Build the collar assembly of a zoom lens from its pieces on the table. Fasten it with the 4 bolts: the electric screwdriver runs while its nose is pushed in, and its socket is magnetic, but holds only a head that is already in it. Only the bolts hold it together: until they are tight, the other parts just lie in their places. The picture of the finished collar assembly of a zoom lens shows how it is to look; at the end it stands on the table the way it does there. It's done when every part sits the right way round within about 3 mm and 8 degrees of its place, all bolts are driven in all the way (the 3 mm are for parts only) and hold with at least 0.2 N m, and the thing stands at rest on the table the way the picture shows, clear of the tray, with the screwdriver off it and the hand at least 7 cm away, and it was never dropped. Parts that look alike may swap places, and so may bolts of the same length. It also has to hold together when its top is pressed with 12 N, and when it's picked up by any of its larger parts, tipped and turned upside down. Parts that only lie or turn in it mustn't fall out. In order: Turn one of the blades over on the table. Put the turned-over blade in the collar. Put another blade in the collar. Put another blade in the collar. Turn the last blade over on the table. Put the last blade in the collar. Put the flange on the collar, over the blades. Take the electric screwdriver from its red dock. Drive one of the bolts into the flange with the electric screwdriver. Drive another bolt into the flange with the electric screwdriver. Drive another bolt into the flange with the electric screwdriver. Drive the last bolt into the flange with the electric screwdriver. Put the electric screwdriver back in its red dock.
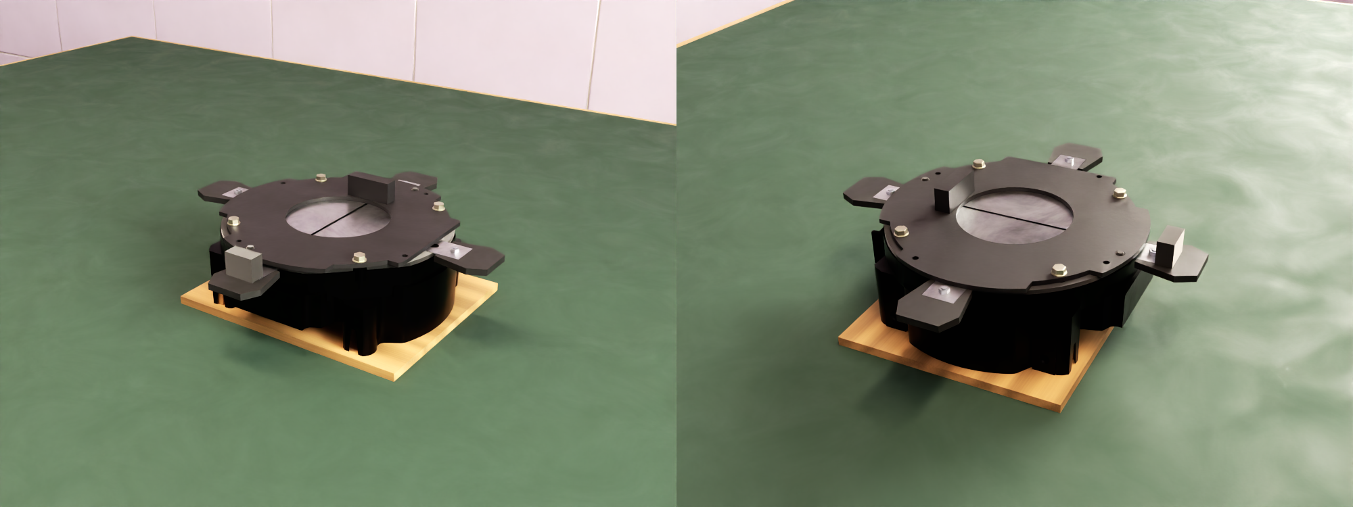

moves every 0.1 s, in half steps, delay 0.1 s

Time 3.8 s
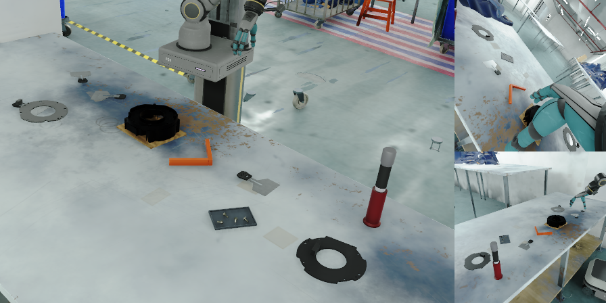C531 R524657679498600501449500414081t513490603i518589604m503589605e526621780

R498498500
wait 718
Ri499500500m500493500
Ri497500500m500475495
Ri496500500m501455478
Ri496500500m502456461
Rm501472463
Rm500490478
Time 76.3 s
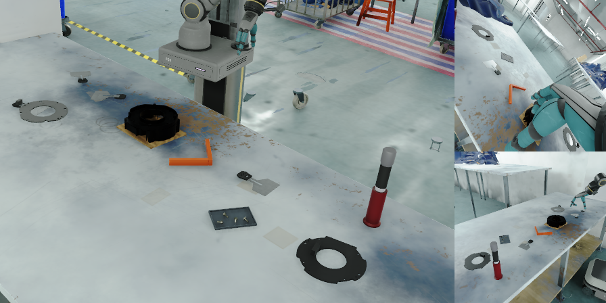C531 R524657679498600501449500414063t513490603i514588604m504541578e526621780

Rm501498494
Rm500500497
hold
Rm500500498
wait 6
B500502500
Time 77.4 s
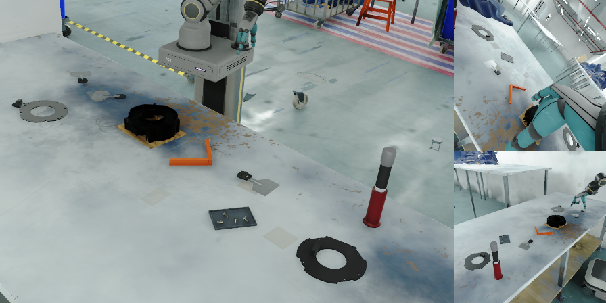C531 R524657679498600501449500414060t513489603i513588604m505537562e526621780

B499507499
B498513498
B497520497
B497526496
B496532494
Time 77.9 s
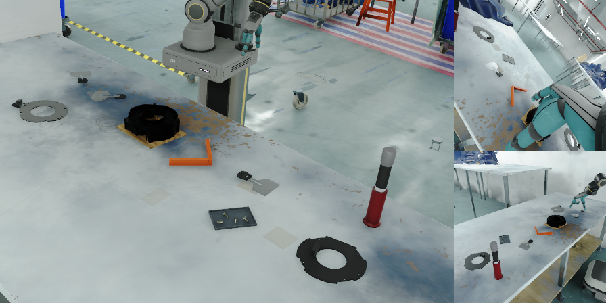C531 R530657676498600500449500414060t513489603i513588604m505537562e533621776

B495537493
R498500500 B494542493
B494547493
B493552492
B492557491
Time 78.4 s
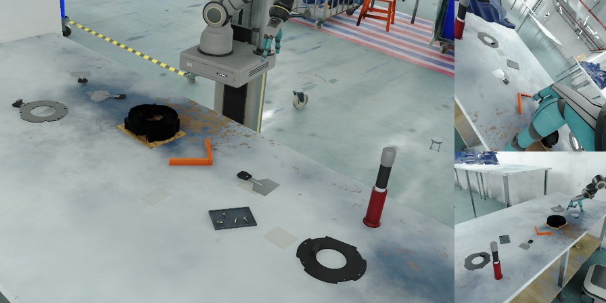C531 R547658665498600501446500416060t513489603i513588604m505537562e553621765

B492561490
B492564489
B492567489
B491570488
B491572488
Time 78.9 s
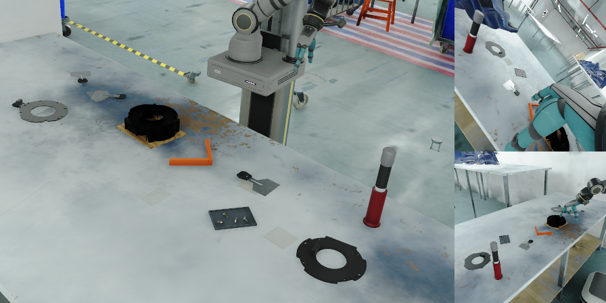C531 R573658648498600501443500418060t513489603i513588604m505537562e582621748

B490573488
B490575488
B490576488
B491575488
B491574487
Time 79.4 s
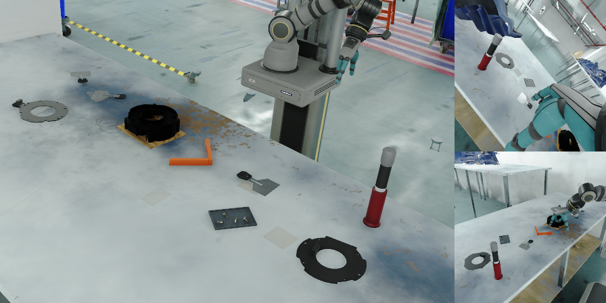C531 R602658628498600501439500420060t513489603i513588604m505537562e615621727

B491574487
B491573488
B491571489
B491568489
B491565489
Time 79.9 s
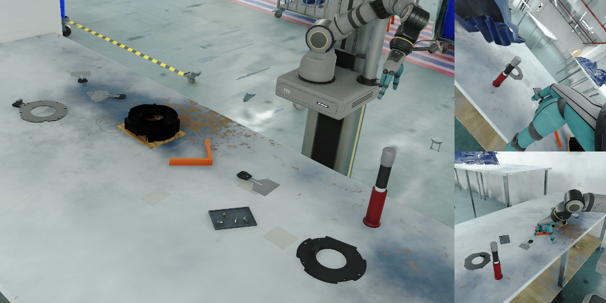C531 R628658607498600501436500423060t513489603i513588604m505537562e646621706

B492561490
B493558491
B493554491
B493549492
B494543493
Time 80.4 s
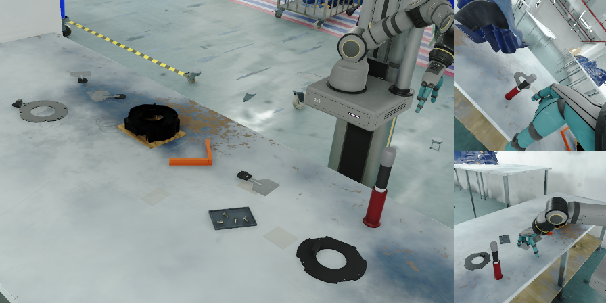C531 R650658588498600501433500426060t513489603i513588604m505537562e669621688

B495538494
B496533494
B496528495
B497522497
B498515498
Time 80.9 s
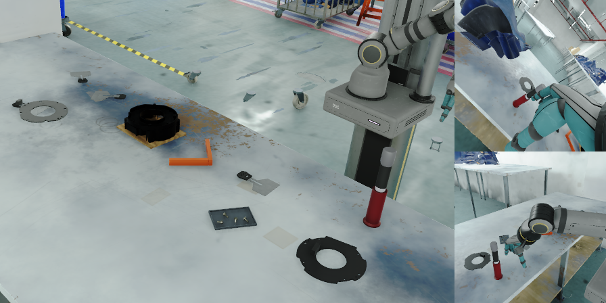C531 R659658579498600501432500427060t513489603i513588604m505537562e682621677

B499509498
hold
hold
hold
hold
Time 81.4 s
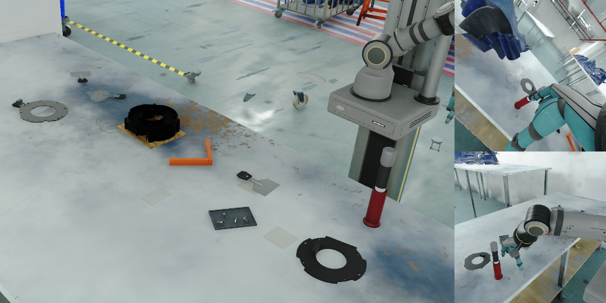C531 R660657578499600501432500427060t513489603i513588604m505537562e684621676

hold
hold
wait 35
R496500500t500503501i500497501
R488502500t500508501i500492498
R476504498t500511497i500488493
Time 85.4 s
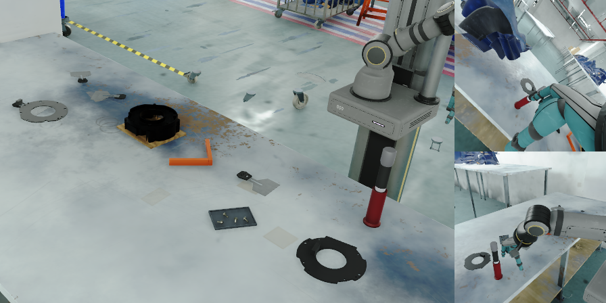C531 R660658578498600501432500427056t513492604i513584605m505537562e684621676

R460508499t500512493i500488489
R442512497500498500500t500511488i500491488
R420518497t500508490i500497494
R400522497500498500500t500504493i500498496
R386526502500498500500t500502499i500498499
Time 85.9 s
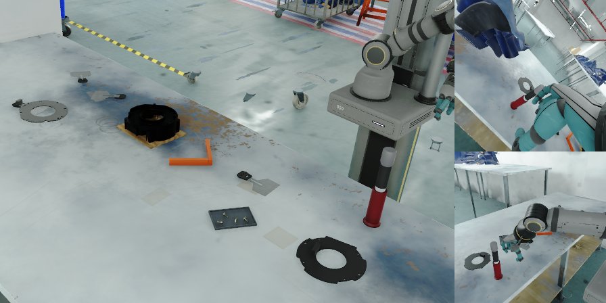C531 R648661577498600501432500426033t513508593i513570593m505537562e681619675

R378528506500498500500t500507500i501492498m500500498
R376530514500496500500t500512499i501487497m500500497
R374530518t500500498i500502500m500500501
R376532524m500500502
R378532528500498500500m500500502
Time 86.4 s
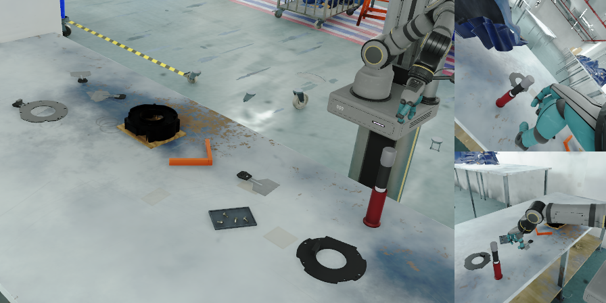C531 R624667580499600501434500425026t513513591i513566591m505537562e673615672

R382530534500498500500
R393528536
R406524533498498500500
R424520529t500501500
R442514523500498500500t499500500i500499500
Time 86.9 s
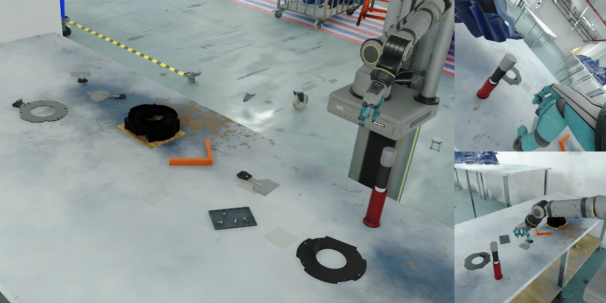C531 R603672586499600501435500424031t513510591i513569592m505537563e663611671

R460510519500498500500
hold
R488502506
Rt501500500
hold
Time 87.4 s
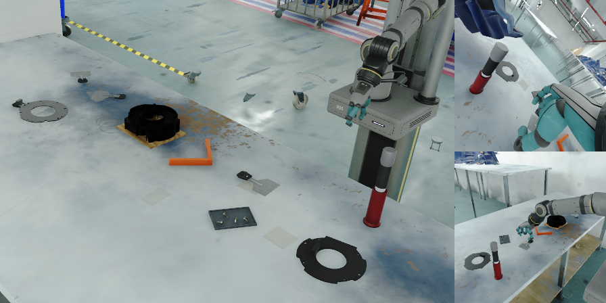C531 R598674588499600501436500423030t513510591i513569592m505537563e660610671

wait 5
R498508500
R498524500e500524500
R498544502e500544502
R498560502e500566504
R498570502e498576504
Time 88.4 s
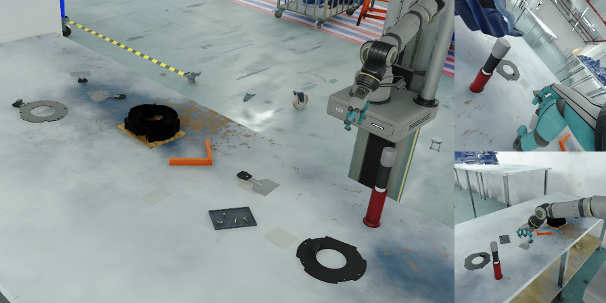C531 R598680588499600501436500423030t513510591i513569592m505537563e660614671

R498576500e498582504
R498574500e498582504
R498564500e496578506
R498548500e494564510
R500530500e494546510
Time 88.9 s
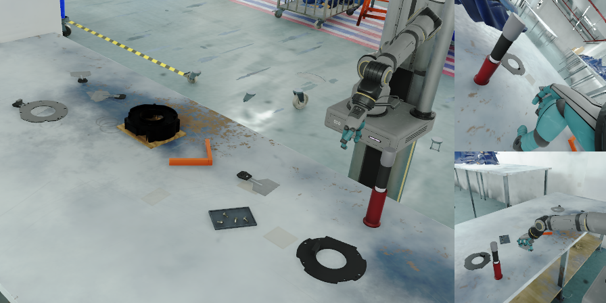C531 R598694588499600501436500423030t513510591i513569592m505537563e661628670

hold
hold
R498500502
hold
hold
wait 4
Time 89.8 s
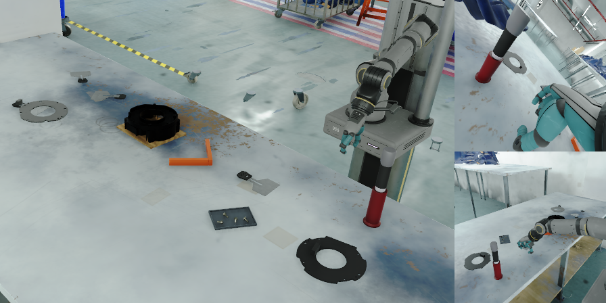C531 R598695588499600501436500423030t513510591i513569592m505537563e660631671

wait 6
R494500500
R486502498
R474506496
R456512495
R436520491500498500500
R414526489
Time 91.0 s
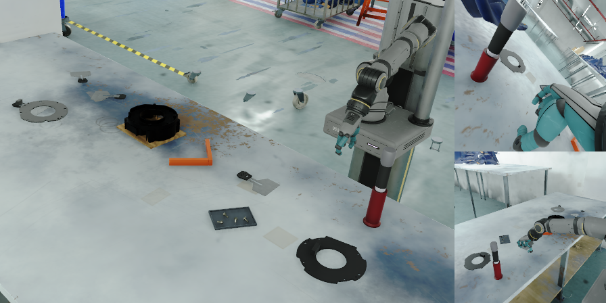C531 R592697587499600501436500423030t513510591i513569592m505537563e656632668

R396532490500498500500
R382534494
R376536498498498500500
R372538504498496500500e421544455
R370538508e425556453
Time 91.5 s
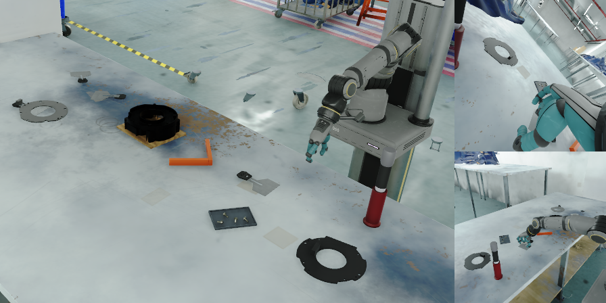C531 R570704586499600501437500422030t513510591i513569592m505537563e642638659

R368538514e429566453
R370538520e427572457
R370536528498498502500e422572467
R376534534498496500500e420572477
R381534538
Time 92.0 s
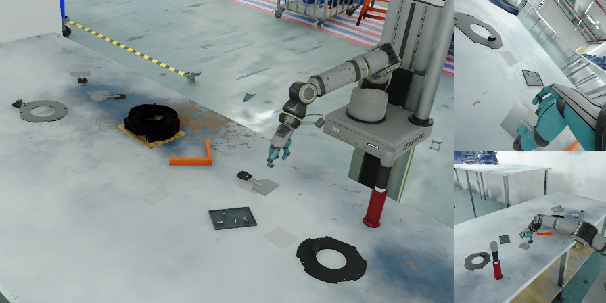C531 R544712590499600501438500421030t513510591i513569592m505537563e626652651

R391532540
R407528537
R424522533500498502500
R446516525
R462510517
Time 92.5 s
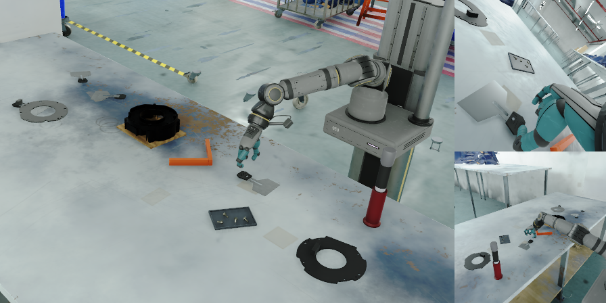C531 R526717597499600501440500420030t513510591i513569592m505537563e611661653

R480504508498500500500
hold
hold
hold
hold
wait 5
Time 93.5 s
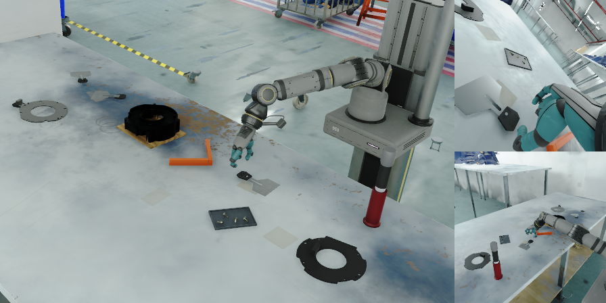C531 R523718598499600501440500420030t513510591i513569592m505537563e609663654

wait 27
R500504502
R506518500
R510534500
R516550498500498500500
R516550498
R512542498
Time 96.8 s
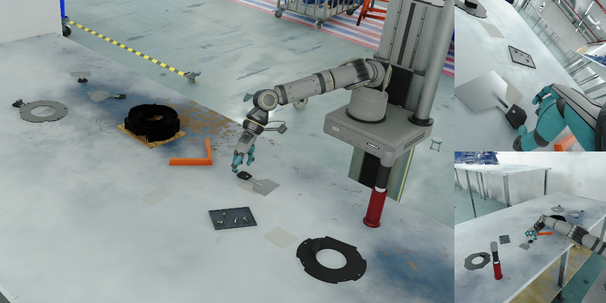C531 R525724598499600500440500420030t513510591i513569592m505537563e610664652

R506526500
R502514500
hold
hold
hold
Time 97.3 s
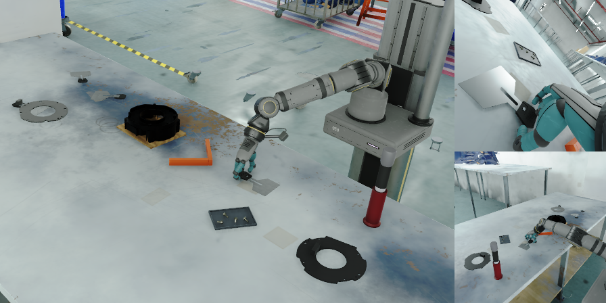C531 R526728597499600501440500420030t513510591i513569592m505537563e611665652

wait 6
R500500500
R500502500
R500504500
R500506500
R498508502
R498508502
R500500500
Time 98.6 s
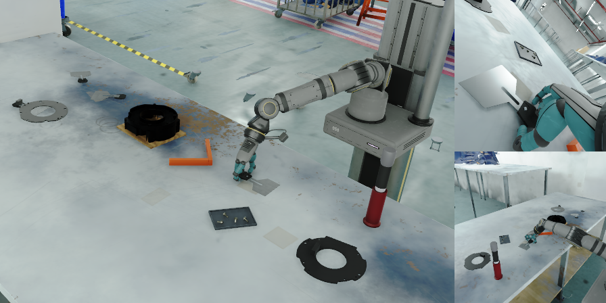C531 R526729597499600500440500420030t513510591i513568592m505537563e611665652

R498500502t499500500
Ri499500500
hold
hold
R500500500
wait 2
Ri500501500
Rt500505500i500496500
R498500502t500503500i500498500
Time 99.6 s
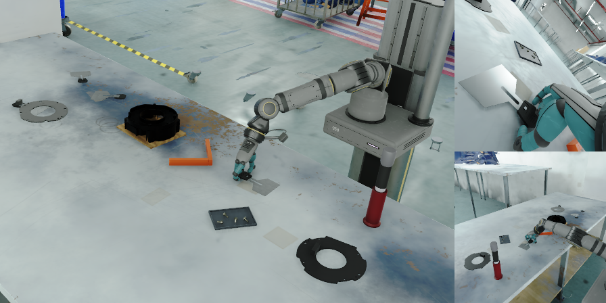C531 R526729597499600501440500420029t512511591i513568591m505537563e611665652

R498502502t501506499i501495499m500500498
Rt501507498i501493498m500500497
Rt501507498
R500500500t501506499i501495499m500500497
R500502500i501496500m500500497
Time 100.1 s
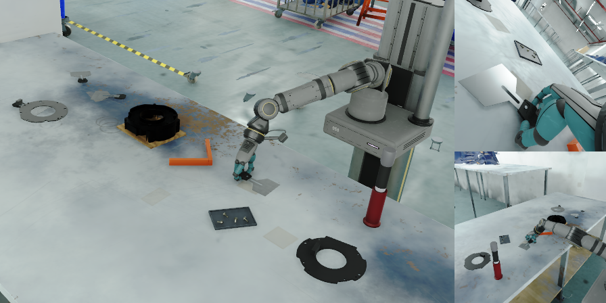C531 R526729598499600501440500420019t513518589i514562590m505537559e610665652

hold
R500504500i500496500m500500497
Rt500502500i500497500
Rt500501500i500498500m500500498
Ri500499500
Rt500502500i500498500m500500501
Rt500505499i500495499m500500501
Rt501506499i501494499m500501499
Rt501507499i501493499
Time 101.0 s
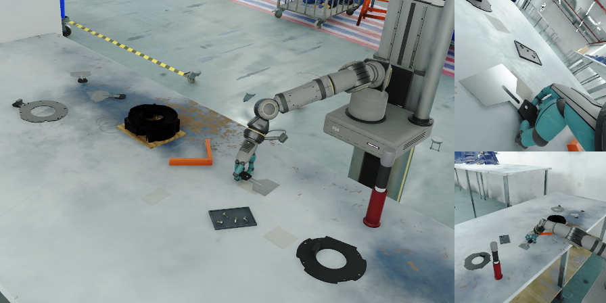C531 R526729597499600500440499420019t513518590i514561590m505538554e610665652

Rm500500498
Rm500500498
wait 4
Re508516490
hold
hold
hold
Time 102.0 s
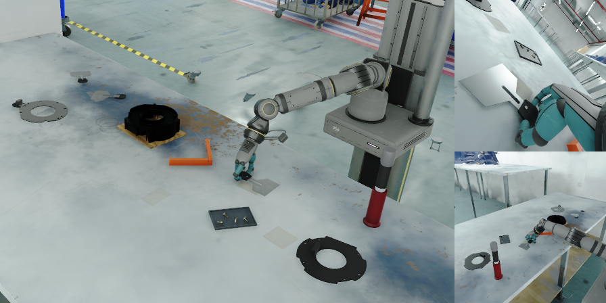C531 R526729597499600500440499420019t514518590i514561591m505538553e611667651

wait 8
R500502502502500500500
R502500500502500502500
R502496500504500506500
R502490500506500510500
R502484498510500514500t500507498
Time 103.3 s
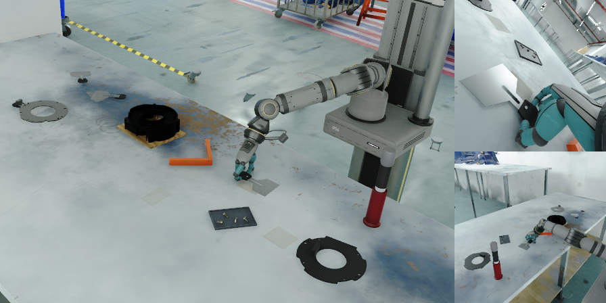C531 R526729597497600502440500420019t514518590i514561591m505538553e613667650

R502476498514500518500
R504472496516500520500
R506468496518500524500
R506468496520500526500
R508466496520500526500
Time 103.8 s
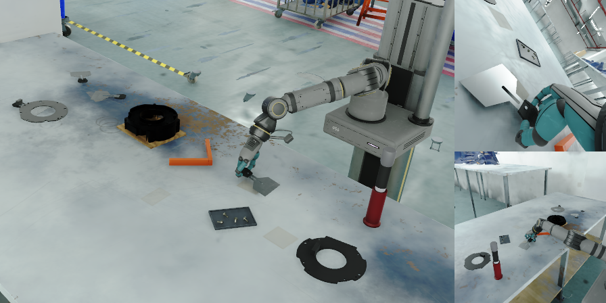C531 R526724597484598512440500420018t513518590i514561591m505538553e619666647

R508468494520500526500
R510468494520500528500
R510470492520500528500
R512470492520500528500e538508489
R514470490520500528500
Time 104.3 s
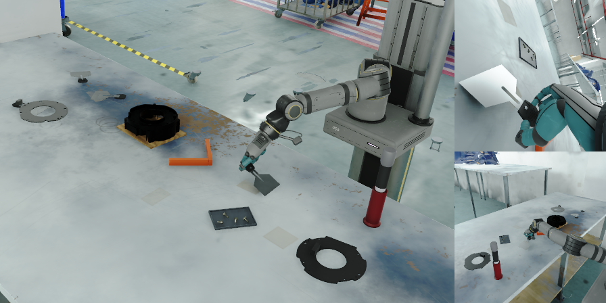C531 R528717596466591526440501420018t513519590i514561591m505538553e628668644

R516470490520500528500e534504493
R516472488520500528500e532506494
R514472488520500528500
R516474488520500528500e528512492
R518476488520500528500
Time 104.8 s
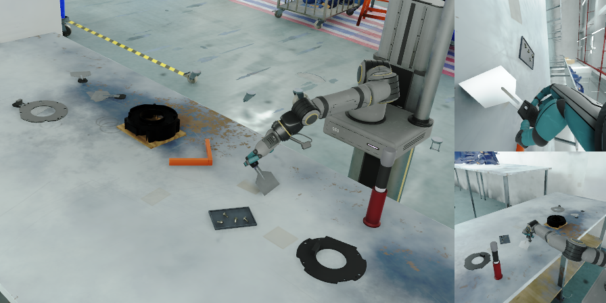C531 R530711594450578538440501420018t513519590i514561591m505538553e634670643

R518478488520500528500e526516494
R520478486520500528500
R520480486520500526500e522520494
R522480484520502526500e520520494
R520482484520500528500
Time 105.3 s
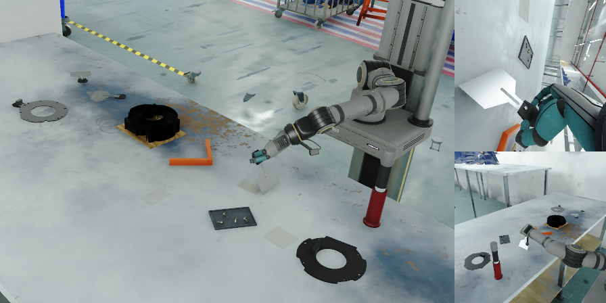C531 R534706591437561548440501420018t513519590i514561591m505538553e639674641

R522486484522500528500
R520488486522500528500
R522486484520500528500t501506499
R522486484520500528500
R522488484520500528500
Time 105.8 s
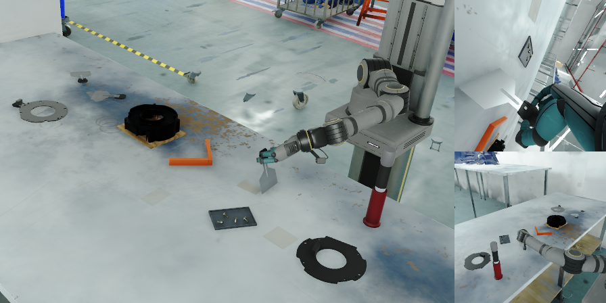C531 R539702588427540556440501420018t513519590i514561591m505538553e642678641

R520488486520500526500
R516488490518500524500
R508486498516502520500
R500488510512502518500
R488488526510504514500
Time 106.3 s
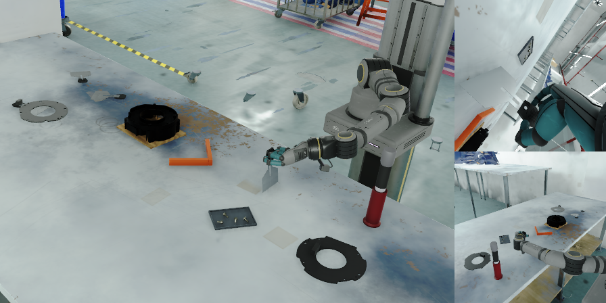C531 R542699585422520560439502421018t514518590i514561591m505538553e642679640

R477488542508506510500e508488502
R465490557504506506500e504478502
R455492569502508504500e500468504
R451496579502508502500e498464504
R449498585502510500500
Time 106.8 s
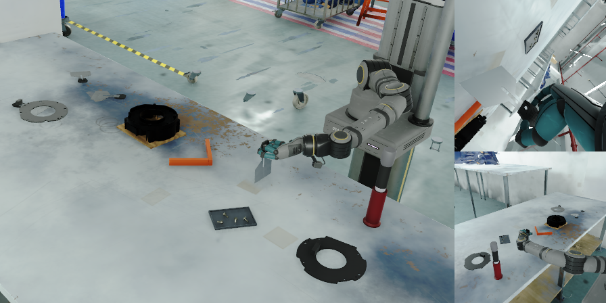C531 R536697595424512564436501423018t514518590i514561591m505538553e643675641

R453500585500508500500e500472504
R457500581500508500500
R463500573500506500500t500506499
R469498560500506500500
R477498548500506498500
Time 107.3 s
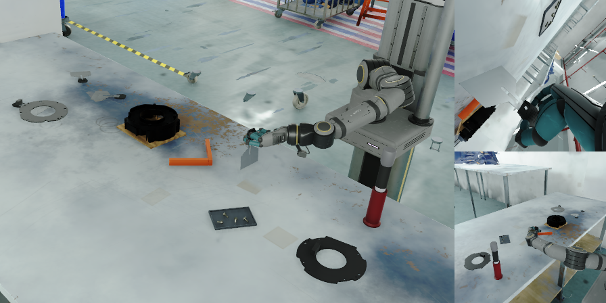C531 R528697611427512568432501427018t514518591i514561591m505538553e643671642

R485498536
R490498524t500507498
R494500512
hold
R498500502
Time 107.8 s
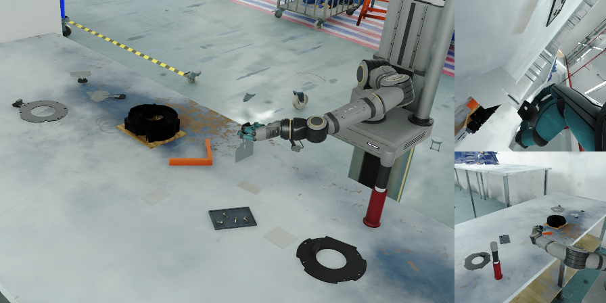C531 R525697617429512569430502428018t513518590i514561591m505538553e643670642

hold
hold
hold
hold
hold
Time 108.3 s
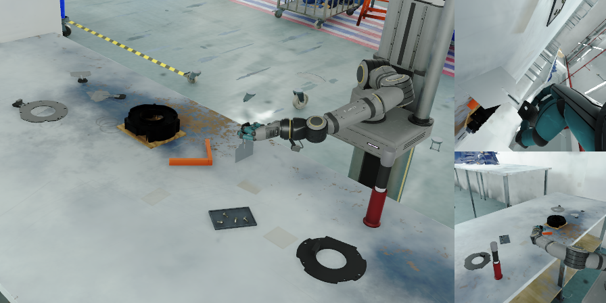C531 R525697617429512569430502428018t513518590i514561591m505538553e643670642

Rt500506499
R500504500t501505499i501495498
R502508498t500504499
R506514494i500496499e498502500
R510520490t500503499
R514522484i500497499m500500501
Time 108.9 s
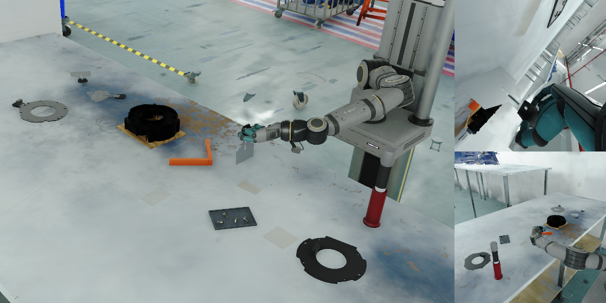C531 R526699616429512569430502428019t513518590i514561591m505538553e643671642

R520522480
R524518476
R528514476m500500501
R530512474498500500500e506500500
R530512472498500498500
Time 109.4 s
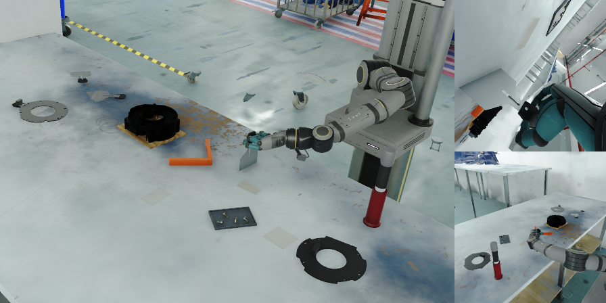C531 R531702611429512569430502428019t513518590i514561591m505538554e645673641

R530512470496500496500m500500501
R530514472494500494500
R530516472492500492500
R528520474492500492500
R526522474490500488500
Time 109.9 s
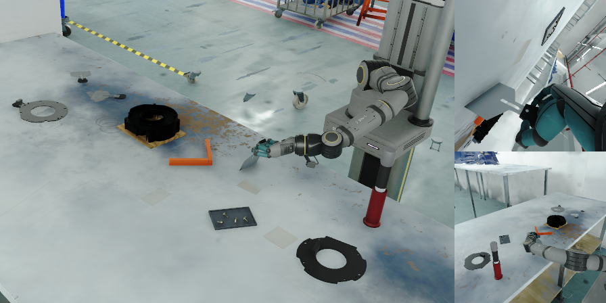C531 R537706605429518569430501428018t513519590i514561590m505538555e645672642

R526524476488500486500
R524524476486500484500
R524526476484500484500
R520526480482500482500
R520528482482500480500t501502500i500499501
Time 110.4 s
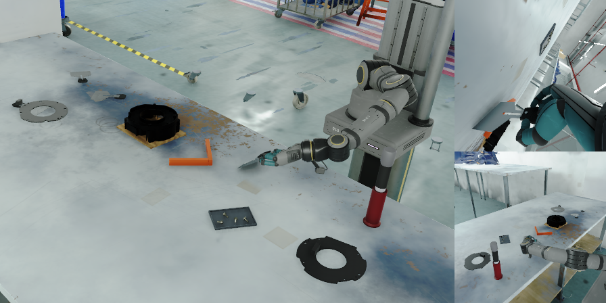C531 R542711600432531566431501428015t513521590i514558590m505538555e645670642

R516528484480500480500
R496494504504500504500t501502500i500499501
Rt500502500i500498500
Rt500502500
Ri500498500
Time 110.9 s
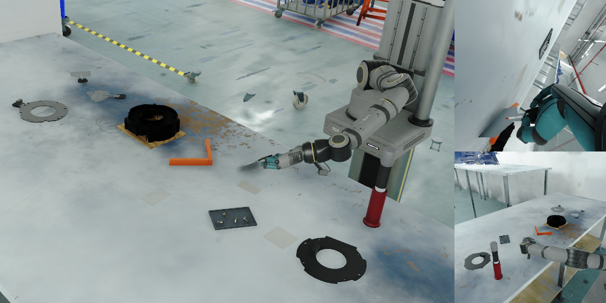C531 R543712600432533566431501428011t514523590i514557591m505538555e645670642

Rt500502500i500498500
hold
Rt500502500i500498500
hold
R498500502498500498500t500502500
R500502500496500496500i500498500
R502506498494500494500
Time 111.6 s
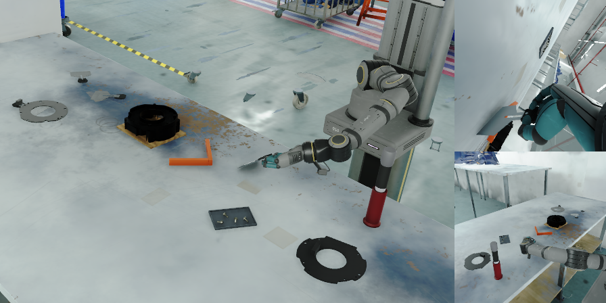C531 R543712600432534566431501428006t514527590i515554591m505538555e645670642

R504512496490500490500t500502499
R506518492486500486500i500499499
R508522490484500482500i500499499
R510524488480500480500t500501500
R512526488480500478500i500499500
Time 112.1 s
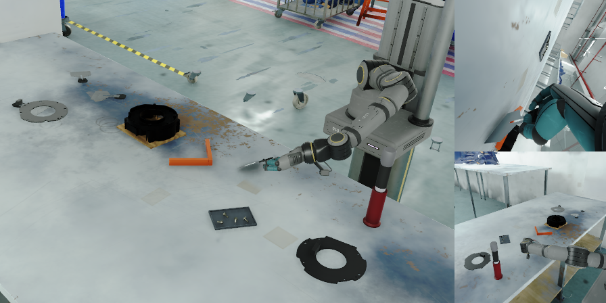C531 R544716598436545562431501428003t514529589i515552590m505538555e644668642

R514528488480500478500
R516526486480500478500t500501500i500499500
R518524486480500478500i500499500
R518520484482500480500t500502500i500499500
R514518486484500484500i500499500
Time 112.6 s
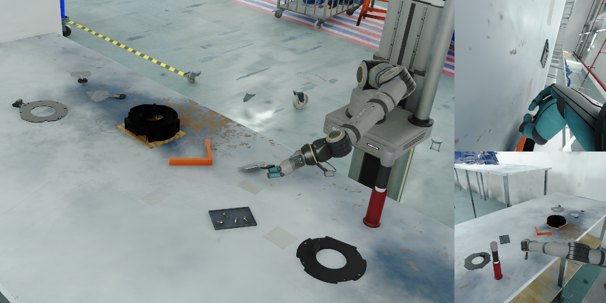C531 R548722595444562555431501428002t514530589i515551590m505538555e642664643

R510512490488500488500i500499500
R506508494i500498500
Rt500501500
hold
Rt500502500i500499500
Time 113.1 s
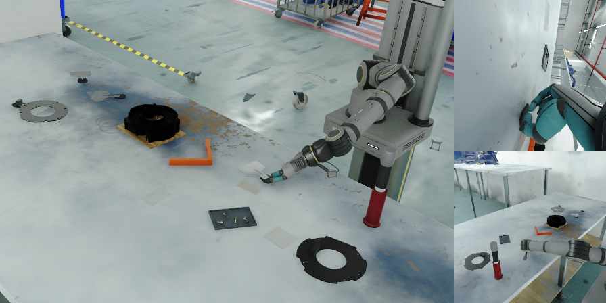C531 R549724593447568551431501428000t515532589i515549590m505538555e641663644

Ri500499500
hold
Rt500501500i500498500
hold
Rt500501500
hold
Rt499495501i499505501m500500502
Rt498485502i498514501m500501503
Rt497479502i497520501m500499505
Rt498483501i498517500m500500503
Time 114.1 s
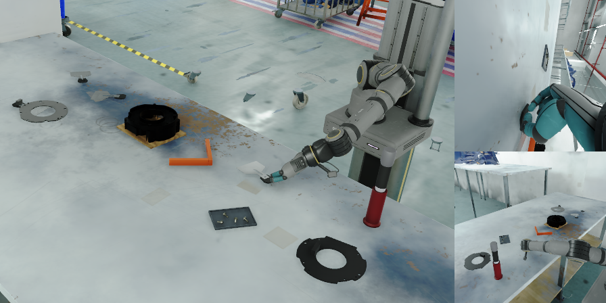C531 R549724593447568551431501428009t513525591i514555592m505538557e641663644

Rt500489500m500499504
Rt500495499
hold
hold
Rt500499500
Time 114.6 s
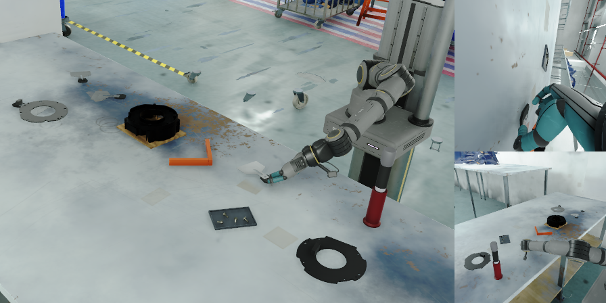C531 R549724593447568551431501428030t512510591i513569591m505537562e641663644

R500498500
R504496498
R506492494
R512484490498500498500
R514472486
R516450484496500496500
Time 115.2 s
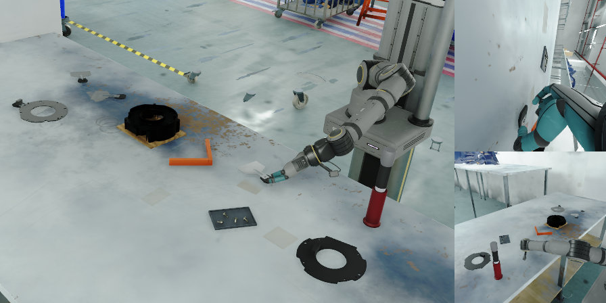C531 R551722592448568551431501428030t512510591i513569591m505537562e642662644

R516432482496500496500
R514420486494500494500e506468514
R510418490494500494500
R506430496494500494500
R504446498
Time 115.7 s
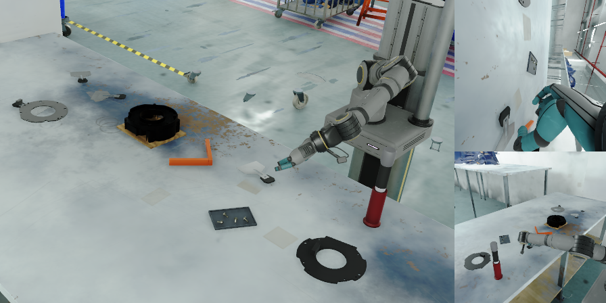C531 R554708589450572548431501428030t512510591i513569591m505537562e642656647

R500466500
R500484500500500498500
hold
hold
hold
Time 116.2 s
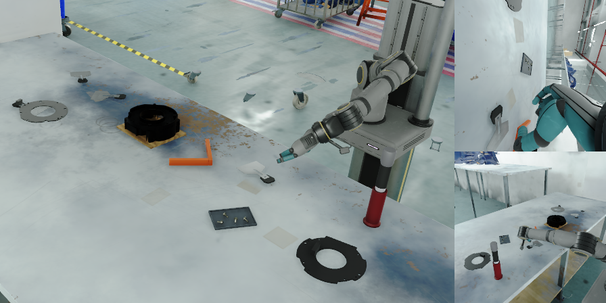C531 R554704589451573548431501427030t512510591i513569591m505537562e642654648

hold
hold
hold
R498498502
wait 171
R502500500498496498500
R506498500498492496500
R514498498496486494500t500502500i500497499
R522498498494480490500t501504500i501494499m500500498
R532498498492472486500t501508499i501492498m500500497e518454528
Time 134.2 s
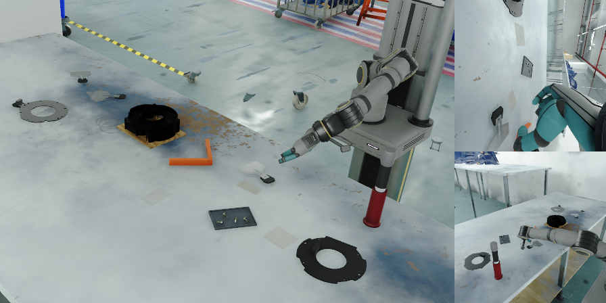C531 R556704588450575543436502423028t512511591i513566591m505537562e643651649

R542498497492466482500t501509498i501493498
R552498499492460480500t500505499i500497500m500500499
R558498503492458478500t500498500i499503501m500500502e505436552
R564498507492456476500t500493501i499507502m500500503
R568498513492456476500t500494500i499505501e495440560
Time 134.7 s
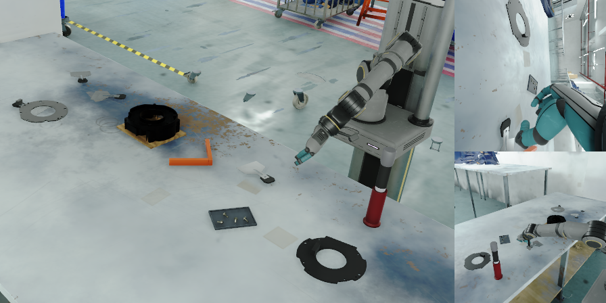C531 R566704587452584525459504409022t513516590i514563591m505537561e645639658

R568498517494458476500t500496500i500504500
R570498519496460478500i500501500e485450562
R564496521498464480500
R556496519500468482500e485468548
R542496515500476486500
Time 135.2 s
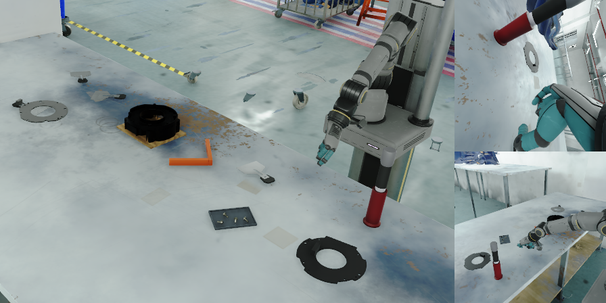C531 R580704590459591510486505401027t513512590i513567591m505537562e642629671

R530498512500484490500
R516498508500490494500
hold
hold
hold
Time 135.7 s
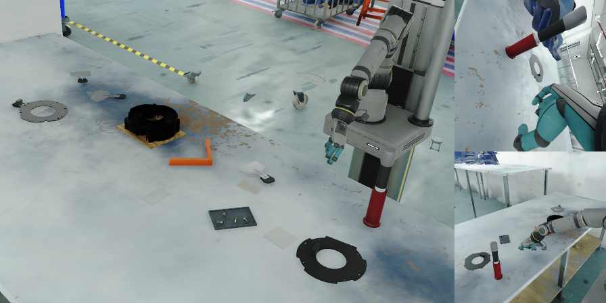C531 R584704591463593507494505400027t513512590i513567591m505537562e641627674

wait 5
R500498500
R500496500
hold
R498496500
hold
R498498502
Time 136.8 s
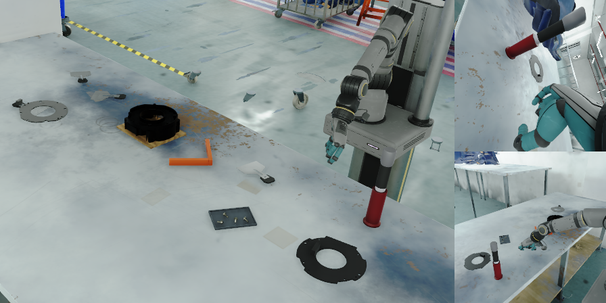C531 R584704591463593507494505400027t513512590i513567591m505537562e641627674

hold
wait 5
B502496500
B506486500
B511473500
B516462500
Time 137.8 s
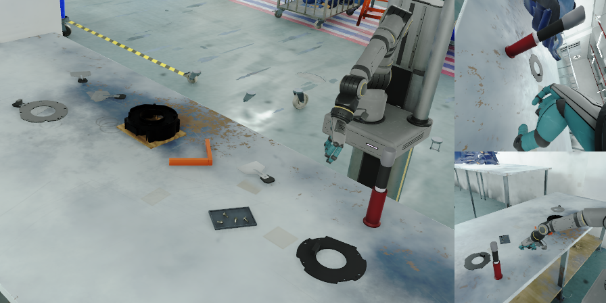C531 R581704592463592507494505400027t513512590i513567591m505537562e635627677

B520453500
B523446500
B525442500
B525441500
B524444500
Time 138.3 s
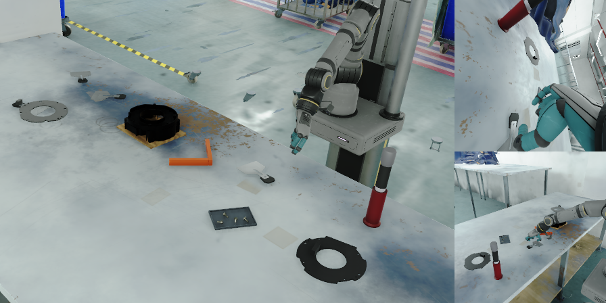C531 R553704603463593507494505400027t513512590i513567591m505537562e607627687

B522450500
B518458500
B513469500
B508482499
hold
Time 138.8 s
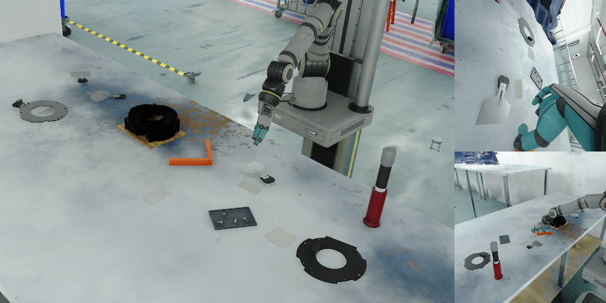C531 R530704612463593507494505400027t513512590i513567591m505537562e587627695

hold
hold
hold
hold
hold
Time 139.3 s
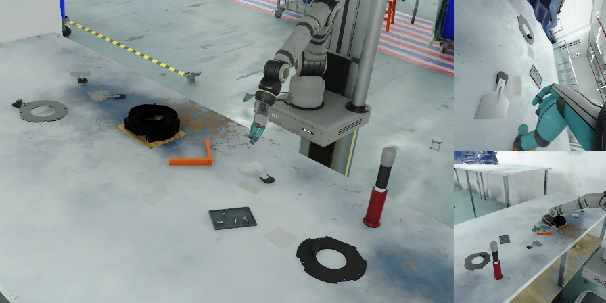C531 R530704612463593507494505400027t513512590i513567591m505537562e587627695

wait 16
R500500498500498500500
R502502494500496498500
R508506486500490494500
R514510476502484490500
R518514468504478486500
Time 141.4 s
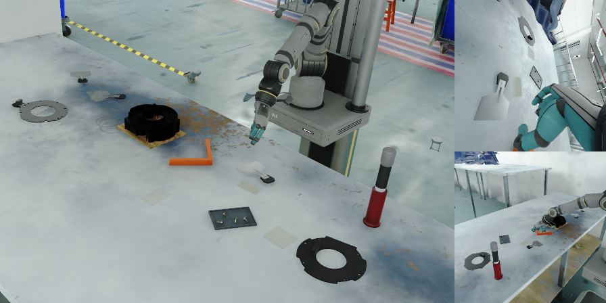C531 R531704610464593506497505400027t513512590i513567591m505537562e586627694

R523520458504470484500
R529522452504464480500
R531524450506458478500
R531524452506456478500e487550440
R529526458508456478500e487558438
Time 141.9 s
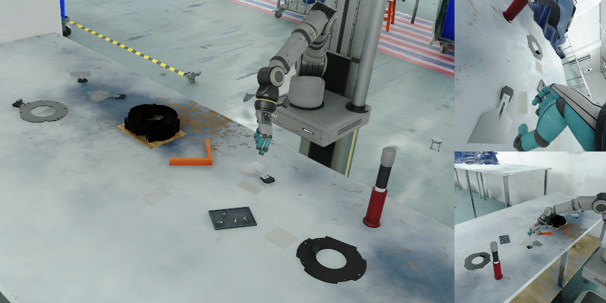C531 R537709601475597503521508403027t513512590i513567591m505537562e583635684

R527526464508456478500e485562440
R526526472510458478500
R524524478510460480500e477564452
R518522486510466484500
R514518490508472488500e485554466
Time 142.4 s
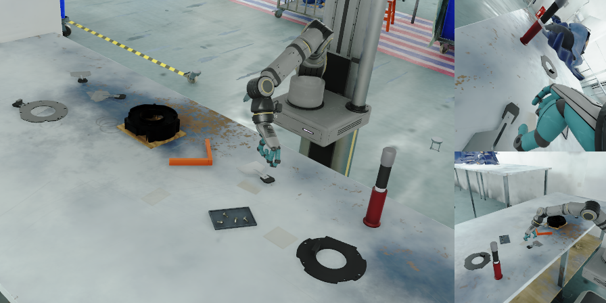C531 R543714594488599504549509414027t513512590i513567591m505537562e579647673

R508512494506480490500
R504508496504486494500
hold
hold
hold
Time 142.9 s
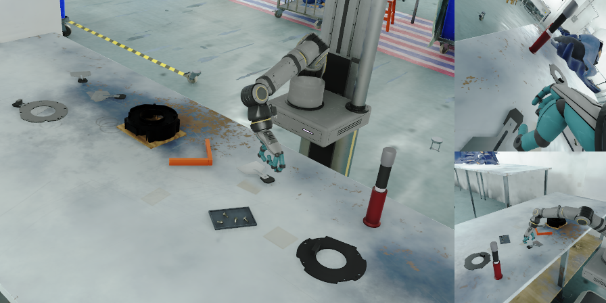C531 R545717592493600507560510421027t513512590i513567591m505537562e577653670

hold
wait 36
R500508500e506510492
R500522500
R500538500e514526484
R500550502
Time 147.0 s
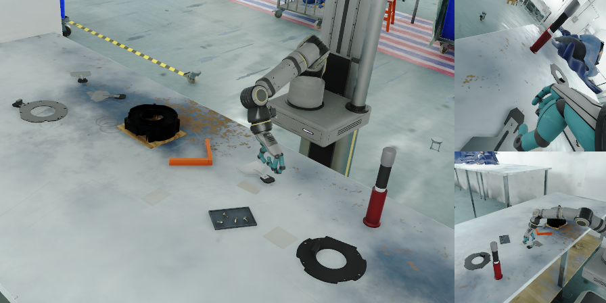C531 R545720592493600507560510421027t513512590i513567591m505537562e578654669

R500548502e514532482
R500536502
R500522500
hold
hold
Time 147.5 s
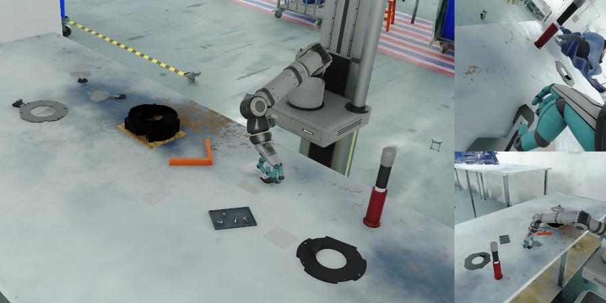C531 R545727592493600507560510421027t513512590i513567591m505537562e580659667

hold
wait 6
Re506506494
R500500502
R500504502
R500506502e508512494
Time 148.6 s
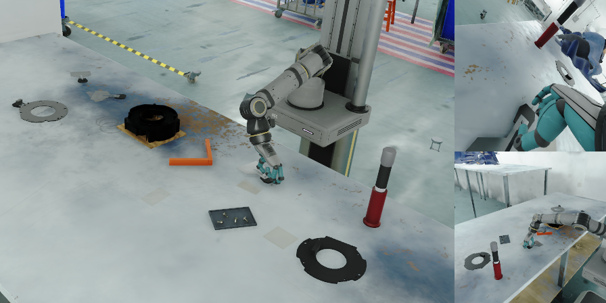C531 R545727592493600507560510421027t513512590i513567591m505537562e581659666

R498506502
R500506502
R500506502
hold
R500504500
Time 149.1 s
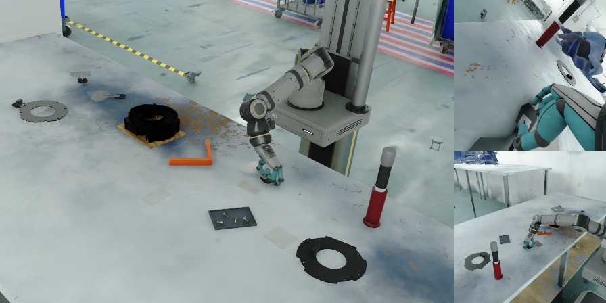C531 R545729593493600507560510421027t513512590i513566591m505537562e582661666

hold
R498498500
hold
Rt501500500i500501501
Rt500500501
R500500502
Rt499500500
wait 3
Rt501503500i500499500
Rt500503500i500497500m500500499
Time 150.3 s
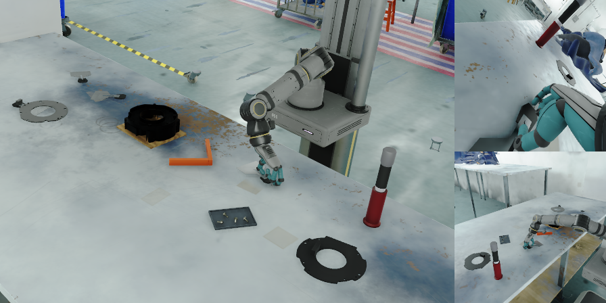C531 R545729592493600507560509421027t513512591i513567591m505537562e582661666

Ri500496499m500500497
Rt500503499
Ri500497499m500500497
Rt500503500i500498500m500500497
hold
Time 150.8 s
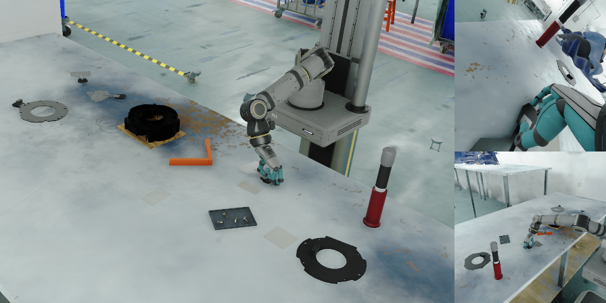C531 R545729593493600507560510421021t513516590i514562590m505537558e582661666

Rt500502500i500498500m500500497
Rt501502500i500498500
Rt501503500i500498500
Ri500498500
Rt500503500i500497500
hold
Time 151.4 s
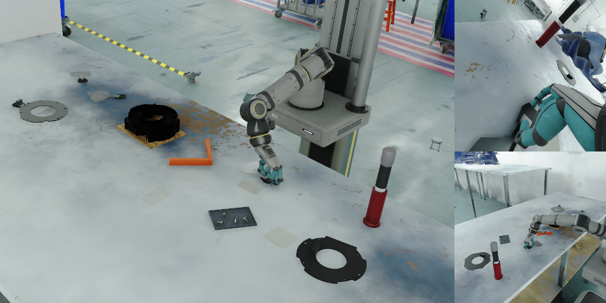C531 R545729593493600507560510421018t513518590i514560591m505537555e582661666

hold
R498502500t501504499
Ri501497499
hold
hold
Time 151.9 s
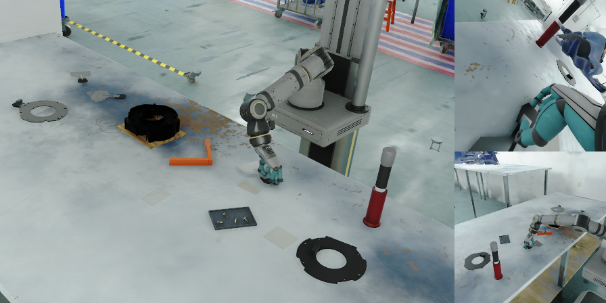C531 R545729592493600507560510421017t514519590i514560591m505537555e582661666

hold
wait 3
Re508514494
hold
hold
hold
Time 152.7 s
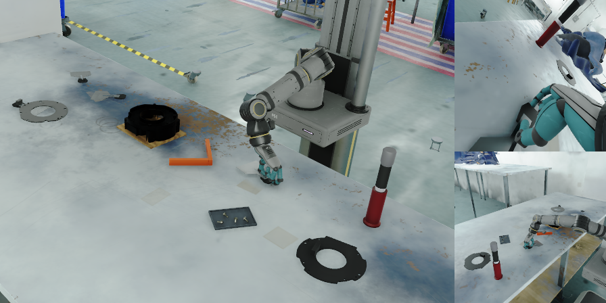C531 R545729592493600507560510421017t514519590i515560591m505537555e583663665

Rt500503500
R500498502
R500496502
R498492502
R498486500
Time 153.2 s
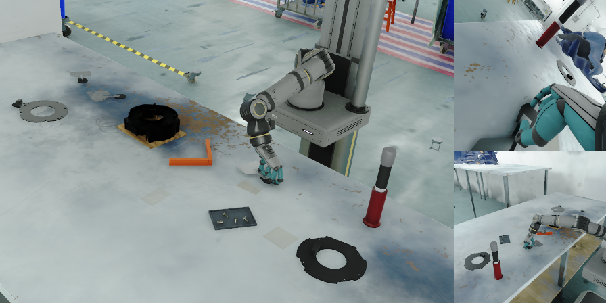C531 R545728593493600507560510421017t514519591i515560591m505537555e583662665

R498480500
R498478500500502500500i500497499
R496478502500504500500
R496478502500506500500
R496480500500508500500
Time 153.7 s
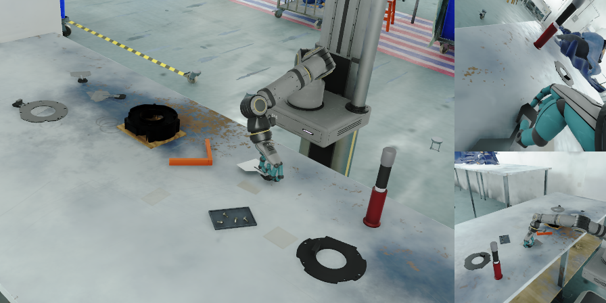C531 R545725592493600507559510420017t514518591i514559591m505537555e584661666

R496482500500510500500
R496486498500514500500
R496490498500516500500
R494494498500516500500
R494496498500518500500
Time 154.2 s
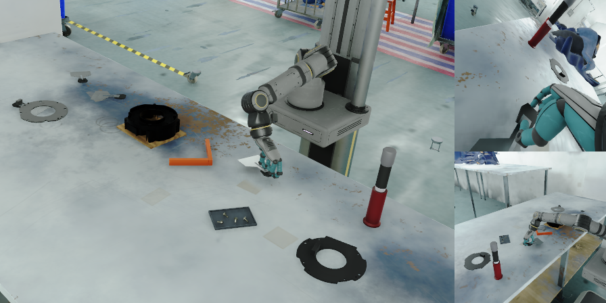C531 R544722592493600507552510415017t514518591i514559591m505537555e585659666

R494498498500518500500
R494498500500518500500
R494500500500518500500
R492500500500518500500
R494498498500518500500
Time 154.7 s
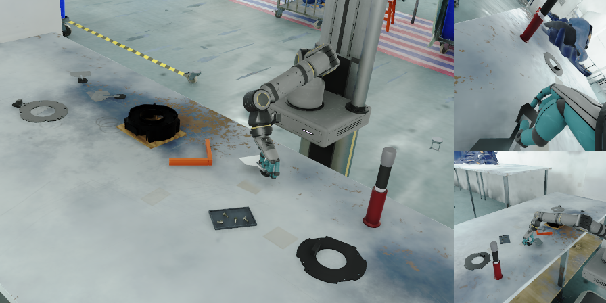C531 R543722592495600508541510409017t514518591i514559591m505537555e587659667

R494498498500518500500
R494498500500518500500
R492498500500518500500
R492498498500518500500t500504498
R494498498500518500500
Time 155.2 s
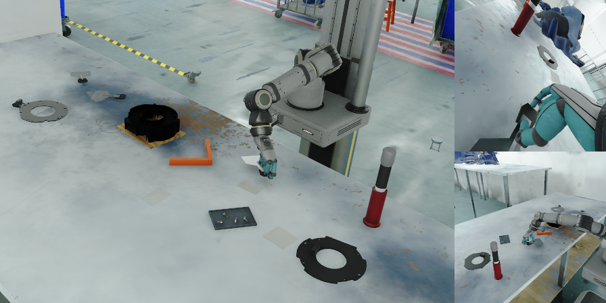C531 R542722592496599509529510405017t514518591i514559591m505537555e589658667

R494498498500518500500
R494498500500518500500
R492498500500518500500t500503499
R492498500500518500500
R492500500500518500500
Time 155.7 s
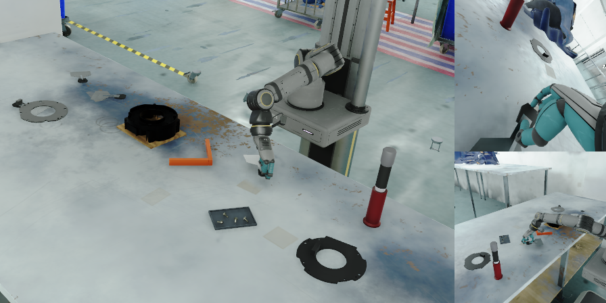C531 R541722591497599510517510402017t514519591i514560591m505537555e591658667

R494500500500518500500
R494500502500518500500
R494498502500518500500
R492498502500518500500
R492498500500518500500
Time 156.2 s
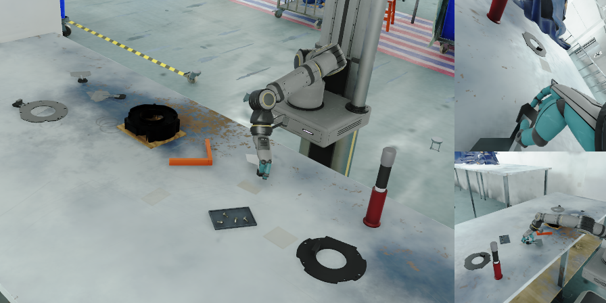C531 R539722592498599510504510401017t514519591i514560591m505537555e593658667

R494500500500518500500
R494500502500518500500
R492498502500520500500
R492498502500518500500
R492498502500518500500
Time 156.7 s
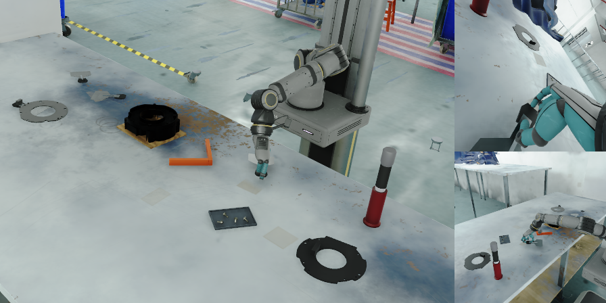C531 R538722592500599510491510401017t514519591i514560591m505537555e595658667

R494500502500518500500
R494498502500518500500
R494498502500518500500
R492498502498518500500
R494498502500518500500
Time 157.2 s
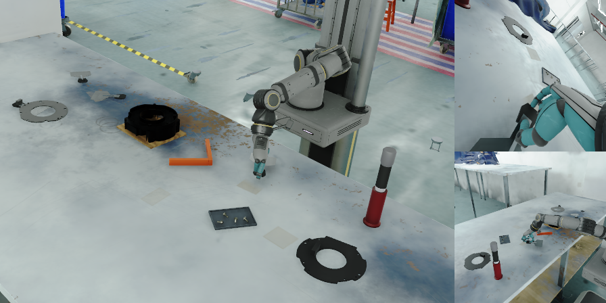C531 R537722592501599510479510403017t514519591i514560591m505537555e597659667

R494498502500518500500
R492498502500518500500
R492500504500518500500
R492500504500518500500
R494500504500518500500
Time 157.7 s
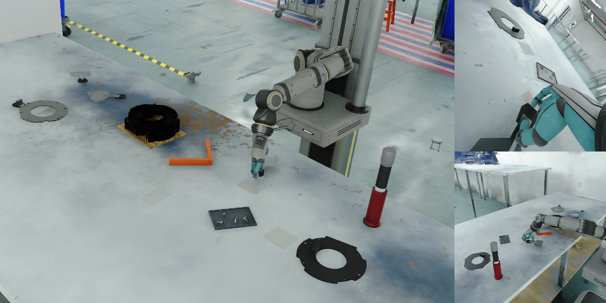C531 R536722593502599510467510406017t514519591i514560591m505537555e599660667

R494498504500520500500
R494498504500520500500
R494498504500518500500
R494500504500518500500
R494500504500518500500
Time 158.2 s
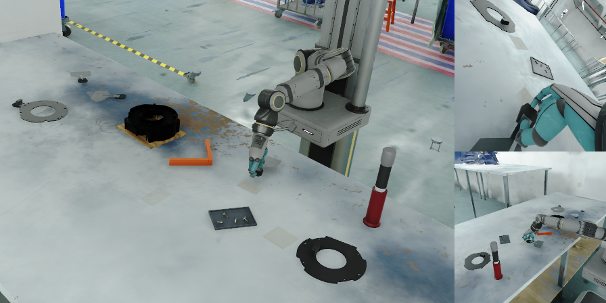C531 R535722594504599510455510411017t514519591i514560591m505537555e601661667

R492498504500518500500
R492498504500518500500
R494498504500518500500
R494498504500518500500
R494498504500518500500
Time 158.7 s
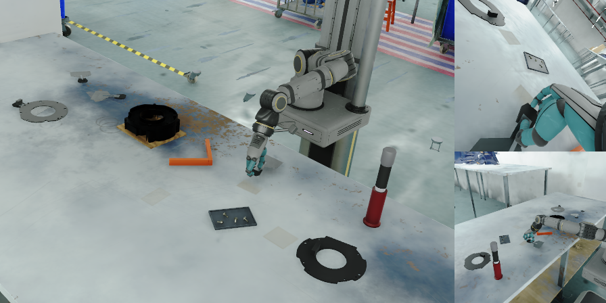C531 R534722594505599509444510418017t514519591i514560591m505537555e602663666

R494500504500518500500
R494500504500516500500
R494498504500514500500
R496498504500512500500
R496498504500510500500
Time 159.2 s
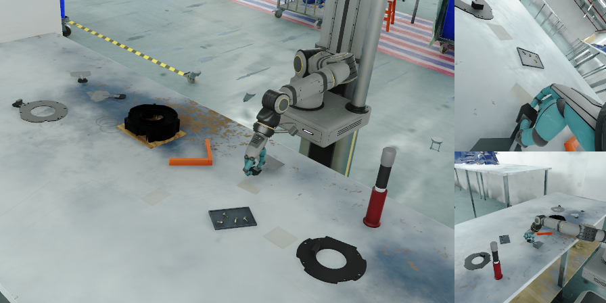C531 R533722595506599508435510425017t514519591i514560591m505537555e603665666

R498500504500508500500
R496500504500506500500
Re500494502
hold
hold
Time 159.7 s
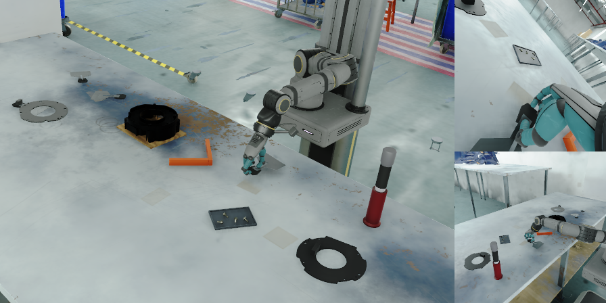C531 R533722596506599508431510428017t514519591i514560591m505537555e604665666

Ri500497500
hold
hold
Rt500504499i501496499
hold
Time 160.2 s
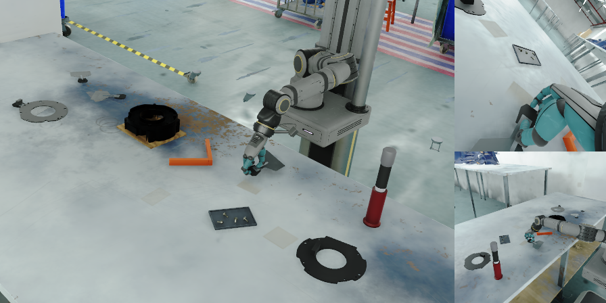C531 R533722596506599508431510428017t514519591i514560592m505537555e604664666

hold
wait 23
R500500500
R500504500
R500510500
R498516502
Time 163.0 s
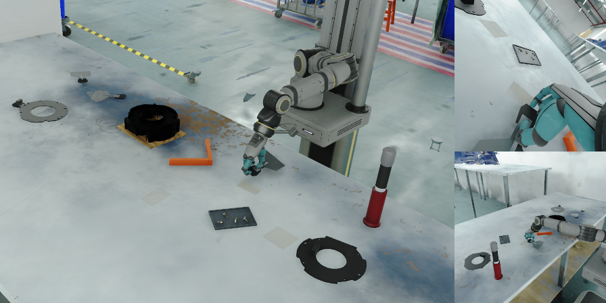C531 R533722596506599508431510428017t514519591i514560592m505537555e604665666

R498522502
R498524502e496500500
R498524500
R498518500e494492500
R498514500
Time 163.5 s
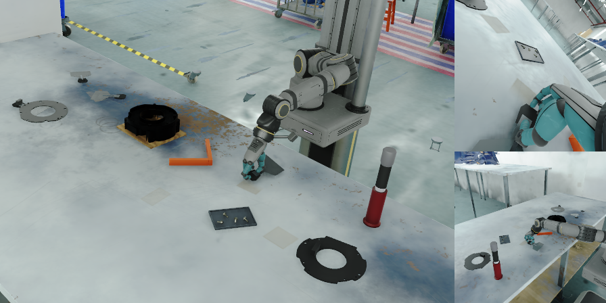C531 R533727596506599508431510428017t514519591i514560592m505537555e603665666

R500508500
hold
R500502502
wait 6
Rt500502499i500497499
Rt500501500i500499500
Rt500499500i500501500
Rt500498500i500502500
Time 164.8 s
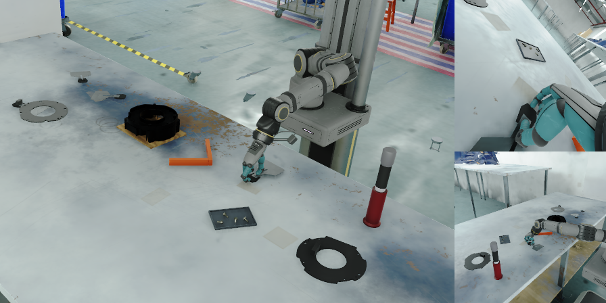C531 R533728596506599508431510428017t513519591i514560592m505537555e603665666

Rt500497500i500503500
hold
Rt499495500i499504500
Rt498494500i499505500m500500503
R498500500t499494500m500500505
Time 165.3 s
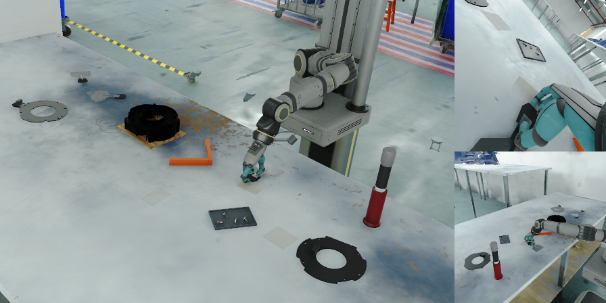C531 R533729596506599508431510428023t513514590i514563591m505537555e603665666

Rt500498500m500500505
Rt501500500i499502500m500500504
Rt501501500i499502500
Rm500500502
hold
hold
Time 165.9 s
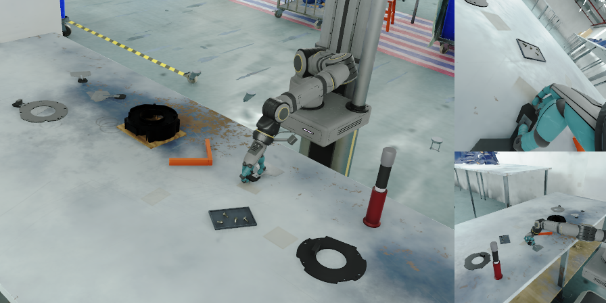C531 R533729596506599508431510428028t513512591i513567591m505537562e603665666

hold
hold
hold
hold
hold
Ri500501501
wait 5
R498496502i499501501
R498488502
R498476502
R498464502
R498460500i500499499
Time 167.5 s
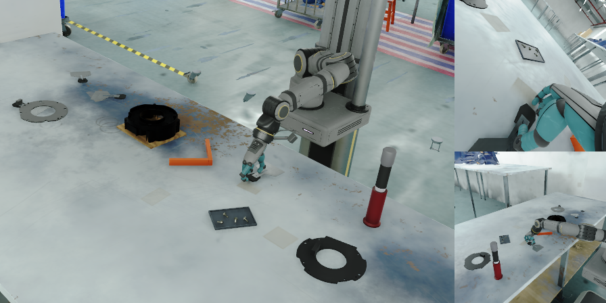C531 R533726596506599508431510428028t513512591i513568592m505537562e603663666

R498462500
R500474500
hold
R498500502
R498508502
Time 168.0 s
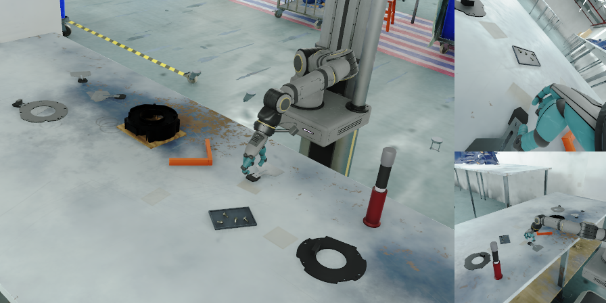C531 R533721596506599508431510428028t513512591i513567591m505537562e603662667

R498510502
R498508502
hold
hold
hold
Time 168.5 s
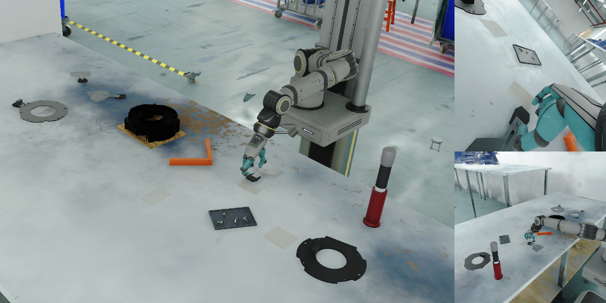C531 R533723596506599508431510428028t513512591i513567591m505537562e603662667

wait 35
R498506500498498500500
R498516500498496500500
R498524500
R498524500500496500500
R498518502
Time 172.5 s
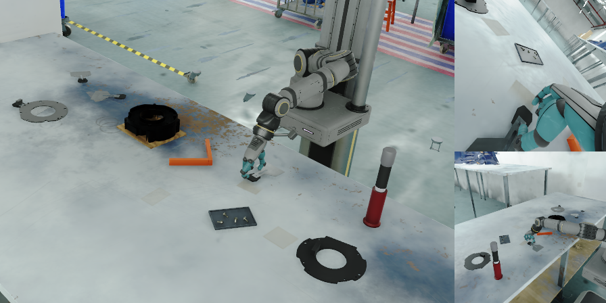C531 R533726596506600508433510427028t513512591i513567591m505537562e603663666

hold
hold
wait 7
R498500500
R498502500
R498504500
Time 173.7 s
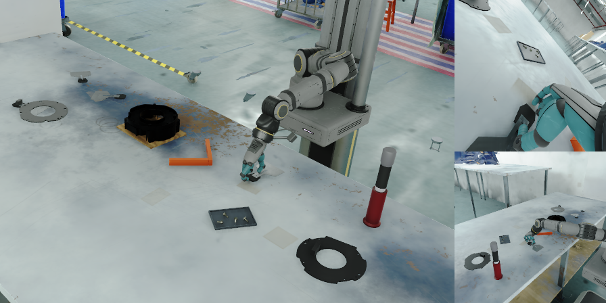C531 R533727596506600508433510426028t513512591i513567591m505537562e602663666

R498506500
R498506500
R498506500
R498506502
R500506502
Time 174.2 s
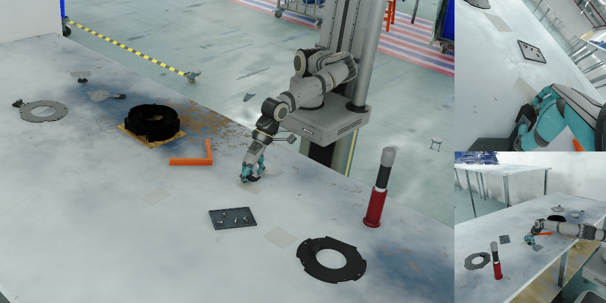C531 R533729595506600508433510426027t513512591i513567591m505537562e602664666

hold
R498498502
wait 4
R500500500
hold
hold
hold
Rt500501500i500499500
Rt500503500i500497500m500500498
Rt500504500i500496500m500500497
hold
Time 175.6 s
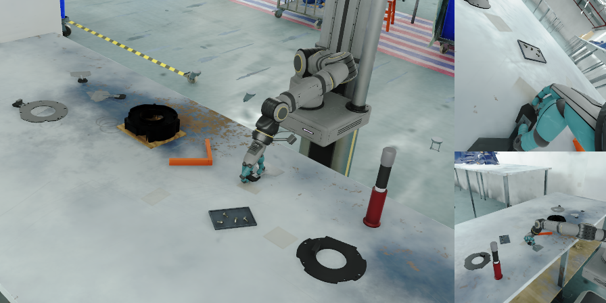C531 R533729595506600508433510426025t513513590i513565591m505537562e602664666

Rt500503499i500497499m500500497
R498500502t500503499m500500497
hold
Ri500498500m500500497
Rt500502500
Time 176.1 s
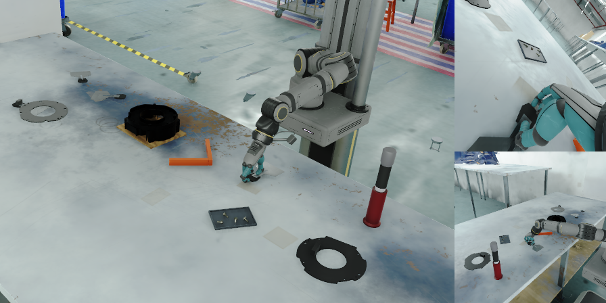C531 R533729596506600508433510426019t513517590i514561591m505537556e602664666

Rt501502500i500498500
Rt501503500i500498500
Ri500498500
R498502500t500503500i500498500
Ri500497500
Rt500503500
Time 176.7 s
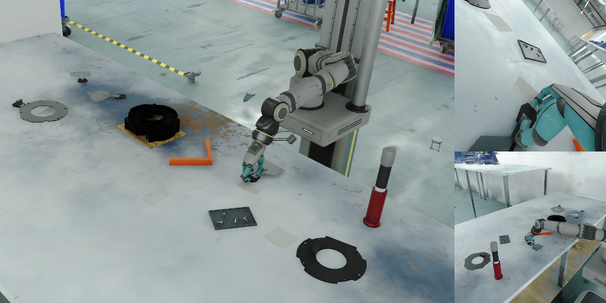C531 R533729596506600508433510426017t514519590i514560591m505537555e602664666

hold
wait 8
Re492486502
hold
hold
R500500502
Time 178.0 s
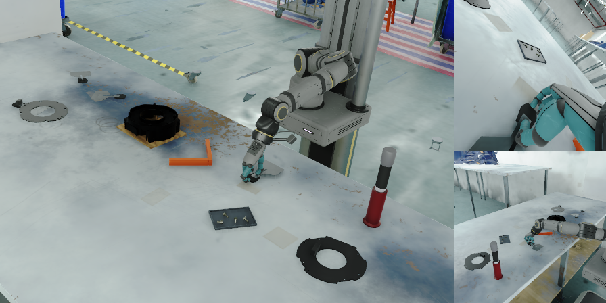C531 R533728596506600508433510426017t513519590i514560591m505537555e601662666

R500496502
R500490502
R498482502
R498474500t500504499i500496499
R498470500
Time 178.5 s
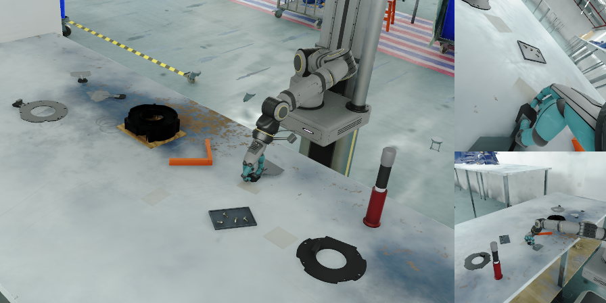C531 R533727596506600508433510426017t513519591i514560591m505537555e601661667

R498470500i501496499
R498476502
R498482502
hold
hold
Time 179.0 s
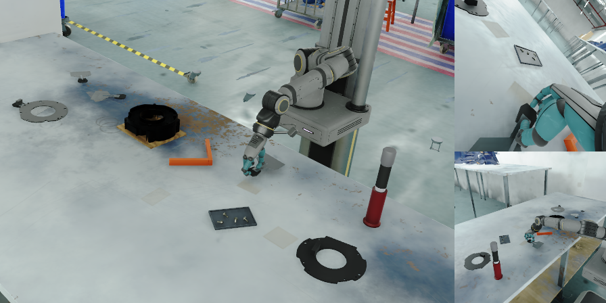C531 R533722596506600508433510426017t513519591i514559592m505537555e601659667

hold
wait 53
Ri500497499
hold
hold
hold
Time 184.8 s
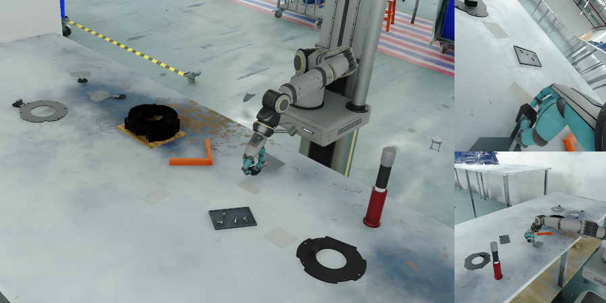C531 R533722596506600508433510426017t513519591i514560592m505537555e601659667

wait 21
R500498500
R500490500
R500484500
R498484502
R498490502
hold
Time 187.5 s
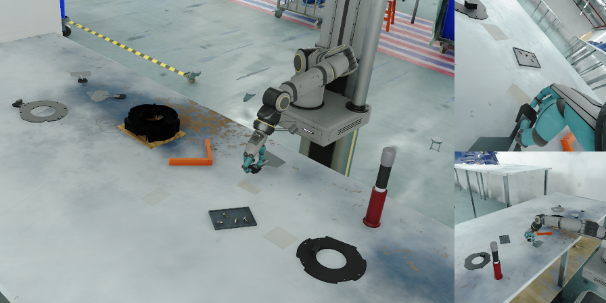C531 R533720596506600508433510426017t513519591i514560592m505537555e602659667

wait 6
R498492500
R498478500e500482500
R498460502e500462500
R500442502e500440500
R500430502e500428500
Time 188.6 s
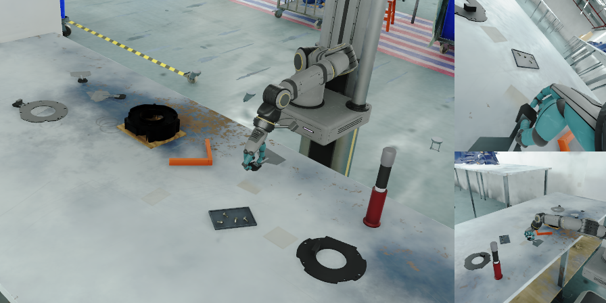C531 R533716596506600508433510426017t513519591i514560592m505537555e602654668

R500422500e500422500
R498420502e500420498
R498428502e502426496
R498440502e502438494
R498460500e504456492
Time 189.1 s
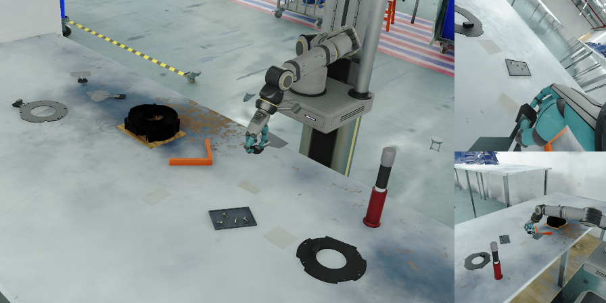C531 R533701596506600508433510426017t513519591i514560592m505537555e601640668

R498478500
hold
hold
hold
hold
hold
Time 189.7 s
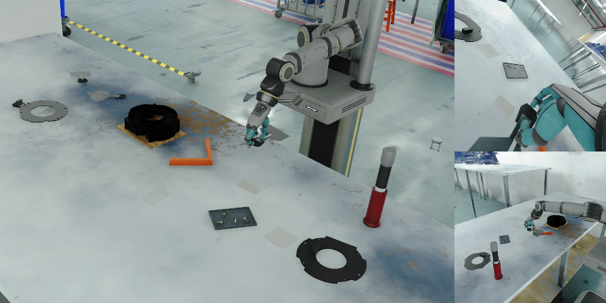C531 R533697596506600508433510426017t513519591i514560592m505537555e602636667

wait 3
B501499500
B503492500
B508480500
B513466500
B518456500
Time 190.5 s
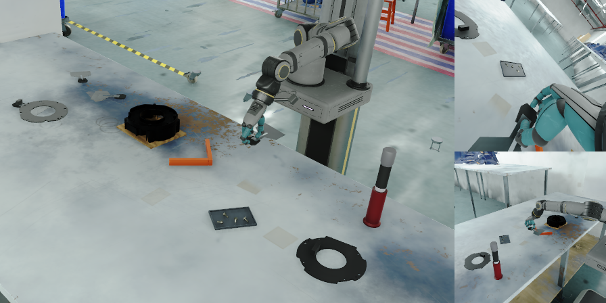C531 R525697599505600508433510426017t513519591i514560592m505537555e594636671

R496498502500500498500 B521448500
B524443500
B524440500
R498500500 B524442500
B522446500
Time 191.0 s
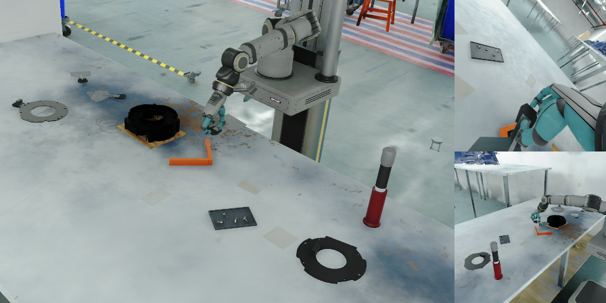C531 R495697611506599508433510426017t513519591i514560592m505537555e564636683

B519453500
B515463500
B510475500
B505488500
hold
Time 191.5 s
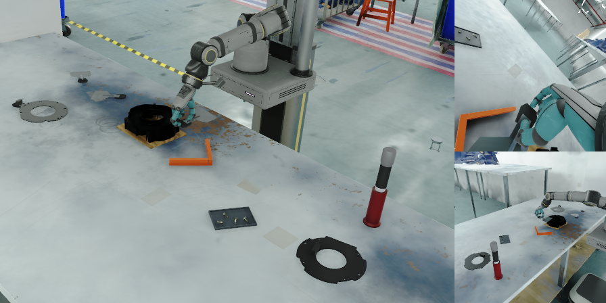C531 R478697618506599508433510426017t513519591i514560592m505537555e547636690

hold
hold
hold
hold
hold
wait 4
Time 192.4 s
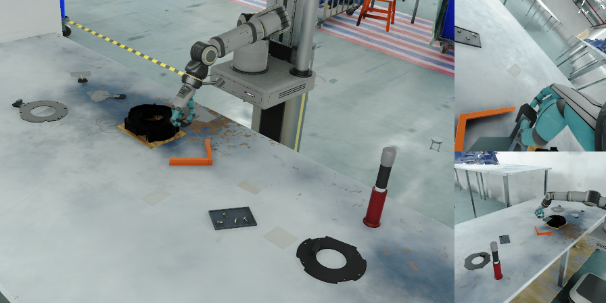C531 R479697618506599508433510426017t513519591i514560592m505537555e547636689

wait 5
Rt499504498
hold
hold
Ri501496499
hold
hold
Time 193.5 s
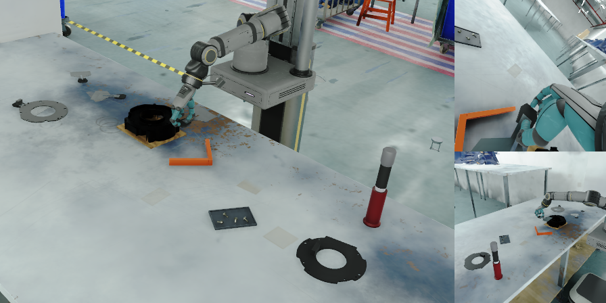C531 R479697618506599508433510426017t513519590i514560592m505537555e547636689

R494500502
R488500504
R478500508
R466500513
R454502517498502498500
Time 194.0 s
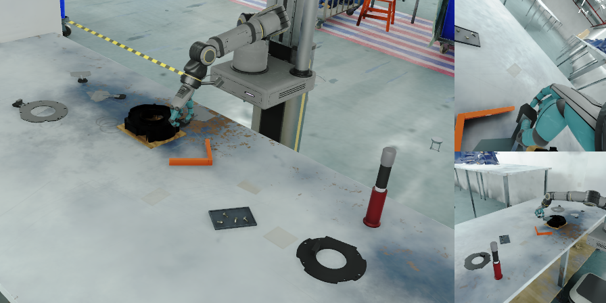C531 R477698618506599508433510426017t513519590i514560592m505537555e546636689

R442504521
R430504527498502498500t501503499
R418506533498502498500
R409506539496504498500
R401508545496504498500
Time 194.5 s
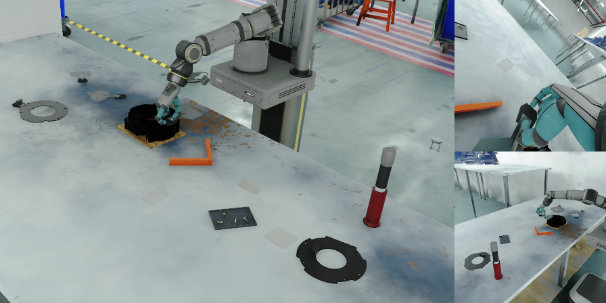C531 R464699623507599507432510427017t513519590i514560592m505537555e537636688

R397508552496504498500
R397508558496504498500
R403510559
R409512559496502498500
R421518553498502498500
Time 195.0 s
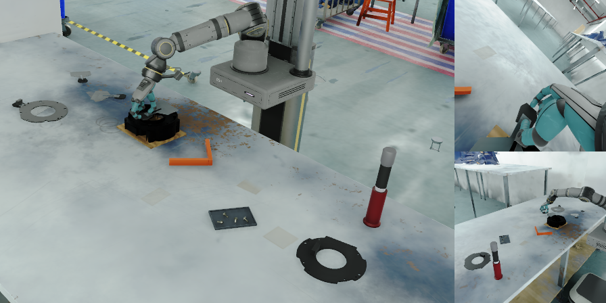C531 R444701633509600504431509429017t513519590i514560592m505537555e523636689

R431520549498502498500
R445522541498502498500
R455524535498502498500
R466524527
R478524518
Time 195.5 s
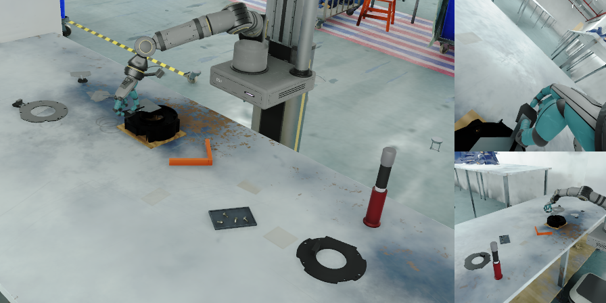C531 R432705642511599502430509429017t513519590i514560592m505537555e514638691

R488520510
R492516506
hold
hold
R500502502
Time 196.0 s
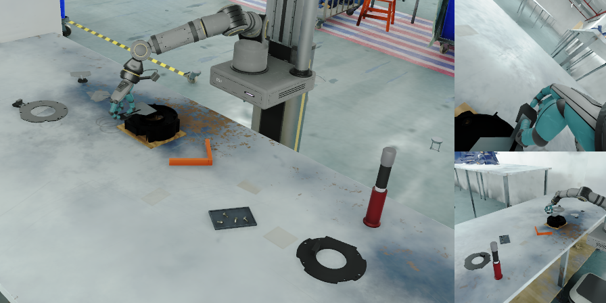C531 R430709644511599502430509429017t513519590i514560592m505537555e512639691

Ri500496498
hold
hold
R500498500
hold
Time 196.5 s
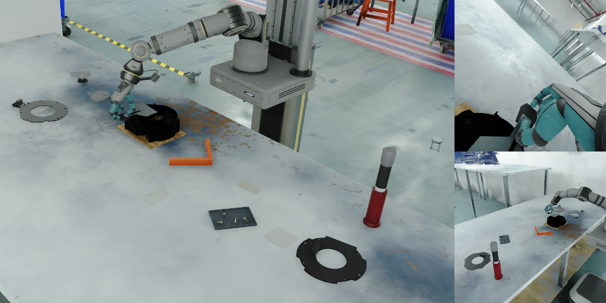C531 R430709644511599502430509429017t514519590i514560591m505537555e513639691

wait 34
Rt499503500
hold
R500500500t499503499
R502504498496498500500
R506508494494498498500
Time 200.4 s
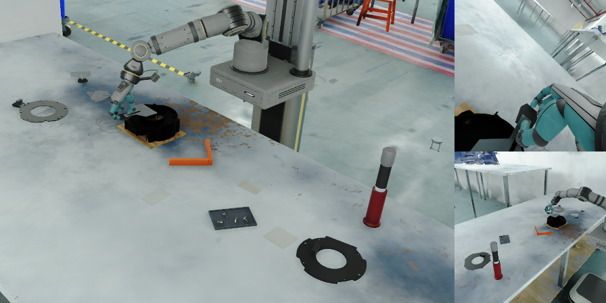C531 R430709644511599502430509429017t513519591i514559591m505537555e513639691

R510514490492496498500
R510516488492496498500
R508516490494496498500
R504512494
R502506498498498500500
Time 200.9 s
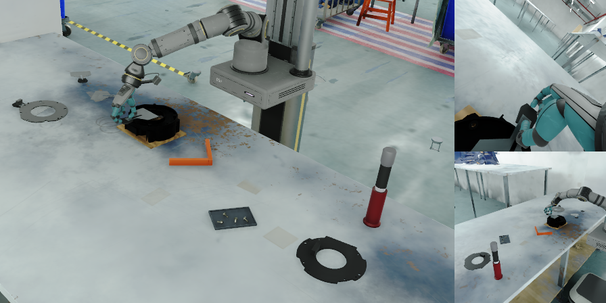C531 R432712642512599498432506427017t512519591i514559591m505537555e512640691

R500502500
hold
hold
hold
Rt501504498
hold
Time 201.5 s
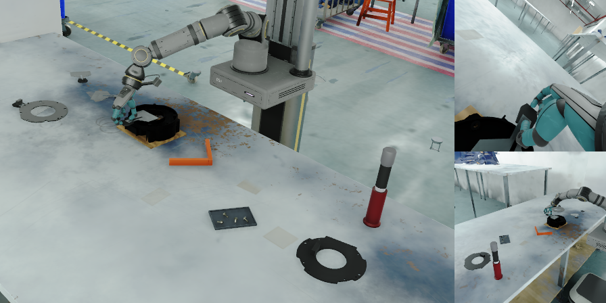C531 R432713641511599497432506427017t513519591i514559591m505537555e512640691

hold
Rt500504499
hold
Ri501496499
hold
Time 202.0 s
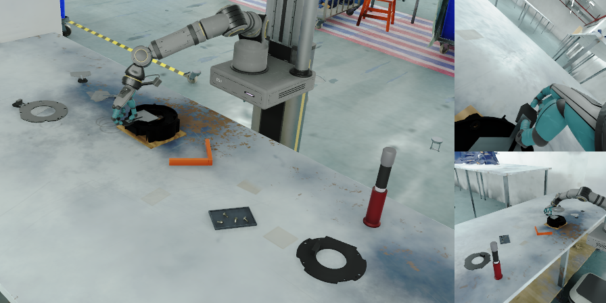C531 R432713641511599497432506427017t513519591i514560591m505537555e512640691

hold
hold
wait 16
Rt501504499
hold
hold
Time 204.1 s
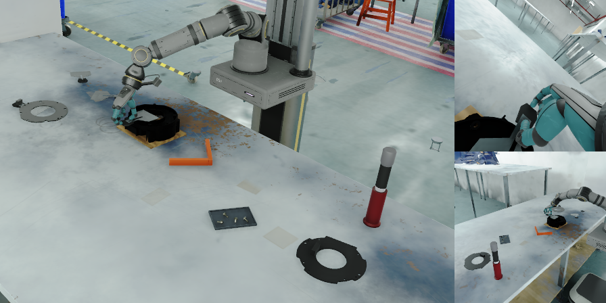C531 R432713641511599497432506427017t513519591i514560591m505537555e512640691

hold
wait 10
Rt500504498
R498502500504504498500
R498502500506506498500
R500504498506504498500
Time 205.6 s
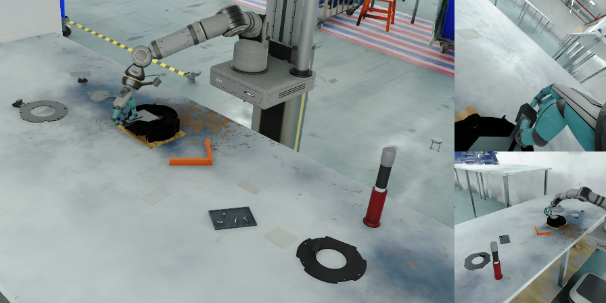C531 R432713641512599498431507428017t514519590i514560591m505537555e512640691

hold
R500502500
hold
R498502502
R500502502
R500502502
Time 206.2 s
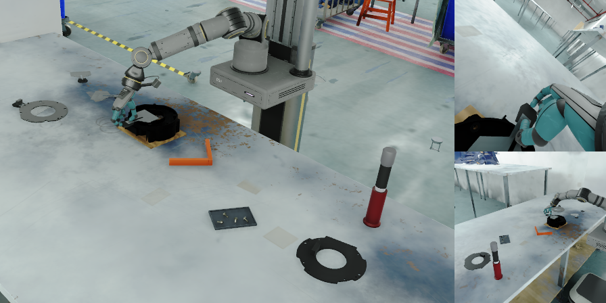C531 R432714641513599500431509429017t514519590i514560591m505537555e512641690

R500502502
Ri500497499
R502502502
hold
Ri500496499
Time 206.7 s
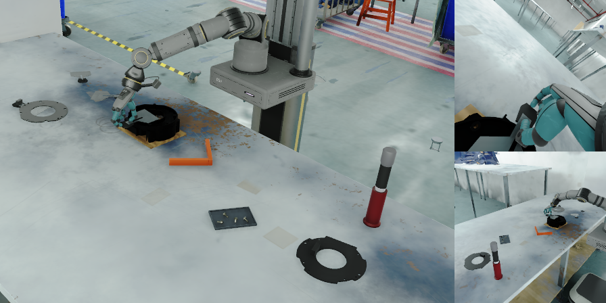C531 R432714641513599500431509429016t513519590i514560592m505537555e512641690

Rt500503499
hold
hold
hold
hold
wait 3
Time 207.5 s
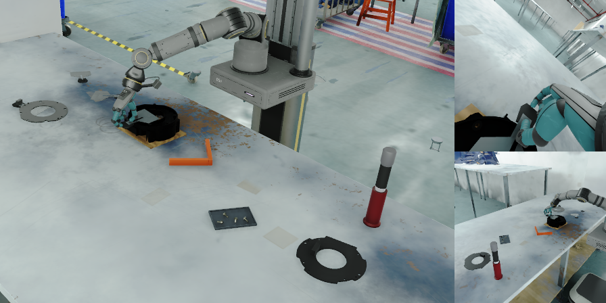C531 R432714641513599500431509428016t513520590i514560592m505537555e512641690

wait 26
Rt501503500
R498498502496500500500
R500498502490500500500
R500498504486500500500
Re502494502
R500500502
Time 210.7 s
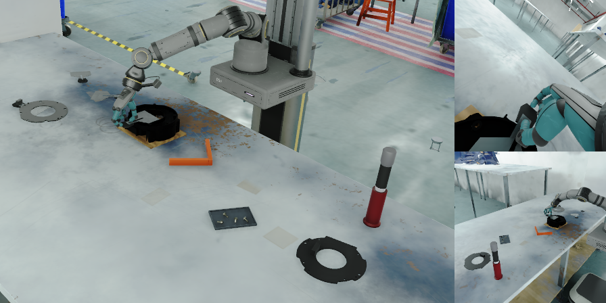C531 R432714641512599495431505428017t513519591i514560592m505537555e512639691

Rt500503499i501496498
hold
hold
hold
hold
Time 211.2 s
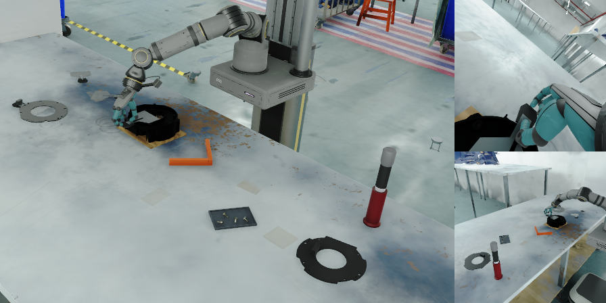C531 R432714641512599494431504428017t513519590i514560592m505537555e512640691

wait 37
Rt500502499i500498499
Rt500501500i500499500
Rt500499500i500501500
hold
Ri500501500
Rt500499500
hold
Rt500499500
hold
hold
hold
Rt500497501i500502500
hold
Rt499496501
hold
Rt499496500i500502500
R500500502
R500496502498498500500t499496500
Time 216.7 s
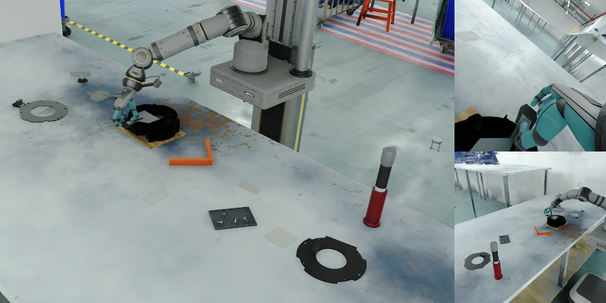C531 R432714641512599494431504428023t513515590i514564592m505537555e512640691

R500492502
R500484502t500495501i500502500m500500502
R498474500t500498500i499502500m500500504
R498466500t501500500m500500505
R498466500m500500505
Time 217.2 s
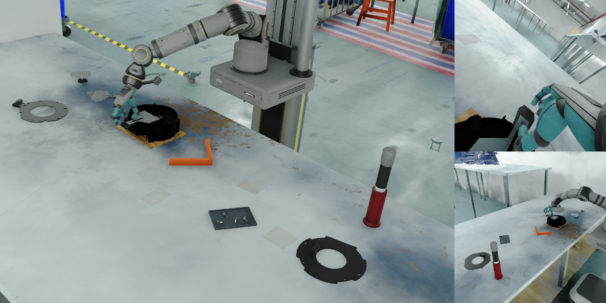C531 R432711641512599493431503427028t512511591i513566592m505537559e513638691

R500472500
R500482500
hold
hold
hold
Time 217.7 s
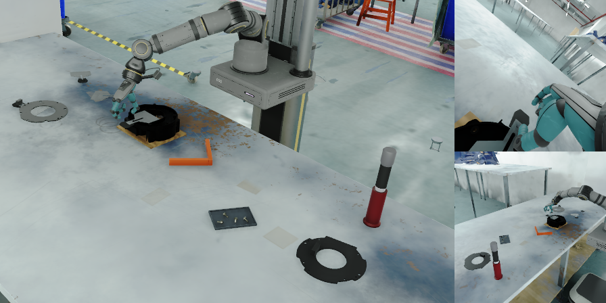C531 R432707641512599493431503427027t513512591i513566592m505537562e513637692

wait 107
Rt500502500i500499502
Rt501509497i500493508
Rt502518490i500482513
Rt504522481i501477511
Rt503517481i502480505
Rt502509487i502488500
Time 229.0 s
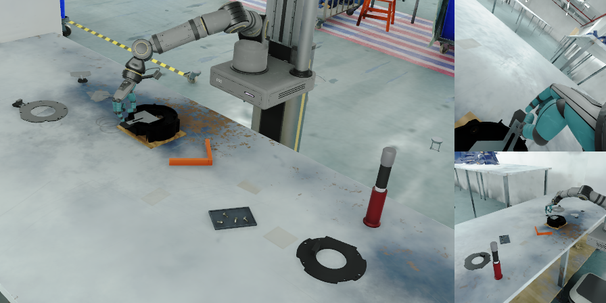C531 R432707641512599493431503427000t516534575i513547606m505537562e513637692

Rt501503493i501496499
Rt501501497i500497499
Rt501501498
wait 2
Rt500500499
hold
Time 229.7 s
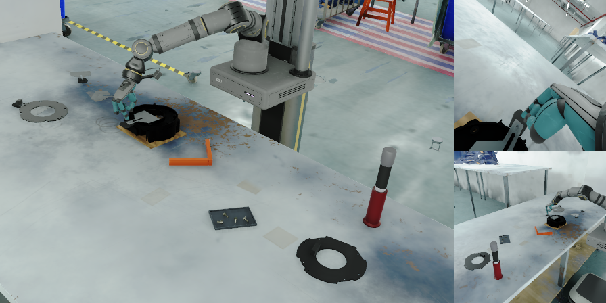C531 R432707641512599493431503427000t518537567i515539604m505537562e513637692

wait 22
R498496500
R498492500500502500500
R496488496500504502500
R494486490498508502500
R488484482496512506500
R482484474494518508500
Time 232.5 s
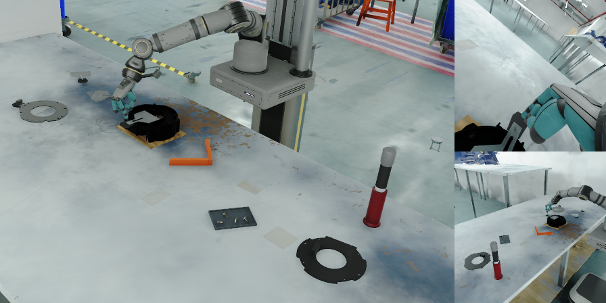C531 R431705640511599492429502430000t518537567i515539604m505537562e514637691

R478486468492522510500
R475488462490526510500
R475492464492526510500
R478496468492524510500
R482498476494520510500
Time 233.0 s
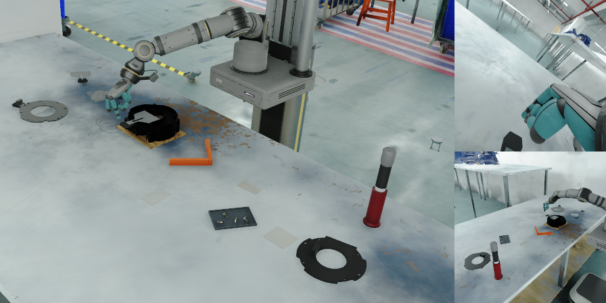C531 R426703633503599486418494443000t518537567i515539604m505537562e515641689

R486498482494514508500
R492500488
R496500494498504502500
hold
hold
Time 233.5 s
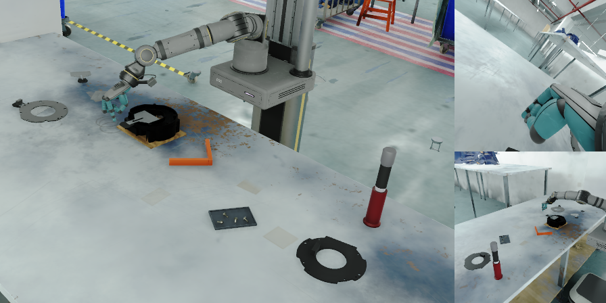C531 R425703631498599484415490448000t518537567i515539604m505537562e516644688

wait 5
B500498500
B500491500
B500480500
B500468500
B500457500
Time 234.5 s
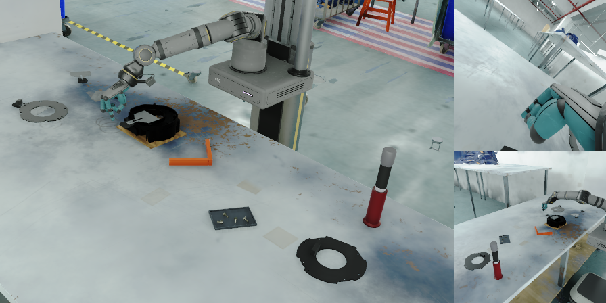C531 R421703634498599484415490449000t518537567i515539604m505537562e510644694

B500448500
B500442499
B500437499
B500433500
B500431500
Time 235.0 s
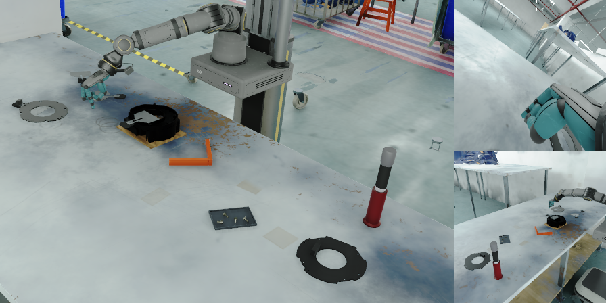C531 R400703655498599484415490449000t518537567i515539604m505537562e488644715

B500432499
B500435499
B500440500
B500447500
R500498500 B500456500
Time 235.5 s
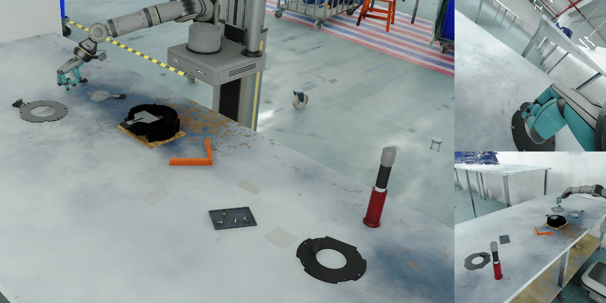C531 R375703679498599483415490449000t518537567i515539604m505537562e465644738

B500466500
B500477500
B500488500
hold
hold
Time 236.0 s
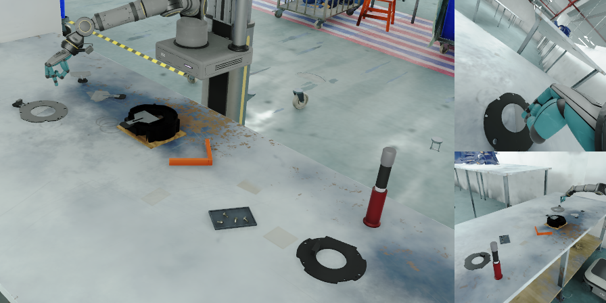C531 R365703689498599483415490449000t518537567i515539604m505537562e457644746

hold
hold
hold
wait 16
R498502500500502500500
R496506496498504502500
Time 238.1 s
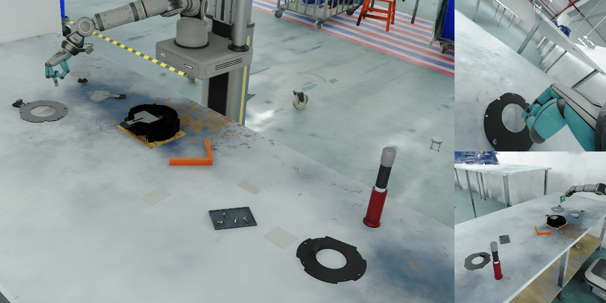C531 R366703688498599484415490449000t518537567i515539604m505537562e457644746

R494512492498510504500
R490520486496516508500
R486528480496522510500
R484536476494526514500e506552488
R484538478494528514500
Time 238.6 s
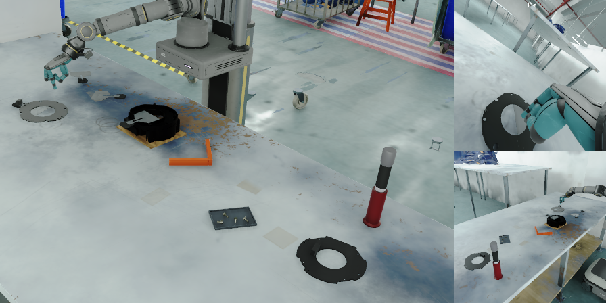C531 R363708686491598482410485459000t518537567i515539604m505537562e458650744

R486536478494526514500e504550492
R490528482496522512500
R494522488496516510500
R496516494498512506500
Re498510500
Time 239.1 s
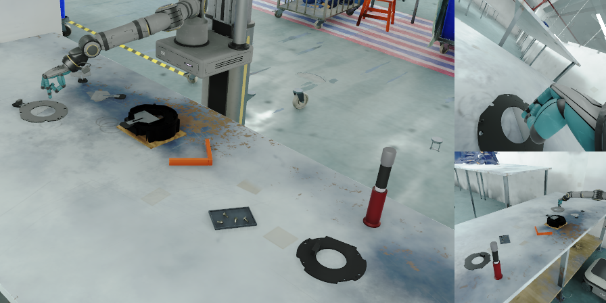C531 R361713682481597482407477473000t518537567i515539604m505537562e457657743

hold
hold
hold
hold
hold
hold
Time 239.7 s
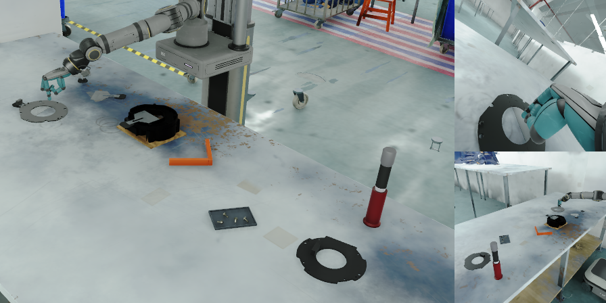C531 R361714682480596482406476475000t518537567i515539604m505537562e457658743

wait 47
R500500500
R500504500
R498510500
R498518500
R496526500
R496534500
R496538498
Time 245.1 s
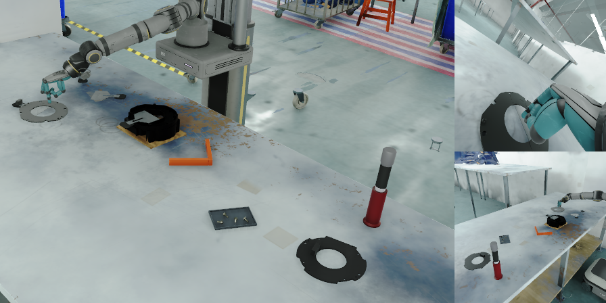C531 R361718682480596482406476475000t518537567i515539604m505537562e456659744

R496538498
R496532498
R496522498
R498514498
hold
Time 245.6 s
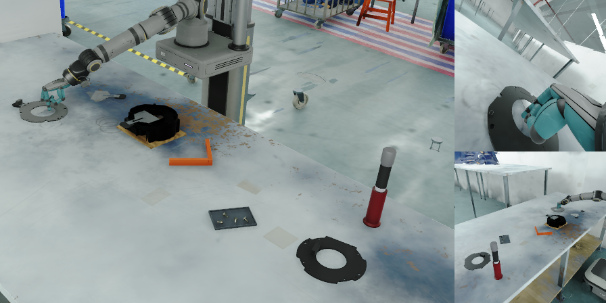C531 R360724681480596482406476475000t518537567i515539604m505537562e451660745

hold
R500500500
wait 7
R500500502
R500502502
R500504502
R500506500
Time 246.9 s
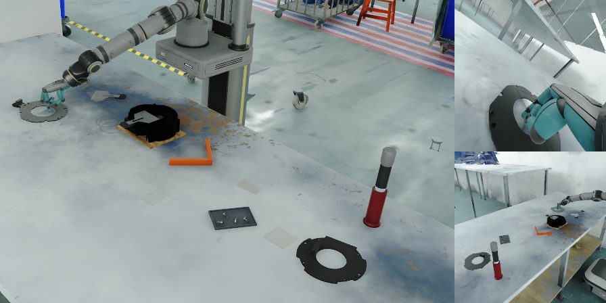C531 R360725681480596482406476475000t518537567i515539604m505537562e451660745

R498508500
R498508500
R498508502
R500508502
R500506502
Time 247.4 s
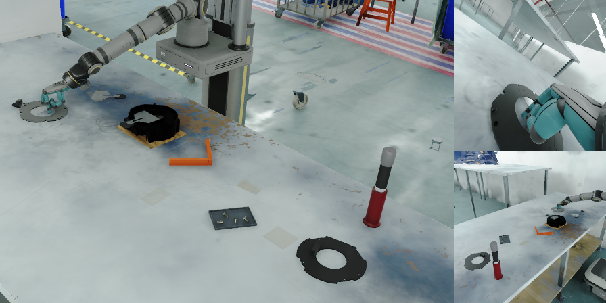C531 R360726681480596482406476475000t518537567i515539604m505537562e450661746

R500506502
R498500502
hold
Ri500502501
hold
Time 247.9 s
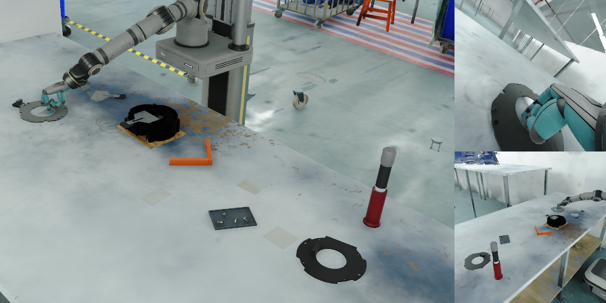C531 R360726681480596482406476475000t518537567i515539604m505537562e449660746

R500500502
hold
R500500500
hold
hold
Ri499501500
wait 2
R500500502i499502501
R502502502i499503501
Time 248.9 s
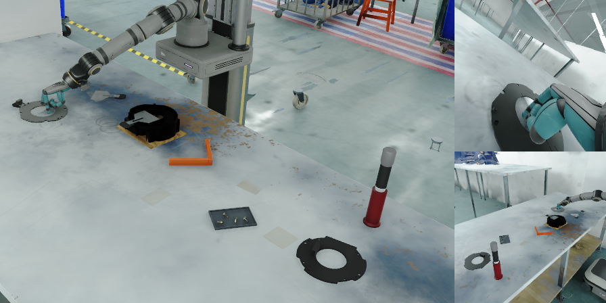C531 R360726681480596482406476475000t518537567i514541605m505537562e450660746

R506502502
R512502502i499501500
R518502502i500499500
R524502500i500499500
R528500500i500497499
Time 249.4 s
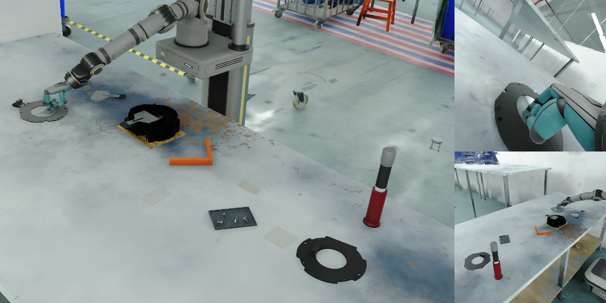C531 R363726682480596482406476475000t518537567i514545606m505537562e452658745

R532500500
R534502501i500496499
R540502501i501495499
R546502501
R554500501i501494498
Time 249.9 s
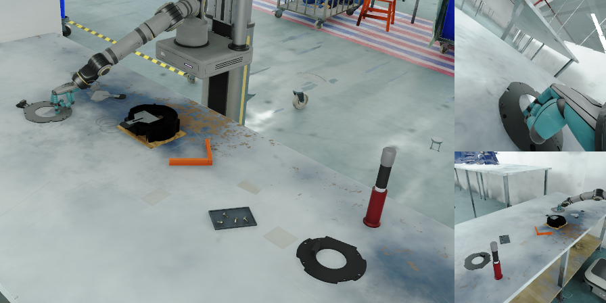C531 R370726682480596482406476475000t518537567i514544606m505537562e459655743

R562500501i501494498
R570502501i501494498
R572502501i501494498
R574502501i501494498
R574502501
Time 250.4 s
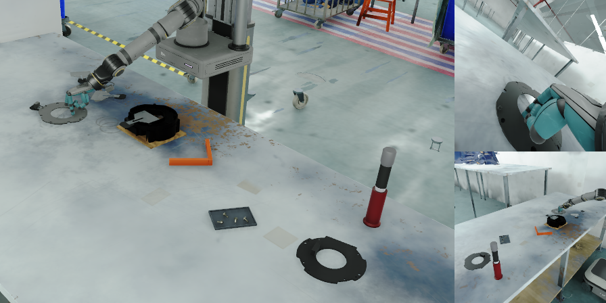C531 R383726682480596482406476475000t518537567i515539604m505537562e472652741

R574500501500498500500
R574500501
R574502501
R576502501i500498499
R574500501
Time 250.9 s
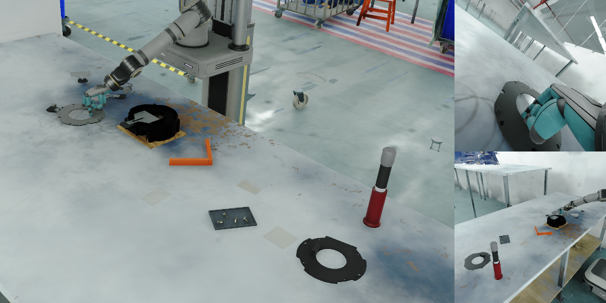C531 R398726682480596481407475474000t518537567i515537604m505537562e485650742

R572500501
R566500501
R556502501
R542502501i499500500
R528502500i500501500
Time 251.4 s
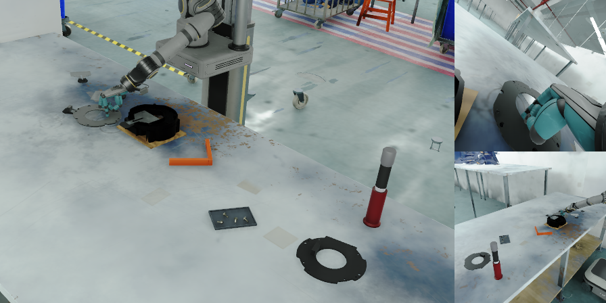C531 R411726682480596481407475474000t518536568i515537603m505537562e496651745

hold
R506502500i499501500
Ri499504501
hold
Ri499502501
Ri499502501e510518502
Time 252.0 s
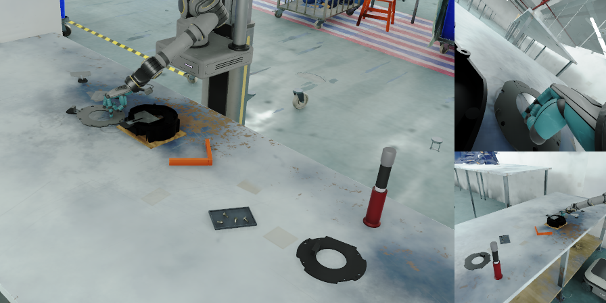C531 R413726682480596482407475474000t518537568i515539604m505537562e498651745

Ri499502501
hold
hold
R496502500
R492500500
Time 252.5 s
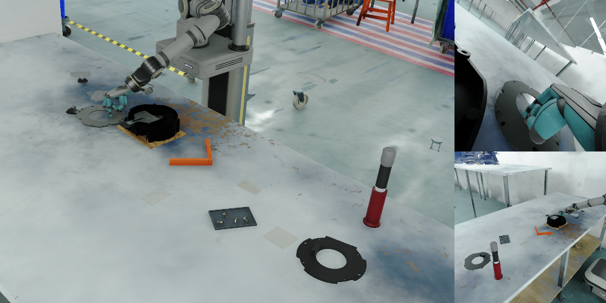C531 R413726682480596482407475474000t518537567i515540604m505537562e499653745

R490494500
R486484502
R488468502
R488456502
R492450500i500499500
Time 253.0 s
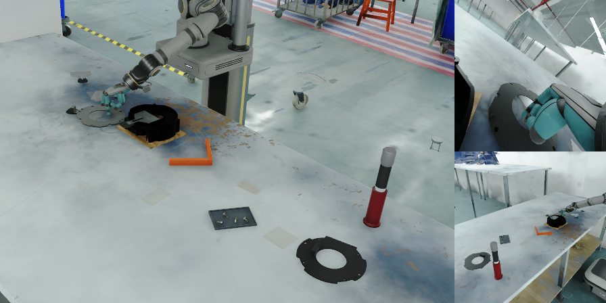C531 R411722682480596482407476474000t518537567i514541605m505537562e498650745

R494448500
R498456500
R498466500
hold
hold
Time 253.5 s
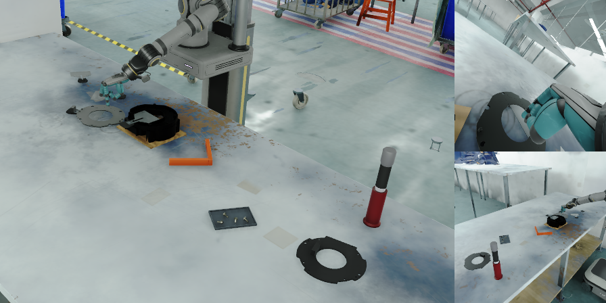C531 R411714682480596482407476474000t518537567i515539604m505537562e498645747

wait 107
Ri500501500
Rt500500507i499508502m500500504
Rt498493524i499523504m499501517
Rt496473536i500536503m498524537
Rt496457529i502539500m498546538
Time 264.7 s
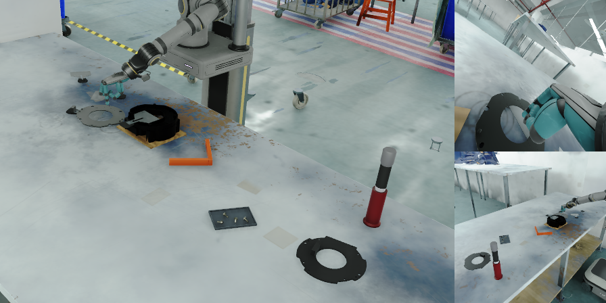C531 R411714682480596482407476474000t517535581i514550607m505536572e498645747

Rt497460515i501532497m499545526
Rt499474502i503521496m500532508
Rt499488498m500517500
hold
hold
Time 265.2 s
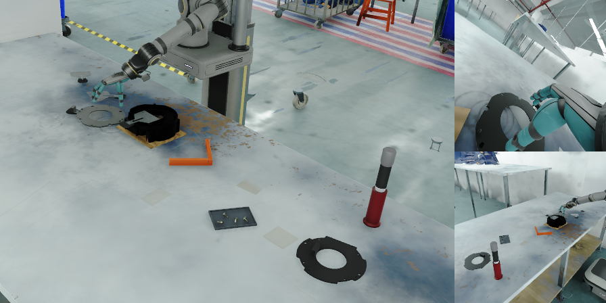C531 R411714682480596482407476474081t513491604i517588605m503587605e498645747

hold
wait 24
Rt500502501i500498501m500497500
R494498504500502498500t500501500i500499500m500499500
R484498504500504496500t500504501m500499500
R468496508502508494500t500505501i500499500m500499500
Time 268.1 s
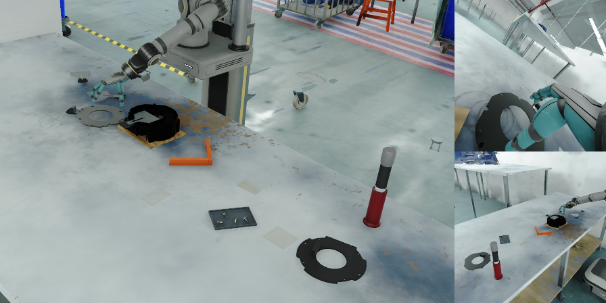C531 R410714682480596482406476475081t512491604i517587605m503588605e497644747

R450496513506512492500t500503501i500497501
R428494521508516488500t500506501i500493501m500494501
R410494525510520484500t500506500i501493500m500494500
R392492534510526480500t500510500i501489500m500489500
R381490540512528478500t500501500i500501500m501500500
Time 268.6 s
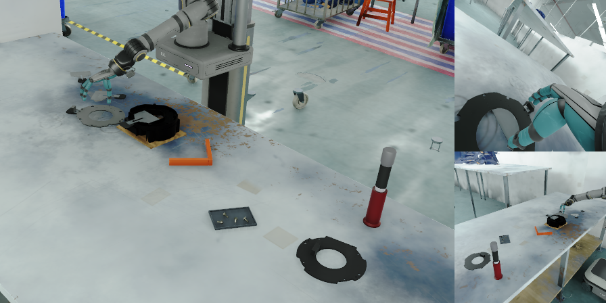C531 R396713686487599489402486485067t513500605i518578605m503581605e485644744

R375488548512530476500t500511500i500494500m500496500
R375488554510530476500t501524499i499485500m500492500
R381488556508528476500t501527497i500481499m500489499
R389490560508528476500t502530493i500479497m500486499
R401492555506524478500t502521493i500482496m500484498
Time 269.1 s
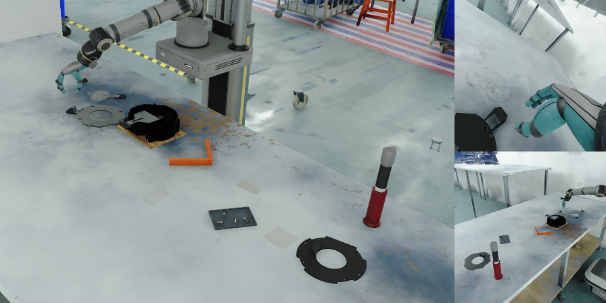C531 R373711697503600497400503505025t514527603i518560605m504570605e460647744

R415492549504522482500t502520491i499482494m500483497
R435494541504516486500t501509497i500490497m500488498
R454494531502512490500t500506499i500493498m500492499
R472496520t498480507i501510504m500503503
R486498510
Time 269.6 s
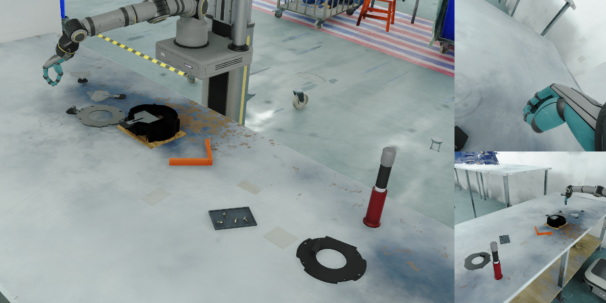C531 R361710705513599499402513517000t514539599i518549603m504553603e443652750

hold
hold
hold
hold
hold
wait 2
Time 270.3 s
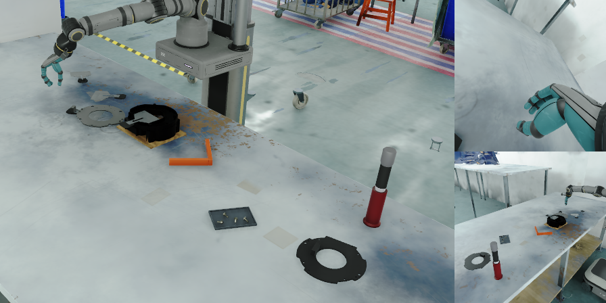C531 R360710705513599499402513517024t513521604i518558606m504558605e442652750

B500503500
B500514500
B500529500
B500543500
B500550500
B500549500
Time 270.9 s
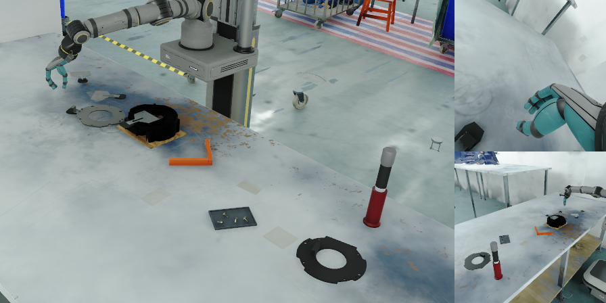C531 R372710694513599498402513517024t513521604i518558606m504558605e454652739

B500540500
B500525500
hold
hold
hold
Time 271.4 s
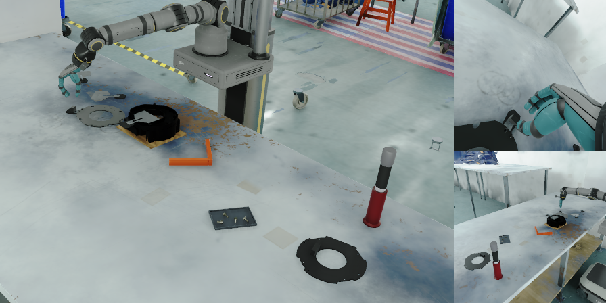C531 R380710686513599499402513517024t513521604i518558606m504558605e462652731

hold
hold
hold
hold
hold
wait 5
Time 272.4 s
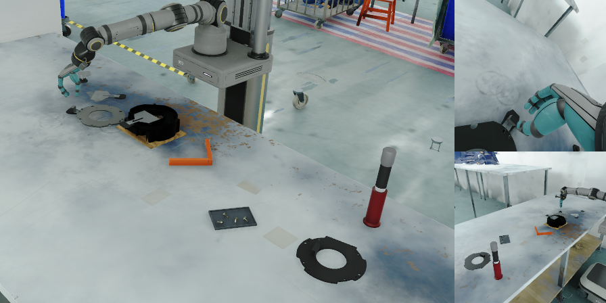C531 R380710686513599499402513517024t513521604i518558606m504558605e462652731

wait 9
R498498502
hold
hold
R500498502
hold
R500498502
hold
hold
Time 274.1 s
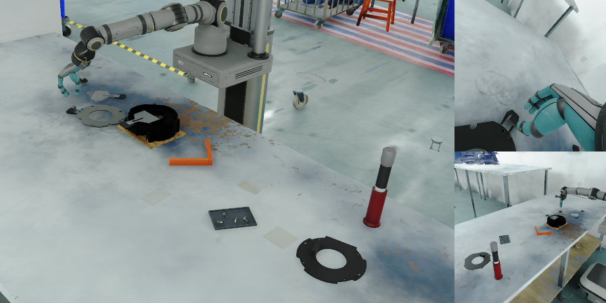C531 R379710686513599499402513517024t513521604i518558606m504558605e462652731

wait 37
R500502500
R500514500
R498528502t500501500i500499500m500499500
R498542502
R498550502
R500554500
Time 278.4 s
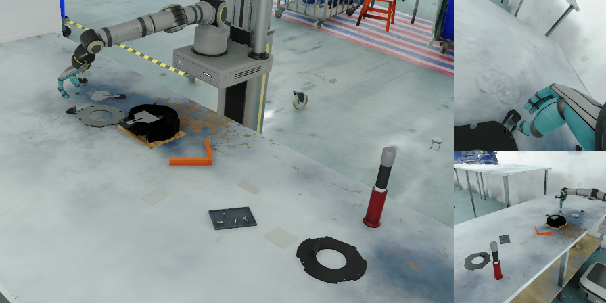C531 R379715686513599499402513517023t513522604i518557606m504557605e462655731

R500546500
R500534500
R500520500
R500510500
hold
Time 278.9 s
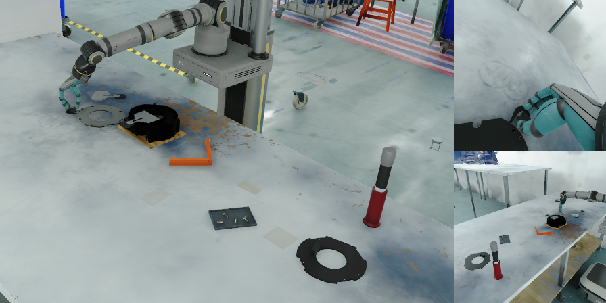C531 R379722686513599499402513517022t513522604i518557606m504557605e461659731

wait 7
R500500502
hold
R500502502
R500504502
R498506502
R498508500
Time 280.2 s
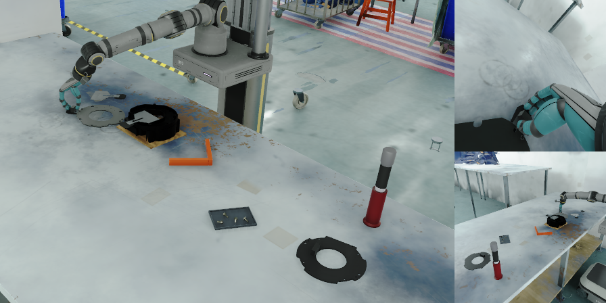C531 R379723686513599498402513517022t513522604i518557606m504557605e461659731

R498506500
R500506502e496496502
R500506502
R500500500
R500498500
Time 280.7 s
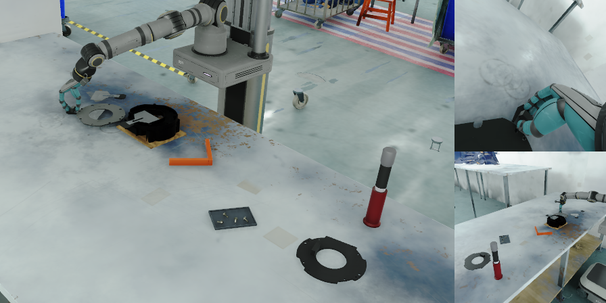C531 R379724686513599498402513517022t513522604i518556605m504557605e460659731

hold
hold
R500500502i499501500
hold
hold
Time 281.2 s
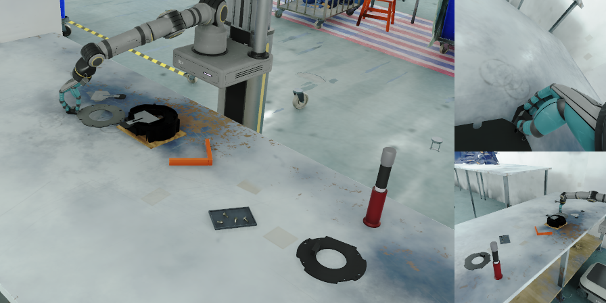C531 R379724686513599499402513517022t513522604i518556605m504557605e460659731

hold
hold
Rt500503500i501496500m500497500
Rt500504500i501495500m500495500
Rt500504500i500495500m500495500
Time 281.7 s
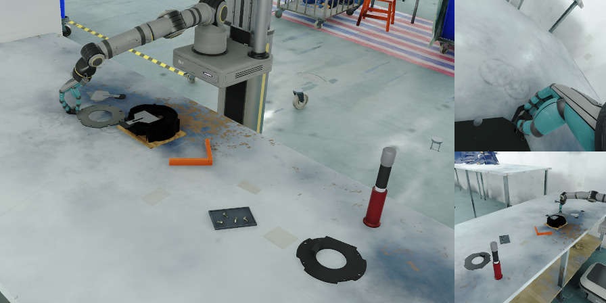C531 R379724686513599499402513517018t513524604i518554605m504554605e460659731

Rt500504500i500494500m500495500
Rt500504500i500495500m500495500
Rt500504500i500494500m500495500
Rt500504500i500494500m500495500
Rt500501499i500498499m500499499
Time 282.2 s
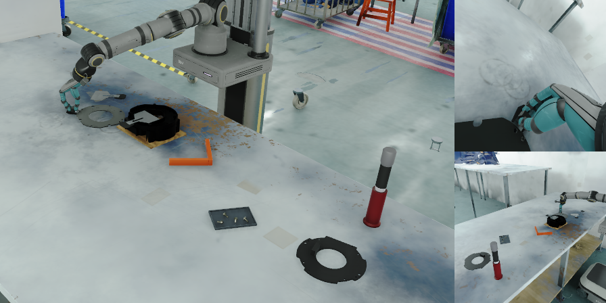C531 R379724686513599499402513517008t513527605i518548606m504548606e460659731

Rt500507497i500495497m500498498
Rt501513495i499492496m500497497
Rt501516495i499491496m500496498
hold
hold
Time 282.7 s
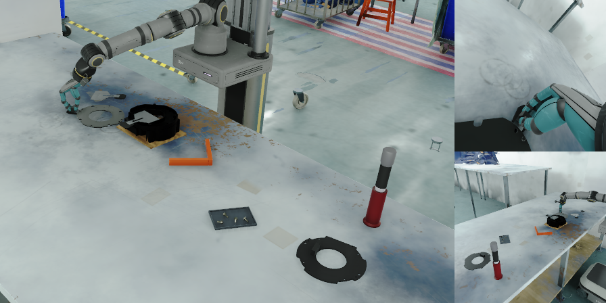C531 R379724686513599499402513517006t513529604i518547605m503548605e460659731

hold
Rt502513495
hold
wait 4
Rt501513496
hold
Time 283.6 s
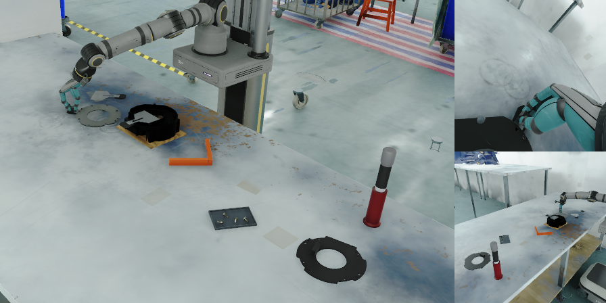C531 R379724686513599499402513517005t513529604i518547605m503547605e460659731

R500496502
R500494502
R500488502
R500484500
R500478500
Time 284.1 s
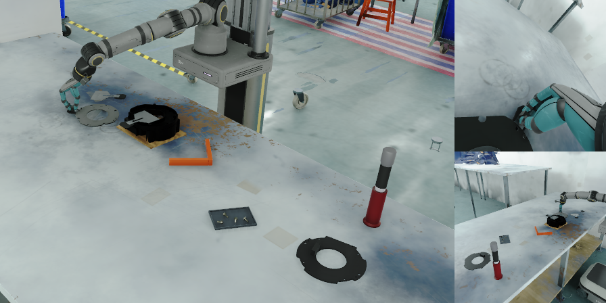C531 R379723686513599498402513517005t513530604i518547605m503547605e461658731

R500474502
R500468502
R498464502
R498462500
R498466500
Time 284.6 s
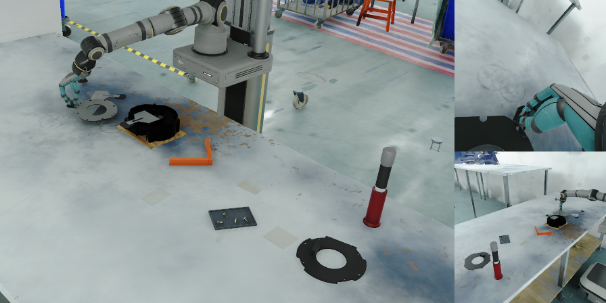C531 R379717686513599498402513517005t513530604i518547605m503547605e461655731

R500470502
R500474502
R500480502
R500486500
hold
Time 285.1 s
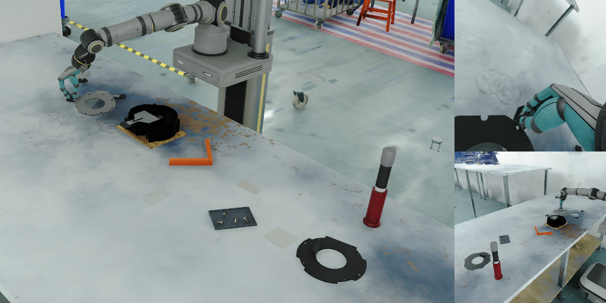C531 R379712686513599499402513517005t513530604i518547605m503547605e462652731

hold
hold
hold
hold
hold
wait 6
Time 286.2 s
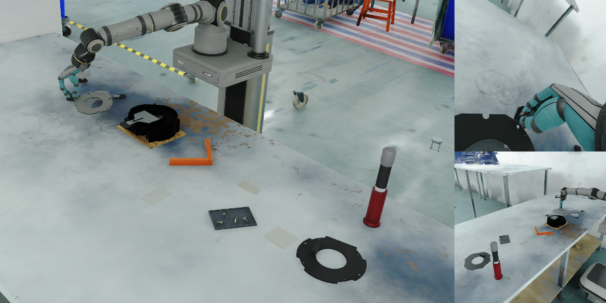C531 R379712686513599499402513517004t513530604i518546605m503547605e462652731

hold
hold
hold
hold
hold
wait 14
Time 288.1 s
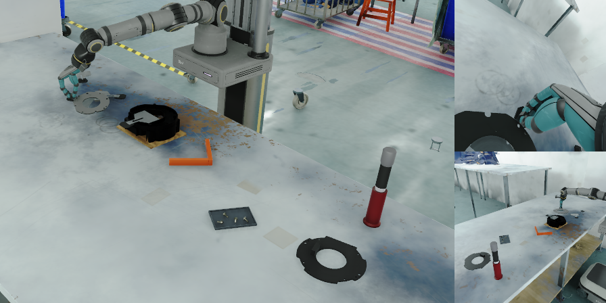C531 R379712686513599499402513517004t513530604i517546605m503547605e462652731

hold
Rt502513495
Rm500496499
hold
hold
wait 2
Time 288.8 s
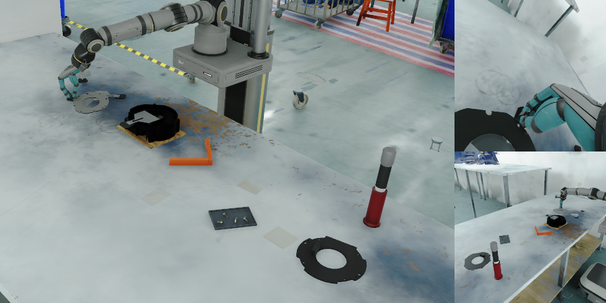C531 R379712686513599499402513517003t513531604i517546605m503547605e462652731

Rt501513495
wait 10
Rm501496498
hold
hold
hold
hold
hold
hold
hold
R500496500
R502492498500496500500
R506488494500492500500
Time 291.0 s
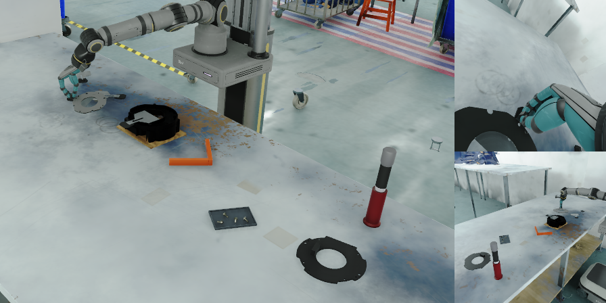C531 R379711686513599499402513517003t513531604i517546605m504546605e462652731

R508484490500488500500
R512478486500484500500
R512474482500482498500
R516470476500476498500
R520468474500472498500
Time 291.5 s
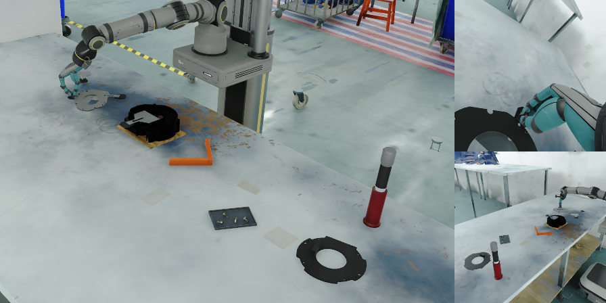C531 R381708683513599500401513507003t513531604i517546605m504546605e463649731

R522466470500468498500
R524466470500468498500i500492498
R526470470500466498500
R526472470498466500500
R528474470498466500500i499493497
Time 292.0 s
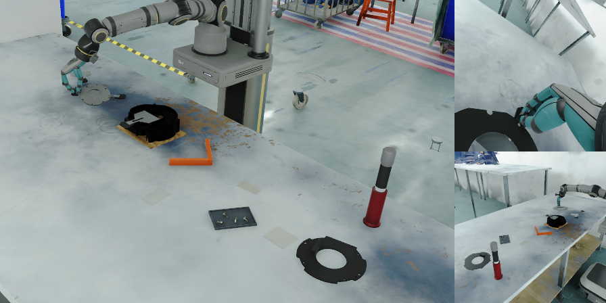C531 R385702677514599503402514485002t513531604i518545605m504547605e466644731

R528476470500466498500t502513495e514488498
R530480472500466498500
R530482474500464498500
R532482474500464498500e514494498
R534482473500466498500
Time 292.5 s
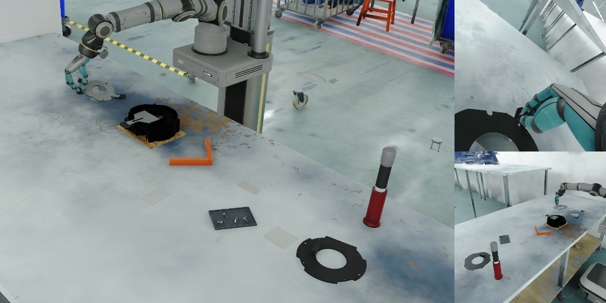C531 R391697670513599506409514462002t513531604i518546605m504546605e469641730

R534482473500466498500
R536482473500466498500
R536484475500466498500e516494496
R538486477500466498500
R536488479500466500500
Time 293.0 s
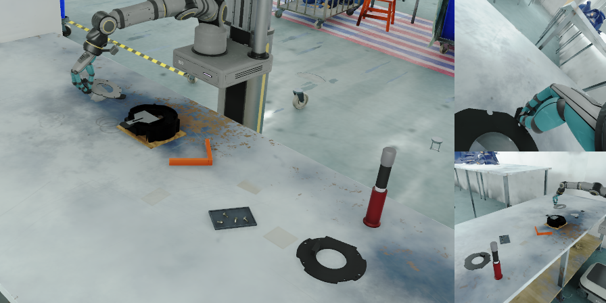C531 R398694665512599509421515441002t513531604i518546605m504546605e472640729

R538488481500464498500
R538490481502464498500e512496498
R538492483502466498500
R540494483502466498500
R540494485500466500500
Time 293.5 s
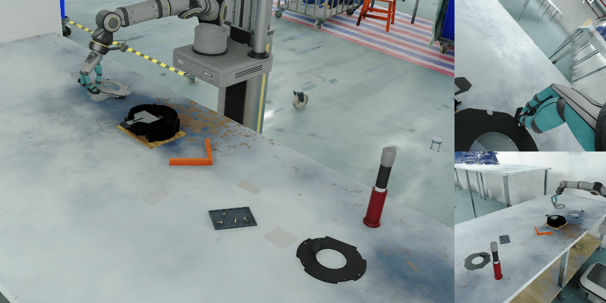C531 R405692660510599513437516424002t513531604i518546605m504546605e474639729

R540496487500466498500e516496498
R540496489500466500500
R540498489502466498500
R540498489502466498500
R540500491502466498500e512500498
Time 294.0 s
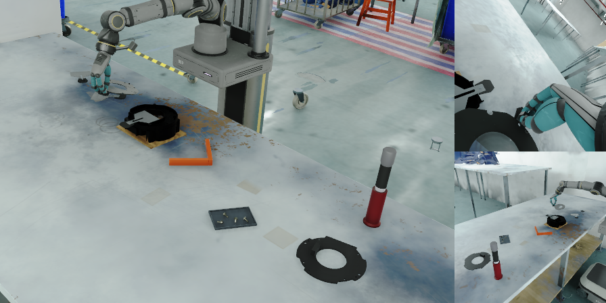C531 R413692657507599515457517411002t513531604i518546605m504546605e477637728

R542500491500464500500
R542500493500464500500
R540498495500464500500
R540498497502466498500
R540498497502466498500e514502498
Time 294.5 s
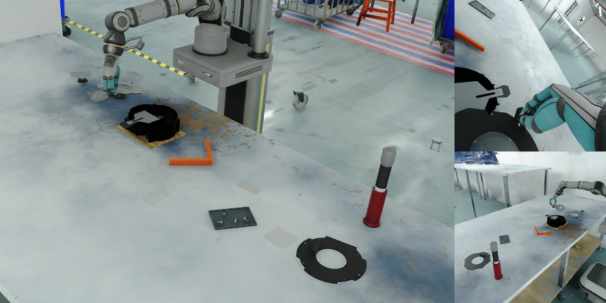C531 R422692655503599517481517403002t513531604i518546605m504546605e480636728

R540498497502466498500
R540500499502466500500
R538498501502466500500
R538498503502466500500
R538498503502466500500
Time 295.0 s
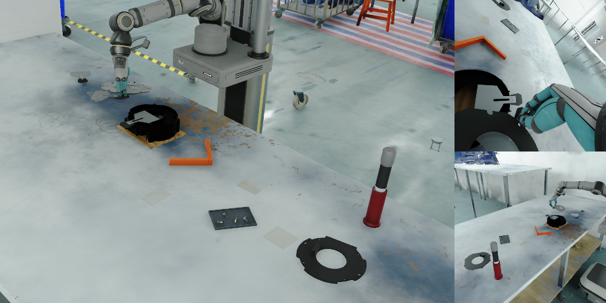C531 R430692654499598518504518402002t513531604i518546605m504546605e482636728

R538498503502466500500t502513495
R538498505500466500500e514502498
R536498507500464498500
R536498507500464498500
R536496507502466500500
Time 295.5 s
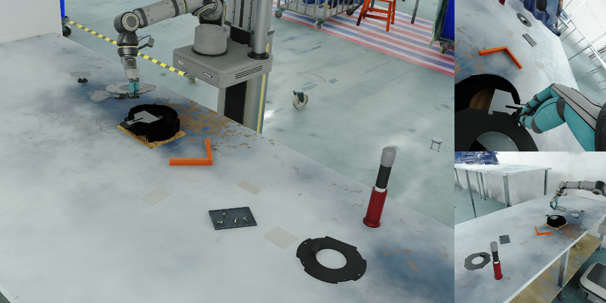C531 R438692654495598518528519406002t513531604i518546605m504546605e485635728

R536498509502466500500
R534500511502466500500
R532500512502466500500
R532498512502466500500
R532498514502466500500
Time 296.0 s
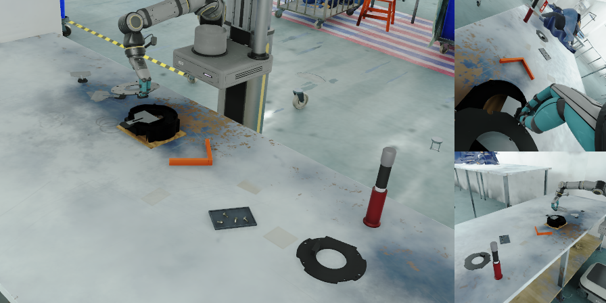C531 R445692656490598517549520415002t513531604i518546605m504546605e487634728

R532498514502466500500
R530498516500464500500
R528498516500464500500e520502496
R528498516500466500500
R528500516502466500500
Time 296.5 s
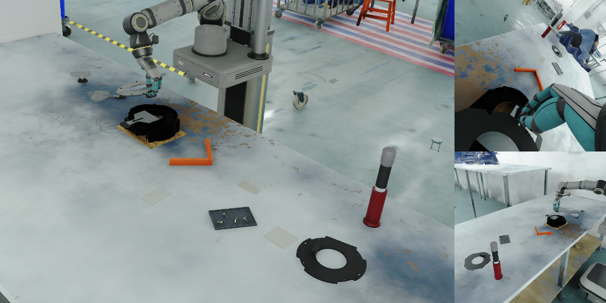C531 R452692658486598514569520430002t513531604i518546605m504546605e490633728

R526500516502466502500
R526500518502466502500
R524498518502466502500
R522498520500466500500
R522498518500464500500
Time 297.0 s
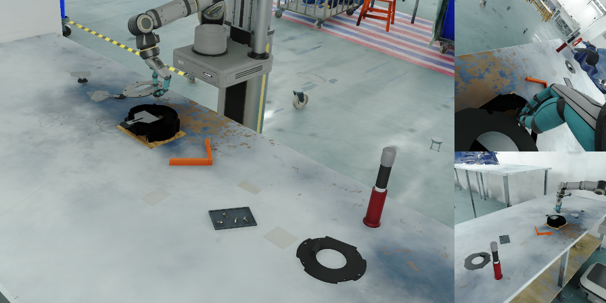C531 R458692661482598511583522448002t513531604i518546605m504546605e493632728

R520498520502464500500
R520498518502466500500
R520498520502466500500
R518500518500466502500
R516500520500466502500
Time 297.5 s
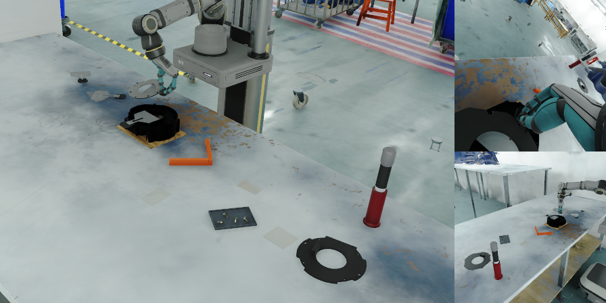C531 R463692664479598507593522470002t513531604i518546605m504546605e495631728

R514502518500466502500
R514502518500466500500
R514502518500464500500
R512502518500466502500
R512504518502466502500
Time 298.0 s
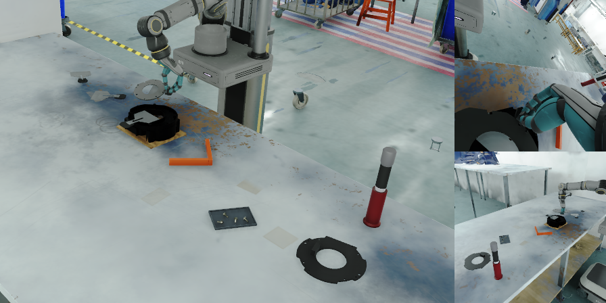C531 R466693668478597501597522494002t513531604i518546605m504546605e497631729

R510504518502466502500
R510504518500466502500
R508502518500466502500
R508502518500466500500
R506502518500464500500
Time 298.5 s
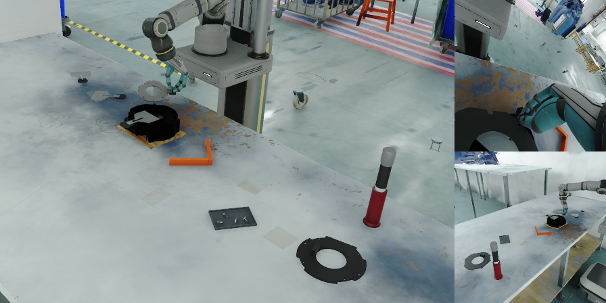C531 R469694671476597496596524517002t513531604i518546605m504546605e500630729

R506502516500464500500
R506502516500466502500
R504502512500474502500
hold
hold
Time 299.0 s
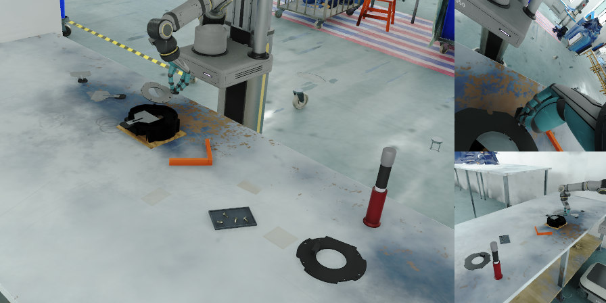C531 R471694674477597491589524538002t513531604i518546605m504546605e501629730

Rt503513495
hold
hold
Rt502513495
hold
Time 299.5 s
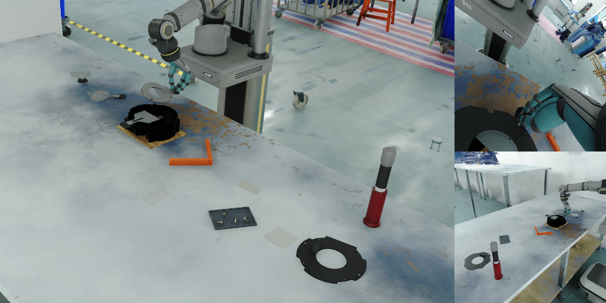C531 R471695674477597491589524539002t514531604i518546605m504546605e502630730

hold
R500498504500494500500
R502500506498484500500
R502502510498474500500
R502502512498468500500t501513495
R502504512500466502500
R502508512500466502500
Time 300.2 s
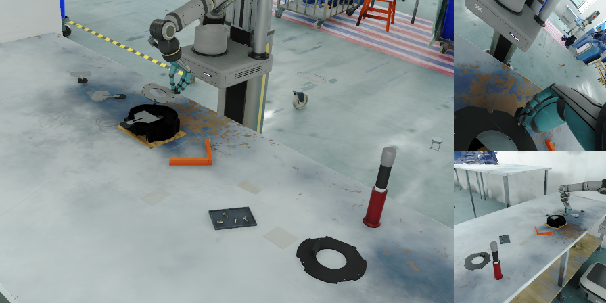C531 R472695675479597487582525551002t513531604i518546605m504546605e503629730

R502512510500470502500
R500518508500474500500
R500522508500478500500
R498524506500482500500
R500524504500488500500
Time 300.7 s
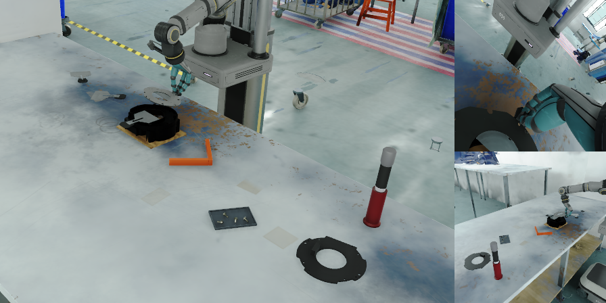C531 R472698677481597483571525566002t513531604i518546605m504546605e505630730

R500522504500492500500
R500520502
R498518502
R498512502498498500500
hold
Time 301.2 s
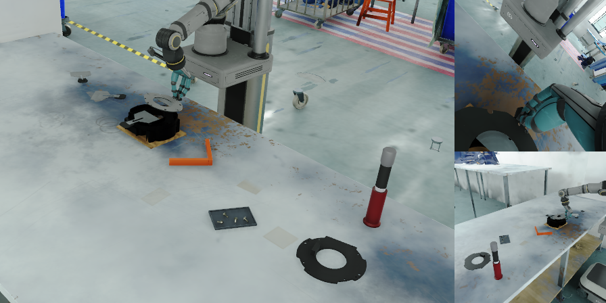C531 R473703678482597482567525570002t513531604i518546605m504546605e505631729

hold
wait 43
Rm499497499
hold
hold
hold
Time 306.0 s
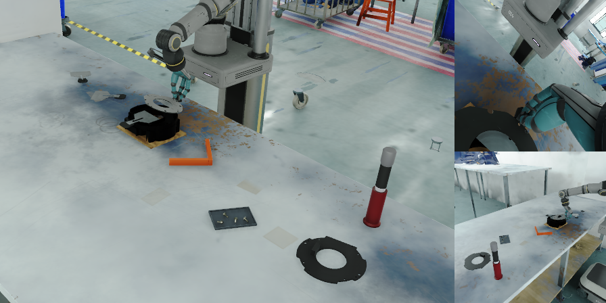C531 R473703678482597482567525570002t513531604i518546605m503546605e505631729

R498502502
R498506502t501512495e494498500
R496514502
R496518502e488500498
R494522504
R496522504
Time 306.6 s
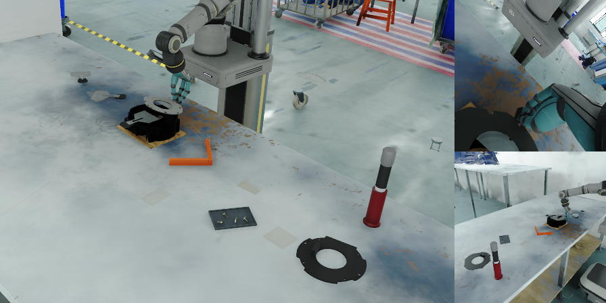C531 R472706678482597482567525570002t513531603i518546605m503546605e504631729

R496520504500498502500e494502496
R498516502
R496510502
R498506502500500500500
R498502502
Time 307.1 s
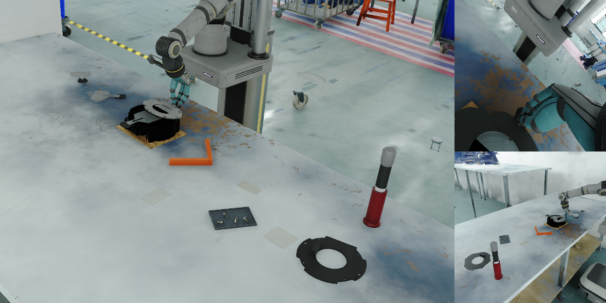C531 R472709678482597482566526570002t513531603i518546605m503546605e503632729

hold
hold
Rt501512496
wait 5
Rt501509497i500495498m501498499
Rt500507498i500496499m501499500
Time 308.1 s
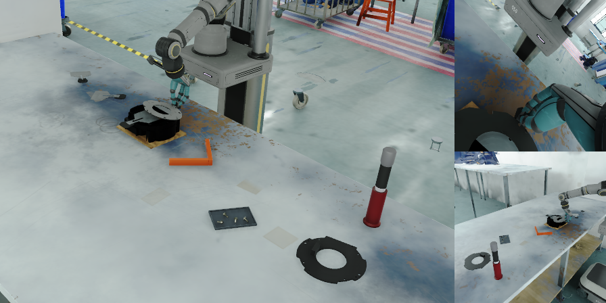C531 R472710678482597482566526570002t513531604i518545605m503546605e503632729

Rt500505499i500497499
Rt500504499i500498500m500499500
Rt500503499
R498500500i499499499
Rt500502499m500499499
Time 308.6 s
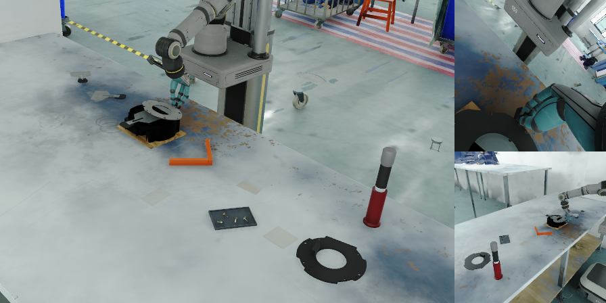C531 R472710678482597482566526570004t512530604i518546606m503547605e503632729

hold
Ri500499500
hold
hold
hold
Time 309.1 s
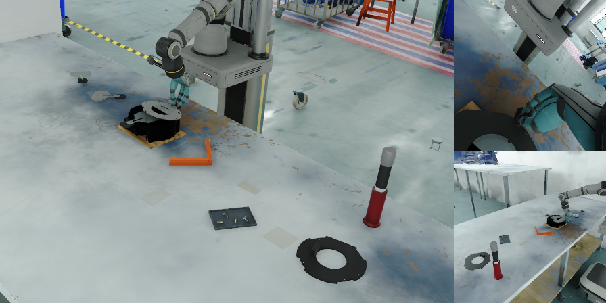C531 R472710678482597482566526570004t512529604i518546605m503547605e503632729

hold
hold
Rt500502500
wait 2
Rm500500501
hold
Rt501502499
Rm500500499
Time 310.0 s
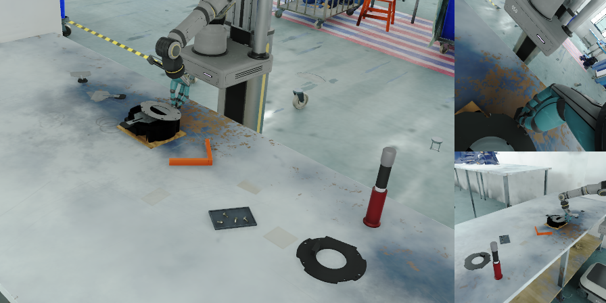C531 R472710678482597482566526570005t512529604i518546605m503547606e503632729

hold
hold
hold
Rt500502500m500499500
hold
hold
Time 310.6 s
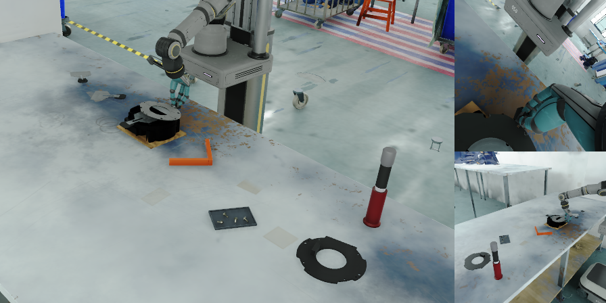C531 R472710678482597482566526570005t513529604i518546605m503547605e503632729

hold
hold
hold
hold
hold
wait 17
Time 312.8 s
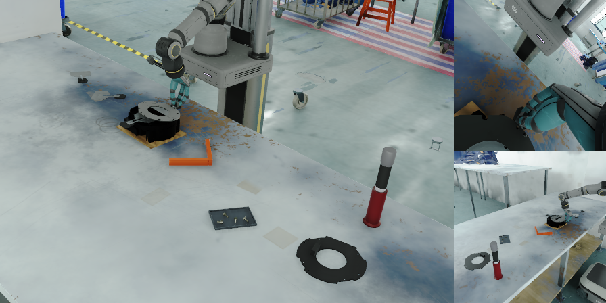C531 R472710678482597482566526570005t513529604i518546605m503547605e503632729

hold
hold
hold
hold
hold
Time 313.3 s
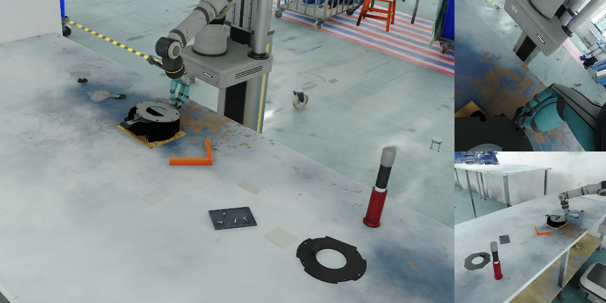C531 R472710678482597482566526570005t513529604i518546605m503547605e503632729

hold
hold
hold
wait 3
Rt500503499m500498500
hold
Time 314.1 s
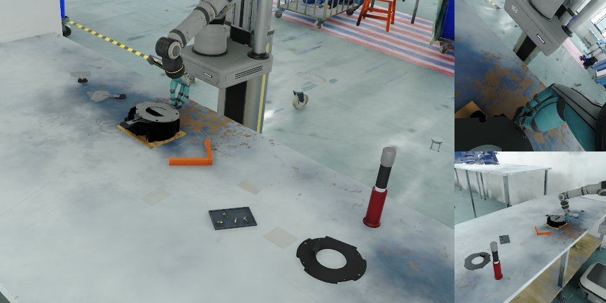C531 R472710678482597482566526570005t513529604i518546605m503547605e503632729

hold
hold
Rm500499499
hold
hold
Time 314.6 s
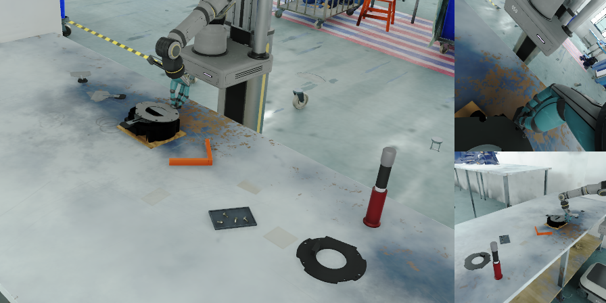C531 R472710678482597482566526570004t513529604i518546605m503546605e503632729

hold
hold
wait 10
R498498504500502500500
hold
hold
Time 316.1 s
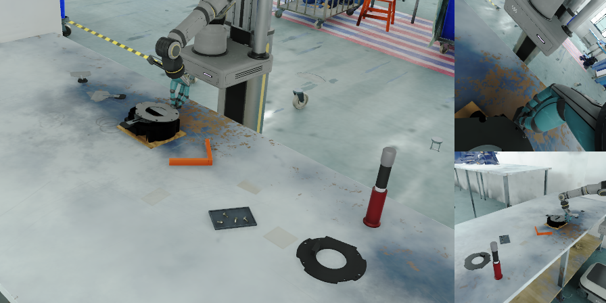C531 R472710678482597482567526570005t513529604i518546605m503546605e503632729

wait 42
Rt501503500
hold
R500500502500502500500t501504499
hold
R498500502502504500500t501503499
hold
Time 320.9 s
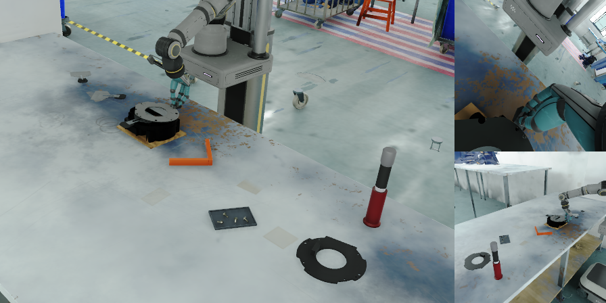C531 R472710679481597483568525569004t513529605i518546605m503546605e503632729

hold
hold
hold
hold
hold
Rt500503499
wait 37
Rt500501500
Rt500499500i500501500m500501500
hold
Rt500498500i500503500m500502500
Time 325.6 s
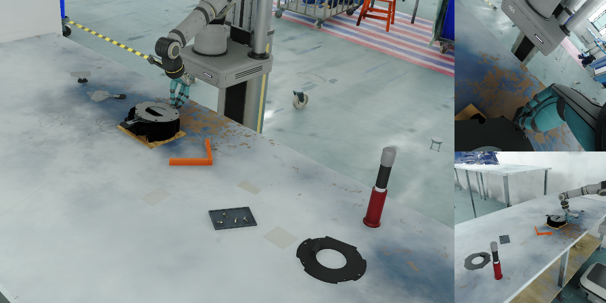C531 R472710679481597484568525569006t513528605i518546605m503547605e503632729

Rt500497500i500504500m500503500
Rt500496500i500505500m500504500
Rt500498500i500505501
Ri500505501
Rt500501500
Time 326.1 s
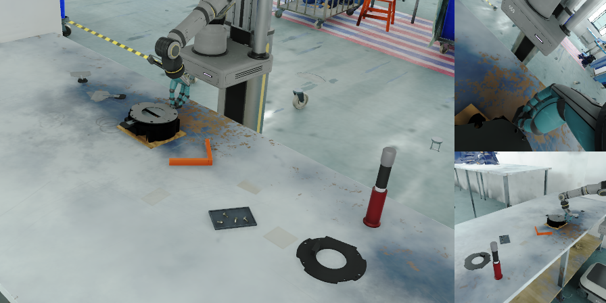C531 R472710679481597484568525569013t512525605i518550605m503551605e503632729

hold
hold
hold
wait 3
Ri501500500
hold
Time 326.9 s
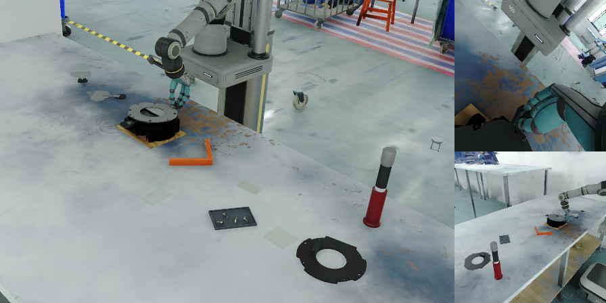C531 R472710679481597484568525569014t512525605i518553605m503551605e503632729

Ri500499500
Ri499500500m500501500
R500498502t500499500i499502500m500503500
R500496502
R500490502t500497500i500504500m500504500
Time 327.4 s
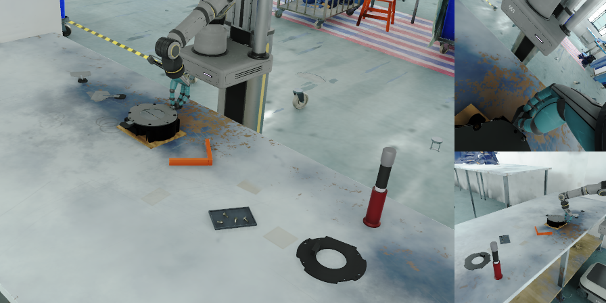C531 R472710679481597484568525569016t512525605i517554605m503553605e503632729

R500482502m500503500
R500476502t500496500i500504500m500504500
R502472502
R502472504
R502476504
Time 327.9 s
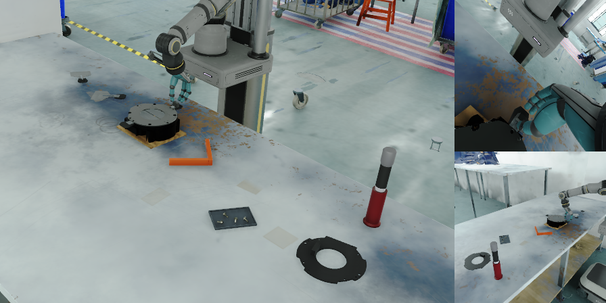C531 R472705679481597483568525569025t512521605i517558605m503558605e504630730

R500482504
hold
hold
hold
hold
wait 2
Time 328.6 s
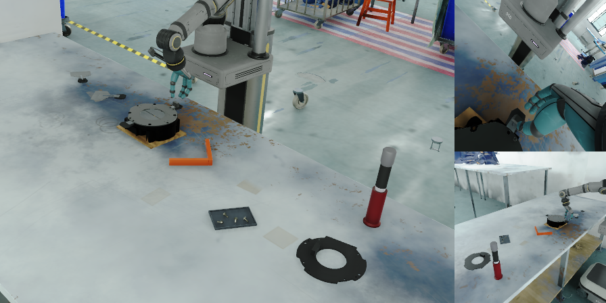C531 R473703679481597484568525569025t512520605i517558605m503558605e504629730

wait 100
Ri500501500
Rt501494501i500507501m500495497
Rt500484501i498518501m501483484
Rt500475500i496525500m502480470
Rt500475498i496523498m502485464
Rt500482497i497514497m501494476
Rm500499486
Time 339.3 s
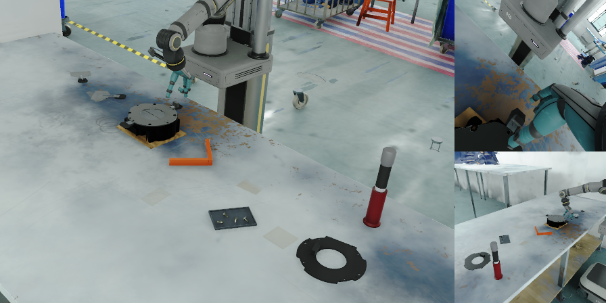C531 R473703679481597484568525569056t512493604i513586605m505537568e504629730

hold
hold
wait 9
R496496502t501505501i500495501
R494492502t501509500i500490498
R486490504500504498500t501512496i500489495
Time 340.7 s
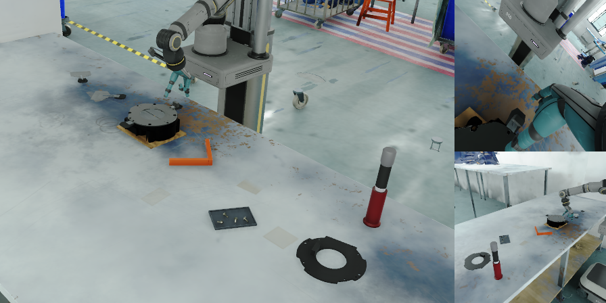C531 R472703679481597484568525569057t513492604i513585605m505537563e504629731

R476492508500508498500t500514489i500487488
R458496517500514496500t500512490i500492492
R442500527502520496500t499507499i500494499m500500498
R423506535502528496500t500514498i501487497m500500497
R409514545504534494500t501521495i503479492
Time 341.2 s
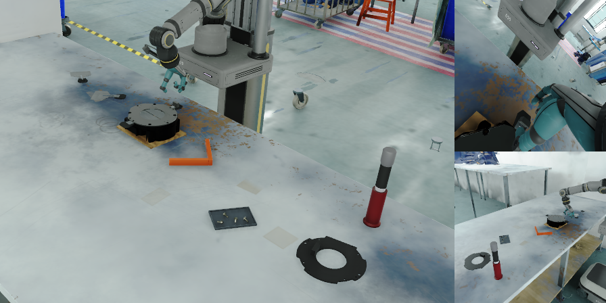C531 R466702682482597485574523563032t513509597i513570597m505537562e499628730

R397522554504538494500t502521492i503480490m501500497
R393528562504540492500t500493496i499509498m500500502
R393530566502542492500t498484499i497517502m500500502
R395530572502544492500t498483500
R397530576502544492500m500500501
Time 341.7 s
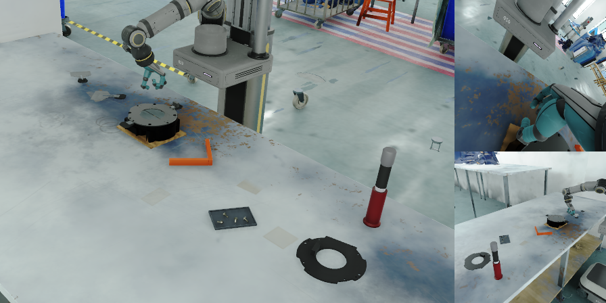C531 R445707693484598493589518541023t513515591i513565591m505537561e486631729

R399532582502544492500t501497500
R405532583500542492500t501499500i500501500
R413530585500542494500
R425526581500538494500t500501500i500498500
R437524571500532494500t500506500i501493499m500500499
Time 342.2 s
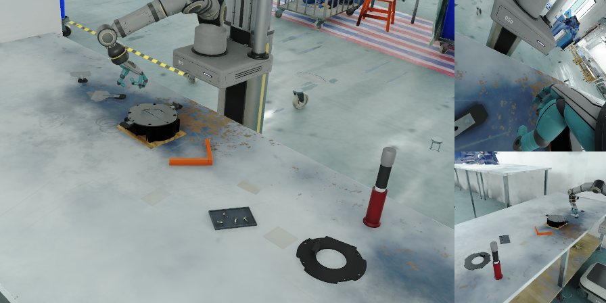C531 R426713709488599498598512512030t513510591i513569591m505537562e472636731

R453520557500526496500t501511499i502488497m500500497
R465514543500518498500t500501499i500499500m500500501
R478508528500512498500i499504501
Rm500500502
hold
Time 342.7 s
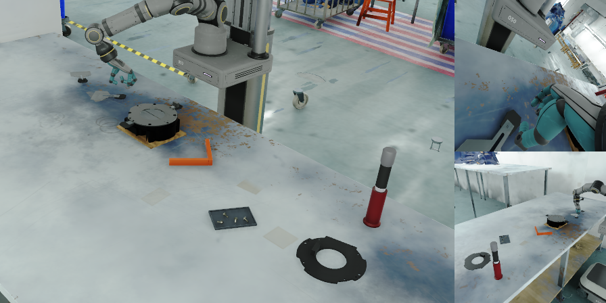C531 R417717719490600499600509497025t513514590i513565591m505537562e465638734

R498500502i500501500
hold
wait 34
R500500500
R500512500
R498526500
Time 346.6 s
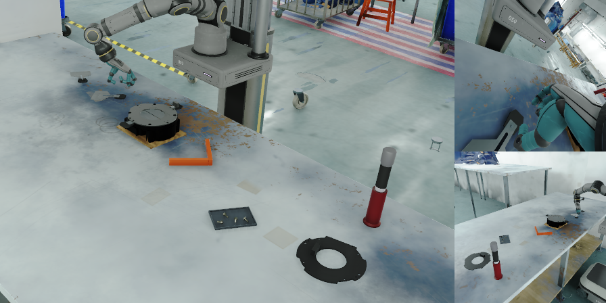C531 R417717719491600499600509497027t513512590i513567591m505537562e465638734

R498542500
R498552500
R498546500
R498534500
hold
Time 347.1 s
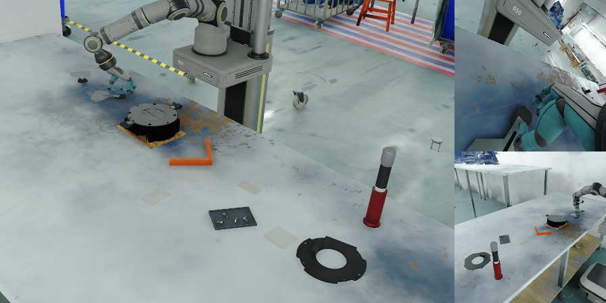C531 R417726719491600499600509497027t513512590i513567591m505537562e463643733

hold
hold
R500500502
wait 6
R500500500
R500502500
R500504500
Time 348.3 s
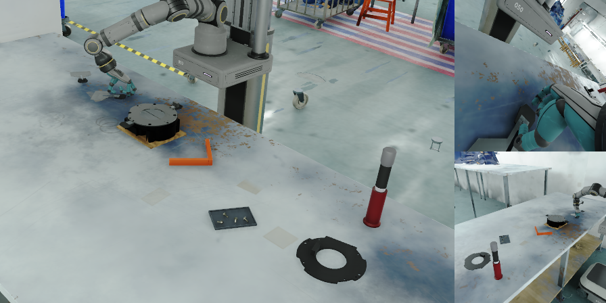C531 R417727719491600499600509497027t513512590i513567591m505537562e463643733

R500506500
R500508500
R500508500
R498508500
hold
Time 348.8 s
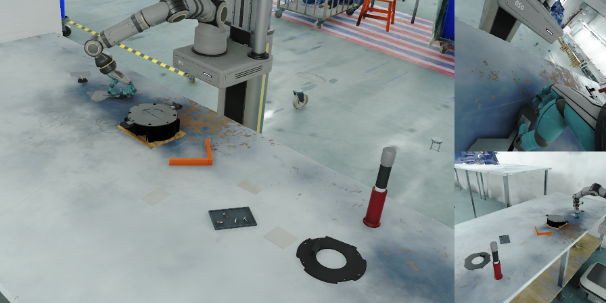C531 R417729719491600499600509497027t513512590i513567591m505537562e462644733

R498504502
R500500500t501500500
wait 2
Rt501499501
hold
R498500502
Rt499500500
hold
Rt499501500i500499500
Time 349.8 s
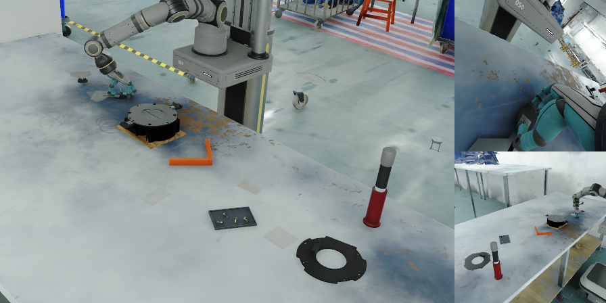C531 R417729719491600499600509497027t513512591i513567591m505537562e462644733

hold
Rt500504500i500496500m500500498
Rm500500497
Ri500497499
Rt500503499i500498499m500500497
Rm500500497
Ri500499500
Rt501502500i500498500m500500497
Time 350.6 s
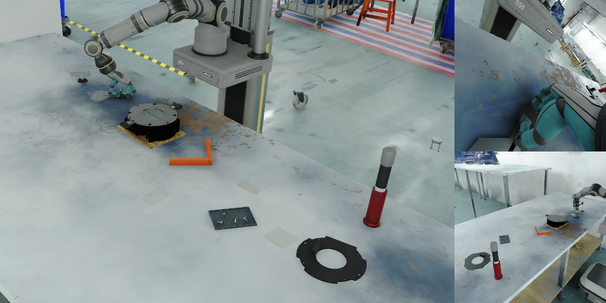C531 R417729719491600499600509497020t513517590i514562590m505537557e462644733

hold
Rt500503500i500498500
Rt500503500i500498500
Ri500498500
Ri500498500
R500502500t500503500i500497500
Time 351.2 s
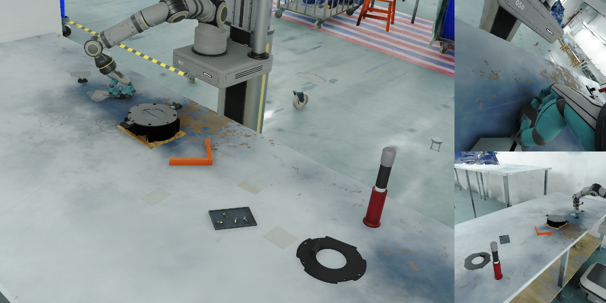C531 R417729719491600499600509497017t513519590i514560591m505537555e462644733

Rt501503500
hold
hold
hold
R500500500
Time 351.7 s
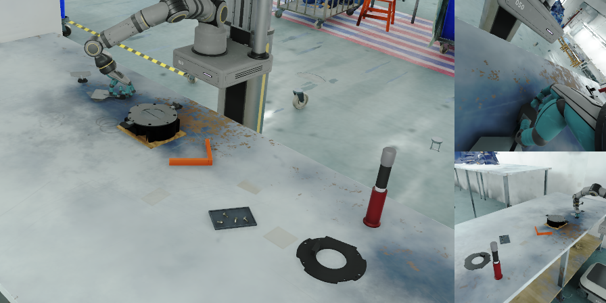C531 R417729719491600499600509497017t514519590i514560591m505537555e462644733

hold
hold
hold
Rt500503499
hold
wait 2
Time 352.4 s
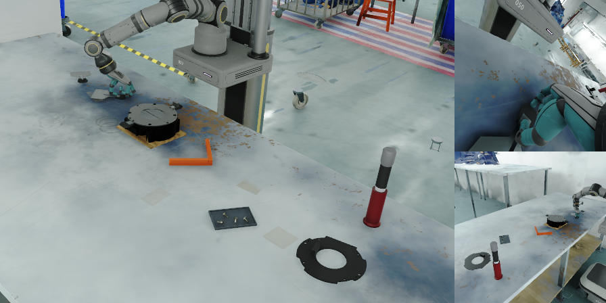C531 R417728719491600499600509497017t514519590i514560591m505537555e462644733

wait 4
R500496502
R498490500
R498480500
R498472500i501496499
R500468502
R500470502
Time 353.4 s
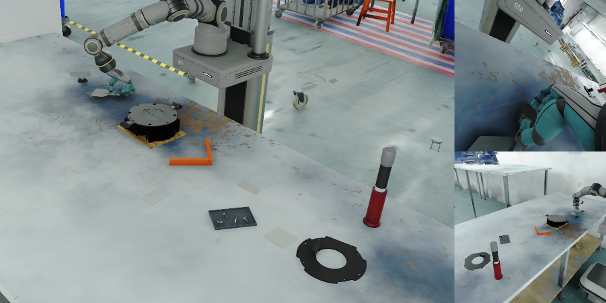C531 R416726719491600499600509497017t514519590i514560591m505537555e463642733

R500478502
R500484500
hold
hold
hold
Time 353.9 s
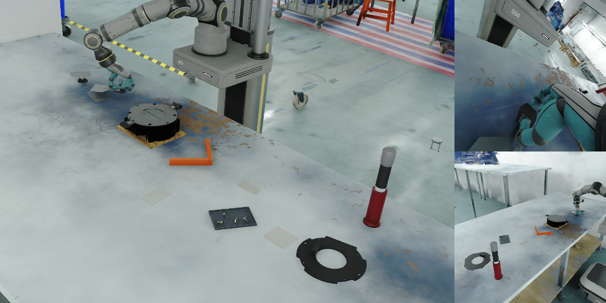C531 R417722719491600499600509497017t514519590i514560591m505537555e464641733

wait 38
Ri500496498
hold
hold
hold
hold
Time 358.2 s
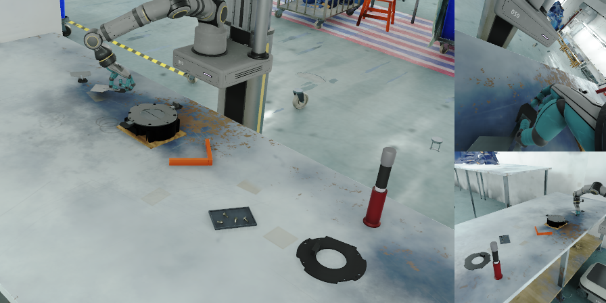C531 R417722719491600499600509497017t514519591i514560591m505537555e464641733

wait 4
R498498500
R500492498
R502486496t499504499
R504474490500502500500
R508466482500504500500
R510456474500508500500
R513450466502510500500
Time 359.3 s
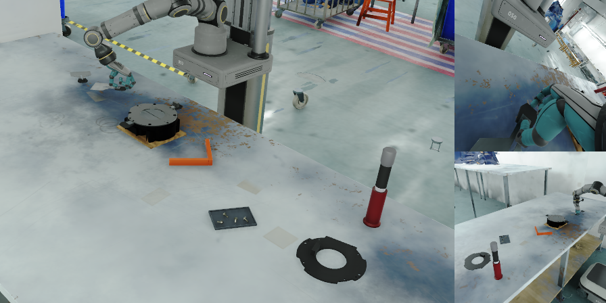C531 R417718717491600499599509495017t513519591i514560591m505537555e465638733

R517444458502512500500
R523440450502514498500
R525442446502516498500
R529448442502518498500
R529460440502518498500
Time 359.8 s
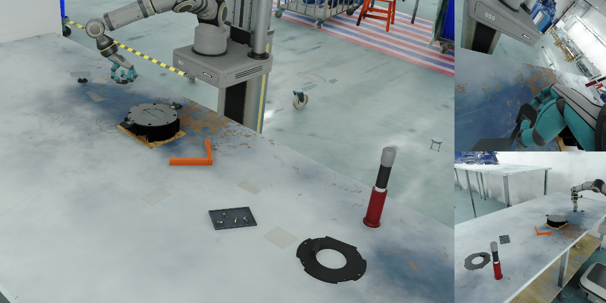C531 R421707708491600502599509486017t513519591i514560591m505537555e469634733

R533470438502518498500
R533478436500518498500
R533484438500518498500e522508486
R535488435500518498500
R535494437502518498500
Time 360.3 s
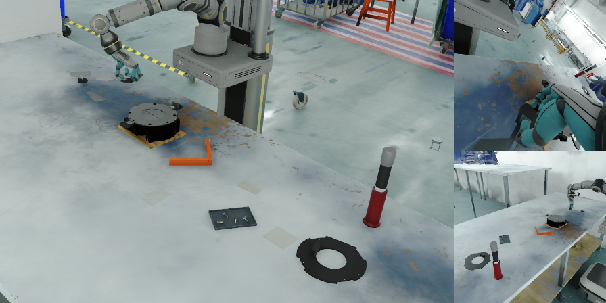C531 R428701695493600504596508474017t513519591i514560591m505537555e473634731

R535496437502518498500
R537500439502518498500t501504499
R537498439500518498500
R539498439500520500500
R539498441500518498500t500504499
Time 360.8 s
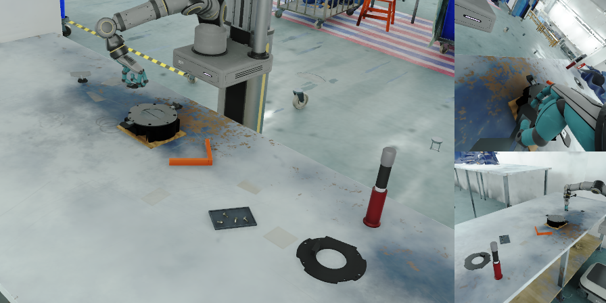C531 R435701682494600506592508462017t514519591i514560591m505537555e476636729

R541500441500518498500i501497499
R541500443500518498500e520516490
R543502443500518498500
R543502443500518498500
R543502443502518498500
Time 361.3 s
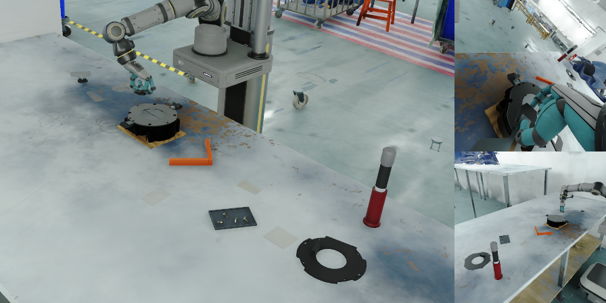C531 R443701670496600508587507450017t514519591i515560591m505537555e480639727

R543502445502520498500
R543502445500520498500
R545502447500518498500
R543502449500516498500
R541500455500516498500
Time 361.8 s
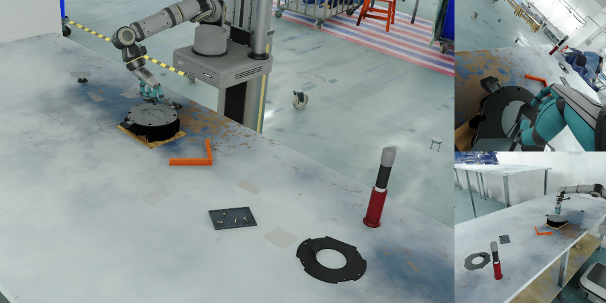C531 R452702659499600509579507440017t514519591i515560591m505537555e483641726

R535498461500514498500
R530498470500512498500
R524500476500510500500
R518500482
R512498486500504500500
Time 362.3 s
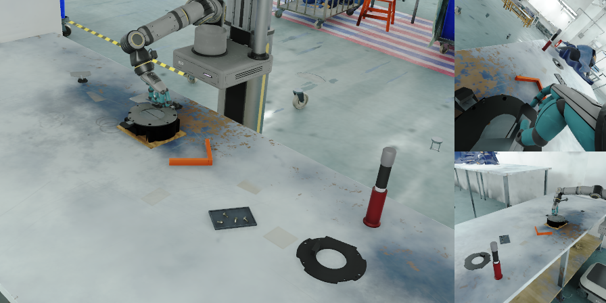C531 R459702652501599510574506433017t514519591i515560591m505537555e485643725

R506498492
hold
hold
hold
Rt501504499
Ri500497500
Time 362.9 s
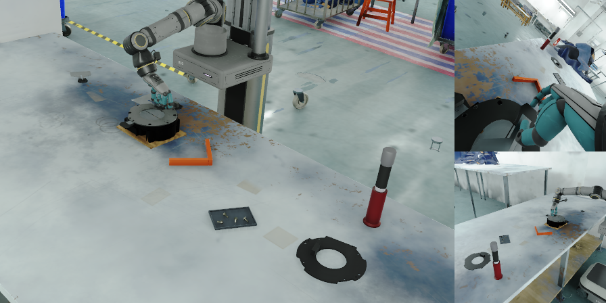C531 R460702650501599510573506432017t514519591i515560591m505537555e485643725

hold
hold
hold
B500507500
B500521500
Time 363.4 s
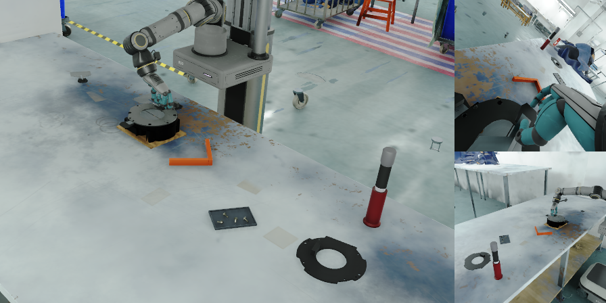C531 R460702650501600510573506432016t514519591i514560592m505537555e486643724

B500533500
B500535500
B500526500
B500512500
hold
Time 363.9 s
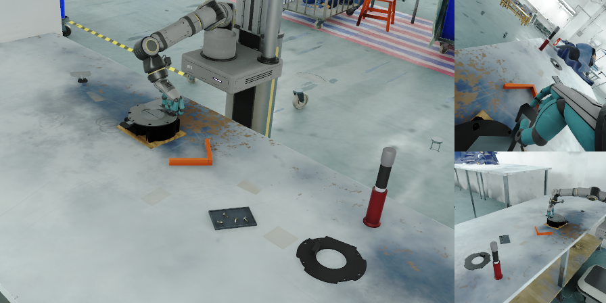C531 R471702640500599510573507432016t514519591i514560592m505537555e496643715

hold
hold
hold
hold
hold
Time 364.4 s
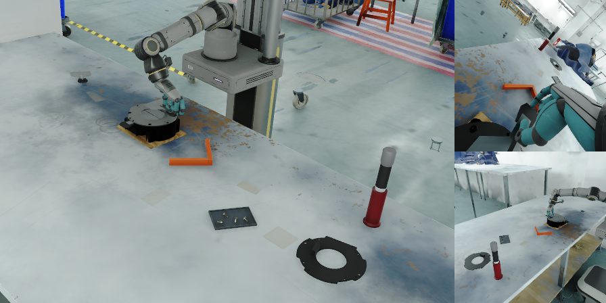C531 R470702640501599510573506432016t514519591i514560592m505537555e495643715

hold
hold
hold
Rt499503499
hold
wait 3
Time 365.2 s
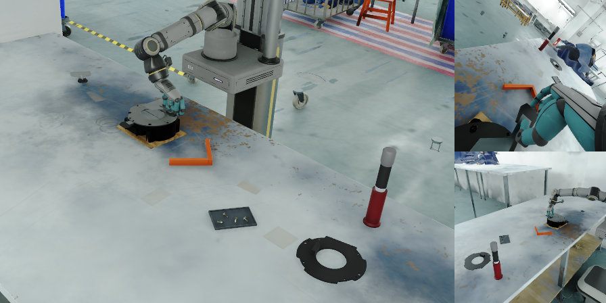C531 R470702640501600510573506432016t513519591i514560592m505537555e495643715

hold
hold
hold
Rt501504499
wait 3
R498502502i500496498
R498508502500502500500
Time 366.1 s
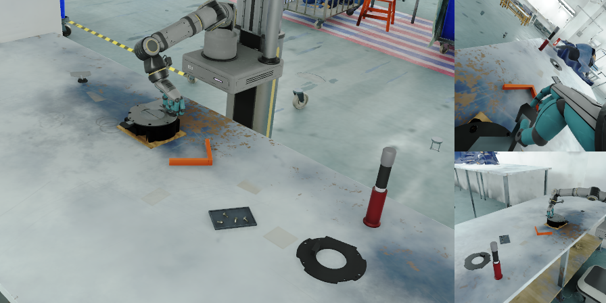C531 R470702640501600510573506432016t514519591i514560592m505537555e495643715

R498520502
R498530502
R498532502
R498528502
R498518500
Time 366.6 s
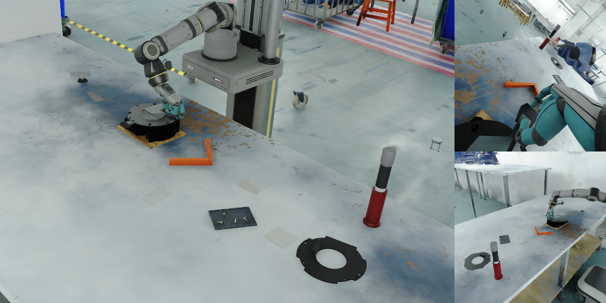C531 R470707640501599510572506431016t514519591i514560591m505537555e496645714

hold
R500502500
hold
hold
hold
hold
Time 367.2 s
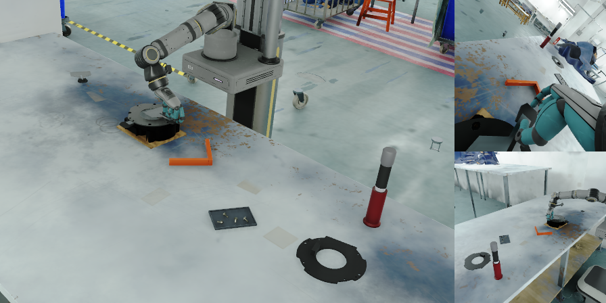C531 R470709640501599510572506431016t514519591i514560591m505537555e496646714

hold
Rt499504498
hold
Ri501497499
hold
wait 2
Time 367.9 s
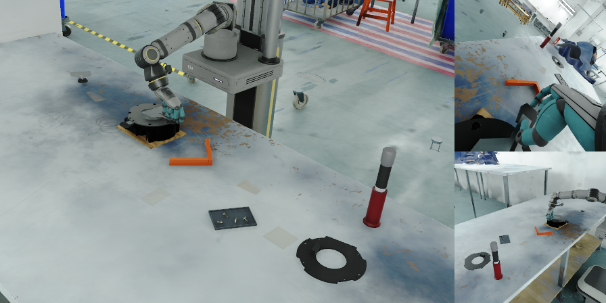C531 R470709640501599510572506431017t513519591i514560591m505537555e496646714

hold
hold
Rt501503499
hold
hold
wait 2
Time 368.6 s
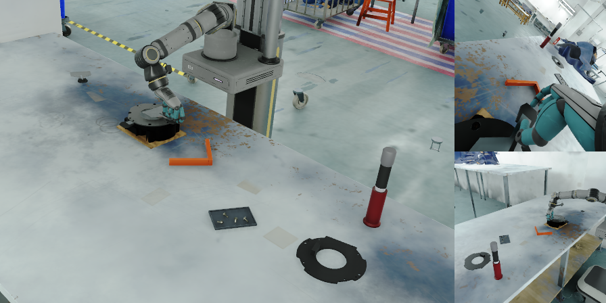C531 R470709640501599510572506431017t514519591i515560591m505537555e496646714

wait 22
R500502502500502500500
R500508500
R502514500502504500500
R502520500502504500500
R500518500502504500500
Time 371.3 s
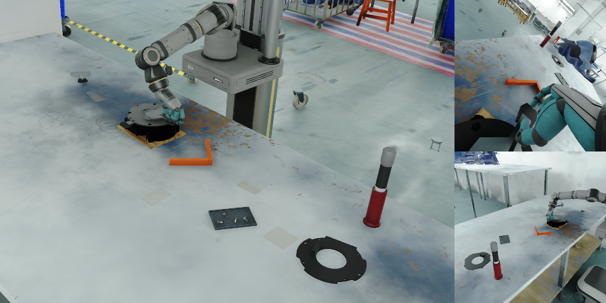C531 R471711640501599511571507430017t514519591i515560591m505537555e496647714

R500514500
R498508500
hold
hold
hold
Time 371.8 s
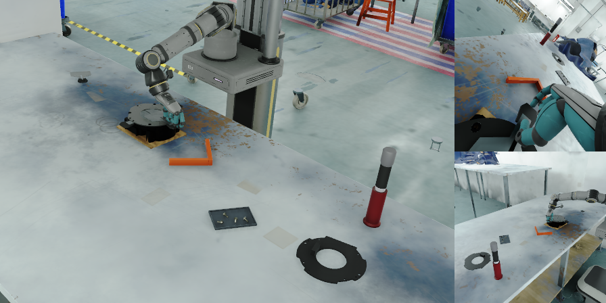C531 R471713640501599511570507429017t514519591i515560591m505537555e496648713

hold
R500498502
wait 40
R498500500500498500500i500497499
R498502500500496500500
R498504502
hold
R500502502t501504499
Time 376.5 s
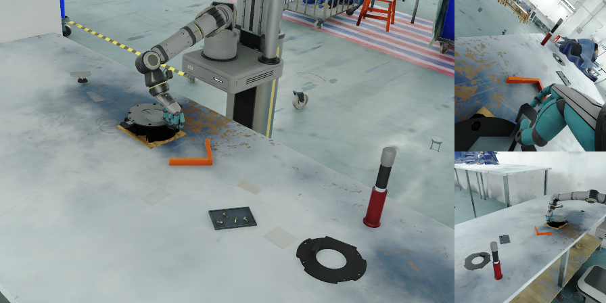C531 R471713640501599511572507431017t514519591i514560591m505537555e495649713

R500500500
R498500500
hold
hold
hold
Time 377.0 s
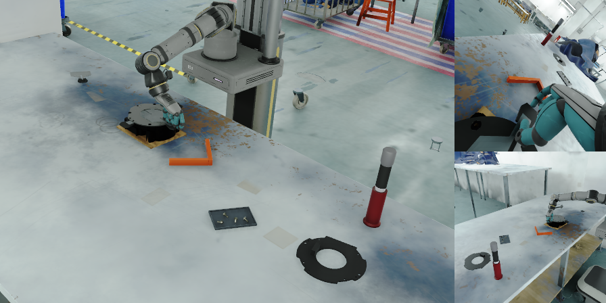C531 R471714640501599511572507431016t514519590i514560591m505537555e495649713

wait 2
Ri500496499
R500498502
hold
Rt500503499
hold
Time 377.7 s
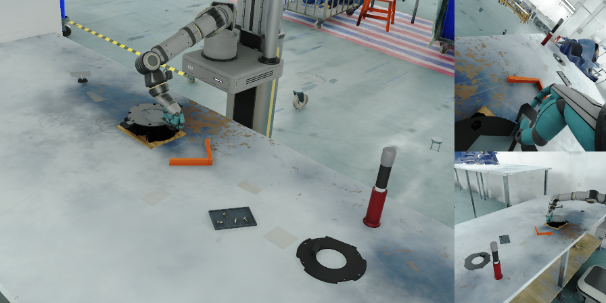C531 R471714640501599511572507431016t514519590i514560591m505537555e495649713

hold
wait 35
R498498502500498498500
R500498502498496498500
Rt500503499
hold
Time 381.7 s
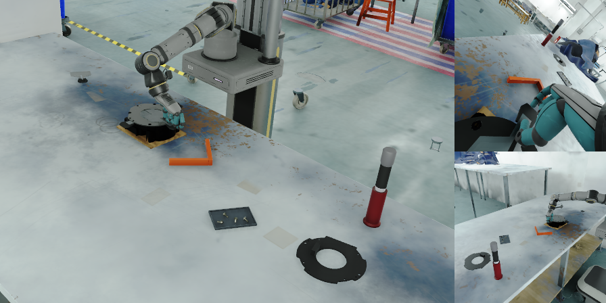C531 R471714640501599511573507432017t514519590i514560591m505537555e495649713

hold
hold
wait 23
Rt499503499
Ri501496498
hold
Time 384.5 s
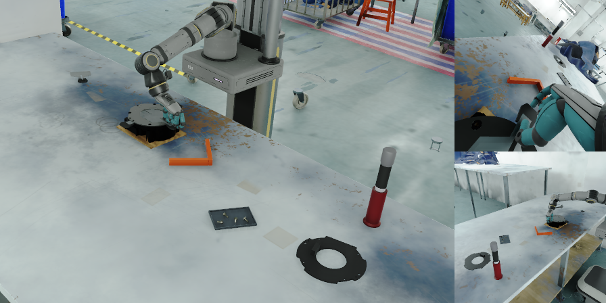C531 R471714640501599511573506432017t513519590i514560591m505537555e495649713

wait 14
Rt500502499i500497499
Rt500501500i500499500
Rt500499500i500501500
hold
hold
Rt500499500m500500503
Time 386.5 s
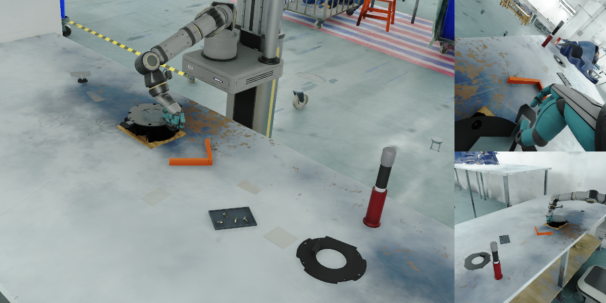C531 R471714640501599511573506432018t513518590i514561591m505537555e495649713

Rm500500505
Rm500500505
Rm500500504
hold
Rm500500502
Rt500498500i499502500
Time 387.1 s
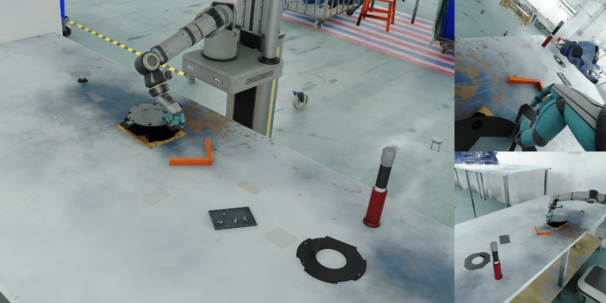C531 R471714640501599511573506432020t513517590i514562591m505537562e495649713

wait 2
Ri500501500
Rt500499500i500502500
hold
R498496502t500498500
R498490502
R498482502t500498500i500502500
R500474502
R500466500t500498500
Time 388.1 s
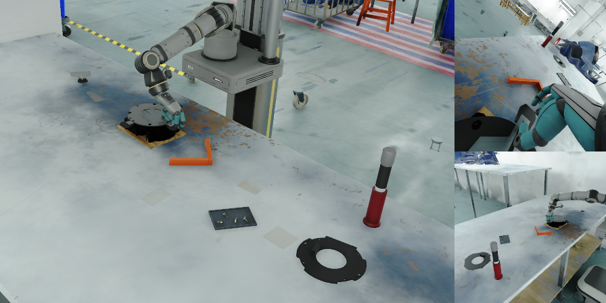C531 R471712640501599511573506432025t513513590i514565591m505537562e495648714

R500466500
R498472500
R498482502
hold
hold
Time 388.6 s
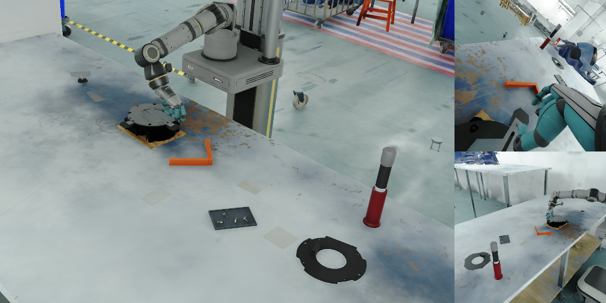C531 R471707640501599510573506432027t513512590i514566591m505537562e495646714

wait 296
R498496502
R498492502
R492486502498504500500
R484478502498510500500
R472474504498516500500
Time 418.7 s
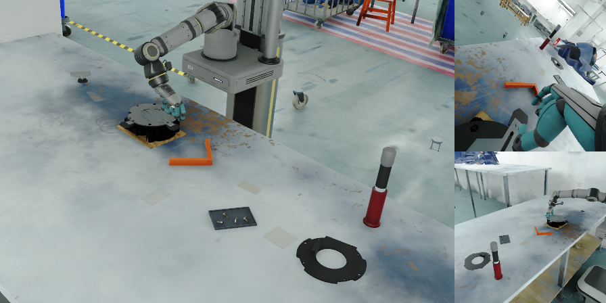C531 R470705640501599510572506431027t513512590i514566591m505537562e495645714

R460470507500524500500
R446468511498532500500i499501500
R434470513498540500500
R426472517498546500500
R420474519498548502500
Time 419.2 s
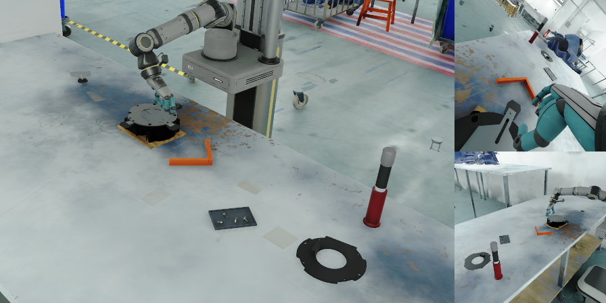C531 R461700642503600509557505418027t513512590i513567591m505537562e494640716

R418474521498548502500
R416474523498548502500
R416476527498548502500
R416474531498550502500
R417474535498550502500
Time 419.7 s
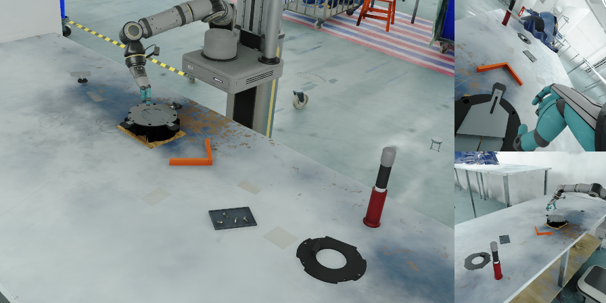C531 R444695646505600506526505404027t513512590i513567591m505537562e493636718

R419474539498550502500
R419474543498548504500
R419474547498548504500
R419476551498548504500t500499500i500501500
R419474555498550504500
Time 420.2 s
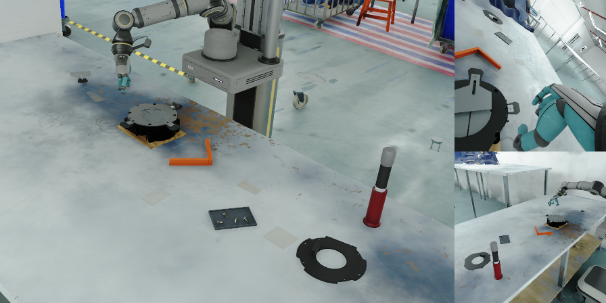C531 R427690655505600503492503400027t513512590i513567591m505537562e493632720

R421474559500550502500
R421476563500550502500t499500500
R423476567500548504500
R425476569500548504500
R427474573500548504500
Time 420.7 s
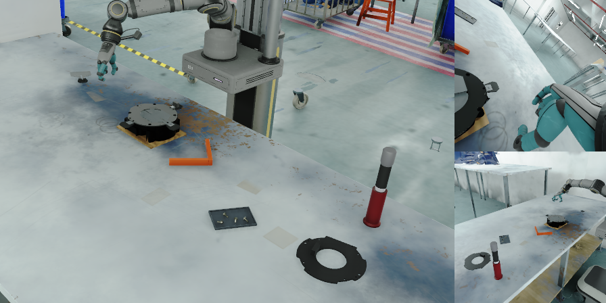C531 R411685668503600501459502409029t513511591i513568591m505537562e492630721

R429474577500550504500
R431474581500550504500t500499500
R437474583500550502500
R439474587502548502500
R443474591502548502500
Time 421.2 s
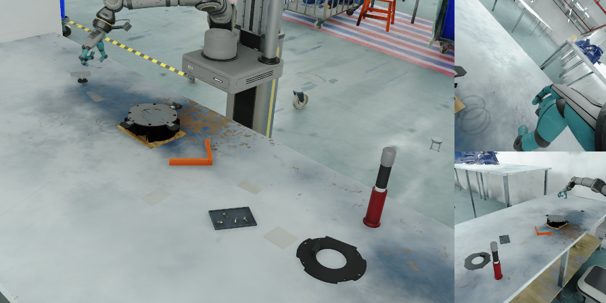C531 R398680684502600500430501429029t513510591i513568591m505537562e490629722

R447476593502548504500i500501500
R451476591502548504500
R457478585502544502500
R465480575502538502500
R475486562502530502500
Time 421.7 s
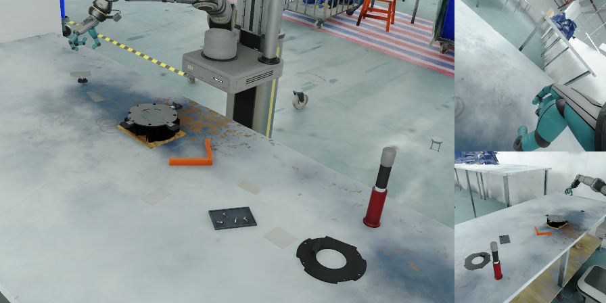C531 R388675702500600501411501455030t513510591i513569591m505537562e489629722

R483490546500522502500
R488492532500514502500
hold
hold
hold
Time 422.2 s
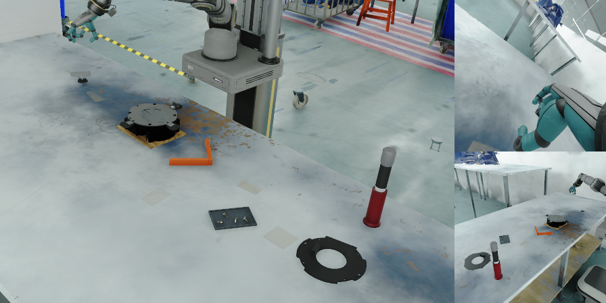C531 R385673710499600501406500467030t513510591i513569591m505537562e489629723

hold
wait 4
B499498500
B495491500
B488479500
B481466500
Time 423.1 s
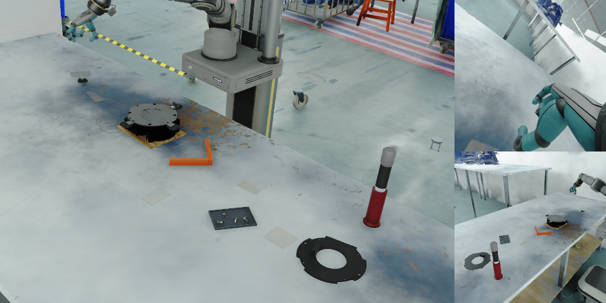C531 R383673716499600501406500467030t513510591i513569591m505537562e487629727

B475456500
B472450500
B471448500
B472451500
B476457500
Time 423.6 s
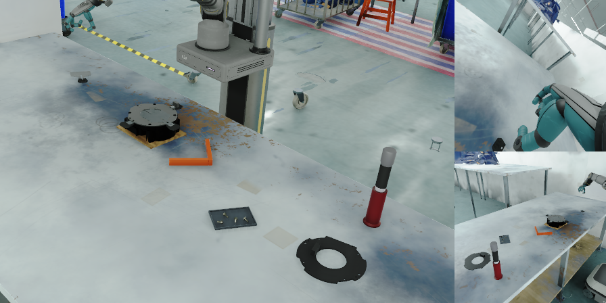C531 R376673743499600501406500467030t513510591i513569591m505537562e479629755

B482467500
B489480500
hold
hold
hold
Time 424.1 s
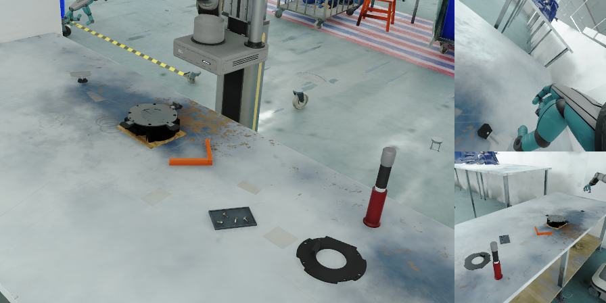C531 R373673753499600501406500467030t513510591i513569591m505537562e476629765

hold
hold
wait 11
R500502500
R500510500e500510500
R500524500e500524500
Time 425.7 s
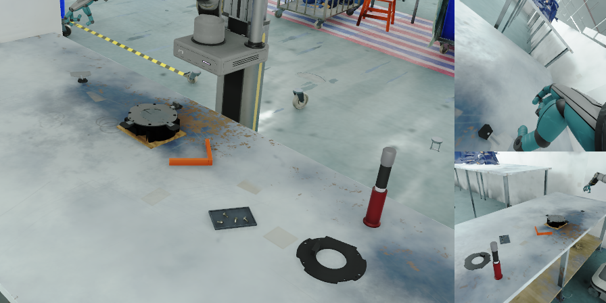C531 R373674753499600501406500467030t513510591i513569591m505537562e476629765

R498538502e500540500
R498552502e500554500
R498564502e500566500
R500576500e500578500
R500584500e500586502
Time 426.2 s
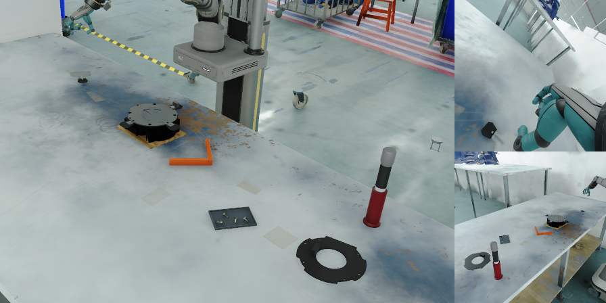C531 R373684753499600501406500467030t513510591i513569591m505537562e476640764

R500590500e500594504
R500592500e500598508
R500592500e500600512
R500590502e500600516
R500586502e500596522
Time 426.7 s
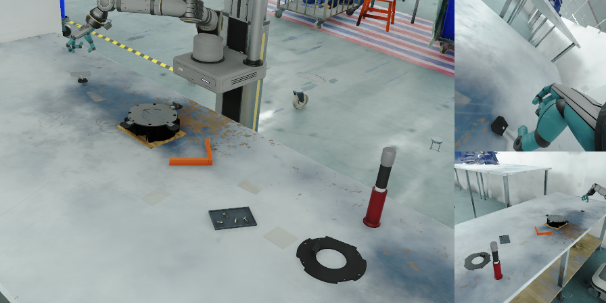C531 R373703753499600501406500467030t513510591i513569591m505537562e476657762

R500578502e500590526
R500566500e500580528
R500552500e500568530
R500538500e500552532
R500522500e500536530
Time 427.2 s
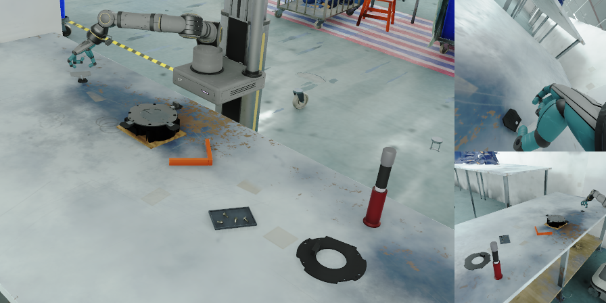C531 R373716753499600501406500467030t513510591i513569591m505537562e476671761

Re500522528
hold
hold
hold
hold
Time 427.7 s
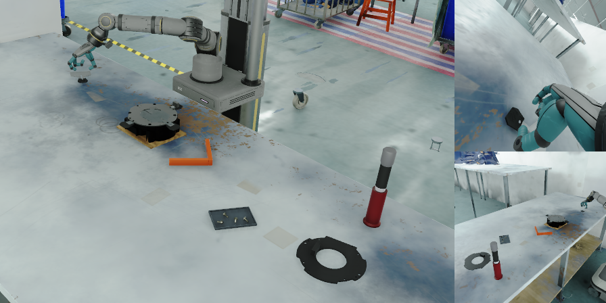C531 R373717753499600501406500467030t513510591i513569591m505537562e476673764

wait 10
R498502502
R498504500
hold
R500502500
hold
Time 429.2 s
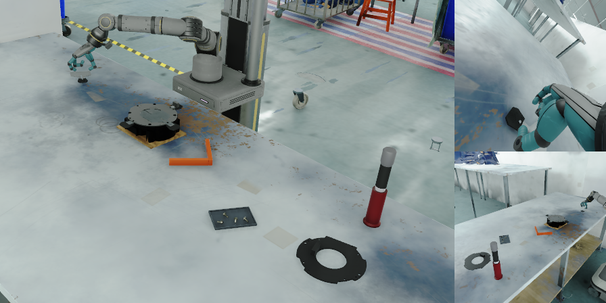C531 R373718753499600501406500467030t513510591i513569591m505537562e476673764

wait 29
R498504500
R498516500
R496530500
R496546500
R496552500500498500500
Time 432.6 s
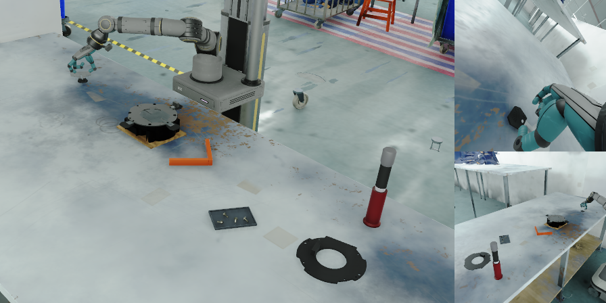C531 R372722752499600501406500467030t513510591i513569591m505537562e476674764

R496544500
R498530500
hold
hold
hold
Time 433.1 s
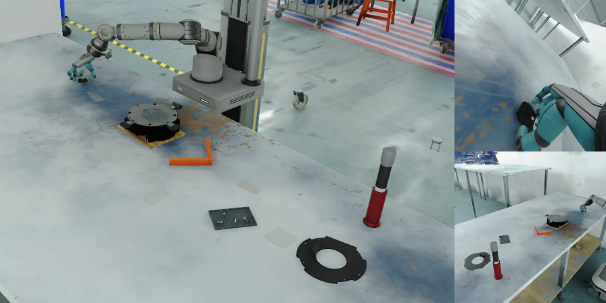C531 R372728752499600501406499466030t513510591i513569591m505537562e475676763

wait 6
R498502500
hold
R500504500
R500504500
R500506500
R500508500
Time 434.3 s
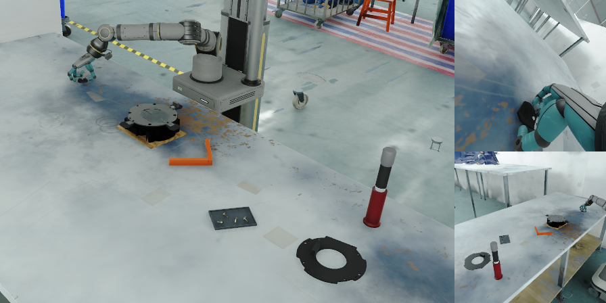C531 R372729752499600501406499466030t513510591i513569591m505537562e475676763

R500508502
R500500500
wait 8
R498500502t501504500i500496500
Rt500502500i500498500
Rt500504499i500496499m500500498
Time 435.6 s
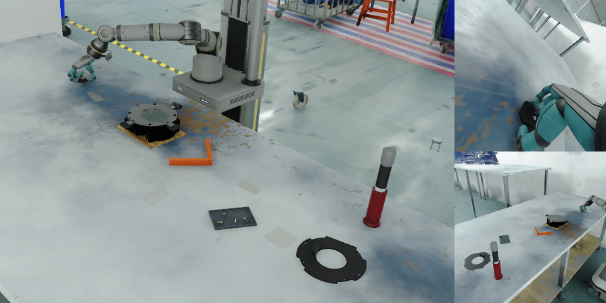C531 R372729752499600501406499466027t513512591i513566591m505537562e475676763

Rt501507499i501494499m500500497
Rt501507499i501493499
R500500500t501506499i501494499m500500497
R500502500t500505499i500495499m500500497
R500504500
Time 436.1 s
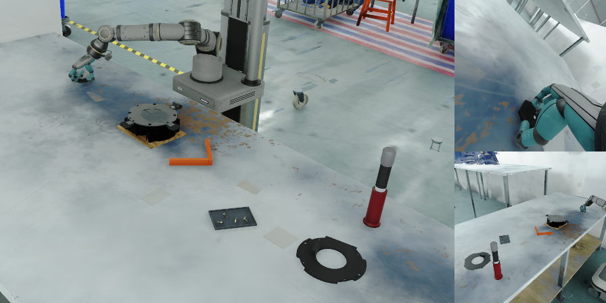C531 R372729752499600501406499466019t514518590i514561590m505537558e475676763

Rt501505499i501495499m500500497
R500504502t501506499i501494499
R500506502m500500498
Rt500506499i501493499m500500498
R500504500m500500498
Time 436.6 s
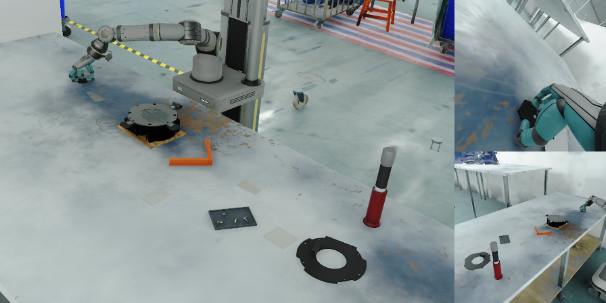C531 R372729752499600501406499466018t514519590i514561590m505537554e475676763

Rm500501498
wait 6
Re494470518
hold
hold
hold
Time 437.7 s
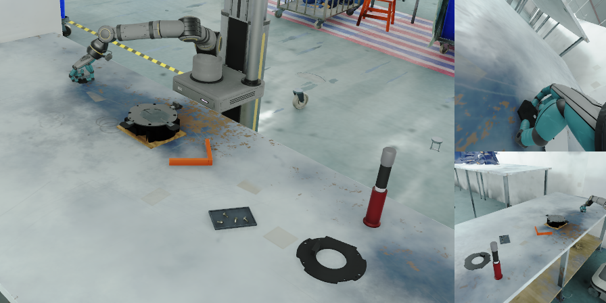C531 R372729752499600501406499466018t514519590i514561591m505538553e475672765

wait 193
Rt500503499i500496499
Rt500501500i500499500
Rt500499500i500501500
Rt500498500i500502500
Rt500498500
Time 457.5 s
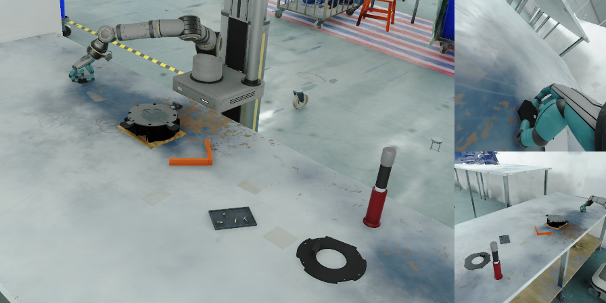C531 R372729752499600501406499466019t514518590i514562590m505538553e475672765

R500502500
Rt499495501i499505501
Rt498492501i499508501m500499504
R500500500t498491501i499509501m500500505
Rt498492501i499507501m500500505
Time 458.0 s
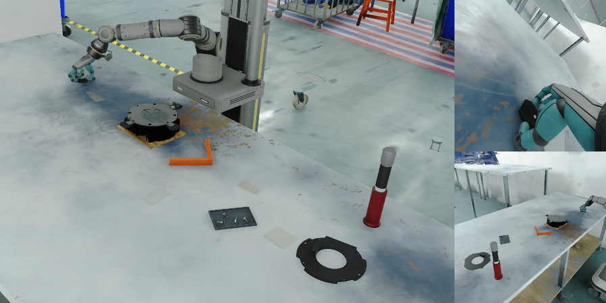C531 R372729752499600501406499466026t512513590i513567591m505537555e475672765

Rt500493500i500502501m500500505
Ri500498500m500499504
Rm500499504
hold
Rt502498499i500499500m500500501
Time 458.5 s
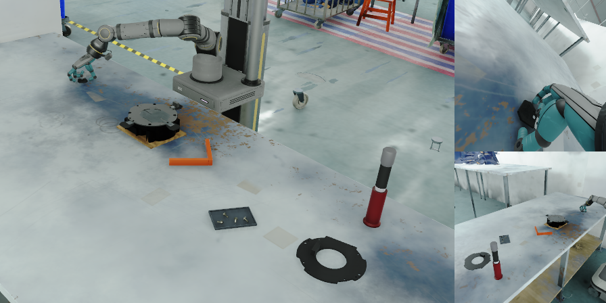C531 R372729752499600501406500466032t512508591i513569591m505536562e475672765

hold
R500506500500500500500t502499499
R500504500
R500502498t502500499
R500496498
R500484498
R500468500t501500499
R504448504t500501500
R508430508t499501500
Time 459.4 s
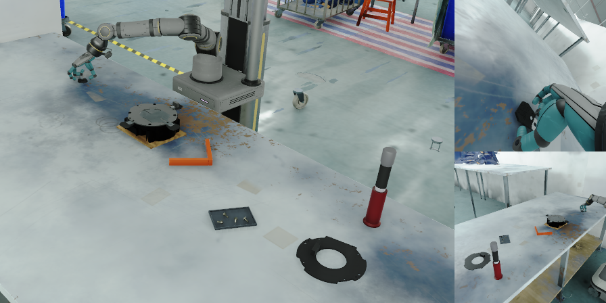C531 R372725752499600501406500466031t514509591i513569591m505536562e475671766

R516412516
R522398526
R533388536
R539384543
R545380547
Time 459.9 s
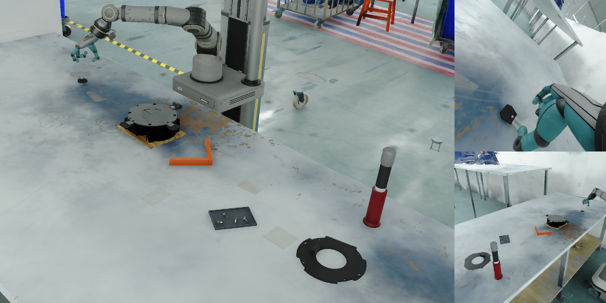C531 R377705757499600501406499466030t513510591i513569591m505536562e481663770

R547380549e534460529
R545388545
R539404539
R528426530
R518448522
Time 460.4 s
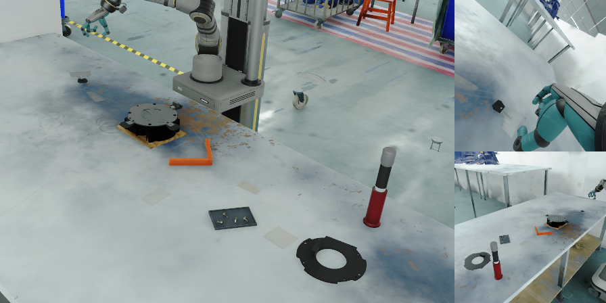C531 R386684766499600501406499466030t513510591i513569591m505536562e487656775

hold
hold
R500496502
hold
hold
hold
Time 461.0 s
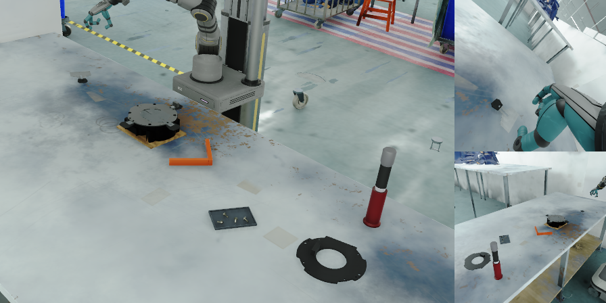C531 R387680767499600501406500466030t513510591i513569591m505536562e487655777

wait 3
R502494500
R508484500500500502500
R516466502498502504500e520482518
R524450504496504506500e533470534
R530436508494506508500e541460553
R532430516492506510500e543456567
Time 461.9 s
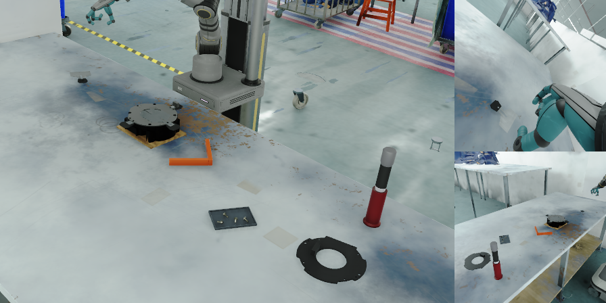C531 R391673768496600500405496468030t513510591i513569591m505536562e492651781

R528430524490508510500e539452583
R519438534488508508500e527452598
R503454538488510504500e510454610
R485478538488508500500e488460614
R466506531490508498500e464470613
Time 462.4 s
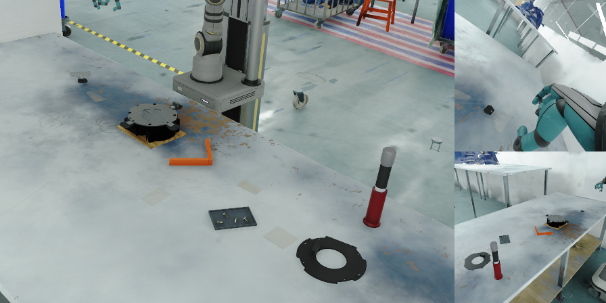C531 R394661774490599492404489474030t513510591i513569591m505536562e497642800

R450538519494506496500e442480603
R440568499498502494500
R434594477504498492500
R437610457508496492500e401512541
R445620441510492492500
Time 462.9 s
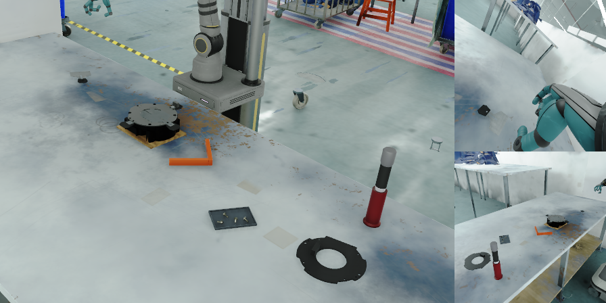C531 R383674774495599491403493476030t513510591i513569591m505536562e482640818

R457624429512490494500
R469620426512488496500
R481606430512488498500
R491586440510488500500
R497562456
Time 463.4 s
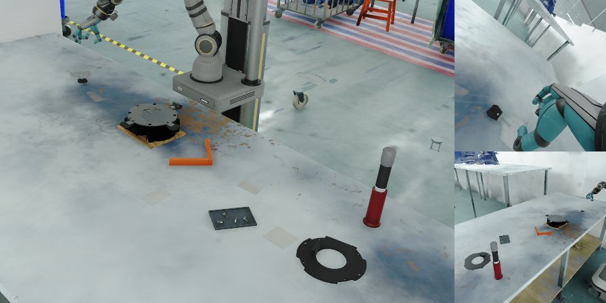C531 R376697760499600499405499468030t513510591i513569591m505536562e465645817

R500536474504494502500
hold
hold
hold
hold
hold
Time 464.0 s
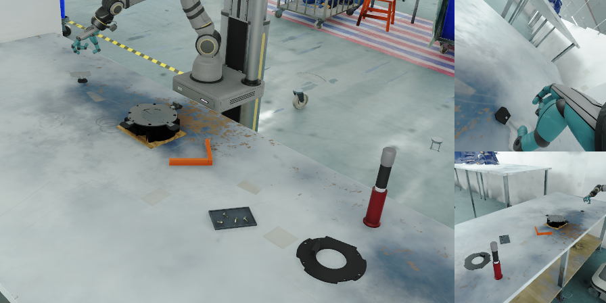C531 R376702757498600501406498466030t513510591i513569591m505536562e463646815

hold
hold
R498500500
hold
hold
R500500500
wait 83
R496508498
R494518494
R488534488500502498500
R484550482
R480562478
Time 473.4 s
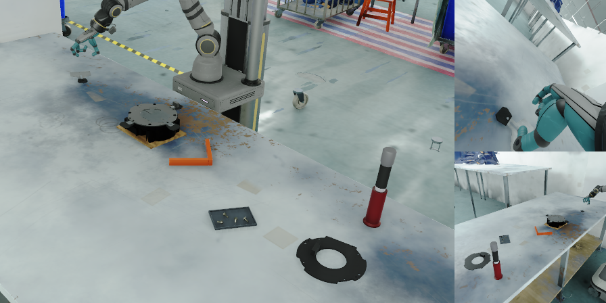C531 R375706755499600501406499466030t513510591i513569591m505536562e460648814

R480568478
R484560482502500500500
R488546488
R494526492
R498512496
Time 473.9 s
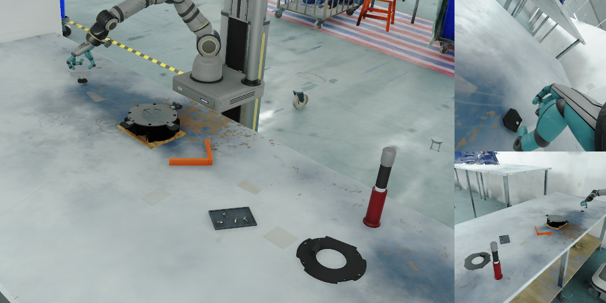C531 R372717752499600502406500467030t513510591i513569591m505536562e455652811

hold
hold
hold
hold
hold
hold
hold
R498500500
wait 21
R500500500
R500510500
R500524502
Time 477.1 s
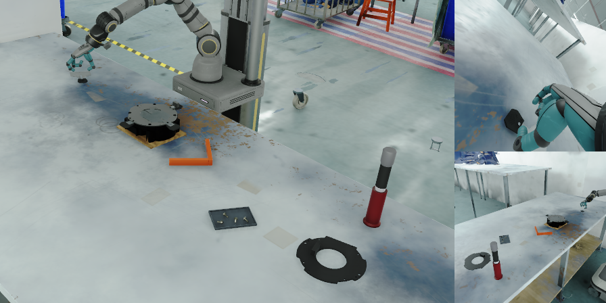C531 R372718752499600502406500467030t513510591i513569591m505536562e455652811

R500542502
R502552500
R502550500
R502536500
R500520500
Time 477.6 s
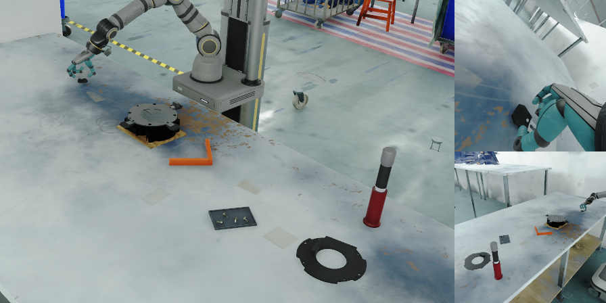C531 R372726752499600502406500467030t513510591i513569591m505536562e453653810

hold
hold
hold
R500500500
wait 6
R500502500
R500504500
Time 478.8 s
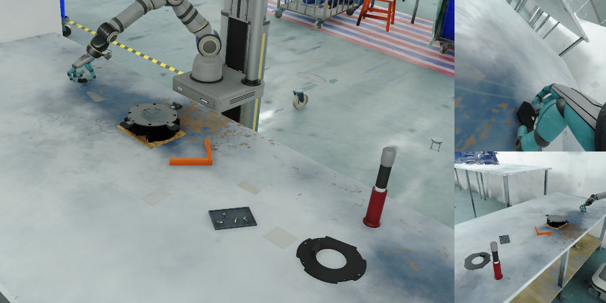C531 R372728752499600502406500467030t513510591i513569591m505536562e453654809

R498506500
R498506500
R498506500
R500508500
hold
R500500500
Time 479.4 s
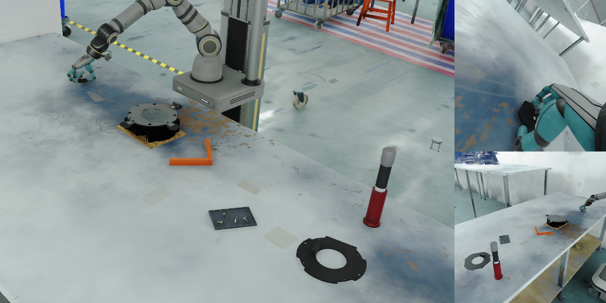C531 R372729752499600502406500467030t512510591i513569591m505536562e453654809

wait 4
Rt501500500
hold
hold
Rt500503500i500497500
Rt501505500i501495500
Rt500504500i500499500
Rt500504499i500497499m500500499
Rt500506499i500495499m500500497
R498502500t501506499i501493499
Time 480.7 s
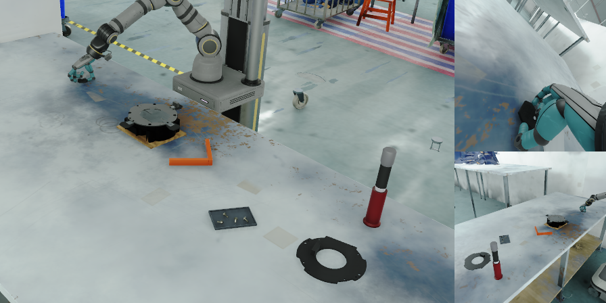C531 R372729752499600502406500467022t513516590i513564591m505536561e453654809

R498504500t501505499i501494499m500500497
Rt501505499i501495499m500500497
R500504500t500504499
R500506500t500502500i500498500m500500497
R500504500t500501500i500499500
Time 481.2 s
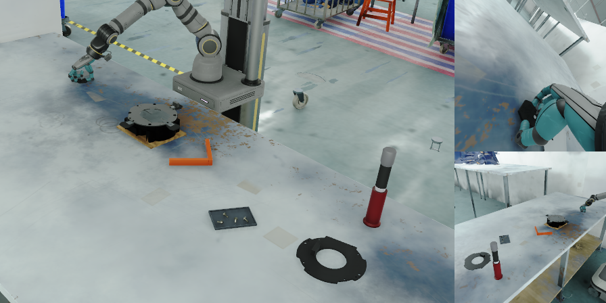C531 R372729752499600502406499467018t514518590i514561590m505536557e452654809

R500504500500502498500m500501498
Rm500501500
Rt500504500i500496500
R500504500500500500500t501505499i501495499m500500499
Rt501507499i501493499m500500498
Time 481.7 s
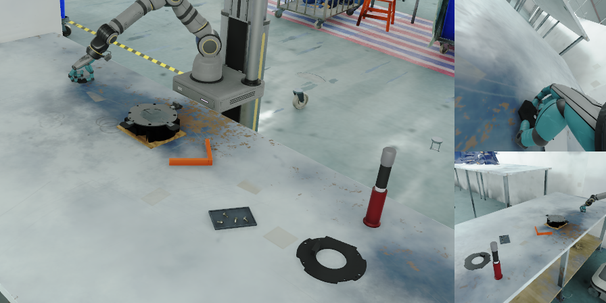C531 R372729752499600501405500467019t513518590i514561590m505537555e452654809

hold
Rm500500498
hold
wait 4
Rm500501500e521492466
hold
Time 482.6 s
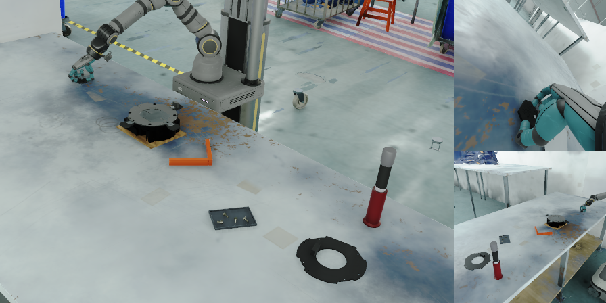C531 R372729752499600501406500467018t513518590i514561590m505537553e453654808

hold
hold
hold
hold
hold
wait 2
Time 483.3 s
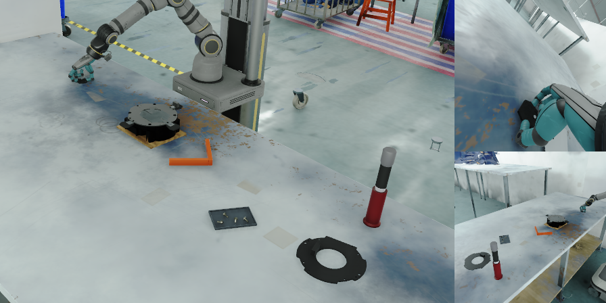C531 R372729752499600501406499467018t513519590i514561590m505538553e455653805

R500504500
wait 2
R500500502498500498500
R500498502494500498500
R500492502490500496500
R498486504486500494500
R498478504482500492500
R496474506476500492500
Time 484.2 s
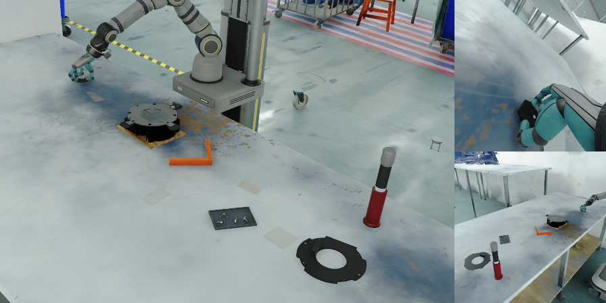C531 R372728752502600494406500467018t514519590i514561591m505538553e455652808

R496470506472500490500
R496468508470500490500t500507498
R496468508468500488500
R496468510466500489500
R496468512466500489500
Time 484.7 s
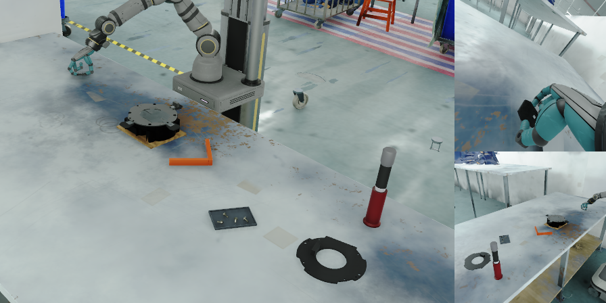C531 R371722753509596474405500467018t513519590i514561591m505538553e454652817

R496468514466500489500
R494470516466500489500
R494472516466500489500
R492472518466500489500
R492472518466498489500
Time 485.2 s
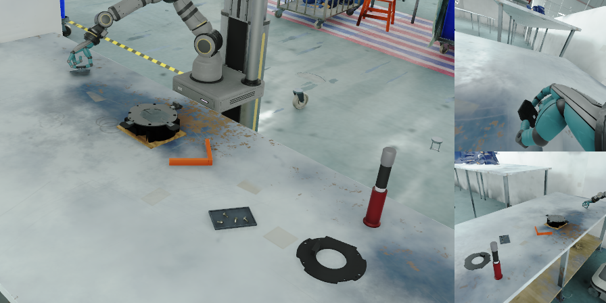C531 R371716755516586452405499468018t513519590i514561591m505538553e451655829

R492474520466500489500
R492476520466500489500
R492476520466500489500
R492478522466500489500
R492478522468500488500
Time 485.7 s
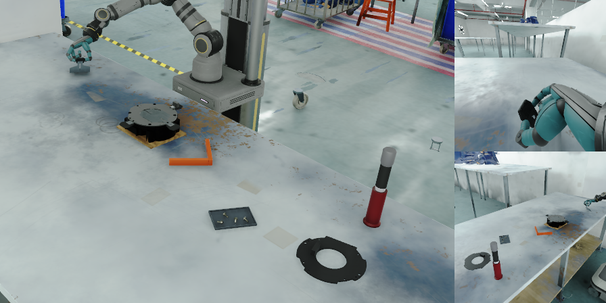C531 R370711758522571433405499468018t513519590i514561591m505538553e449661840

R492480524468500488500
R490482524466500489500
R490484526466500489500
R490484526466500489500
R490486526466500489500
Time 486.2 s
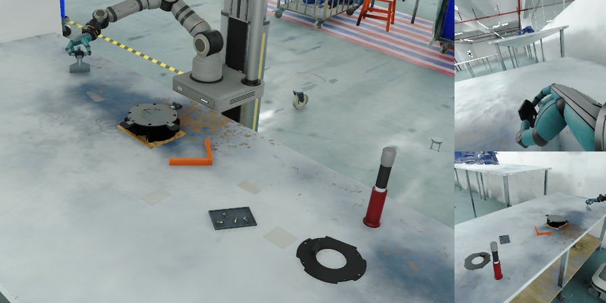C531 R368707763527552419405499468018t513519590i514561591m505538553e447670850

R490488526466500489500
R490488526466500491500
R490488528468500490500
R490486526468498490500
R490486524470500490500
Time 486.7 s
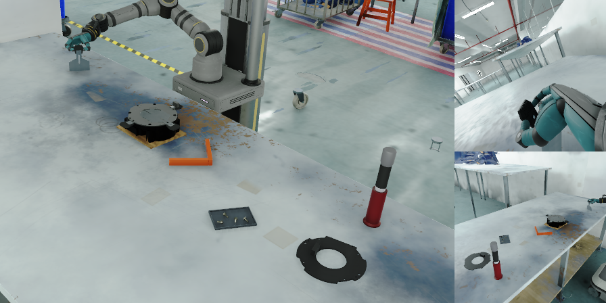C531 R366704768530528409405498468018t513519590i514561591m505538553e445681857

R492486520470498490500
R494488516474500490500
R494488512476498492500
R496490506480500492500
R498492502484500494500
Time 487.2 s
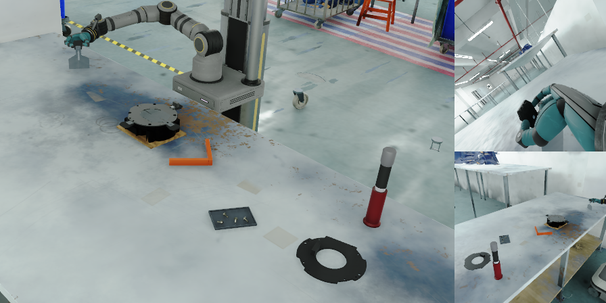C531 R365701771532511406405498468018t513519590i514561591m505538553e445689860

R498494500488500496500
R500498500492498498500t501506498
hold
R500500498
hold
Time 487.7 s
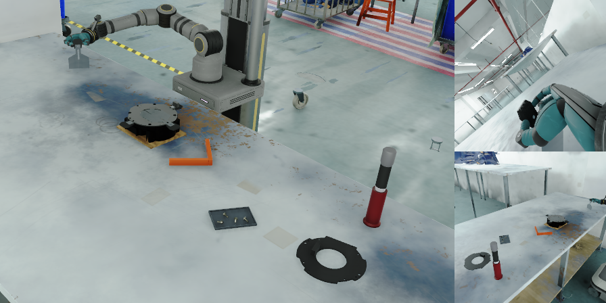C531 R365700771533505406406498467018t513519590i514561591m505538553e444692861

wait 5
R500500500t501506499
R500502502t501505499i501495499
R498508502t501504499i501496499
R496514506498500498500
R494518510496500498500t500503499
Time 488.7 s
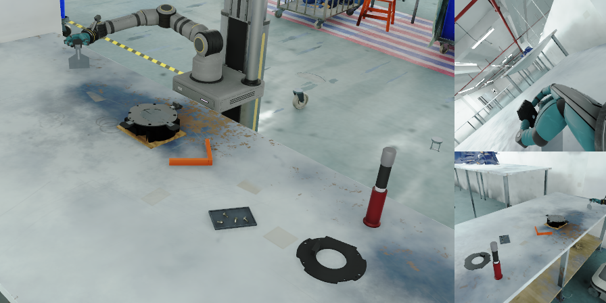C531 R365701771533505406406498467018t514519590i514561591m505538553e444692861

R492522518494500498500i500497499m500499501
R492522526
R490520532
R489516536m500500501
R487512538
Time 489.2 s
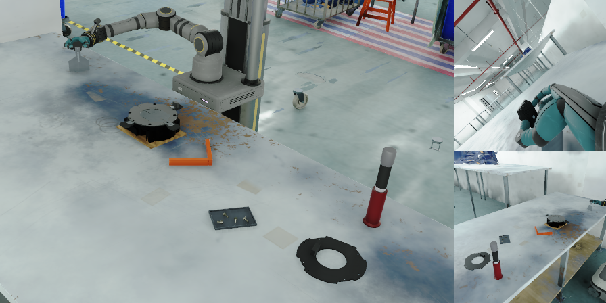C531 R364705776533502405405498467018t513519590i514561591m505537554e444696862

R487510538502500500500m500500501
R485512538504500500500t500502500
R485514538506500502500t500503500
R487516538508500502500m500500501
R487518538510500504500
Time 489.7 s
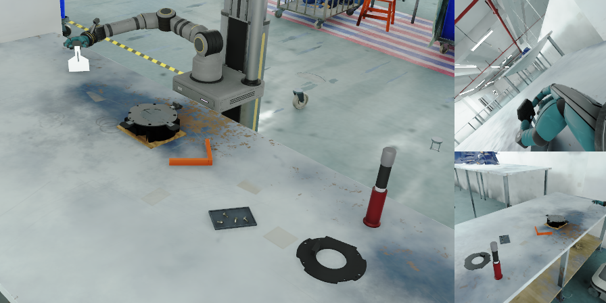C531 R361708784533504406406498467018t513519591i514560591m505537555e444696862

R487520536512500504500
R487522534514500506500
R486524532516500506500t501503499
R488526532518500506500
R490526530520500506500
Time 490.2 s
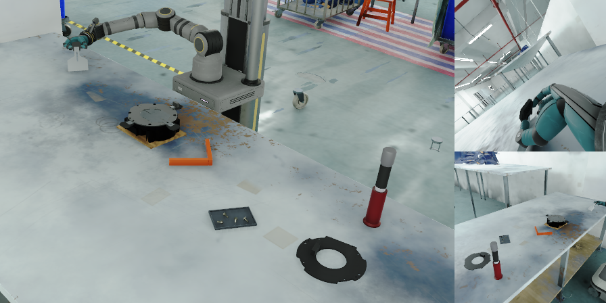C531 R358712791532514406406498467017t514519591i514560591m505537555e444695861

R490528528520500508500t500503499
R492528524522500508500
R492530520524500510500i500497500
R494530518528500510500
R492530516530500510500
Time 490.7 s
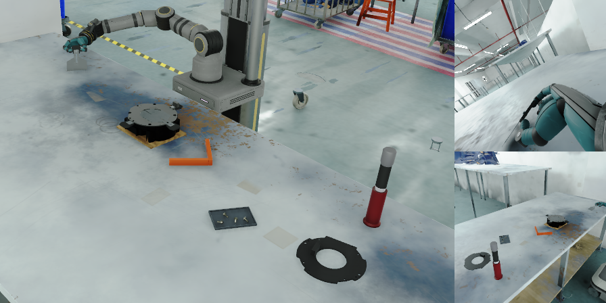C531 R356719797531529410406498467017t514519591i514560591m505537555e443693860

R494528516530500510500t500503499
R494524518528500510500t500503499i500498499
R494522518528500510500i500498500e502484498
R500496496496500498500
Rt500502500
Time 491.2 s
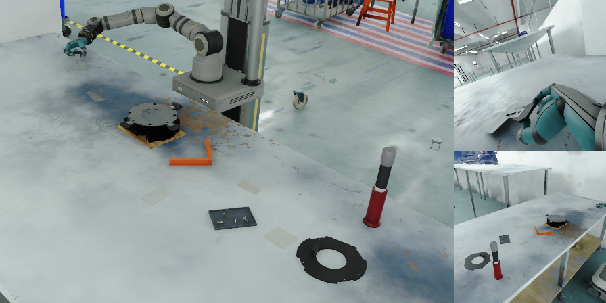C531 R355724801529548417406498467012t514523589i514557591m505537555e443690859

Rt501502500i500498500
Rt501502500
Rt501502500i500498500
hold
Rt500502500i500498500
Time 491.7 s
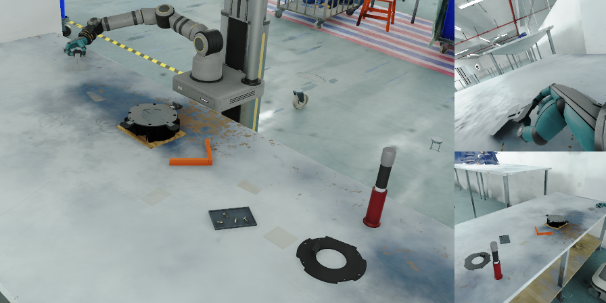C531 R355723799530541414406499467008t514525590i515554591m505537555e443692860

hold
R500500500502500502500t500502500
R500502502504500502500i500498500
R500504504508500502500t500502500
R498506508512500504500
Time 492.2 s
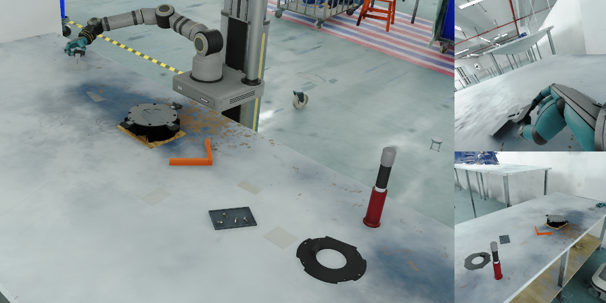C531 R355723800529543414406498467005t514527590i515552591m505537555e443691860

R496508510516500506500t500502499i500498499
R494510514522500508500
R494512514524502510500
R494514514524502510500t500501500
R494510512520502508500i500499500
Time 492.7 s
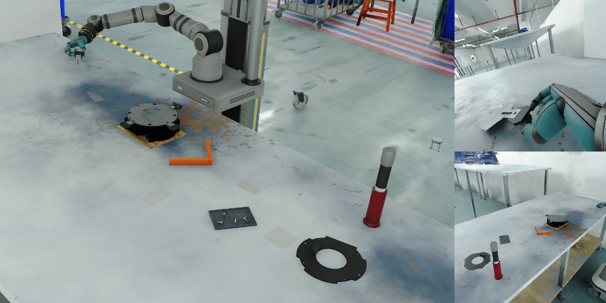C531 R355725803527555421406498467002t514529589i515550590m505537555e444688859

R496508510516500506500
R500498498498500500500t500501500i500499500
Rt500502500i500499500
Ri500499500
Ri500499500
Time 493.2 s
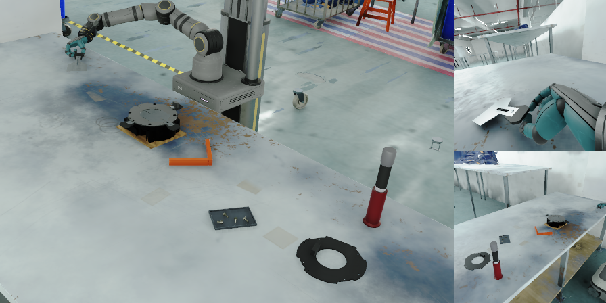C531 R354726803526558423406498467000t514531589i515549590m505537555e444687859

Ri500498500
Rt500501500
hold
Rt500502500
R500500500502500500500i500499500
R500502502504500500500
R498504504508500502500i500498500
R498504504510500502500
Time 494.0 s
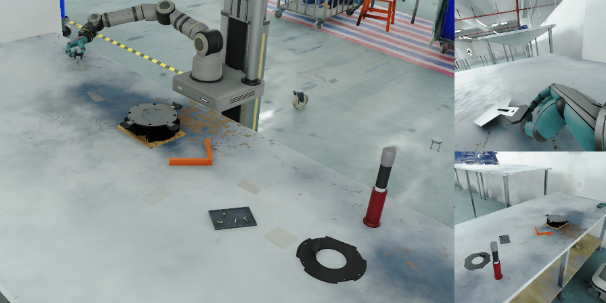C531 R354726804526559424406498467000t514533589i516547591m505537555e444687859

R498504504510500502500t500501500
hold
Rt501502500i500499500
hold
Ri500498500
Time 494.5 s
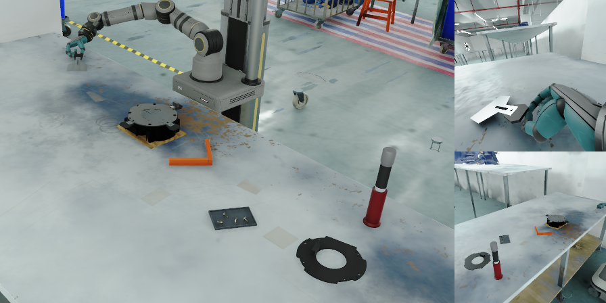C531 R354727805525563426406499467000t515534590i516546591m505537555e444686858

Rt500502499
Ri500498499
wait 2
Rt500501500
Rt500495502i500505501m500500501
Rt499484503i498516502m500499503
Rt497478502i497521501m500500503
Rt498482500i497519500m500500505
Rt498488499m500500505
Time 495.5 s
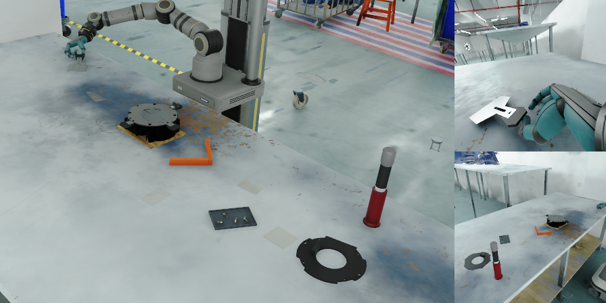C531 R354727805525563426406499467017t513519592i514561592m505537558e444686858

Rt500493499
Rt500497499
Rt501498500
Rt501500500
R498498500
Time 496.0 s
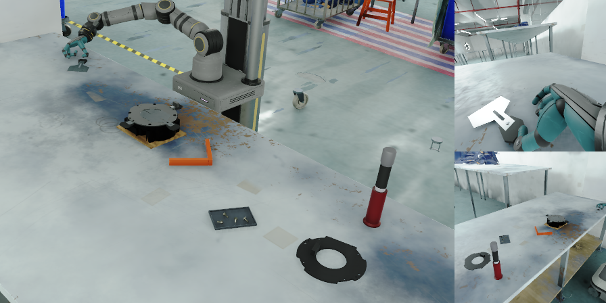C531 R354727805525563426406499467030t513510591i513569592m505537563e444686858

R498496504
R496492508
R494484516
R492472520
R492452524502500500500
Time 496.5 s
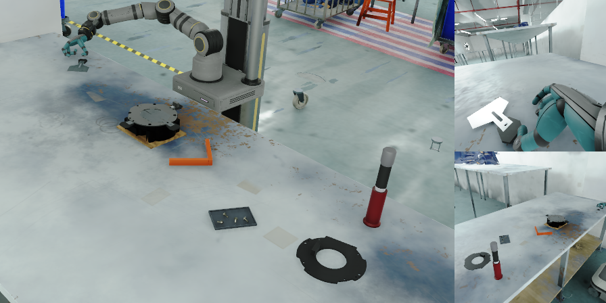C531 R353725807525563426406499467030t513510591i513569592m505537563e444685858

R492434522
R494420518504500502500
R494416512504500502500
R496428508504500502500
R498446504
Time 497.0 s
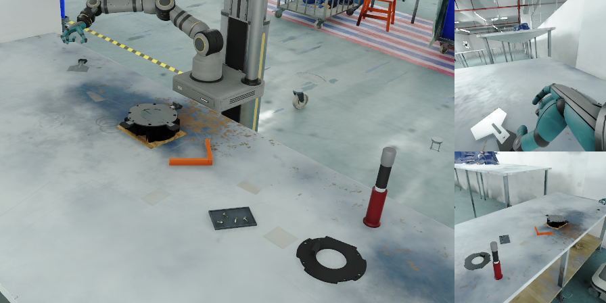C531 R352710811524565428406499467030t513510591i513569592m505537563e444680855

R500468502
hold
hold
hold
hold
R500500498
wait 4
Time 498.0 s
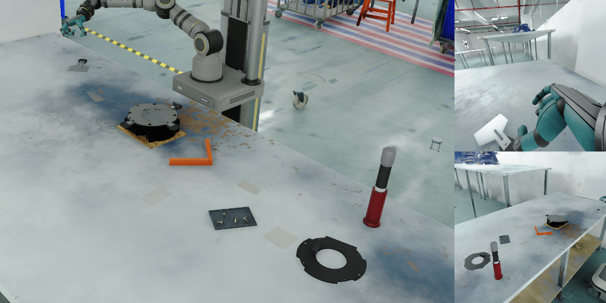C531 R352706811524565428406499467030t513510591i513569592m505537563e444679854

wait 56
R496500498502502500500
R492500498502504500500
R482502496506510502500
R470502494508516502500
R458504493512524502500
R448506491516532502500
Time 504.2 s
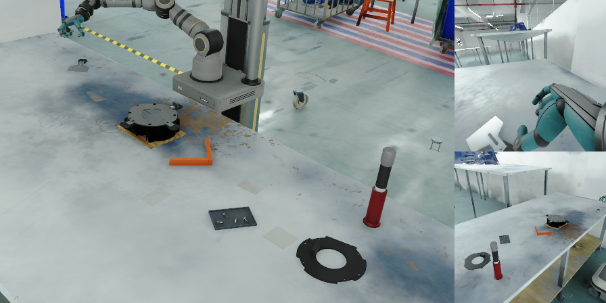C531 R346707810517569429403500476030t513510591i513569592m505537563e443678852

R442506493518538500500
R438506493520542500500
R438506495522544500500i500499500
R442508497522546500500
R448508501522546498500
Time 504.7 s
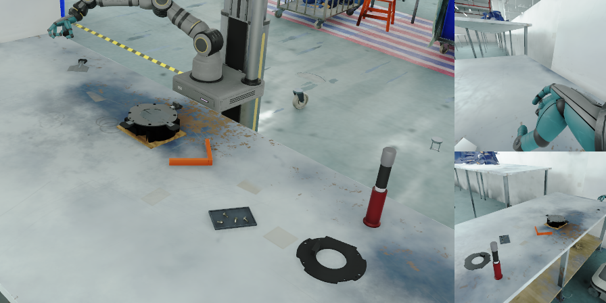C531 R335709810500577436400502502030t513510591i513568592m505537563e440674843

R456508505522546496500
R464506507522546496500
R472506506522546494500
R480506508520546492500
R488506508520546492500
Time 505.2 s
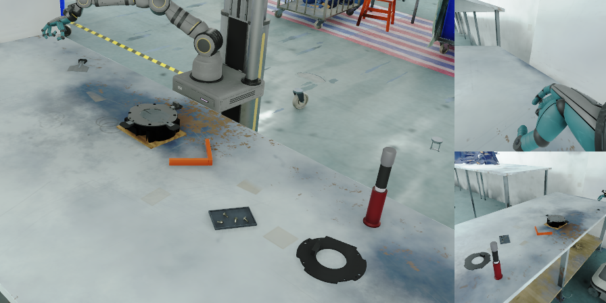C531 R328711812486586450406504533029t513510591i513568592m505537563e439670832

R496506508520546490500t500501500
R504506508520546488500
R510506508518548488500
R518506506518546486500
R526506502516546484500
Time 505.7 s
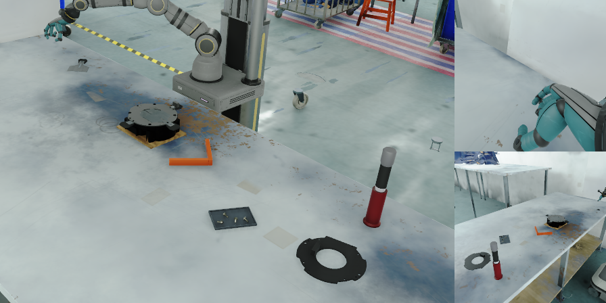C531 R329712814480592467422506562029t513511591i513568592m505537563e439668821

R534506499514546484500
R540506495514546482500
R546508493512546482500
R552510489512546480500i500499500
R560510483510546480500e502506470
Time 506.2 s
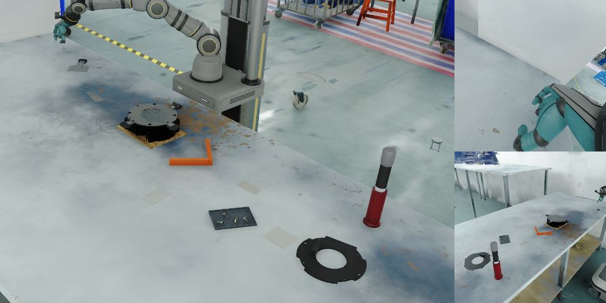C531 R338714814483597481446507584029t513511591i513568592m505537563e439668812

R566510479508546478500
R572510473506544478500
R574510467506544478500t500501500
R575510463504544478500
R571508463504540478500
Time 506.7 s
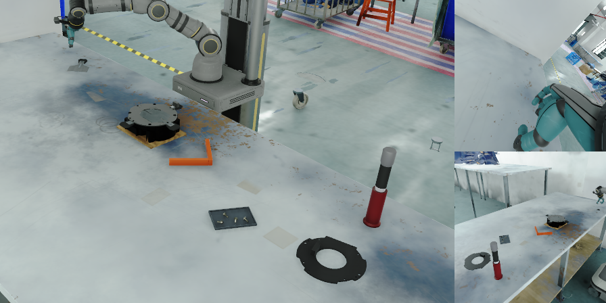C531 R352716808492599489476509597028t513512591i513567592m505537563e440668806

R563508465502534480500
R552508469500528484500
R540506475500520488500
R526504484500514492500
hold
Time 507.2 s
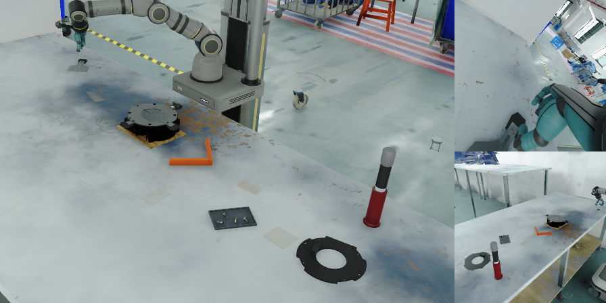C531 R363717802500600490496510599027t513512591i513567592m505537563e440669803

hold
R502500500
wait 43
R500502500
R500512500
R500526502
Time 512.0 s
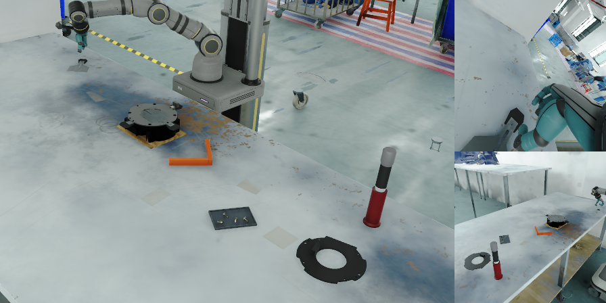C531 R363717802501600490498510600027t513512591i513567592m505537563e440669802

R502542502
R502552504
R502546504
R500532502
R500518502
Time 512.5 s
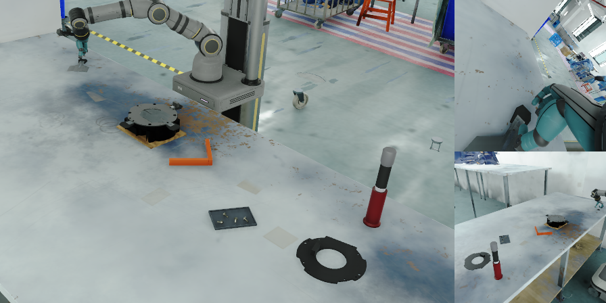C531 R364725802501600490498510600027t513512591i513567592m505537563e440669803

hold
hold
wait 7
R498500500
R498502500
R498504500
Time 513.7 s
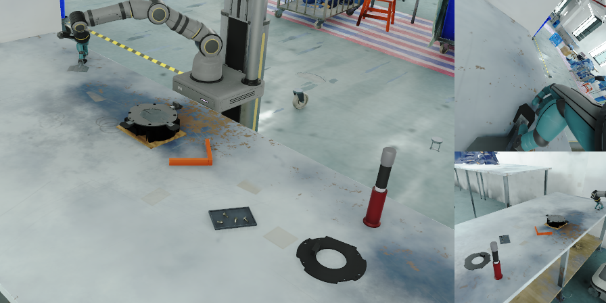C531 R364727802501600490498510600027t513512591i513567592m505537563e440670803

R500506500
R500508500
R500508500
R500508500
R500506500
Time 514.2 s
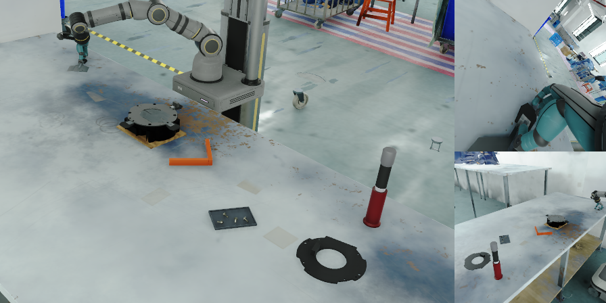C531 R363728803501600490498510600027t513512591i513567592m505537563e440670802

R500500500
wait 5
Ri500500499
hold
hold
Rt500502500
Rt500503499i500497500m500500499
Rt500504499m500500497
Ri500497500
Ri500497500m500500497
Rt500502500m500500497
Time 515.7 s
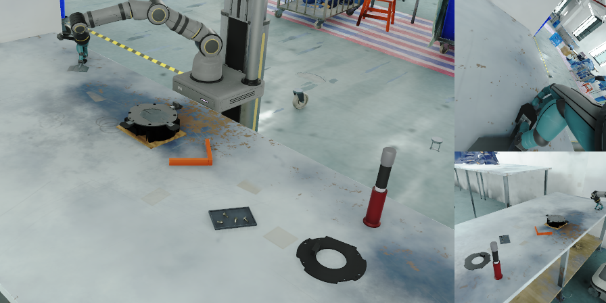C531 R363729803501600490498510600022t513516590i514564591m505537560e440670802

R500500498
Rt501502500i500498500m500500497
Rt501502500i500498500
R500500500t501503500i500498500
Ri500498500m500500499
Rt500503500i500498500
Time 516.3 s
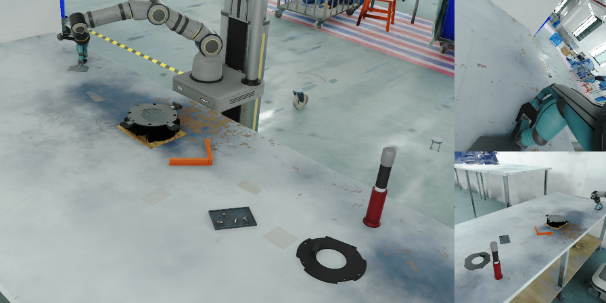C531 R363729802501600490498510600018t514519590i514561591m505537556e440670802

Ri500497500
R500502500
hold
hold
hold
R500502500
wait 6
Re506506472
hold
hold
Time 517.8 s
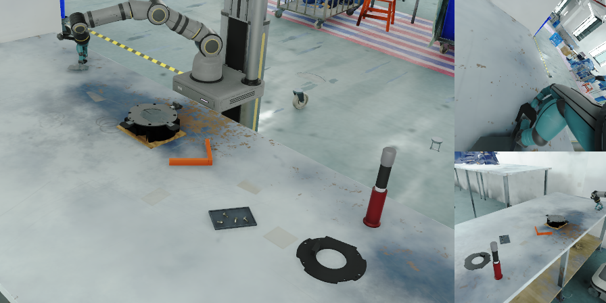C531 R364729803501600490498510600017t514519590i514560591m505537556e440670800

Rt500503500
R500500500
R500498500
R500494500
R500488500
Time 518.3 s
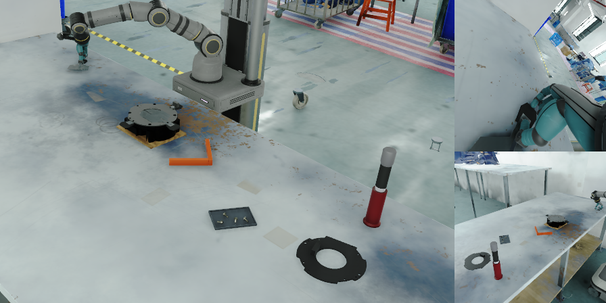C531 R364728802501600490498510600017t514519591i514560591m505537556e441670799

R498482500t501504499i501497499
R498480500500498500500
R498478500500496498500
R498478500500494498500t500504499
R498478498500492500500
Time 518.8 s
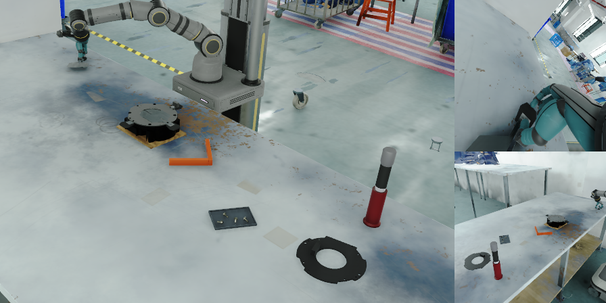C531 R363724803502600490496510599016t514519591i514560592m505537556e441670799

R498480498500490500500
R498486498500488500500
R496490498500486500500
R494494500500484500500
R494496500500484500500
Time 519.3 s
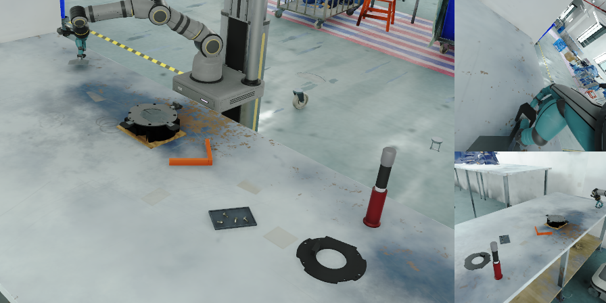C531 R362722802502600491488510599016t514519591i514560592m505537556e442668800

R494498500500482500500
R494498500500482500500
R494500500500482500500
R494500500498482500500
R494500498498482500500
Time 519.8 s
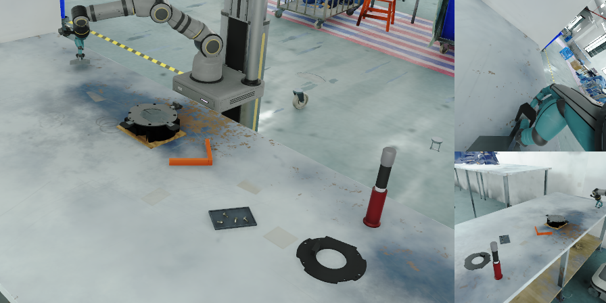C531 R361722802504600491475510596016t514519591i514560592m505537556e443666800

R494498498500482500500
R494498498500482502500
R496500498500482500500
R496500498500482500500
R494498498500482500500
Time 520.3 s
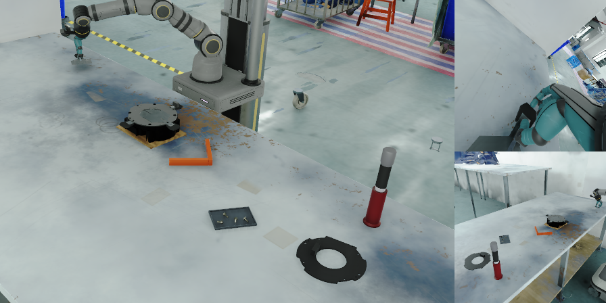C531 R360722802505600491463510593016t514519591i514560592m505537556e445664801

R494498498500482500500
R494498498500482500500
R496500498500482500500
R496500498500482500500
R494498498500482500500
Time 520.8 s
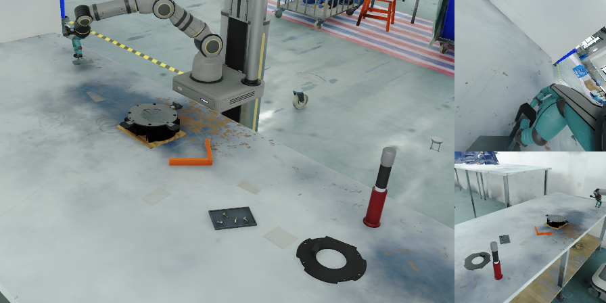C531 R359722802506600492452510587016t514519591i514560592m505537556e446662802

R494498496500482500500
R494500496500482500500
R496500496498482500500
R496500498500482500500
R496498498500484500500
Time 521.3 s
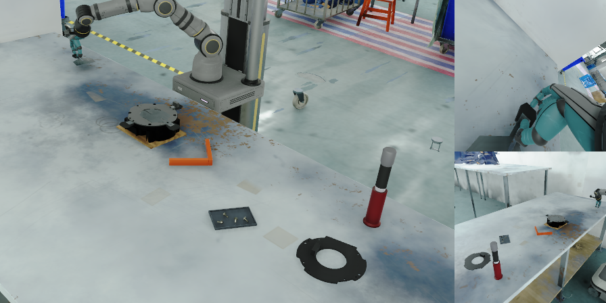C531 R358722802507599493441510580016t514519591i514560592m505537556e447661803

R496498498500484500500
R496498496500484500500
R496500496500484500500
R496500496500484500500
R496500498498486500500
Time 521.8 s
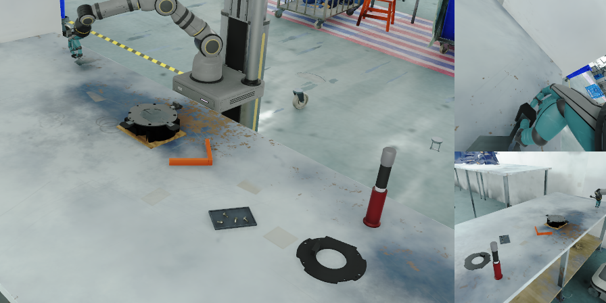C531 R357722801508600494432510573016t514519591i514560592m505537556e448660804

R498500498498490500500
R498498498500492500500
R498498498500494500500
hold
hold
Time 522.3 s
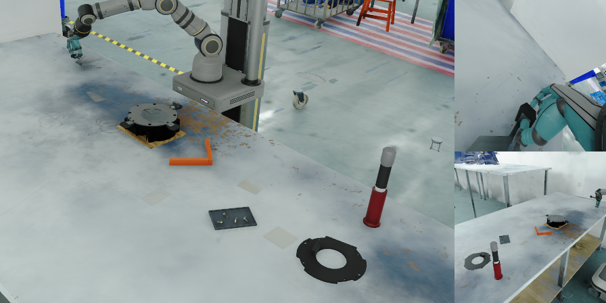C531 R356722801508599494428510569016t514519591i514560592m505537556e448659804

R500500500
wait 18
Ri500497499
hold
hold
hold
hold
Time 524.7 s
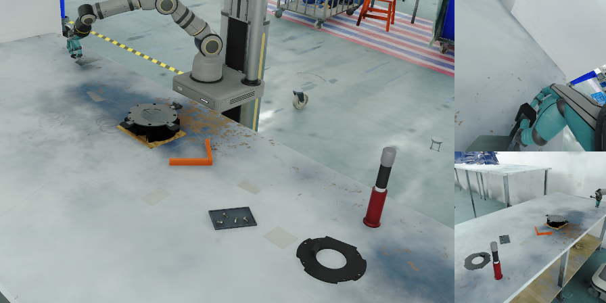C531 R356722801508599494428510569016t514519591i514560591m505537556e448659804

hold
hold
hold
hold
hold
Rt500504498
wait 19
R500498500
R502496496
R504492490
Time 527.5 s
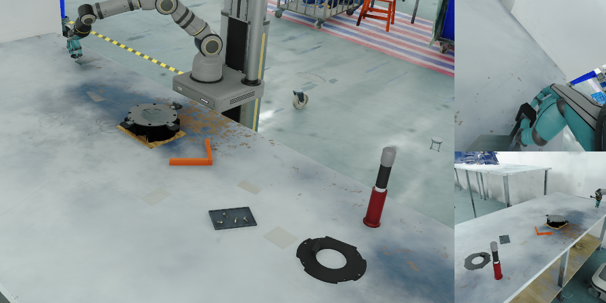C531 R356722801508599494428510569016t514520590i514560592m505537556e448659804

R508490480
R512486470
R517484456
R523482442
R531480428
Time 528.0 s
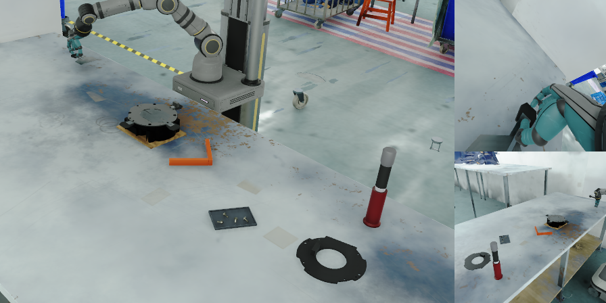C531 R358719795508599494428510569016t514520590i514560592m505537556e450658802

R539478417500500502500
R545476407t499503499
R551476401
R555476399498500500500
R561476401
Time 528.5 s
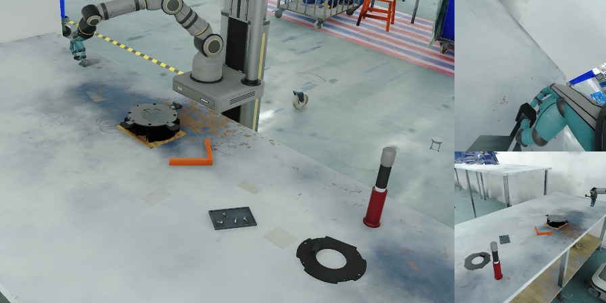C531 R366715778507600494428509569016t513519590i514560592m505537556e454657796

R567476403498500500500
R571476405
R573478409
R575478411498500500500
R577478415
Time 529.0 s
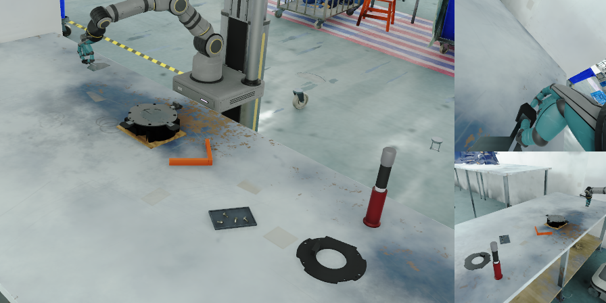C531 R380711758506600493428509569016t513519590i514560592m505537556e461655790

R581478417
R585478421
R587476425500500502500
R587476431t501503499e528492486
R585476437
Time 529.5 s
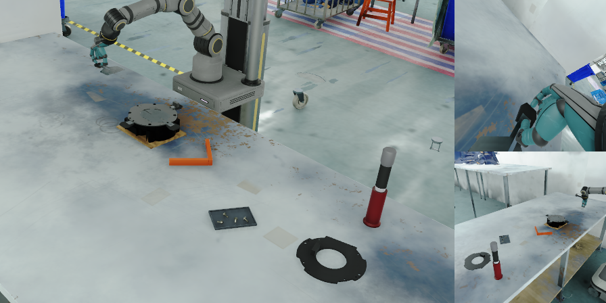C531 R397706741505600492428509569016t513520590i514560592m505537556e467654786

R579480443498500500500
R573484451
R561486459
R550488469
R536492477
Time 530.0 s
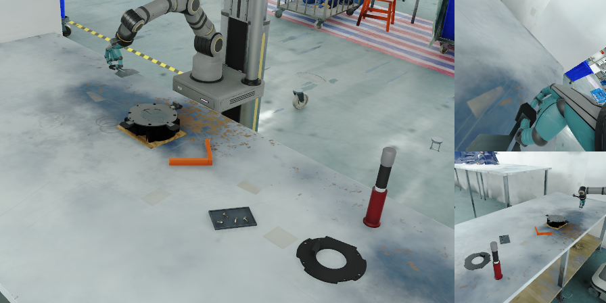C531 R412702731505600492428509569016t514519590i514560592m505537556e471653784

R526494486i501496499
R514496492
hold
Rt499504499i500496499
hold
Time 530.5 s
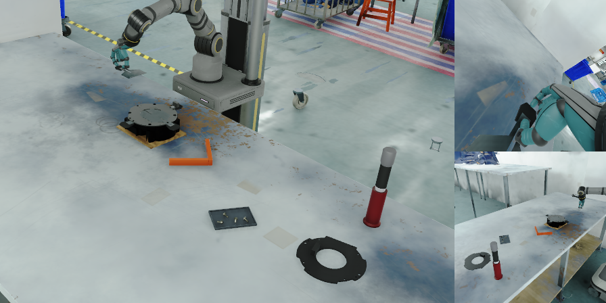C531 R416702728505600492428509569016t514519590i514560592m505537556e472653783

hold
hold
hold
Rt501504499
B500501500
B503507500
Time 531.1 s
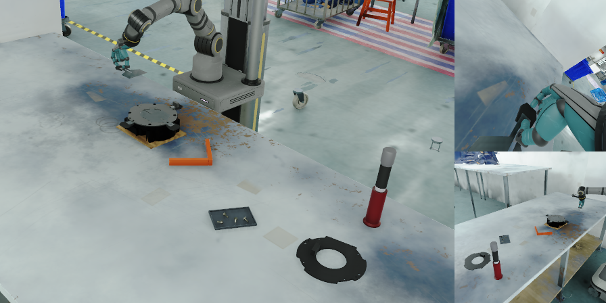C531 R416702728505600492428510569016t514519590i514560592m505537556e473653783

B509518500
B515531500
B520542500
B523550500
B526555500
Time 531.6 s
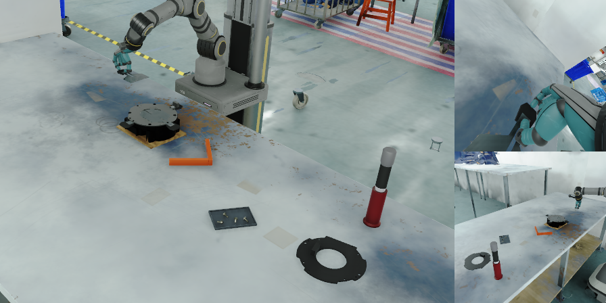C531 R422701713505599491428510569016t514519591i514560592m505537556e479653765

Rt500503499 B526556500
B525553500
B522547500
B518538500
B512526499
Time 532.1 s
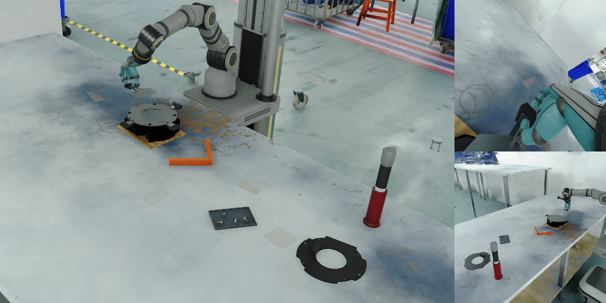C531 R433702683505600492428509569016t514519591i514560592m505537556e489653738

B506513499
hold
hold
hold
hold
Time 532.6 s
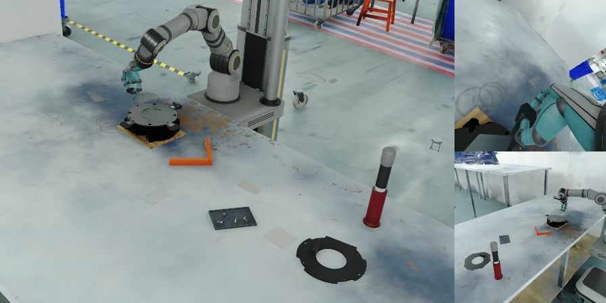C531 R434702680505600492428510569016t514519591i514560592m505537556e490653735

hold
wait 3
Rt499504499
hold
hold
hold
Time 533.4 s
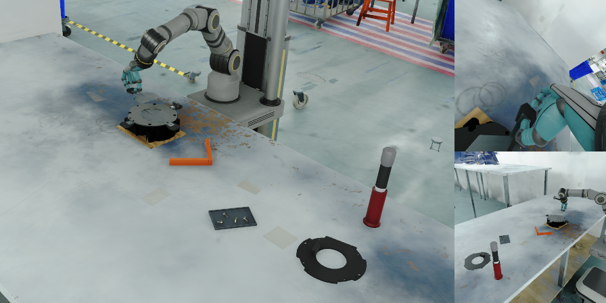C531 R434702680505600492428509569016t513519591i514560592m505537556e490653735

hold
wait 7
Rt501504499
R498502502
R498506504
R498514504
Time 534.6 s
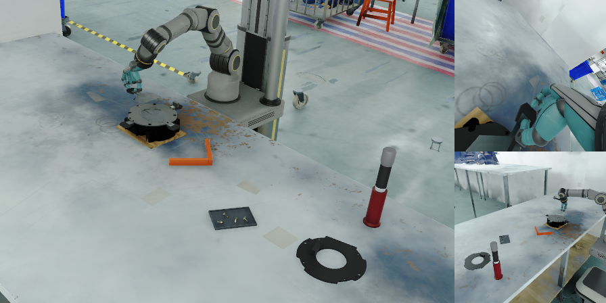C531 R434702680505600492428509569016t514519591i514560592m505537556e490653735

R498526504498500502500
R498532504
R498532502
R500524502i501496498
hold
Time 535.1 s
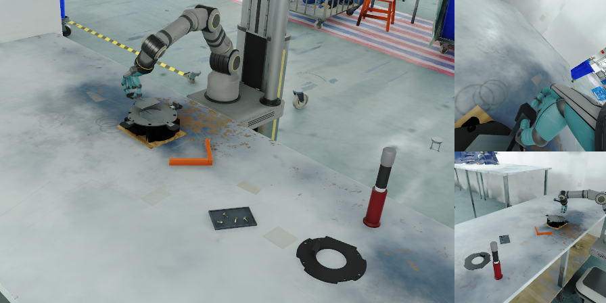C531 R433708681504599491428509569016t514519591i514560592m505537556e491653735

hold
hold
R498500500
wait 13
Ri500497499
hold
hold
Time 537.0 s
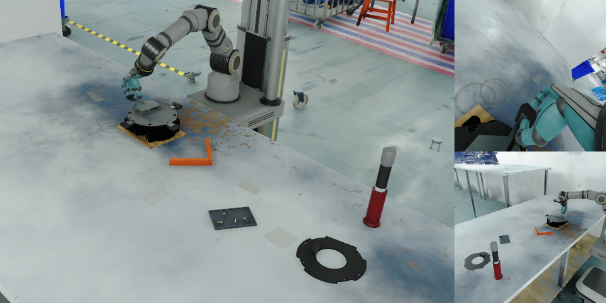C531 R433708681504599491428509569016t514519591i514560591m505537556e491653735

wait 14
Rt499504498
hold
hold
Rt500504499
R500506500
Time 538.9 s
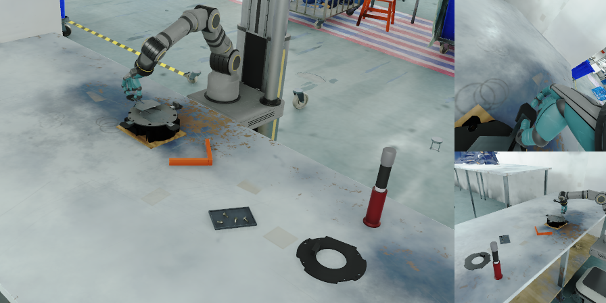C531 R433708681504599491428509569016t513519590i514560591m505537556e491653735

R500512500500498500500
R500520500500498502500
R500522500498496502500
R500518500
R500512502
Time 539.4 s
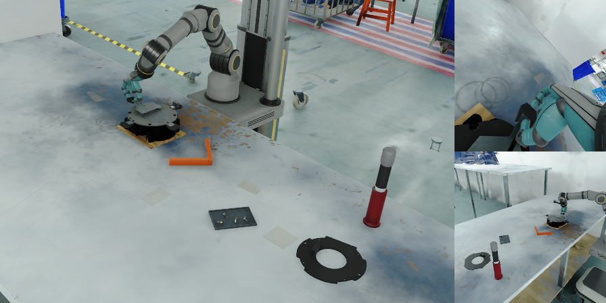C531 R434712680503600491427509568016t513519591i514560591m505537556e491653736

R500506502500500500500
hold
hold
R498500500
hold
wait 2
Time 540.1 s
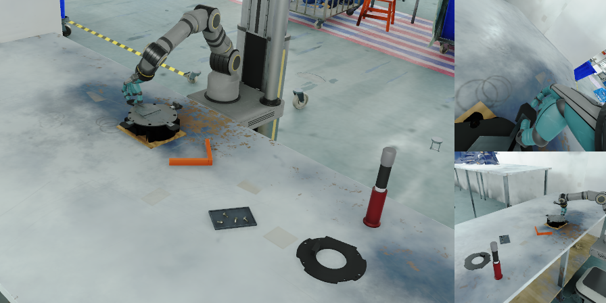C531 R434713680503600491427509567016t513519591i514560591m505537556e491653735

hold
hold
hold
hold
hold
hold
hold
hold
hold
Rt501504499
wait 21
Rt500504498
hold
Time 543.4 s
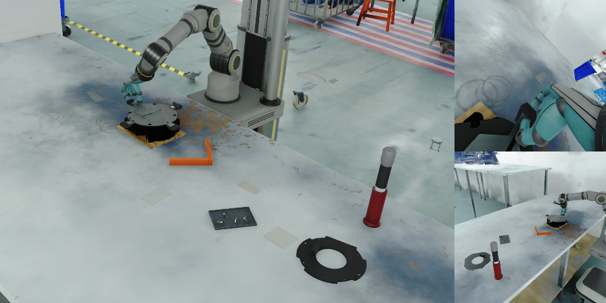C531 R434713680503600491427509567016t514519591i514560591m505537556e491653735

R500500500500502500500
R500502500502502502500
R500504498
R498504498
R498502500500502500500
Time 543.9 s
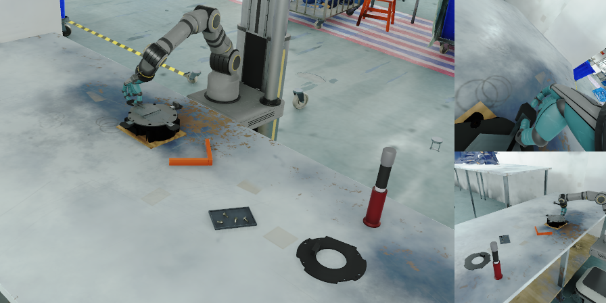C531 R434713680502600491427508568016t514520590i514560591m505537556e491653735

hold
R500500502
R500500502
hold
hold
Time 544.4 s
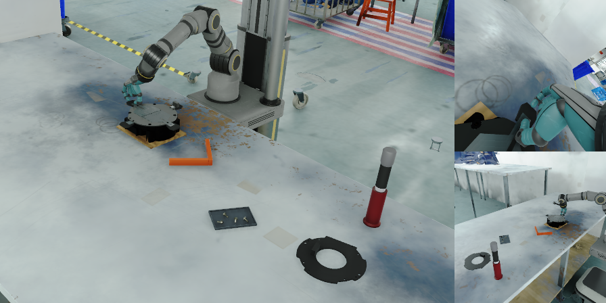C531 R434714680502600491428508569016t514520590i514560591m505537556e491653735

hold
Rt499503499
hold
hold
hold
hold
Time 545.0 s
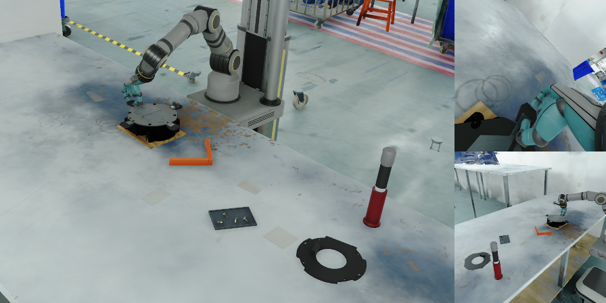C531 R434714680502600491428508569016t513520590i514560591m505537556e491653735

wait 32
Rt501503500
Ri501496499
hold
hold
hold
hold
hold
Rt500503499i500497499
Rt500501500i500499500
Rt500499500i500501500
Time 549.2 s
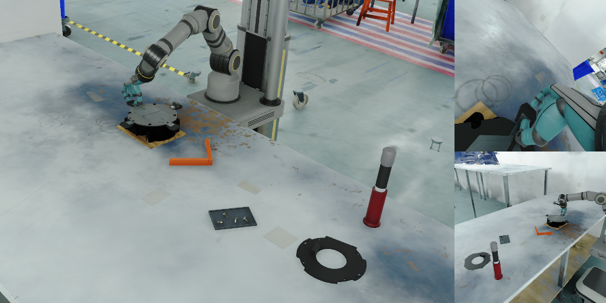C531 R434714680502600491428508569016t514519591i514560592m505537556e491653735

hold
Ri500501500
Rt500499500m500500502
Rt500499500m500500504
Rm500500505
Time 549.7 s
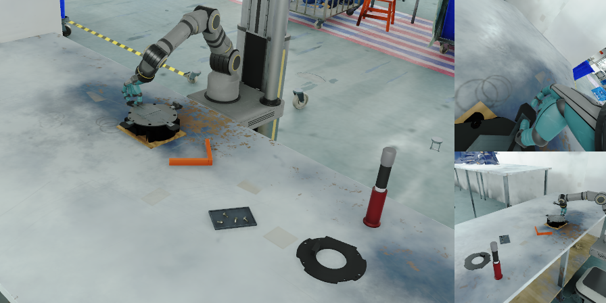C531 R434714680502600491428508569018t514518591i514561592m505537557e491653735

Rm500500504
Rm500500503
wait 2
Rt500497500i499502500m500500501
hold
Rt500498500
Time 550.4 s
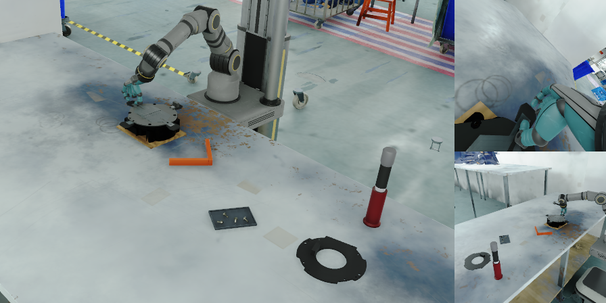C531 R434714680502600491428508569020t514517591i514562592m505537562e491653735

hold
Rt500499500i500501500
R498498500
R498494500t500498500i500502500
R500488500
R500480500t499498500i499502500
R500472500
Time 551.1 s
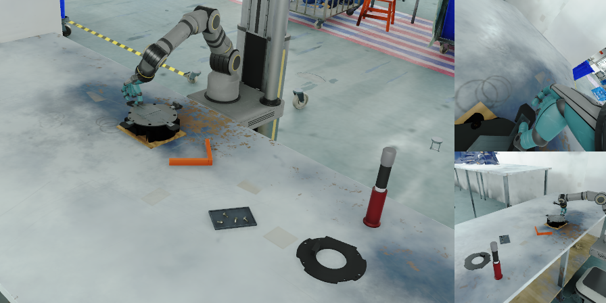C531 R434713680502600491428508569024t514514591i513565592m505537562e491653735

R498468500i500502500
R498470502t500499500
R498476502
R500486502
hold
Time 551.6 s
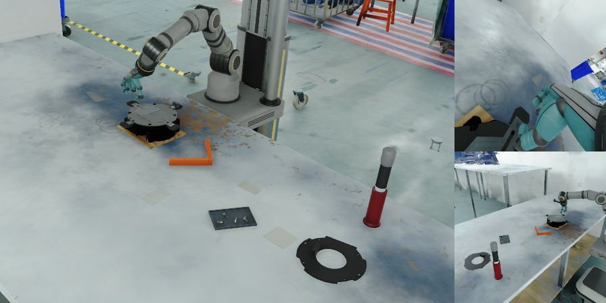C531 R434707680502600491428508569026t513513591i513567592m505537562e491653735

hold
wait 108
Rt500499501i500501502m500500501
Rt501495508i500507509m499502513
Rt501487513i502515513m499514531
Rt499481511i503516510m498540540
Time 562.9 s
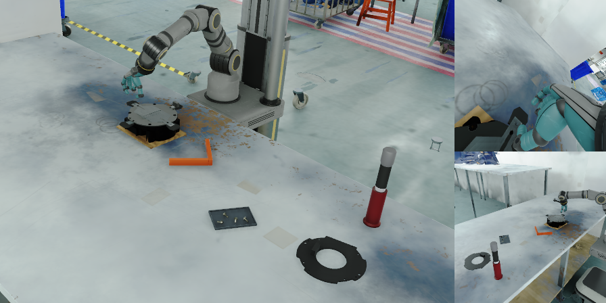C531 R434707680502600491428508569036t514507598i513575601m504538576e491653735

Rt501482505i504512504m499549529
Rt500489501i502505501m499536513
Rt499495500i502504500m500519501
Rm500509500
hold
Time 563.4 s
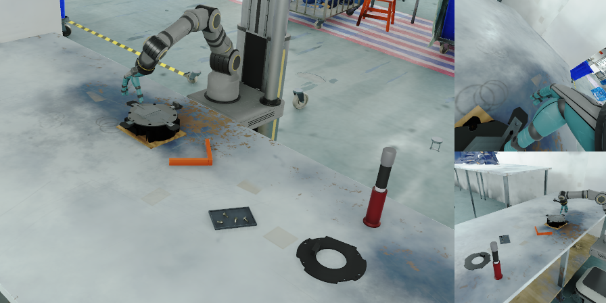C531 R434707680502600491428508569081t513490603i517588604m503586605e491653735

hold
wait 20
R498496500500498500500
R498492498t500501500i500499500m500499499
R494486494500494500500i500499500m500499500
R492484490500490500500t500502501i500498501m500497500
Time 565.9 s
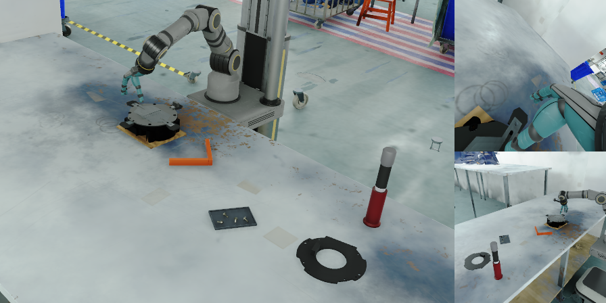C531 R434706680502600491427508568081t513491603i518585605m503588605e491653735

R488484482498482502500i500501500
R484484472498474502500t500503501m500499500
R481486462498466504500t500504501i501500500
R479490456498460504500t500513502i500495501m500497500
R479494450498456504500t500522502i500489502m500493500
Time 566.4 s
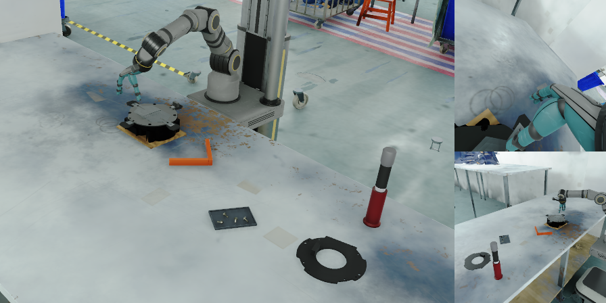C531 R430703674503600491416507553076t513496605i518584606m503586605e490654734

R479496448496454504500t501530500i499483502m500490500
R481498444496454504500t501525498i499487501m500491500
R485498444494452504500t501521496i500488499m500491500
R489500442494452504500t499486499i501506497m500495500
R491500442494452504500t499487500i501505497m500493500
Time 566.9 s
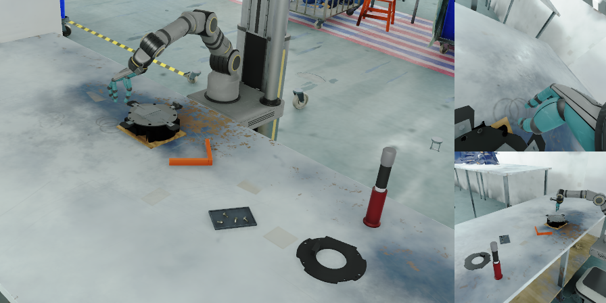C531 R426703663503599490403506523028t514526604i517562609m503573605e488656732

R495500442496454502500t499488501i501503497m500491500
R497498444496456502500t500498500i500498498
R499500450496460502500t500495500i500503499m501500500
R501498458496466502500t500499500i500500499m500499500
R502498468496474502500t500496500i500504500m500504500
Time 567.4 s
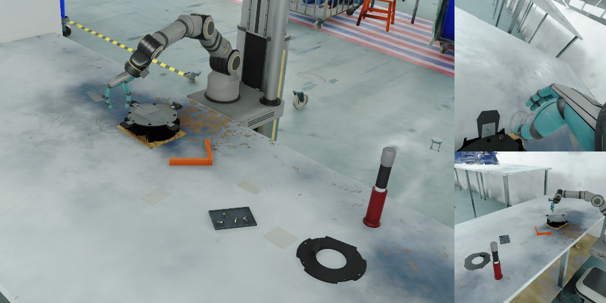C531 R425703652505599489400504493042t513512605i518567605m504567605e486659730

R502498476496480500500
R500500486498488500500
Rm500501500
hold
hold
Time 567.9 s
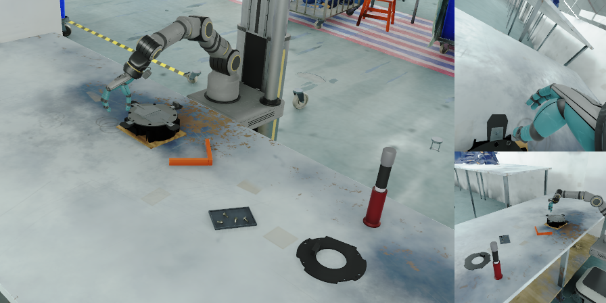C531 R425703648506599488401504484046t513510605i518569605m504569605e485661730

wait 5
B500502500
B500507500
B499515500
B498522500
B498528500
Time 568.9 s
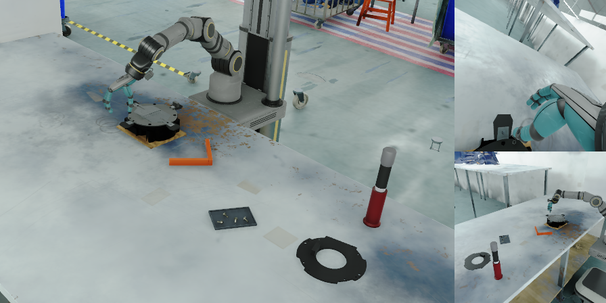C531 R430703645506599488401504484046t513510605i518569605m504569605e489660726

B498535500
B498541500
B497547500
B496553500
B496558500
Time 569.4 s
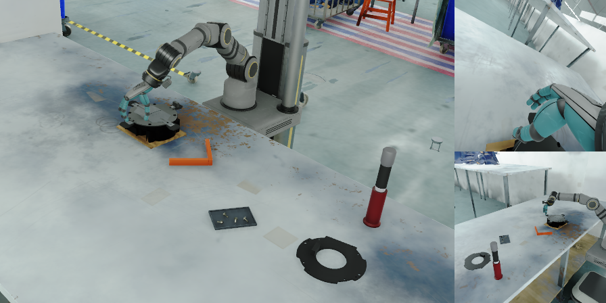C531 R446703630506599488401504484046t513510605i518569605m504569605e506660711

B496562500
B496565500
B496568500
B496571500
B495573499
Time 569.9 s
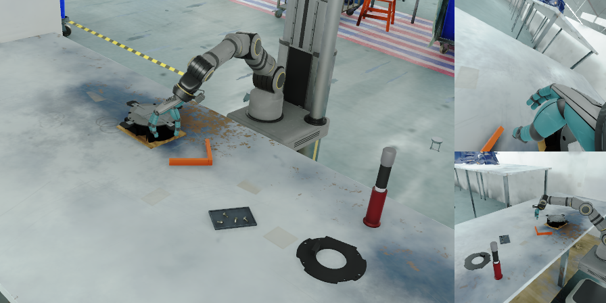C531 R473703607506599488401504484046t513510605i518569605m504569605e532660688

B495575499
B495575500
B496575500
B496574500
B495573500
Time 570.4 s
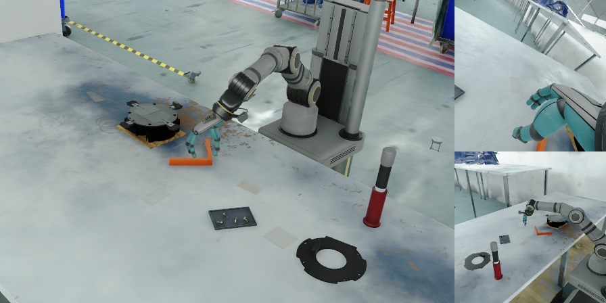C531 R503703581506599488401504484046t513510605i518569605m504569605e562660662

B495570500
B496567500
B496564500
B496560500
B496555500
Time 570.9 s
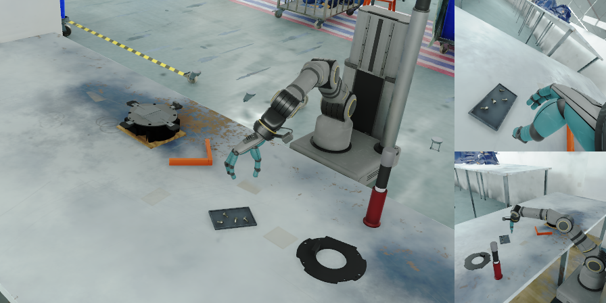C531 R529703558505599488401504484046t513510605i518569605m504569605e588660640

B497550500
B497545500
B498539500
B498532500
B499526500
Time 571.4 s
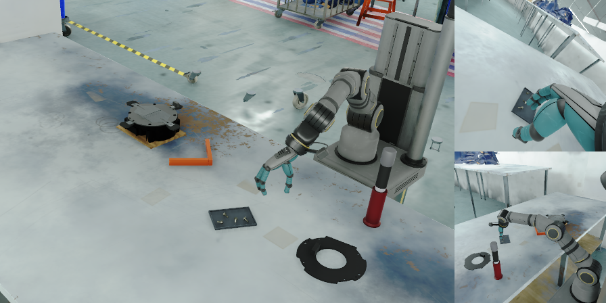C531 R546703544505599488401504484046t513510605i518569605m504569605e605660625

B499519500
B499512500
hold
hold
hold
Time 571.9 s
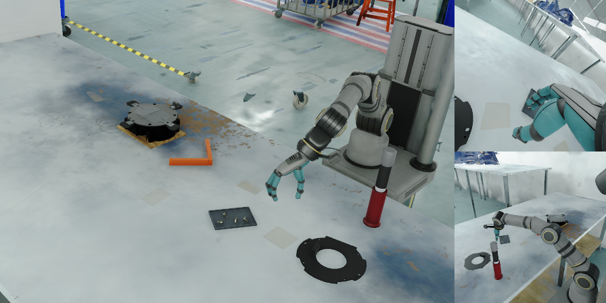C531 R550703540506599488401504484046t513510605i518569605m504569605e610660621

hold
hold
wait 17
R500500500500498500500
R502500496500494500500
R504504488498490500500
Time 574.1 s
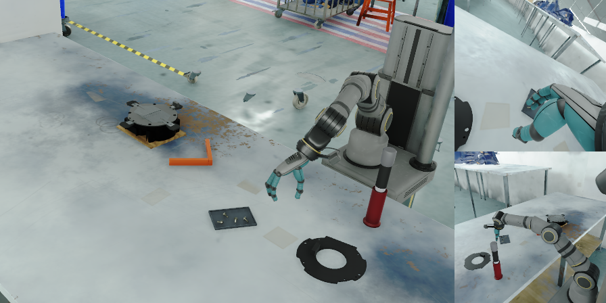C531 R550703540506599488401504483046t513510605i518569605m504569605e610660621

R506506480498482500500
R508510470496474500500
R511514462496466500500
R515516456496458500500
R519518452494454500500
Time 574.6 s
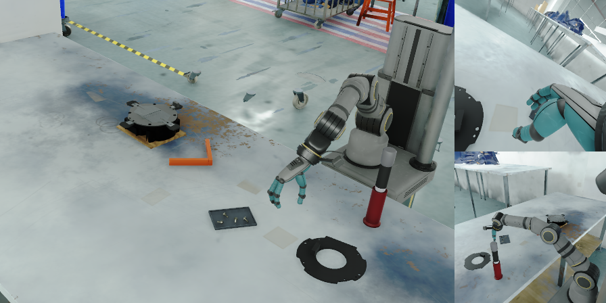C531 R552705533508599488406503465046t513510605i518569605m504569605e608662620

R523516452494452500500
R527518454494450500500
R529518456494450500500
R533520457494450498500
R533518461494452498500
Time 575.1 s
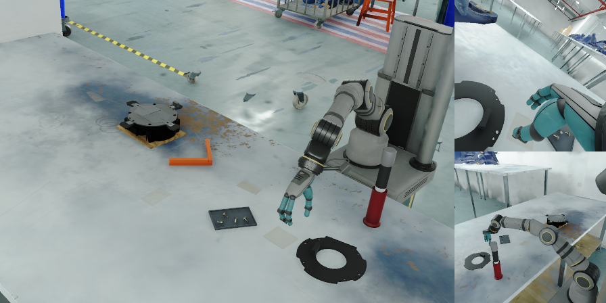C531 R558709523512599488424501435046t513510605i518569605m504569605e604667619

R535516465494452498500
R534516471494456498500
R532514478494462498500
R526512482496468498500
R520508488498476498500
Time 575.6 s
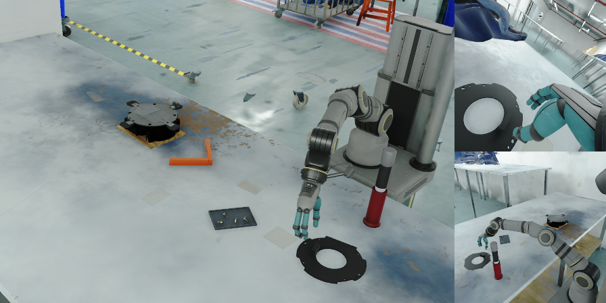C531 R565713517517598489447499415046t513510605i518569605m504569605e601672617

R512504492498484498500
hold
R504500500
hold
hold
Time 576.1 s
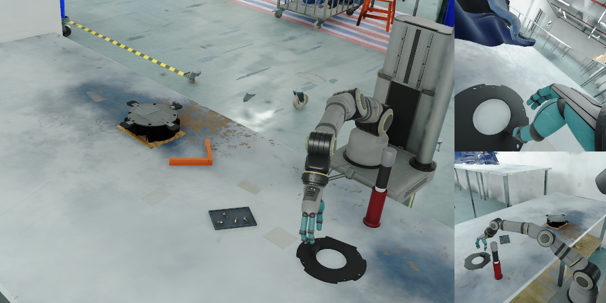C531 R566713516518598489452499412046t513510605i518569605m504569605e601673617

hold
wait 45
R502508500
R506520500
R510536500
R512550500500498500500
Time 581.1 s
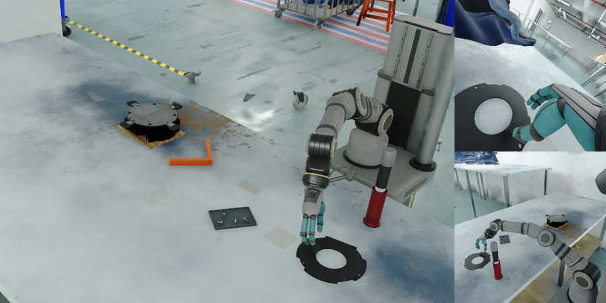C531 R567716516518598489452499412046t513510605i518569605m504569605e600673617

R510548500
R508538500
R504522500
hold
hold
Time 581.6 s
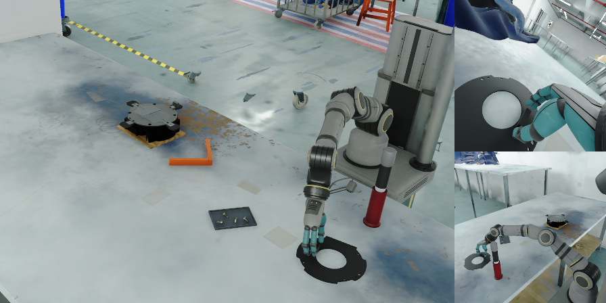C531 R569723515518598489453499412046t513510605i518569605m504569605e600673618

hold
R498500502
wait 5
R500500500
hold
R500502500
R500504502
R500506502
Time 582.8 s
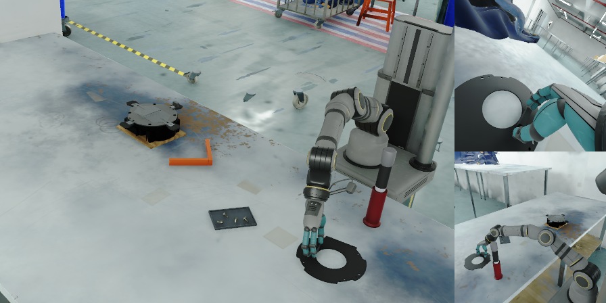C531 R569724515518598489453499412046t513510605i518569605m504569605e600673618

R498508502
R498508502
hold
R500498500
R498498500
hold
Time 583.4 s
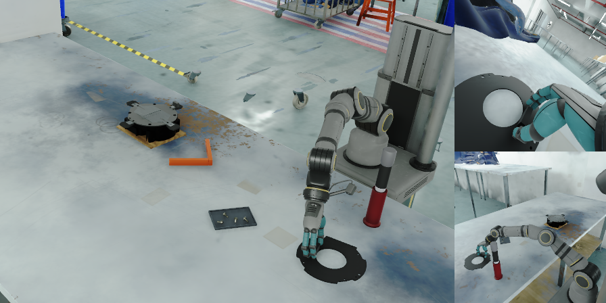C531 R569725515518598489453499412046t513510605i518569605m504569605e600673618

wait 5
Ri500499500
Rt500505500i500495500m500495500
hold
Ri500495500m500495500
Rt500504500i500495500m500495500
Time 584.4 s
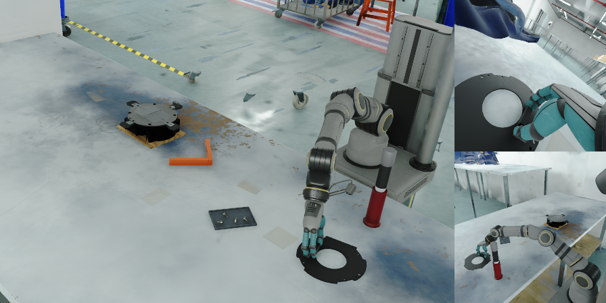C531 R568725515518598489453499412039t513514605i518565605m504565605e600673618

Rt500505500i500495500m500495500
Ri500495500m500495500
Rt500500499i500494500m500495500
Rt500502499i500499500m499500500
Rt501511498i500494499m500498499
Rt501519496i500490497m500496498
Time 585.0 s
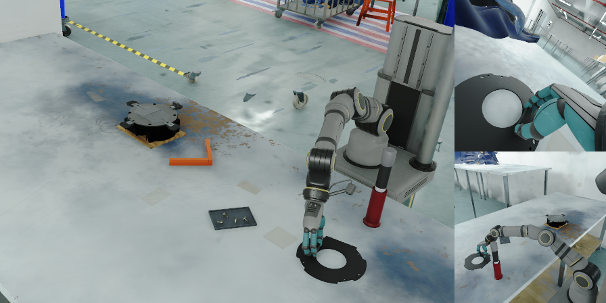C531 R569725515518598489453499412029t513517604i518559606m503560605e600673618

Rt502523494i499486496m500494498
Rm500494498
Rm500493498
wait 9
R498498502
R498496502
R498494504
R498490508
R498490516t502518495m501490497
R498488526m501486496
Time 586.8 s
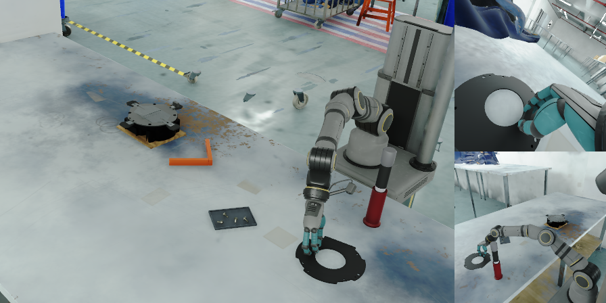C531 R569724516518598489453499412017t512525603i517549603m503561606e600672619

R501490538i500497499m501485495
R501492550i500496499m501484494
R499492560t501515495
R499492566m502484494
R499494568t499515495m502483494
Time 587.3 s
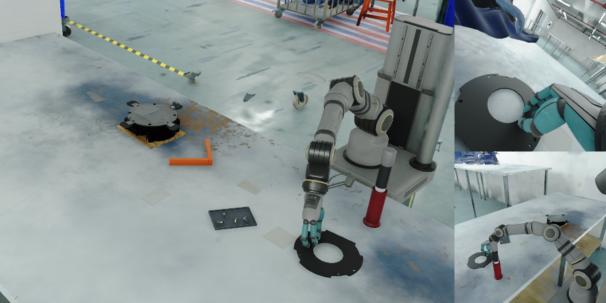C531 R569723524518598489453499412015t514527603i518548603m502561606e599663627

R499496568
R499496566
R499496566i500498500
R499496566t498515495
R499498566
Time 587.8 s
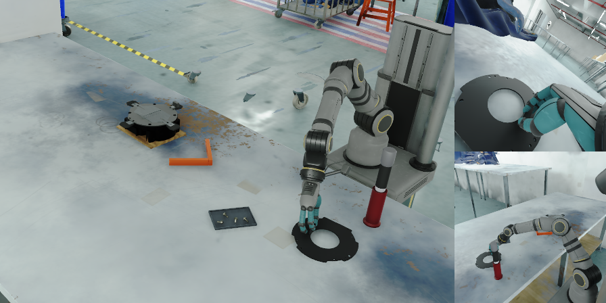C531 R569723537518598489452498412015t515527603i518548603m502561606e600655638

R499498566
R499498566
R499498566t497514495m502482493
R499498566i499499500
R499498566
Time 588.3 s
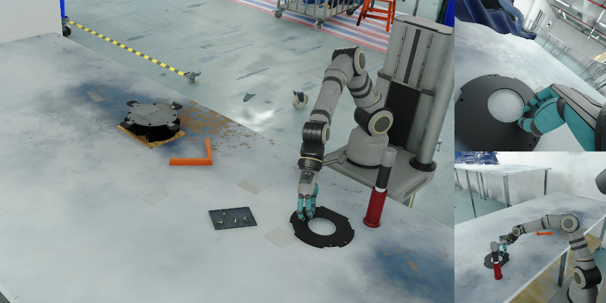C531 R569723551518598489452498412015t514527604i518547604m503561606e603650648

R499498566m501483493
R499498566m501482493
R499498568
R499498568
R499498566i500500499
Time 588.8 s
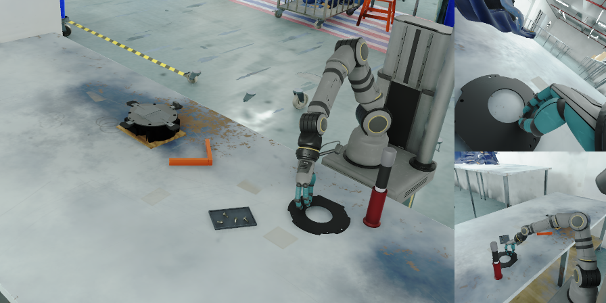C531 R569723564518598489453498412015t513526604i517547604m503561606e606646657

R499498566m501482492
R499498566
R499498566
R499498566e517494546
R499498562t497515495i500500501
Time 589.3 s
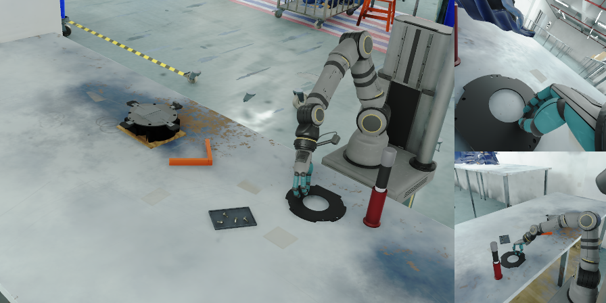C531 R569723577518598489453498412015t513526604i517548603m501561606e611643666

R499500556
R499502546
R499504534t497514495i500494497m503484493
R498504522
R500504512i500496498m502483493
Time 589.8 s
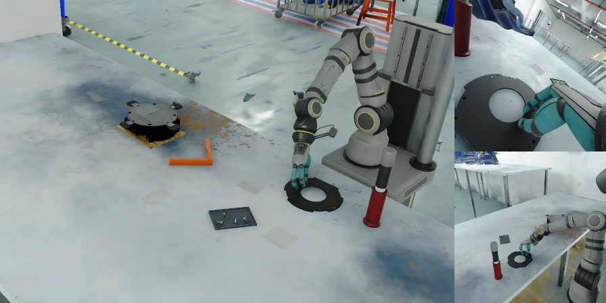C531 R569723587518598489453499412015t513526604i517545603m502561606e613643673

Rt498515495i500499500
R500500502
hold
Rt504518494i500497499m501487497
hold
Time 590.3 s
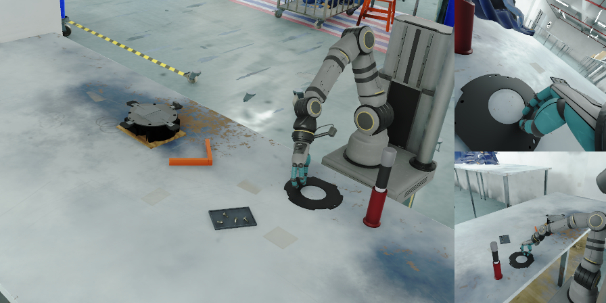C531 R569724588518598489453499412014t510526604i517544602m502561606e613643673

hold
Rt503518494i500499499
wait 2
R500504498t501510497m501492498
Rt500501500m500499500
Rt500499500i500501500m500501500
Rt500499500i500502501m500502500
Rt500498500i500503501m500503500
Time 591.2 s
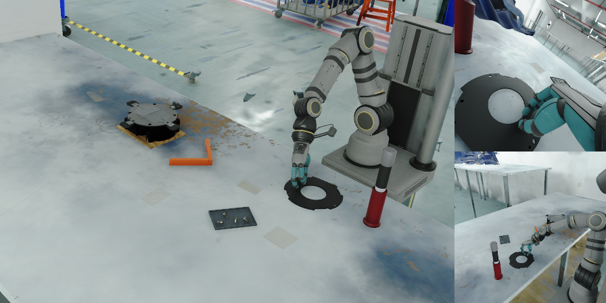C531 R569724588518598489453499412016t511524604i518542601m503562607e613643673

Rt500498500i500504501m500503500
R498500500t501491500i500514502m500506499
Rt501486500i500521503m500510499
Rt501488500i500522502m500508499
Rt501493500i500519501m501503499
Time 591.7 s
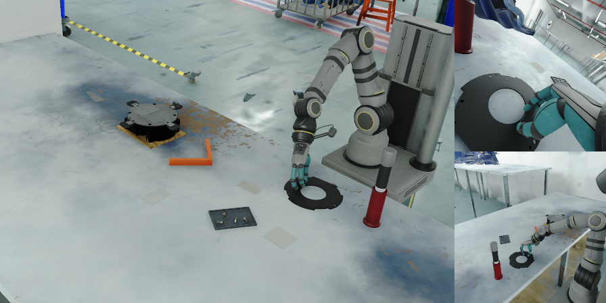C531 R569724588518598489453499412038t512514604i518559605m503570606e613643673

Ri500508500m501498499
Ri500501500
R500496500m500498500
R498488500
R498476500
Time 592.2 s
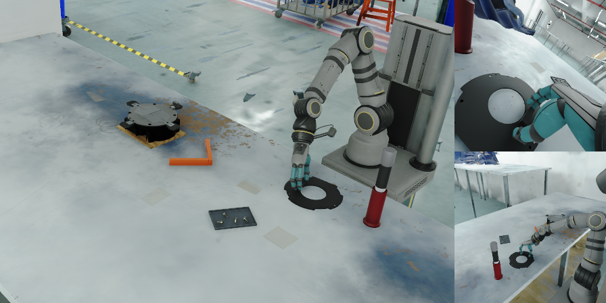C531 R569724588518598489453499412048t513509604i518569605m504570605e613643673

R500462500
R500456500
R500460500
R498470500
hold
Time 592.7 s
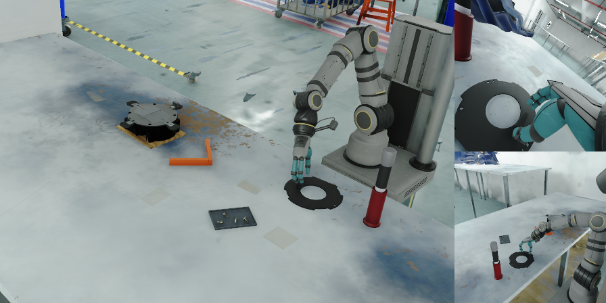C531 R569717588518598489453499412047t513509604i518569605m504570605e617642674

R498492500
hold
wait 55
R500498500
R498496498500502500500
R494492496500506500500m500499500
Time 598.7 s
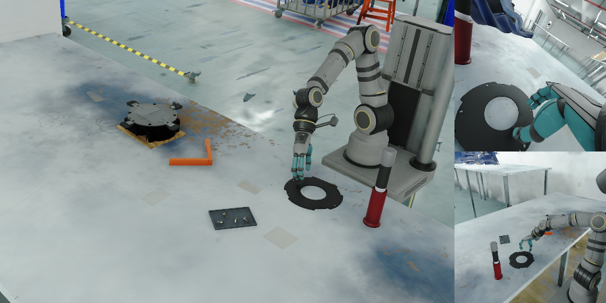C531 R569715588518598489453499412047t513509604i518569605m504570605e618642674

R486490492500512500500
R480490488502520502500t500501500m500500501
R472490484502528502500t500506500i500496500m500499500
R466492481504536504500t501512499i500492500m500496499
R462494479504542504500t501520497i500487499m500493499
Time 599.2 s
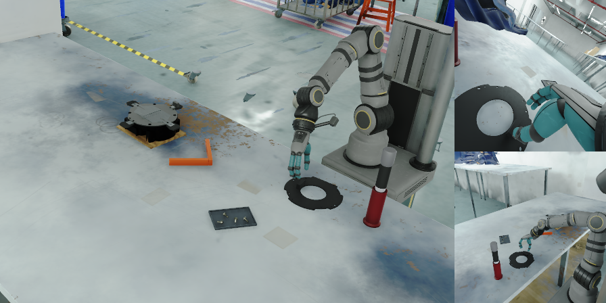C531 R565714586516598488443499418043t513512604i518567605m504569605e622640667

R462496479506546504500t500499500i500500501m500498500
R462494481504548506500
R464494485504548506500i500505501m500501501
R468494488504548506500
R472496490506550504500t500499500m500498500
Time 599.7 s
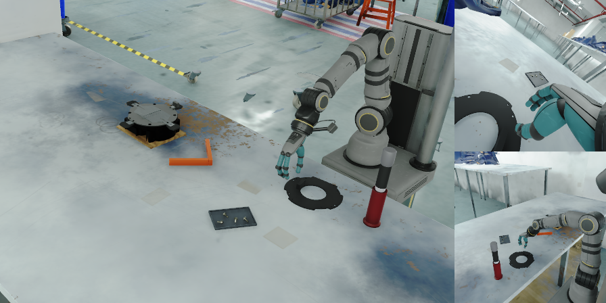C531 R557713583509599488418500443039t513514604i518565606m504565606e625639659

R476498494506550504500t500501500
R480498496506550504500t500502500i500498499
R484496500506550504500t500506500i500495499m500498500
R490496504506550504500t500511498i500492498m500497499
R496496506506550502500t501517497i500488498m500494499
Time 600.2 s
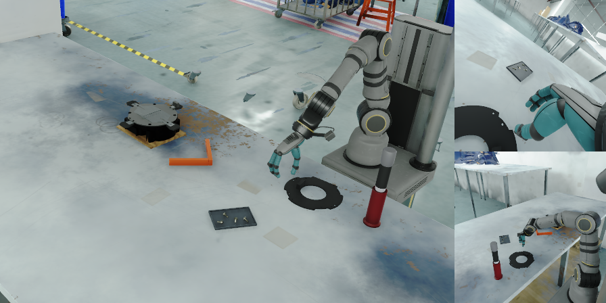C531 R554712583504599490404501471033t513517604i518561605m504563605e621640656

R502498508506550502500t500498500i500501500m500499500
R508496508506550502500i500505501
R512496510508550502500t499492502i500506502m500501501
R518498512508550500500i500502501
R524498512508550500500
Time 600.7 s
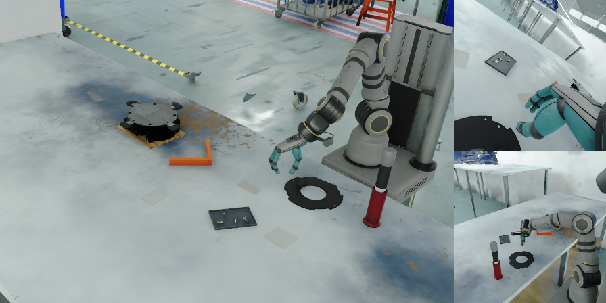C531 R556712585500600494400500505030t513519604i518561605m504561605e619641653

R530498512506548498500i500499500m500499500
R536496511506548498500t500502500
R540498511506546498500t501506499i500496499m500498499
R542498509506544498500t501511498i500493499m500496499
R538498507506538498500t501516496i500490498m500494499
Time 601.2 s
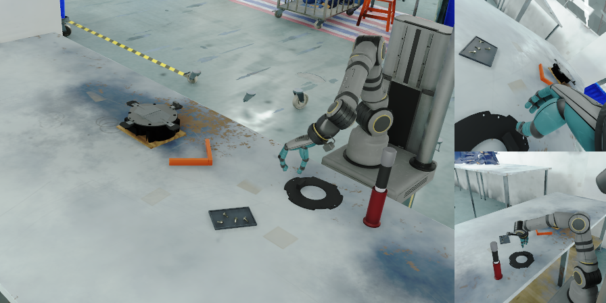C531 R563711587499600498408500538025t513522604i518558605m504559605e617643649

R532498508506532496500t499497501i500501501m500499501e484510486
R524498506504524498500i500504501m500501501
R516498504502516498500t499490502i500505501
R510498502m500501500
hold
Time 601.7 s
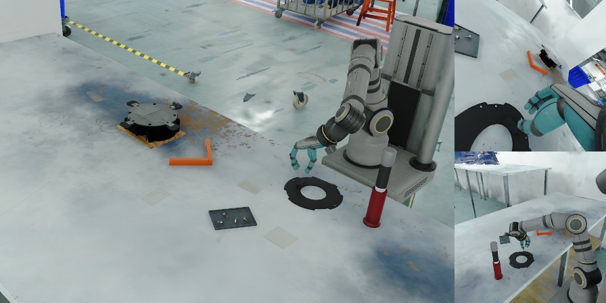C531 R569711588500600500417500555023t512522605i518557605m504558605e615644647

hold
hold
R498500500500502500500
hold
hold
hold
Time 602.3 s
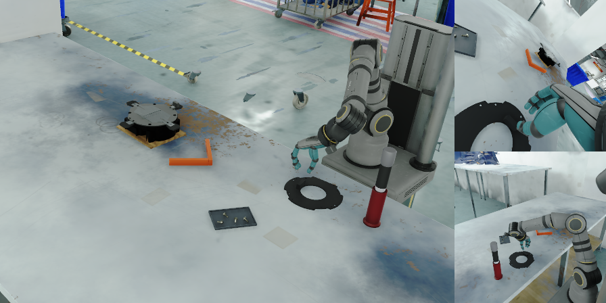C531 R569711588501600500418500557024t512521604i518557605m504558605e615644647

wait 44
R500502502
R500512502
R498526502t500501500i500499500m500499500
R498542500
R498552500t501502500
R498554500t500501500
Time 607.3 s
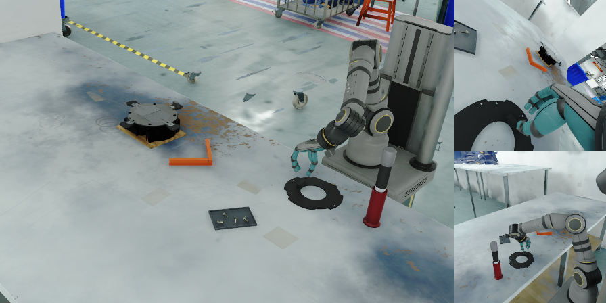C531 R569715589501600501418500557023t512522604i518557605m504557605e613645646

R498550500
R498538500
R498524500
R500512500
hold
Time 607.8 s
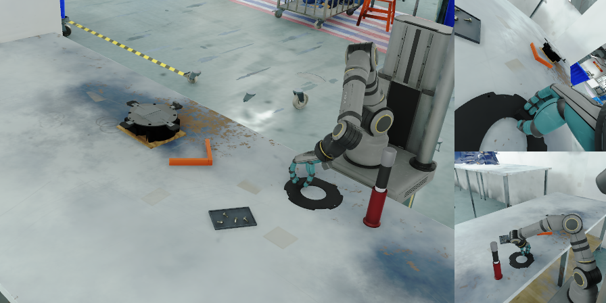C531 R569724588501600501418500557022t512522604i518556605m504557605e611646644

hold
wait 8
R498502500
R498504500
R500506500
R500508500
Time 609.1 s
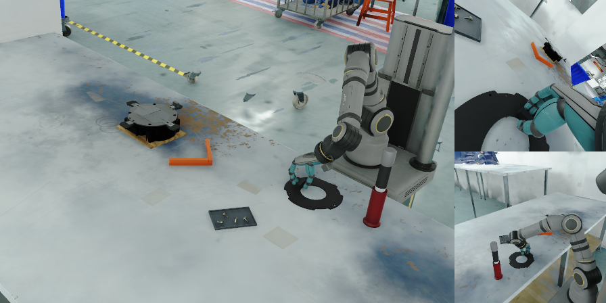C531 R569725588501600500418500557022t512522604i518556605m504557605e610647644

R500508500
hold
R500500500
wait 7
Rt500502500i500498500m500498500
Rt500504500i500495500m500495500
Rt500504500
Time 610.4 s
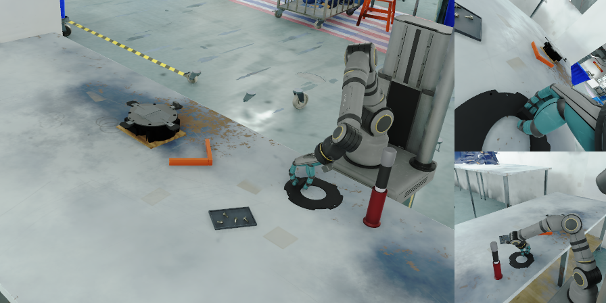C531 R569725588500600501418500557019t513524604i518555605m504555605e610647643

Rt500504500i500495500m500495500
Rt500504500i500494500m500495500
Rt500504500i500494500m500495500
Rt500504500i500494500m500495500
Ri500498499m500500499
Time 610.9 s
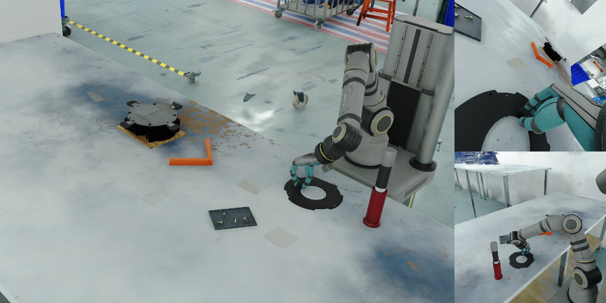C531 R569725589500600501418500557008t513528605i518549606m504549606e610647644

Rt501508497i500493497m500497498
R500502500t502517493i499487494m500494496
Rt503524489i499482492m500490496
hold
R500502500
hold
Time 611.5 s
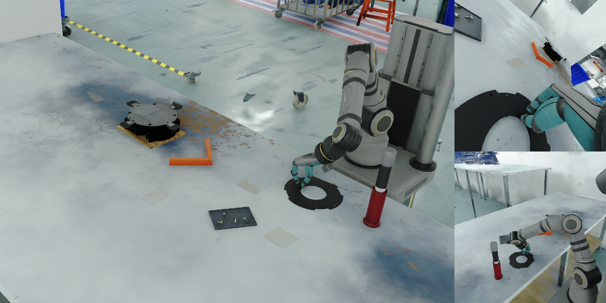C531 R569725588500600501417500556000t513534603i514545604m503547605e611647644

hold
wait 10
Re548488479
hold
R500502500500500500500
R498500500t502519491m501492496
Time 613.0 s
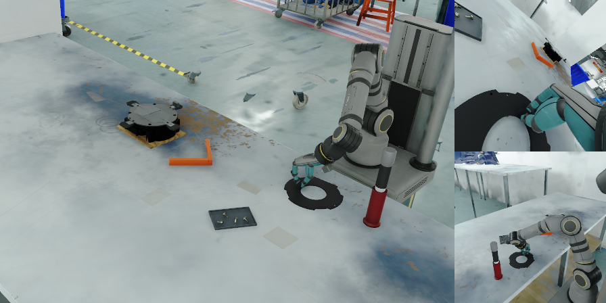C531 R569725588500600501417500556000t513534603i514545604m503547605e616645641

R498498500
R498492500
R500486500
R500478500
R500470500
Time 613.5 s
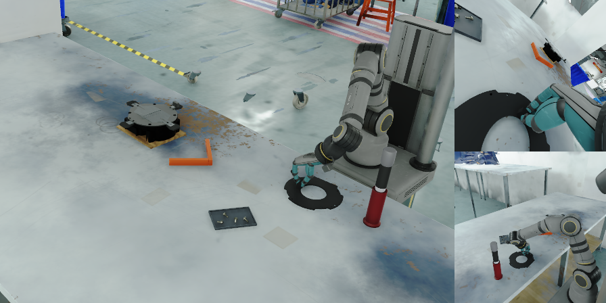C531 R569723588500600501417499556000t513534603i514545604m503547605e617645641

R498462500
R498456500
R498456500
R500458502
R500464502t501521490
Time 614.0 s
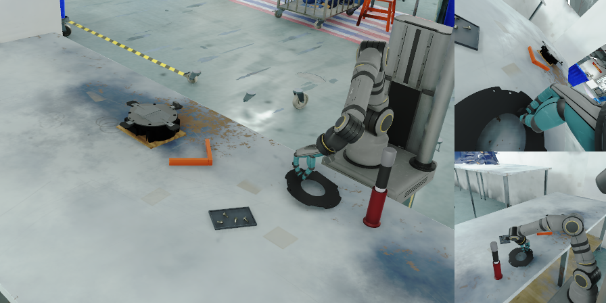C531 R569716588500600501417499556000t514533604i514544604m503546605e619644643

R500470502m500494497
R498476500
R498482500
R498488500
Rt500521490m501494497
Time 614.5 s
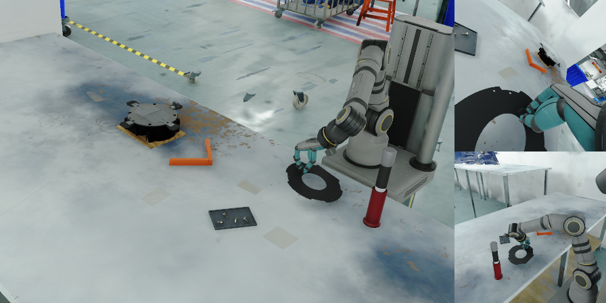C531 R569712588500600501417499556000t514533604i514544604m503546605e620643644

R500494500498500498500
R500496500
hold
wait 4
Rt500522489
hold
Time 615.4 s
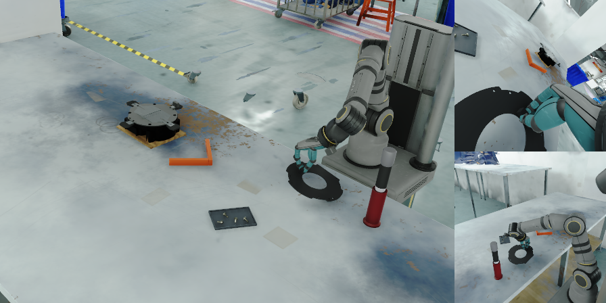C531 R569711588500600501417500556000t514533604i514544604m503546605e620643644

hold
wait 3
Rt499522489
hold
hold
hold
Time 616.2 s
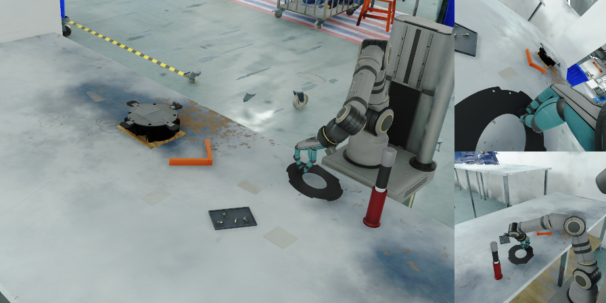C531 R569711588500600501417500556000t513533604i514544604m503546605e620643644

hold
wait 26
Ri503487494
hold
hold
Ri495490495
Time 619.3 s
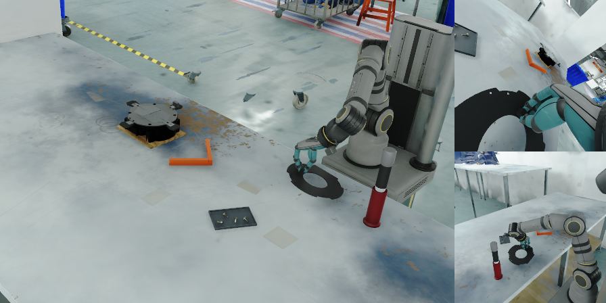C531 R569711588500600501417500556001t511531604i523542604m503548605e620643644

Rt504524488i494494497m500491495
R498496502500500498500t506524489i495493497m500489495
Rm501490495
Rt507524488i499489495
Rm501493496
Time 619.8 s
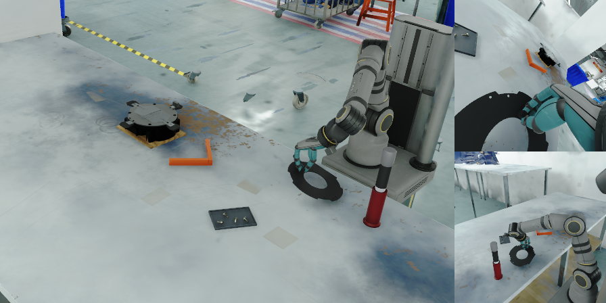C531 R569711588501600501417500556002t511532604i518545605m503547605e620643644

Ri499487494m500494497
R498496498500498498500
R494496498500496498500t506524488
R488494494498492498500
R482494494498490498500
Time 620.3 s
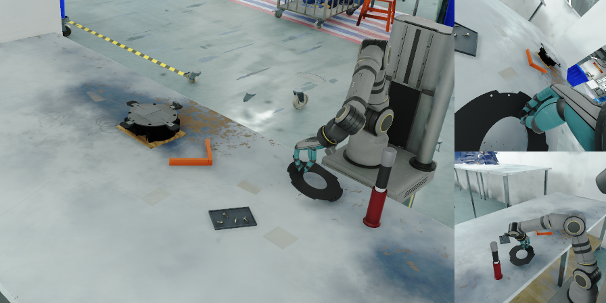C531 R569711588501600501417500555001t512531604i518545605m503547604e620643644

R476492490498486498500
R470490488498484498500t506524488
R464488487498480498500
R458486485498476496500
R456484483498474496500t506525487i498486493
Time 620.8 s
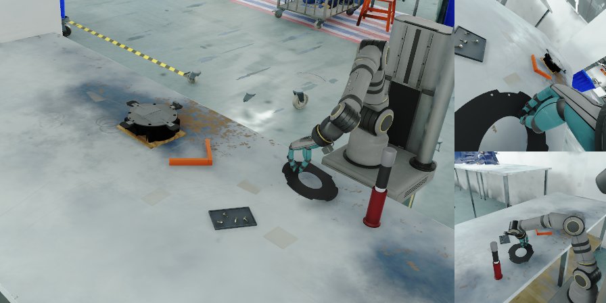C531 R563710586502600501411501546002t512531604i518545605m503546604e618644644

R454484483498472496500
R454484485496470496500t506525488
R456486485496470496500i496485492
R456484487496472496500t506525487i495485492
R458486487498472496500
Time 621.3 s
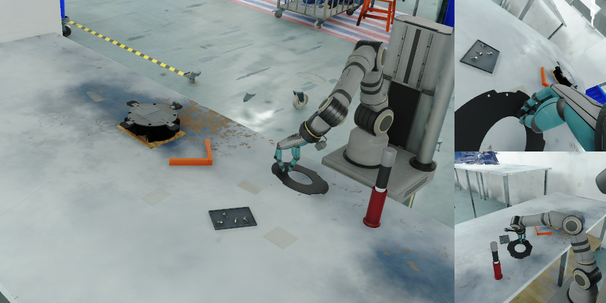C531 R553708582505600500403505525001t513531604i519544605m503546604e615644644

R458484489498472496500t507525487i498486493
R458486489498470496500m501495498
R460484491498470496500
R462486493498470496500i499487494m501496498
R464486495500472496500t504525487m500497499
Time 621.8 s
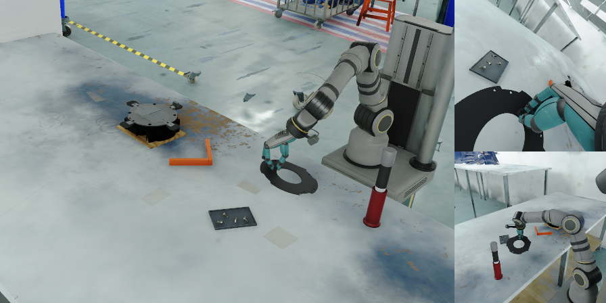C531 R545705580507600500400507507001t516532604i516545605m504545604e612646644

R464486495500472496500i501487494
R466484497500472496500t501523488i503489495m500495497
R466484499498470496500t499521489i503487494
R468484500498470496500t497519490
R470486500498470496500i501482493m500499500
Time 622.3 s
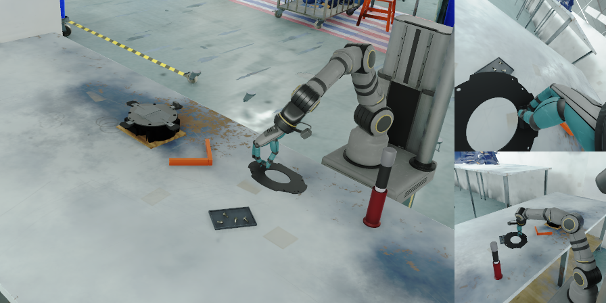C531 R538703579509600502401509487000t522536602i516548605m504542602e607647645

R470486502500472496500t495519491i500482492
R470486504500472494500
R472484506500472496500t494519490
R472484508500470496500i497481491
R474484510500470496500t495522489m500495498
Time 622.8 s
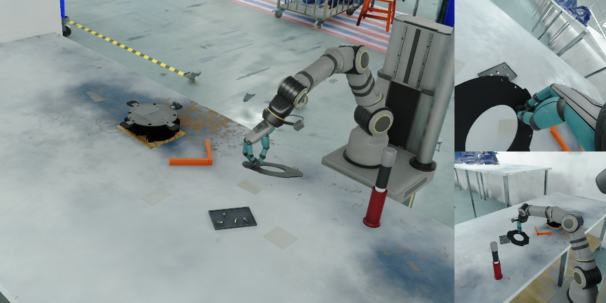C531 R532701579511599504406512467001t519532604i520546605m504545604e603649647

R474486512500470494500i496484492m500494497
R476486514500472494500e470516514
R476484516500472496500m501493496
R476484518502472496500
R478486520502472496500i496485492
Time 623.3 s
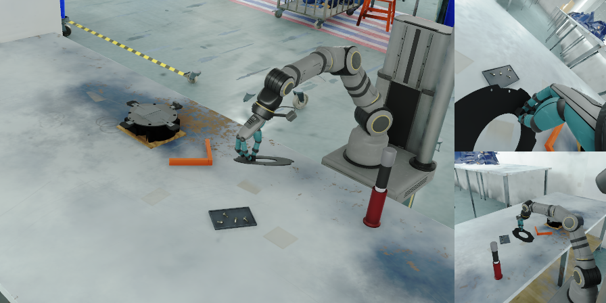C531 R527699582512599507415514449002t516531604i521544605m504546604e598652649

R478486522502472496500i496484492
R480486524502470496500i496485492
R480484526502472496500i498487493
R482486526502472496500t499524488i499487494m500493497
R484486524504476496500i497485493
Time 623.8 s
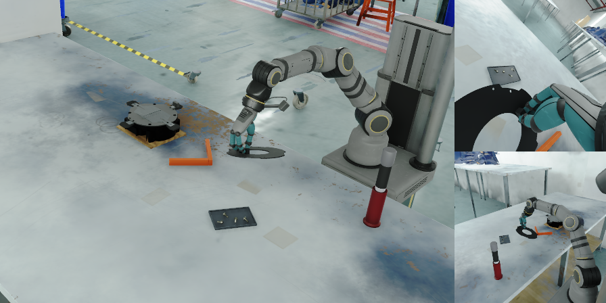C531 R522696586513599511427517433002t515530604i521544604m504546604e593655651

R486488522504478496500t501525488i496486493
R488490518502482496500i500489495m500492496
R490492516502484498500
R494494512502488498500t501525488
R496494508502492498500m501492496
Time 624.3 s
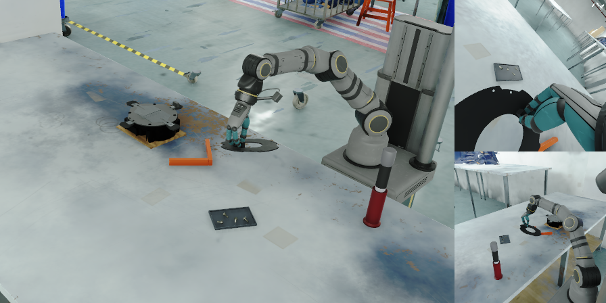C531 R520695590513598514438519424002t514531604i515545605m503545604e590658652

R498496506i502489496
hold
Ri501489495
Ri500487494
hold
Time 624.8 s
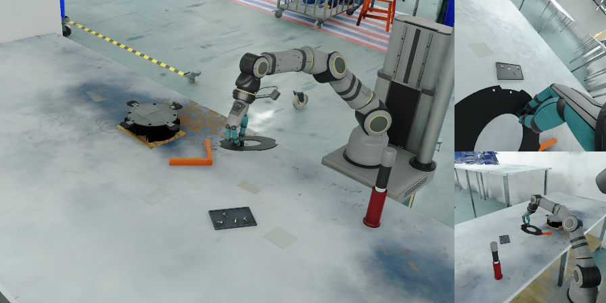C531 R519695591513598515440519422002t514531604i516545605m504546604e589659652

hold
hold
Ri499486493
hold
Ri500487494 B500496500
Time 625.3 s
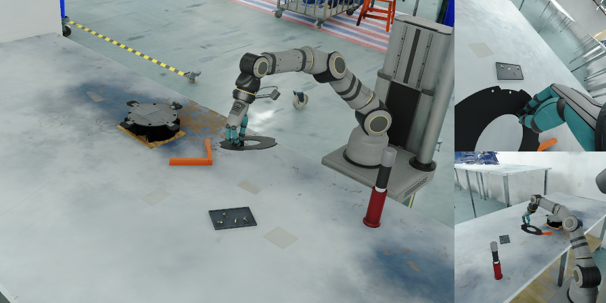C531 R519695591513598514440519422002t514531604i515545604m504546604e589659652

Ri503491496 B501488500
Rt500524488i501489495 B502478500
Rt499525488i497485493 B504468500
Ri498486493m500491495 B505459500
Rt500524488i499487494 B505451500
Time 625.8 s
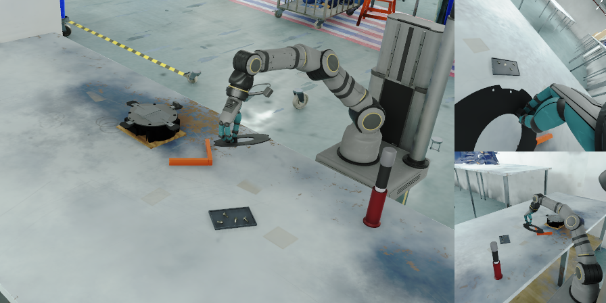C531 R511694597513598515440519422002t515531604i519545605m504545604e579659660

Ri496485492 B505444500
B506438500
Rt502525488i500489495 B507434499
Ri499488495 B507431499
Rt502526488 B507430500
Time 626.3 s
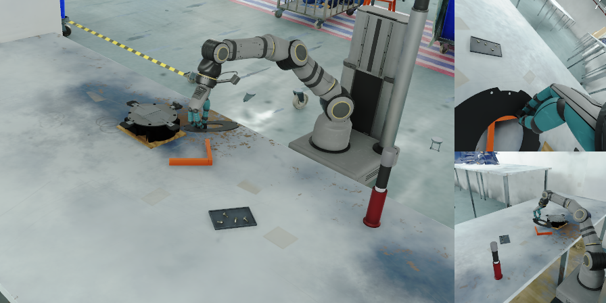C531 R486695617513598514440519423002t513529604i518544604m503545603e554659681

Ri498487494 B507430500
B507432500
Ri499488495 B507435500
Rt503526488i502491497 B506440500
B506447500
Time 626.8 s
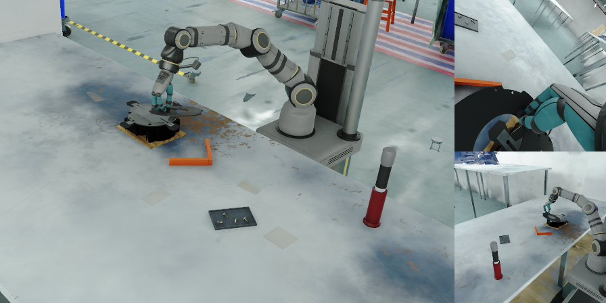C531 R458695640513598514440519422002t513530604i514545605m503544603e526659703

Rt502526487i503490496 B505454500
Ri501487494 B504463500
B503472500
Rt501525488i500486493 B502482500
Ri501488495 B501492500
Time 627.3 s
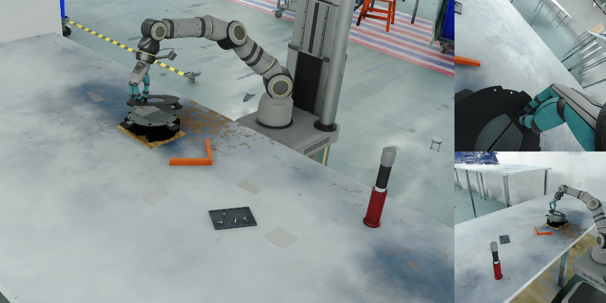C531 R442695653513598514440519422002t514531604i515546605m503545603e512659714

Ri500486494
Ri498485493
Ri500486494
Ri502489495
Ri501487494
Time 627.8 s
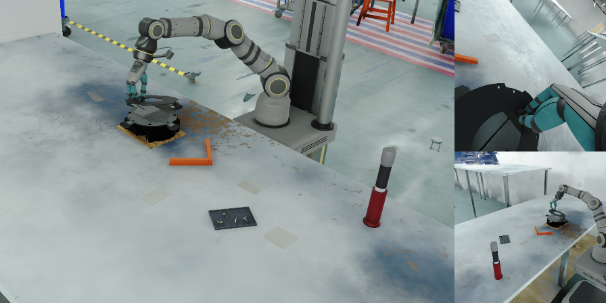C531 R441695653513598514440519422002t515531604i516546605m503544603e512659714

Ri500486494
hold
Ri500486493
Ri501487494
Ri500486493m501493496
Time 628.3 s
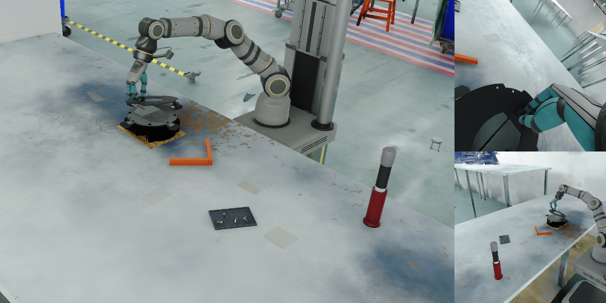C531 R441695653513598514440519422002t515530604i519546605m503544603e512659714

Ri496484492
Ri498485493
R500496500
Ri498486493
Ri501489495
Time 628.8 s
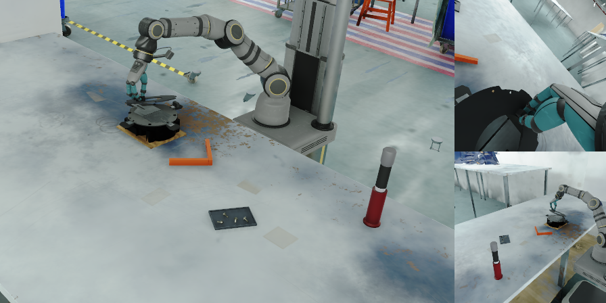C531 R441694653513598514440519422002t514530604i515545604m504545603e512659714

Ri500487495m500493497
Ri496484492
Rt503526487i499486494
Rt502525487i500487494m501492496
hold
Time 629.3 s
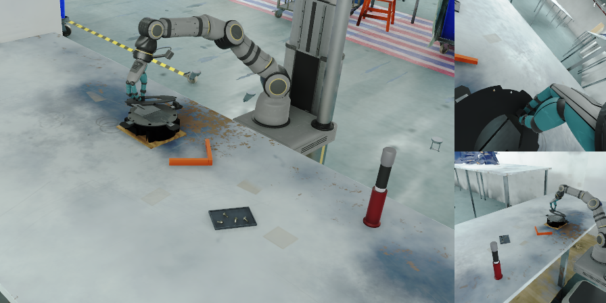C531 R441694653513598514440519422002t514530604i517545605m503545604e512659714

hold
R502502500i502489495
R502508500i503489496m501493496
R502520500i502487495
R502532500i500485493
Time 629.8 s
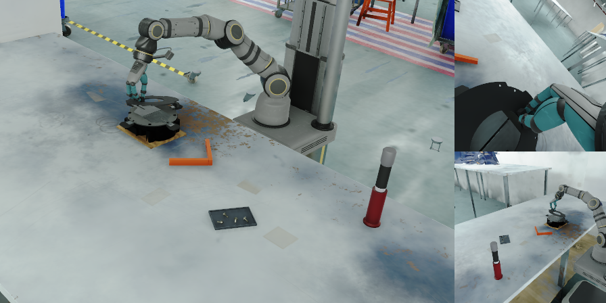C531 R441695653513598515440519422002t516531604i517547605m504545604e512659714

R504534502t500524488i499484492m500493496
R502530502m500493497
R502518502i497484492
Ri498486493
R500502500
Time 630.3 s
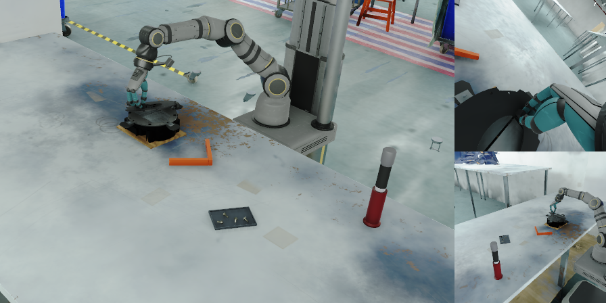C531 R442702653513598515440519422002t514530604i518545604m504546604e512658716

hold
Rt502525488i497485493
Ri496485492
Rt503525488i497485493
Ri501488495
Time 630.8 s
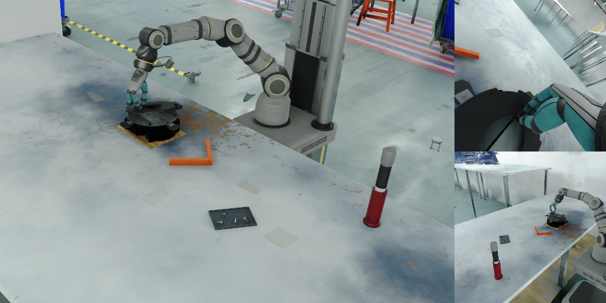C531 R442702653513598515440519423002t513530604i516545604m504545604e512658716

Ri500487494m500493496
Ri498486493
Ri497485492
Ri495484492
Rt503526488i495484492
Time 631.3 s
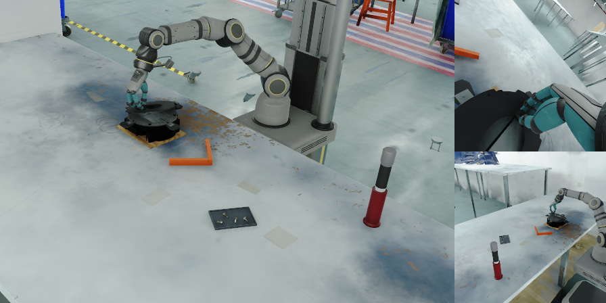C531 R442702653513598515440519423002t514530604i520544604m505546604e512658716

Ri498486493
hold
Ri500488495
Ri503492497m500494497
Rt503526487
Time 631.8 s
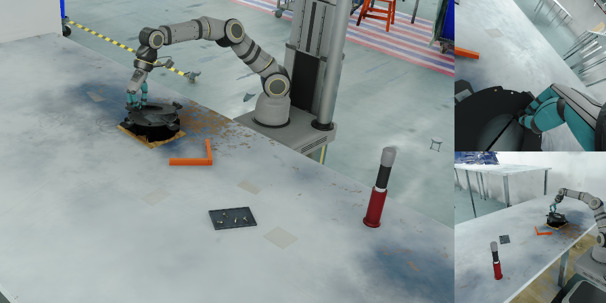C531 R442702653513598515440519422002t515530604i514545605m504545603e512658716

Ri502488495
Ri500485493
Ri499484493
hold
Ri500486494
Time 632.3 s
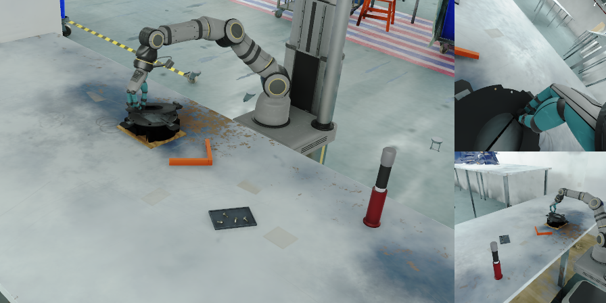C531 R442702653513598515440519422002t516531604i517546605m505545604e512658716

Ri498484492
hold
Ri499485493
Ri495483491
Ri494483491
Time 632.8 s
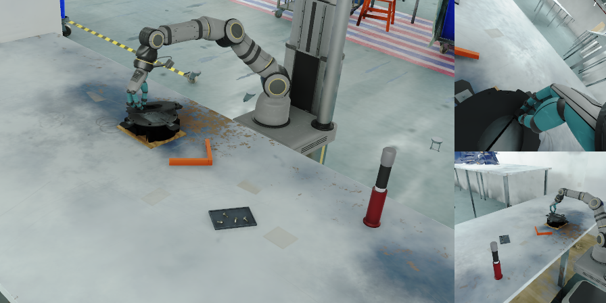C531 R442702653513598515440519423002t515530604i523544604m505546604e512658716

Ri494484491
Ri497485493
Ri499487494
hold
Ri499486493
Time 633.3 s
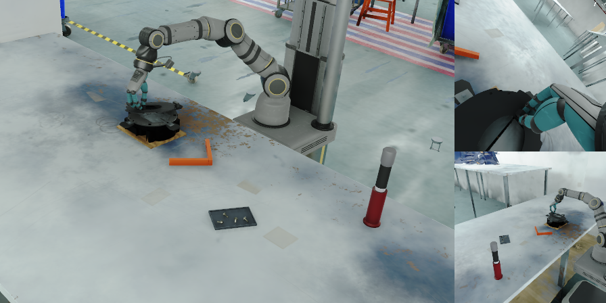C531 R442702653513598515440519422003t514530604i518545605m505546604e512658716

Rt504526487i499487494
hold
Ri503490496
Rt502526487
Ri502489496
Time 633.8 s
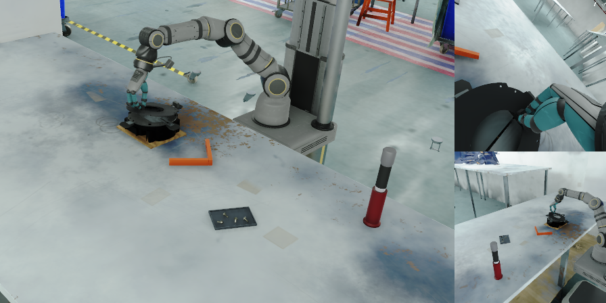C531 R442702653513598515440519422002t517531604i516546605m505544603e512658716

Rt500524488i500484493m499495498
Rt500524488
Ri500485493m500494497
Rt499524488i502486494m501494497
Ri503488495
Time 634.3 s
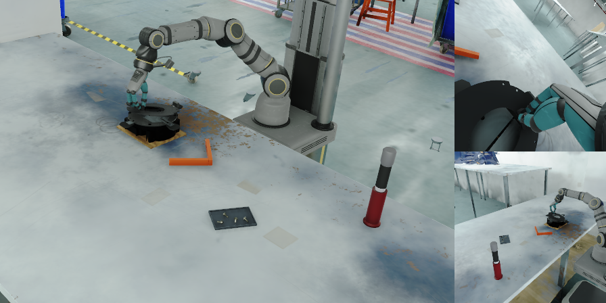C531 R442702653513598515440519422001t518532604i514546605m504543603e512658716

Ri503488495m500495498
Rt498524488i501486494m500496498
Rt498524488i501485493
Rt498524488m500495497
hold
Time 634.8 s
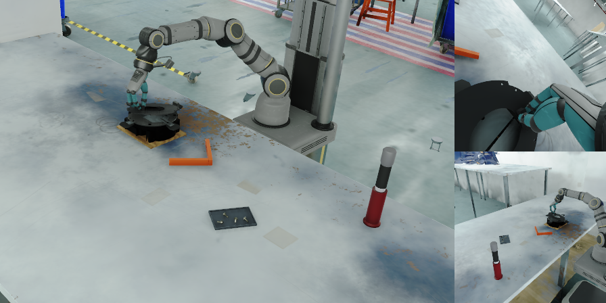C531 R442702653513598515440519423002t518531604i521546605m505544604e512658716

Ri495481491m499495498
Ri493482491m499492496
Ri494484492m500490495
Rt504524488i497487493m501489494
Ri498488494
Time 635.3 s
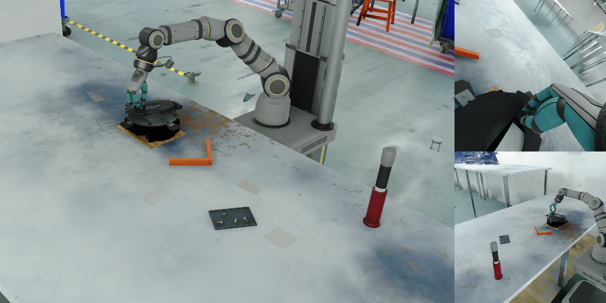C531 R442702653513598515440519422002t512531604i518543604m504547604e512658716

Rt505525488i498487494m500491496
Ri497487493m499492496
Ri500490495
Ri501491496
Ri500489495
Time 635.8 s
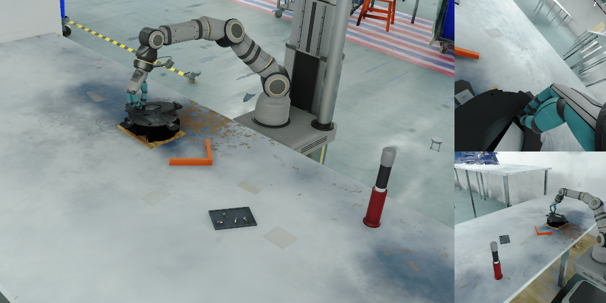C531 R442702653513598514440519422002t513531604i517544604m505546604e512658716

Rt505525488
Rm499491496
Ri499487494
Ri498486493m500491495
Ri496485492m501490494
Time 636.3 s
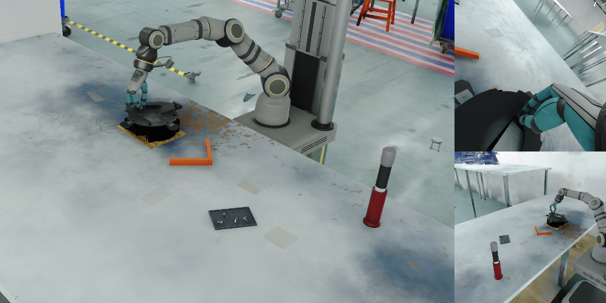C531 R442702653513598514440519422002t515530604i522544604m503546604e512658716

Rt503526487i495485492
Ri498487494m500492496
Rm499493497
Ri500489495
Ri502491496m500493496
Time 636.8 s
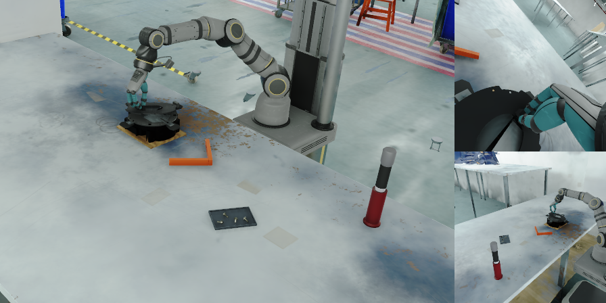C531 R442702653513598515440519422001t516531604i515544604m504545604e512658716

Ri502489495m500493496
Ri499486493
Rt500524488i498485493m500493496
hold
Ri502489495m501493496
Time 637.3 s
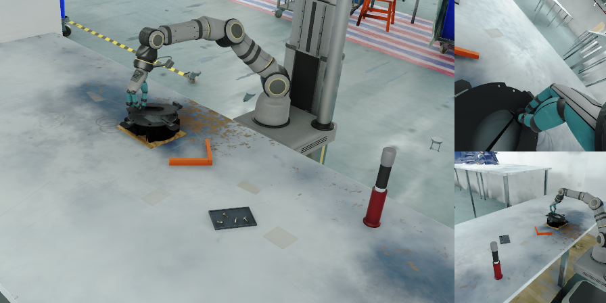C531 R442702653513598515440519422000t518531604i516546605m503543603e512658716

Rt499525488i499486494m501495497
Ri498485493
Rt498524488i500486494
Ri501487495m500495498
Ri496482491m499497499
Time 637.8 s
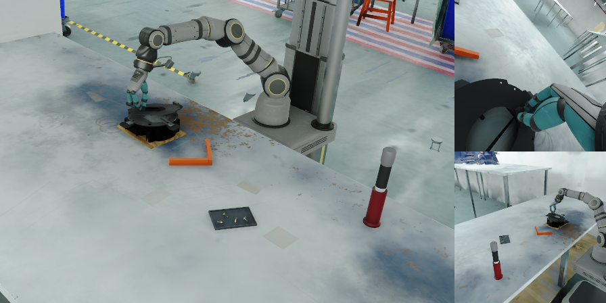C531 R442702653513598515440519423000t519532604i521545605m505544603e512658716

Ri497483491m499494497
R502502502500500500500t500515493i499486493m499495498
hold
R500502500
Ri500485493
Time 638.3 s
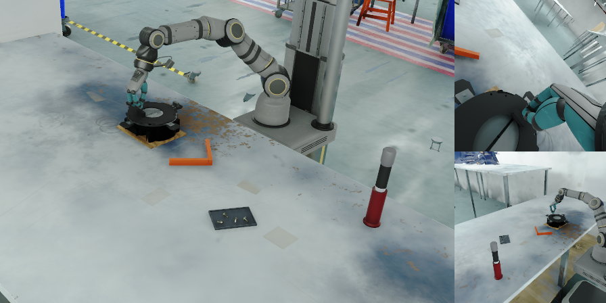C531 R442702653513598515440519423000t513541601i517544604m503541602e512658716

Rt503514493
Rm501497499
Ri499485493
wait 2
Rt502515493i498485493m500496499
Rm500496498
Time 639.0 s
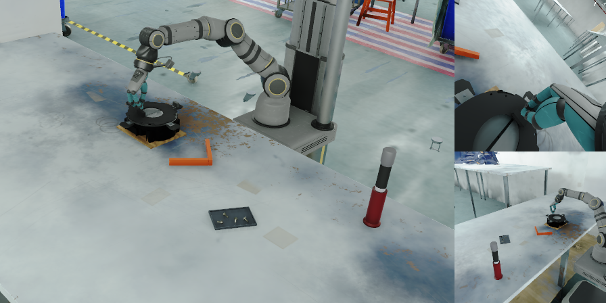C531 R442702653513598515440519423000t513541601i517542605m504540603e512658716

Rt502515492
Rt503516492i498484493m500495498
Ri499484492
hold
Ri498484492
hold
hold
Rt504517491
hold
Rm501495497
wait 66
Rt503511495i499491496m501499499
Rt502495500i500504500m500508501
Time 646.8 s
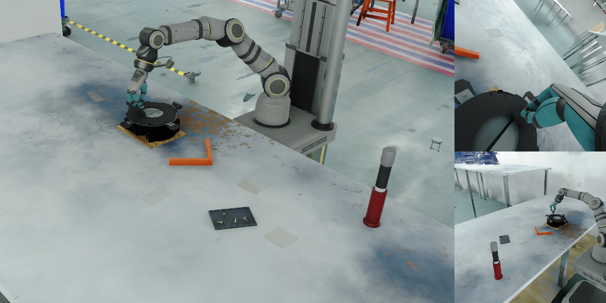C531 R442702653513598515440519423000t512541602i517540605m503540603e512658716

Rt501482502i500514501m500516502
Rt501480503i501515501m500518503
Ri501513500m500513501
Rt500491501
hold
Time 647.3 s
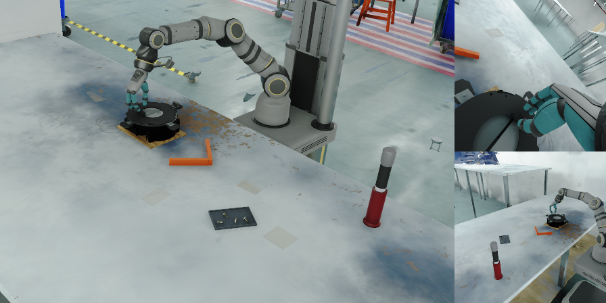C531 R442702653513598515440519423023t513522605i518557606m503558605e512658716

Rm500501500
hold
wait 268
R500500502496502502500
R502502502494504506500t500501500i500499500
R504502502490510512500m500499500
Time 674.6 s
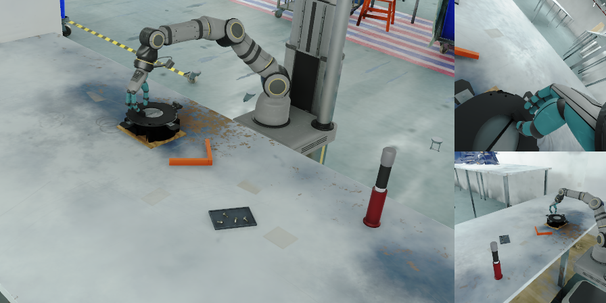C531 R442702653511599513438517423025t513520604i518558605m503559605e513657717

R504504500486514518500m501500500
R506510502484516520500t500505499i499497499m500498499
R506516502482516520500t501511497i499493498m500497499
R506520504486514516500t501515496i499490498m500495499
R504520504490510512500t501513496i500492498
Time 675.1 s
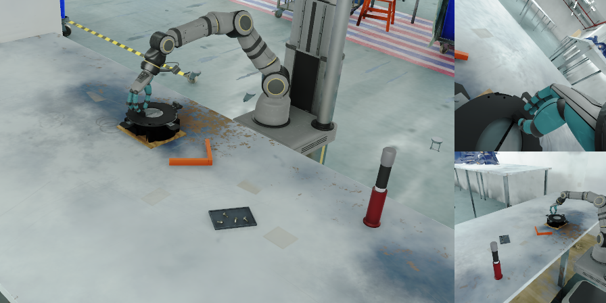C531 R443704653500600503430502428011t514530602i517552604m503556604e521650722

R502518502494506508500t499492502i501505501m500501501
R500514500i501508502
Rt499485504i500509502
Ri500503501
Rt500498500
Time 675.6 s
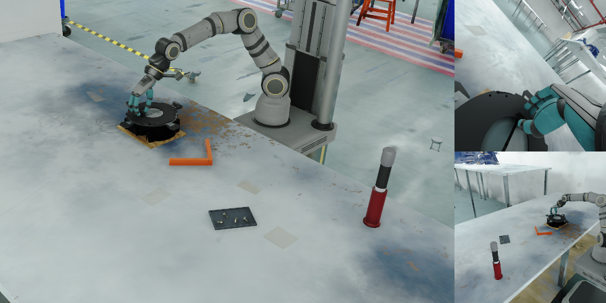C531 R443707653497600500428497430023t513521605i518557605m504556605e523649722

Rt500501500
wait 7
R500502500
R500504500
R498506500
R498506500
R498508500
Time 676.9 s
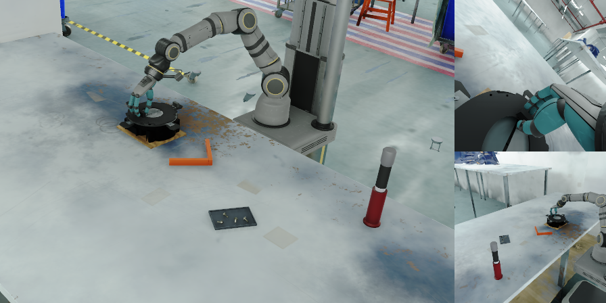C531 R443708653497600500428498430022t513522605i518557605m504556605e522649722

R500508500
hold
R500506500
R500500500
hold
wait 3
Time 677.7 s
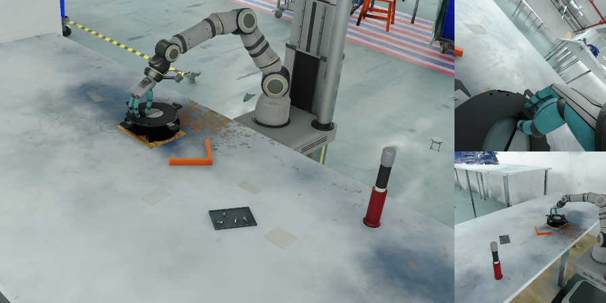C531 R443708653497600500428497430022t513522605i518557605m504556605e522649722

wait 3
Rt500501500i500499500m500499500
Rt500505500i500495500m500495500
hold
Rt500505500i500495500m500495500
Rt500505500i500494500m500495500
Rt500505500i500494500m500495500
Rt500505500i500494500m500495500
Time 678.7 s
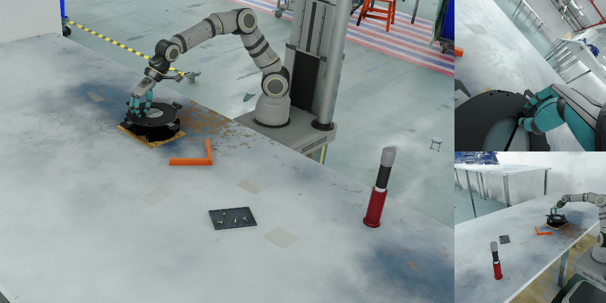C531 R443708653496600500428497430010t513528605i518550606m504550605e522649722

Rt500501499m500499499
Rt501509497i499494497m500497498
Rt501517494i499489495m500495497
Rt502521492i499486494m500493497
R500502500
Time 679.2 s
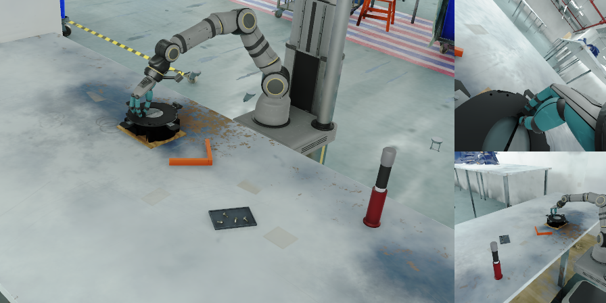C531 R443708653496600500428497430005t513530604i518548606m503548605e522649722

Rt502520492m501493497
hold
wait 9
Re516492476
hold
hold
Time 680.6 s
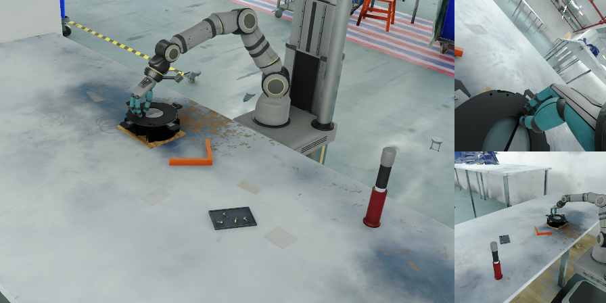C531 R443708653497600500428498430005t513530604i518548606m504548605e524648720

hold
hold
hold
hold
hold
Rt503520492
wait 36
R500502500500498500500
R502502498
R502502496500496500500
R504502496500494498500
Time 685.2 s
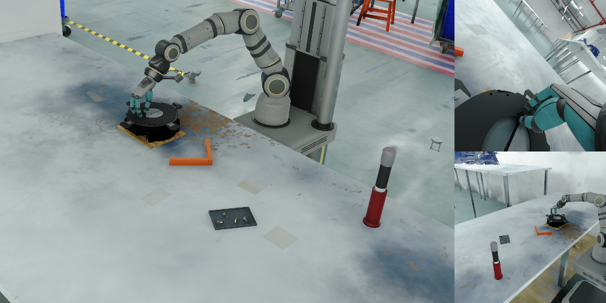C531 R443708653496600500429497430005t513530604i518548606m504548605e524648719

R504502494
R504502494500494500500
Ri499486494
R504502496500496500500
Rt503520491
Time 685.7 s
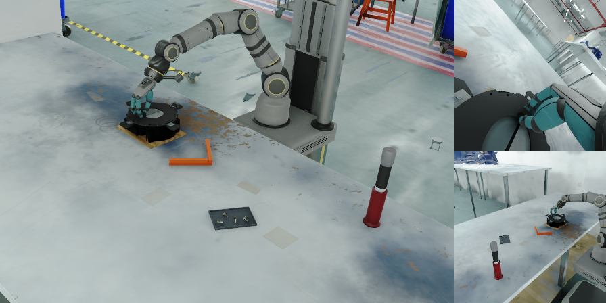C531 R443709652497600500431497427005t514530604i519547606m504548605e524649720

R502500498t502518492
Rt501517493m500494498
hold
Ri497488495
hold
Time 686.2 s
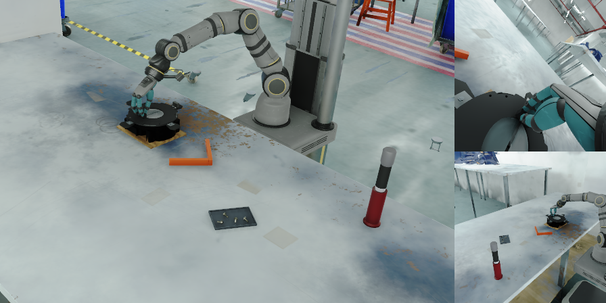C531 R444707652496600499432497427000t514533603i520545605m504547605e524648720

hold
R500516500502498498500
R498504498500500498500m500494497
Rt502503499
Rt502498501i500500501
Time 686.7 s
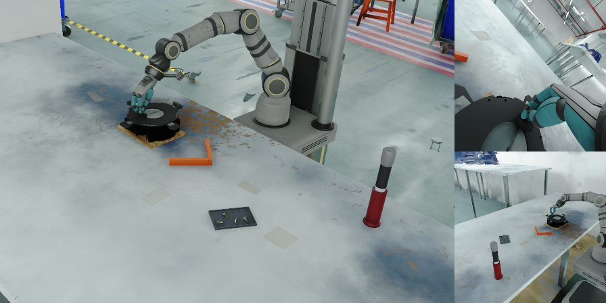C531 R444706651496600499432496427000t512550597i517535600m503542603e524648720

Rt502498501i499499500
Rt502499501i499498500
Rt502502500i499497499m500498500
Rt503503499i499497499
Ri499496498m501498499
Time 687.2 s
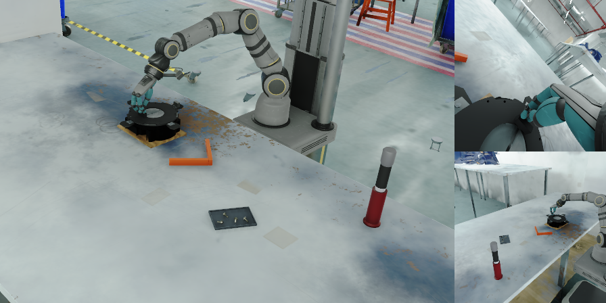C531 R444706651497600499432497427000t512549598i517536601m503541603e524648720

Rt503502498m501498499
hold
hold
Rt503500501
hold
Ri500499500
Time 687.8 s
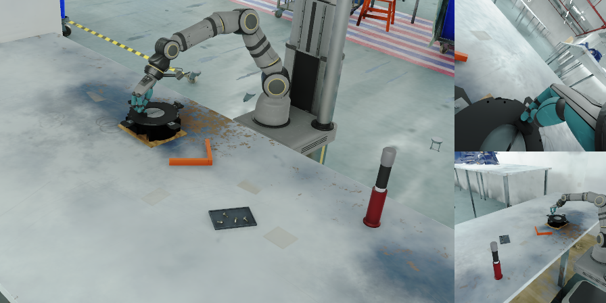C531 R444706652497600499432497427000t511551597i516532600m503539601e524648720

hold
Rm500499501
Rt504501500
hold
Rm501500501
Ri500498499
Rt504500500
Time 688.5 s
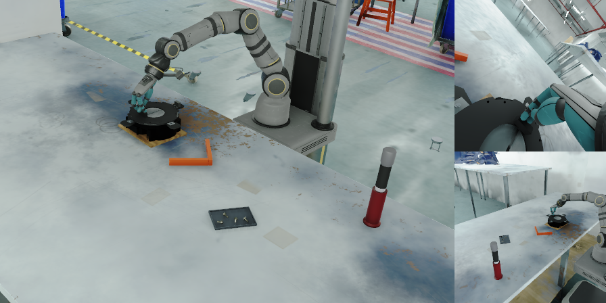C531 R444706652496600499432497427000t510552597i516533601m503538601e524648720

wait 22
Rt503499501i500499500
Rt503491504i501506502m500505502
Rt503480507i501515504m500512504
Rt502475507i500519504m500514503
Ri501516504m500511503
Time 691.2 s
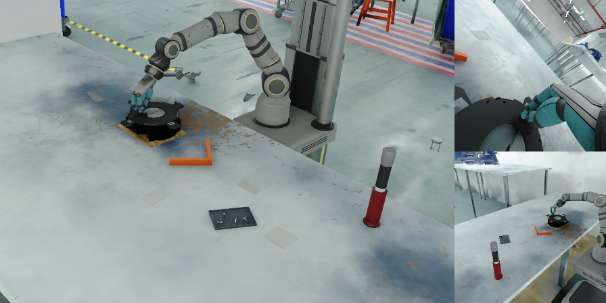C531 R444706652496600499432497427000t511540601i517541603m503548604e524648720

Ri501512503
Rt501492502i501504501
hold
hold
hold
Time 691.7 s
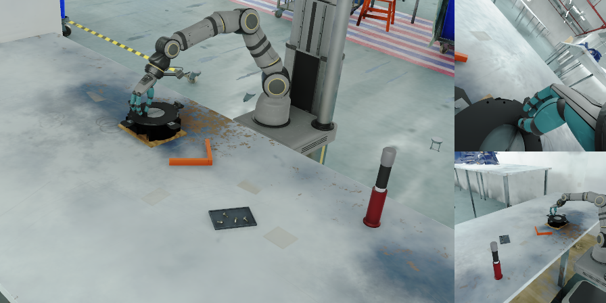C531 R444705652497600499432497427015t513525605i518553605m503553606e524648720

Rt500501500
Rt500501500
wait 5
Rt500499500i500502500m500502500
R498502498
R498498498t500497500i500503500m500503500
R498490498m500503500
R498482500t500497500i500502500
R498474500t500497500i500503500m500503500
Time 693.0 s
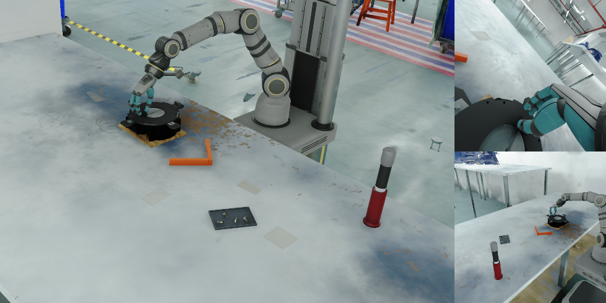C531 R444704652497600499432497427021t512523605i518556606m503556606e524648720

R500470502
R500474500
R500480500
R500488500
R500494500
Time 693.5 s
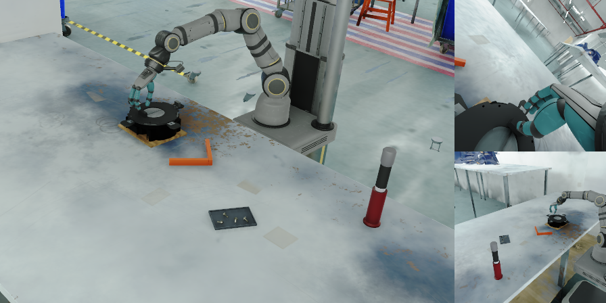C531 R444700652496600499432497427025t512520604i518559606m503558606e525648720

hold
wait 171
Rt501502499i499498500m500498499
Rt503511491i497493501m501488491
Rt504518477i497489501m501481477
Rt504514468i498485499m502481463
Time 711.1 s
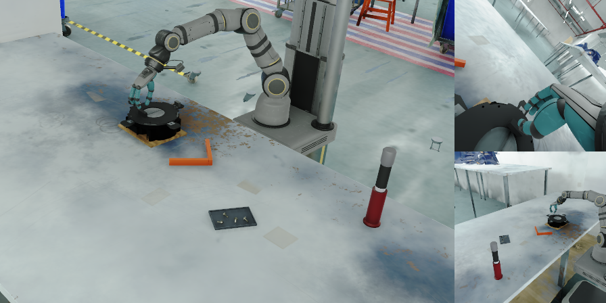C531 R444700652496600499432497427007t515531597i516554607m504547596e525648720

Rt503507473i499487498m501490468
Rt501500484i499492498m501497480
Rt500499493
Ri500498499m500500497
Rt500500498
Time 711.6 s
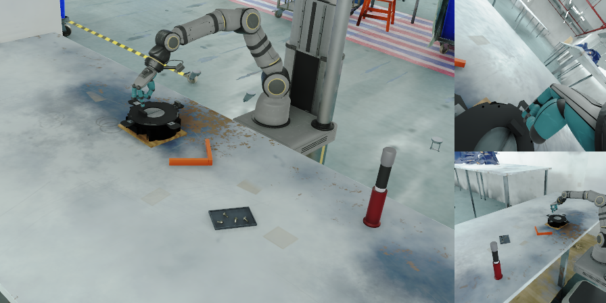C531 R444700652496600499432497427000t517537569i515540604m505537563e525648720

hold
Rt500500498i500501500
Ri500501500
Ri500501500
Ri500501500
Ri500501500
Ri500501500
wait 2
R498494502
R494490506
R486488518
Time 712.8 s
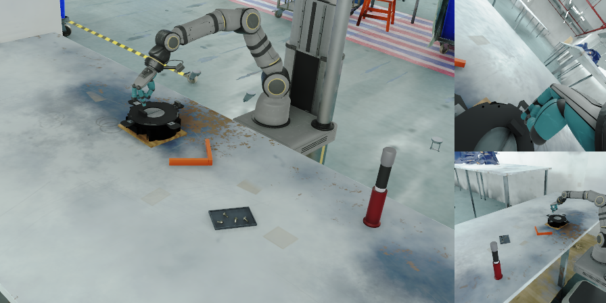C531 R444699652496600499432497427000t517536568i515536603m505537563e525648720

R479490534
R467492555500502500500
R457494575
R447500595502504498500
R444506607
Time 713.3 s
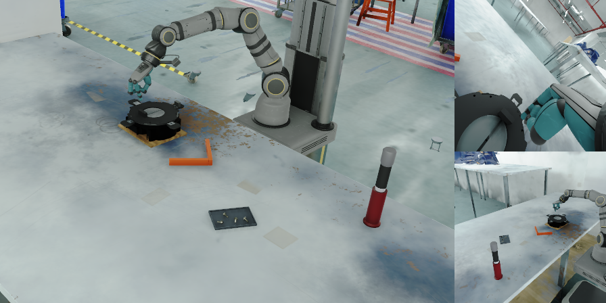C531 R438698661497600499431497428000t517536568i515536603m505537563e524648723

R446514611502504498500
R454520603
R463522587502502498500
R473524568502502498500
R483522546
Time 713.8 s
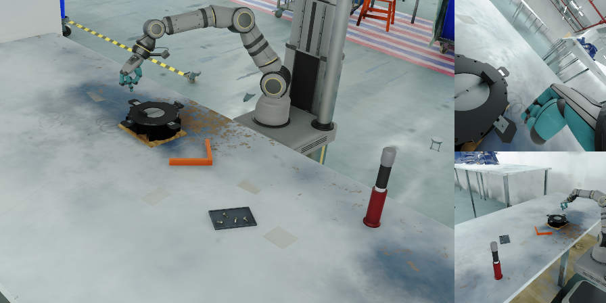C531 R428701683498600500430499429000t517536568i515536603m505537563e520651730

R488520528
hold
hold
R500502502
hold
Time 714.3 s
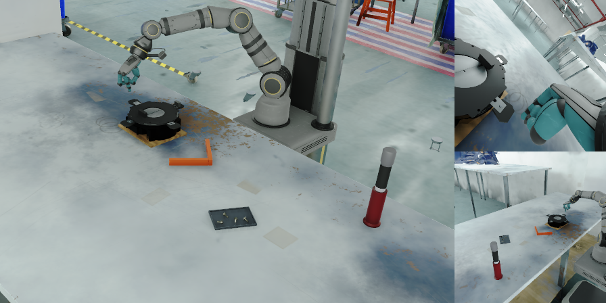C531 R427704687498600500429499429000t517536568i515536603m505537563e520651731

hold
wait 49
R500502500
R500508500
R500512500
R500514500
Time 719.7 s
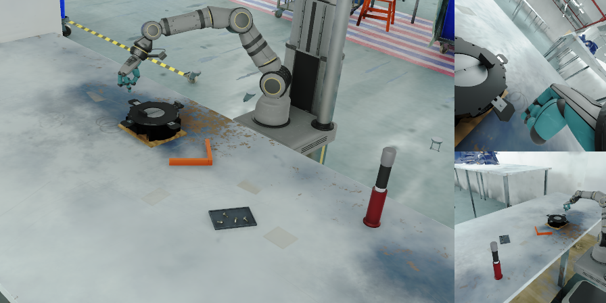C531 R427705687498600500429499429000t517536568i515536603m505537563e520651731

R500514500
R500514500
R500514500
R500516500
R500516500
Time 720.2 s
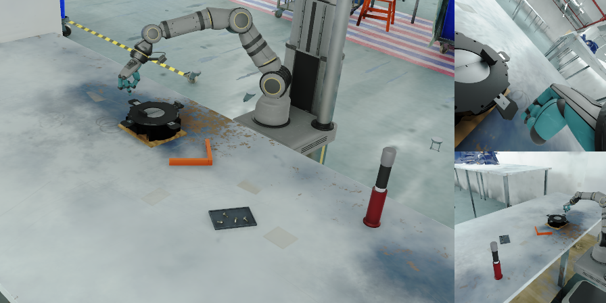C531 R427708687498600500429499429000t517536568i515536603m505537563e519652732

R500516500
R500514500
R500514500
R500514498
R500512498
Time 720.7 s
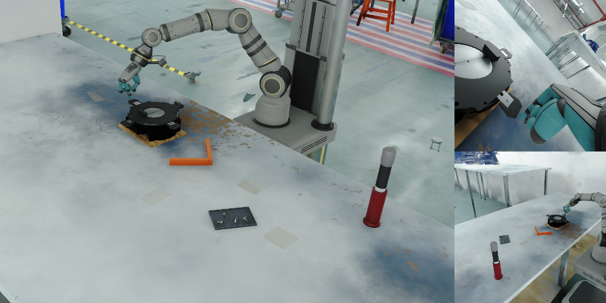C531 R427711687498600500429499429000t517536568i515536603m505537563e519652732

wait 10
R500500500
hold
R502500498
R504500496
hold
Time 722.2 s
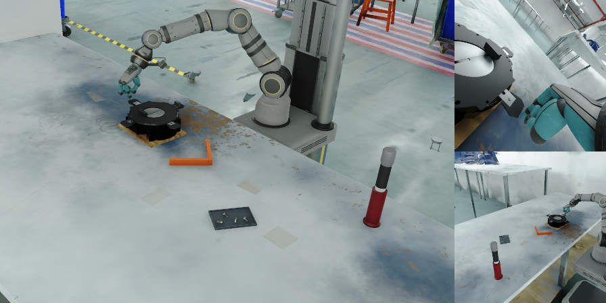C531 R427712686498600500429499429000t517536568i515536603m505537563e519652732

R504500496
R504500496
R504500496
R504500496
hold
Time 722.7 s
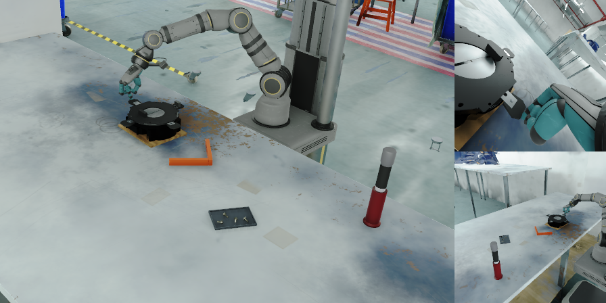C531 R428712686498600500429499429000t517536568i515536603m505537563e519652732

R502500496i499503501
hold
Ri499504502
Ri499505502
hold
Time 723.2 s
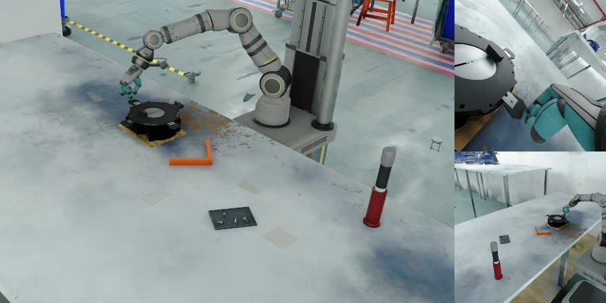C531 R428712685498600500429499429000t517537568i515539604m505537563e519652732

Ri499505502
hold
hold
hold
hold
hold
hold
Ri500501500
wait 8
Ri499503501
hold
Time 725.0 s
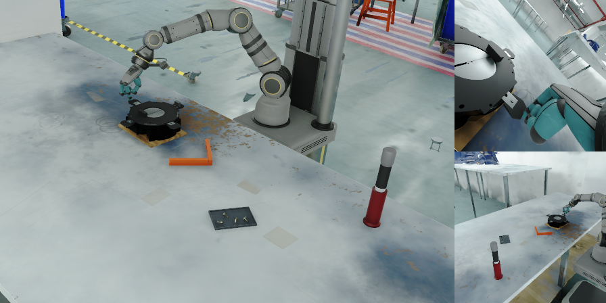C531 R428712685498600500429499429000t517537568i514540605m505537563e519652732

Ri499504501
Ri499502500
hold
hold
hold
hold
Ri499504501
hold
hold
Ri499503500
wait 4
Ri499504500
hold
Ri499504501
Ri499505501
hold
hold
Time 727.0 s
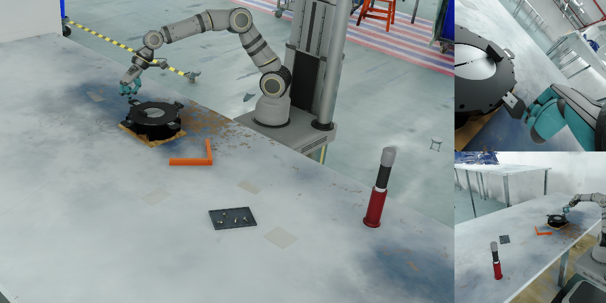C531 R428712685498600500429499429000t517537568i514542605m505537563e519652732

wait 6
Ri499505500
hold
hold
hold
hold
Ri499504500
hold
hold
hold
Ri499504500
Ri499504500
Ri499504500
Ri499504500
Ri499504500
hold
hold
hold
hold
hold
Ri499503500
hold
hold
R500498500
R498496502
R494490504i499504500
R492480506
R492462508i500499500
R494444506
R496428504i500499500
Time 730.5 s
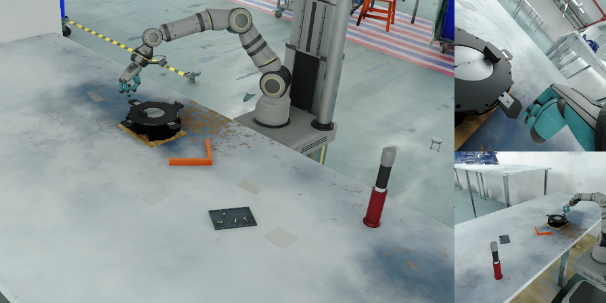C531 R427708686498600500429499429000t517537568i514541605m505537563e520651732

R496424500
R498434500
R500452500
R500472500
hold
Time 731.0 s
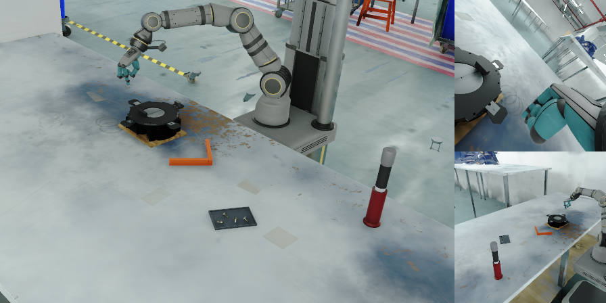C531 R427695687498600500429499429000t517537568i514540605m505537563e520651730

R500496500
hold
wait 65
Rt500501501i500502501
Rt500499513i499513503m500500507
Rt498486531i500530503m499506524
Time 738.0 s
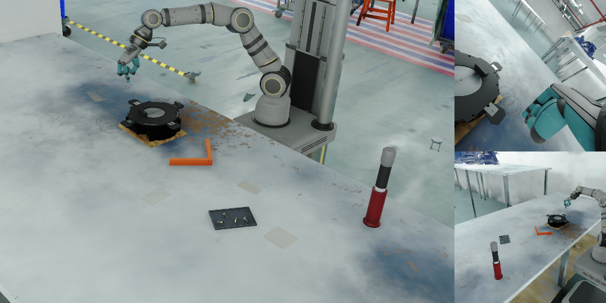C531 R427694687498600500429499429000t517537570i514543606m505537564e520651730

Rt496462535i502539501m498528539
Rt496457524i503536497m499546534
Rt498465508i504523496m499543519
Rt499481499m500528505
Rm500515500
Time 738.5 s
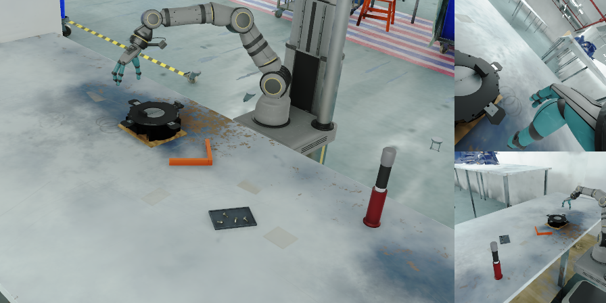C531 R427694687498600500429499429078t513493604i517586605m503582606e520651730

hold
hold
hold
Ri500502499
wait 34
R500500498502498500500
R504500492
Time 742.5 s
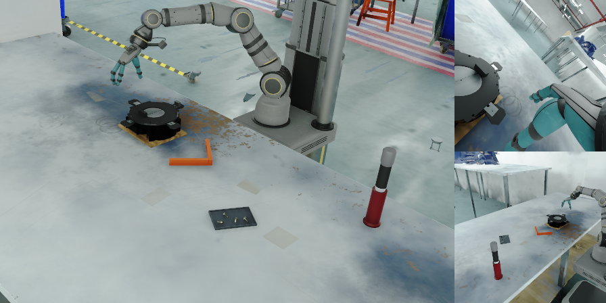C531 R427694687498600500429499429081t513490603i518585605m503590605e520651730

R510498482506494500500
R519496464510492500500
R531494446514488500500
R545494423520484500500
R559492407524478500500e507494462
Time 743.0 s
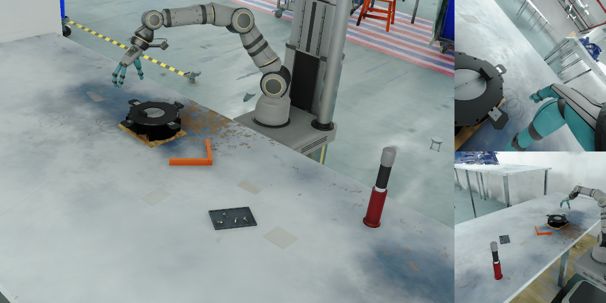C531 R430694681498600506433504426081t513490603i518585605m503590605e521650726

R570490397528476502500
R580490393530474504500
R586490395534474505500
R592490397534474507500
R599490401536474511500
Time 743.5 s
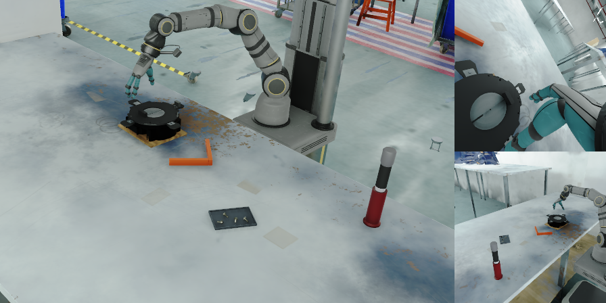C531 R445692660494596526446519418081t513490603i518585605m503590605e524648716

R605490406536474513500
R611492412534474517500
R615492418534474519500
R615492426532476524500
R615492432532476526500
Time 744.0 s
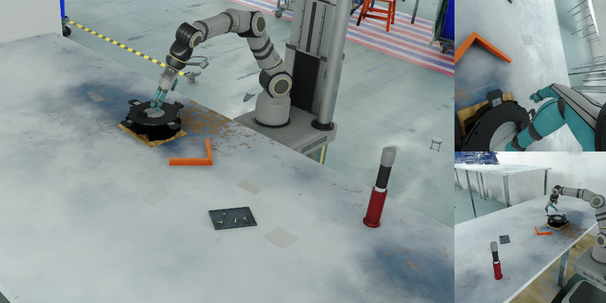C531 R466690642477586546458534416081t513490603i518585605m503590605e532646707

R613492438530476528500
R613492444528474530500
R611492450526474532500
R609492456523474534500
R607492460521474536500e534498483
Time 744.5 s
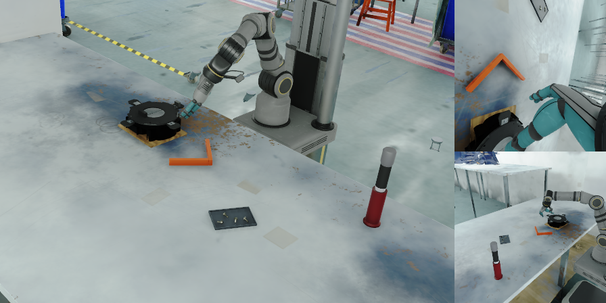C531 R489688630452567556465544417081t513490603i518585605m503590605e540645701

R607492462517474536500
R607494464515472538500
R608494466511472538500
R606496470507470538500
R604496472505470538500
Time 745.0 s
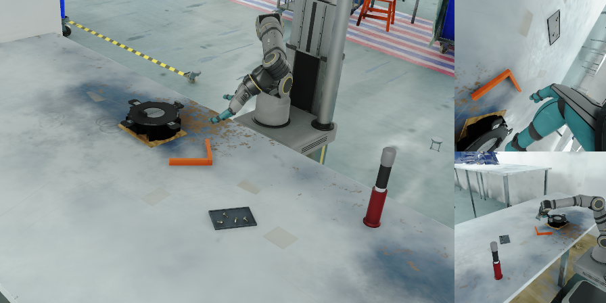C531 R510685622427545551469544416081t513490603i518585605m503590605e547645698

R604496474503468536500
R606496476501468536500
R606496480499466536500
R606496482495466534500
R608496484492466532500
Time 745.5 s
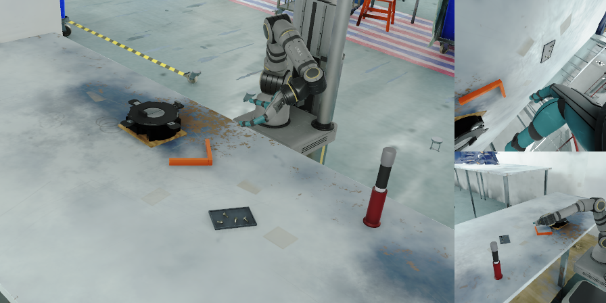C531 R531684616408523533478538410081t513490603i518585605m503590605e554645696

R610496484490464532500
R612496488488464530500
R612496490488462528500
R612496494486464526500
R608496496486464524500e522510484
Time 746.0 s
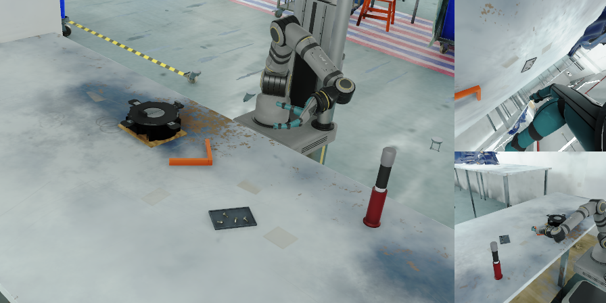C531 R554682612400504507494528404081t513490603i518585605m503590605e560646694

R596498499486468520500
R582498501488472516500
R560498503490478512500
R544498503494484510500
R524498502
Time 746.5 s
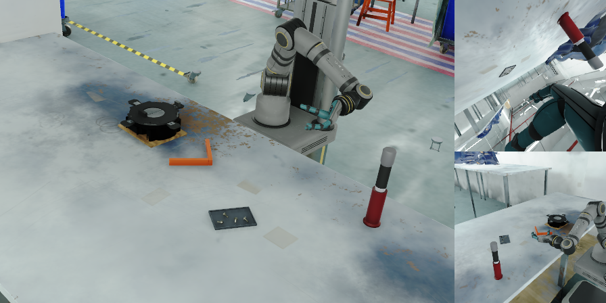C531 R573682611401491487511520403081t513490603i518585605m503590605e563648692

R510498500498496502500
R502498500
hold
hold
hold
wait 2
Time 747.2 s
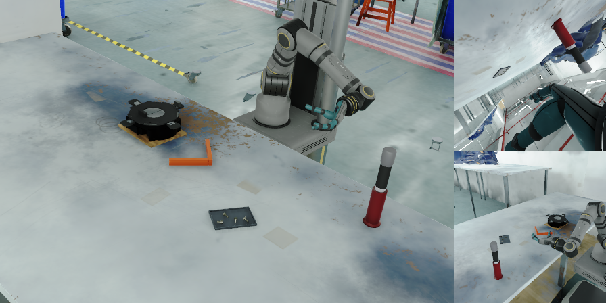C531 R575681611402489485513519403081t513490603i518585605m503590605e564648691

hold
B500505500
B499516500
B498530500
B497543500
B496553500
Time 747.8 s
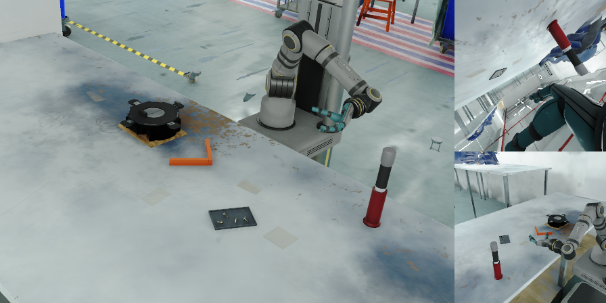C531 R583681604402489485513519403081t513490603i518585605m503590605e572648684

B495559500
B495562500
B496561500
B496556500
B496547500
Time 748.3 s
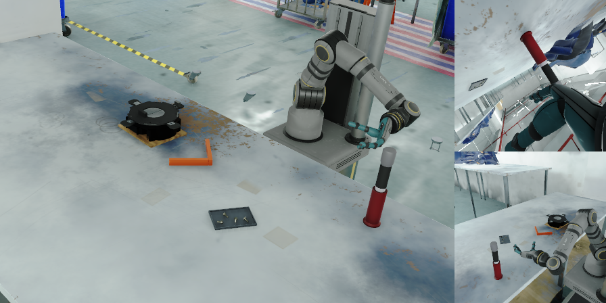C531 R608681583402489485513520403081t513490603i518585605m503590605e596648664

B497536500
B499522500
hold
hold
hold
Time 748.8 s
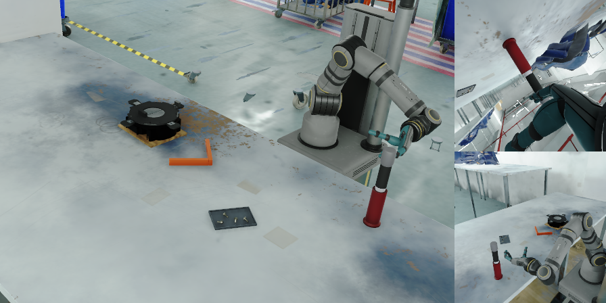C531 R615681577402489485513519403081t513490603i518585605m503590605e604647657

hold
hold
hold
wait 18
R502502494
R510504486498500498500
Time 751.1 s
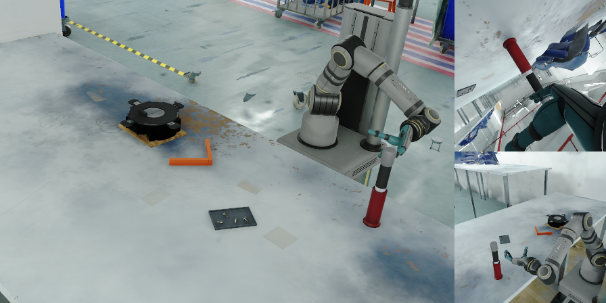C531 R615681577402489485513519403081t513490603i518585605m503590605e604648657

R520510472496500498500
R527516460494500496500
R537522445492500494500
R547526433488500490500
R553528423486500490500
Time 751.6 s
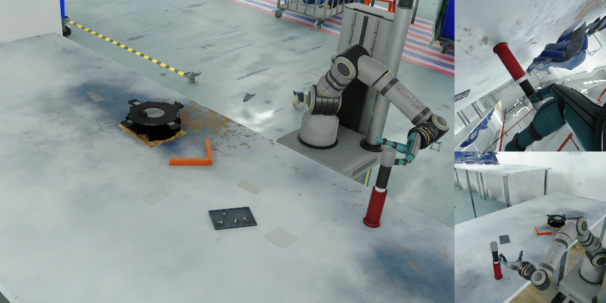C531 R622685568401492486513515402081t513490603i518585605m503590605e608655648

R553526421484500488500
R549524427484500490500
R541520439486498490500
R531516456488498492500
R522510468
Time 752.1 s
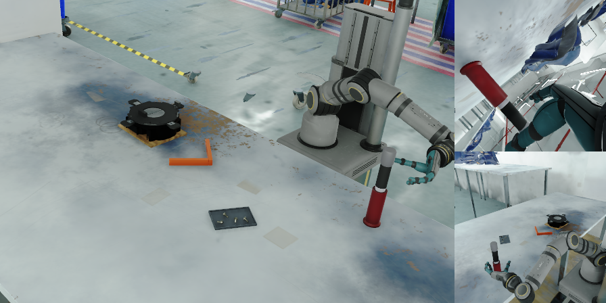C531 R631690554401498487513504401081t513490603i518585605m503590605e618669638

R512506482
R504502490498498498500
hold
hold
hold
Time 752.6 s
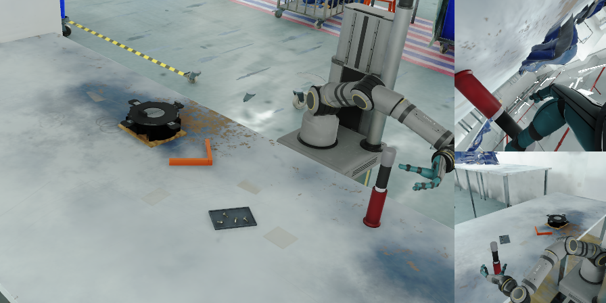C531 R633691552401499486514502401081t513490603i518585605m503590605e619672637

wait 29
R494500500
R488500500
R474500498
R460498497
R444498493
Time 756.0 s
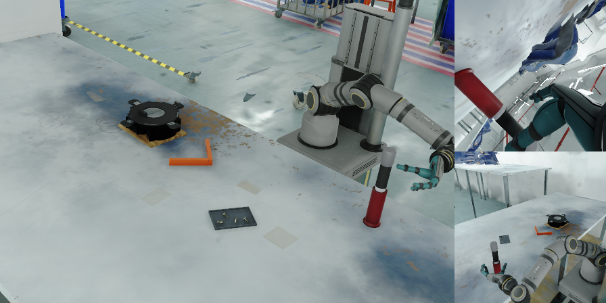C531 R630691552401499486514502401081t513490603i518585605m503590605e617670638

R432500491e454478501
R424500491
R420500491
R422500491
R428500493
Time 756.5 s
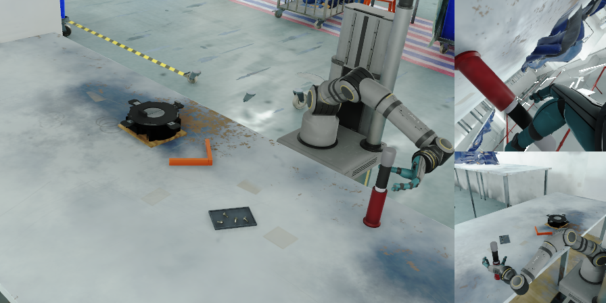C531 R615691550401499486514502401081t513490603i518585605m503590605e608665639

R438500493
R448498495
R458500495
R468498496
R476498496
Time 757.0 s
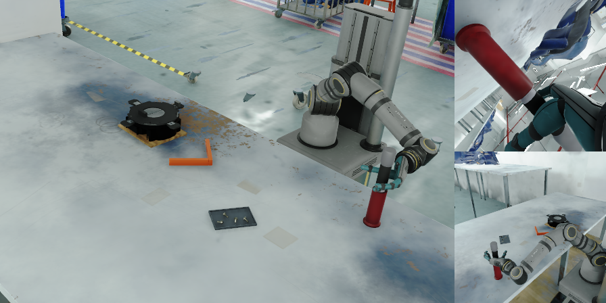C531 R605691549401499486514502401081t513490603i518585605m503590605e603662640

R482498498
hold
hold
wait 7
Rt501503501i500498501m500498500
Rt506517503i500469498m500479499
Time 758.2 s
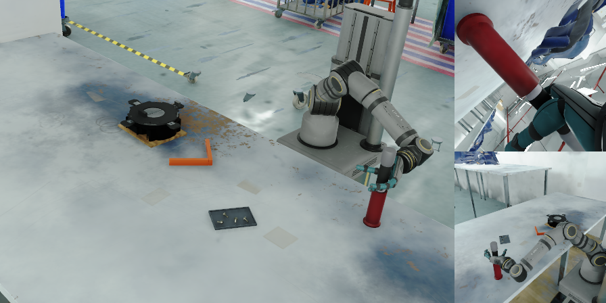C531 R603691548401499486514502401081t513490603i518585606m503590605e602662641

Rt511537500i499448478m501452481
Rt514554488i500454452m501448458
Rt511546484i499479450m501465455
Rt506529484m500488466
Rt502514490i500505488m500499484
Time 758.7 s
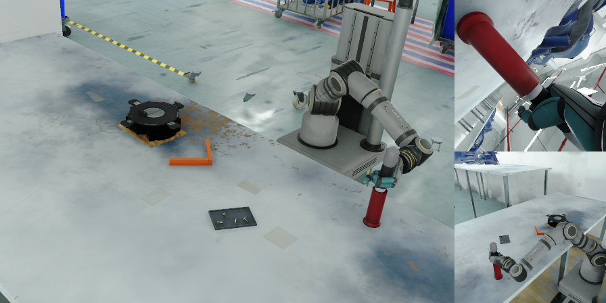C531 R602691548401499486514502401000t528546593i517531563m504533564e602661641

Rt501505494i501505489m500501489
Ri501506489m500502489
Rt500504496i501507489m500503488
Rt500504497i501508488m500504489
Rm500505488
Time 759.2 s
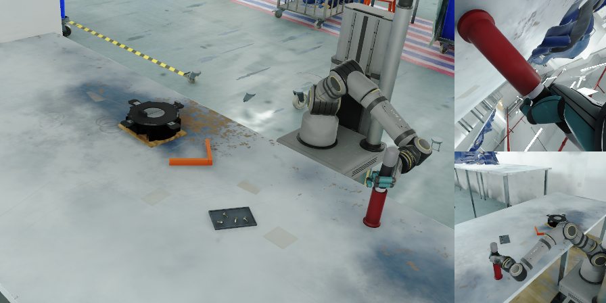C531 R602691548401499486514502401000t529552587i517531561m505531561e602661641

Rt500502499i501509488
Ri501510487m501506487
Rt499502499
Rm501507486
Rm500507486
Rt500502499i501510487m500508486
Rm500508485
Ri501509486
hold
Rm500508485
Ri501509486m500508485
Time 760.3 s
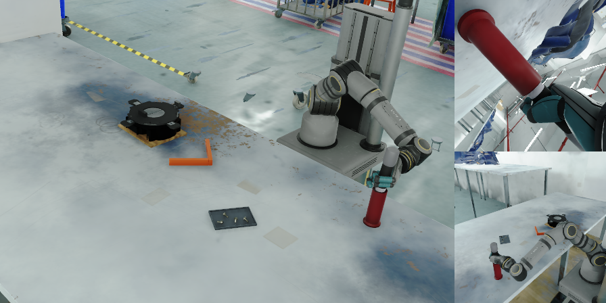C531 R602691548401499486514502401000t529553587i517530560m505531560e602661641

Rm500508484
hold
hold
hold
Ri501510486
hold
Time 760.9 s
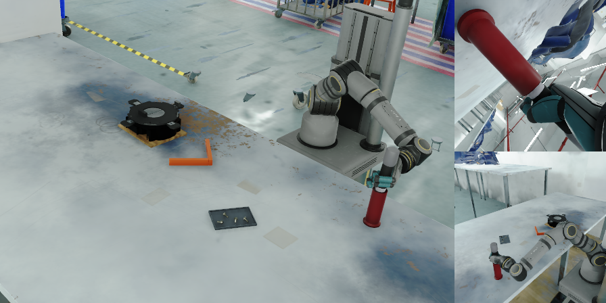C531 R602691548401499486514502401000t530553587i516530560m505530559e602661641

hold
hold
hold
hold
hold
hold
hold
hold
hold
hold
Ri502509485
hold
hold
Ri501510486
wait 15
Ri501510486
hold
hold
hold
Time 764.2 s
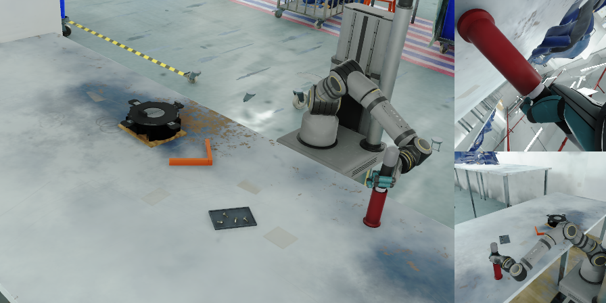C531 R602691548401499486514502401000t530552587i516530559m505530559e602661641

hold
hold
hold
hold
hold
hold
hold
hold
hold
hold
hold
hold
hold
hold
hold
hold
hold
Ri501510487
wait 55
Rm499509485
hold
hold
hold
Rm500509486
hold
Rm501509486
hold
hold
hold
hold
hold
hold
hold
hold
hold
hold
hold
hold
hold
hold
hold
hold
hold
hold
hold
hold
hold
Rm500509486
hold
hold
hold
hold
hold
hold
hold
hold
hold
hold
hold
R506496502
R506492502
R506486502
R506476502
R506464502
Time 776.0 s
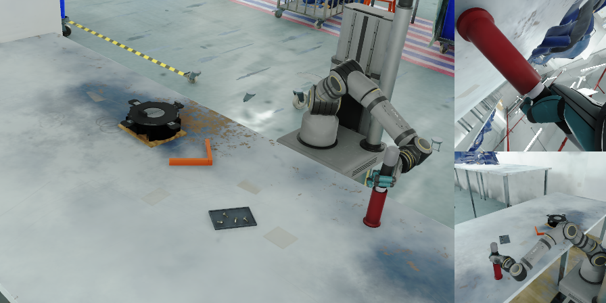C531 R603690548401498486514502401000t530552587i516530559m505529559e602661641

R504452502
R500442502
R496430502
R496420502
R498416502
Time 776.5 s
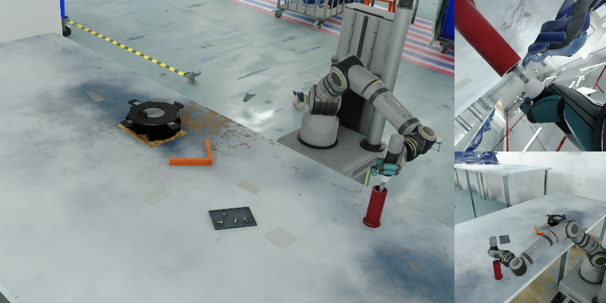C531 R603678548401498486514502401000t530552587i516530559m505529559e602658644

R498412502e496486514
R494414502500500498500
R484418502498502496500
R470426506498506492500
R454436509498508488500
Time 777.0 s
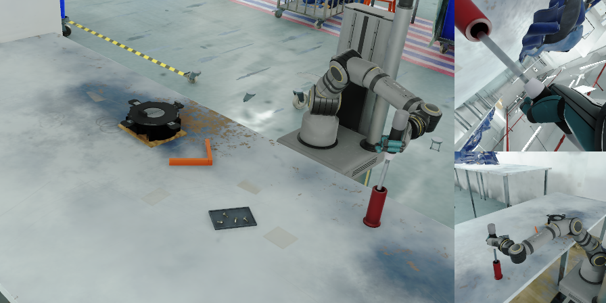C531 R601662549401500487513501401000t530552587i516530559m505529559e602655647

R434448515498512482500
R412462521498516476500
R394472530496520470500
R383482536493524466500
R379486542491526462500
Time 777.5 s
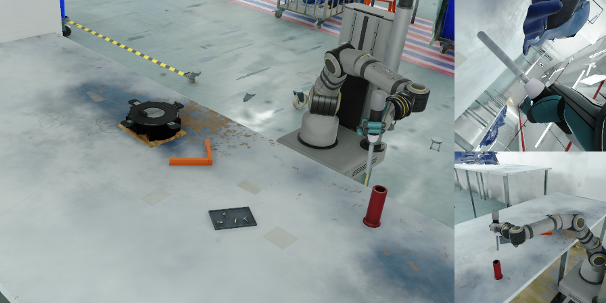C531 R584655553401516498501498400000t530552587i516530559m505529559e596651652

R379488546491526462500
R381490550489526460500
R385492556489528462500
R391496558487528462500e469484538
R399498560485526464500
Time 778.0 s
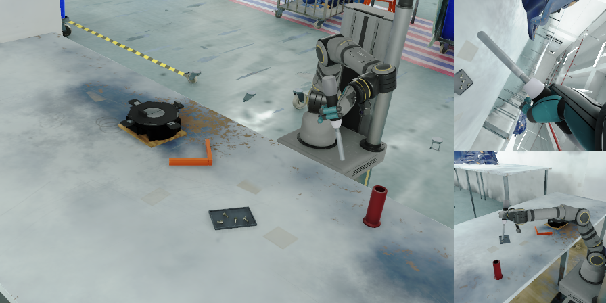C531 R560654564410541514482493402000t530552587i516530559m505529559e590646660

R411498557485524466500
R425498551488522470500
R443500543492518476500
R456500533494514482500
R472500522496508488500
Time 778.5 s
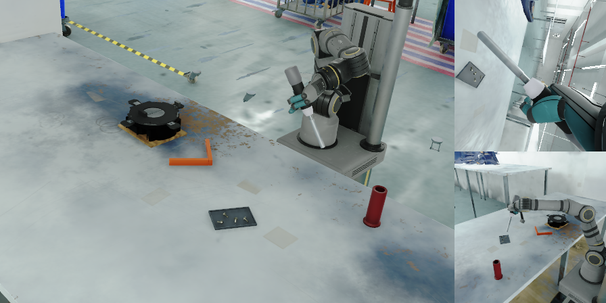C531 R545656575422559522465490407000t530552587i516530559m505529559e587644667

hold
hold
hold
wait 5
B502502500
R498498502 B511508500
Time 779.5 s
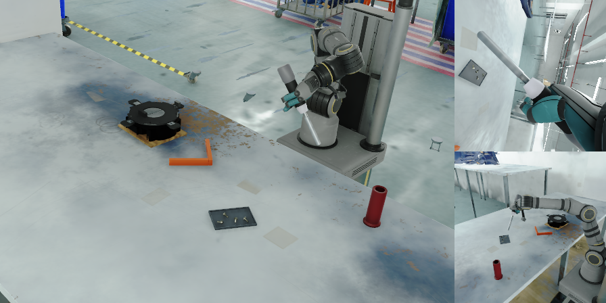C531 R544656576424560523464490407000t530552587i516530559m505529559e587643667

B523516500
B531521500
Rm499509487 B529519500
Ri502511488 B518512500
hold
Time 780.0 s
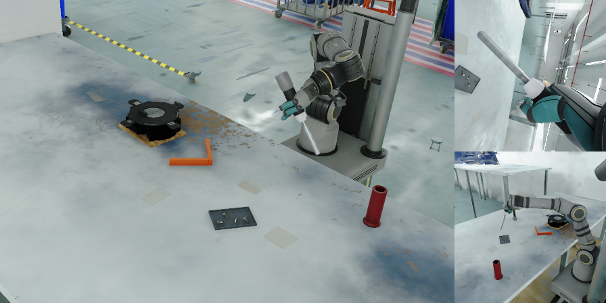C531 R541656561424560523464490407000t530552587i516530559m504529559e584643653

hold
hold
hold
Rm500509486
Ri501510487
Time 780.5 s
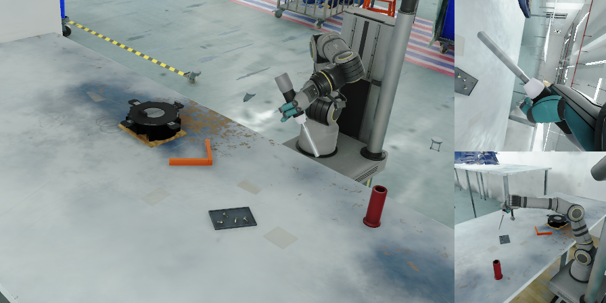C531 R541656561424560523464490407000t530552587i517530560m505530559e584643653

hold
hold
hold
hold
Rm500509486
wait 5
Rm501509486
Ri501510487
hold
hold
Rm500509486
hold
hold
hold
Rm499509486
hold
R494504502500502498500
R488512502500504494500
R476528504500508490500
R466542505500510484500
R452560509500514480500
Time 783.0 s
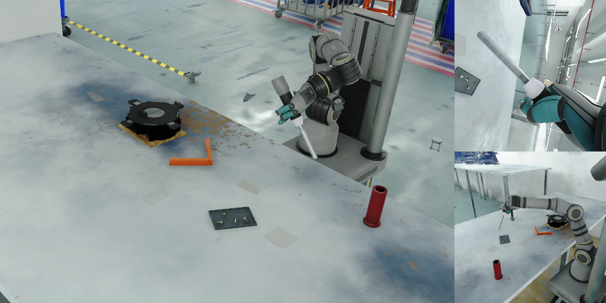C531 R538660561427563526461492408000t530552587i517530560m504530559e583644652

R440576511500518474500
R430590515500524470500
R424598519500526468500
R424600521498528468500m500509486
R422602525496530468500
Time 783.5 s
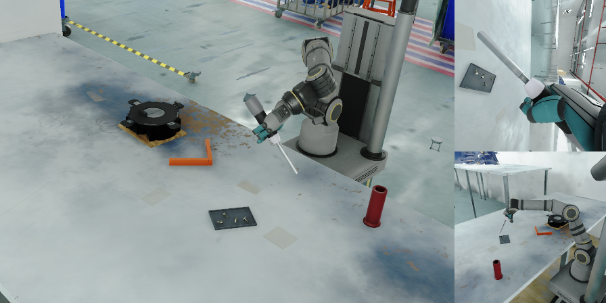C531 R525678565445576535446501416000t530552587i517530560m504529559e576647649

R422602527493530466500i500510487
R424602529493532466500
R426602531492532468500
R430600533492532468500e446534493
R434598533492532472500t499503499i501510487m501509486
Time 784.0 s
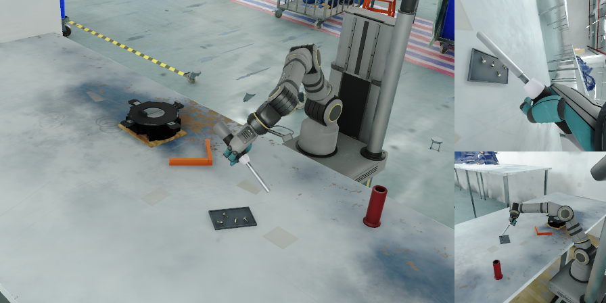C531 R510702572475588541429512431000t530553587i516530559m504530559e567653646

R442592529492528474500
R452582523492524480500t499504498
R462568519494518486500i502510487
R474550512496512490500
R484532508496508494500t499503498
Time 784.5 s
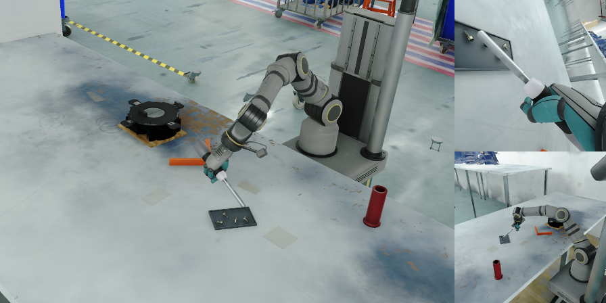C531 R502717576492591540422519441000t530553587i516530559m505529559e559659645

R492518504t499502499
hold
Rm500509486
hold
hold
hold
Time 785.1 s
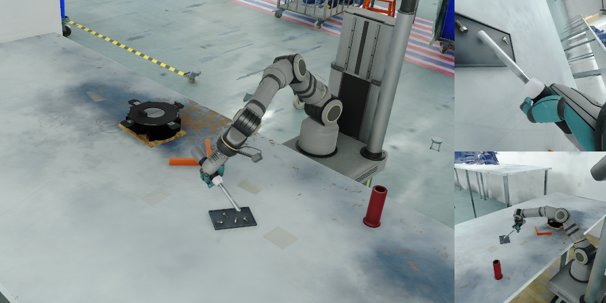C531 R501720576494592539421519442000t530553587i516530559m504529559e558660645

Rm499509487
hold
hold
Ri501510486
hold
hold
hold
hold
Rm500509487
Ri502510487
hold
Rm501509487
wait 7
Rm499510487
hold
hold
hold
hold
hold
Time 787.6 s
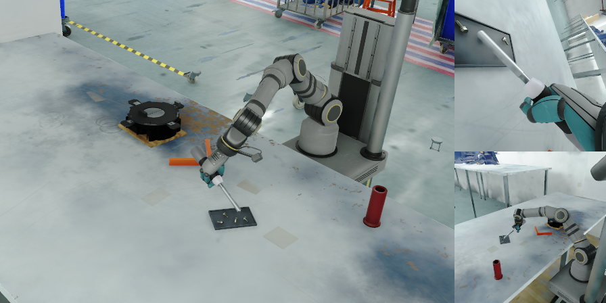C531 R501720576493592539421519442000t530553587i516530559m504529559e558660645

hold
hold
hold
Ri501510487
Rm500509487
hold
hold
hold
hold
Rm501510487
hold
hold
hold
hold
hold
hold
Rm500509487
hold
hold
hold
Rm499510487
Ri502510487
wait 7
R500502500500498500500
R500506498498498498500m500509487
R502516496496496496500
R502522494496494494500
R504526492496492494500
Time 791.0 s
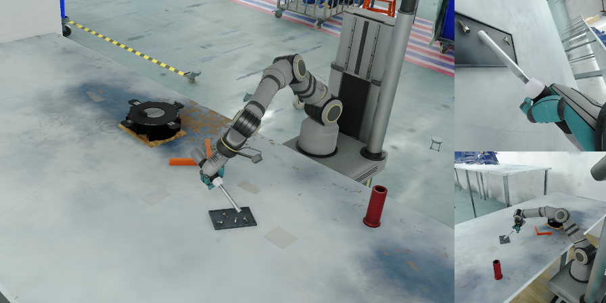C531 R501722576494592538422520440000t530553587i517530559m504529559e557660645

R506526490496494494500m501510487
R510518488496496496500
R510510488i501510487
R512504488498498500500
R512500488
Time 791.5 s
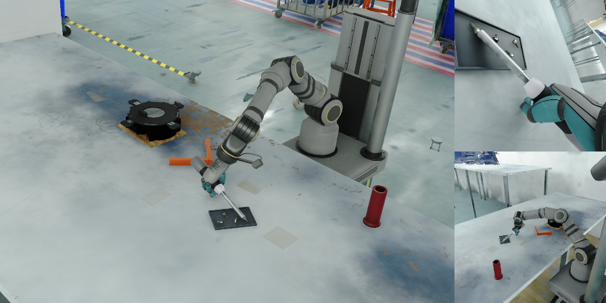C531 R503726573495593536425520438000t530553587i517530559m505529559e557662644

R510500488500500502500
R508498490m499509487
hold
hold
hold
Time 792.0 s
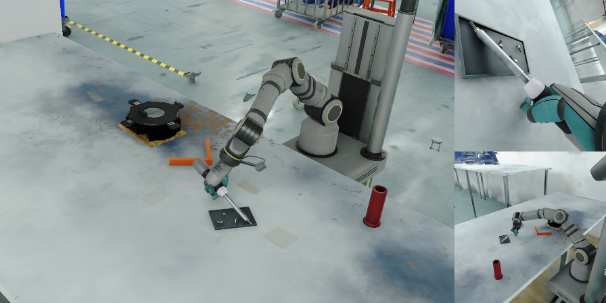C531 R505726571495593536425520438000t530553587i516530559m504529559e557662643

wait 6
Rm501510487
hold
hold
hold
hold
hold
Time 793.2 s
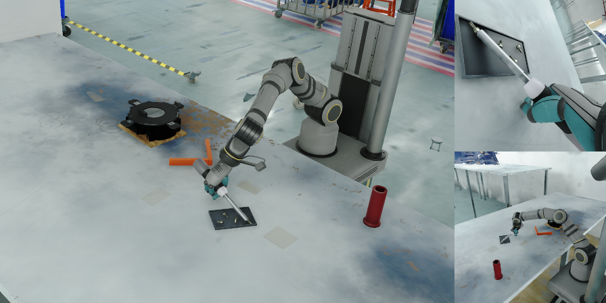C531 R505726571495593536425520437000t530553587i516530559m505529559e557662643

hold
hold
Ri502510488
Rm500509487
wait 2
Rm499509487
hold
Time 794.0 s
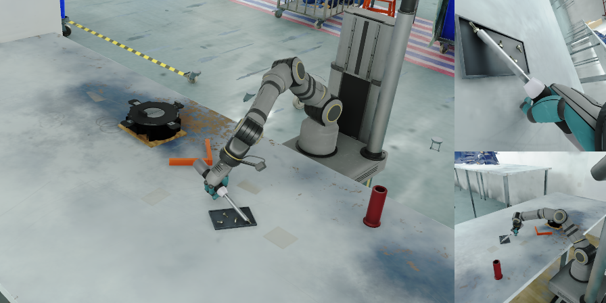C531 R505726571495593536425520437000t530553587i517530560m505529559e557662643

hold
hold
hold
hold
Ri501510487
hold
hold
Rm500509487
hold
hold
hold
Rm501509487
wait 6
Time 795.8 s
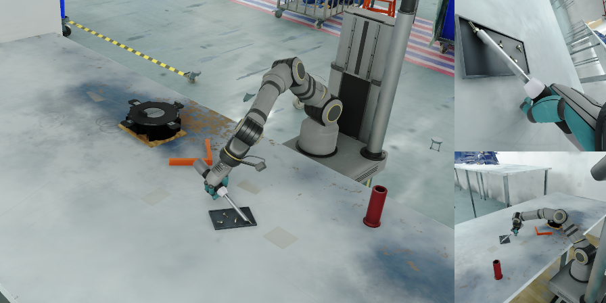C531 R505726571495593536425520437000t530553587i516530559m505529559e557662643

hold
R498498498500496500500
R494498494500492500500
R488498488500484500500m500509487
R482498482500480500500
R478498478500474502500
R476498474500472502500m499509487
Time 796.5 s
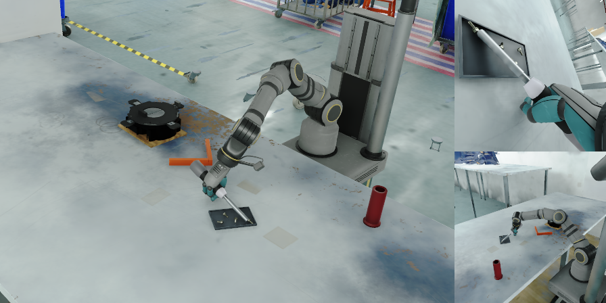C531 R502727569491593536432520430000t530553587i516530559m505529559e556664642

R478498472500470502500
R478498470500468500500i502510487
R480498468500468500500
R482498468500468500500
R483498466500468500500
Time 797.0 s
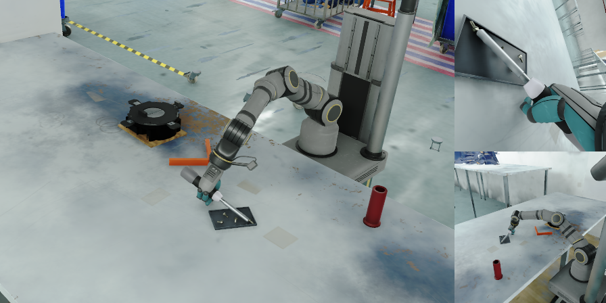C531 R497727562484593533448521417000t530553587i517530559m504529559e552670639

R485498466500470500500
R490498468498472500500
R494498472498478502500
R498498482498484502500m500509487
R500498488500490502500
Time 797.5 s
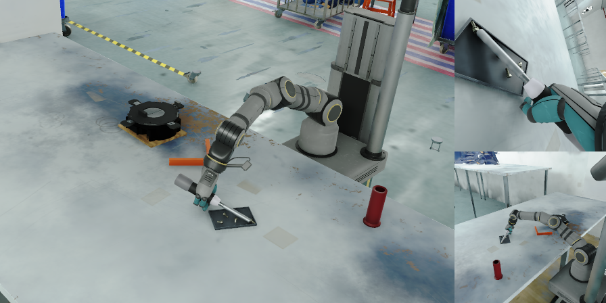C531 R495727556478593529464520409000t530553587i517530559m504529559e551677635

hold
hold
Ri501510487m501509487
R502496500
hold
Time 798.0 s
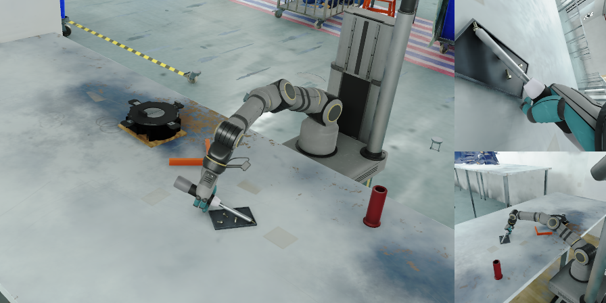C531 R495727555477593529467521408000t530553587i516530559m505529559e551678635

hold
Rt499503498
hold
hold
Rt499504497
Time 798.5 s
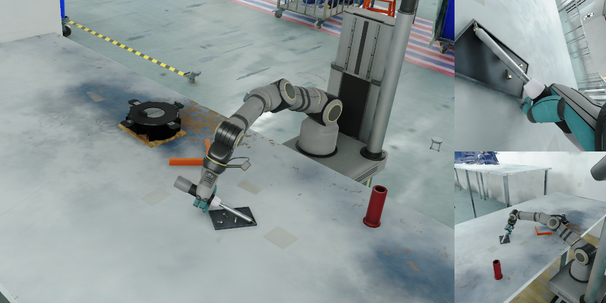C531 R495727555477593529467520408000t529553586i516530559m505529559e551678635

hold
hold
Rt498504498m500509487
Rt498505498
hold
Rt499505497
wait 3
Rt498506496i502510486
hold
hold
Rt499502499
Rt500501499
hold
Rt500502499
Rt499502499
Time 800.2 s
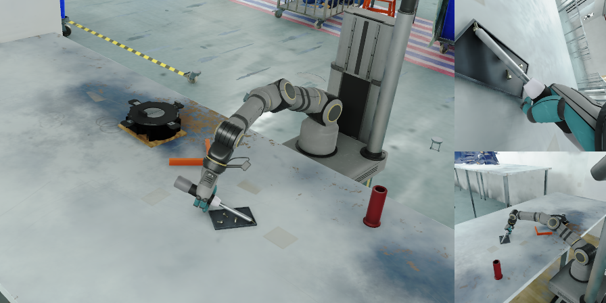C531 R495727555477593529467520408000t530553586i517530559m505529559e551678635

Ri502510487
Rm499509487
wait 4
Rm500509487
hold
hold
Rm501509487
hold
hold
hold
R502496502
R504498506500506500500
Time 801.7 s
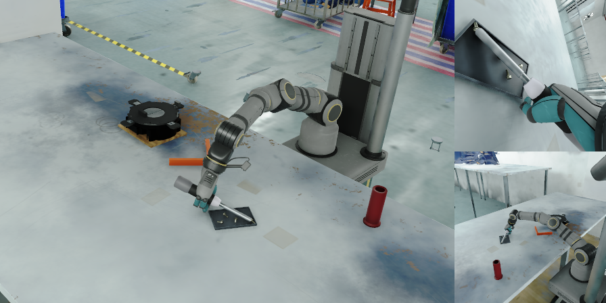C531 R495727555477593529467521408000t530553586i517530559m505529559e551678635

R506498512500512500500i501510487
R510498520500520500500e498476520
R512496528500526502500
R516496532500530502500
R521496534500532502500
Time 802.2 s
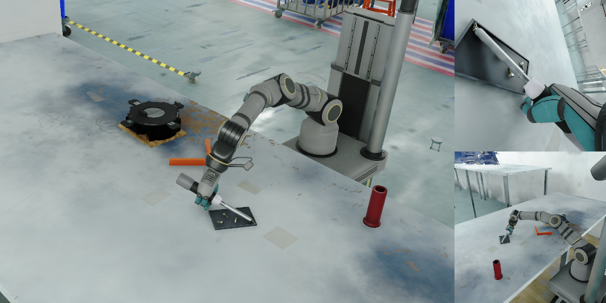C531 R497727559481593531456520412000t530553587i516530559m505529559e551673639

R523496534500532500500t499503498
R520496532500530500500t499504498
R518496524500526500500
R514498516500518500500t498504498
R508498508t498504498
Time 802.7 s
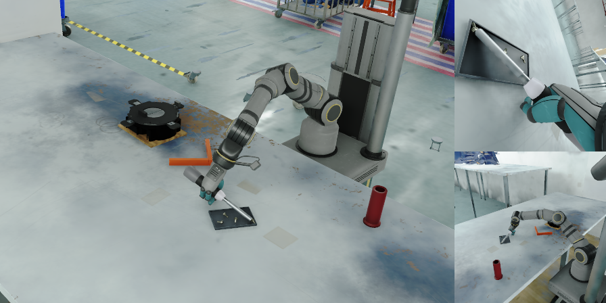C531 R501727565486593534441520422000t530553586i516530559m505529559e553667642

R504498504500506500500t498505498
Rt498505497m500509487
hold
hold
Rt499505497
hold
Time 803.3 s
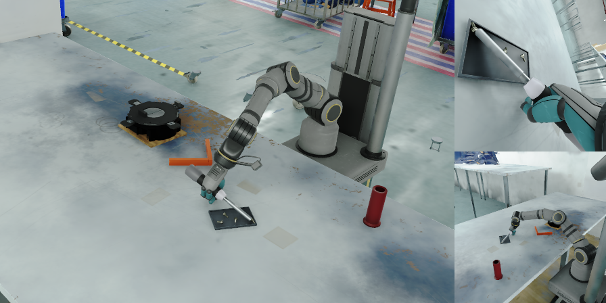C531 R501727566487593534440520423000t529554586i516530559m505529559e554666642

Rt499506496
hold
Ri502510488
hold
hold
Rt498506496i502510487
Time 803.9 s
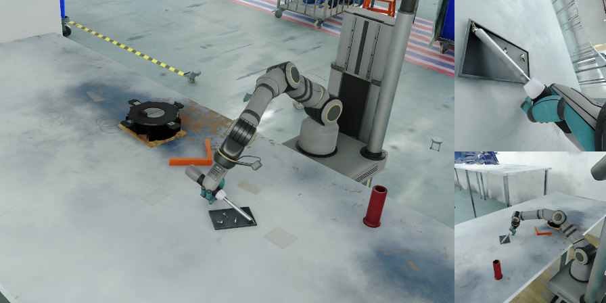C531 R501727566487593534440520423000t529555586i516530560m505529559e554666642

hold
hold
Rt499503499
Rt500501500
hold
Rt499501499
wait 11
Rm499509487
hold
hold
hold
hold
Rm500509487
hold
Rm501509487
R502496500
R502496502
R500492504
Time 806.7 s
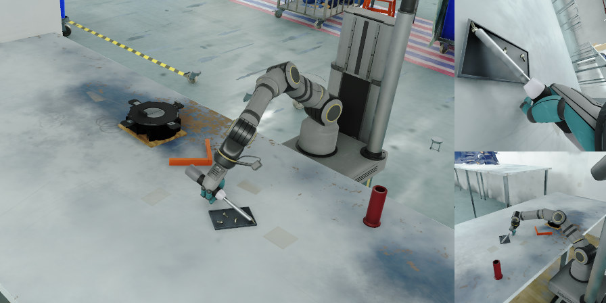C531 R501726566487593534440520423000t530553586i517530559m505529559e554666642

R496486506
R494476506
R492464508
R492452508
R492444506
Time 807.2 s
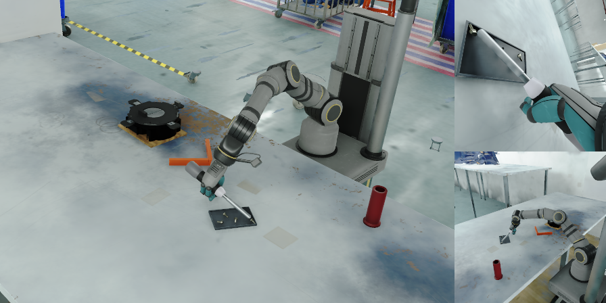C531 R500723567487593534439520423000t530553586i517530559m505529559e554665643

R494444504
R496448504
R498458502
R498468502
hold
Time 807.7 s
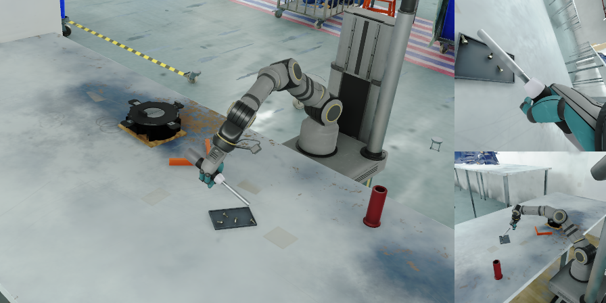C531 R499713567487593534439520423000t530553586i517530559m505529559e555664643

hold
hold
Ri501510486
Rm499510487
hold
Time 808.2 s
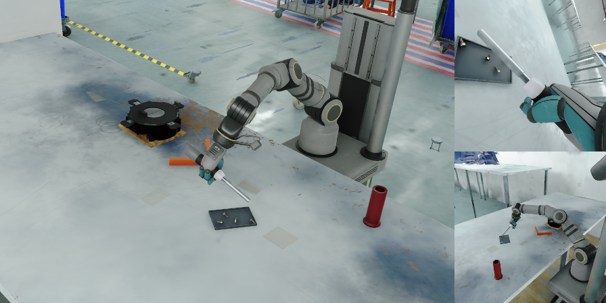C531 R499712567487593535439520423000t530553586i516530559m505529559e555664643

hold
hold
hold
hold
Rm500510487
hold
hold
Rm501510487
hold
Ri502510487
hold
hold
hold
Ri501510487
hold
hold
Rm499510487
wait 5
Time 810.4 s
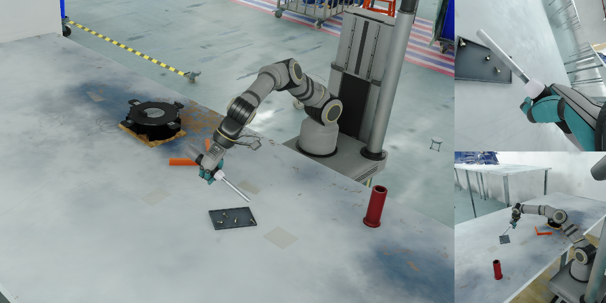C531 R499712567487593535439520423000t530553587i516530559m505529559e555664643

hold
hold
hold
Rm501510487
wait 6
Rm500510487
hold
hold
hold
hold
Rm499510487
hold
Ri502510488
hold
hold
hold
Rm500510487
Ri502510487
hold
hold
hold
Rm501510487
hold
Ri501510487
hold
hold
hold
Rm499510487
hold
hold
hold
hold
hold
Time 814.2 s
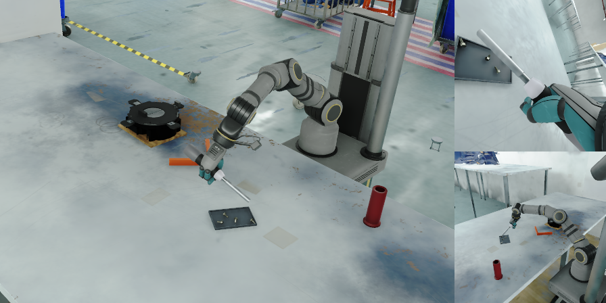C531 R499712567487593535439520423000t530553587i516530559m505529559e555664643

hold
hold
hold
hold
hold
Rm501510487
hold
hold
hold
hold
hold
Rm500510487
hold
hold
hold
Rm499510487
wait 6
Rm500510487
hold
hold
hold
hold
Rm501510487
hold
hold
hold
hold
hold
Rm500510487
hold
hold
hold
hold
Rm499510487
hold
hold
R504498504500504500500
R508502508500508500500
R516506516502514502500
R522510522502522502500i502510486
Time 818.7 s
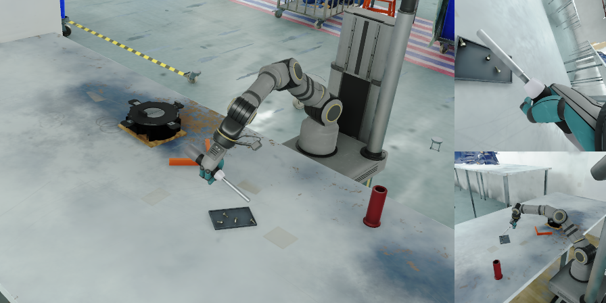C531 R500712568488593535437520425000t530553587i516530559m504529559e556663643

R530518530504528504500m500510487
R534524531504530504500
R530528530504528504500
R524528526502524504500
R516524518502518502500
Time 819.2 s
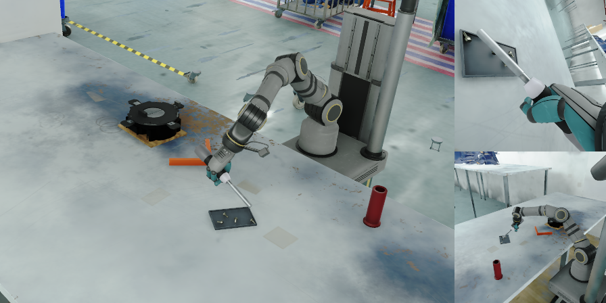C531 R506717574493592539424520438000t530553587i517530559m504529559e560658645

R510520512500512502500m501510487
Ri502510487
hold
hold
R500498500
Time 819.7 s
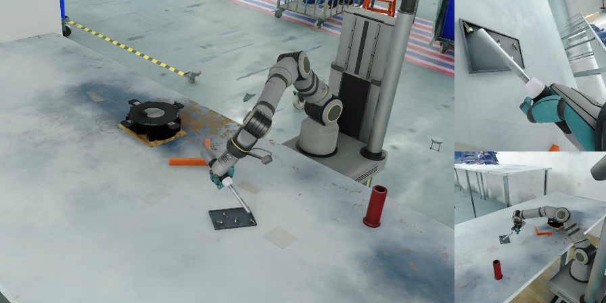C531 R508720576494592540420519444000t530553587i517530559m505529559e561657645

Ri501510487
hold
Rm499510487
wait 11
Rm501510487
hold
hold
hold
hold
hold
Rm500510487
hold
hold
hold
Rm499510487
hold
hold
hold
hold
hold
hold
hold
hold
Rm501510488
hold
hold
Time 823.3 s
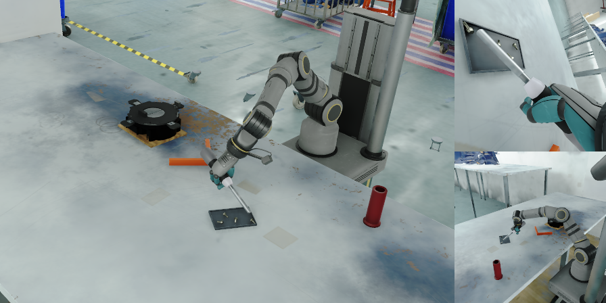C531 R508720576494591540420520444000t530553587i516530559m505529559e561658645

hold
hold
hold
hold
hold
Rm499510487
hold
hold
hold
Ri502510488
hold
hold
Rm500510487
hold
hold
hold
Ri501510487
Rm501510487
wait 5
Rm500510487
hold
hold
hold
Rm499510487
hold
hold
hold
R500502500
R500508500498500498500e492506504
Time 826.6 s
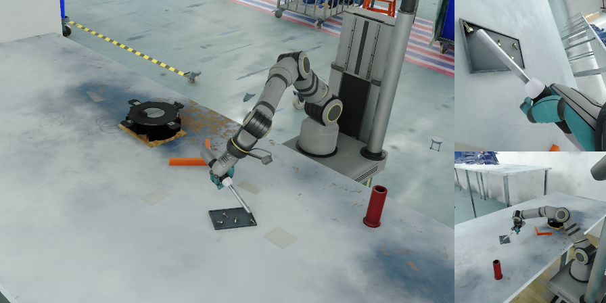C531 R508720576494591540420520444000t530553587i516530559m504529559e561658645

R502518500
R502524498496500496500
R504524496496498496500m501510487
R506522492
R506514492
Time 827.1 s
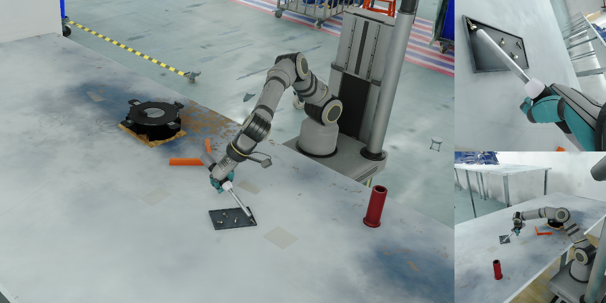C531 R509725575496592538420520443000t530553587i516530559m505529559e559659645

R508508492
R506502494
hold
Rt499503499
Rt499503498i502510487
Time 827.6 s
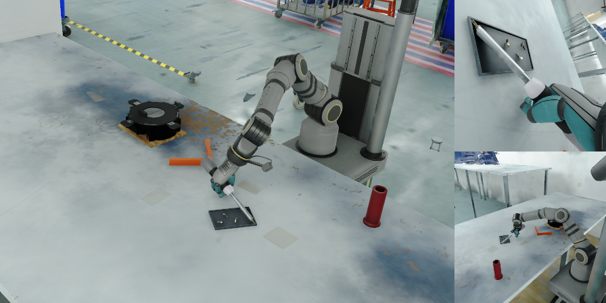C531 R509726574496593538421520443000t530553587i516530559m505529559e559660644

Rt499504498m500510487
R504498498502500502500
Rt499502499
hold
hold
Rm499510487
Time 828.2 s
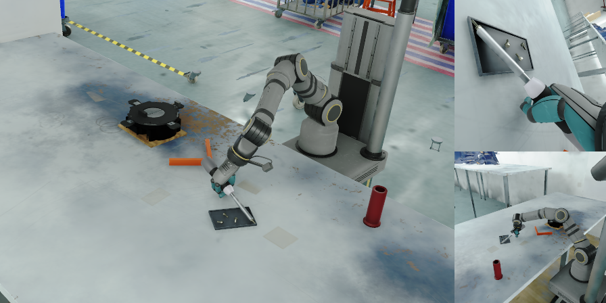C531 R510726574496593538420520443000t530553587i517530559m504529559e559659644

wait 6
Rm500510487
hold
Ri501510487
Rm501510487
hold
hold
hold
Rt499503498
hold
Rt499504498
hold
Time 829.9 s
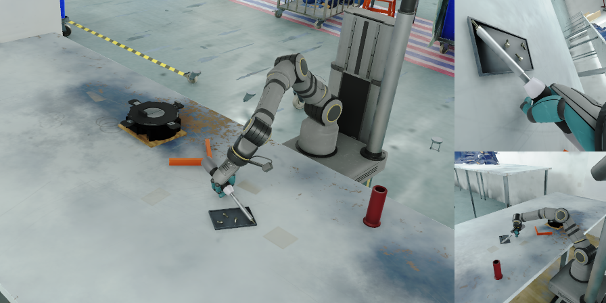C531 R510726574496593538420520443000t530554586i516530559m505529559e559659644

hold
Rt498504498
Rt498504497
hold
Rt498505497m500509487
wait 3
Rt499505497
Ri502509486
hold
Rm499509487
Rt499502499
Rt499501499
hold
hold
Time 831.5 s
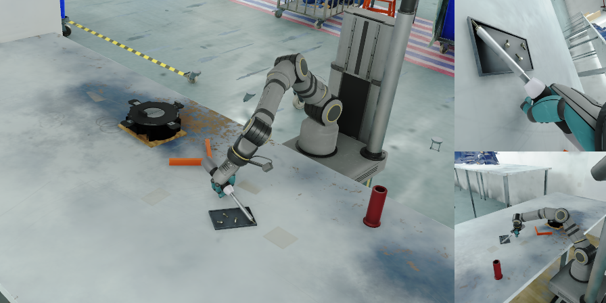C531 R510726574496593538420520443000t529553586i517530559m504529559e559659644

Rm500510487
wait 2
Ri502510487
Rm501510487
hold
R504498496
R504498494502498502500
R506498494
R506498494504498502500
R506498494
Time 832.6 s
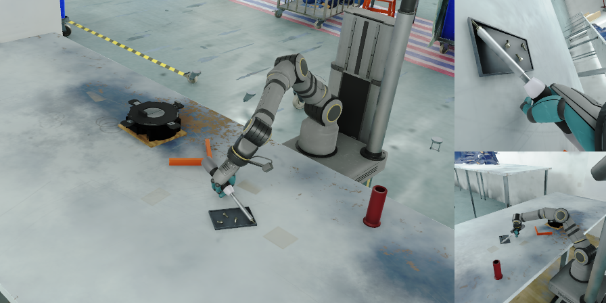C531 R510726574496592538420520443000t529553586i517530559m505529559e559660644

R506498494
R506498494
hold
hold
Rm499510487
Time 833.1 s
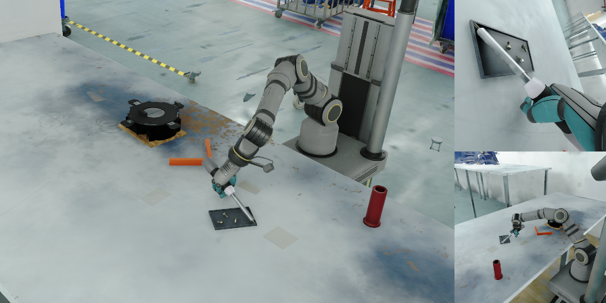C531 R510726573496592539420520443000t529553586i517530559m505529559e559660643

Ri501510487
hold
hold
hold
hold
hold
Rt499503499
Rm501510487
Rt499504498
hold
hold
Rt499505498
Rt499505497
hold
hold
Rt498505497i502510487m500510487
hold
hold
Rt499503498
Rt499501499
hold
hold
hold
hold
Rm499510487
hold
hold
hold
hold
Rm500510487
hold
hold
hold
hold
Rm501510487
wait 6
Rm500510487
hold
R502498498
R500498500
R498494500
R496490502
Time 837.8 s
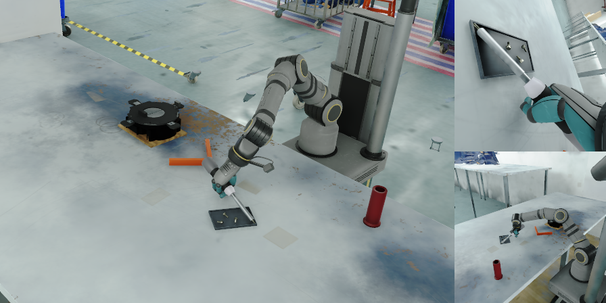C531 R510726573496592539420520443000t529553586i517530559m505529559e559660643

R494480504
R494468508m499510487
R494454508500500502500
R494444508
R496442506
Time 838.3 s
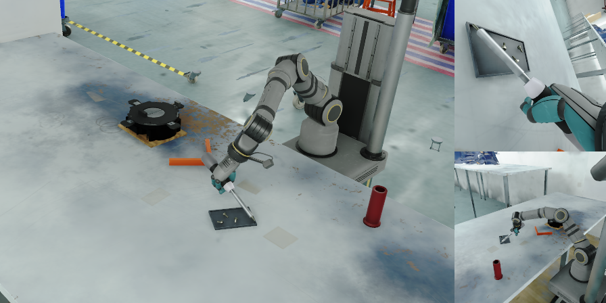C531 R509721574495592539421520443000t529553586i517530559m504529559e560658645

R496446504
R498456504
R498468502
R498480502i501510488m500510488
hold
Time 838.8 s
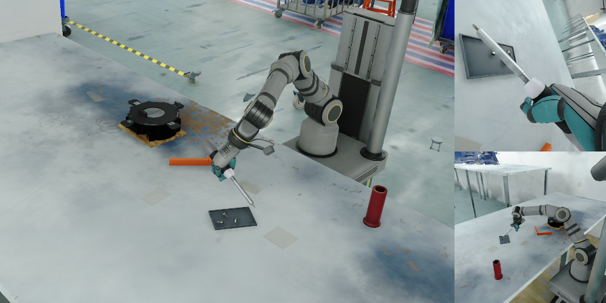C531 R509712575495592539421520443000t529553586i517530559m504529559e561657645

hold
Rm501510487
hold
Rt499503499
Rt499503498
Rt499504498
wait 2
Rt499504498i502510487
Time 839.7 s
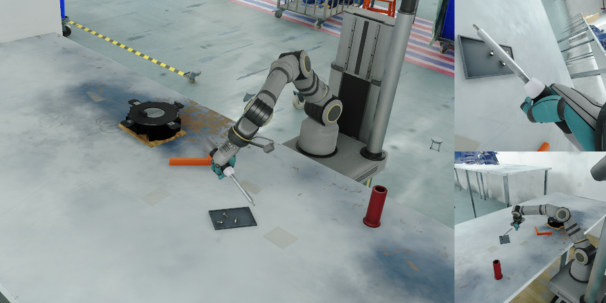C531 R508711575495592539420520443000t530553586i517530559m505529559e561657645

hold
Rt499503498m500510487
Rt499502499
Rt499501499
hold
Ri501510487
hold
hold
Rm499510487
Rt499502499
Rt499503499
hold
Rt499503498
Rt499504498
Rm501510487
Rt499504498
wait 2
Rt498504497
Ri502509486
Rt498505497
Rt499504498
Rt499502499
Rt500501499
hold
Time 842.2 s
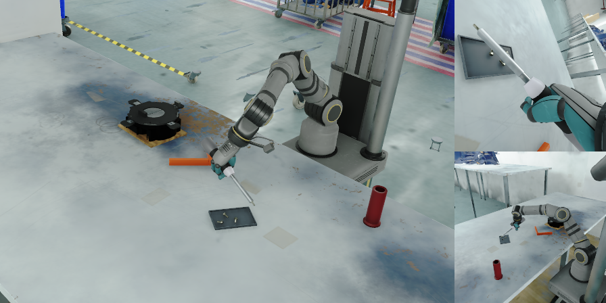C531 R508711575495592539420520443000t530553586i517530559m505529559e561657645

hold
Rt499502499
Rm499510487
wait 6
Rm500510487
hold
Ri501510487
hold
hold
Rm501510488
hold
Rt498503499
hold
hold
hold
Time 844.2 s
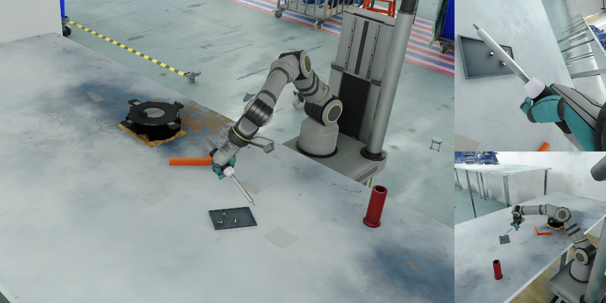C531 R508711575495592539420520443000t529553587i516530559m505529559e561657645

Rt499502499
hold
hold
Rm500510487
hold
Ri502510487
hold
hold
Rm499510488
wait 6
R498496502500500502500m500510487
R490492504500500504500
R478486508500500508500
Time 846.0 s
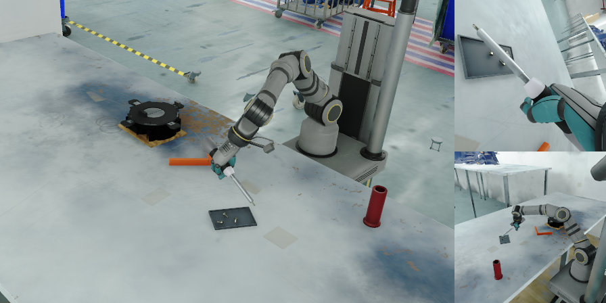C531 R508711575494592540420520443000t529553587i517530559m504529559e562657645

R462480517502498512500
R444472525502498518500i501510487m501510487
R429462535504496524500
R415454545506496530500
R407448553509496534500e496488524
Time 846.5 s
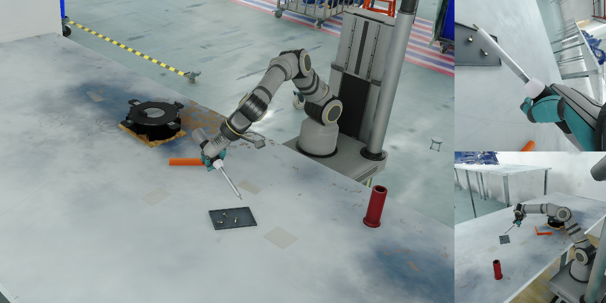C531 R497705580482589542419511442000t529553587i516530559m505529559e561656647

R403444563513496536500
R405442571517498534500t499503498
R409444579521500534500
R417446587522504530500
R425448595526508528500t499504498
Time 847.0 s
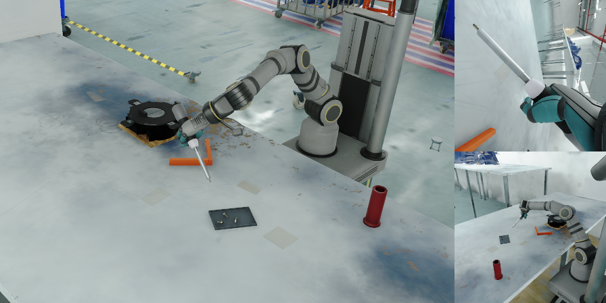C531 R477694595462577551419499442000t529553586i516530559m505529559e561653652

R435450601528512524500t499504497m500510488
R446450607532516522500
R458452613534520517500i502510487
R468454614534524515500t499504498
R478456616534528511500m499510488
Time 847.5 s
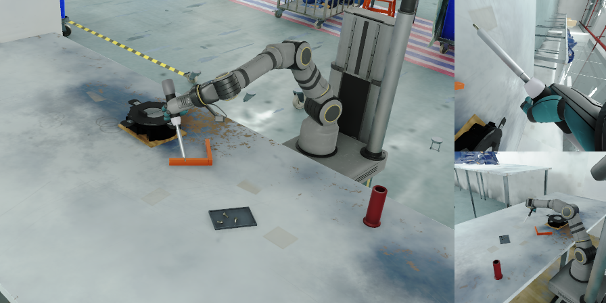C531 R467684617459557571413499451000t530554585i517530559m505529559e562651655

R486460616536532509500t499502499
R496464614536534507500t499501500
R504466610534536505500e496498512
R512468606534536505500
R516470602534536503500
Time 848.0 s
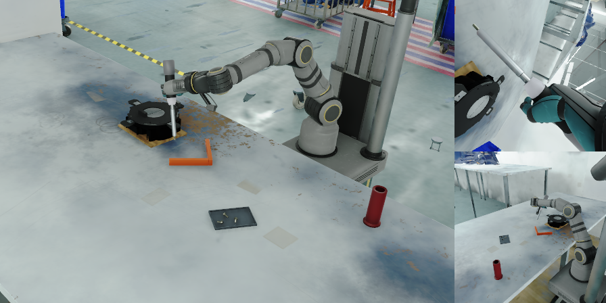C531 R467675643477533591403504474000t530553587i517530559m504529559e563650658

R521470596532538504500m500510488
R525472590532538504500
R531474584530538504500
R533476576528536502500
R531478564524532502500
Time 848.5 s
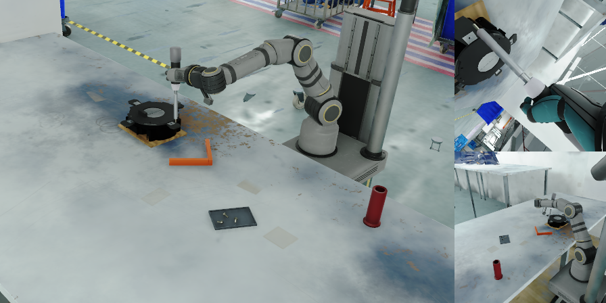C531 R472669659498514599400504498000t530553587i517530559m504529559e563650659

R527482552520526502500
R521486536514520502500m501510488
R514490524510514502500
R508494512
R504498506
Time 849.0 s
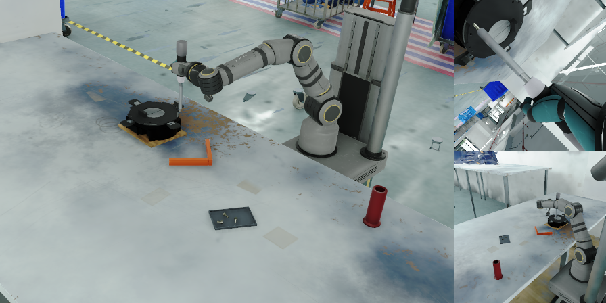C531 R477667666512503599401503511000t530553587i517530559m505529559e563649659

Ri501510487
Rm500510488
hold
hold
R500498500
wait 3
Rm499510488
hold
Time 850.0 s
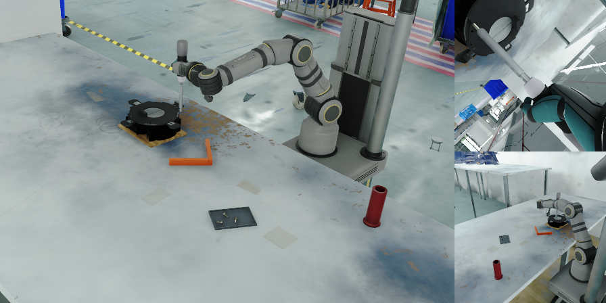C531 R477667667512503599401503512000t530553587i516530559m505529559e563649659

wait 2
Rt499503498
hold
Ri502510487
Rt499503498m501510488
hold
Rt499502499
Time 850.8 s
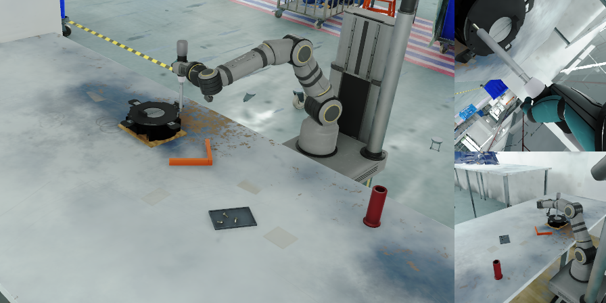C531 R477667667512503599401503512000t530553586i517530559m505529559e563649659

hold
hold
hold
hold
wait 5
Rm499510488
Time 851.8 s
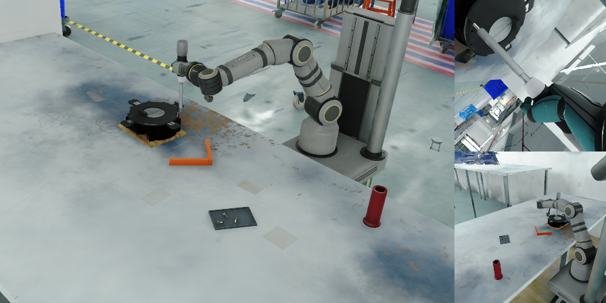C531 R477667667512503599401503512000t530553586i517530559m505529559e563649659

hold
Ri501510487
Rm500510488
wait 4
Rt499503499
Rt499503498
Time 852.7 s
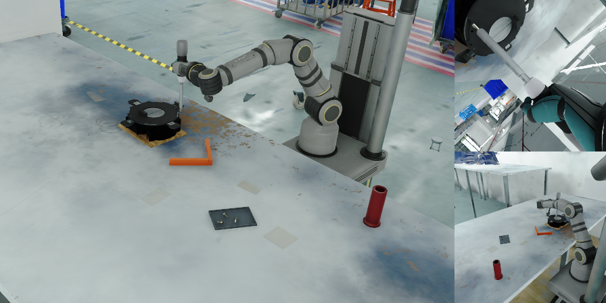C531 R477667667512503599401503512000t529554586i516530559m504529559e563649659

hold
Rt498504498
Ri502510487
Rt498504498m501510488
Rt499502499
hold
Rt500501499
hold
Rm500510488
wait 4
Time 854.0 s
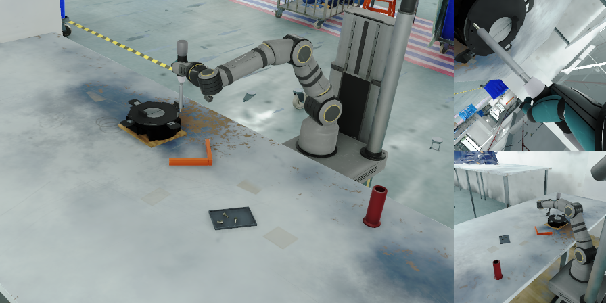C531 R477667667512503599401503512000t530553586i517530559m505529559e563649659

hold
hold
Rm499510488
Ri501510487
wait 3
Rt499503499
Rt498503499
Rt498503498
Rm501510488
hold
Rt499502499
hold
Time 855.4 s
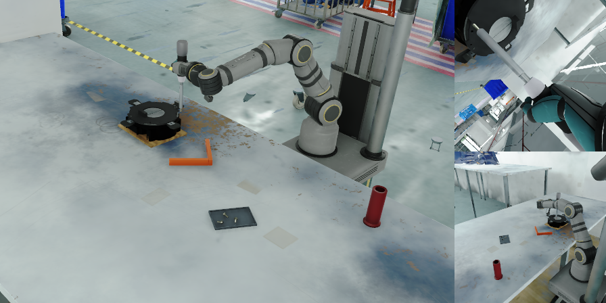C531 R477667667512503599401503512000t530553586i516530559m505529559e563649659

hold
hold
Rt500501499
Ri502510487
Rm500510488
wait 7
Rm499510488
Ri501510487
hold
hold
Rt499502499
hold
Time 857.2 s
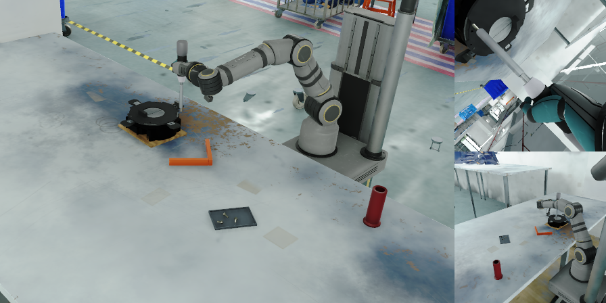C531 R477667667512503599401503512000t530553586i516530559m504529559e563649659

Rt498503499
Rm501510488
hold
hold
Rt499502499
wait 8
Ri502510487
hold
hold
hold
Rm499510489
hold
hold
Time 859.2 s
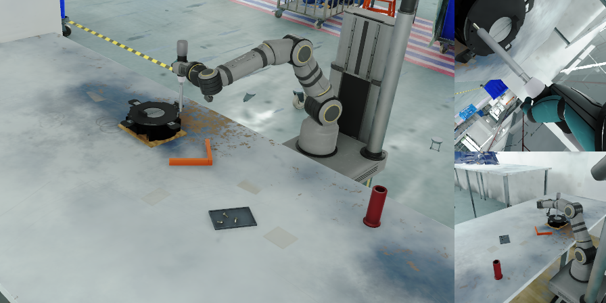C531 R477667667512503599401503512000t529553586i517530559m504529559e563649659

Rm500510488
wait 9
Ri501510487
Rm501510488
R498500504
R494502510
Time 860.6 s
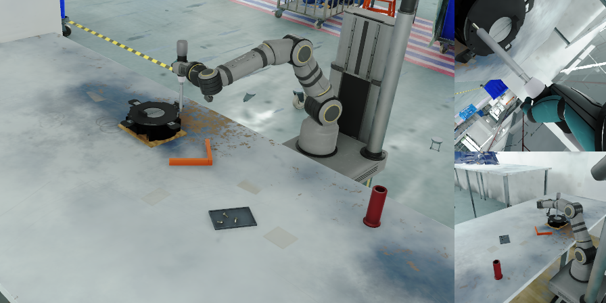C531 R477667667512503599401503512000t529553586i516530559m505529559e563649659

R490504518
R484508524
R482512530
R480516530
R484518526
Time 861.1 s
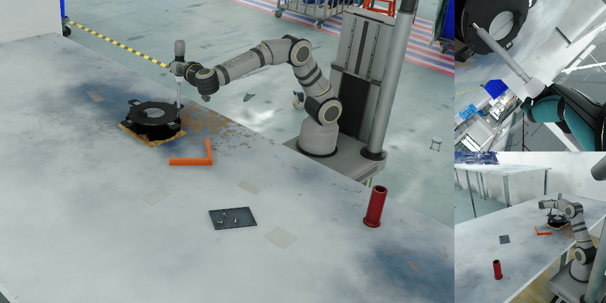C531 R474669671512503599401503512000t529553586i516530559m505529559e562650660

R488518520m500510488
R492514514
R496510508i502510487
R498506504m499510487
hold
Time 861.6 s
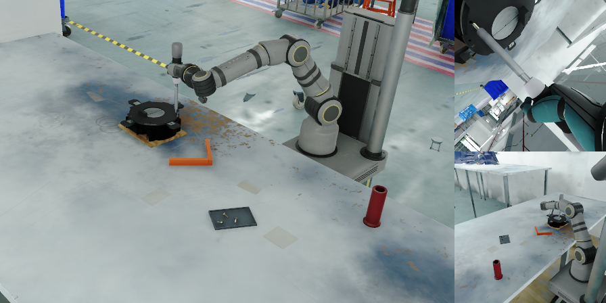C531 R473672674512503599401503512000t529553586i517530559m505529559e561650661

hold
hold
hold
Rm500510488
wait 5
Rm501510488
hold
hold
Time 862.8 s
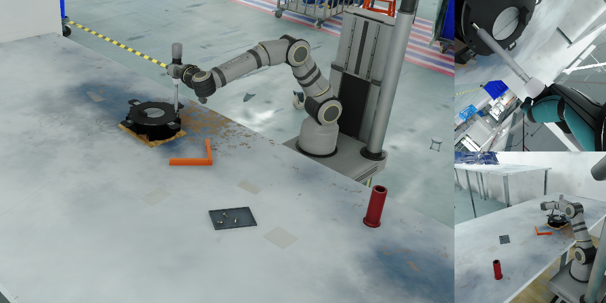C531 R473672674512503599401503512000t529553586i517530559m505529559e561650661

hold
Rm500510488
hold
Ri501510487
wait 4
Rm499510488
hold
hold
hold
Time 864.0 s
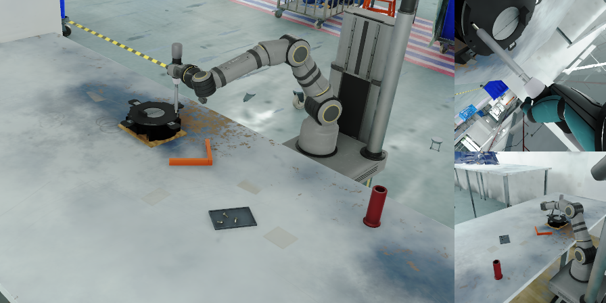C531 R473672674512503599401503512000t529553586i516530559m504529559e561650661

hold
Ri502510487
Rt499503498
Rm501510488
Rt499502499
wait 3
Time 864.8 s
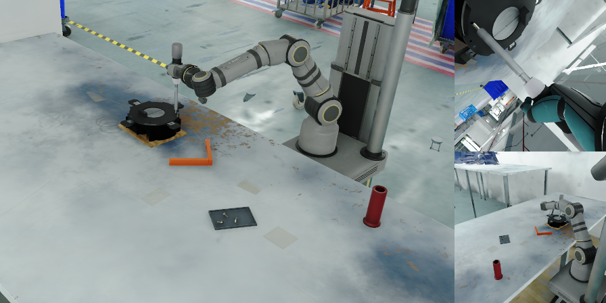C531 R473672674512503599401503512000t529553586i517530559m505529559e561650661

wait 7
Rm499510488
hold
hold
hold
hold
hold
hold
Rm500510488
hold
hold
hold
Rm501510488
hold
hold
hold
hold
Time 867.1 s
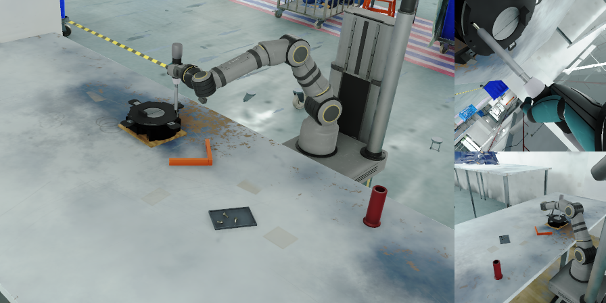C531 R473672674512503599401503512000t529553586i517530559m505529559e561650661

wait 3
R498500502i501510487m500510489
R498504502
R496506502
R498506502m499510488
R498504502
R500504502
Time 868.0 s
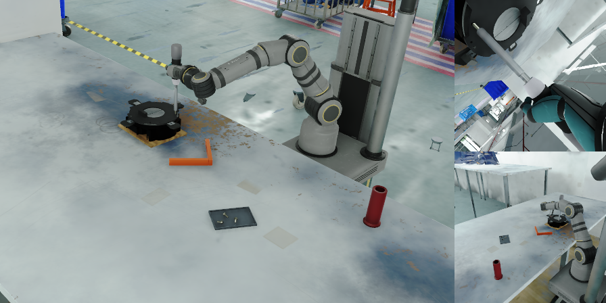C531 R472673675512503599401503512000t529553586i516530559m504529559e561651661

R500506500
hold
R500504498t499503498
hold
Rm501510488
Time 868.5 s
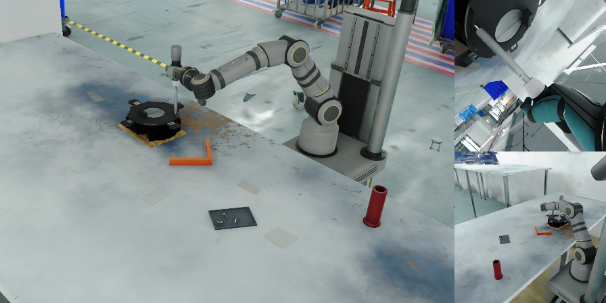C531 R472674675512503599401503512000t529553586i516530559m504529559e560651660

Rt499504498
Ri502510487
hold
Rt499503499
Rt499501499
Rm500510488
Rt499501499
R500502500
R500506500
R500510500
R500512500
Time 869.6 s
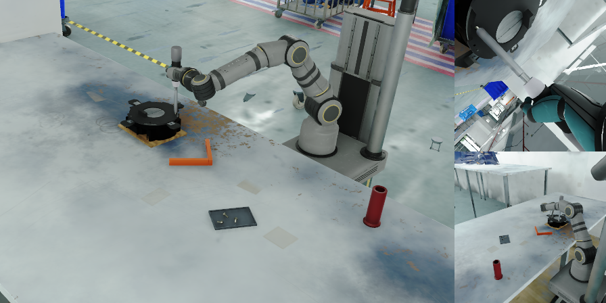C531 R472675675512503599401503512000t530553586i517530559m505529559e560651660

R498516500
R498512500
Rm500510488
hold
R498508498
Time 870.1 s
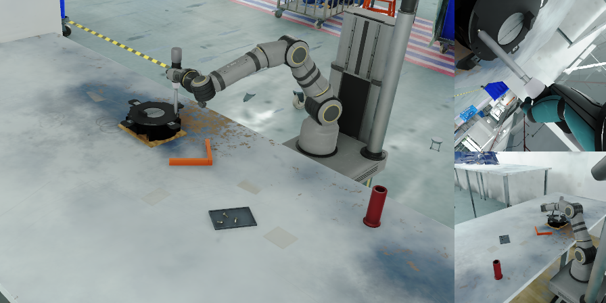C531 R472676675512504599401502512000t530553586i516530559m505529559e560651660

hold
R498508498
R498508498
hold
R498510498
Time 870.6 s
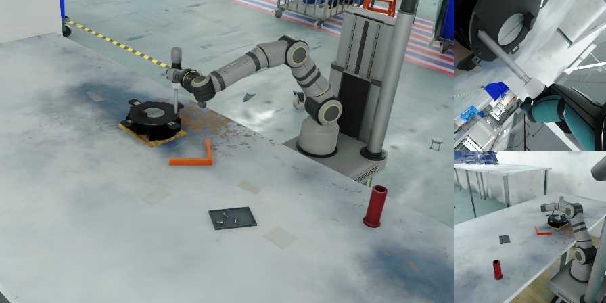C531 R472676675512504599401502512000t530553586i516530559m504529559e560651660

hold
hold
hold
R498508498
hold
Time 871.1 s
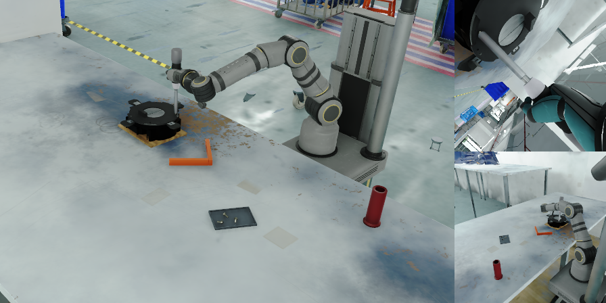C531 R472677675512504599401502512000t530553586i516530559m504529559e560651660

R498510498
hold
hold
hold
hold
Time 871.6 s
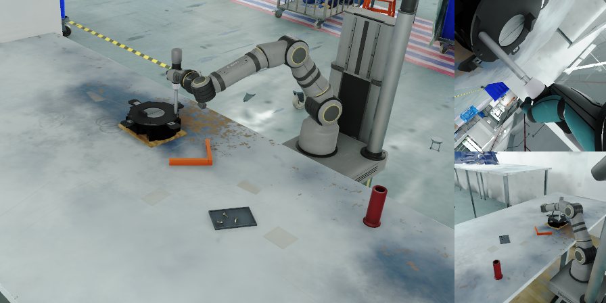C531 R472677675512504599401502512000t530553586i516530559m504529559e560651660

hold
R498510498
hold
hold
hold
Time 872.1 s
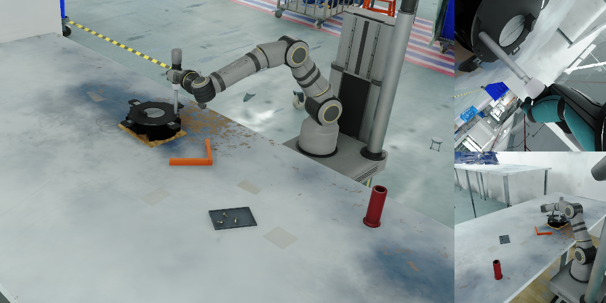C531 R473677675512504599401502512000t530553586i516530559m504529559e560651660

hold
hold
hold
R498510500
hold
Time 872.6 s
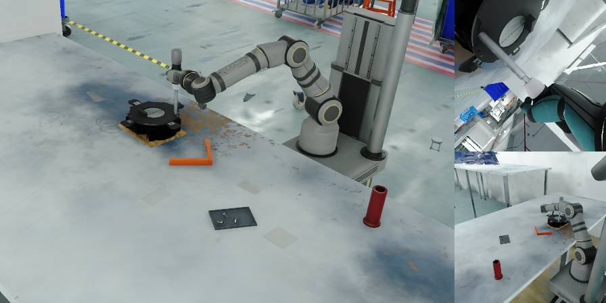C531 R473677675511504599401502511000t529553586i516530560m504529559e560651660

hold
Rm501510487
R496508498
hold
hold
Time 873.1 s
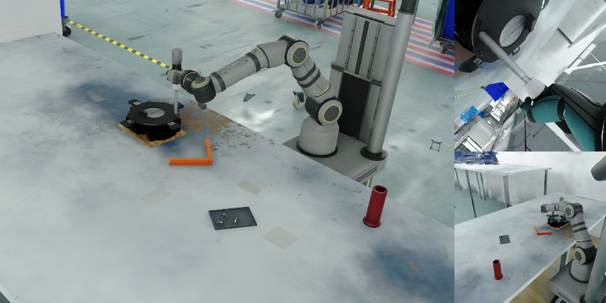C531 R473677675512505599401502512000t529553586i516530559m505529558e560651660

Re519506446
hold
Rm500510488
hold
hold
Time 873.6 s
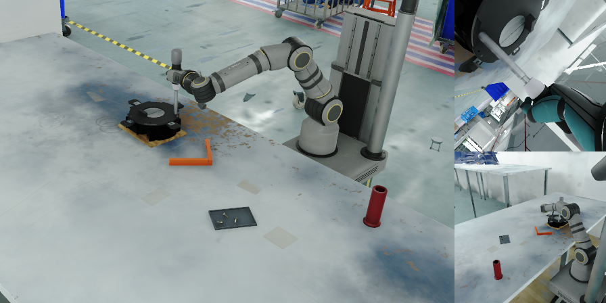C531 R472677675512505599401502512000t529553586i516530559m505529558e563651654

R498504498
R498500498
R498494498
R498486496
R500480490i502510487
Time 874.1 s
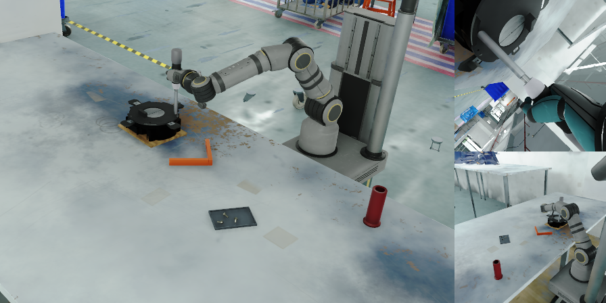C531 R472676674512504599401503512000t529553586i516530559m505529558e563651654

R502474480
R504470470502500500500
R503476464502502500500
R503484464504502498500
R504488468
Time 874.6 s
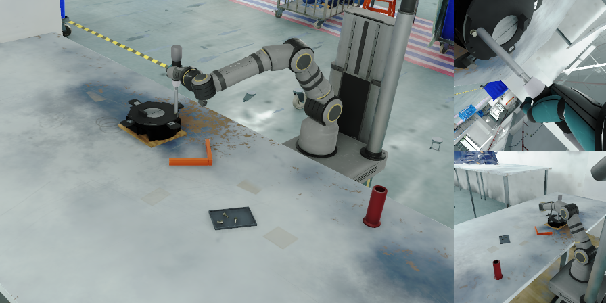C531 R473672670512502599401503512000t530553586i517530559m505529558e563652652

R504492478
hold
R502498496
hold
hold
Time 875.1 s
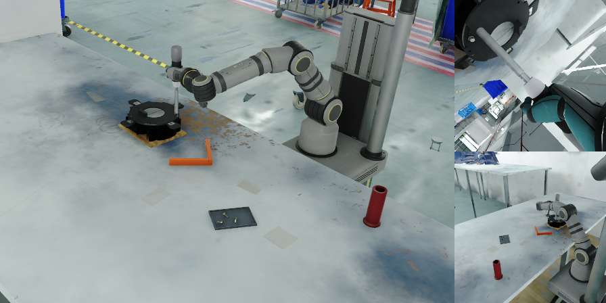C531 R473671666513500599401504513000t530553586i517530559m505529558e563653651

Rm500510489
hold
hold
hold
hold
hold
hold
hold
Rm500510488
hold
hold
hold
hold
hold
Ri501510487
hold
hold
hold
hold
hold
hold
hold
hold
hold
hold
hold
Ri502510487
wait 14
Ri501510487
hold
hold
hold
hold
hold
hold
hold
hold
hold
hold
Rm499510487
Ri502510487
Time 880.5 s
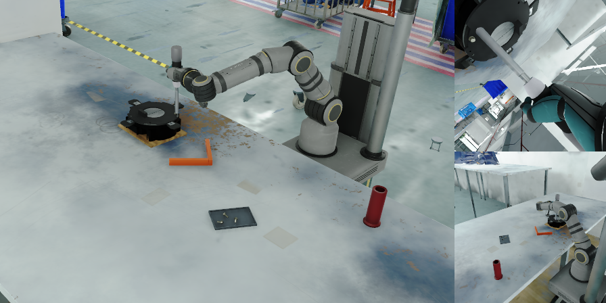C531 R473671666513500599401504513000t529553586i516530559m504529559e563653651

hold
hold
Rm500510488
hold
hold
hold
Rm501510488
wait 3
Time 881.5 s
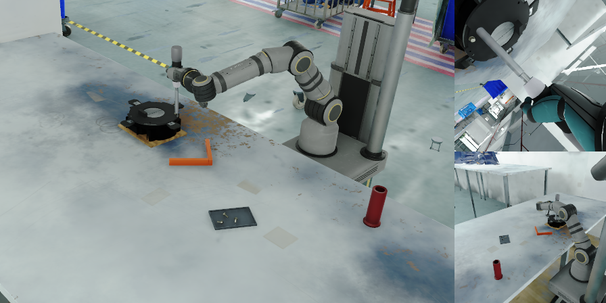C531 R473671666513500599401504513000t530553586i517530559m505529558e563653651

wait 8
Rm499510488
hold
hold
hold
hold
hold
Ri501510487
hold
Rm501510489
hold
hold
hold
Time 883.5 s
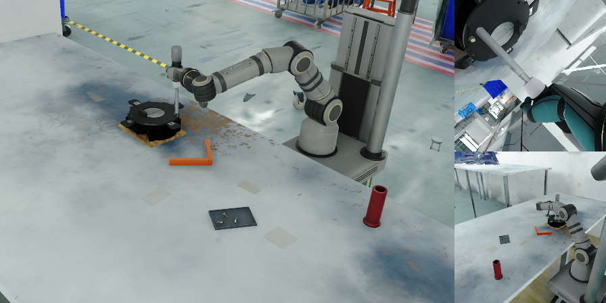C531 R473671666513500599401504513000t529553586i516530559m505529559e563653651

hold
Rm500510488
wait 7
R500494500
R498488500i502510487
R496478494500496500500
R492472488502492500500
R486466474502484500500
R479462460504478500500
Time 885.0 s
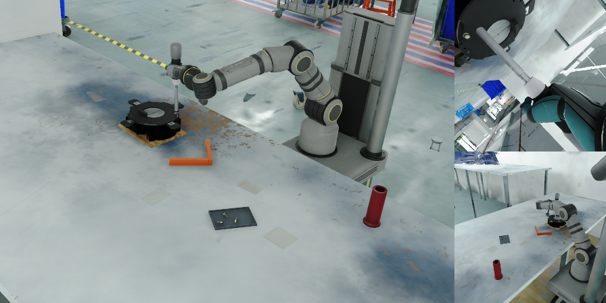C531 R472667664509499600400504509000t529553586i517530559m505529559e563652651

R473460442508470500500m499510488
R469464428510464500500
R467470414512458498500
R465474407514454498500
R469476400516452498500m500510488
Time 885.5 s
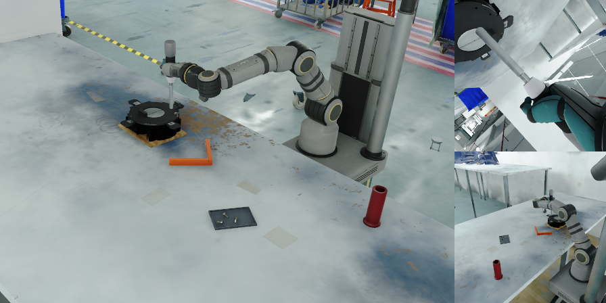C531 R465660649485492598401505485000t529553586i517530559m504529559e565652649

R472476398516452498500
R478478392518452498500
R484480390518454498500
R490484388520454498500
R494488388520454498500m501510488
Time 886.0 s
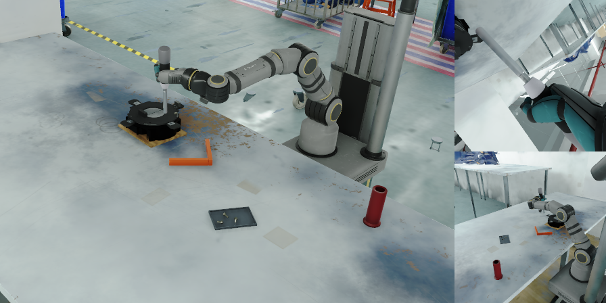C531 R460656627454481587411510455000t529553586i517530559m504529559e566653646

R498492388522454498500
R504496386522454498500
R510498386524456498500
R516500384524456498500
R520502386524456498500
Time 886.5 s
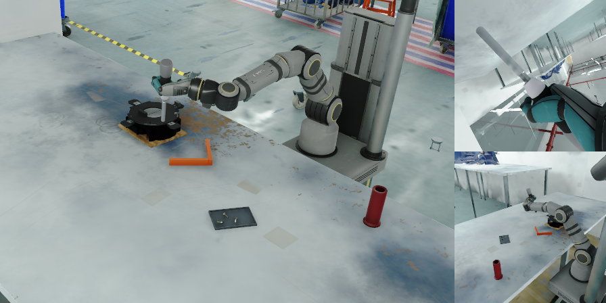C531 R460655603430469565429521433000t530553586i517530559m505529559e568653644

R526502386524456498500
R532502386524456500500
R536500385526456502500
R542500385526456502500
R548500387526456502500
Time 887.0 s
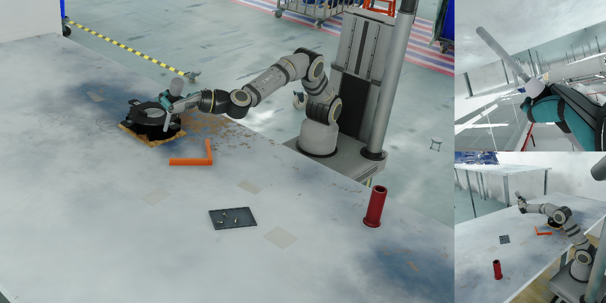C531 R466655578415460535451534420000t530553586i517530559m505529559e570654641

R556500387526456502500m499510488e506500496
R560498389526456504500
R564498391526456506500
R570498393524458506500
R574500397524458508500
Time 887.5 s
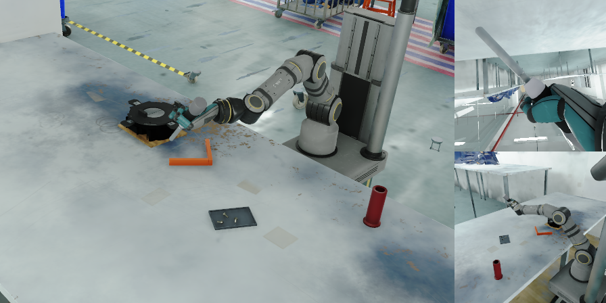C531 R479655554411454501474548416000t529553586i517530559m504529559e572654640

R579502403526458508500i501510486
R583506407526458508500
R587512413528458508500m501510487
R589524417528460508500
R591534423530460508500
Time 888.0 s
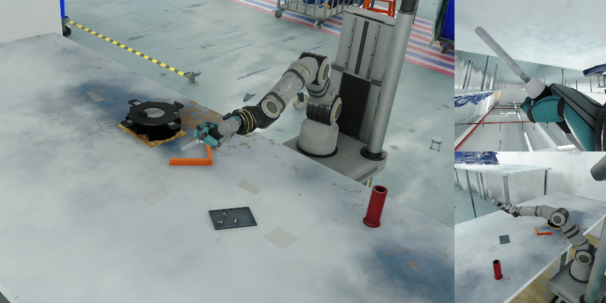C531 R496658534418452468495562422000t529553586i516530559m505529558e574655637

R589548429532462506500i502510487m500510488
R591558435534462505500
R591566443534464503500
R591572449534464503500
R589580457534466503500
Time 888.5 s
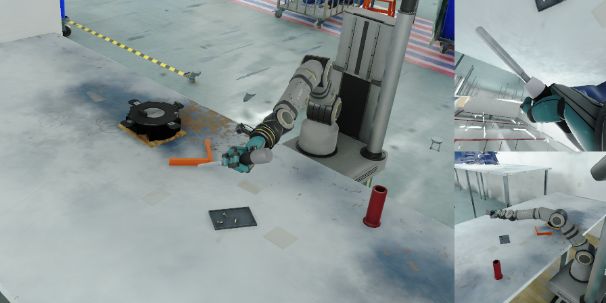C531 R516670519433460438510579439000t529553586i517530559m505529558e577656635

R585588463534468501500
R582594471534470501500
R574600477534472499500
R566606485532474500500
R556606489530478500500
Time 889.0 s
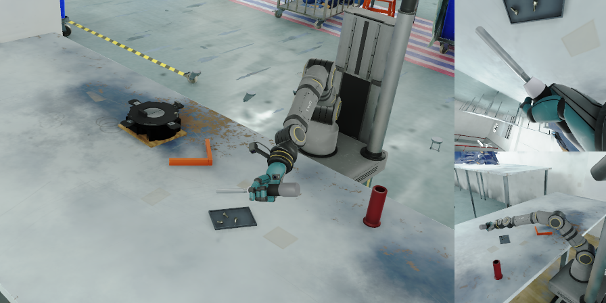C531 R533690512448476418519590462000t529553586i517530559m505529558e579658632

R546598495526482498500
R534586499520486498500
R520564502514490498500
R512546504510494498500
R506526502
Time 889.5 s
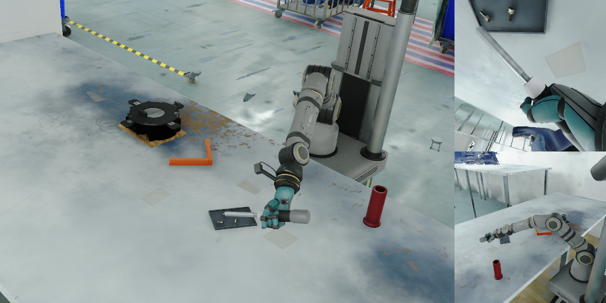C531 R540708511456488411522594476000t529553586i517530559m505529558e578661629

Rm500510489
R500504502
hold
R498498504502500500500
R498498502
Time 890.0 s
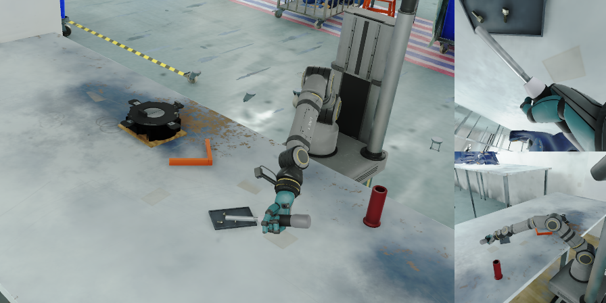C531 R541709511457489411523595477000t529553586i517530559m505529559e578661629

hold
R498498502502500498500i501510488
hold
hold
hold
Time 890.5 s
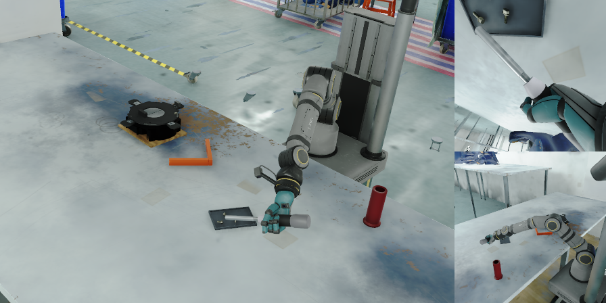C531 R540709511457490410523595478000t529553586i517530559m505529559e579661628

hold
Ri502510487
hold
hold
hold
hold
hold
hold
Rm500510488
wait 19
Rm501510488
hold
hold
hold
hold
hold
Rm500510487
hold
hold
Rm499510488
hold
hold
hold
hold
hold
hold
hold
Rm501510488
hold
hold
hold
hold
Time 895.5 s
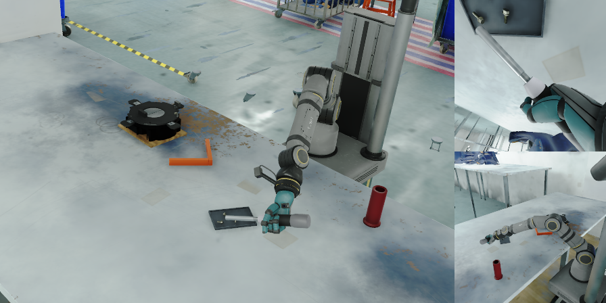C531 R540709511457490410523595478000t529553586i517530559m505529559e579661628

Rm500510488
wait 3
R500500502
R498504502500502500500
R498512502500502502500
R496520502500504502500
R492524502502504502500
R490524502502504502500
R488520504m499510488
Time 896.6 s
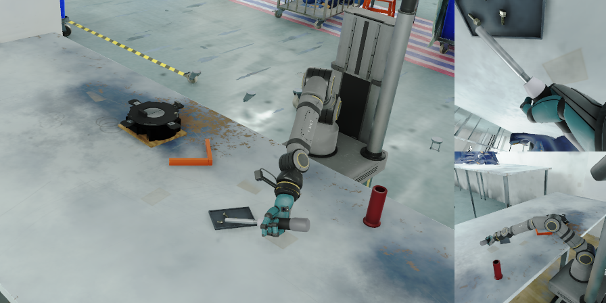C531 R540713511455489411522595478000t529553586i517530559m505529559e578663627

R486514506500502500500
R482506508
R482500508m500510488
R482498510
R486498508500500498500
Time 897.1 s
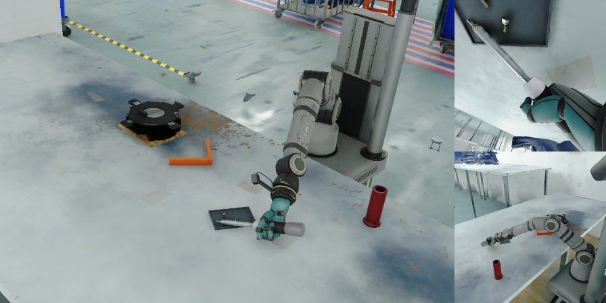C531 R537715512454489412521595477000t529553586i517530559m504529558e575664628

R490498506
hold
hold
hold
R498498502m501510488
hold
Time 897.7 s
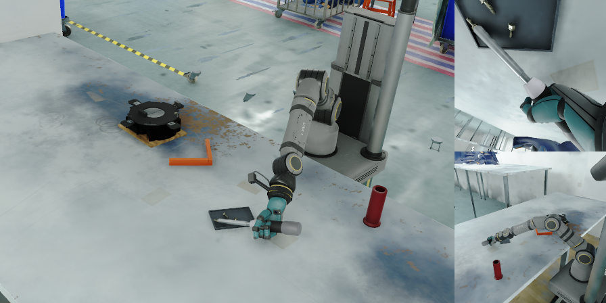C531 R536715513454489412521595477000t529553586i517530559m505529559e574664628

hold
hold
hold
hold
hold
hold
hold
hold
hold
hold
hold
hold
Rm500510488
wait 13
Rm499510489
hold
hold
Ri501510486
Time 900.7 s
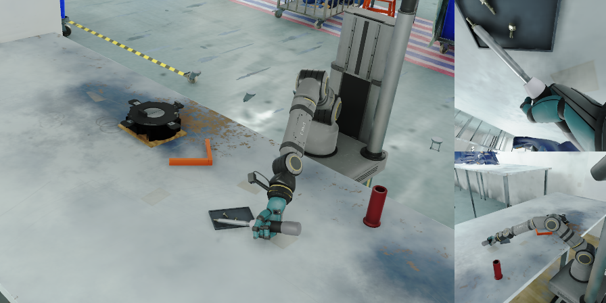C531 R535715513454489412521595477000t529553586i516530559m504530559e574664628

hold
Rm501510488
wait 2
R496500500500502498500
R494500498500506498500
R486502492500514498500i502510487
R480502488500520498500
R474502484500526498500
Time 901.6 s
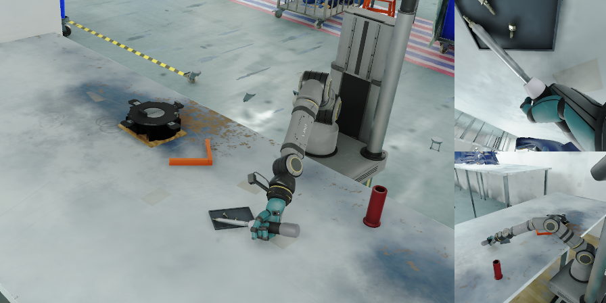C531 R533716512449489415520595476000t529553586i516530559m505530559e579665625

R470500482500530498500
R468496480500532500500
R468490480498534500500
R468488480498534500500
R468490482496532500500t499503499
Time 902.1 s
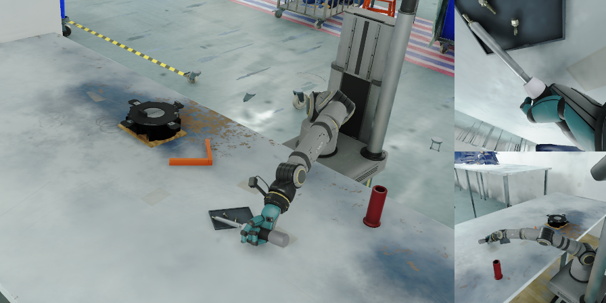C531 R525716508432490428514595473000t529553586i516530559m505530559e594680614

R468494486498532500500t499502499
R466498491498530500500
R470500500500528500500
R474502508500522500500
R478498516
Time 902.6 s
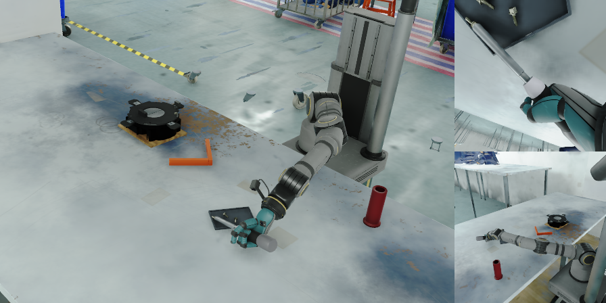C531 R519716507419489443508595471000t529553586i516530559m505530559e589695611

R482498524498508498500
R488496526
R492498526m500510487
R494498520
R496500516
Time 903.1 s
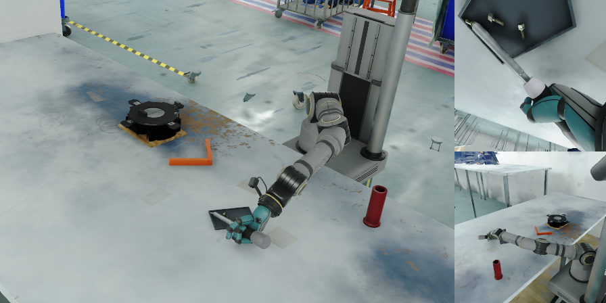C531 R516716511417489445507595470000t529553586i516530559m505529559e593692611

R496500510
hold
Ri502510487
hold
hold
hold
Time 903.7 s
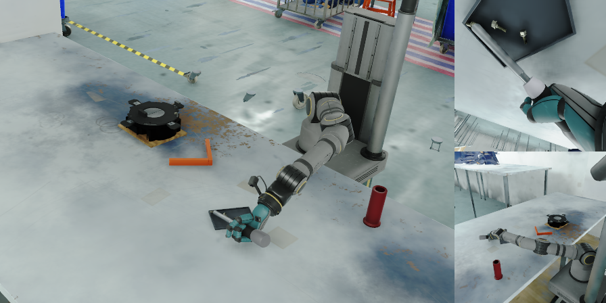C531 R516716512417489446507595470000t529553586i517530559m505529559e594692611

hold
hold
hold
hold
hold
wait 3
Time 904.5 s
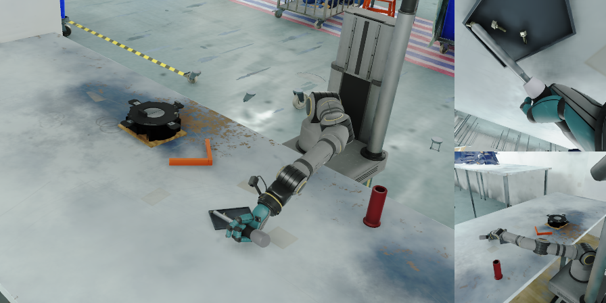C531 R516716512417489446507595470000t529553586i517530559m505529559e594692611

hold
hold
hold
hold
hold
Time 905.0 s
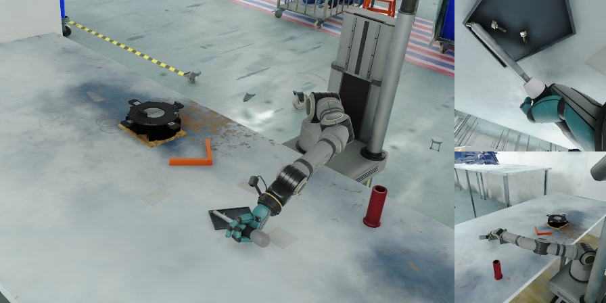C531 R516716512417489446507595470000t529553586i517530559m505529559e594692611

Ri502510488
hold
hold
hold
hold
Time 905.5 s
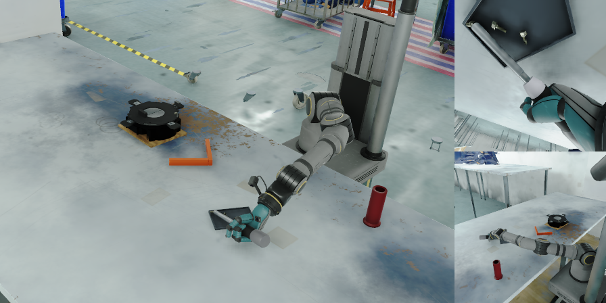C531 R516716512417489446507595470000t529553586i517530559m505529559e594692611

hold
hold
hold
hold
hold
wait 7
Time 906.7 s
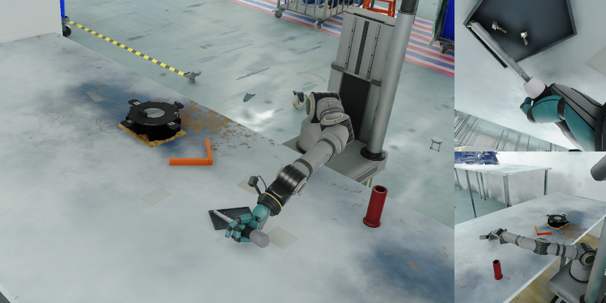C531 R516716512417489446507595470000t529553586i516530559m505529559e594692611

hold
Ri501510487
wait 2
R502496502500496500500
R504496504500494500500t499503499
R512496506500486500500
R518498510500480498500t499503498
R524498516500474498500t499504498
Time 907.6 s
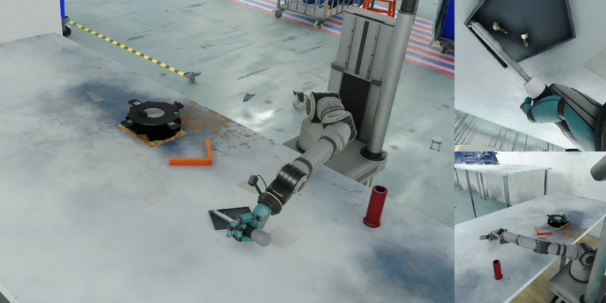C531 R518716513420489442509595470000t529553587i516530559m505529559e596688612

R528500518500470498500
R530502522500468500500t499504498
R530502522500468500500t499504497
R532500522500466500500
R532496522500466500500i502510487m501510489
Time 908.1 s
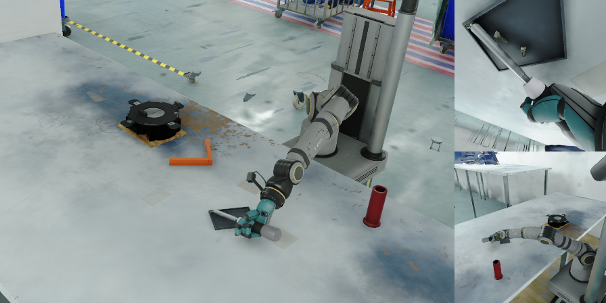C531 R524717516432490427515595473000t529554586i516530559m504529557e591669620

R532490522500466500500t499504497
R528486520498466500500
R522486518496472498500t499505497
R514488514496478498500i503510487
hold
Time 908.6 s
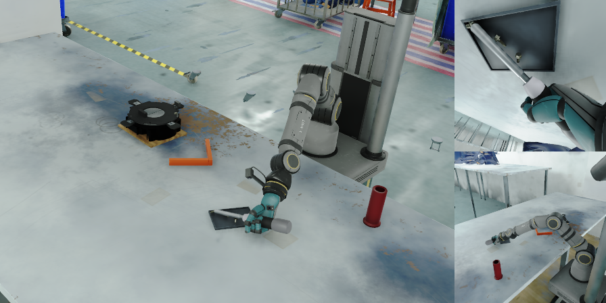C531 R531716520448490416519595476000t529555585i516530559m505529557e572660632

Rt499503499m500511490
Rt499501500
hold
Rt499501499
hold
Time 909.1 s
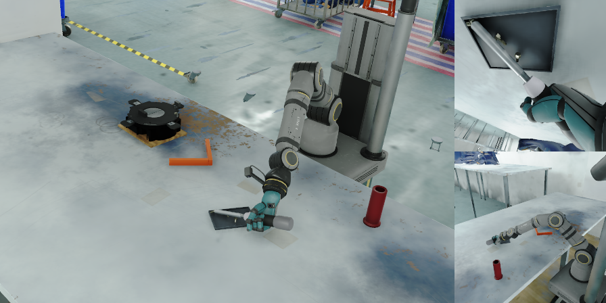C531 R532716520450489414520595476000t530553586i517530559m505529558e570660634

hold
Ri501509487
hold
Rm500511490
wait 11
Rm500511491
hold
hold
hold
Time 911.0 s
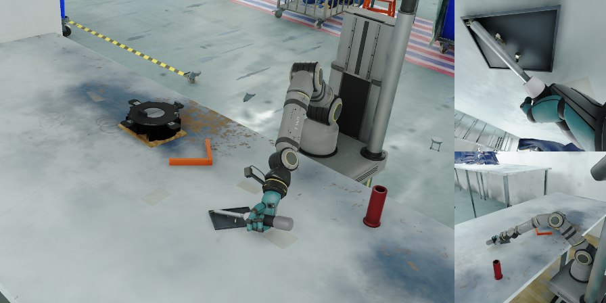C531 R532716520450489414520595476000t529553586i517530559m505530558e570660634

hold
Ri502509486m501510490
hold
hold
hold
hold
hold
Rm500510490
Ri501509486
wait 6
Rm500510489
hold
hold
hold
hold
Ri502509486
hold
R496496502
R498496504500496500500
R500496508500492498500m500511490
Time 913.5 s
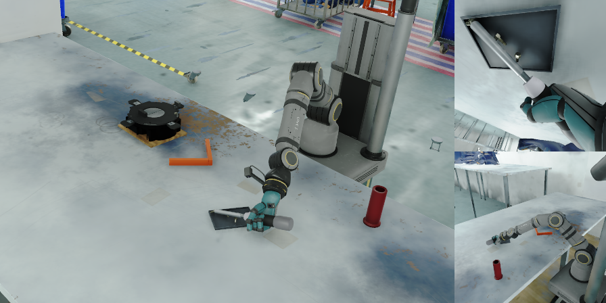C531 R532716521450489414520595476000t529553586i517530559m505529558e569660634

R506496516500486498500
R510496522500478498500
R514494530500472498500
R517494534500468498500
R517492538498466498500
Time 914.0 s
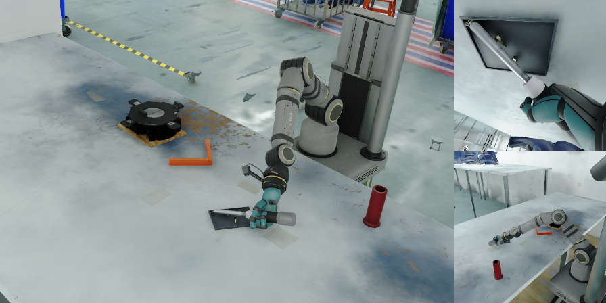C531 R535716525462490408524595479000t529553586i517530559m504530558e560660642

R517492538498466498500
R515492540498466496500
R513492540498466496500e455514555
R511492540498466496500
R511494538498468496500m500511491
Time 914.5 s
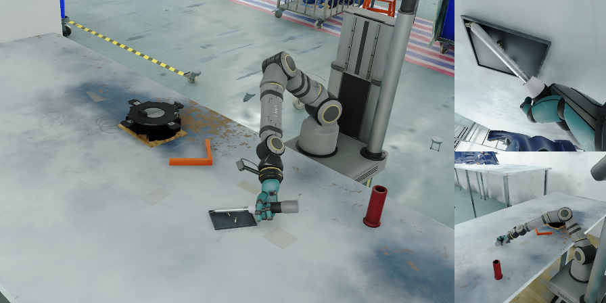C531 R540715532484490402530594485000t529553586i517530559m504530557e550663653

R506494532498474498500
R504496524500480498500e494498520
R500498516
hold
hold
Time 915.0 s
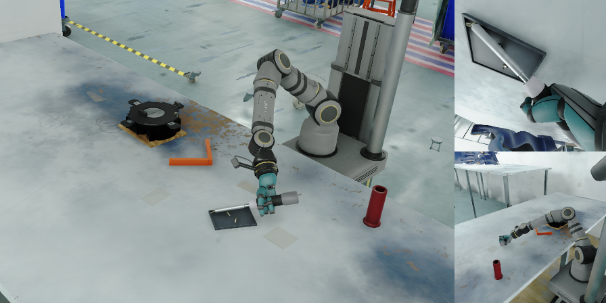C531 R542714537497489401532594488000t529553586i517530559m504530558e548663658

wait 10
Ri501509486
hold
Rm501511491
hold
hold
hold
Ri502509486
hold
hold
hold
hold
hold
hold
hold
Rm500510491
hold
hold
hold
hold
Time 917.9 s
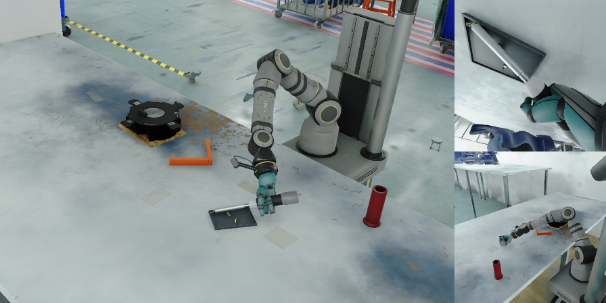C531 R542714537497489401532594489000t529553586i517530559m505530558e548663658

hold
hold
Rm500511491
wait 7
R498500506500496500500
R500502512500492502500e502494504
R502504522500484504500
R502504532500478506500e504488512
R503504538500474504500
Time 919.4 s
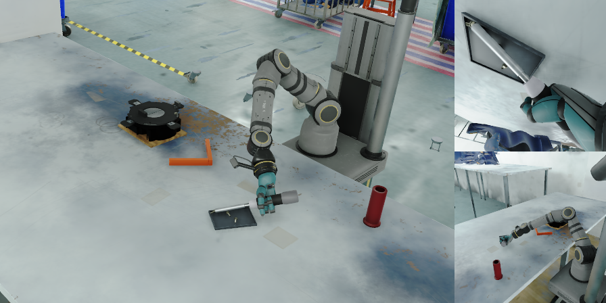C531 R543715539503489401531594490000t529553586i517530559m505530558e547663659

R503502540500472502500
R501500536500476500500m499510491
R498500528502482500500
R496500518502490500500
hold
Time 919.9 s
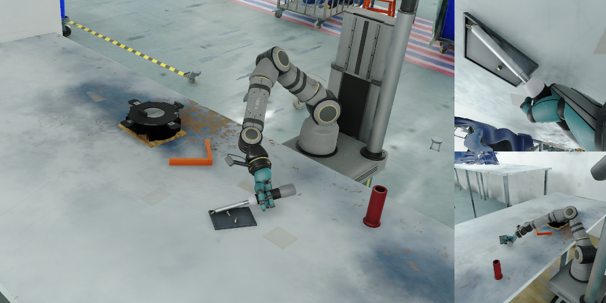C531 R544716546519488403531595495000t529553586i517530559m504530557e547662662

hold
Rm501511492
R498498502
hold
hold
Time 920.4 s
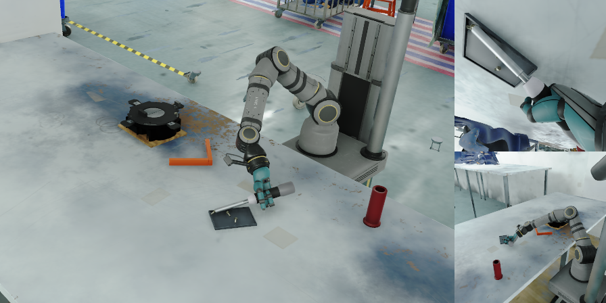C531 R544716546521489403531595496000t529553586i517530559m504530557e547662662

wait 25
Rm501511491
hold
hold
hold
hold
hold
hold
Rm500511492
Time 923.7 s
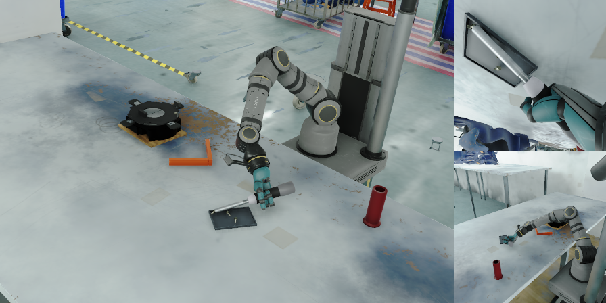C531 R544715546521489403530595496000t529553586i517530559m505530558e547662662

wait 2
R498500506502500498500
R498498510502496498500
R496498518502488498500e506494500
R496498524502482498500
R496500532500476500500e506496498
R495500536500472500500
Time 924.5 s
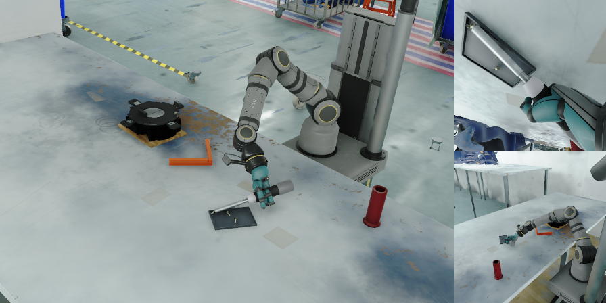C531 R544715549529489405531595498000t529553586i517530559m505530558e547662662

R493500540500470500500
R491498540502470498500e500502492
R489498540502470498500i501509486
R489498538502470498500m500510491
R489498536502468500500e498510482
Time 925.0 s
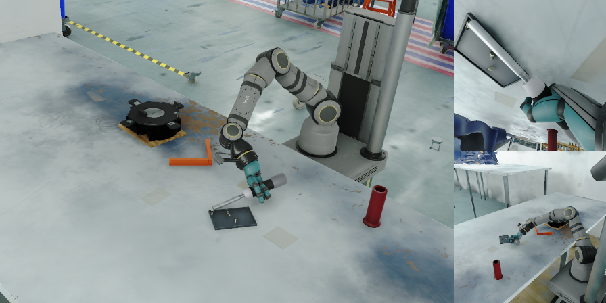C531 R543716557548489413531595505000t529553586i516531559m505530558e546663661

R489498534500470500500
R490498528500474500500e502508476
R492498520500480500500t499502499m500510491
R494498512500486500500t499503499
hold
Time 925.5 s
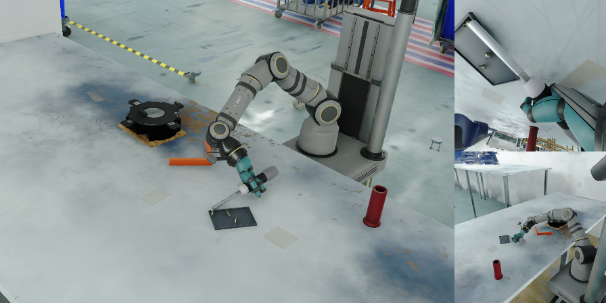C531 R542716564563489423529595510000t529553586i516531559m505530558e546665657

hold
Rt499503498
R500498500502500500500
Ri502509486
Rt499504498
hold
Rt499503498
Rt499501499m500510491
hold
hold
hold
Ri502509487
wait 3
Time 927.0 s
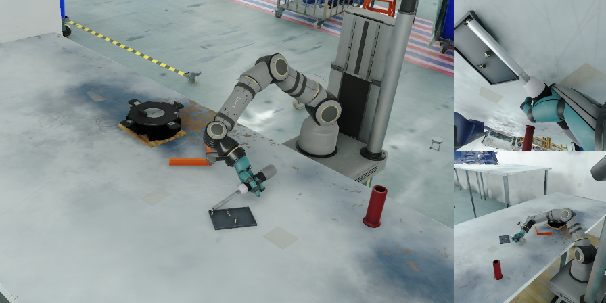C531 R541716564565489425529595511000t529554586i517531559m505530557e546665657

Rm501510490
hold
hold
R500498502502500500500m500510491
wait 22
Rm500510492
hold
hold
hold
Ri501509487
hold
hold
hold
hold
hold
Ri502509487m501510491
R500498502t499503499
R500496504t499503498
R500494508t500502499
R502486510
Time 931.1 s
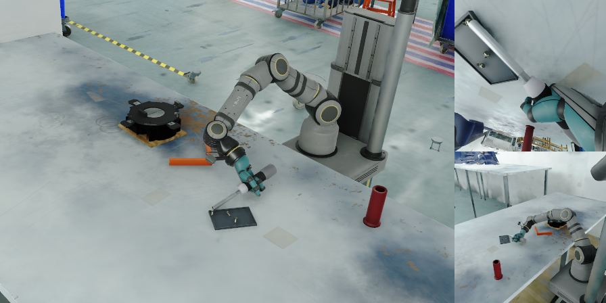C531 R541715565565489425529595512000t529554586i517531559m505530557e546665657

R504476512m500510491
R506464510t499501499
R506452508
R504444506
R504442504
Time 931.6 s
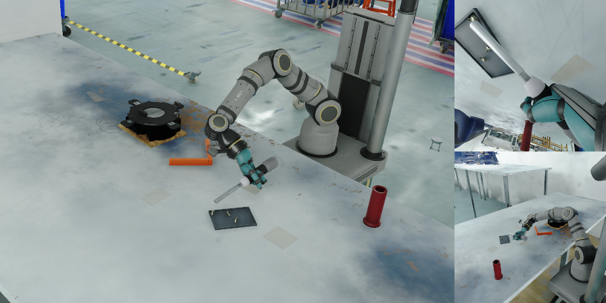C531 R542708567565489425529595512000t530554586i517531558m505530557e549661659

R502450502
R502462502
R502474502
hold
hold
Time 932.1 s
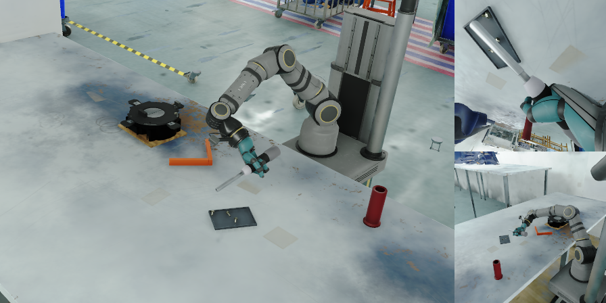C531 R543701567565489425529595512000t530554586i517531558m505530557e551658660

hold
hold
Rm499510491
hold
hold
hold
R500498500500500502500
hold
Rm501510492
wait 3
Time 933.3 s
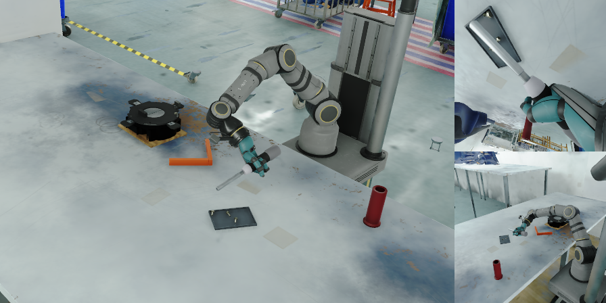C531 R543701567565489425529595511000t530554586i517531558m505530557e551658660

hold
hold
hold
hold
Rm500510491
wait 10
Ri501509488
hold
hold
hold
hold
Rt499502499
Rm500510492
hold
Rt499503499
hold
hold
hold
Ri502509487
hold
hold
Rt499501499
hold
hold
hold
hold
Rm501510491
hold
hold
hold
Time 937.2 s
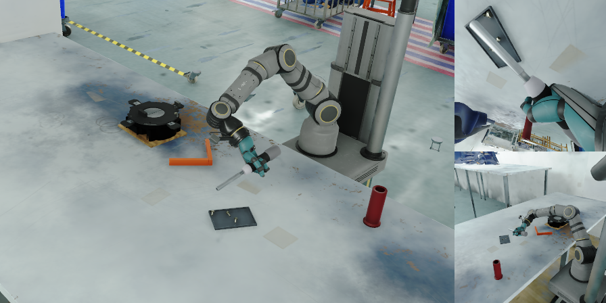C531 R543701567565489425529595511000t529554586i517531559m505530557e551658660

hold
Rm500510491
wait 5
Rm499510491
hold
hold
hold
hold
Ri501508486
Rm501510491
hold
hold
Rm500510492
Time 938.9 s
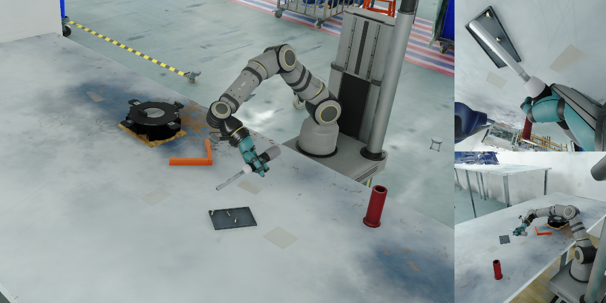C531 R543701567565489425529595511000t530554586i517531558m504530557e551658660

hold
hold
hold
Rt499502499
Ri502509487
hold
hold
hold
Rt500501499
hold
hold
hold
Rm501510492
hold
hold
hold
Rm500510492
hold
hold
hold
Ri501509488
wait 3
Rt499502500
hold
Rt498502499m499510492
hold
Rt498503498
hold
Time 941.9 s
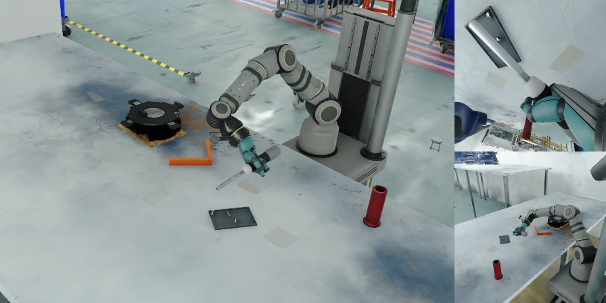C531 R543701567565489425529595511000t529554586i516531558m505530557e551658660

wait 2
Rm501510491
hold
Rt500502499
Rt500501499
hold
R496496498500502500500i502509487
R494492494500506500500
R488486488500514500500
R482480482500520500500
R474472474500530498500m500510492
R468466468500538496500
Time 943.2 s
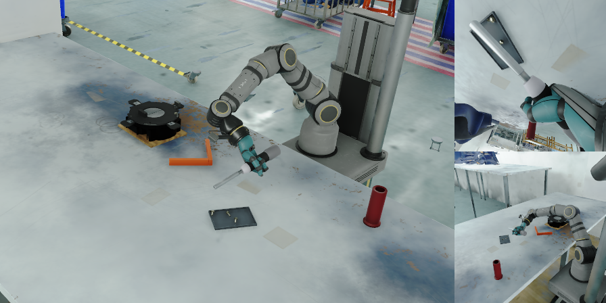C531 R541699565559489420530595509000t529554586i517531558m505530557e553657660

R461462465500544496500
R457458465500546494500
R453458467498548492500
R454456469498550490500
R454458475496550488500
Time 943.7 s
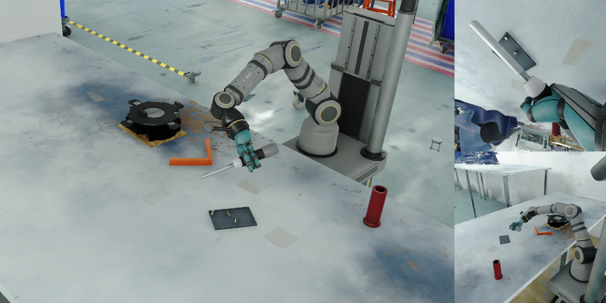C531 R532691556532486406535594498000t529554586i517531558m505530557e557653661

R452458479496548486500
R450460485494548486500
R450460487494548484500
R450458491494548482500
R450458497494546482500
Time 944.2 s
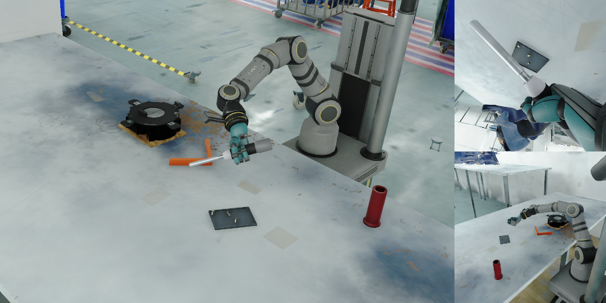C531 R521683552498481402541590481000t529554586i517531558m505531557e561650662

R452458501492546480500
R452460505490546480500
R452460509490544478500
R452460511490544478500
R454460515488544478500
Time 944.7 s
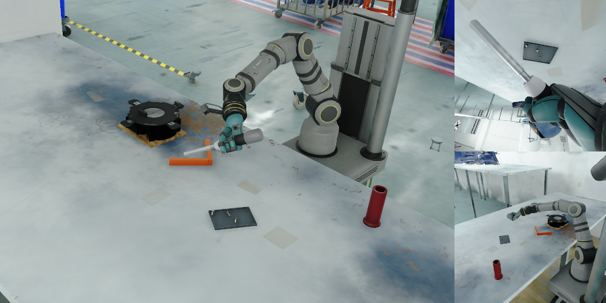C531 R510675552465477409544582462000t529554586i517531558m505531556e565647664

R456460515486542476500i501508488
R458460519486542476500
R458460523486542476500
R460460527484540476500
R460460531482540476500
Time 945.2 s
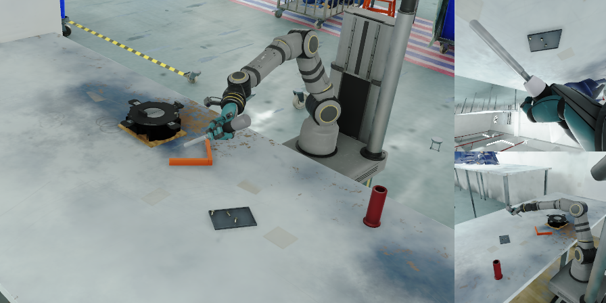C531 R500666555437477426542570442000t529554586i517531558m505531556e569645665

R462460533482538476500
R464462531482538476500t499502499
R470466528484534478500
R476472526484528480500e508496508
R482478522488522484500t499502499
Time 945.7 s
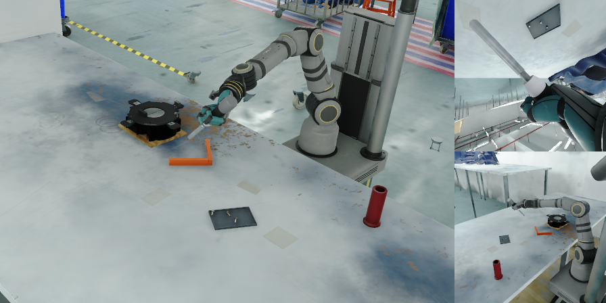C531 R492659562417480448534555424000t529554586i517531558m505531556e573643666

R486484516492516488500
R492490510494510492500
Rt499503499
hold
R500500502
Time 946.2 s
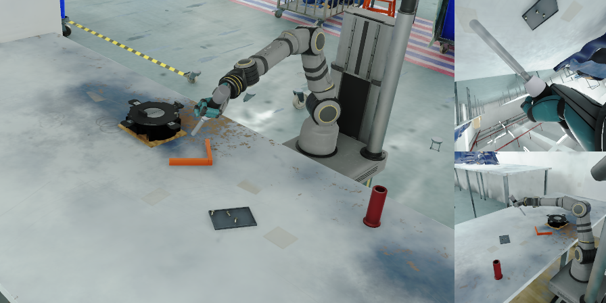C531 R490656564411483457531549418000t529555586i517531558m505531556e573643666

Rt498503499
hold
Ri501508488
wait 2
Rt499503498 B500504500
Rt499503497 B500515500
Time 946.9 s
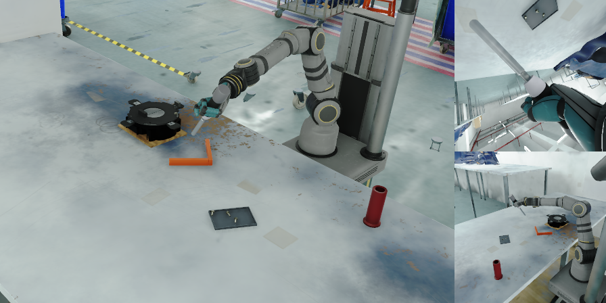C531 R490656565411483457531548418000t529555587i516531558m505531556e573643666

B500527500
B500534500
Ri502508488 B500529500
B500515500
hold
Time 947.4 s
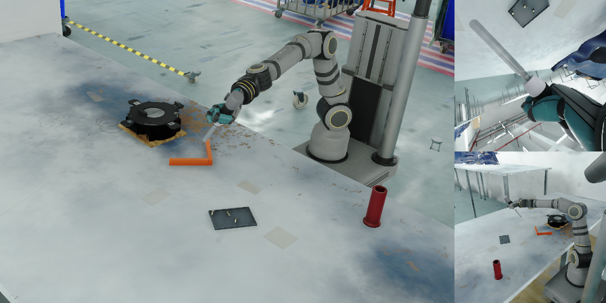C531 R500656554411483457530549418000t529555585i517531558m505531556e583643657

R494502506500500498500
Rt500501500m501510493
hold
Rt499500500
Rt499500500
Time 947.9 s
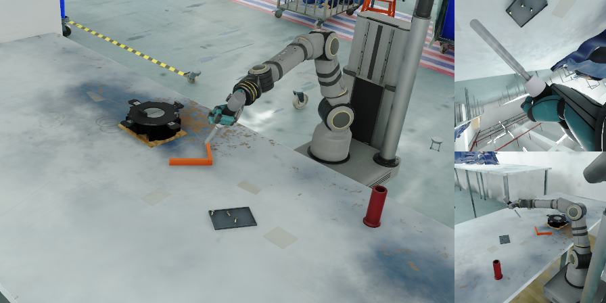C531 R499656555411483457531548418000t529554586i517531558m505531556e582643657

hold
Rm500510493
hold
hold
Ri501508488
Rt499502499m499510493
R500498500
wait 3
Rt499502498
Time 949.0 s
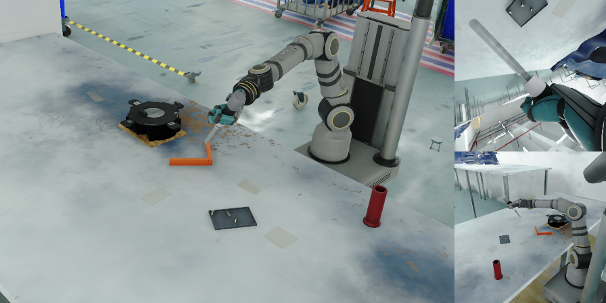C531 R499656555411483457531548418000t529554586i517531557m504531556e582643657

Rt499503498
hold
hold
Rm501510494
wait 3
Rm500510493
R498502502500502498500
R494506504500504496500
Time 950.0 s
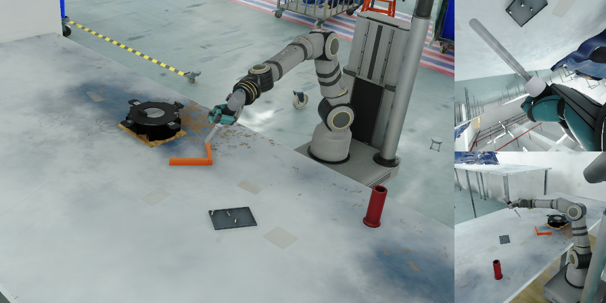C531 R499656555411483457531548418000t529555585i517531557m505531556e582643657

R490510506498508492500
R484516508496512486500
R476524510492518482500e502502486
R470532514490524476500t499503499
R466538515488528474500e521502458
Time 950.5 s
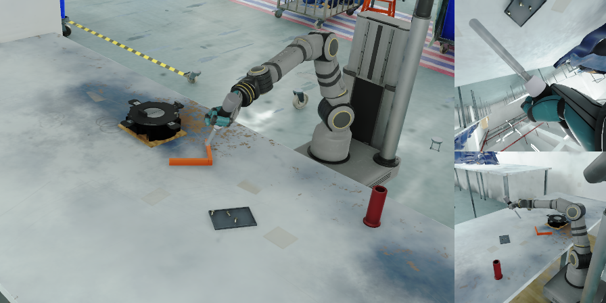C531 R495659557406490466527543414000t529555585i517531557m505531556e582644655

R464540517488532470500
R464540519486534470500
R466538521486536470500t498503498
R468538520486536470500e523510446
R470536520486536470500
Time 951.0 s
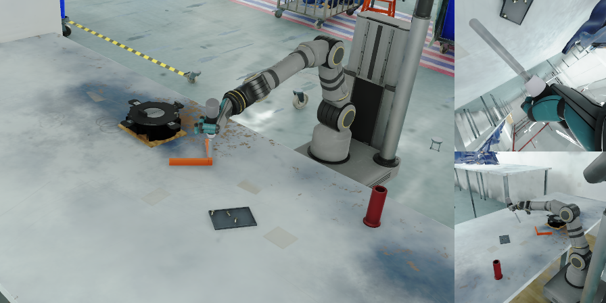C531 R487668561401507488513530405000t529555586i517531557m505531556e586645645

R472536522484538470500e513514454
R474538522484538470500
R478538522484538472500
R480536522484538472500
R482538520482538472500m500510493
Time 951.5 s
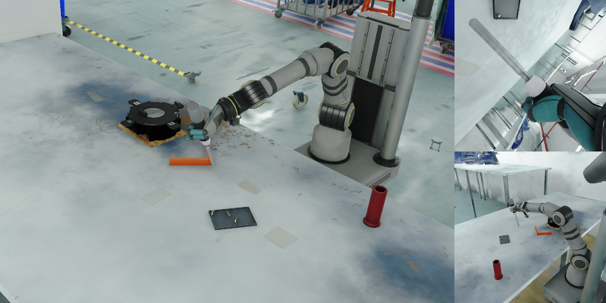C531 R481676566404527512493518402000t529555586i517531557m505531556e587648637

R486538520482538472500t499503498
R488540520484538472500
R492538520484536474500
R494540520484538474500
R498540520484538474500i501508489
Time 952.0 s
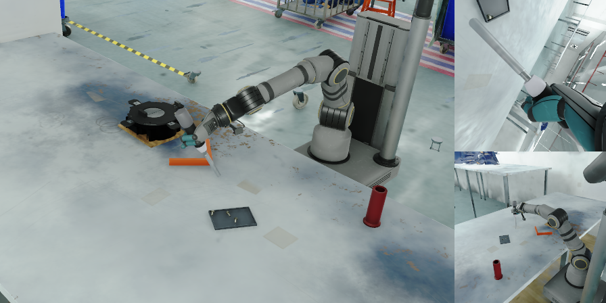C531 R479686572418548533468509406000t529555586i517532557m505531556e586652631

R500538518484538474500
R504540516484538474500
R506540516484538474500
R508540516484540474500
R510540516486540474500
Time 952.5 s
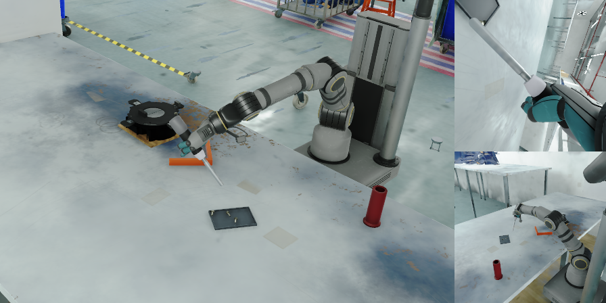C531 R480695575437563545447507415000t529555586i517532557m505531556e584656627

R514540514486540474500
R516542510486540476500t499503497
R520542508486540476500
R520544508488538478500i502508489
R520546508488534478500
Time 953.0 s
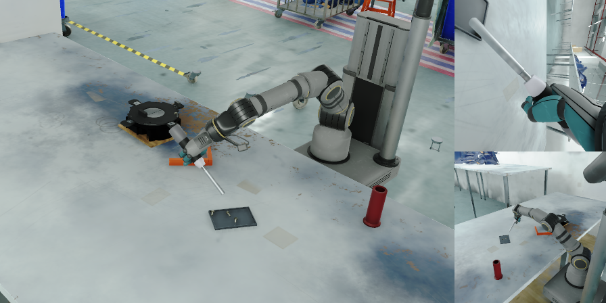C531 R484705578464577552425510434000t529556584i517532557m505531556e581661623

R520546506490530482500
R516540504492524484500t499502499
R512532502494518488500
R508524502
R504518502498506496500t499501500
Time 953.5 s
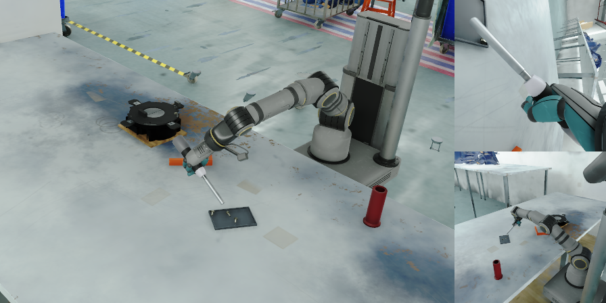C531 R488713579479582553418514445000t529555585i517532557m505531556e579665621

hold
hold
hold
hold
hold
Rm500509493
hold
hold
Ri501508489
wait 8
Rm500510493
Rt500502499
Ri501508488
hold
Rt499502499
hold
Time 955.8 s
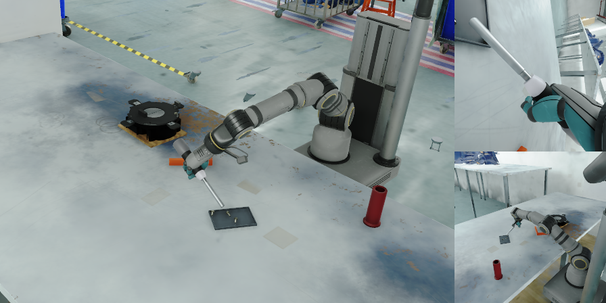C531 R488714579480582553418515445000t528555585i517532557m504531556e578665620

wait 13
Rt498502498
hold
hold
Ri502508489
Rt499502499
hold
hold
hold
hold
Rt500502499
hold
hold
hold
hold
hold
hold
Ri501508489
hold
hold
Rt499503499
hold
hold
Rt498502499
hold
Rm501510494
hold
hold
hold
Rt499503498m500510493
hold
hold
hold
Rm499510493
hold
Rt499503497
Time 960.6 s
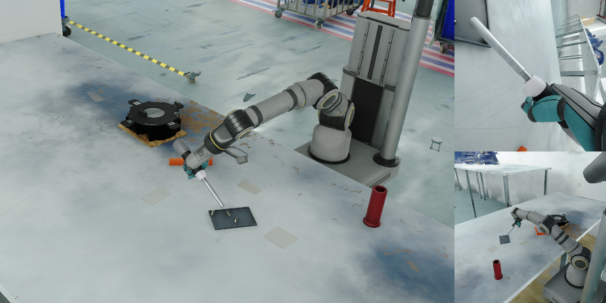C531 R488714579480582553418515445000t529555586i517532557m504531556e578665620

hold
hold
hold
hold
Rt499502499m501510493
hold
hold
hold
hold
hold
Rt500502499
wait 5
Rt499501499
hold
hold
hold
Rm499510493
hold
hold
Ri501508488
Rt499502500
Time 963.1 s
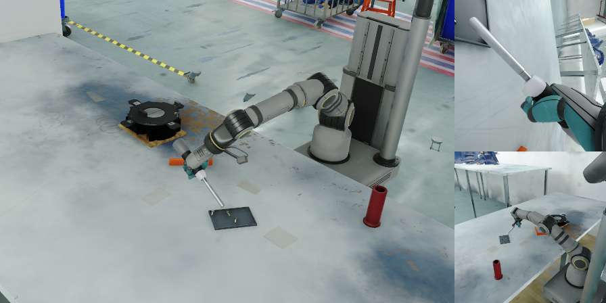C531 R488714579480582553418515445000t529554586i517532557m504531556e578665620

Rm501510493
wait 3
Rt499503498
hold
hold
R500494502498500500500
R502490502498502500500
R508492508494504498500t499503497
R514496512492508494500i502508489
R518504518490512492500
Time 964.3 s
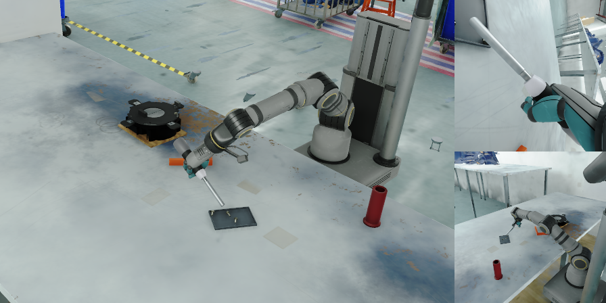C531 R489714580481583552417514446000t529555586i517532557m505531556e579664621

R520514522490516490500
R522522522488516490500
R520526520490514492500
R516526516492512494500
R510520510t499502499
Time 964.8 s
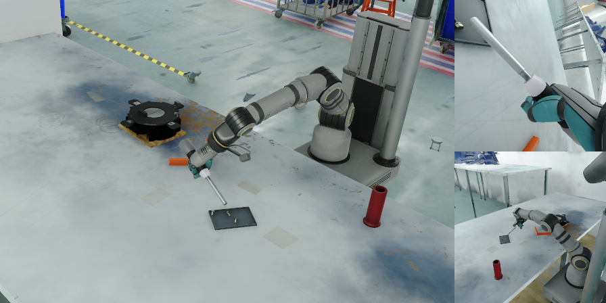C531 R493718583491588547413516453000t529555585i517532557m505531556e581661623

R504514504
R502506502i501508489
hold
Rt499502499
R500498500498500500500
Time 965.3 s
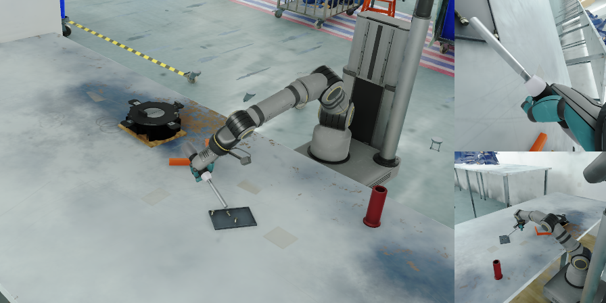C531 R494721584493588546412516455000t529555585i517532557m505531556e582661623

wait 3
R498496502
hold
Rt499502500
hold
hold
R500498500
Rt499502498
hold
hold
Rt499502498m499510493
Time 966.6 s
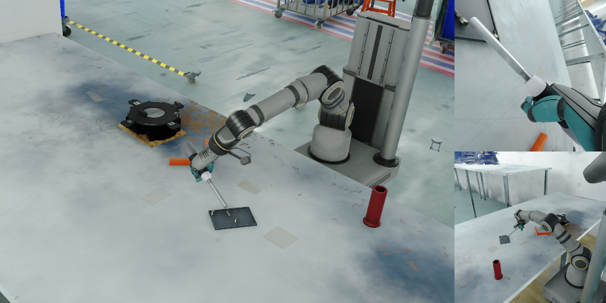C531 R494721584493589546412516455000t529555585i517532557m504531556e582660623

hold
hold
hold
hold
Rm501510493
hold
hold
hold
hold
hold
hold
hold
Rt500502499
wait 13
Rt499503499
hold
hold
hold
hold
hold
hold
hold
hold
hold
Rt499503498
hold
hold
Rt499503497
hold
hold
Rt499502498
hold
hold
Rt499502499
hold
hold
R500500500t499501500
R500506502498500498500
R498516502
R498524502496500498500
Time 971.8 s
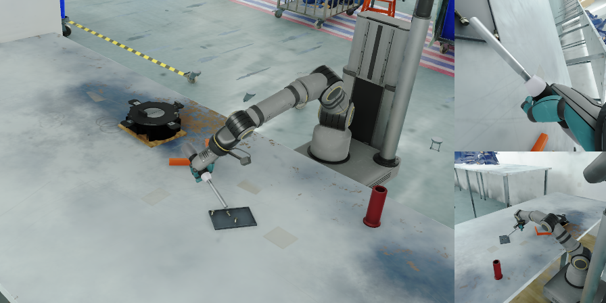C531 R494722584493589545412516455000t529555585i517532557m505531556e581661623

R500526498496500498500
R504522496496500498500
R506514490
R510506486
R514502482
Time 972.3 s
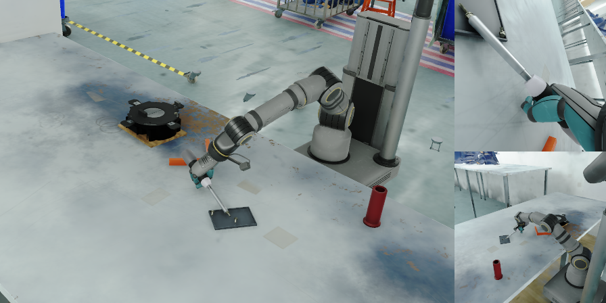C531 R495726583494590544412516455000t529555585i517532557m505531556e581662622

R516500480
R516498478t499502499
R516498478
R516498478
R516498478
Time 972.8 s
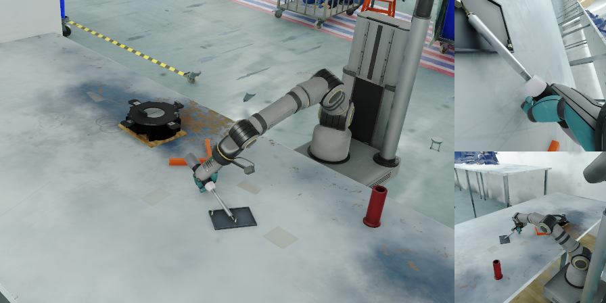C531 R498726579494590544412516455000t529555586i517532557m505531556e582663621

R516498478
R516498478
R514498482
R510498486
R506498492
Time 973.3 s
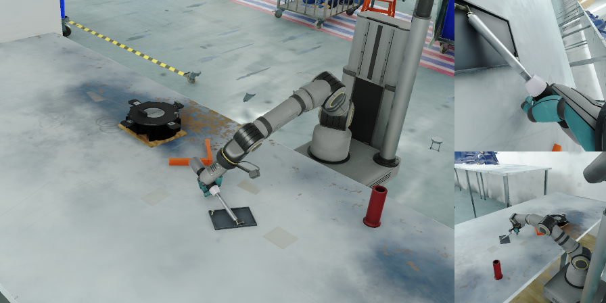C531 R501726574494590544412516455000t529555586i517532557m505531556e583664619

hold
hold
R502498498502500502500
hold
hold
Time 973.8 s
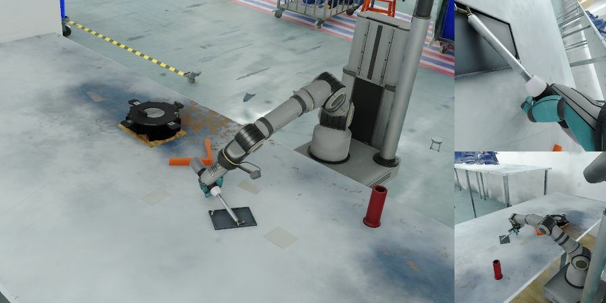C531 R501726574494590544412516455000t529555586i517532557m505531556e584664619

hold
Rt500503499
hold
hold
hold
Rt499503498
hold
hold
Rt499503497m500509492
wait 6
Rt499502499
Rm500510493
hold
hold
Ri501508490
hold
hold
hold
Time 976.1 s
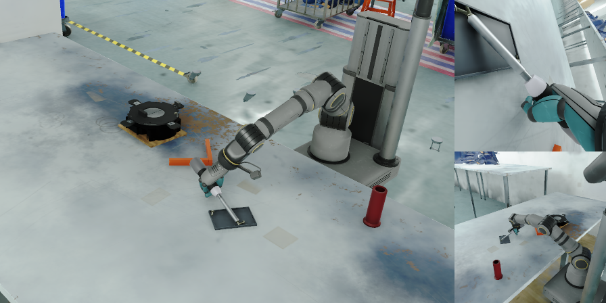C531 R501726574494590544412516455000t529555585i517532557m504531556e584664619

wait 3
Rt499501499
Rm501510493
hold
hold
Rt500502500
hold
hold
Rm500509492
hold
R496500498500498500500
R492500494500494500500t499502498
R484500488502488500500
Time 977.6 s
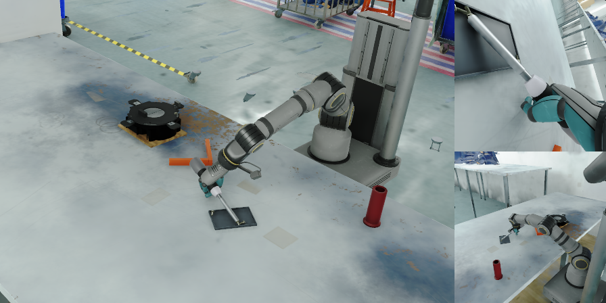C531 R501726574494590543413516454000t529554586i517532557m505531556e583664619

R478500484502482502500t499503498i502508489
R478498482502480502500
R482498484500484502500
R488498490500490502500
Rt499503498
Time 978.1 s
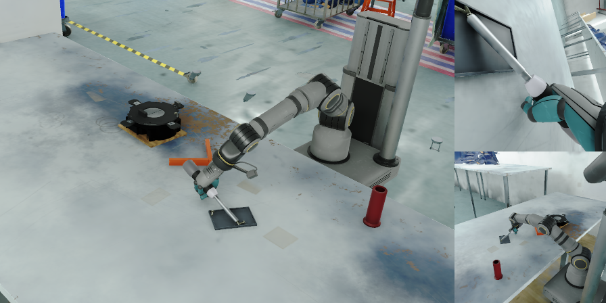C531 R497726571489590543419516444000t529555586i517532557m505531556e580666619

Ri501508489
hold
hold
hold
hold
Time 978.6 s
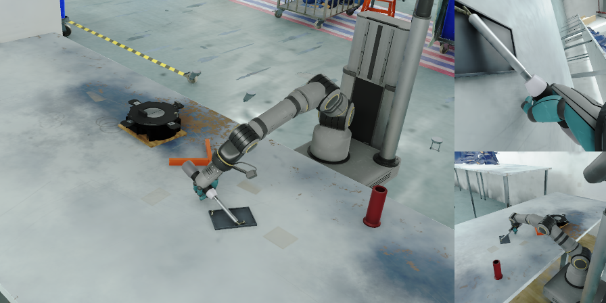C531 R497726570488590543419516444000t529555586i517532557m505531556e580666619

hold
Rt499503497
hold
hold
hold
Rt500502499
hold
hold
hold
hold
Rt499502499
hold
Rm500510493
Rt499501500
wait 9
Rt499502498
hold
hold
hold
hold
hold
hold
hold
Rt500502500
Rm499509492
hold
hold
hold
hold
Rt499503498m501509492
hold
hold
hold
Rt499503498
hold
Rt499503497m500510493
hold
hold
hold
hold
Rt499502499
hold
hold
Ri501508488
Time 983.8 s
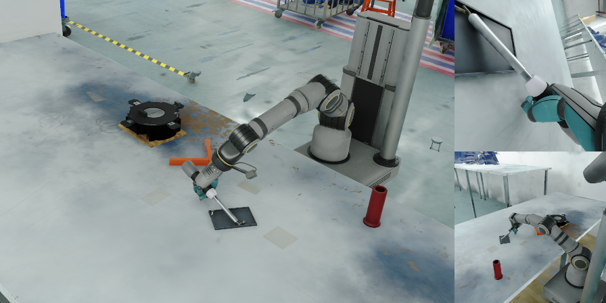C531 R496726571488590543419516444000t529555585i517532557m504531556e580666619

hold
hold
Rt499502499
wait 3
Rt499502499i501508489
hold
R498496500
R496494502
R494492504
R492486506
R492476506
R492464508t500501499
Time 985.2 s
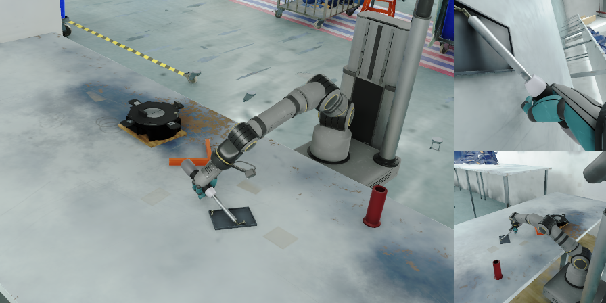C531 R495725571488589543419516444000t529555585i517532557m504531556e579666620

R494452506
R494444504
R496442504
R496448504
R498460504i502508489
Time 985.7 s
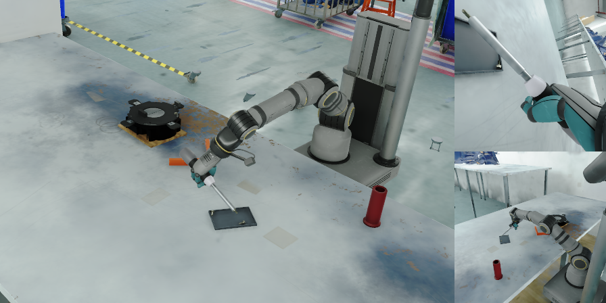C531 R494715572488589543419516444000t529555585i517532557m504531556e579664621

R498472502t499502500
hold
R500490500
hold
Rt499503498
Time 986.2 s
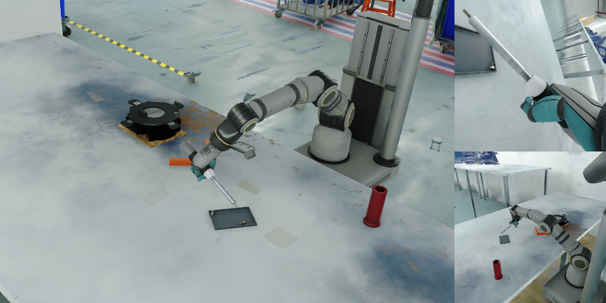C531 R494712572488589543419516444000t529554587i517532557m504531556e578664622

Ri501508489
hold
hold
Rt499503498
hold
Rt499503497m501509492
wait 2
Rm500510493
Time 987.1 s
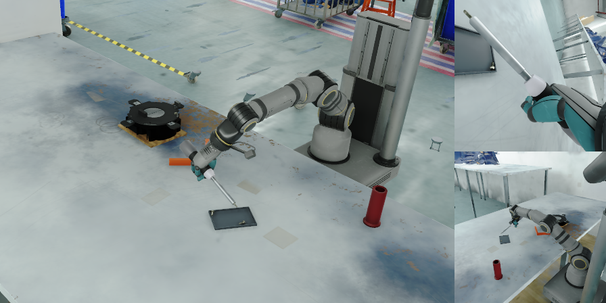C531 R494712572488589543419516444000t529555586i517532557m505531556e578664622

hold
hold
hold
hold
Rt500502499
hold
hold
hold
Rt499502499
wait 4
Rt499502500
hold
Ri501508489m500510494
hold
Rt499503498
hold
hold
hold
Rt499503497
Rm499510493
hold
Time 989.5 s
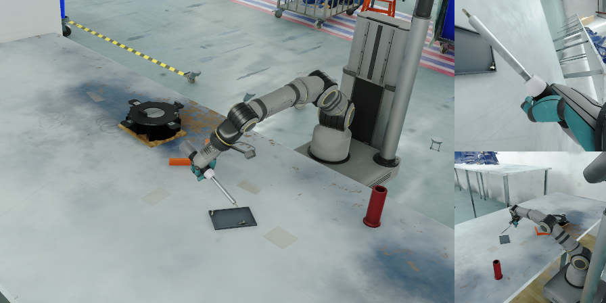C531 R494712572488589543419516444000t529555585i517532557m505531556e578664622

hold
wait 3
Rm501509493
hold
Rt499502499
hold
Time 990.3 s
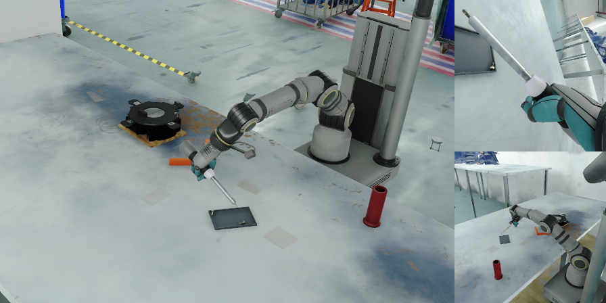C531 R494712572488589543419516444000t529555585i517532557m505531556e578664622

hold
hold
hold
hold
hold
hold
Rt500502499
hold
hold
Rt499502499
hold
hold
Rm500510492
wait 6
Ri501508490m501510493
hold
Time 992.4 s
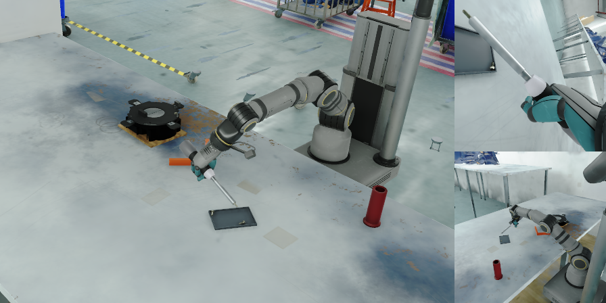C531 R494712572488589543419516444000t529555585i517532557m505531556e578664622

hold
hold
Rm500510493
Ri501508489
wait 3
R498496502
R490494502498498502500
R480492504498496506500
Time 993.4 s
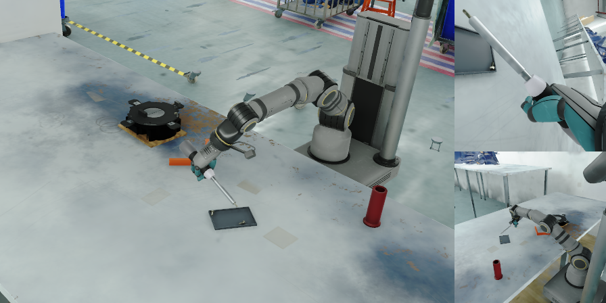C531 R494711572488589543419516444000t529555585i517532557m505531556e578664622

R464486507496494514500m499510493
R446478511494492520500
R426470515492490530500
R410462517493488536500
R402456523495484540500i502508489
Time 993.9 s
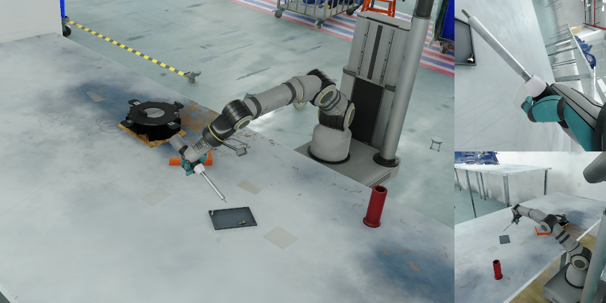C531 R482707574472588539421502439000t529555586i517532557m504531556e576664623

R396452530497482544500
R395450542501480544500m501509493
R397448550505482544500
R401444561509484544500
R407442571515486542500
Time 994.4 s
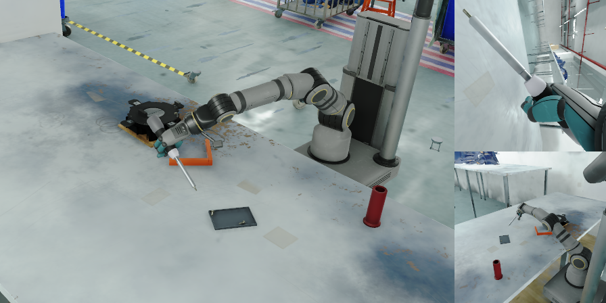C531 R461697582444575535431481430000t529555586i517532557m505531556e572664626

R415442581519490538500
R421444591523496534500
R429448601524502530500
R436450607526508526500
R444452615526512522500i501508489m500509492
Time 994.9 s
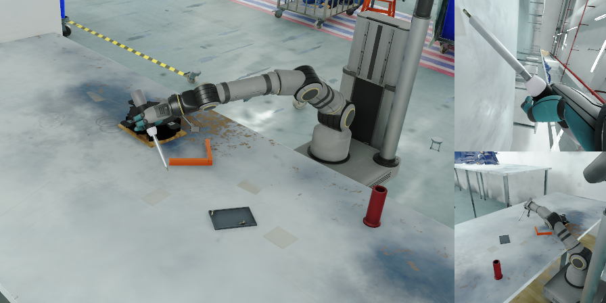C531 R444684603427551545438478425000t529555586i517532557m505531556e568664630

R452454619528516520500
R460456621528522518500
R466458623530524518500
R474458624530528516500
R480458626530530514500m500510493
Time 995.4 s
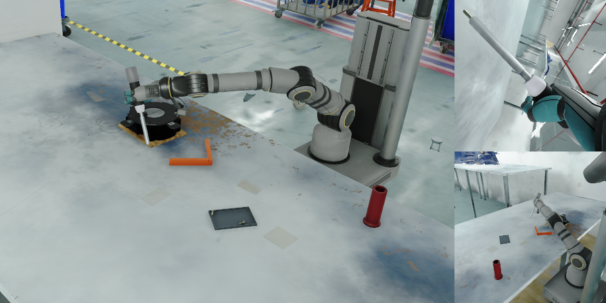C531 R437676625430533563430484430000t529555586i517532557m505531555e565666632

R486458626528532514500i501508488
R492460626530534514500
R498462626530536512500
R502464624530536512500
R504470614528534512500
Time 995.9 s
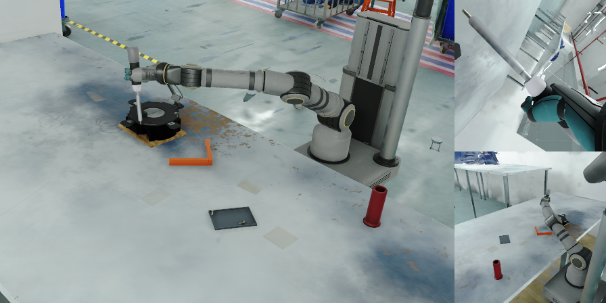C531 R435668651445512582417491445000t529555586i517532557m504531556e562669631

R508478602526530510500
R509486584520526508500
R509494566516520506500
R507502544510514504500
R504506526
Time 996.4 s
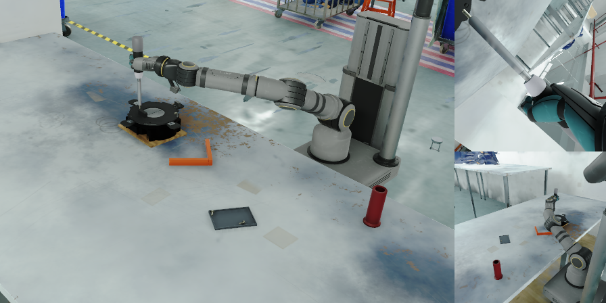C531 R437665668459497591409493459000t529555586i517532557m504531556e559675630

R504504512502504502500
hold
hold
hold
hold
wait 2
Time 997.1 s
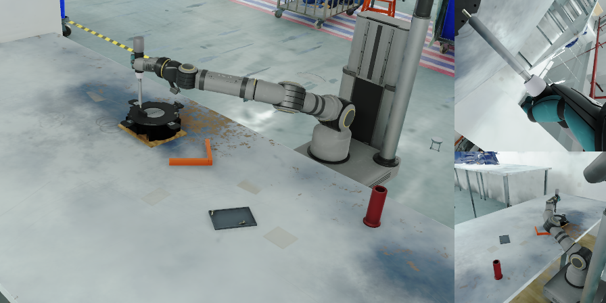C531 R438666670461495592408493461000t529555585i517532557m504531556e558676630

hold
Rt499503498
hold
Ri500508489
hold
hold
Ri501508489
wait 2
Rm501510494
hold
Ri502508489
Rt500502499
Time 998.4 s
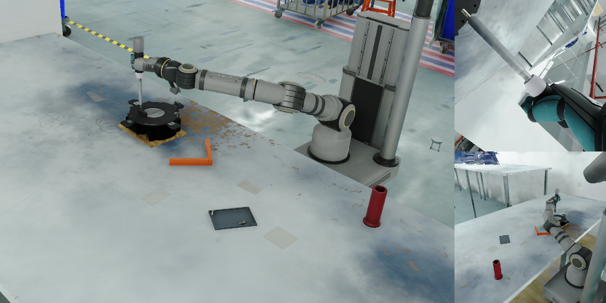C531 R438666670461495592408493461000t529555585i516532557m505531556e558676630

hold
Rm500510493
hold
hold
Rt499502498
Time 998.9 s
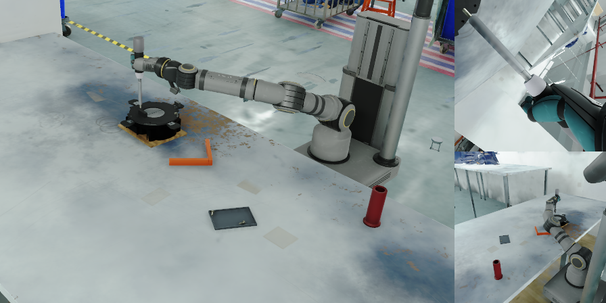C531 R438666670461495592408493461000t529555585i517532557m505531556e558676630

hold
hold
hold
Ri501508489
hold
hold
hold
Rt499502500m499509493
hold
hold
Rt499502499
Ri501508489
hold
Rt499502498
Rm501510493
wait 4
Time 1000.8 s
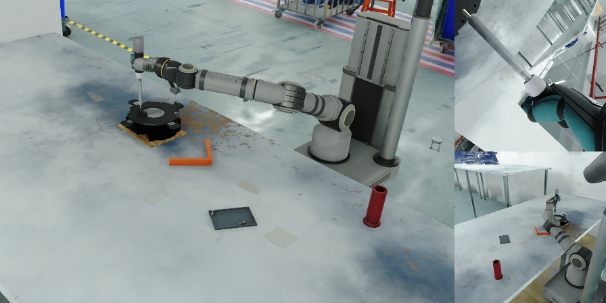C531 R438666670461495592408493461000t529555585i517532557m505531556e558676630

hold
hold
hold
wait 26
Rm500509492
hold
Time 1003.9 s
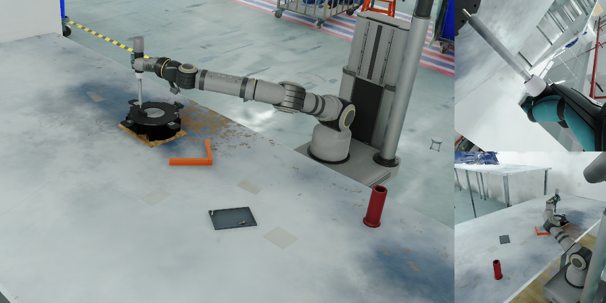C531 R438666670461495592408493461000t529555585i517532557m505531556e558676630

hold
Rt499502500
Rm500510493
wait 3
Rt500503498
hold
R498500502t499503497
R494500504
R486502508
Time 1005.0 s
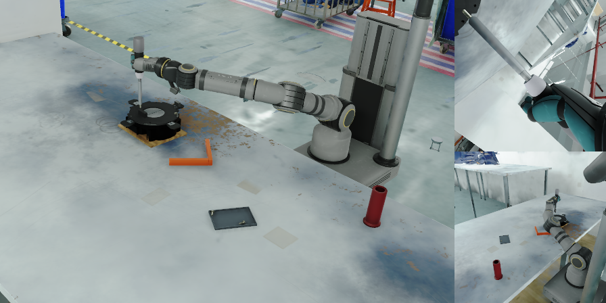C531 R438666670461495592408493461000t529555586i517532557m504531555e558676630

R478502514
R470506518
R468510520
R470514518
R476516514m500510494
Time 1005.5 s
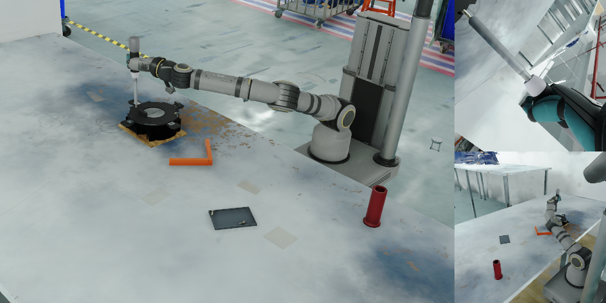C531 R433667673461495592408493461000t529555585i517532557m504531555e553679636

R484514512
R490512506
hold
R498502502t499502499i502508489
hold
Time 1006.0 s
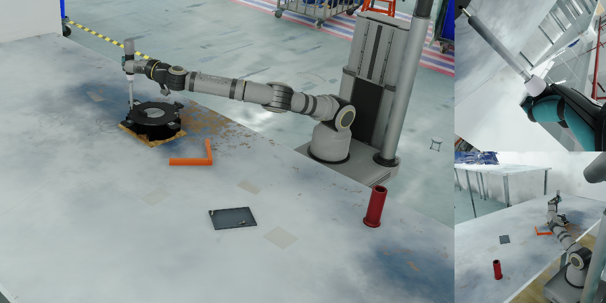C531 R430670674461495592408493461000t529555585i517532557m504531556e551681638

hold
hold
Rt499501499
Ri501508489
Rm501510493
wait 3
Rt500502499
hold
hold
Rm500509493
hold
hold
Rm499510493
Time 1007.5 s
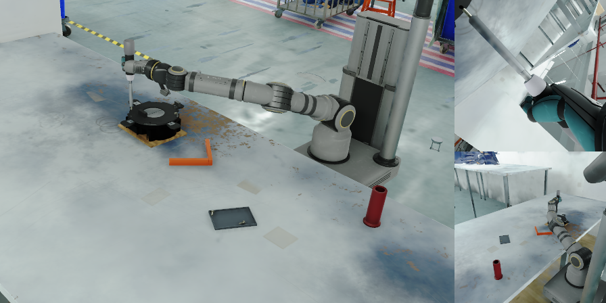C531 R430670674461495592408493461000t530555585i517532557m505531556e551681638

hold
hold
Ri500508489
hold
hold
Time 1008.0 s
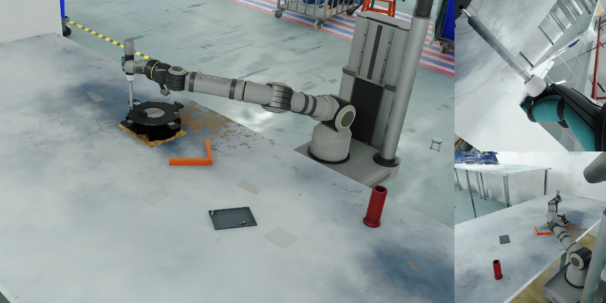C531 R430670674461495592408493461000t529555585i516532557m504531556e551681638

Ri501508489
Rm501509493
Rt499503499
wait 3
Ri502508489
hold
hold
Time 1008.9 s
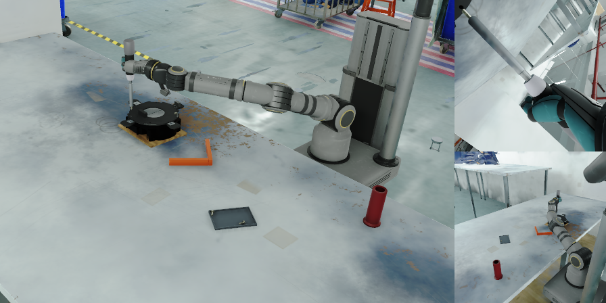C531 R430670674461495592408493461000t529555586i517532557m505531556e551681638

hold
Rt499502498
hold
hold
hold
hold
Ri501508489
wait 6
Rt499502499
hold
hold
hold
hold
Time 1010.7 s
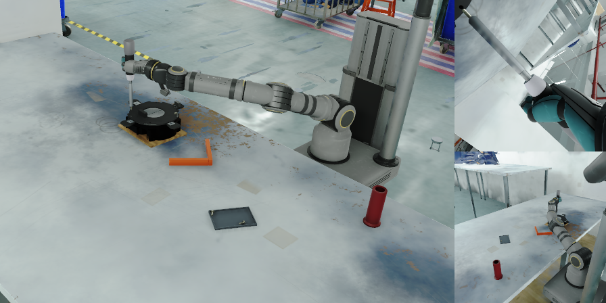C531 R430670674461495592408493461000t529555585i517532557m505531556e551681638

R500500500
R500502500
R500504500
R500506500
R500506500
R500506500
R500506500
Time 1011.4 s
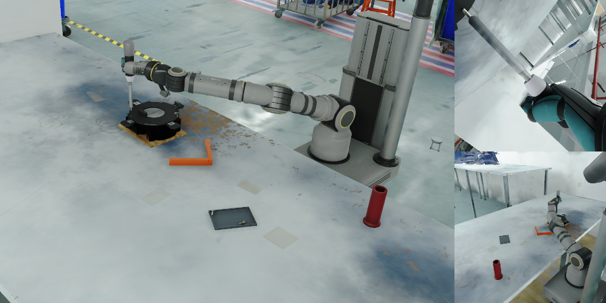C531 R429671674461495592408493461000t529555585i517532557m505531556e550682638

hold
R500504500
hold
Rm500510493
R502498502498500502500
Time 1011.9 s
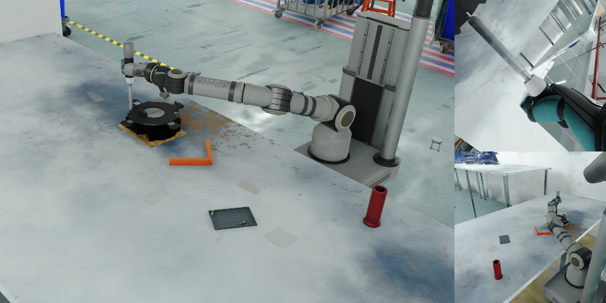C531 R429673674461495592408493461000t529555585i517532557m505531556e550682638

hold
hold
hold
hold
hold
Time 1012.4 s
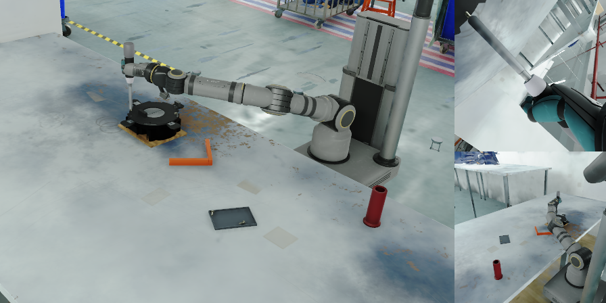C531 R429673675461495592408492461000t529555585i517532557m505531556e550683637

hold
R500502500
R500506500
R500510500
R502514500
R500516500i501508489
hold
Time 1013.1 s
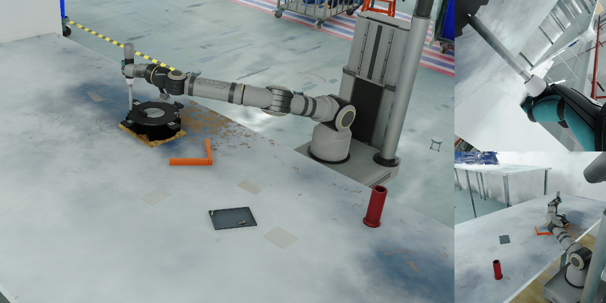C531 R430674675461496592408492461000t529555585i517532557m504531556e550683637

R498510498
hold
R498508498
hold
R498510498
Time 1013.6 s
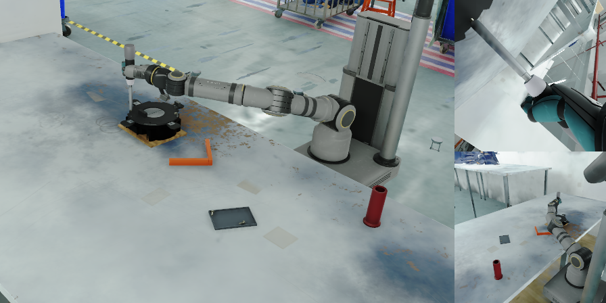C531 R430674675461496592408491461000t529555585i517532557m504531556e550683637

hold
R498510498
hold
hold
R496510498
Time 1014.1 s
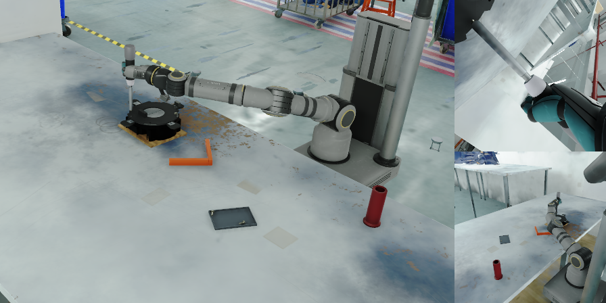C531 R430675675461497592408491461000t529555585i517532557m504531556e551683636

hold
hold
R498510498
hold
R498510498
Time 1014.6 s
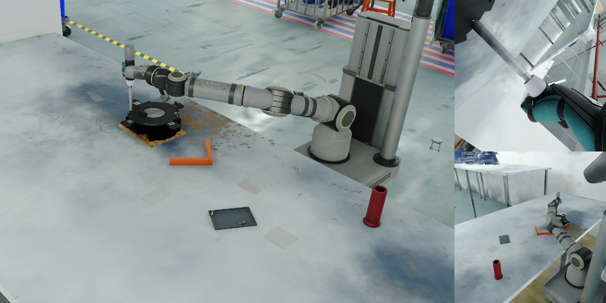C531 R430675675461497592408491461000t529555585i517532557m504531556e550684636

hold
hold
R496510498
hold
hold
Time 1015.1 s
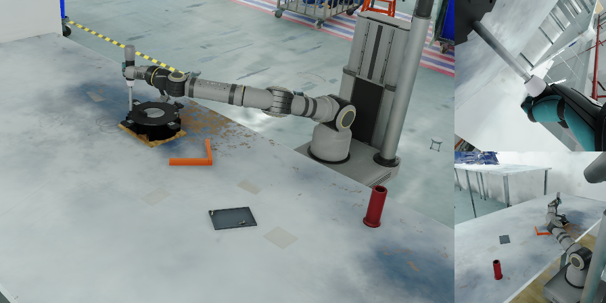C531 R430675675461497592408491461000t529555585i517532557m504531556e550684636

R498510498
R498510498
hold
R496510498
hold
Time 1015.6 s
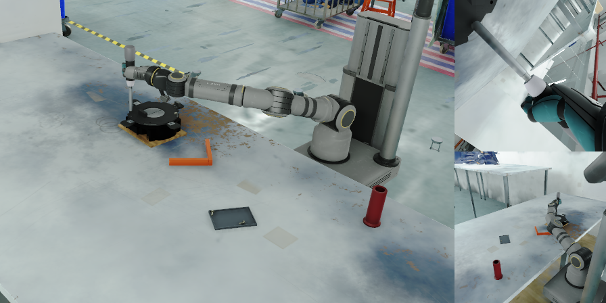C531 R430676675461497592408491461000t529555585i517532557m504531556e551684636

Ri502508489
R498510498
Rt500501499
Rt500501500m501509491
hold
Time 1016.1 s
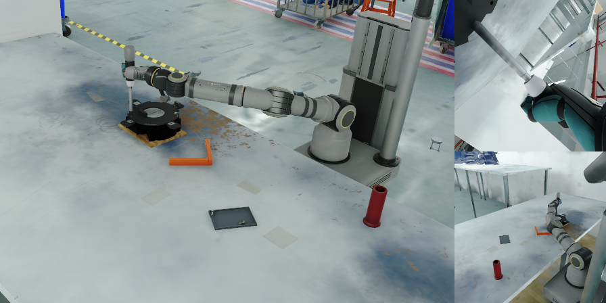C531 R430676675461497592409491461000t529555585i517532557m504532557e551684636

Rt499500500
hold
hold
Rm500509491
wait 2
R496508498
R496504498i501508489
R496500500
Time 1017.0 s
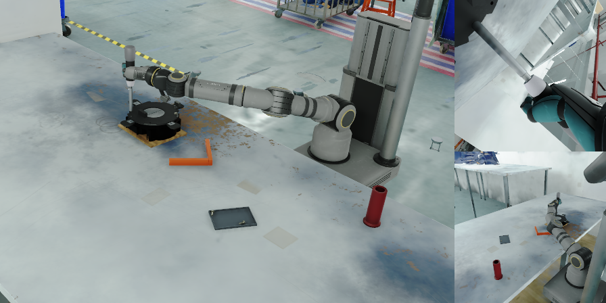C531 R430676675461497592408491461000t529554586i517532557m505532556e551684636

R498492498
R500484496504500500500
R506478488
R516472478504500500500
R528468470
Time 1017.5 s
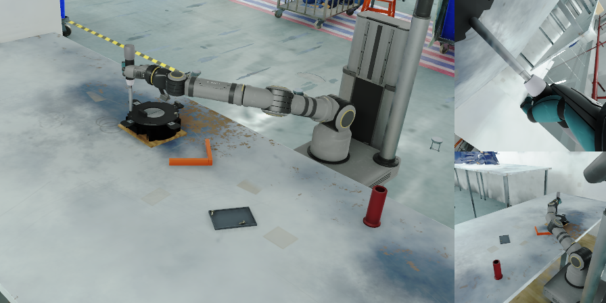C531 R430673674461495592408492461000t529554586i517532557m505532556e551682636

R535476465502502500500
R535484465504502500500
R532490470
R522492478
R514494488
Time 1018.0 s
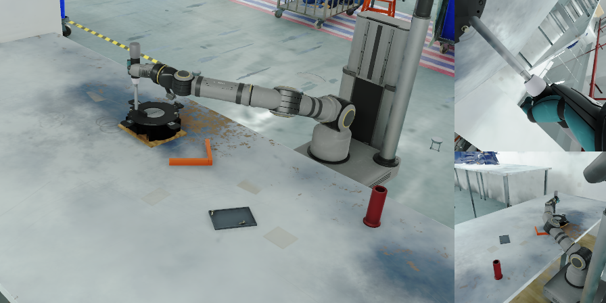C531 R436669667461492592408493461000t529554586i517532557m505532556e557680628

hold
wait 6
Rm500509491
hold
hold
hold
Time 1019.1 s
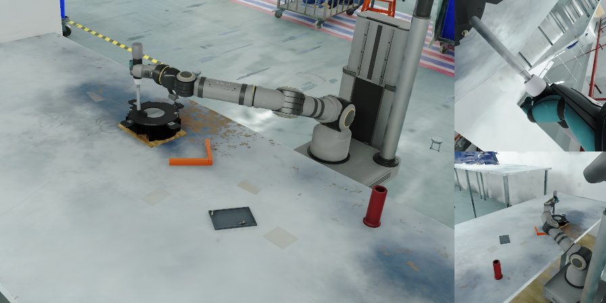C531 R437669666462492592408493461000t529554586i517532557m504532556e558680628

hold
Ri501509490
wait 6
Rt499502499
hold
hold
Rt500501499
Rt500501500
hold
Rm500509492
Rt499501499
hold
hold
Rt499502499
Ri501509491
Rt499502499
hold
hold
hold
hold
hold
Rt499502498
hold
hold
hold
hold
Ri502508490m501509491
Rt499502500
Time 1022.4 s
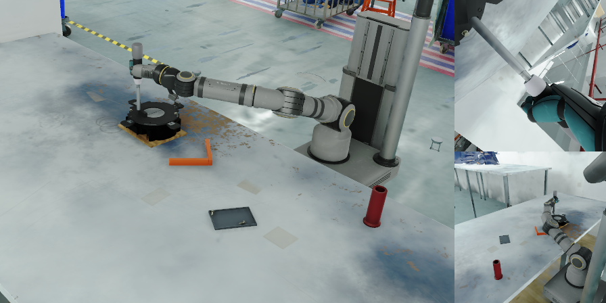C531 R437669666462492592408493461000t529555585i517532557m504532556e558680628

Rt500501500
hold
Rt500501500m500509491
Rt499500500i501508490
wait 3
Rm499509491
Ri500508490
hold
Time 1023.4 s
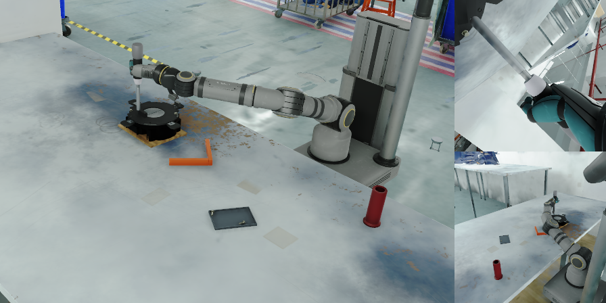C531 R437669666462492592408493461000t529554586i517532557m505531556e558680628

hold
hold
Rt500502499
hold
Rm501509491
Ri502508490
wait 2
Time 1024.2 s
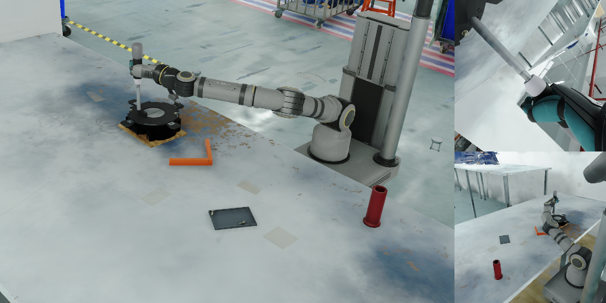C531 R437669666462492592408493461000t529554586i517532557m505531556e558680628

hold
Rt499501499
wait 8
Ri500509490
hold
hold
hold
Rm500509492
hold
Ri502508490
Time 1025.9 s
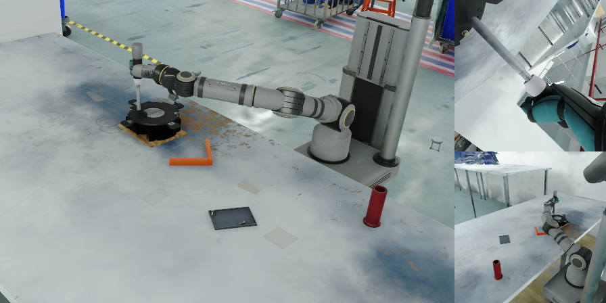C531 R437669666462492592408493461000t529554586i516532557m505532556e558680628

hold
hold
hold
Rt500501500
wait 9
R500496500
R500490500
R502482496
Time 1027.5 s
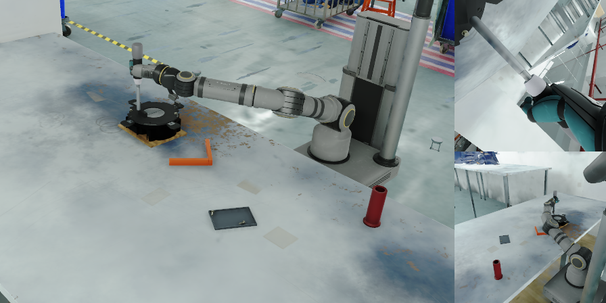C531 R437669666462492592408493461000t530554586i517532557m505532556e558679628

R504474490500498500500
R506470476498496500500m499509491
R507470458498494498500i500509490
R513476436498490498500
R521486412498488498500m500509491
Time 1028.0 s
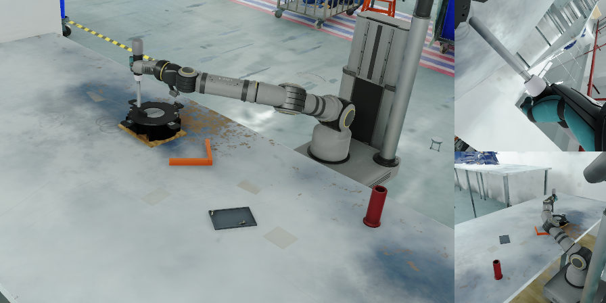C531 R438664660459493591409494458000t529554586i516532557m504532556e560676628

R526494394498484500500
R532504380498484500500
R536510373498482498500t499502499m501509491
R542512369498482498500i502508490
R546512371498480498500t499502498
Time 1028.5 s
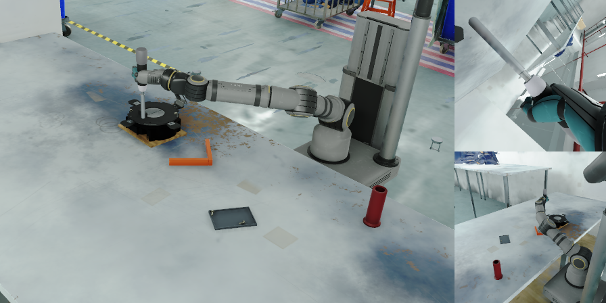C531 R444664636448493585415494448000t529554586i516532557m504532556e569675620

R550512373498480500500
R554514375498480498500t500501499
R558514377498482498500
R562514381498482498500
R566514385498482500500
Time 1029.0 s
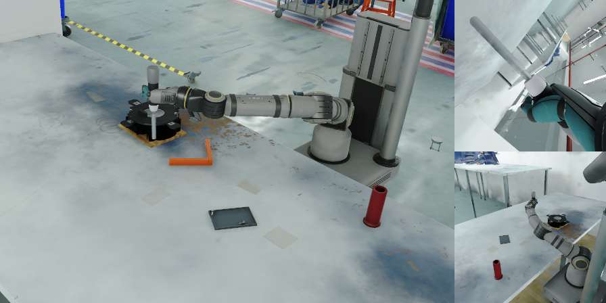C531 R454668610437494577423494437000t529554586i517532557m505531556e580676613

R570514387498480500500
R576514389498480500500
R580514389498480498500
R584514391498480498500
R586514395498480498500
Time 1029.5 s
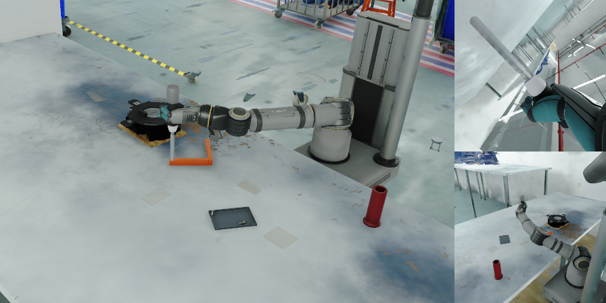C531 R470671586427495568432494426000t529554586i517532557m505531556e593677608

R591516399498480500500
R595518403498480500500
R597516409498480500500m500509492
R599516411498480500500
R603516416500480500500
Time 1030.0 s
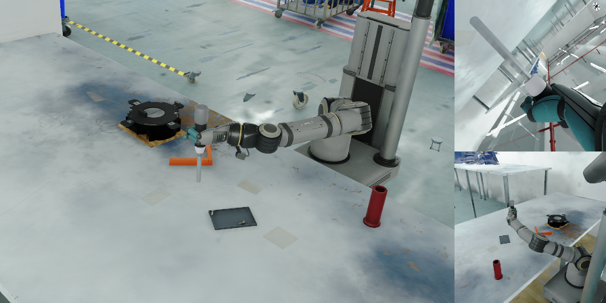C531 R488674566418495556444493418000t529554586i517532557m505531556e607679606

R607516418500480500500
R611516422500480500500
R609518428498480500500
R603520436498480500500
R591522447498482500500
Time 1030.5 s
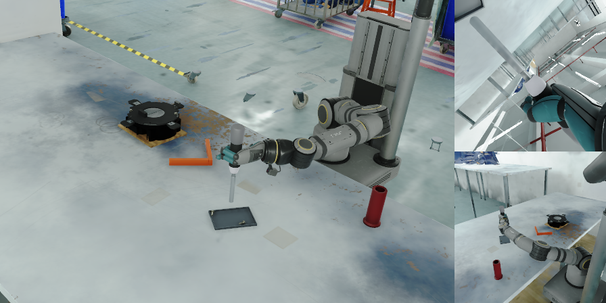C531 R510678549410494544457493410000t529554586i517532557m505531556e621681607

R575524457498486500500i501509491
R556524469500490498500
R536520481
R520516492
hold
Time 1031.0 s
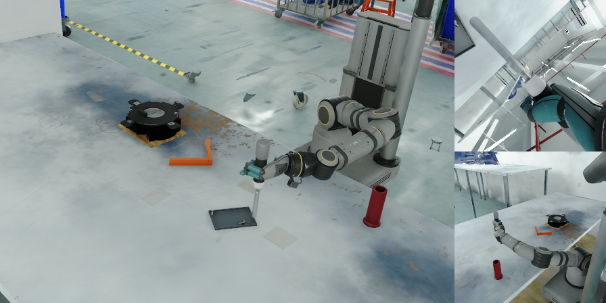C531 R522683543407494537463493407000t529554586i517532557m505532556e628683608

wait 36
Ri502508490
hold
hold
hold
hold
hold
hold
hold
Ri501509490
hold
hold
hold
hold
hold
Ri501509491
hold
hold
R498498500
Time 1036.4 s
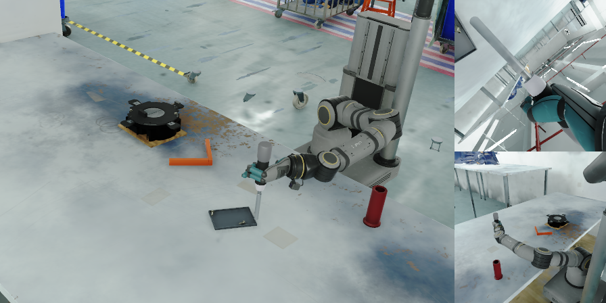C531 R522684542408494537463493407000t530554586i517532557m505532556e628684608

R494502500
R490506500
R482510498
R478514496500498498500
R472518496
R472520496500498496500
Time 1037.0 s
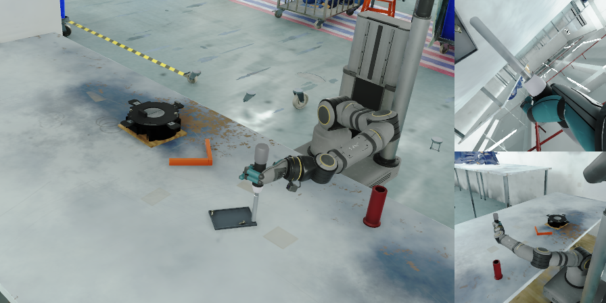C531 R519686542407494537463493407000t530554586i517532557m505532556e626685607

R474518498
R478514502
R484508504500500498500
R488504508
R492500510
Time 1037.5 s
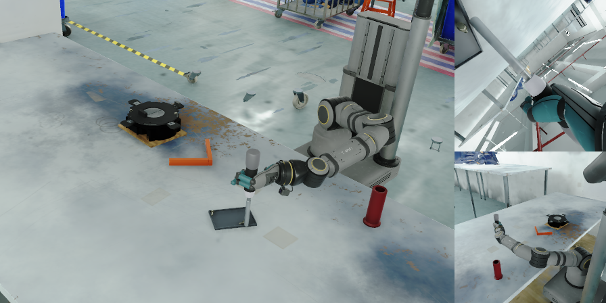C531 R515689542407495537463494407000t530554586i517532557m505532556e623687605

R496498512
R498496512
R496496512
R496496510
R498492510
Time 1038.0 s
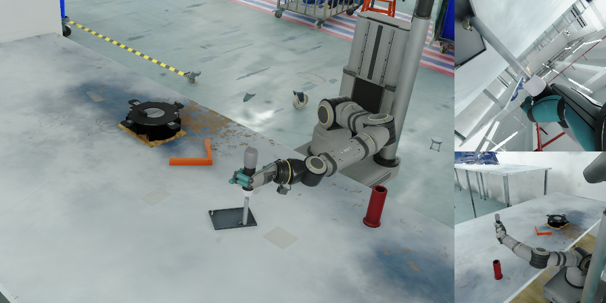C531 R514689544407495537463494407000t530554586i517532557m505532556e624687606

R498482508
R500470506
R500458504
R500454502
R498456502
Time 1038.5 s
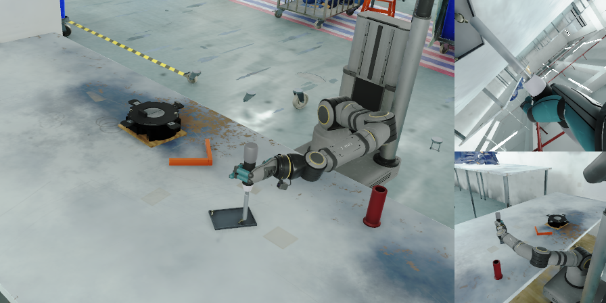C531 R514684545407495537463494407000t530554586i517532557m505532556e624683607

R498468502
R498480502
hold
hold
hold
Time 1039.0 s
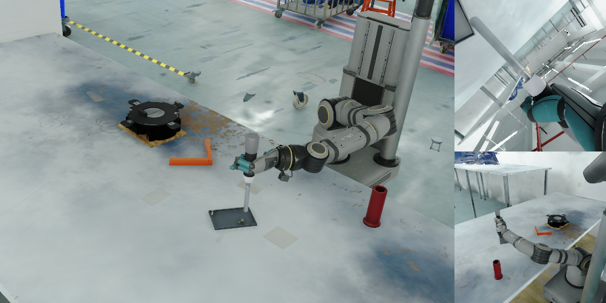C531 R514680545407495537463494407000t530554586i517532557m505532556e623681608

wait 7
Ri500509490
hold
hold
hold
hold
hold
Ri502509490
hold
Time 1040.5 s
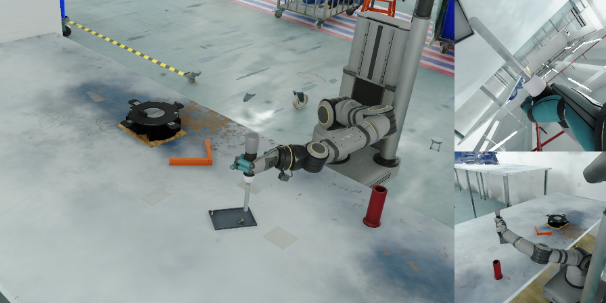C531 R514680545407495537463494407000t529554586i516532557m504532556e623681608

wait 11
Ri502509491
hold
hold
hold
hold
hold
Ri501509491
hold
hold
hold
hold
hold
hold
hold
hold
Ri501509490
hold
hold
hold
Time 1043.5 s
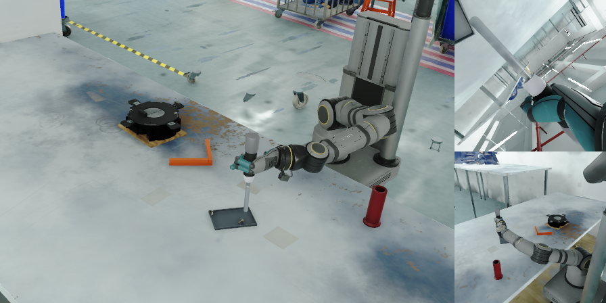C531 R514680545407495537463494407000t529554586i517532557m505532556e623681608

hold
hold
hold
hold
hold
hold
hold
hold
hold
hold
hold
hold
hold
hold
hold
hold
hold
hold
hold
Ri501509491
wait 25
R494498504
R482500508
R464502517
R446510525
R440518529
R452522525
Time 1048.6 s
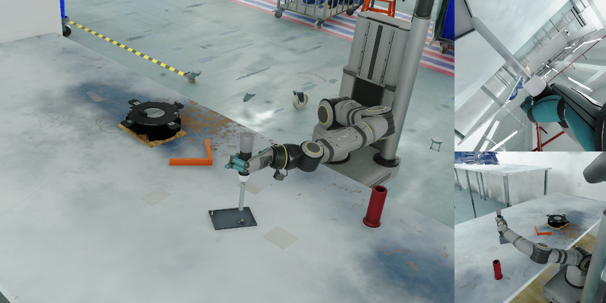C531 R509681547407495537463494407000t529554586i517532557m505532556e621683606

R468522518
R484514510
hold
Ri502509490
hold
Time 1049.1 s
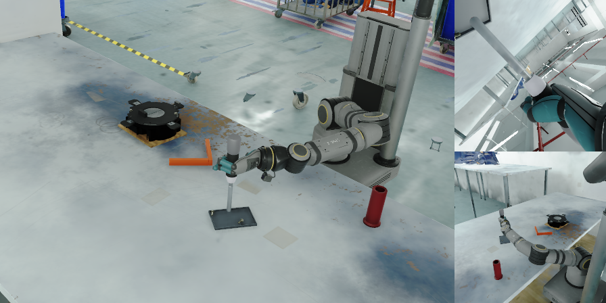C531 R504684550407495537463494407000t529554586i517532557m505532556e619686605

hold
hold
hold
hold
hold
hold
hold
hold
hold
hold
Ri501509491
hold
hold
hold
hold
hold
hold
hold
hold
hold
Ri501509490
hold
hold
hold
hold
hold
hold
hold
hold
hold
hold
hold
hold
hold
hold
hold
Ri501509491
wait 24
Rm501509492
hold
R496498504i502509490
R490500504
R480500508m500509492
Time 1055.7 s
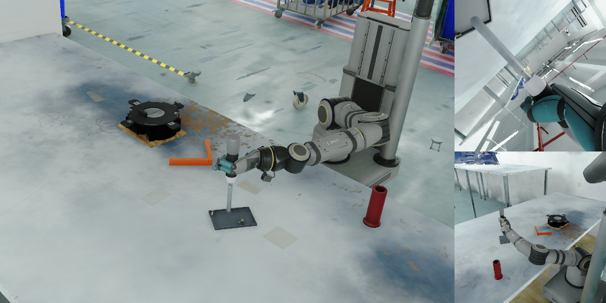C531 R503684550407495537463494407000t529554586i517532557m505532556e619686605

R468502510
R460502515
R452504517500502498500
R450504519
R450506519m499509492
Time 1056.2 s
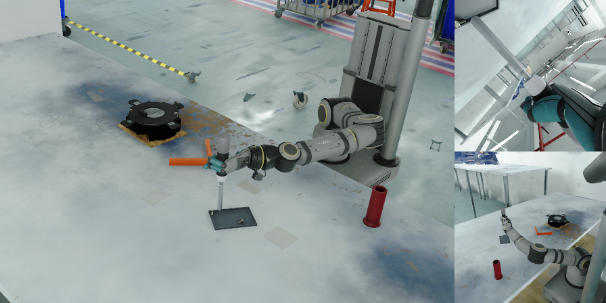C531 R496685552408495538463494407000t530554586i517532557m505532556e614687603

R456506517
R466510513
R478512508i501509491
R490514504
R496514502
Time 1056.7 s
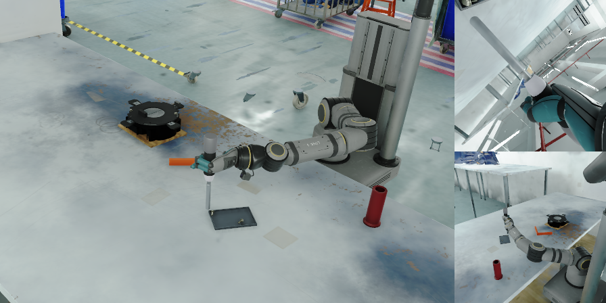C531 R489687554408495538462494407000t530554586i517532557m504532556e610690602

R502510502
R506504502
R508500504
R508498504
R508498504i501509490
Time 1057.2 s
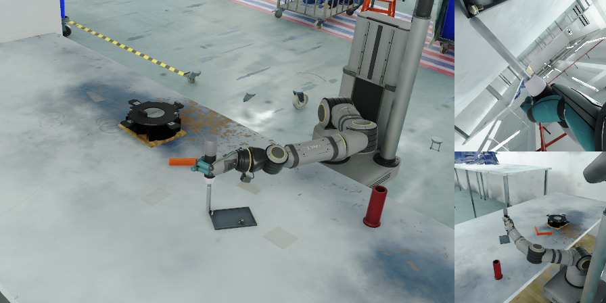C531 R490689555408495538463494407000t530554586i517532557m504532556e611691602

R508498504m501509492
R508498504
R508498504
R508498502
R508498502
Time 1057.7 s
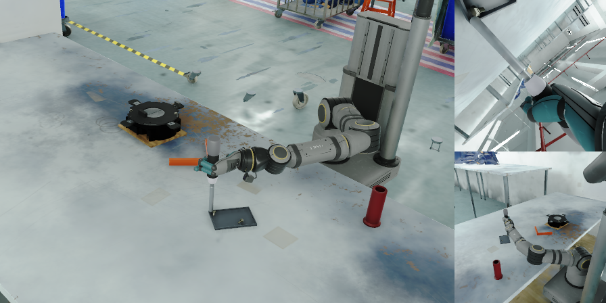C531 R492689555408495538463494407000t530554586i517532557m505532556e613691602

R508498502
R506494502
R504488502
R502478502
R500466502
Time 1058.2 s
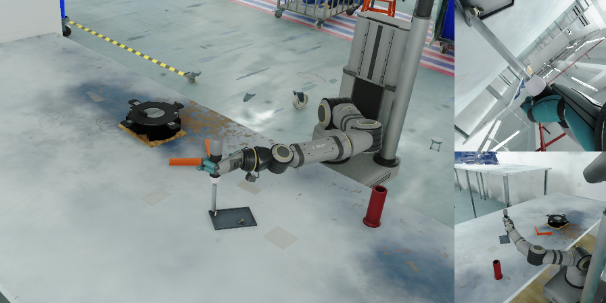C531 R494688555408495538463494407000t530554586i517532557m505532556e614690603

R498460502m499509491
R498462502
R498470502
hold
hold
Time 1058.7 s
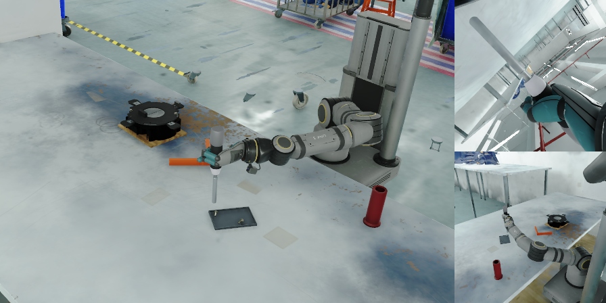C531 R494681555408495538463494407000t529554586i517532557m504532556e613685604

hold
hold
Rm501509492
Ri501509491
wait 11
Rm500509492
hold
hold
hold
hold
hold
hold
hold
Rm499509491
hold
hold
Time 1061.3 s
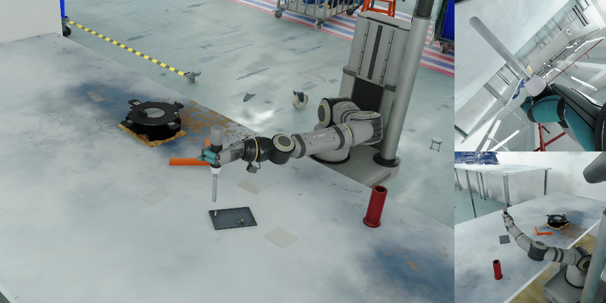C531 R494681555408495538463494407000t529554586i517532557m504532556e613685604

hold
hold
Rm501509492
hold
hold
hold
hold
Ri502508490
hold
hold
hold
hold
hold
Ri501509491
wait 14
Rm499509491
Ri501509490
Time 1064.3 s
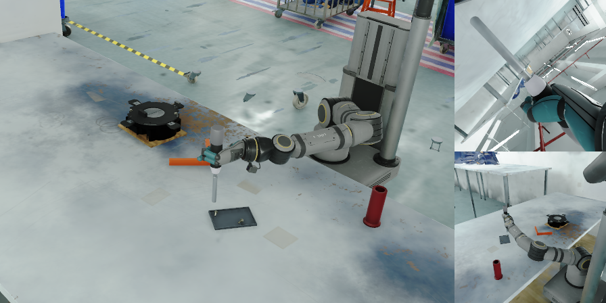C531 R494681555408495538463494407000t530554586i517532557m505532556e613685604

hold
hold
hold
Ri501509491
Rm501509492
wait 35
Ri502509491
hold
R500496500500500500500
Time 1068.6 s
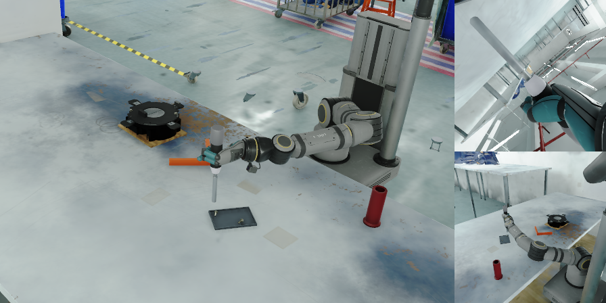C531 R494681555408495538463494407000t529554586i517532557m505532556e613685604

R500494498502498500500
R500492492508494498500m499509491
R498492488512490498500
R498494480520484496500
R500498474526480498500
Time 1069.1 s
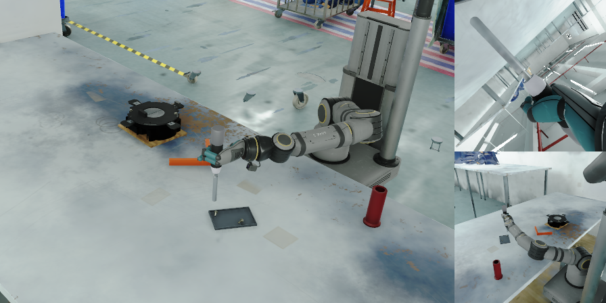C531 R494680552406493533467500406000t530554586i517532557m504531556e613683604

R502500470532474498500
R503502466534472497500i501509490
R503502464536470497500m501509492
R505500464536468499500
R507498464536466501500
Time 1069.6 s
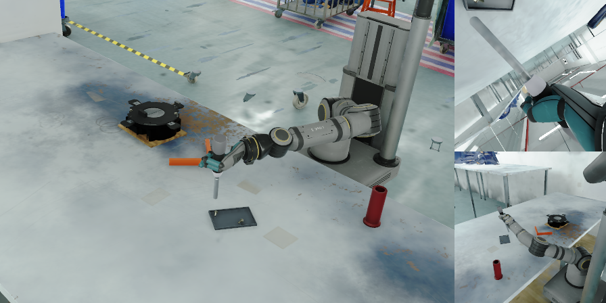C531 R494681544402488513485524404000t530554586i517532557m505532556e611679606

R509498466536464503500
R513496466534464503500
R516496468534464505500
R516496470532464508500
R518496472532464508500i501509491
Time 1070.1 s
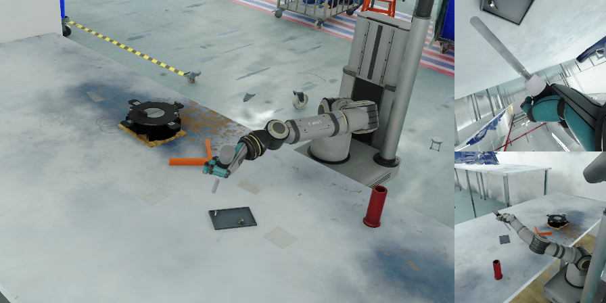C531 R498681536402485485506547412000t530554586i517532557m505532556e609677606

R520496472532464510500
R522496474530462510500
R524498476530462512500
R526498480528462512500
R528498482528460512500
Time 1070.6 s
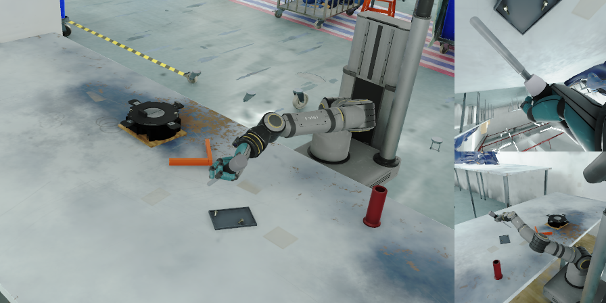C531 R503681529411484457523566428000t529554586i517532557m505532556e606676607

R530498482526460512500
R532498484526460514500e488498500
R534498485524460514500
R534496489524458516500
R534496491522458516500
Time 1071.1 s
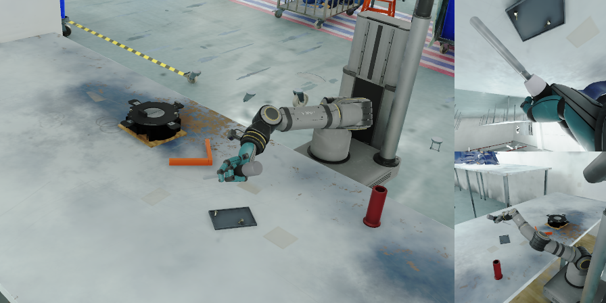C531 R511681525428486432533580449000t529554586i517532557m505532556e604675607

R536496493520458516500
R538496495520458516500
R540496499518458516500
R540496501518456518500
R540498503518456518500m499509492
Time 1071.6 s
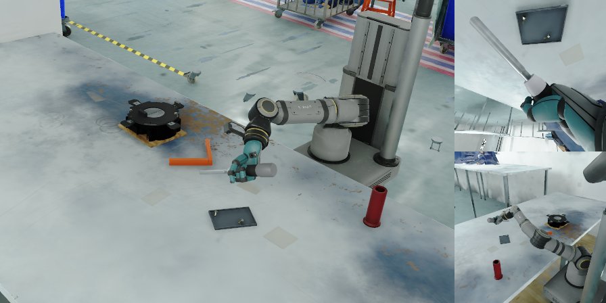C531 R520681524453489412534589471000t529554586i517532557m505532556e602673608

R540498507516456516500
R540498511516456516500
R542496513514454516500
R544498517514454516500
R544500521512454514500m501509491
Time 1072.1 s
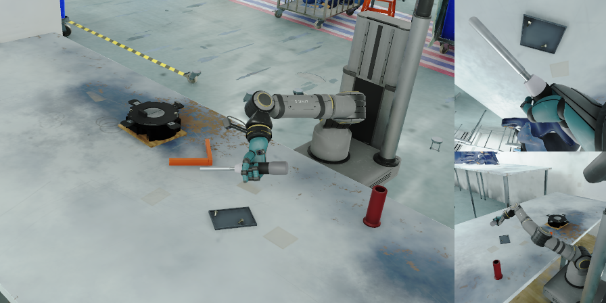C531 R529682526484496401529595491000t529554586i517532557m504532556e599671609

R544504525512454512500
R546508527512452510500
R546514531514452508500
R547522537514452508500e486506500
R549528543514452504500
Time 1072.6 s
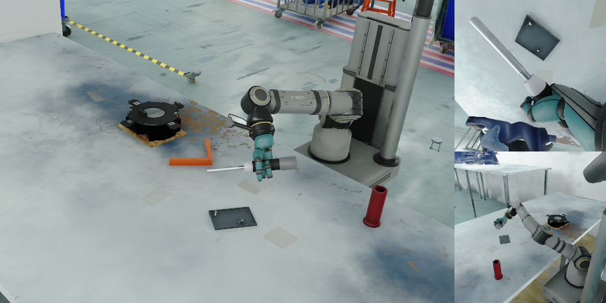C531 R540685532516504401522597507000t529554586i517532557m505532556e597670610

R551532547514450502500
R551538553514450498500e492490506
R551544557514452494500e492480512
R551552559514454490500e492476516
R553558561514454488500e490480516
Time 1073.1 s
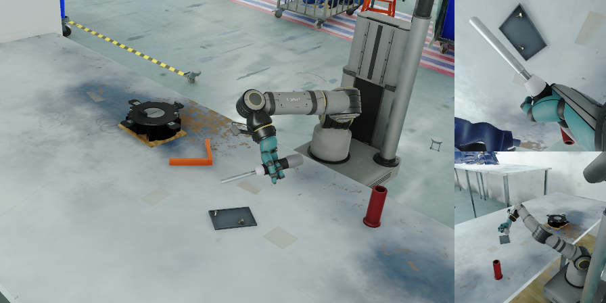C531 R551693543547511413518596522000t529554586i517532557m505532556e596668612

R549564559514456486500e486484514
R545568557514460484500e482486512
R537566549512468486500e482490510
R531560540510474488500e484494510
R522548528508482492500
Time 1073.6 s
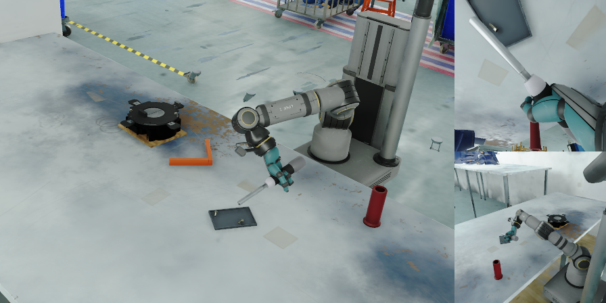C531 R560706554569511428521592534000t529554586i517532557m505532556e593666614

R512534518e490498504
R506520510504494498500
hold
hold
R500500500502500502500
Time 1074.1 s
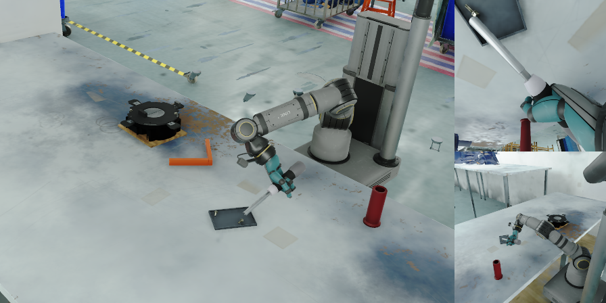C531 R562711557573510432522591537000t529554586i517532557m505532556e591666615

hold
R500498500502500502500
R500498502502500502500
hold
R498498502
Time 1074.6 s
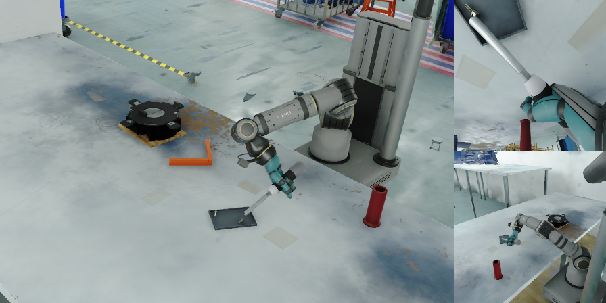C531 R562711557573511432521590537000t529554586i517532557m505532556e592666615

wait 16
Ri501508490
hold
hold
Rm500509492
hold
hold
hold
hold
hold
Ri501509491
hold
hold
hold
hold
hold
hold
hold
hold
hold
hold
Ri502509491
hold
hold
hold
hold
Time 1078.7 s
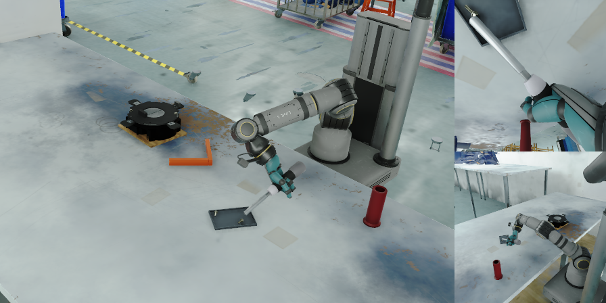C531 R562711557573511432521590537000t529554586i517532557m504532556e592666615

hold
hold
hold
Rm501509491
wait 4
Ri501509490
hold
Rm500509492
hold
Ri501509491m499509492
hold
hold
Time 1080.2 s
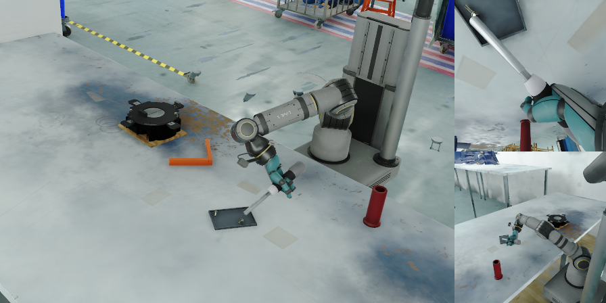C531 R562711557573511432521590537000t529554586i517532557m504532556e592666615

hold
R500504504500498502500e496496504
R498510506500496504500
R498520510500494506500e490492508
R496526510500494506500
R494526508500494506500e484496508
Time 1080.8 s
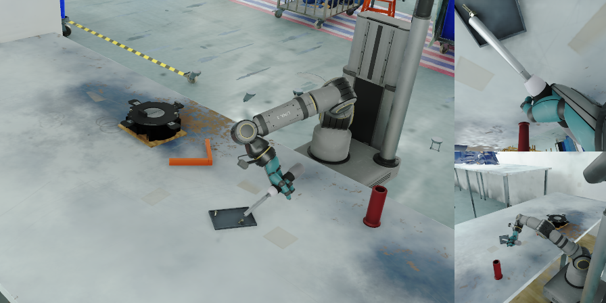C531 R562714558574513434518591538000t529554586i517532557m504532556e591665616

R492522502m501509491
R488512494500496502500e478504504
R486506490
R484502484502500500500e474508502
R484500480502504500500
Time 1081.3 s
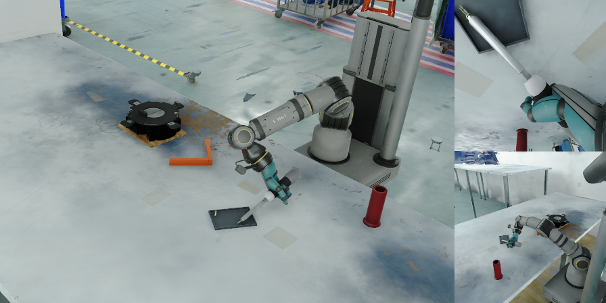C531 R560717557576513436516591538000t529554586i517532557m505532556e586666616

R486498476502510500500
R492498472500514500500
R496498468500520500500
R496498468500522500500
R490498472502518500500
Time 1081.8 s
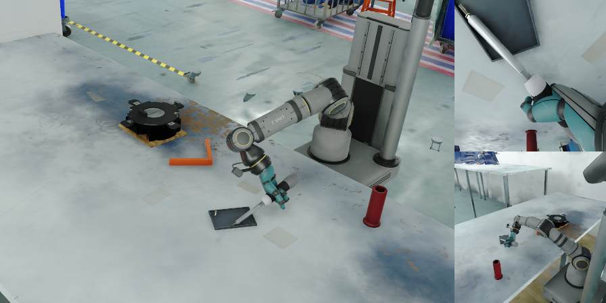C531 R558717550569513429519591536000t529554586i517532557m505532556e585667616

R482498480502514500500
R476498486
R472498490m500509491
R470498492
R470500492
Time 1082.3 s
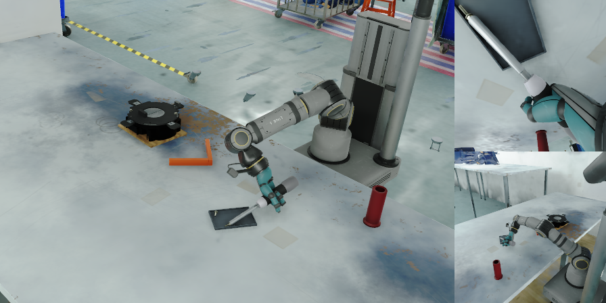C531 R553717547565514425521591535000t529554586i517532557m505532556e583669615

R472498494
R476498494
R482498496
R486498498
hold
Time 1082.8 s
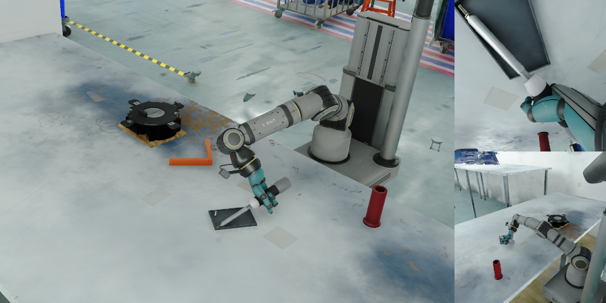C531 R549717546565514425521591535000t529554586i517532557m505532556e578673615

R496498500
hold
hold
hold
hold
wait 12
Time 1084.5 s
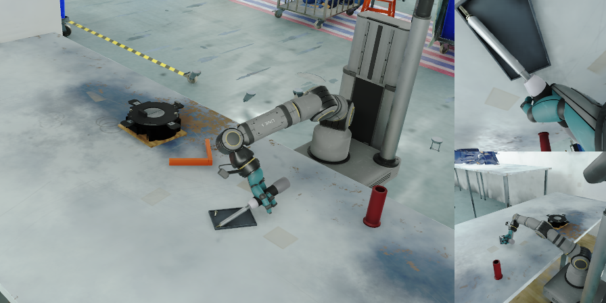C531 R549717545565514425521591535000t529554586i517532557m505532556e578673615

hold
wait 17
Ri501508490
hold
hold
hold
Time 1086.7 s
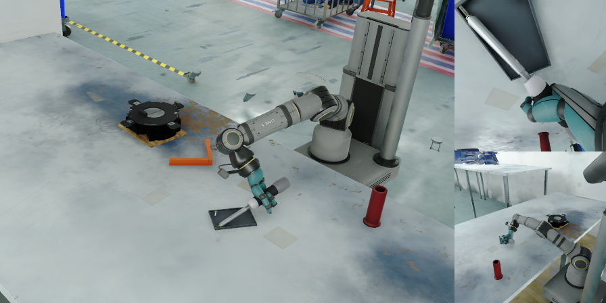C531 R549717545565514425521591535000t529554586i517532557m505532556e578673615

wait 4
Ri502509491
R498498500
R500498496500504500500
R502500488500510500500
R504500480500516500500
R504500478500520500500
R504498480502518500500
R502498486502514500500
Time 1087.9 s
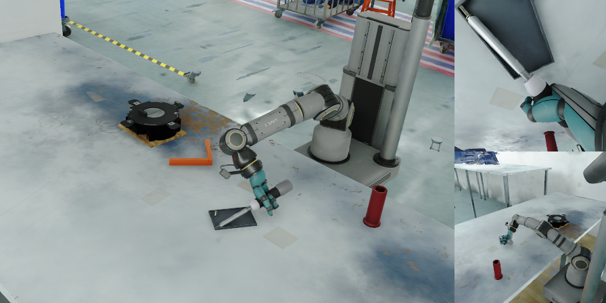C531 R549717542558513420524591533000t529554586i517532557m505532556e581671615

R500498492i501509491
hold
hold
hold
hold
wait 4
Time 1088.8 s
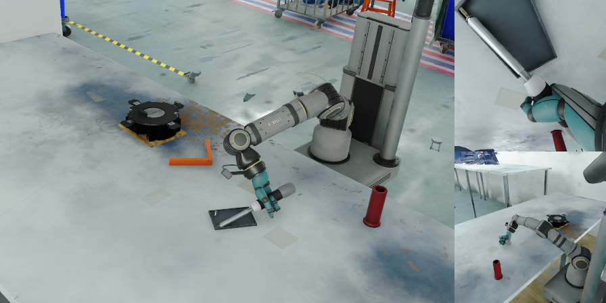C531 R550717540554514417525591532000t529554586i517532557m504532556e582670615

hold
hold
hold
hold
hold
hold
hold
hold
hold
hold
hold
Rm500509492
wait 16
Rm501509491
hold
R498498496500504498500
R500498492500508498500
R500498484500514500500
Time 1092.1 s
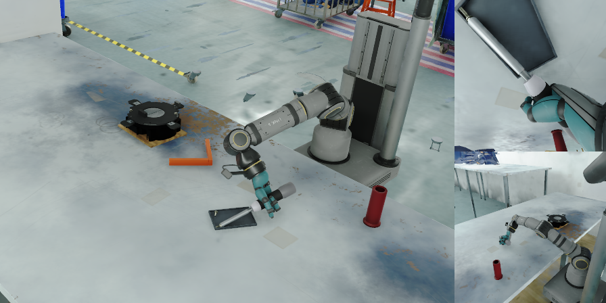C531 R550717539552513416527591531000t529554586i517532557m505532556e582670615

R502500478500518500500
R502500476502518500500
R502500480502516500500m500509491
R500498488
R498498494500506500500
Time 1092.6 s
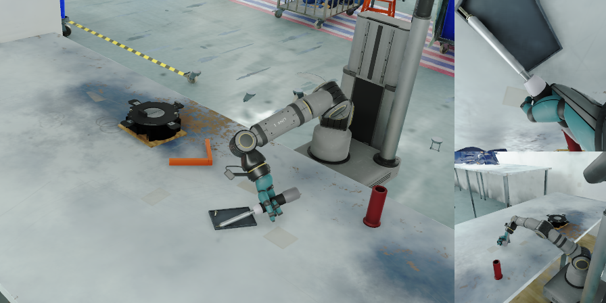C531 R550717535543514411529591528000t529554586i517532557m505532556e585669615

hold
hold
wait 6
Rm500509491
hold
hold
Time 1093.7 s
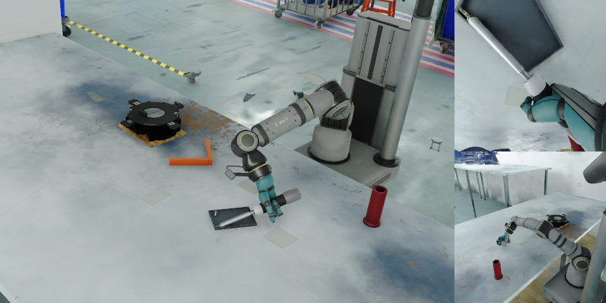C531 R550717535542514410530591528000t529554586i517532557m505532556e586668615

hold
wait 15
Ri502508490
hold
hold
hold
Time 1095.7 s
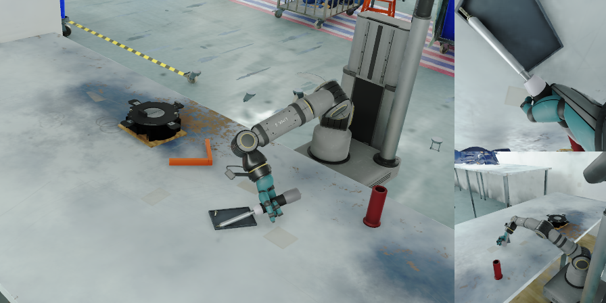C531 R550717535542514410530591528000t530554586i517532556m505532556e586668615

hold
Ri501509491
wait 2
R500498502502500498500
Rm500509492
Ri501509491
hold
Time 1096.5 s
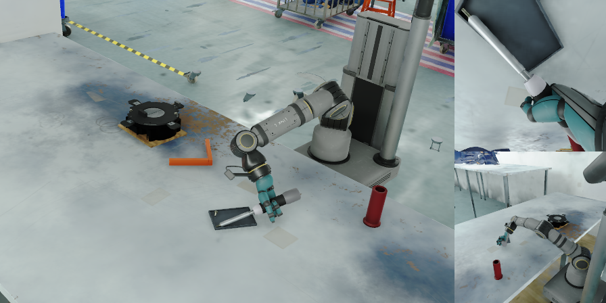C531 R550717535542514410530591528000t530554586i517532557m504532556e585669615

R498498500500500498500
R496498500
R494498498
R494498498502500498500
R494498498
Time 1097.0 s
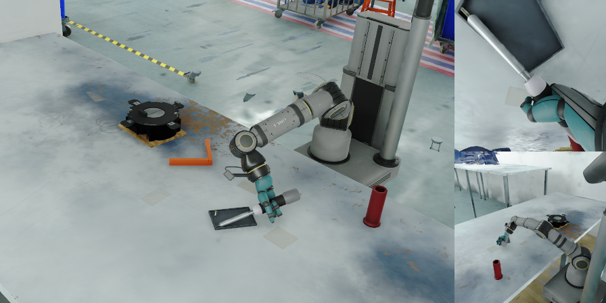C531 R550717534542513410531591528000t529554586i517532557m504532556e585669614

R492498500502500496500
R490500500
hold
hold
hold
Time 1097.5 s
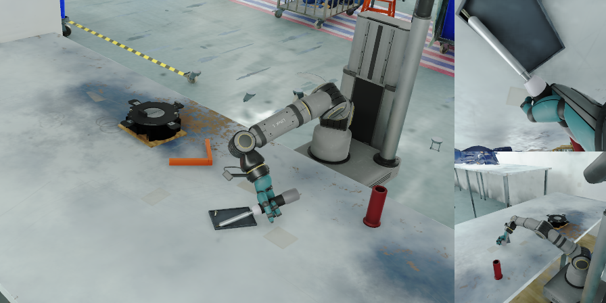C531 R549717534542513410532590528000t529554586i517532557m504532556e584670614

hold
Rm501508491
hold
hold
hold
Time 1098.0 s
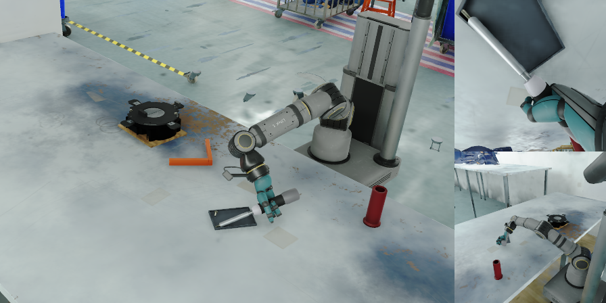C531 R549717534542513410532590528000t529554586i517532557m505532556e584670614

hold
hold
hold
hold
hold
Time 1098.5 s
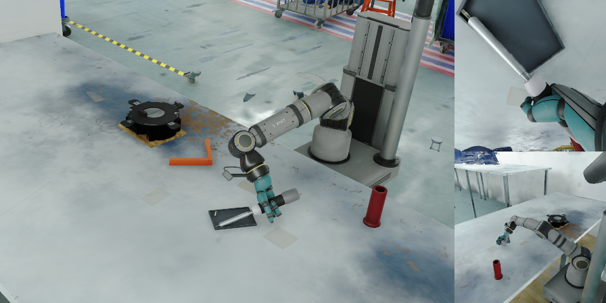C531 R549717534542513410532590528000t529554586i517532557m505532556e584670614

hold
hold
hold
hold
hold
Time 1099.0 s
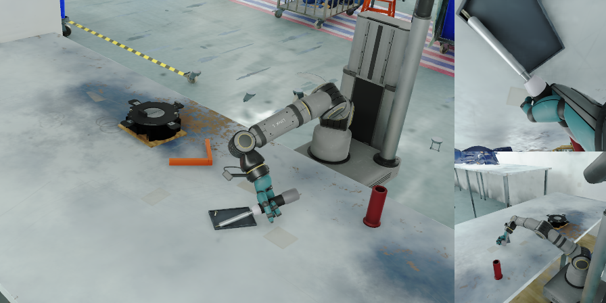C531 R549717534542513410532590528000t529554586i517532557m504532556e584670614

hold
hold
Rm500508490
hold
hold
hold
hold
hold
Ri502509491
hold
Rm500509491
hold
hold
hold
hold
hold
Rm501509491
hold
hold
Ri501509491
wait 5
R496500502
R498498502
R500494504
R502488506
R506478506
R508466506
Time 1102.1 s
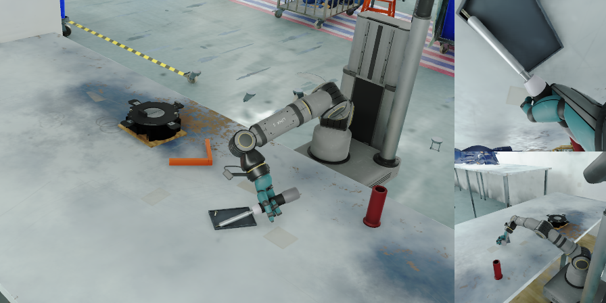C531 R549716534542513410532590528000t529554586i517532557m505532556e584669615

R508452504m500509492
R506444504
R504444502
R504450502
R502462502
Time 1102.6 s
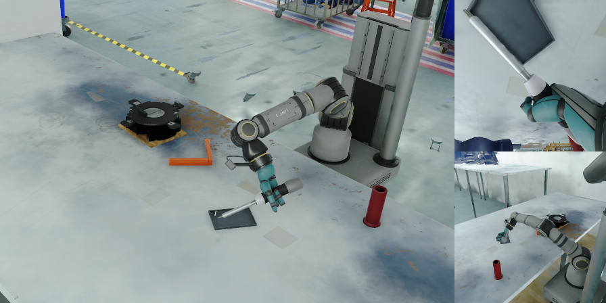C531 R551706535542513410533590528000t529554586i517532557m505532556e585666617

R500472502
R500482502
hold
hold
hold
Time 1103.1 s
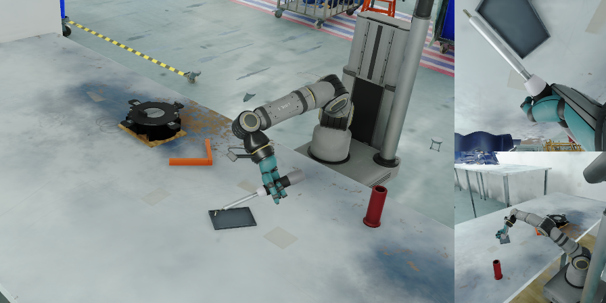C531 R551702535542513410533590528000t529554586i517532557m505532556e585665618

hold
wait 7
Rm499509491
hold
hold
hold
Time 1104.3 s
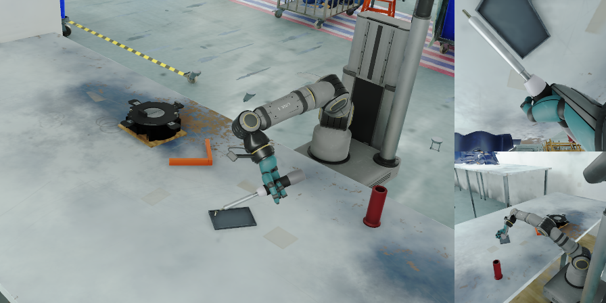C531 R551702535542513410533590528000t529554586i517532557m504532556e585665618

hold
Rm501509491
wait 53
R496492502
R490484502498502502500
R480468500494504504500
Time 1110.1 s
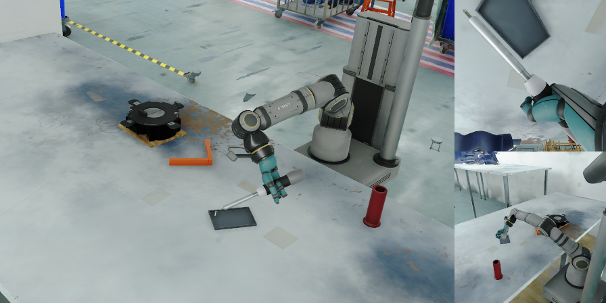C531 R551701535542513410532590528000t529554586i517532557m505532556e585665618

R470450500492508504500
R456430501488512506500
R442414505484516506500
R428404509480520506500
R418400513480522504500
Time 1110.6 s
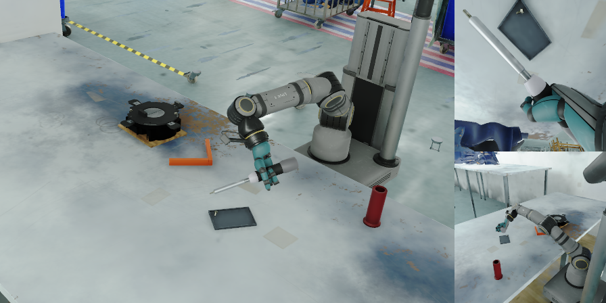C531 R541688535534506406531594517000t529554586i517532557m505532556e582663621

R410402519480526502500
R404406525480528500500
R400412533480530498500
R399418542480530496500
R397424552480530494500
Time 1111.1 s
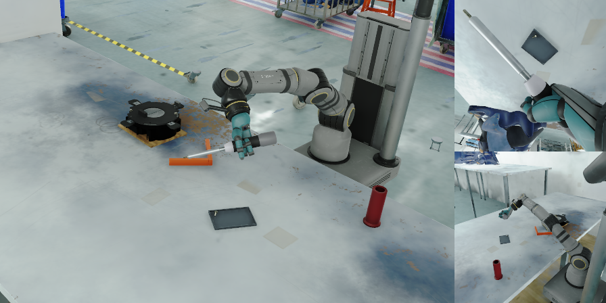C531 R522669540516493402532595498000t529554586i517532557m505532556e572664626

R395432562482532492500
R395444570484532488500
R397456578486534482500
R399468586486534478500
R403480591488534474500
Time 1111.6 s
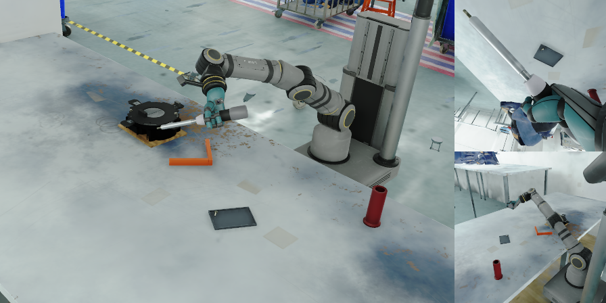C531 R500658553492481402538590480000t529554586i517532557m505532556e564665634

R405488597488534472500
R409496599490534470500
R412496603488534470500m499509492
R416498607488532470500
R420498611486532470500
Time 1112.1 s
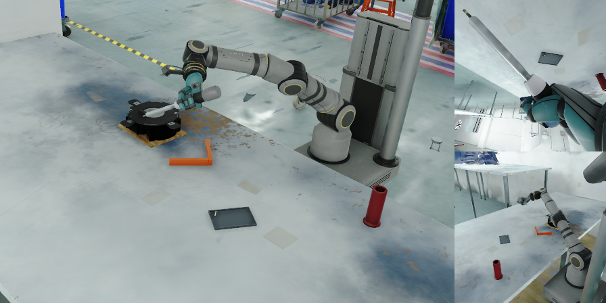C531 R479656576463477410549578460000t529554586i517532557m504532556e559665641

R424500615486532470500
R428498619486532470500
R432498621484532470500m501509491
R436498623484532472500
R442498623482532474500
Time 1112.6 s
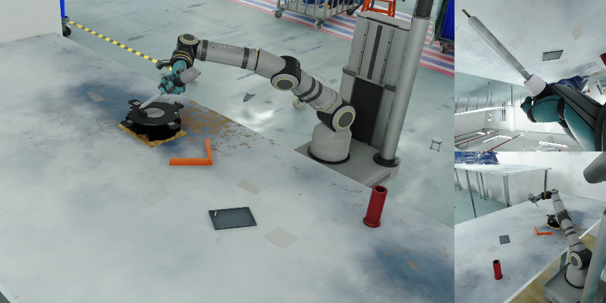C531 R465656597442477422552563443000t529554586i517532557m504532556e556664650

R446498625482532474500
R450498625480530474500
R454500629480530474500
R460502633478530474500
R464506635478530476500
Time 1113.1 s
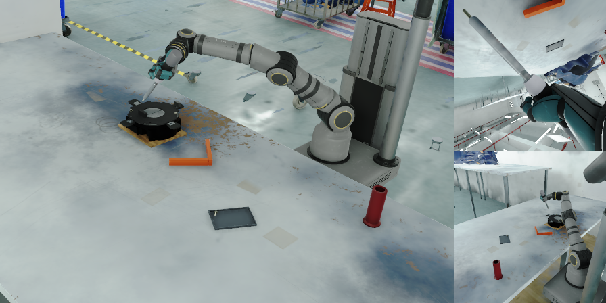C531 R454656624423479440548544424000t529554586i517532557m505532556e554664658

R470510634476530476500
R472514632476530474500
R478518632476528474500
R482520632474528474500
R488520634474528476500
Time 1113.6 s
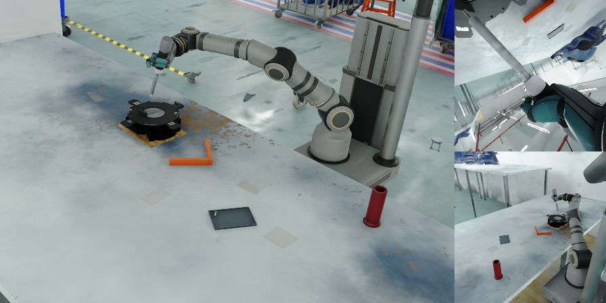C531 R448659652410485460536522410000t529554586i517532557m505532556e553664666

R492520632474528478500
R496520628474528480500
R498520618476526480500
R500518602478522484500
R501514580482516486500
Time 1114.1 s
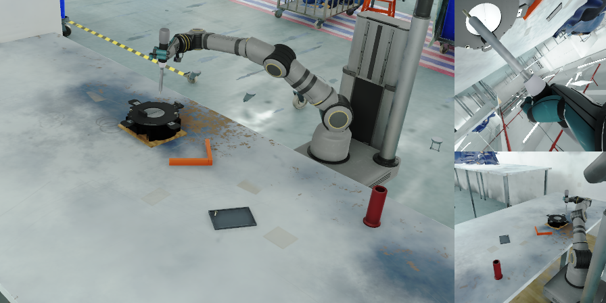C531 R446663678402492479521501402000t529554586i517532557m505532556e554664674

R503510556488512490500
R503506534492508494500
hold
R500500506498502498500
hold
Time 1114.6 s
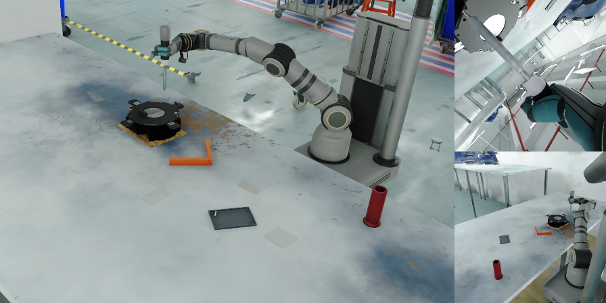C531 R446665686401495485515494401000t529554586i517532557m505532556e554665676

hold
R502498498500500498500
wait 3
R500498500
hold
Rm500509492
hold
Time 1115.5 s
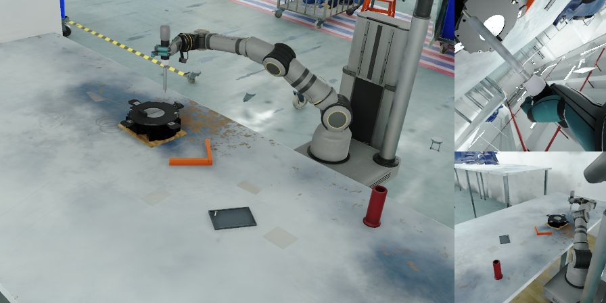C531 R446665686401495485515494401000t529554586i517532557m505532556e554665676

hold
hold
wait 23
Rm501509491
hold
hold
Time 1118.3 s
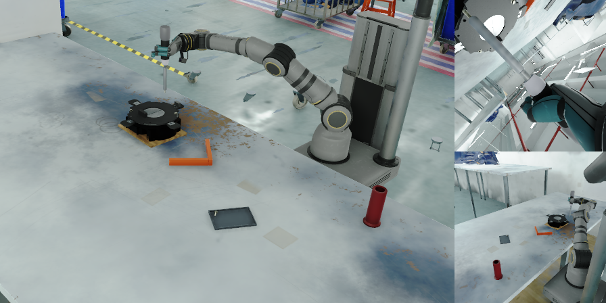C531 R446665686401495485515494401000t529554586i517532557m505532556e554665676

hold
hold
Rm500509491
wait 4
Rm499509492
hold
hold
hold
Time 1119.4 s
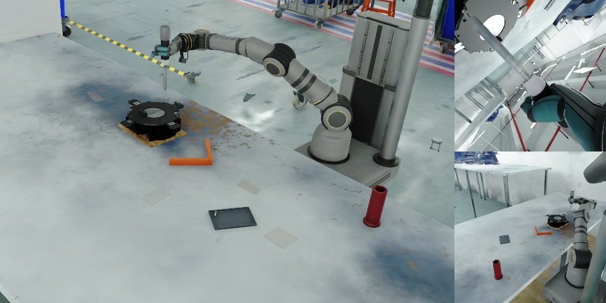C531 R446665686401495485515494401000t529554586i517532557m504532556e554665676

hold
hold
hold
Rm501509491
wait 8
Ri501508490m500509492
hold
hold
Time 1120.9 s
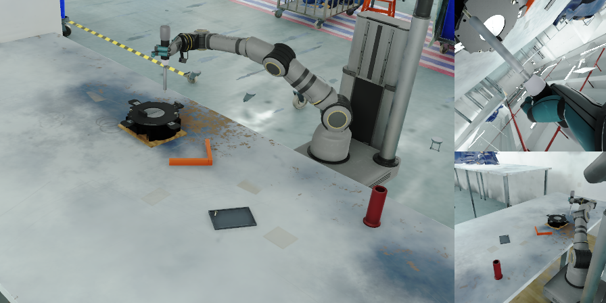C531 R446665686401495485515494401000t529554586i517532557m505532556e554665676

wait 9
Ri502509491
hold
hold
Ri501509491
hold
hold
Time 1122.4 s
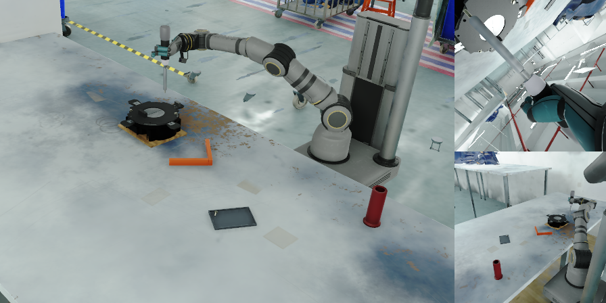C531 R446665686401495485515494401000t530554586i517532557m505532556e554665676

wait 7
Rm499509492
Ri501509491
hold
hold
hold
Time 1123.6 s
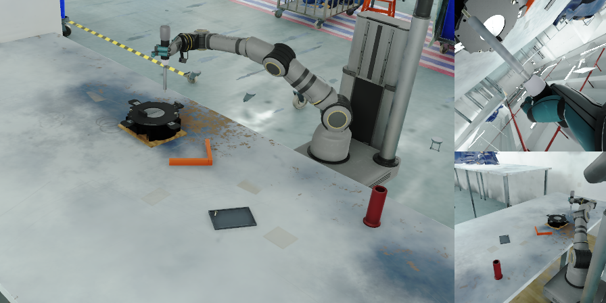C531 R446665686401495485515494401000t529554586i517532557m504532556e554665676

Rm501509492
hold
R498500496
R494500490
R488504482
R482506474
R478512470m500509491
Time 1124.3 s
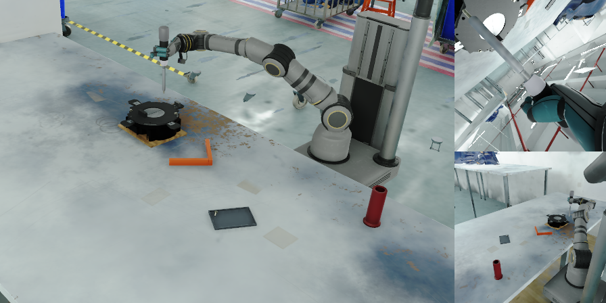C531 R445666684401495485515494401000t529554586i517532557m505532556e553666676

R474514468
R478518470
R482518476
R490516484
R494512492
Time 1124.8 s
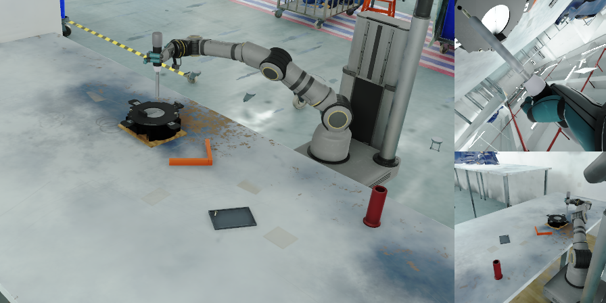C531 R440669679401495485515494401000t529554586i517532557m505532556e551668674

hold
hold
hold
hold
hold
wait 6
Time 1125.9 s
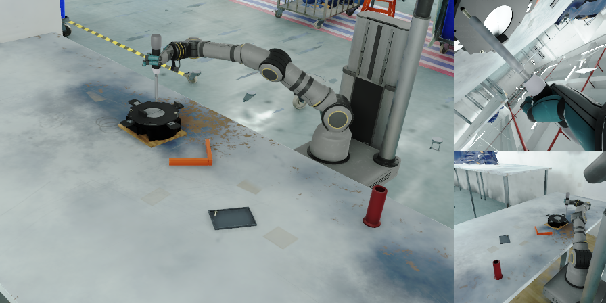C531 R440670678401495485515494401000t529554586i517532557m505532556e551669674

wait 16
Rm500509492
hold
hold
hold
hold
hold
hold
hold
hold
hold
hold
hold
hold
hold
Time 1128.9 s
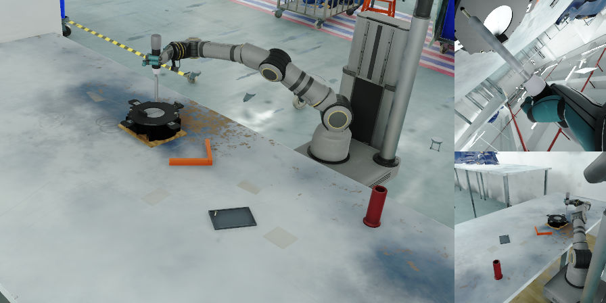C531 R440670678401495485515494401000t529554586i517532557m504532556e551669674

hold
hold
hold
hold
hold
Rm501509491
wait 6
Rm500509492
hold
hold
R502500498
R500500496m499509491
R500502494
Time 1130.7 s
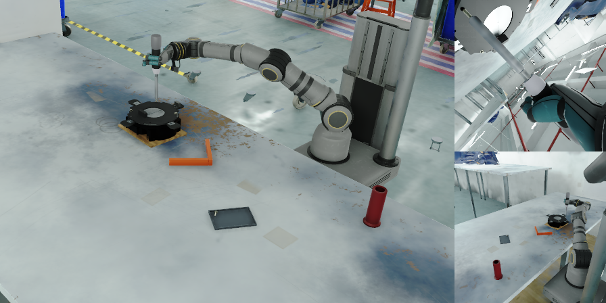C531 R440671678401495485515494401000t529554586i517532557m505532556e551669674

R500504496
R500506498
R500506498
R500504498
R500504498
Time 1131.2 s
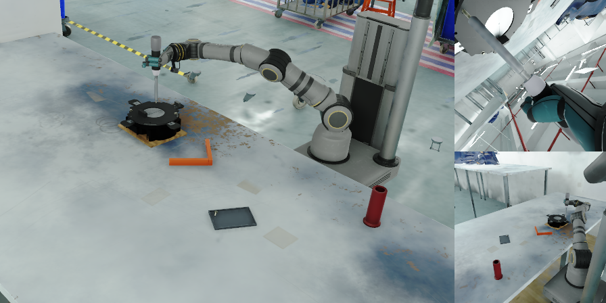C531 R440672678401495485515494401000t529554586i517532557m504532556e550669674

Rm501509492
hold
hold
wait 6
R500502500
R500506500
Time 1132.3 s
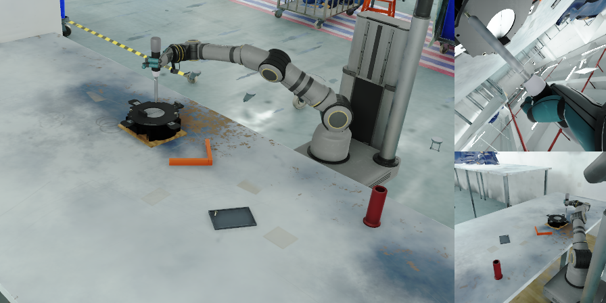C531 R440672678401495485515494401000t529554586i517532557m505532556e550669674

R502512500
R502514498
R500518498
hold
R498512500m500509491
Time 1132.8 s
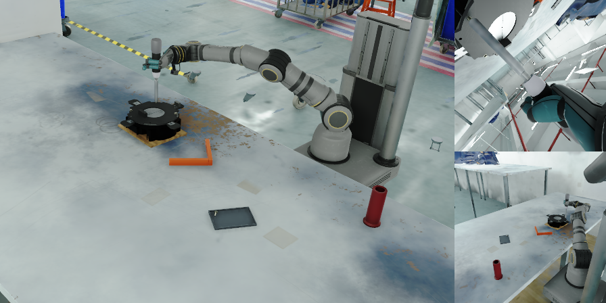C531 R440674678401495485515494401000t529554586i517532557m505532556e550669674

hold
hold
R500510500
hold
R498512500
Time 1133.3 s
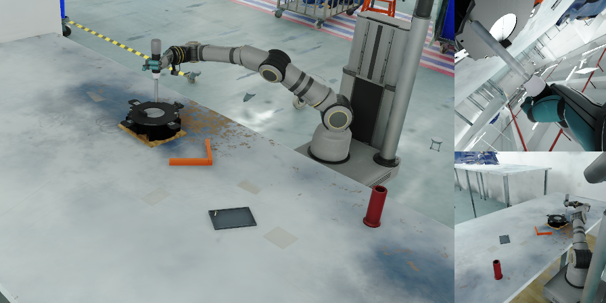C531 R440674678401496485515494401000t529554586i517532557m504532556e550669674

hold
hold
hold
hold
hold
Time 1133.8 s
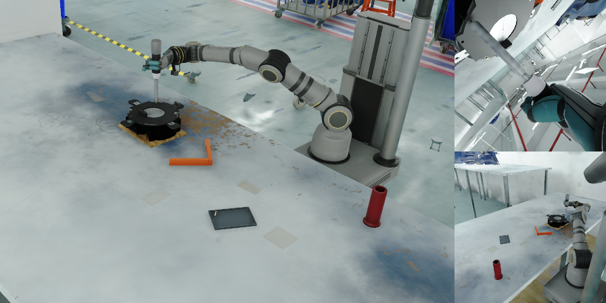C531 R440675678401496485515494401000t529554586i517532557m504532556e550669674

hold
hold
R500512500
hold
hold
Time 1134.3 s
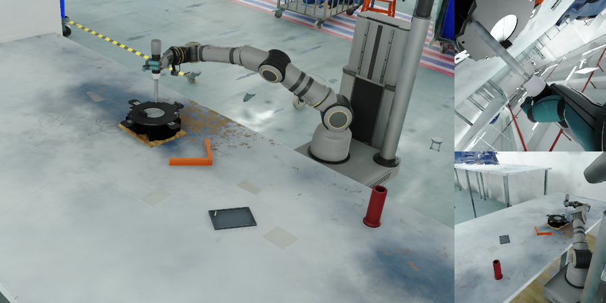C531 R440675678401496485515494401000t529554586i517532557m504532556e550669674

hold
hold
hold
hold
R498510498
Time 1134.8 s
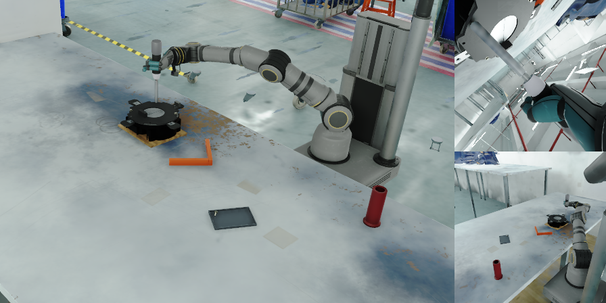C531 R440675678401496485515494401000t529554586i517532557m504532556e550669674

R498512498
hold
R498510500i502509491
R498510500
R498512500
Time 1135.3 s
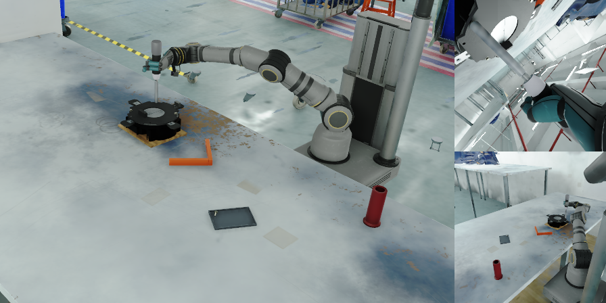C531 R440675678401496485515494401000t529554586i517532557m504532556e550669674

hold
hold
hold
Rm501509491
hold
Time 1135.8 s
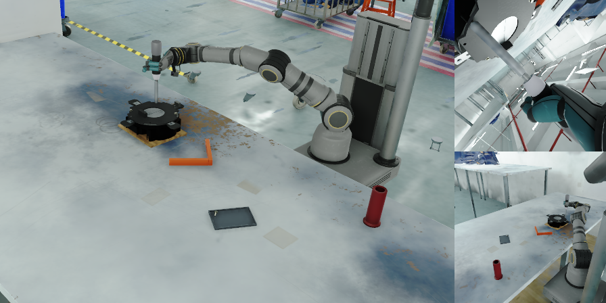C531 R440675678401496484516494401000t529554586i517532557m504532557e550670674

hold
hold
hold
Ri501508490
hold
R498508500
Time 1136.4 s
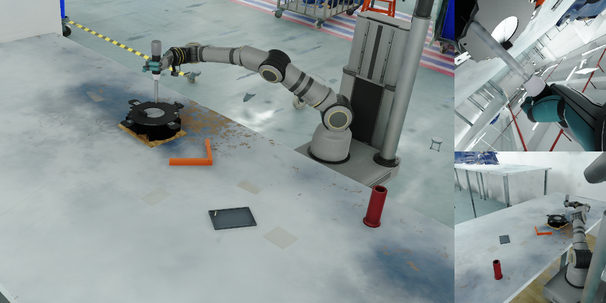C531 R440675678401496485515494401000t529554586i517532557m505532556e550669674

R498506500
R498502500
R500498500
R502490500
R504482502
R512478506498502502500
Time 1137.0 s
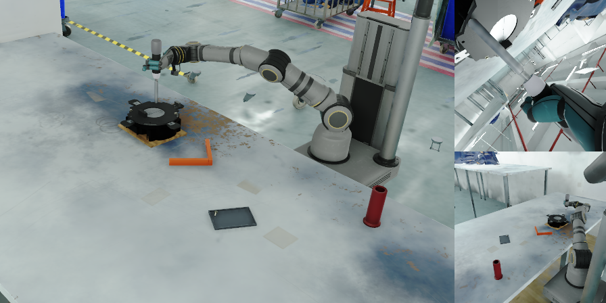C531 R440674678401496485515494401000t529554586i517532557m505532556e550669674

R520470510
R530472514498502500500m500509491
R532478516498502500500
R528486516
R522490512498502500500
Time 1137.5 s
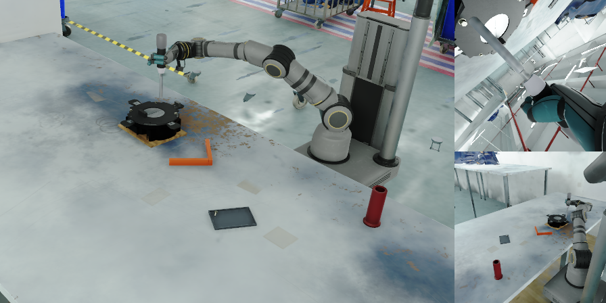C531 R445670681401494486514493401000t529554586i517532557m505532556e554664673

R514494508
hold
hold
Rm499509491
hold
hold
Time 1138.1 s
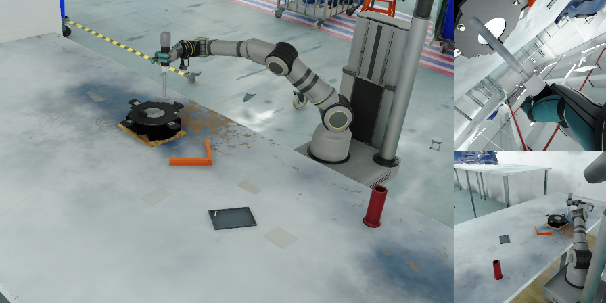C531 R447669682401494487513492401000t529554586i517532557m504532556e555662673

hold
hold
hold
Rm501509491
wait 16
Rm500509492
hold
hold
hold
hold
hold
hold
hold
hold
hold
hold
hold
hold
hold
hold
Rm499509491
hold
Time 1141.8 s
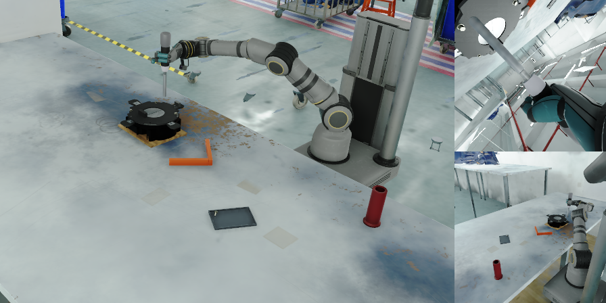C531 R447669682401494487513492401000t529554586i517532557m504532556e555662673

hold
hold
hold
Rm501509491
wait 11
Ri500509490
Rm500509492
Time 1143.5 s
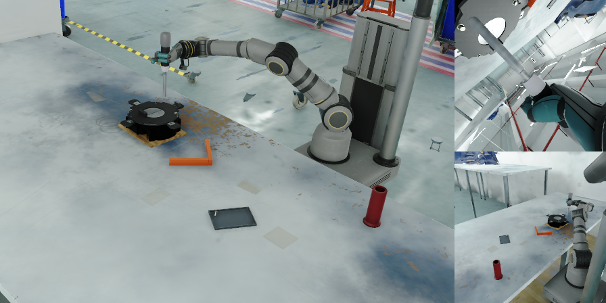C531 R447669682401494487513492401000t529554586i517532557m505532556e555662673

hold
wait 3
Ri502509491
hold
hold
hold
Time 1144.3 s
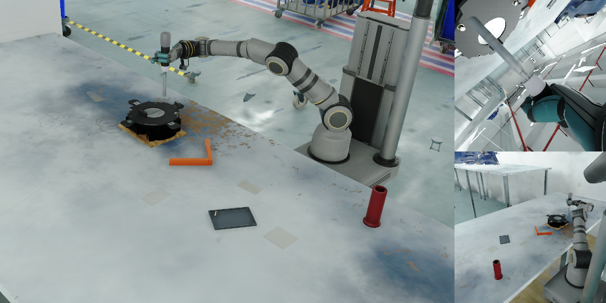C531 R447669682401494487513492401000t529554586i517532557m504532556e555662673

hold
Rm500509491
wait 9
R500498498
R500492498
R498486496
R494478490498502502500i501508490
R488472482492504504500m501509491
R478468470486508506500
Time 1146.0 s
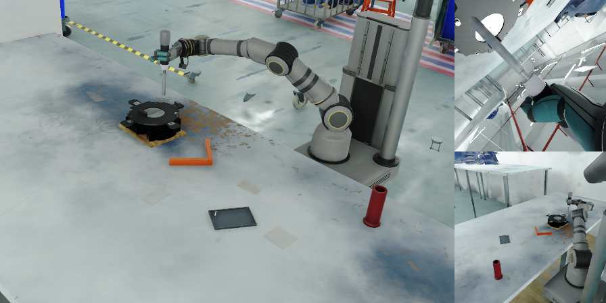C531 R446666681401493488513491401000t529554586i517532557m505532556e555662672

R469466458480512508500
R457466445474518510500
R451470433468522512500
R449472425464526511500
R451474419462528509500
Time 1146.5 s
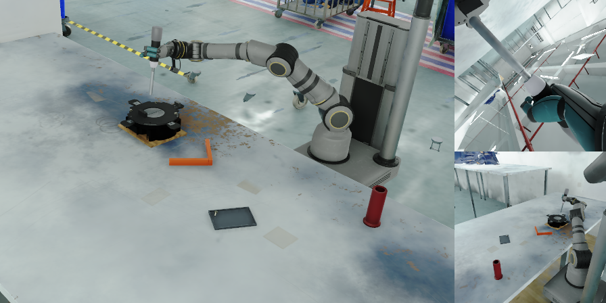C531 R438660671401484502503474403000t529554586i517532557m505531556e555662667

R457476411460528505500m500509491
R465476405460528501500
R472480396458526497500
R480482388458522493500m499509492
R490486380456518489500
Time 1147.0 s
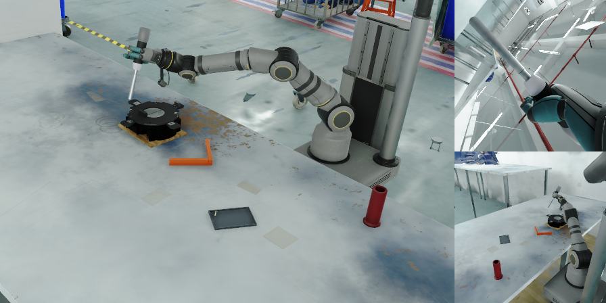C531 R430655653404486524486448416000t529554586i517532556m505531556e556662657

R500488374456514487500
R512492370456512485500i502509491
R522494366456508485500
R532496366456506485500
R540498367456506485500
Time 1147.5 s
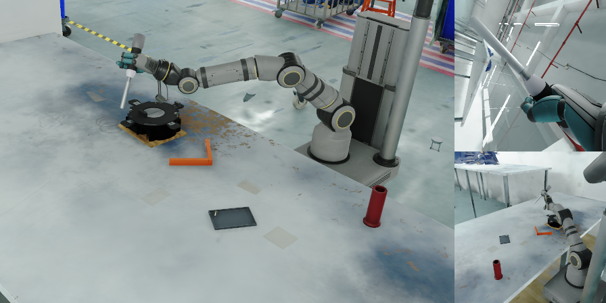C531 R432655628406504533475427437000t530554586i517532557m504531556e559662646

R550496373456508485500e525498454
R558496381456510485500m501509492
R566494395456514485500i501509491
R571496407458516485500
R575500419460520483500
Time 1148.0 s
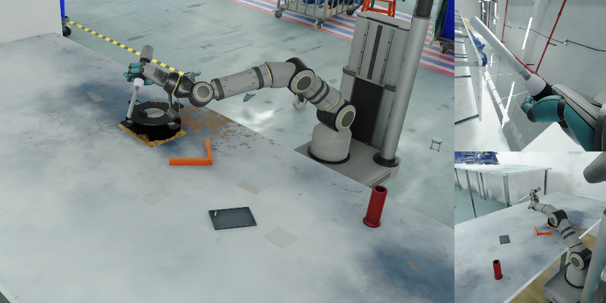C531 R443655605409523535464414463000t530554586i517532557m505531556e565662637

R577508429462522479500
R579516441466526475500
R581524449470526470500
R585534457473526466500
R589542463477526462500m500509492
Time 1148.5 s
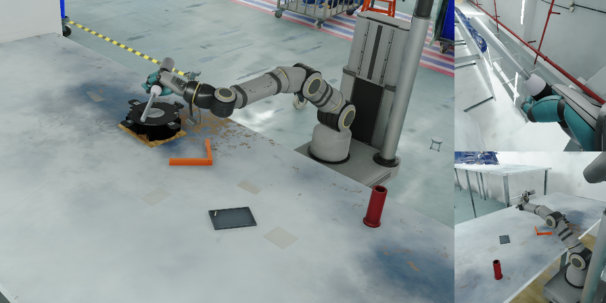C531 R459659593421546541447416491000t530554586i517532557m505531556e569663630

R594550467483526460500
R594554471487526456500
R596558473493524454500
R598560477497522454500i501509491
R598564483501520454500
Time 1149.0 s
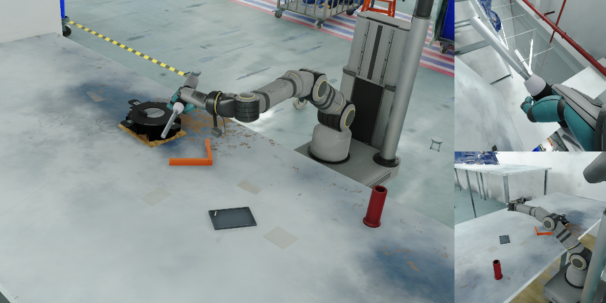C531 R479671586445569547425435508000t530554586i517532557m505532556e572664626

R598568489505518454500
R596572493509516454500
R596576497513514454500
R592580501517514456500
R588584505519514456500
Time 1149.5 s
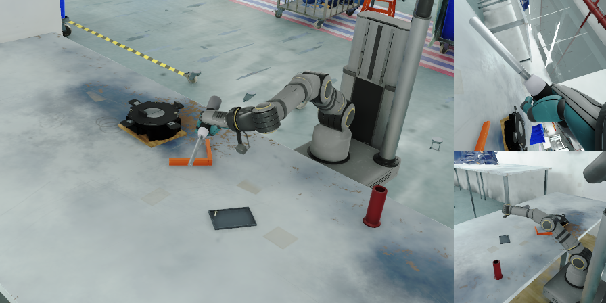C531 R499687584474578556409460513000t530554586i517532557m505532556e576664624

R580584509521512460500
R572582509519510464500
R558574509518508472500
R546562509514506478500
R530546508510504486500
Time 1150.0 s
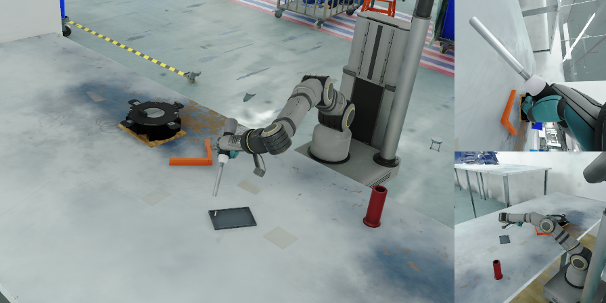C531 R514703585496574568403481515000t530554586i517532557m505532556e576666622

R518532506504504490500m499509492
R508518504
R502508502500502498500
hold
hold
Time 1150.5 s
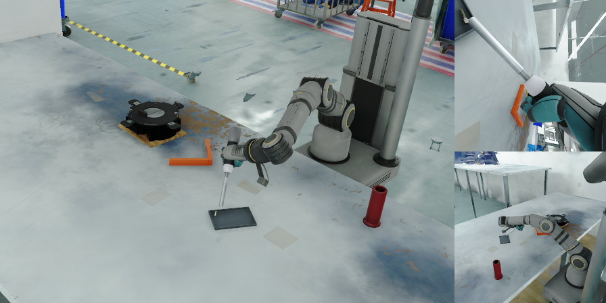C531 R517707586500572569402485516000t529554586i517532557m504532556e576667621

Rm501509492
hold
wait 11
Ri501509492
hold
hold
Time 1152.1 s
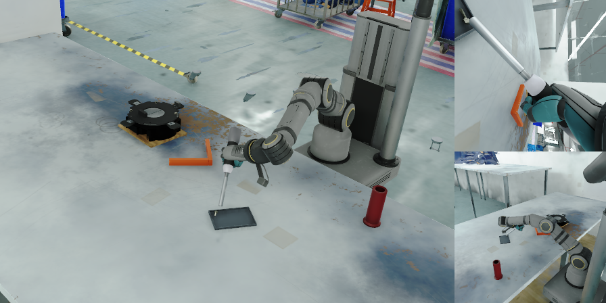C531 R517707586500572569402485516000t529554586i517532557m505532556e576667621

hold
hold
hold
hold
hold
hold
Ri502509491
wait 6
Ri501508491m499509492
hold
hold
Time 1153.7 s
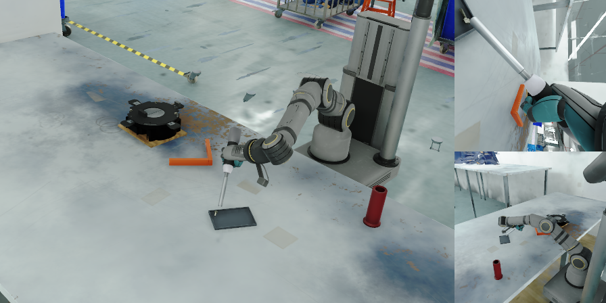C531 R517707586500572569402485516000t529554586i517532557m504532556e576667621

hold
hold
hold
Ri501509490m501509492
hold
hold
hold
hold
hold
hold
hold
hold
hold
Rm500509491
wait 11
R498498502
R494500502
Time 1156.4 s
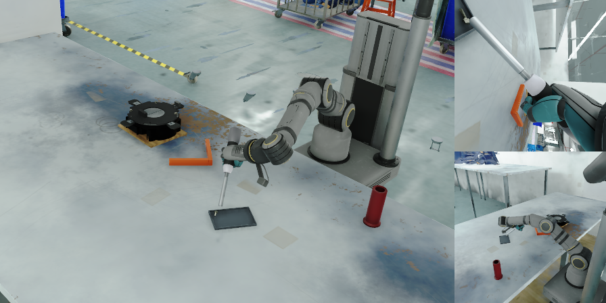C531 R517707586500572569402485516000t529554586i517532556m505532556e576667621

R490504504500498500500
R484510506502496500500i500509491m500509492
R480514506502494500500
R480516502502496500500
R484516500500496500500i501509491
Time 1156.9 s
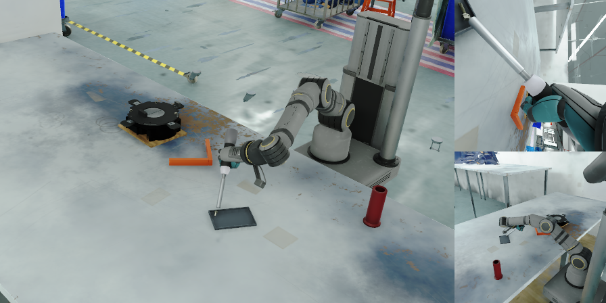C531 R514710587498571570402485513000t529554586i516532557m505532556e575667621

R490518498496498502500
R494520500488498502500
R498528502480500504500
R500532506474500504500i502509491
R500538508470500504500
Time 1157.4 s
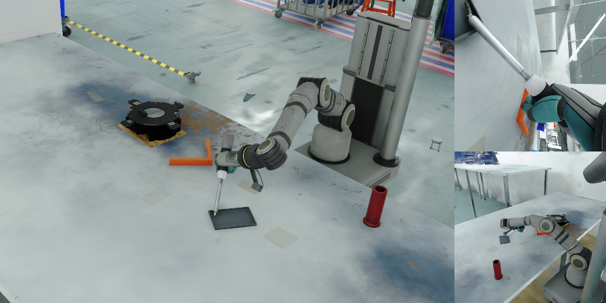C531 R512715587496576565402484514000t529554586i516532557m505532556e574666623

R500540506466500505500
R500542504466500505500
R500542500468500504500
R498536494472498504500
R494528490478496502500
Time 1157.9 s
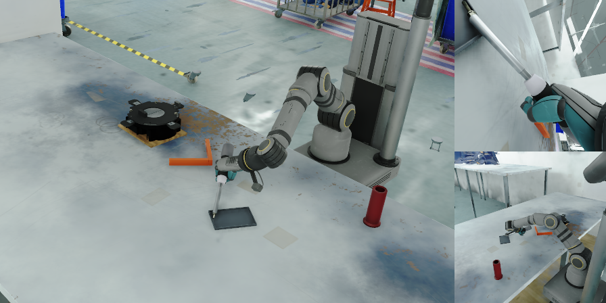C531 R512724587493588546403484517000t529554586i517532556m505532556e574660628

R490516486486494502500
R488508482494492500500
R492502478498492500500
R496500474500492500500
R502498472
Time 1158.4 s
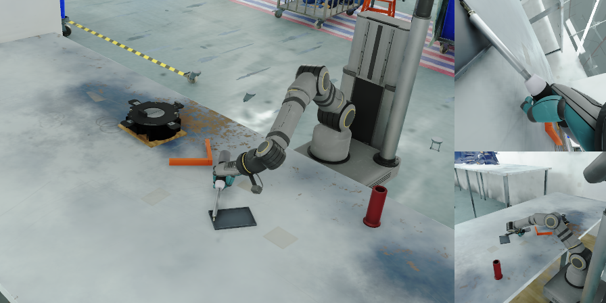C531 R510727583491591540402484513000t529554586i517532556m505532556e573661628

R506498472
R508498474
R506498476
R504498482
R502498488
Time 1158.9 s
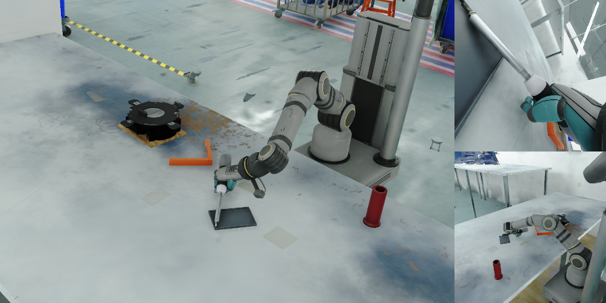C531 R511727577490591540402484512000t529554586i517532556m505532556e573664625

hold
hold
hold
hold
hold
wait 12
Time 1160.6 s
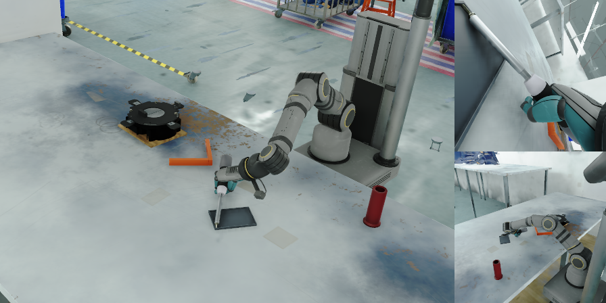C531 R511727577490591540402484512000t529554586i517532557m505532556e573664625

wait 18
Rm499509492
hold
hold
Ri502509492
hold
Rm501509491
R500500498502500500500
R504500498502502500500
R508500498502506500500i501509491
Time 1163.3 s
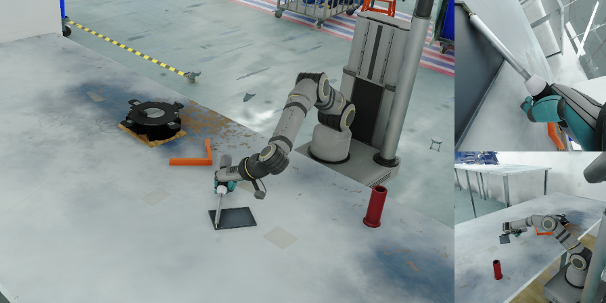C531 R512727577490591540402484513000t529554586i517532557m505532556e573665624

R514498496502512500500
R520498496502516500500
R524498496502520500500
R524498494502520498500
R520500496502516498500i501509491
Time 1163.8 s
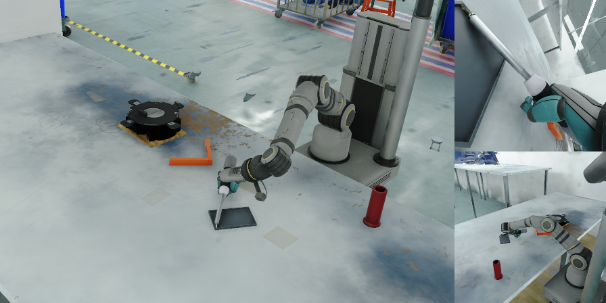C531 R515727576493591540404483522000t529554586i517532557m505532556e574667622

R514498496502512498500
hold
R504500498502504500500
hold
hold
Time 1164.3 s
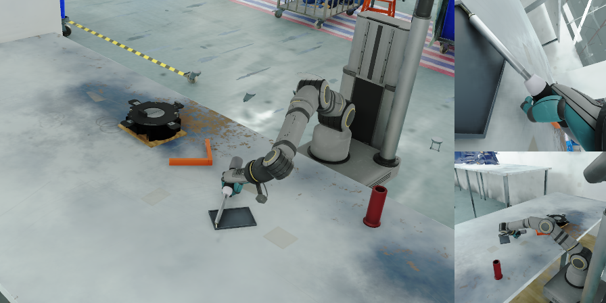C531 R518727576497591541405484528000t529554586i517532557m505532556e574668621

hold
R498498500
hold
hold
hold
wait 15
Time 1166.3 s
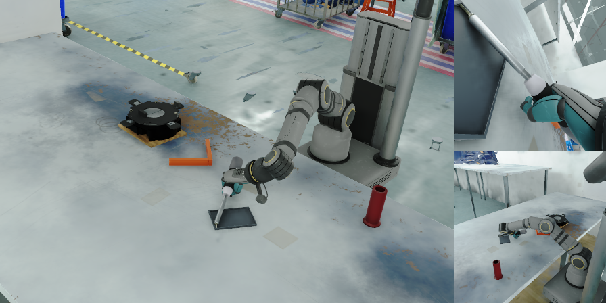C531 R518727576496591541405484528000t529554586i517532557m505532556e574668621

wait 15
R498498500
R494500500502496500500
R488500502502492500500
R480500504502486500500
R474498504502482498500
R472498504502480498500
R474498502502480500500
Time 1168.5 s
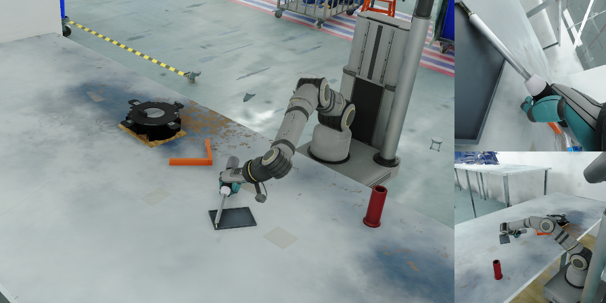C531 R514727576493591541404484521000t529554586i517532557m505532556e573666623

R478500502502484500500
R484500502
R490498500i501508491
hold
hold
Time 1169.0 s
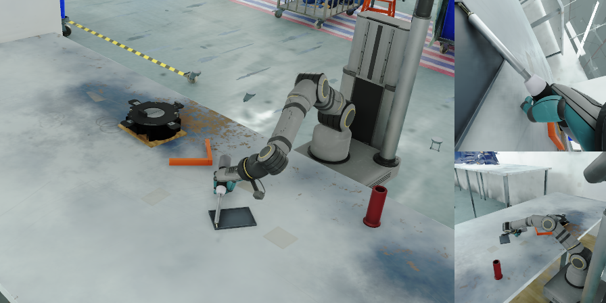C531 R511727577490591540402484512000t529554586i517532557m505532556e573665624

hold
Rm500509492
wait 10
Rm500509491
hold
hold
hold
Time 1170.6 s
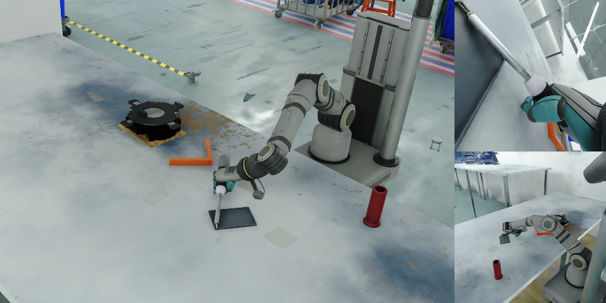C531 R511727577490591540402484512000t529554586i517532556m504532556e573665624

hold
Ri502509491
hold
hold
hold
hold
hold
hold
Ri501509491
Rm501509491
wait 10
Rm500509491
hold
hold
hold
hold
hold
hold
R498496500504498500500
R498490500508498500500
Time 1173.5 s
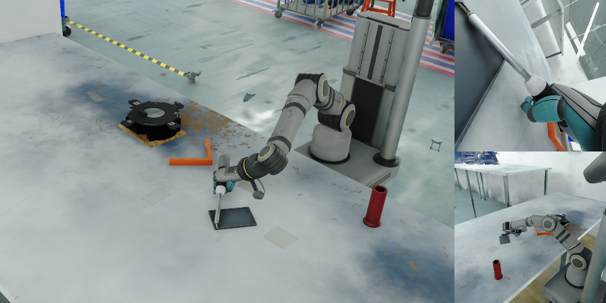C531 R510727577490591540402484512000t529554586i517532556m505532556e573665624

R494480498514496500500
R492472496522494500500
R488462494528490500500i501509492m500509491
R486458492532490500500
R484456490534488499500
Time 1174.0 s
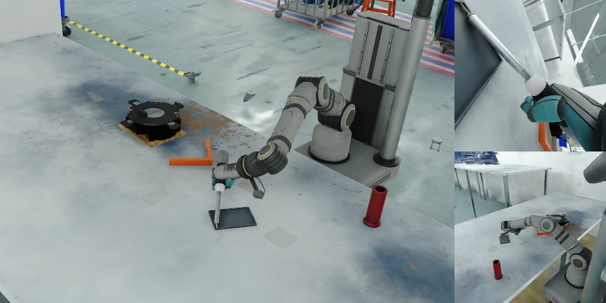C531 R509721576488585551402483504000t529554586i517532557m505532556e573668622

R484458488534488499500
R484458486534488499500
R484458484534488499500
R484462484532490500500
R486466484528490500500
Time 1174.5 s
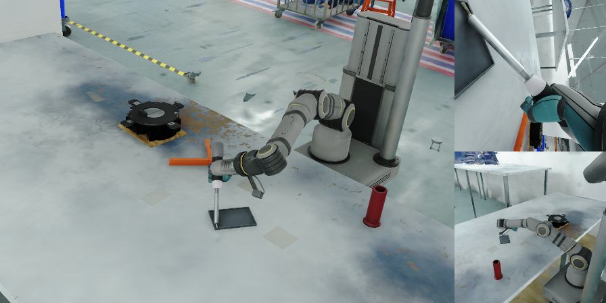C531 R505712574483571568402484492000t529554586i517532557m505532556e574677615

R488480492516492500500
R492498500500494500500
R494516510486496500500
R498530516474500498500i502509491
R498538518468500498500
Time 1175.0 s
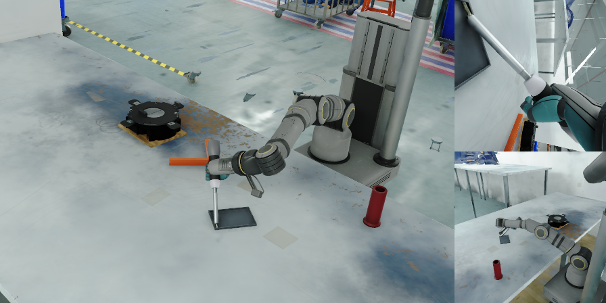C531 R503713574481572566402484488000t529554586i517532557m505532556e573676617

R500542518466502499500
R500544516466500497500e501448538
R500544516466502497500
R502542512466502497500
R502540508468502496500
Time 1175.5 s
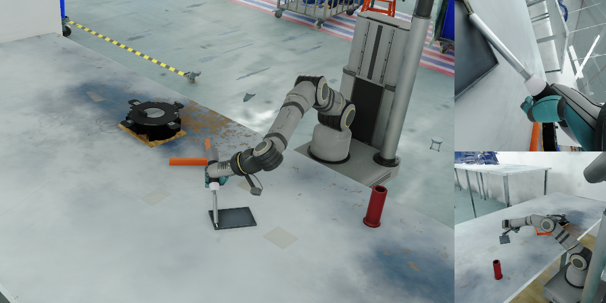C531 R503723576482587547402484492000t529554586i517532557m505532556e573665625

R502530504476500498500i501509491
R500522502484500498500
hold
hold
R500500498498500500500
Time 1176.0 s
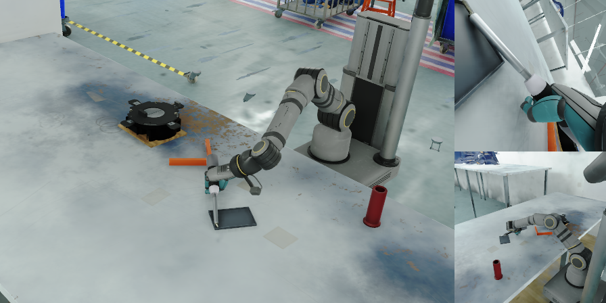C531 R504727577483591538401484494000t529554586i517532556m505532556e572662628

hold
hold
hold
R500498500
hold
hold
Rm500509492
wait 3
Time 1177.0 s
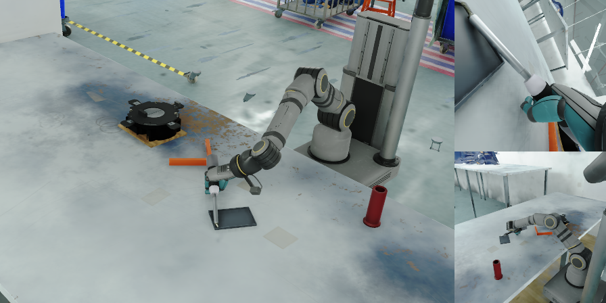C531 R504727577483591537401484494000t529554586i517532557m505532556e572662628

hold
hold
hold
Ri501509491
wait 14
R500498500502500500500
Rm500509491
hold
hold
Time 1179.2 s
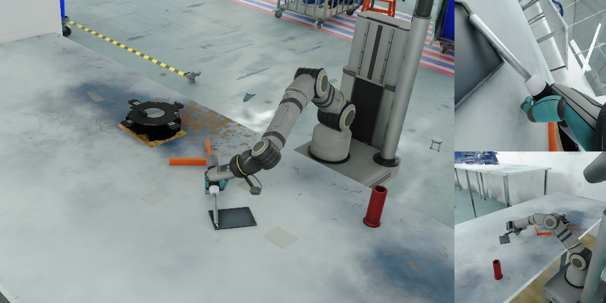C531 R504727577483591537401484494000t529554586i517532557m504532556e572662628

hold
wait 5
R502500500502502500500
R506498500502504500500
R512498500502510500500
R520498500502516500500
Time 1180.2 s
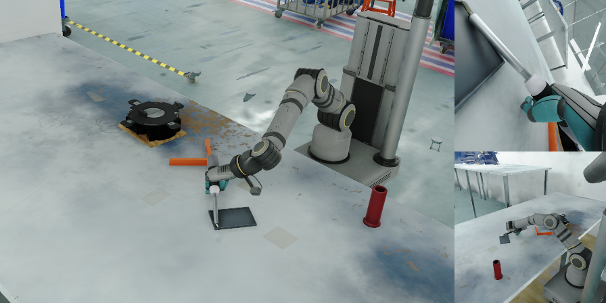C531 R504727577484591538401484496000t529554586i517532557m504532556e573662627

R528500500502524500500
R534500499502528500500
R536500497502528500500
R530500498502524500500
R520500498502516500500
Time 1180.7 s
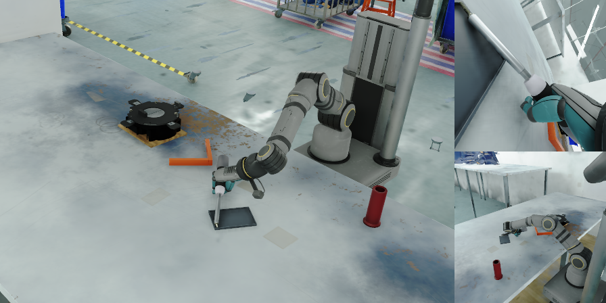C531 R511727577490591540402484513000t529554586i517532557m504532556e574665624

R512500498502510500500
hold
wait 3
Rm501509491
hold
hold
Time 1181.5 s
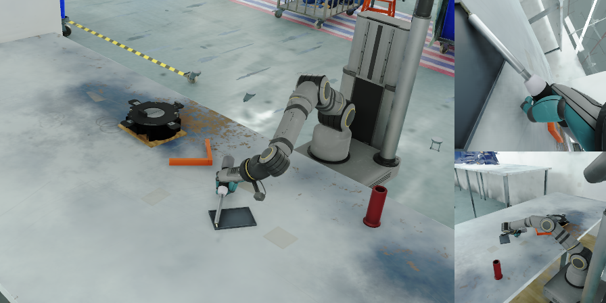C531 R513727576492591540403484517000t529554586i517532557m505532556e574666623

hold
hold
hold
hold
hold
Ri502509491
hold
Rm500509491
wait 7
Ri501509491
hold
hold
hold
Rm499509491
hold
hold
hold
hold
Rm501509491
hold
hold
hold
hold
hold
hold
R498498502
R498496504
R498492506
R498482510
R498470512
R500458512
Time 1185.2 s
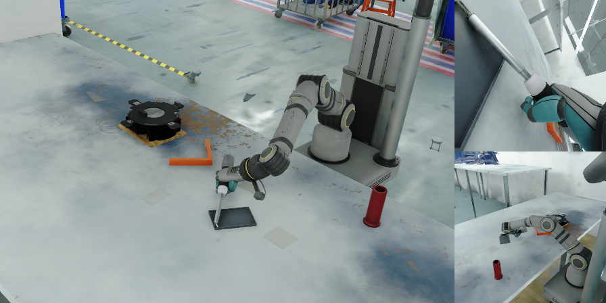C531 R513726577492591541403484517000t529554586i517532557m505532556e574664624

R500450510
R500444508
R500444506
R500452504m500509492
R500464504
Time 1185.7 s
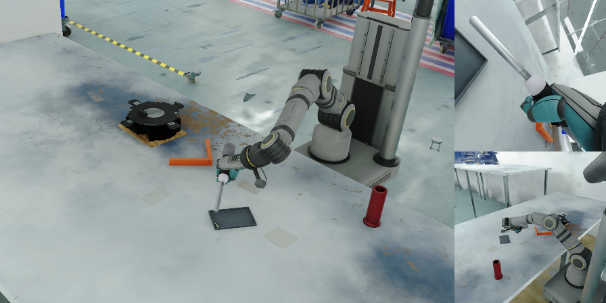C531 R513716579492591541403483517000t529554586i517532557m505532556e576661626

R500476502
Ri501509491
hold
hold
hold
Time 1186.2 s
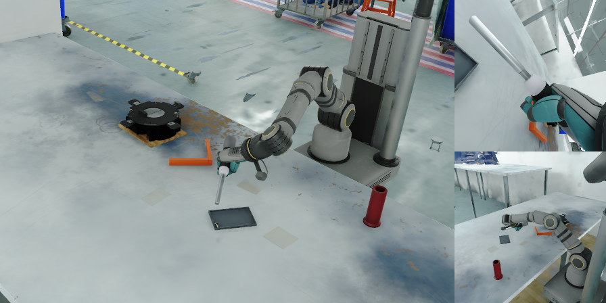C531 R513712579492591541403484517000t529554586i517532557m505532556e576660627

hold
hold
hold
hold
hold
hold
hold
hold
hold
hold
hold
hold
hold
hold
hold
hold
hold
hold
hold
hold
hold
hold
hold
hold
hold
hold
hold
hold
hold
hold
hold
hold
hold
hold
hold
hold
hold
hold
hold
hold
hold
hold
hold
hold
hold
hold
hold
hold
hold
hold
hold
hold
hold
hold
hold
hold
hold
hold
Ri502509491
hold
hold
hold
hold
hold
hold
hold
Ri501509491
hold
hold
hold
hold
hold
hold
hold
Ri501509491
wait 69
Rm501509492
hold
hold
R498490500498498500500
R496482496498496504500
R492464490496494508500m500509492
R486446482496490512500
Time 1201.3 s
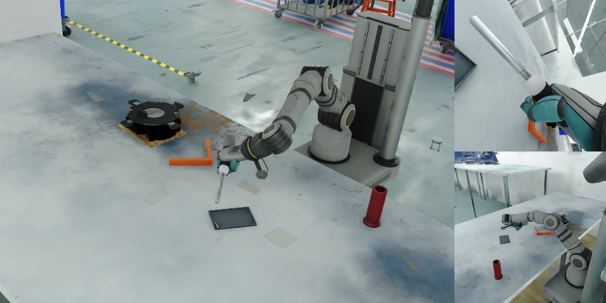C531 R512710579490591540403482516000t529554586i517532557m505532556e576660627

R478424474496486516500
R473408466496480520500
R469398462498476524500m499509492
R469398462502474526500
R473408464510472526500
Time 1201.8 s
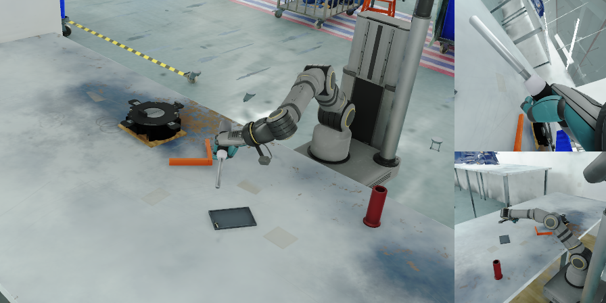C531 R506693572472589537405469503000t529554586i517532557m504532556e578659626

R478422468516470526500
R482442472524470524500
R486458474530470522500
R490474478534472519500
R492488478536472519500m501509491
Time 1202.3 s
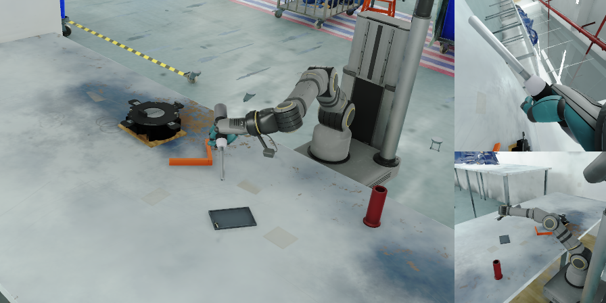C531 R502680566451576543413456478000t529554586i517532557m504532556e580660625

R496496480538474517500
R498500480540474517500
R500502478540474515500
R500502476540474515500
R502504474540476515500
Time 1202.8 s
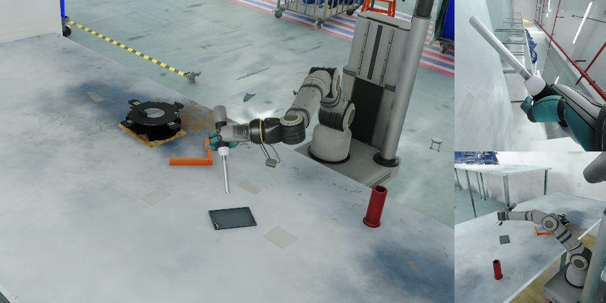C531 R501679561434555551425457450000t529554586i517532557m505532556e581660624

R502504472540476517500
R504504468542476517500
R505506466542476517500
R507506466542476515500
R509508466540476515500m500509492
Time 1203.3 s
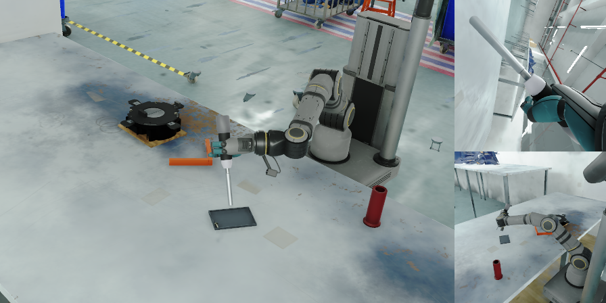C531 R501680554421531552440467427000t529554586i517532557m505532556e582661622

R513508462540476517500
R513506462540476517500
R513508462538478517500
R513508464534480517500
R514512468530482516500
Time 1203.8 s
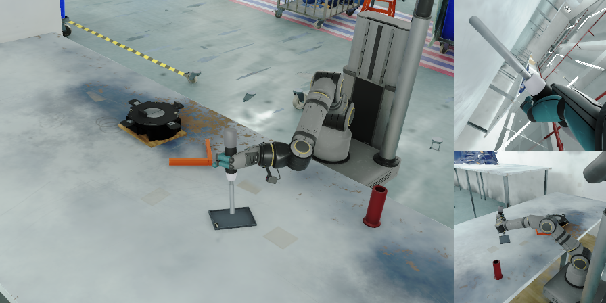C531 R504681545410507544455484412000t529554586i517532557m505532556e584662620

R510514474524486512500
R508514482516490508500
R504514488510492504500
R502510494
Rm499509492
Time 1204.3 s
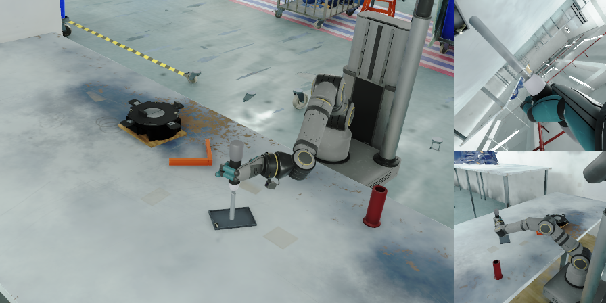C531 R506684540407496537463492407000t529554586i517532557m505532556e584663619

hold
hold
Rm500509492
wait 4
Rm501509492
hold
hold
hold
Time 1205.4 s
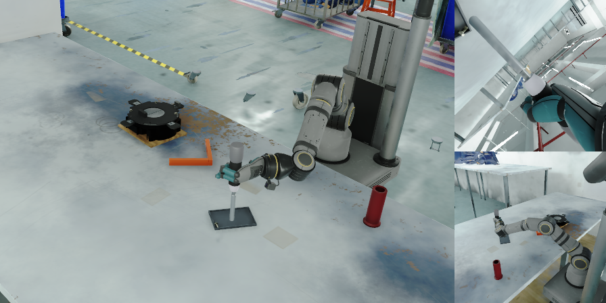C531 R506684540407496537463493407000t529554586i517532557m505532556e584663619

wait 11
Rm499509492
hold
hold
hold
hold
hold
Rm501509492
hold
hold
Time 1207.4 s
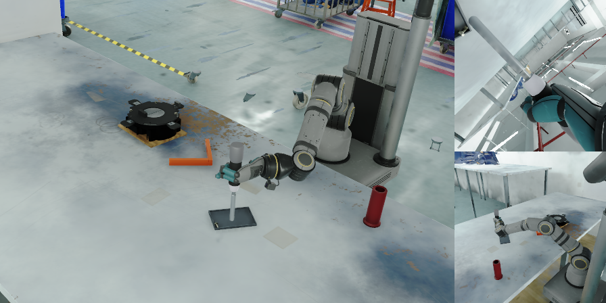C531 R506684540407496537463493407000t529554586i517532557m505532556e584663619

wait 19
Rm499509492
hold
hold
hold
hold
Rm501509492
hold
hold
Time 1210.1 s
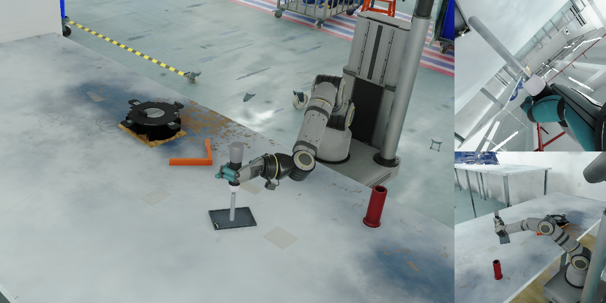C531 R506684540407496537463493407000t529554586i517532557m504532556e584663619

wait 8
R496500502
R490500502
R478502502
R466502505
R456504505
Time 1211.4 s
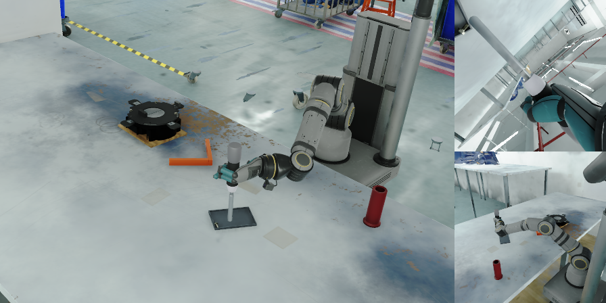C531 R503685541407496537463493407000t529554586i517532557m505532556e583664618

R450506503
R450508503
R456508503
R468510502
R480512502
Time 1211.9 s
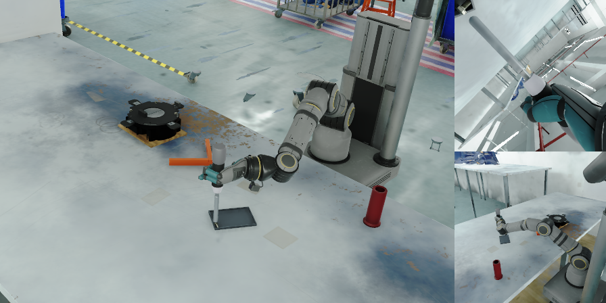C531 R494686541407496537463493407000t529554586i517532557m505532556e579669617

R490514502
R498510502
R502508504
R506504506
R506500506
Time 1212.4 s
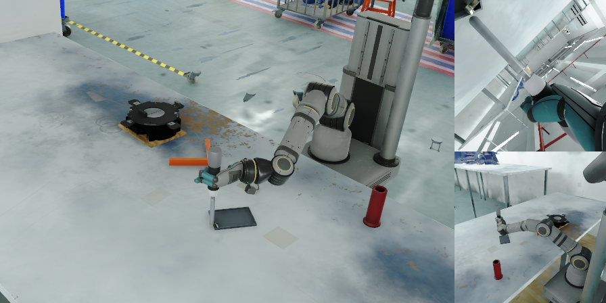C531 R493689541407496537463493407000t529554586i517532557m505532556e579669617

R506498508
R506498508
R506498508
R506498506498502498500
R506498506m499509491
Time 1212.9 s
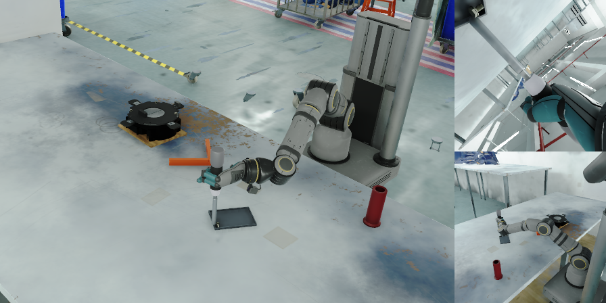C531 R495689542407496537463493407000t529554586i517532557m505532556e580668618

R508498506
R508496506
R508496506
R508496504
R506496504m501509492
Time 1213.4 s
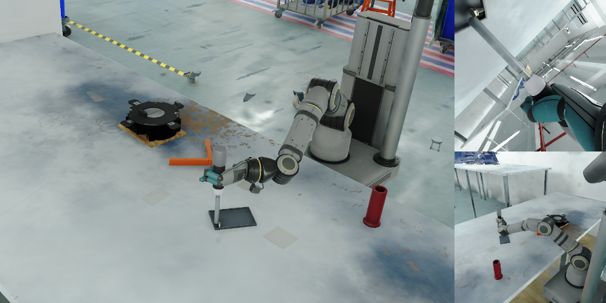C531 R496689543407496538463492408000t529554586i517532557m504532555e581666618

R506494502
R506488504
R510482504
R518474506
R528470508
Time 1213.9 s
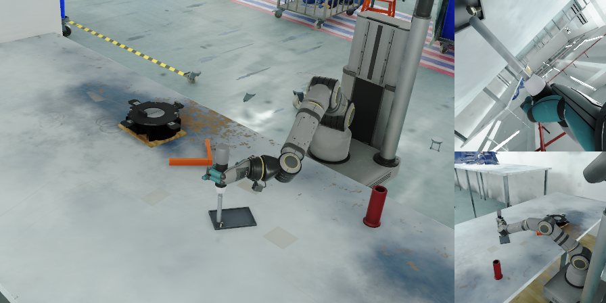C531 R498687544407496538463492408000t529554586i517532557m505532556e582665619

R530472510
R526474510
R518484508
R508490504
hold
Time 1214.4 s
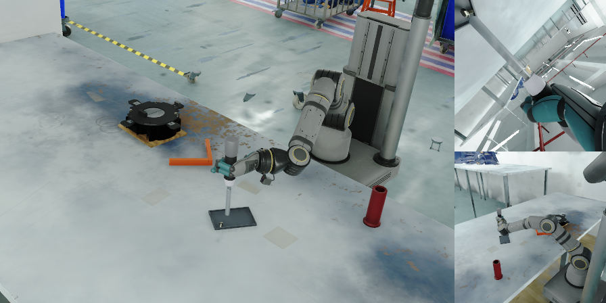C531 R503683545407496538463492408000t529554586i517532557m505532556e584661622

hold
R500498502500500500500
hold
hold
hold
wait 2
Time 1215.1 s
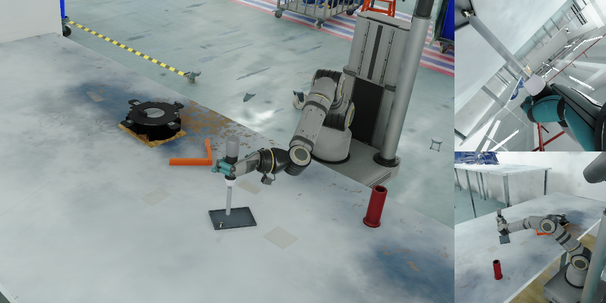C531 R503683545407496538463492408000t529554586i517532557m505532556e584661622

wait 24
Rm499509493
hold
hold
Rm500509492
hold
hold
Rm501509492
Ri502508491
hold
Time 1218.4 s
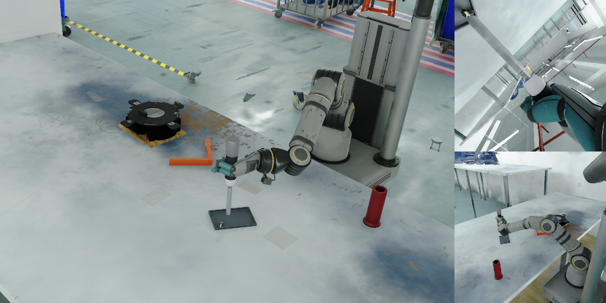C531 R503683545407496538463492408000t529554586i517532557m505532556e584661622

hold
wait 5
Rm500508491
Ri501509491
hold
hold
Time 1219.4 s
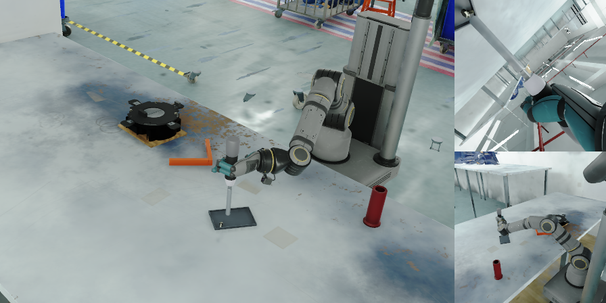C531 R503683545407496538463492408000t529554586i517532557m505532555e584661622

hold
hold
Ri501509491
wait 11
Rm499509492
hold
Ri501509491
Rm500509492
hold
hold
Rm501509492
hold
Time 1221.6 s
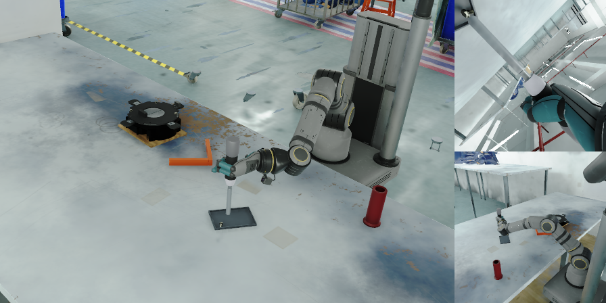C531 R503683545407496538463492408000t529554586i517532557m504532556e584661622

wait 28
Rm499509492
hold
hold
Rm500509492
hold
hold
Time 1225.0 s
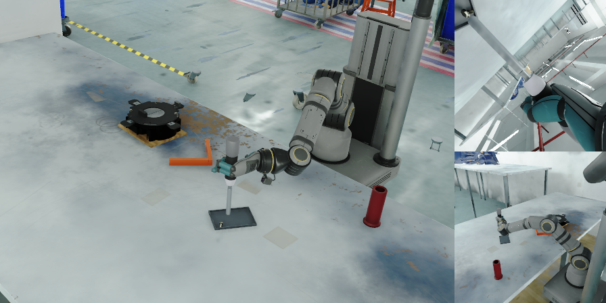C531 R503683545407496538463492408000t529554586i517532557m504532556e584661622

Rm501509492
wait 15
Ri502508491
hold
hold
hold
hold
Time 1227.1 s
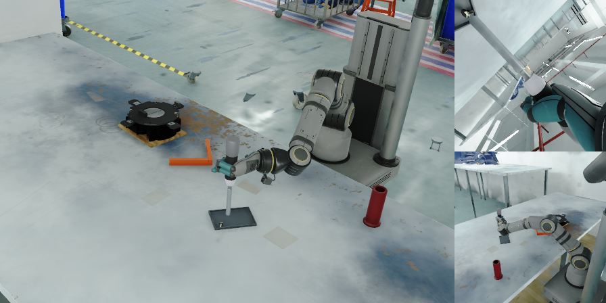C531 R503683545407496538463492408000t529554586i517532557m505532556e584661622

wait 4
Ri501509491
Rm499509492
hold
hold
Ri501509491
hold
hold
Rm501509492
hold
hold
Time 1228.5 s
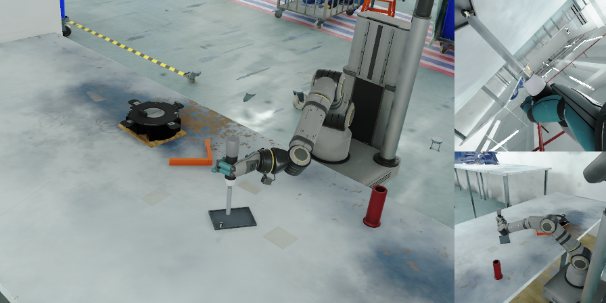C531 R503683545407496538463492408000t529554586i517532557m505532556e584661622

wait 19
R496498500
R492500500
R484504498
R474510496
R468516494
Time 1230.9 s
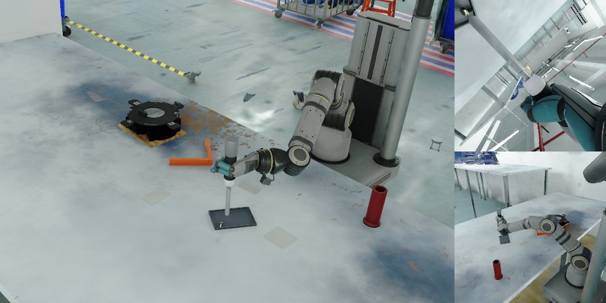C531 R502683544407496538463492408000t529554586i517532557m505532556e583662621

R468518494
R474518496500498500500
R482518498
R492516500
R498514502
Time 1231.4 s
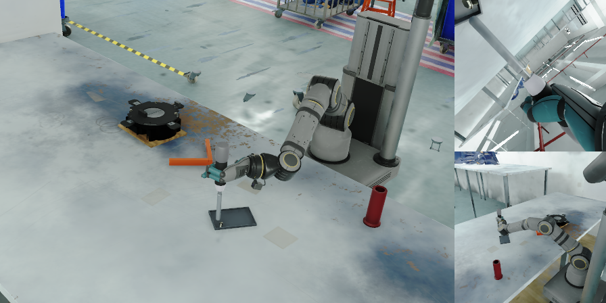C531 R496688543407495537463493407000t529554586i517532557m505532556e581666619

R502510502
R504506502m499509492
R506502502
R508500504
R508498504
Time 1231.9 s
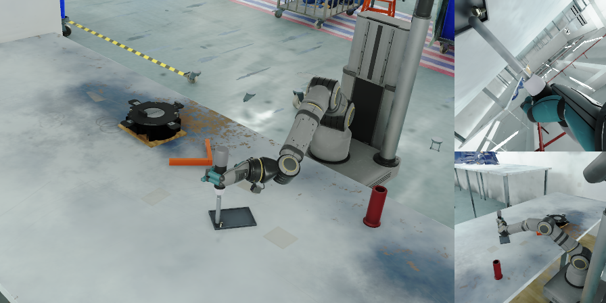C531 R497689543407495537463493407000t529554586i517532557m504532556e581666619

R508498504
R508498502m501509491
R508498502
R510498500
R510498500
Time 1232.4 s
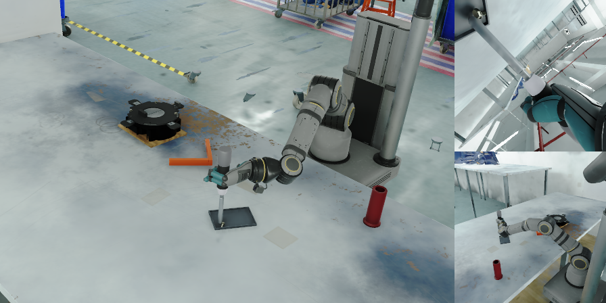C531 R499689544407495537463493407000t529554586i517532557m505532555e582665619

R508498500m500509492
R506494500
R504490502
R506484506
R510478512
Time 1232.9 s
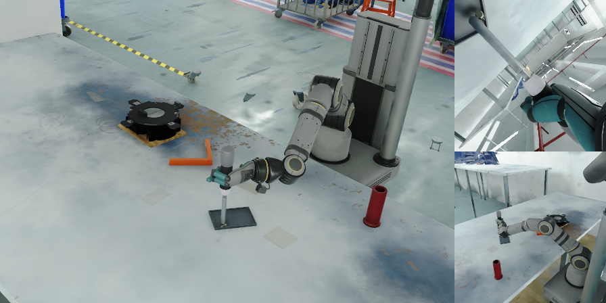C531 R501689543407495537463493407000t529554586i517532557m504532556e583664619

R516472518
R522470524
R520472524
R516478520
hold
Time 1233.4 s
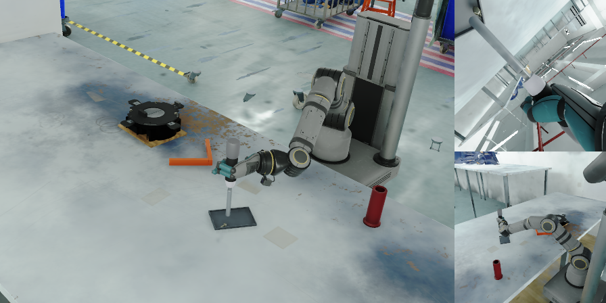C531 R504684547407495537464493407000t529554586i517532557m504532556e585658623

R504494506
hold
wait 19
Rm501509492
hold
hold
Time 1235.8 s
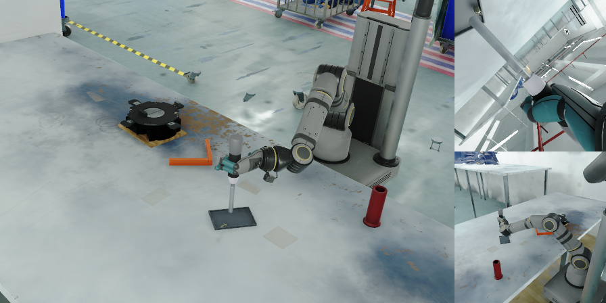C531 R505683548407495537463493407000t529554586i517532557m505532556e586658624

hold
Rm500509492
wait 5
Rm499509492
hold
hold
Ri501509491
hold
hold
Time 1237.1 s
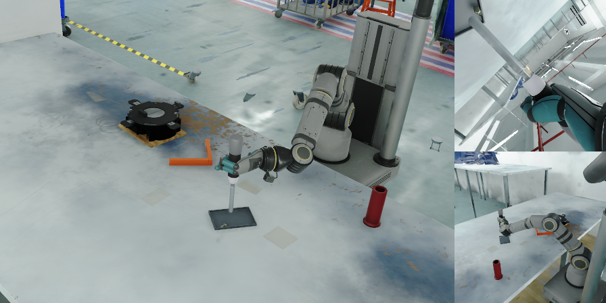C531 R505683548407495537463493407000t529554586i517532557m504532556e586658624

hold
Rm501509492
hold
hold
hold
hold
hold
hold
hold
hold
hold
hold
Rm500509492
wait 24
Ri502508491m499509492
hold
hold
hold
hold
Rm501509492
hold
hold
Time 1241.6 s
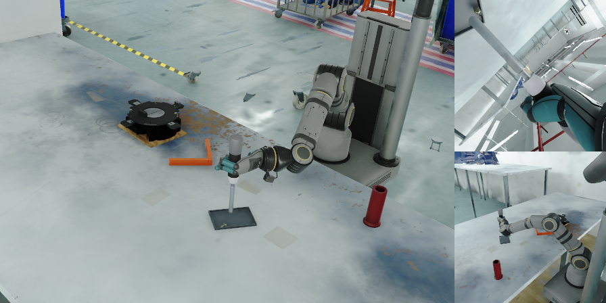C531 R505683548407495537463493407000t529554586i517532557m505532556e586658624

hold
Ri501509491
hold
hold
hold
Ri501509491
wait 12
Ri500509491
hold
hold
hold
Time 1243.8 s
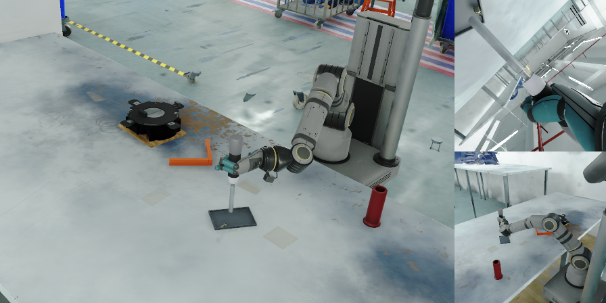C531 R505683548407495537463493407000t529554586i516532557m505532556e586658624

hold
hold
Ri502508491
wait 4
R500496502
R500490500
R498484498500498502500
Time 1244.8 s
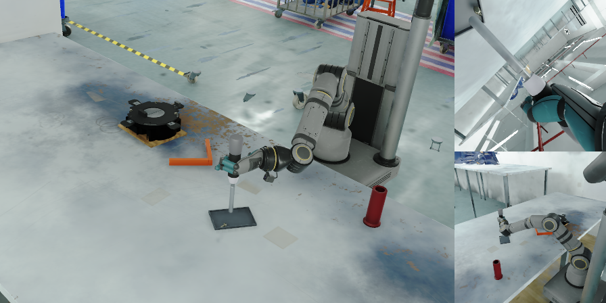C531 R505683548407495537463493407000t529554586i517532557m505532556e586658624

R498476494500496506500
R496472488502490512500m499509491
R496466480504486516500
R496464472506480522500
R495466466510476528500
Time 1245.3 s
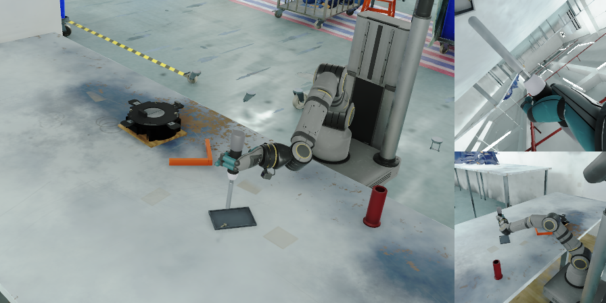C531 R505676544406484529472492404000t529554586i517532556m504532555e586658624

R499470460512472532500
R501474456514468532500m501509492
R507476454514466532500
R509480454516466532500
R513482456516466532500
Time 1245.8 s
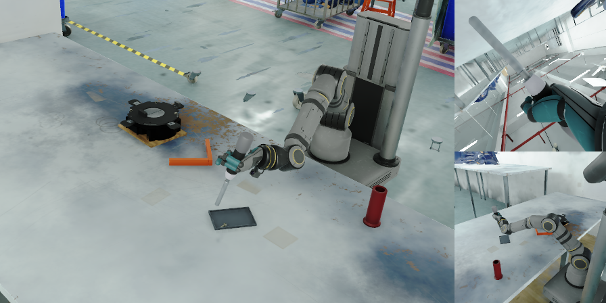C531 R506671535407463508492497400000t529554586i517532556m504532555e585659623

R517484456516466532500
R521484458518466532500
R525488460520466532500
R527492464520466530500
R529496466520468530500
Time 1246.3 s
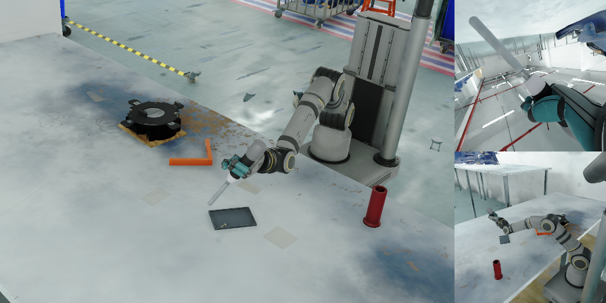C531 R512668525419444482515511402000t529554586i517532556m505532555e583660622

R534498467520468530500
R534500469520468532500
R536500473520466532500
R538500477520466532500
R540498481520468532500
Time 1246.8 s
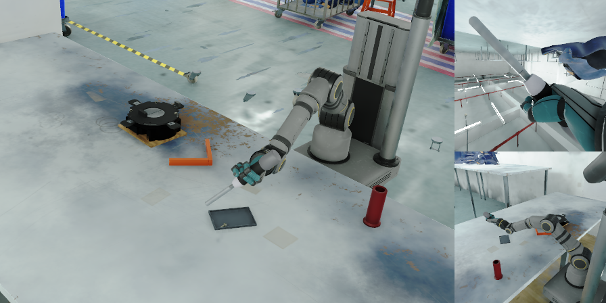C531 R520669518440433457531530410000t529554586i517532556m505532555e582661622

R542498487520468532500
R542496491520468532500
R544496495518466532500
R544496497518466532500i501509491
R544498501518466532500
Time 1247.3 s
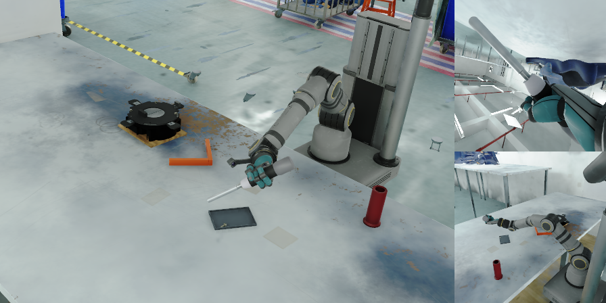C531 R530669515468430437541550424000t529554586i517532556m505532555e581661623

R544496505518466532500
R544496511518466532500
R544494513518466532500
R540496517518466532500
R538500521518466532500
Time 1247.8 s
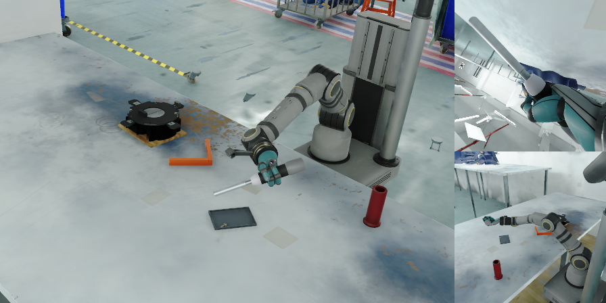C531 R540669517499435424544568441000t529554586i517532556m505532555e581660624

R536506525520468530500
R534512529524468530500
R531518534526468528500
R527526538528468526500
R523534542530468524500
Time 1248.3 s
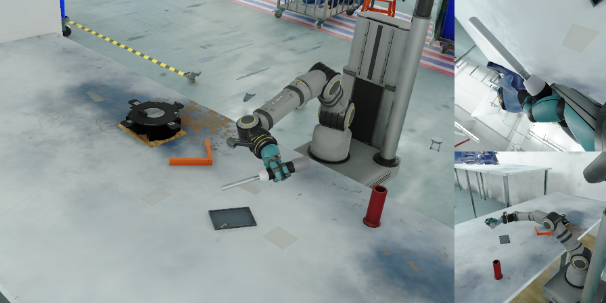C531 R548674523528451418539584463000t529554586i517532556m505532555e581659625

R521540546532470522500
R515546550536472519500
R511550552538474519500i502509492
R509554556540474515500m500509493
R507562558542476513500
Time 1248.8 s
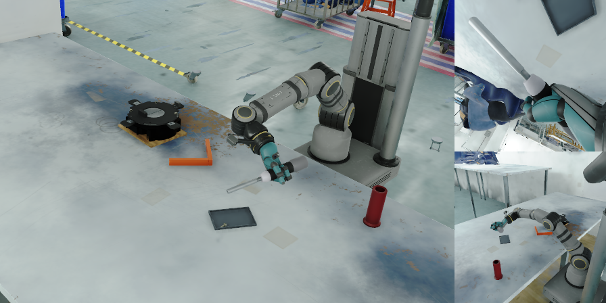C531 R552684533550477416531595492000t529554586i517532557m505532556e580659625

R507570562544478509500
R505578564544480507500
R505582562540482503500i501508491
R503582556536484501500
R503574546530486502500
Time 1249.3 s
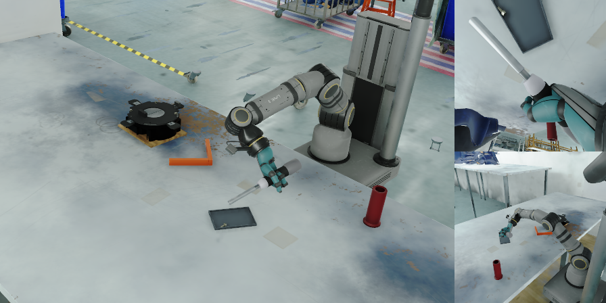C531 R553701545561502421527594523000t529554586i517532557m504532556e579661624

R501562536524490502500
R500546524518494500500
R500530514m501509492
R500516508506498500500
hold
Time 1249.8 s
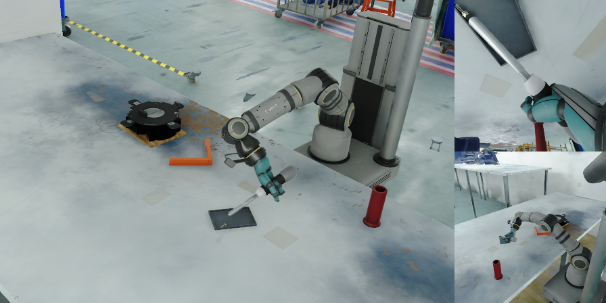C531 R553711550564511424526590535000t529554586i517532557m505532556e579663622

R500500502502500502500
R500498500502500502500m500508491
hold
hold
Ri501508491
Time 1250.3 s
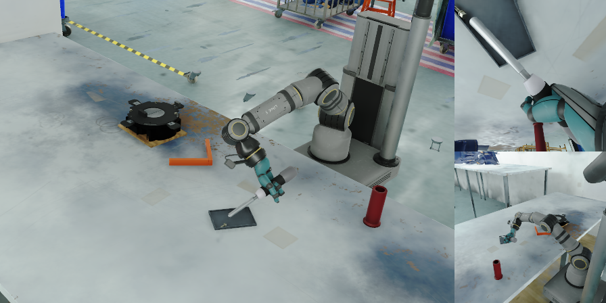C531 R553711550564512425525590535000t529554586i517532556m505532555e579663622

hold
hold
hold
Rm499509492
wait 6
Rm501509492
hold
hold
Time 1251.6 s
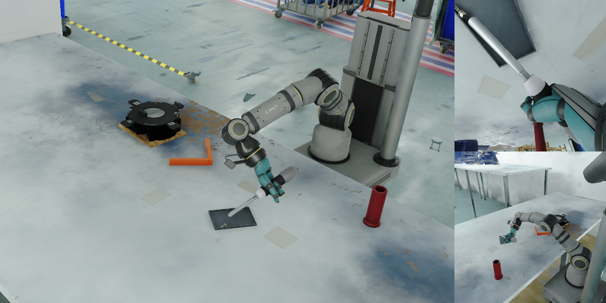C531 R553711550564512425525590535000t529554586i517532556m505532555e579663622

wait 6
Ri501508490
hold
hold
Rm500509492
hold
hold
hold
hold
Ri501509491
hold
hold
hold
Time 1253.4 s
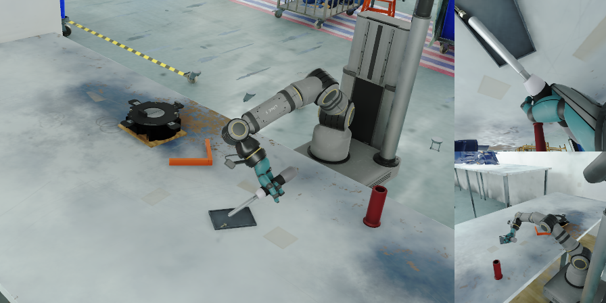C531 R553711550564512425525590535000t529554586i517532556m505532555e579663622

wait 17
Ri501509492
Rm499509492
hold
hold
hold
hold
Ri502508491m501509492
hold
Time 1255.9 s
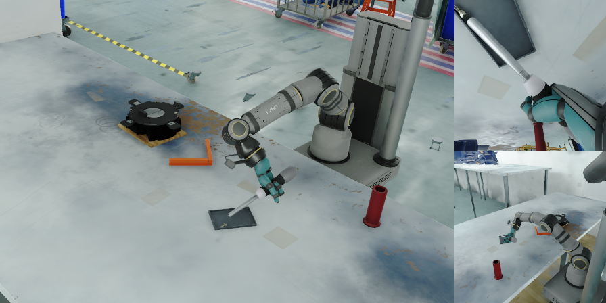C531 R553711550564512425525590535000t529554586i516532557m504532556e579663622

hold
hold
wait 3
R498504500500500502500
R498510496500500504500
R498520490498498504500
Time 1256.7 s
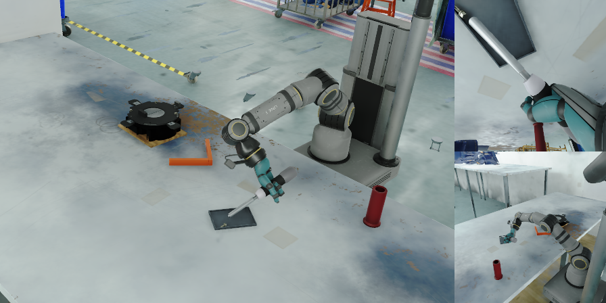C531 R553712550564512425524590535000t529554586i517532557m505532556e579663622

R498524488498498506500
R494522486
R490518488i501508491
R486510488500502502500
R484506490
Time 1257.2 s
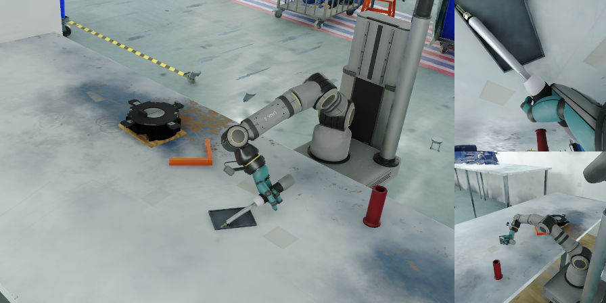C531 R551716547565513425522591534000t529554586i517532557m505532556e577666620

R480500492500502500500
R480500494
R482498496
R488498496
hold
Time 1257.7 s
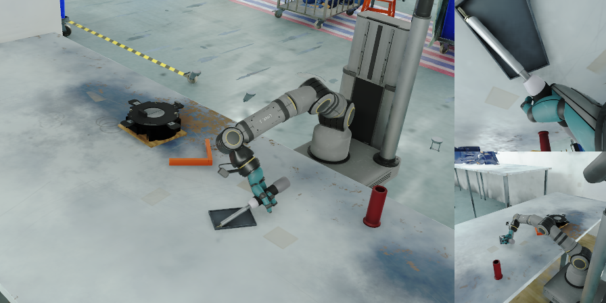C531 R548716546564513424522591534000t529554586i517532556m505532556e574670619

hold
Ri501508491
hold
hold
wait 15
Rm501508492
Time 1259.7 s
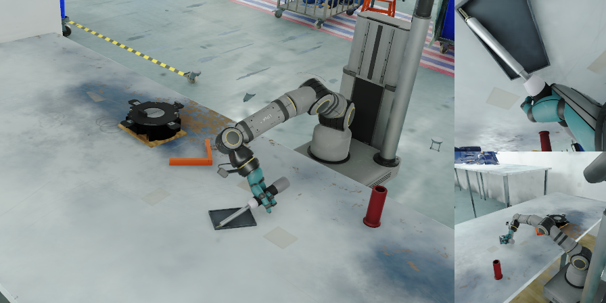C531 R548716545564513424522591534000t529554586i517532557m505532556e574670619

hold
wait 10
Rm500508491
hold
hold
hold
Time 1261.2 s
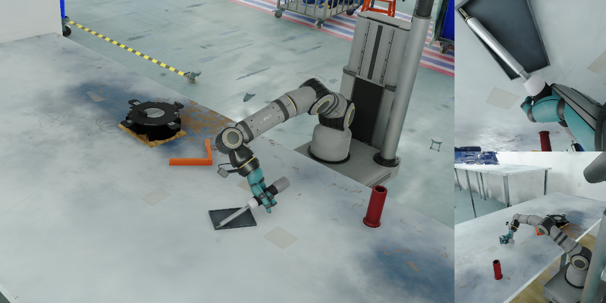C531 R548716545564513424522591534000t529554586i517532556m505532555e574670619

hold
hold
hold
hold
Rm500509492
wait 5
R498498500502502500500
R498498496502506500500
R500498488502510500500
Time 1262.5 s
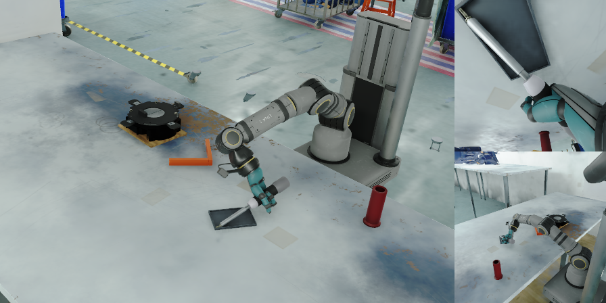C531 R548716545563513424523591534000t529554586i517532556m504532555e575669619

R502498482500514500500
R504500480500516500500
R502500484500516500500
R500500488
hold
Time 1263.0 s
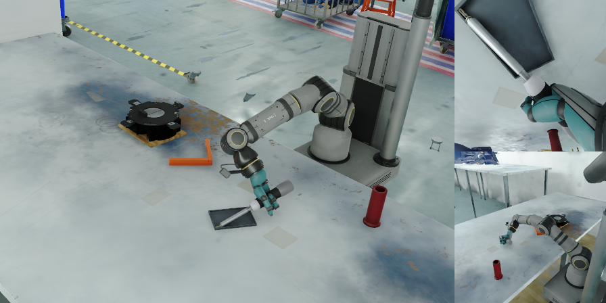C531 R549716541555513418526591531000t529554586i517532556m504532555e577667619

hold
hold
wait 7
Rm501509492
Ri502508491
hold
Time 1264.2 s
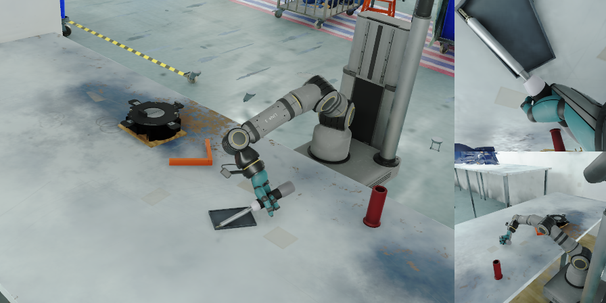C531 R549716541555513417526591531000t529554586i517532556m505532555e577667619

hold
hold
hold
hold
Rm500509492
Ri501508491
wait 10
Ri501508491m500509492
hold
hold
hold
hold
hold
hold
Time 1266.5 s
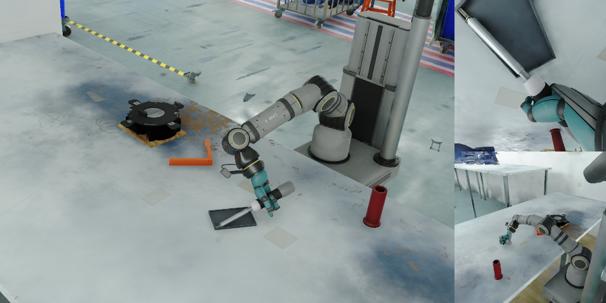C531 R549716541555513417526591531000t529554586i517532556m505532555e577667619

hold
hold
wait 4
R494498500
R494498500502500498500
R492500498
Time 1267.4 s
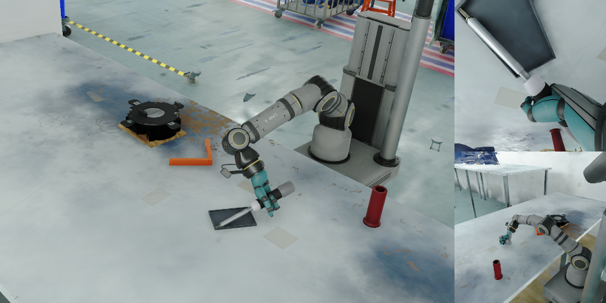C531 R549716541555513417526591531000t529554586i517532556m505532555e577667619

R490500498
R490500498502500498500
R490500498
hold
R492500498502498498500
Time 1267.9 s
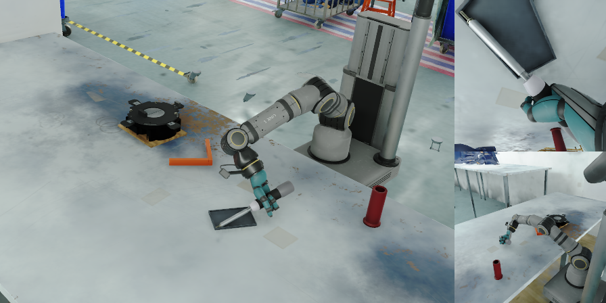C531 R548716540554513417528591532000t529554586i517532556m504532556e576669619

hold
hold
hold
hold
hold
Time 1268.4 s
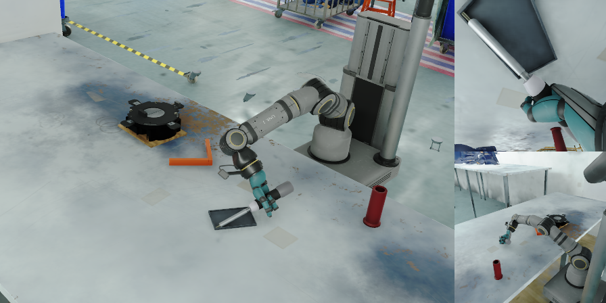C531 R548716540555513417528590533000t529554586i517532556m504532556e576669619

hold
hold
hold
hold
hold
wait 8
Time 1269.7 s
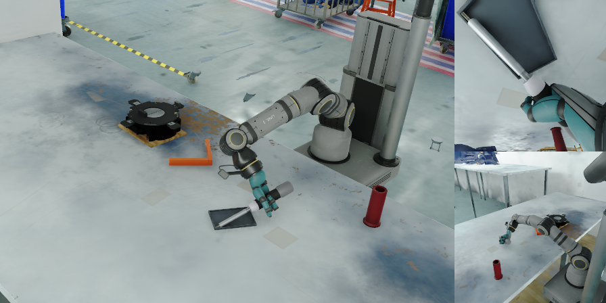C531 R548716540554513417528590532000t529554586i517532556m505532555e576669619

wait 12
Rm501508491
hold
hold
hold
hold
hold
hold
hold
hold
Rm500509492
hold
hold
hold
hold
hold
hold
hold
hold
hold
R496500502
R498498502
R500494504
R502488504
R506478506
R508464506
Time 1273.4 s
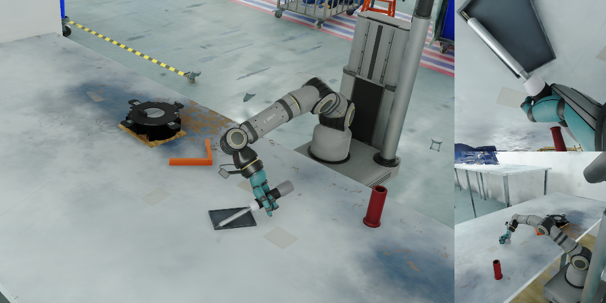C531 R548715540555513417528590533000t529554586i517532556m505532555e576668619

R508450506
R506444506
R504444504
R502450504
R502462502
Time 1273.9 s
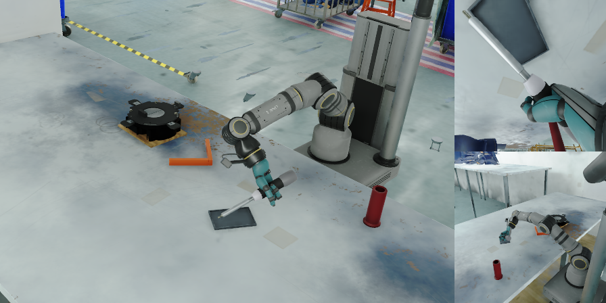C531 R550706541555513417528590533000t529554586i517532556m505532555e578665621

R502472502
hold
hold
hold
hold
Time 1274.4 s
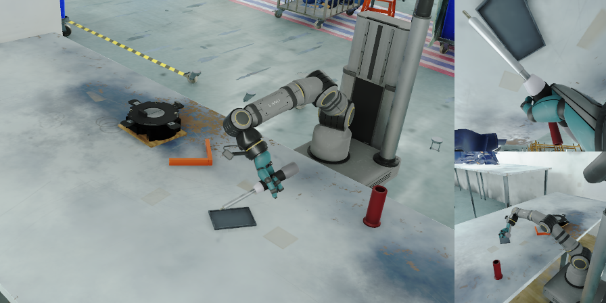C531 R550702541555513417528590533000t529554586i517532556m505532555e578664622

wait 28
Ri501509492
hold
hold
hold
hold
hold
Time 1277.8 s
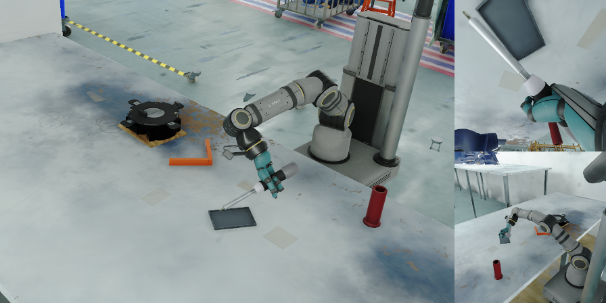C531 R550702541555513417528590533000t529554586i517532557m505532556e578664622

hold
hold
Ri502508491
hold
hold
Ri501508491
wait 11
Ri500508491
hold
hold
hold
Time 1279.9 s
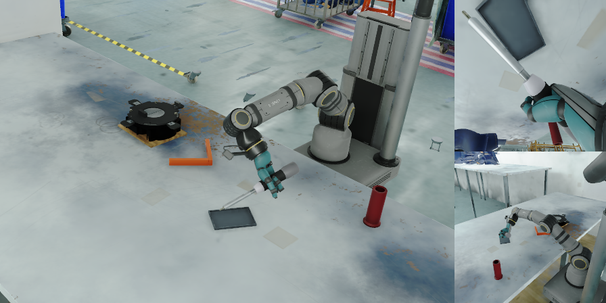C531 R550702541555513417528590533000t529554586i516532557m505532556e578664622

hold
hold
hold
Ri502508491
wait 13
R496490500498500502500
R490482500496502502500
R482464498492506504500
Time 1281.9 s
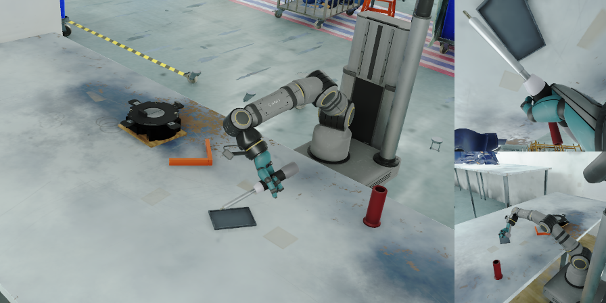C531 R550701541555512417528591532000t529554586i517532556m505532556e578664622

R474446496488510504500
R464424495484514506500i501508490
R454406493478518506500
R442394495476522506500
R434390499474526502500
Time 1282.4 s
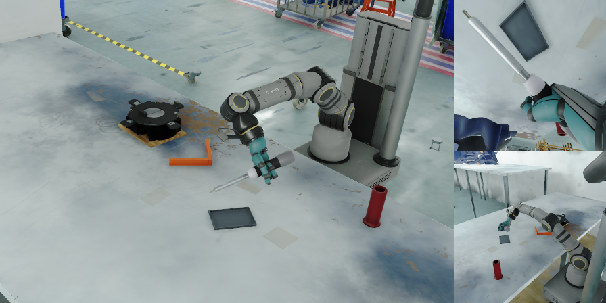C531 R542686539546504411527595518000t529554586i517532556m505532555e576662625

R426392507472532498500
R420398513472534494500
R418406523472536490500
R414416531474538488500m499508491
R415430539476540482500
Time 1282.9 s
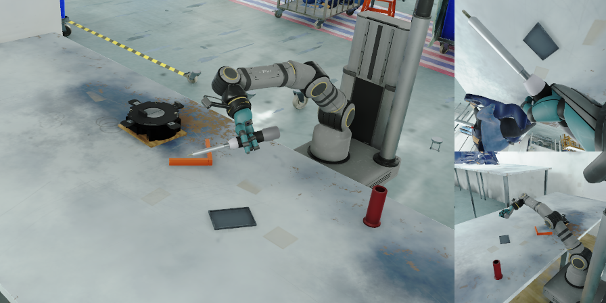C531 R526666541524485404532595493000t529554586i517532556m504532555e572660630

R415444543480540478500i501509491
R417462549482538474500m500509492
R421474551484538472500
R423484555486536470500
R425492559488536470500m501509492
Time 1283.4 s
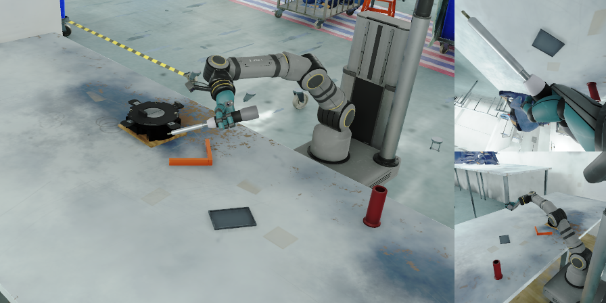C531 R508657551494470405542586471000t529554586i517532556m504532555e571656636

R425496563488536468500
R425498565486538468500
R427498567486538468500
R427498569484536470500
R427498573484536470500
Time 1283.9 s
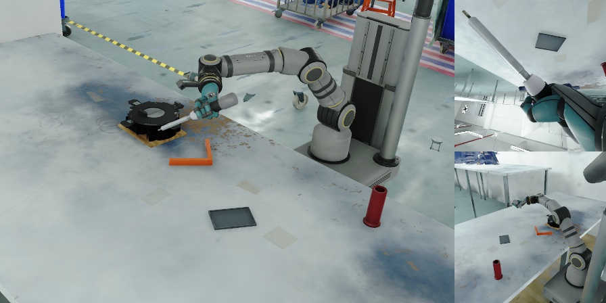C531 R492656563464465413550571451000t529554586i517532556m505532555e572653641

R425498577484536470500
R427498581484538470500
R427496585482538472500i501509492
R431498587482538472500
R433498591480538472500m500509493
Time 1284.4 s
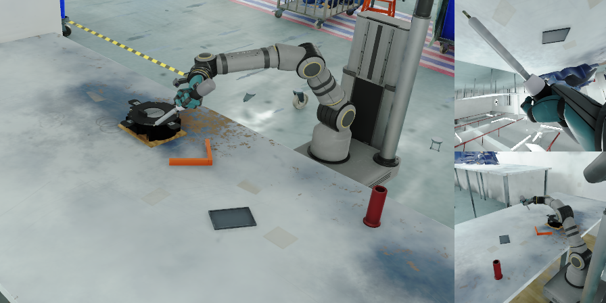C531 R476656580437465431547554430000t529554586i517532556m505532555e571652645

R437498593480536474500
R439498597480538474500
R443502601478538474500
R446504603478538474500
R450506607478536474500
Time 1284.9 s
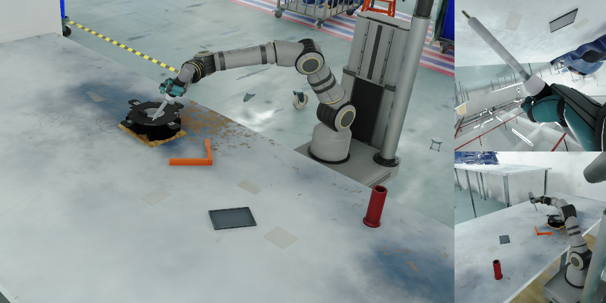C531 R463656600416470455534534412000t529554586i517532557m504532556e572650650

R452510611478536474500
R458512613476536474500
R462514613476536474500m501508492
R466516615474536474500
R470518614474536476500i502508491
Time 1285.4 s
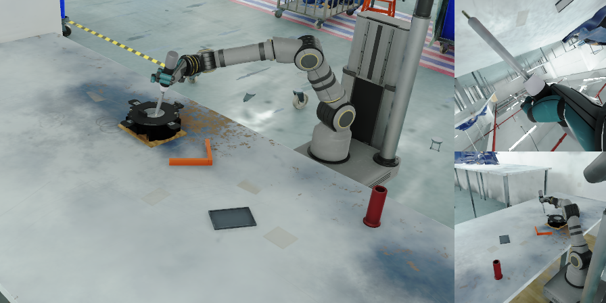C531 R454658624404480482515514402000t529554586i517532557m505532556e572649654

R474520612474536478500
R478520606476534480500
R481518592480530482500
R487518578484524484500
R491516556488518488500m499508491
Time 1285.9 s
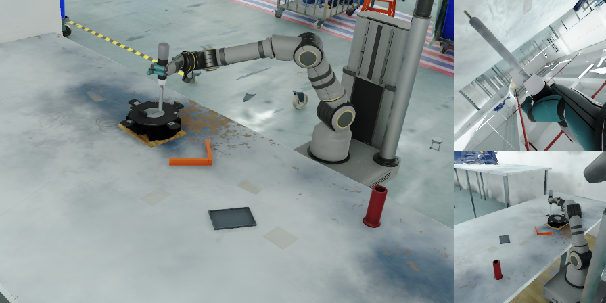C531 R449663645401492506494497400000t529554586i517532557m505532556e572648657

R495514538490512492500i501508491
hold
R500504508
R500500502m500509492
hold
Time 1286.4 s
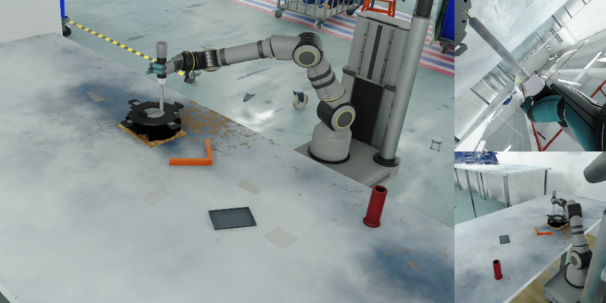C531 R448665651401496512488493401000t529554586i517532556m504532555e572648657

R500498500500500498500
hold
hold
Ri500509491
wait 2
Rm501509492
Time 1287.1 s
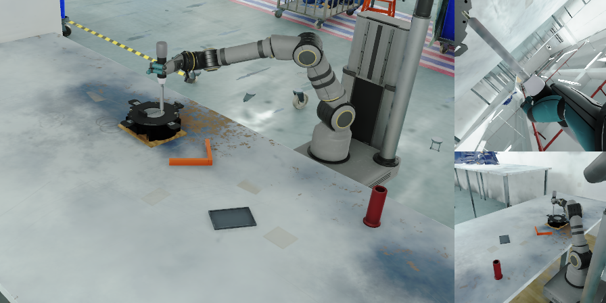C531 R448665651401496512488493401000t529554586i516532556m504532555e572648657

hold
Ri502508491
hold
hold
hold
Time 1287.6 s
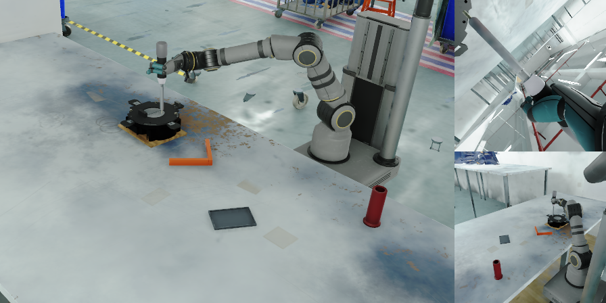C531 R448665651401496512488493401000t529554586i517532556m505532555e572648657

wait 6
Rm500509493
hold
hold
Rm499509492
hold
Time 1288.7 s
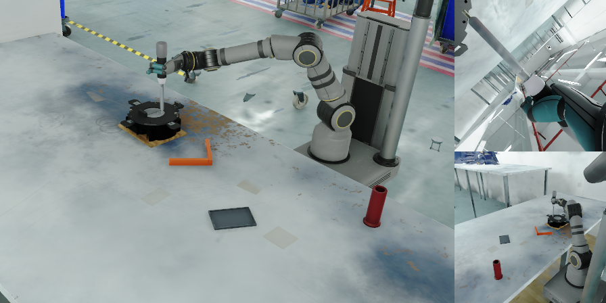C531 R448665651401496512488493401000t529554586i517532556m505532556e572648657

hold
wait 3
Rm501509492
hold
hold
hold
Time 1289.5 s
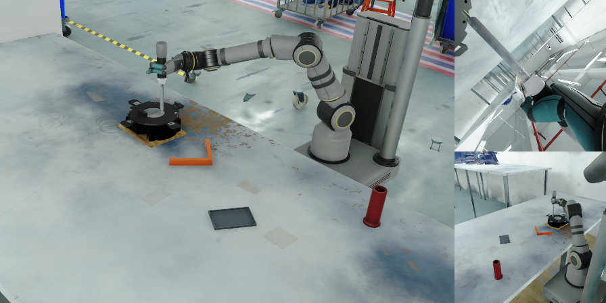C531 R448665651401496512488493401000t529554586i517532556m505532556e572648657

hold
hold
hold
hold
hold
hold
hold
Rm500508492
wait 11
Ri500509491
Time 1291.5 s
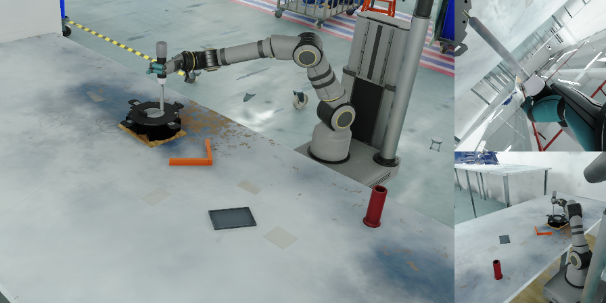C531 R448665651401496512488493401000t529554586i517532556m505532556e572648657

hold
Rm500508491
hold
hold
hold
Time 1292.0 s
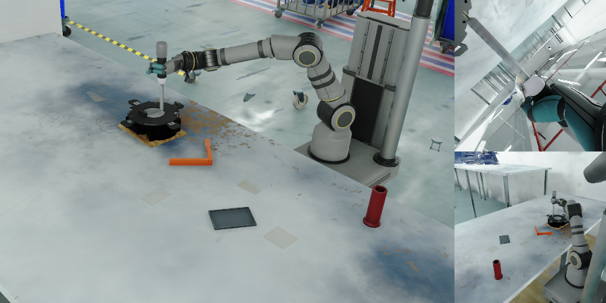C531 R448665651401496512488493401000t529554586i516532556m504532555e572648657

Ri502509491
Rm500509492
hold
hold
hold
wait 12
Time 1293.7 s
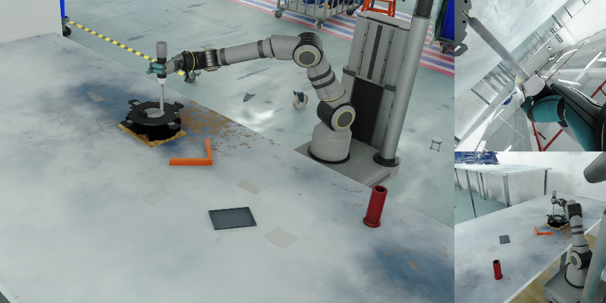C531 R448665651401496512488493401000t529554586i517532556m504532555e572648657

hold
Rm501509493
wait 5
Rm500509492
hold
hold
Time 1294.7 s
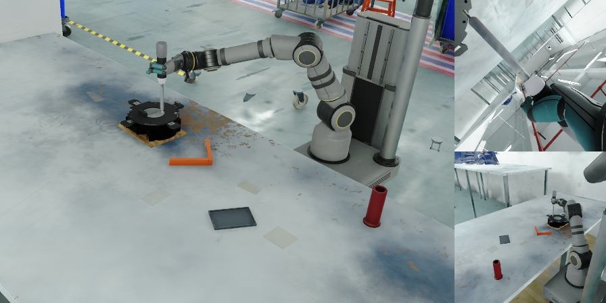C531 R448665651401496512488493401000t529554586i517532556m505532556e572648657

hold
hold
hold
Rm499509492
hold
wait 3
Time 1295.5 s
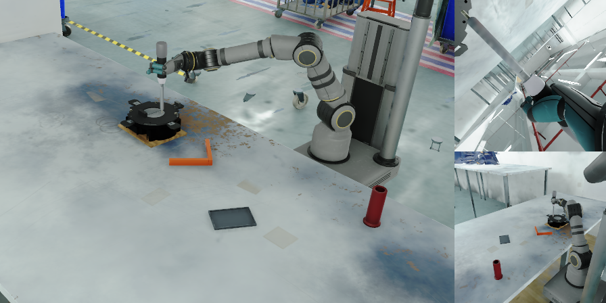C531 R448665651401496512488493401000t529554586i517532556m504532556e572648657

hold
Rm501508492
hold
Ri502509492
hold
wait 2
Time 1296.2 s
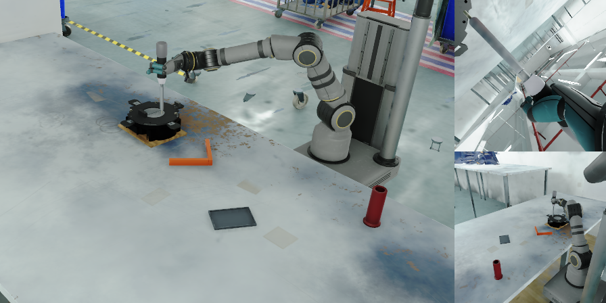C531 R448665651401496512488493401000t529554586i517532557m505532556e572648657

hold
Ri501508491
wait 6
R496500496
R492500492m500508491
R484504486e486512486
R476506482
R470512476
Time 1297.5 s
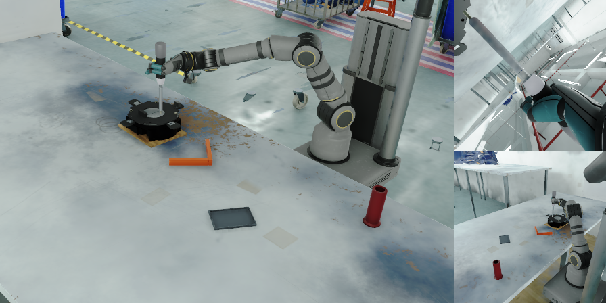C531 R446665650401496512488493401000t529554586i517532556m505532555e570649656

R466514477498502498500
R470518478
R476518484
R484516490m499509492
R492510494i500509491
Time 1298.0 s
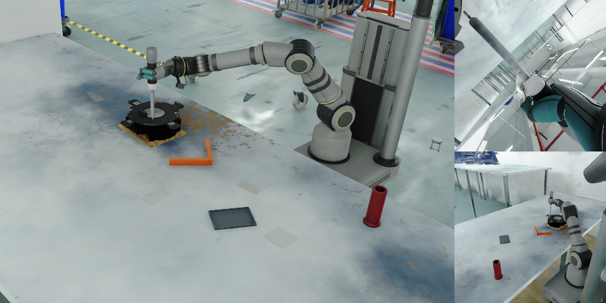C531 R440669645401497513488493401000t529554586i517532556m505532555e565654654

R496508498
hold
hold
Rm501509492
hold
Ri502508491
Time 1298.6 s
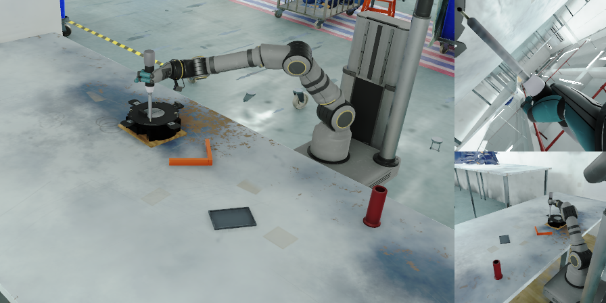C531 R439670645401497513488493401000t529554586i516532556m504532555e564654653

hold
hold
hold
hold
hold
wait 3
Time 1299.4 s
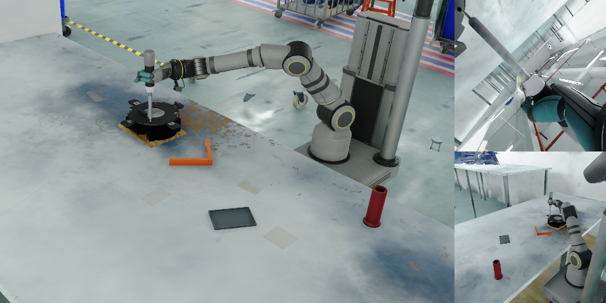C531 R439670645401497513488493401000t529554586i517532556m505532555e564654653

hold
Rm500509493
hold
hold
hold
hold
hold
hold
Rm500509492
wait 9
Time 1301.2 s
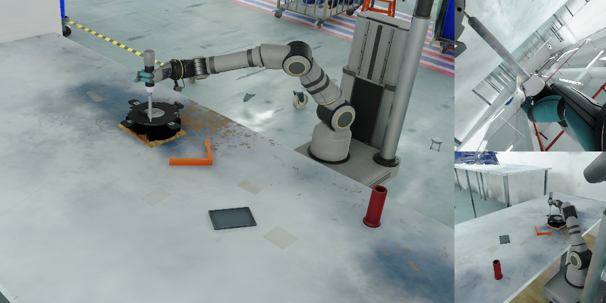C531 R439670645401497513488493401000t529554586i517532556m504532556e564654653

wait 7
Rm501508491
hold
hold
Ri501509492
Rm500509492
hold
hold
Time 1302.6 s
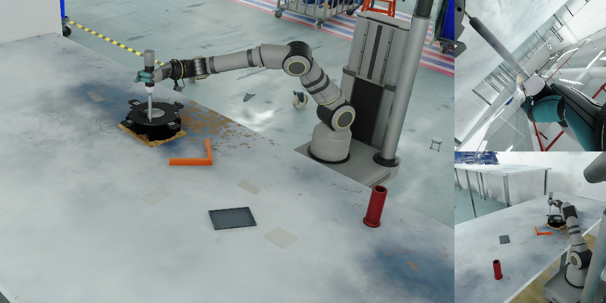C531 R439670645401497513488493401000t529554586i517532557m505532555e564654653

hold
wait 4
Rm499509492
hold
hold
R500500500
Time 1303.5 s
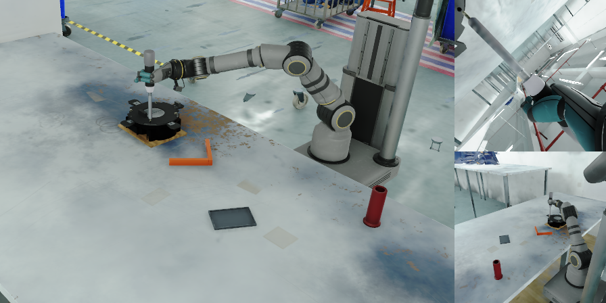C531 R439670645401497513488493401000t529554586i517532557m504532555e564654653

R500502502i501508491
R498506502
R500508502
R500508502m501509492
R500506500
R500506500
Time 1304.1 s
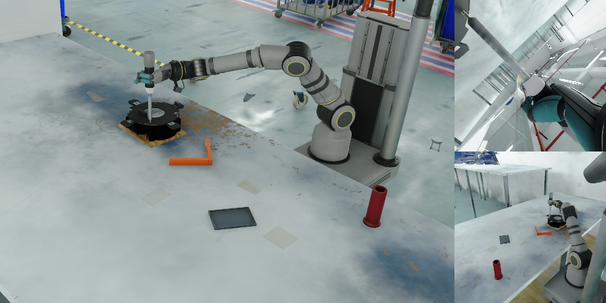C531 R439672646401497513488492401000t529554586i517532556m504532555e564655653

hold
hold
hold
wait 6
R502502500
R502508500
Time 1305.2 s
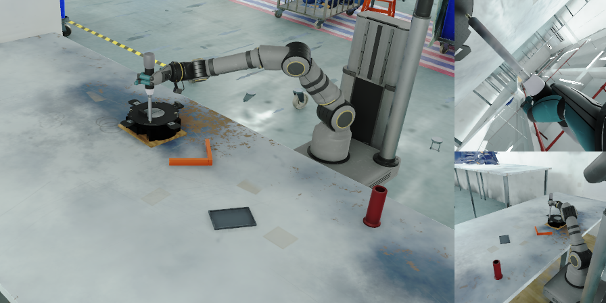C531 R439672646401497513488493401000t529554586i517532556m505532555e564655653

R500512500
R500516500
R500518500
hold
hold
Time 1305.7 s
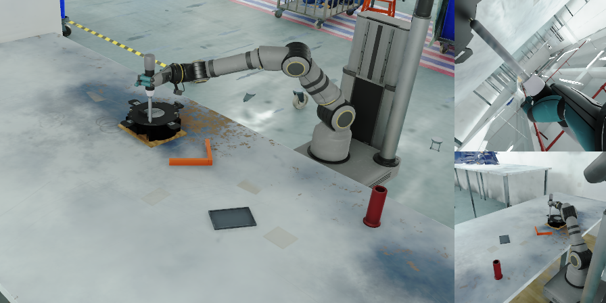C531 R440674646401497513488492401000t529554586i517532556m505532555e563655653

R498510500502500500500
R498510500
R498512500i502508491
hold
Rm500509493
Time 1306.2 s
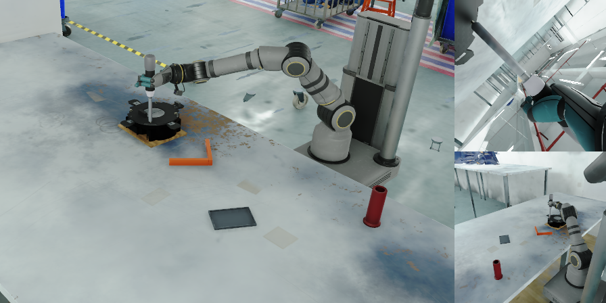C531 R440674646401497512488492401000t529554586i517532556m505532555e563655653

hold
hold
hold
R498512498m500509492
hold
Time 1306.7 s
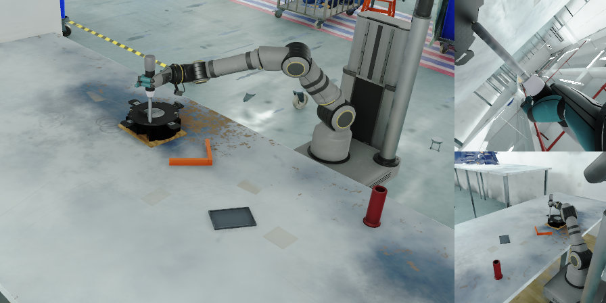C531 R440675646401497512488492401000t529554586i517532556m504532556e563655653

hold
R498512500
hold
hold
hold
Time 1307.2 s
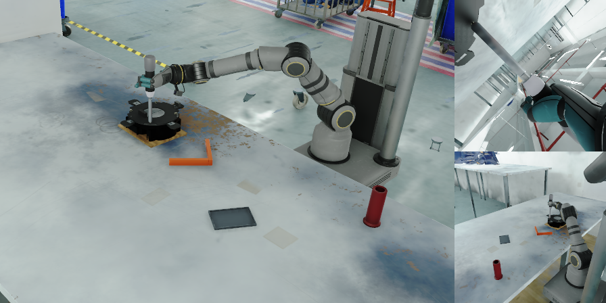C531 R440675646401497512488492401000t529554586i517532556m504532556e563655653

R498512500
hold
hold
hold
R498512500i501509491
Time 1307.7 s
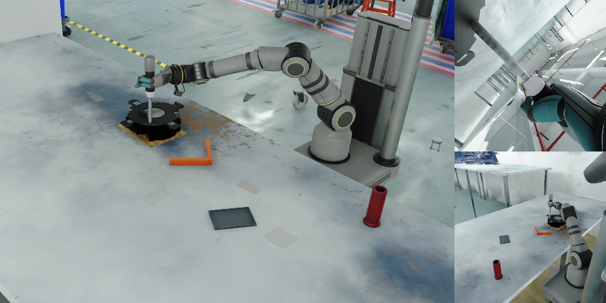C531 R440675646401497512488492401000t529554586i517532556m504532556e563655653

hold
hold
hold
hold
R498512500
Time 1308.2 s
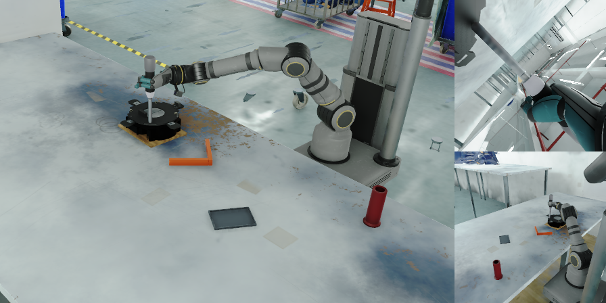C531 R440675646401497512488492401000t529554586i517532557m504532556e563655653

hold
hold
hold
hold
Ri501508490m501508491
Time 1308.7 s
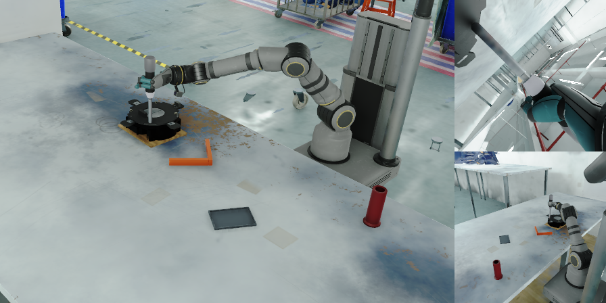C531 R440675646401497512488492401000t529555585i517532557m504532556e563655653

Rm501508491
Re498498516
hold
hold
hold
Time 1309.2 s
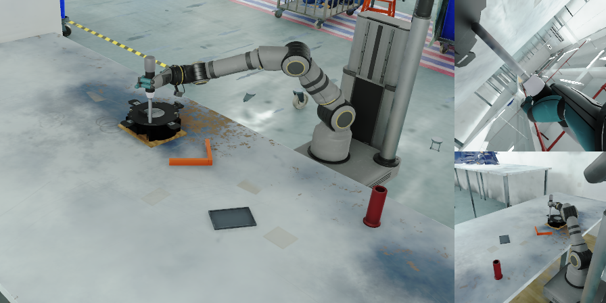C531 R440675646401497512488492401000t529554585i517532557m505532556e563655655

R498510500
R498508500
R498504500
R498498500
R500490500i502508490
R504484500
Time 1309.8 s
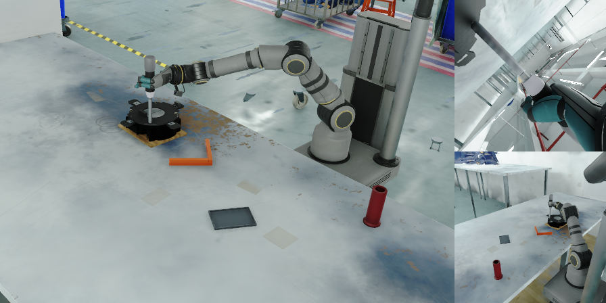C531 R440675646401497512488493401000t529554585i517532557m505532555e564655655

R512478500
R522472502
R532470502500500502500
R534478503502500502500m500509492
R530486504
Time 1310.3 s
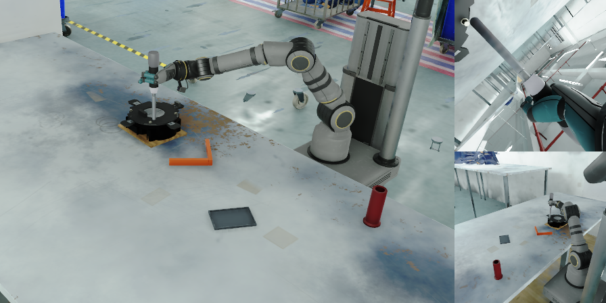C531 R444670646401495512488493401000t530554586i517532556m505532555e568651656

R524490502i501508491
R516494502
R508496500
Rm499509492
hold
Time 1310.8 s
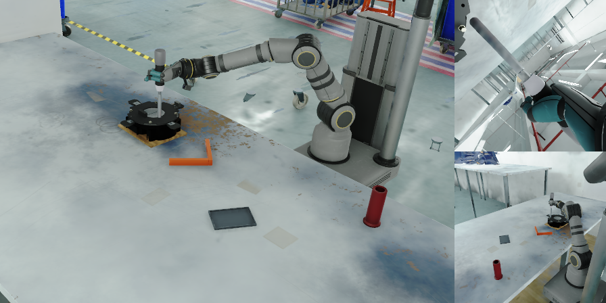C531 R447669646401495512488494401000t530554586i517532556m505532555e571649657

Ri500508491
hold
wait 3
Rm501509492
hold
Ri502508491
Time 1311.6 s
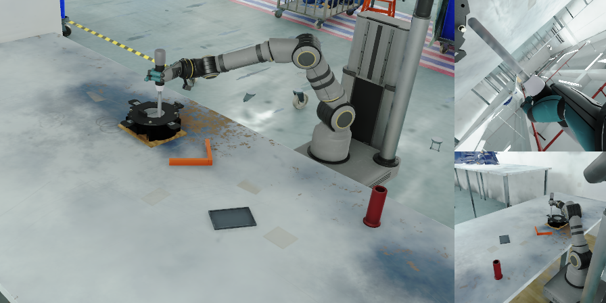C531 R447669646401495512488494401000t529554586i516532556m504532555e571649657

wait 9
Ri501509491
hold
hold
hold
hold
hold
hold
hold
hold
Rm499509492
hold
hold
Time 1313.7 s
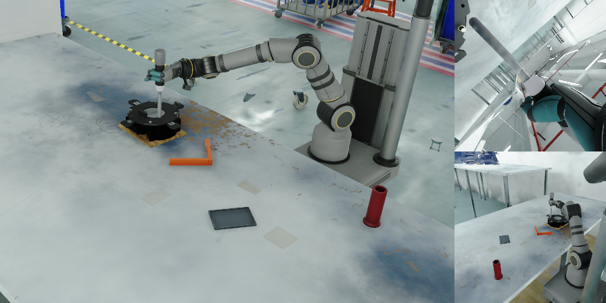C531 R447669646401495512488494401000t529554586i517532556m504532555e571649657

Ri501509491
hold
Rm501509493
hold
hold
Rm500509492
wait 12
Rm500508491
hold
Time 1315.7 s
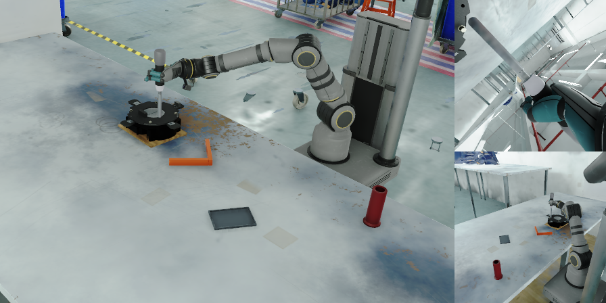C531 R447669646401495512488494401000t529554586i517532557m504532556e571649657

hold
hold
hold
hold
hold
Rm501509492
hold
hold
hold
Rm500509492
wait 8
Rm499509492
hold
hold
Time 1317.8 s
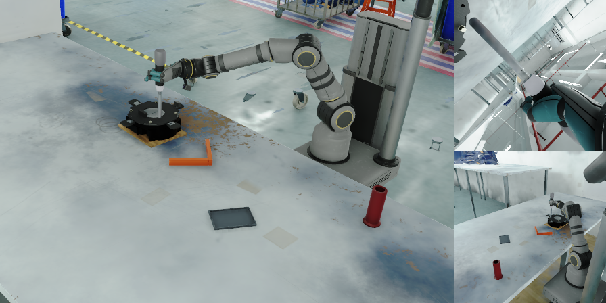C531 R447669646401495512488494401000t529554586i517532556m504532556e571649657

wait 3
Rm501509492
hold
Ri502508491
hold
hold
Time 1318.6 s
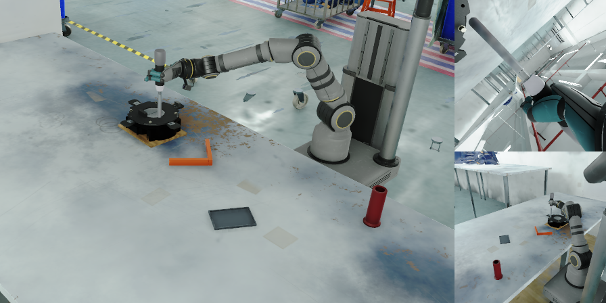C531 R447669646401495512488494401000t529554586i517532556m505532556e571649657

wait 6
Ri501509491
hold
hold
hold
Ri501509491m499509492
hold
hold
hold
hold
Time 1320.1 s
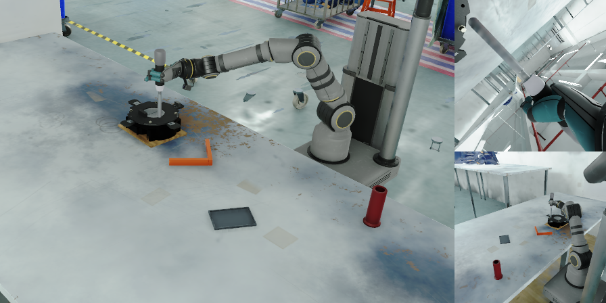C531 R447669646401495512488494401000t529554586i517532556m504532556e571649657

hold
Rm501509492
hold
hold
hold
hold
hold
hold
Ri501509491
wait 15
Rm499509492
hold
hold
Rm500509492
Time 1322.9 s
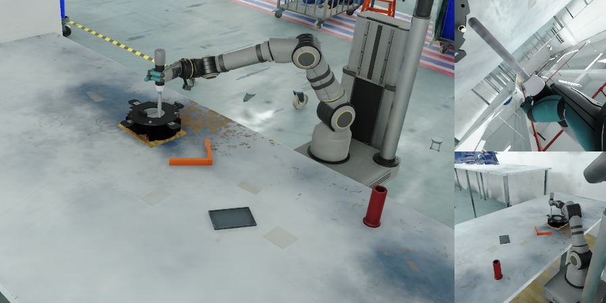C531 R447669646401495512488494401000t529554586i517532557m504532556e571649657

hold
hold
Rm501509492
hold
hold
Ri501508491
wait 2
R502492500
R502486496
R506478486500498500500
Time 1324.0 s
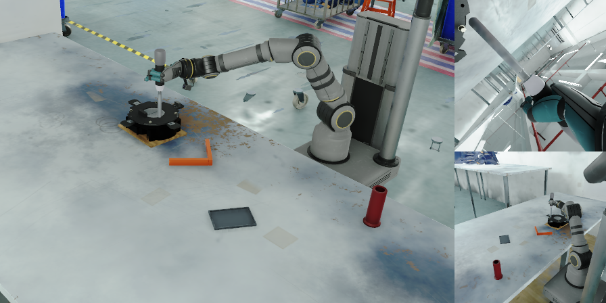C531 R447668646401495512488494401000t529554586i517532557m505532556e571649657

R508474472500494500500
R515470452500486500500
R521472432500480500500
R531476410498474500500
R538484391498470502500
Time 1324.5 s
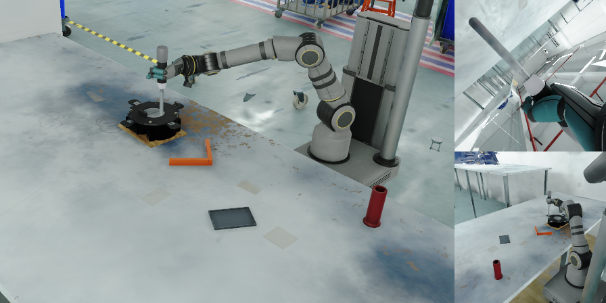C531 R450663636400494503497494400000t529554586i517532557m505532556e574647656

R546488381498466502500
R552492377498464502500
R556494379498464500500
R560496379498464500500m500509492
R566496383498464500500
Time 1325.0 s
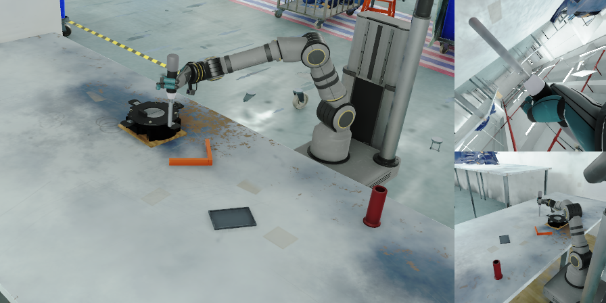C531 R461662611402493479521493403000t529554586i517532557m505532556e576646654

R572496385500462502500
R578494387500462502500
R580494391500462500500
R584496393498462500500
R589496399498462500500
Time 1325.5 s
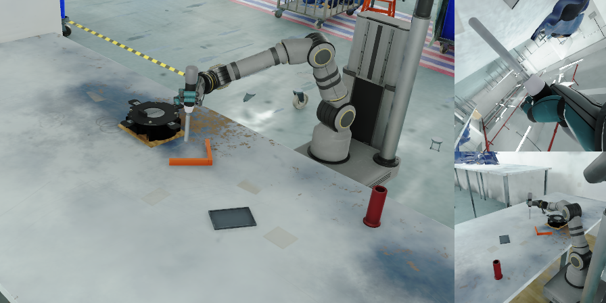C531 R477661587411491455545492411000t529554586i517532557m505532556e579646652

R593496403498460500500
R597494409500460500500
R601494412500460500500
R603494416500462500500
R607494418500460498500
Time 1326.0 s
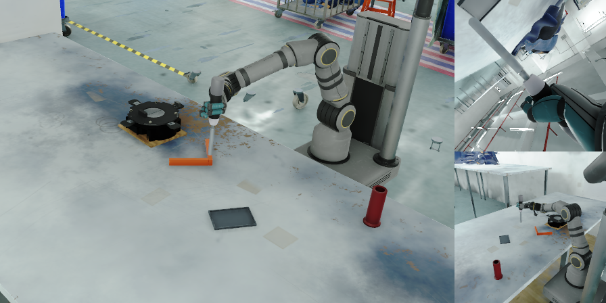C531 R497660567426490433568492427000t529554586i517532557m505532556e582645650

R609494424500460498500
R615494428500460498500
R617496436500460500500
R621494438502458500500
R621494442502458500500
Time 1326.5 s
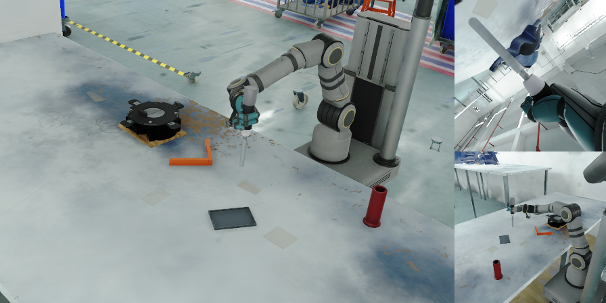C531 R521660553447490416585492448000t529554586i517532557m505532556e585644648

R623494448502458500500
R625494454502458500500
R629494464502458498500i502508491
R632494470502458498500
R634494476502458500500
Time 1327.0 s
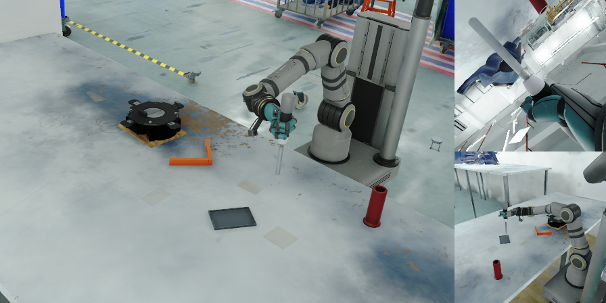C531 R550659542476491403597492477000t529554586i517532556m505532556e588644647

R632494480502456500500
R632494486504456500500
R632494492504456500500
R632492500504456502500i501508491
R632492506504456502500m499509492
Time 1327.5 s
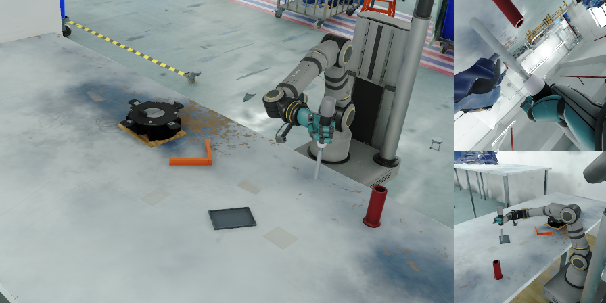C531 R576658540503492400600493504000t530554586i517532556m505532556e591643647

R628492512504456502500
R622492514504456502500
R608492516504460500500
R590494517504466500500
R568496515504476500500i501508491m501509492
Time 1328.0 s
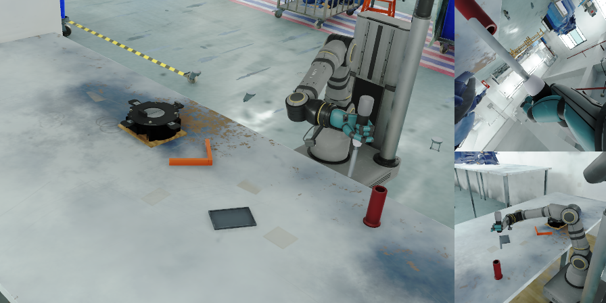C531 R600657542531494405595493531000t530554586i517532557m504532556e594642647

R548496511502482502500
hold
R512498504
R502498502
hold
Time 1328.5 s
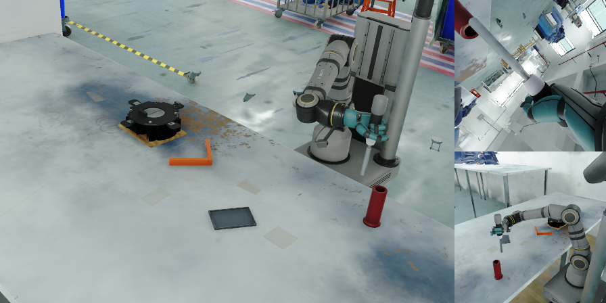C531 R607657544538495408592494539000t530554586i517532556m505532556e595642646

R498498502502500500500
Ri500508491
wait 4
Ri501508491
hold
hold
Ri502508491
hold
hold
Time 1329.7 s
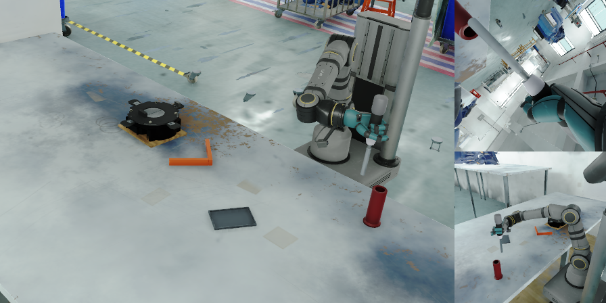C531 R607657544538495408592493539000t529554586i517532556m505532556e595642646

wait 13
Ri501508491
hold
hold
hold
hold
hold
hold
hold
hold
Ri500508491
hold
hold
hold
R500498500m500508491
R506498496i501508491
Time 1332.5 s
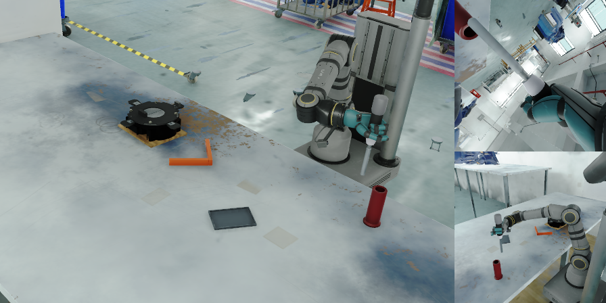C531 R607657544538495408592493539000t529554586i516532557m505532556e595642646

R516500492
R532504484i502508491
R544508477502500500500m500509492
R550514475
R546524477
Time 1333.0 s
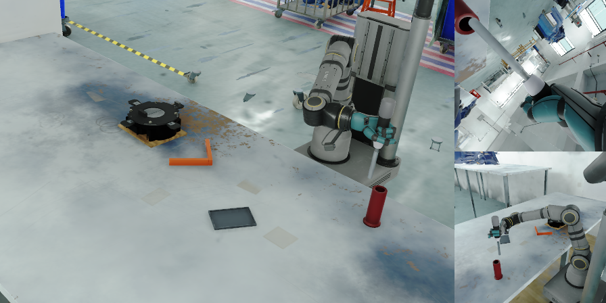C531 R613658540539496408592493539000t529554586i517532556m504532555e596643645

R536534483
R524546490
R510556496
R502566500
R500574500
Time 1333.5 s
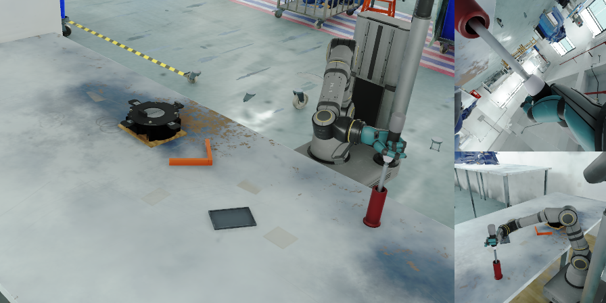C531 R618668538538496408592493539000t529554586i517532556m504532555e595644642

R498578500
R498574500
R498566502
R498550502
R498536502
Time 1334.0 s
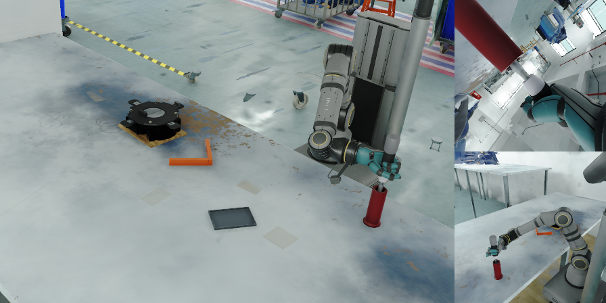C531 R618683538539496408592493539000t529554586i517532556m504532555e593647637

hold
hold
Rm501509492
hold
hold
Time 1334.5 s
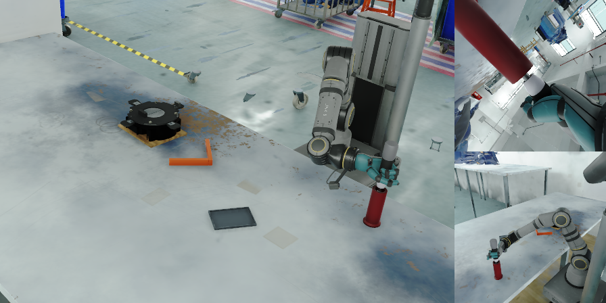C531 R618685538538496408592493539000t529554586i517532556m505532555e592647636

Ri501509491
hold
hold
hold
hold
Rm500509493
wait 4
Rm499509492
hold
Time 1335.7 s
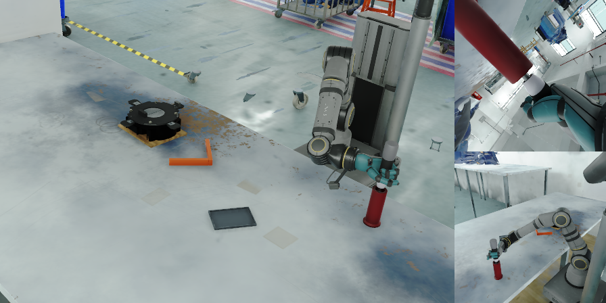C531 R618685538538496408592493539000t529554586i517532556m505532556e592647636

hold
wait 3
Rm501509492
hold
hold
hold
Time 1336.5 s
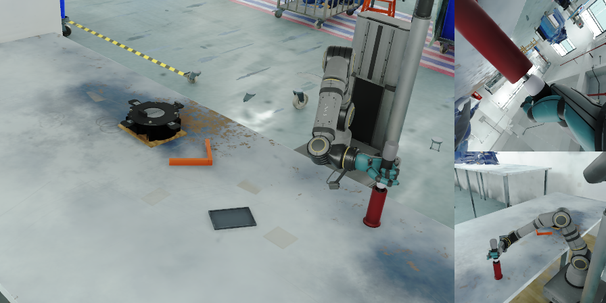C531 R618685538538496408592493539000t529554586i517532556m505532556e592647636

hold
hold
hold
hold
hold
hold
Rm500508491
hold
hold
hold
hold
Rm500509492
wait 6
R498500500
R498504500
R500508500
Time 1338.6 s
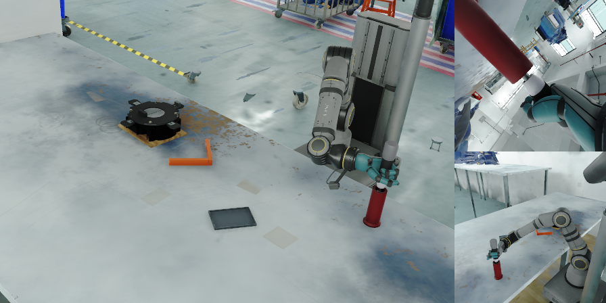C531 R618685538538496408592493539000t529554586i517532556m504532555e592647636

R500510502
R500512502
R498512502
R498512500
R498514500
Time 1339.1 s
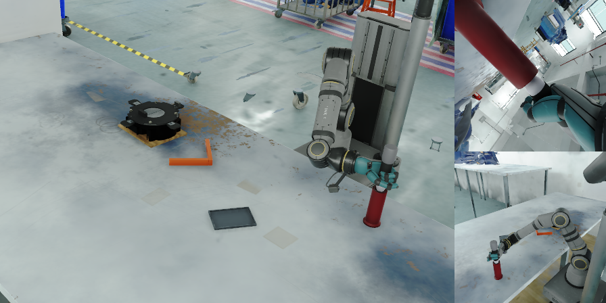C531 R618688538538496408592493539000t529554586i517532556m504532555e592648634

R498512500
R500510502
R500506502
R498498500
Rm501509492
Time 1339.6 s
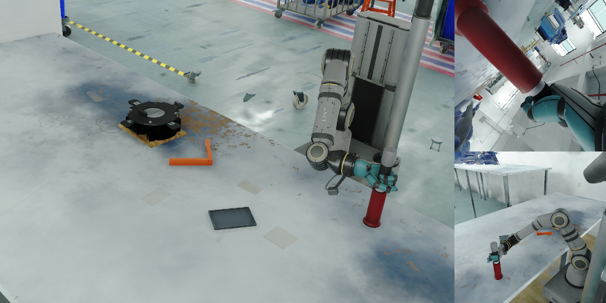C531 R618690538539496408592493539000t529554586i517532556m504532555e591649634

hold
hold
R500498502
hold
hold
hold
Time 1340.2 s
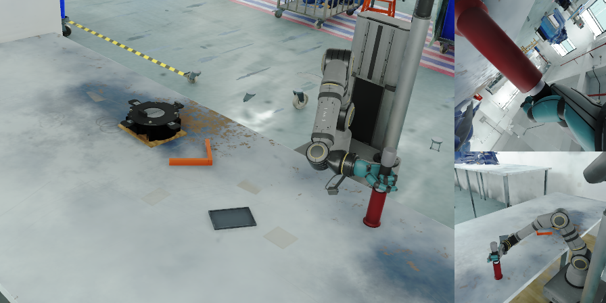C531 R618690538539496408592493539000t529554586i517532556m505532556e591649634

hold
Rt499500501i500502499m500502499
Rt499492508i500496512m500500503
Rt495473518i501509537m499507527
Rt487449518i502537548m499528543
Rt487451511i502555537m499556542
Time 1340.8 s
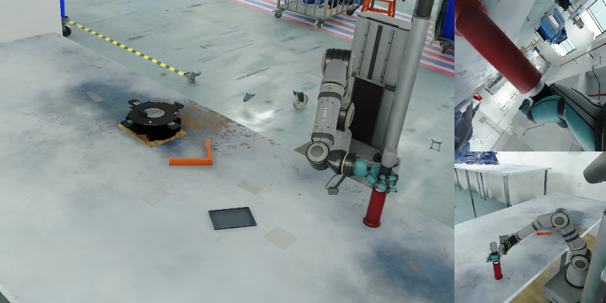C531 R618689538539496408592493539000t528539598i517530579m504532571e592649634

Rt490463503i501550514
Rt493478497i499528498m499529507
Ri499511497m500514500
Rt497494498
hold
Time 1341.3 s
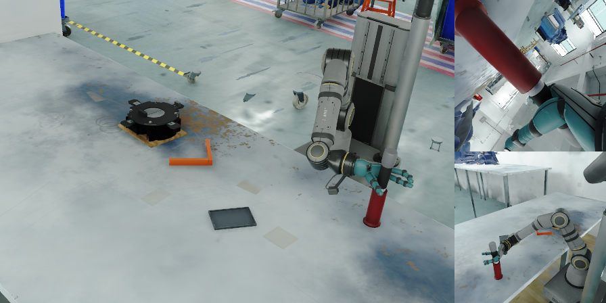C531 R618689538539496408592493539081t514492604i518586605m504586606e592649634

hold
hold
R496500504t500499500
R492500510
R486500524
R481500540
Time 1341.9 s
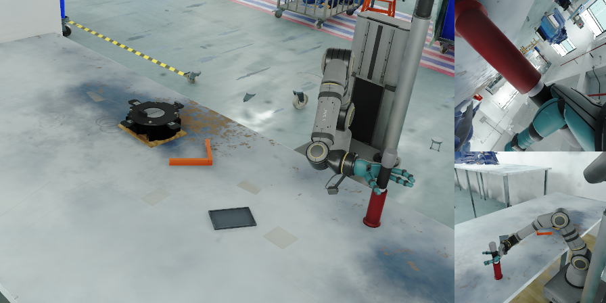C531 R618690539538496408592493539081t513489603i518587605m504589606e592648635

R473500558
R467500572
R463500583
R461502587
R463502585
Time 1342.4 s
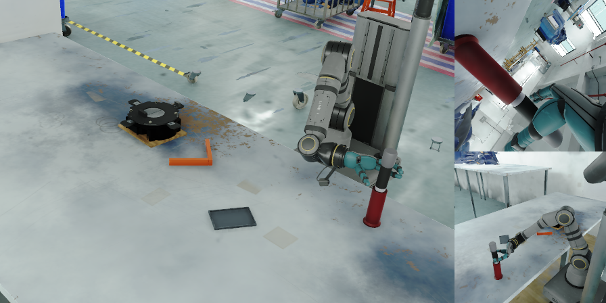C531 R612690552538496408592493538081t513489603i518587605m504589606e593644643

R467502576
R473500562
R479500546
R486500530
R492500516
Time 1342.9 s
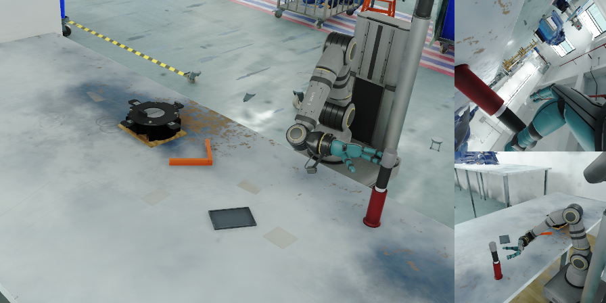C531 R607690565538496408592493538081t513489603i518587605m504589606e594642649

hold
hold
hold
hold
hold
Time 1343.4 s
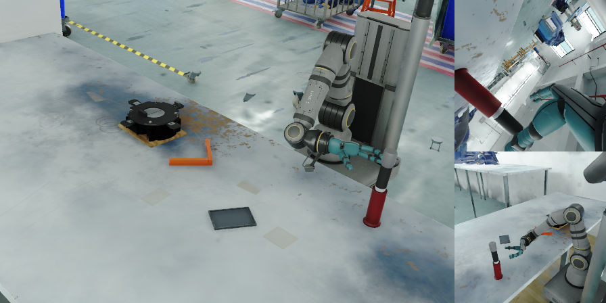C531 R606690566539496408592493539081t513489603i518587605m504589606e594641650

hold
hold
hold
hold
hold
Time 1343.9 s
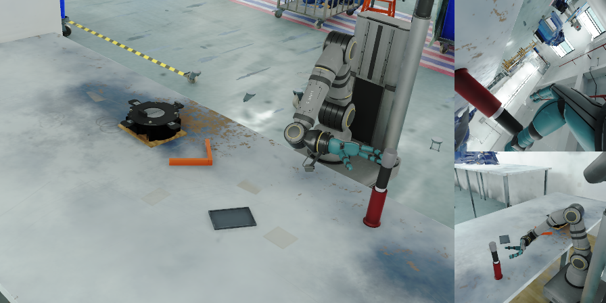C531 R606690566539496408592493539081t513489603i518587605m504589606e594641650

done
